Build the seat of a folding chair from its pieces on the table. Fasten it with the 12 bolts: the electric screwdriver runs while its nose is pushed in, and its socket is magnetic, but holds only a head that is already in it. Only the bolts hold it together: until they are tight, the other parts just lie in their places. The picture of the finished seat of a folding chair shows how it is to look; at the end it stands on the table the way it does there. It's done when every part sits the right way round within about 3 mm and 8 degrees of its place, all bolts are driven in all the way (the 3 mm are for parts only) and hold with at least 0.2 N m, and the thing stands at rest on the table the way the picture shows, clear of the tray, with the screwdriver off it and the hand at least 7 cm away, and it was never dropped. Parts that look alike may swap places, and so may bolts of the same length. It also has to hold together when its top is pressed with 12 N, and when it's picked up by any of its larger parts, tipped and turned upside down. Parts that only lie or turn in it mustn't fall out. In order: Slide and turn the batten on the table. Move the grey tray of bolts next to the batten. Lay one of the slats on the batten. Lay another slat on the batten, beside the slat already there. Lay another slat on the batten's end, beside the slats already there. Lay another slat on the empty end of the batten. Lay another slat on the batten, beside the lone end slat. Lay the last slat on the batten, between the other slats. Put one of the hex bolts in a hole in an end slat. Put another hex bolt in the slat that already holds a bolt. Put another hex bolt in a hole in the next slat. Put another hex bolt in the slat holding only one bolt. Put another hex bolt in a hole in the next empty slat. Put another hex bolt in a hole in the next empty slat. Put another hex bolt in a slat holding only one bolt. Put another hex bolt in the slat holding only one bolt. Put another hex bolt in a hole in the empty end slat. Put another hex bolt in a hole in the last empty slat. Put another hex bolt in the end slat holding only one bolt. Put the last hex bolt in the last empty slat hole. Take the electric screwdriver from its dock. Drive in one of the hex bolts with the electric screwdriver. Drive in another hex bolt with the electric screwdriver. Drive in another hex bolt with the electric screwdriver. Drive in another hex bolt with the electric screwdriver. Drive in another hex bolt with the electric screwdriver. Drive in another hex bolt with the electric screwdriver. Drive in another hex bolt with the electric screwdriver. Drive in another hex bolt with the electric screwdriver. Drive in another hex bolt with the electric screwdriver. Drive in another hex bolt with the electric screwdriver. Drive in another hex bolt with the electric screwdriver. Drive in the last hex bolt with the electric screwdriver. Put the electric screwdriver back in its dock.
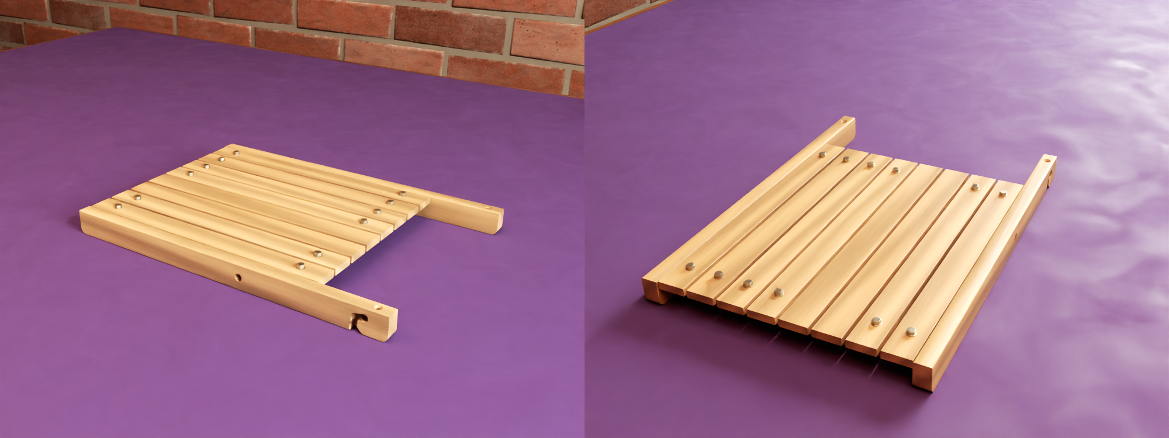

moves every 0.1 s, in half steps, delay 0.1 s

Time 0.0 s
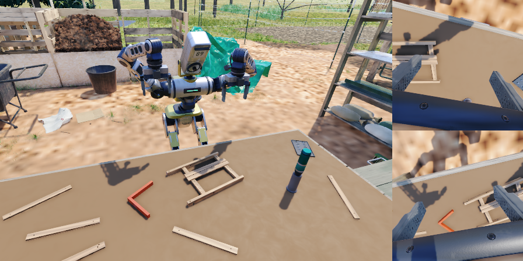C533 R456603486500600500595500531110e411573536 L552612495500600500595500531110e579590554

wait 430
R500496500 L500496500
R500486500e500486500 L500486500e500486500
R500472500e500470500 L500472500e502470501
R500460500e498458499 L500460500e503458500
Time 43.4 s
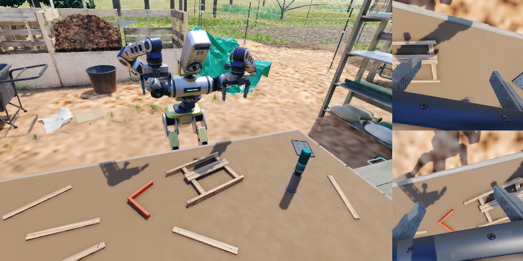C533 R456600486500600500595500531110e411572536 L552610495500600500595500531110e579588554

R500450500e498448499 L500450500e503450500
R500442500e497440500 L500442500e503442500
R500438500e496432499 L500438500e504434498
R500436500e493426496 L500436500e508430497
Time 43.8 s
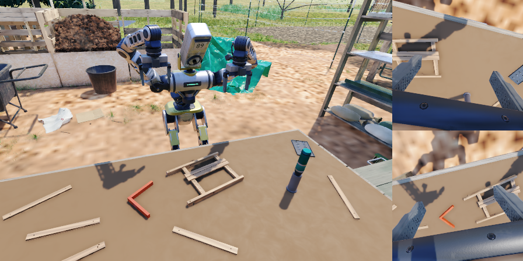C533 R456589486500600500595500531110e412562536 L553598495500600500595500531110e578578554

R500436500e488422495 L498436499e514428496
R500440500e484418494 L498440499e519428493
R501448498e483418495 L498446499e524432491
R501458498e483420495 L500456497e528440490
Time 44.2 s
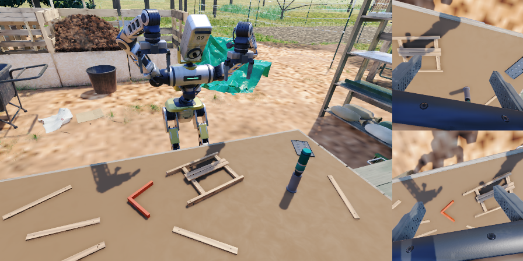C533 R456575486501600499595499531110e413551536 L552584496500600499595500531110e576565555

R501470498e483430495 L500468497e531452490
R501482498e483446495 L500484497e529466491
Re484466494 Le524482491
hold
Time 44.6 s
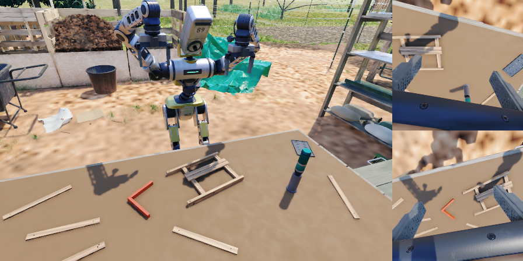C533 R456569486500600500595500531110e412542537 L552578495500600500595500531110e577557555

L500500500
R500500500
hold
hold
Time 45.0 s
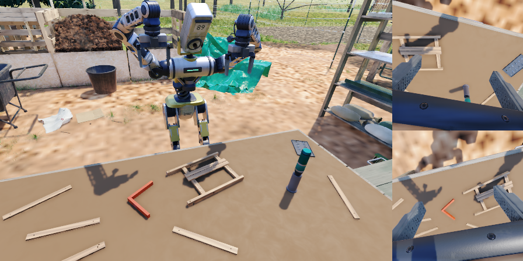C533 R456569486500600500595500531110e411540536 L552579495500600500595500531110e579556554

B501500500
B507500500
B518500500
B531500500
B543500500
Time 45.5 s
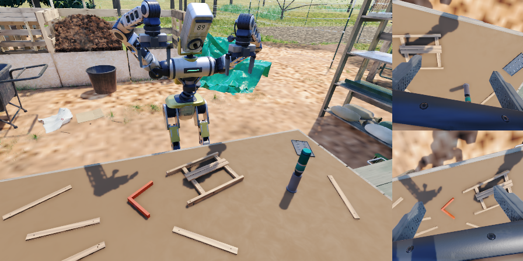C533 R457569484500600500595500531110e412540533 L553578493501600499595500531110e580556550

B552500500
B558500500
B561500500
B561500500
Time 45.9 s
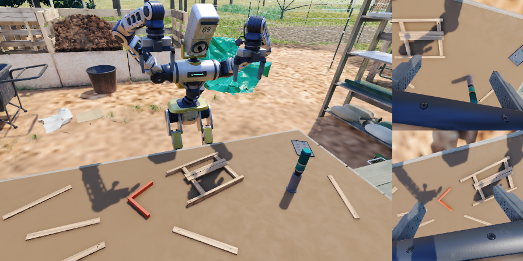C533 R464569462500600500595500531110e419540512 L560578471500600500595500531110e587556530

B558500500
B552500500
B543500500
B533500500
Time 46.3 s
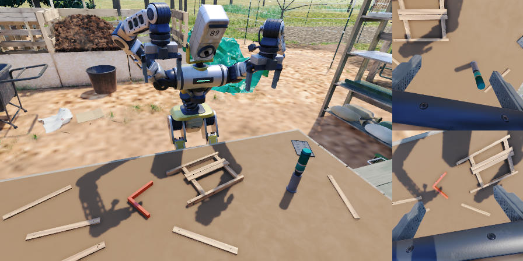C533 R472569437500600500595500531110e427540487 L569579446500600500595500531110e595556505

B520500500
B508500500
hold
hold
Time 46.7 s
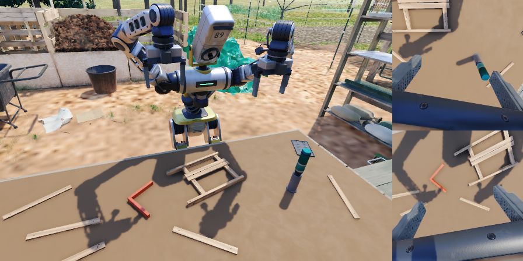C533 R476569427500600500595500531110e430540477 L572579436500600500595500531110e598556495

hold
hold
hold
hold
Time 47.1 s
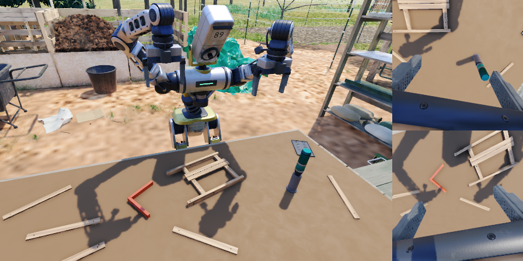C533 R475569428500600500595500531110e430540478 L571578437500600500595500531110e598556495

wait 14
L497500500
L490502496499498504500
L475506492498496511462e497498500
L457510486497494519500e493494502
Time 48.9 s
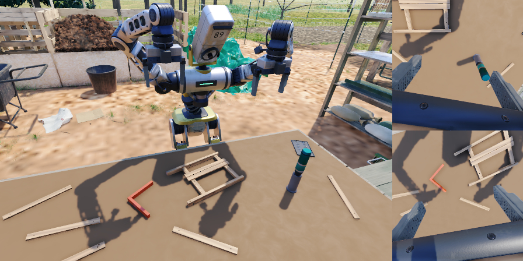C533 R475569428500600500595500531110e430540478 L570579437499600500595501531110e598556495

L435512480496490529500
L412514473497484540500
L393512470497480548500e500522482
L382504471502476555500
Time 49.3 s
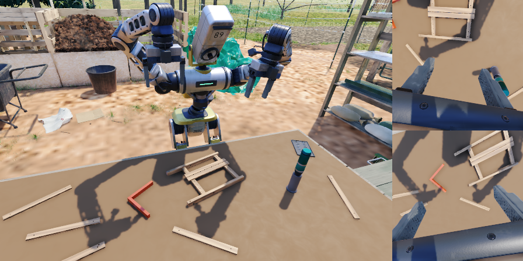C533 R475569428500600500595500531110e430540478 L556581432478597497590522539072e597558493

L376496471507472562500
L379486471514466566500
L385474470521462567500
L392464471528462568500
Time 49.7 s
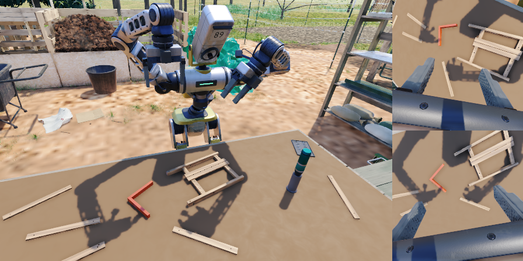C533 R475569428500600500595500531110e430540478 L530581426439579493561553558072e597565488

L403460471534460570500
L421458465541458568500
L438458461548458566500
L452462458551460563500
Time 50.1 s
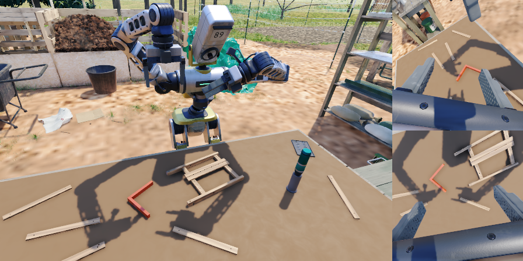C533 R475569428500600500595500531110e430540478 L508572420411542485510552585072e596574484

L464470453552460562500
L478480449558462559500
L489490445562464557500
L498502445562462554500
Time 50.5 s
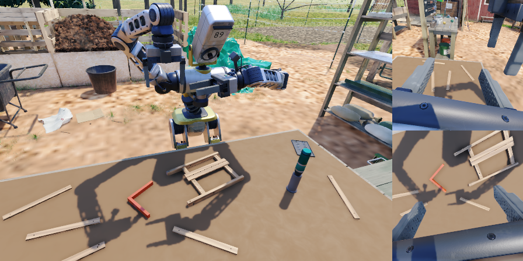C533 R475569428500600500595500531110e430540478 L500566410406509467468507594072e596581481

L505516446563462553500
L514528448564462551500
L518544449567464548500
L521558455568464547500
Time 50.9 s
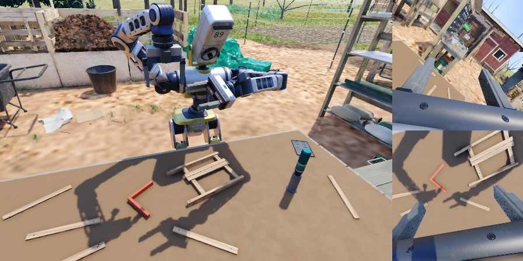C533 R475569428500600500595500531110e430540478 L500569398419496442452447570072e595580481

L523572462569462542500e480462504
L525584474569460540500
L526596486570460538500
L527606497570460535500e464454508
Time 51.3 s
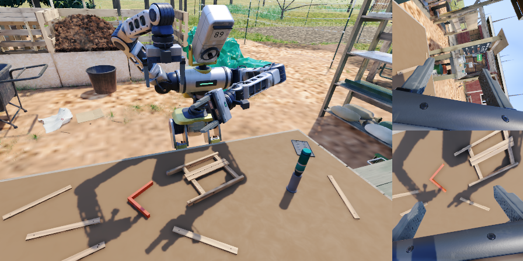C533 R475569428500600500595500531110e430539478 L505584389438509422464408518072e591572482

L525612508571460531500
L523614523570458527500
L521614537568458523500
L520614553568460517500
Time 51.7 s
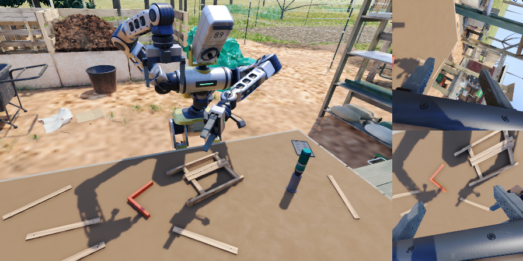C533 R475569428500600500595500531110e430540478 L511609391458541419491409459072e582563483

L517608566566460513500
L515602577564462509500
L515596585563464505500
L516588594561464500500
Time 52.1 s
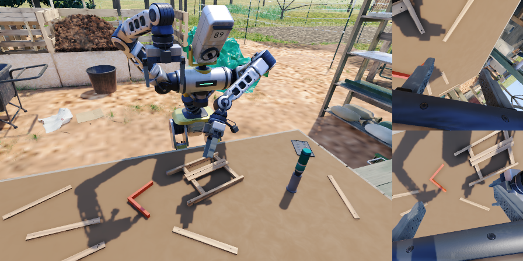C533 R475569428500600500595500531110e430540478 L515633404476574438518440422072e577561483

L515578601559466496500
L514566605558468492500e494518489
L515554601553472491500
L514538587543478490500
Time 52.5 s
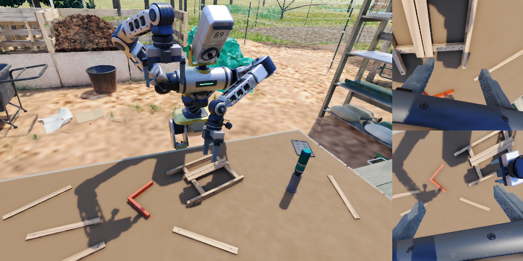C533 R475569428500600500595500531110e430540478 L520650426491596472540478411072e577566481

L513526570534482492500e495508496
L510516549522488493500
L506508529514494496500
hold
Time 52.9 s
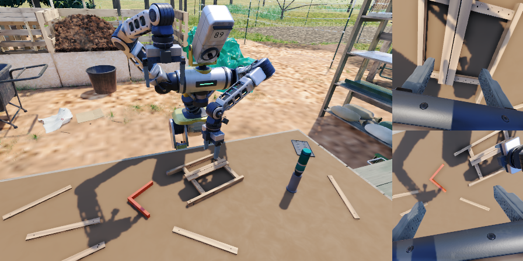C533 R475569428500600500595500531110e430540478 L523657442500600497551498414072e576568480

hold
L500500500
hold
hold
hold
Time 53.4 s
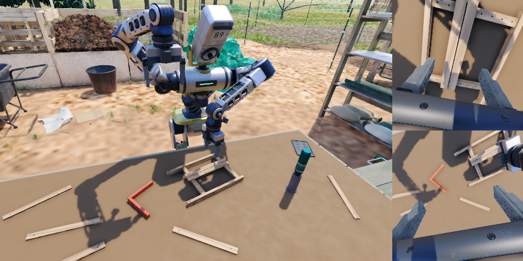C533 R475569428500600500595500531110e430540478 L523657444500600500552500415072e576569479

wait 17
L498504499501500498494
L497512497
L494526498
L490538496
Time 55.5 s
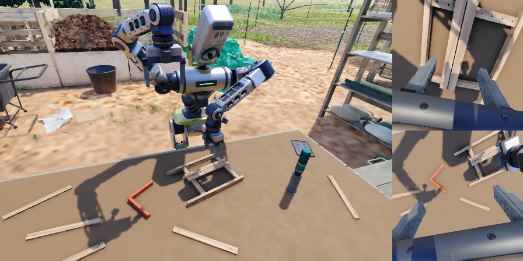C533 R475569428500600500595500531110e430540478 L523658443501600501552500415066e575570479

L487550494
L484562494
L481564494e489558482
L485560492e498564485
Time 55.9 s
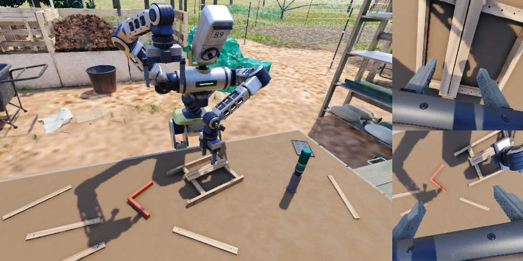C533 R475569428500600500595500531110e430540478 L520669442501600501552500415066e572577476

L490552494499498502500e499558489
L493542496e504550493
L496532499
L500526500498500499500
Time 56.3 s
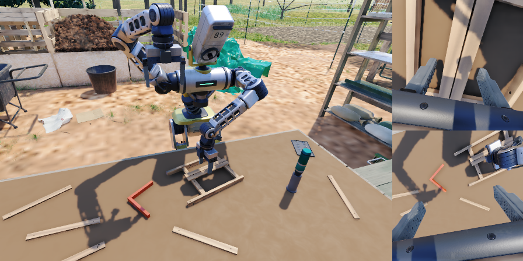C533 R475569428500600500595500531110e430540478 L517681441500600501553500415066e571590473

L500520500
L501512498
L500506500
hold
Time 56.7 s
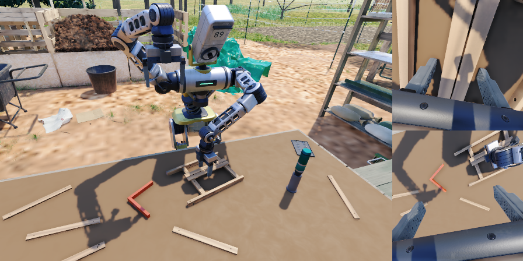C533 R475569428500600500595500531110e430539478 L517685441501600500553500415066e571594472

hold
L500500500500500500460
L500500500500500500460
L500500500500500500460
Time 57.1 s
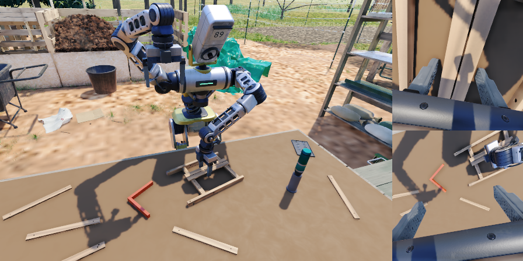C533 R475569428500600500595500531110e430539478 L517686441501600500553499415046e570594472

L500500500500500500490
L500500500500500500490
L500500500500500500490
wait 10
L500498500
L498494499
L497490500500496500500
L495488503500492500500
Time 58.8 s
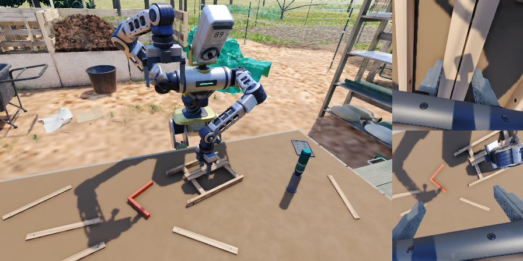C533 R475569428500600500595500531110e430539478 L517685441501600500553500415045e570594472

L490488505500486500500e503504500
L486488504500480500500e503514500
Re500502500 L482492505500472500500
L478496507500466500500
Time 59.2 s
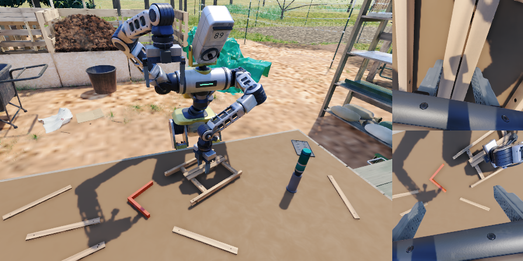C533 R475569428500600500595500531110e430540478 L515683442501600500564500423045e571595472

L476498509500464500500
L478502510500464500500e489514498
L478498507500466500500e493522499
Re502502501 L478498507500466500500
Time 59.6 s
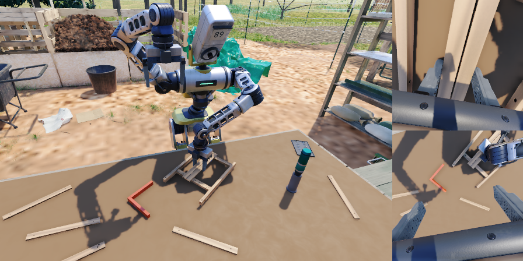C533 R475569428500600500595500531110e430539477 L509683444501600501583500444045e567595472

L478498510500464500500e484504500
Re496494499 L478498510498464499500e487510499
L477500511500464500500e490522499
Re496492499 L476498506500464500500
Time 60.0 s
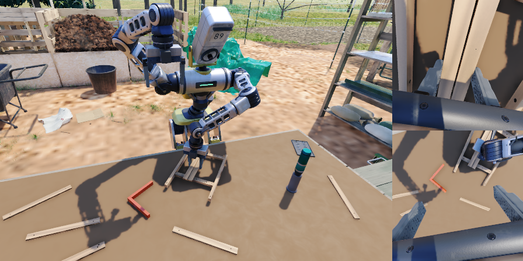C533 R475569428500600500595500531110e430541478 L504682446501600500595500469045e565598472

L479502508500468500500e484508500
L481500507500470500500
L485506508500476500500
L490506502500484500500e494512500
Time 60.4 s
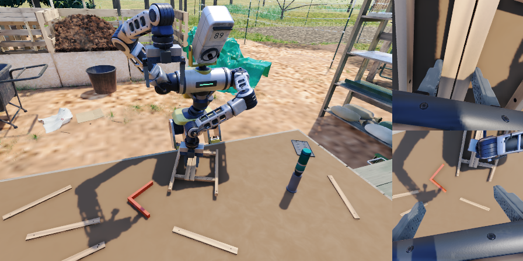C533 R475569428500600500595500531110e430540477 L500683448501600501600499494045e562600472

Re497494500 L495510503500492500500
L499508502e502520501
Re497496500 L500506500
L500508500
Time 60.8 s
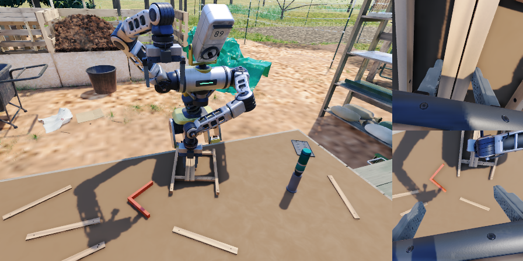C533 R475569428500600500595500531110e429539477 L499685448500600501600500499045e561603472

L500502500500498500500
hold
hold
hold
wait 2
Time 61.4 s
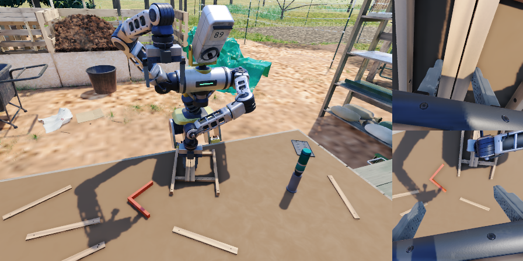C533 R475569428500600500595500531110e430540477 L499686448500600501600500500045e561605472

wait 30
L500500500500500500521
hold
hold
hold
hold
L500494500
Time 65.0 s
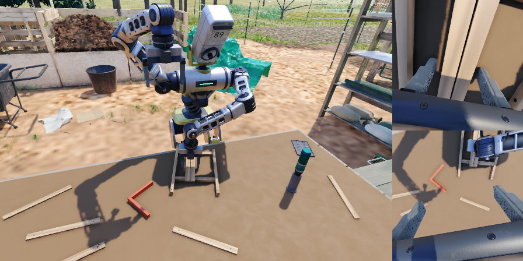C533 R475569428500600500595500531110e430540477 L499686448500600501600500500066e561605472

L500484500
L501474498
L506468500500498500500
L516462503500492500500
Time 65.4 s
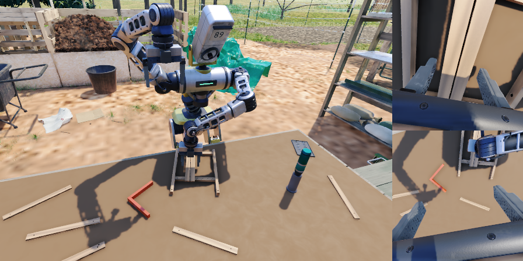C533 R475569428500600500595500531110e430540477 L499681448500600500600500500066e562603472

L527462508500484500540e530466500
Re500500500 L545468510500476500540
L558476513500470500529
L572484518501462498500e569472510
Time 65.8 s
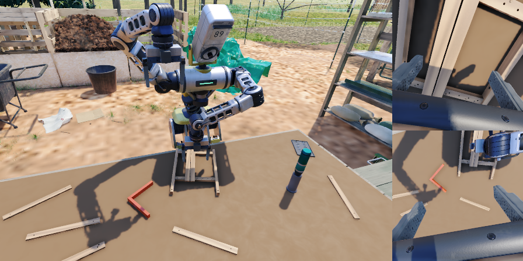C533 R475569428500600500595500531110e429539477 L507674450500600500599500514110e570596472

Re500498500 L585488519501454498500
L591494521500452500500e582476525
L594494524500452500500
L595490522500450500500
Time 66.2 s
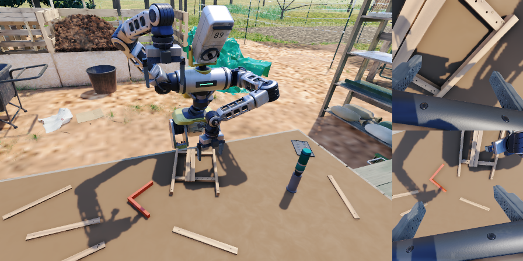C533 R475569428500600500595500531110e430540477 L526672454500600500588500547110e587591476

L594494524501450498500
L592496523501450498500e574484544
L592496523501452498500
L592498523500452500500
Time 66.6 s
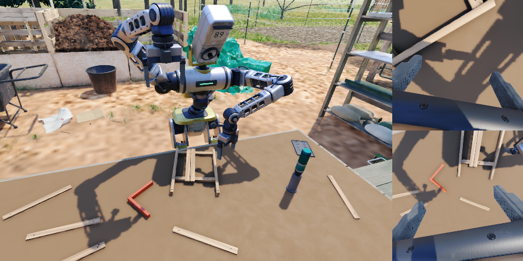C533 R475569428500600500595500531110e430540477 L547670459500600500563500577110e605587485

L592498523500450500500
L593496521501450498500e561490567
L593496521501452498500
L593494521500452500500
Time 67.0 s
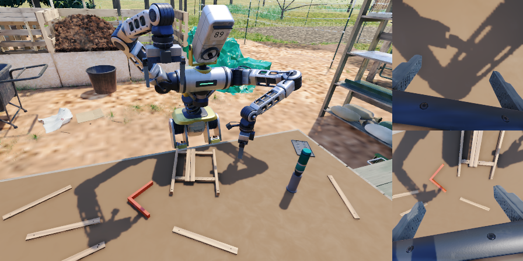C533 R475569428500600500595500531110e430540477 L567669464500600500530500595110e621585499

L595494522500450500500
L595496522501450498500e540500578
L594496524501452498500
L592496523500452500500
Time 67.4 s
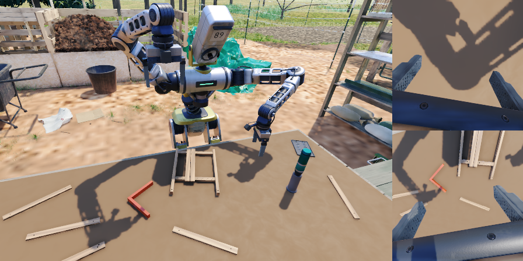C533 R475569428500600500595500531110e430540477 L589668468500600500492500600110e632586516

L593496521500450500500e526526579
L593496521501450498500
L593498521501450498500
L593496521498452499500
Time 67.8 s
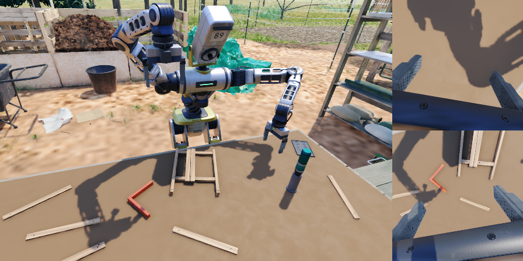C533 R475569428500600500595500531110e430540477 L609667473499600500455499589110e638590534

L595494522498452499500
L593494521501450498500
L592494523501450498500e501502533
L592496523500452500500
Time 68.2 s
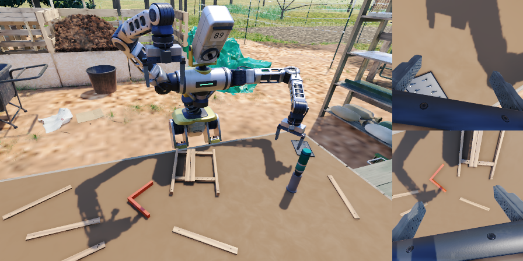C533 R475569428500600500595500531110e430540477 L630666477500600500424500565110e639594546

L592496523500452500500
L589496520501454498500
L583496517501456498500
L569496515498464499500
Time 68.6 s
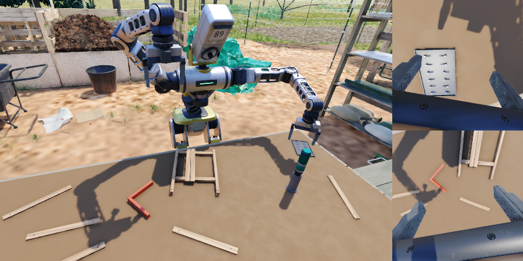C533 R475569428500600500595500531110e429539477 L651665482500600500406499534110e639595551

L553496512498472499500
L536498508501482498500
L521500503501490498500
L510500501500494500500
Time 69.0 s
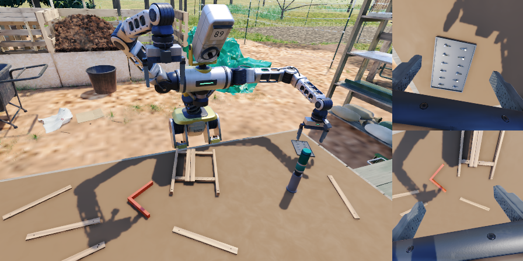C533 R475569428500600500595500531110e429539477 L661664484500600500401500515110e639595551

hold
hold
hold
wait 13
L500500503
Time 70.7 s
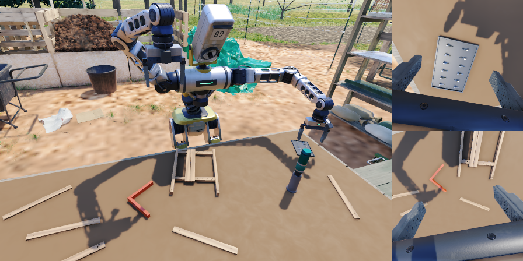C533 R475569428500600500595500531110e429539477 L662664484500600500401500514110e639595551

L500506506
L502514510
L503528518
L502538525
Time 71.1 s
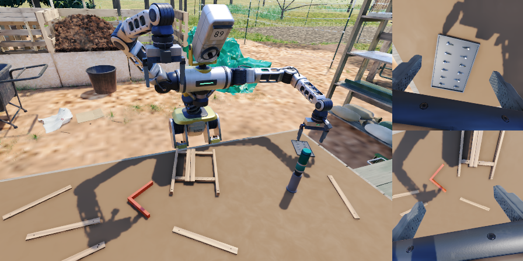C533 R475569428500600500595500531110e429539477 L662667486500600500401500514110e639595552

L505548534
L508554536
L506552532
L502546525
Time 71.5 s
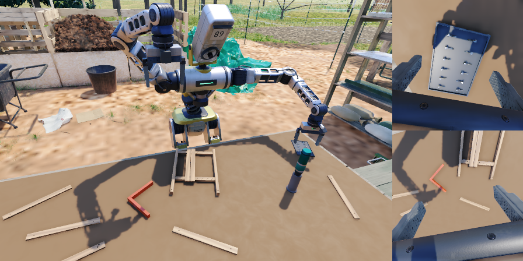C533 R475569428500600500595500531110e429539477 L664678493500600500401500514110e639598556

L501538517
L501530508
L502522501
L500518500
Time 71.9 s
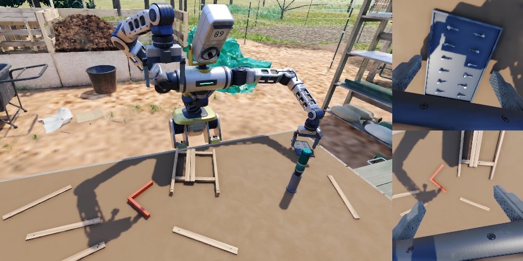C533 R475569428500600500595500531110e429539477 L664686496500600500401500514110e639599557

L500512500
L500508500
hold
hold
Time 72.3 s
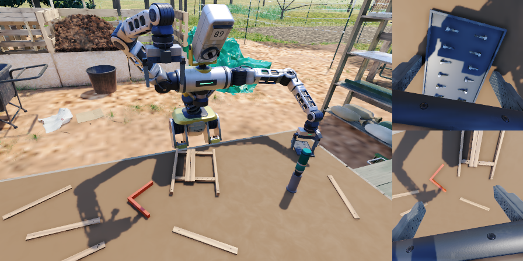C533 R475569428500600500595500531110e429539477 L664688496500600500401500514110e639600555

L502500501500502500460
L502500501500502500460
L500500500500500500460
L498500499500498500490
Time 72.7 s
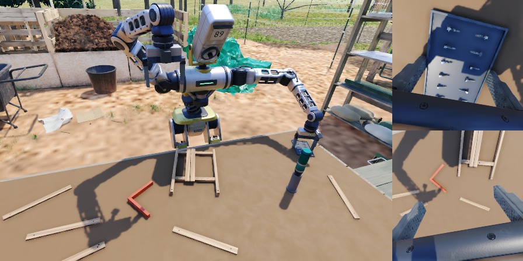C533 R475569428500600500595500531110e429539477 L664688496500600500401500515096e639600555

L500500500500498500490
L500500500500500500490
hold
hold
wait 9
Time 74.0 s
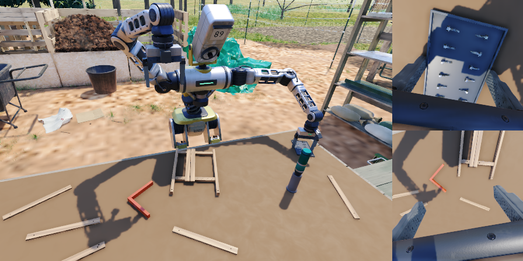C533 R475569428500600500595500531110e429539477 L664688496500600500401500515096e639600555

L500498500
L500494500
L500484500
L501474498
L501462496
L498452496
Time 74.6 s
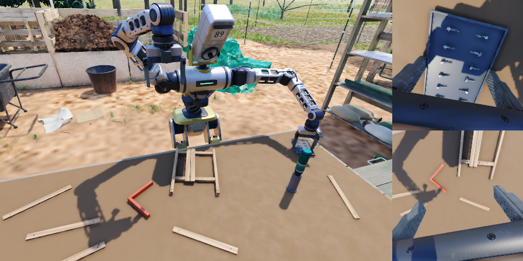C533 R476569428500600500595500531110e429539477 L664685496500600500401500514096e639599556

L494454498498502499500
L491460498498506499500
L484468494500514500500
L474472490500522500500
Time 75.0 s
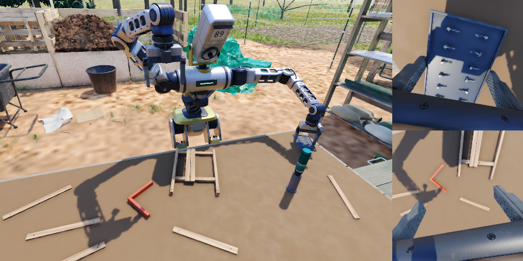C533 R476569428500600500595500531110e429539477 L663677496500600500402500518096e638599560

L464480487500530500500
L458488484500538500500
L454492483500542500500
L452494482500544500500
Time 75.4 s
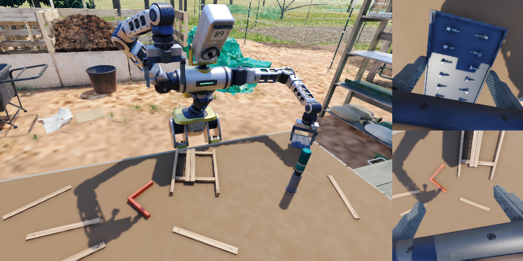C533 R476569428500600500595500531110e429539477 L655674493500600500409500542096e638599561

L449494482500544500500
L449494482500544500500
L451494480500544500500
L451496480500544500500
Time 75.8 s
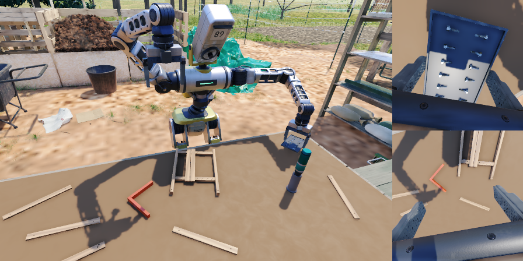C533 R475569428500600500595500531110e429539477 L644674489500600500429500571096e639599559

L451496480500544500500
L452494482500544500500
L451494483500544500500
L451494483502544501500
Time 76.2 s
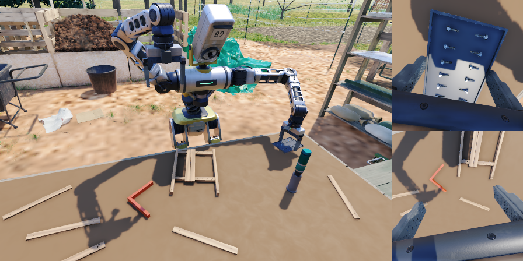C533 R475569428500600500595500531110e429539477 L633675485500600500458500591096e639598555

L449494482502544501500
L449494482500544500500
L449494482498544499500e501492469
Re503504500 L451494480500544500500
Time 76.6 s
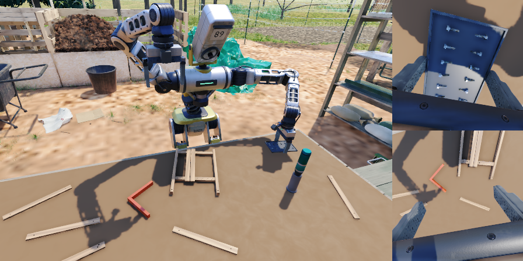C533 R475569428500600500595500531110e429539477 L622675481500600500492500600096e640598549

L451496483500544500500e499494465
Re503504500 L451494483499544502500
L452492482499544502500e497490460
Re503504500 L451496483500544500500
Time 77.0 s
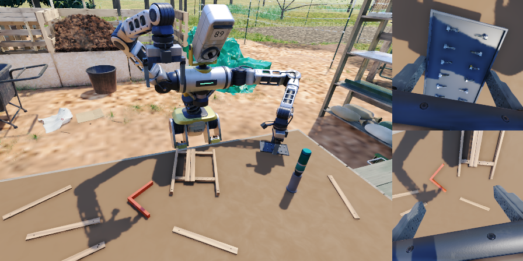C533 R475569428500600500595500531110e429539477 L611675477500600500526500596096e639597541

L451496480498546499500e493490454
Re504506501 L451496483500546500500
L451492480500544500500e490490454
L449496485500544500500
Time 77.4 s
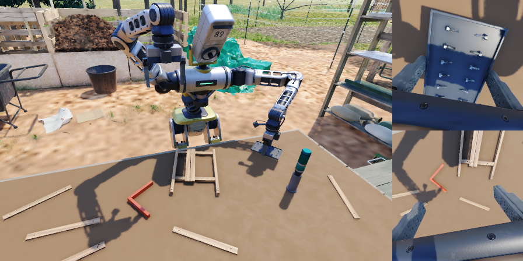C533 R475569428500600500595500531110e430539478 L600675473500600500558500581096e638596531

L451494480499544502500
L449496482500544500500
L451494480500544500500
L452494482500544500500e480492450
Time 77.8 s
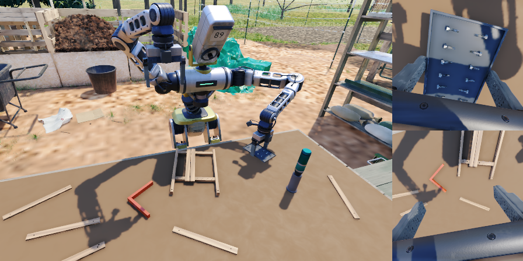C533 R475569428500600500595500531110e430540478 L588675470500600500583500556096e635596521

Re498500499 L451494483500544500500
L449494482499544502500e477496453
Re504508501 L454496486500542500500
L459496483498538499500e475494459
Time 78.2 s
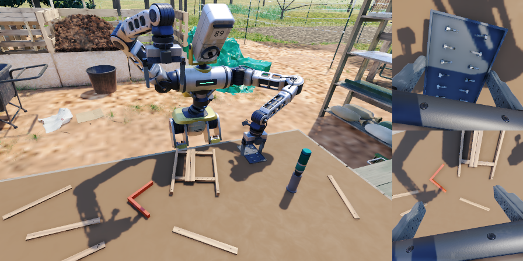C533 R475569428500600500595500531110e429539477 L577675466500600500597500525096e630596510

L467502489500530500500
L472502486499524502500
L481512494500516500500
L490516496498508499500
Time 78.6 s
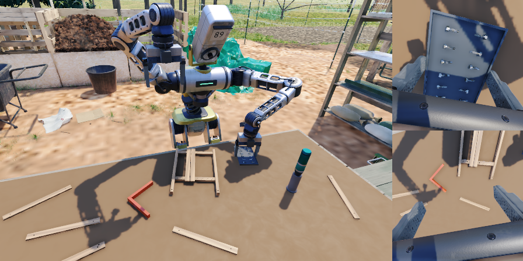C533 R475569428500600500595500531110e430539478 L570677463500600500600500503096e625596503

L496520499500504500500
L499520502
L499520502
L500520500
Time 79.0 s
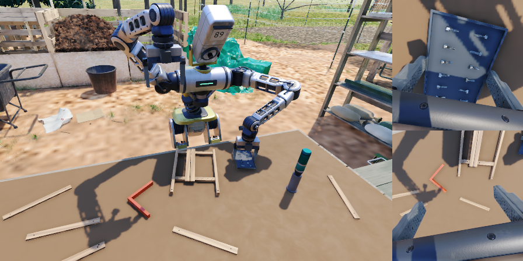C533 R475569428500600500595500531110e430539478 L570683463500600501600500500096e624599501

L500516500e495506493
Re500502500 L499510502
L499504502
L500502500
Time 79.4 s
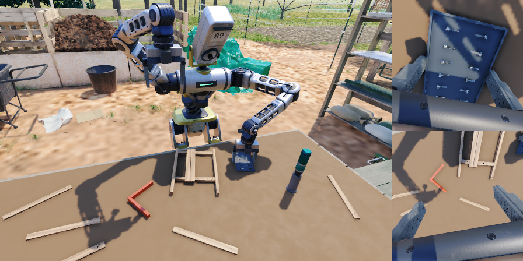C533 R475569428500600500595500531110e430540478 L569687463500600501600500500096e623601500

hold
hold
hold
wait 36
L500502500500500500514
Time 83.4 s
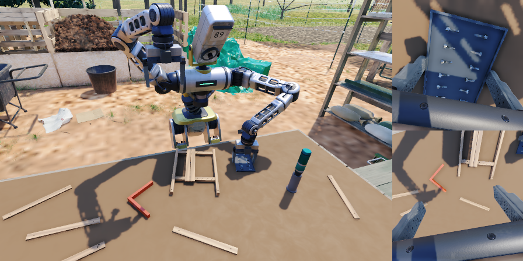C533 R475569428500600500595500531110e430540477 L570688463500600500600500500096e623601499

hold
hold
hold
L499498502
L499492502
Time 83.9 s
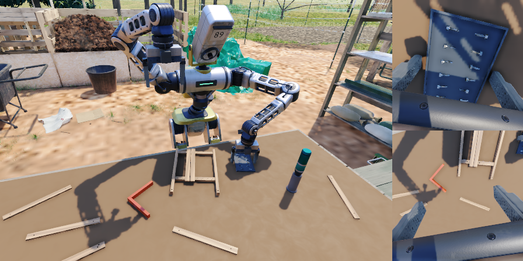C533 R475569428500600500595500531110e430540477 L569688463500600500600500500110e623601499

L500482500
L500470500
L498460499
L498448490
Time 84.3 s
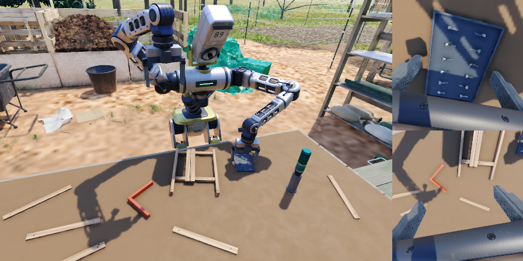C533 R475569428500600500595500531110e430540477 L569684463500600500600500500110e623599500

L495442482
L493440475
L492446469
L492454466
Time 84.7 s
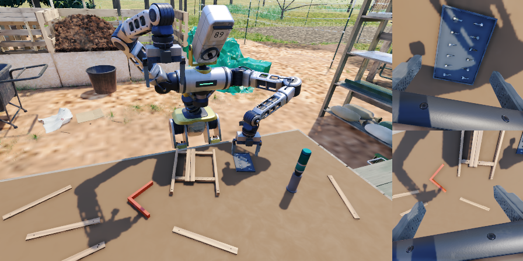C533 R475569428500600500595500531110e430540477 L568672459500600500600500500110e623594500

L491466471
L493478478
L495486485
hold
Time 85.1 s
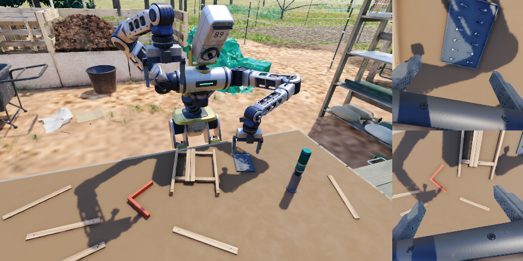C533 R475569428500600500595500531110e430540477 L566664453500600500600500500110e620590497

hold
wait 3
B499500499
R496500502 L497500497500502500500 B494500493
R485500505500504500500 L488500492500504500500 B484500481
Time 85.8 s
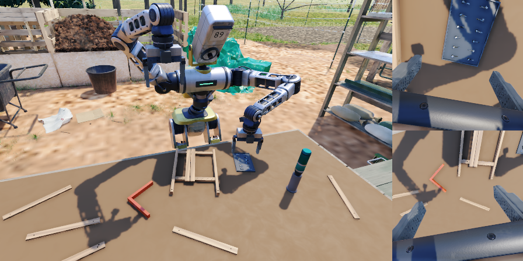C533 R475569428500600500595500531110e430540478 L566663452500600500600500500110e620590497

R469498510500508500500 L475498489500508500500e482494481 B473501468
R459498517498510499500 L465496485500510500500 B463502457
R457500518498510499500 L466498484498510499500 B455502447
R461498517500508500500 L467500487498508499500 B448502438
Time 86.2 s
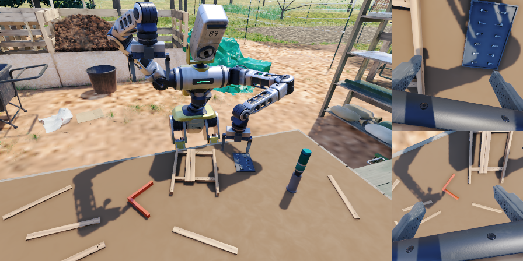C533 R457569444500600500599500517110e417541498 L550663456500600501599500485110e608590494

R466498518500508500500 L467498489499508502500 B443503432
R474500517500508500500 L473498495499506502500 B439504428
R485498514 L483500498500504500500 B438505427
R492498509502502501500 L491500498500504500500 B438505427
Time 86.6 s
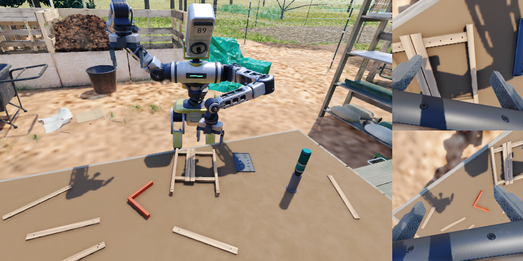C533 R426569486501600500600499490110e400543547 L519663472500600500592500460110e585590496

B441504429
R503500497 L503500500 B445503434
R509500489499498502500 L511502499500496500500 B451503441
R517500480499496502500 L521502497500494500500 B458502450
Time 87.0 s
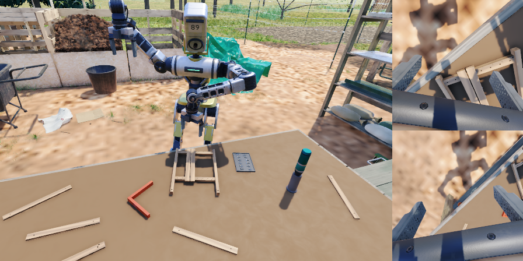C533 R409569533501600500595500468110e398543597 L497663498500600500579500439110e566591506

R521500473502494501500 L528500495500494500500 B466501460
R521500470503492500500 L532500494500492500500 B476501471
R523502465500490500500 L535502494500490500500 B487501483
R526502462500490500500 L539502492502490501500e537492506
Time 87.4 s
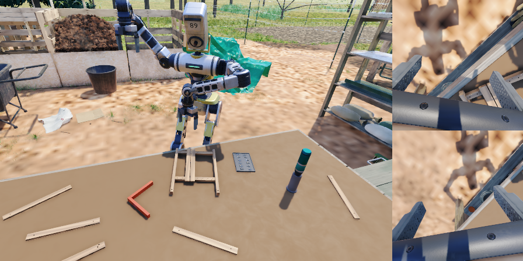C533 R409569556500600500592500460110e405541622 L493663514501600500575499433110e563590514

R522500466500490500500 L535502494502492501500 B506500496
R512500481 L518500497500494500500 B514499491
R497502497 L498500499500500500500 B520499484
R489502509501504498500 L486500501 B527499478
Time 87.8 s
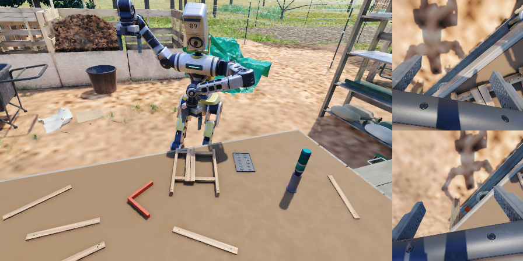C533 R411569550500600500593500464110e407540617 L497663511500600500577500436110e567589512

R490500515500506500500 L483500501501504498500 B533499473
R491502513500504500500 L484502500501506498500 B540499468
R490502515500504500500 L485502502500506500500 B546499463
R491500513500504500500 L485500502500504500500 B551498459
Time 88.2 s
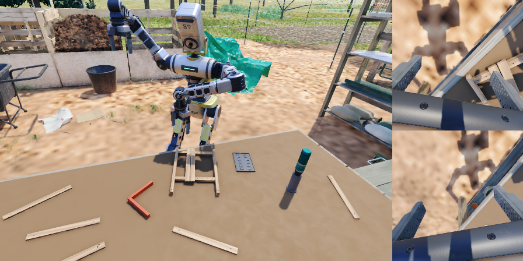C533 R399569548500600500589500454110e401541615 L480663500500600500569500428110e549590495

R494500513500504500500 L487500502500504500500 B556498455
R494500513500504500500 L489500504 B560497452
R495500512501504498500 L489502504500502500500 B563497449
R496500510 L489500504500504500500 B566497447
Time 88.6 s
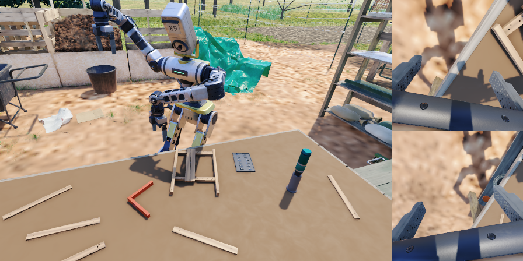C533 R379569544500600500580500439110e391542610 L451663483500600500557500418110e519590468

R498500509500502500500 L492500503 B568497446
R498500506 L496500502 B569496445
R499500504500502500500 L496500502 B570496444
R499500504 B570496444
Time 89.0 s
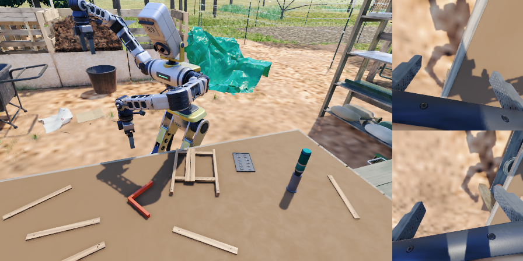C533 R356569541500600500567500426110e378542604 L415663468500600500540500408110e480590441

B568497446
R500500500 L501500498 B566497447
R501500496500498500500 L504500498 B564497449
R500500494 L504500498 B561497452
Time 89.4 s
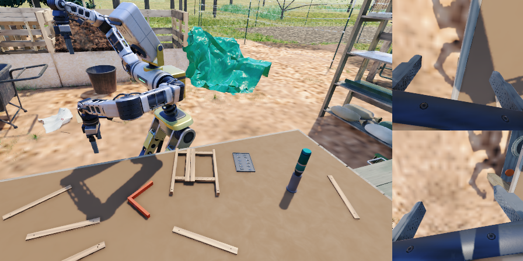C533 R332569541500600500553500415110e365542599 L378663459500600500524500403110e437590421

R498500493500498500500 L504500495500498500500 B556498455
R499500492 L507498495 B551498459
R501500490500498500500 L508498494499498502500 B546498463
R499500489500496500500 L507500492499496502500 B541499467
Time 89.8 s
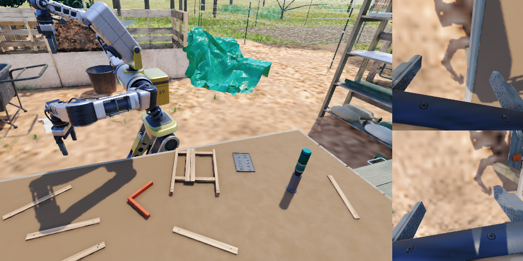C533 R312569542500600500542500409110e353542595 L347663455500600500511500401110e400590409

R498500487500496500500 L508500491500496500500 B535499472
R498498485500496500500 L511500488500496500500 B528499478
R496498483500494500500 L513498488500496500500 B521500484
R497500482 L513498488500494500500 B514500489
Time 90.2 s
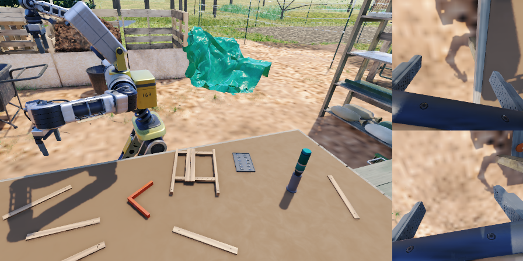C533 R299569542501600500536500407110e344541592 L328663453500600500505500400110e378590403

R499500480499496502500 L512500486500494500500 B506500494
R497498482499494502500 L511500488500496500500
R499498486 L511498488500496500500
R499500489 L508500491
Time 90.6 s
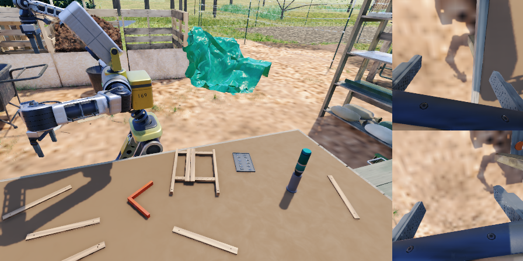C533 R295569539500600499538499407110e341540588 L326663450500600500507500400110e375590400

R498502493500498500500 L503502497
R498500499
hold
hold
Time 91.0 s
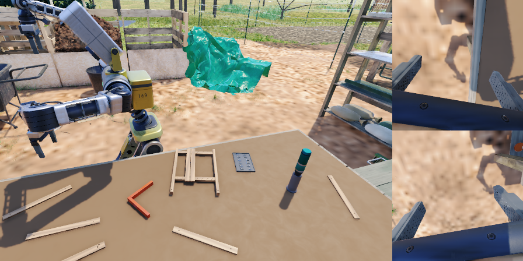C533 R295569537500600500539500408110e340540587 L327663449500600500508500400110e377590399

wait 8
L501500498
L505500491500496500500
L510498482500492500460
L518496471500488500460
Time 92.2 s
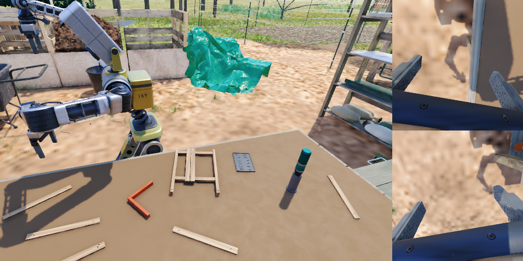C533 R295569537500600500539500408110e340540587 L328663448500600500509500400110e377590399

L527494460500484500460
L536490447500478500465
L541488435500472500500
L545490428500468500500
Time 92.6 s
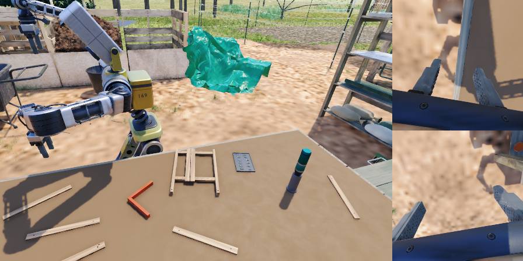C533 R295569537500600500539500408110e340540587 L333662439500600500522500402042e386590393

L548490425498468499500e580496472
L549490423498468499500
L548488425500468500500
L545490428500470500500
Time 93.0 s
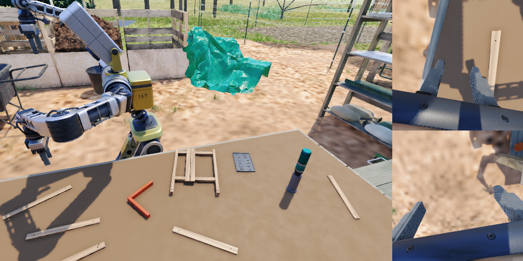C533 R295569537500600500539500408110e340540587 L344659423500600500545500411042e404590386

L541492435498472499500
L533492447498478499500
L526494459500482500500
L517496472500488500500
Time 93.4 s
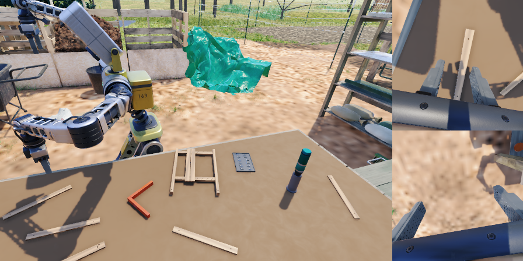C533 R295569537500600500539500408110e340540587 L352657408500600500563500422042e420593384

L509498484498494499500
L504498493
L501500498500498500500
hold
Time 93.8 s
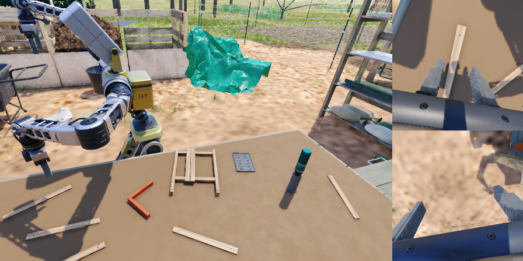C533 R295569537500600500539500408110e340540587 L355657404500600500567500426042e424593384

hold
hold
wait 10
L500502500500500500494
L498508499e497494500
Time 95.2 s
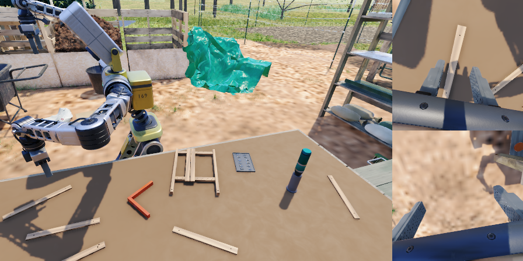C533 R295569537500600500539500408110e340540587 L355657404500600500568500426042e424594384

L497520497
L494534495
L491548492
L488558489
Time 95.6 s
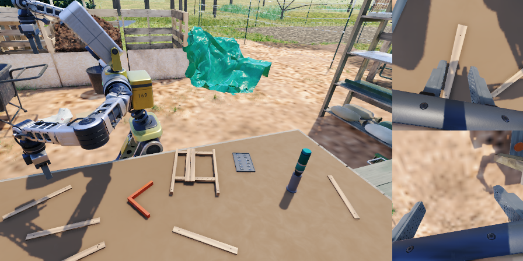C533 R295569537500600500539500408110e340540587 L354661403500600500568500426036e423594384

L488566489
L489566491
L491560492
L494552495499500502500e479508500
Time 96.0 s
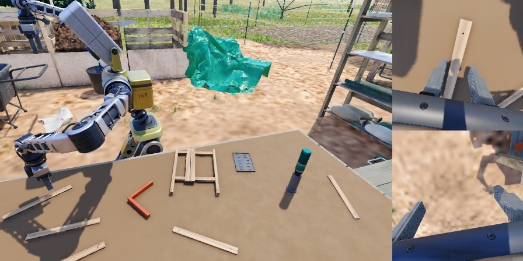C533 R295569537500600500539500408110e340540587 L352675401500600500568500427036e418597384

L495544496
L497532497
L498522499
L498512499
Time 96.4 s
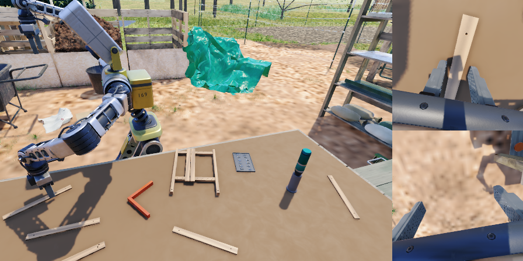C533 R295569537500600500539500408110e340539588 L351685400500600499568500426036e414599384

L500508500
hold
hold
hold
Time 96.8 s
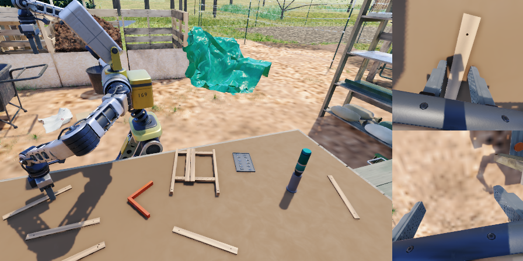C533 R295569537500600500539500408110e340539588 L351687400500600499568500426036e413600384

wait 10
L500500500500500500497
L500500500500500500508
L500500500500500500508
hold
L500500500500500500497
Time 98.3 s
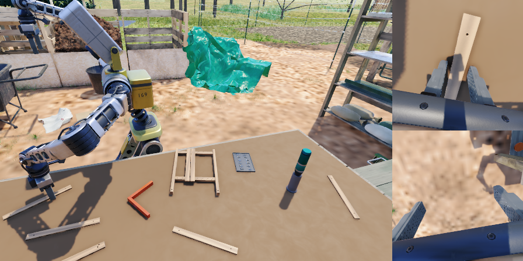C533 R295569537500600500539500408110e340539588 L350687400500600499568500427033e413600384

hold
L500500500500500500497
hold
L500500500500500500497
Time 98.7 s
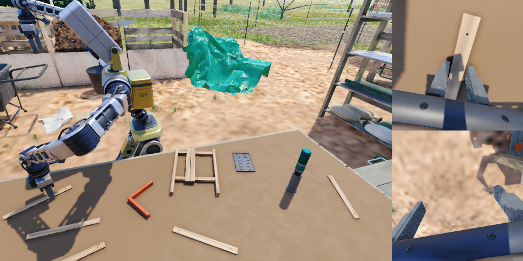C533 R295569537500600500539500408110e340539588 L351687400500600499568500427027e413600384

hold
L500500500500500500497
hold
L500500500500500500497
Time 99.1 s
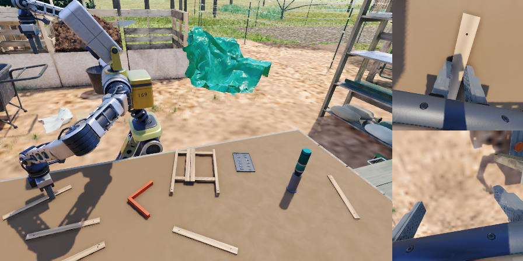C533 R295569537500600500539500408110e340539588 L351687400500600499568500427021e413600384

hold
hold
hold
hold
hold
hold
hold
L500500500500500500490
L500500500500500500490
L500500500500500500490
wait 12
L500498500
L500492500
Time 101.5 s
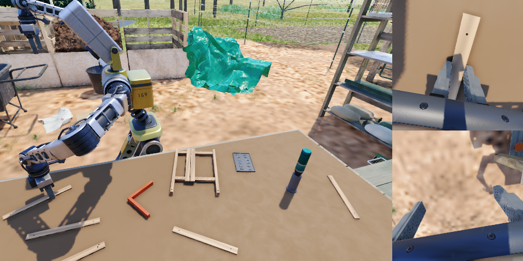C533 R295569537500600500539500408110e340539588 L351687400500600499568500427021e413600384

L500482500
L500472500
L497462503
L495452506
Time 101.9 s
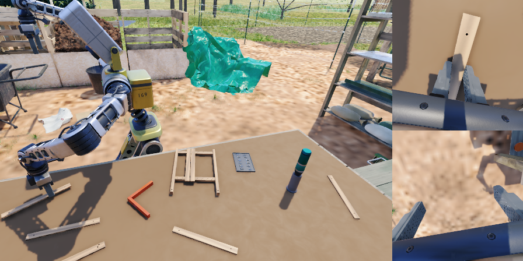C533 R295569537500600500539500408110e340539588 L350683400499600499568500427021e415599384

L489444512
L487444518
L483448522
L483456522e480480504
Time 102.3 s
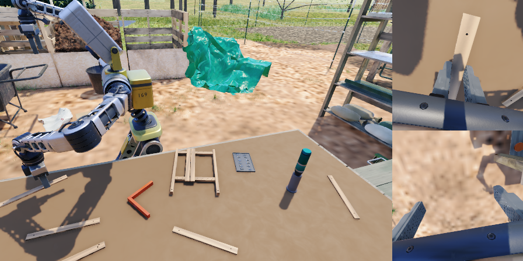C533 R295569537500600500539500408110e340539588 L349672403499600499568500426021e415596384

L483466520
L487476515
L494486510
hold
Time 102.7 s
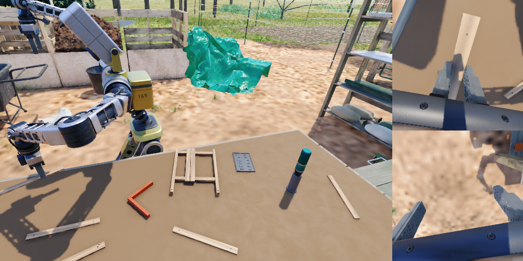C533 R295569537500600500539500408110e340541587 L345664407500600499568500427021e412592385

hold
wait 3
B500500501
R500500497 L503500497 B500500505
R498500490500498500500 L508500494500498500500 B500500512
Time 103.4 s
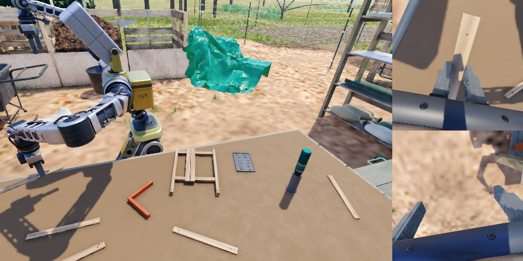C533 R295569537500600500539500408110e340540587 L345663408500600499568500427021e412592385

R497500482500494500500 L516500490500494500500 B500500520
R498500475500494500500e479504487 L522500487500494500500 B500500527
R498500472500494500500e471512488 L525500487500494500500 B500500535
R497500473500494500500e471516485 L526500488500494500500 B500500542
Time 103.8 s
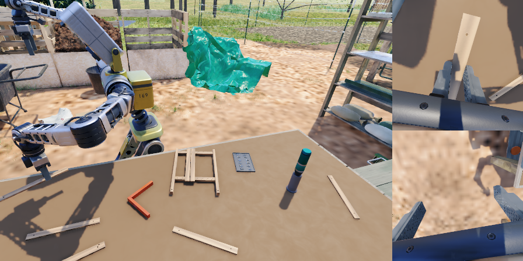C533 R293569527500600500547500412110e334541580 L355663402500600499574500433021e423593385

R498500475500494500500e473516482 L526500488500494500500 B500500548
R500500476500494500500e473518482 L524500491500494500500 B500500553
R501502477500494500500e473520482 L524500494501494498500 B500500559
R503502479500496500500e475520480 L522500496501494498500 B500500564
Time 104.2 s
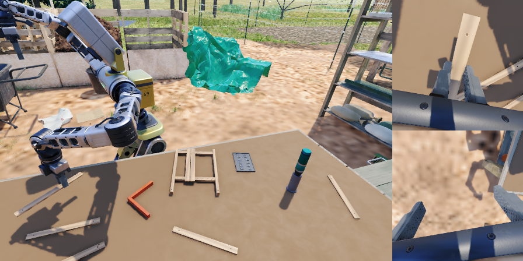C533 R293569504500600500563500423110e319544564 L377663394500600499586500449021e448594389

R504500480500496500500e477522480 L521502494500496500500 B500500569
R505502486499496502500 L520500496498496499500 B500500572
R502510491500498500500e491510492 L517500499498496499500 B500500575
R497514497503500500500 L513500501500496500500 B500500578
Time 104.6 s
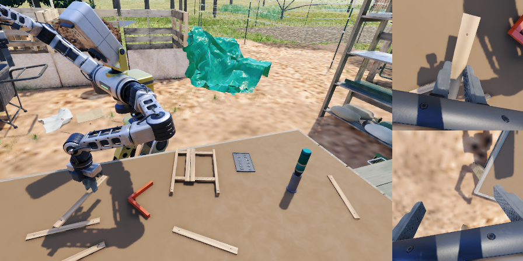C533 R299570475500600500580500440110e307548539 L408663389501600500596499471021e478595402

R493516496 L513500501 B500500580
R495514496503500500500 L510500501500498500500 B500500581
R497510500502502501500 L506500502 B500500581
R497504500502502501500 B500500581
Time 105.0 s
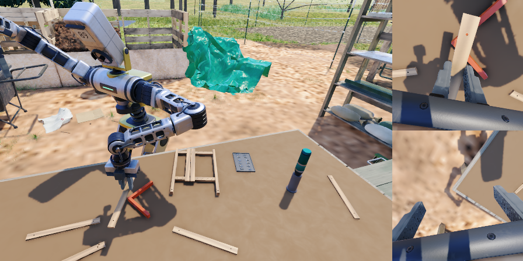C533 R311573448500600502592501462110e304550511 L442663393500600500600500498021e506595424

B500500580
R502498501 L498500499 B500500578
R503494503498498499500 L496500499 B500500575
R505488504496498499500 L493498496500502500500 B500500572
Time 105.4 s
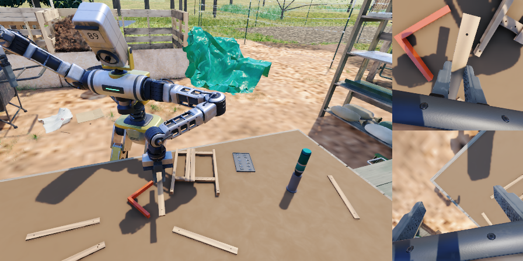C533 R331573426499600502599501485110e308550485 L471663404501600500597500523021e525595450

R503484505496498499500 L490498494 B500500569
R503482508497498497500 L489500491500504500500 B500500564
R498488506 L488500489 B500500559
R488496505500504500500e498490514 L486500488500504500500 B500500553
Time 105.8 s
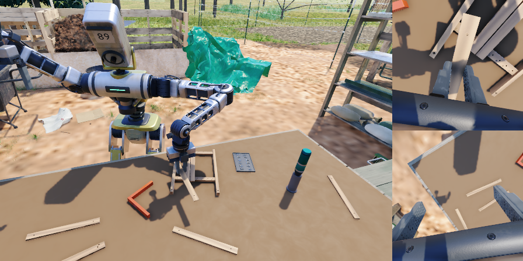C533 R352570412500600500600500508110e317549465 L491663418501600500591500541021e535595474

R482500505500506500500e496480529 L485500487500506500500 B500500547
R481498510500506500500e496476534 L483500485500506500500 B500500541
R478500510500506500500e495480533 L483500483500504500500 B500500534
R478500510500506500500e493482532 L482500481500506500500 B500500527
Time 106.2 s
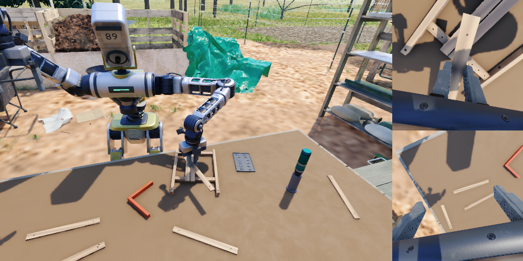C533 R365569405500600500598500520110e324545456 L502663428500600500586500551021e539594488

R476500509500506500500e492484530 L480500480500506500500 B500500520
R475500510500506500500e490488529 L480498480500506500500 B500500512
R475500510500506500500 L482498478500506500500 B500500506
R481500507e491494519 L485500484498506499500 B502500510
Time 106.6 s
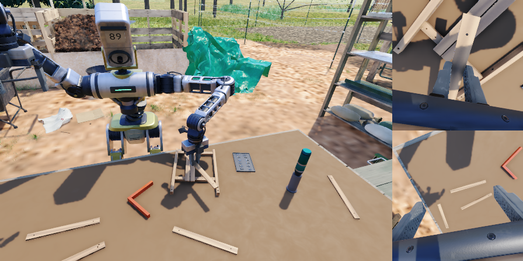C533 R367569405500600500598500522110e326542457 L503663430500600500585500553021e539593491

R498500499 L500500500498500499500 B505500525
R528500490500494500500e514506478 L521502521500492500500 B509500543
R546500484500488500500e518524449 L534502538500488503500 B512501555
R544500486500490500500e521530443 L529500539499490502500 B513501560
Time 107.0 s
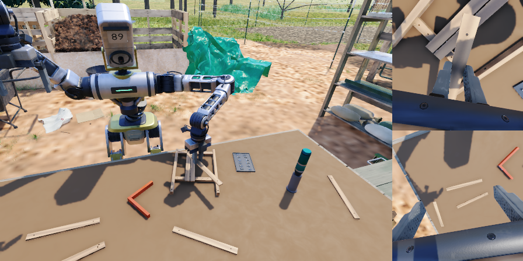C533 R376569400501600500596500529110e331541449 L510663435501600500580499560021e541593499

R531500492500494500500e516526458 L517500529500494500500 B512501559
R510500501 L504500511 B510500552
R487500502500502500500e492490515 L494500489501502498500 B507500538
R466500502500508500500e477478535 L485500468501508498500 B504500521
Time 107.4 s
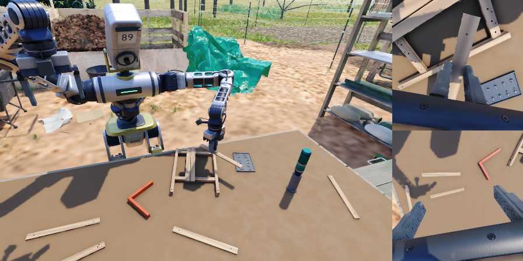C533 R405569389500600500586500550110e350546423 L527663455500600499564500576021e543594525

R451500505498512499500e463480539 L479498455500512500500
R449500503498512499500e461486535 L477498453500512500500
R462500504500508500500 L482498463500508500500
R482500503e488492516 L490500481500504500500
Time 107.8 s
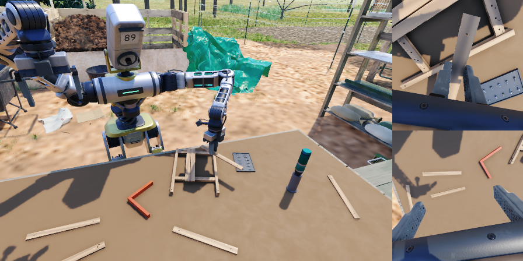C533 R401569389500600500588500547110e346542428 L525663450501600500567499574021e543593518

R494500500500502500500e502482525 L498502493
hold
hold
R498500499
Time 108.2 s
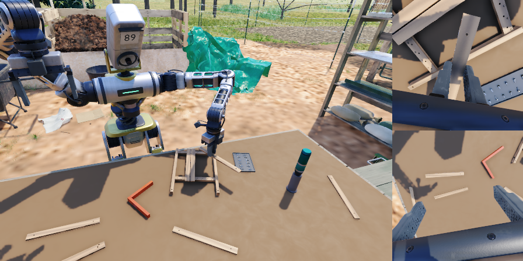C533 R398569389500600500589500545110e345540432 L524663448501600500569499573021e543592515

hold
hold
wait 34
R503504503 L498500499500502500500
R509510505501498496500 L494498498499506504500
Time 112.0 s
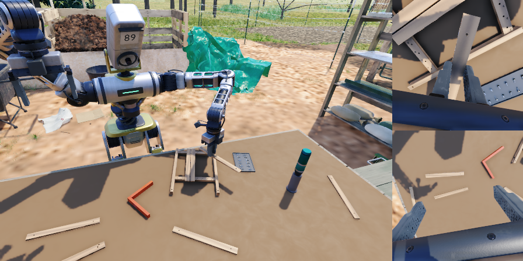C533 R398569389500600500589500545110e345540432 L524663448501600500569499573021e543592515

R518518510502494489490e479520484 L490494496498514509500
R528532517500490482500e467534474 L483488495497522513500
R537546522501486474500 L475484492495532517500
R549556530502484467500 L467480489496542523500
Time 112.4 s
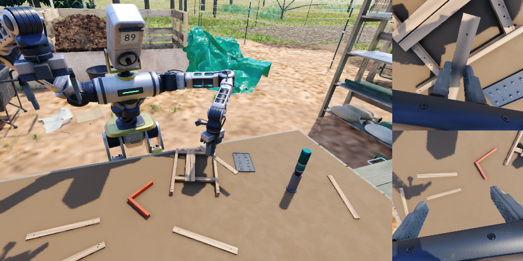C533 R402574391508600500587493549100e341544429 L522662447494600499576505565021e543592516

R559564536503480463500 L461476490492548527500
R563572540503478460500 L458472487489552530500
R565574541500480457500 L455470487485554532500
R565572541499480456500 L454470489482554532500
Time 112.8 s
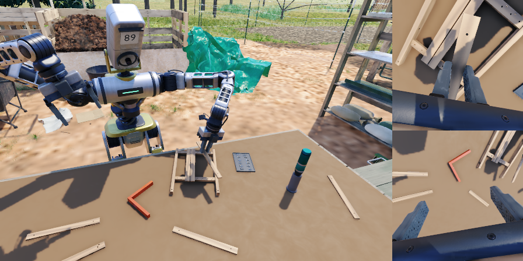C533 R414588399534594505574470561100e332553425 L514657445474597499591525534021e543594515

R564570543499480456500 L454470489479554532500
R565570541497482455500 L455470487475552531500e499504489
R563570540494482455500 L458468487472550532500
R562568541491482455500 L461468487472546532500
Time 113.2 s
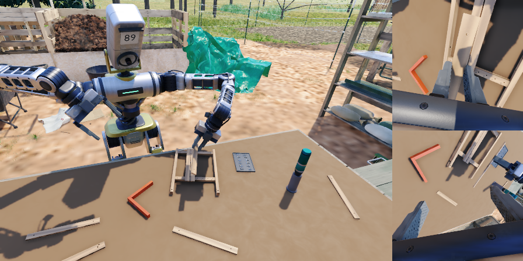C533 R429604408562578510551451571100e325565421 L503650442451587501587549490021e543595513

R562568541491484455500 L464474490473540527500
R562568539491486455500 L470478492477532523500
R559564536490490457500 L478484494483524517500
R550556531491492462500 L487490497489514512500
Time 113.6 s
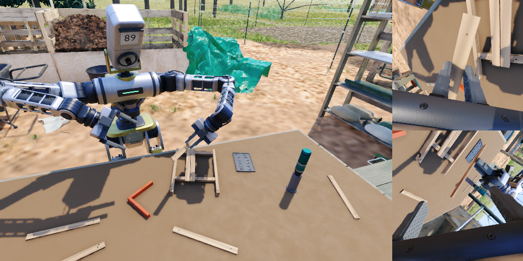C533 R443619417583554515523443579100e327575414 L495644440434575503566560456021e542598509

R543550527491494468500 L491494498493508508500
R540546524492494469500e556524464 L494496498496504505500
R536542526493494472500e573500466 L497498500499502502500
R527532524496494478500e575488473
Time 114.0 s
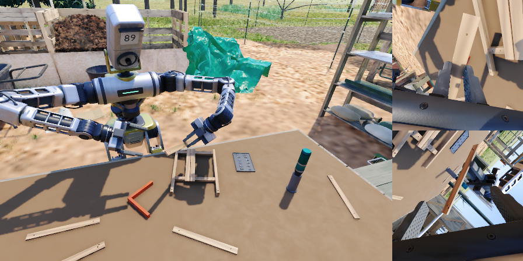C533 R453630423594531516504445584100e337583405 L493642439429571504558561447021e542599508

R518524513495496485500e561486482
R510514506497498492500 L500502500
Re515496498
hold
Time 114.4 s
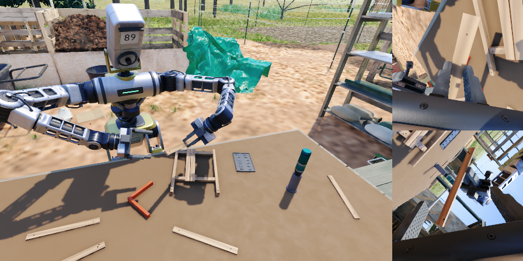C533 R458635427596520519494448585100e350581401 L493642439429571504558561446021e542599508

hold
R500502500
hold
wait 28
R501494493504504498500 L503502500496504499500
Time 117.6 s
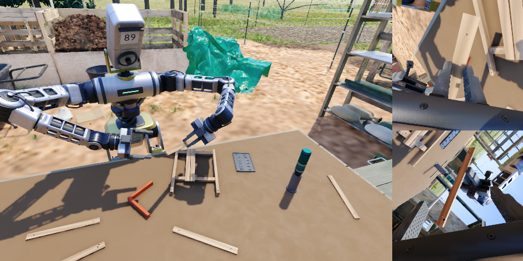C533 R458635427596520518494448585100e350580401 L493642439429571504558561447021e542599508

R505488483510508498500e503490503 L503504500493508496500
R506478466518518495500e505480504 L507508501487516494500
R508466448526528491500e502478507 L510514501481524491500
R507452426535538488500e498476509 L513518501475532489500
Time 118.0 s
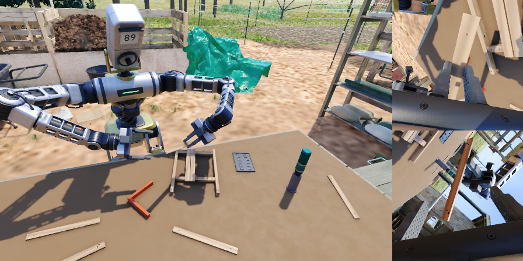C533 R459632422598516513499442581100e351578401 L494643439431573504556556439021e542599508

R505442406544546486500 L517522502468540485500
R496442395551554481500e489478509 L521524500464546484500
R486444389554558478500e495472512 L521526500462550483500
R473450386555560477500 L523528501464554484500
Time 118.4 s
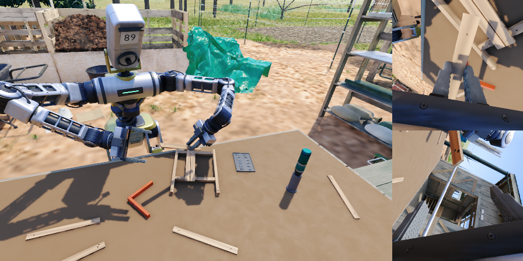C533 R459621403598506482515418555100e349573403 L498648439441580506538534414021e542600507

R460458388558562474500 L523528501465556482500
R448470393558562474500 L523526499468556482500e500500497
R437480399558562474500 L521526500469558484500
R427492414561564473500 L521526500472558483500
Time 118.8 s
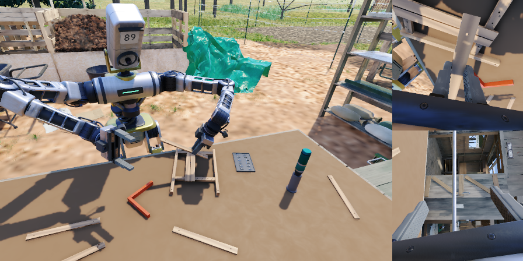C533 R451611379581505442512401507100e346569406 L503654439454588505500506400021e542601507

R420502430561564473500e482488514 L523528501473560482500
R416512450561564473500 L523526501476560482500
R413524466562564475500 L524526500478560483500
R411532489562562478500e480490517 L524526500480562483500e500498497
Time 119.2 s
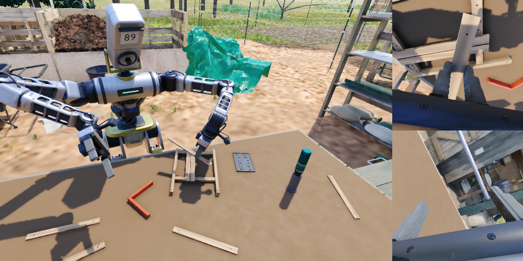C533 R433612363549525416483409462100e341566409 L508660439468595505455489411021e542603507

R413536511564560479500 L523526501483564483500
R420536536567560482500 L521524500486564482500
R427532558570558484500e477496514 L521524500489564482500
R436528579572552488500 L523526501492560482500
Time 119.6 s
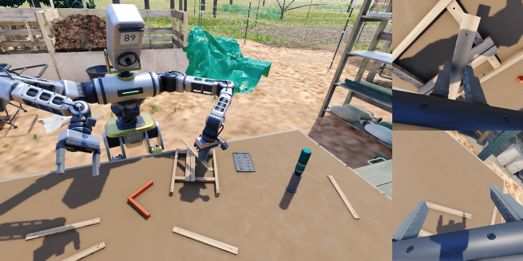C533 R414619365517561422446440441100e336564413 L513666439483598504417488445021e542603506

R444522594573548490500 L520528499493556483500
R454508606570542493500e477504514 L517530499495548488500
R463498611566536497500 L513530501496538489500
R471492600557528499500 L508528499497528492500
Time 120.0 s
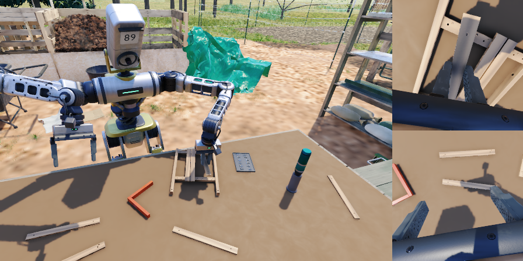C533 R402623385502592462420479444100e330565417 L517672439496600503401497486021e541604505

R480488581544520499500 L506524500497518495500
R487490558531512498500 L503520500
R492494536521506500500 L500514500500502500500
R495496517 L500508500
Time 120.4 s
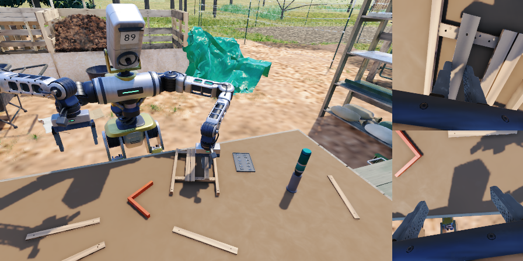C533 R397621403501600495411498454100e326566419 L518678439501600501400501501021e541606505

hold
hold
R500502500
hold
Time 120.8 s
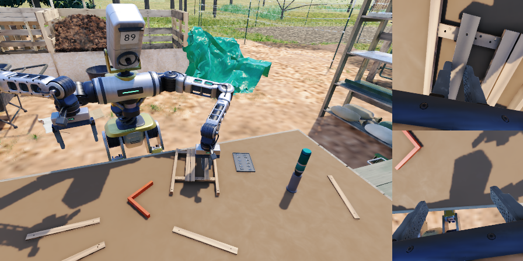C533 R397620406500600499411500455100e326566420 L518679439501600501400501501021e541607505

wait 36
L502502501
L503506503
L506510505
L506514508
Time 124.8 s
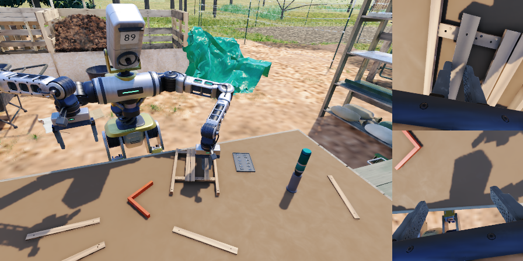C533 R397621406500600499411500455100e326566419 L519679439501600501400501501021e541607505

L505514507
L505514504
L503510503
L502506501
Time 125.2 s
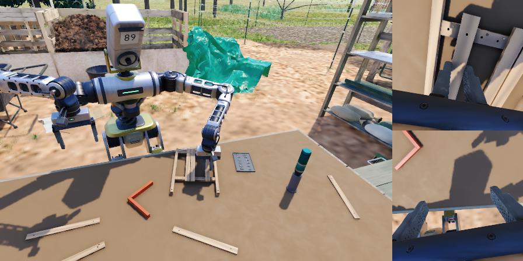C533 R397621406500600499411500455100e326566420 L520682441501600501400501501021e541608506

hold
hold
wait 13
L500500500500498500500
hold
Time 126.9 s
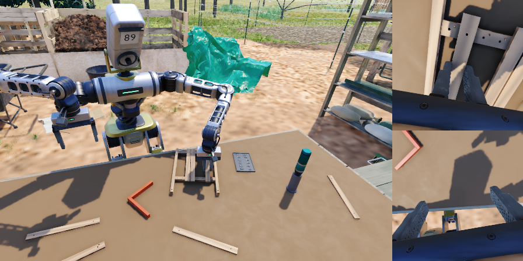C533 R397621406500600499411500455100e326566419 L520683441501600501400501501021e541608506

hold
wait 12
L500500500500500500514
L500500500500500500507
hold
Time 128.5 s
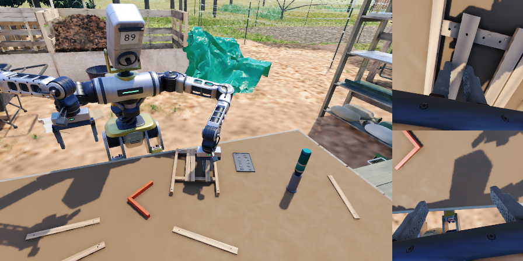C533 R397621406500600499411500455100e326566419 L520683441501600501400501500022e541608506

hold
hold
L500498500
L500492500
L500478497
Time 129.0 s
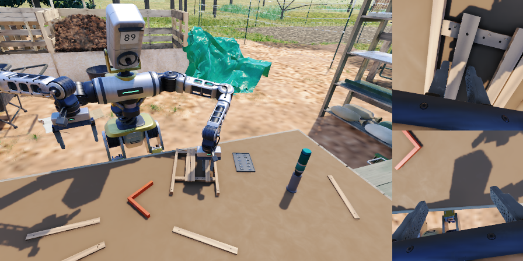C533 R397621406500600499411500455100e326566419 L520683441501600501400501500028e541608506

L500464497e502480501
Re500506497 L500450497
L500436494
L499432492e501472498
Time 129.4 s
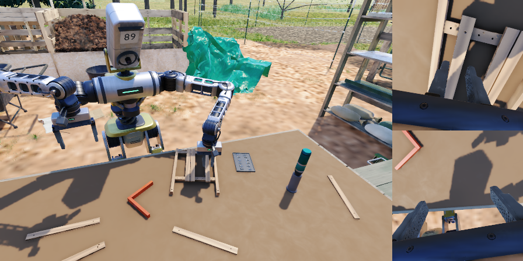C533 R397621406500600499411500455100e326566419 L520674440501600501400501500028e542605507

Re500498500 L501434490
L500450494
L498466496
L500480497
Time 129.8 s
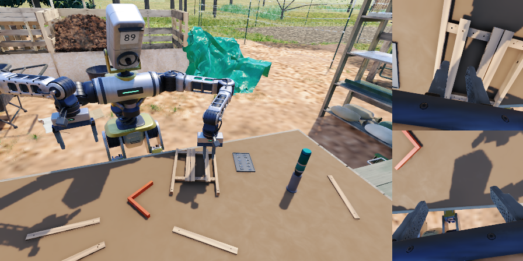C533 R397621406500600499411500455100e326567419 L520660438501600501400501500028e542601507

hold
hold
L501500498
hold
hold
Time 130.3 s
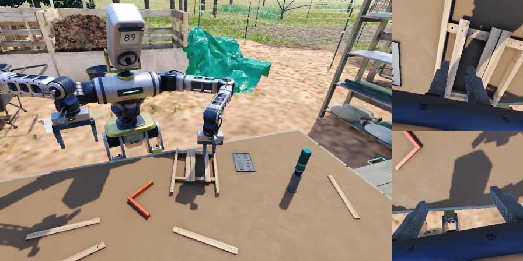C533 R397621406500600499411500455100e326567419 L520659438501600501400501500028e542600506

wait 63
R493506499
R480514498
R467522495
R456530493
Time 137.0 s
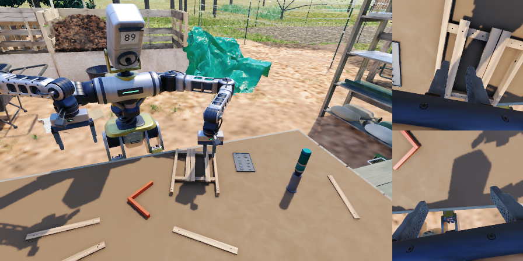C533 R395622406500600499411500455100e324569420 L520659438501600501400501500028e542600506

R442540494
R430548492
R422550492
R419552492
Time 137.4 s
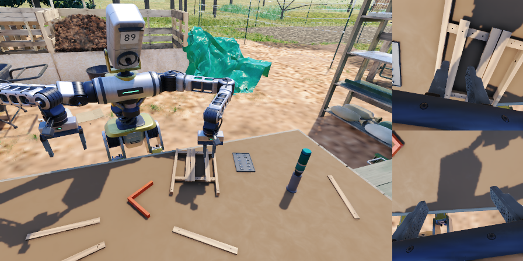C533 R382631404500600499411500455100e313582425 L520659438501600501400501500028e542600506

R420552491
R421552489
R421552489e477596562
R423554491
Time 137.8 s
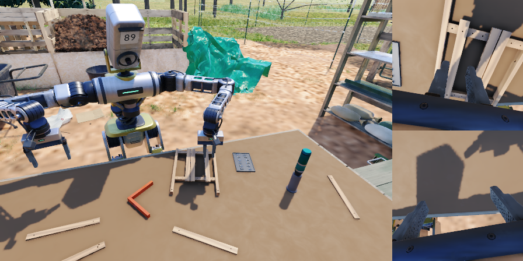C533 R364642402501600499411500455100e303605437 L520659438501600501400501500028e542600506

R430550492e485550559
R445540489 Le500494500
R471524485
R499512483
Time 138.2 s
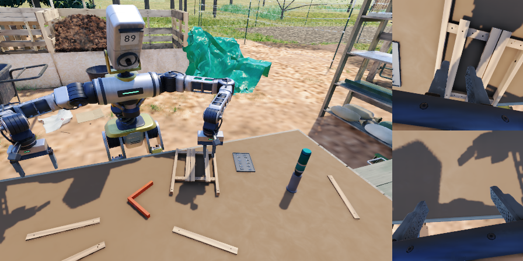C533 R350653401500600500411500455100e300618450 L520659438501600501400501500028e542599506

R530500484 L500502500
R556486482
R574476480
R585470479
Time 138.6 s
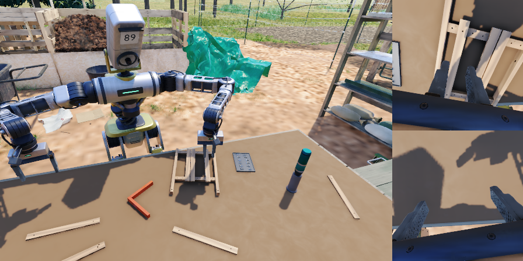C533 R355653397500600499411500455100e301611443 L520659438501600501400501500028e542599506

R588468479 L500500500
R589468480
R589468480501500498500
R589468477
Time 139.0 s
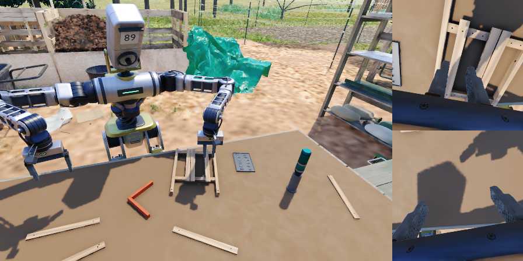C533 R374647392499600499411499455100e311589426 L520659438501600501400501500028e542599506

R589468477
R588468479
R587468480
R580470482
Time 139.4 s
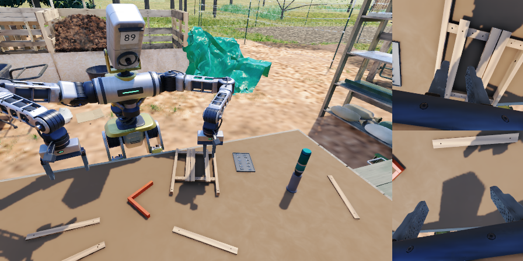C533 R394640387499600500411499455100e328572414 L520659438501600501400501500028e542599506

R567476484
R552482487
R536488492
R522492496
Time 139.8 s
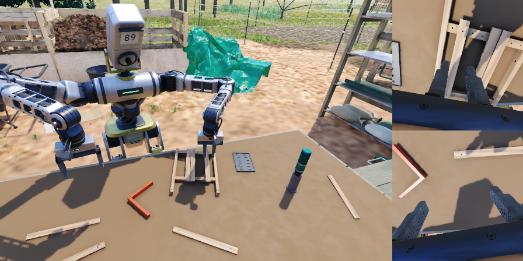C533 R409634383500600500411500455100e343566409 L520659438501600501400501500028e542599506

R510496498
hold
hold
hold
hold
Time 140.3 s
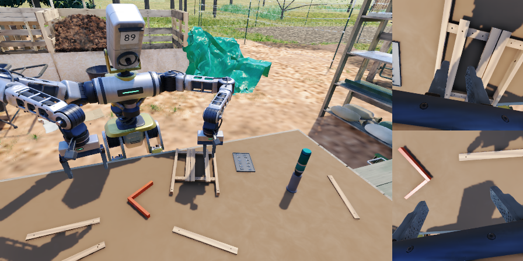C533 R412633382500600500411500455100e346565408 L520659438501600501400501500028e542599506

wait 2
R498500499500502500500
R493496496498504499500
R487494491497506500500
R481492488496508502500
R477488487496512502500
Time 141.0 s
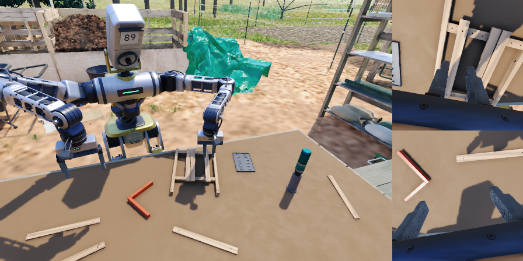C533 R409632381500600498409499458100e344565409 L520659438501600501400501500028e542599506

R471486485496514502500e484490512
R466484481496516502500
R462482480496520502500e478488518
R455480479494522500500
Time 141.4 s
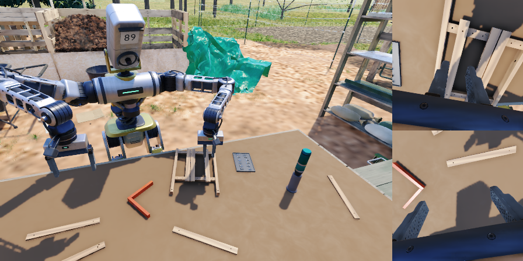C533 R403629377499600495405497469100e340564411 L520659438501600501400501500028e542599506

R451476480494524500500e470488525
R445478481494526500500e471486527
R442478481493528499500e466490529
R438478483494530498500e462494531
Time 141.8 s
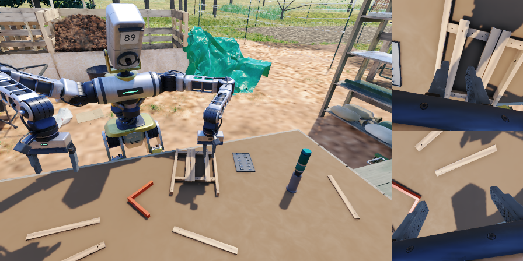C533 R391624373498600491401497488100e334561417 L520659438501600501400501500028e542599506

R434478487495532496500e462496531
R434480490495534496500
R434482493497534495500e462506534
R433486494498534493500e463506536
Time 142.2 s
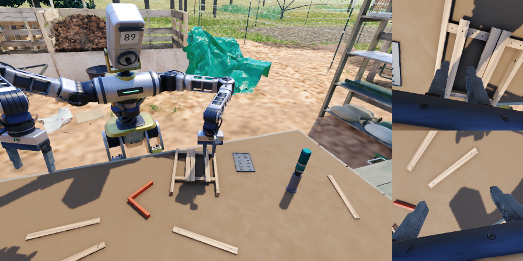C533 R376619370499599488401500514100e325561424 L520659438501600501400501500028e542599506

R433490500499536492500e461512535
R436496503501536490500e461518532
R442502505502536489500e462522531
R448506508505534488500
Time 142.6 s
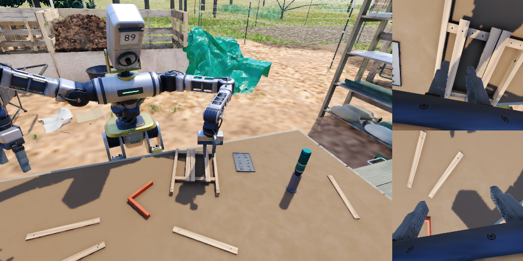C533 R362618371503599488409508540100e316564432 L520659438501600501400501500028e542599506

R454512510506532487500e466534526
R463518512506532487500
R471520515508530485500
R480524514509528484500
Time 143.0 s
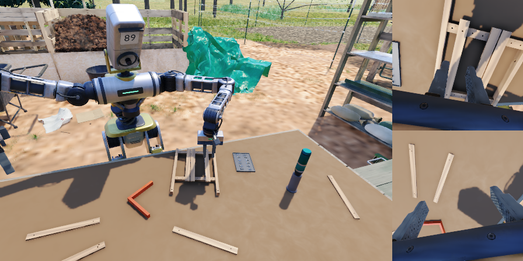C533 R353621373511599490423515562100e308572438 L520659438501600501400501500028e542599506

R489528512512526484500e479546508
R499528510512522484500e483552501
R508530509512520484500e489550498
R518528510513518485500e494548492
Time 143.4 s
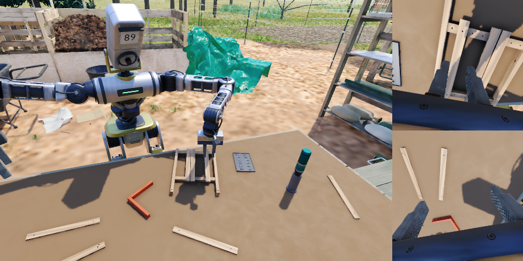C533 R351627376524597495439519577100e303582441 L520659438501600501400501500028e542599506

R527526508513514488500e500546484
R533522505513510488500e504542480
R539520505514508491500
R544514504512508492500
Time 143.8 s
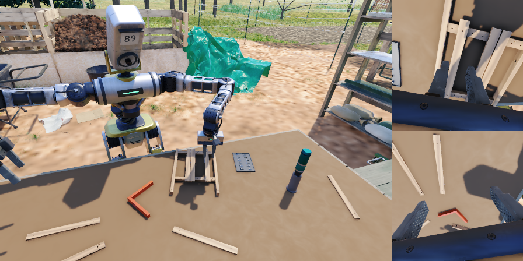C533 R357632377533594502449516584100e303592438 L520659438501600501400501500028e542599506

R549512505512506495500
R549506505511504496500e518524468
R548502503510502498500e519510469
R548498503507500501500e523504467 Le500502500
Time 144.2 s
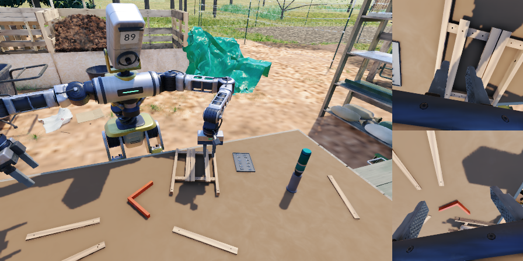C533 R368634378537593509453510588100e306599431 L520659438501600501400501500028e542599506

R548496503506500502500e525502466
R544492501505500504500e525496466
R540488500502500507500e526490467
R538484499501498508500e529486467
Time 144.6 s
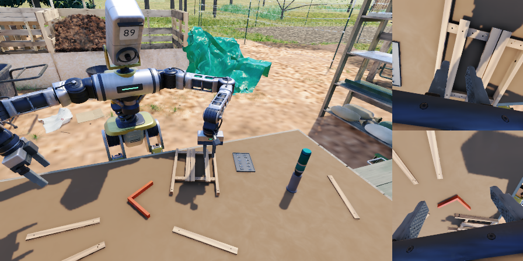C533 R378633378534593513453505588100e311600424 L520659438501600501400501500028e542599506

R535484496502498510500e528480468 Le502504501
R531484495499498510500e528474471
R525478493498498511500e530472475 Le502504501
R522478493497498513500e528466480
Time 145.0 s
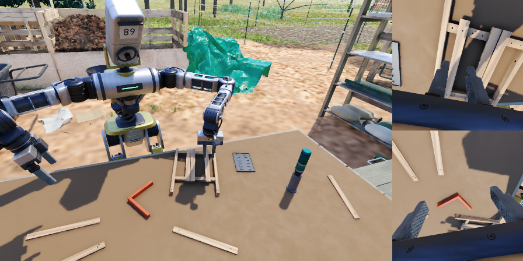C533 R386629377527595514451501587100e318596417 L520659438501600501400501500028e542598506

R518478489495500512500e527468484 Le502504501
R515474489495500512500e525466487
R511474491494500513500e523464489
R506476490494500513500e521464492
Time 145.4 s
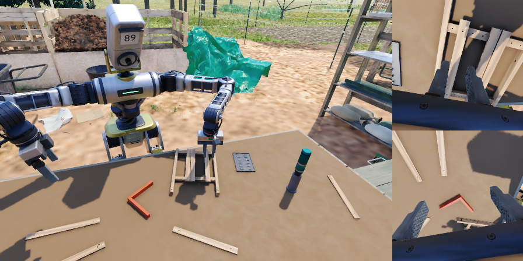C533 R389624375517598511451499587100e324588412 L520659438501600501400501500028e542599506

R504476490494502510500e520466496
R502476491494502510500
R499478492494502510500e514470499
R499480492494504510500
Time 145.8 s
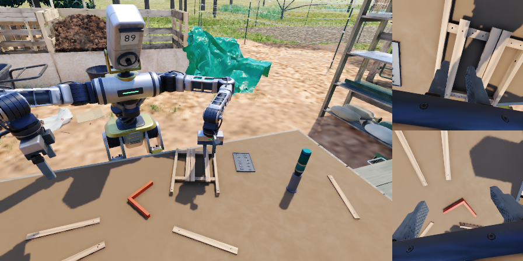C533 R390619373508599506452499588100e328581411 L520659438501600501400501500028e542599506

R498482493493504508500e511474502
R498484493495502506500
R497484495495502506500
R497488495498502506500e506484502
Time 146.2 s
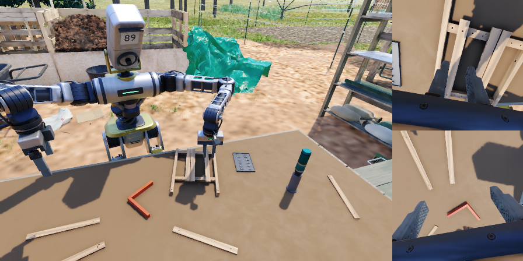C533 R390615372503600501454500589100e330575411 L520659438501600501400501500028e542599506

R498492496497502503500
hold
hold
R500498500
hold
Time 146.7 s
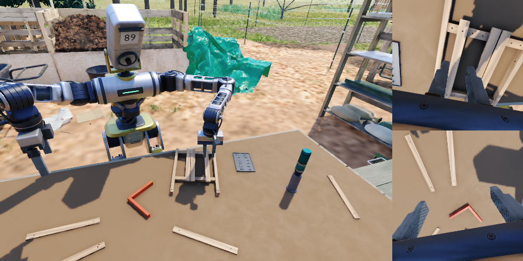C533 R389613371501600500455501589100e331573412 L520659438501600501400501500028e542599506

hold
hold
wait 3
R500502500502504501500
R501506498502510501500
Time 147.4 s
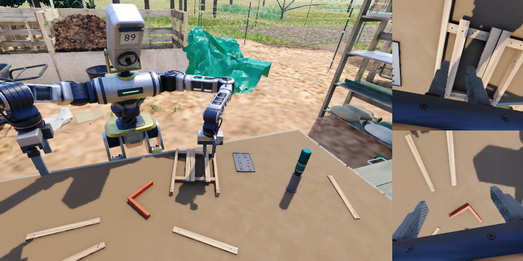C533 R389613371500600500455500589100e331573412 L520659438501600501400501500028e542599506

R505510494500518500460
R509516489500530500460
R513522488500544500460e512496495
R517528483500554500500
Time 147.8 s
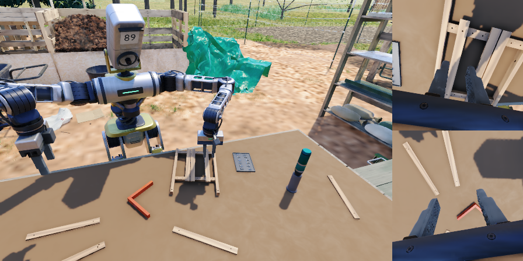C533 R391616369500600500473500596058e333573411 L520659438501600501400501500028e542599506

R520530480500562500500
R520534480500568500500
R521536479500570500500e522498490
R521534479500570500500
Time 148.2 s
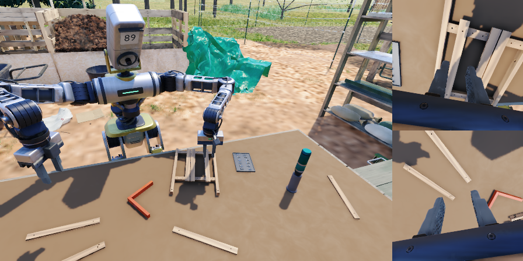C533 R395623365500600501521499598042e337574408 L520659438501600501400501500028e542599506

R521532479500570500500
R520534480498570499500
R521534479498570499500e526502488
R521534479500570500500
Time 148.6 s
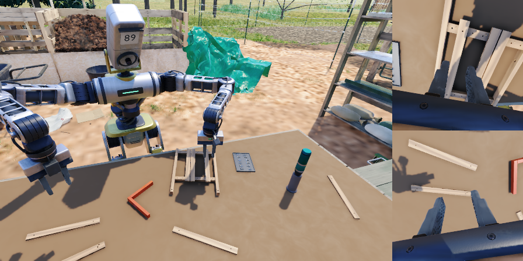C533 R400631360501600500569499573042e342574406 L520659438501600501400501500028e542599506

R524534479500570500500
R523536477500570500500
R521534479500570500500
R521534479498570499500
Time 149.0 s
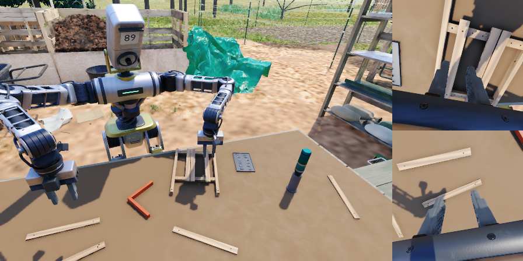C533 R405638355500600501596500526042e350576402 L520659438501600501400501500028e542599506

R521534479498570499500
R520534480500570500500
R520534480500570500500
R521534479500570500500
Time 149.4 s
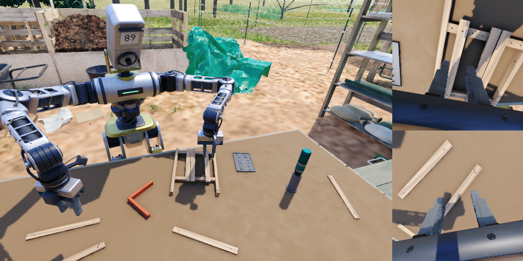C533 R409646351501600500596499473042e356579400 L520659438501600501400501500028e542599506

R520532480500568500500
R522532482500566500500
R519528485500558500500
R515522486498548499500
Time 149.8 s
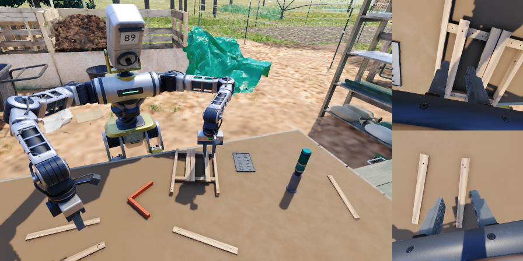C533 R414653346501600500570500429042e364583398 L520659438501600501400501500028e542599506

R509516489497536500500
R507512492500524500500
R505508497500512500500
R503502500
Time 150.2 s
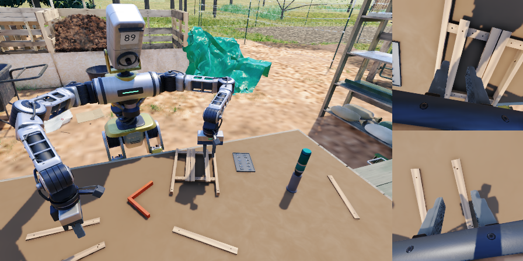C533 R416657344501600500551500414042e368586397 L520659438501600501400501500028e542599506

hold
R498498499500500500500
R500500500
hold
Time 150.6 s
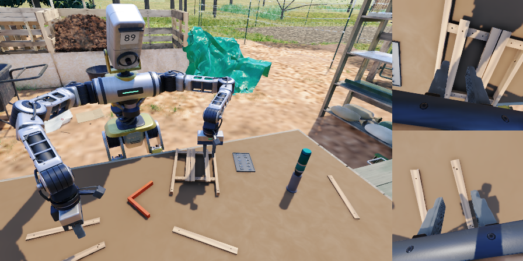C533 R416657344500600500550499413042e369586397 L520659438501600501400501500028e542599506

hold
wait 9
R500504500
R498512499
R498524499
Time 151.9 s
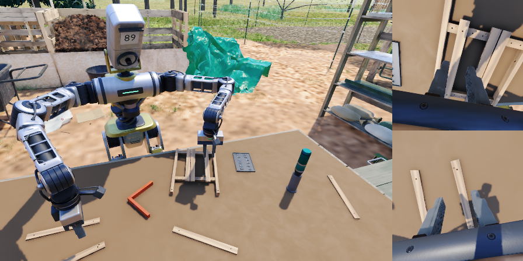C533 R416658344501600500550499413042e369587397 L520659438501600501400501500028e542599506

R501540498
R504554498
R503566497
R501570498
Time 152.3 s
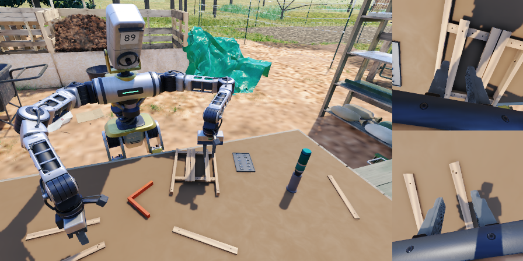C533 R416667344500600500550500413042e370591396 L520659438501600501400501500028e542599506

R503568500
R503558500
R501548498
R501538498
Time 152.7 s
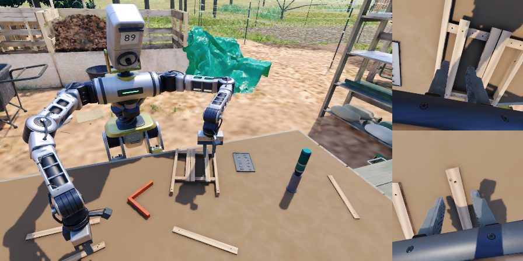C533 R417682344500600500550500413042e373600396 L520659438501600501400501500028e542599506

R500528500500498500500
R500518500
R500512500
R501506498
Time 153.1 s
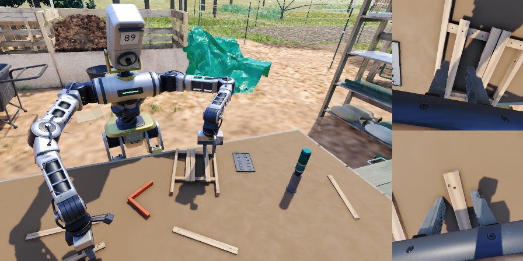C533 R417687344500600500551500414042e375605396 L520659438501600501400501500028e542599506

hold
hold
R500500500500500500460
R500500500500500500460
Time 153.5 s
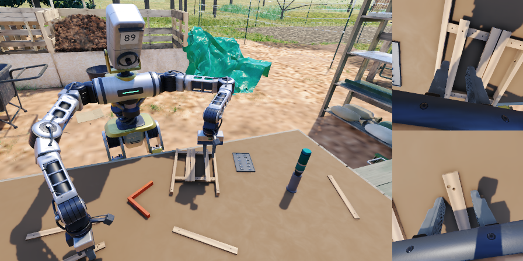C533 R417688343501600500551500414042e376606396 L520659438501600501400501500028e542599506

R500500500500500500472
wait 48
R500498500
R500492500 L497498500499494502500
R500486500 L492496501498488506515
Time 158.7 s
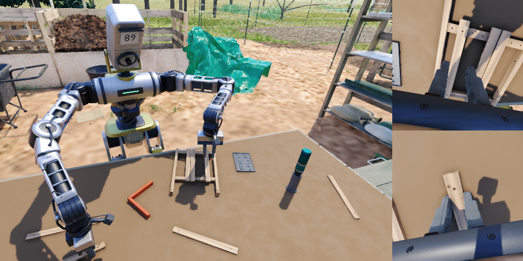C533 R417687344501600500551500414021e376606396 L520659438501600501400501499028e542599506

R500474500 L485494502496478510500
R500462500e491468498 L480490501498466514500
R497448503 L473488503497456519500
R496438505501502498500 L468484503497448524500e503498524
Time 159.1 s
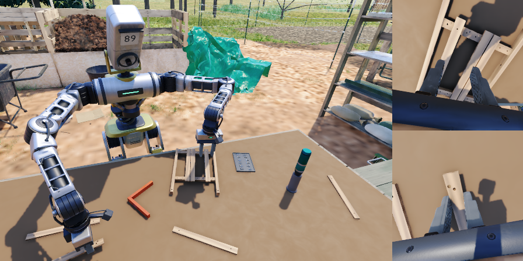C533 R417681344501600500551499414021e374601396 L516657438492600498403492479043e542599508

R492430509504502495500 L463482502497442527500
R485428514507502492500 L462484504500438530500
R479426521509504487500 L462484504503438532500
R473420527512504484500 L460480503505440534500
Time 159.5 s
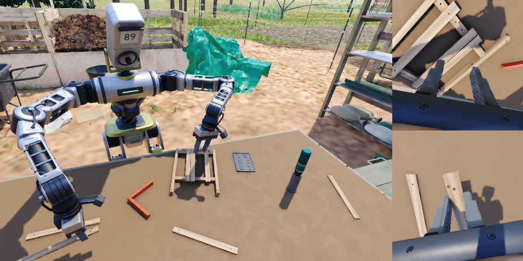C533 R415665346505600503549500413021e367592396 L508654439473596490426473439043e543600514

R468416533513506482500 L460478503509440535500
R465414536516506479500 L462480504512442537500
R464412538517506478500 L462480504515444537500
R464414538516506479500 L462478504517446539500
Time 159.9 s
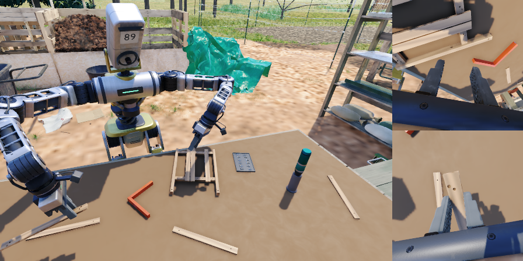C533 R407646354521597512545501411021e350585400 L499649440455587480470464412043e543601520

R464414538516506479500 L462478504520448541500e499496526
R467414538516506479500 L462478504522450541500
R465414536517506478500 L462480504524452542500
R463412536517506478500 L462480504527454545500
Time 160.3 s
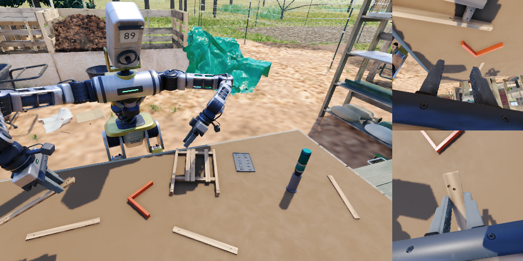C533 R400627362537590521541504409021e335581406 L491644441439574472517478404043e543601526

R464410538516506479500 L463476502528458546500
R464410538517506480500 L465476504531460546500
R463412539519504479500e471494527 L466478505531464546500
R461412538519504479500 L468480503528468544500e498502514
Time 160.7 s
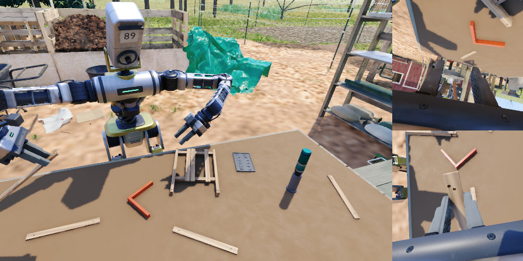C533 R392607371553580529538509408021e325582412 L483639442426558466549512414043e542602530

R463410536517506480500 L473480503526474537500
R465412536517504480500 L479484503520480528500
R473422540519504479500 L486494501514486520500
R482428548519504479500 L493494499508492512500
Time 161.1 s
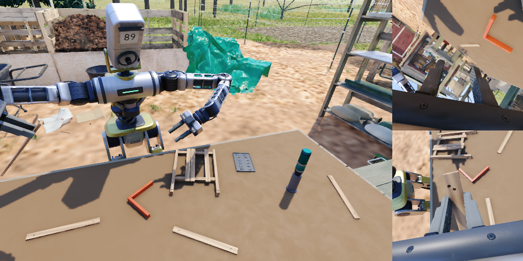C533 R384587379566566536536515408021e320581418 L477635443420545461558541429043e542602533

R494442558517504480500 L496496502505496507500
R504454568517502480500
R519470578520502480500
R529484579519502482500
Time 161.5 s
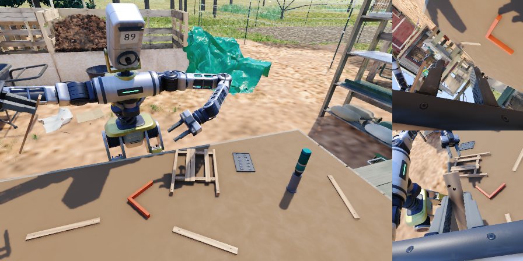C533 R383575393576549542537521409021e313585423 L476635443419543460558546432043e542603534

R522492554512502486500
R512496526507502492500
R508500512
R508502509501500498500
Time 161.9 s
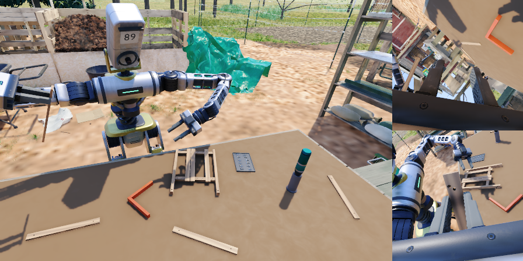C533 R388574403580539545537525411021e308591428 L476635443419543460558545432043e542603534

R506500511503500497500
R506500511503500497500
R506500511503500497500
R505500512503500497500e500514500
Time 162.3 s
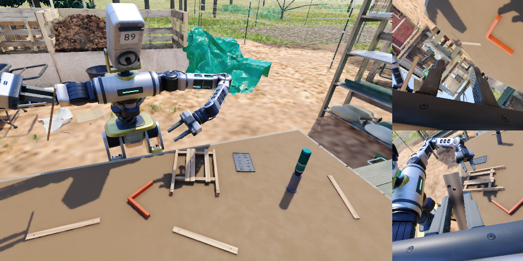C533 R389574406581537545538526411021e308592429 L476635443419543460558545432043e542603534

R505498512503500497500 Le500500500
R506498511503500497500e498514499
R504500511 Le501494498
R505502510503500497500e498516499
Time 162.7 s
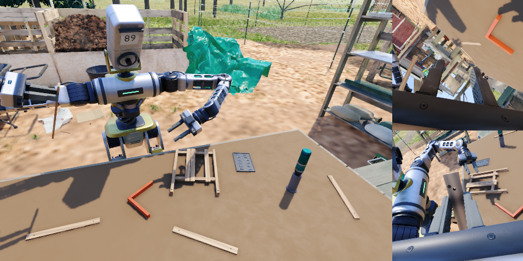C533 R390574409582534546538527412021e307594430 L476635443419543460558545432043e542603534

R507496514503500497500
R506500511 L500502500
R506498511503500497500
R509502514504500495500e500520497
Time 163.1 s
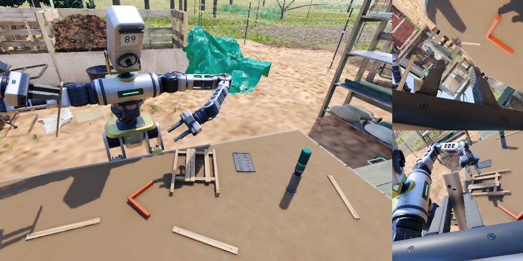C533 R392573411583533546538528412021e307596430 L476635443419543460558545432043e542603534

R512504513504500495500
R511502515505500494500e504528495
R511502515505500494500 Le500492500
R512502513505502494500
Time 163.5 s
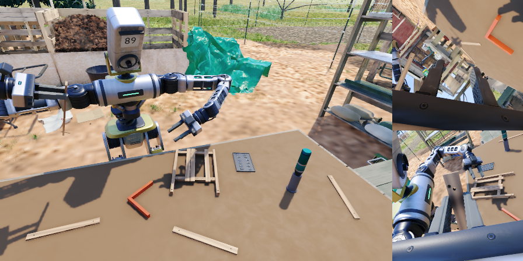C533 R394574414584528547539529413021e307601429 L476635443419543460558545432043e542604534

R511502512504502495500
R509504514504500495500
R512504513504500495500e504522498
R518508513505500494500e511534494
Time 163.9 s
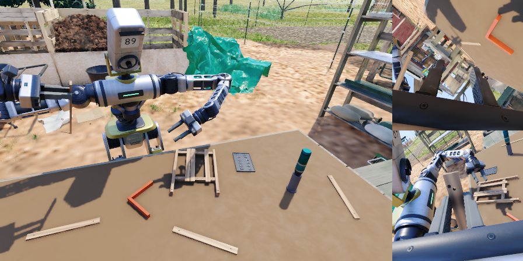C533 R397575417585523547540531413021e307605429 L476635443419543460558545432043e542603534

R538520517511500488500 Le500502500
R558536516517502483500e525570490
R570548508520500480500 Le499508502
R571554498519500479500
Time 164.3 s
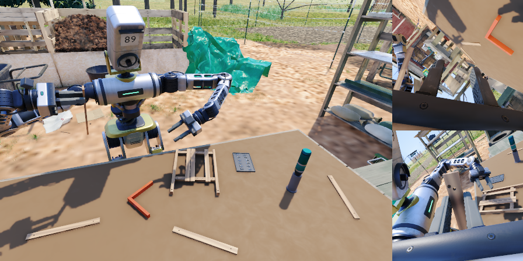C533 R407580420587510548543535417021e310616427 L476635443419543460558545432043e542602533

R573562493519500482500
R575560491519500482500
R575560491519500482500e561576500
R576560490519500482500 Le500500500
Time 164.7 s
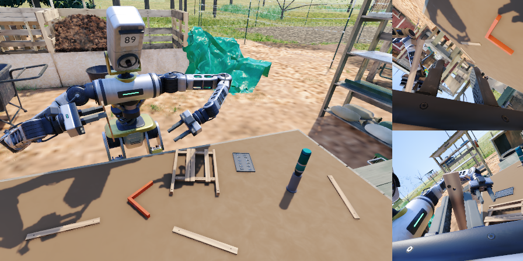C533 R423594419586489549549540422021e320632424 L476635443419543460558545432043e542602534

R576562490519500482500e571574510
R576560490519500482500 Le499506502
R570558493516500482500e574560522
R566556492517498483500 Le499506502
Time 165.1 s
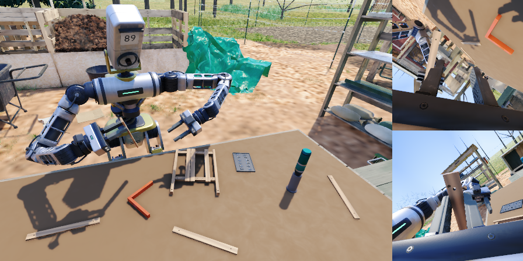C533 R439607416583470547556542428021e336649426 L476635443419543460558545432043e542602533

R555544492515498486500
R542536494512500489500
R530524497507500492500
R517516499504500495500
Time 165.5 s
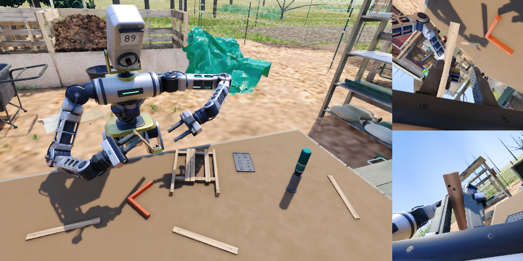C533 R451616415579457544561543433021e350660431 L476635443419543460558545432043e542603534

R508506499
hold
hold
hold
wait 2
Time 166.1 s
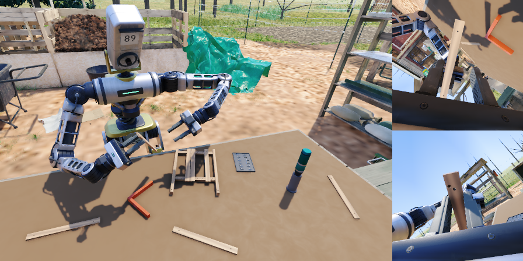C533 R452617414578455543561543434021e353661432 L476635443419543460558545432043e542603534

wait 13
L498500499500500500494
L493502496
L483504493
L468508485
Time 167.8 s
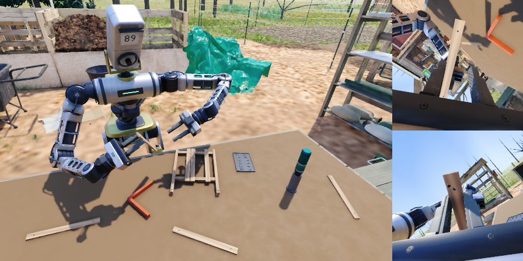C533 R452617414578455543561543434021e353661432 L475635442419543460558545432037e542603533

L458512479499500502500
L449514473
L444514472
L447516475
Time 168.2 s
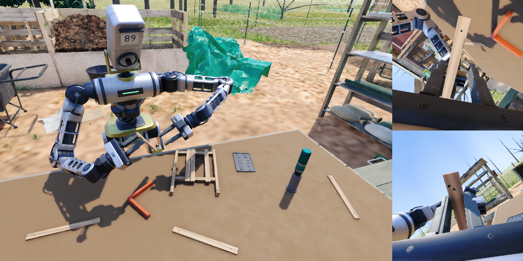C533 R452617414578455543561543434021e353661432 L465638437419542460557545432037e543604525

L458514479
L471512485
L480508490
L487506494
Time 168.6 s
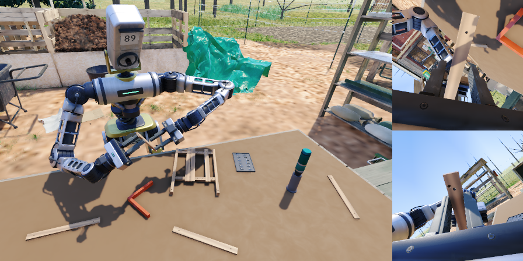C533 R452617414578455543561543434021e353661432 L456641433419542460557545432037e543606514

L493504496
hold
hold
hold
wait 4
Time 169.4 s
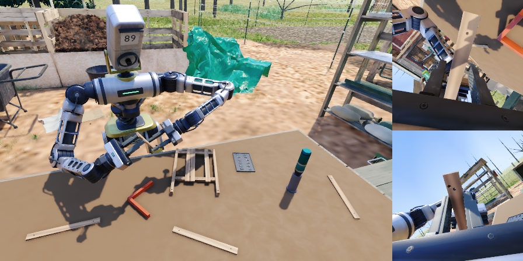C533 R452617414578455543561543434021e353661432 L455641433419542460557545432037e542606512

hold
hold
hold
hold
hold
L500500500500500500464
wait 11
R500500500500500500521
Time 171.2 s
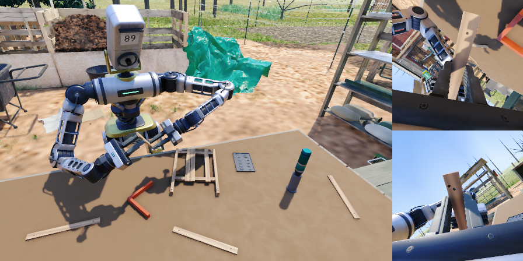C533 R452617414578455543561543434021e353661432 L455641433419542460557545432021e542606512

hold
hold
hold
R498502499
R493504496
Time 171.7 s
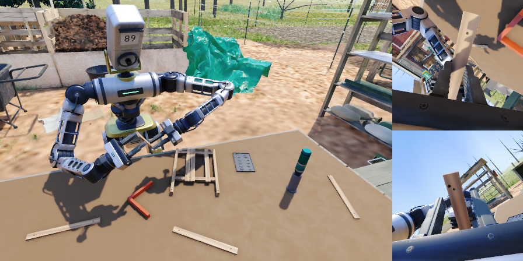C533 R452617414578455543561543434042e353661432 L455642433419542460557545432021e542606512

R485508490 L502500501
R476514484497502500500e492502515 L507498504
R468520479493506502500e488502519 L518500510503498497500
R456524472486510504500 L529506515509496492500
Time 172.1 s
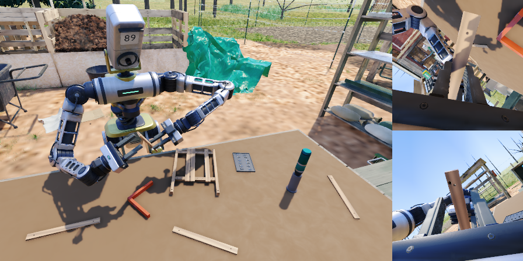C533 R448620412579456543560542432042e352662433 L456641433419542459558545432021e542606513

R448528462476518506500 L542514521516494488500
R442532454466524508500 L557522529522492482500
R437532450457530510500 L570532535528488474500
R434534447450534512500 L579542540536484468500e499470534
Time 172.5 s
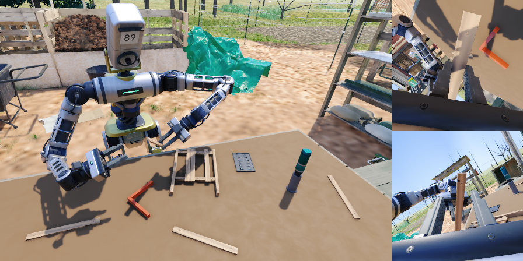C533 R436627403587469537546529416042e343659435 L467645439427557462567547442021e543602520

R433536446444534515500e441474512 L582550543539482465500
R431536445442532518500 L585554546539480462500e498482520
R431534442442528521500e451474510 L587554547539478459500
R428534442439524524500 L588552548537478458500e499488507
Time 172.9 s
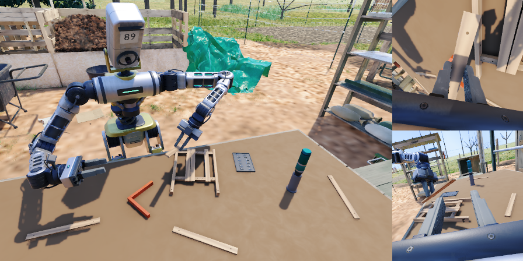C533 R420634391597494522521493403042e330653438 L486656448451583473585539465021e543597527

R428536442439520527500 L587552547534476458500
R425534442439516527500 L583548541531476458500
R425536442440514529500 L575548539527478463500
R427536441441510533500 L562546533522482469500
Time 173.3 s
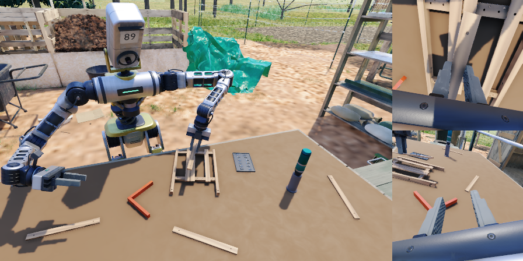C533 R403642378598521503513452413042e321647440 L504667458483598489598516489021e543596528

R427534441441506536500 L544542526516486476500
R425536442442502539500 L528536517510492485500
R423536443445500542500 L516528509505496491500
R421534441448498544500 L507518504504498495500e499496489
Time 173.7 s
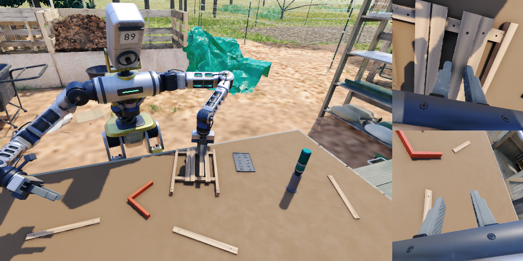C533 R386650365588546484529424441042e316641441 L513676463499600499600501499021e543597525

R421534441449494546500e481472491 L502510501
R421532441452490548500 Le501500498
R420530443454488553500
R419534444458486554500
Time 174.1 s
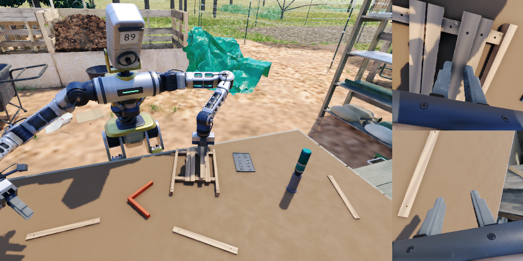C533 R368657352568565468560424474042e312634439 L514678463500600500600500500021e543597524

R419532444462484555500
R419530444465482557500
R420528446470482559500 L500500500
R423528448473482558500
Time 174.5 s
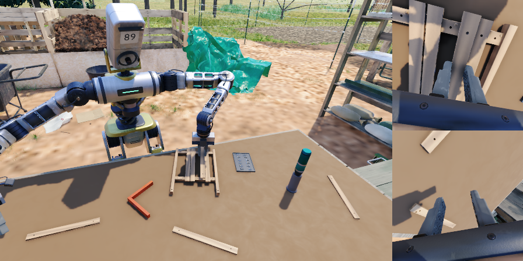C533 R350664340542579455589454502042e310628436 L514678463500600500600500500021e543597524

R429524453478484552500
R441518461483486544500
R457514470487490533500
R472510481491494522500
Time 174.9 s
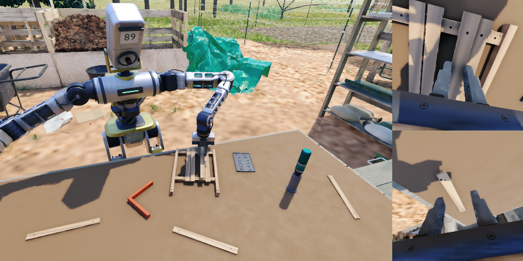C533 R335669331517582446598491518042e311625432 L514678463500600500600500500021e543597524

R485506490497496513500
R494502495
hold
hold
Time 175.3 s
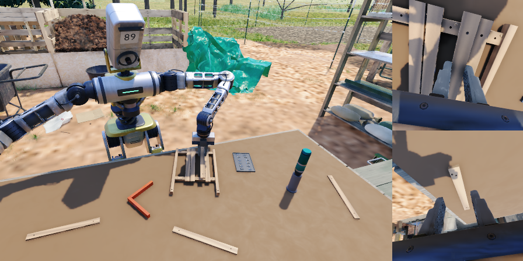C533 R332670329512582444598500520042e312625430 L514678463500600500600500500021e543597524

R502500501
hold
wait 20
L500504500
L500508500
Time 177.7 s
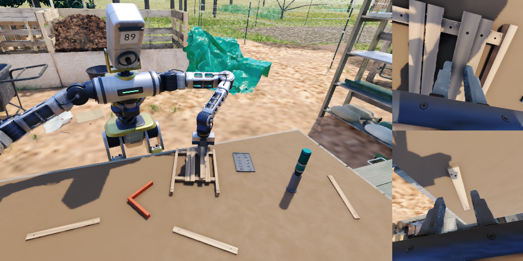C533 R332670329512582444598500520042e312625430 L514678463500600500600500500021e543597524

L501512498
L501514498
L500514500
L500512500499500502500
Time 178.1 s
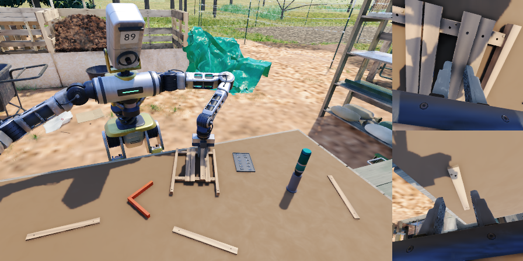C533 R332670329512582444598500520042e312625430 L514681463500600500600500499021e543598523

L500510500
L500506500
hold
hold
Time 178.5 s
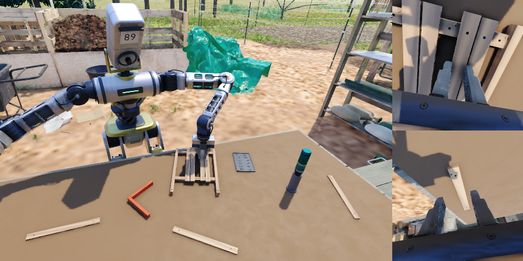C533 R332670329512582444598500520042e312625430 L514682463500600499600500499021e543598523

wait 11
L500500500498500499514
L500500500498500499506
hold
hold
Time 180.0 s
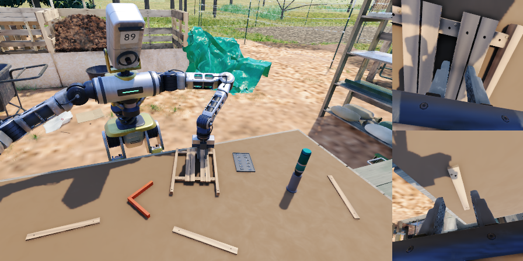C533 R332670329512582444598500520042e312625430 L514682463500600499600500499027e543598523

hold
L500496500
L500492500
L502480501
L502466504
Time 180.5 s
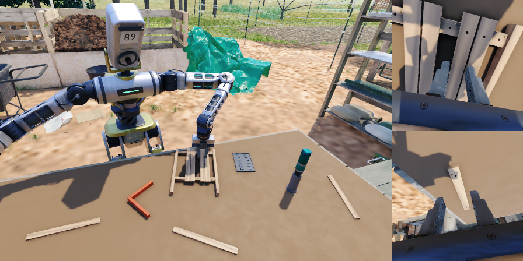C533 R332670329512582444598500520042e312625430 L514681463500600499600500499027e543598523

L500450506
L499436507
L499432510
L499438510
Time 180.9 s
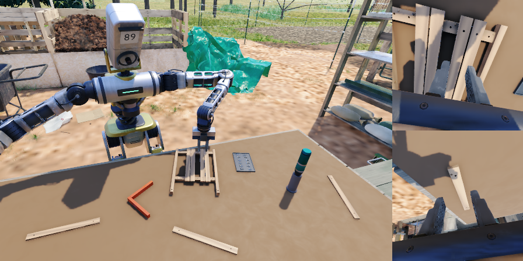C533 R332670329512582444598500520042e312625430 L514669464500600498600500499027e543596528

L501452508
L500468506
L500482503
L500494500
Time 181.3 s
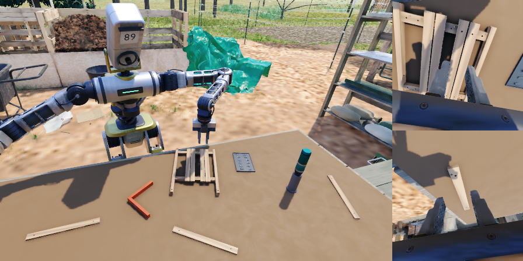C533 R332670329512582444598500520042e312625430 L514659466500600499600500499027e542594532

hold
hold
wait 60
R500502497
R501508493
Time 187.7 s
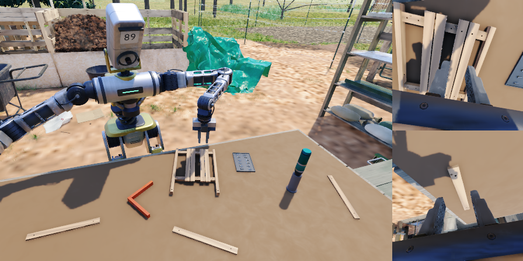C533 R332670329512582444598500520042e312625430 L514659466500600499600500499027e542594532

R502518489
R504530480
R505538473
R508540467
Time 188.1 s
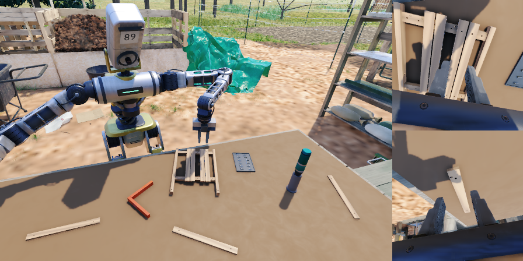C533 R333675325512582444598499520042e315628428 L514659466500600499600500499027e542594532

R508540467
R508536473499498502500
R506528481
R503520487
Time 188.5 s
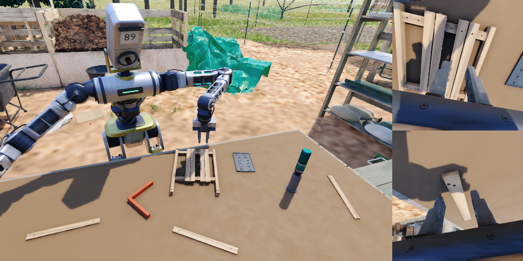C533 R335684319512582444598500521042e324633422 L514659466500600499600500500027e542594532

R502514491
R502508494
R501504496
hold
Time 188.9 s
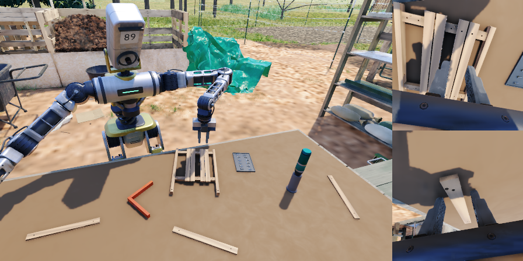C533 R335686317512582444598500521042e328634419 L514659466500600499600500500027e542594532

hold
R499500502500500500460
R499500502500500500460
R500500500500500500463
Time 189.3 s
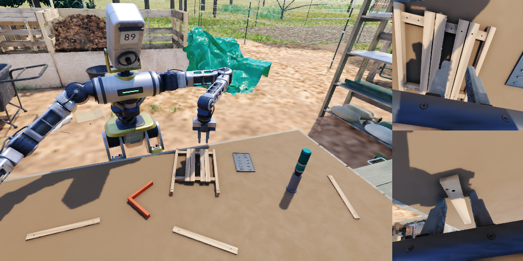C533 R335687317512582444598500521022e328634419 L514659466500600499600500500027e542594532

hold
hold
R500500500
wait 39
R500498500 L500498500500502500500
R500492500 L498496496499506502500
R500482500 L498492490495514503515
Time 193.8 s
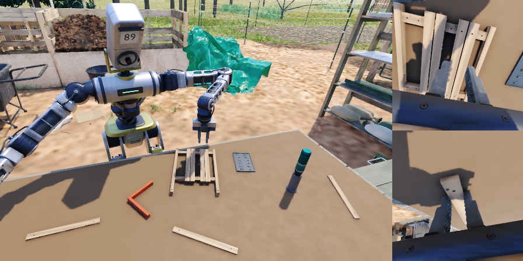C533 R335686317512582444598500521021e328634419 L514659466500600499600500499027e542594532

R500470500 L496488483488524505500
R500460500 L496482475482532505500
R501452498499500502500 L494476468478544507500
R500448497498496506500 L492470464474552509500
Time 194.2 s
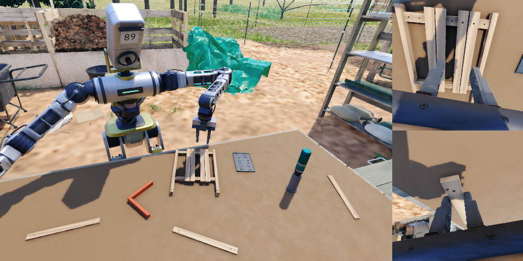C533 R335680317512582444598500521021e326632420 L513656462496599491598502482042e542595534

R500452494495492517500 L489466461471558506500
R501460490492486530500 L488466460468560503500
R505466483487478545500 L489466458463558502500
R509472478484472558500 L489464458462558501500
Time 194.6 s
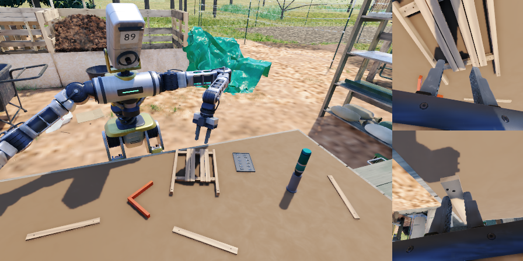C533 R335670315505581442595514527021e324629419 L511649454483595474581499442042e541595537

R514472475480468568500 L490464460460556497500
R524470473478464574500 L490466460458554493500
R539462471475462577500 L489464461455552490500
R552454471474462575500 L489462461454550489500
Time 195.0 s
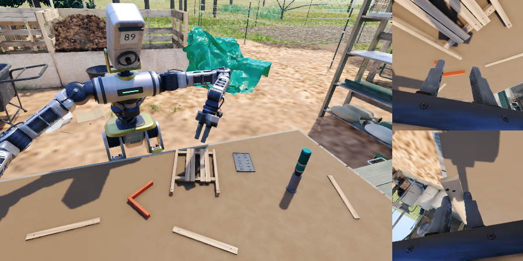C533 R338663310482568429567561542021e326628417 L508641445469585457550476417042e541596539

R565446477472460574500 L490462460452548487500e499496502
R577440482471460573500 L490462460449546485500
R587440492468460570500 L490462460448544481500
R596440500467460567500 L489462461448540481500
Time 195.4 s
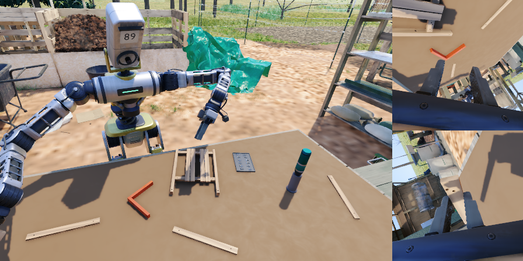C533 R352652305475538411507592538021e329629415 L506632436457569442514442420042e541596539

R601442509467464564500 L489462464448536481500
R607444517466466560500 L492466469452532479500
R609450527465466557500 L494472473459524483500
R607454533467468553500 L494478479468518488500
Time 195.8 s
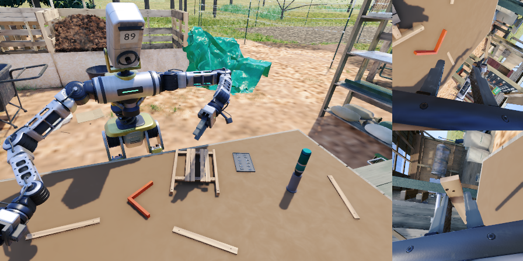C533 R375639306491506401453588509021e332630414 L503624428448552432484416448042e541597537

R606458543465470549500 L495486488478514491500
R607462551465472546500e507500492 L498492493488508495500
R604468560464472543500 L498496496494502498500e500494497
R600470564463472542500 L498498499
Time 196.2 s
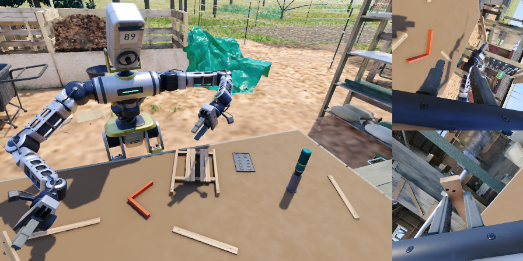C533 R400630315517481403425561475021e334631413 L503621424444543429474410466042e542598535

R598476573463474539500
R597482580464476538500
R593482585462476534500
R588486591461476532500
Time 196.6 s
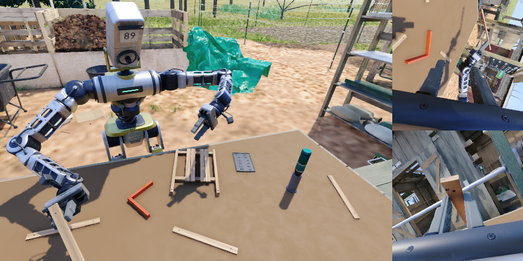C533 R422624331543466417419525447021e336631412 L502621424444542429474409467042e542597535

R582492594459476531500
R577496597458476530500
R572502603459476528500
R564506609459476525500e506500490
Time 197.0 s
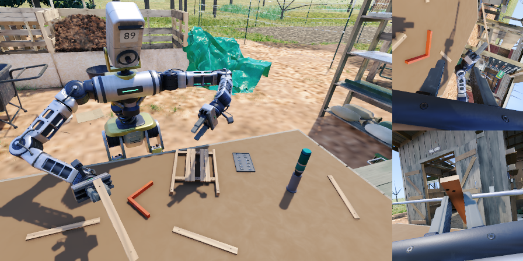C533 R441622352566457439428486432021e339632412 L502621424444542429474409467042e542597535

R557508611456476523500 Le500500500
R551508612456478520500
R544510616454478518500
R539518619453478517500
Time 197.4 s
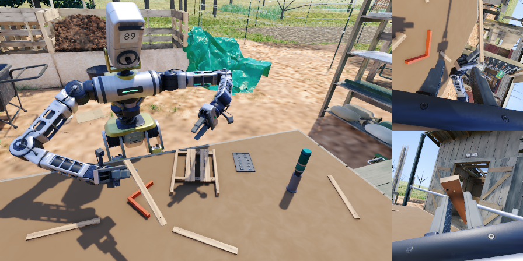C533 R454624377583455467446452431021e340631410 L502620424444542429474409467042e542597535

R533520620453476514500
R525520620453476512500
R517522617455478509500
R512522607459480507500
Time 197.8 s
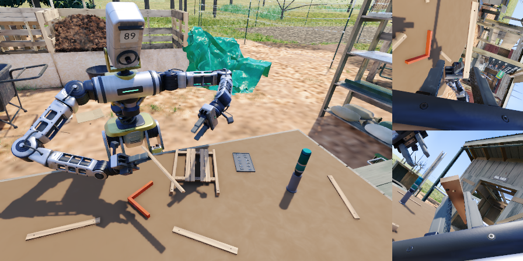C533 R462628403591459498464424446021e342631409 L502621424444542429474409467042e542597535

R508518587463482505500
R503516566472486505500
R501512544482492503500
R500506524489494501500
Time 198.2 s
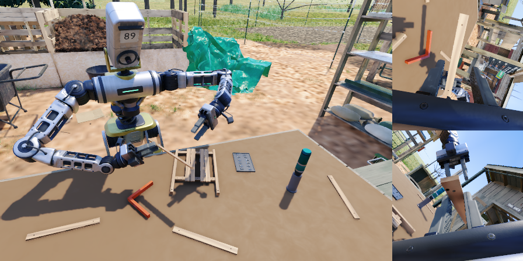C533 R464633423592466520474410465021e345631408 L502621424444542429474409467042e542597535

R501502511
R500500503
hold
hold
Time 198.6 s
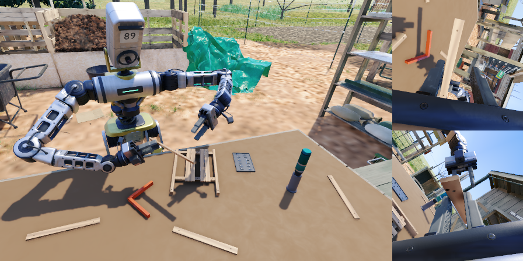C533 R464634427591467524475408469021e345631408 L502621424444542429474409467042e542597535

hold
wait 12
L498502499500500500494
L494506495
L486512488500502500500
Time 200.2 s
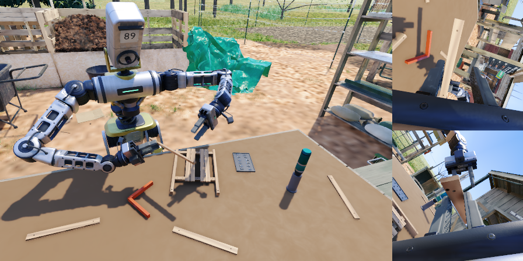C533 R464634427591467524475408469021e345631408 L502621424444542429474409467037e542597535

L477520477
L470528468
L462532464502500501500
L459534461
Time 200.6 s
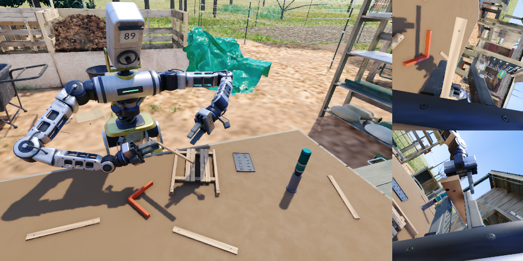C533 R464634427591467524475408469021e345631408 L497625419443542429473409467036e543597529

L465530464
L471524469
L480518477500500500500e499498467
L488512484
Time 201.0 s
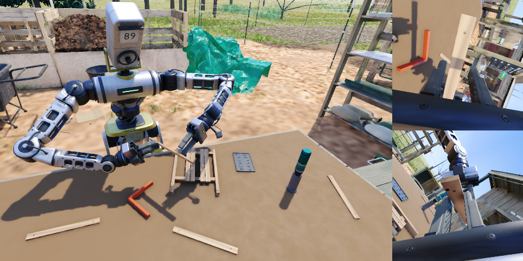C533 R464634427591467524475408469021e345631408 L489632412443542430474409467036e543599518

L492508491
L494506495
hold
hold
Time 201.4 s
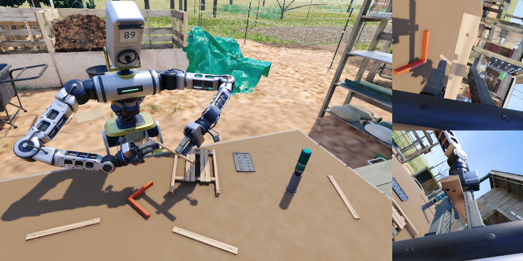C533 R464634427591467524475408469021e345630408 L487634409443542430474409467036e543599515

hold
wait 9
L500500500500500500464
hold
hold
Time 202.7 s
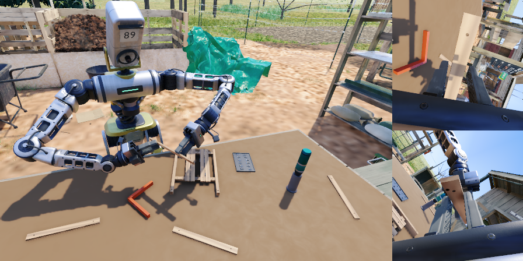C533 R464634427591467524475408469021e345630408 L487634409443542430474409467021e543598515

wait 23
R500500500500500500521
hold
hold
hold
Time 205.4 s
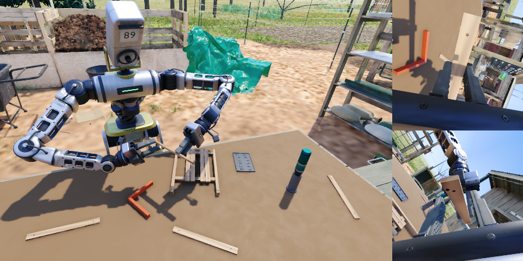C533 R464634427591467524475408469042e345630408 L487634409443542430474409467021e543598515

R498500499
R493502499
R486504495
R477506493 L505498504
R473500492 L511498512501502496500
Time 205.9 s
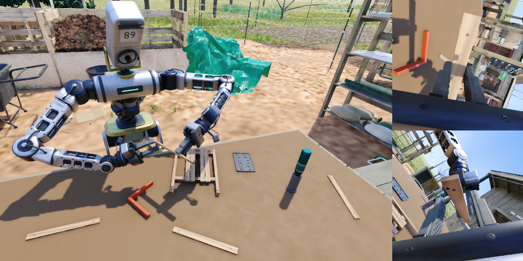C533 R462634426591467524475408469042e344630408 L487634409443542430474409467021e543598515

R470484492 L518504519504504490500
R472466489503502500500 L524514524506508481500
R479448481508504497500 L535526530511512472500
R487432470514506493500 L544538538513516464500e499482513
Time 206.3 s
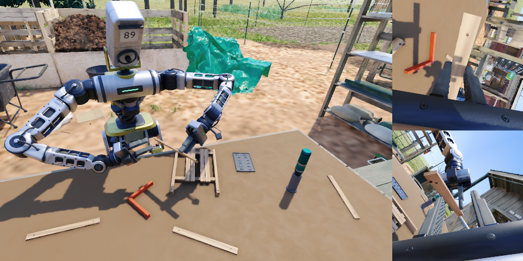C533 R456631424592467523475408468042e338625409 L491635413444548433466413466021e543598518

R494420452522510490500e486490501 L551552542518522455500
R499418435530514487500 L554562545521528449500e500484494
R502424416540520485500e499516504 L555566546525532447500
R499434401546526482500 L557564547527534449500e499482477
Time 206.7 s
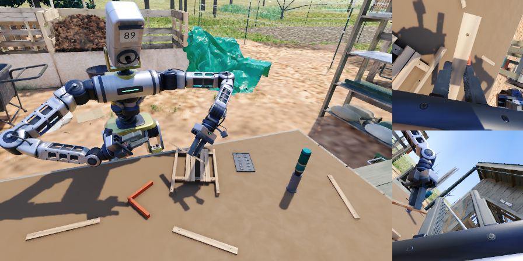C533 R454614414590458510466417456042e334622410 L502646422455573449434434465021e543595520

R495452391550530483500 L560568547528536450500
R490462382551534484500 L558564546530538454500
R485484378556538488500 L554566545531536458500
R481498374559540491500e521518492 L549560538530534463500
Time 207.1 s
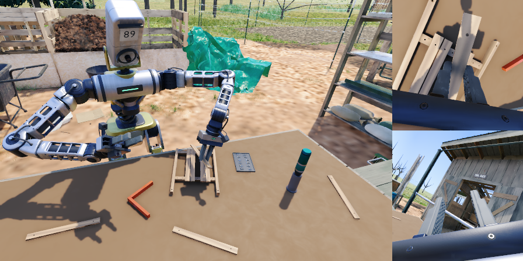C533 R453602390582449474445442440042e336627411 L515660432476594476407471478021e543593514

R475518377561542495500 L540556533525530471500e495496463
R470536386564544500500e522490482 L531548525519522479500
R463552400567546506500 L521538516513514485500e496500478
R461576415572544512500 L512532513508508491500
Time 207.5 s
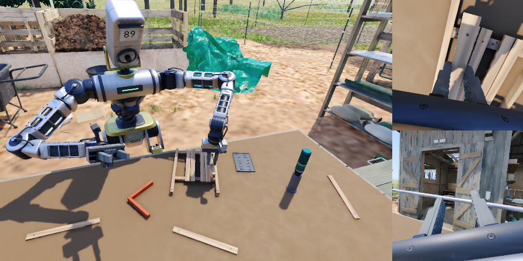C533 R447604364564467431423474441042e340627409 L524672439496600497400496497021e542593507

R456584438575540518500 L505518504503504497500
R457596467578536523500 L502514501
R459596498580530528500
R461592529581522529500
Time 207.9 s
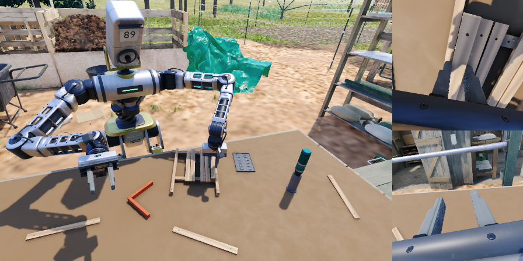C533 R438622350540520410409493459042e345623405 L526678441500600501400500500021e541594505

R461582559580514530500
R464568583580508533500
R468552603580502533500
R472538611577494528500e523484486
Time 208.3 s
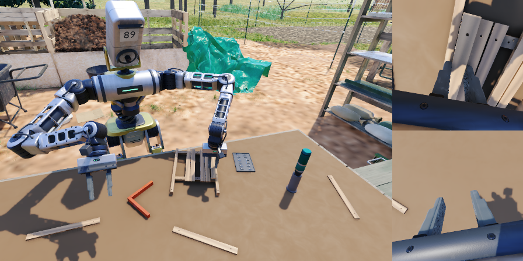C533 R429639362518575436406495466042e350619402 L526678441500600501400500500021e541594505

R476530606568492523500e509470487 Le500498500
R479532596557492521500e502466491
R485538577545492516500e497472495
R489548555533494511500e493486499
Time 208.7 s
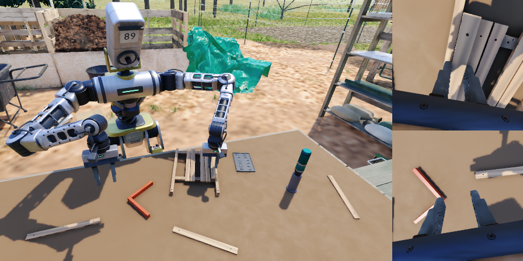C533 R424647385504598482409497459042e353614399 L526677440500600501400500500021e541594505

R493550532520496504500
R497546516510498501500
R499538507
R502526501
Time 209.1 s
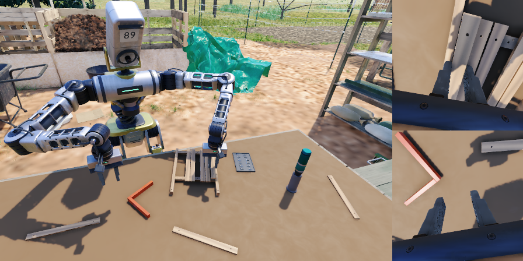C533 R422657393500600500411500455042e351614400 L526678441500600501400500500021e541593504

hold
hold
hold
R500500500
hold
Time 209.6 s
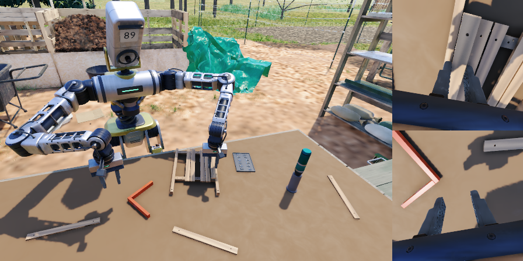C533 R423661394500600500411500455042e351616400 L526678441500600501400500500021e541593504

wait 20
L500502500
L500506500
L500508500
L499512502501500498500
L499514502
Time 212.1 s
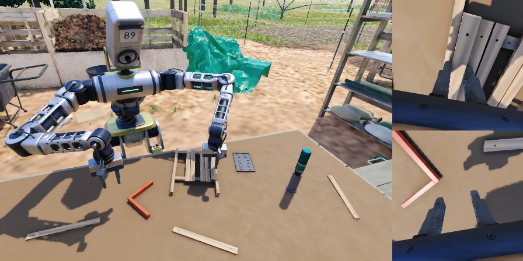C533 R423661394500600500411500455042e351616400 L526679441500600501400500500021e541594504

L502514501
L502512501
L500508500
L500504500
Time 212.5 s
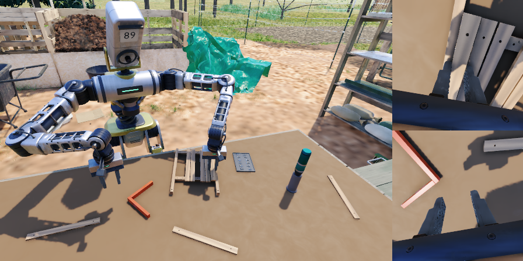C533 R423661394500600500411500455042e351616400 L526682441500600502400500500021e541595503

hold
hold
hold
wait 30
L500500500500500500514
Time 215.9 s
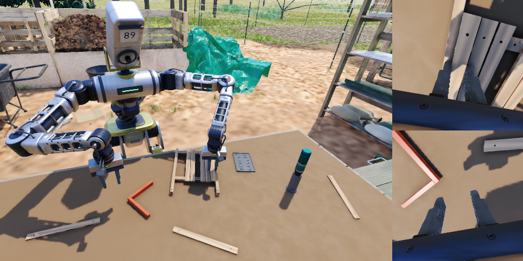C533 R423661394500600500411500455042e351616400 L526682441500600501400500500021e541595503

L500500500500500500506
hold
hold
L500498500
L500492500
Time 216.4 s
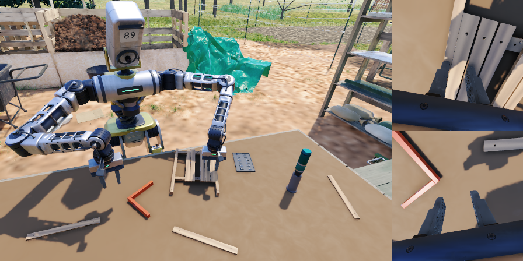C533 R423661394500600500411500455042e351616400 L526682441500600501400500500027e541595503

L498482499
L500468497
L501454496
L501438493
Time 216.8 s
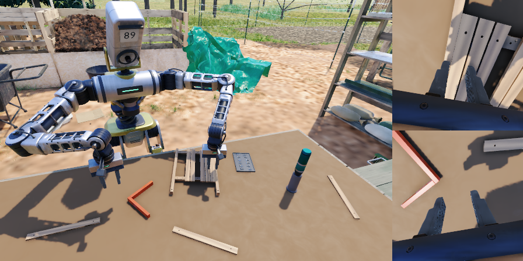C533 R423661394500600500411500455042e351616400 L526678441500600501400500500027e541594504

L499432492
L499436492
L499450492
L500464494
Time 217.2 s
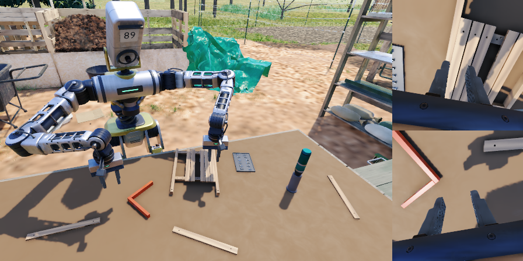C533 R423661394500600500411500455042e351616400 L526664439500600501400500500027e541589506

L500478497
hold
hold
hold
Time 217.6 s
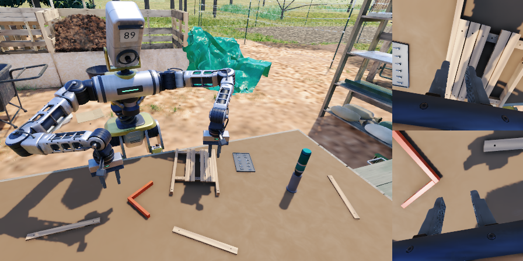C533 R423661394500600500411500455042e351616400 L526659438500600501400500500027e541588506

hold
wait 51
R497500497500504500500
R491500492500510500500
R476498484500520500500
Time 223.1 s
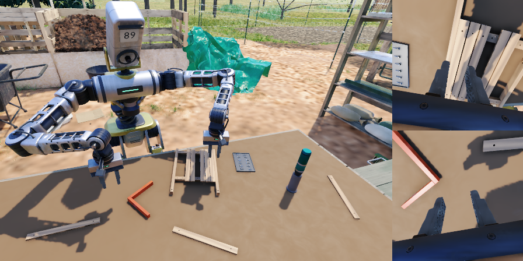C533 R422661393500600500410500457042e351616400 L526659438500600501400500500027e541588506

R462498477500532500500
R450498469500546500500
R439496460500556500500
R429494453500564500500
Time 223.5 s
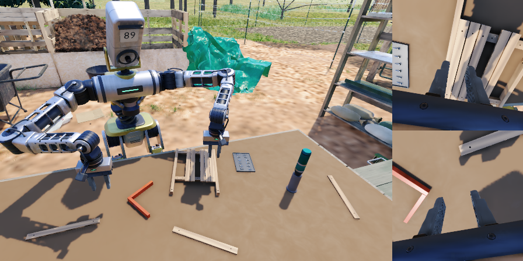C533 R413660387500600500401500485042e344615402 L526659438500600501400500500027e541588506

R423494451500568500500
R422494450502570501500
R422494450502570501500
R422496447500570500500
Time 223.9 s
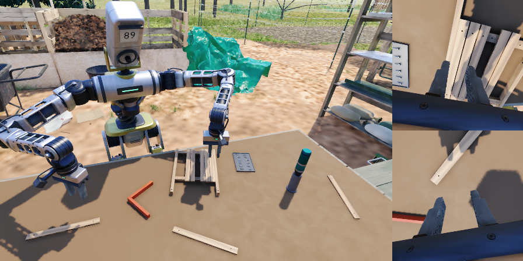C533 R396659376500600501407500537042e332612407 L526659438500600501400500500027e541588506

R422496447499570502500
R425496450499568502500
R428496452500564500500
R435496459500556500500
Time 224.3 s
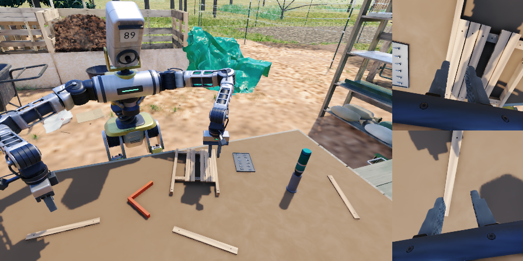C533 R378658365500600500439500579042e325610412 L526659438500600501400500500027e541588506

R450496466499546502500
R463496475499534502500
R476498484500522500500
R487498491500512500500
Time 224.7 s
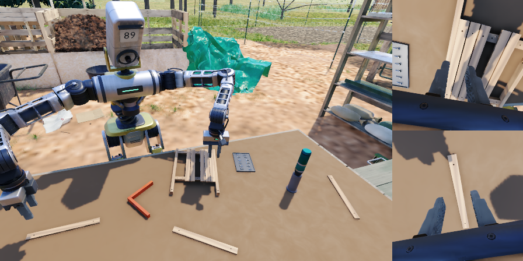C533 R368657359500600500467500594042e322609414 L526659438500600501400500500027e541588506

hold
hold
hold
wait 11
R500500500500500500494
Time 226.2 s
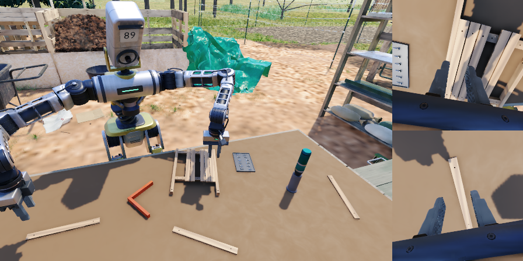C533 R367657358500600500470500595042e322608414 L526659438500600501400500500027e541588506

R503508500
R504516501
R506530502e500500500
R510542504
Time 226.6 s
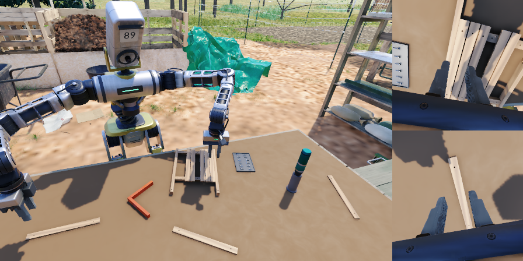C533 R367659358500600500470500596036e322609414 L526659438500600501400500500027e541588506

R514554505
R517566505
R517568505
R516564503498500499500
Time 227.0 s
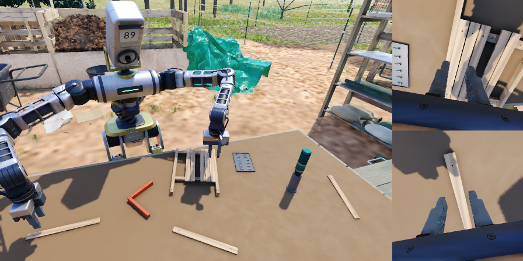C533 R371672359500600500470500596036e323612414 L526659438500600501400500500027e541588506

R513554503
R509546502
R504536501
R502524501
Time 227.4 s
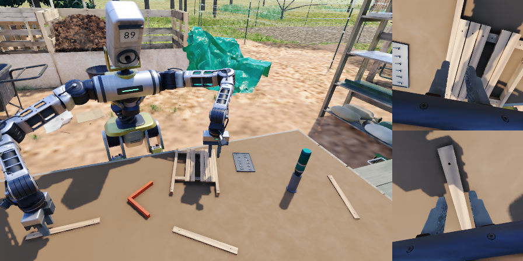C533 R373684360500600500470500595036e326616413 L526659438500600501400500500027e541588506

R502514501
R500508500
R500504500
hold
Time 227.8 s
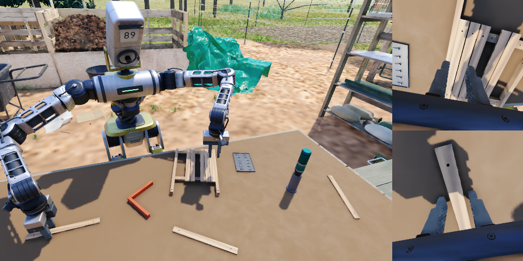C533 R373687360500600500470500596036e326618413 L526659438500600501400500500027e541588506

hold
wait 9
R500500500500500500497
R500500500500500500508
R500500500500500500497
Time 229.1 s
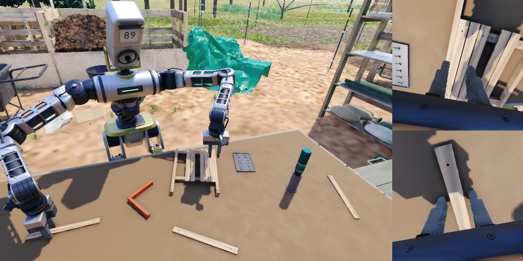C533 R373687360501600500470501595033e326618413 L526659438500600501400500500027e541588506

hold
R500500500500500500497
hold
R500500500500500500497
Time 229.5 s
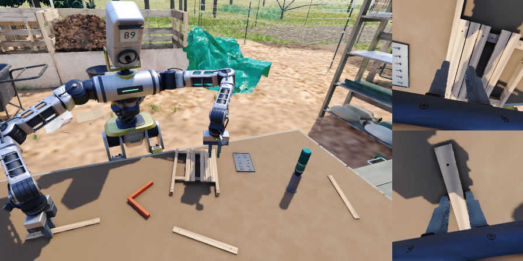C533 R373687360501600500470501595027e326618413 L526659438500600501400500500027e541588506

hold
R500500500500500500497
hold
R500500500500500500497
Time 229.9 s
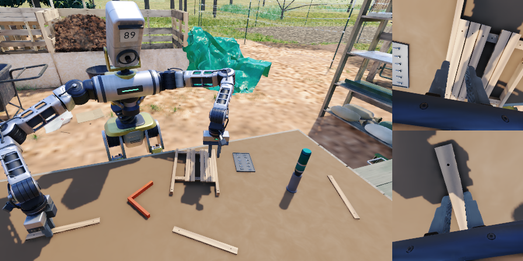C533 R373687360501600500470501595021e326618413 L526659438500600501400500500027e541588506

hold
hold
hold
hold
hold
hold
hold
hold
R500500500500500500490
R500500500500500500490
R500500500500500500490
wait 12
R500496500
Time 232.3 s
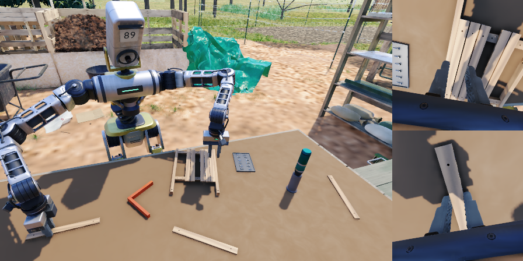C533 R373687360501600500470501595020e326618413 L526659438500600501400500500027e541588506

R500490500
R501482498
R501472498
R506464502497500500500
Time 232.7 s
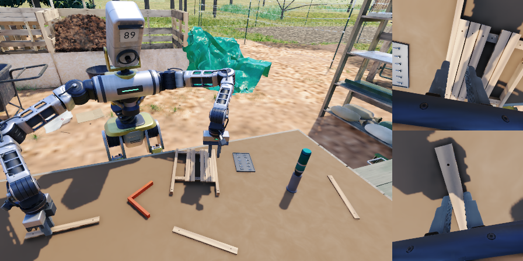C533 R373684360501600499470501595020e326617413 L526659438500600501400500500027e541588506

R514458502494500498500
R526454501488500492500
R540454503481500488500
R554458505472500486500
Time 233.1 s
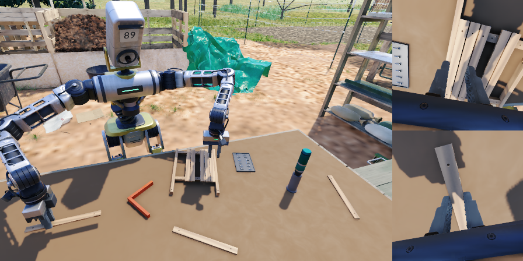C533 R378674360504600492471509595020e324614414 L526659438500600502400500500027e541588506

R567464506466500484500
R573468508463500481500
R574470509462498480500e495498503
R567474509468498482500 Le498494499
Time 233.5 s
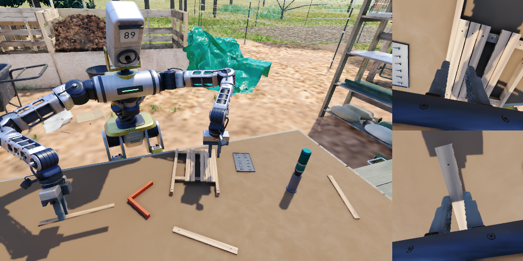C533 R393666361516593466473537589020e321613416 L526659438500600502400500500027e541588506

R554480505474500485500
R539486505481500488500
R526490504488500492500
R514494502493500496500
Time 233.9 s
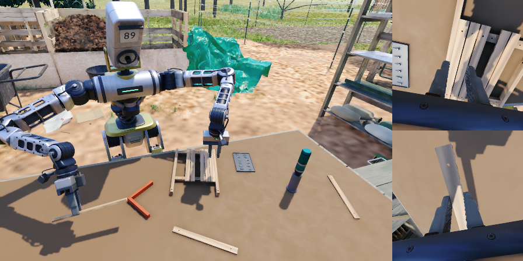C533 R404662363525583450478555580020e322614415 L526659438500600501400500500027e541587506

hold
hold
hold
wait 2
R502500501 L502500501 B497500503
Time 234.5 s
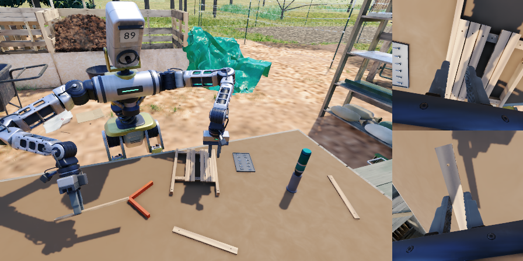C533 R405662363526582448478557579020e322615415 L526659438500600501400500500027e541587506

R513500501500498500500 L508500509500498500500 B487500516
R536498502500492500500 L516498530500492500500 B473499533
R554496505500488500500 L523498550500488500500 B464499545
R551496505498490499500 L518498546500490500500 B464499545
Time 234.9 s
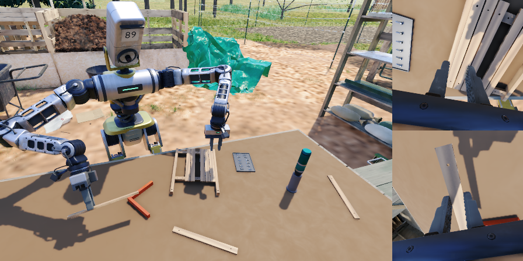C533 R416662370531582452470557577020e327616414 L529659457500600502401500489027e539587521

R524500503 L508500518500496500500 B473499533
R481502494500504500500 L495500482500504500500 B488499515
R454504489500508500500 L485502457500508500500 B499500508
R463504491503508500500 L486502461502508501500 B504500514
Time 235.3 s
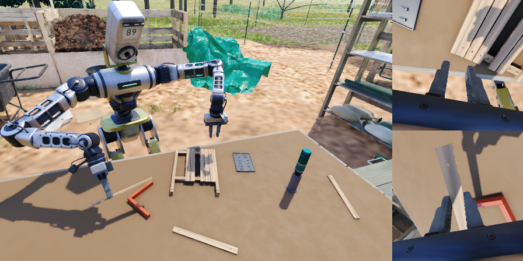C533 R424661379536581454463558573020e334618415 L528658477500600501402500480027e531588548

R496500499502502501500 L498500493500502500500 B504500526
R524498506500496500500 L508500521500496500500 B503500537
R539498507500492500500 L511502536500492500500 B503500546
R540498509500492500500 L511500539500492500500 B504500555
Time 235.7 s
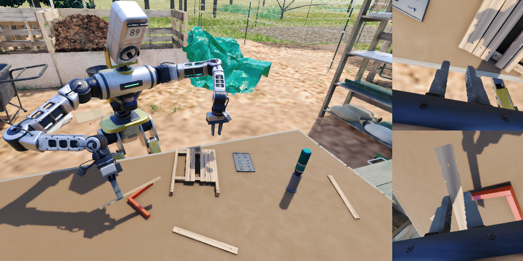C533 R438662380540582458456557570020e342617409 L533659487500600502404500471027e530588554

R538500512500492500500 L508500536500492500500 B504500562
R533500513498492499500 L505500534500492500500 B504501568
R528498514498494499500 L502500528500494500500 B505501572
R523500513500496500500 L499500523500496500500 B506500576
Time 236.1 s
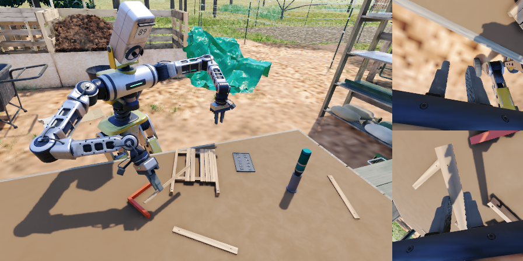C533 R475662392550581470440557556020e372620398 L539659520500600501415500448027e520590583

R516500509500496500500 L497500516500496500500 B506500577
R508500507 L498500509 B506500577
Re503494497 B505501575
R497500497 L501500498e502492494 B505501571
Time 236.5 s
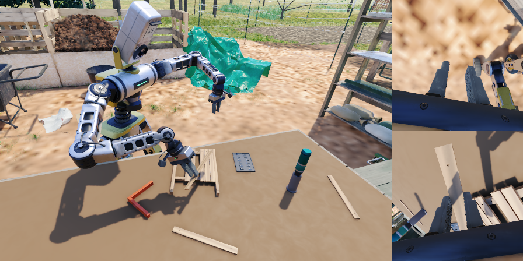C533 R508662413556581484428557538020e407621392 L536659553499600501431500427027e501590610

R492498493500502500500 L502500491500502500500 B505500566
R488500487500504500500 L506498484500504500500 B505500560
R485500481500504500500 L507500480502504501500 B504500553
R483500477500506500500 L511500475502506501500 B503500544
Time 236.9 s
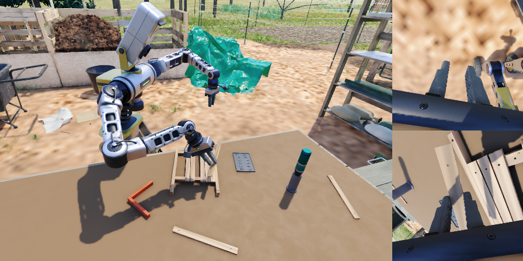C533 R527662431558582494422557525020e434620393 L530659574499600501445500416027e484589625

R480500472500508500500 L515500471500508500500 B502500534
R477500466500508500500 L518500468500508500500 B502500523
R475500465500508500500 L518500465500508500500 B501500513
R475500462500508500500 L519500463500508500500
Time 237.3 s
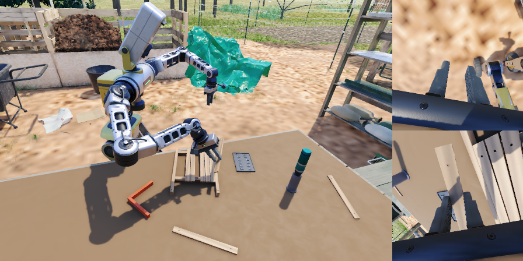C533 R531662436558582496421557522020e443618393 L529659579498600501449500414027e478588627

R477500466500508500500 L518498468500508500500
R483500477 L513498477500506500500
R491500489502502501500 L506500487
R497500495500502500500 L502502494498502499500
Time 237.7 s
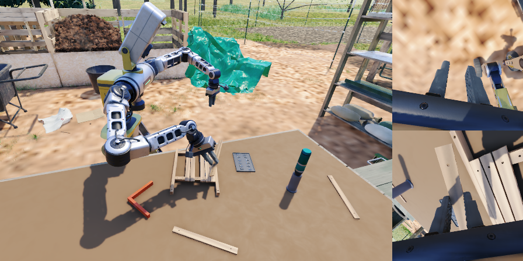C533 R527662430557582493422557525020e438615390 L531659573498600501444500417027e483587623

hold
hold
hold
hold
hold
L500500500
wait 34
R496498507506502502500 L495502493496496502500
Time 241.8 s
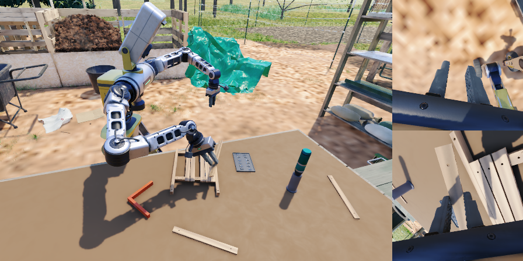C533 R527662429557582493422557526020e437615390 L532659572499600501444500417027e483587622

R491496519512504505500 L491502486493492505540
R487492536522508509500 L481504476488484508540
R481488552533512511500 L474506463481476510540
R472488571544518517500 L463508451472470513533
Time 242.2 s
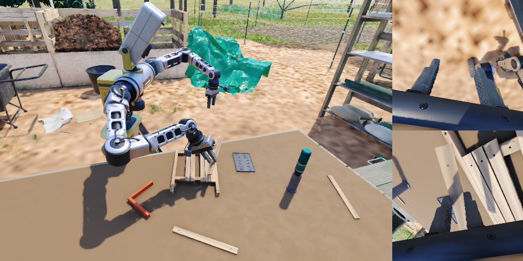C533 R525661434554584499421551534020e438615390 L529659569495600495450493414067e483588623

R466490587551522524500 L455508439466462518500
R464492596554524529500 L452510431463458524500
R461494602556524533500 L449510428462456528500e485520514
R458496602555524538500e519520514 L447508427461456532500
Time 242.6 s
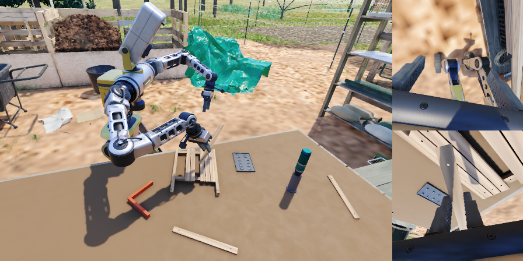C533 R518659452542588523423521561020e441618392 L520661556487594469478467408100e481593626

R457496603552524541500 L447506427462458534500
R460496600549522541500 L449508431464462535500
R461498593545520542500 L452508436467466535500
R467496580538516539500 L461504447471472530500
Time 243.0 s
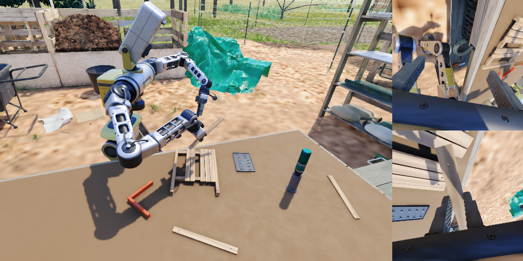C533 R509658475523582552437472572020e446623396 L508663540479577439519442421100e478598628

R473496564529512531500 L471502461479478524500
R480498544520508523500 L478502473485484517500
R487498526511506515500 L485502481489490512500
R494498513505504507500
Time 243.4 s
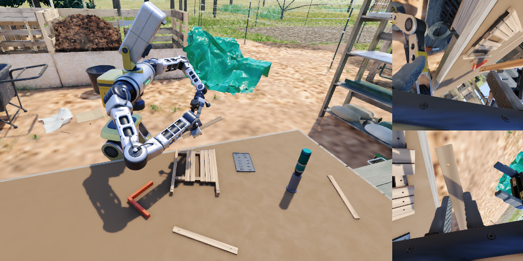C533 R503657490510572569455442568020e449629400 L501664531478561424544436436100e476604629

R499500504502500501500 L500500497497498500500
hold
L500500500500500500500
hold
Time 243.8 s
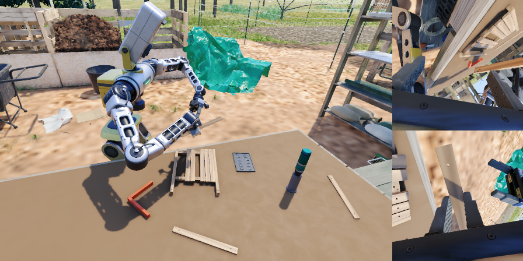C533 R502657491509571570458439567020e449630400 L500664530479558422547436439100e476605630

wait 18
R497500497500502503500 L502500501504502498500
R497500495498506506500 L505500504507504495500
R494502489495514512500 L511500509514508491500
R489502485491522519500 L517498515522510484500
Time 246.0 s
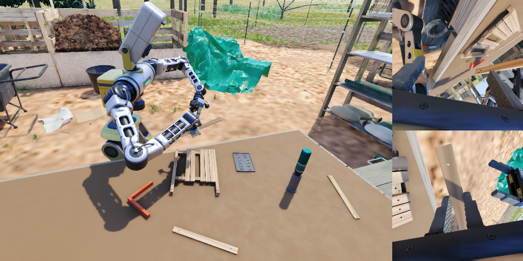C533 R502657491509571569461438568020e449629400 L500664530478561423545436437100e477604629

R486504477486530525500 L527496518531514480500
R481504470484536531500 L534498525540520476500e532452472
R479504466482544535500e496476486 L540496530545524473500
R475504465481550537500 L543494533549526471500e538444456
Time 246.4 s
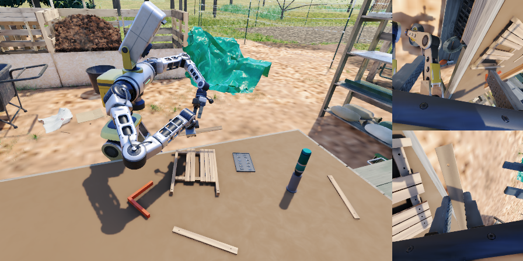C533 R499658486509579560489440580020e448625398 L506664534481579442527447420100e481596625

R475504465480552535500 L545492534551526473500
R476500463479554532500 L543488533548526476500
R475504465479556530500 L536494529543524482500
R477508466479558527500 L530494524534520485500
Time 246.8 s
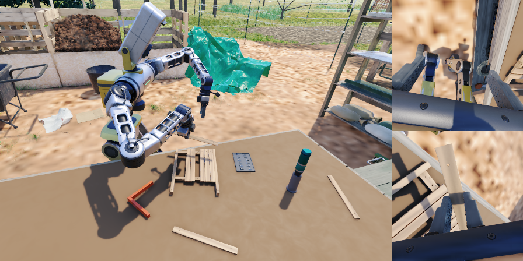C533 R493658478508589545536456582020e447622396 L516662542492597478501478403100e489586615

R478514467478558526500 L521494519526514488500
R481518470477558523500 L514496512517510493500
R484522473478560518500 L507498504508506497500
R487526475478562516500 L503500500
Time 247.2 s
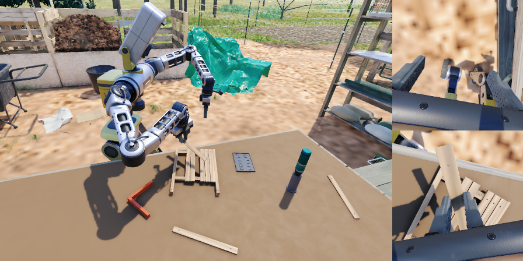C533 R488661471505596526576479562020e448621396 L521661546499600499488499401100e493581608

R487532478478560513500
R489536482479556511500
R490538484483548507500
R492538488486538504500
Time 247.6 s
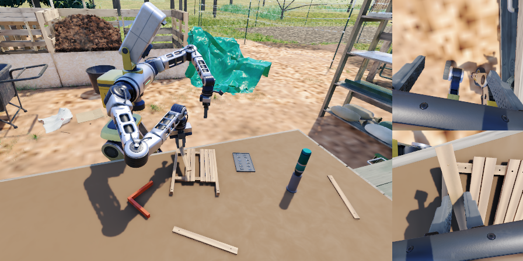C533 R485668466502600508597496524020e450624398 L521661546500600500487500401100e493581608

R495534490489528504500
R497528495492518503500e503506505
R497520497496508502500
R500514500
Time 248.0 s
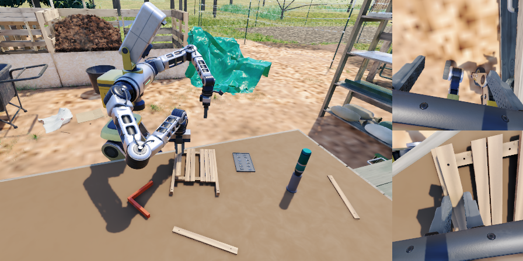C533 R484676464500600499600500501020e451627400 L521661546500600500487500401100e493581608

R500510500
hold
hold
hold
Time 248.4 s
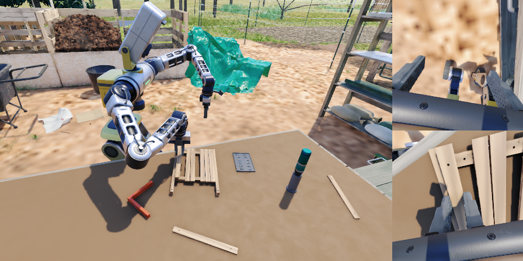C533 R484678463500600499600500500020e451628400 L521661546500600500487500401100e493581608

R500498500500502500500
hold
R500500500
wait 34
R500502500
R500504500
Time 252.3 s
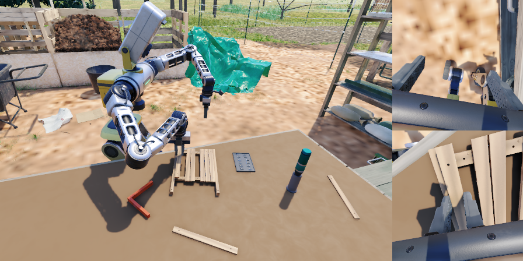C533 R484678463500600499600500500020e451628400 L521661546500600500487500401100e493581608

R498510499
R498514499500498500500
R498514499
R500514500
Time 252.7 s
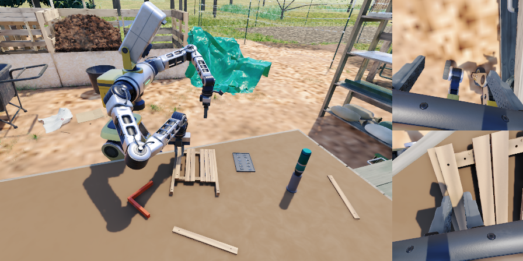C533 R484680463500600499600500500020e450628400 L521661546500600500487500401100e493581608

R500512500
R500506500
R500502500
hold
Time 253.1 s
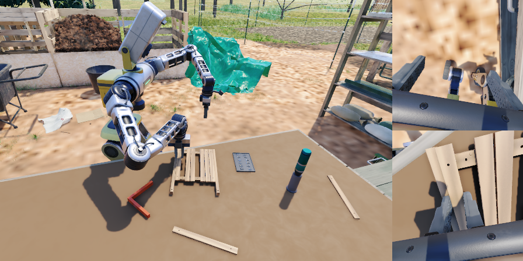C533 R484682463500600499600500500020e450629400 L521661546500600500487500401100e493581608

hold
hold
R500500500
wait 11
R500500500500502500500
hold
hold
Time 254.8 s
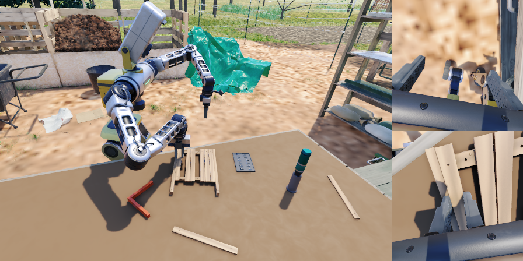C533 R484682463500600499600500500020e449629400 L521661546500600500487500401100e493581608

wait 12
R500500500500500500515
R500500500500500500507
hold
hold
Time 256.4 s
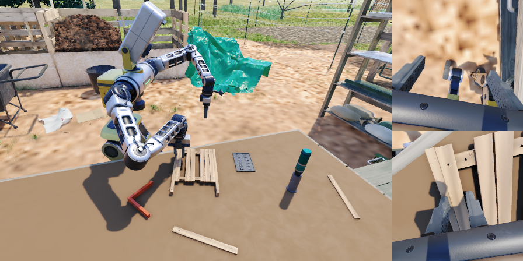C533 R484682463500600499600500500027e449629400 L521661546500600500487500401100e493581608

R500496500
R500492500
R500480500
R500468500
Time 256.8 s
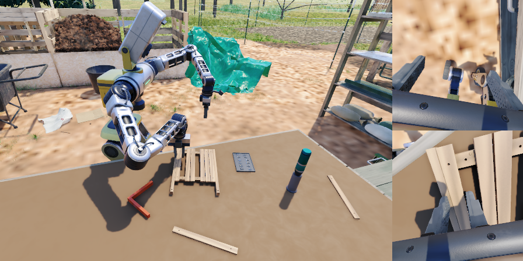C533 R484681463500600499600500500027e450629400 L521661546500600500487500401100e493581608

R499452504
R499438507
R501434508
R499438510
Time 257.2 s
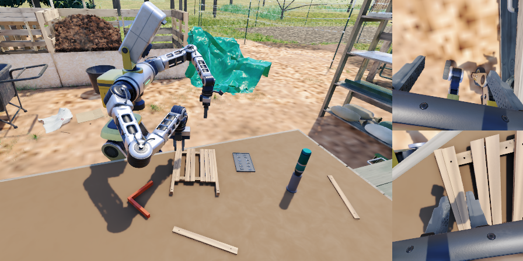C533 R484669464500600499600500500027e452626400 L521661546500600500487500401100e493581608

R499450507e523476504
R499464504
R500480503e510482498
hold
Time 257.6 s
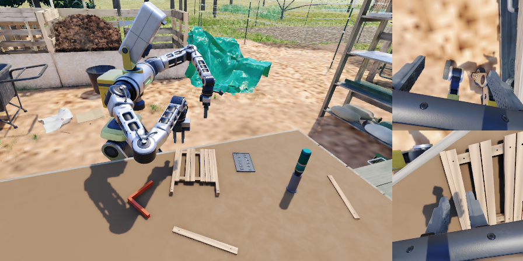C533 R483659466500600499600500500027e457622401 L521661546500600500487500401100e493581608

R501500498
hold
R500500500
hold
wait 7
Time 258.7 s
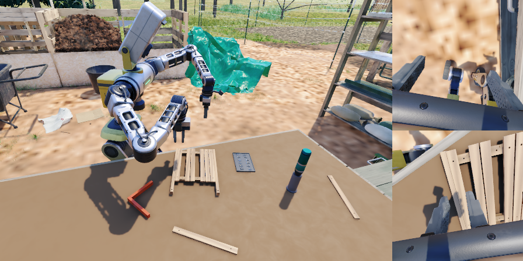C533 R483659466500600499600500500027e457620401 L521661546500600500487500401100e493581608

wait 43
R501500496500498500500
R502498486500496500500
R504498471500490500515
R506500457502484501500
R509500439502480501500
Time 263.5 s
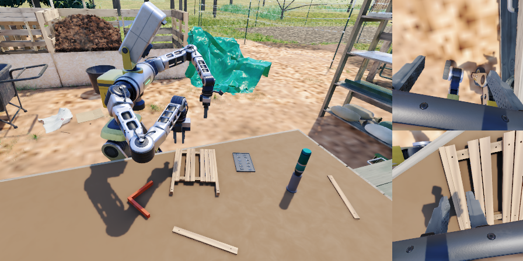C533 R484659462500600499600500504029e455619399 L521661546500600500487500401100e493581608

R511500421500474500500
R513500410500468500500
R512498404500466500500
R512498401500466500500
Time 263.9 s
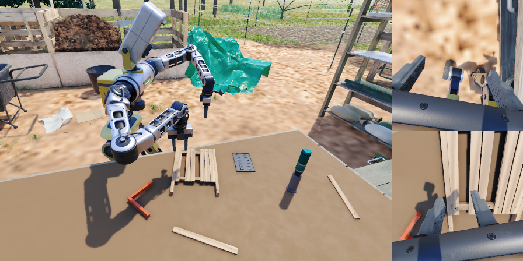C533 R486659446500600499597500523042e441613391 L521661546500600500487500401100e493581608

R514498400500466500500
R514498400500466500500
R514500400500464500500
R514500400500464500500
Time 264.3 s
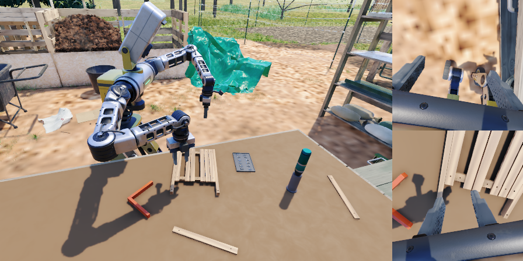C533 R489658423500600500588500547042e427606387 L521661546500600500487500401100e493581608

R514498400500466500500
R512496399498466499500
R511496400498464499500
R512498401500464500500
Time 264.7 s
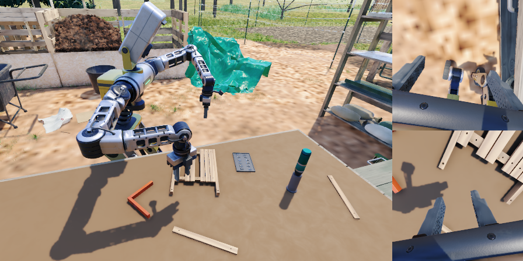C533 R491658401500600500573500569042e421603386 L521661546500600500487500401100e493581608

R515498401500466500500
R517498403498466499500
R515498407497468500500
R513500418499470502500
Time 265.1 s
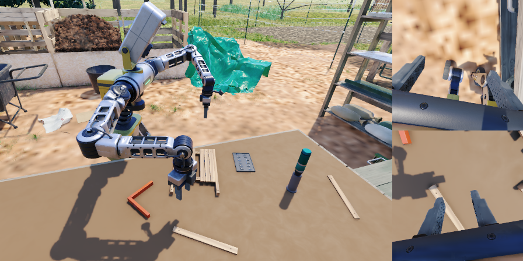C533 R494657379500600501552499585042e422603386 L521661546500600500487500401100e493581608

R511500433500476500500
R508498451498482499500
R504498469497488500500
R503500484499492502500
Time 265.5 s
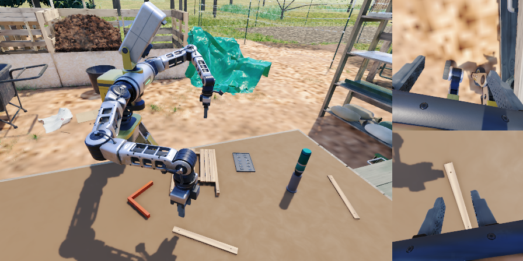C533 R496657363500600501535499593042e428606387 L521661546500600500487500401100e493581608

R502500494
R501500498
hold
hold
hold
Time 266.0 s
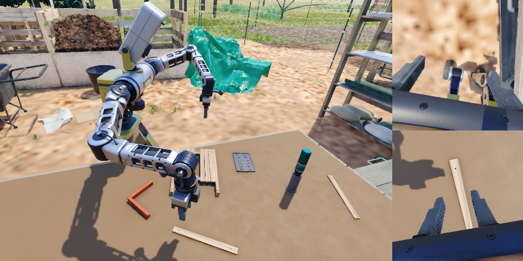C533 R496657361499600500532500595042e429606387 L521661546500600500487500401100e493581608

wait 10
R500500500500500500494
R503506500
R504516498
R508532497
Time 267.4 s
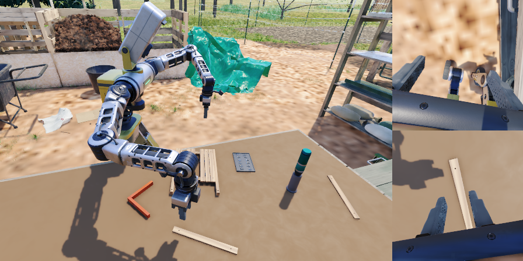C533 R496657361500600500532500595036e430606387 L521661546500600500487500401100e493581608

R512544495e511506502
R515556495498500499500 Le500494497
R517562493e522522509
R517568496
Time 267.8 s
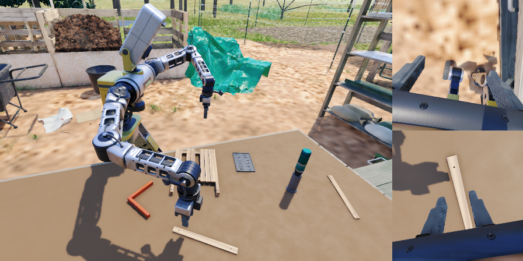C533 R499667360500600500532500595036e433608387 L521661546500600500487500401100e493581608

R515568495 L499504502502500501500
R515552495
R508544497
R504534498
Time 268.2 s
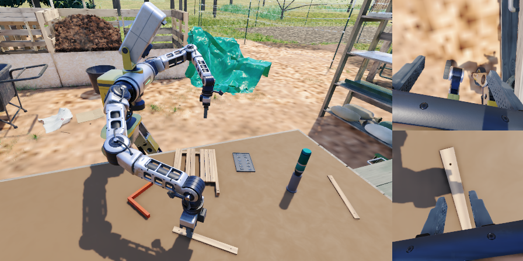C533 R502681359500600500532500595036e439614390 L521661546500600500487500401100e493580607

R501524498
R500514500
R500508500
R500504500
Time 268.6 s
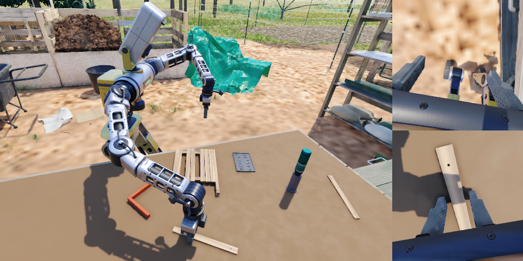C533 R503687359500600500532500595036e440617392 L521661546500600500487500401100e493580607

hold
hold
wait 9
R500500500500500500497
R500500500500500500496
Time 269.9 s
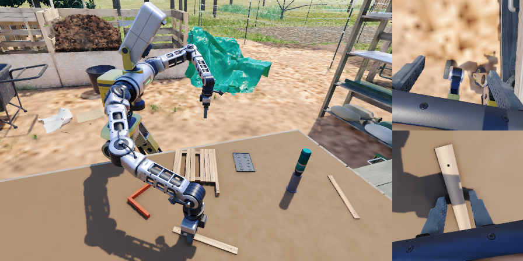C533 R503687359500600500532500595036e441617392 L521661546500600500487500401100e493580607

R500500500500500500497
hold
R500500500500500500497
hold
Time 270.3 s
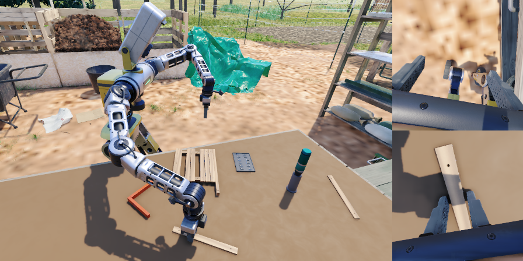C533 R503687359500600500532500595027e441617392 L521661546500600500487500401100e493580607

R500500500500500500497
hold
R500500500500500500497
hold
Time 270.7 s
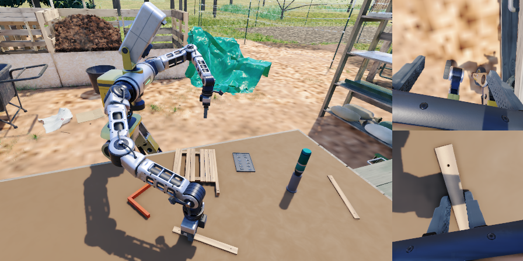C533 R503687358500600500532500595021e441617392 L521661546500600500487500401100e493580607

R500500500500500500497
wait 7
R500500500500500500490
R500500500500500500490
R500500500500500500490
hold
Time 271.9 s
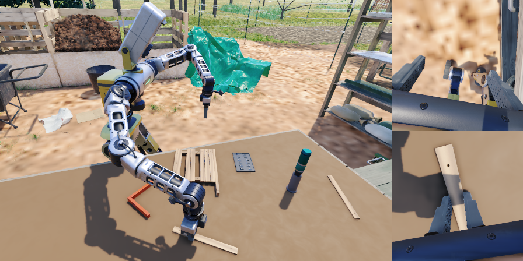C533 R503687358500600500532500595020e441617392 L521661546500600500487500401100e493580607

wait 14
R500498500 L498500496497498500500
R500492500 L494502489493496502500
R500480500 L486504480488492505500
R502470501 L478504467479488508500
R500462503 L470506452470484513500
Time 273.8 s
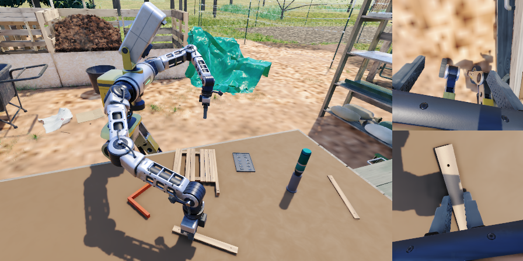C533 R503685358500600500532500595020e440616391 L519661544498600495491495401100e493581608

R499454504 L461508439460478518500
R501450511503498500500 L454508428453474523500e490538523
R500454527507494498500e485480492 L452508421451472526500
R497460543510492498500 L452506421449472527500
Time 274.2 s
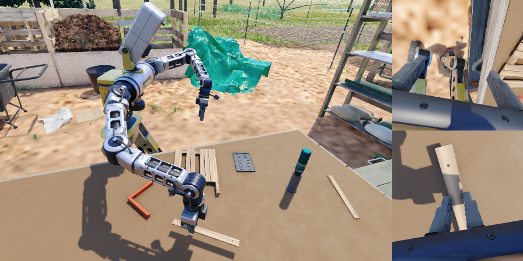C533 R503675360500600500532500595020e438613390 L511663531488593466509467406100e492588612

R498470560513490498500 L454504425452474527500
R498480575515486495500 L459506435458478527500
R497486588518482495500 L468502445465484522500
R495488597521482494500 L476500460473488516500
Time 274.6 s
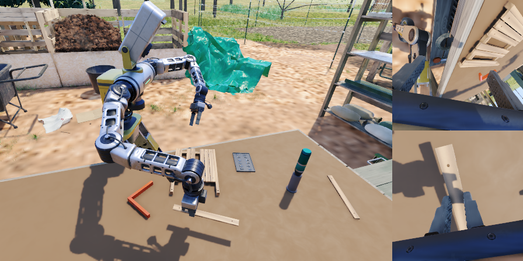C533 R503668373503600509523491597020e432610388 L501664514480572433536442427100e491600615

R495490600521482494500 L484500475482492511500
R495490600521480494500 L491500486489496506500
R495490602522480493500 L497500495495498503500
R495490602522482493500
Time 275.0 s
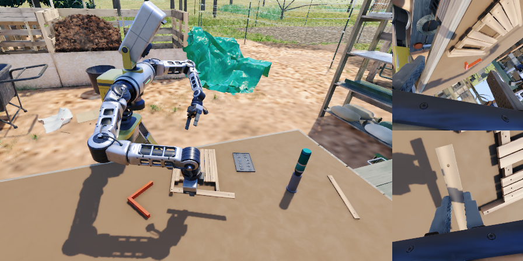C533 R502666394505597524508476597020e428609387 L497664508478559422546436438100e489607616

R495488602522482493500 L500500500
R496488601521482492500
R496488601521484489500
R495488602521484489500e503500500
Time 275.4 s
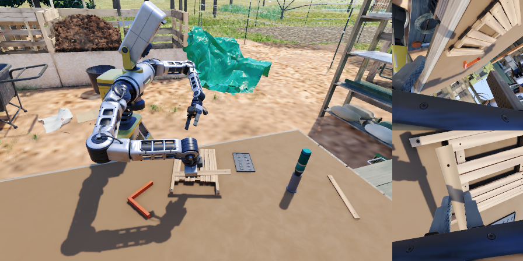C533 R501663417506592540493461592020e426609387 L497664508478558422547436439100e489608616

R496486601519484487500
R498486599520484486500 L500500500
R495488600522484487500
R496488598519484487500
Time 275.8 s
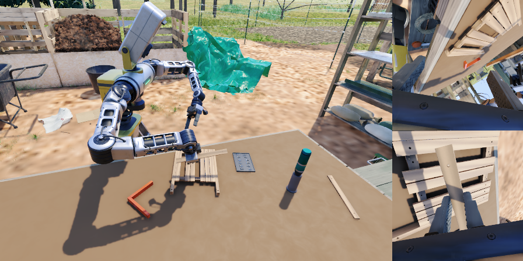C533 R501660440509584554478449583020e428610387 L497664508478558422546436439100e489608616

R496490592518484489500
R497492582518486489500
R497492567514490491500
R498492551509492492500
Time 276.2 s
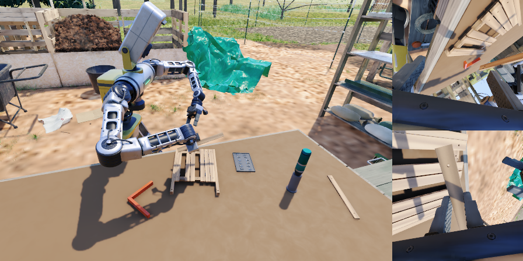C533 R500658460509575566464441572020e432616389 L497664508478558422546436439100e489608616

R498496536507496495500
R498498520504498498500
hold
hold
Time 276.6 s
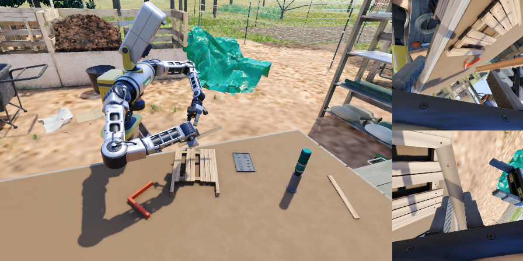C533 R500657469509571570459439567020e435618390 L497664508478558422546436439100e489608616

hold
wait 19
L502500501501500498500
R500502500499504504500 L506500508507502495500
R497504500495512509500 L511500518512506492500
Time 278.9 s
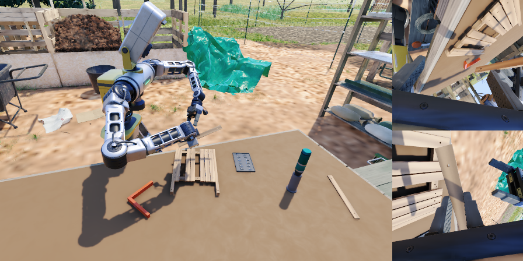C533 R500657469509571570459439567020e435618390 L497664508478559422546436439100e489608616

R496506499491520516500 L518500531519510487500e507462498
R495510496489526522500e507488498 L527498545527514481500
R492512493486534531500 L535496557537518476500e505446494
R490512494484542534500 L544498568545522473500
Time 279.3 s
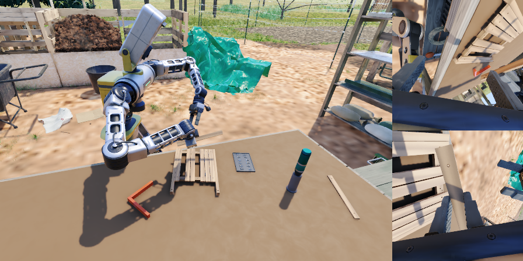C533 R499659469510576565476439575020e436618390 L501664515480571433535441427100e490599616

R488520495480548535500 L549500578549526471500
R491518495480552535500 L550494579551528473500e509446478
R491516495481554534500 L549492578550526477500
R490516494481556531500 L543490570545524479500
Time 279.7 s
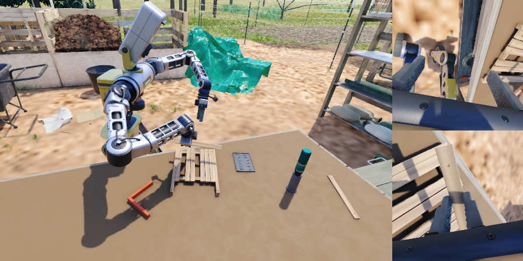C533 R497662467508586550521449584020e439617391 L512663531488593466509467406100e492588613

R490514494478558528500 L535490557539522483500
R490516494478558526500 L528494544529518488500e507474480
R490516494480560523500 L519496530519510493500
R490514494479560521500 L510498516511506496500
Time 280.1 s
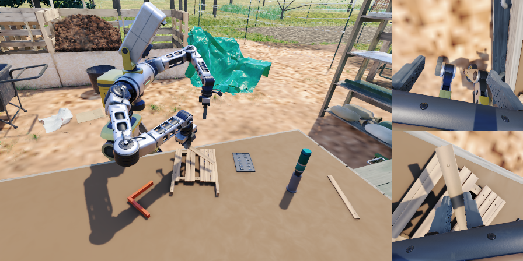C533 R494666466506594532564471571020e444618393 L520661544498600495490495401100e493581608

R488514492477560517500 L505500507
R490516494478560513500 L502500501
R490518494479558511500 L500500500501500498500
R491520495481552510500
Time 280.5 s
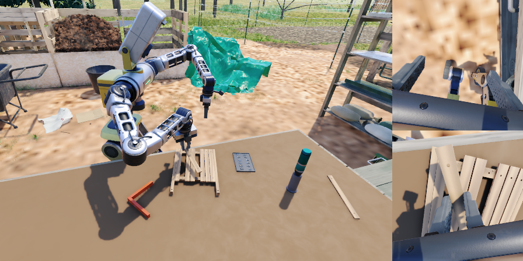C533 R492669464504599514593491537020e450620397 L521661546500600500487500401100e493580607

R494522495483542507500
R493524496489530504500
R494522498493520502500e508506507
R498520499496512502500
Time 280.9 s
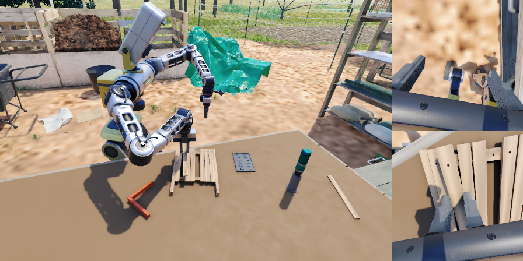C533 R490674463501600501600499506020e454624400 L522661546500600501487501401100e493580607

R500514500
R500510500
R500506500500500500500
hold
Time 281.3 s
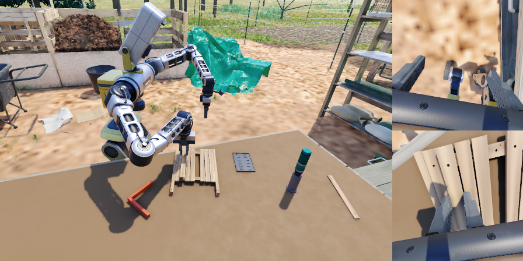C533 R490677463500600499600500500020e454625401 L521661546500600500487500401100e493580607

hold
hold
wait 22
R500504500
R498508499
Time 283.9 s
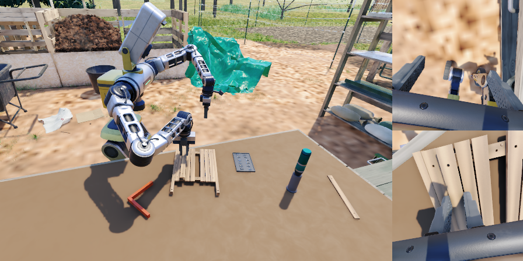C533 R490678463500600499600500500020e454625401 L521661546500600500487500401100e493580607

R497512500
R499514502
R500514500499502502500
R500512500
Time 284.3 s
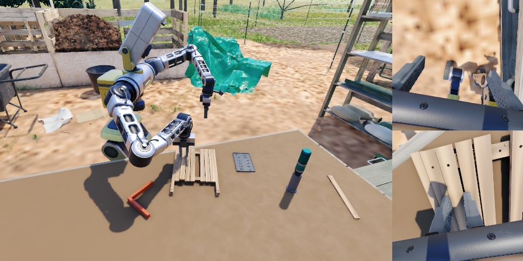C533 R490681463500600499600500500020e454626401 L521661546500600500487500401100e493580607

R500508500
R500504500
R500502500
hold
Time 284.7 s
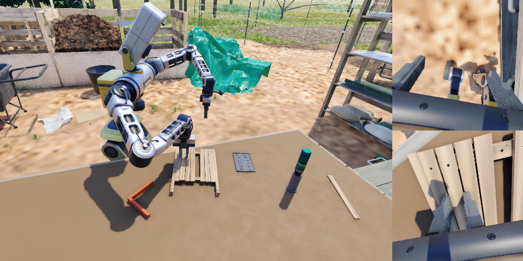C533 R490682463499600499600501499020e454627402 L521661546500600500487500401100e493580607

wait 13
R500500500500500500514
R500500500500500500507
hold
hold
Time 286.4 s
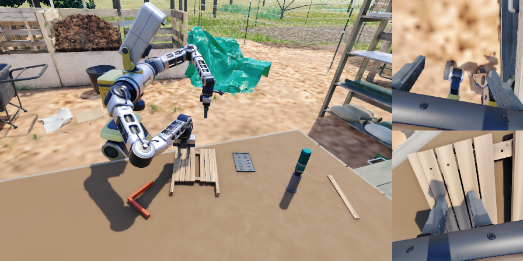C533 R490682463499600499600501499034e454627402 L521661546500600500487500401100e493580607

hold
R500494500
R500486500
R499472502
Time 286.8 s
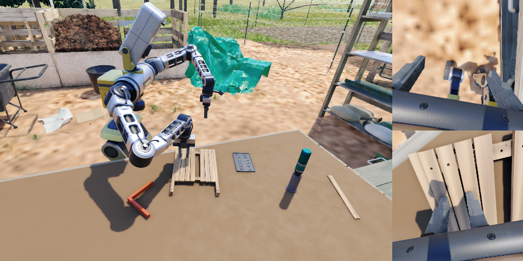C533 R490681463499600499600501499027e454627401 L521661546500600500487500401100e493580607

R500458503
R500442506
R499434507
R499436510
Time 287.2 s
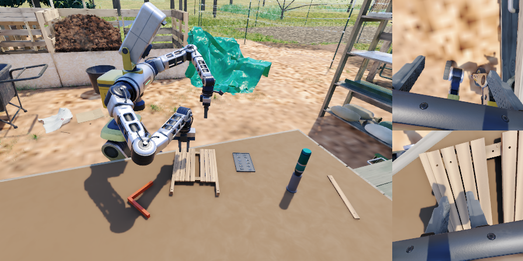C533 R490671464500600499600500499027e456624401 L521661546500600500487500401100e493580607

R501444508
R500458506e516478503
R499474504
hold
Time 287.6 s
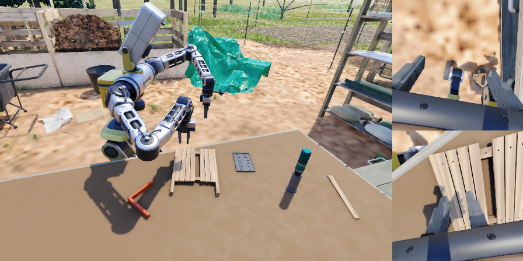C533 R490660466500600499600500499027e460619402 L521661546500600500487500401100e493580607

R500498500
hold
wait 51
R502500501 L499500502 B500500503
R505500507500498500500 L498500509500498500500 B498500513
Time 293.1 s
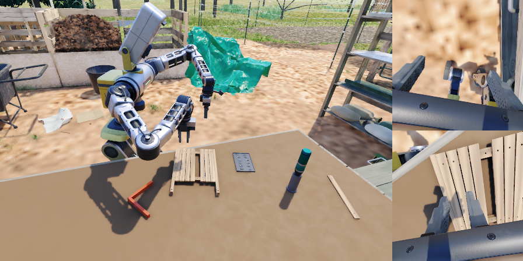C533 R490659466499600499600501499027e460618402 L521661546500600500487500401100e493580607

R510500516500494500500 L493500523500494500500 B497500528
R513500528498490499500 L487500536500490500500 B495500542
R516500533498488499500 L484500542500490500500 B494500553
R513498533500488500500 L484500539500490500500e472498532 B493500561
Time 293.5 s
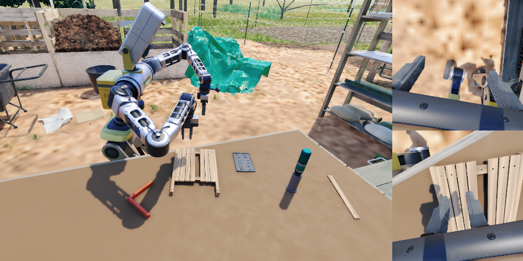C533 R494659476500600498599500511027e471619410 L516661559500600501500501400100e482581618

R510498528500492500500 L484498531500490500500 B492499568
R506500521501494498500 L486500522500492500500 B492499571
R504500514501496498500 L490500515 B492499571
R502500507500498500500 B492500567
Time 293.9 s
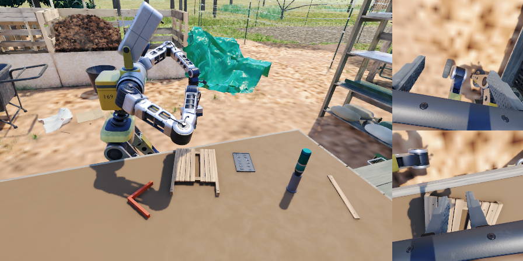C533 R498659500500600498592500538027e492619430 L497661586500600500527500404100e450581635

R500500497 L501500498 B493500561
R498500487500504500500 L509500489500504500500 B494500552
R500500479500506500500 L519500482500506500500 B496499540
R502500470500508500500 L527500476500508500500 B497499527
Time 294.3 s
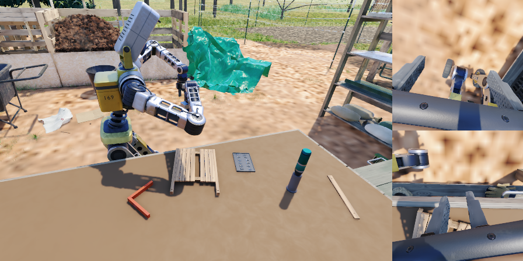C533 R497659517501600498584500555027e503619447 L479661601500600500544500410100e424581640

R502500464502510501500 L532500470500510500500 B499500513
R499500465502512501500 L534500471500512500500 B502501503
R500502470500510500500 L530500475500510500500 B508500498
R500502479500506500500 L520500483500506500500e527494484 B515500497
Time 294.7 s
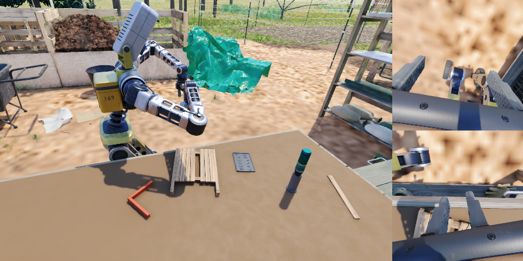C533 R496659514500600499585500553027e504619444 L481661599500600500542500409100e425581637

R502500486500504500500 L512500489500504500500 B522500497
L507500495 B528500496
R500500497 L504502495499502502500 B534500495
R501502496499502502500 L504502495 B540500494
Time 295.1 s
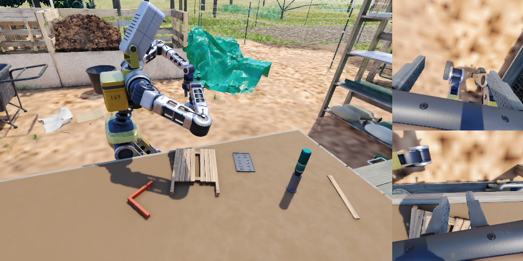C533 R505659513501600499587500549027e510618443 L493661599500600500538500407100e438580638

B546499493
R501500498 L503500500 B551499492
R500500497 L504500498 B556500491
B560500490
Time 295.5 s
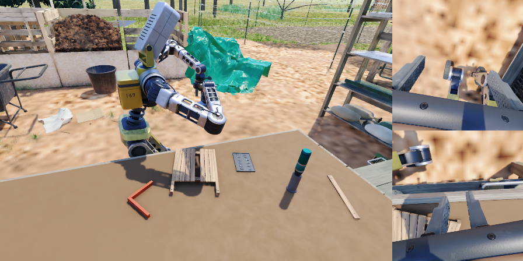C533 R523659518500600499589501546027e527618448 L514661603500600500535500406100e460580644

R500500500500502500500 L503502500500502500500 B563499490
R501500498 B565499490
L501500498 B568499490
B569500489
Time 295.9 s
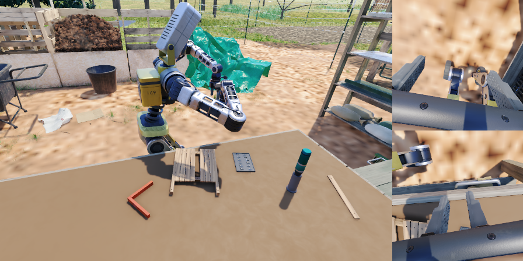C533 R549659524500600499590500543027e551618454 L543661610500600500531500405100e491580653

R500502500 B570500489
B570499489
L501500498 B570499489
R501500498 B569499489
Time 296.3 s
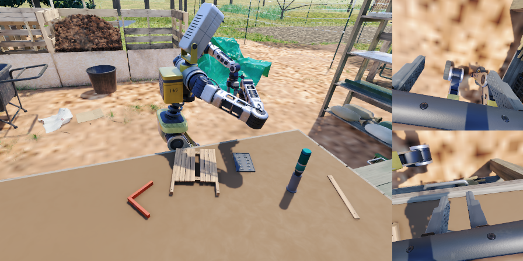C533 R578659531500600498592500540027e578618461 L575661617500600500528500404100e524580662

B567499489
L499500502 B564499490
B561500491
R500500503 L497498503 B557500491
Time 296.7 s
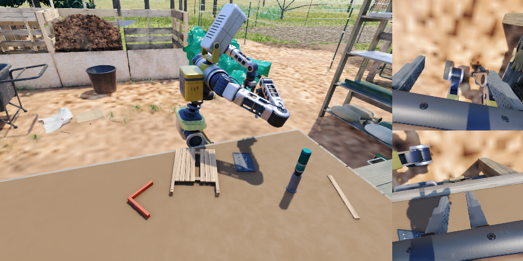C533 R607659536500600499593501537027e603618467 L607661623500600500525500403100e557580669

B553500492
B548499492
L497500500 B542499493
R499500502500498500500 L497500500500498500500 B537500494
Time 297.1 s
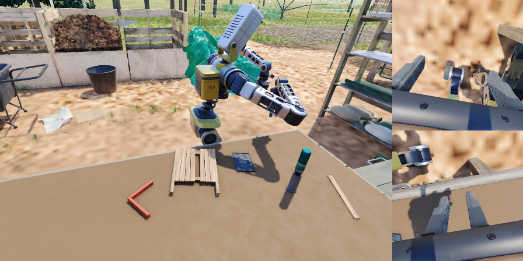C533 R629659541500600498594501534027e624618471 L631661627500600500522500402100e583580674

R499498504 L497500503 B531500495
L498500506 B524500496
R499500502 B517500498
R499500502501498498500 L496498502501498498500 B511500499
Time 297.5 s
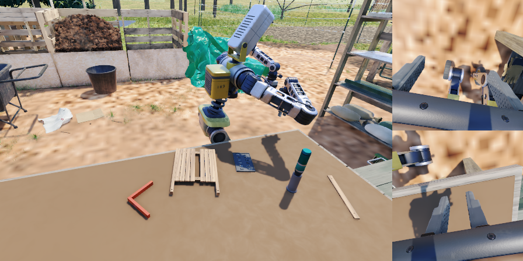C533 R643659543500600498594501533027e637618473 L646661629499600500522500402100e598580677

R500500503
L499500502
R499498502 L496500502
hold
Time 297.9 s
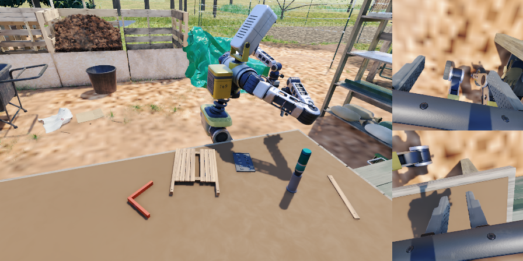C533 R646659544500600499594500534027e640619474 L648661630500600500522500403100e601580678

R502500501 L500500500
hold
hold
hold
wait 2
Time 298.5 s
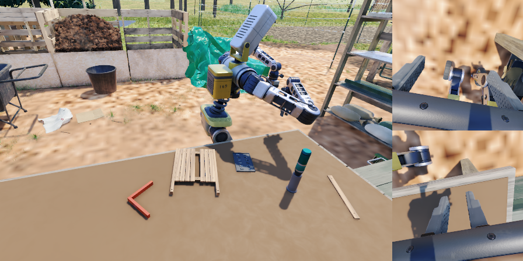C533 R646659544500600499594500534027e640619474 L648661630500600500522500403100e600580678

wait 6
R501500498
R502500491
R506500481500502500515
R509498465500504500500
R514498448500506500500
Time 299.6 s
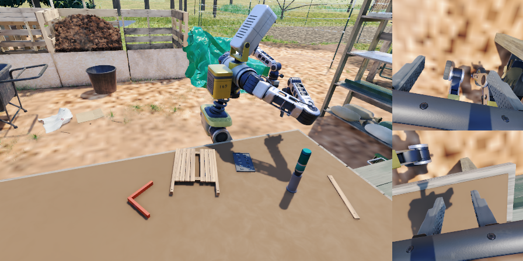C533 R647659541500600499594500533042e639618472 L648661630500600500522500403100e600580678

R518498431500508500500
R523498416500508500500
R525498408500510500500
R525498402500510500500
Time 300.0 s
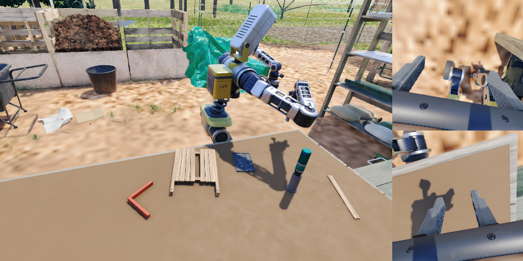C533 R651658525500600499596500527042e629614460 L648661630500600500522500403100e600580678

R526498401500510500500
R526498401500510500500
R528498402500510500500
R528498402500510500500
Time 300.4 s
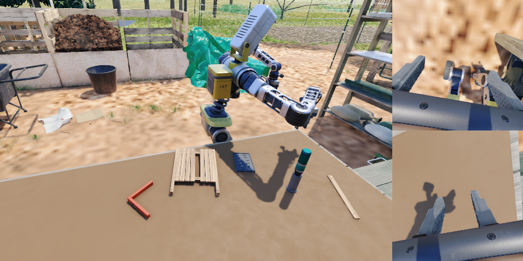C533 R656658502500600500598500520042e613605447 L648661630500600500522500403100e600580678

R528500402500510500500
R526500403500510500500
R526498403498510499500
R526498403498510499500
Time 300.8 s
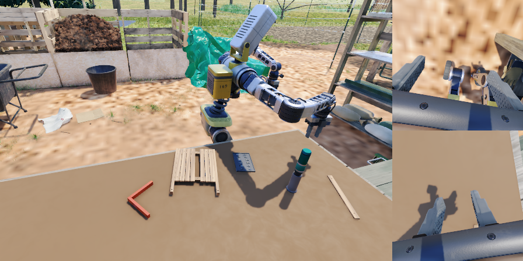C533 R662658480500600500599500512042e602599443 L648661630500600500522500403100e600580678

R526500403500510500500
R526500403500512500500
R526500403500512500500
R526500403500510500500
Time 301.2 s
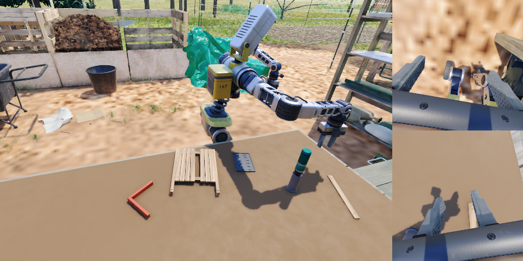C533 R668657459500600500600500503042e598596441 L648661630500600500522500403100e600580678

R525500408498508499500
R524498412498508499500
R521498425500508500500
R518500441500506500500
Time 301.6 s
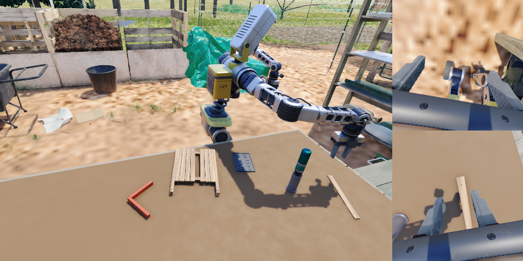C533 R673657438500600501600500497042e600597442 L648661630500600500522500403100e600580678

R513500458497504500500
R507498474497504500500
R502498489
hold
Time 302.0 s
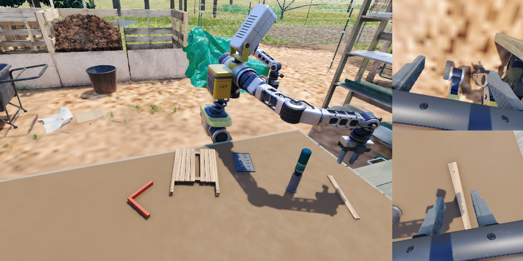C533 R675657430500600500600500493042e604600443 L648661630500600500522500403100e600580678

hold
hold
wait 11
R500500500500500500494
R501506498
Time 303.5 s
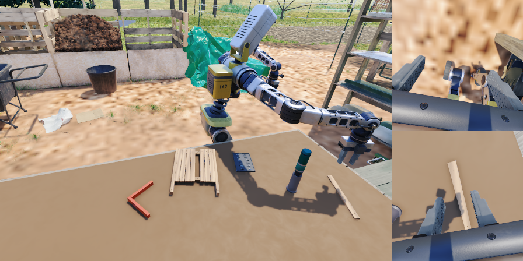C533 R675657430500600500600500493042e604600443 L648661630500600500522500403100e600580678

R500516494
R498530490
R496540486
R496552483
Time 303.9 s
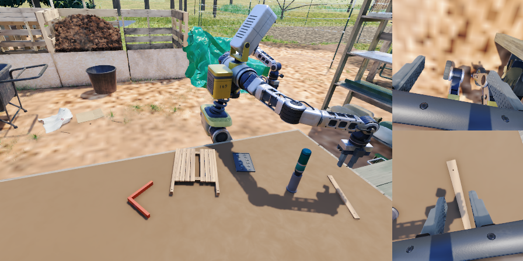C533 R675662428500600500600500493036e604601443 L648661630500600500522500403100e600580678

R496564478
R496568478
R494566479
R495556482
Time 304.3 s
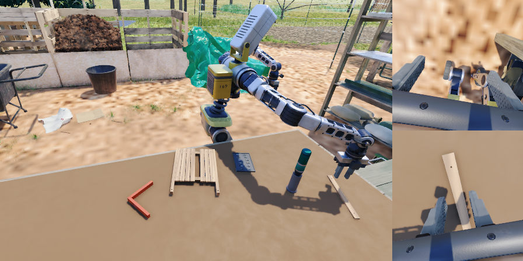C533 R674676424500600500600500493036e606604444 L648661630500600500522500403100e600580678

R498546487
R498536493e513508506
R500526497
R501516498
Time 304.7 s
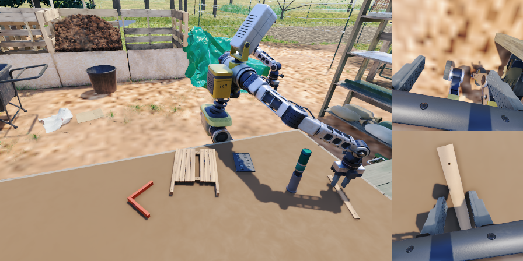C533 R673685421500600500600500493036e609607446 L648661630500600500522500403100e600580678

R500512500
hold
hold
R500500500
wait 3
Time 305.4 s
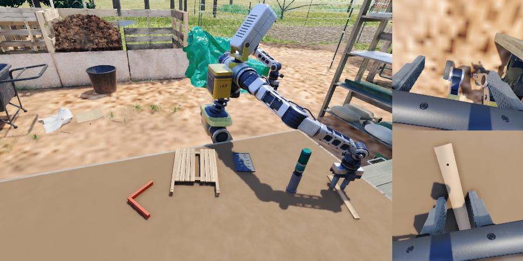C533 R673687421500600500600500493036e610608446 L648661630500600500522500403100e601580678

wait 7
R500500500500500500497
R500500500500500500508
R500500500500500500497
hold
R500500500500500500497
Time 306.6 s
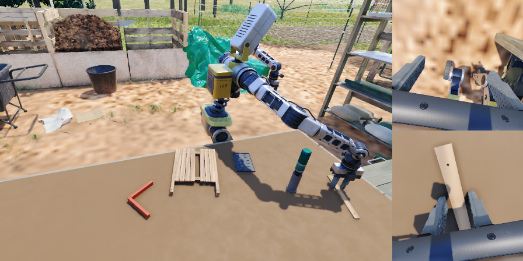C533 R673687421500600500600500493030e610608446 L648661630500600500522500403100e600580678

hold
R500500500500500500497
hold
R500500500500500500497
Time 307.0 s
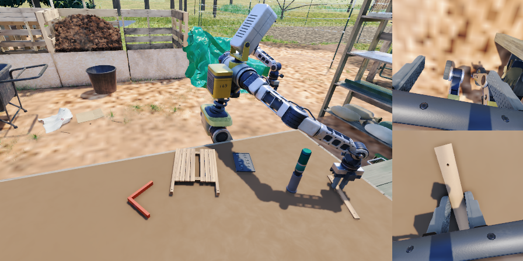C533 R673687421500600500600500493024e610608446 L648661630500600500522500403100e600580678

hold
R500500500500500500497
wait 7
R500500500500500500490
R500500500500500500490
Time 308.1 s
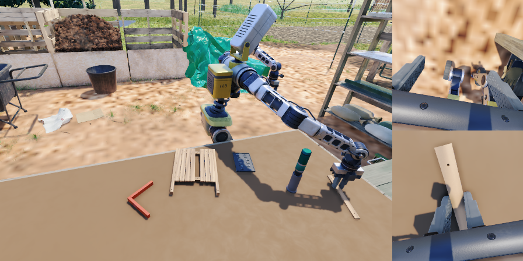C533 R673687421500600500600500493021e610608446 L648661630500600500522500403100e600580678

R500500500500500500490
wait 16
R500498500
R500492500
R500484500
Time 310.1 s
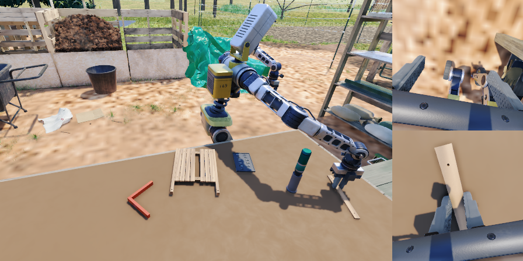C533 R673687421500600500600500493020e610608446 L648661630500600500522500403100e600580678

R500472500
R499462504
R498456514500496500500
R499454526500492500500
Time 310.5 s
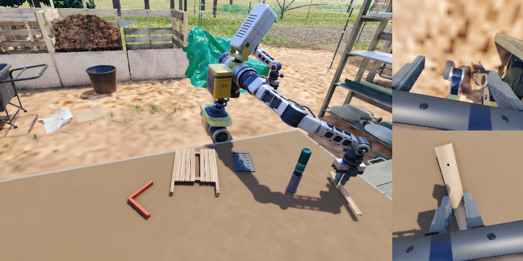C533 R673680422500600499600500494020e608605445 L648661630500600500522500403100e601580678

R500460543502488501500
R500468561502484501500
R498478578500480500500
R494484591500478500500
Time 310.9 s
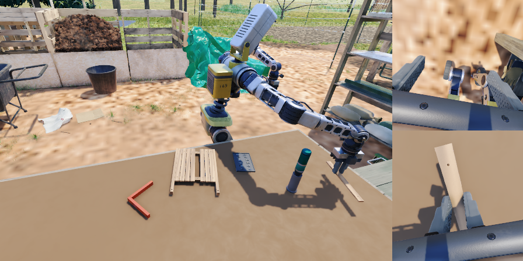C533 R673672433500600500600500504020e604601443 L648661630500600501522500403100e601580678

R496488598502476501500
R498490599502474501500
R498492602500472500500
R498492602500474500500
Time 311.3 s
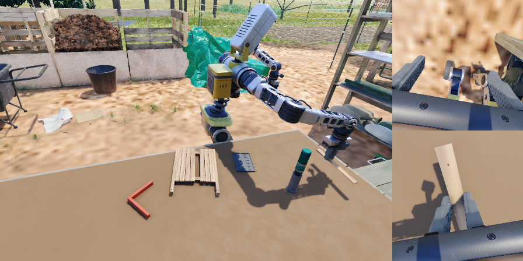C533 R672669455500600499597500524020e603599443 L648661630500600501522501403100e601580678

R498492602502474501500
R498492599502474501500
R498490599500474500500
R498490602500474500500
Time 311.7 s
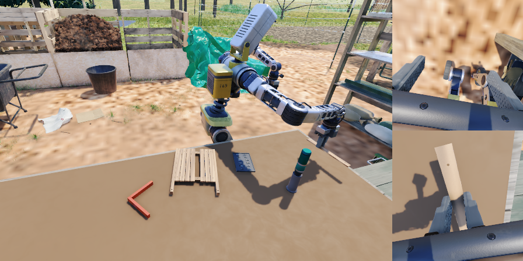C533 R672667477500600500590500543020e608603445 L648661630500600501522501403100e601580678

R496490601500474500500e545522524
R498490599500474500500
R499488595502474501500
R499490589502476501500
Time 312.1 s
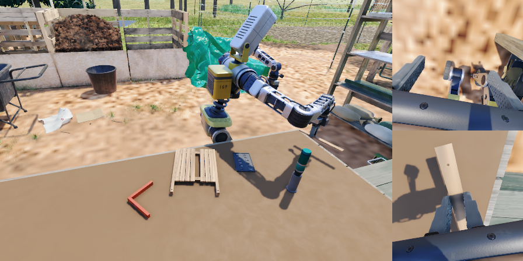C533 R672665500500600499580501560020e618609450 L648661630500600500522500403100e600581678

R498494575500480500500
R498494560500486500500
R498496541501490498500
R499498526501494498500
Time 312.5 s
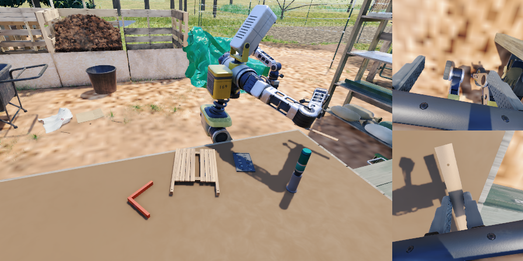C533 R672663515500600499571500571020e627613458 L648661630500600500522500403100e600581678

R498500511
hold
R500500500
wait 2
B499500500
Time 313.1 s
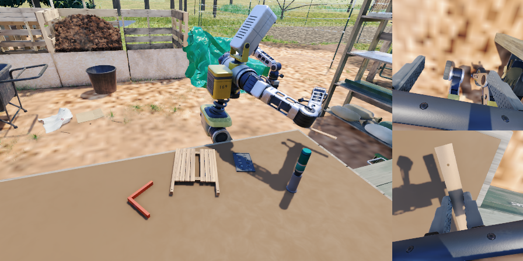C533 R672663518500600500570500572020e629614460 L648661630500600500522500403100e600581678

B491500500
R500500500500498500500 B478500500
B463500500
B452500500
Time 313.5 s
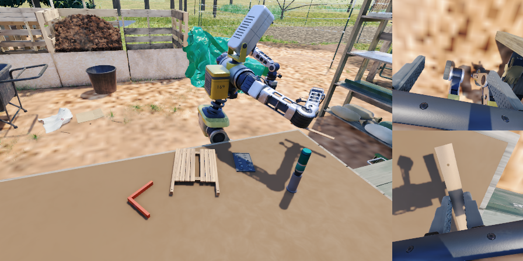C533 R666663516500600500569500572020e625614459 L642661629500600500522500403100e596581677

B446500500
B447500500
B453500500
B463500500
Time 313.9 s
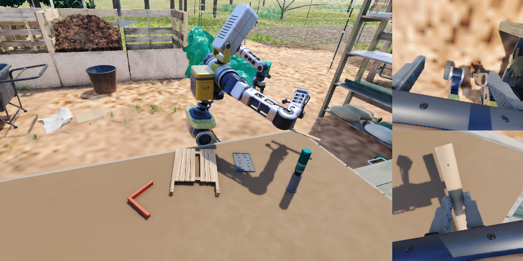C533 R643663511501600500569500572020e603614454 L619661624500600501522500402100e574581672

B478500500
B491500501
R505502504 L502502504 B492500506
R506502511499498502500 L495502509500498500500 B481500513
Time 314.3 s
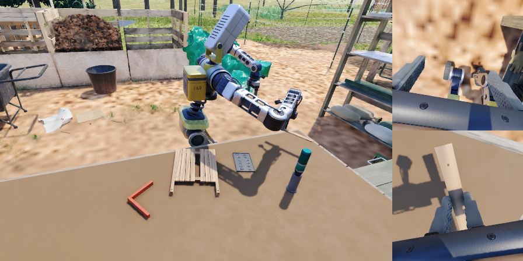C533 R634663509500600500569500573020e592614451 L610661622500600501523500403100e563581670

R503498518500496500500 L485498514500494500500 B467499520
R503496524500494500500 L481496518500494500500 B455499526
R506498524500494500500 L484498518500494500500 B447499532
R504498522500494497500 L485500517 B441498535
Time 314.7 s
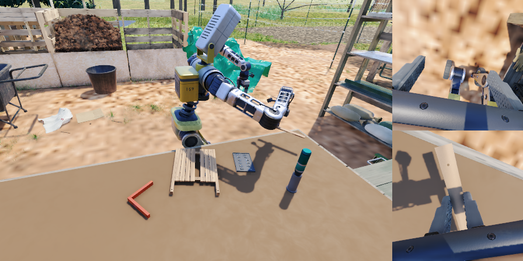C533 R623663518499600500561501579020e588615455 L587661627500600500533501405100e541581671

R503498518 L488500514500496500500 B439498537
R501500511500498500500 L493498508 B439498537
L497500503 B442498535
R500500497 L503500497 B449498531
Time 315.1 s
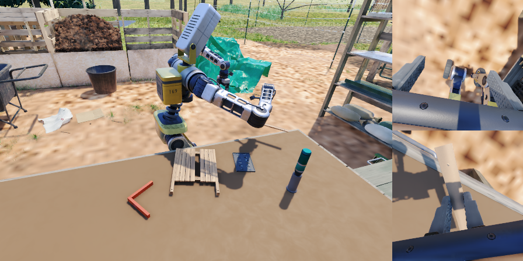C533 R601663526500600499549501587020e575616460 L550661629500600500546500411100e498581667

R501500490500502500500 L509500492500502500500 B458499526
R502502483502504501500 L514502491500504500500 B468499520
R500502479502506501500 L516502488500504500500 B480500512
R501502474500506500500 L520500486500506500500e525492490 B493500505
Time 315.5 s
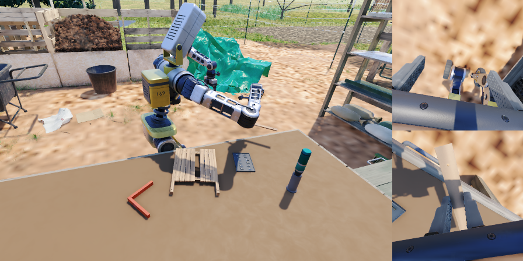C533 R586663524500600500545500590020e563616458 L530661625500600500550500414100e472581659

R501502474500506500500 L522502487500506500500 B507500501
R500502479499504502500 L518502489500504500500 B522500499
R501502487499502502500 L511502494 B536500499
L507502498499502502500 B547500500
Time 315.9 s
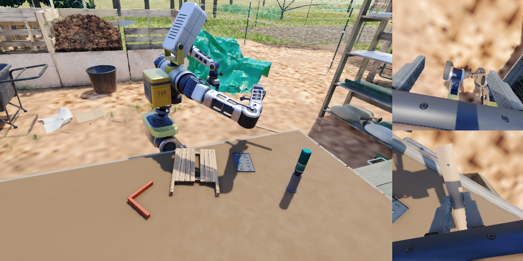C533 R590663522500600500548500588020e563614455 L538660625501600501547500412100e477580658

B554500501
B557500500
B556500500
B550500500
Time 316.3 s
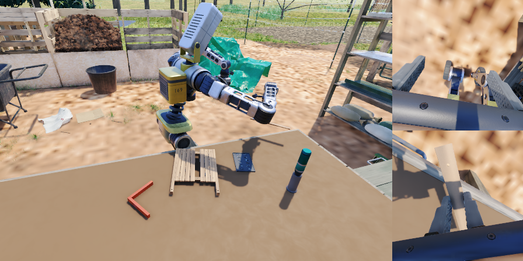C533 R612663533500600500548500588020e583614465 L560661636500600500547500412100e499580668

B541500500
B529500500
B514500500
B503500498
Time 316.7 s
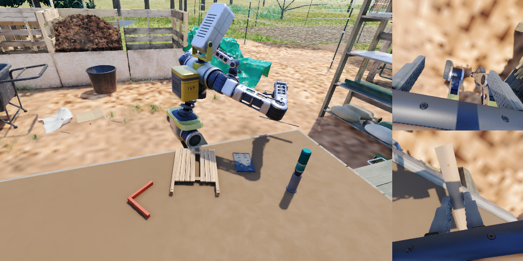C533 R627664541500600499548501588020e600614474 L575661644500600500547500412100e515580677

R497498495501502498500 L500498497 B498500495
R499500489 L505500494501502498500 B499500490
R499500483500504500500 L511500491500504500500 B500500484
R497500482500504500500 L513500488500504500500 B501500478
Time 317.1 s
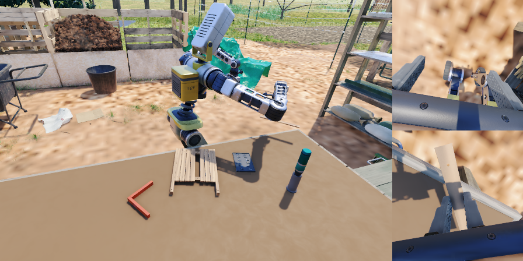C533 R626663537500600500551500586020e598614472 L577661641500600500544500410100e518580677

R496500480500504500500 L513500488500504500500 B501500473
R496500480500506500500 L513500488500506500500 B502500469
R495500482 L513500488500506500500 B502500464
R495500482499504502500 L513500488500504500500 B501500459
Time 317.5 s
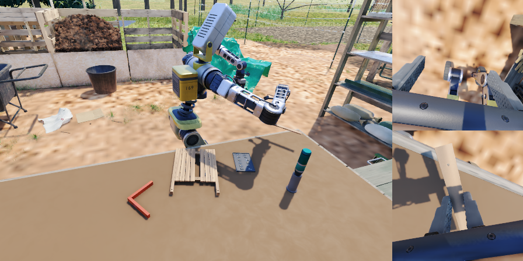C533 R623663522501600500561500579020e589612461 L587661632500600500532500405100e532581674

R495500482499504502500 L510500485500504500500 B501500454
R493500481500504500500 L509500487500504500500 B501500450
R493500483500504500500 L511500488500504500500 B501500446
R493500483500504500500 L508500488501504498500 B501500442
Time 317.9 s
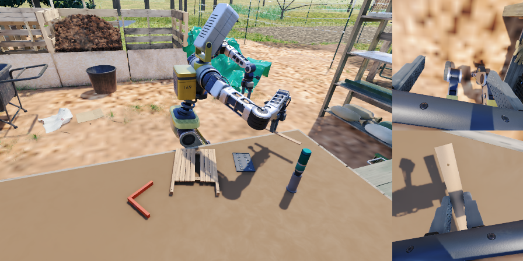C533 R615663501500600499574500567020e572611447 L600661615500600500515500401100e551581666

R493500486500504500500 L506500487501504498500 B501500438
R492500488500504500500 L506500487500504500500 B501500435
R492500488500504500500 L505500488 B501500432
R491500489 L504500490500502500500 B502500428
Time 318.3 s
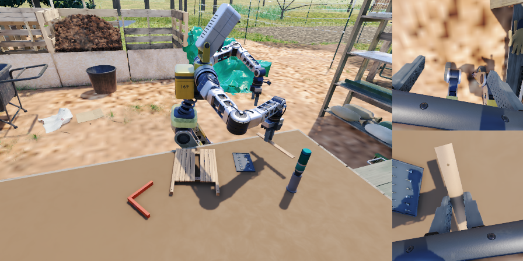C533 R600663477500600500587500549020e547610434 L611661592500600501492501400100e573581652

R492500491500502500500 L502500489500504500500 B502500425
R492500491500502500500 L502500489 B501500423
R492500493500502500500 L501498490 B501500422
R493498496500502500500 L499498492498502499500 B502500420
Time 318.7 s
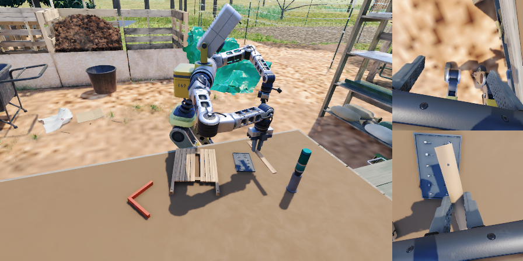C533 R577663455500600500597500525020e516608427 L617661563500600501467501405100e595582631

R495500496500502500500 L501500493 B502500418
R494500495500502500500 L500500494500502500500 B502500417
L498500496 B502499417
R496500499 L500500497 B502499416
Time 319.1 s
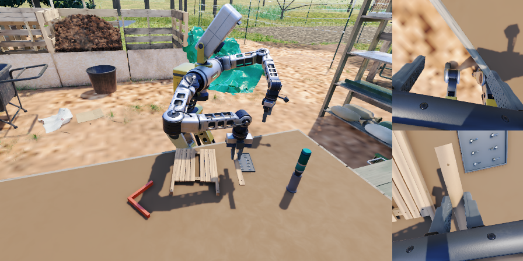C533 R548663439500600500600500498020e481607428 L615661533500600500443500418100e611582605

L500500497e498492496 B501500416
B501500416
B502500417
R502500501 L503500503 B502500418
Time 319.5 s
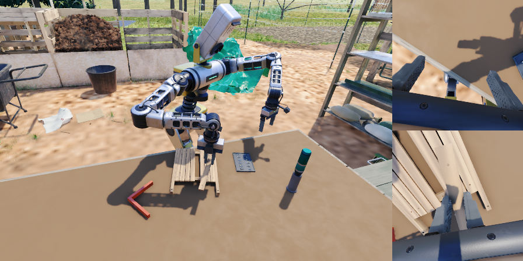C533 R516663431500600500596500472020e449607438 L605661504500600500424500435100e620581574

R504500501 B501500419
L502500504 B501500421
R504500498 L502500504 B502500423
R507500498 L505500504500498500500 B502500425
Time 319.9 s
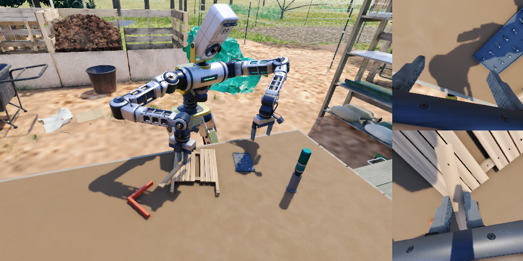C533 R486663432500600500586500449020e422607455 L590661481501600500410501456100e622581544

R507500498500498500500 L506500505 B501500427
R507500498 L505500507500498500500 B501500430
R510498498500498500500 L505500507500498500500 B502500433
R512500495500496500500 L509500505500496500500 B502500436
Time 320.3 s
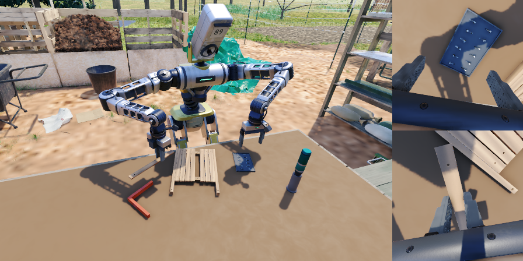C533 R461663438500600500574500432020e403608475 L573661464501600500403501476100e617581519

R512500495 L510500506 B501500440
R511500496499498502500 L511500509500498500500 B501500444
R514500493499496502500 L512500508500496500500 B501500448
R515500492500496500500 L513500506 B501500453
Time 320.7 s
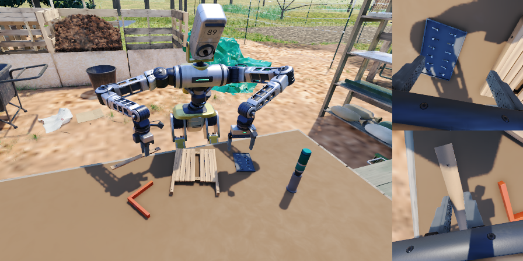C533 R443663446499600499562500421020e391609493 L558661454501600500400501492100e611581499

R515500492500496500500 L513500506500496500500 B501500457
R514498491500496500500 L513500506500496500500 B501500462
R514500491500496500500 L513500506500496500500 B500500467
R516500490500496500500 L516500506500496500500 B500500471
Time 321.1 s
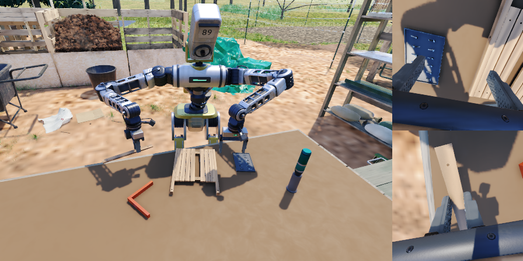C533 R432663452500600500554500416020e386611505 L548661449501600500400501501100e605581487

R515500489500496500500 L516500506500496500500 B501500476
R515500489500496500500 L516500506500496500500 B501500482
R516500488500496500500 L516500506500496500500 B500500487
R518500489500496500500 L517500507500494500500 B500500492
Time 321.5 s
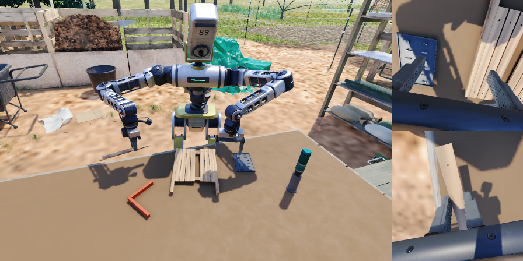C533 R429663455500600500551500414020e384613511 L544661447501600500400501505100e602581482

R515500489500494500500 L517500507500494500500
R515500489 L516500506500496500500e512494511
R511500491500498500500 L512500505
R507500495500498500500 L506500502500498500500
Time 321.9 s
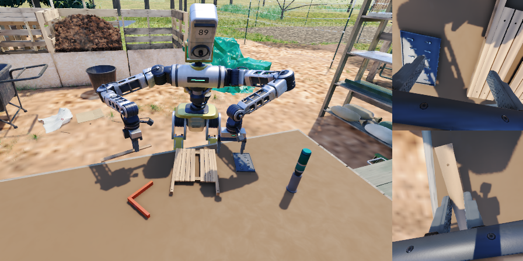C533 R432663453500600500553500415020e386614509 L547661448501600500400501502100e604581482

R504500498 L504500501
hold
hold
hold
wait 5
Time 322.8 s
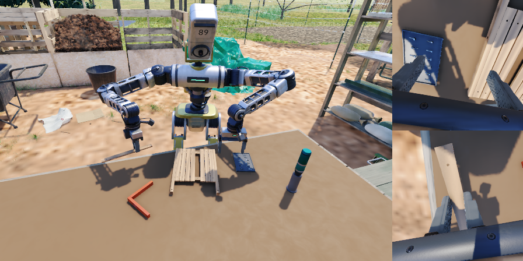C533 R432663452500600500553500416020e386614508 L547661449501600500400501502100e605580483

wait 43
R503500500 L498500499
R510496501500496494500 L491500498500496506500
R520494504499494489500 L481500497501494514500
R535490509497490482500 L467500495501490523500
R550486512496486475500 L454500492502484531500
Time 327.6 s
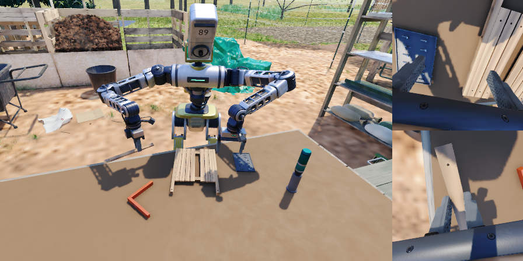C533 R436662453506600499556496417020e386615508 L544661448493600500400493498100e606582483

R567480514495480466500 L440502487501480541500
R579476516493476459500 L428500485502476549500e516534506
R588474519491474455500 L420498485505474555500
R592472520491474452500 L415494484508474560500
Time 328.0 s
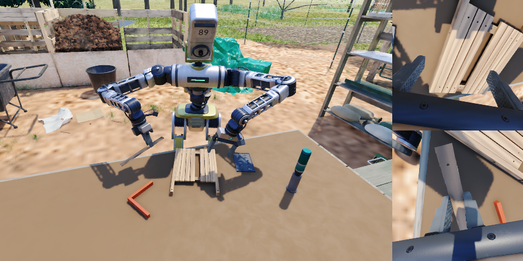C533 R451658456532595497565475428020e385615510 L530661445461592499409462482100e609588484

R588472519490476454500 L415494481510474562500
R578472518489478458500 L418494481511476560500e500566500
R565476517489482467500e502512504 L424492484514480557500
R550482512491488474500 L431490485513484552500
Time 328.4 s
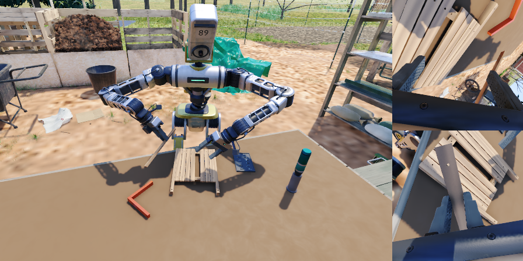C533 R470652460562579498564449443020e386619512 L512660442425566496440430462100e610601484

R534488506495492482500 L444492488510486543500
R520494504496494489500 L457496491508488534500
L471496493506492524500
L483498495504496514500
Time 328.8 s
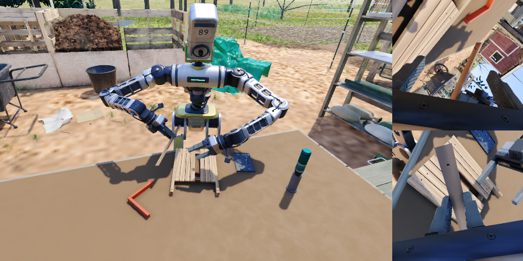C533 R476649462571571499561439449020e386621512 L500658440410542492467419451100e607617485

L493498496502498507500
hold
hold
L500502503
hold
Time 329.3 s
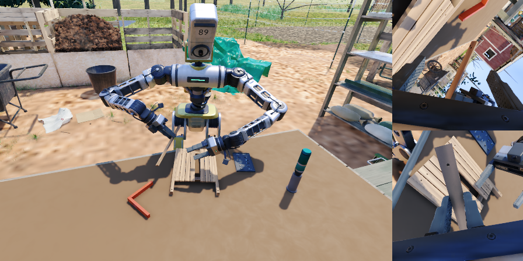C533 R476649462571571499561439449020e386621512 L499657439408538491471419450100e606621486

hold
L500500500
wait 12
R503500500497496500500 L503496500501500496500
R504502498493492502500 L507488498502498491500
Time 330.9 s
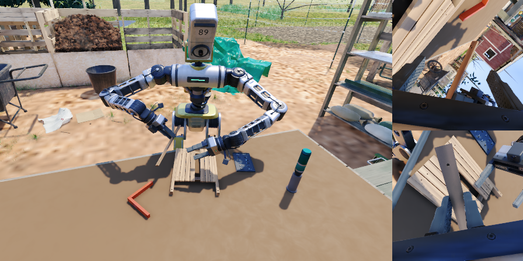C533 R476649462571571499561439450020e386621512 L499658439408538492471419449100e606621486

R507506495486484504500 L514476496506496484500
R511508494478474507500 L521468494511494475500
R514510491469464510500 L534460492515492465500e499386480
R518512489463456512500 L547458488518490455500
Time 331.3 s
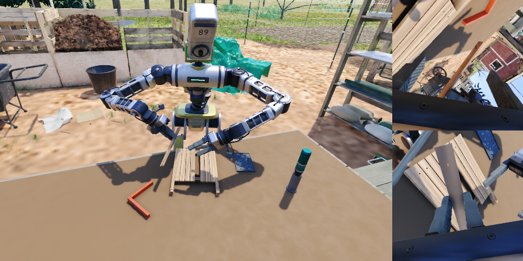C533 R478651460568574500570436469020e388622509 L503652438415552491461427443100e607609483

R519514487460450512500 L560460483521486449500
R520514486457446513500 L572466481522484445500
R522516487457444513500 L584478478519484442500e469412499
R522516487458444514500 L591488476518482444500
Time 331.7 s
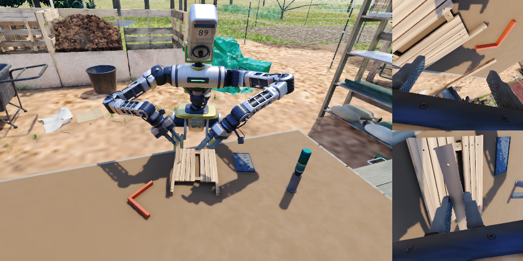C533 R483654458559580501579442519020e394625501 L517644434443582493445456429100e604584482

R520516486461442514500 L593496476516480445500
R522516484463440515500e530494465 L592502477514482445500e461456493
R523516486464440514500 L579504479511484454500
R522514487467438513500 L564502485508488464500
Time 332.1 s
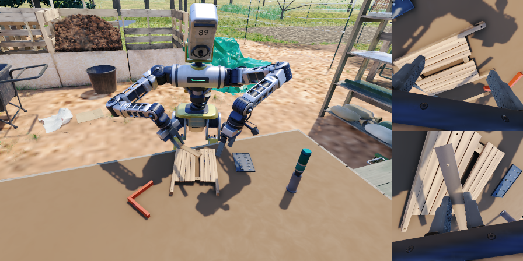C533 R488658454549587501564463567020e401626494 L538643429482598497444487418100e597571481

R522514487468436515500 L547504488505492473500
R522514484470436513500 L531502492503494481500e491506492
R520514486471436512500 L515500498501496490500
R522514487472436513500 L507500498
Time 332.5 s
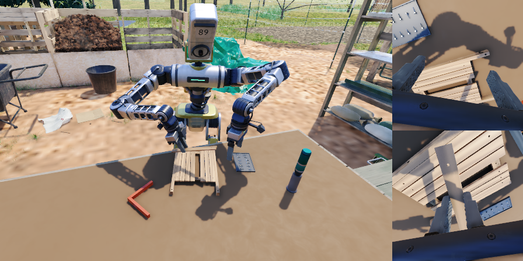C533 R492661451539592502525488596020e409625486 L547643426500600500449500414100e593570479

R522514487474434514500
R520512486477434514500
R519514487480432514500
R519514487482432514500
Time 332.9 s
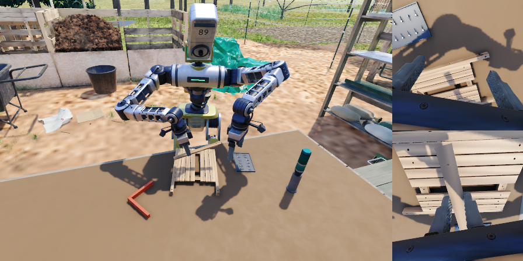C533 R497664448528596501475506597020e417623480 L547643426500600500449500414100e593570479

R520512486484432512500
R522512484485430514500
R520514486488430514500
R520514486489430512500
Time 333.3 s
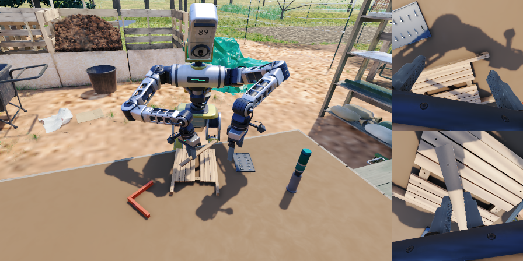C533 R502667445516599502428510569020e427620475 L547643426500600500449500414100e593570479

R520514486491432513500
R520516486491434513500e543482485
R518520489494442510500
R515524492498454509500
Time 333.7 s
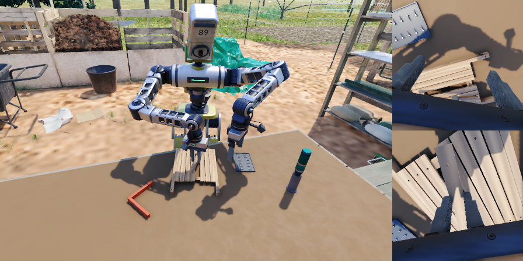C533 R506671442505600501403505524020e437617471 L547643426500600500449500414100e593570479

R511524494498466506500
R507522495497478503500
R503520497499490502500
R500516500
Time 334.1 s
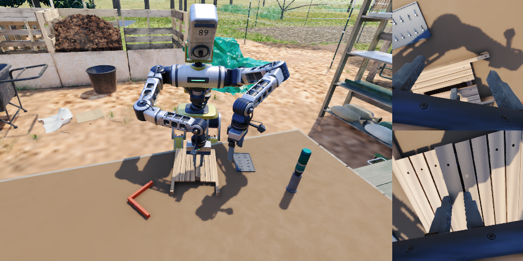C533 R508676441501600500400501501020e442617471 L547643426500600500449500414100e593570479

R500510500
R500504500500500500500
hold
hold
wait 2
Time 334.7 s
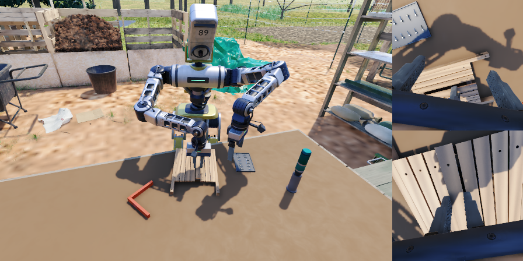C533 R508678441501600500400501501020e443618471 L547643426500600500449500414100e593570479

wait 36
R500502500
R499504502
R499510502
R499514502502500501500
R500514500
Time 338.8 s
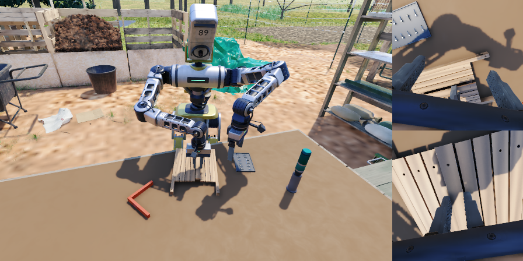C533 R508679441501600500400501501020e442619471 L547643426500600500449500414100e593570479

R500514500
R500512500
R500508500
hold
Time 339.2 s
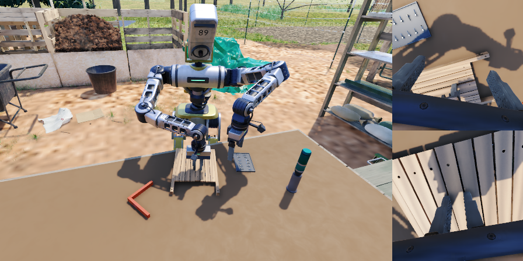C533 R508682441500600501400500501020e443620471 L547643426500600500449500414100e593570479

hold
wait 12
R500500500500500500515
R500500500500500500507
hold
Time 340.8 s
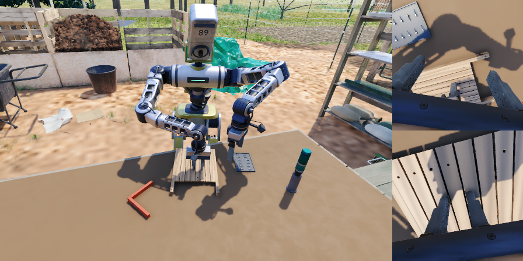C533 R508682441500600501400500501036e443621472 L547643426500600500449500414100e593570479

hold
hold
R500496500
R500490500
R500476500
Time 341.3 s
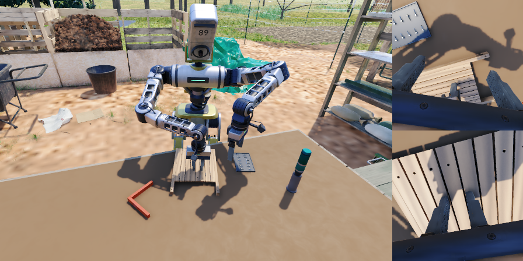C533 R508682441500600501400500501027e443621471 L547643426500600500449500414100e593570479

R500462497
R501446493
R499436492
R501434493
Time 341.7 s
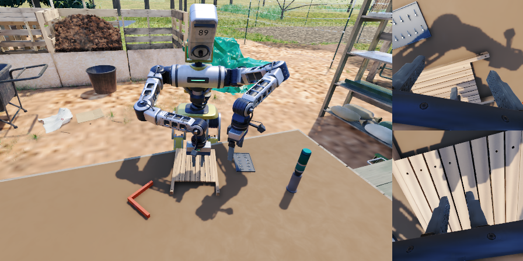C533 R508674440500600501400500501027e443617470 L547643426500600500449500414100e593570479

R501440493
R501454493
R500468494
R500484500
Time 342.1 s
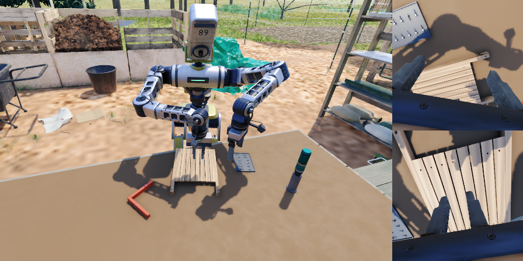C533 R508661438500600501400500501027e443611469 L547643426500600500449500414100e593570479

R500496500
hold
hold
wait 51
L502500504500502500500
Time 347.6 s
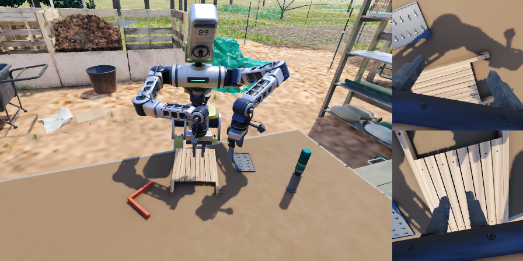C533 R508659438500600501400500501027e443610469 L547643426500600500449500414100e593570479

L508500509500508500500
L518500519500516500500
L529500534500526500500
L538502544500538500500
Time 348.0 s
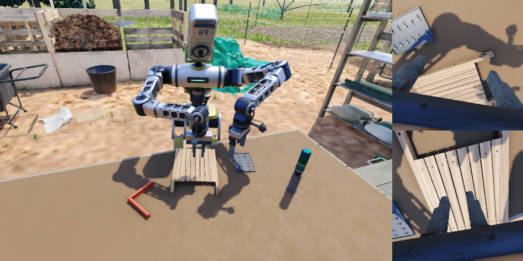C533 R508659438500600501400500501027e443610469 L550643430500600500441500419100e596570481

L549504554500548500500e558502540
L552514559501554498500
L550528558501558498500e564536543
L544544550502558501500
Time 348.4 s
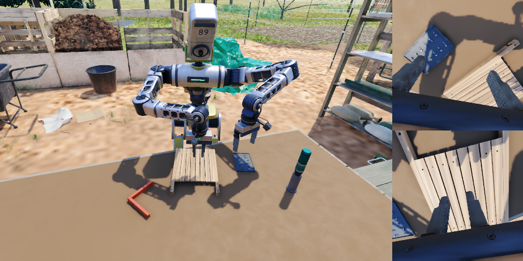C533 R508659438500600501400500501027e443609469 L561646442501600499415500447100e609571490

L538556539502556501500
L527560529501552498500
L517558520501544498500
L512550513500532500500e513534506
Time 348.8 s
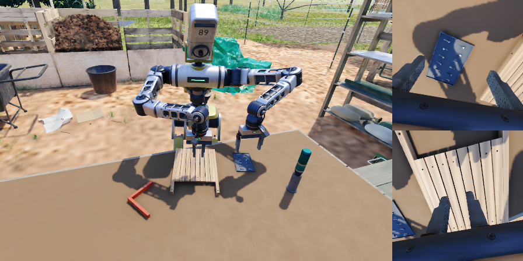C533 R508659438500600501400500501027e443610469 L568658449500600500401500486100e618580496

Re500492500 L508536509500520500500
L506520505500512500500e504514501
hold
hold
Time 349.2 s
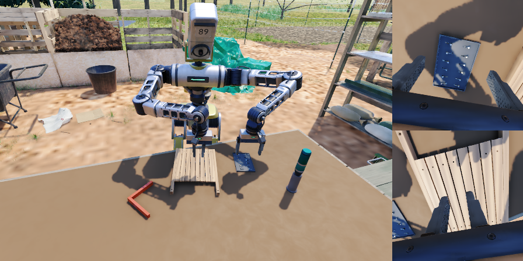C533 R508659438500600501400500501027e443609469 L570665451500600500400500501100e620585497

hold
hold
hold
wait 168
R493500499 L499500502500496497500
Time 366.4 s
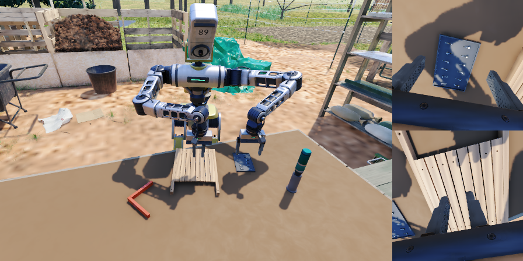C533 R508659438500600501400500501027e443609469 L570664451500600500400500500100e620586497

R483500495 L497500503500490494460
R467500492 L495500506499480489460
R452502487 L492500509497470482460
R435504483 L489500512496460478460
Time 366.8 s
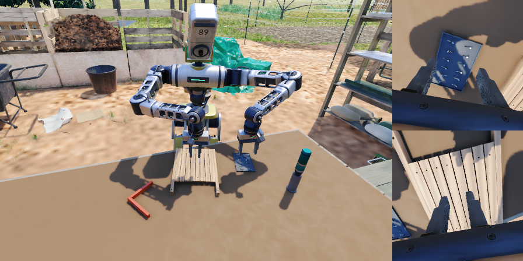C533 R503659437500600501400500501027e440609469 L569665452507600500401507489060e619585495

R421504481 L488498516494452473466
R411502477 L487500518490446469500e452480458
R408502475e435492520 L487502518487442467500
R409504476 L490506518484442467500
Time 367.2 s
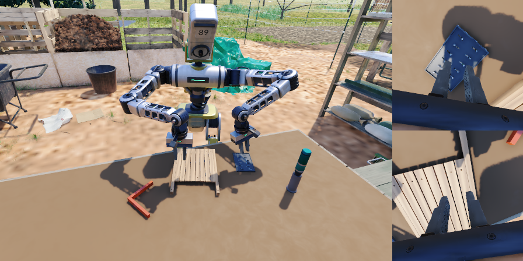C533 R484660432500600501400500501027e427610472 L566665456528596499416524452022e611582487

R415502478499500502500 L492512515481442467500
R428502482 L496516510477444466500e445522457
R442502487 L499518507472448465500
R461502490 L502522507469450465500
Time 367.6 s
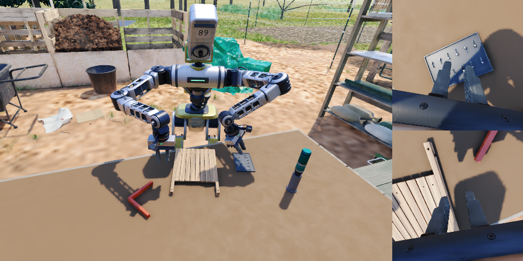C533 R467660428500600500400500501027e415608477 L565667458551586501452530418022e598583478

R475502492 L502524507467452465500
R487500497 L502528504467456468500
L502530504467462471500
L499530504473470476500
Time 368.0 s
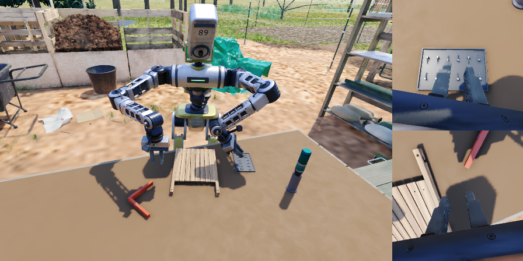C533 R462660427500600500400500501027e412608479 L566673460571571503490515402022e585590470

L500530503479478481500
L500530503486486488500
L500526503494492495500
L502520501497496497500
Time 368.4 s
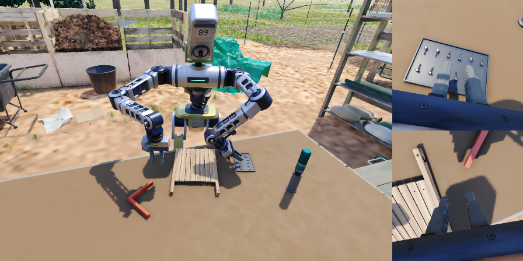C533 R462660427500600500400500501027e412608479 L565680460578562505506501400022e576598468

L500514500
L498508499
hold
hold
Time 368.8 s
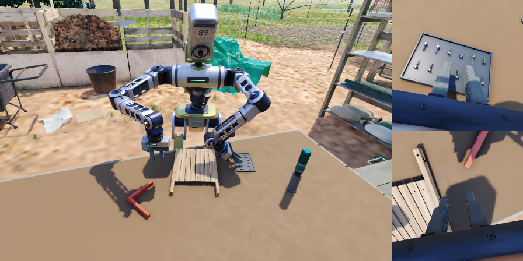C533 R462660427500600500400500501027e412608479 L565682460579561505507500400022e575600468

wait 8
L500500500500500500490
hold
hold
hold
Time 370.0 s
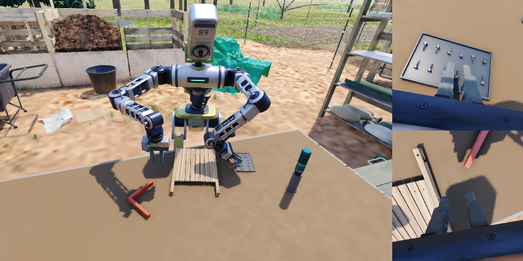C533 R462660427500600500400500501027e412608479 L565682460579561505507500400012e575600468

L500502500
L500504500500498500500
L500506497
L498510496500496500500
L498512499
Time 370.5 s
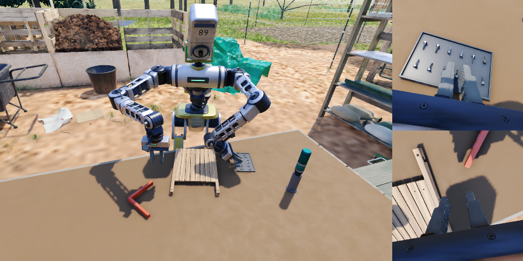C533 R462660427500600500400500501027e412608479 L565683460579561506508500400012e575601468

L498510499502498501500
L501508498
L500506500
L500504500
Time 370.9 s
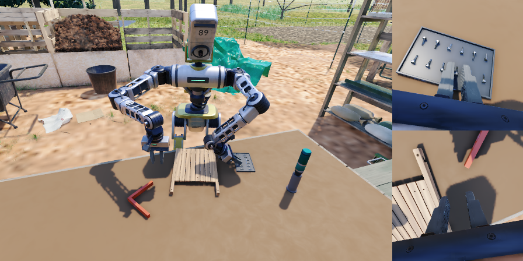C533 R462660427500600500400500501027e412608479 L565685460578562508510500400012e574603468

hold
hold
L500502500500500500488
hold
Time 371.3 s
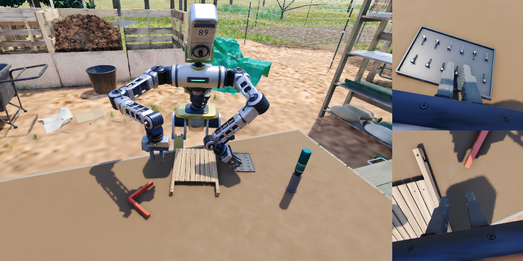C533 R462660427500600500400500501027e412608479 L565685460578562508510500400010e574603468

hold
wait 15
L500496500
L500490500
L495484496499498504500
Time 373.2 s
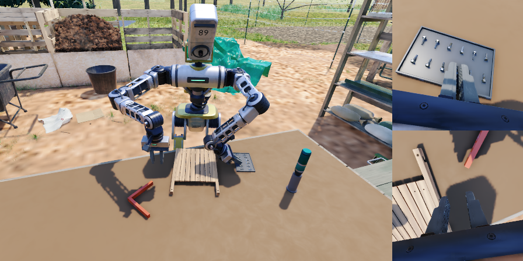C533 R462660427500600500400500501027e412608479 L565685460578562508510500400006e574603468

L486480488496498510500
L474476478493496520500
L463476470489494530500
L450480456487492542500
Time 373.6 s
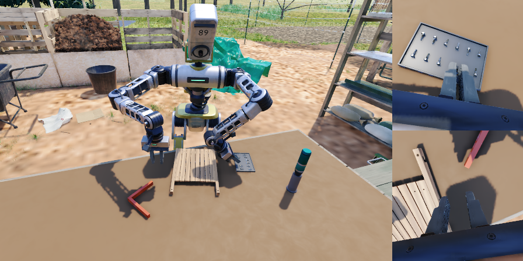C533 R462660427500600500400500501027e412608479 L561680456570571507512498401006e577599468

L438484446485490551500
L429488438484486558500e535486512
L422492434483486562500
L422490434483486562500
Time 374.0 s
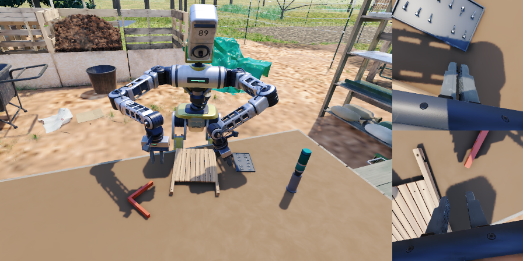C533 R462661427500600500400500501027e412609479 L546677444537593503523494403006e584595470

L427492438485486559500
L438498446489488552500
L449506458493490542500
L463512470495492530500
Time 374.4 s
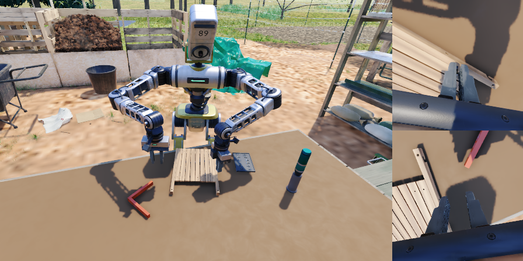C533 R462660427500600500400500501027e412609479 L531676431496600496535497406006e590599472

L476514479497496519500e500514500
Re499496502 L488512489498498509500
L496510499e500504500
Re499496502
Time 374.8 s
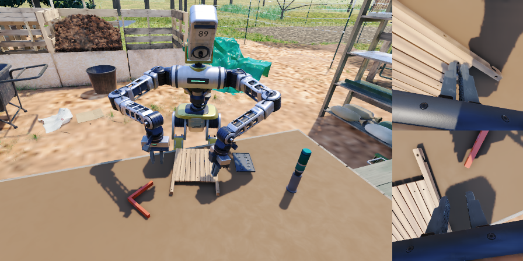C533 R462660427500600500400500501027e412609479 L526678427484598493538500407006e591602472

Le503508503
hold
hold
hold
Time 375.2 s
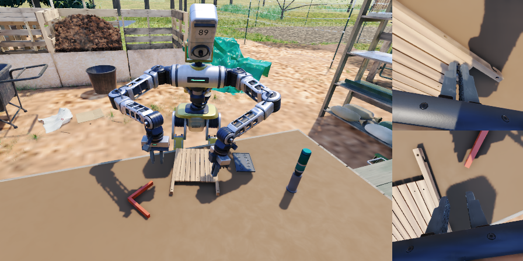C533 R462660427500600500400500501027e412608479 L527679428484598493538500407006e591603472

L500500500
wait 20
L501504498
L503508497
L501508498
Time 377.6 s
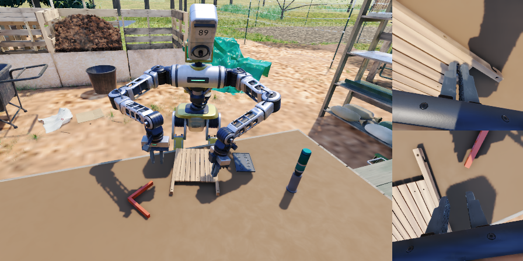C533 R462660427500600500400500501027e412608479 L527679428484598493538500407006e591603472

hold
L502504501
L502504501
L500504500
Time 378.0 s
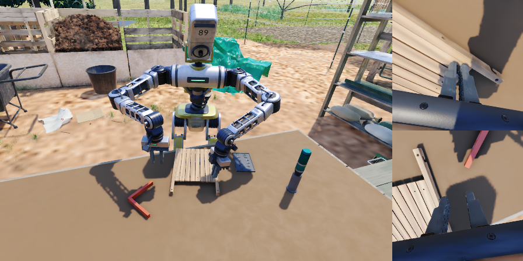C533 R462660427500600500400500501027e412608479 L527680428484598493538500407006e591604472

L498502499
L498502499499500504500
L498502499496500507500
L500500500494500513500
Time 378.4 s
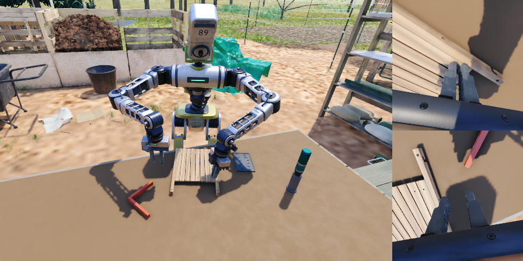C533 R462660427500600500400500501027e412608479 L527681427483598493538500407006e591604473

L500500500491500522500
L502502501491500522500
L502504501493500517500
L500502500495500512500
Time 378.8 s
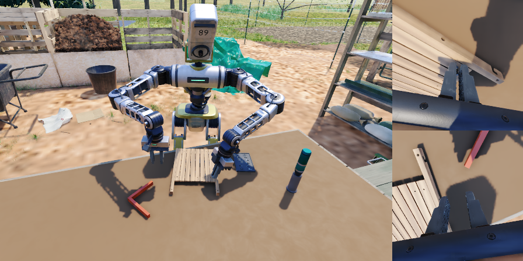C533 R462660427500600500400500501027e412608479 L527681428470595488538500407006e598607476

L500502500
hold
hold
hold
hold
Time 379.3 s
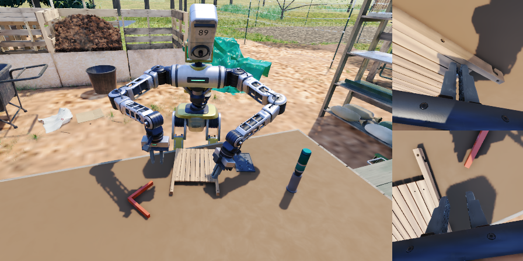C533 R462660427500600500400500501027e412608479 L527681428465593486538500407006e600608478

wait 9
L500500500500500500515
L500500500500500500506
hold
hold
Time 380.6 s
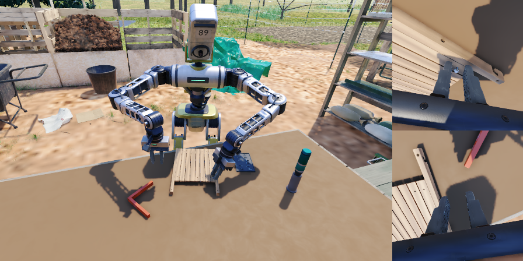C533 R462660427500600500400500501027e412608479 L527681428465593486538500407012e600608478

L501498498
L503494500
L504488501500500497500
L508482507501502490500
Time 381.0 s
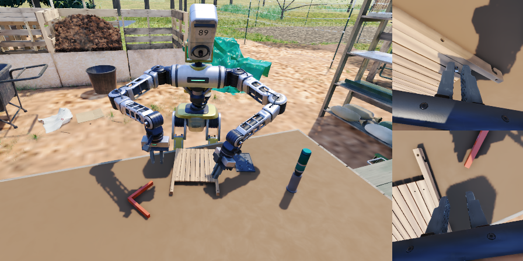C533 R462660427500600500400500501027e412608479 L527681428465593486538500407012e600608478

L518482510500502482510e495470493
L528484517501504472500
L541486523503506460500
L554490529504508450500
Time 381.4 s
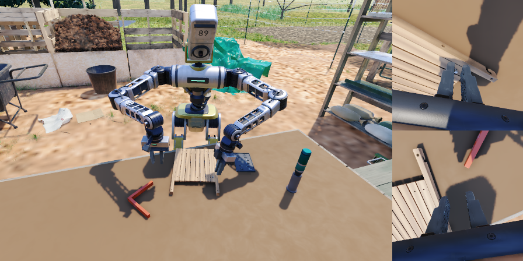C533 R462660427500600500400500501027e412608479 L532677430482597487535494406012e600602477

L560496534505508443500
L566500537507508437500e456468477
Re499500502 L569502540509510433500
L569500540510510431500e443486477
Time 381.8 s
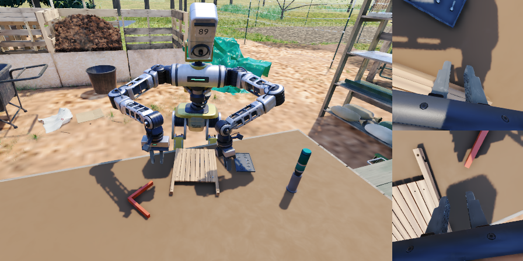C533 R462660427500600500400500501027e412607479 L546675438525596490524484404022e593595474

R500502500 L568500538513506434500
L559498533512506441500
L550508531512506450500
L538512523509504460500
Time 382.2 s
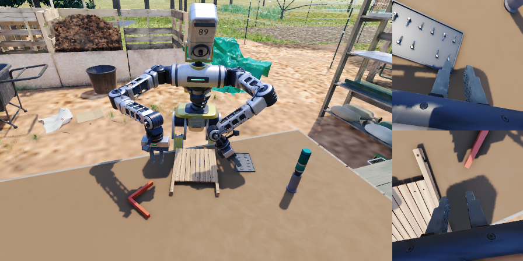C533 R462660427500600500400500501027e412608479 L560676446566575494510484402022e582594469

L527518518507502471500
L516520512505502483500
L509520505502500491500
L502516501
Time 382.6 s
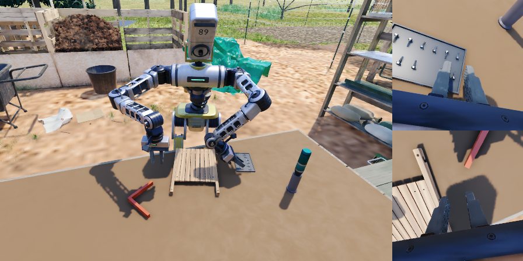C533 R462660427500600500400500501027e412608479 L566680449579561495505486401022e576599468

L500510500
L500506500
hold
hold
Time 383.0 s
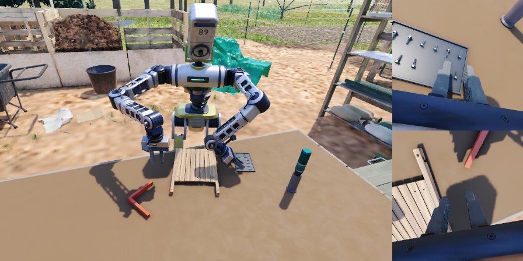C533 R462660427500600500400500501027e412608479 L566682449579561496505486401022e575601468

hold
hold
hold
hold
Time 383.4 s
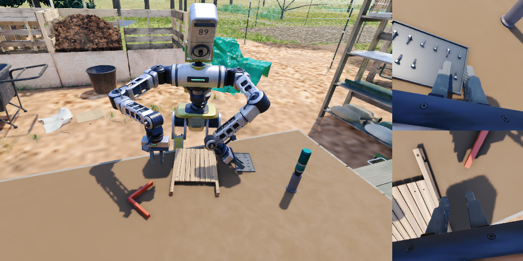C533 R462660427500600500400500501027e412608479 L566682449579561496505486401022e575601468

hold
hold
hold
hold
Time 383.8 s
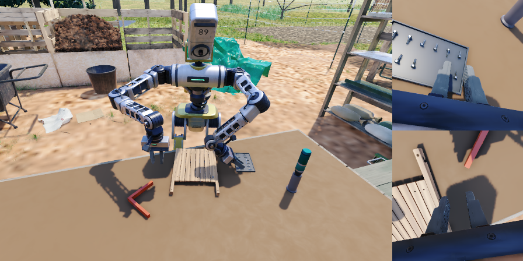C533 R462660427500600500400500501027e412608479 L566682449579561496505486401022e575601468

L500500500500500500490
hold
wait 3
L498502499
L500506497e491500498
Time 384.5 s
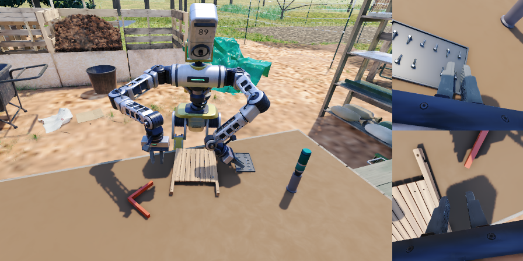C533 R462660427500600500400500501027e412608479 L566682449579561496505486401012e575601468

L500510497
L500510497
L498512499
L498512499
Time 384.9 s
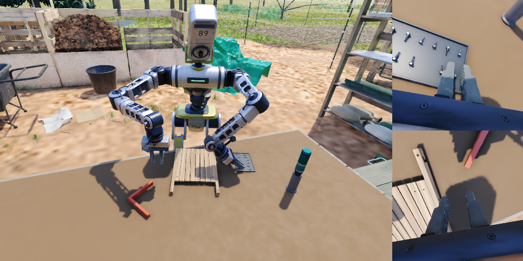C533 R462660427500600500400500501027e412608479 L566684448579561496505486401012e574602467

L500508500
L500504500
hold
L500502500500500500488
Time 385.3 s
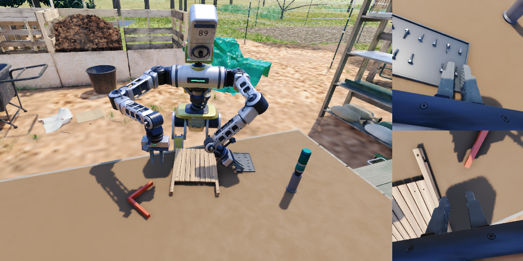C533 R462660427500600500400500501027e412608479 L566685448579561496505486401012e573603467

hold
hold
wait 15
L502498501
L500490503
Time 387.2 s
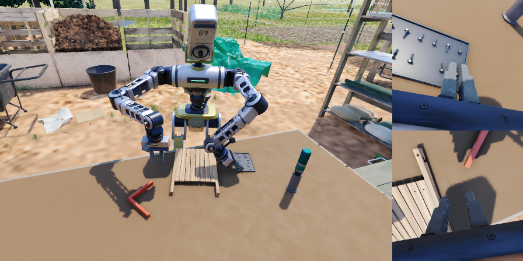C533 R462660427500600500400500501027e412608479 L566685448579561496505486401006e573603467

L493482505502500507500
L486476509505504512500
L474476517508508521500
L461476527512510532500
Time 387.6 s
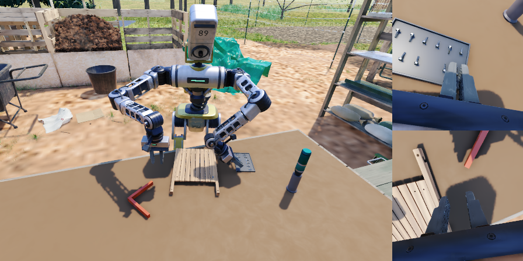C533 R462660427500600500400500501027e412609479 L564681450575566496504489401006e575600468

L447480539517516541500
L438486546519520551500e554474518
L429490550519522557500
L423492554518524561500
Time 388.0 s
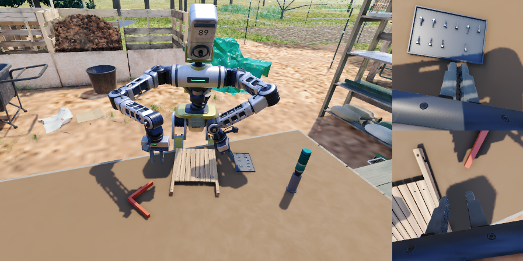C533 R462660427500600500400500501027e412608479 L551677459548588497492501400006e585594470

L423494554515526561500
L427494550512526559500
L436498542509524550500
L447504536507520543500
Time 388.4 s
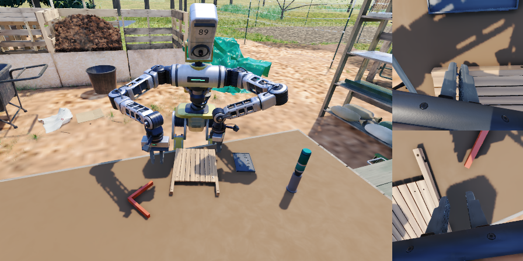C533 R462660427500600500400500501027e412608479 L535675470505600503471504404006e598595476

L461510527505514531500
L476514519503508521500e512514508
L486514509
L497510503502502504500
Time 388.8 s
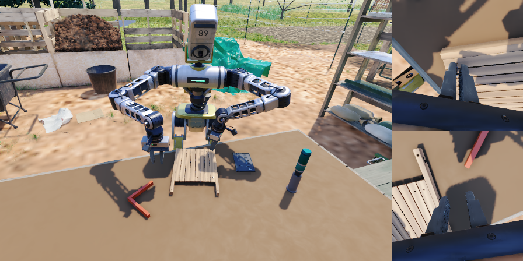C533 R462661427500600500400500501027e412609479 L527678476484599506462500408006e604599479

L500506500
hold
hold
hold
hold
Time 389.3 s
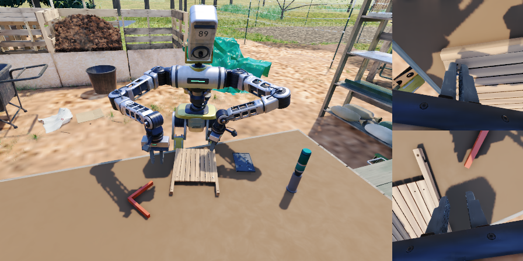C533 R462660427500600500400500501027e412609479 L527679476483598507461500408006e604600480

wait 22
L501504498
L501506498498498499500
L501506498
L500506500
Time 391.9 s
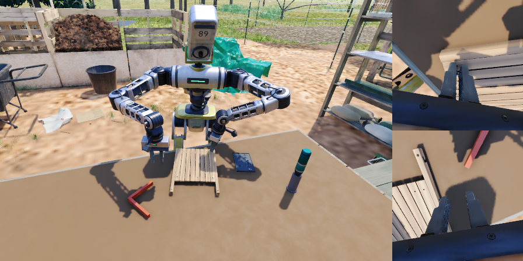C533 R462660427500600500400500501027e412609479 L527679476484598506462500408006e604601480

hold
L500504500
hold
L499502502502502501500
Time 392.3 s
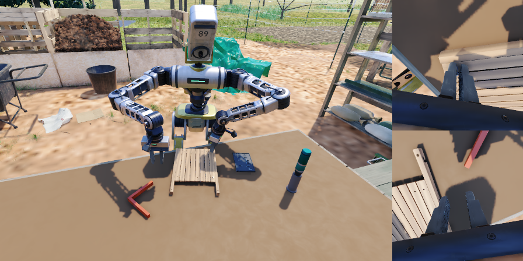C533 R462660427500600500400500501027e412609479 L527680476484599506462500408006e604601479

L497502500502500504500
L497500500505500510500
L500500500508500518500
L503502500507500522500
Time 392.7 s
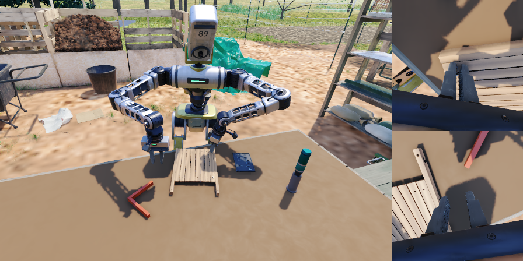C533 R462660427500600500400500501027e412609479 L527681476479597509461500408006e605602480

L503504500508500521500
L501502498505500515500
L501502498502500507500
hold
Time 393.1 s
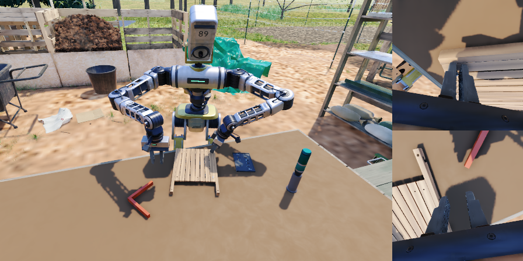C533 R462660427500600500400500501027e412609479 L527681476466593514461500408006e611605486

hold
hold
hold
hold
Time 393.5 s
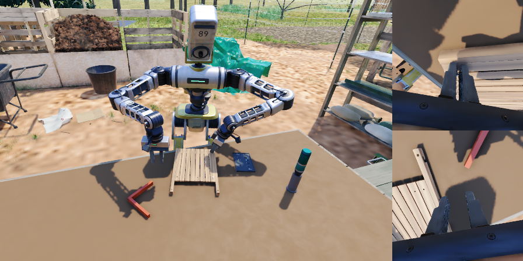C533 R462660427500600500400500501027e412609479 L528681476466593514461500408006e612605486

hold
hold
hold
hold
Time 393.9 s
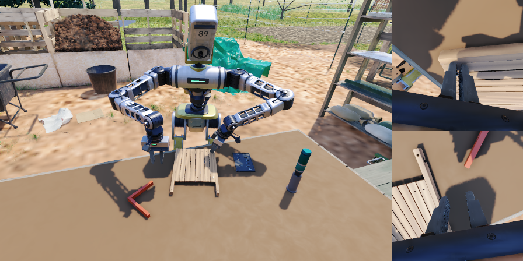C533 R462660427500600500400500501027e412609479 L528681476466593514461500408006e612605486

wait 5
L500500500500500500515
L500500500500500500506
hold
hold
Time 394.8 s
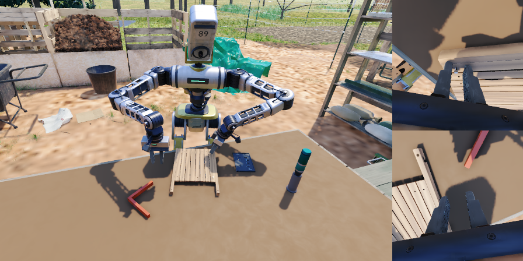C533 R462660427500600500400500501027e412609479 L528681476466593514461500408012e612605486

L500498500
L501492498
L504482498501498496500
L510472495504496490500
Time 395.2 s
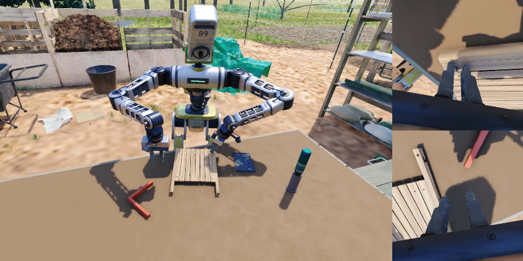C533 R462660427500600500400500501027e412609479 L528680475466593514461500408012e612605486

L516462490504492480510
L529456485504488469500
L541454480506484457500e469446475
L553458470507480447500
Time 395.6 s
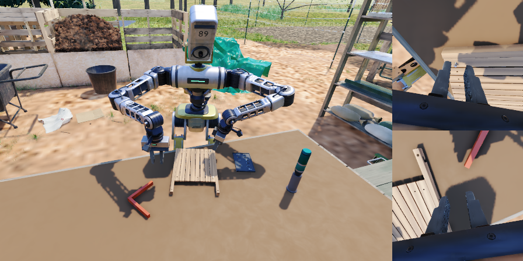C533 R462660427500600500400500501027e412609479 L532673473479597515468507406022e610599484

L564466463505478440500
L573478460503476436500
L577492458499476432500
L574508458493476432500e431486466
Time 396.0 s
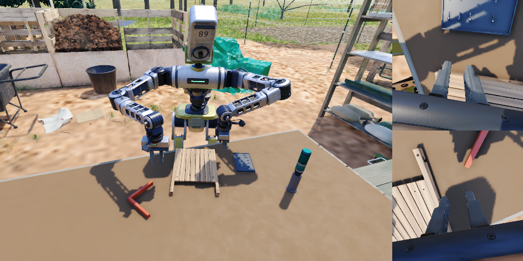C533 R462660427500600500400500501027e412609479 L545665466520597517490519402022e599589478

L567524463490478435500
L557536468489482440500
L545544476490486448500
L531550482489490458500
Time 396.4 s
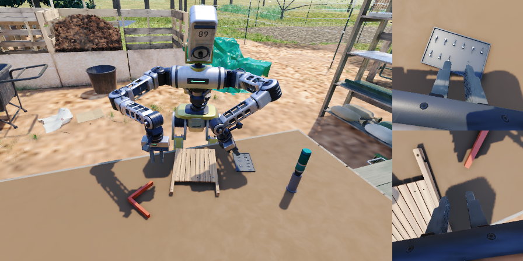C533 R462660427500600500400500501027e412609479 L560669457560578518515511402022e585590471

L523548489492494469500
L514540493496496480500
L507532495497498492500
L501522498
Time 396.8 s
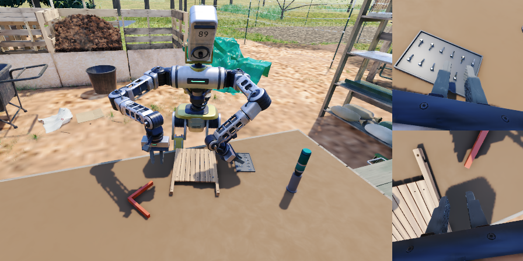C533 R462660427500600500400500501027e412609479 L565679454576562518523501403022e574599467

L500512500
hold
hold
hold
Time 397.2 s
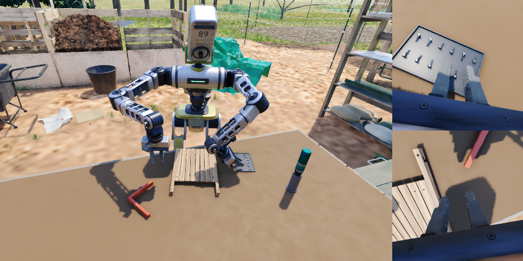C533 R462660427500600500400500501027e412609479 L565682454577562518523500403022e574602467

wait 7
L500500500501500498490
hold
hold
hold
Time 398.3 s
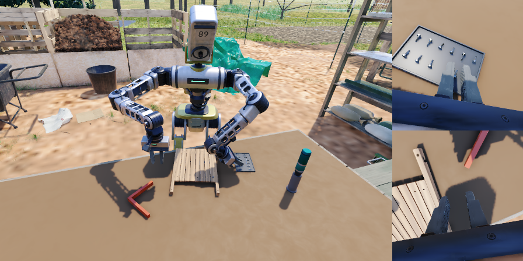C533 R462660427500600500400500501027e412609479 L565682454577561518522500403012e573602467

hold
L500504500500504500500e496494499
L500506500500510500500
L498508499500514500500
L500510497500514500500
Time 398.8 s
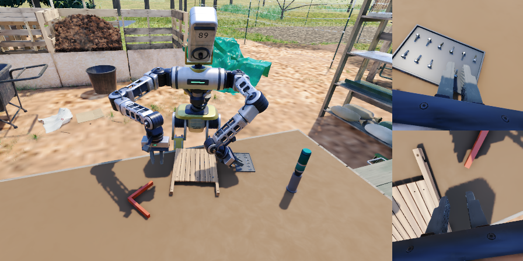C533 R462661427500600500400500501027e412610479 L565683454578561515519501402012e572601467

L500512500500510500500
L500512500500506500500
L500508500
L500504500
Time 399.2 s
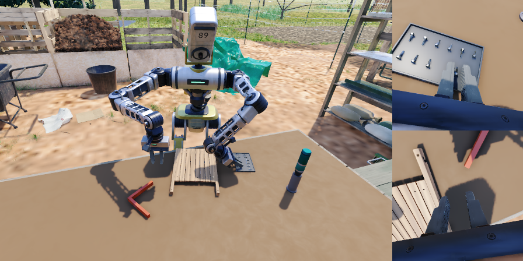C533 R462660427500600500400500501027e412610479 L565685454579561509511501401012e572602467

L500504500
L500504500499500502488
hold
hold
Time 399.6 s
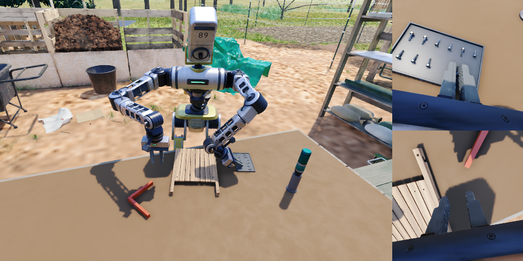C533 R462660427500600500400500501027e412610479 L565685454579561508511500401006e572602467

hold
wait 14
L501498498
L500492497
L494484495499502504500
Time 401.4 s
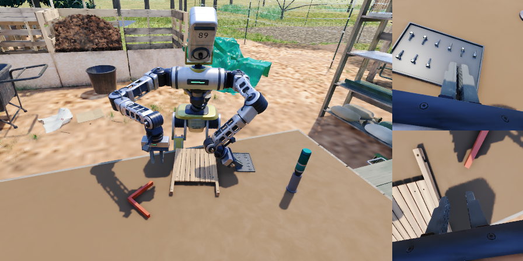C533 R462661427500600500400500501027e412610479 L565685454578562508511500401006e572602467

L487478491499502510500
L473474482500500518500
L457474473500502530500
L441480464498504541500
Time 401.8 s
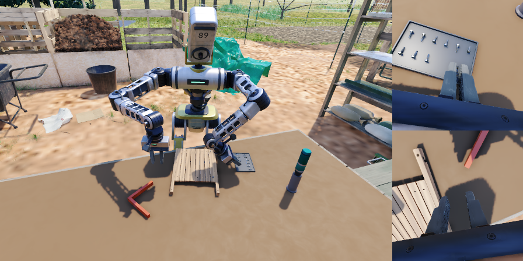C533 R462660427500600500400500501027e412610479 L561680451571570508510501400006e574598467

L428486455496504553500
L420490448495504560500e530490508
L414490446495504563500
L412490446495506563500
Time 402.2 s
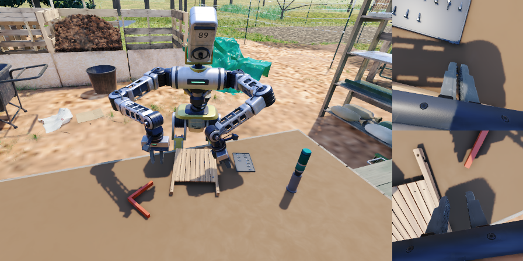C533 R462660427500600500400500501027e412610479 L544677441538593504506502400006e580595469

L415492449495506560500
L425498455495504551500
L440506463496504544500
L456510474496502531500e504522501
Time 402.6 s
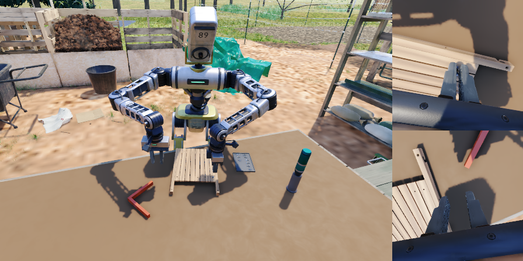C533 R462660427500600500400500501027e412610479 L526675430497600501501501400006e584599470

L472514483497502521500
L484514491
L495514496
hold
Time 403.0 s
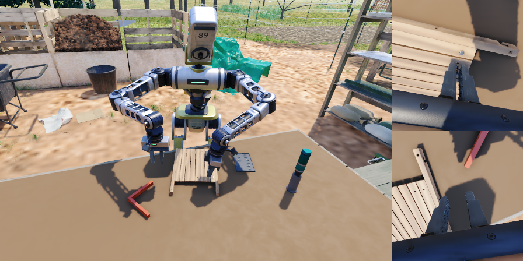C533 R462660427500600500400500501027e412610479 L521678427483599500499500400006e585604470

L502504501500500500500
hold
hold
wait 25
L500504500
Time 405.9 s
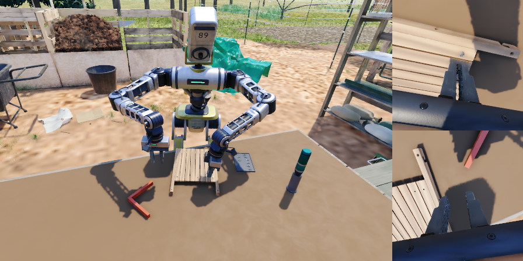C533 R462660427500600500400500501027e412610479 L521679427483599500499500400006e585604470

L500506500
L500506500
L500504500
L500504500
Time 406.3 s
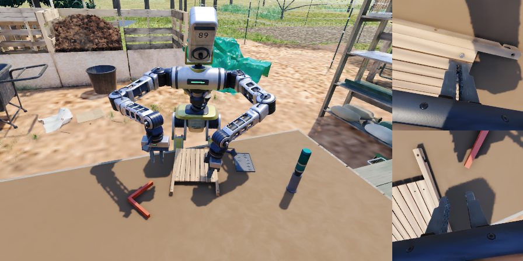C533 R462660427500600500400500501027e412610479 L521680427483599500499500400006e584605470

hold
L500502500
L498502499500500503500
L497502500500500506500
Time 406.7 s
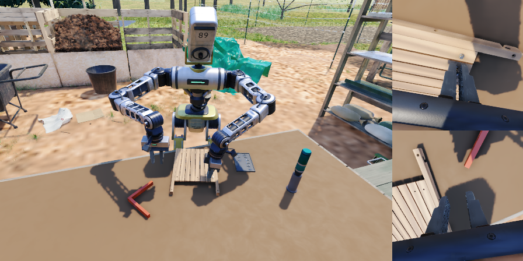C533 R462660427500600500400500501027e412610479 L521681427483599500499500400006e584605470

L498500499501500508500
L500500500498500517500
L503502500500500524500
L503504500501500523500
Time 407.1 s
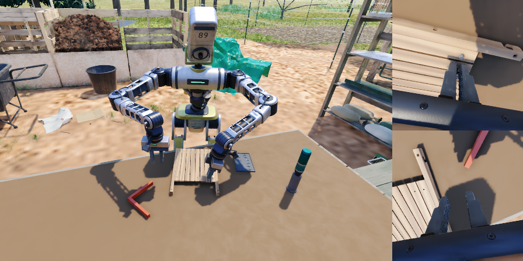C533 R462660427500600500400500501027e412610479 L521681427473596500499500400006e588607471

L503502500500500518500
L500502500
hold
hold
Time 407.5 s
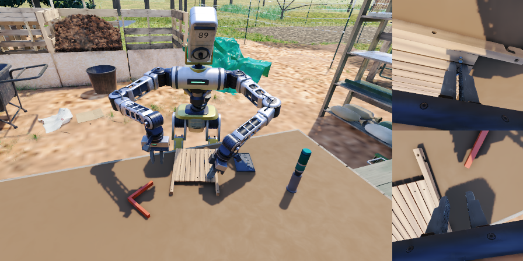C533 R462660427500600500400500501027e412610479 L521681427463593500499500400006e593611474

hold
L502500501
hold
hold
hold
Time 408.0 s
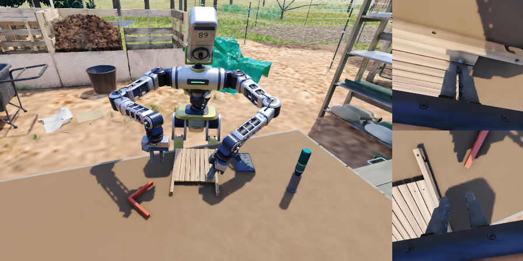C533 R462660427500600500400500501027e412610479 L521681427463593500499500400006e593611474

hold
hold
hold
hold
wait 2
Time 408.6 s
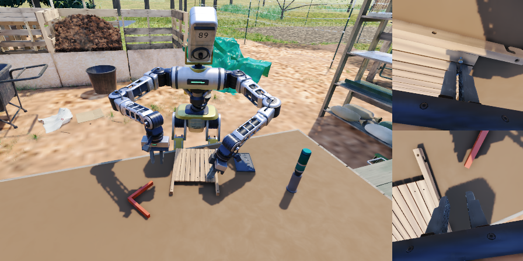C533 R462660427500600500400500501027e412610479 L521681427463593500499500400006e593611474

hold
hold
hold
hold
hold
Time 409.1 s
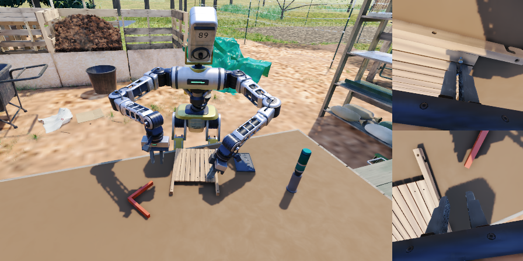C533 R462660427500600500400500501027e412610479 L521681427463593500499500400006e593611474

hold
hold
hold
hold
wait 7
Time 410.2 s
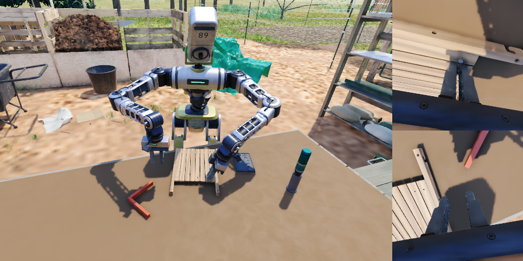C533 R462660427500600500400500501027e412610479 L521681427463593500499500400006e593611474

hold
hold
hold
hold
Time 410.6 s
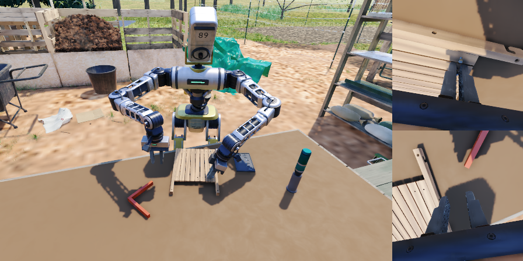C533 R462660427500600500400500501027e412610479 L521681427463593500499500400006e593611474

hold
hold
hold
hold
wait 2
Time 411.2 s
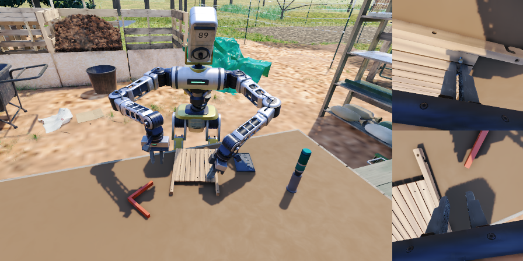C533 R462660427500600500400500501027e412610479 L521681427463593500499500400006e593611474

hold
L500500500500500500515
L500500500500500500506
L500498500
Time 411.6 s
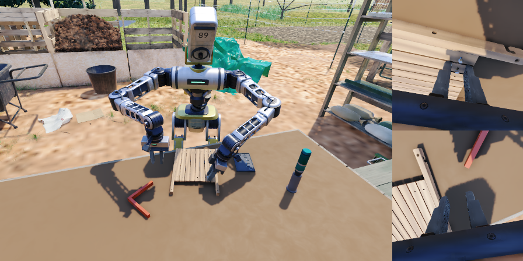C533 R462660427500600500400500501027e412610479 L521681427463593500499500400016e593611474

L500494500
L503488500
L512484505498498493500
L523484510499498483510e504468498
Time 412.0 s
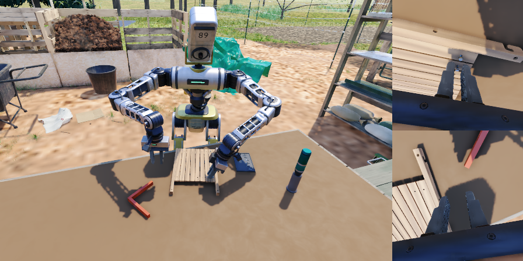C533 R462660427500600500400500501027e412610479 L522680427464593500500500400012e593610474

L541484514500498473500
L555486522498498463500
L573492529497498452500
L584498534496496444500e493454496
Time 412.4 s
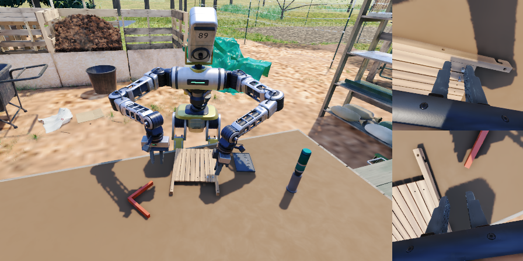C533 R462660427500600500400500501027e412610479 L532676431487599497501497400022e595602474

Re499500502 L592500538496496438500
L598500541496496435500e480468493
L600500540496496432500
L597494538496496432500
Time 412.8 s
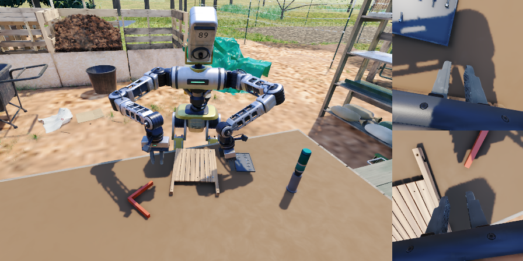C533 R462661427500600500400500501027e412610479 L553676439533594493502492400022e593594474

L587500537496496438500
L574504531495496448500e468504488
L558510525497498458500
L542514519498498469500
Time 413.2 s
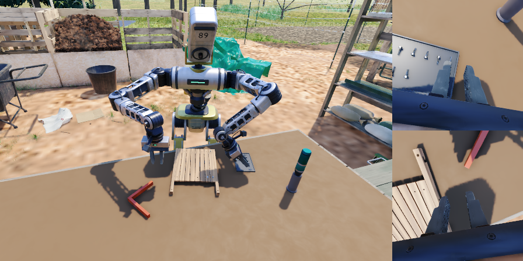C533 R462661427500600500400500501027e412610479 L571677447570571491500487401022e587593471

L526520513499498480500
L513522506499500489500
L506516502
L502512501
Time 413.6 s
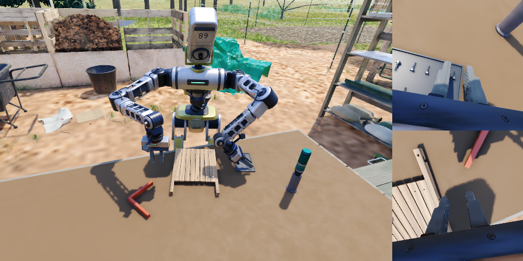C533 R462660427500600500400500501027e412610479 L577681449579561490499486401022e583597470

hold
hold
hold
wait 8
L500500500500500500490
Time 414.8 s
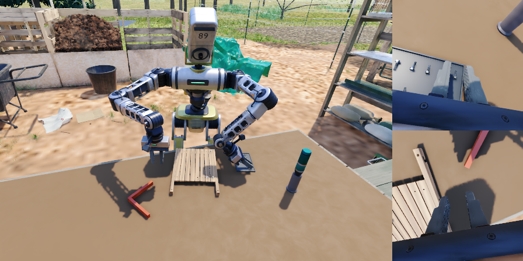C533 R462660427500600500400500501027e412610479 L577682449579561490499486401022e583598470

hold
hold
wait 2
L498504499
L498508499
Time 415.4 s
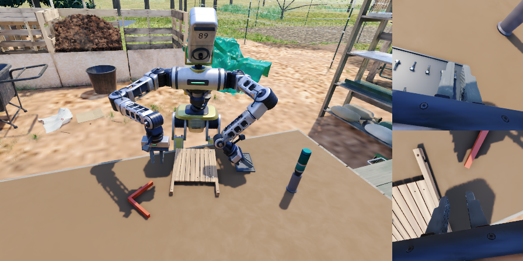C533 R462660427500600500400500501027e412610479 L577682449579561490499486401012e583598470

L500510497500502500500
L500512497
L500512497500502500500
L498510499e504514501
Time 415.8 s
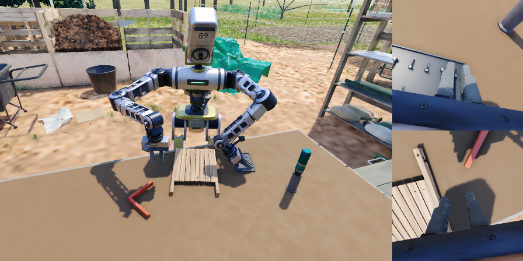C533 R462660427500600500400500501027e412610479 L576684448579561490498486401012e582600469

L500508500
Le510514504
Re499492502 L500504500500500500488
Le504504501
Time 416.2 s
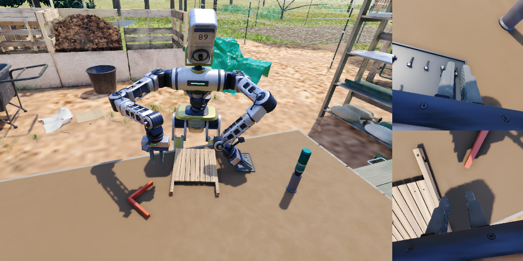C533 R462661427500600500400500501027e412612479 L576685448579561489497486401012e583602470

hold
L502504501
hold
hold
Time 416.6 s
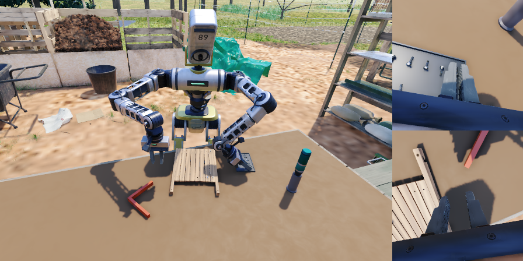C533 R462660427500600500400500501027e412610479 L576685448579560489497486401006e583603470

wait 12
L502502501
L502496501
L500490503503500503500
L495478503505504504500
L488470505509506508500
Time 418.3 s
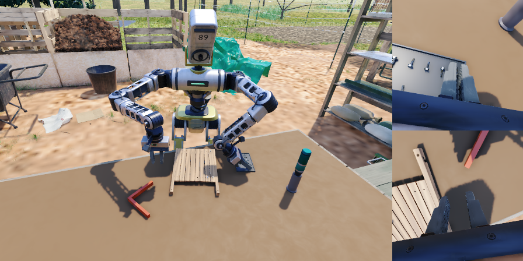C533 R462660427500600500400500501027e412610479 L576684448578562490497487401006e584602470

L475466510516510512500
L464464516524516518500
L449466524531524525500
L438472531535530530500
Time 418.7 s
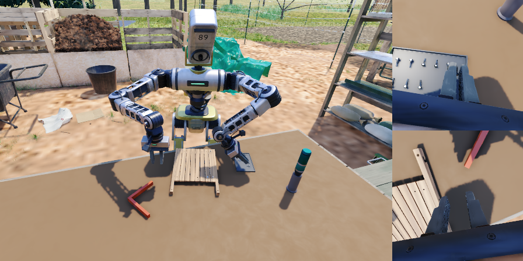C533 R462660427500600500400500501027e412610479 L569676451569572492487501401006e588596471

L430482534536534535500
L423490536539538537500
L419498538537540540500e507498504
L417504539531542541500
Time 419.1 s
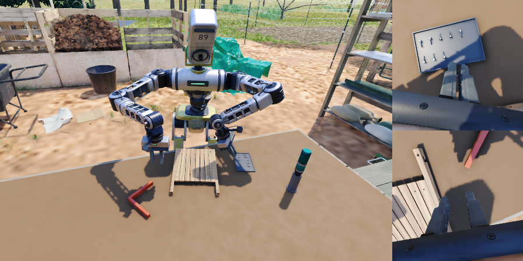C533 R462660427500600500400500501027e412610479 L553672459546589499457521412006e591592473

L416506538528544541500
L416506538527544542500
L420504536521542543500
L427506534515540540500
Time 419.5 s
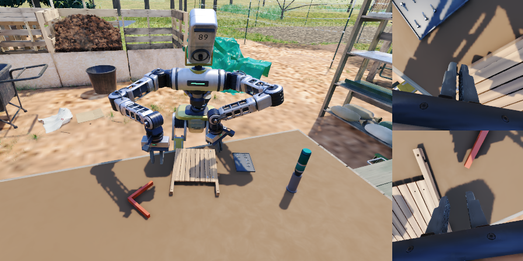C533 R462661427500600500400500501027e412610479 L535673468518598508425519437006e592595473

L438512528512534535500
L450516523509528526500e498522499
Re499502502 L467516516504518520500
L478514510502512513500e500514500
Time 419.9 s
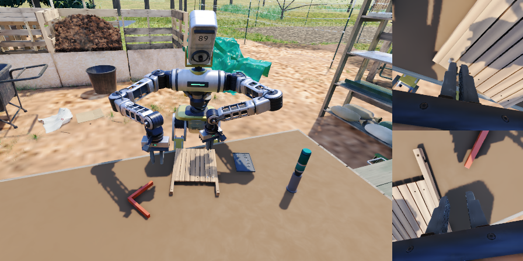C533 R462661427500600500400500501027e412611479 L522676474497599515409504459006e593601473

Re499494502 L490514505502506507500
L499514502e500514500
hold
hold
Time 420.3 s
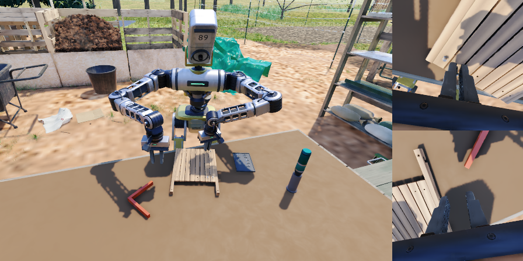C533 R462660427500600500400500501027e412610479 L520679475493598516407500462006e592603473

hold
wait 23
L500502500
L500504500
L501506498
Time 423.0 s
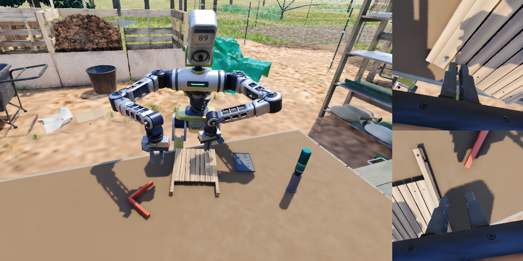C533 R462660427500600500400500501027e412611479 L520679475493598516407500462006e593604473

L501506498
L501504498
L500504500
L500504500
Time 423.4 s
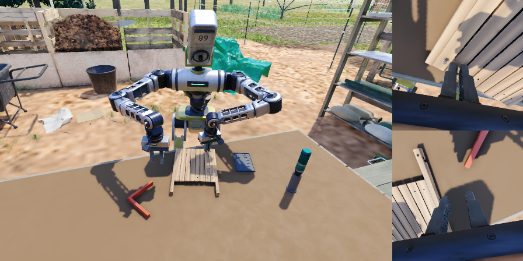C533 R462660427500600500400500501027e412611479 L520680475493598516407500462006e593604473

L499502502
L499502502
L500502503502500501500
L500502503507500504500
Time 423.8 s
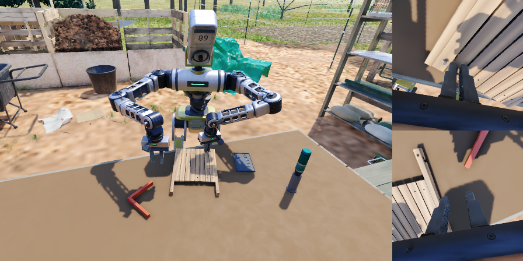C533 R462660427500600500400500501027e412611479 L520680475493598516407500462006e592605473

L500502500517500507500
L500502497522500509500
L501502498520500507500
L501502498516500506500
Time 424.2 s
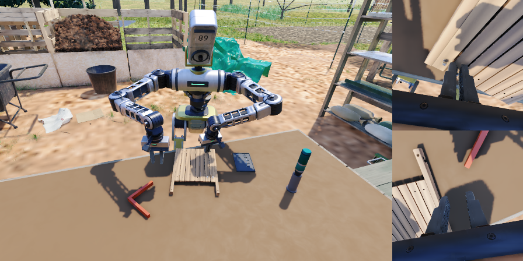C533 R462660427500600500400500501027e412611479 L520681475489596527407500462006e594608474

L501502498509500505500
L500502500
hold
hold
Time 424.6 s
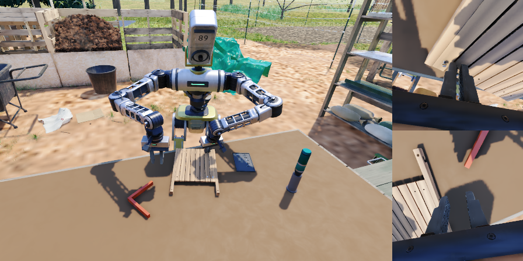C533 R462660427500600500400500501027e412611479 L521681475486593534407500462006e595610475

hold
hold
hold
hold
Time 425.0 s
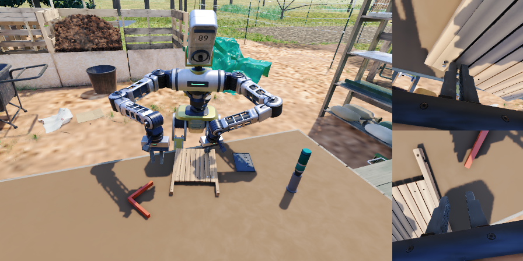C533 R462660427500600500400500501027e412611479 L521681475486593534407500462006e595610475

hold
hold
hold
hold
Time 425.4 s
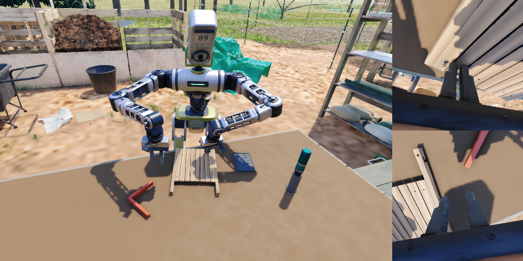C533 R462660427500600500400500501027e412611479 L520681475486593534407500462006e595610475

hold
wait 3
L500500500500500500514
L500500500500500500506
hold
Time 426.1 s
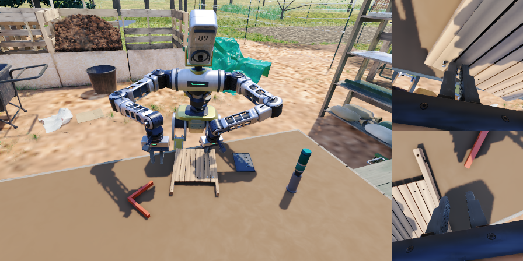C533 R462660427500600500400500501027e412611479 L520681475486593534407500462017e595610475

hold
L500496500
L500490500
L504480498500498497500
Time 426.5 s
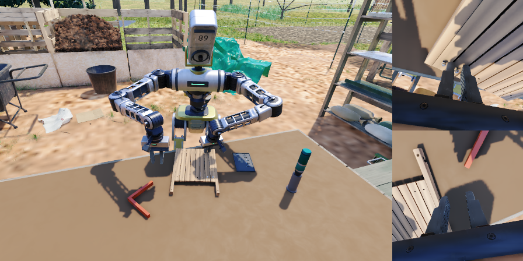C533 R462660427500600500400500501027e412611479 L520681475486593534407500462012e595610475

L508466497499494492500
L514452496498490485510e498458499
L522438496496486478500
L529428494494480471500
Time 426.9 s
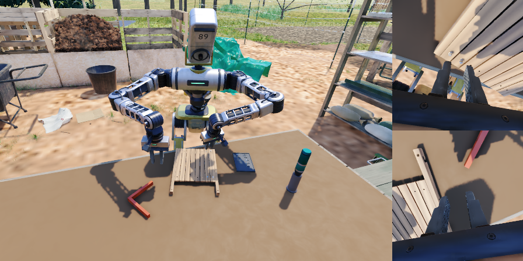C533 R462660427500600500400500501027e412610479 L523672474492594532410507457022e595604474

L538422491492476464500
L546420487489474461500e489430506
L554432487488472460500
L567446484486470458500
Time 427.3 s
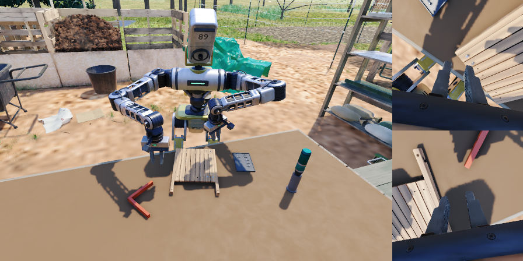C533 R462661427500600500400500501027e412610479 L532655472513596524425525439022e594590475

L577460482483470459500
L585478482480472459500e510464516
L589496477478474459500
L586514478475474462500
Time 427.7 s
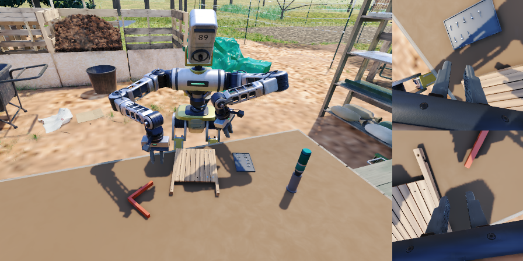C533 R462660427500600500400500501027e412610479 L550648467538591516451535420022e596581479

L579532479472474462500
L568548483469476462500
L556562485468478464500e477518480
L546572487468480467500
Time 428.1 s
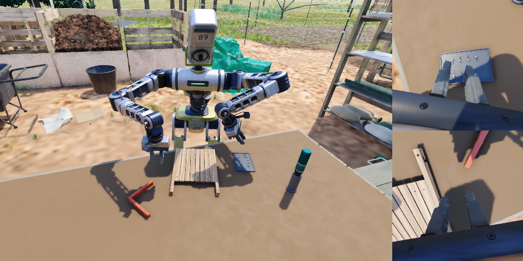C533 R462660427500600500400500501027e412610479 L566656463560580507477525406022e597581479

L538576491468482469500
L531574492471484475500
L521568494477488480500
L514558496485492487500
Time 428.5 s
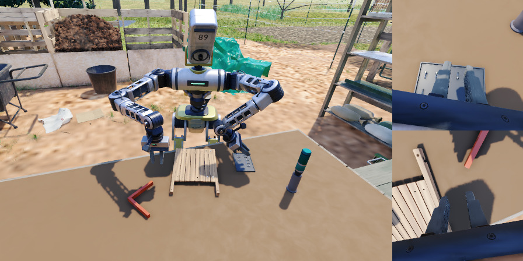C533 R462660427500600500400500501027e412610479 L574672461575566499494506400022e589590473

L508544497490496494500
L504530498494498498500
L500520500
L500512500
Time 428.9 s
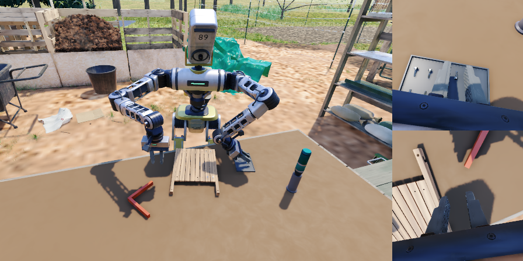C533 R462660427500600500400500501027e412610479 L576681460579562498497500400022e585598470

hold
hold
hold
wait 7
L500500500500500500490
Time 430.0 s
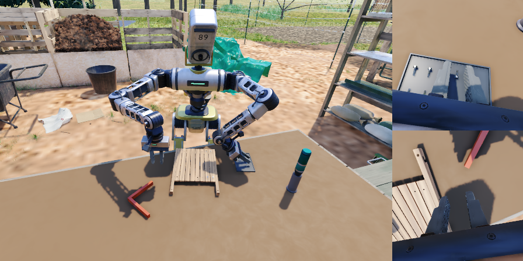C533 R462660427500600500400500501027e412610479 L576682460579562497497500400022e585599470

hold
hold
L500502500
L498504499
L500508497
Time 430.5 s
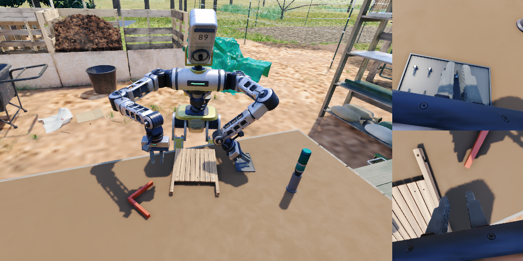C533 R462660427500600500400500501027e412610479 L576682460579562497497500400012e585599470

L500510497501498498500e490504496
L500512497
L498512499500500500500
L498508499
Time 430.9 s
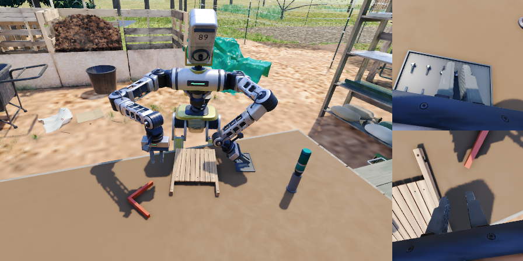C533 R462660427500600500400500501027e412610479 L576684460579561499498501400012e583600470

L500504500
L500504500
L500504500500500500488
hold
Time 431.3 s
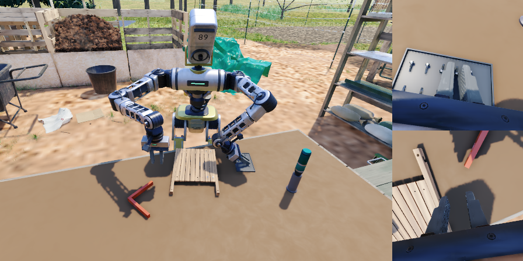C533 R462660427500600500400500501027e412610479 L576685460579561498498500400012e583601470

hold
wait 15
L502500501
L502494501
L496484499497498503500
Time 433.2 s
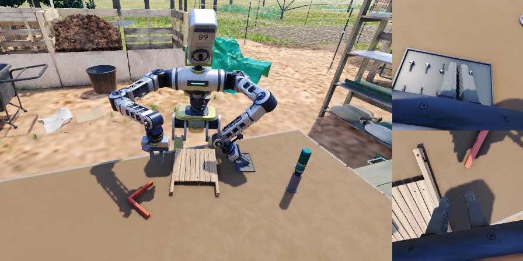C533 R462661427500600500400500501027e412610479 L576685460579561498498500400006e583601469

L488474495495496506500
L479468487489492512500
L468464482483486517500
L452464473476480524500
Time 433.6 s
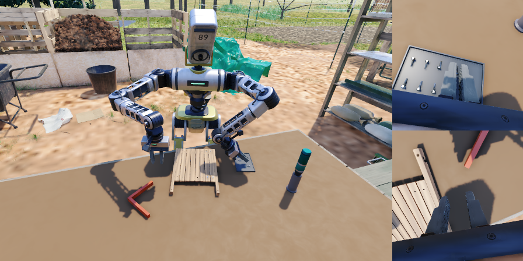C533 R462660427500600500400500501027e412610479 L572679458575567498502494400006e585597470

L437470466469474532500
L425480461467468538500e502484504
L419488456467466540500
L413494453469462542500
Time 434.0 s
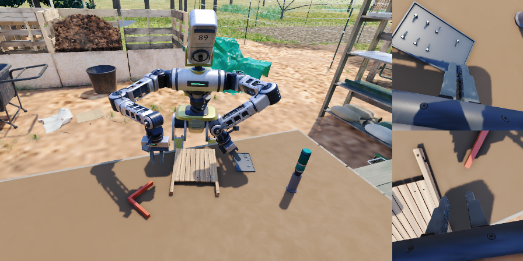C533 R462661427500600500400500501027e412611479 L557674450556583495528475407006e587593471

L412500452470460543500
L409504452473460546500
L411504453477458547500e493514496
L414504456482458545500
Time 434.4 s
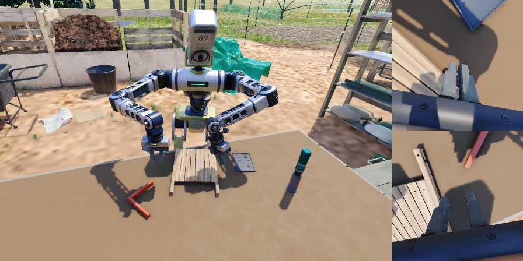C533 R462660427500600500400500501027e412611479 L537673440528595489563473427006e585595471

L415504454484458545500
L425510461488464540500
L443516468491470532500
L457518476496478523500
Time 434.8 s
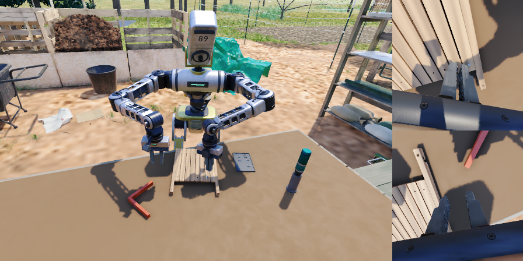C533 R462660427500600500400500501027e412611479 L520675431501599484587491452006e582600469

L471518485497486516500
L483516493498492509500
L494514498
hold
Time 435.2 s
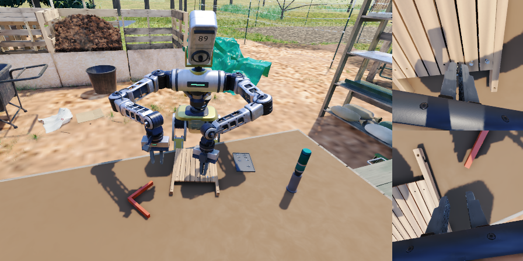C533 R462660427500600500400500501027e412611479 L514678428493598482592500462006e580605469

L502504501
hold
L500502500
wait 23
L500502500504500498500
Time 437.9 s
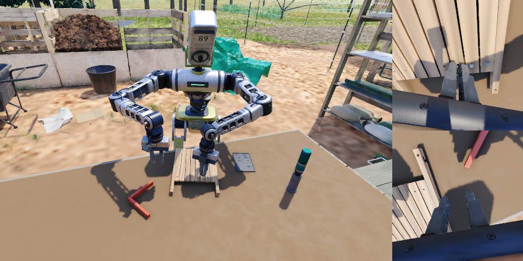C533 R462660427500600500400500501027e412611479 L514679428493598482592500461006e580606469

L500504500
L500506500503500500500
L502506501
hold
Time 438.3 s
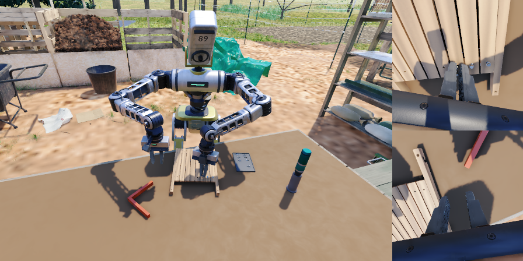C533 R462660427500600500400500501027e412611479 L514680428493599484592500462006e579606469

L500502500
L500502497
L500502497497500500500
L498502499495502503500
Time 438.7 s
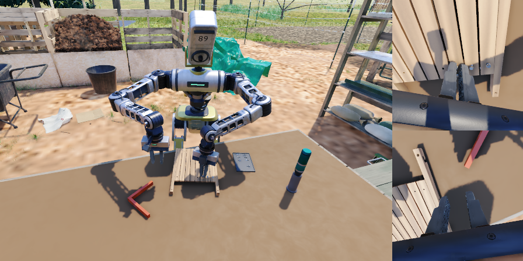C533 R462660427500600500400500501027e412611479 L514681428493599484592500462006e579607469

L500502500489500504500
L501502498481500507500
L503502500478500510500
L502502501481500510500
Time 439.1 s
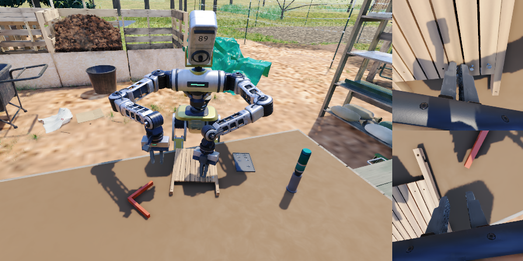C533 R462660427500600500400500501027e412611479 L514681428490596475592500461006e583607469

L500502503488500505500
hold
L499502502
L500502500500500500500
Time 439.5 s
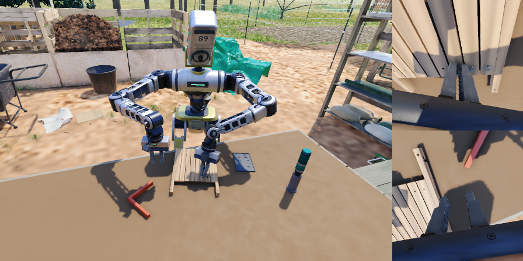C533 R462660427500600500400500501027e412611479 L514681428486593466592500461006e586607471

hold
hold
hold
hold
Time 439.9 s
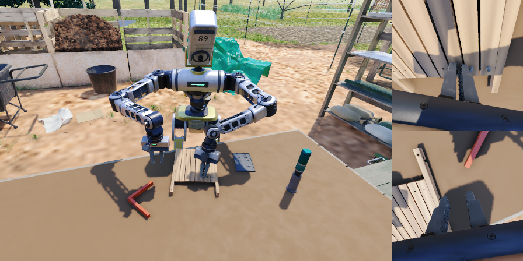C533 R462660427500600500400500501027e412611479 L514681428486593466592500461006e586607471

hold
hold
hold
hold
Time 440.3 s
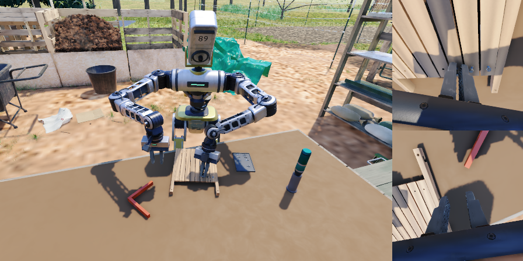C533 R462660427500600500400500501027e412611479 L514681428486593466592500461006e586607471

hold
hold
hold
L500500500500500500514
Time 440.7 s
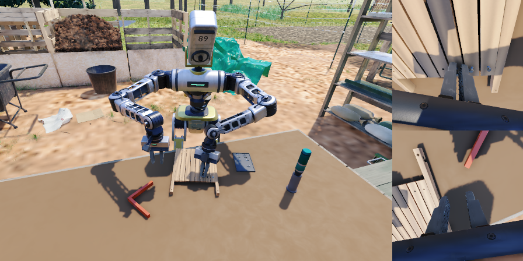C533 R462660427500600500400500501027e412611479 L514681428486593466592500461006e586607471

L500500500500500500506
hold
L500496500
L500490500
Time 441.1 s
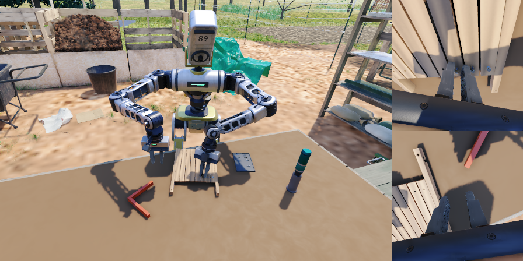C533 R462660427500600500400500501027e412611479 L514681428486593466592500461012e586607471

L506484502502496504500
L513480506503490508510
L523480510508482515500e536490516
Re499500502 L532482515511472523500
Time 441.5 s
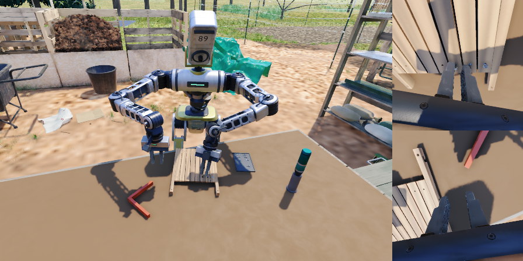C533 R462660427500600500400500501027e412611479 L516678429484593467593503465014e589606472

L544488520515462529500e566506534
L554496524521456534500
L558494525524452540500
L561500530528450541500
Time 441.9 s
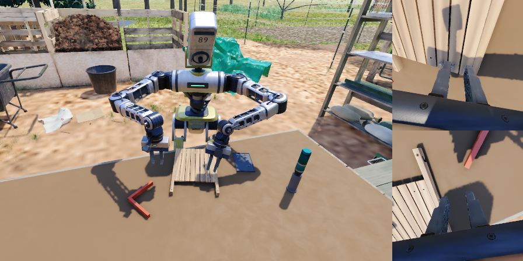C533 R462661427500600500400500501027e412612479 L525675433473592472596526493022e603607479

L563502529531448538500
L563502526534450538500e558508567
L563500526536452537500
L564502527538452536500
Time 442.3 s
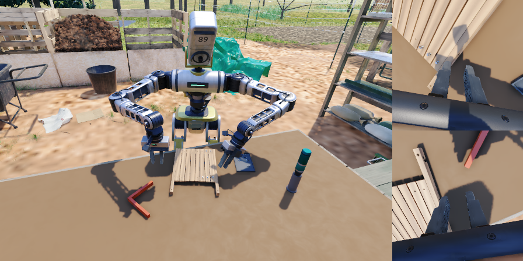C533 R462660427500600500400500501027e412611479 L539675439455587479578549538022e619611494

L563504529542454534500
L564500527543456533500
L564498527546456530500
L563500529549458530500
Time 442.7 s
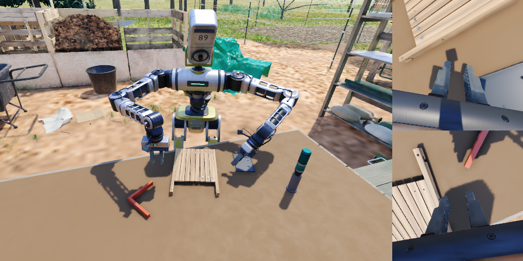C533 R462661427500600500400500501027e412611479 L553675445440579486544547576022e628612508

L558500527549462530500
L555504525547466525500
L548510521540472522500
L538518517532478518500
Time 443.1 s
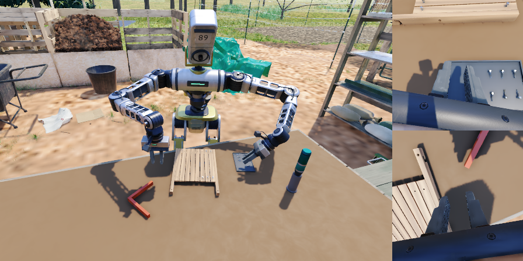C533 R462660427500600500400500501027e412611479 L567676451427568493510520598022e632612517

L528522511523486513500
L516524506513492506500
L507522504506496502500
L502514501
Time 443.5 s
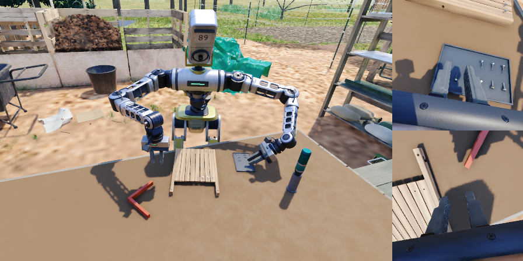C533 R462660427500600500400500501027e412611479 L573680453422562496496501600022e632614518

L500508500
L500504500
hold
hold
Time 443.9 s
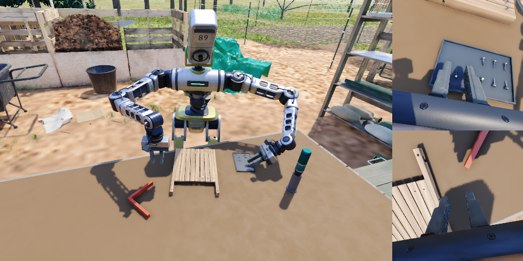C533 R462660427500600500400500501027e412611479 L574682454421561496496501600022e632615518

hold
hold
hold
hold
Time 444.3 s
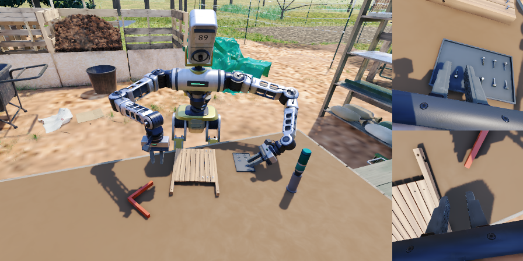C533 R462660427500600500400500501027e412611479 L574682454421562496496501600022e632615518

hold
hold
hold
hold
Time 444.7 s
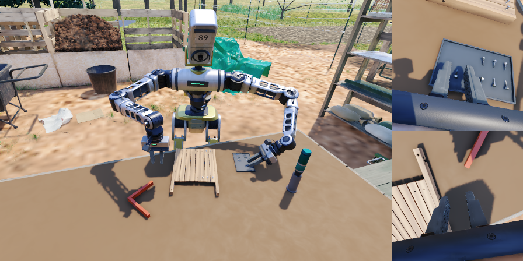C533 R462660427500600500400500501027e412611479 L574682454421562496496501600022e632615518

L500500500500500500490
hold
hold
hold
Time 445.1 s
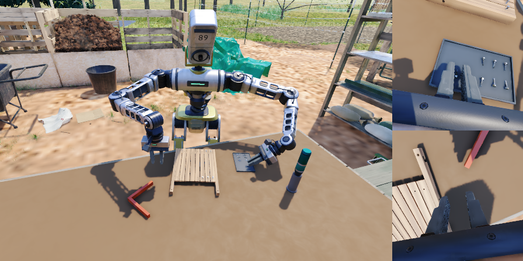C533 R462660427500600500400500501027e412611479 L574682454421562496496501600012e632615518

hold
L500502500
L500506500
L502510501
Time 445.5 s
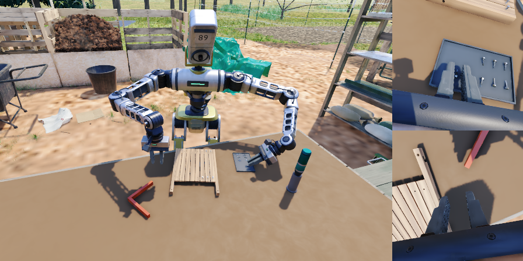C533 R462660427500600500400500501027e412611479 L574682454421562496496501600012e631615518

L500512503
L499512502502502501500
L500510500
L501506498
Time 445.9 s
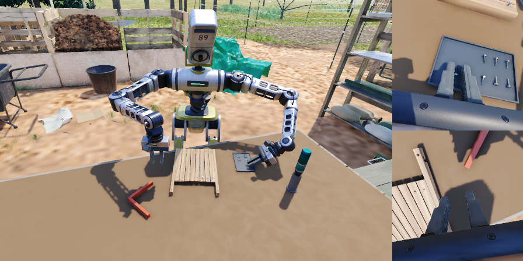C533 R462660427500600500400500501027e412611479 L574685454421561497496500600012e631616517

L502504501
hold
hold
L500504500500500497488
hold
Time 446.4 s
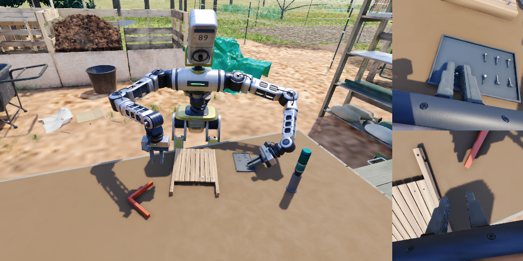C533 R462660427500600500400500501027e412611479 L574685454421561497497500600012e631616516

hold
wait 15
R498500499 L502502501
R493500499 L500496500
R483500501 L498488499
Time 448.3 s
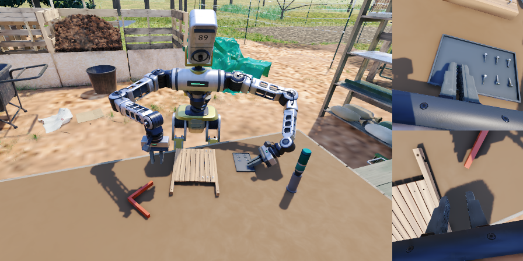C533 R462660427500600500400500501027e412611479 L574685454421562497497500600006e631616517

R472500502 L491480498495504496500
R460502500 L481478494491508492500
R456502499 L468476488484514488500
R456500499500502500500 L455478482476520482500
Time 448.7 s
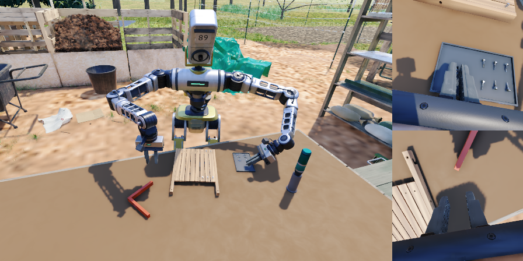C533 R455661427500600500400500501027e408611481 L571681453424565497501505600006e631614517

R459500501 L440482477469528475500e491488465
R463500502e478500516 L430488473464534471500
R472500499 L424492468462538467500
R484498500 L420494467464540465500
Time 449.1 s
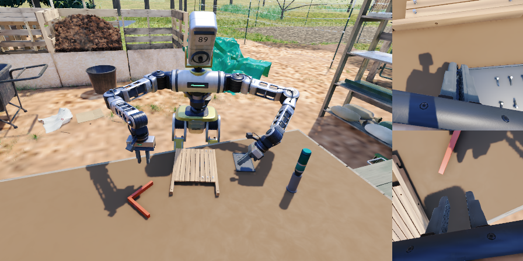C533 R446661427500600500400500502027e403611485 L557678448437578496527527592006e629612510

R493502499 L418496465465542464500
L420494467468546464500
R500500500 L421492468471548464500
L421492468474548463500
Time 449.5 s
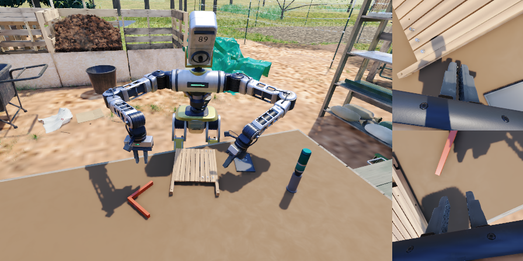C533 R445661427500600500400500501027e402611485 L539677440458590491564536568006e618610492

L421494468478550462500
L423494467481550462500
L424494468484550464500e388474439
Re499500502 L430498473487546467500
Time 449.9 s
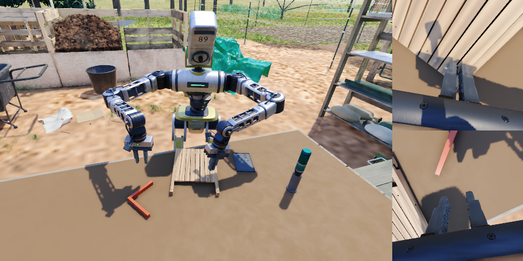C533 R444661427500600500400500501027e402611485 L521675433481597487592522531006e597605475

L442506478488538471500e403488468
L455512482493530478500
L468508485495520485500
L480514493498512490500
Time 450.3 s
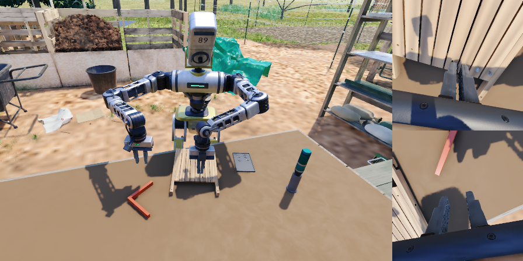C533 R444661427500600500400500501027e402611485 L509676428497598483600503504006e575602468

L491514498498506496500
L497512500
L500506500500500500500
hold
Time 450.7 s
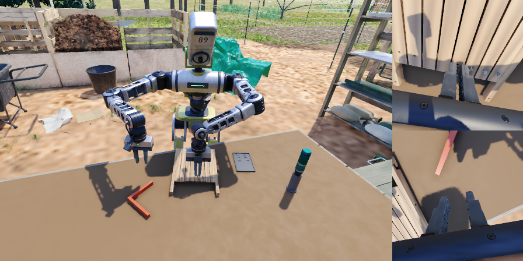C533 R445661427500600500400500501027e402611485 L508679428500598482600500500006e570604467

hold
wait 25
L500504500
L500506500
L502506501
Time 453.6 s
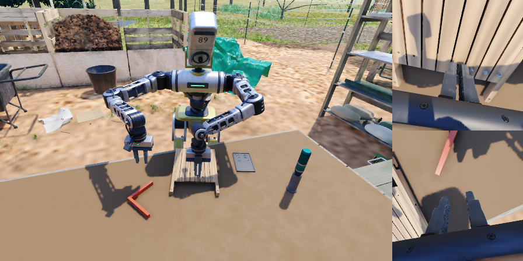C533 R445661427500600500400500501027e402611485 L508680428500598482600500500006e570604467

L500504503
L499504502
L500504500
L500504500
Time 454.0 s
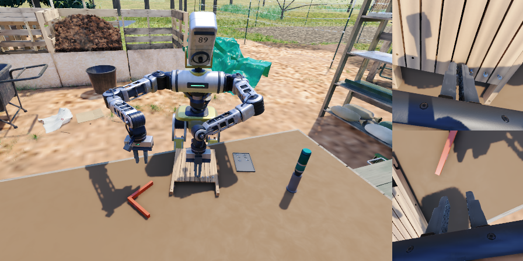C533 R445661427500600500400500501027e402611485 L508680428500598482600500500006e570605467

L500502497
L500502497497500500500
L498500499492500501500
L500500500483500498500
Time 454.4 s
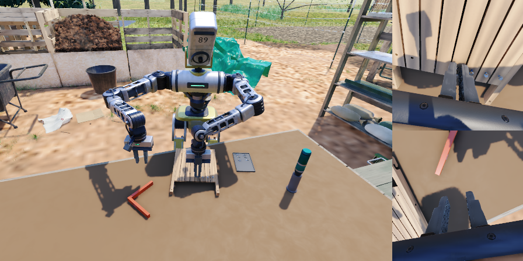C533 R445661427500600500400500501027e402611485 L508681428500598480600500500006e570605467

L502502501477500499500
L502502501479500500500
L500502500482500500500
L502502501489500501500
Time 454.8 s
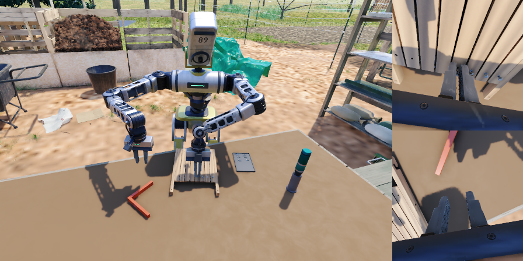C533 R445661427500600500400500501027e402611485 L508681428500594465600500500006e572603467

hold
L500500500
hold
hold
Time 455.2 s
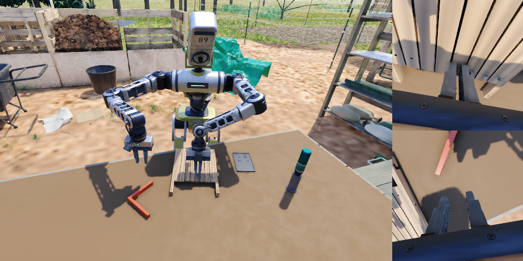C533 R445661427500600500400500501027e402611485 L508681428500593462600500500006e572603467

hold
hold
hold
hold
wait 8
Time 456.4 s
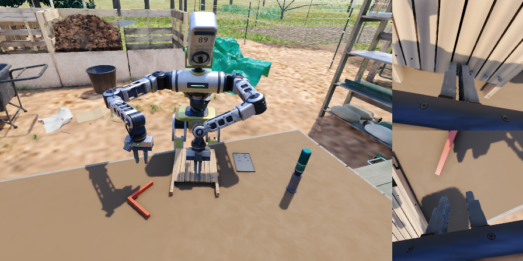C533 R445661427500600500400500501027e402611485 L508681428500593462600500500006e572603467

L500500500500500500515
L500500500500500500506
hold
hold
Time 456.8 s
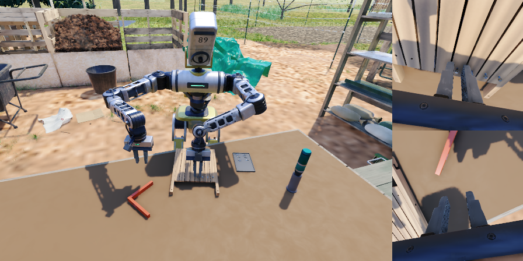C533 R445661427500600500400500501027e402611485 L508681428500593462600500500012e572603467

L500498500
L502492501
L506484505500496503500
L515480510502492510500e527484505
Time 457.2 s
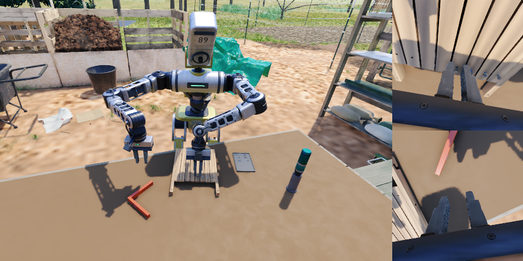C533 R444661427500600500400500501027e402611485 L508680429500593462600500500012e572603467

L527480518505484518510
L541482526509476526500
L555488535513470533500
L565492544517462541500
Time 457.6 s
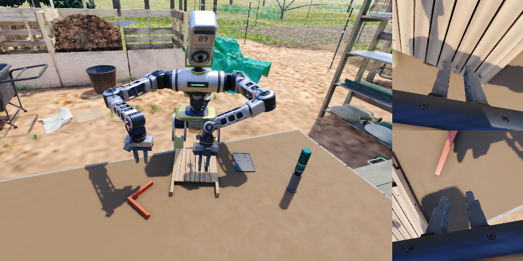C533 R444661427500600500400500501027e402611485 L515676433490594466598516515022e584601470

L573496551521458545500
L577498552524456545500e617518585
Re499506502 L580500552528456544500
L580500552533456545500e594518605
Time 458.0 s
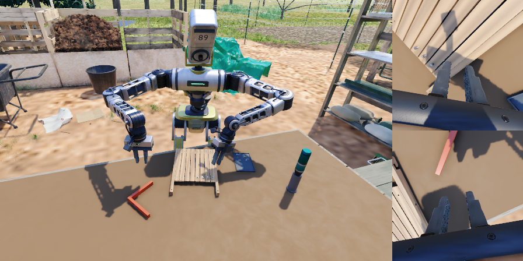C533 R445660427500600500400500501027e402610486 L532674444467591475577541549022e610605484

L581500553537458543500
L580494552538460542500
L580500554542460540500
L581500553544462538500
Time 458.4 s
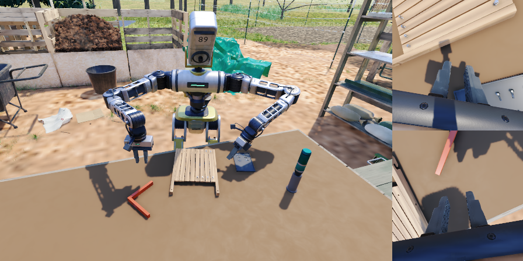C533 R445660427500600500400500501027e402612485 L550674456445582486541541581022e629608508

L578502550545466534500
L572506548544470531500
L561512540541474529500
L549520532534480522500
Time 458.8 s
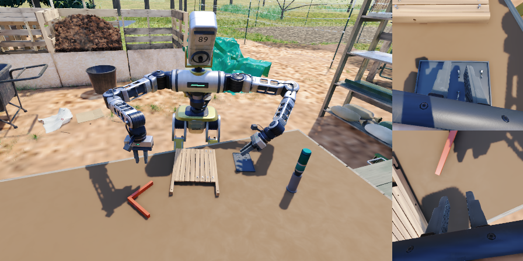C533 R445661427500600500400500501027e402612485 L567675466428569496510516598022e635609528

L535524523524488516500
L522526514515492510500
L510522506507496504500
L503518503
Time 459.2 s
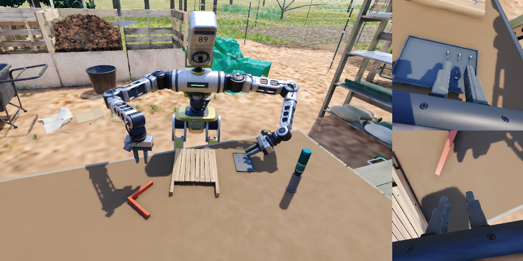C533 R445661427500600500400500501027e402612485 L574681471421562499500500600022e635609531

L500510500
L500504500
hold
hold
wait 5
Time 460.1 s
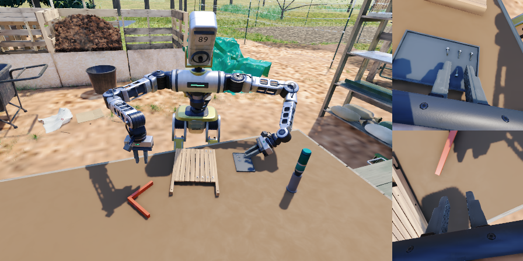C533 R445661427500600500400500501027e402612485 L574682471421562499500500600022e635610530

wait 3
L500500500502500501490
hold
L500502500500500500500
hold
hold
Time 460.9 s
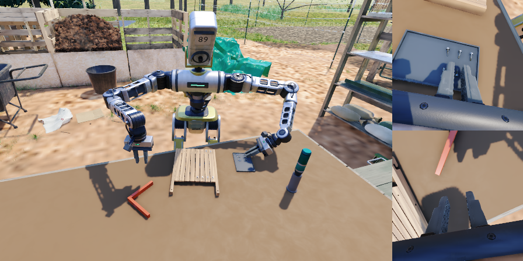C533 R445661427500600500400500501027e402612485 L574682471421562500500500600012e635610530

L499502502
L499506502
L499510502500502500500
L499512502
L500510500
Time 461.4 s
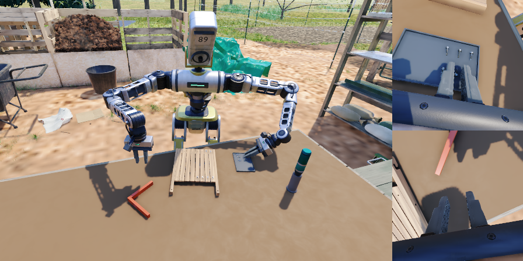C533 R445661427500600500400500501027e402612485 L574684471421562500500500600012e635610529

L500508500
L500506500
L500504500
L500504500500500500488
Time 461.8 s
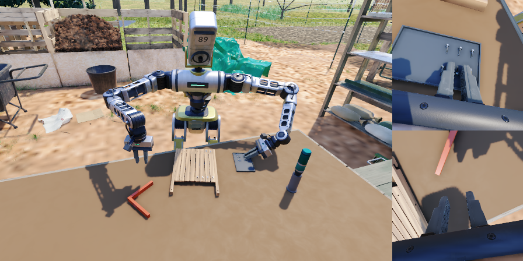C533 R445661427500600500400500501027e402612485 L574685471421561500500500600012e635611528

hold
hold
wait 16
L502502501
L502498501
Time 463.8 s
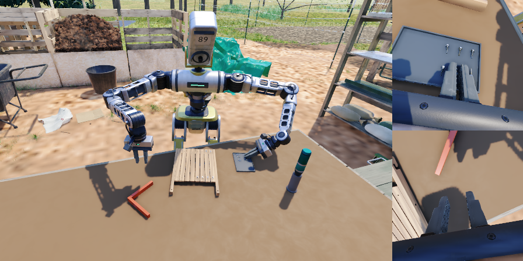C533 R444661427500600500400500501027e402612485 L574685471421561500501500600006e635611528

L499490502
L492482501497502497500
L484478500494506492500
L472476502486512485500
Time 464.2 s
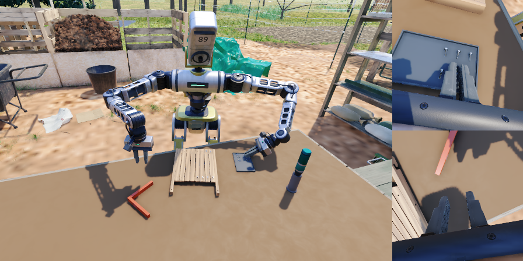C533 R445661427500600500400500501027e402612485 L573683471422563500502501600006e635610529

L458476503480516480500
L442480505476522473500
L430488507471528466500
L421492508468532464500
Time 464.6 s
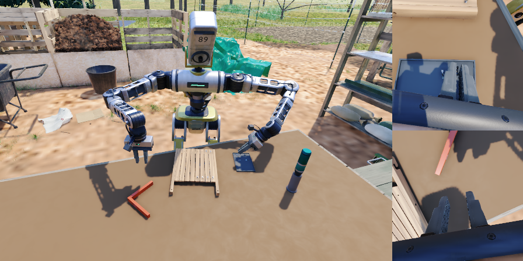C533 R445661427500600500400500501027e403612485 L562678473435576499518516597006e635609529

L415492505468536461500e481498419
L415494505470538458500
L415494505472538456500e443492368
L417494504476540458500
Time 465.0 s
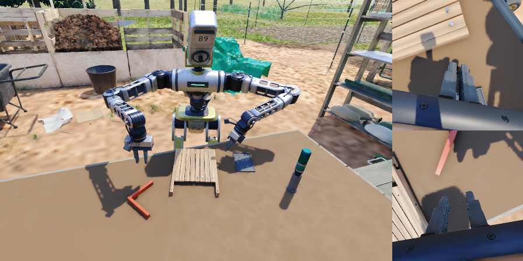C533 R445661427500600500400500501027e402611485 L543677474459591494551528582006e630609512

L419490504480542456500
L420492507483542459500
L421496508488540460500e351474390
Re497494503 L434502506491534465500
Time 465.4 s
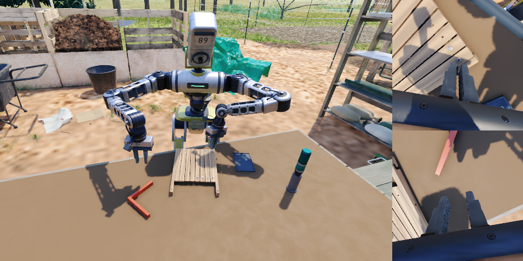C533 R445661427500600500400500501027e403612485 L525675476488599488581517557006e606606481

L448506505494528471500
L462510504496520480500
L473514503498514487500
L486514501
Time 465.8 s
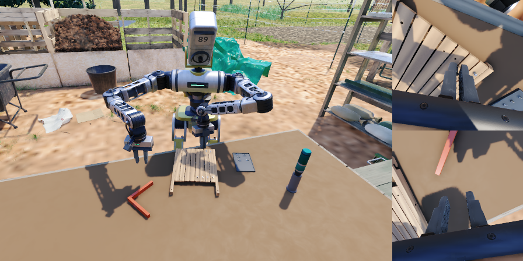C533 R444661427500600500400500501027e402611485 L515677477505599484592502540006e580602469

L496512502
L500506500500500500500
L500502500
hold
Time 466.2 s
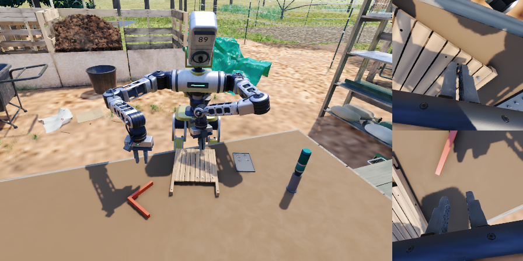C533 R445661427500600500400500501027e402611485 L514679477507598483593500538006e577603468

hold
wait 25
L500504500
L500508500
L502506501
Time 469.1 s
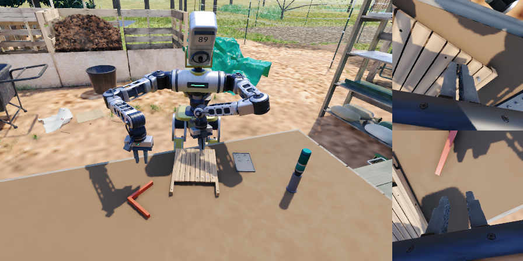C533 R445661427500600500400500501027e402611485 L514679477507598483593500538006e576604468

L500504503
L499504502
L500504500
hold
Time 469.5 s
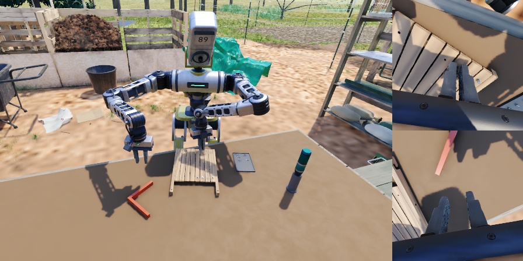C533 R445661427500600500400500501027e402611485 L514680477507598484593500538006e576604468

L501502498
L500502497496500499500
L498502499490500496500
L500502500481500491500
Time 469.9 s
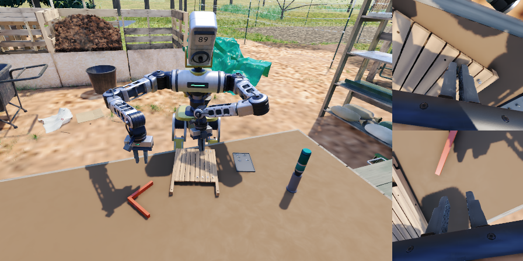C533 R445661427500600500400500501027e402611485 L514681477507598481593500538006e576605468

L499502502478500489500
L499502502481500491500
L500502503487500494500
L499502502493500496500
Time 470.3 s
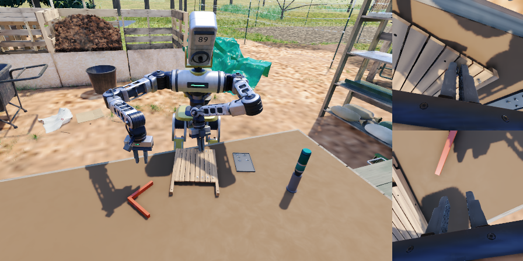C533 R444661427500600500400500501027e402611485 L513681477514593467593500538006e568604467

L500502500
hold
hold
hold
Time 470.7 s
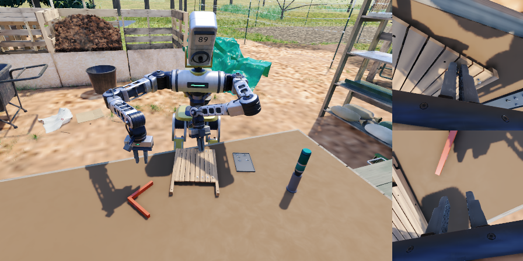C533 R445661427500600500400500501027e402611485 L514682477515593465593500538006e566604466

hold
hold
hold
hold
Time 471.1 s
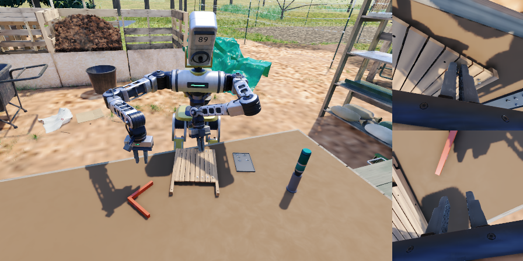C533 R445661427500600500400500501027e402611485 L513682477515593465593500538006e566605466

hold
hold
hold
hold
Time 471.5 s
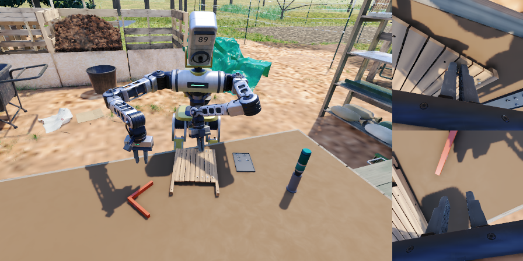C533 R445661427500600500400500501027e402611485 L513682477515593465593500538006e566605466

hold
hold
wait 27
L500500500500500500514
L500500500500500500506
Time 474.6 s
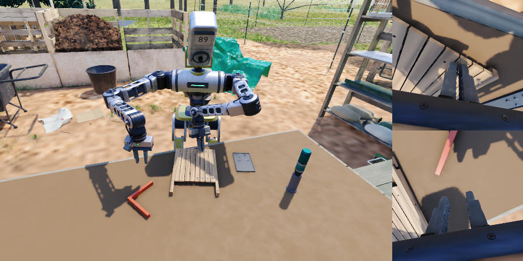C533 R445661427500600500400500501027e402611485 L513682477515593465593500538006e566605466

hold
hold
hold
L500496500
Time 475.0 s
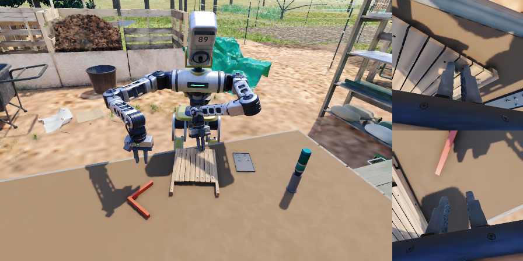C533 R445661427500600500400500501027e402611485 L513682477515593465593500538012e566605466

L502490501
L507484501500498506500
L514482499502492513510
L527482500504486520500
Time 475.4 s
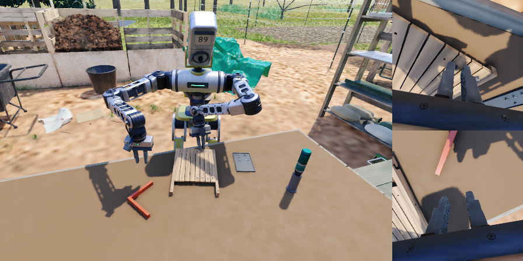C533 R444661427500600500400500501027e402611485 L514680477513593465592501539012e568603467

L537482500506480527500
L551488500509472535500
L562494499513466543500e652508567
L568498501516464546500e656502595
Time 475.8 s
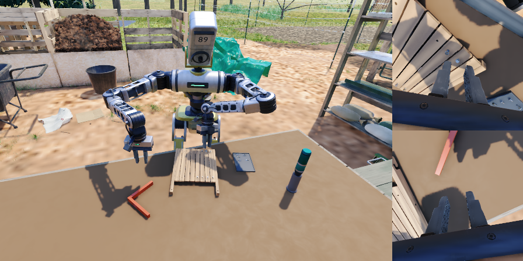C533 R444661427500600500400500501027e402611485 L522676477499596471583517553022e589603472

Re499506502 L568500501517464544500
L571502501521464545500
L575500499526462547500
L578498499530462545500
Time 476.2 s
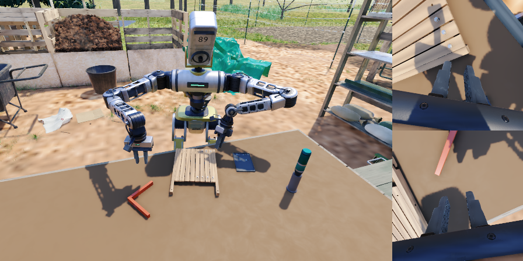C533 R444661427500600500400500501027e402612486 L537676477472594481556532576022e622606497

L575500499534462543500
L575498499538464542500
L575498499541466541500
L571500498541470539500
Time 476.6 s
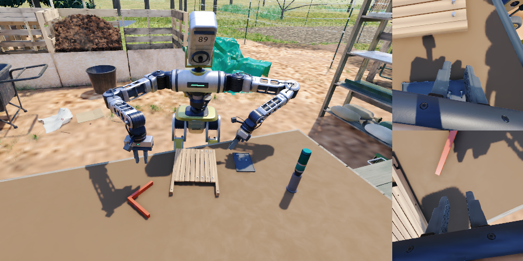C533 R444661427500600500400500501027e402611485 L554675477446584493521522595022e635607528

L564504500538476536500
L552508501532480531500
L541514502526484522500
L528518501519490514500
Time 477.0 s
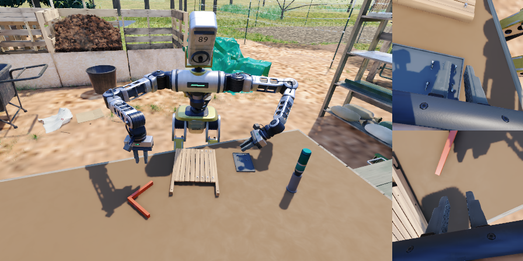C533 R445661427500600500400500501027e402611485 L569676477426567501498496600022e636608535

L516522500512494508500
L507520501
L503514500
L500510500
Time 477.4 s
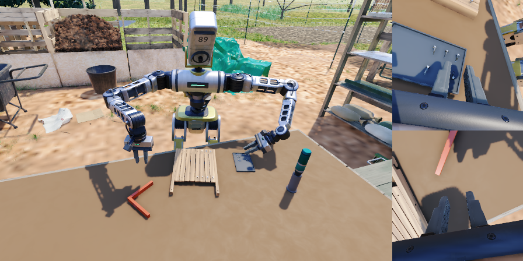C533 R445661427500600500400500501027e402611485 L573680477421561504494486599022e636608533

L498504499500500500500
hold
L500500500
hold
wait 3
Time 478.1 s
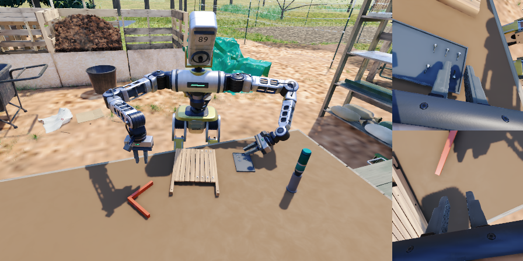C533 R445661427500600500400500501027e402611485 L573682477421561504494486599022e636609532

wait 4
L500500500500500500490
hold
hold
L500502500
L502506501
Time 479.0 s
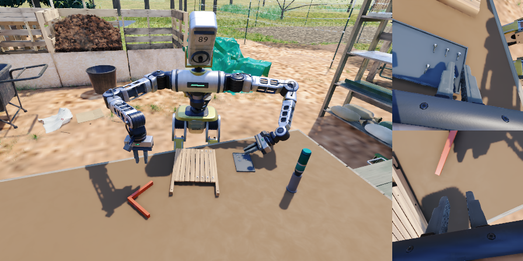C533 R445661427500600500400500501027e402611485 L573682477421561504494486599012e635609532

L503510500
L501512498500502500500
L500512500
L499512502
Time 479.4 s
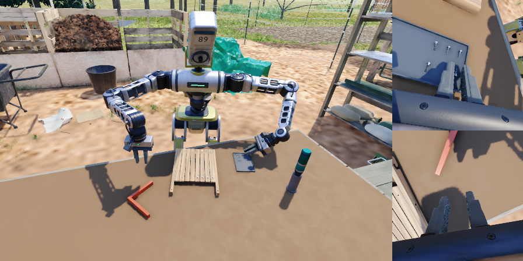C533 R445661427500600500400500501027e402611485 L574684477421561504494486599012e635609531

L502508501
L500504500
hold
hold
L500502500500500500488
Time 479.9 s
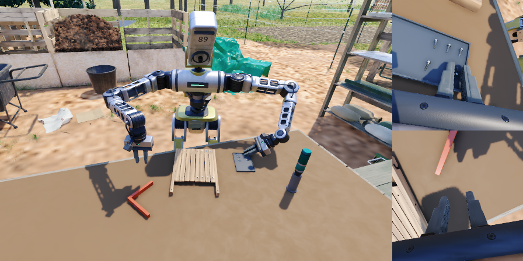C533 R444661427500600500400500501027e402611485 L573685477421561504495486599012e635609530

hold
hold
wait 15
L500498500
L500492500
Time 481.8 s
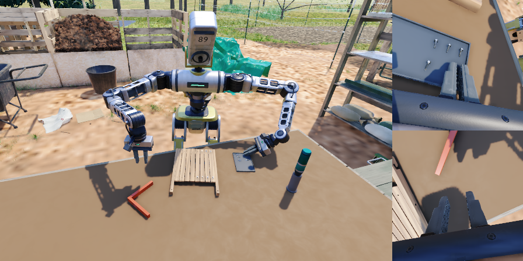C533 R444661427500600500400500501027e402611485 L573685477421561504495486599006e635609530

L494482500497502497500
L486478501492506493500
L470476500486510488500
L456476499480516483500
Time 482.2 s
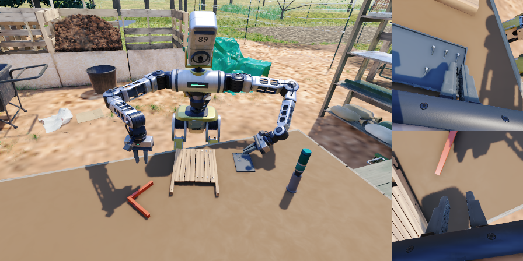C533 R445661427500600500400500501027e402611485 L571681477423564504497490600006e635609532

L439480500471522475500
L423486499465530470500
L415492500464534465500e490494435
L412494500465538461500
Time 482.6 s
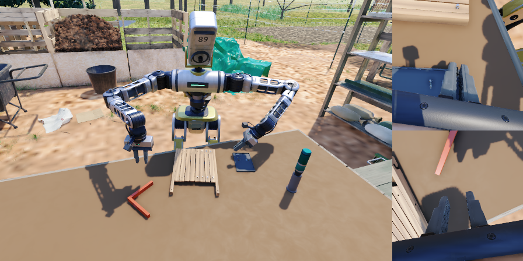C533 R445661427500600500400500501027e402611485 L556678477438579501517512598006e635608529

L412494500465540461500e461480378
L411494499468542461500
L412492497472544459500
L412492497476544458500e373466348
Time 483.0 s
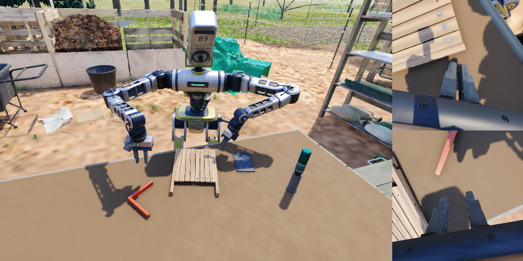C533 R445661427500600500400500501027e402611485 L537676477464593495553525581006e626604503

L413492498480544459500
L415494497483546459500
L423500499488542463500e341472426
L435506501491534468500
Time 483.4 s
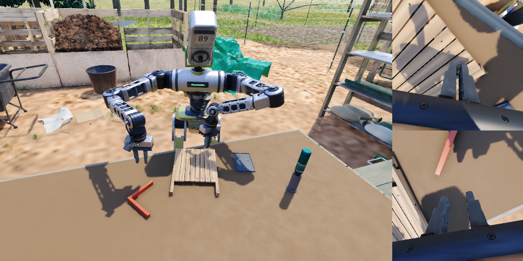C533 R445661427500600500400500501027e402611485 L518675477492599488583513555006e594597474

L452510500494526476500
L466512502498518485500
L480514501498510490500
L492512501
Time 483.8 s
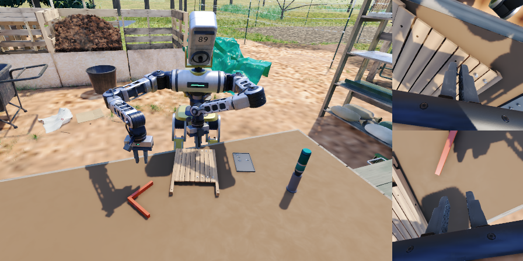C533 R445661427500600500400500501027e402611485 L508677477506598484592501539006e570595467

L499508502500502500500
L500504500
hold
hold
hold
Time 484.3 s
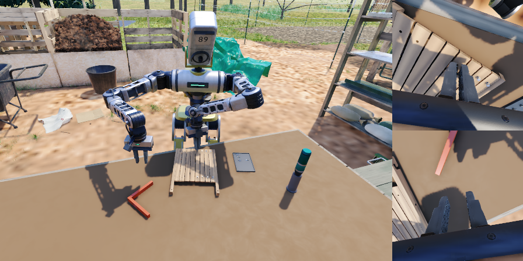C533 R445661427500600500400500501027e402611485 L508679477507598483593500538006e567596467

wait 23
L500504500
L500506500
L499506502
L499504502
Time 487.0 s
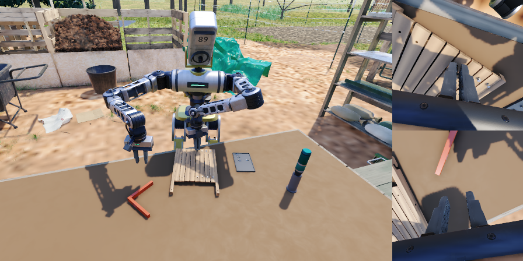C533 R445661427500600500400500501027e402611485 L508680477507598483593500538006e567597467

L502504501
L502504501
L500504500
L501502498
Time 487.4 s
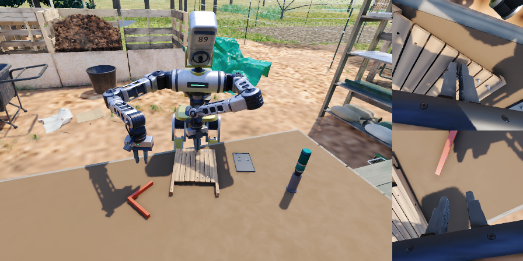C533 R445661427500600500400500501027e402611485 L508680478507598483593500538006e567597467

L501502498498500499500
L501502498493500496500
L500502500483500493500
L500502500478500491500
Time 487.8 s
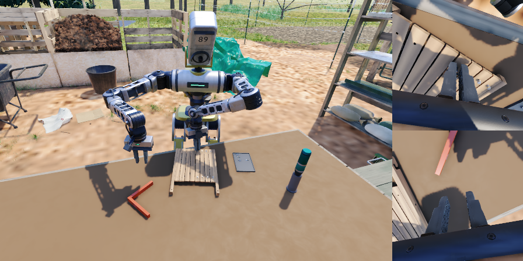C533 R444661427500600500400500501027e402611485 L508681477509597479593500538006e566597467

L499502502480500490500
L499502502483500493500e460492503
hold
hold
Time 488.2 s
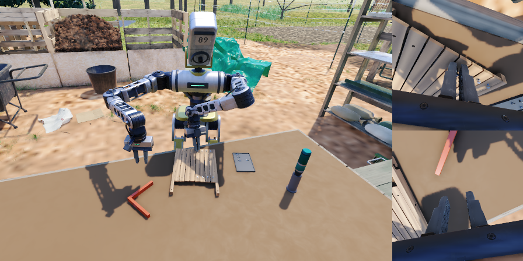C533 R444661427500600500400500501027e402612485 L507681478514593465593500538006e556596467

L500500500
L500502500
hold
hold
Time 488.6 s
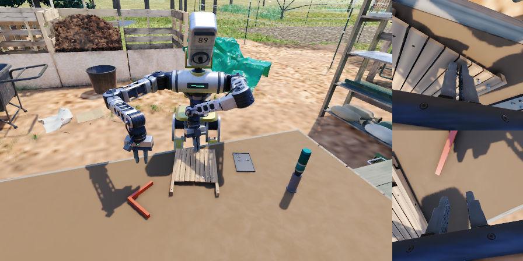C533 R444661427500600500400500501027e402612485 L507681478514593465593500538006e556596467

hold
hold
hold
hold
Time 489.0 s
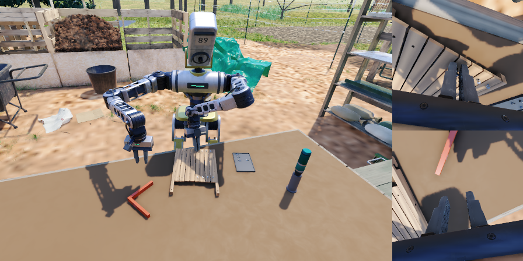C533 R445661427500600500400500501027e402612485 L507681478514593465593500538006e556596467

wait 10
L500500500500500500515
L500500500500500500506
hold
hold
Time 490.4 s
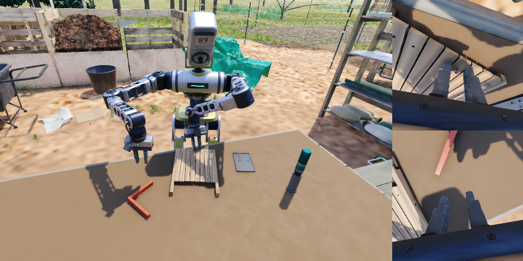C533 R445661427500600500400500501027e402612485 L507681478514593465593500538021e556596467

hold
hold
hold
R503498505500498497500 L500496500
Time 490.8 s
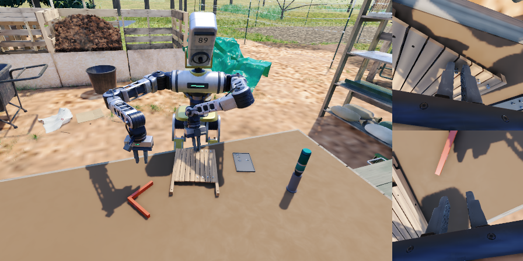C533 R445661427500600500400500501027e402612485 L507681478514593465593500538012e556596467

R507496514498496496495 L502488501
R513492528498492496500 L503478497500498500500
R520486541498486493500 L506472490502496501500
R526482558498482490500e471492527 L514470481503494503500
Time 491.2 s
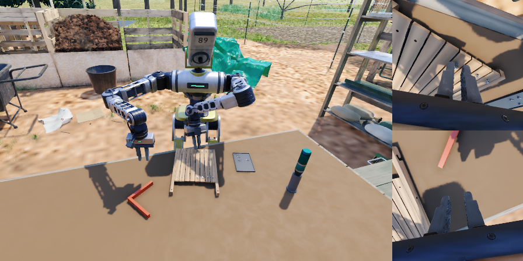C533 R447659432503600499400503496022e400612487 L508678477514593466592500539012e557594467

R533478572498478487500 L525468471503490505500
R539474580498474485500 L536468457506484508500
R544474584496474483500 L546472445511480509500
R549476581496472483500 L551478436511478512500
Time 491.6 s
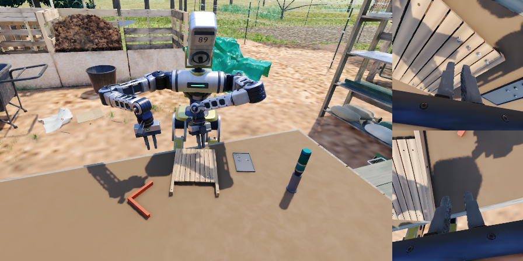C533 R455654448513599497403512479022e394611494 L514671469513595471588503547012e569590468

R557478574496472483500 L555482428511476512500
R568482565496474483500 L558484425511474512500e572500524
R576488556493474483500 L558484425512474511500
R585494548490472484500 L556484427512474511500
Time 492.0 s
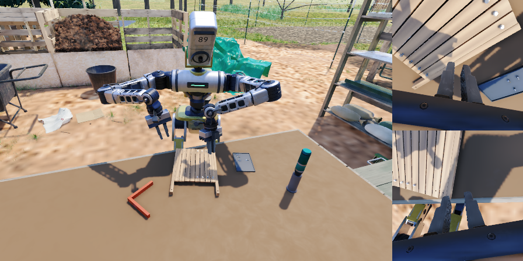C533 R469649463526597497412522459022e391611497 L526667453508598482577505564012e588590473

R592498538490474484500 L559486427513474509500
R596498534490474484500e540508458 L558484428512474508500
R596498536488474484500 L554484430512474508500
R596498536488476484500 L546486442510478506500
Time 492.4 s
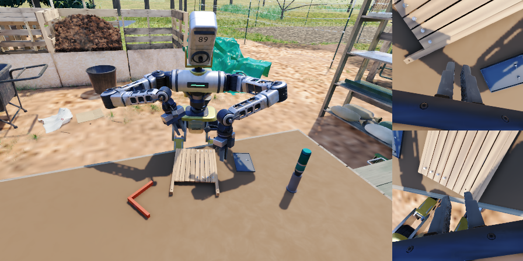C533 R489649472538592495425528440022e398613490 L539663437504600493562503578012e597592477

R596500536488476484500 L538488454509484505500
R596498536488476484500 L528492466505488504500
R596498536488476484500 L517496478503492503500
R593502531485476484500 L508498488502496501500
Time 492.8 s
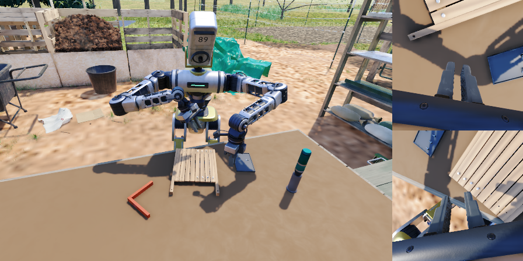C533 R511649480549587495441529424022e411617480 L546661427500600500552500585012e598594477

R591508521485476484500
R587518510485476484500 L500500500
R585528497482478484500
R581538486480480483500
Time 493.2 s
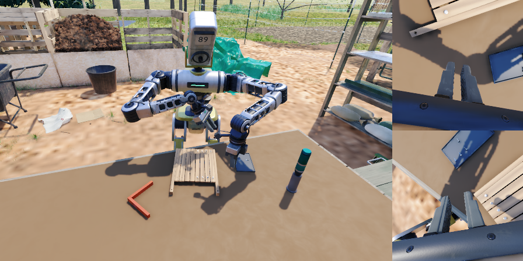C533 R531651484560580495460525412022e427622473 L547661426500600500552500586012e597594476

R578548475480480483500
R575554470479480484500
R573556466479482484500
R570556466481482486500
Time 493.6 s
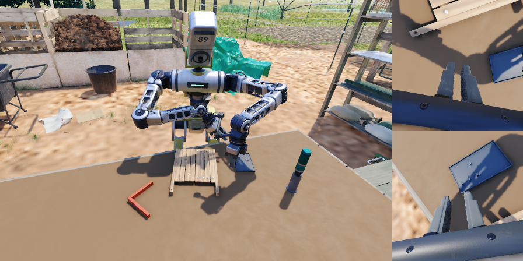C533 R549662479570571494477514404022e438630473 L547661426500600500552500586012e597594476

R563558468482482487500e540522503
R554556473484486488500e535502496 Le497492500
R541554478487490491500e534484492
R526546483492494493500e527480494 L500498500
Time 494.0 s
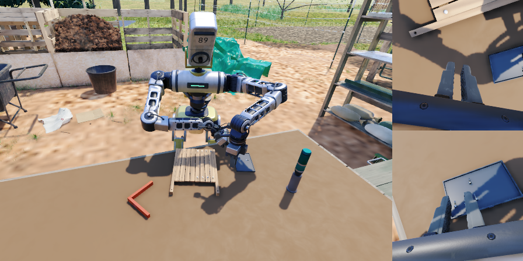C533 R562674473577563494490503401022e447634473 L547661426500600500552500586012e597594477

R515536486495496496500e518484495
R505526491e512488495
R500518494
R498508499e503496500
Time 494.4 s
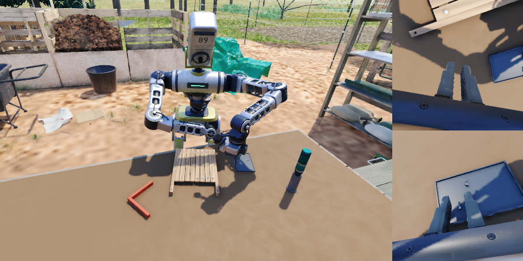C533 R565681471579561495493500400022e452630472 L547661426500600500552500586012e597593477

R500504500
hold
hold
hold
hold
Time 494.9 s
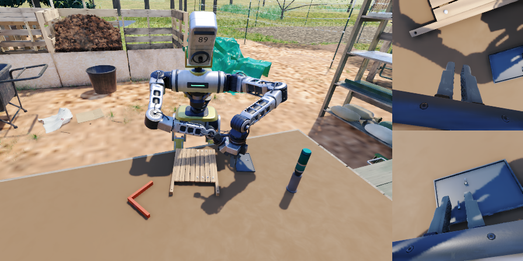C533 R565682471579562495493500400022e453629472 L547661426500600500552500586012e597593477

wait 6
R500500500500500500490
hold
hold
hold
hold
R500502500
R499504502e503492497
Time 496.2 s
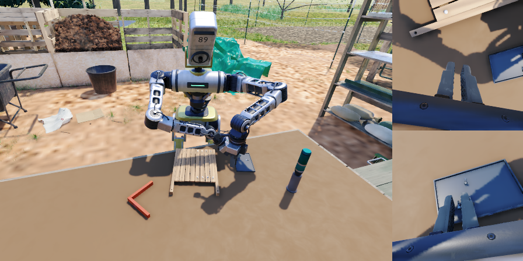C533 R565682471579562495493500400012e453629472 L547661426500600500552500586012e597593477

R499508502498498499500
R499510502e505488497
R499512502500498500500
R500510500
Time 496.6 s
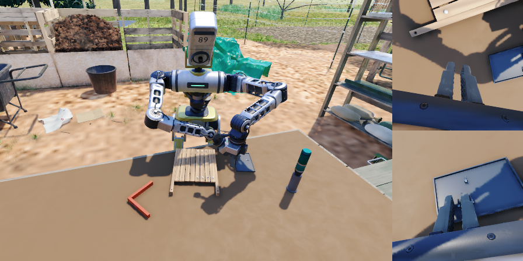C533 R565684471579561495494500400012e453628471 L547661426500600500552500586012e597593477

R500508500e505492497
R499506502
hold
hold
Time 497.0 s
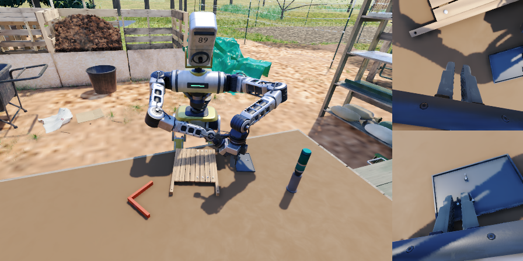C533 R565685471579561496495500400012e454626471 L547661426500600500552500586012e597593477

R500502500500500500488
hold
hold
hold
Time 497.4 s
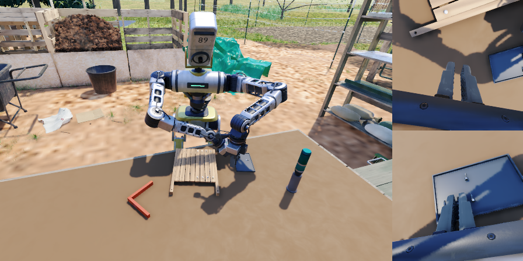C533 R565685471579561496495500400006e454626471 L547661426500600500552500586012e597593477

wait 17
R500496500
R500490500500500503500
R492480501502502504500
R477476501505504507500
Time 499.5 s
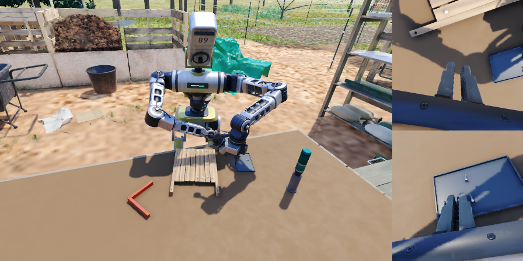C533 R565684471578562496494500400006e454625470 L547661426500600500552500586012e597593477

R459474501509508514500
R442476502513510522500
R422484504517514529500
R405490505522518535500
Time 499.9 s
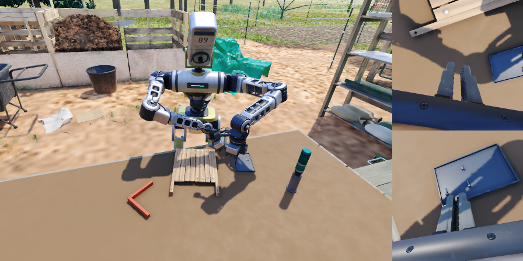C533 R554678472570571496487507401006e449616468 L547661426500600500552500586012e597593477

R395494504522520538500
R391496505522520541500
R388496506521522543500
R388494506518524543500
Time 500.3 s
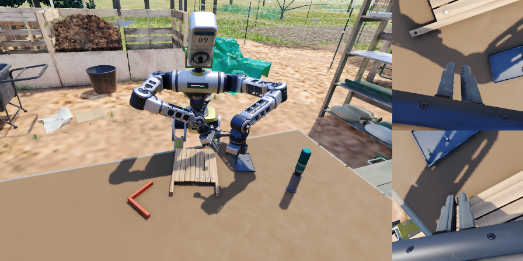C533 R531677473546589500468517407006e440602469 L547661426500600500552500586012e597593477

R388494506515524543500e468454512
R387494504513526543500
R390494504511526542500
R395496504510526540500e481466513
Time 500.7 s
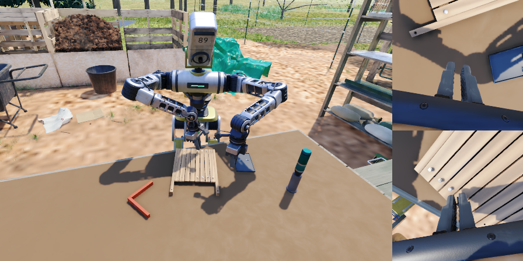C533 R506675475517598505446513417006e432592471 L547661426500600500552500586012e597593477

R408502502508522536500
R424508502508518531500
R445512502506514524500
R465512501502508515500
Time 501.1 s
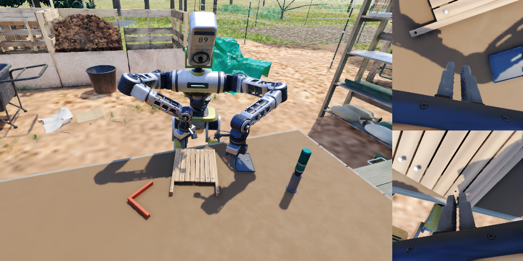C533 R488676475494599510431503427006e428587474 L547661426500600500552500586012e597593477

R480512501501504508500
R493512499
R500508500
hold
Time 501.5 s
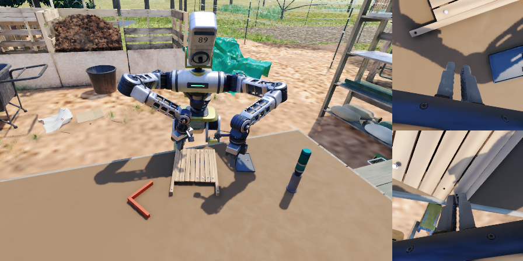C533 R484679476488599511429500429006e428588473 L547661426500600500552500586012e597593477

hold
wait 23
R500502500
R500504500
R502506501
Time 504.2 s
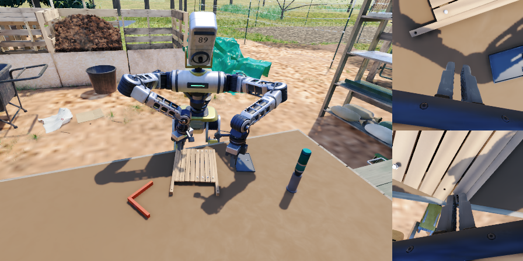C533 R484679476489599511429500429006e428588473 L547661426500600500552500586012e597593477

R502506501e506498500
R500504500
R501502498
R501504498
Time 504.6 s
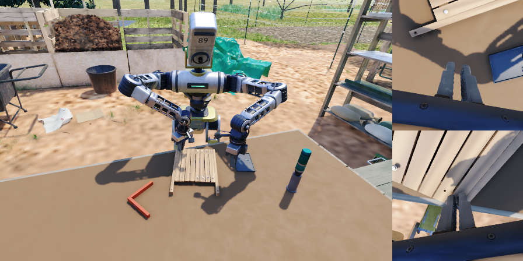C533 R484680476488599511429500429006e429588473 L547661426500600500552500586012e597594477

R500504500
R499502502
R497502503503500503500
R497504503506500505500
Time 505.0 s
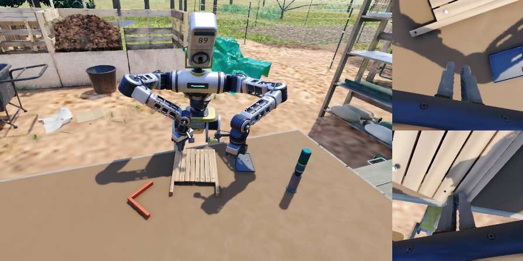C533 R484680476488599511429500429006e429589473 L547661426500600500552500586012e597593477

R498502499512500511500
R501502498517500517500
R501502498517500517500
R501502498512500513500
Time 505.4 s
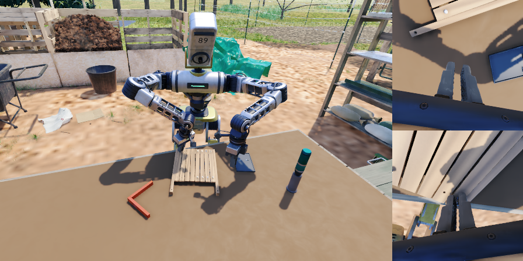C533 R484681476479595521429500429006e433591471 L547661426500600500552500586012e597593477

R501502498508500507500
R503502500503500503500
R500500500
R500500500
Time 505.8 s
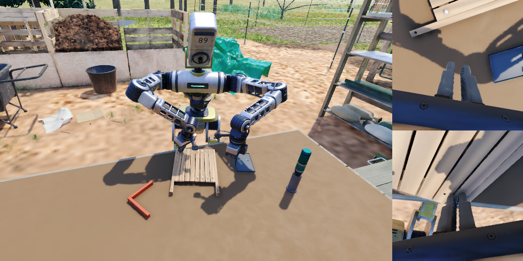C533 R485681476474593526429500429006e437593470 L547661426500600500552500586012e597593477

hold
hold
hold
hold
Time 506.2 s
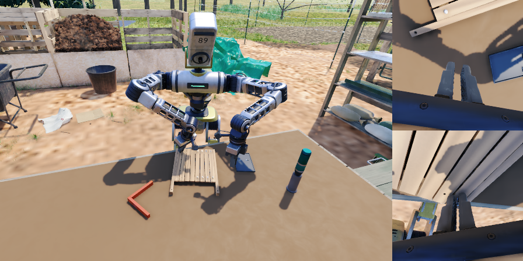C533 R485681476474593526429500429006e437593470 L547661426500600500552500586012e597593477

hold
hold
hold
hold
hold
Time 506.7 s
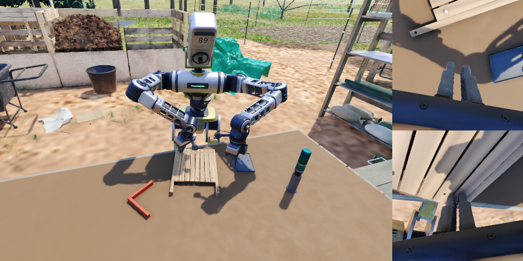C533 R485681476474593526429500429006e437593470 L547661426500600500552500586012e597593477

hold
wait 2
R500500500500500500514
R500500500500500500506
hold
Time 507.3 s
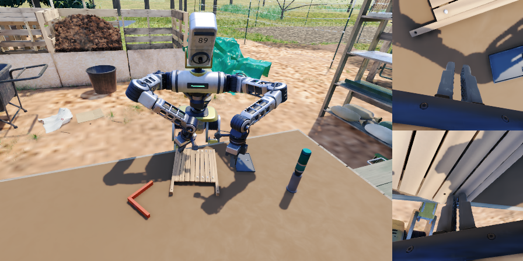C533 R485681476474593526429500429008e437593470 L547661426500600500552500586012e597593477

hold
hold
R500494500
R500488503
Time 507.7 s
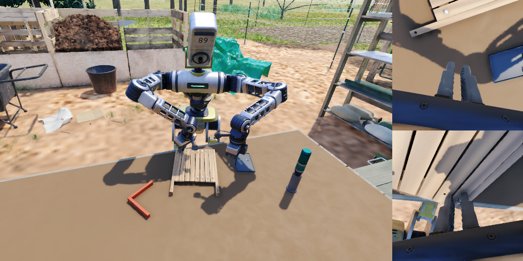C533 R485681476474593526429500429012e437593470 L547661426500600500552500586012e597593477

R506482511500498494500e497484503
R514480520499496492510
R522480535499494486500
R531484549500492479500
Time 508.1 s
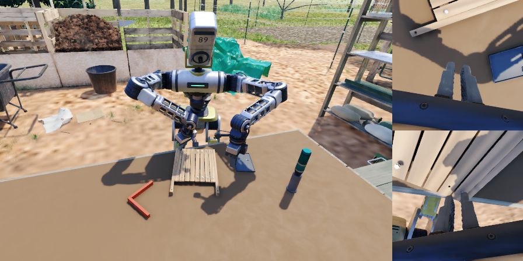C533 R486678478477594525430502428012e437590471 L547661426500600500552500586012e597593477

R542488564498490472500
R551494575498488466500e493500502
R561498573499486465500
R569500564498486463500
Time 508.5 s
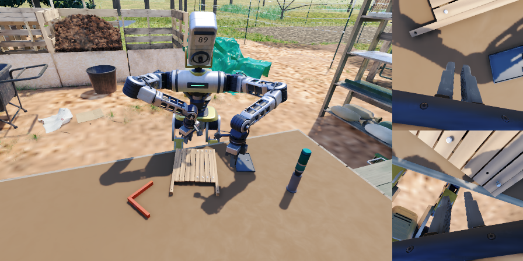C533 R495675492495597522438515423022e434589471 L547661426500600500552500586012e597593477

R580500549495486463500e528514493
R589498535495486463500
R596498521492486464500
R603498508491488462500e546522493
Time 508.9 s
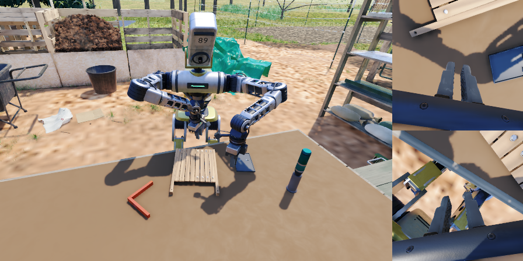C533 R513675503519596520453527416022e440593470 L547661426500600500552500586012e597594477

R605498499489488464500
R604498491488486465500
R598498480486486464500
R590498465485488463500
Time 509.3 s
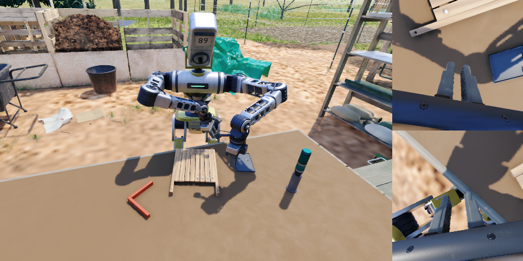C533 R536674503543589515470530409022e451599468 L547661426500600500552500586012e597594477

R580498445484490464500
R571500432482492466500
R562504427481492467500
R552510426482492469500
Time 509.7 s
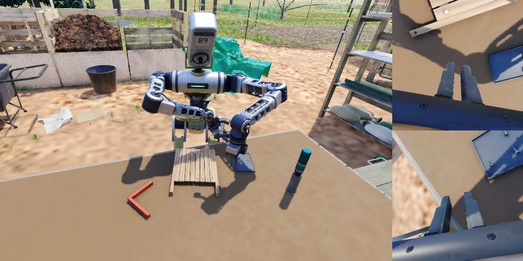C533 R554674493564576510486525404022e454606468 L547661426500600500552500586012e597594477

R540516434486494474500
R531522447489496482500
R522526463492498488500
R513524477495500493500
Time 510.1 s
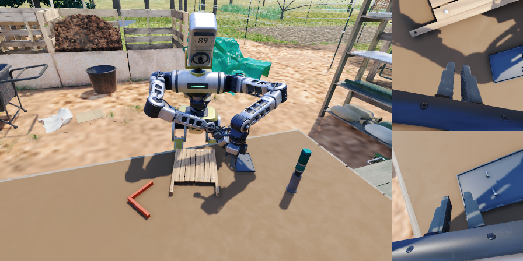C533 R563677479577563506495516401022e456612468 L547661426500600500552500586012e597594477

R505520488497500497500
R501514496
hold
hold
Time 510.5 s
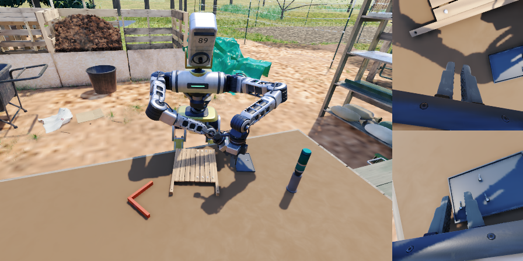C533 R565681476579561505496514401022e457615469 L547661426500600500552500586012e597594477

R500502500
hold
hold
hold
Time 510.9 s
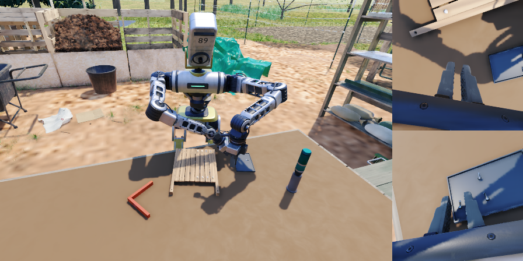C533 R565682476579561505496514401022e457616469 L547661426500600500552500586012e597594477

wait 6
R500500500500500500490
hold
hold
hold
hold
R500504500
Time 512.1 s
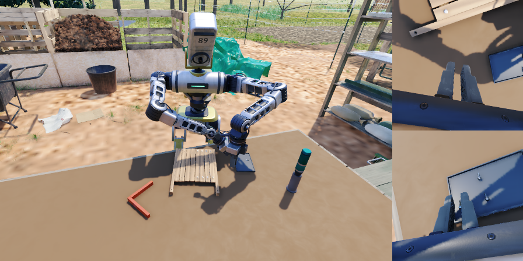C533 R565682476579561505496514401012e457616469 L547661426500600500552500586012e597594477

R500508500
R499512502
R499512502
R500512500
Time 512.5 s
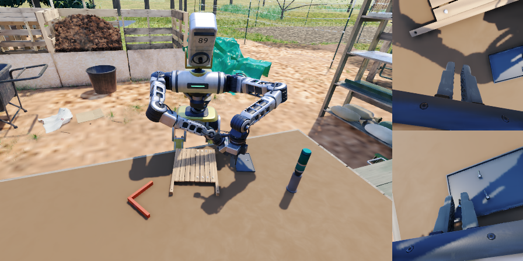C533 R565684477579561505496514401012e457617469 L547661426500600500552500586012e597594477

R500510500
R500506500
R500504500
R500504500500500500488
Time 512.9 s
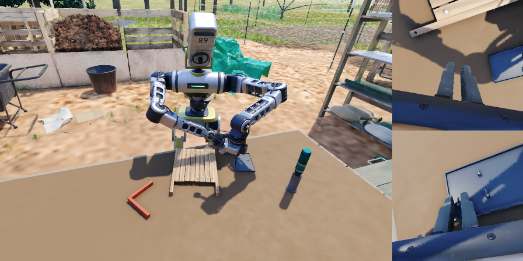C533 R565685477579561505496514401012e457619469 L547661426500600500552500586012e597594477

hold
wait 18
R499502502
R499496502
R497488500
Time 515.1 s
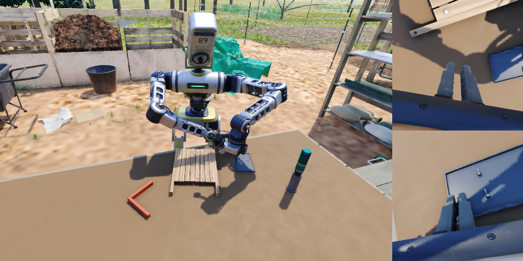C533 R565685477579561505496514401006e457619469 L547661426500600500552500586012e597594477

R492480501505504504500
R480476498511508509500
R463474500518514516500
R445478499524520521500e470450495
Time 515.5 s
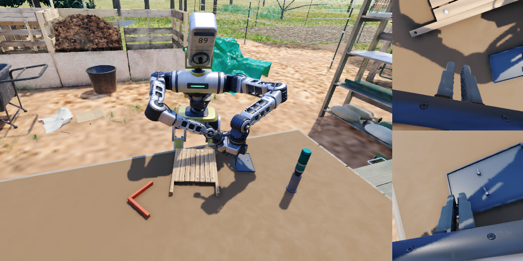C533 R563681477577563505492517402006e456615468 L547661426500600500552500586012e597594477

R425482498532528528500
R412488497536534535500
R405494499539538540500
R399496499538542542500
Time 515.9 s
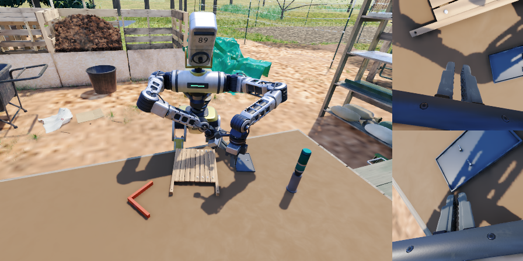C533 R547677476564576506467535412006e447603468 L547661426500600500552500586012e597593477

R398496498535544542500e458458508
R398496498532546542500
R396496497528550544500e470456513
R396496497524552545500
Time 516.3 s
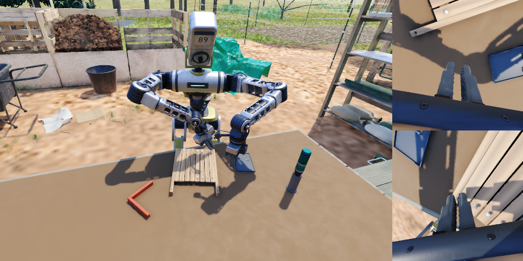C533 R525676476541590512430540441006e437594470 L547661426500600500552500586012e597593477

R399494496521550545500
R402496496517548544500e484460515
R415502497511542539500
R430508497508534531500
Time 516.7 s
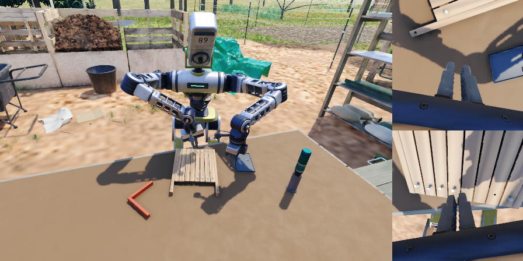C533 R502675476515597516404519479006e432585473 L547661426500600500552500586012e597593477

R450514499507524522500
R467516498505516515500
R486514498501508508500
R496512499
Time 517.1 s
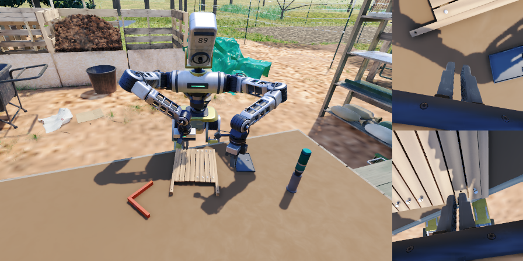C533 R490677476501598520400502500006e430584474 L547661426500600500552500586012e597594477

hold
hold
hold
hold
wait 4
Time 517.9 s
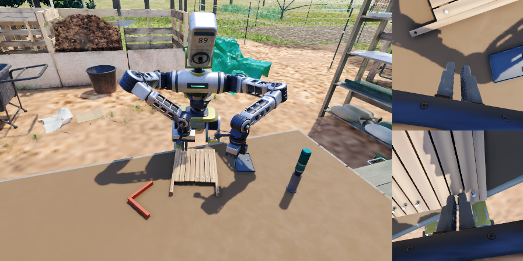C533 R490679475500598520400500500006e431584474 L547661426500600500552500586012e597594477

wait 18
R500502500
R500504500e504496498
R498504499
R500504497
R500506497
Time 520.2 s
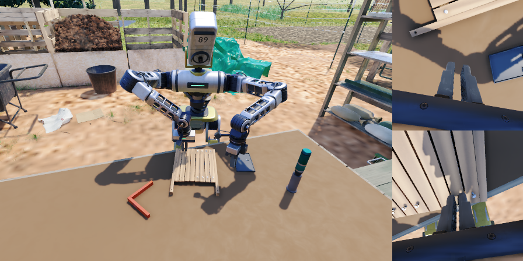C533 R490680475500598520400500500006e432584474 L547661426500600500552500586012e597593477

R500506497
R500504500
hold
R500502503502500501500
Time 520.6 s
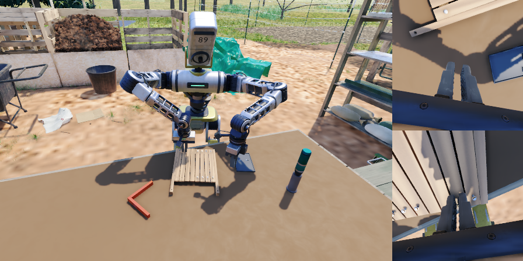C533 R490680475500598520400500501006e432584473 L547661426500600500552500586012e597593477

R500504503504500501500
R500502503508500499500
R500502500517500499500
R501502498523502499500
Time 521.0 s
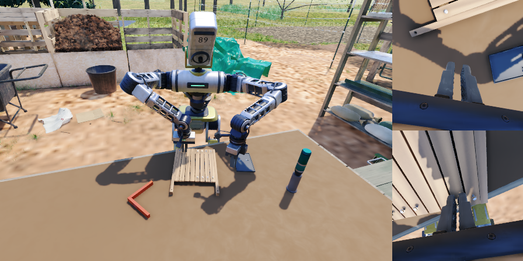C533 R490681475500597525400500500006e432586473 L547661426500600500552500586012e597593477

R501504498523502499500
R500504497518500500500
R498502499510498501500
R500502500
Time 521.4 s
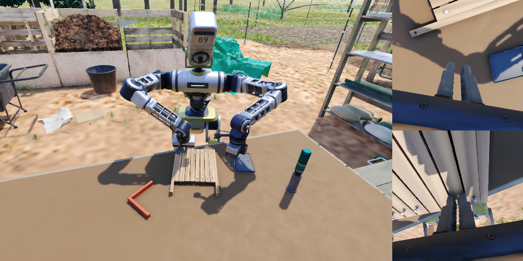C533 R490682475501592539400500501006e431593472 L547661426500600500552500586012e597593477

R500500500500500500500
R500500500
hold
hold
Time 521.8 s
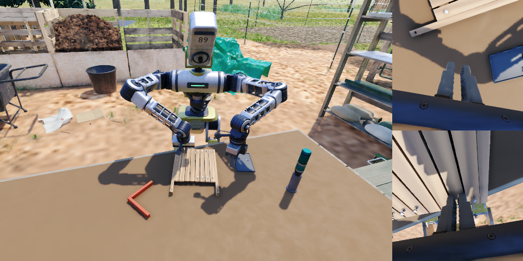C533 R490682475501592540400500501006e431593471 L547661426500600500552500586012e597593477

hold
hold
hold
hold
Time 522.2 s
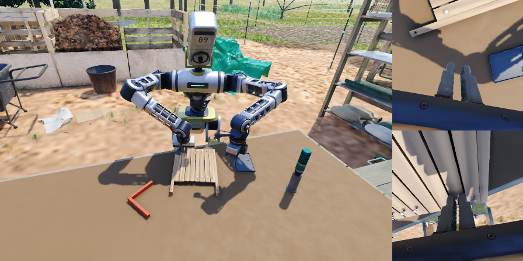C533 R490682475501592540400500501006e431593471 L547661426500600500552500586012e597593477

hold
hold
hold
hold
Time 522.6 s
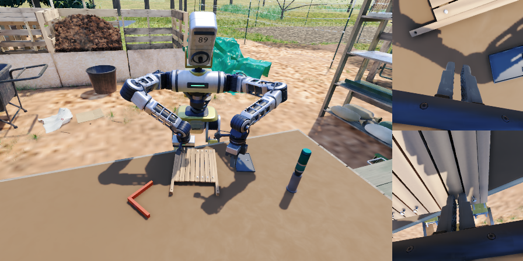C533 R490682475501592540400500501006e431593471 L547661426500600500552500586012e597593477

hold
hold
hold
hold
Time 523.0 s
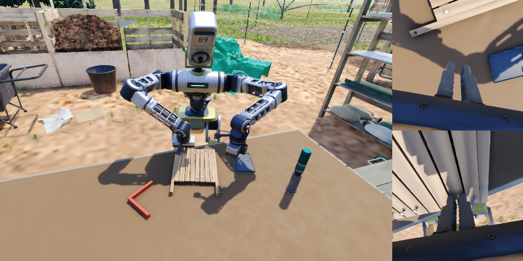C533 R490682475501592540400500501006e431593471 L547661426500600500552500586012e597593477

hold
hold
hold
hold
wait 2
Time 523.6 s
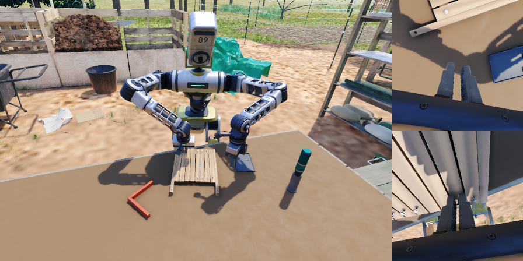C533 R490682475501592540400500501006e431593471 L547661426500600500552500586012e597593477

hold
hold
hold
hold
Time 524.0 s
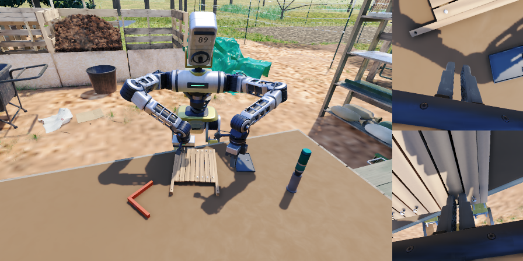C533 R490682475501592540400500501006e431593471 L547661426500600500552500586012e597593477

hold
hold
hold
hold
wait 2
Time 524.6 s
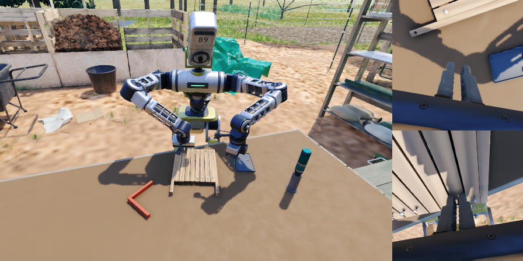C533 R490682475501592540400500501006e431593471 L547661426500600500552500586012e597593477

hold
hold
hold
hold
hold
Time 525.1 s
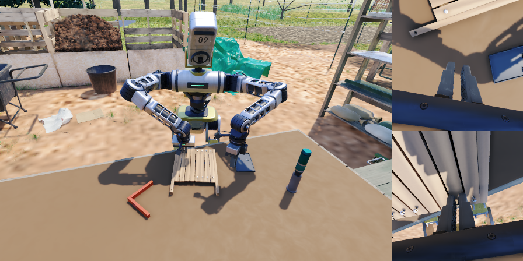C533 R490682475501592540400500501006e431593471 L547661426500600500552500586012e597593477

hold
hold
hold
R500500500500500500515
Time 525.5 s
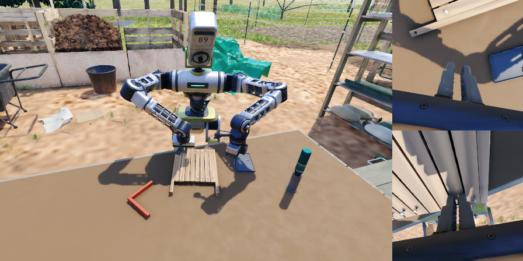C533 R490682475501592540400500501006e431593471 L547661426500600500552500586012e597593477

R500500500500500500506
hold
hold
R500498500 L503498500
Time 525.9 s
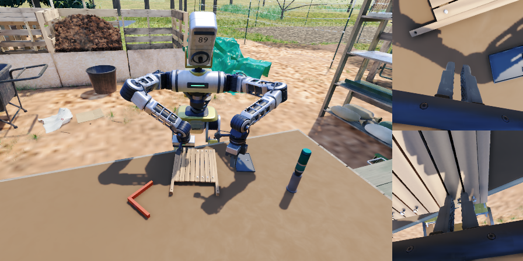C533 R490682475501592540400500501012e431593471 L547661426500600500552500586012e597593477

R500492500e504490501 L507492501
R503486503498500499500 L514484499
R509482508495496493500 L526474501
R514480512492492485510 L537464500
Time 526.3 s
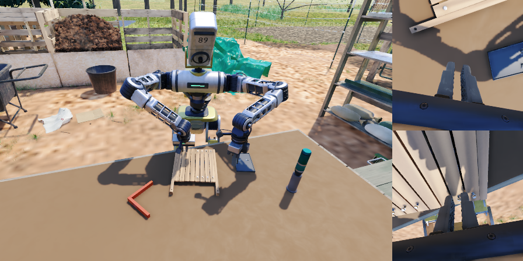C533 R490680475501592539400501500012e431592472 L549658426500600500552500586012e598593477

R521480521486486477500 L545454500
R530482529478482467500 L550450501
R539488540472478459500e467484516 L545454500
R545494545469474454500 L537464498
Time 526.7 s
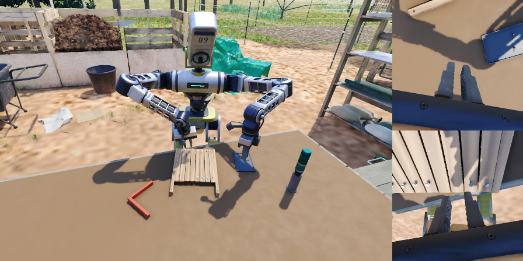C533 R496675481517595527403521487022e425589474 L560648426500600500552500586012e604590482

R548496545466472454500 L524476500
R548496545466472457500 L516486500
R551496542466470460500e495528493 L507492501
R555496535465470461500
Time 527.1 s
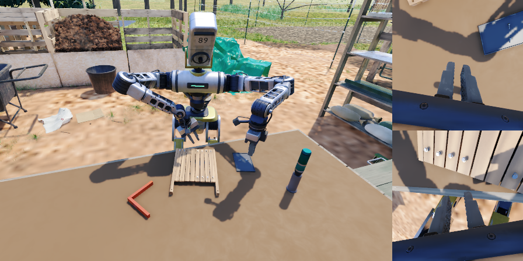C533 R507675491544589509420544458022e422587476 L565643426500600500552500586012e607588484

R564496524462470461500
R576494514458468463500
R588492506454466465500
R597494495454466467500
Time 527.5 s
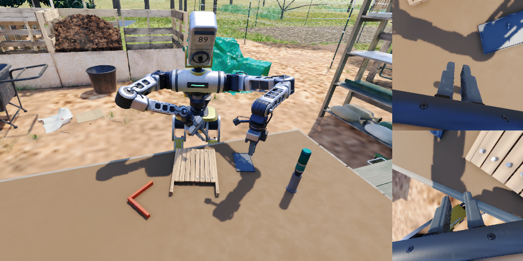C533 R522673496567574498447545428022e422603473 L564643426500600500552500586012e607587485

R600496487457468473500
R598498482460470478500
R590498473465470485500
R581500462468472491500
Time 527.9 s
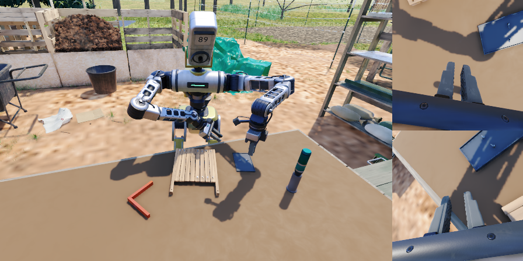C533 R544673493580559496475527407022e435615470 L564643426500600500552500586012e607587485

R570502447471472496500
R558504434476474500500
R548508425482476503500
R539512422485478505500
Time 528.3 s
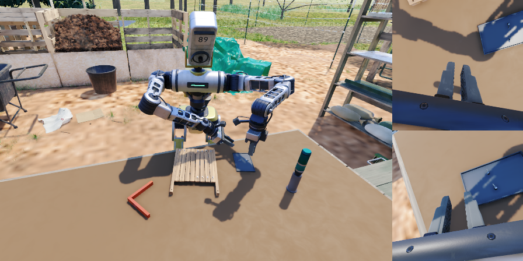C533 R558673481582557502496509400022e450607468 L564643426500600500552500586012e607587485

R531516429488482505500
R523522443492486503500
R516526461495492503500
R510526477497496503500
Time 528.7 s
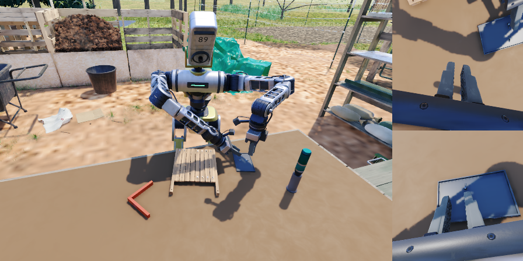C533 R565678467579560508509501400022e463600469 L564643426500600500552500586012e607587485

R505522488499498502500
R501518496
R500512500
hold
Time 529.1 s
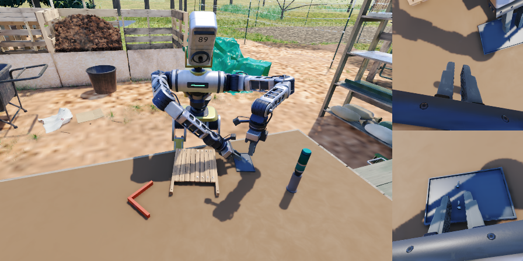C533 R566682465579561509510501401022e467603470 L564643426500600500552500586012e607587485

hold
hold
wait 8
R500500500500500500490
hold
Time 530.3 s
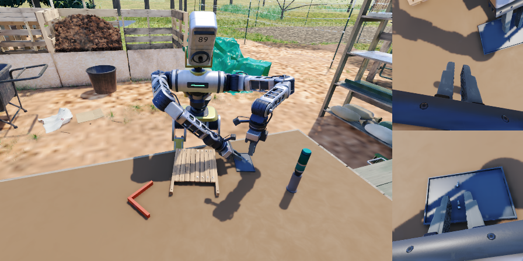C533 R566682465579561508510500401019e467604469 L564643426500600500552500586012e607587485

hold
R500502500
R497506500
R497510500
R499510502499502502500
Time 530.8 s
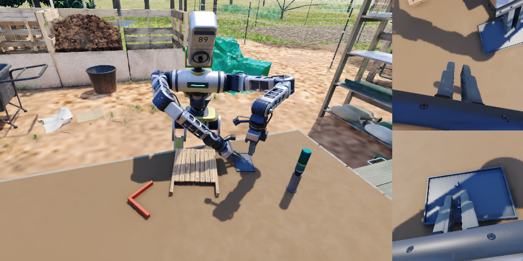C533 R565683465579561508510500401012e466604469 L564643426500600500552500586012e607587485

R499510502
R499510502
R500508500
R500504500
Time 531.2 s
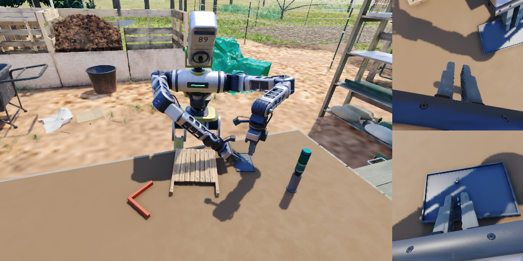C533 R565685465578562507509500400012e466606469 L564643426500600500552500586012e607587485

hold
R500504500500500500488
hold
hold
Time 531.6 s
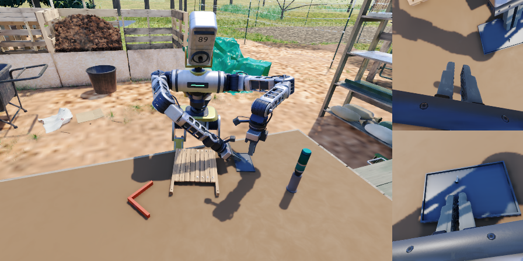C533 R565685465579562507509500400006e466606469 L564643426500600500552500586012e607587485

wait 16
R500500500
R500494500
R500484497503504500500
R499476492507510498500
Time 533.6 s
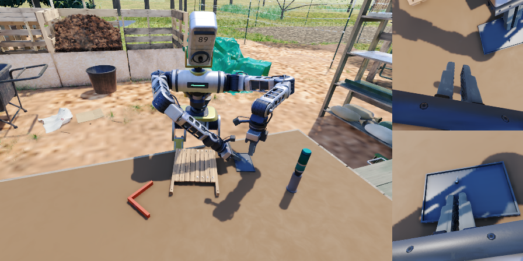C533 R565685465578562507509500400006e466606469 L564643426500600500552500586012e607587485

R497470479511518499500
R497466468518530497500
R494464455527542494500
R488468438536556492500
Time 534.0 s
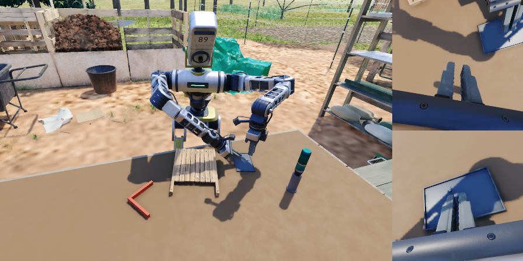C533 R564678460580560499491512401006e464602469 L564643426500600500552500586012e607587485

R480474432542566492500
R474480429546570490500e457522494
R467482428547572488500
R460488430549572487500e450542499
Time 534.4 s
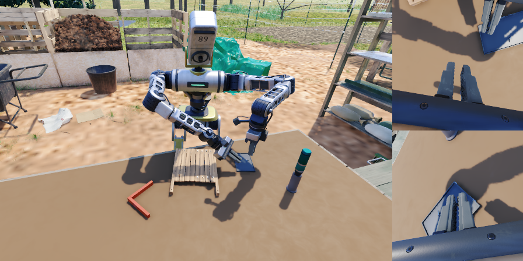C533 R559672445579557478448544427006e456604468 L564643426500600500552500586012e607587484

R453492435550570485500
R448492438549570484500
R444494443547572483500
R439500449547572483500
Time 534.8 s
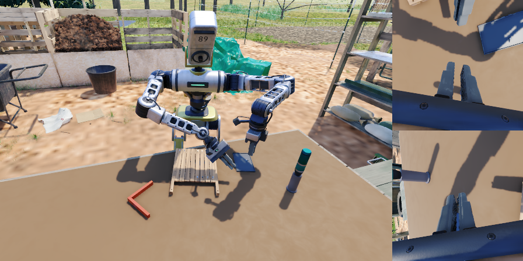C533 R548670431568561460429569485006e445612468 L564643426500600500552500586012e607587485

R435502453547572483500
R432502459546572482500
R430504468544572480500
R427506473544572480500
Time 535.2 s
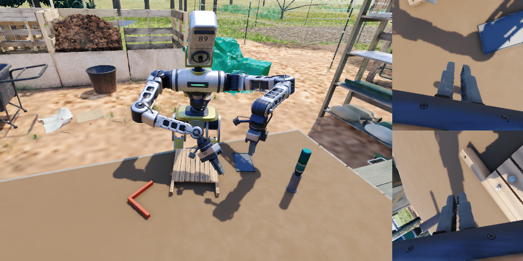C533 R533670421552569449450573547006e438620470 L564643426500600500552500586012e607587485

R425508479544574480500
R424508486543576482500e476508506
R423510494541574483500
R422508501541574483500
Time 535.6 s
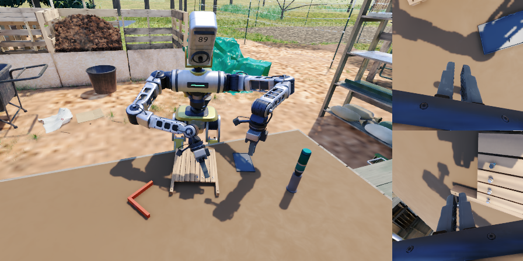C533 R516672417533579449500554584006e432624472 L564643426500600500552500586012e607587485

R424510510541576483500
R425508516542578486500
R425506522540576488500e476500509
R428504527536574489500
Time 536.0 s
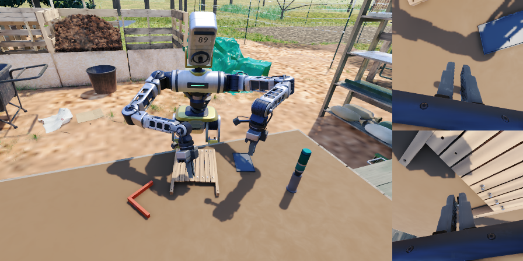C533 R499674420518591462555523580006e426626475 L564643426500600500552500586012e607588485

R435506528534568492500
R448512526528556495500
R462516519521544497500
R474516514515530498500
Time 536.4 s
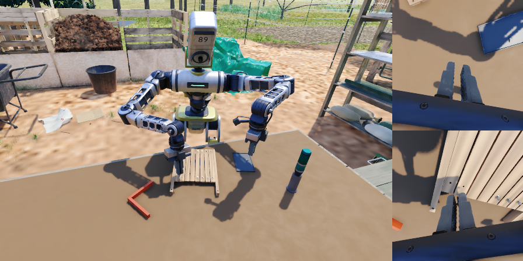C533 R486676426509597478587503548006e421627477 L564643426500600500552500586012e607587485

R485516508510518498500
R493514505
R499508502
hold
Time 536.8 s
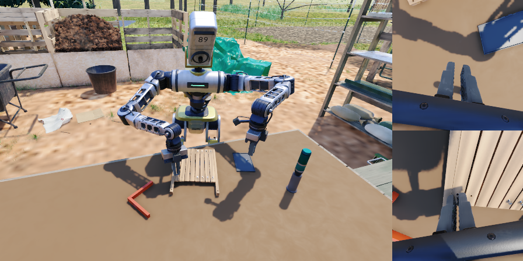C533 R483679428507598483593500538006e420629478 L564643426500600500552500586012e607587485

hold
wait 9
R500502500
hold
hold
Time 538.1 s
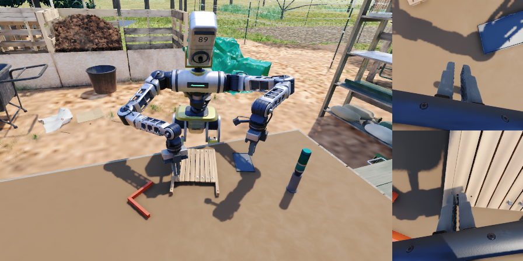C533 R483679428507598483593500538006e420629478 L564643426500600500552500586012e607587485

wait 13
R501502498502500501500
R500504497
R500504500
R499506502
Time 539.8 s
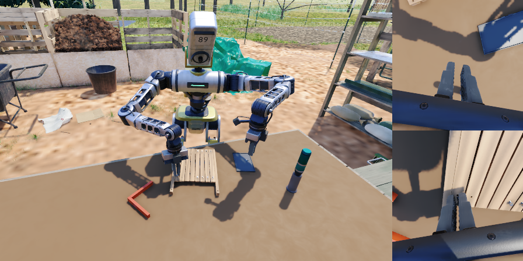C533 R483680428507598483593500538006e420629478 L564643426500600500552500586012e607587485

hold
R500504500
hold
R501502498
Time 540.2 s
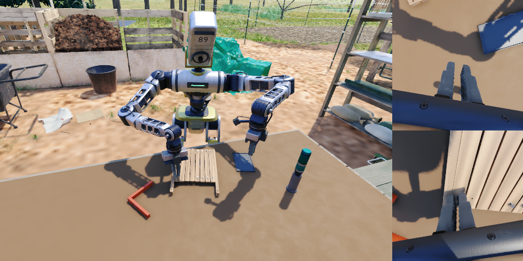C533 R483681428507598483593500538006e420629478 L564643426500600500552500586012e607587485

R501502498497500497500
R501502498490500496500
R500502497483500493500
R498504499478500491500
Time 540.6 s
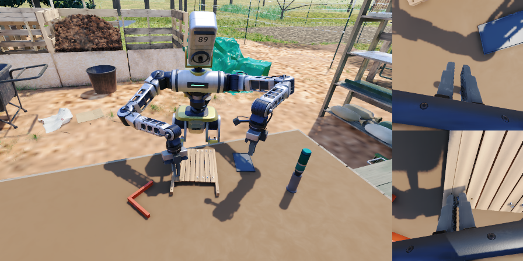C533 R483681428509597478593500538006e419630479 L564643426500600500552500586012e607587485

R499502502478500491500
R499502502485500492500e475502513
R499502502493500496500
hold
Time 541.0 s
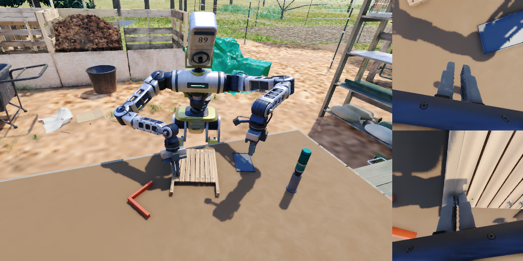C533 R483681428514593466592500538006e413632483 L564643426500600500552500586012e607588485

hold
hold
hold
hold
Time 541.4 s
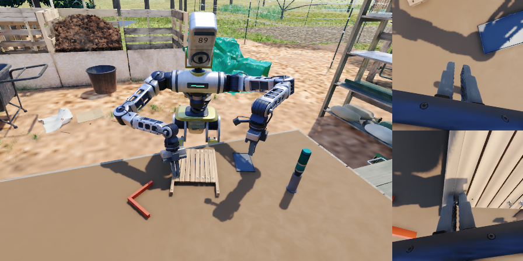C533 R483681428514593465592500538006e413632483 L564643426500600500552500586012e607588485

hold
hold
hold
hold
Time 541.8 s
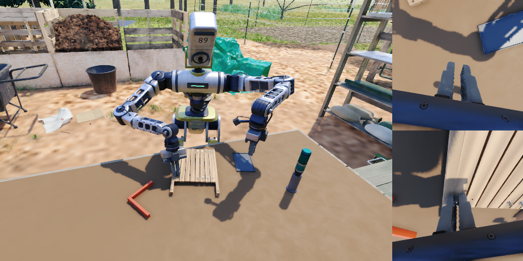C533 R483681428514593465592500538006e413632483 L564643426500600500552500586012e607588485

hold
hold
hold
hold
hold
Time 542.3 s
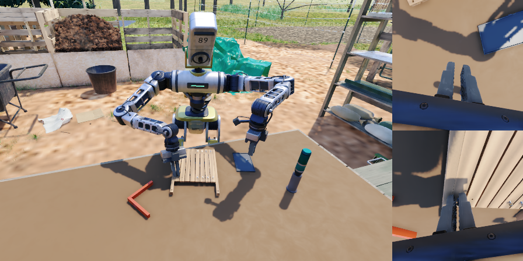C533 R483681428514593465592500538006e413632483 L564643426500600500552500586012e607588485

hold
hold
R500500500500500500514
R500500500500500500506
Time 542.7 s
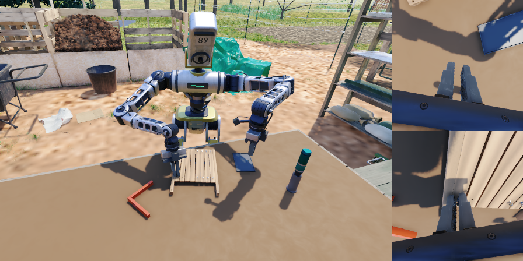C533 R483681428514593465592500538006e413632483 L564643426500600500552500586012e607588485

hold
hold
hold
R500492500 L502494504500506497500
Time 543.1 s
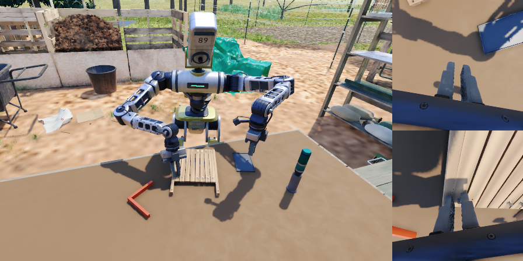C533 R483681428514593465592500538012e413632483 L564643426500600500552500586012e607588485

R500484500 L503488508501514493510
R500472500 L505478518502526491500
R500464500 L507470528502538489500e504478511
R500458500 L511466539505548483500
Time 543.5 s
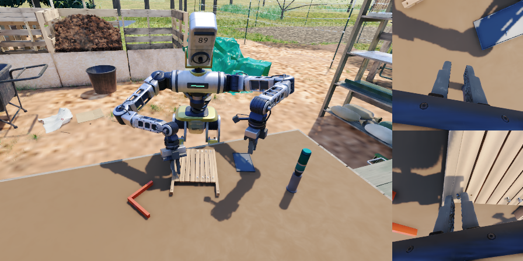C533 R483678428514593465592500538012e412630483 L565641428504600501561497579022e607587485

R500456500 L513466549507558480500
R500456500 L513470554510564480500
R500460500 L515478561511564478500
R500472500 L514490566516564476500e514486520
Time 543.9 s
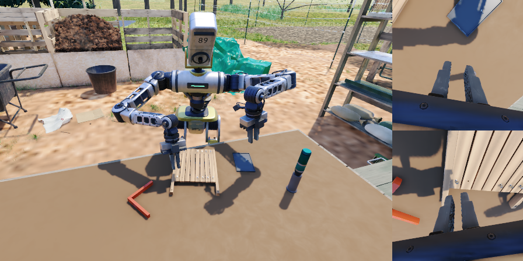C533 R483668428514593465593500538012e412626481 L568633438519598500587483546022e609582489

R501482498 L514500566518564476500
L512512559523564477500e504478514
L510524552525562477500
L508538542527562476500
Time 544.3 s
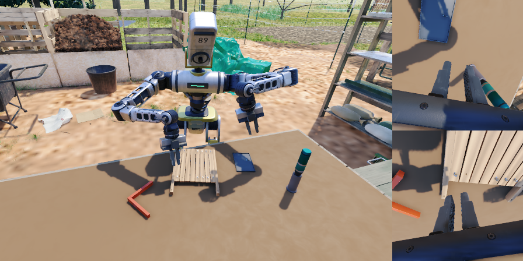C533 R483664428514593465592500538012e412624481 L571633453536593499593464496022e612579493

L509550532530560475500e489510482
R500500500 L508560521533558478500
L507566517535556478500
L505568515537556476500
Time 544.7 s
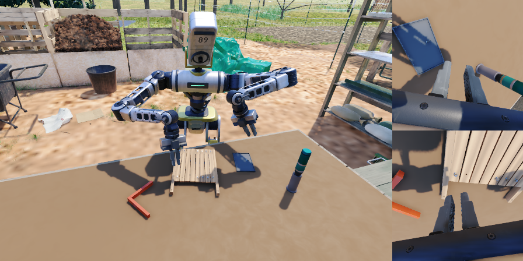C533 R483664428514593465592500538012e412624481 L573644460552585498572455447022e609580490

L507568514538554475500e462522461
L507568514542552476500
L505568512544550477500
L505566512540546479500
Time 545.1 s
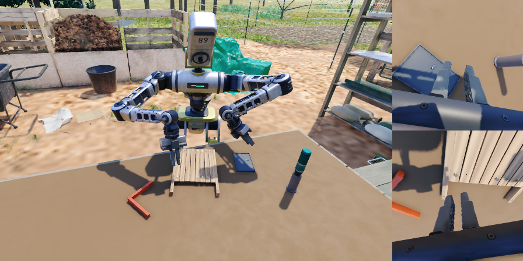C533 R483664428514593465593500538012e412625481 L575659463567575497534467412022e601586481

L504566511538540481500
L503562508533532484500
L502556507523524489500
L502546504514514493500
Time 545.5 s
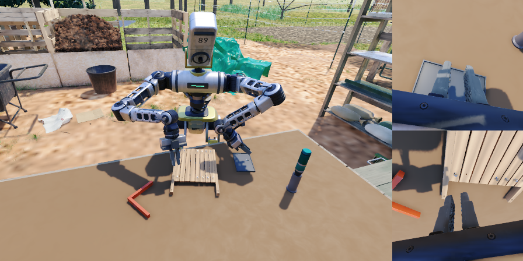C533 R483664428514593465593500538012e412625481 L576673465576564495501492400022e592596474

L500534503508508497500
L499522502
L500514500
L501506498500500500500
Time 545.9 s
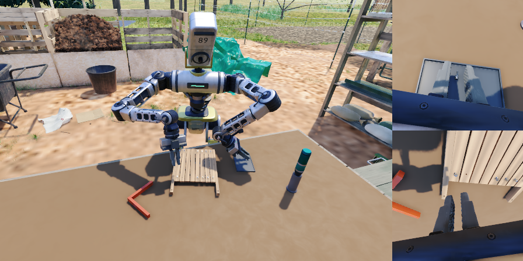C533 R483664428514593465592500538012e412625481 L576681466578562494493500400022e588601472

L500502500
hold
hold
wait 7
L500500500500500500490
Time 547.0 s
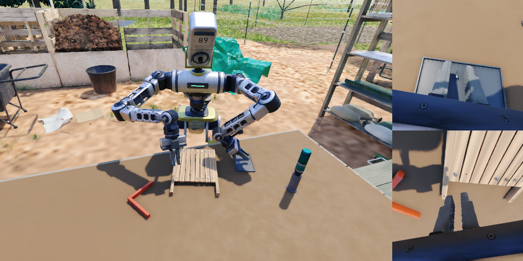C533 R483664428514593465592500538012e412625481 L576682466578562494493500400022e588602471

hold
hold
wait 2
L500502500
L498504499500502500500
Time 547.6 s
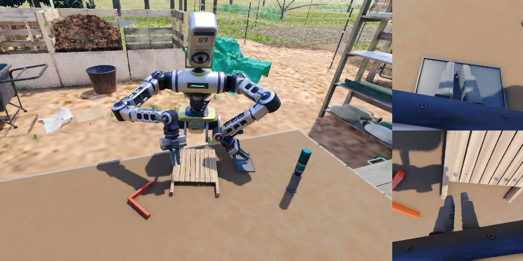C533 R483664428514593465592500538012e412625481 L576682466578562494493500400012e588602471

L500508497e490498496
L500510497500502500500
L497510497
L498512499500502500500
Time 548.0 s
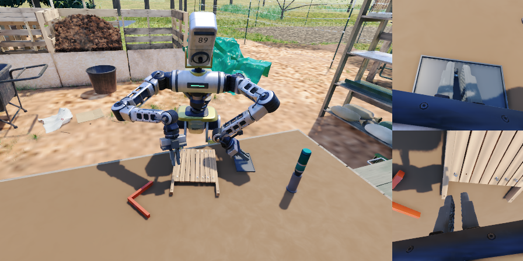C533 R483664428514593465592500538012e412624481 L576684466578562493491500400012e587602471

L500508500
L500504500
L500502500500500500488
hold
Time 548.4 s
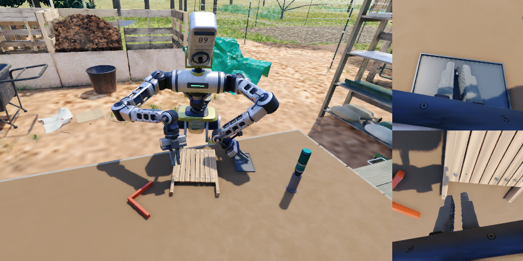C533 R483664428514593465592500538012e412624481 L576685465578562493491500400012e586603471

hold
hold
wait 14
R492500501 L500498500
R482498500 L500490500
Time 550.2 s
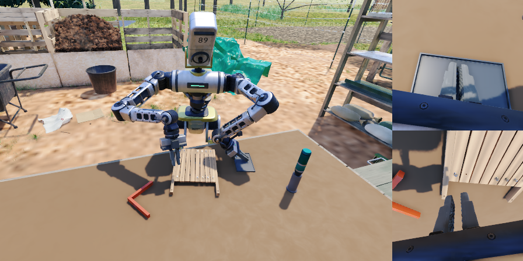C533 R483664428514593465592500538012e412624481 L576685465579561493491500400006e586603471

R466496496 L493480496497500503500
R450496493 L485472492498498506500
R432494493 L472466486498496511500
R416490493 L459464480495496517500
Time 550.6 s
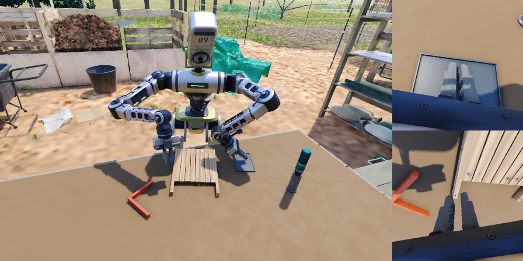C533 R474663427514593465592500538012e407624484 L573681464576564493492499400006e587600471

R410488493e446482543 L443466474493494520500
R413490493 L430472468492492527500
R424492492 L420482461491490532500
R439494494 L415490457491490532500
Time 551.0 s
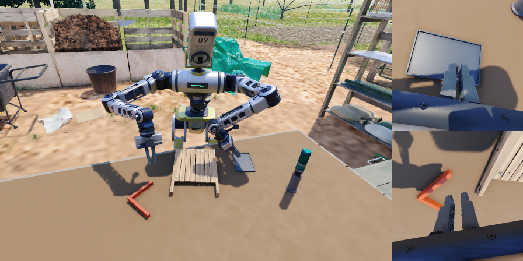C533 R454661426514593465592500538012e396621493 L560674458563577493498492400006e587596472

R457496494 L409496458492490533500
R471498496 L407498458492490536500e475504492
R487500499 L407502458492488536500
L407504458494488534500
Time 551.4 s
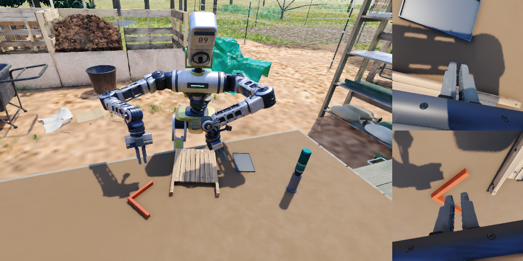C533 R446660425514593465592500538012e392620498 L539673449542590492509487401006e582596470

L408504459496488534500
L408502456495488536500
L407502458495486536500e467516492
L407502458496486534500
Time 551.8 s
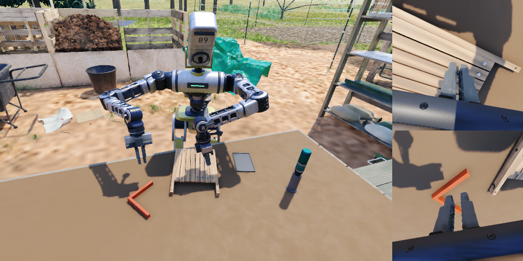C533 R446660425514593465593500538012e392620498 L518673440518598493522489403006e575601468

L411504459498488533500
L417508461499488531500
L427510468500490527500
L440514474499492523500
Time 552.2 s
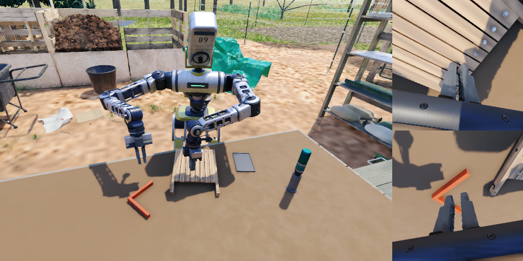C533 R446660425514593465593500538012e392620498 L499674431495600493534496406006e566606466

L458518481498494517500
L474518487499496510500
L485514492500498506500
L496512499
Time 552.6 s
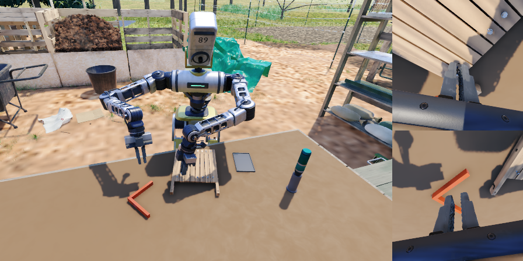C533 R446660425514593465593500538012e392620498 L490678428484598493538500407006e561611467

L500508500
hold
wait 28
L501502498
L503506497
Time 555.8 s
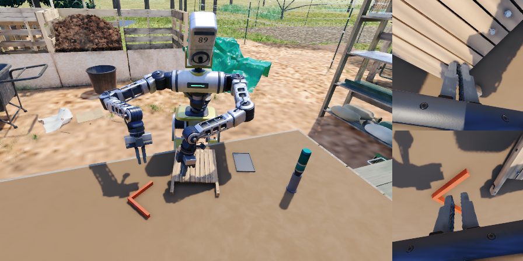C533 R446660425514593465593500538012e392620498 L490679428484598493538500407006e561613467

L501506498e497496500
L502506501
L502506501
hold
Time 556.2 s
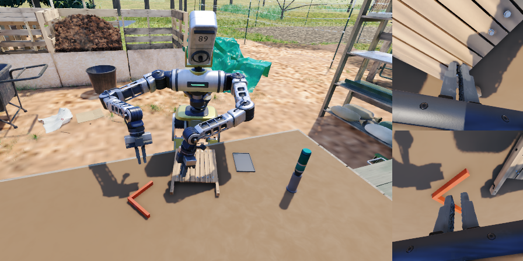C533 R446660425514593465592500538012e392619499 L490680427484598493538500407006e561612467

L500502497
hold
L497502500499500502500
L500502500496500507500
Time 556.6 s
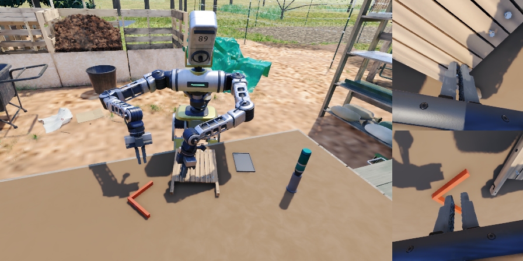C533 R446660425514593465593500538012e392619499 L490681427484598493538500407006e560613467

L500502500494500516500
L502502501491500522500
L502502501491500522500
L502502501493500517500
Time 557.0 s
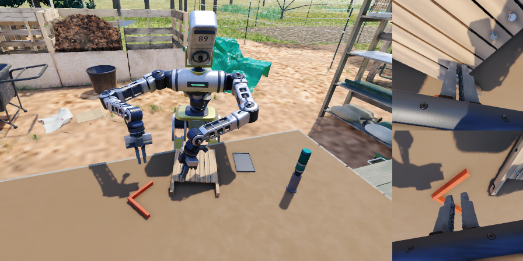C533 R446660425514593465593500538012e392619499 L490681427473596489538500407006e567615467

L502502501496500510500
hold
hold
hold
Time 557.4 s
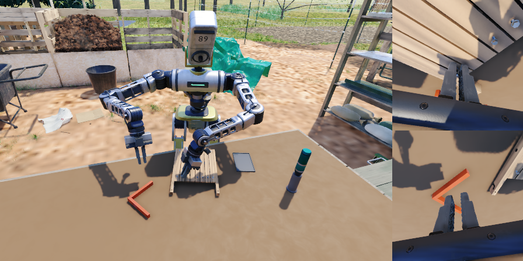C533 R446660425514593465593500538012e392619499 L491681427465593486538500407006e573616468

hold
hold
hold
hold
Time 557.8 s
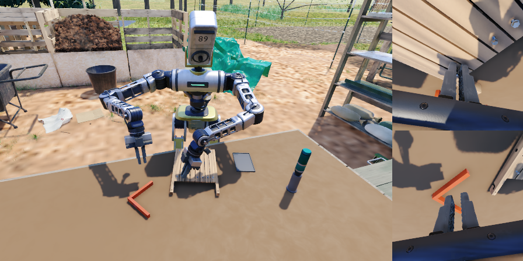C533 R446660425514593465593500538012e392619499 L491682427465593486538500407006e572616468

hold
hold
hold
hold
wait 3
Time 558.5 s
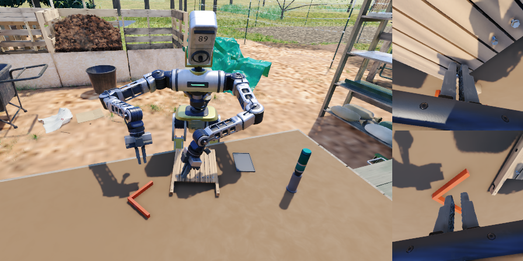C533 R446660425514593465593500538012e392619499 L491682427465593486538500407006e572616468

hold
hold
hold
hold
hold
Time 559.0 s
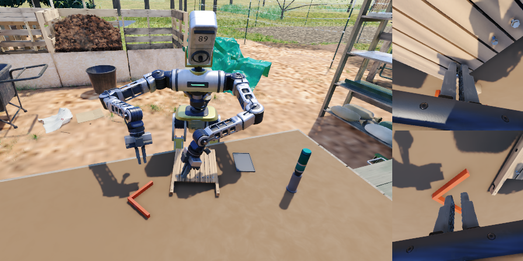C533 R446660425514593465593500538012e392619499 L491682427465593486538500407006e572616468

hold
hold
hold
hold
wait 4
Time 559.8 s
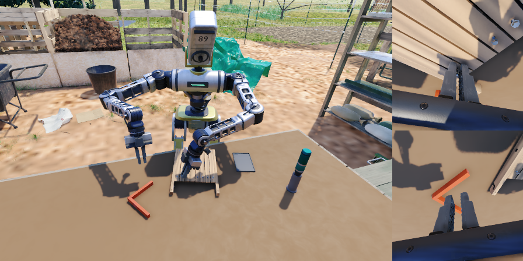C533 R446660425514593465593500538012e392619499 L491682427465593486538500407006e572616468

hold
hold
hold
hold
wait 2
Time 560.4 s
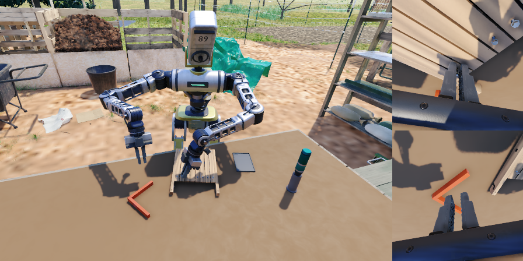C533 R446660425514593465593500538012e392619499 L491682427465593486538500407006e572616468

hold
hold
hold
hold
hold
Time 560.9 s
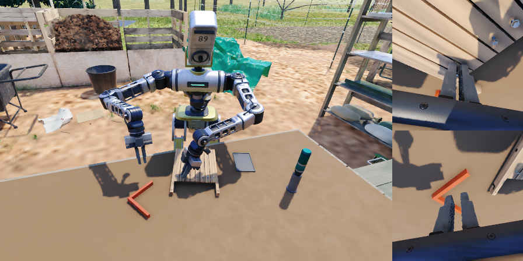C533 R446660425514593465593500538012e392619499 L491682427465593486538500407006e572616468

hold
hold
hold
L500500500500500500514
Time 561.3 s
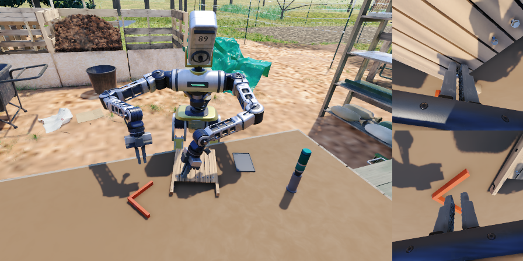C533 R446660425514593465593500538012e392619499 L491682427465593486538500407006e572616468

L500500500500500500506
hold
L500496500
L500490500
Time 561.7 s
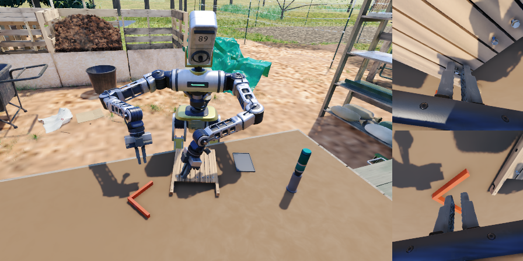C533 R446660425514593465593500538012e392619499 L491682427465593486538500407012e572616468

L503480500
L507474501
L520468502
L531464504
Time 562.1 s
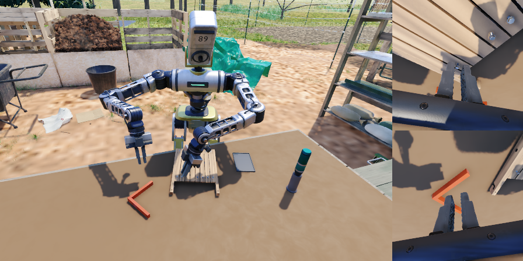C533 R446660425514593465593500538012e392619499 L491678428465593486538500407012e574615468

L546466508
L560468510
L573470511
L581474510e571480528
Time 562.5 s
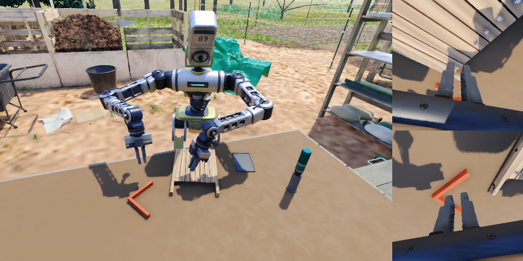C533 R446660425514593465592500538012e392619499 L501670429465593486538500407012e584611470

L583478512
L580482515
L569486513
L554486508
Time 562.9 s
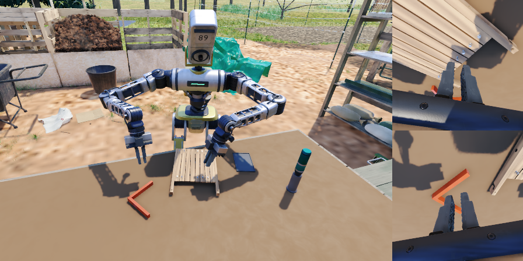C533 R446660425514593465592500538012e392618499 L520665432465593486538500407012e600608477

R498500499 L540490506
L526494504
L514498502
hold
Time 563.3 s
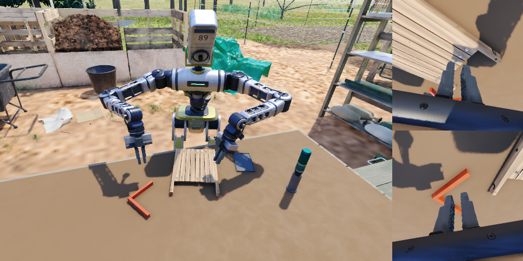C533 R446660425514593465593500538012e392618499 L529663433465593486538500407012e607607482

hold
hold
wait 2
R499500502 L497500500 B499500496
R488500505500504500500 L487500497500504500500 B497500483
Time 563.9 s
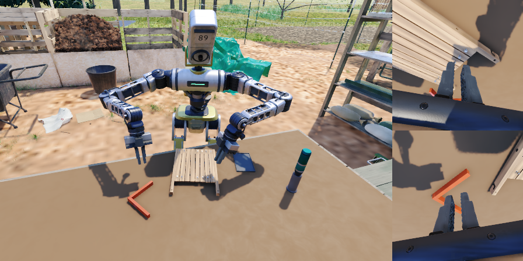C533 R446660425514593465593500538012e392618499 L530663433465593486538500407012e608607482

R467500516500508500500 L467500495500508500500 B493500465
R446500527498512499500 L449500495498512499500e462496474 B490500451
R448500532498512499500e473494546 L449498498498512499500 B489501447
R470500522500506500500 L469500499e475498486 B491501453
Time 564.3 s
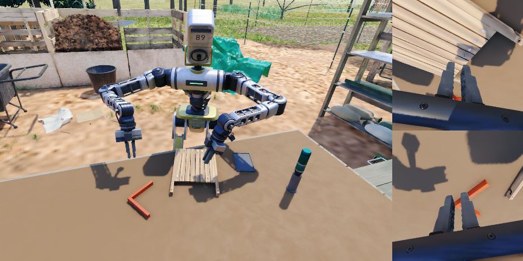C533 R427660438509592463597500523012e384616519 L511663434464593491523500403012e595607473

R502502501503500500500 L501502498 B494500467
R527496476500494500500 L531496495500494500500 B497500486
R546500463500488500500 L551500497502488501500
R547500464502488501500 L549502498500488503500
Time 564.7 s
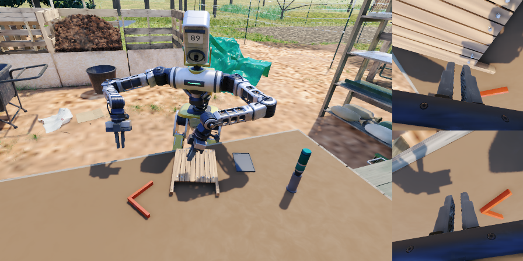C533 R415660451505592462599500512012e380618536 L498662437464593495512499401012e585607466

R528500477 L530500500500492500500
R509500492500498500500 L511498502
L503500500
hold
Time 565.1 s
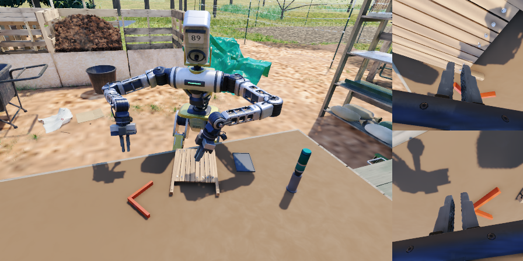C533 R422660445507593463598500518012e384620528 L506662437463593493519500402012e592607469

R501500498
hold
L502500501
L500500500
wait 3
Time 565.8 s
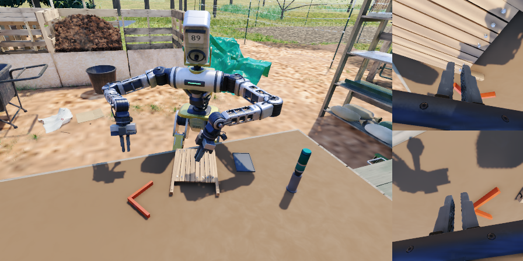C533 R422660445507593463598500519012e384620528 L506663436463593493519500402012e592607469

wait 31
L500498500
L503490500
L508478499501498498540
L514464496503496497540
L520448496503494497540
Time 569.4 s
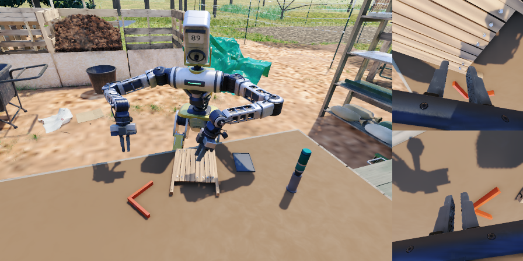C533 R422660445507593463598500519012e384620528 L507659436464593493520500402045e592606470

L527434497504492495500
L531422495504490495500
L535414494502490494500
L535410494504490493500e506454508
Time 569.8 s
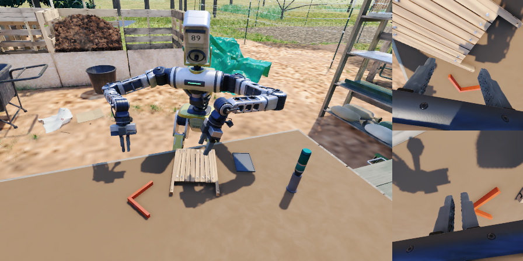C533 R422660445507593463598500519012e384620528 L513644435468594493526502404070e595600471

L535408494505490494500
L536408492505490494500
L537410495505490494500
L535410496505490494500
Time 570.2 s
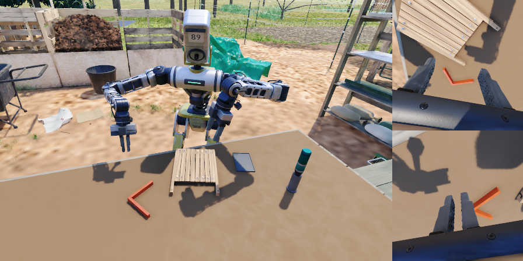C533 R422660445507593463598500518012e384619528 L521623433473596494534504406070e596591473

L535414496505490494500e491458511
L542422494505490494500
L553434494504490493500
L563450492502490494500
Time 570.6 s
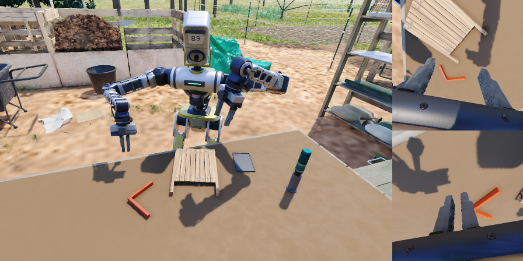C533 R422660445507593463598500518012e384620528 L531604432477597496541506409070e595582475

L574468488502490494500
L583482485504490493500e524490521
L591492484504490493500e530484526
L595498485502490494500
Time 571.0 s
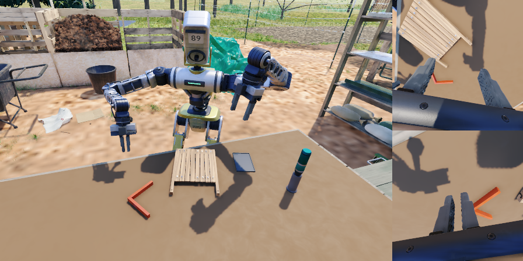C533 R422660445507593463598500519012e384620528 L548598429482598496549506413070e598579478

L598500485502488494500e527496527
L600500484502488494500
L598498485504490493500e517494520
L597502484502490491500e513486519
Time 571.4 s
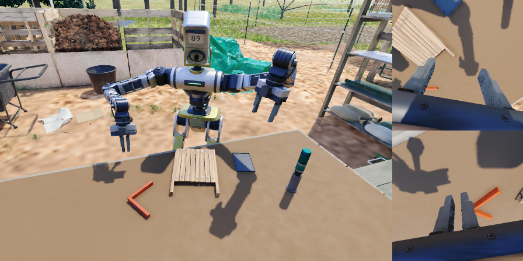C533 R422660445507593463598500518012e384620528 L570598426486599497556506417070e604578484

L594508484501490493500
L590518486502490494500
L587532486502488494500
L583542488501488493500
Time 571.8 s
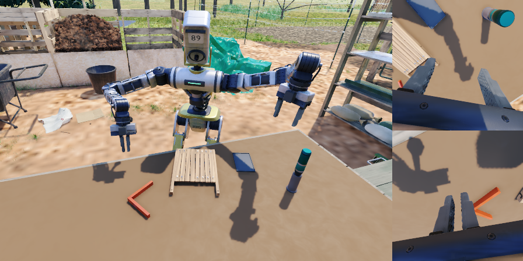C533 R422660445507593463598500519012e384620528 L590600422491600499563505422070e607578486

L576554490502490491500e516518509
L569564489502490491500
L565566490501490493500
L558564492500490494500
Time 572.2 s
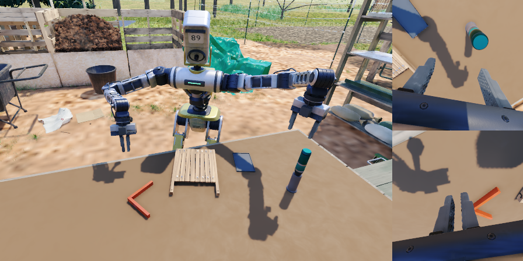C533 R422660445507593463598500519012e384619528 L607613419497600500569502428070e610582487

L546554493501492496500
L535540494501494496500
L524526494
L515516498498498499500
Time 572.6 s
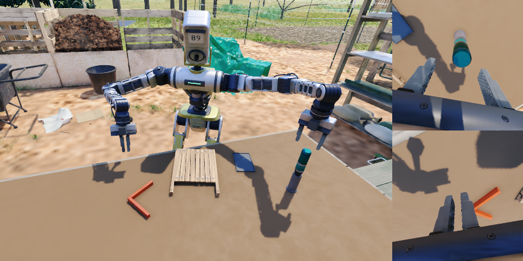C533 R422660445507593463598500518012e384620528 L616624418500600500573500432070e612587488

hold
L500502500
hold
hold
hold
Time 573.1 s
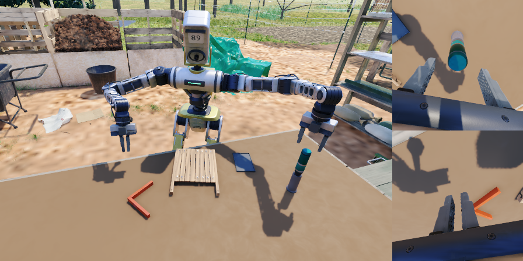C533 R422660445507593463598500519012e384620528 L618625418500600500573500432070e613588488

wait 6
L500500500500500500490
L500504500
L500510500500500500488
L500520500
L500532500
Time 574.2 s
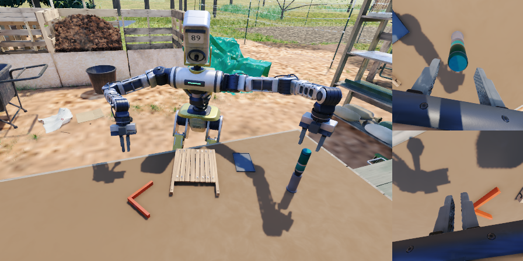C533 R422660445507593463598500519012e384620528 L618627418500600500573500432056e613588488

L500542500
L500552500
L500554500e506512505
L503550500
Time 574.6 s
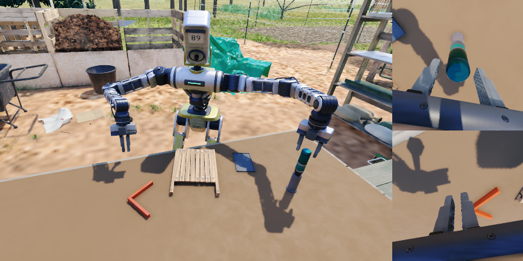C533 R422660445507593463598500519012e384620528 L618636418500600500573500432056e615592489

L500538500500500500500
L500530500
L500522500
L500512500
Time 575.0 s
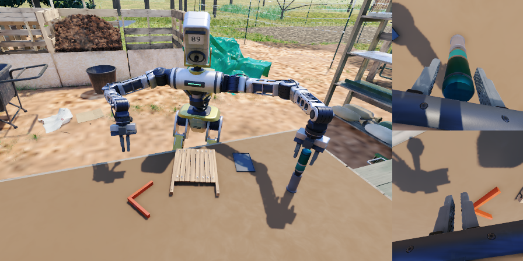C533 R422660445507593463598500518012e384620528 L618645418500600500573500432056e616594490

hold
hold
L500500500500500500460
L500500500500500500460
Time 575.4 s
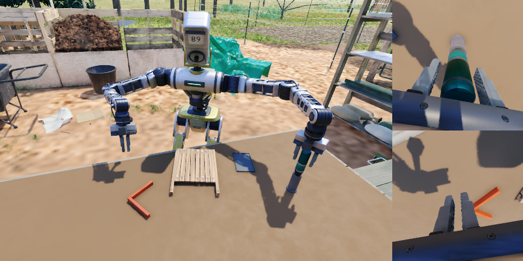C533 R422660445507593463598500518012e384620528 L618646418500600500573500432056e616595490

L500500500500500500462
hold
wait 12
R507496501501504496500 L500496500
R514490502504508493496 L500488500
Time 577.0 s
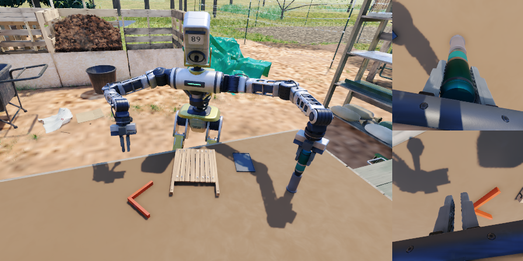C533 R422660445507593463598500519012e384620528 L618646418500600500573500432037e616595490

R527480503506514487500 L500474500
R541472504507520480500 L498460499
R558470506512528471500 L498446499
R573468508518536465500 L498436499
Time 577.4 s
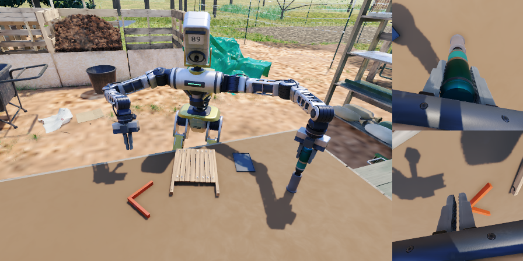C533 R428656445513593465599489508006e385620525 L618642418500600500573500432037e615594489

R584470507522542463500 L500434500
R593476507523544462500 L499432502
R597484508526544462500 L493436502500502500500
R600492511530542460500e530514465 L485442502500506500500
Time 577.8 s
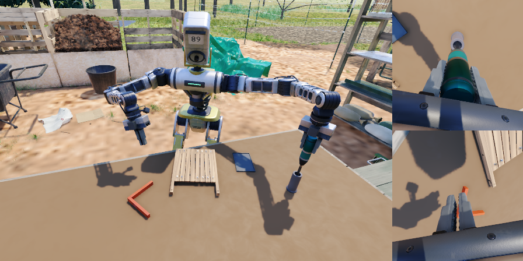C533 R446650447530592473590463474006e390622517 L618628417500600500573500432037e613589488

R600500508532542461500 L470454500500514500500e487476497
R597504508535542464500 L455466503500524500500
R593516510538540466500 L435480504500534500500
R584528510539540468500 L420494507500540500500
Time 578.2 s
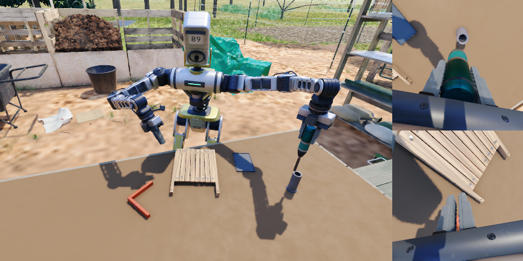C533 R469649448548586482562452438006e397625510 L611618418500600500565500424037e610584487

R573544508542538468500 L408502507500546500500
R563556507543536469500 L403506508500550500500e492494493
R554568508545534473500 L401508506500550500500
R549574508544532475500 L401510506500550500500
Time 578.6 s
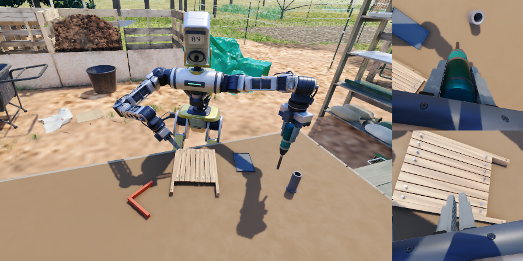C533 R486658450565576491529465411006e405635507 L592618420501600500535500406037e610584486

R540570506541526478500 L401510506502552501500
R530562505534520482500 L401508506502552501500e470492476
R523550504525516487500 L398506506500550500500
R516538503515512492500 L400506508500550500500
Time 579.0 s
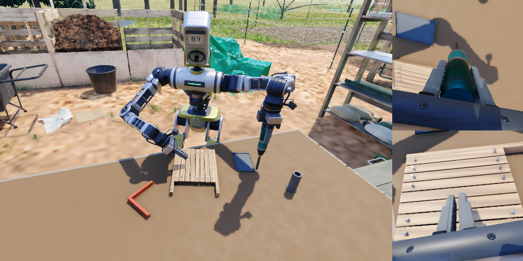C533 R495674451576565499506492400006e411646510 L570621421501600500496500400037e605583482

R510528501507506495500 L400508508500550500500e457492473
R504522501 L400508508500550500500
R502514501500500500500 L400508508500550500500
R500512500500500500500 L400506508499550502500e444494472
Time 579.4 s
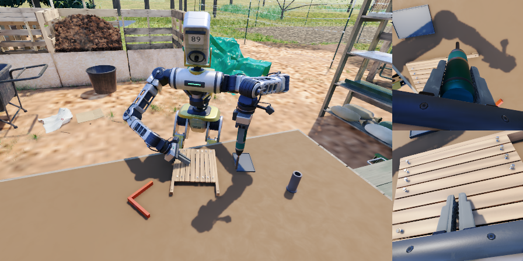C533 R497681451579562500500500400006e414650511 L547623423501600500458500409037e595582475

R499514502 L403506508499550502500
R499516502 L404506506500552500500
L403508505502552501500e428498476
L403510505500550500500
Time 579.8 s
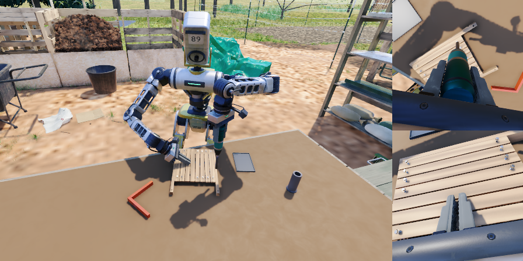C533 R498681451580560500500499400006e414651511 L525625425501600500426500433037e581581469

L401510506500550500500
L400510505500550500500
L405512505499548502500e419506492
Re497496500 L414514504499544502500
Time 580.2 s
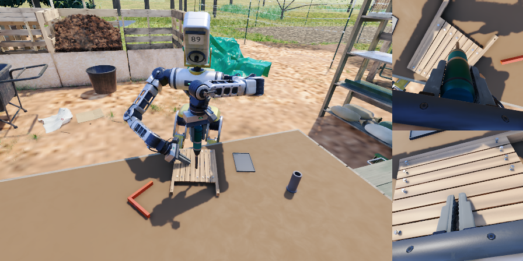C533 R498681451580560500500499400006e414651511 L503628427501600500406501466037e563583465

L429516504500536500500
L444522504500528500500
L462526501500520500500
L479524500499512502500
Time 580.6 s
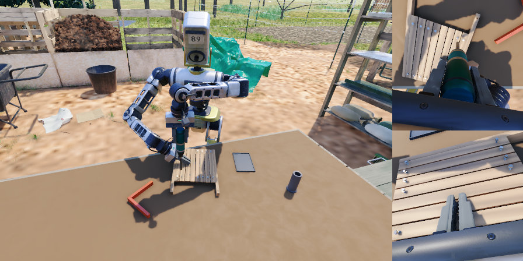C533 R498681451580560499500499400006e414650511 L487632428501600500400501494037e548585465

L492518501
L497512500
L498506499
hold
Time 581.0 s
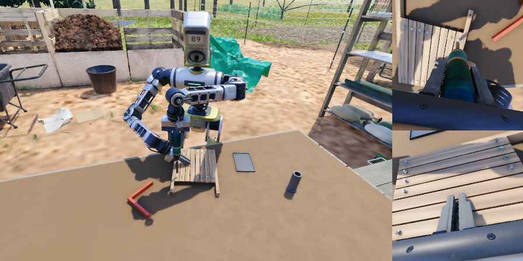C533 R498681451580560499500499400006e414650511 L484637429500600499400500500037e546588465

hold
hold
hold
hold
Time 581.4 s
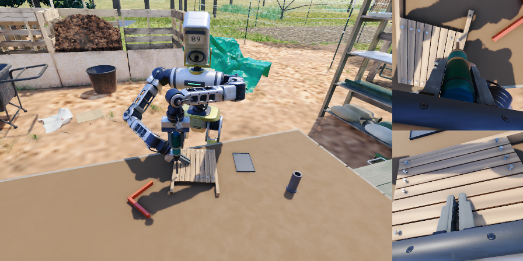C533 R498681451580560499500499400006e414650511 L484637429500600499400500500037e546588465

hold
hold
hold
hold
hold
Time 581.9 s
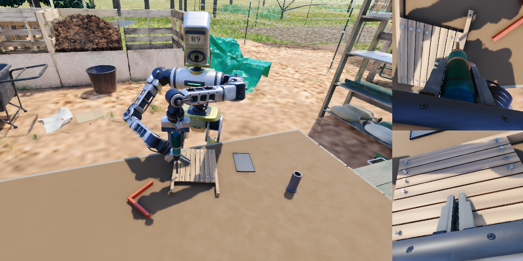C533 R498681451580560499500499400006e414650511 L484637429500600499400500500037e546588465

hold
hold
hold
hold
hold
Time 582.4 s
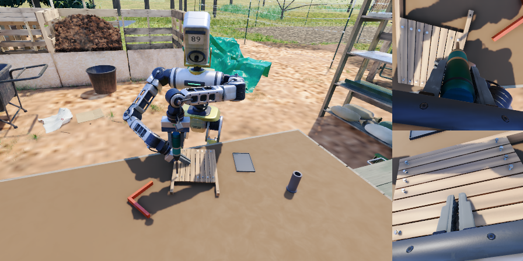C533 R498681451580560499500499400006e414650511 L484637429500600499400500500037e546588465

hold
hold
hold
hold
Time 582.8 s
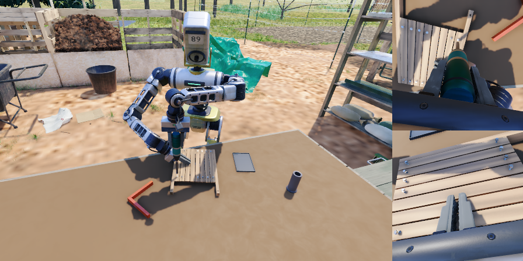C533 R498681451580560499500499400006e414650511 L484637429500600499400500500037e546588465

hold
hold
hold
hold
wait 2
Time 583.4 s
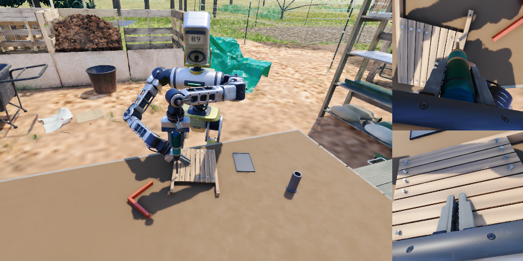C533 R498681451580560499500499400006e414650511 L484637429500600499400500500037e546588465

hold
hold
hold
hold
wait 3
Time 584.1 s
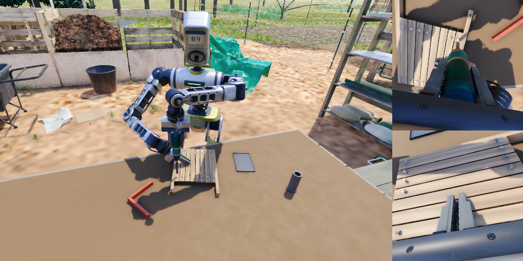C533 R498681451580560499500499400006e414650511 L484637429500600499400500500037e546588465

hold
hold
hold
hold
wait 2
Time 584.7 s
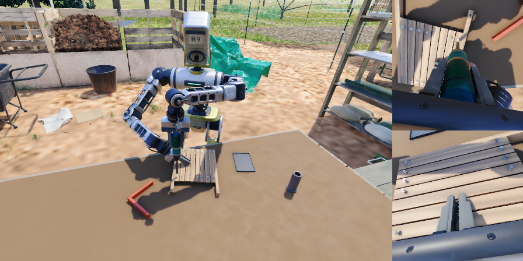C533 R498681451580560499500499400006e414650511 L484637429500600499400500500037e546588465

hold
hold
hold
hold
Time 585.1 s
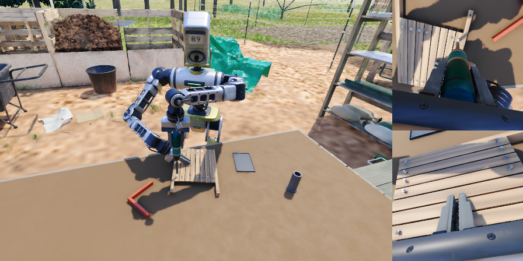C533 R498681451580560499500499400006e414650511 L484637429500600499400500500037e546588465

hold
hold
hold
hold
hold
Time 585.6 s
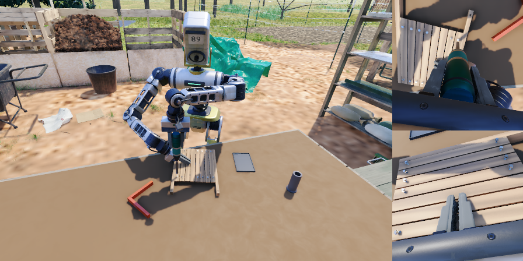C533 R498681451580560499500499400006e414650511 L484637429500600499400500500037e546588465

hold
hold
hold
hold
hold
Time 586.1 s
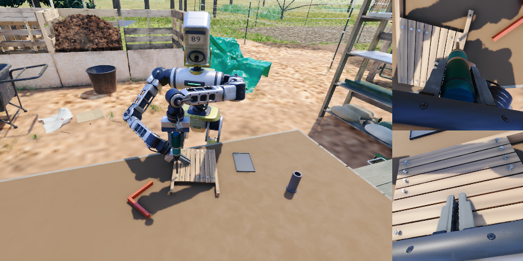C533 R498681451580560499500499400006e414650511 L484637429500600499400500500037e546588465

hold
hold
hold
hold
hold
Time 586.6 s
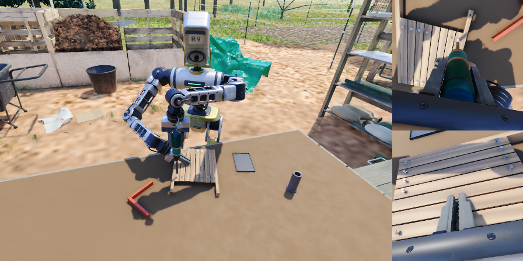C533 R498681451580560499500499400006e414650511 L484637429500600499400500500037e546588465

hold
hold
hold
hold
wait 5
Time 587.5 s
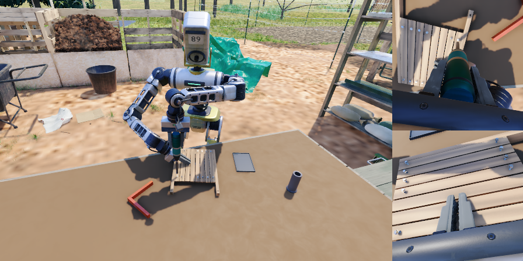C533 R498681451580560499500499400006e414650511 L484637429500600499400500500037e546588465

hold
hold
hold
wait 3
L501500498
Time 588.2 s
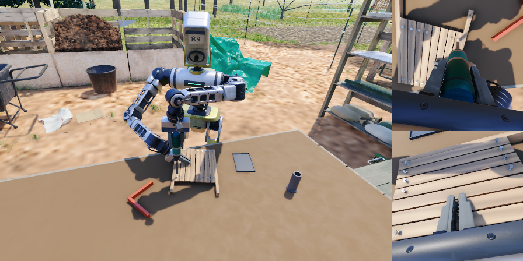C533 R498681451580560499500499400006e414650511 L484637429500600499400500500037e546588465

L500502497
L500504494
L501506493
L501508493
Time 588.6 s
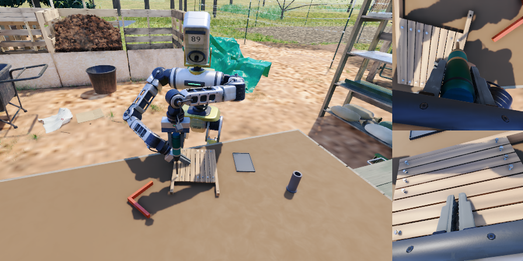C533 R498681451580560499500499400006e414650511 L484638428500600499400500500037e546588465

L501508493
L500508494
L500506497
L500506500
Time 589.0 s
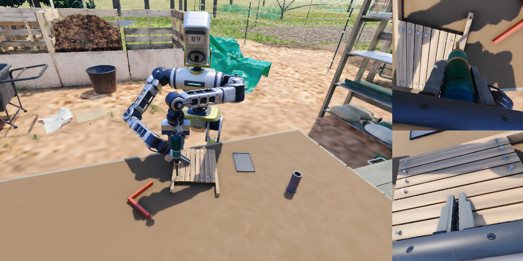C533 R498681451580560499500499400006e414650511 L484640427500600499400500500037e545590464

L500504500
L500502500
L500502500501500498500
hold
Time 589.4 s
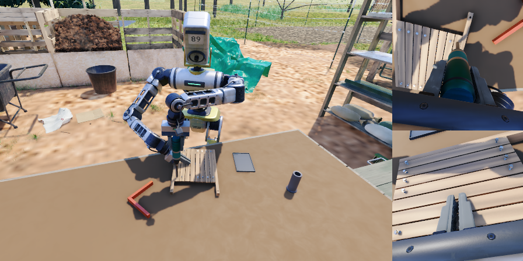C533 R498681451580560499500499400006e414650511 L484641427500600499400500500037e546590464

L500504500
L500506500
L500508500
L500508500
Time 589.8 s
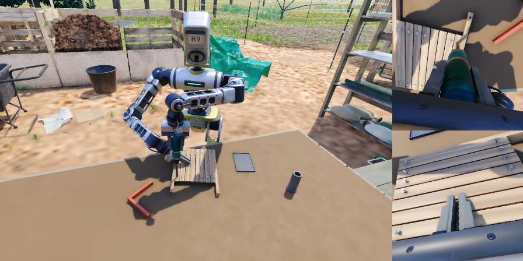C533 R498681451580560499500499400006e414650511 L483641427500600499400500500037e545590464

L500508500
L501510498
hold
L501510498
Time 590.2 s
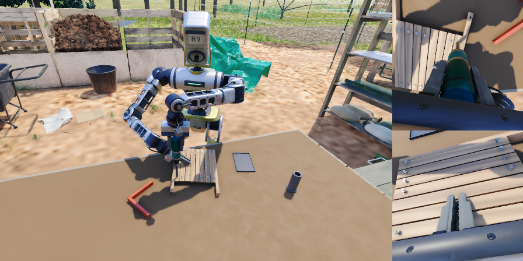C533 R498681451580560499500499400006e414650511 L483642427500600499400500500037e545591464

hold
L503510500
L502510501
hold
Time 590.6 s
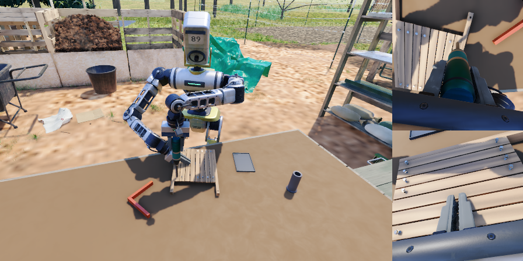C533 R498681451580560499500499400006e414650511 L484642427500600499400500500037e546591464

R496516502 L499510502
L498510499
L498510499
hold
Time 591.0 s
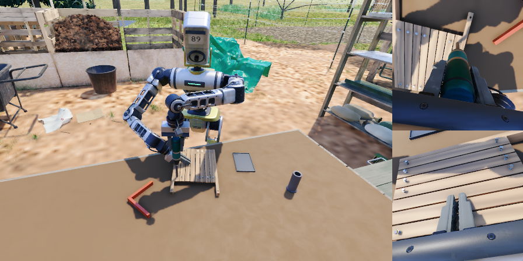C533 R498681451580560499500499400006e414650511 L483642427500600499400500500037e545591464

hold
hold
hold
hold
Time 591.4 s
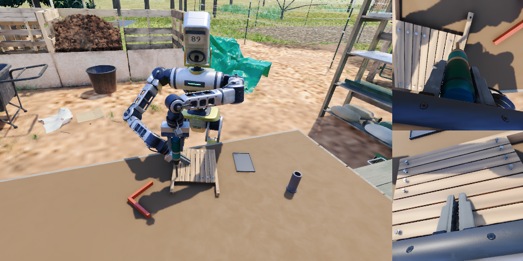C533 R498681451580560499500499400006e413650511 L483642427500600499400500500037e545591464

L501510498
hold
L503510497
L503510500
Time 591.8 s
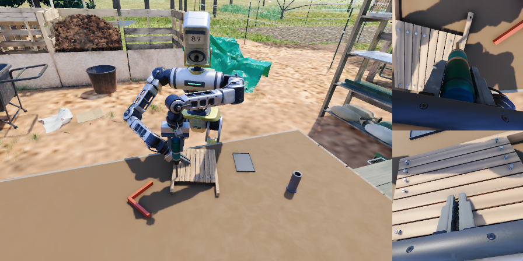C533 R498681451580560499500499400006e413650511 L483642427500600499400500500037e545591464

hold
L500510500
hold
L500512500
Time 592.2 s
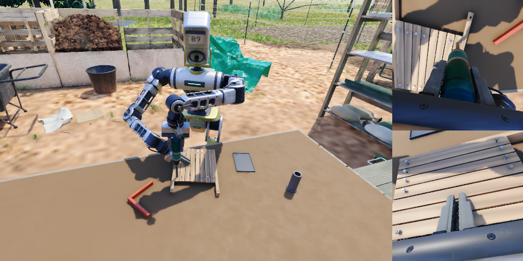C533 R498681451580560499500499400006e413650511 L484643427500600499400500500037e546591464

hold
hold
hold
L500512497
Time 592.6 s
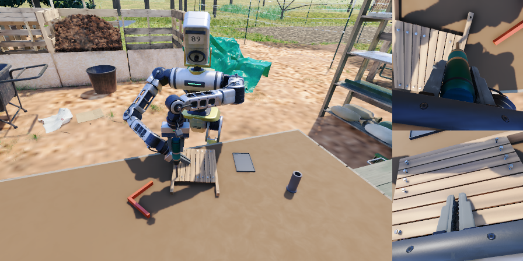C533 R498681451580560499500499400006e413650511 L483643427500600499400500500037e545591464

hold
hold
L500512500
hold
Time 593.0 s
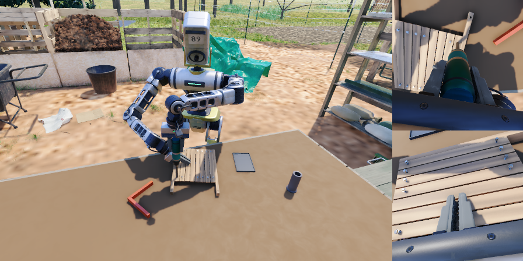C533 R498681451580560499500499400006e413650511 L483643427500600499400500500037e545591464

hold
L500512500
hold
hold
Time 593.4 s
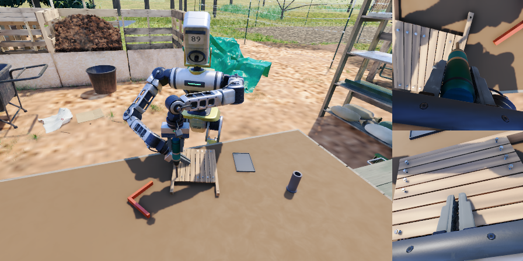C533 R498681451580560499500499400006e413650511 L483643427500600499400500500037e545591464

L501512498
hold
hold
hold
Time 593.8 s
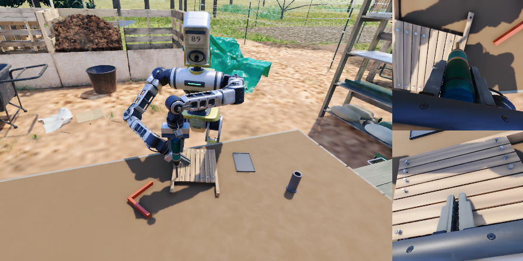C533 R498681451580560499500499400006e413650511 L483643427500600499400500499037e545592464

hold
hold
hold
hold
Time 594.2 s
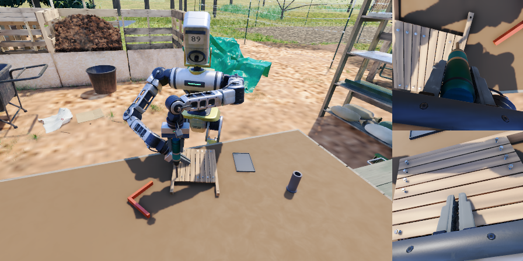C533 R498681451580560499500499400006e413650511 L483643427500600499400500499037e545592464

hold
hold
hold
hold
hold
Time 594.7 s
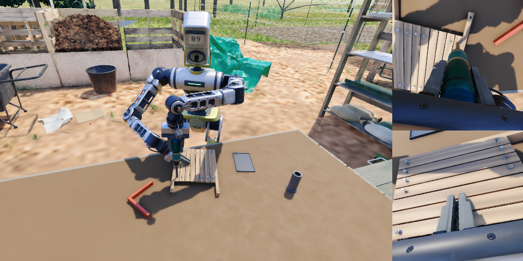C533 R498681451580560499500499400006e413650511 L483643427500600499400500500037e545592464

hold
hold
L500510500
L500506500
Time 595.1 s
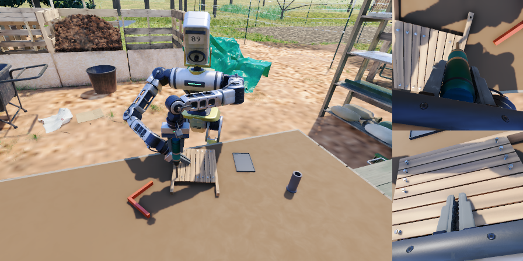C533 R498681451580560499500499400006e413650511 L483643427500600499400500500037e545592464

L500500500
L500488500e497488503
L503478500
L513472503
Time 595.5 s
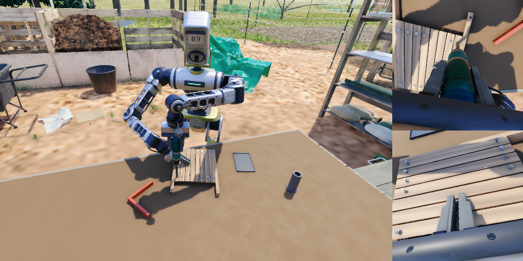C533 R498681451580560499500499400006e413650511 L483642427500600499400500500037e545591464

L523474507
L526484507
L524492506
L516496503
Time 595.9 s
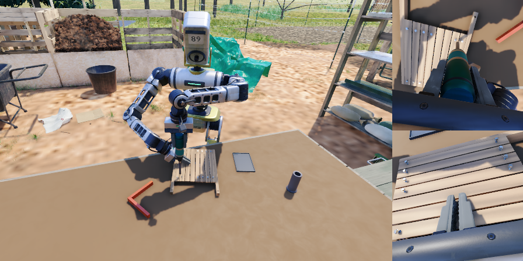C533 R498681451580560499500499400006e413650511 L488638428500600500400500500037e550588464

hold
hold
hold
hold
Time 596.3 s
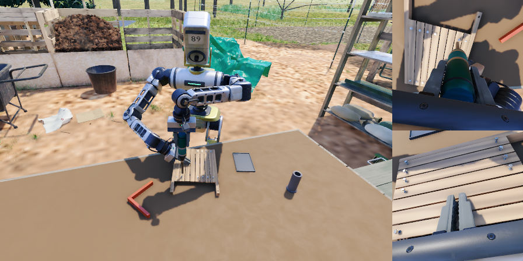C533 R498681451580560499500499400006e413650511 L490637429500600500400500500037e552588464

hold
hold
hold
hold
hold
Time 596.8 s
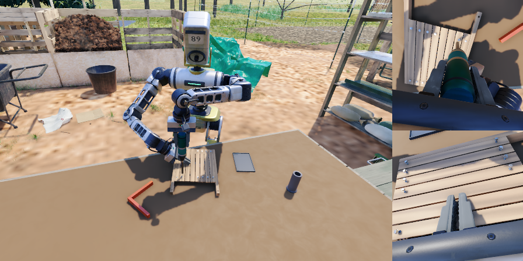C533 R498681451580560499500499400006e413650511 L490637429500600500400500500037e552588464

hold
hold
hold
hold
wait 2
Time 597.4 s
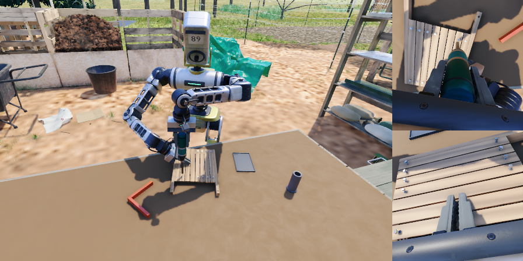C533 R498681451580560499500499400006e413650511 L490637429500600500400500500037e552588464

hold
hold
hold
hold
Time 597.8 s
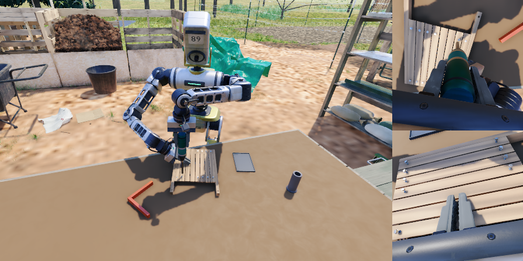C533 R498681451580560499500499400006e413650511 L490637429500600500400500500037e552588464

hold
hold
hold
hold
hold
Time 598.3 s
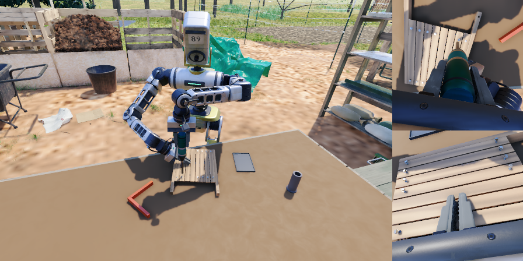C533 R498681451580560499500499400006e413650511 L490637429500600500400500500037e552588464

hold
L500500497
L498502496
L498506493
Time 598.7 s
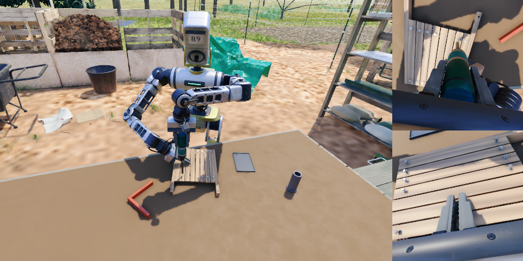C533 R498681451580560499500499400006e413650511 L490637429500600500400500500037e552588464

L498508490
L498508490
L500508494
L500508497
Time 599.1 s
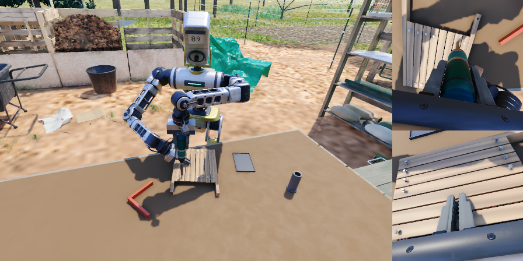C533 R498681451580560499500499400006e413650511 L489639427500600500400500500037e551589464

L500508497
L500506500
L500502500
L500504500
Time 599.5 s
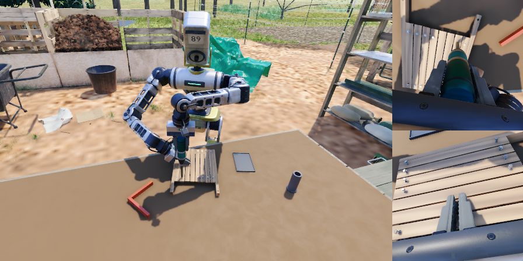C533 R498681451580560499500499400006e413650511 L489641427501600500400501500037e551590464

hold
L501506498
L501508498
L501508498
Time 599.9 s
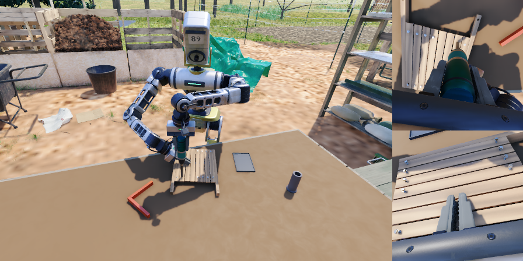C533 R498681451580560499500499400006e413650511 L489641427500600499400500500037e551590464

L500510500
hold
L501510498
hold
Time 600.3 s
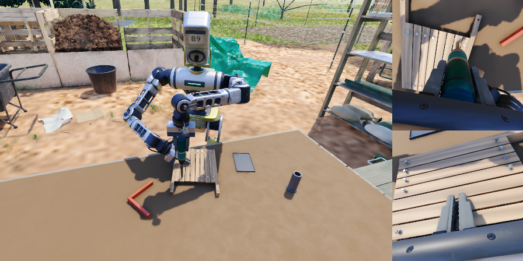C533 R498681451580560499500499400006e413650511 L489642427500600499400500500037e551590463

L500510497
L500510497
L501512498
hold
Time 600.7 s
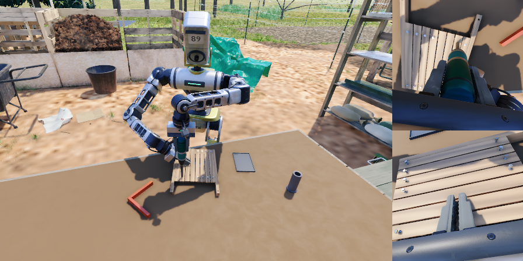C533 R498681451580560499500499400006e413650511 L489642427500600500400500500037e551591463

L500510500
L500510500e502498501
L498510499
hold
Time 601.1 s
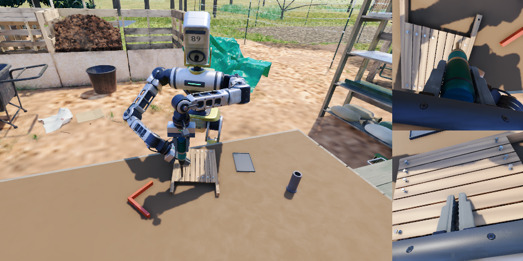C533 R498681451580560499500499400006e413650511 L489642427500600499400500500037e551590463

L498510499
hold
hold
hold
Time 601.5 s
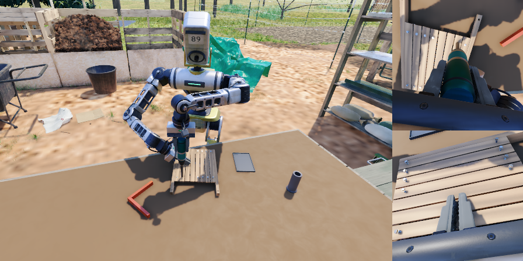C533 R498681451580560499500499400006e413650511 L489642427501600499400501500037e551590464

hold
hold
L501510498
L503512497
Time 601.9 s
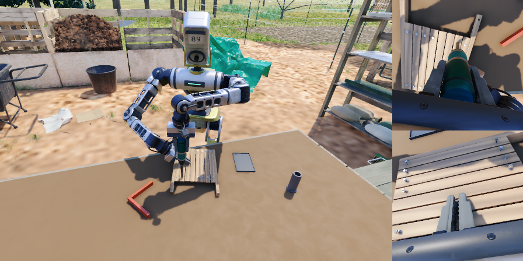C533 R498681451580560499500499400006e413650511 L489642427501600499400501500037e551590464

hold
L501512498
hold
hold
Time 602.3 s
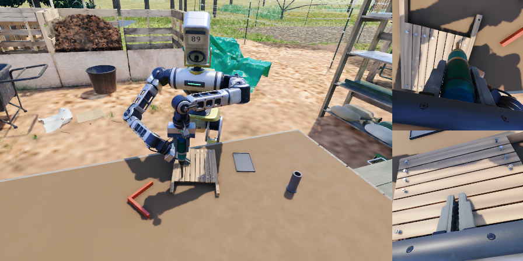C533 R498681451580560499500499400006e413650511 L489643427500600500400500500037e551590463

L500512497
hold
hold
L500512500
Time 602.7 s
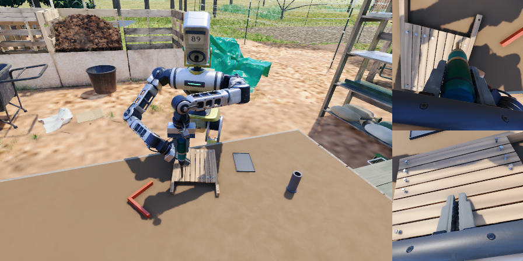C533 R498681451580560499500499400006e413650511 L489643427500600500400500500037e551590463

hold
L500514497
hold
hold
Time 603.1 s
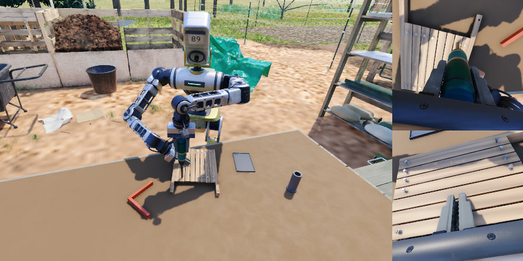C533 R498681451580560499500499400006e413650511 L489643427500600500400500500037e551590463

L500514500
hold
L501514498
hold
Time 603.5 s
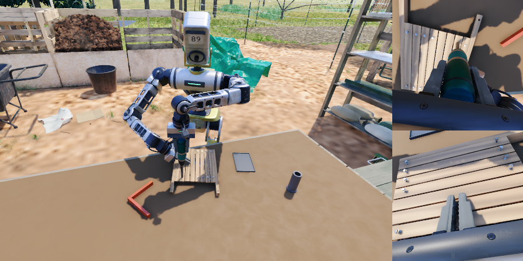C533 R498681451580560499500499400006e413650511 L489643427500600499400500500037e551590463

L500514497
hold
hold
hold
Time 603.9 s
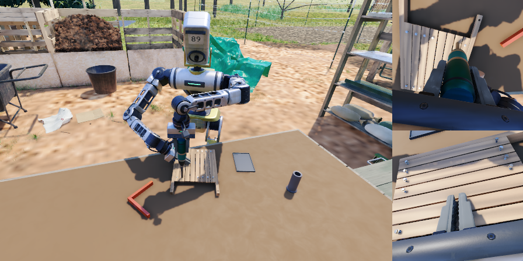C533 R498681451580560499500499400006e413650511 L489643427500600500400500499037e551591463

hold
hold
L501512498
L501506498
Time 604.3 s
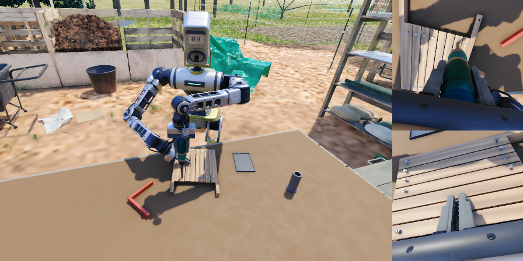C533 R498681451580560499500499400006e413650511 L489643427500600500400500499037e551591463

L501498498
L498490499
L503482500
L511474499
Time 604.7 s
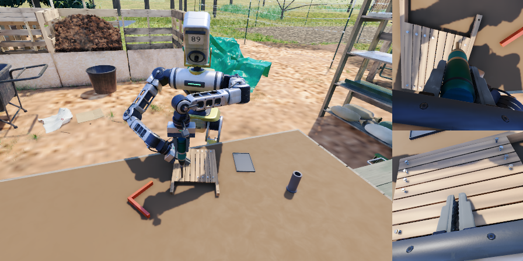C533 R498681451580560499500499400006e413650511 L489642427500600500400500500037e551590464

L527474503
L544482504e547484501
L558490506
L563496507
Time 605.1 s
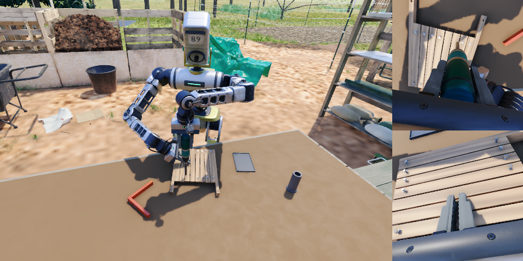C533 R498681451580560499500499400006e413650511 L495638427500600499400500500037e557588464

L553498507
L537498503
L520498502
L508498499
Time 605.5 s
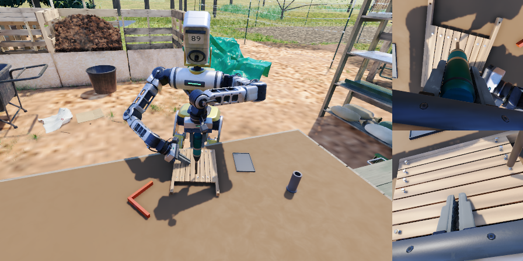C533 R498681451580560499500499400006e414650511 L507637429500600500400500500037e569587464

hold
hold
hold
hold
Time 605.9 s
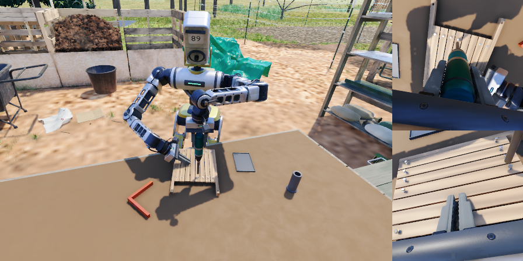C533 R498681451580560499500499400006e414650511 L508637429500600500400500500037e570588465

hold
hold
hold
hold
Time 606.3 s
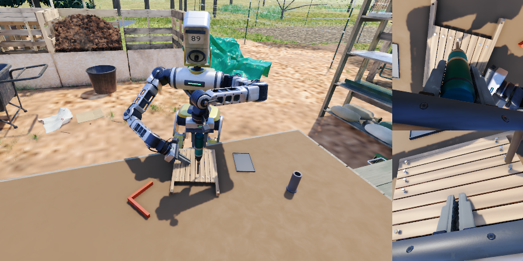C533 R498681451580560499500499400006e414650511 L508637429500600500400500500037e570588465

hold
hold
hold
hold
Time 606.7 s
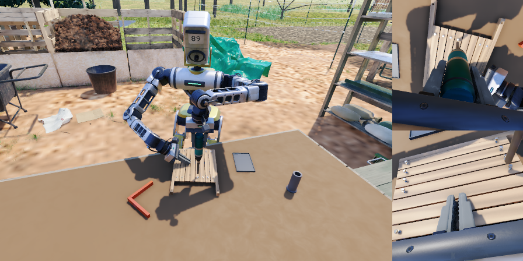C533 R498681451580560499500499400006e414650511 L508637429500600500400500500037e570588465

hold
hold
hold
hold
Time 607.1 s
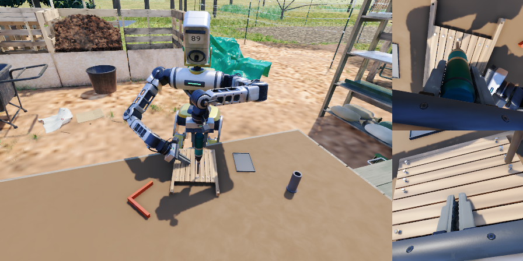C533 R498681451580560499500499400006e414650511 L508637429500600500400500500037e570588464

hold
hold
hold
hold
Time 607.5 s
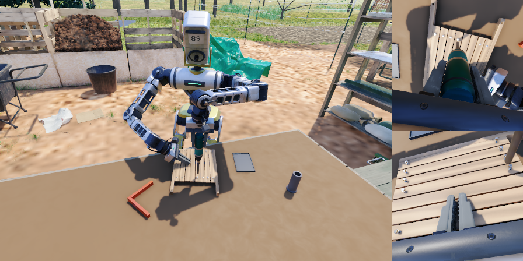C533 R498681451580560499500499400006e414650511 L508637429500600500400500500037e570588464

hold
hold
hold
hold
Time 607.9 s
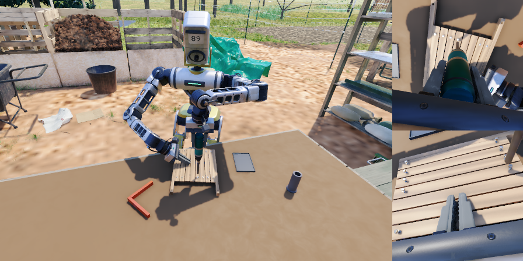C533 R498681451580560499500499400006e414650511 L508637429500600500400500500037e570588464

hold
hold
hold
hold
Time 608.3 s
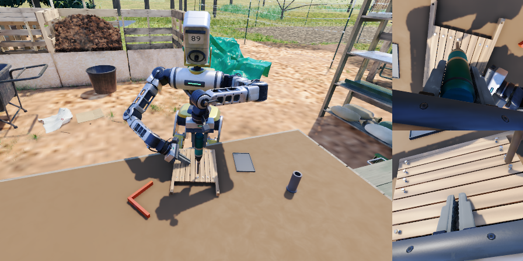C533 R498681451580560499500499400006e414650511 L508637429500600500400500500037e570588465

hold
hold
hold
hold
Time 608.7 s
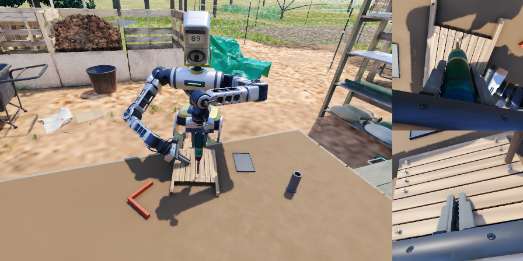C533 R498681451580560499500499400006e414650511 L508637429500600500400500500037e570588465

hold
hold
hold
hold
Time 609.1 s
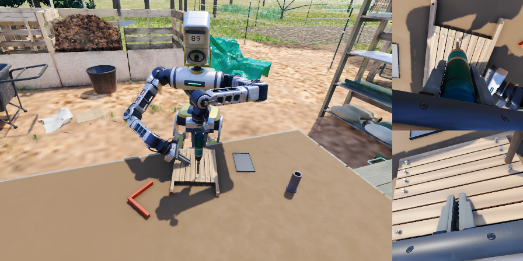C533 R498681451580560499500499400006e414650511 L508637429500600500400500500037e570588465

hold
hold
hold
hold
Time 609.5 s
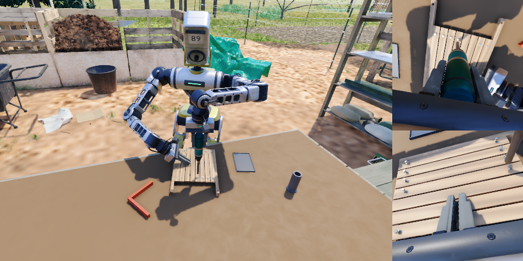C533 R498681451580560499500499400006e414650511 L508637429500600500400500500037e570588465

hold
hold
hold
hold
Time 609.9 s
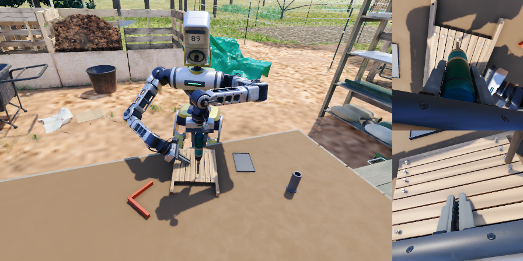C533 R498681451580560499500499400006e414650511 L508637429500600500400500500037e570588465

hold
hold
hold
hold
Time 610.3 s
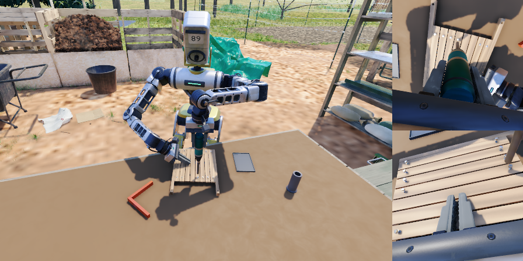C533 R498681451580560499500499400006e414650511 L508637429500600500400500500037e570588465

hold
hold
hold
hold
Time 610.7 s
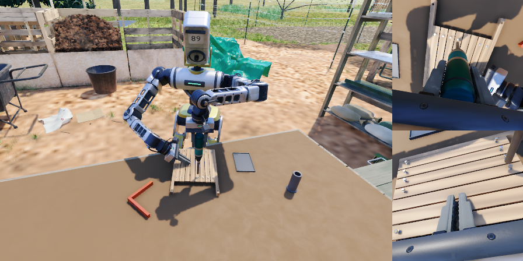C533 R498681451580560499500499400006e414650511 L508637429500600500400500500037e570588465

hold
hold
hold
hold
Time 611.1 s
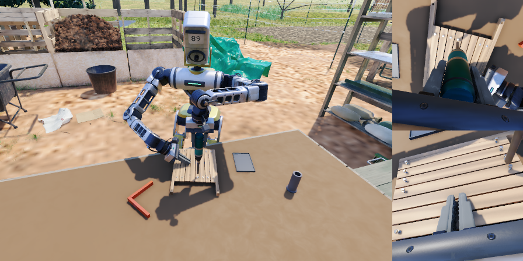C533 R498681451580560499500499400006e414650511 L508637429500600500400500500037e570588465

hold
hold
hold
hold
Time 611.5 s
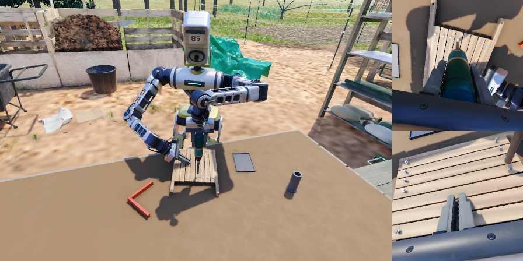C533 R498681451580560499500499400006e414650511 L508637429500600500400500500037e570588465

hold
hold
hold
hold
hold
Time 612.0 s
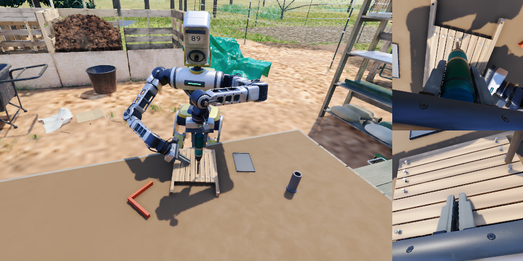C533 R498681451580560499500499400006e414650511 L508637429500600500400500500037e570588465

hold
hold
hold
hold
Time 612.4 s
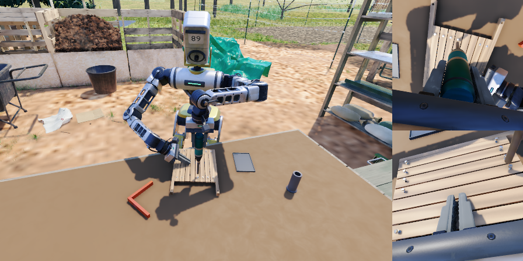C533 R498681451580560499500499400006e414650511 L508637429500600500400500500037e570588465

hold
hold
hold
hold
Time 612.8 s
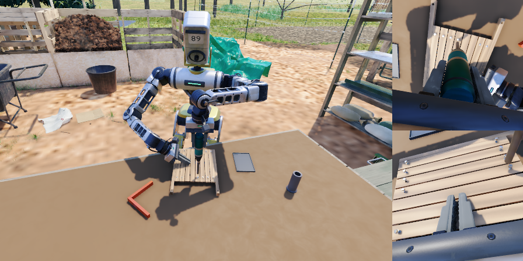C533 R498681451580560499500499400006e414650511 L508637429500600500400500500037e570588465

hold
hold
hold
hold
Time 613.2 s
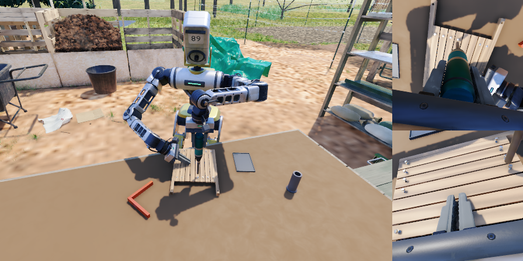C533 R498681451580560499500499400006e414650511 L508637429500600500400500500037e570588465

hold
L500500497
L500502494
L499506492
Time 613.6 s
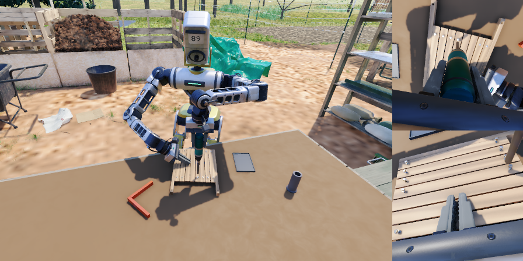C533 R498681451580560499500499400006e414650511 L508637428500600500400500500037e570588464

L501510490
L501510493
L501508496e499498502
L500508497
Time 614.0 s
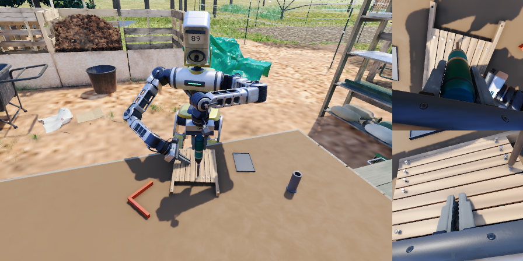C533 R498681451580560499500499400006e414650511 L508640427500600500400500500037e569589464

L498506499
L500504500
L501502498
L501504498
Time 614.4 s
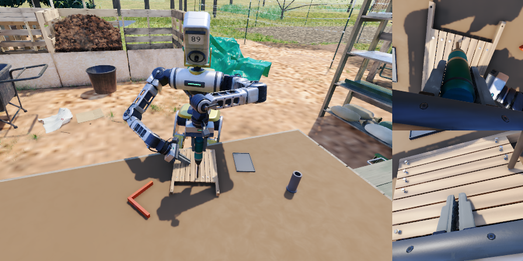C533 R498681451580560499500499400006e413650511 L508641427500600500400500500037e569589464

hold
L500506500
hold
L501508498
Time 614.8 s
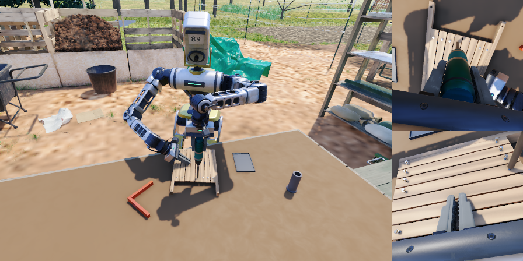C533 R498681451580560499500499400006e413650511 L508641427500600500400500500037e569589464

L501510498
hold
L500510500
L500510497
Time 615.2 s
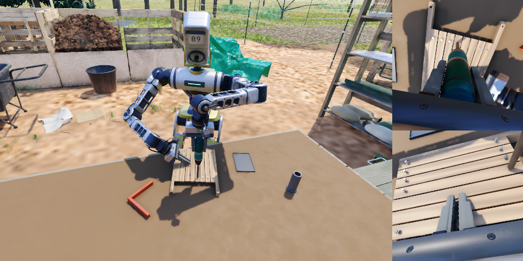C533 R498681451580560499500499400006e413650511 L508642427500600500400500500037e569589464

L501510496
L503510497
L503512500
L502512501
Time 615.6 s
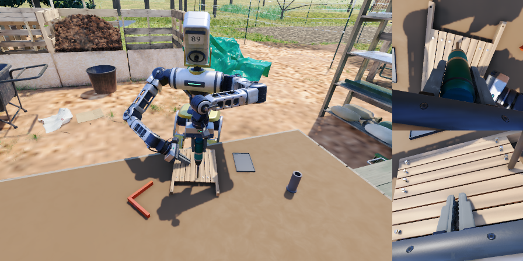C533 R498681451580560499500499400006e413650511 L508642427500600500400500500037e569590464

L500510500
L498510499
hold
L498510499
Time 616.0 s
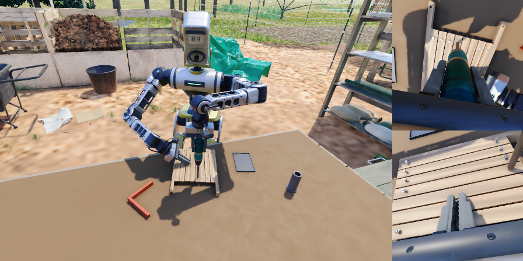C533 R498681451580560499500499400006e413650511 L508642427500600499400500500037e569590464

hold
hold
hold
hold
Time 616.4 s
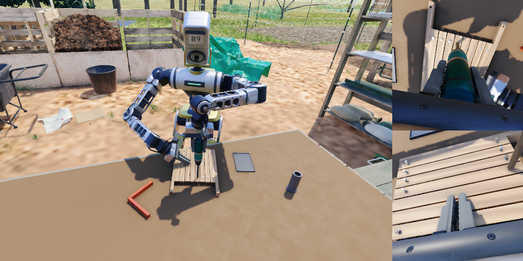C533 R498681451580560499500499400006e413650511 L507642427501600499400501500037e569590464

hold
L500510497
L501510496
L503510497
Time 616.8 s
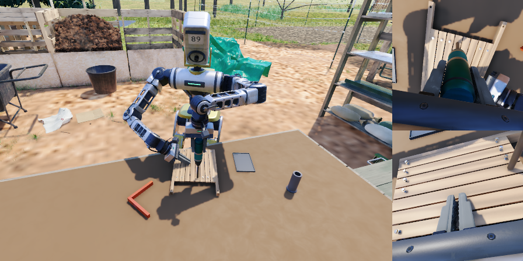C533 R498681451580560499500499400006e413650511 L507643427501600500400501500037e569590464

L503512500
hold
L500510500
L498512499
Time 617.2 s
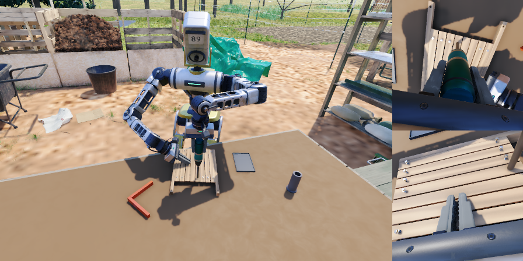C533 R498681451580560499500499400006e413650511 L508643427500600499400500500037e570590464

hold
hold
L501512498
hold
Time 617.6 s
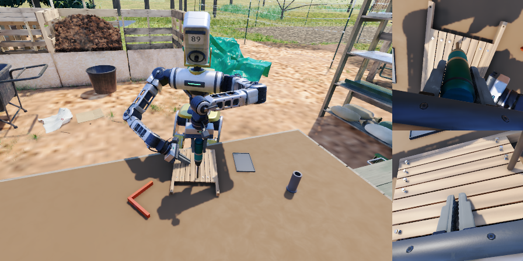C533 R498681451580560499500499400006e413650511 L508643427500600499400500500037e569590464

L500512497
hold
hold
L501512498
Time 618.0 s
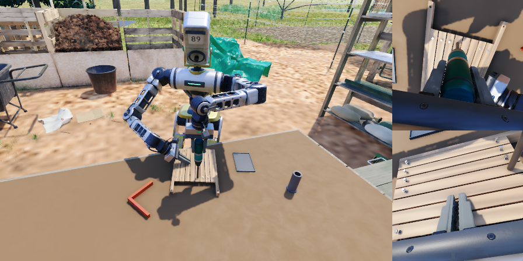C533 R498681451580560499500499400006e413650511 L508643427500600500400500500037e569590464

L500514500
hold
hold
L500514497
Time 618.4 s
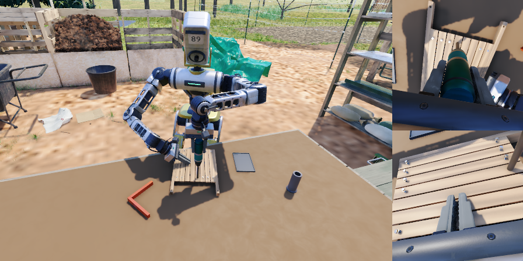C533 R498681451580560499500499400006e413650511 L508643427500600499400500499037e569590464

hold
hold
hold
hold
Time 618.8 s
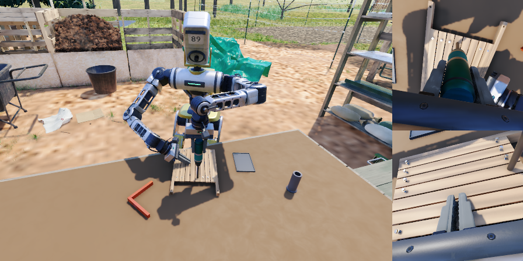C533 R498681451580560499500499400006e413650511 L508643427500600500400500500037e569590464

hold
L501512498
L501506498
L501496498
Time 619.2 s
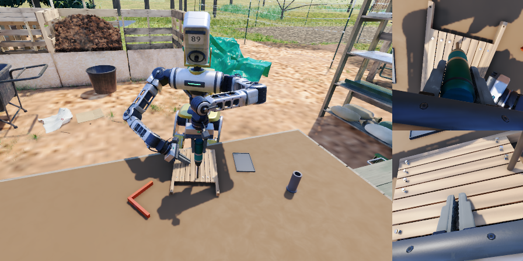C533 R498681451580560499500499400006e413650511 L508643427500600500400500500037e569590464

L501484498
L507478501
L517468505
L525474508e523482510
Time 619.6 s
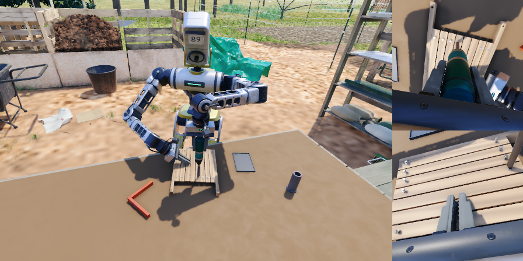C533 R498681451580560499500499400006e413650511 L509640427500600500400500500037e570589464

L527488508
L522494506
hold
hold
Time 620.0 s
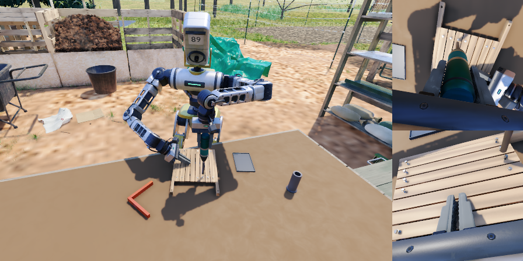C533 R498681451580560499500499400006e413650511 L514637429500600500400500500037e575587466

hold
hold
hold
hold
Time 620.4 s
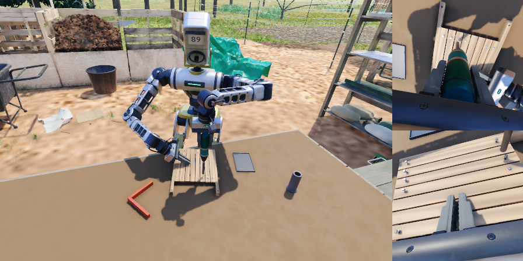C533 R498681451580560499500499400006e413650511 L514637429500600500400500500037e575587466

hold
hold
hold
hold
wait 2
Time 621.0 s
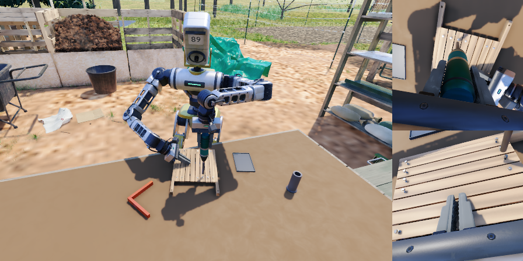C533 R498681451580560499500499400006e413650511 L514637429500600500400500500037e575587466

hold
hold
hold
hold
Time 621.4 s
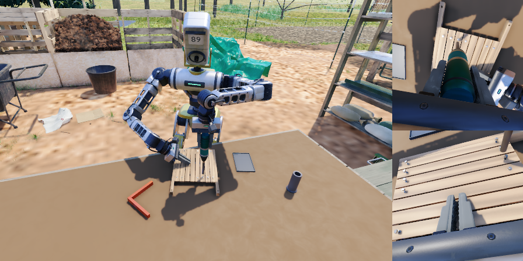C533 R498681451580560499500499400006e413650511 L514637429500600500400500500037e575587466

hold
hold
hold
hold
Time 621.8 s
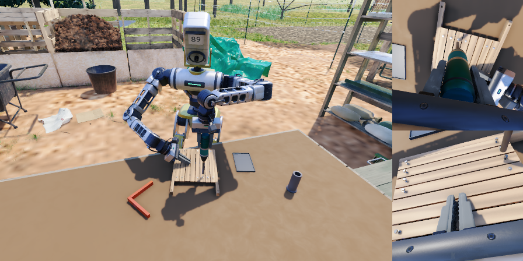C533 R498681451580560499500499400006e413650511 L514637429500600500400500500037e575587466

hold
hold
hold
hold
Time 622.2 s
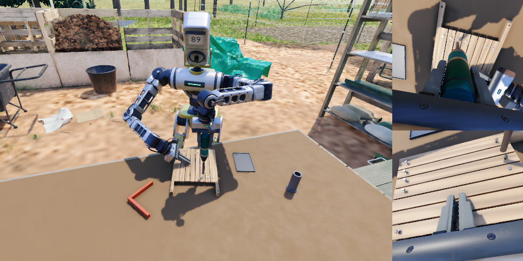C533 R498681451580560499500499400006e413650511 L514637429500600500400500500037e575587466

L501502496
L501504493
L499508492
L498508490
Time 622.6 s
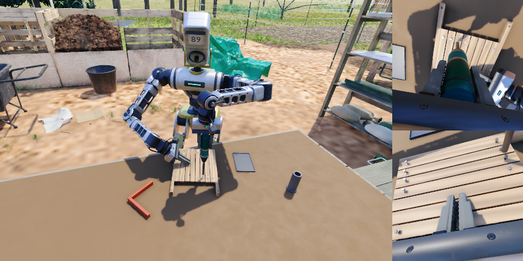C533 R498681451580560499500499400006e413650511 L514638428500600500400500500037e575587466

L499510492
L501510496
L500508497
L498504499
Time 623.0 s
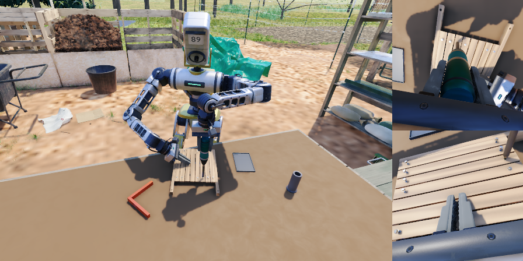C533 R498681451580560499500499400006e413650511 L514640426500600500400500500037e574589465

L500506500
hold
L501508498
hold
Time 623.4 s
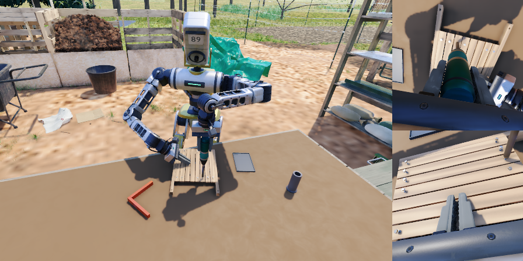C533 R498681451580560499500499400006e413650511 L514641427500600500400500500037e575589465

L500508500
L500510500
hold
L501512498
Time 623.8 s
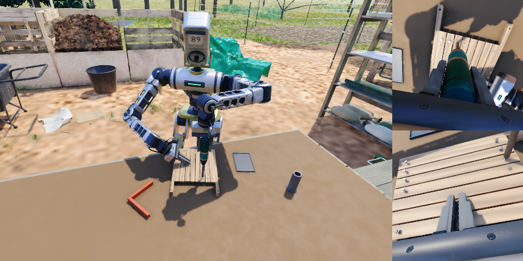C533 R498681451580560499500499400006e413650511 L514641427500600499400500500037e574589465

hold
L500510497
hold
L500512497
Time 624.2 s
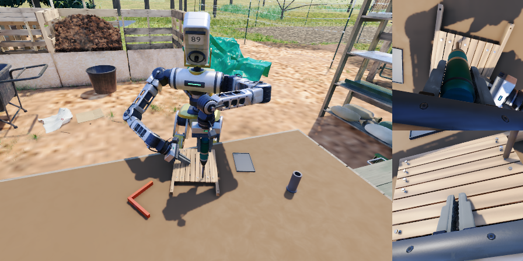C533 R498681451580560499500499400006e413650511 L514642427500600500400500500037e574590465

L501512498
hold
L500510500
hold
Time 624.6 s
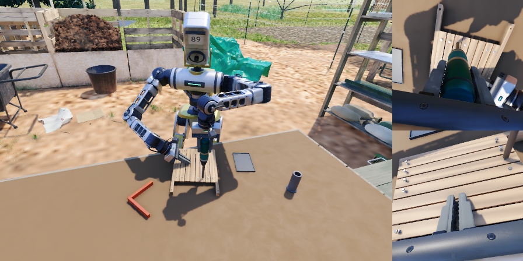C533 R498681451580560499500499400006e413650511 L514642427500600500400500500037e574590465

hold
L498510499
hold
hold
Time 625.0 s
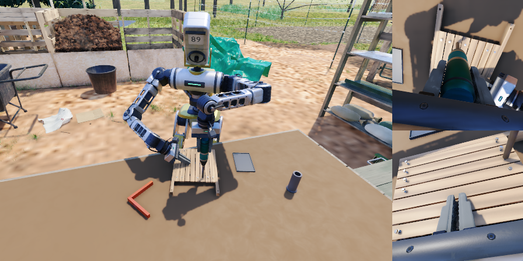C533 R498681451580560499500499400006e413650511 L514642427501600500400501500037e574590465

hold
hold
hold
L500510497
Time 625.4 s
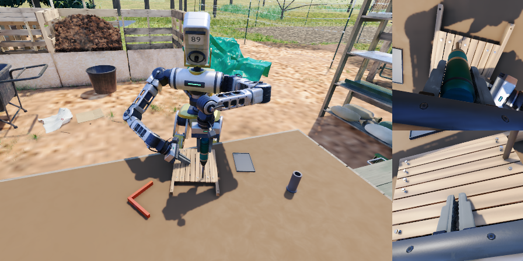C533 R498681451580560499500499400006e413650511 L513642427501600500400501500037e574590465

L500512497
L503512497
hold
L501512498
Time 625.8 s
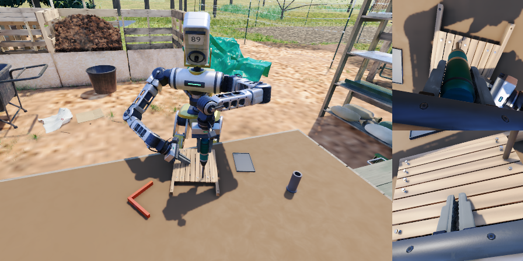C533 R498681451580560499500499400006e413650511 L514643427500600500400500500037e574590465

hold
hold
L501512498
hold
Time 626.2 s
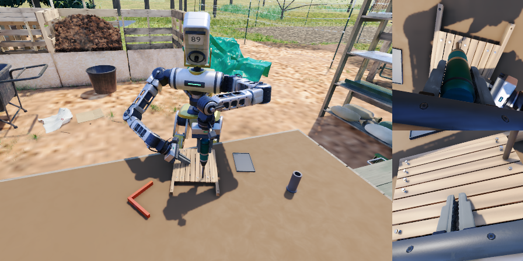C533 R498681451580560499500499400006e413650511 L514643427500600500400500500037e574590465

hold
L500512497
hold
L501514498
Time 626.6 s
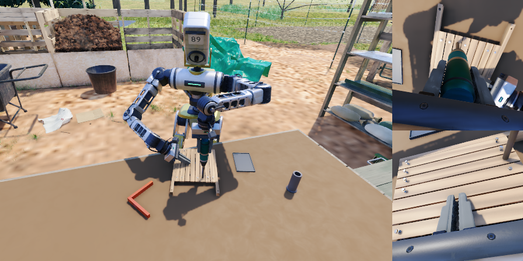C533 R498681451580560499500499400006e413650511 L514643427500600500400500500037e574590465

hold
hold
L500514497
hold
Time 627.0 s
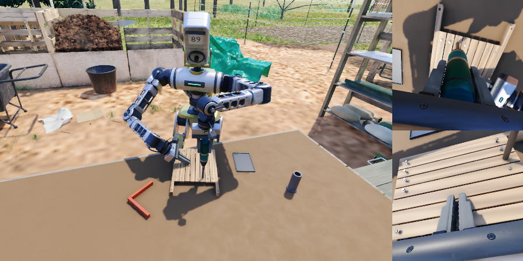C533 R498681451580560499500499400006e413650511 L514643427500600500400500500037e575590465

hold
L501514498
hold
hold
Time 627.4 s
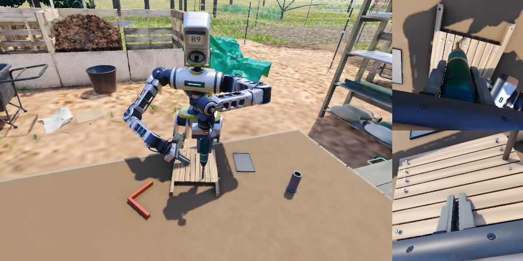C533 R498681451580560499500499400006e413650511 L514643427500600500400500500037e574591465

hold
hold
hold
hold
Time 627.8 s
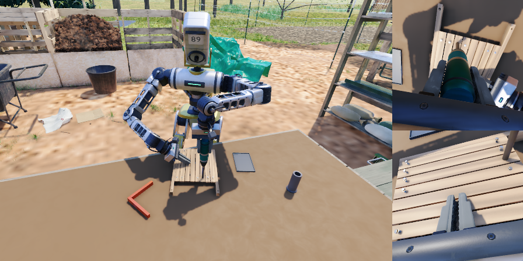C533 R498681451580560499500499400006e413650511 L514643427500600500400500500037e575591465

L500508497
L500502497
L501490498
L503478500e502484504
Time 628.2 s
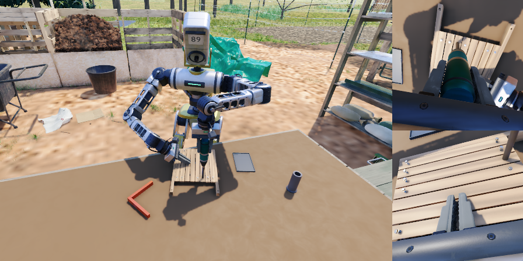C533 R498681451580560499500499400006e413650511 L514642426500600500400500500037e574590465

L511472502
L523470507
L527484508
L525492508
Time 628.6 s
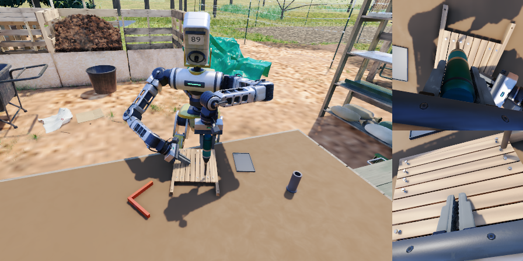C533 R498681451580560499500499400006e413650511 L517638428500600500400500500037e577588466

L514496505
hold
hold
hold
hold
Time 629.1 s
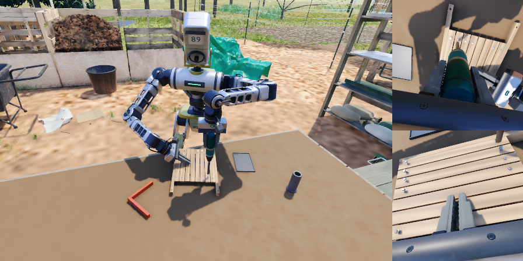C533 R498681451580560499500499400006e413650511 L520637428500600500400500500037e580588467

hold
hold
hold
hold
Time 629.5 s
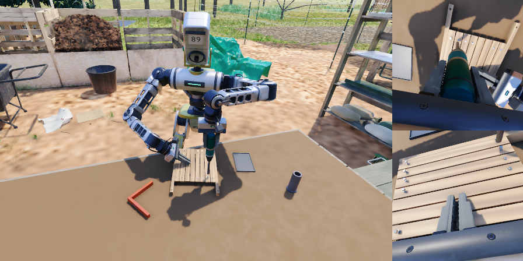C533 R498681451580560499500499400006e413650511 L520637428500600500400500500037e580588467

hold
hold
hold
hold
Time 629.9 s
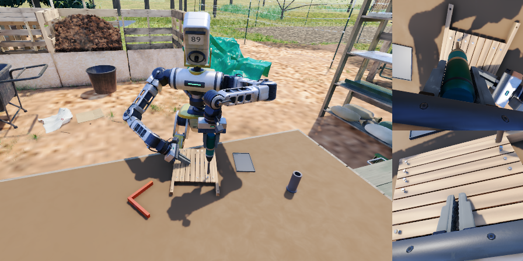C533 R498681451580560499500499400006e413650511 L520637428500600500400500500037e580588467

hold
hold
hold
hold
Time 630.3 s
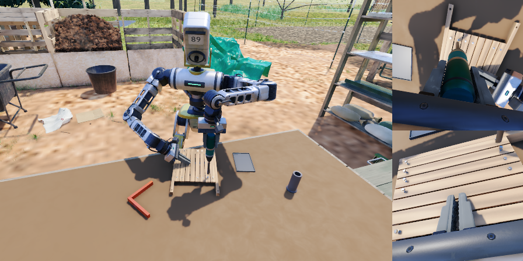C533 R498681451580560499500499400006e413650511 L520637428500600500400500500037e580588467

hold
hold
hold
hold
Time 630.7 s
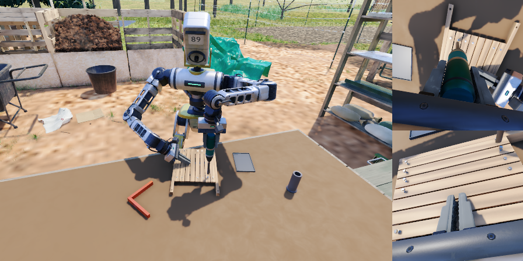C533 R498681451580560499500499400006e413650511 L520637428500600500400500500037e580588467

hold
hold
hold
hold
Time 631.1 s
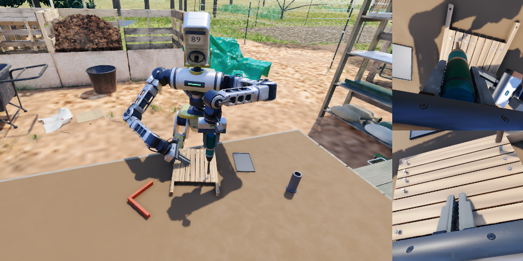C533 R498681451580560499500499400006e413650511 L520637428500600500400500500037e580588467

hold
hold
L500500497
L500502494
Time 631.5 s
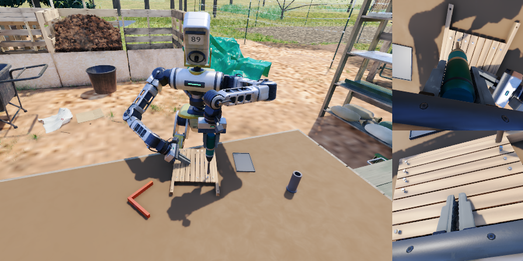C533 R498681451580560499500499400006e413650511 L520637428500600500400500500037e580588467

L498506493
L499508492
L501510493
L500510497
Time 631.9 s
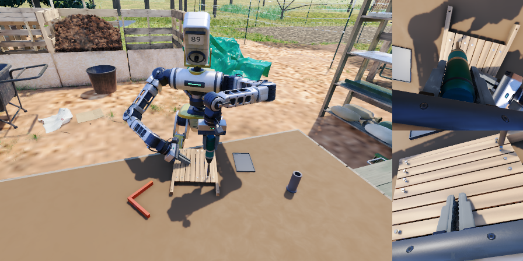C533 R498681451580560499500499400006e413650511 L520639427500600500400500500037e580588467

L500508497
L500506497
L500504500
L500506500
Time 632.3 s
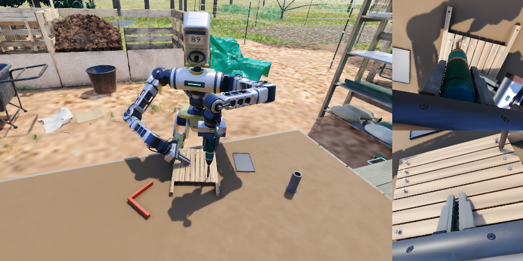C533 R498681451580560499500499400006e413650511 L520641427500600500400500500037e580589466

hold
L500504497
hold
L500506500
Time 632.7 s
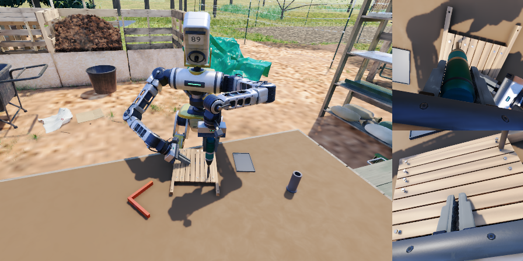C533 R498681451580560499500499400006e413650511 L520641427501600500400501500037e580590466

L500508500
L500510497
L500510497
hold
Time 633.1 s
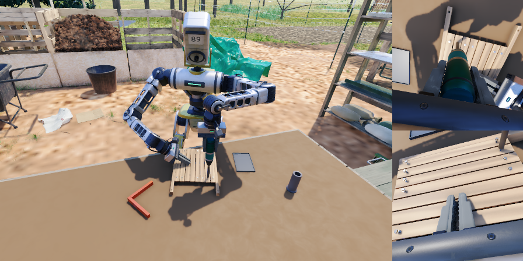C533 R498681451580560499500499400006e413650511 L520642427501600500400501500037e580590466

L501510498
L503512497
hold
L501512498
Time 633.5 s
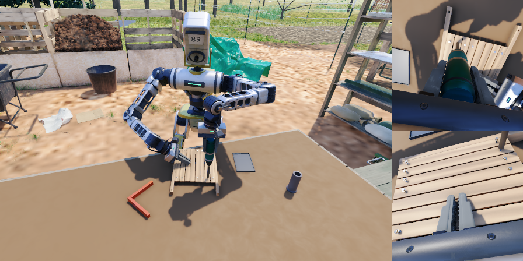C533 R498681451580560499500499400006e413650511 L520642427500600500400500500037e580590466

L500512500
L500512500
hold
L498512499
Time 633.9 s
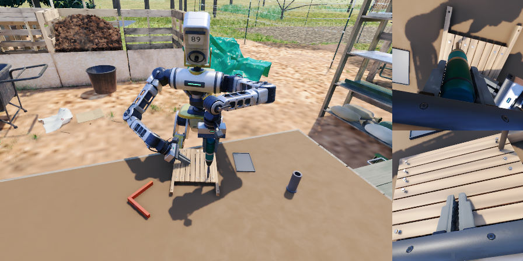C533 R498681451580560499500499400006e413650511 L520642427500600499400500500037e580590466

hold
hold
hold
hold
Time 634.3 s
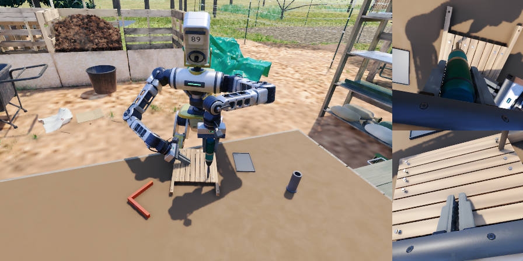C533 R498681451580560499500499400006e413650511 L520642427501600499400501500037e579590466

hold
hold
hold
L501512496
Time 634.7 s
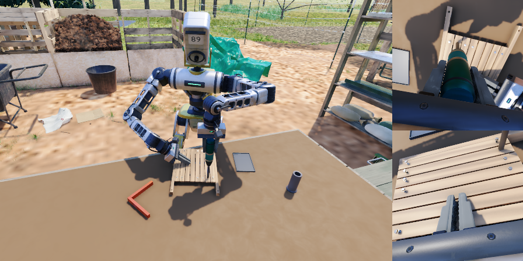C533 R498681451580560499500499400006e413650511 L520642427501600499400501500037e579590466

hold
L503512497
L503512500
L501512498
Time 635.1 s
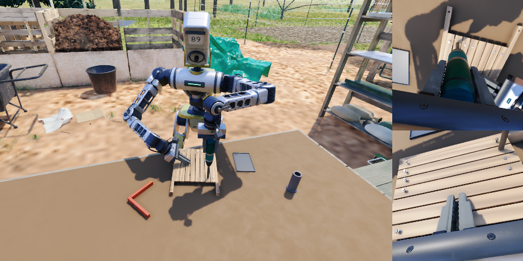C533 R498681451580560499500499400006e413650511 L520643427500600500400500500037e580591466

L498512499
hold
hold
L501514498
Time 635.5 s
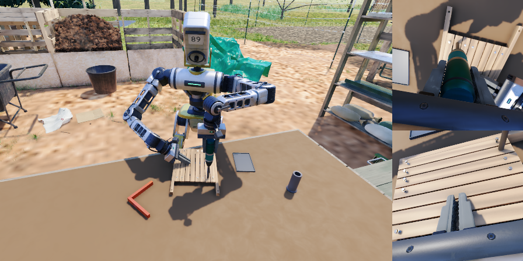C533 R498681451580560499500499400006e413650511 L520643427501600500400501500037e580591466

hold
Le503498500
hold
L500514497
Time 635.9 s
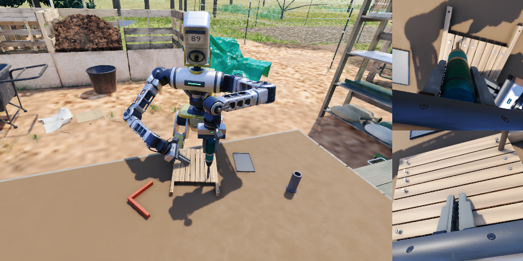C533 R498681451580560499500499400006e413650511 L520643427500600500400500500037e580590466

hold
hold
L501514498
L501516498
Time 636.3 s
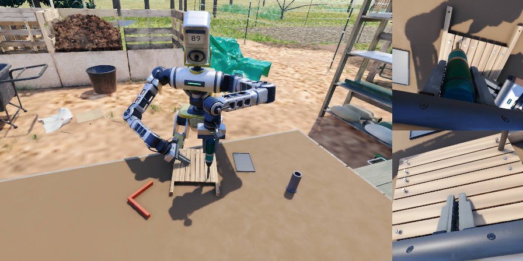C533 R498681451580560499500499400006e414650511 L520643427501600500400501500037e579590466

hold
hold
hold
hold
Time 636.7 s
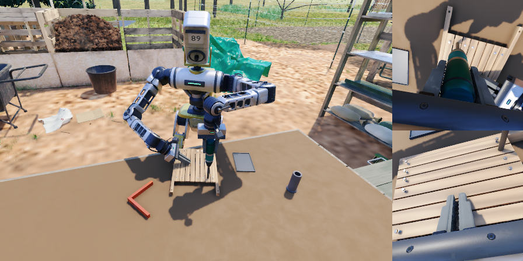C533 R498681451580560499500499400006e414650511 L520643427500600500400500499037e580590466

hold
hold
L501514498
L501508498
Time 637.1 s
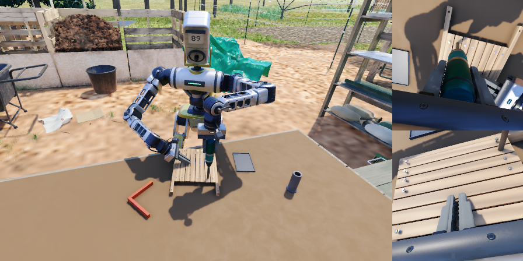C533 R498681451580560499500499400006e414650511 L520643427500600500400500500037e580590466

L501500498
L500488500
L503480500
L513472503
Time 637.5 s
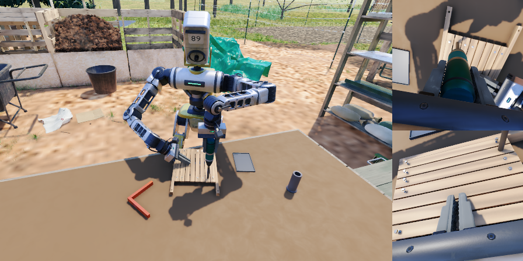C533 R498681451580560499500499400006e414650511 L520642427500600500400500500037e580590466

L523472507
L525484508
L523494507
L513498503
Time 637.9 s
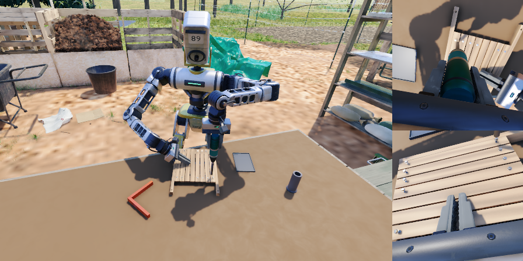C533 R498681451580560499500499400006e414650511 L525638428500600500400500500037e584588468

hold
hold
L500500500
L500500500
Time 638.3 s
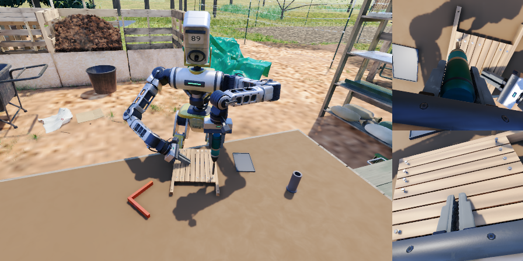C533 R498681451580560499500499400006e414650511 L526637428500600500400500500037e585588469

hold
hold
hold
hold
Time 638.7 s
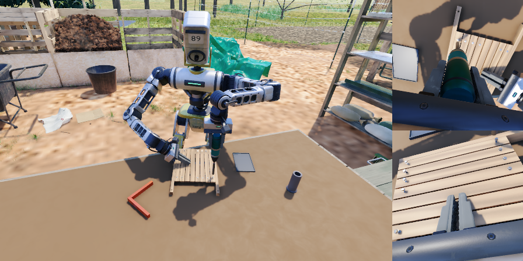C533 R498681451580560499500499400006e414650511 L526638429500600500400500500037e585588469

hold
hold
hold
hold
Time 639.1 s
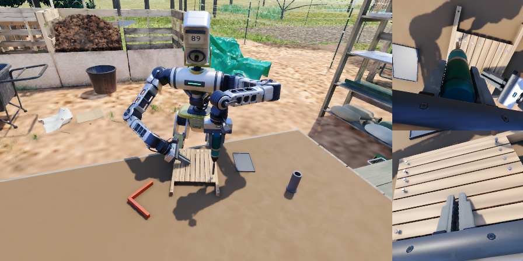C533 R498681451580560499500499400006e414650511 L526638429500600500400500500037e585588469

hold
hold
hold
hold
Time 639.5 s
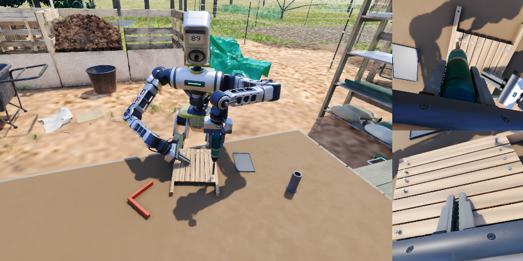C533 R498681451580560499500499400006e414650511 L526638429500600500400500500037e585588469

hold
hold
hold
hold
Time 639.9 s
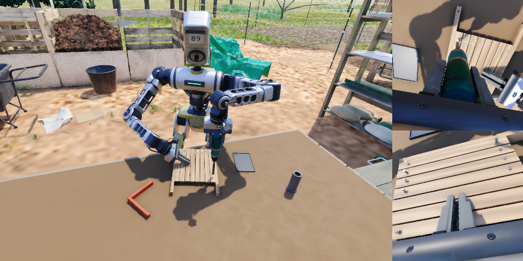C533 R498681451580560499500499400006e414650511 L526638429500600500400500500037e585588469

hold
hold
hold
hold
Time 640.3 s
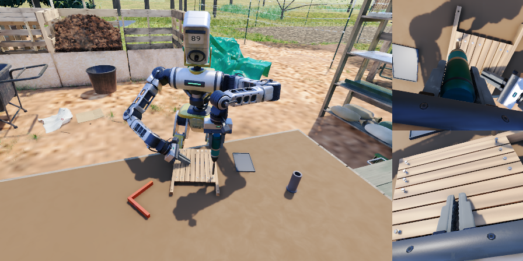C533 R498681451580560499500499400006e414650511 L526638429500600500400500500037e585588469

hold
L501500496
L501504493
L499506492
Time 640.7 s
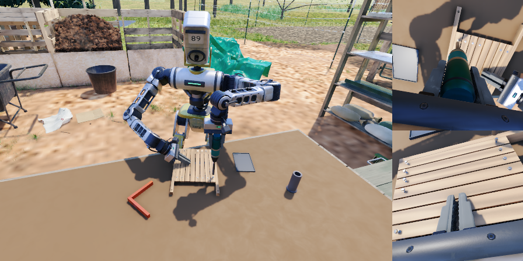C533 R498681451580560499500499400006e414650511 L526638428500600500400500500037e585588468

L499508492
L501508493
L501508496
L500506497
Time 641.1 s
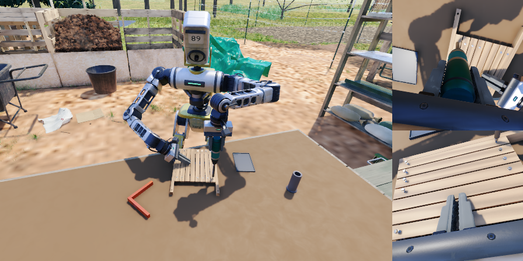C533 R498681451580560499500499400006e414650511 L526640427500600500400500500037e585589468

L500506500
L500506500
hold
L500508497
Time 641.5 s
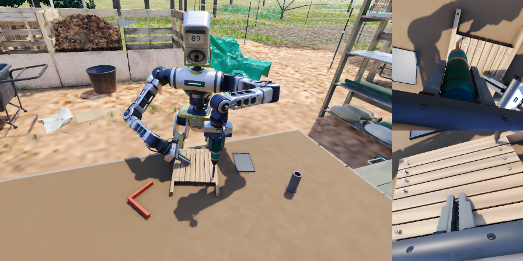C533 R498681451580560499500499400006e414650511 L526641427500600500400500500037e585590468

hold
L501508498
L501510498
hold
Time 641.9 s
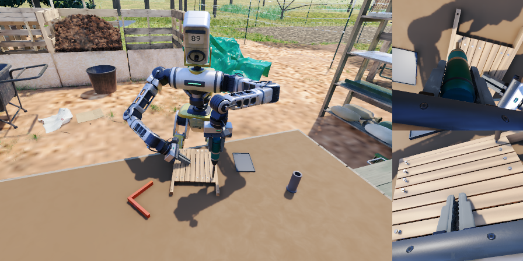C533 R498681451580560499500499400006e414650511 L526641427500600500400500500037e585590468

L500510497e500498503
L498512499
hold
L500510497
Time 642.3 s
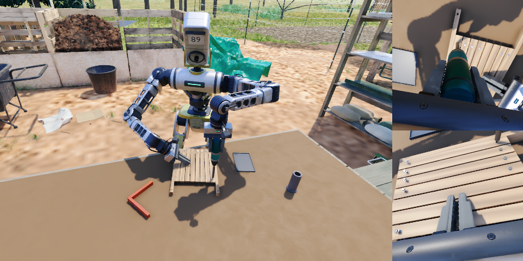C533 R498681451580560499500499400006e413650511 L526642427500600500400500500037e585590468

hold
L501512498
hold
hold
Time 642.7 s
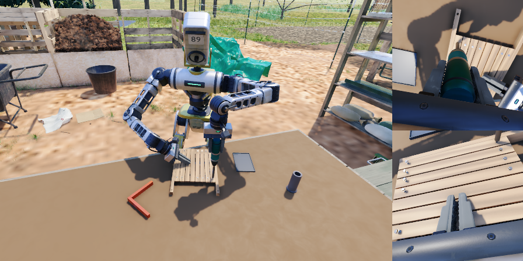C533 R498681451580560499500499400006e413650511 L526642427500600500400500500037e584590468

L500510500
hold
L498510499
hold
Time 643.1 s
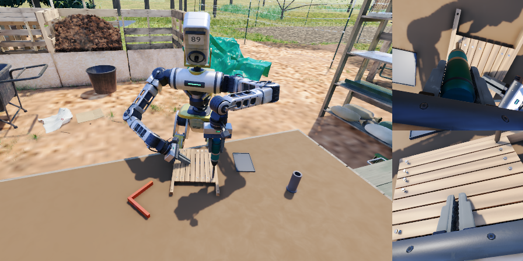C533 R498681451580560499500499400006e413650511 L526642427501600499400501500037e585590468

hold
hold
hold
hold
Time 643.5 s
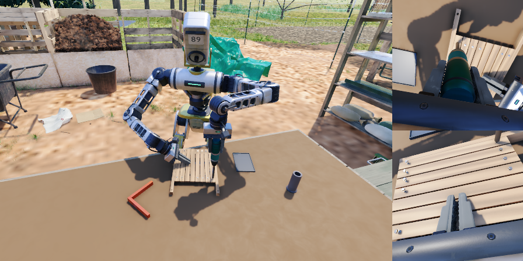C533 R498681451580560499500499400006e413650511 L526642427501600500400501500037e584590468

hold
L501510498
L503512497
hold
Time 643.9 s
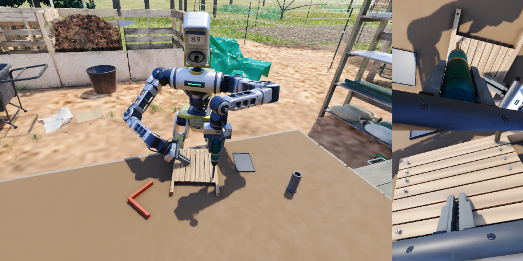C533 R498681451580560499500499400006e413650511 L526643427501600500400501500037e584590468

hold
hold
L500512500
hold
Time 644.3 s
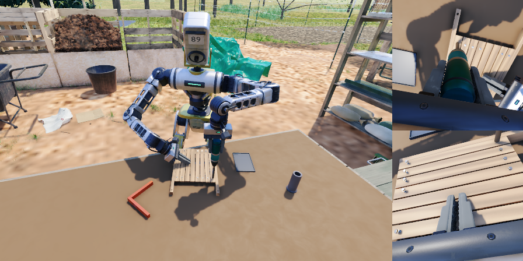C533 R498681451580560499500499400006e413650511 L526643427500600500400500500037e585590468

L500512497
hold
L501512498
hold
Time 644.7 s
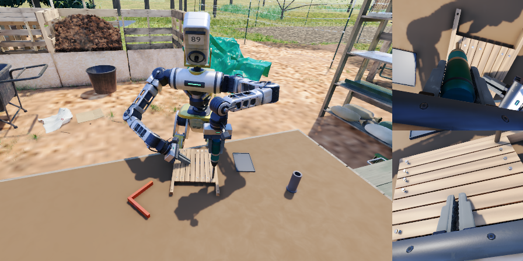C533 R498681451580560499500499400006e413650511 L526643426501600500400501500037e584590468

L501512498
hold
hold
L500512497
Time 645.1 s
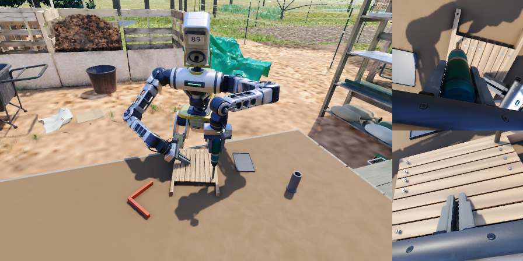C533 R498681451580560499500499400006e413650511 L526643427500600500400500500037e585591468

hold
L501514498
hold
hold
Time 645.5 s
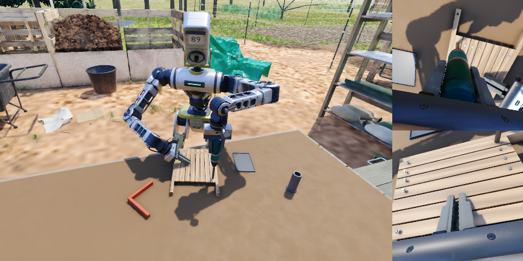C533 R498681451580560499500499400006e413650511 L526643427500600500400500500037e584591468

hold
hold
hold
hold
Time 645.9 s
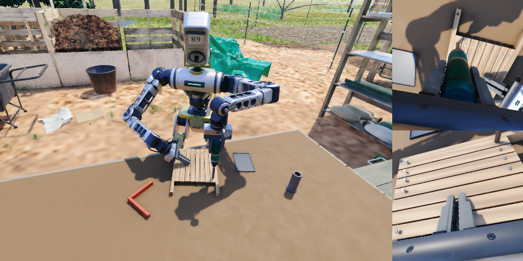C533 R498681451580560499500499400006e413650511 L526643427500600500400500500037e585591468

hold
L500510497
L500504497
L498494499
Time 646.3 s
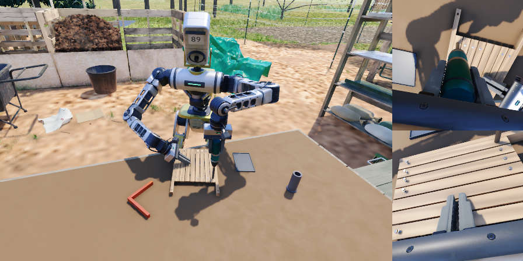C533 R498681451580560499500499400006e413650511 L526643426500600500400500500037e585591468

L500484500
L501478508
L500470521
L498478541
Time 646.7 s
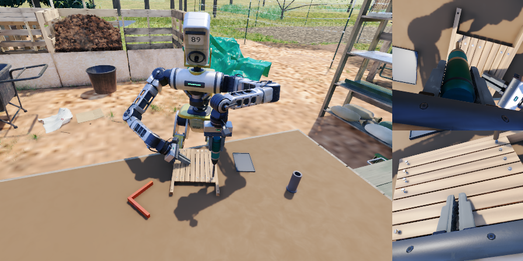C533 R498681451580560499500499400006e413650511 L526639428500600500400500500037e585590468

L500488561e529486515
L501494575
L500498582
L500500585
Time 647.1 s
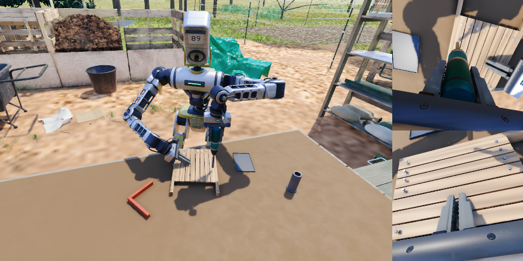C533 R498681451580560499500499400006e414650511 L526637442500600499400500500037e591587471

L500498585e524492518
L500498585
L498498584
L497498580e511488509
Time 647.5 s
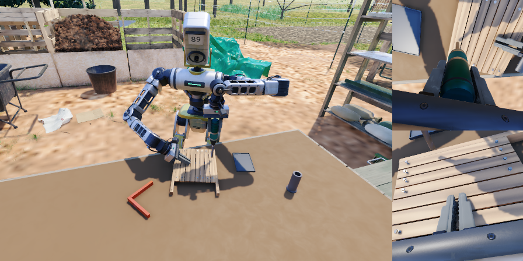C533 R498681451580560499500499400006e413650511 L526637462500600499400500500037e596586475

L498498575
L498498557
L498500536
L498498517
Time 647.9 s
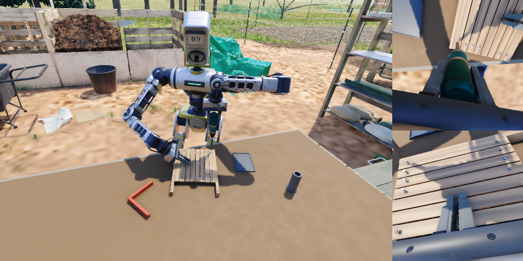C533 R498681451580560499500499400006e413650511 L526637476500600499400500500037e598584477

L499498504
hold
hold
hold
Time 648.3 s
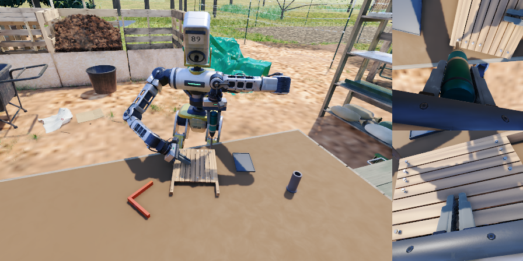C533 R498681451580560499500499400006e413650511 L526637477500600500400500500037e598584477

hold
hold
hold
hold
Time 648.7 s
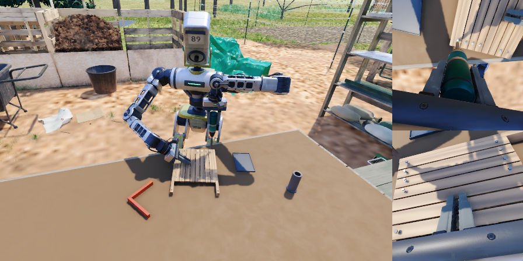C533 R498681451580560499500499400006e413650511 L526637477500600500400500500037e598584477

hold
hold
hold
hold
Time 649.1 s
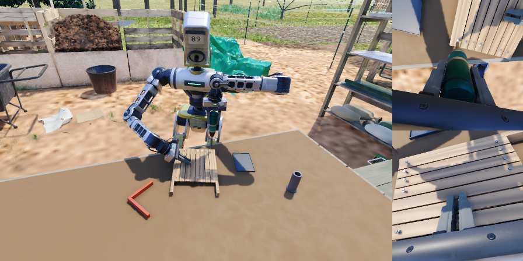C533 R498681451580560499500499400006e413650511 L526637477500600500400500500037e598584477

hold
hold
hold
hold
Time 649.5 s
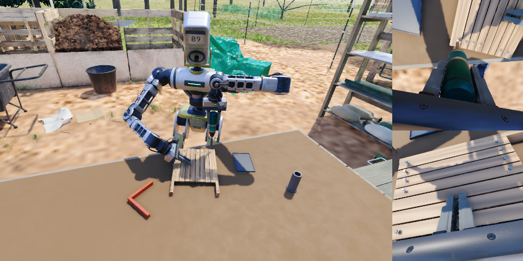C533 R498681451580560499500499400006e413650511 L526637477500600500400500500037e598584477

hold
hold
hold
hold
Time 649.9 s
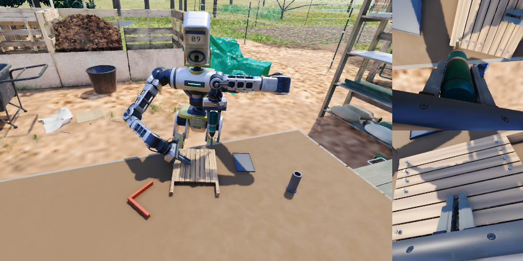C533 R498681451580560499500499400006e413650511 L526637477500600500400500500037e598584477

hold
hold
hold
hold
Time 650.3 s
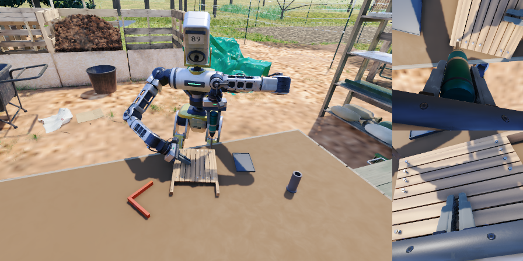C533 R498681451580560499500499400006e413650511 L526637477500600500400500500037e598584477

hold
hold
hold
hold
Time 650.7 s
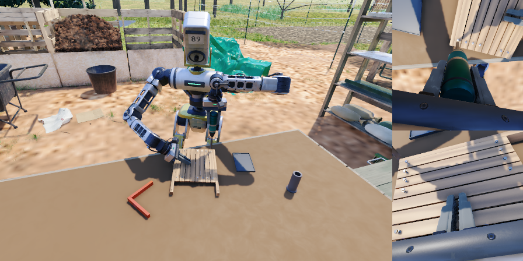C533 R498681451580560499500499400006e413650511 L526637477500600500400500500037e598584477

hold
hold
hold
hold
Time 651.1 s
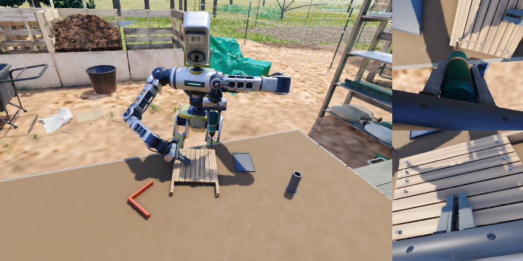C533 R498681451580560499500499400006e413650511 L526637477500600500400500500037e598584477

hold
hold
hold
hold
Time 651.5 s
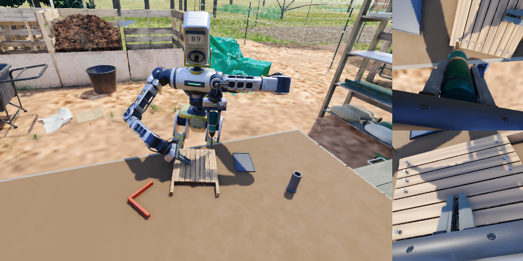C533 R498681451580560499500499400006e413650511 L526637477500600500400500500037e598584477

hold
hold
hold
hold
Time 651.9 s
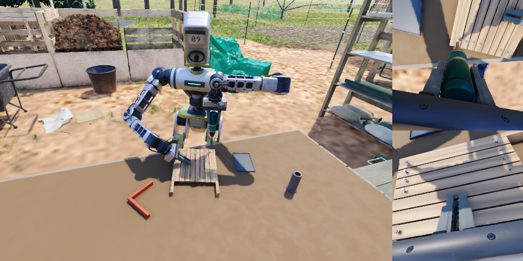C533 R498681451580560499500499400006e413650511 L526637477500600500400500500037e598584477

hold
hold
hold
hold
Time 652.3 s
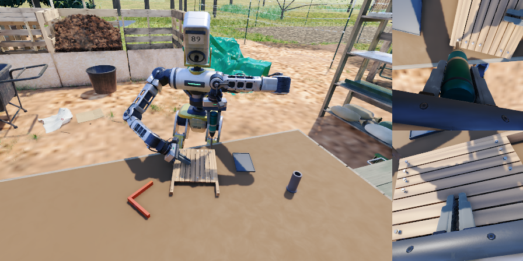C533 R498681451580560499500499400006e413650511 L526637477500600500400500500037e598584477

hold
hold
hold
hold
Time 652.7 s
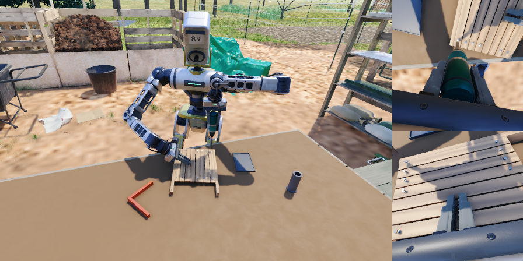C533 R498681451580560499500499400006e413650511 L526637477500600500400500500037e598584477

hold
hold
hold
hold
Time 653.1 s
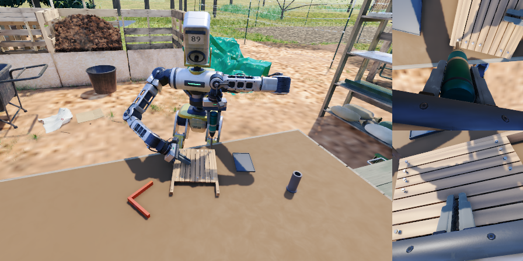C533 R498681451580560499500499400006e413650511 L526637477500600500400500500037e598584477

hold
hold
hold
hold
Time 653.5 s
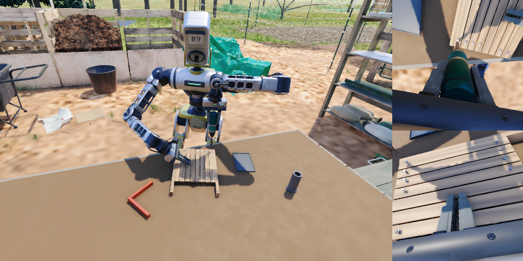C533 R498681451580560499500499400006e413650511 L526637477500600500400500500037e598584477

hold
hold
hold
hold
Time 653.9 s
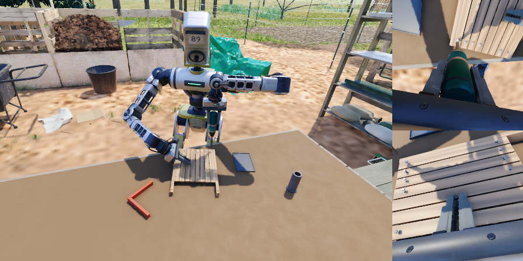C533 R498681451580560499500499400006e413650511 L526637477500600500400500500037e598584477

hold
hold
hold
hold
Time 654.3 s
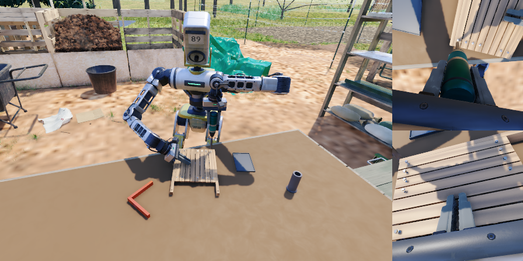C533 R498681451580560499500499400006e413650511 L526637477500600500400500500037e598584477

hold
hold
hold
hold
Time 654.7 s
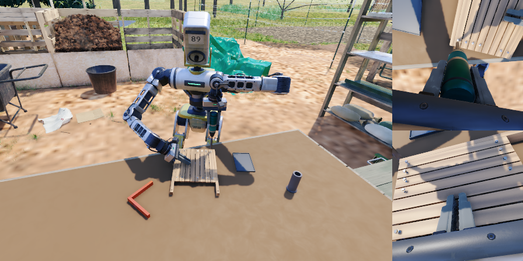C533 R498681451580560499500499400006e413650511 L526637477500600500400500500037e598584477

hold
hold
hold
hold
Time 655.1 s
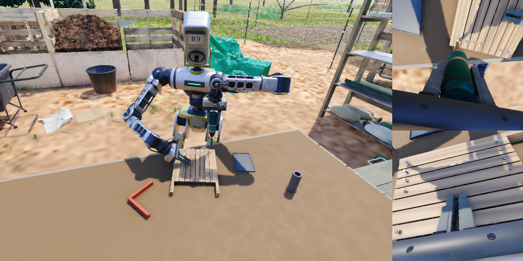C533 R498681451580560499500499400006e413650511 L526637477500600500400500500037e598584477

hold
hold
hold
hold
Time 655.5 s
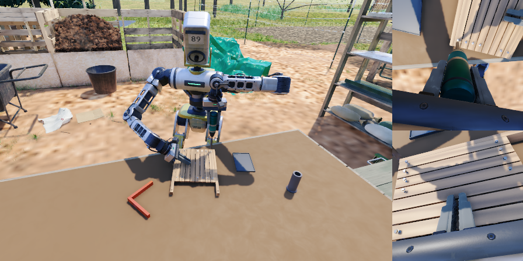C533 R498681451580560499500499400006e413650511 L526637477500600500400500500037e598584477

hold
hold
hold
hold
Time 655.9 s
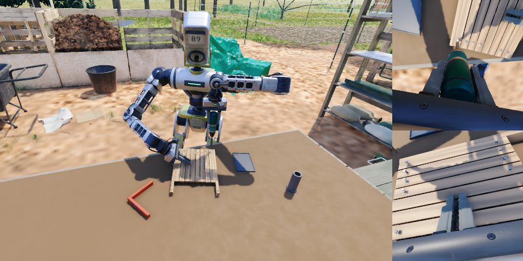C533 R498681451580560499500499400006e413650511 L526637477500600500400500500037e598584477

L501500496
L501504493
L501508490
L499510492
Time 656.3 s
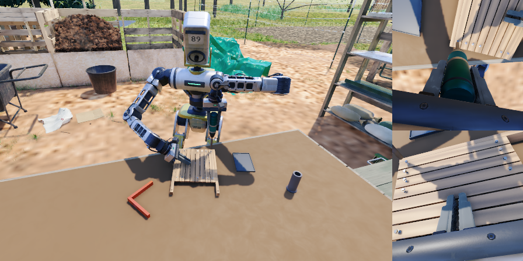C533 R498681451580560499500499400006e413650511 L526638477500600500400500500037e598584477

L500510494
L500508497
L501506498
L500504500
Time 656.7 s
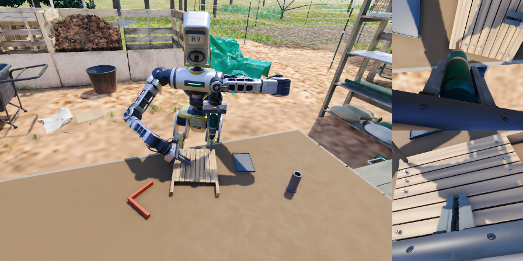C533 R498681451580560499500499400006e413650511 L526640476500600500400500500037e598586476

L500504500
L500502500
L501504498
hold
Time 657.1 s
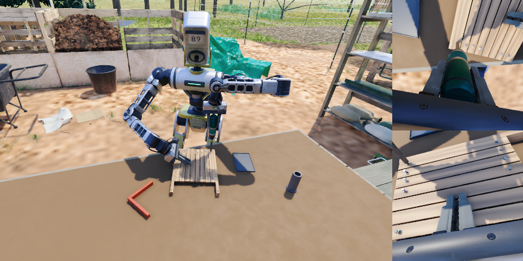C533 R498681451580560499500499400006e413650511 L526641476500600500400500500037e598586476

L498506499
hold
L500508500
L501508498
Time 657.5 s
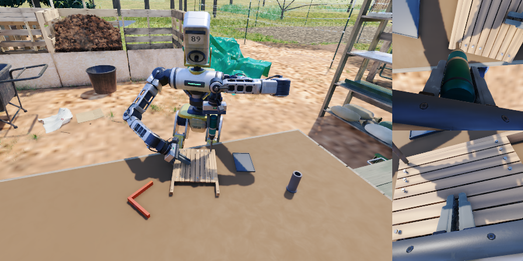C533 R498681451580560499500499400006e413650511 L526641476500600500400500500037e598586476

L501508498
hold
L500508497
L501510498
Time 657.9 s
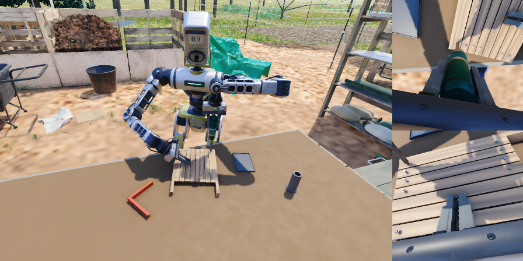C533 R498681451580560499500499400006e413650511 L526642476500600500400500500037e598587476

hold
L503510500
L500510500
hold
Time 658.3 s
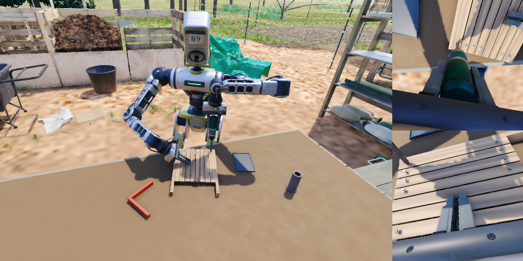C533 R498681451580560499500499400006e413650511 L526642476500600500400500500037e598587476

L498510499
hold
hold
hold
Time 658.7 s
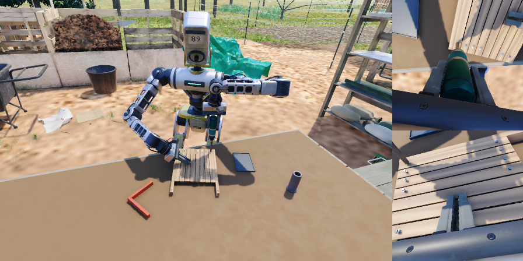C533 R498681451580560499500499400006e413650511 L526642476500600500400500500037e598587476

hold
hold
hold
hold
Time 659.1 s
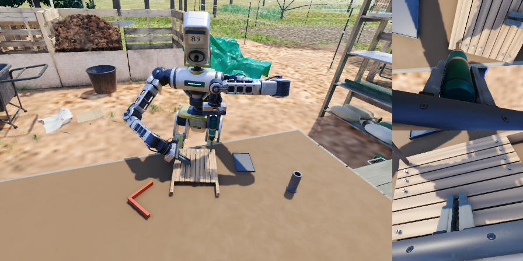C533 R498681451580560499500499400006e413650511 L526643476500600500400500500037e598587476

L500508497
L503508497e503498503
hold
L503510500
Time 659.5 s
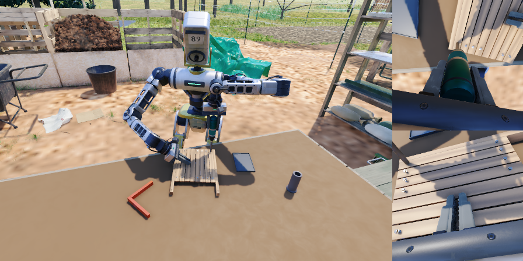C533 R498681451580560499500499400006e413650511 L526643476500600500400500500037e598587476

L500510500
hold
hold
hold
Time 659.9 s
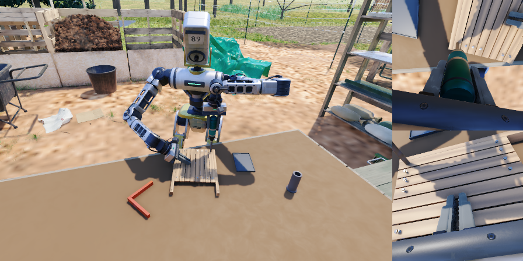C533 R498681451580560499500499400006e413650511 L526643476500600500400500500037e598586476

L498510499
hold
L501512498
L501512498
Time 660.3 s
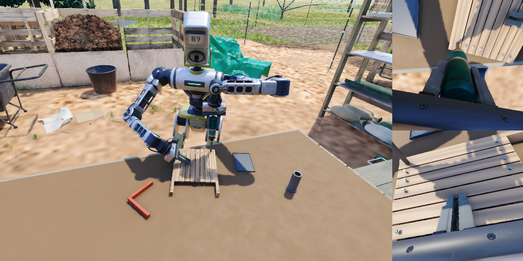C533 R498681451580560499500499400006e413650511 L526643476501600500400501500037e598586476

hold
hold
hold
L500512500
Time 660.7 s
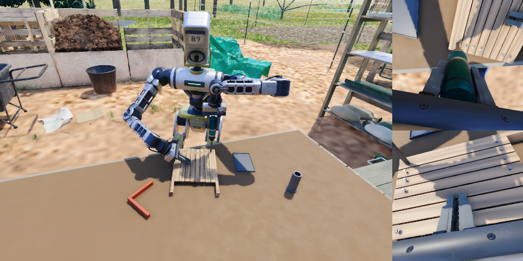C533 R498681451580560499500499400006e413650511 L526643476500600500400500500037e598587476

hold
hold
L501512498
hold
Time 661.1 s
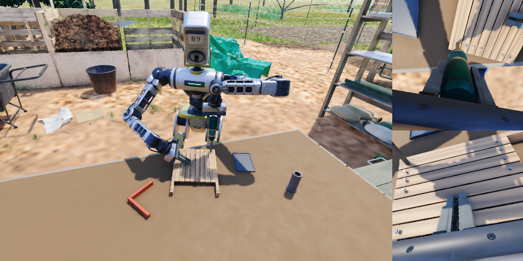C533 R498681451580560499500499400006e413650511 L526643476500600499400500499037e598587476

hold
hold
hold
hold
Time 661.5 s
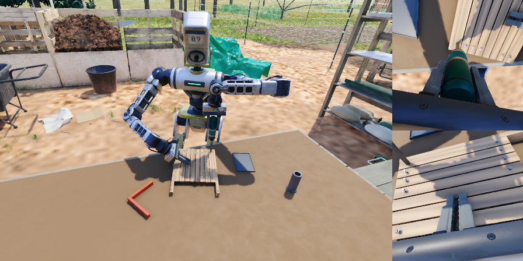C533 R498681451580560499500499400006e413650511 L526643476500600500400500499037e598587476

L498506499
L498500499
L498488499
L497478500
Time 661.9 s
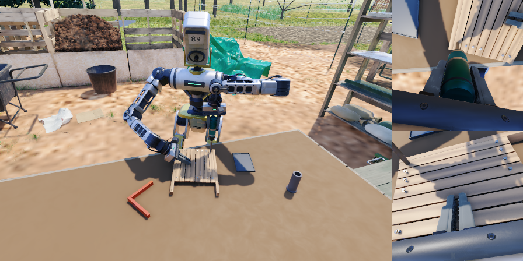C533 R498681451580560499500499400006e413650511 L526642476501600500400501499037e598586476

L486472504
L476474506
L473486506
L476494506
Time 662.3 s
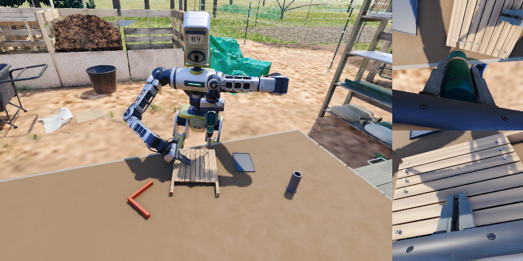C533 R498681451580560499500499400006e413650511 L522638477501600500400501500037e595584475

L486498504
hold
hold
hold
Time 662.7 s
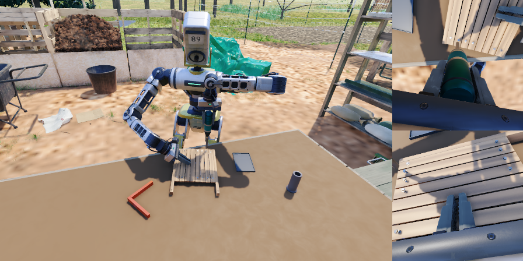C533 R498681451580560499500499400006e413650511 L520637478500600500400500500037e592583473

hold
hold
hold
hold
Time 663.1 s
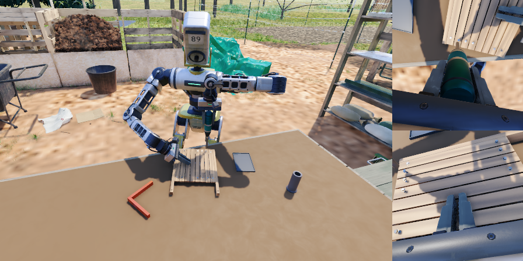C533 R498681451580560499500499400006e413650511 L520638478500600500400500500037e592583473

hold
hold
hold
hold
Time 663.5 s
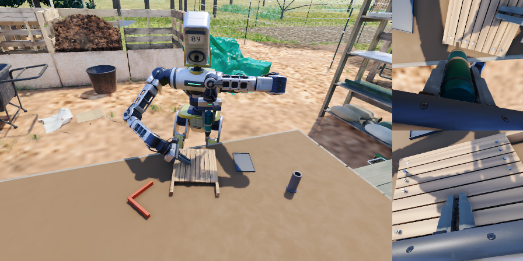C533 R498681451580560499500499400006e413650511 L520638478500600500400500500037e592583473

hold
hold
hold
hold
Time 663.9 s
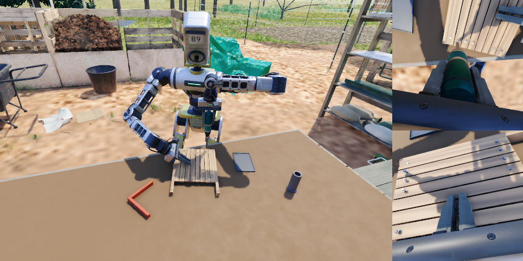C533 R498681451580560499500499400006e413650511 L520638478500600500400500500037e592583473

hold
hold
hold
hold
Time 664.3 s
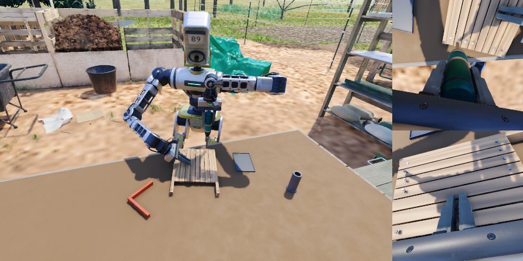C533 R498681451580560499500499400006e413650511 L520638478500600500400500500037e592583473

hold
hold
hold
hold
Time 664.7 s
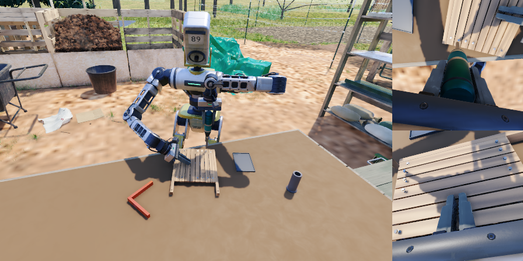C533 R498681451580560499500499400006e413650511 L520638478500600500400500500037e592583473

L500498497
L498500496
L498504493
L499508492e500498500
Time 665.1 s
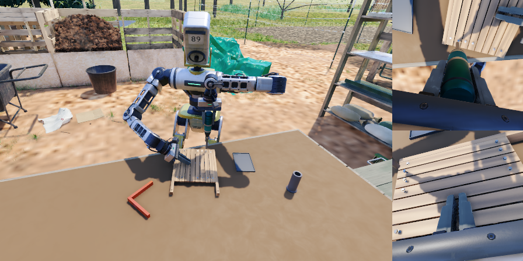C533 R498681451580560499500499400006e413650511 L520638477500600500400500500037e592583473

L499508492
L498508493
L498508496
L498506499
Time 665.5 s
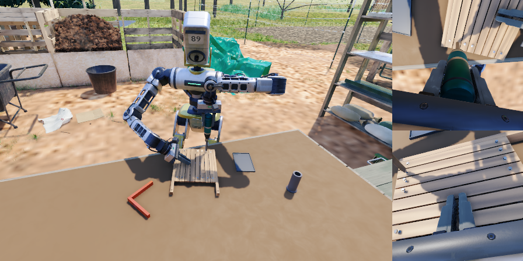C533 R498681451580560499500499400006e413650511 L520640476500600500400500500037e592583473

L500506500
hold
L500504500
hold
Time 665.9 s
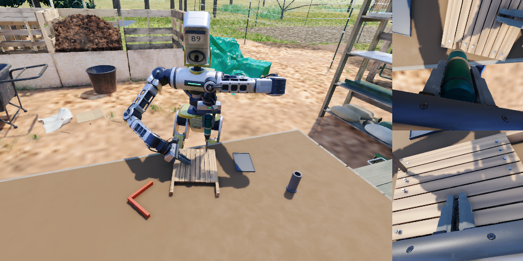C533 R498681451580560499500499400006e414650511 L520641476501600500400501500037e591584473

L500506497
L500506497
L501506498
L500508500
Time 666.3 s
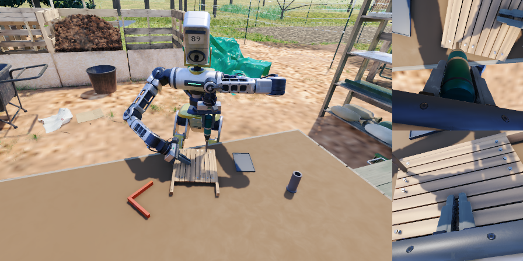C533 R498681451580560499500499400006e414650511 L520641476501600500400501500037e591584473

L500510500
hold
L501508498
L501510498
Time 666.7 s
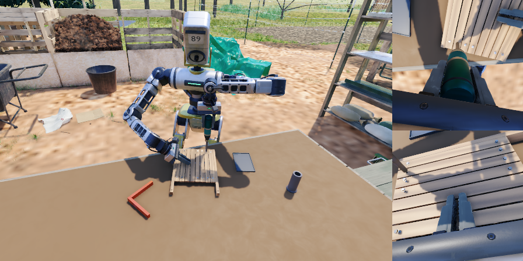C533 R498681451580560499500499400006e414650511 L520642476501600499400501500037e591584473

hold
L501510498
hold
L500510500
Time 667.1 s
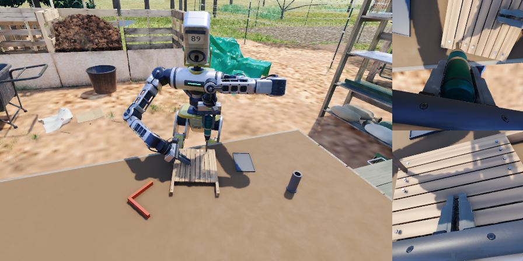C533 R498681451580560499500499400006e414650511 L520642476500600500400500500037e592585473

hold
L498510499
L498510499
L498510499
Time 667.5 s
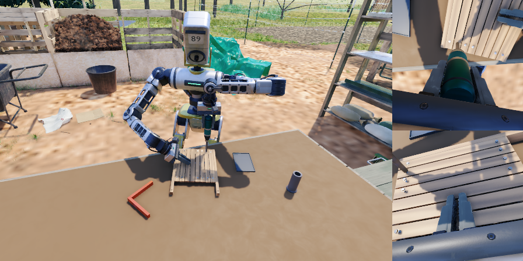C533 R498681451580560499500499400006e414650511 L520642476501600499400501500037e591585472

hold
hold
hold
hold
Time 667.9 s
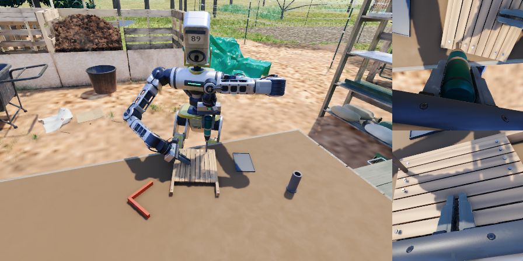C533 R498681451580560499500499400006e414650511 L520643476501600499400501500037e591585472

hold
L500510497
L501510496
L503510497
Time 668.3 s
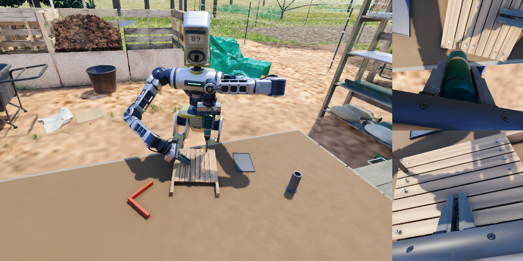C533 R498681451580560499500499400006e414650511 L520643476501600500400501500037e591585472

hold
L500512500
hold
hold
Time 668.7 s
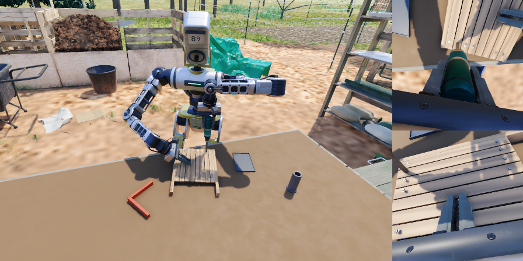C533 R498681451580560499500499400006e414650511 L520643476501600500400501500037e592585472

hold
L501512498
hold
L501512498
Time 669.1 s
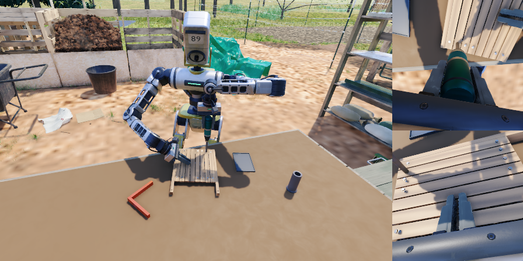C533 R498681451580560499500499400006e414650511 L520643476500600500400500500037e592585472

hold
L501514498
hold
hold
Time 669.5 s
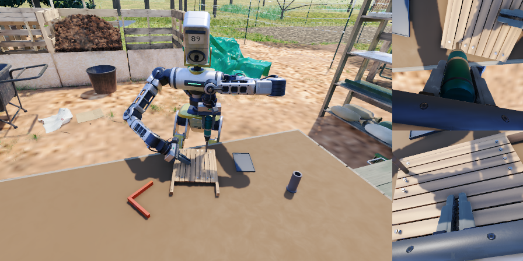C533 R498681451580560499500499400006e414650511 L520643476500600500400500500037e592585472

hold
L501514498
hold
hold
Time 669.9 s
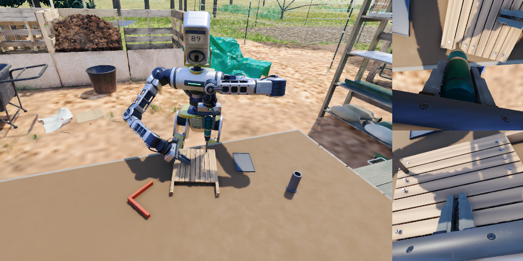C533 R498681451580560499500499400006e414650511 L520643476500600500400500499037e592585472

hold
hold
hold
hold
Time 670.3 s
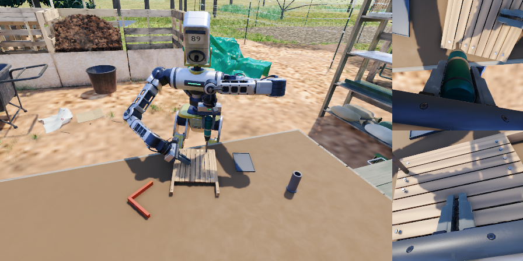C533 R498681451580560499500499400006e414650511 L520643476500600500400500500037e592585472

hold
L500512500
L498506499
L498494499
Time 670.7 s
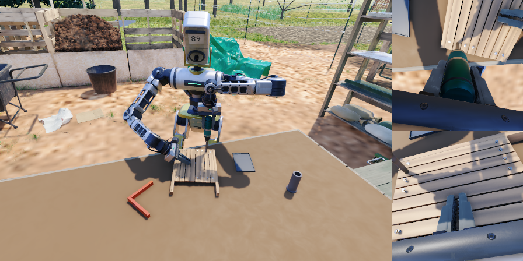C533 R498681451580560499500499400006e414650511 L520643476500600499400500500037e592585472

L501482498
L493476502
L480472504
L473480506e473480495
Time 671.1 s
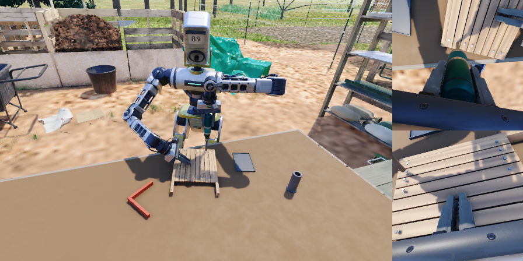C533 R498681451580560499500499400006e413650511 L519639476500600500400500500037e591584473

L472490507
L479496506
hold
hold
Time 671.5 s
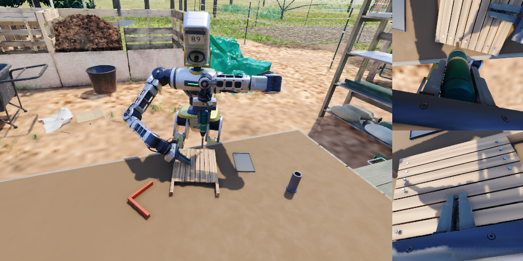C533 R498681451580560499500499400006e413650511 L514637478500600500400500500037e586581471

hold
hold
hold
hold
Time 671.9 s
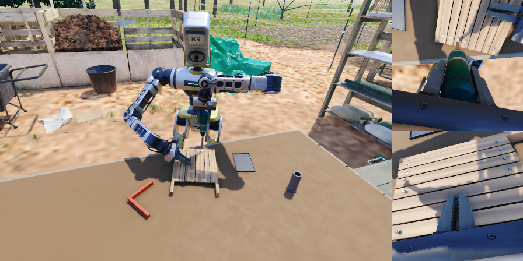C533 R498681451580560499500499400006e413650511 L514638478500600500400500500037e585581471

hold
hold
hold
hold
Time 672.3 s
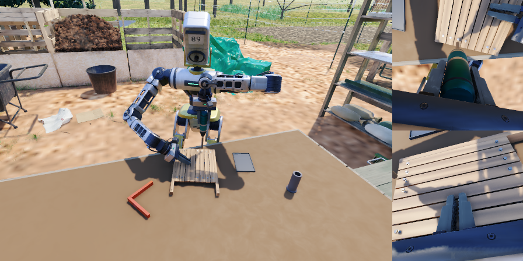C533 R498681451580560499500499400006e413650511 L514638478500600500400500500037e585581471

hold
hold
hold
hold
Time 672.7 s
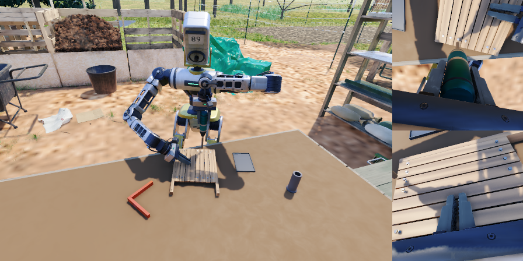C533 R498681451580560499500499400006e413650511 L514638478500600500400500500037e585581471

hold
hold
hold
hold
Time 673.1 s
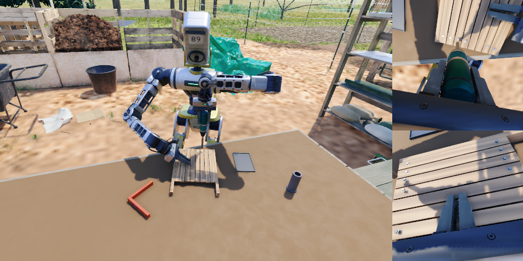C533 R498681451580560499500499400006e413650511 L514638478500600500400500500037e585581471

hold
hold
hold
hold
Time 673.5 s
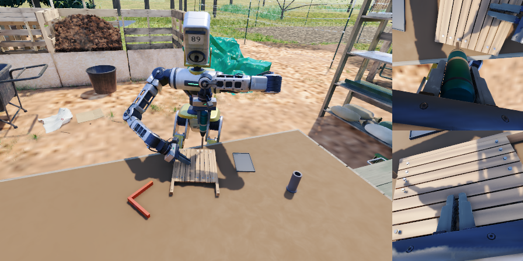C533 R498681451580560499500499400006e413650511 L514638478500600500400500500037e585581471

hold
hold
hold
L500498497
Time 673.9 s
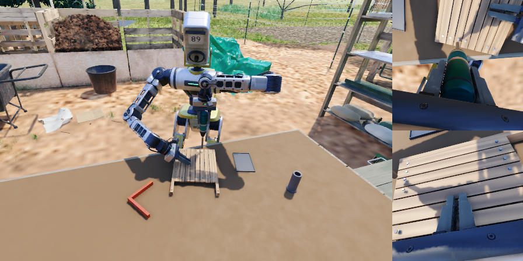C533 R498681451580560499500499400006e413650511 L514638478500600500400500500037e585581471

L500500494
L499504492
L501508490
L501508490
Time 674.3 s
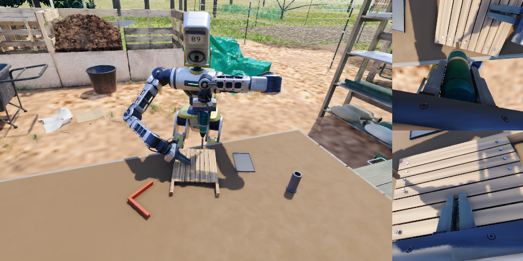C533 R498681451580560499500499400006e413650511 L514638477500600500400500500037e585582471

L501508493
L498508496
L498508499
L500506500
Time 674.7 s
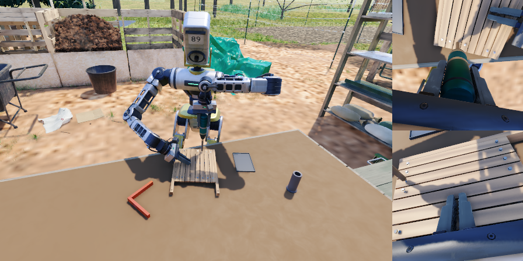C533 R498681451580560499500499400006e413650511 L514640476500600500400500500037e586583470

L500506497
hold
L501504498
L500506500
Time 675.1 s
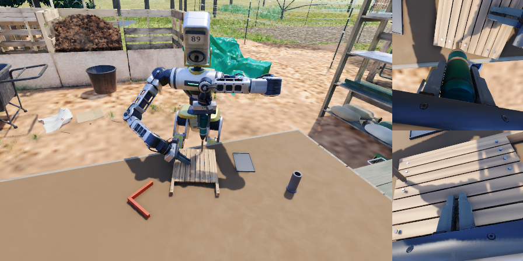C533 R498681451580560499500499400006e413650511 L514641476500600500400500500037e586583470

hold
L498506499
L498508499
L500510500
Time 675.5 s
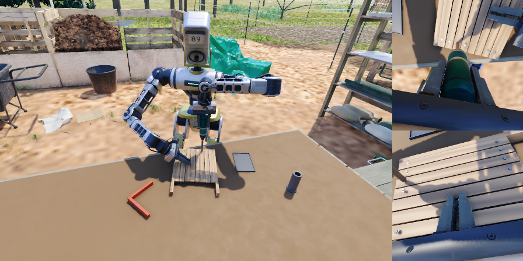C533 R498681451580560499500499400006e413650511 L514642476500600500400500500037e585584470

hold
L501508498
L500510497
L500510497
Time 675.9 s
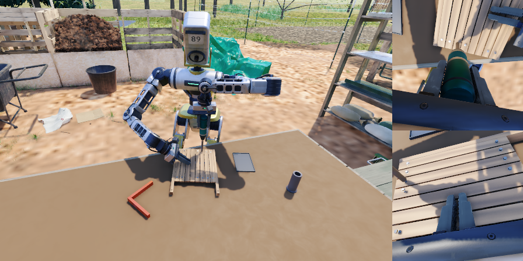C533 R498681451580560499500499400006e413650511 L514642476500600500400500500037e585584470

L501510498
hold
L500512500
L499512502
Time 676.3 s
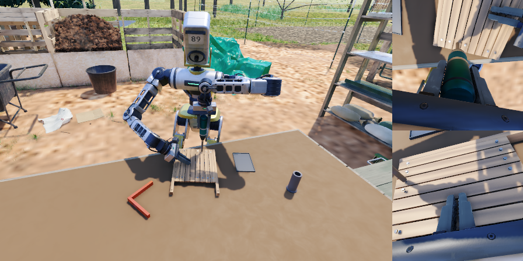C533 R498681451580560499500499400006e413650511 L514642476500600500400500500037e586584470

hold
L498512499
hold
hold
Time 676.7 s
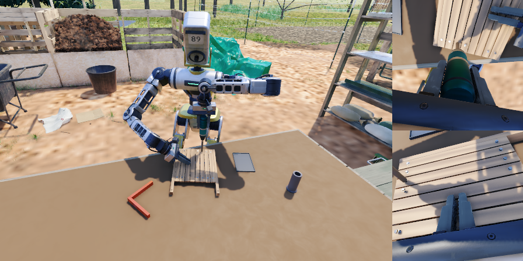C533 R498681451580560499500499400006e413650511 L514642476501600499400501500037e585584470

hold
hold
hold
hold
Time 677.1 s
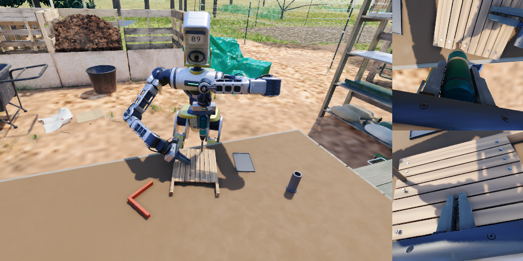C533 R498681451580560499500499400006e413650511 L514643476501600499400501500037e585584470

L501512498
L503512497
hold
L501512498
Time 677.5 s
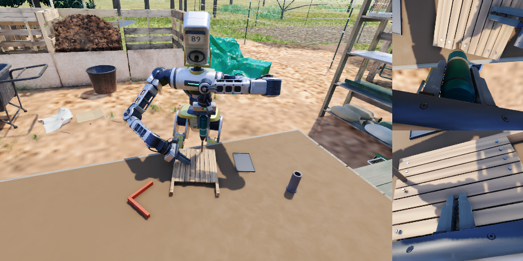C533 R498681451580560499500499400006e413650511 L514643476500600500400500500037e585584470

L500512500
hold
L498514499
hold
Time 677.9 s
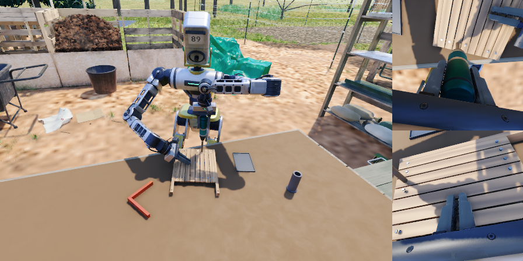C533 R498681451580560499500499400006e413650511 L514643476500600500400500500037e585584470

hold
hold
L501514498
hold
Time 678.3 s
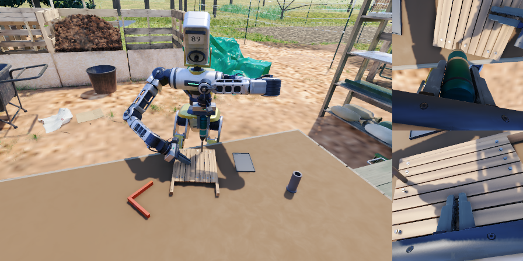C533 R498681451580560499500499400006e413650511 L514643476501600500400501500037e585584470

hold
L500514500
hold
hold
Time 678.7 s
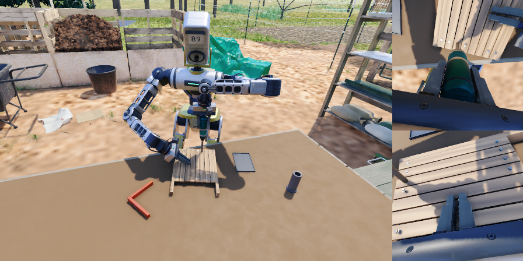C533 R498681451580560499500499400006e413650511 L514643476500600499400500500037e585584470

L500514497
hold
L501514498
hold
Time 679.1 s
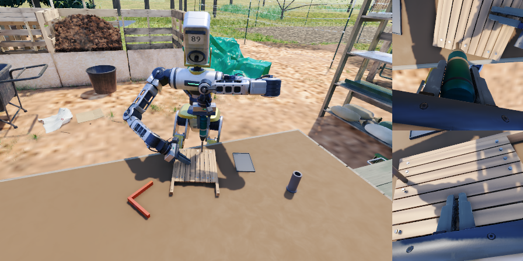C533 R498681451580560499500499400006e413650511 L514643476500600500400500499037e585585470

hold
hold
hold
hold
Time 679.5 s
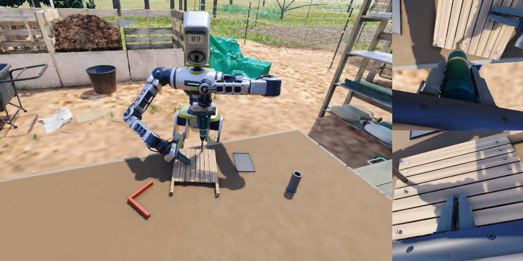C533 R498681451580560499500499400006e413650511 L514643476500600500400500500037e585585470

L498510499
L498502499
L500490500e502490504
L497480500
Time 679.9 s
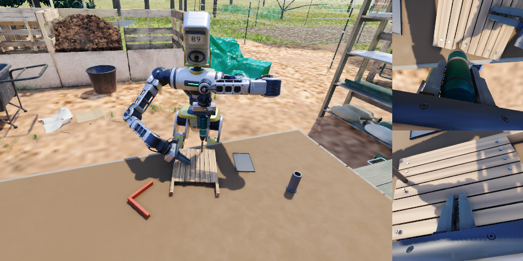C533 R498681451580560499500499400006e413650511 L514643476501600500400501500037e585584470

L487476502
L476474506
L475484507
L475492507
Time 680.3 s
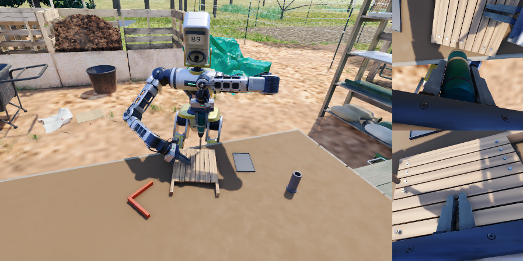C533 R498681451580560499500499400006e413650511 L510638477500600500400500500037e583582470

L483496504
hold
hold
hold
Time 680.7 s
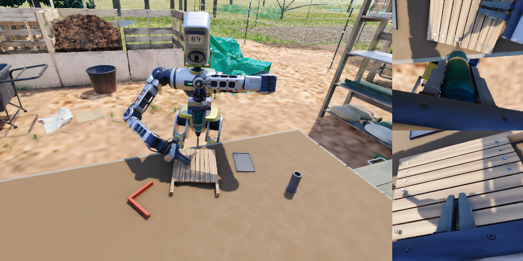C533 R498681451580560499500499400006e413650511 L508638478500600500400500500037e579580469

hold
hold
hold
hold
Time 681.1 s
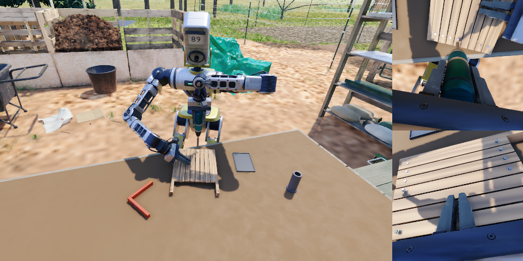C533 R498681451580560499500499400006e413650511 L508638478500600500400500500037e579581469

hold
hold
hold
hold
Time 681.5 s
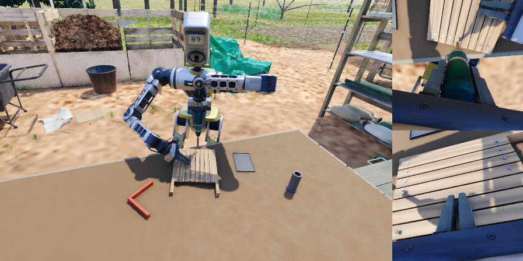C533 R498681451580560499500499400006e413650511 L508638478500600500400500500037e579581469

hold
hold
hold
hold
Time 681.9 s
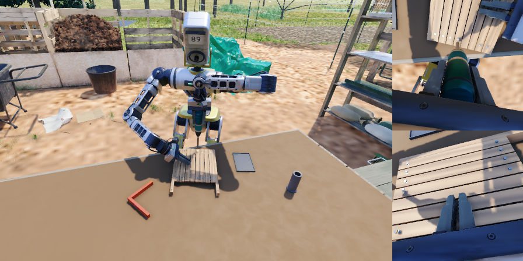C533 R498681451580560499500499400006e413650511 L508638478500600500400500500037e579581469

hold
hold
hold
hold
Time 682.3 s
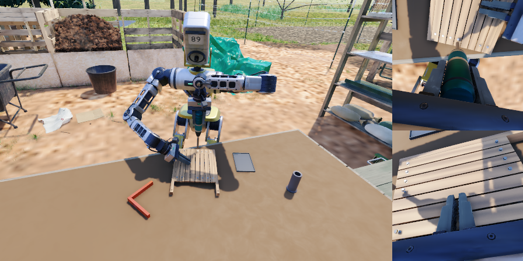C533 R498681451580560499500499400006e413650511 L508638478500600500400500500037e579581469

hold
hold
L500498497
L500500494
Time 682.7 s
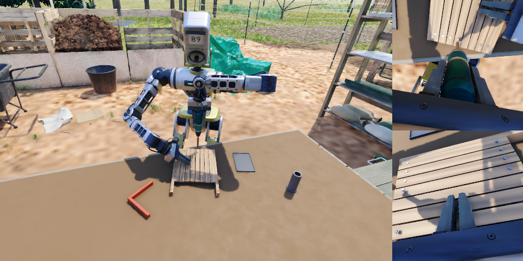C533 R498681451580560499500499400006e413650511 L508638478500600500400500500037e579581469

L501504493
L502508489
L502508489
L501508493
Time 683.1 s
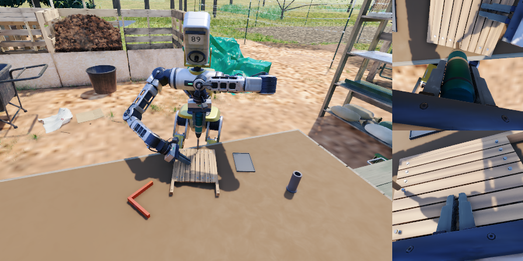C533 R498681451580560499500499400006e413650511 L508639476500600500400500500037e579581469

L498508496
L498506499
L498504499e500496500
L500504500
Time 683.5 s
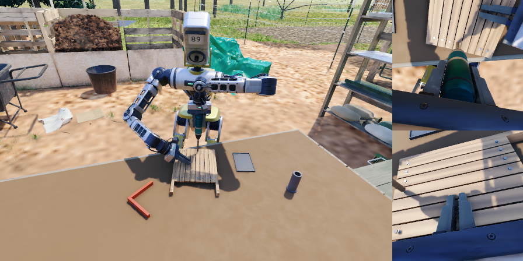C533 R498681451580560499500499400006e413650511 L508641476500600500400500500037e579583468

L501504498
hold
L501506498
hold
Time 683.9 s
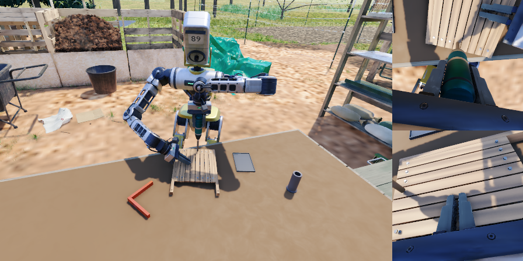C533 R498681451580560499500499400006e413650511 L508641476500600500400500500037e579582468

L500508497
L498508499
L500508500
L500508500
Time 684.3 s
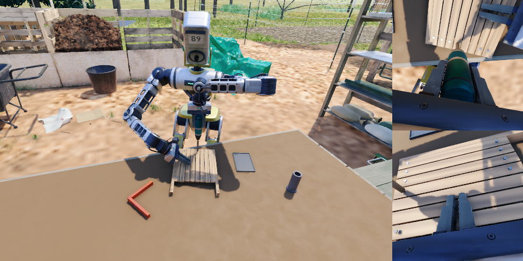C533 R498681451580560499500499400006e413650511 L508642476500600500400500500037e579582468

L501510498
L500510497
L500510497
L501510498
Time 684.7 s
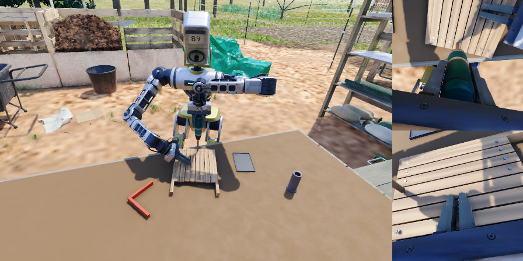C533 R498681451580560499500499400006e413650511 L508642476500600500400500500037e579583468

L503512500
L500512500
hold
L498512499
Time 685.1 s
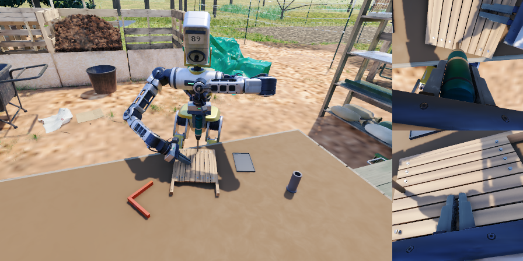C533 R498681451580560499500499400006e414650511 L508642476500600500400500500037e579583468

hold
hold
hold
hold
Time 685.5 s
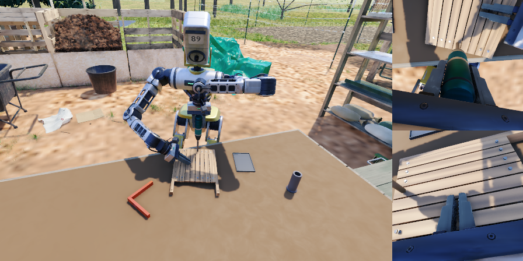C533 R498681451580560499500499400006e413650511 L508642476501600500400501500037e579583468

hold
hold
hold
L500510497
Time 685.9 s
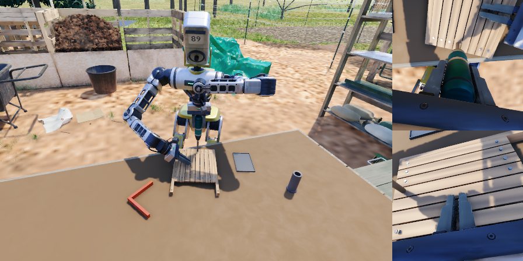C533 R498681451580560499500499400006e413650511 L508643476501600500400501500037e579583468

L503512497
hold
L501512498
hold
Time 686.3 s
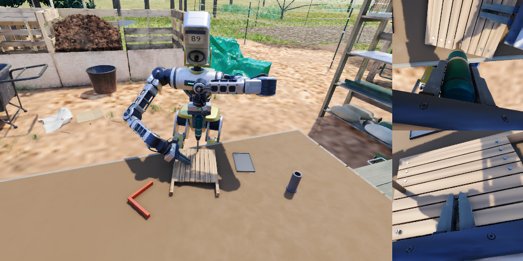C533 R498681451580560499500499400006e413650511 L508643476500600500400500500037e579583468

L500512500
hold
hold
L500512497
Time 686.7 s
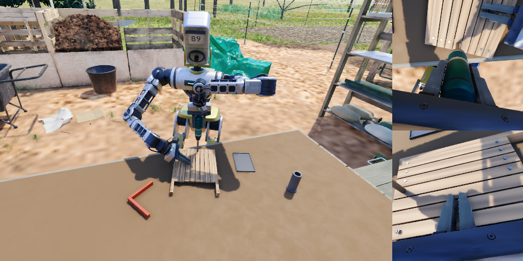C533 R498681451580560499500499400006e413650511 L508643476500600500400500500037e579583468

L500514497
hold
L500514500
hold
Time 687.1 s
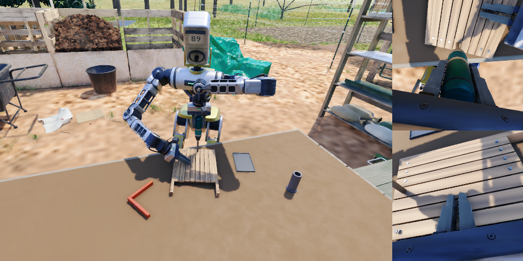C533 R498681451580560499500499400006e413650511 L508643476500600500400500500037e579583468

hold
hold
L501514498
hold
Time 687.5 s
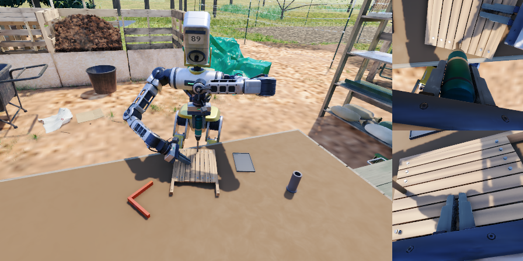C533 R498681451580560499500499400006e413650511 L508643476500600500400500500037e579583468

hold
L500514500
hold
hold
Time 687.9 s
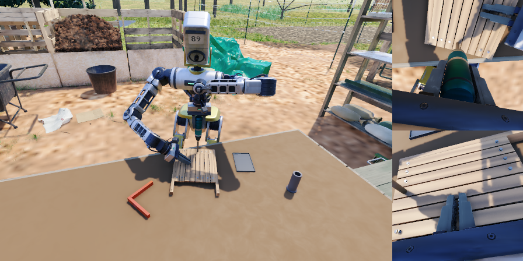C533 R498681451580560499500499400006e413650511 L508643476500600500400500499037e579583468

hold
hold
hold
L500510497
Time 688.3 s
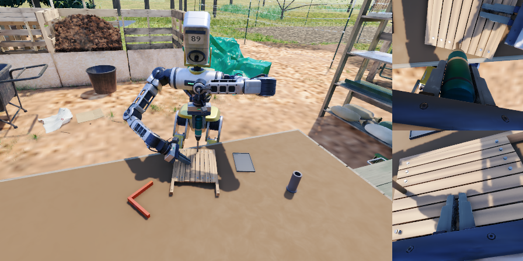C533 R498681451580560499500499400006e413650511 L508643476500600500400500500037e579583468

L500504497
L500494500
L500484500
L493480499
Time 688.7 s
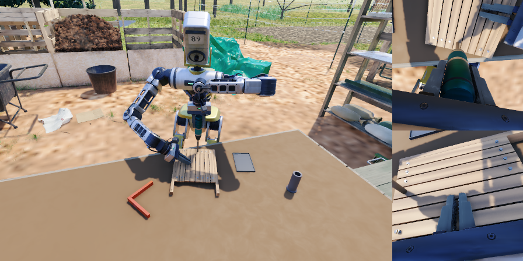C533 R498681451580560499500499400006e413650511 L508642476500600500400500500037e579583468

L482472500
L463478502e464480498
L449488503
L439494505
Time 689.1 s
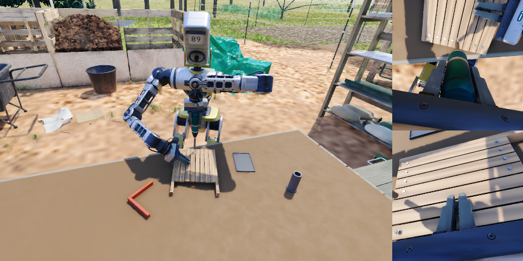C533 R498681451580560499500499400006e413650511 L502638476501600500400501500037e575580468

L439498505
L452500503
L470498500
L487498499
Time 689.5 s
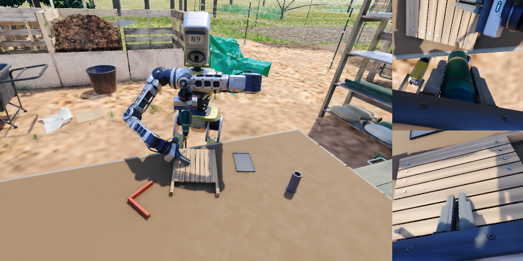C533 R498681451580560499500499400006e413650511 L490637477501600500400501500037e562579467

hold
L500500500
hold
hold
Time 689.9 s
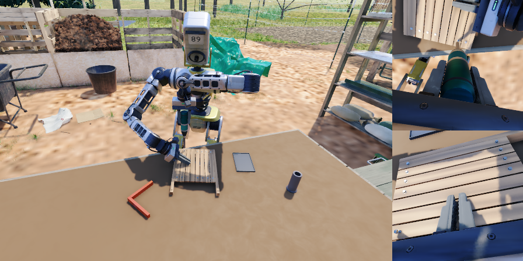C533 R498681451580560499500499400006e413650511 L490637478500600500400500500037e561579466

hold
hold
hold
hold
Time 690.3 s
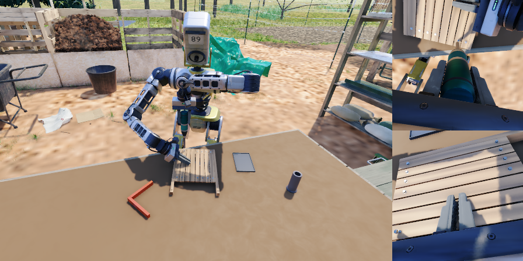C533 R498681451580560499500499400006e413650511 L490638478500600500400500500037e561579466

hold
hold
hold
hold
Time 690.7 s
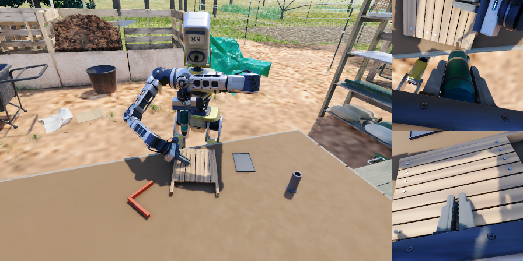C533 R498681451580560499500499400006e413650511 L490638478500600500400500500037e561579466

hold
hold
hold
hold
hold
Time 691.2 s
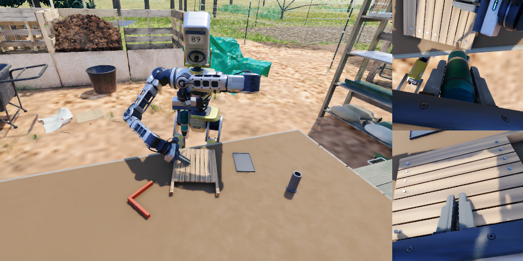C533 R498681451580560499500499400006e413650511 L490638478500600500400500500037e561579466

hold
hold
hold
hold
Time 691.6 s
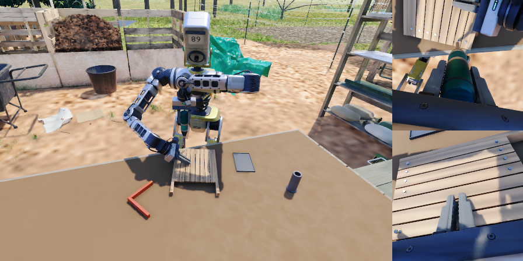C533 R498681451580560499500499400006e413650511 L490638478500600500400500500037e561579466

hold
hold
hold
hold
hold
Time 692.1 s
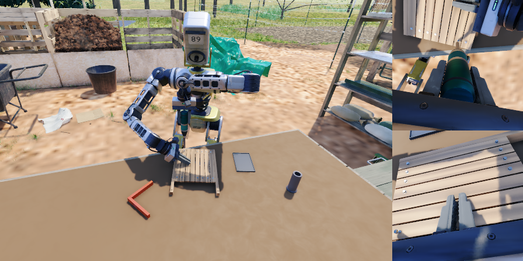C533 R498681451580560499500499400006e413650511 L490638478500600500400500500037e561579466

hold
hold
hold
hold
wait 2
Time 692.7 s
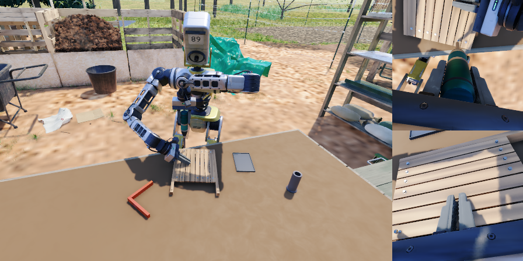C533 R498681451580560499500499400006e413650511 L490638478500600500400500500037e561579466

hold
hold
hold
hold
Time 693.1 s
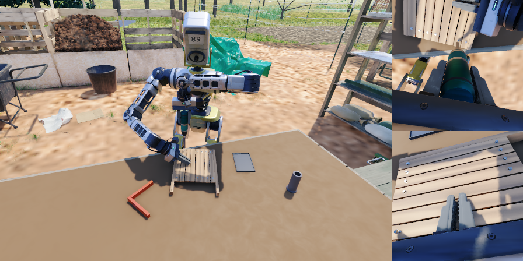C533 R498681451580560499500499400006e413650511 L490638478500600500400500500037e561579466

hold
hold
hold
hold
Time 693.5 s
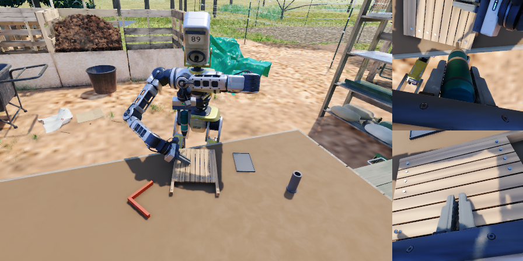C533 R498681451580560499500499400006e413650511 L490638478500600500400500500037e561579466

hold
hold
hold
hold
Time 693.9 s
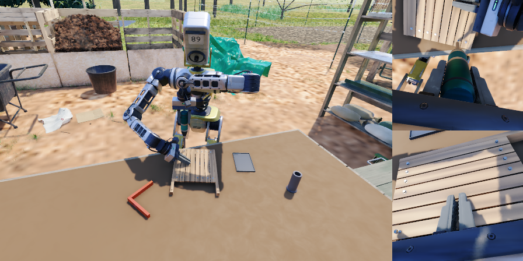C533 R498681451580560499500499400006e413650511 L490638478500600500400500500037e561579466

hold
hold
hold
hold
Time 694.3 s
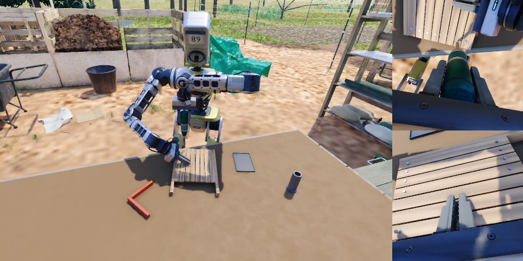C533 R498681451580560499500499400006e413650511 L490638478500600500400500500037e561579466

hold
hold
hold
hold
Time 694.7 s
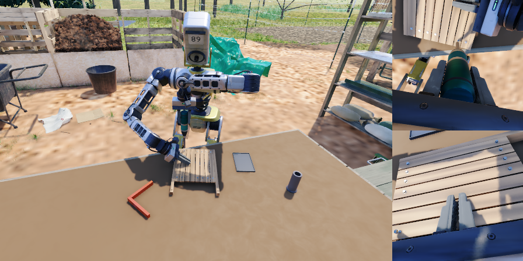C533 R498681451580560499500499400006e413650511 L490638478500600500400500500037e561579466

hold
hold
hold
hold
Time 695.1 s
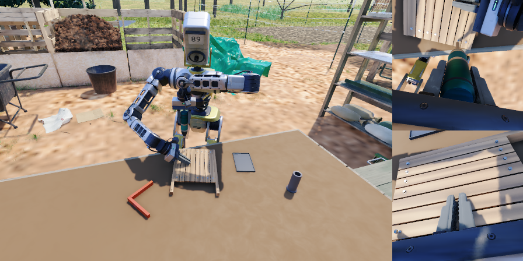C533 R498681451580560499500499400006e413650511 L490638478500600500400500500037e561579466

hold
hold
hold
hold
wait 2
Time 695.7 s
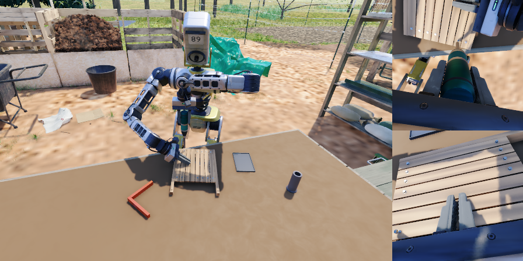C533 R498681451580560499500499400006e413650511 L490638478500600500400500500037e561579466

hold
hold
hold
hold
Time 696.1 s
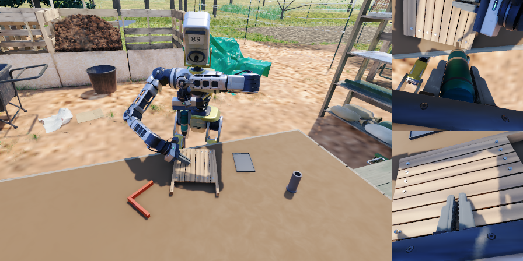C533 R498681451580560499500499400006e413650511 L490638478500600500400500500037e561579466

hold
hold
hold
hold
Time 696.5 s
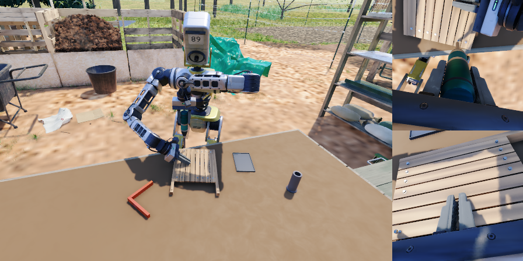C533 R498681451580560499500499400006e413650511 L490638478500600500400500500037e561579466

hold
hold
L500500497e500494503
L500504494
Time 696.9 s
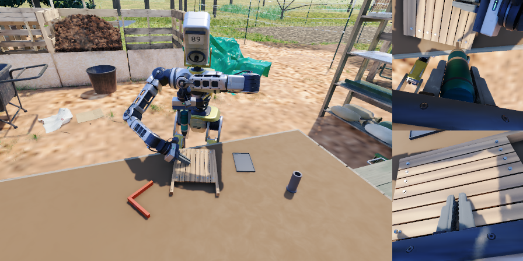C533 R498681451580560499500499400006e413650511 L490638478500600500400500500037e561579466

L499506492
L499508492
L500510494
L500508497
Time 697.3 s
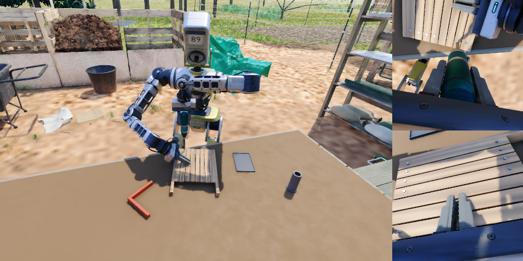C533 R498681451580560499500499400006e413650511 L489639476500600500400500500037e561580466

L500506497
L500504497
L501504498
L500502500
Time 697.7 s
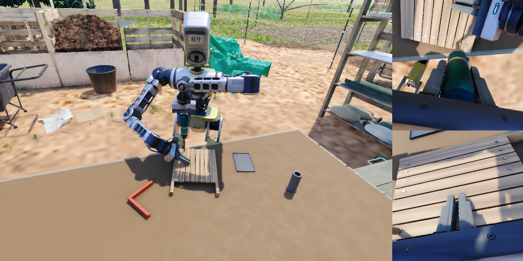C533 R498681451580560499500499400006e413650511 L489641476500600500400500500037e560581466

L500504500
L500506500
hold
L498506499
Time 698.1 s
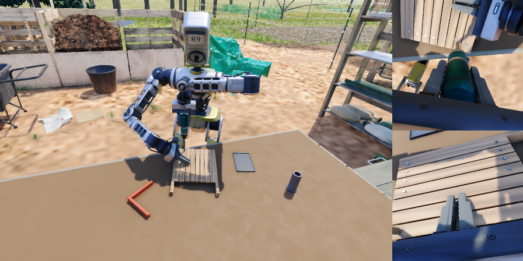C533 R498681451580560499500499400006e413650511 L489641476500600499400500500037e560581466

L500508497
L501510498
hold
L500508497
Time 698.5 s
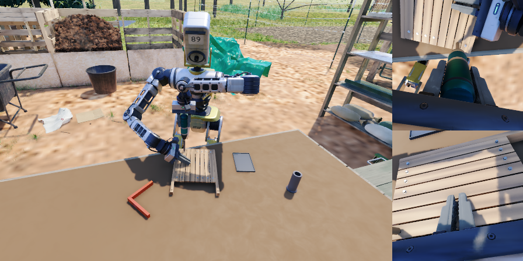C533 R498681451580560499500499400006e413650511 L489642476500600500400500500037e560581466

L500510497
hold
L501510498
L503510500
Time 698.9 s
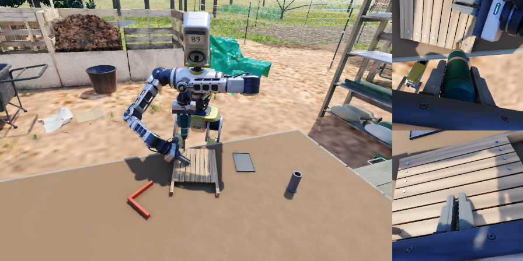C533 R498681451580560499500499400006e413650511 L489642476500600500400500500037e560581466

L502510501
L500510500
L498510499
L498510499
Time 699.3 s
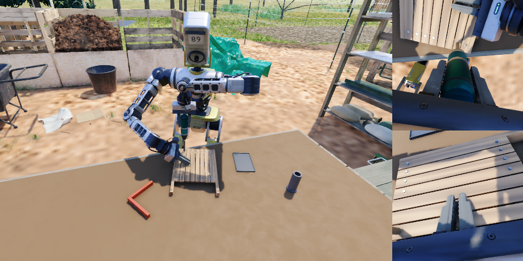C533 R498681451580560499500499400006e413650511 L490642476500600499400500500037e560581466

hold
hold
hold
hold
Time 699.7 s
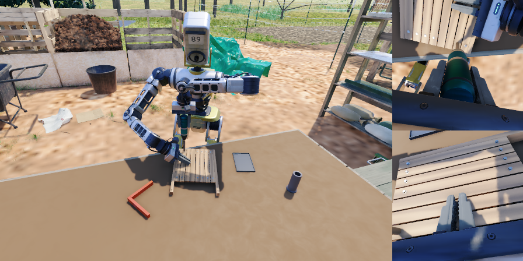C533 R498681451580560499500499400006e413650511 L489642476501600499400501500037e560582466

hold
hold
L500510497
L501510496
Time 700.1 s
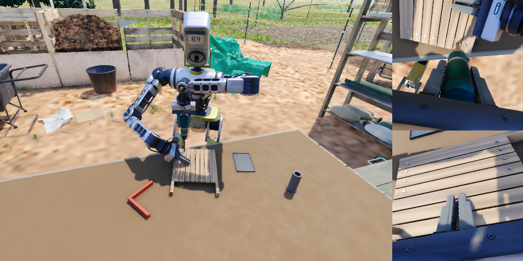C533 R498681451580560499500499400006e413650511 L489643476501600499400501500037e560582466

L503510497
L503512500
hold
L498512499
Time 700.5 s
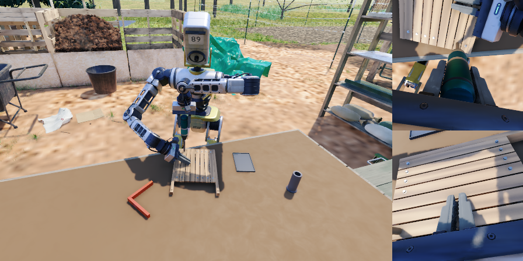C533 R498681451580560499500499400006e413650511 L490643476500600500400500500037e561582466

hold
hold
L501512498
hold
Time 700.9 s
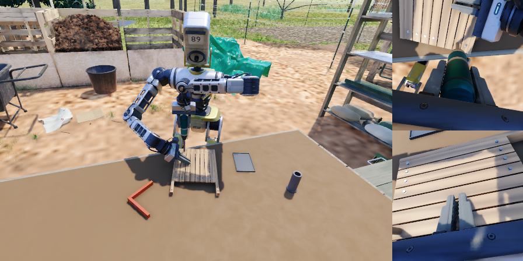C533 R498681451580560499500499400006e413650511 L489643476501600500400501500037e560582466

L501514498
hold
hold
hold
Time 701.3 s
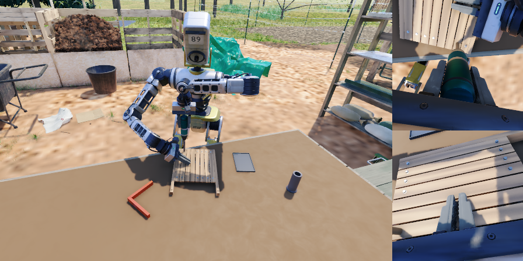C533 R498681451580560499500499400006e413650511 L489643476500600500400500500037e560582465

L501514498
hold
hold
L500514500
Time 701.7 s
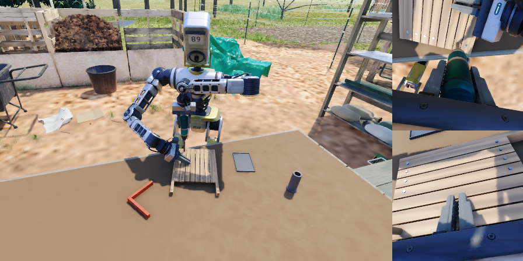C533 R498681451580560499500499400006e413650511 L489643476500600500400500500037e560582465

hold
hold
hold
hold
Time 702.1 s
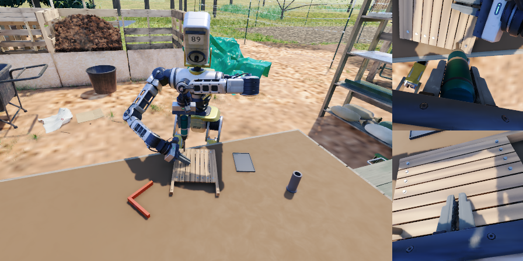C533 R498681451580560499500499400006e413650511 L489643476500600499400500499037e560582465

hold
hold
L501510498
L501504498
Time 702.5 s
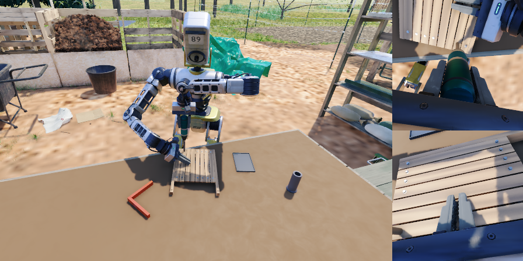C533 R498681451580560499500499400006e413650511 L489643476500600499400500499037e560582465

L501492498
L498480499
L490476502e490482505
L478472507
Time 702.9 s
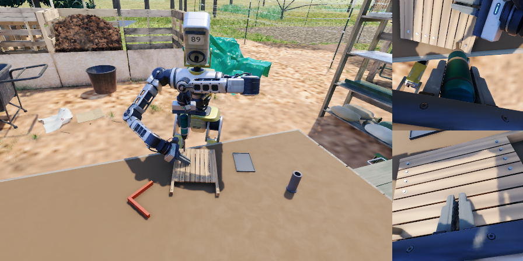C533 R498681451580560499500499400006e413650511 L489641476500600500400500500037e561582466

L472482507
L473492506
L483496504
L493498502
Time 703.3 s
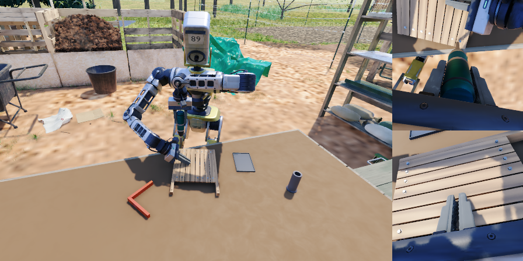C533 R498681451580560499500499400006e413650511 L484638477500600500400500500037e555579467

hold
hold
hold
hold
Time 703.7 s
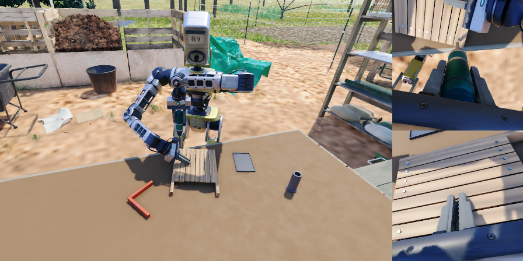C533 R498681451580560499500499400006e413650511 L483637478500600500400500500037e554579467

hold
hold
hold
hold
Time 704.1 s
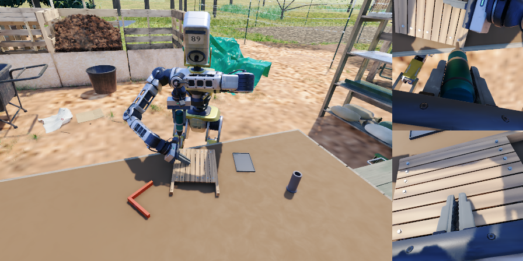C533 R498681451580560499500499400006e413650511 L483638478500600500400500500037e554579467

hold
hold
hold
hold
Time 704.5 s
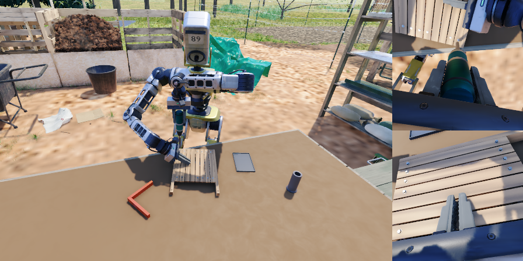C533 R498681451580560499500499400006e413650511 L483638478500600500400500500037e554579467

hold
hold
hold
hold
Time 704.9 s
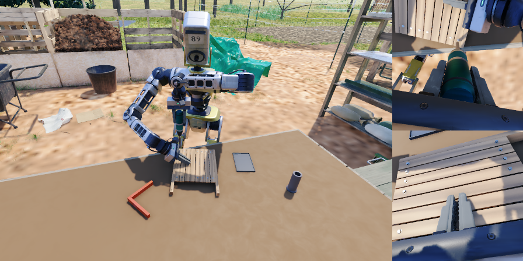C533 R498681451580560499500499400006e413650511 L483638478500600500400500500037e554579467

hold
hold
L500500497
L501502493
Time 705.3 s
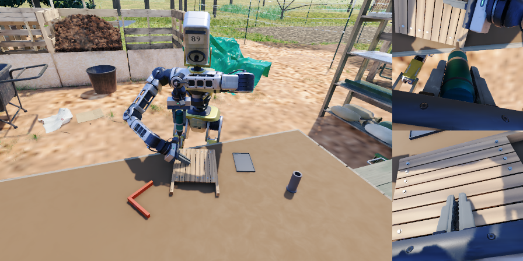C533 R498681451580560499500499400006e413650511 L483638478500600500400500500037e554579467

L499506492
L499510492
L498510493
L498508496
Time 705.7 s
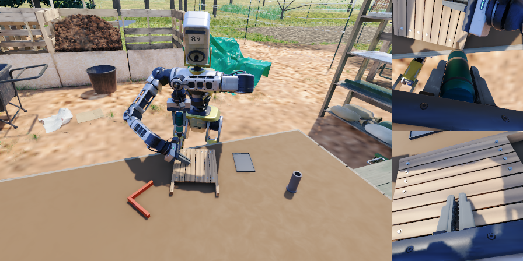C533 R498681451580560499500499400006e413650511 L483640476500600500400500500037e554580466

L500506497
L501506498
L500504500
L500502500
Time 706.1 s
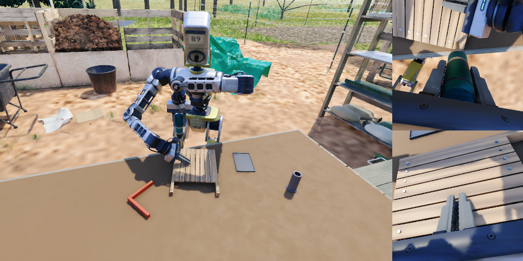C533 R498681451580560499500499400006e413650511 L483641476501600500400501500037e554581466

L500504500
L501506498
hold
L498506499
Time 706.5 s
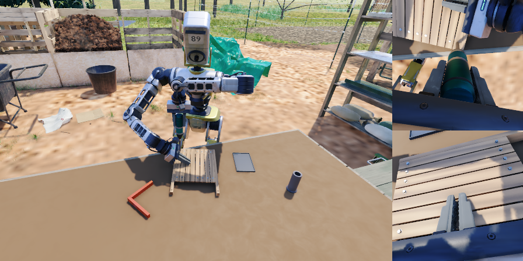C533 R498681451580560499500499400006e413650511 L483641476500600499400500500037e554581466

L498508499
L501510498
hold
L501510498
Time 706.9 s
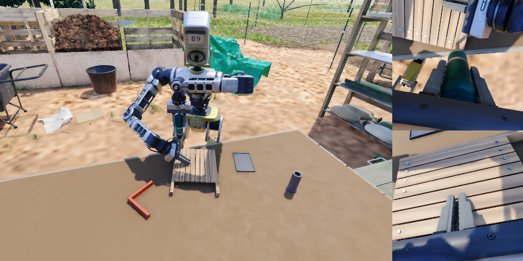C533 R498681451580560499500499400006e413650511 L483642476500600499400500500037e554581466

hold
L501510496
L503510497
L501510498
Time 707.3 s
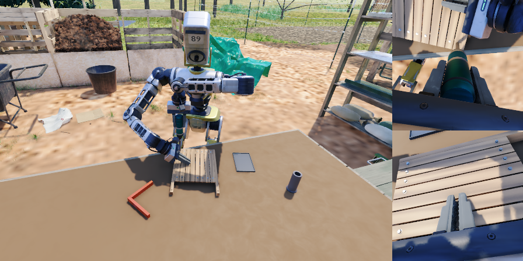C533 R498681451580560499500499400006e413650511 L483642476500600500400500500037e555582466

L500510500
L500510500
L500510500
L498510499
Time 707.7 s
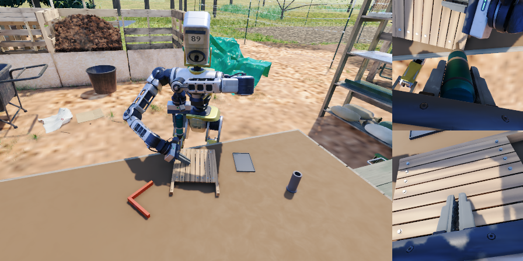C533 R498681451580560499500499400006e413650511 L483642476500600499400500500037e555582466

hold
hold
hold
hold
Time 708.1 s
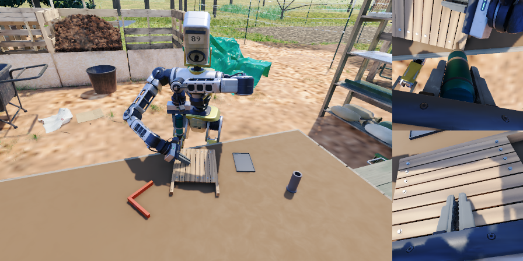C533 R498681451580560499500499400006e413650511 L483642476501600499400501500037e554582466

hold
hold
L500510497
L501510496
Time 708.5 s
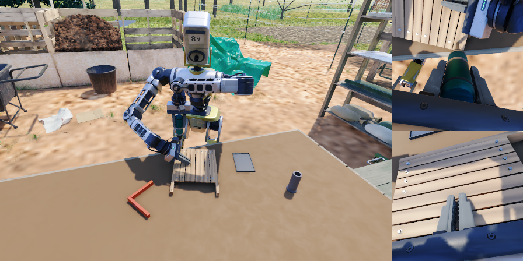C533 R498681451580560499500499400006e413650511 L483643476501600499400501500037e554582466

L503510497
L503512500
hold
L500512497
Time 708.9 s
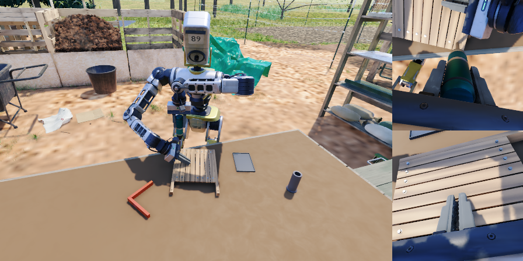C533 R498681451580560499500499400006e413650511 L484643476500600499400500500037e555582465

L500512497e499498502
hold
hold
L501512498
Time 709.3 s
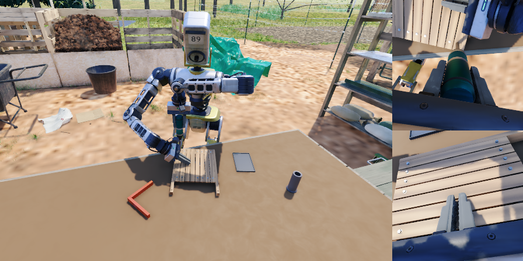C533 R498681451580560499500499400006e413650511 L483643476500600500400500500037e554581466

hold
L501514498
hold
hold
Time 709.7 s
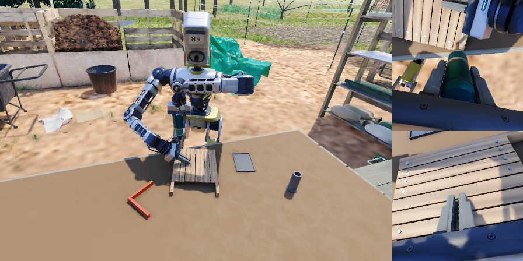C533 R498681451580560499500499400006e413650511 L484643476500600500400500500037e554581466

hold
L500514500
hold
hold
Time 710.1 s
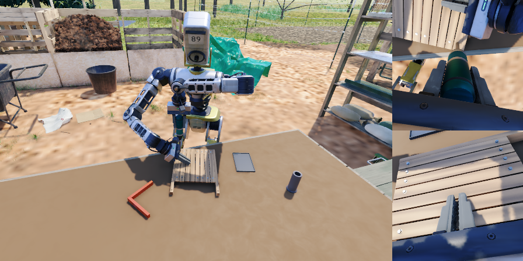C533 R498681451580560499500499400006e413650511 L483643476500600499400500500037e554582466

L500516497
L501512498
hold
hold
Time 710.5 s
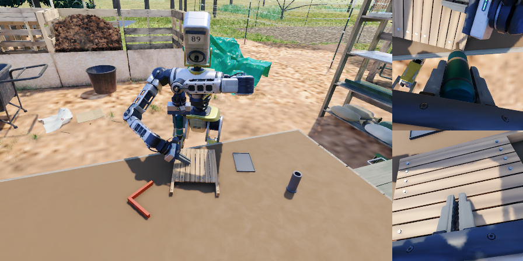C533 R498681451580560499500499400006e413650511 L483643476500600499400500499036e554582466

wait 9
L500508497
L500502497
L501492498
L501484498
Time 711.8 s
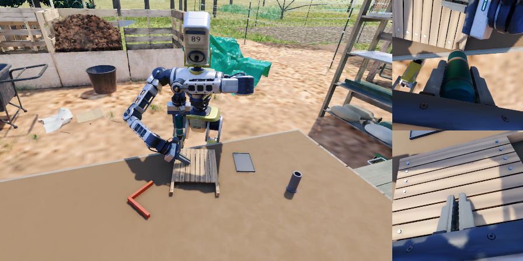C533 R498681451580560499500499400006e413650511 L483643476500600500400500500036e554582466

L503474497500498500500
L505460488500490500500
L509456478500480500500
L515454468500468500500
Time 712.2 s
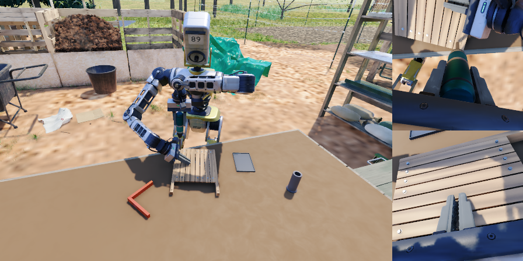C533 R498681451580560499500499400006e413650511 L484638475500600500400500496036e556580466

L523452456500456500500e525474511
R497514503 L528450444500444500500
R497506503 L531448437500436500500
R495494503 L533446433500430500500e522474514
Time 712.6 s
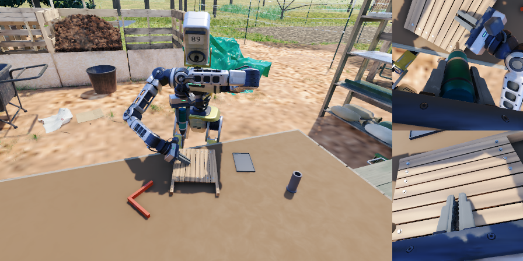C533 R498681451580560499500499400006e413650511 L489627466500600500407500464036e561575468

R492474501 L534444431500428500500
R489448498499500502534 L535446433498430499500
R483432498 L537448434497430500500e508478512
R477422501 L543454436499428502500
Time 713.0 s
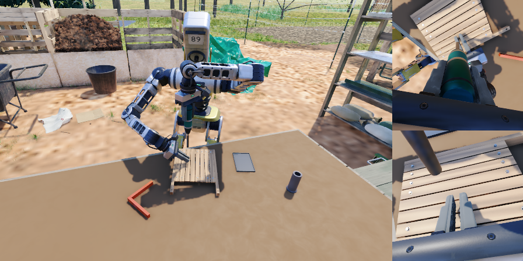C533 R496675451579562500500500400024e411648510 L496616450501600500439500421036e564570471

R473418500 L550460443500428500500
R472422499 L559470445500430500500e519488512
R476434500 L566480452500430500500
R483450501 L577488458500428500500
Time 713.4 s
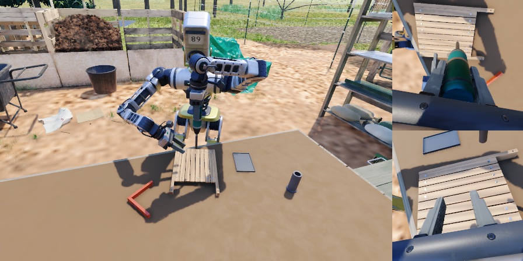C533 R490657451579562499500500400040e407640509 L507607437500600500490500400036e568567473

R489466501 L583496461498428499500
R494482500 L586498463500430500500e545498513
R497494500 L587498465500430500500
L586498466500428500500
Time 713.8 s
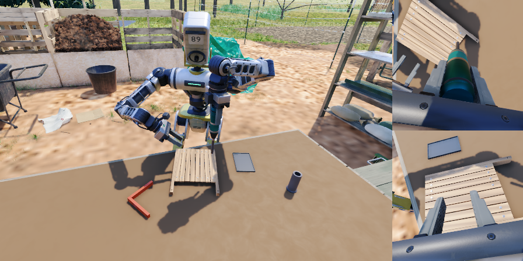C533 R487649451579562500500500400040e405637508 L525606428500600500544500410036e577567475

L584498465500428500500
L584496465500430500500e523502510
L586496466500430500500
L587498465500428500500
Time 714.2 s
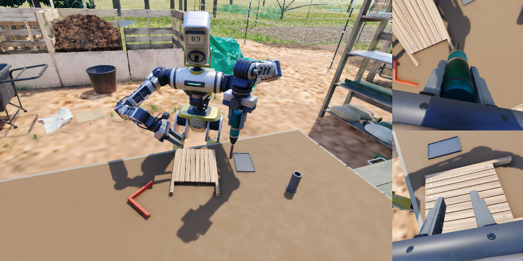C533 R487649451579562500500500400040e405637508 L544606419500600500585500447036e584568477

L586500463501428498500
L584500465501430498500e500506497
L585498471498430499500
L586500478498430499500
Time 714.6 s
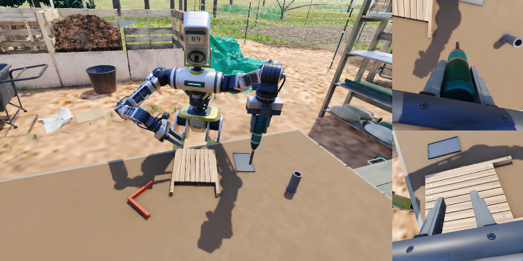C533 R487649451579562500500500400040e405637508 L563606411500600501600500500036e586570477

L587508486500428500500
L585512497500428500500
L586514509500430500500e534506516
L585516519500430500500
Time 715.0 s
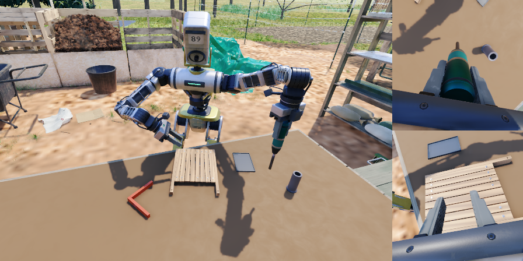C533 R487649451579562500500500400040e405637508 L583608408500600500585500553036e589573477

L585518524500428500500
L584520529501430498500
L580518528500432500500
L571516525500440500500
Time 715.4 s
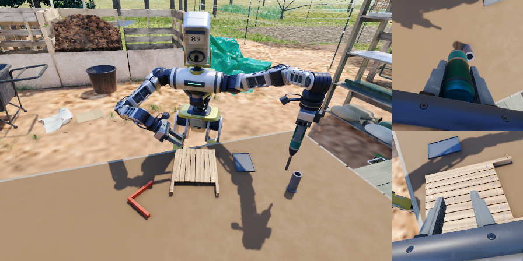C533 R487649451579562500500500400040e405637508 L602612412500600501544500590036e600575482

L558514522500450500500
L544510517500462500500e520520510
L530506511500476500500
L516502506500486500500
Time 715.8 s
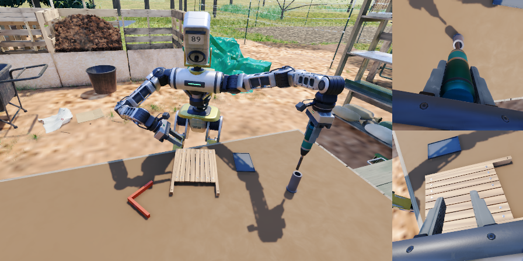C533 R487649451579562500500500400040e405637508 L615616417499600500507500600036e607579486

L506498502500494500500
hold
hold
L497496500
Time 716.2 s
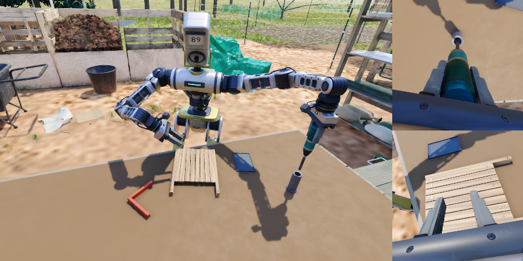C533 R487649451579562500500500400040e405637508 L618617417499600500500500600036e607580487

hold
hold
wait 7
L500500500
L500504500
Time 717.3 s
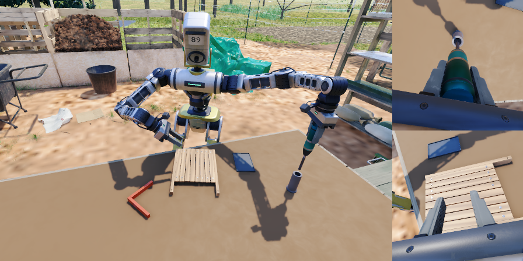C533 R487649451579562500500500400040e405637508 L618617417499600500500500600036e607580487

L502512501
L502522501
L502532501
L502540501
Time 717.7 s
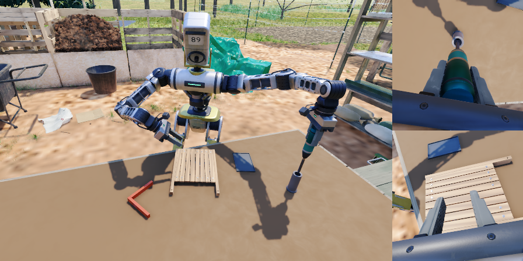C533 R487649451579562500500500400040e405637508 L618621417499600500500500600036e609581487

L500544500
L500548500
L499550502
L499546502
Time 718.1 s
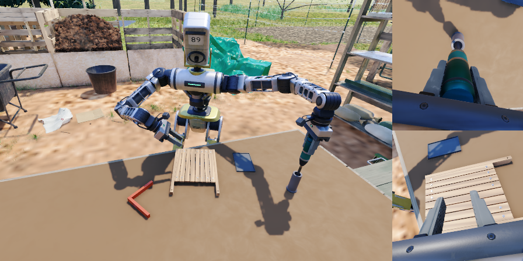C533 R487649451579562500500500400040e405637508 L618632417499600500500500600036e612586489

L499540502
L499530502
L500522500
L500516500
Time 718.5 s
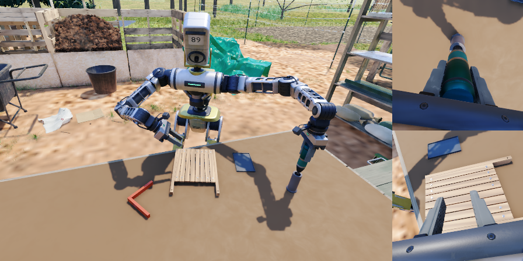C533 R487649451579562500500500400040e405637508 L618641418499600500500500600036e614590490

L500512500
L500510500
L500510500
L500510500
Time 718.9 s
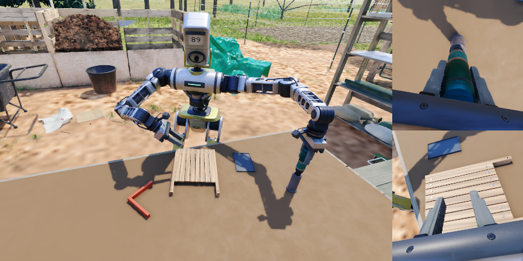C533 R487649451579562500500500400040e405637508 L618644417499600500500500600036e615591490

L500508500
L500506500
L502506501
hold
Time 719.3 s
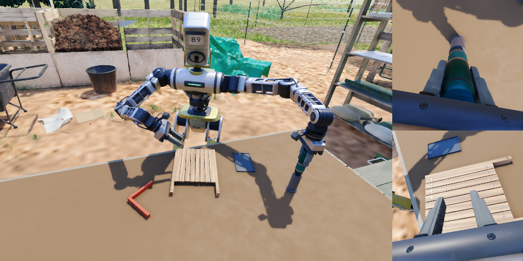C533 R487649451579562500500500400040e405637508 L618647417499600500500500600036e615592489

L501502498
hold
hold
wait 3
L501504498500500500520
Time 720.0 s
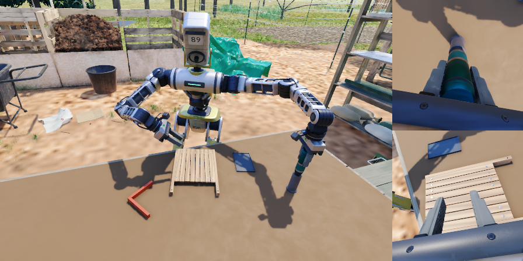C533 R487649451579562500500500400040e405637508 L618647417499600500500500600036e615592489

hold
L500504500
hold
L500496500
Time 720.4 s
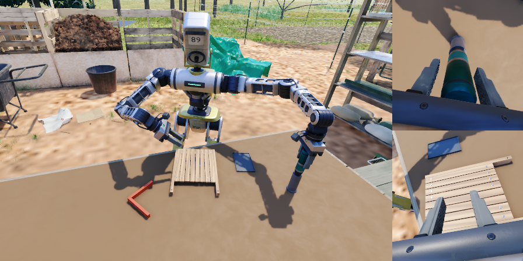C533 R487649451579562500500500400040e405637508 L618647417499600501500499600056e615592489

L500488500
L500474500
L501456498
L501440498
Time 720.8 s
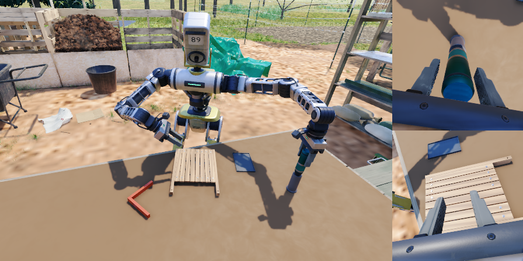C533 R487649451579562500500500400040e405637508 L618643417499600500500500600056e615591489

L500428500
L500424500
L500430500
L501446498
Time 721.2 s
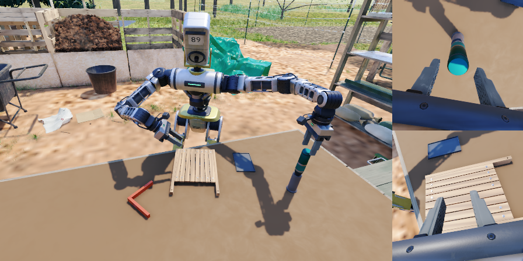C533 R487649451579562500500500400040e405637508 L618627417499600500500500600056e612587488

L501462498
L500478500
hold
L500498500
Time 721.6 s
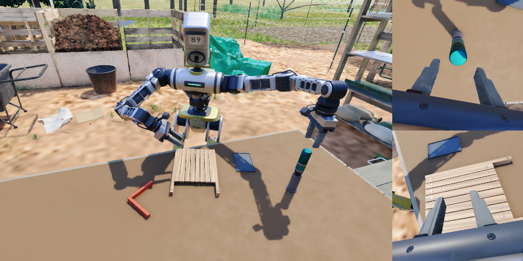C533 R487649451579562500500500400040e405637508 L618620417499600500500500600056e609583486

L500500500
hold
hold
hold
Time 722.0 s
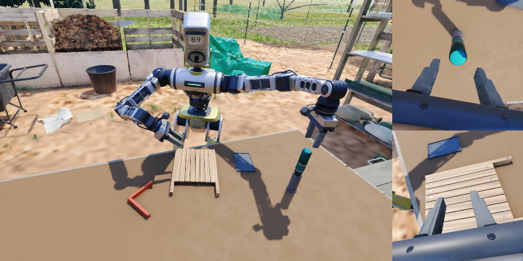C533 R487649451579562500500500400040e405637508 L618620417499600500500500600056e609583486

hold
hold
hold
hold
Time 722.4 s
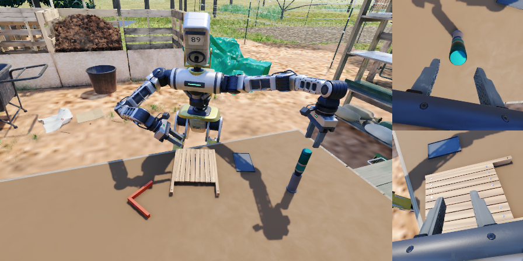C533 R487649451579562500500500400040e405637508 L618620417499600500500500600056e609583486

done
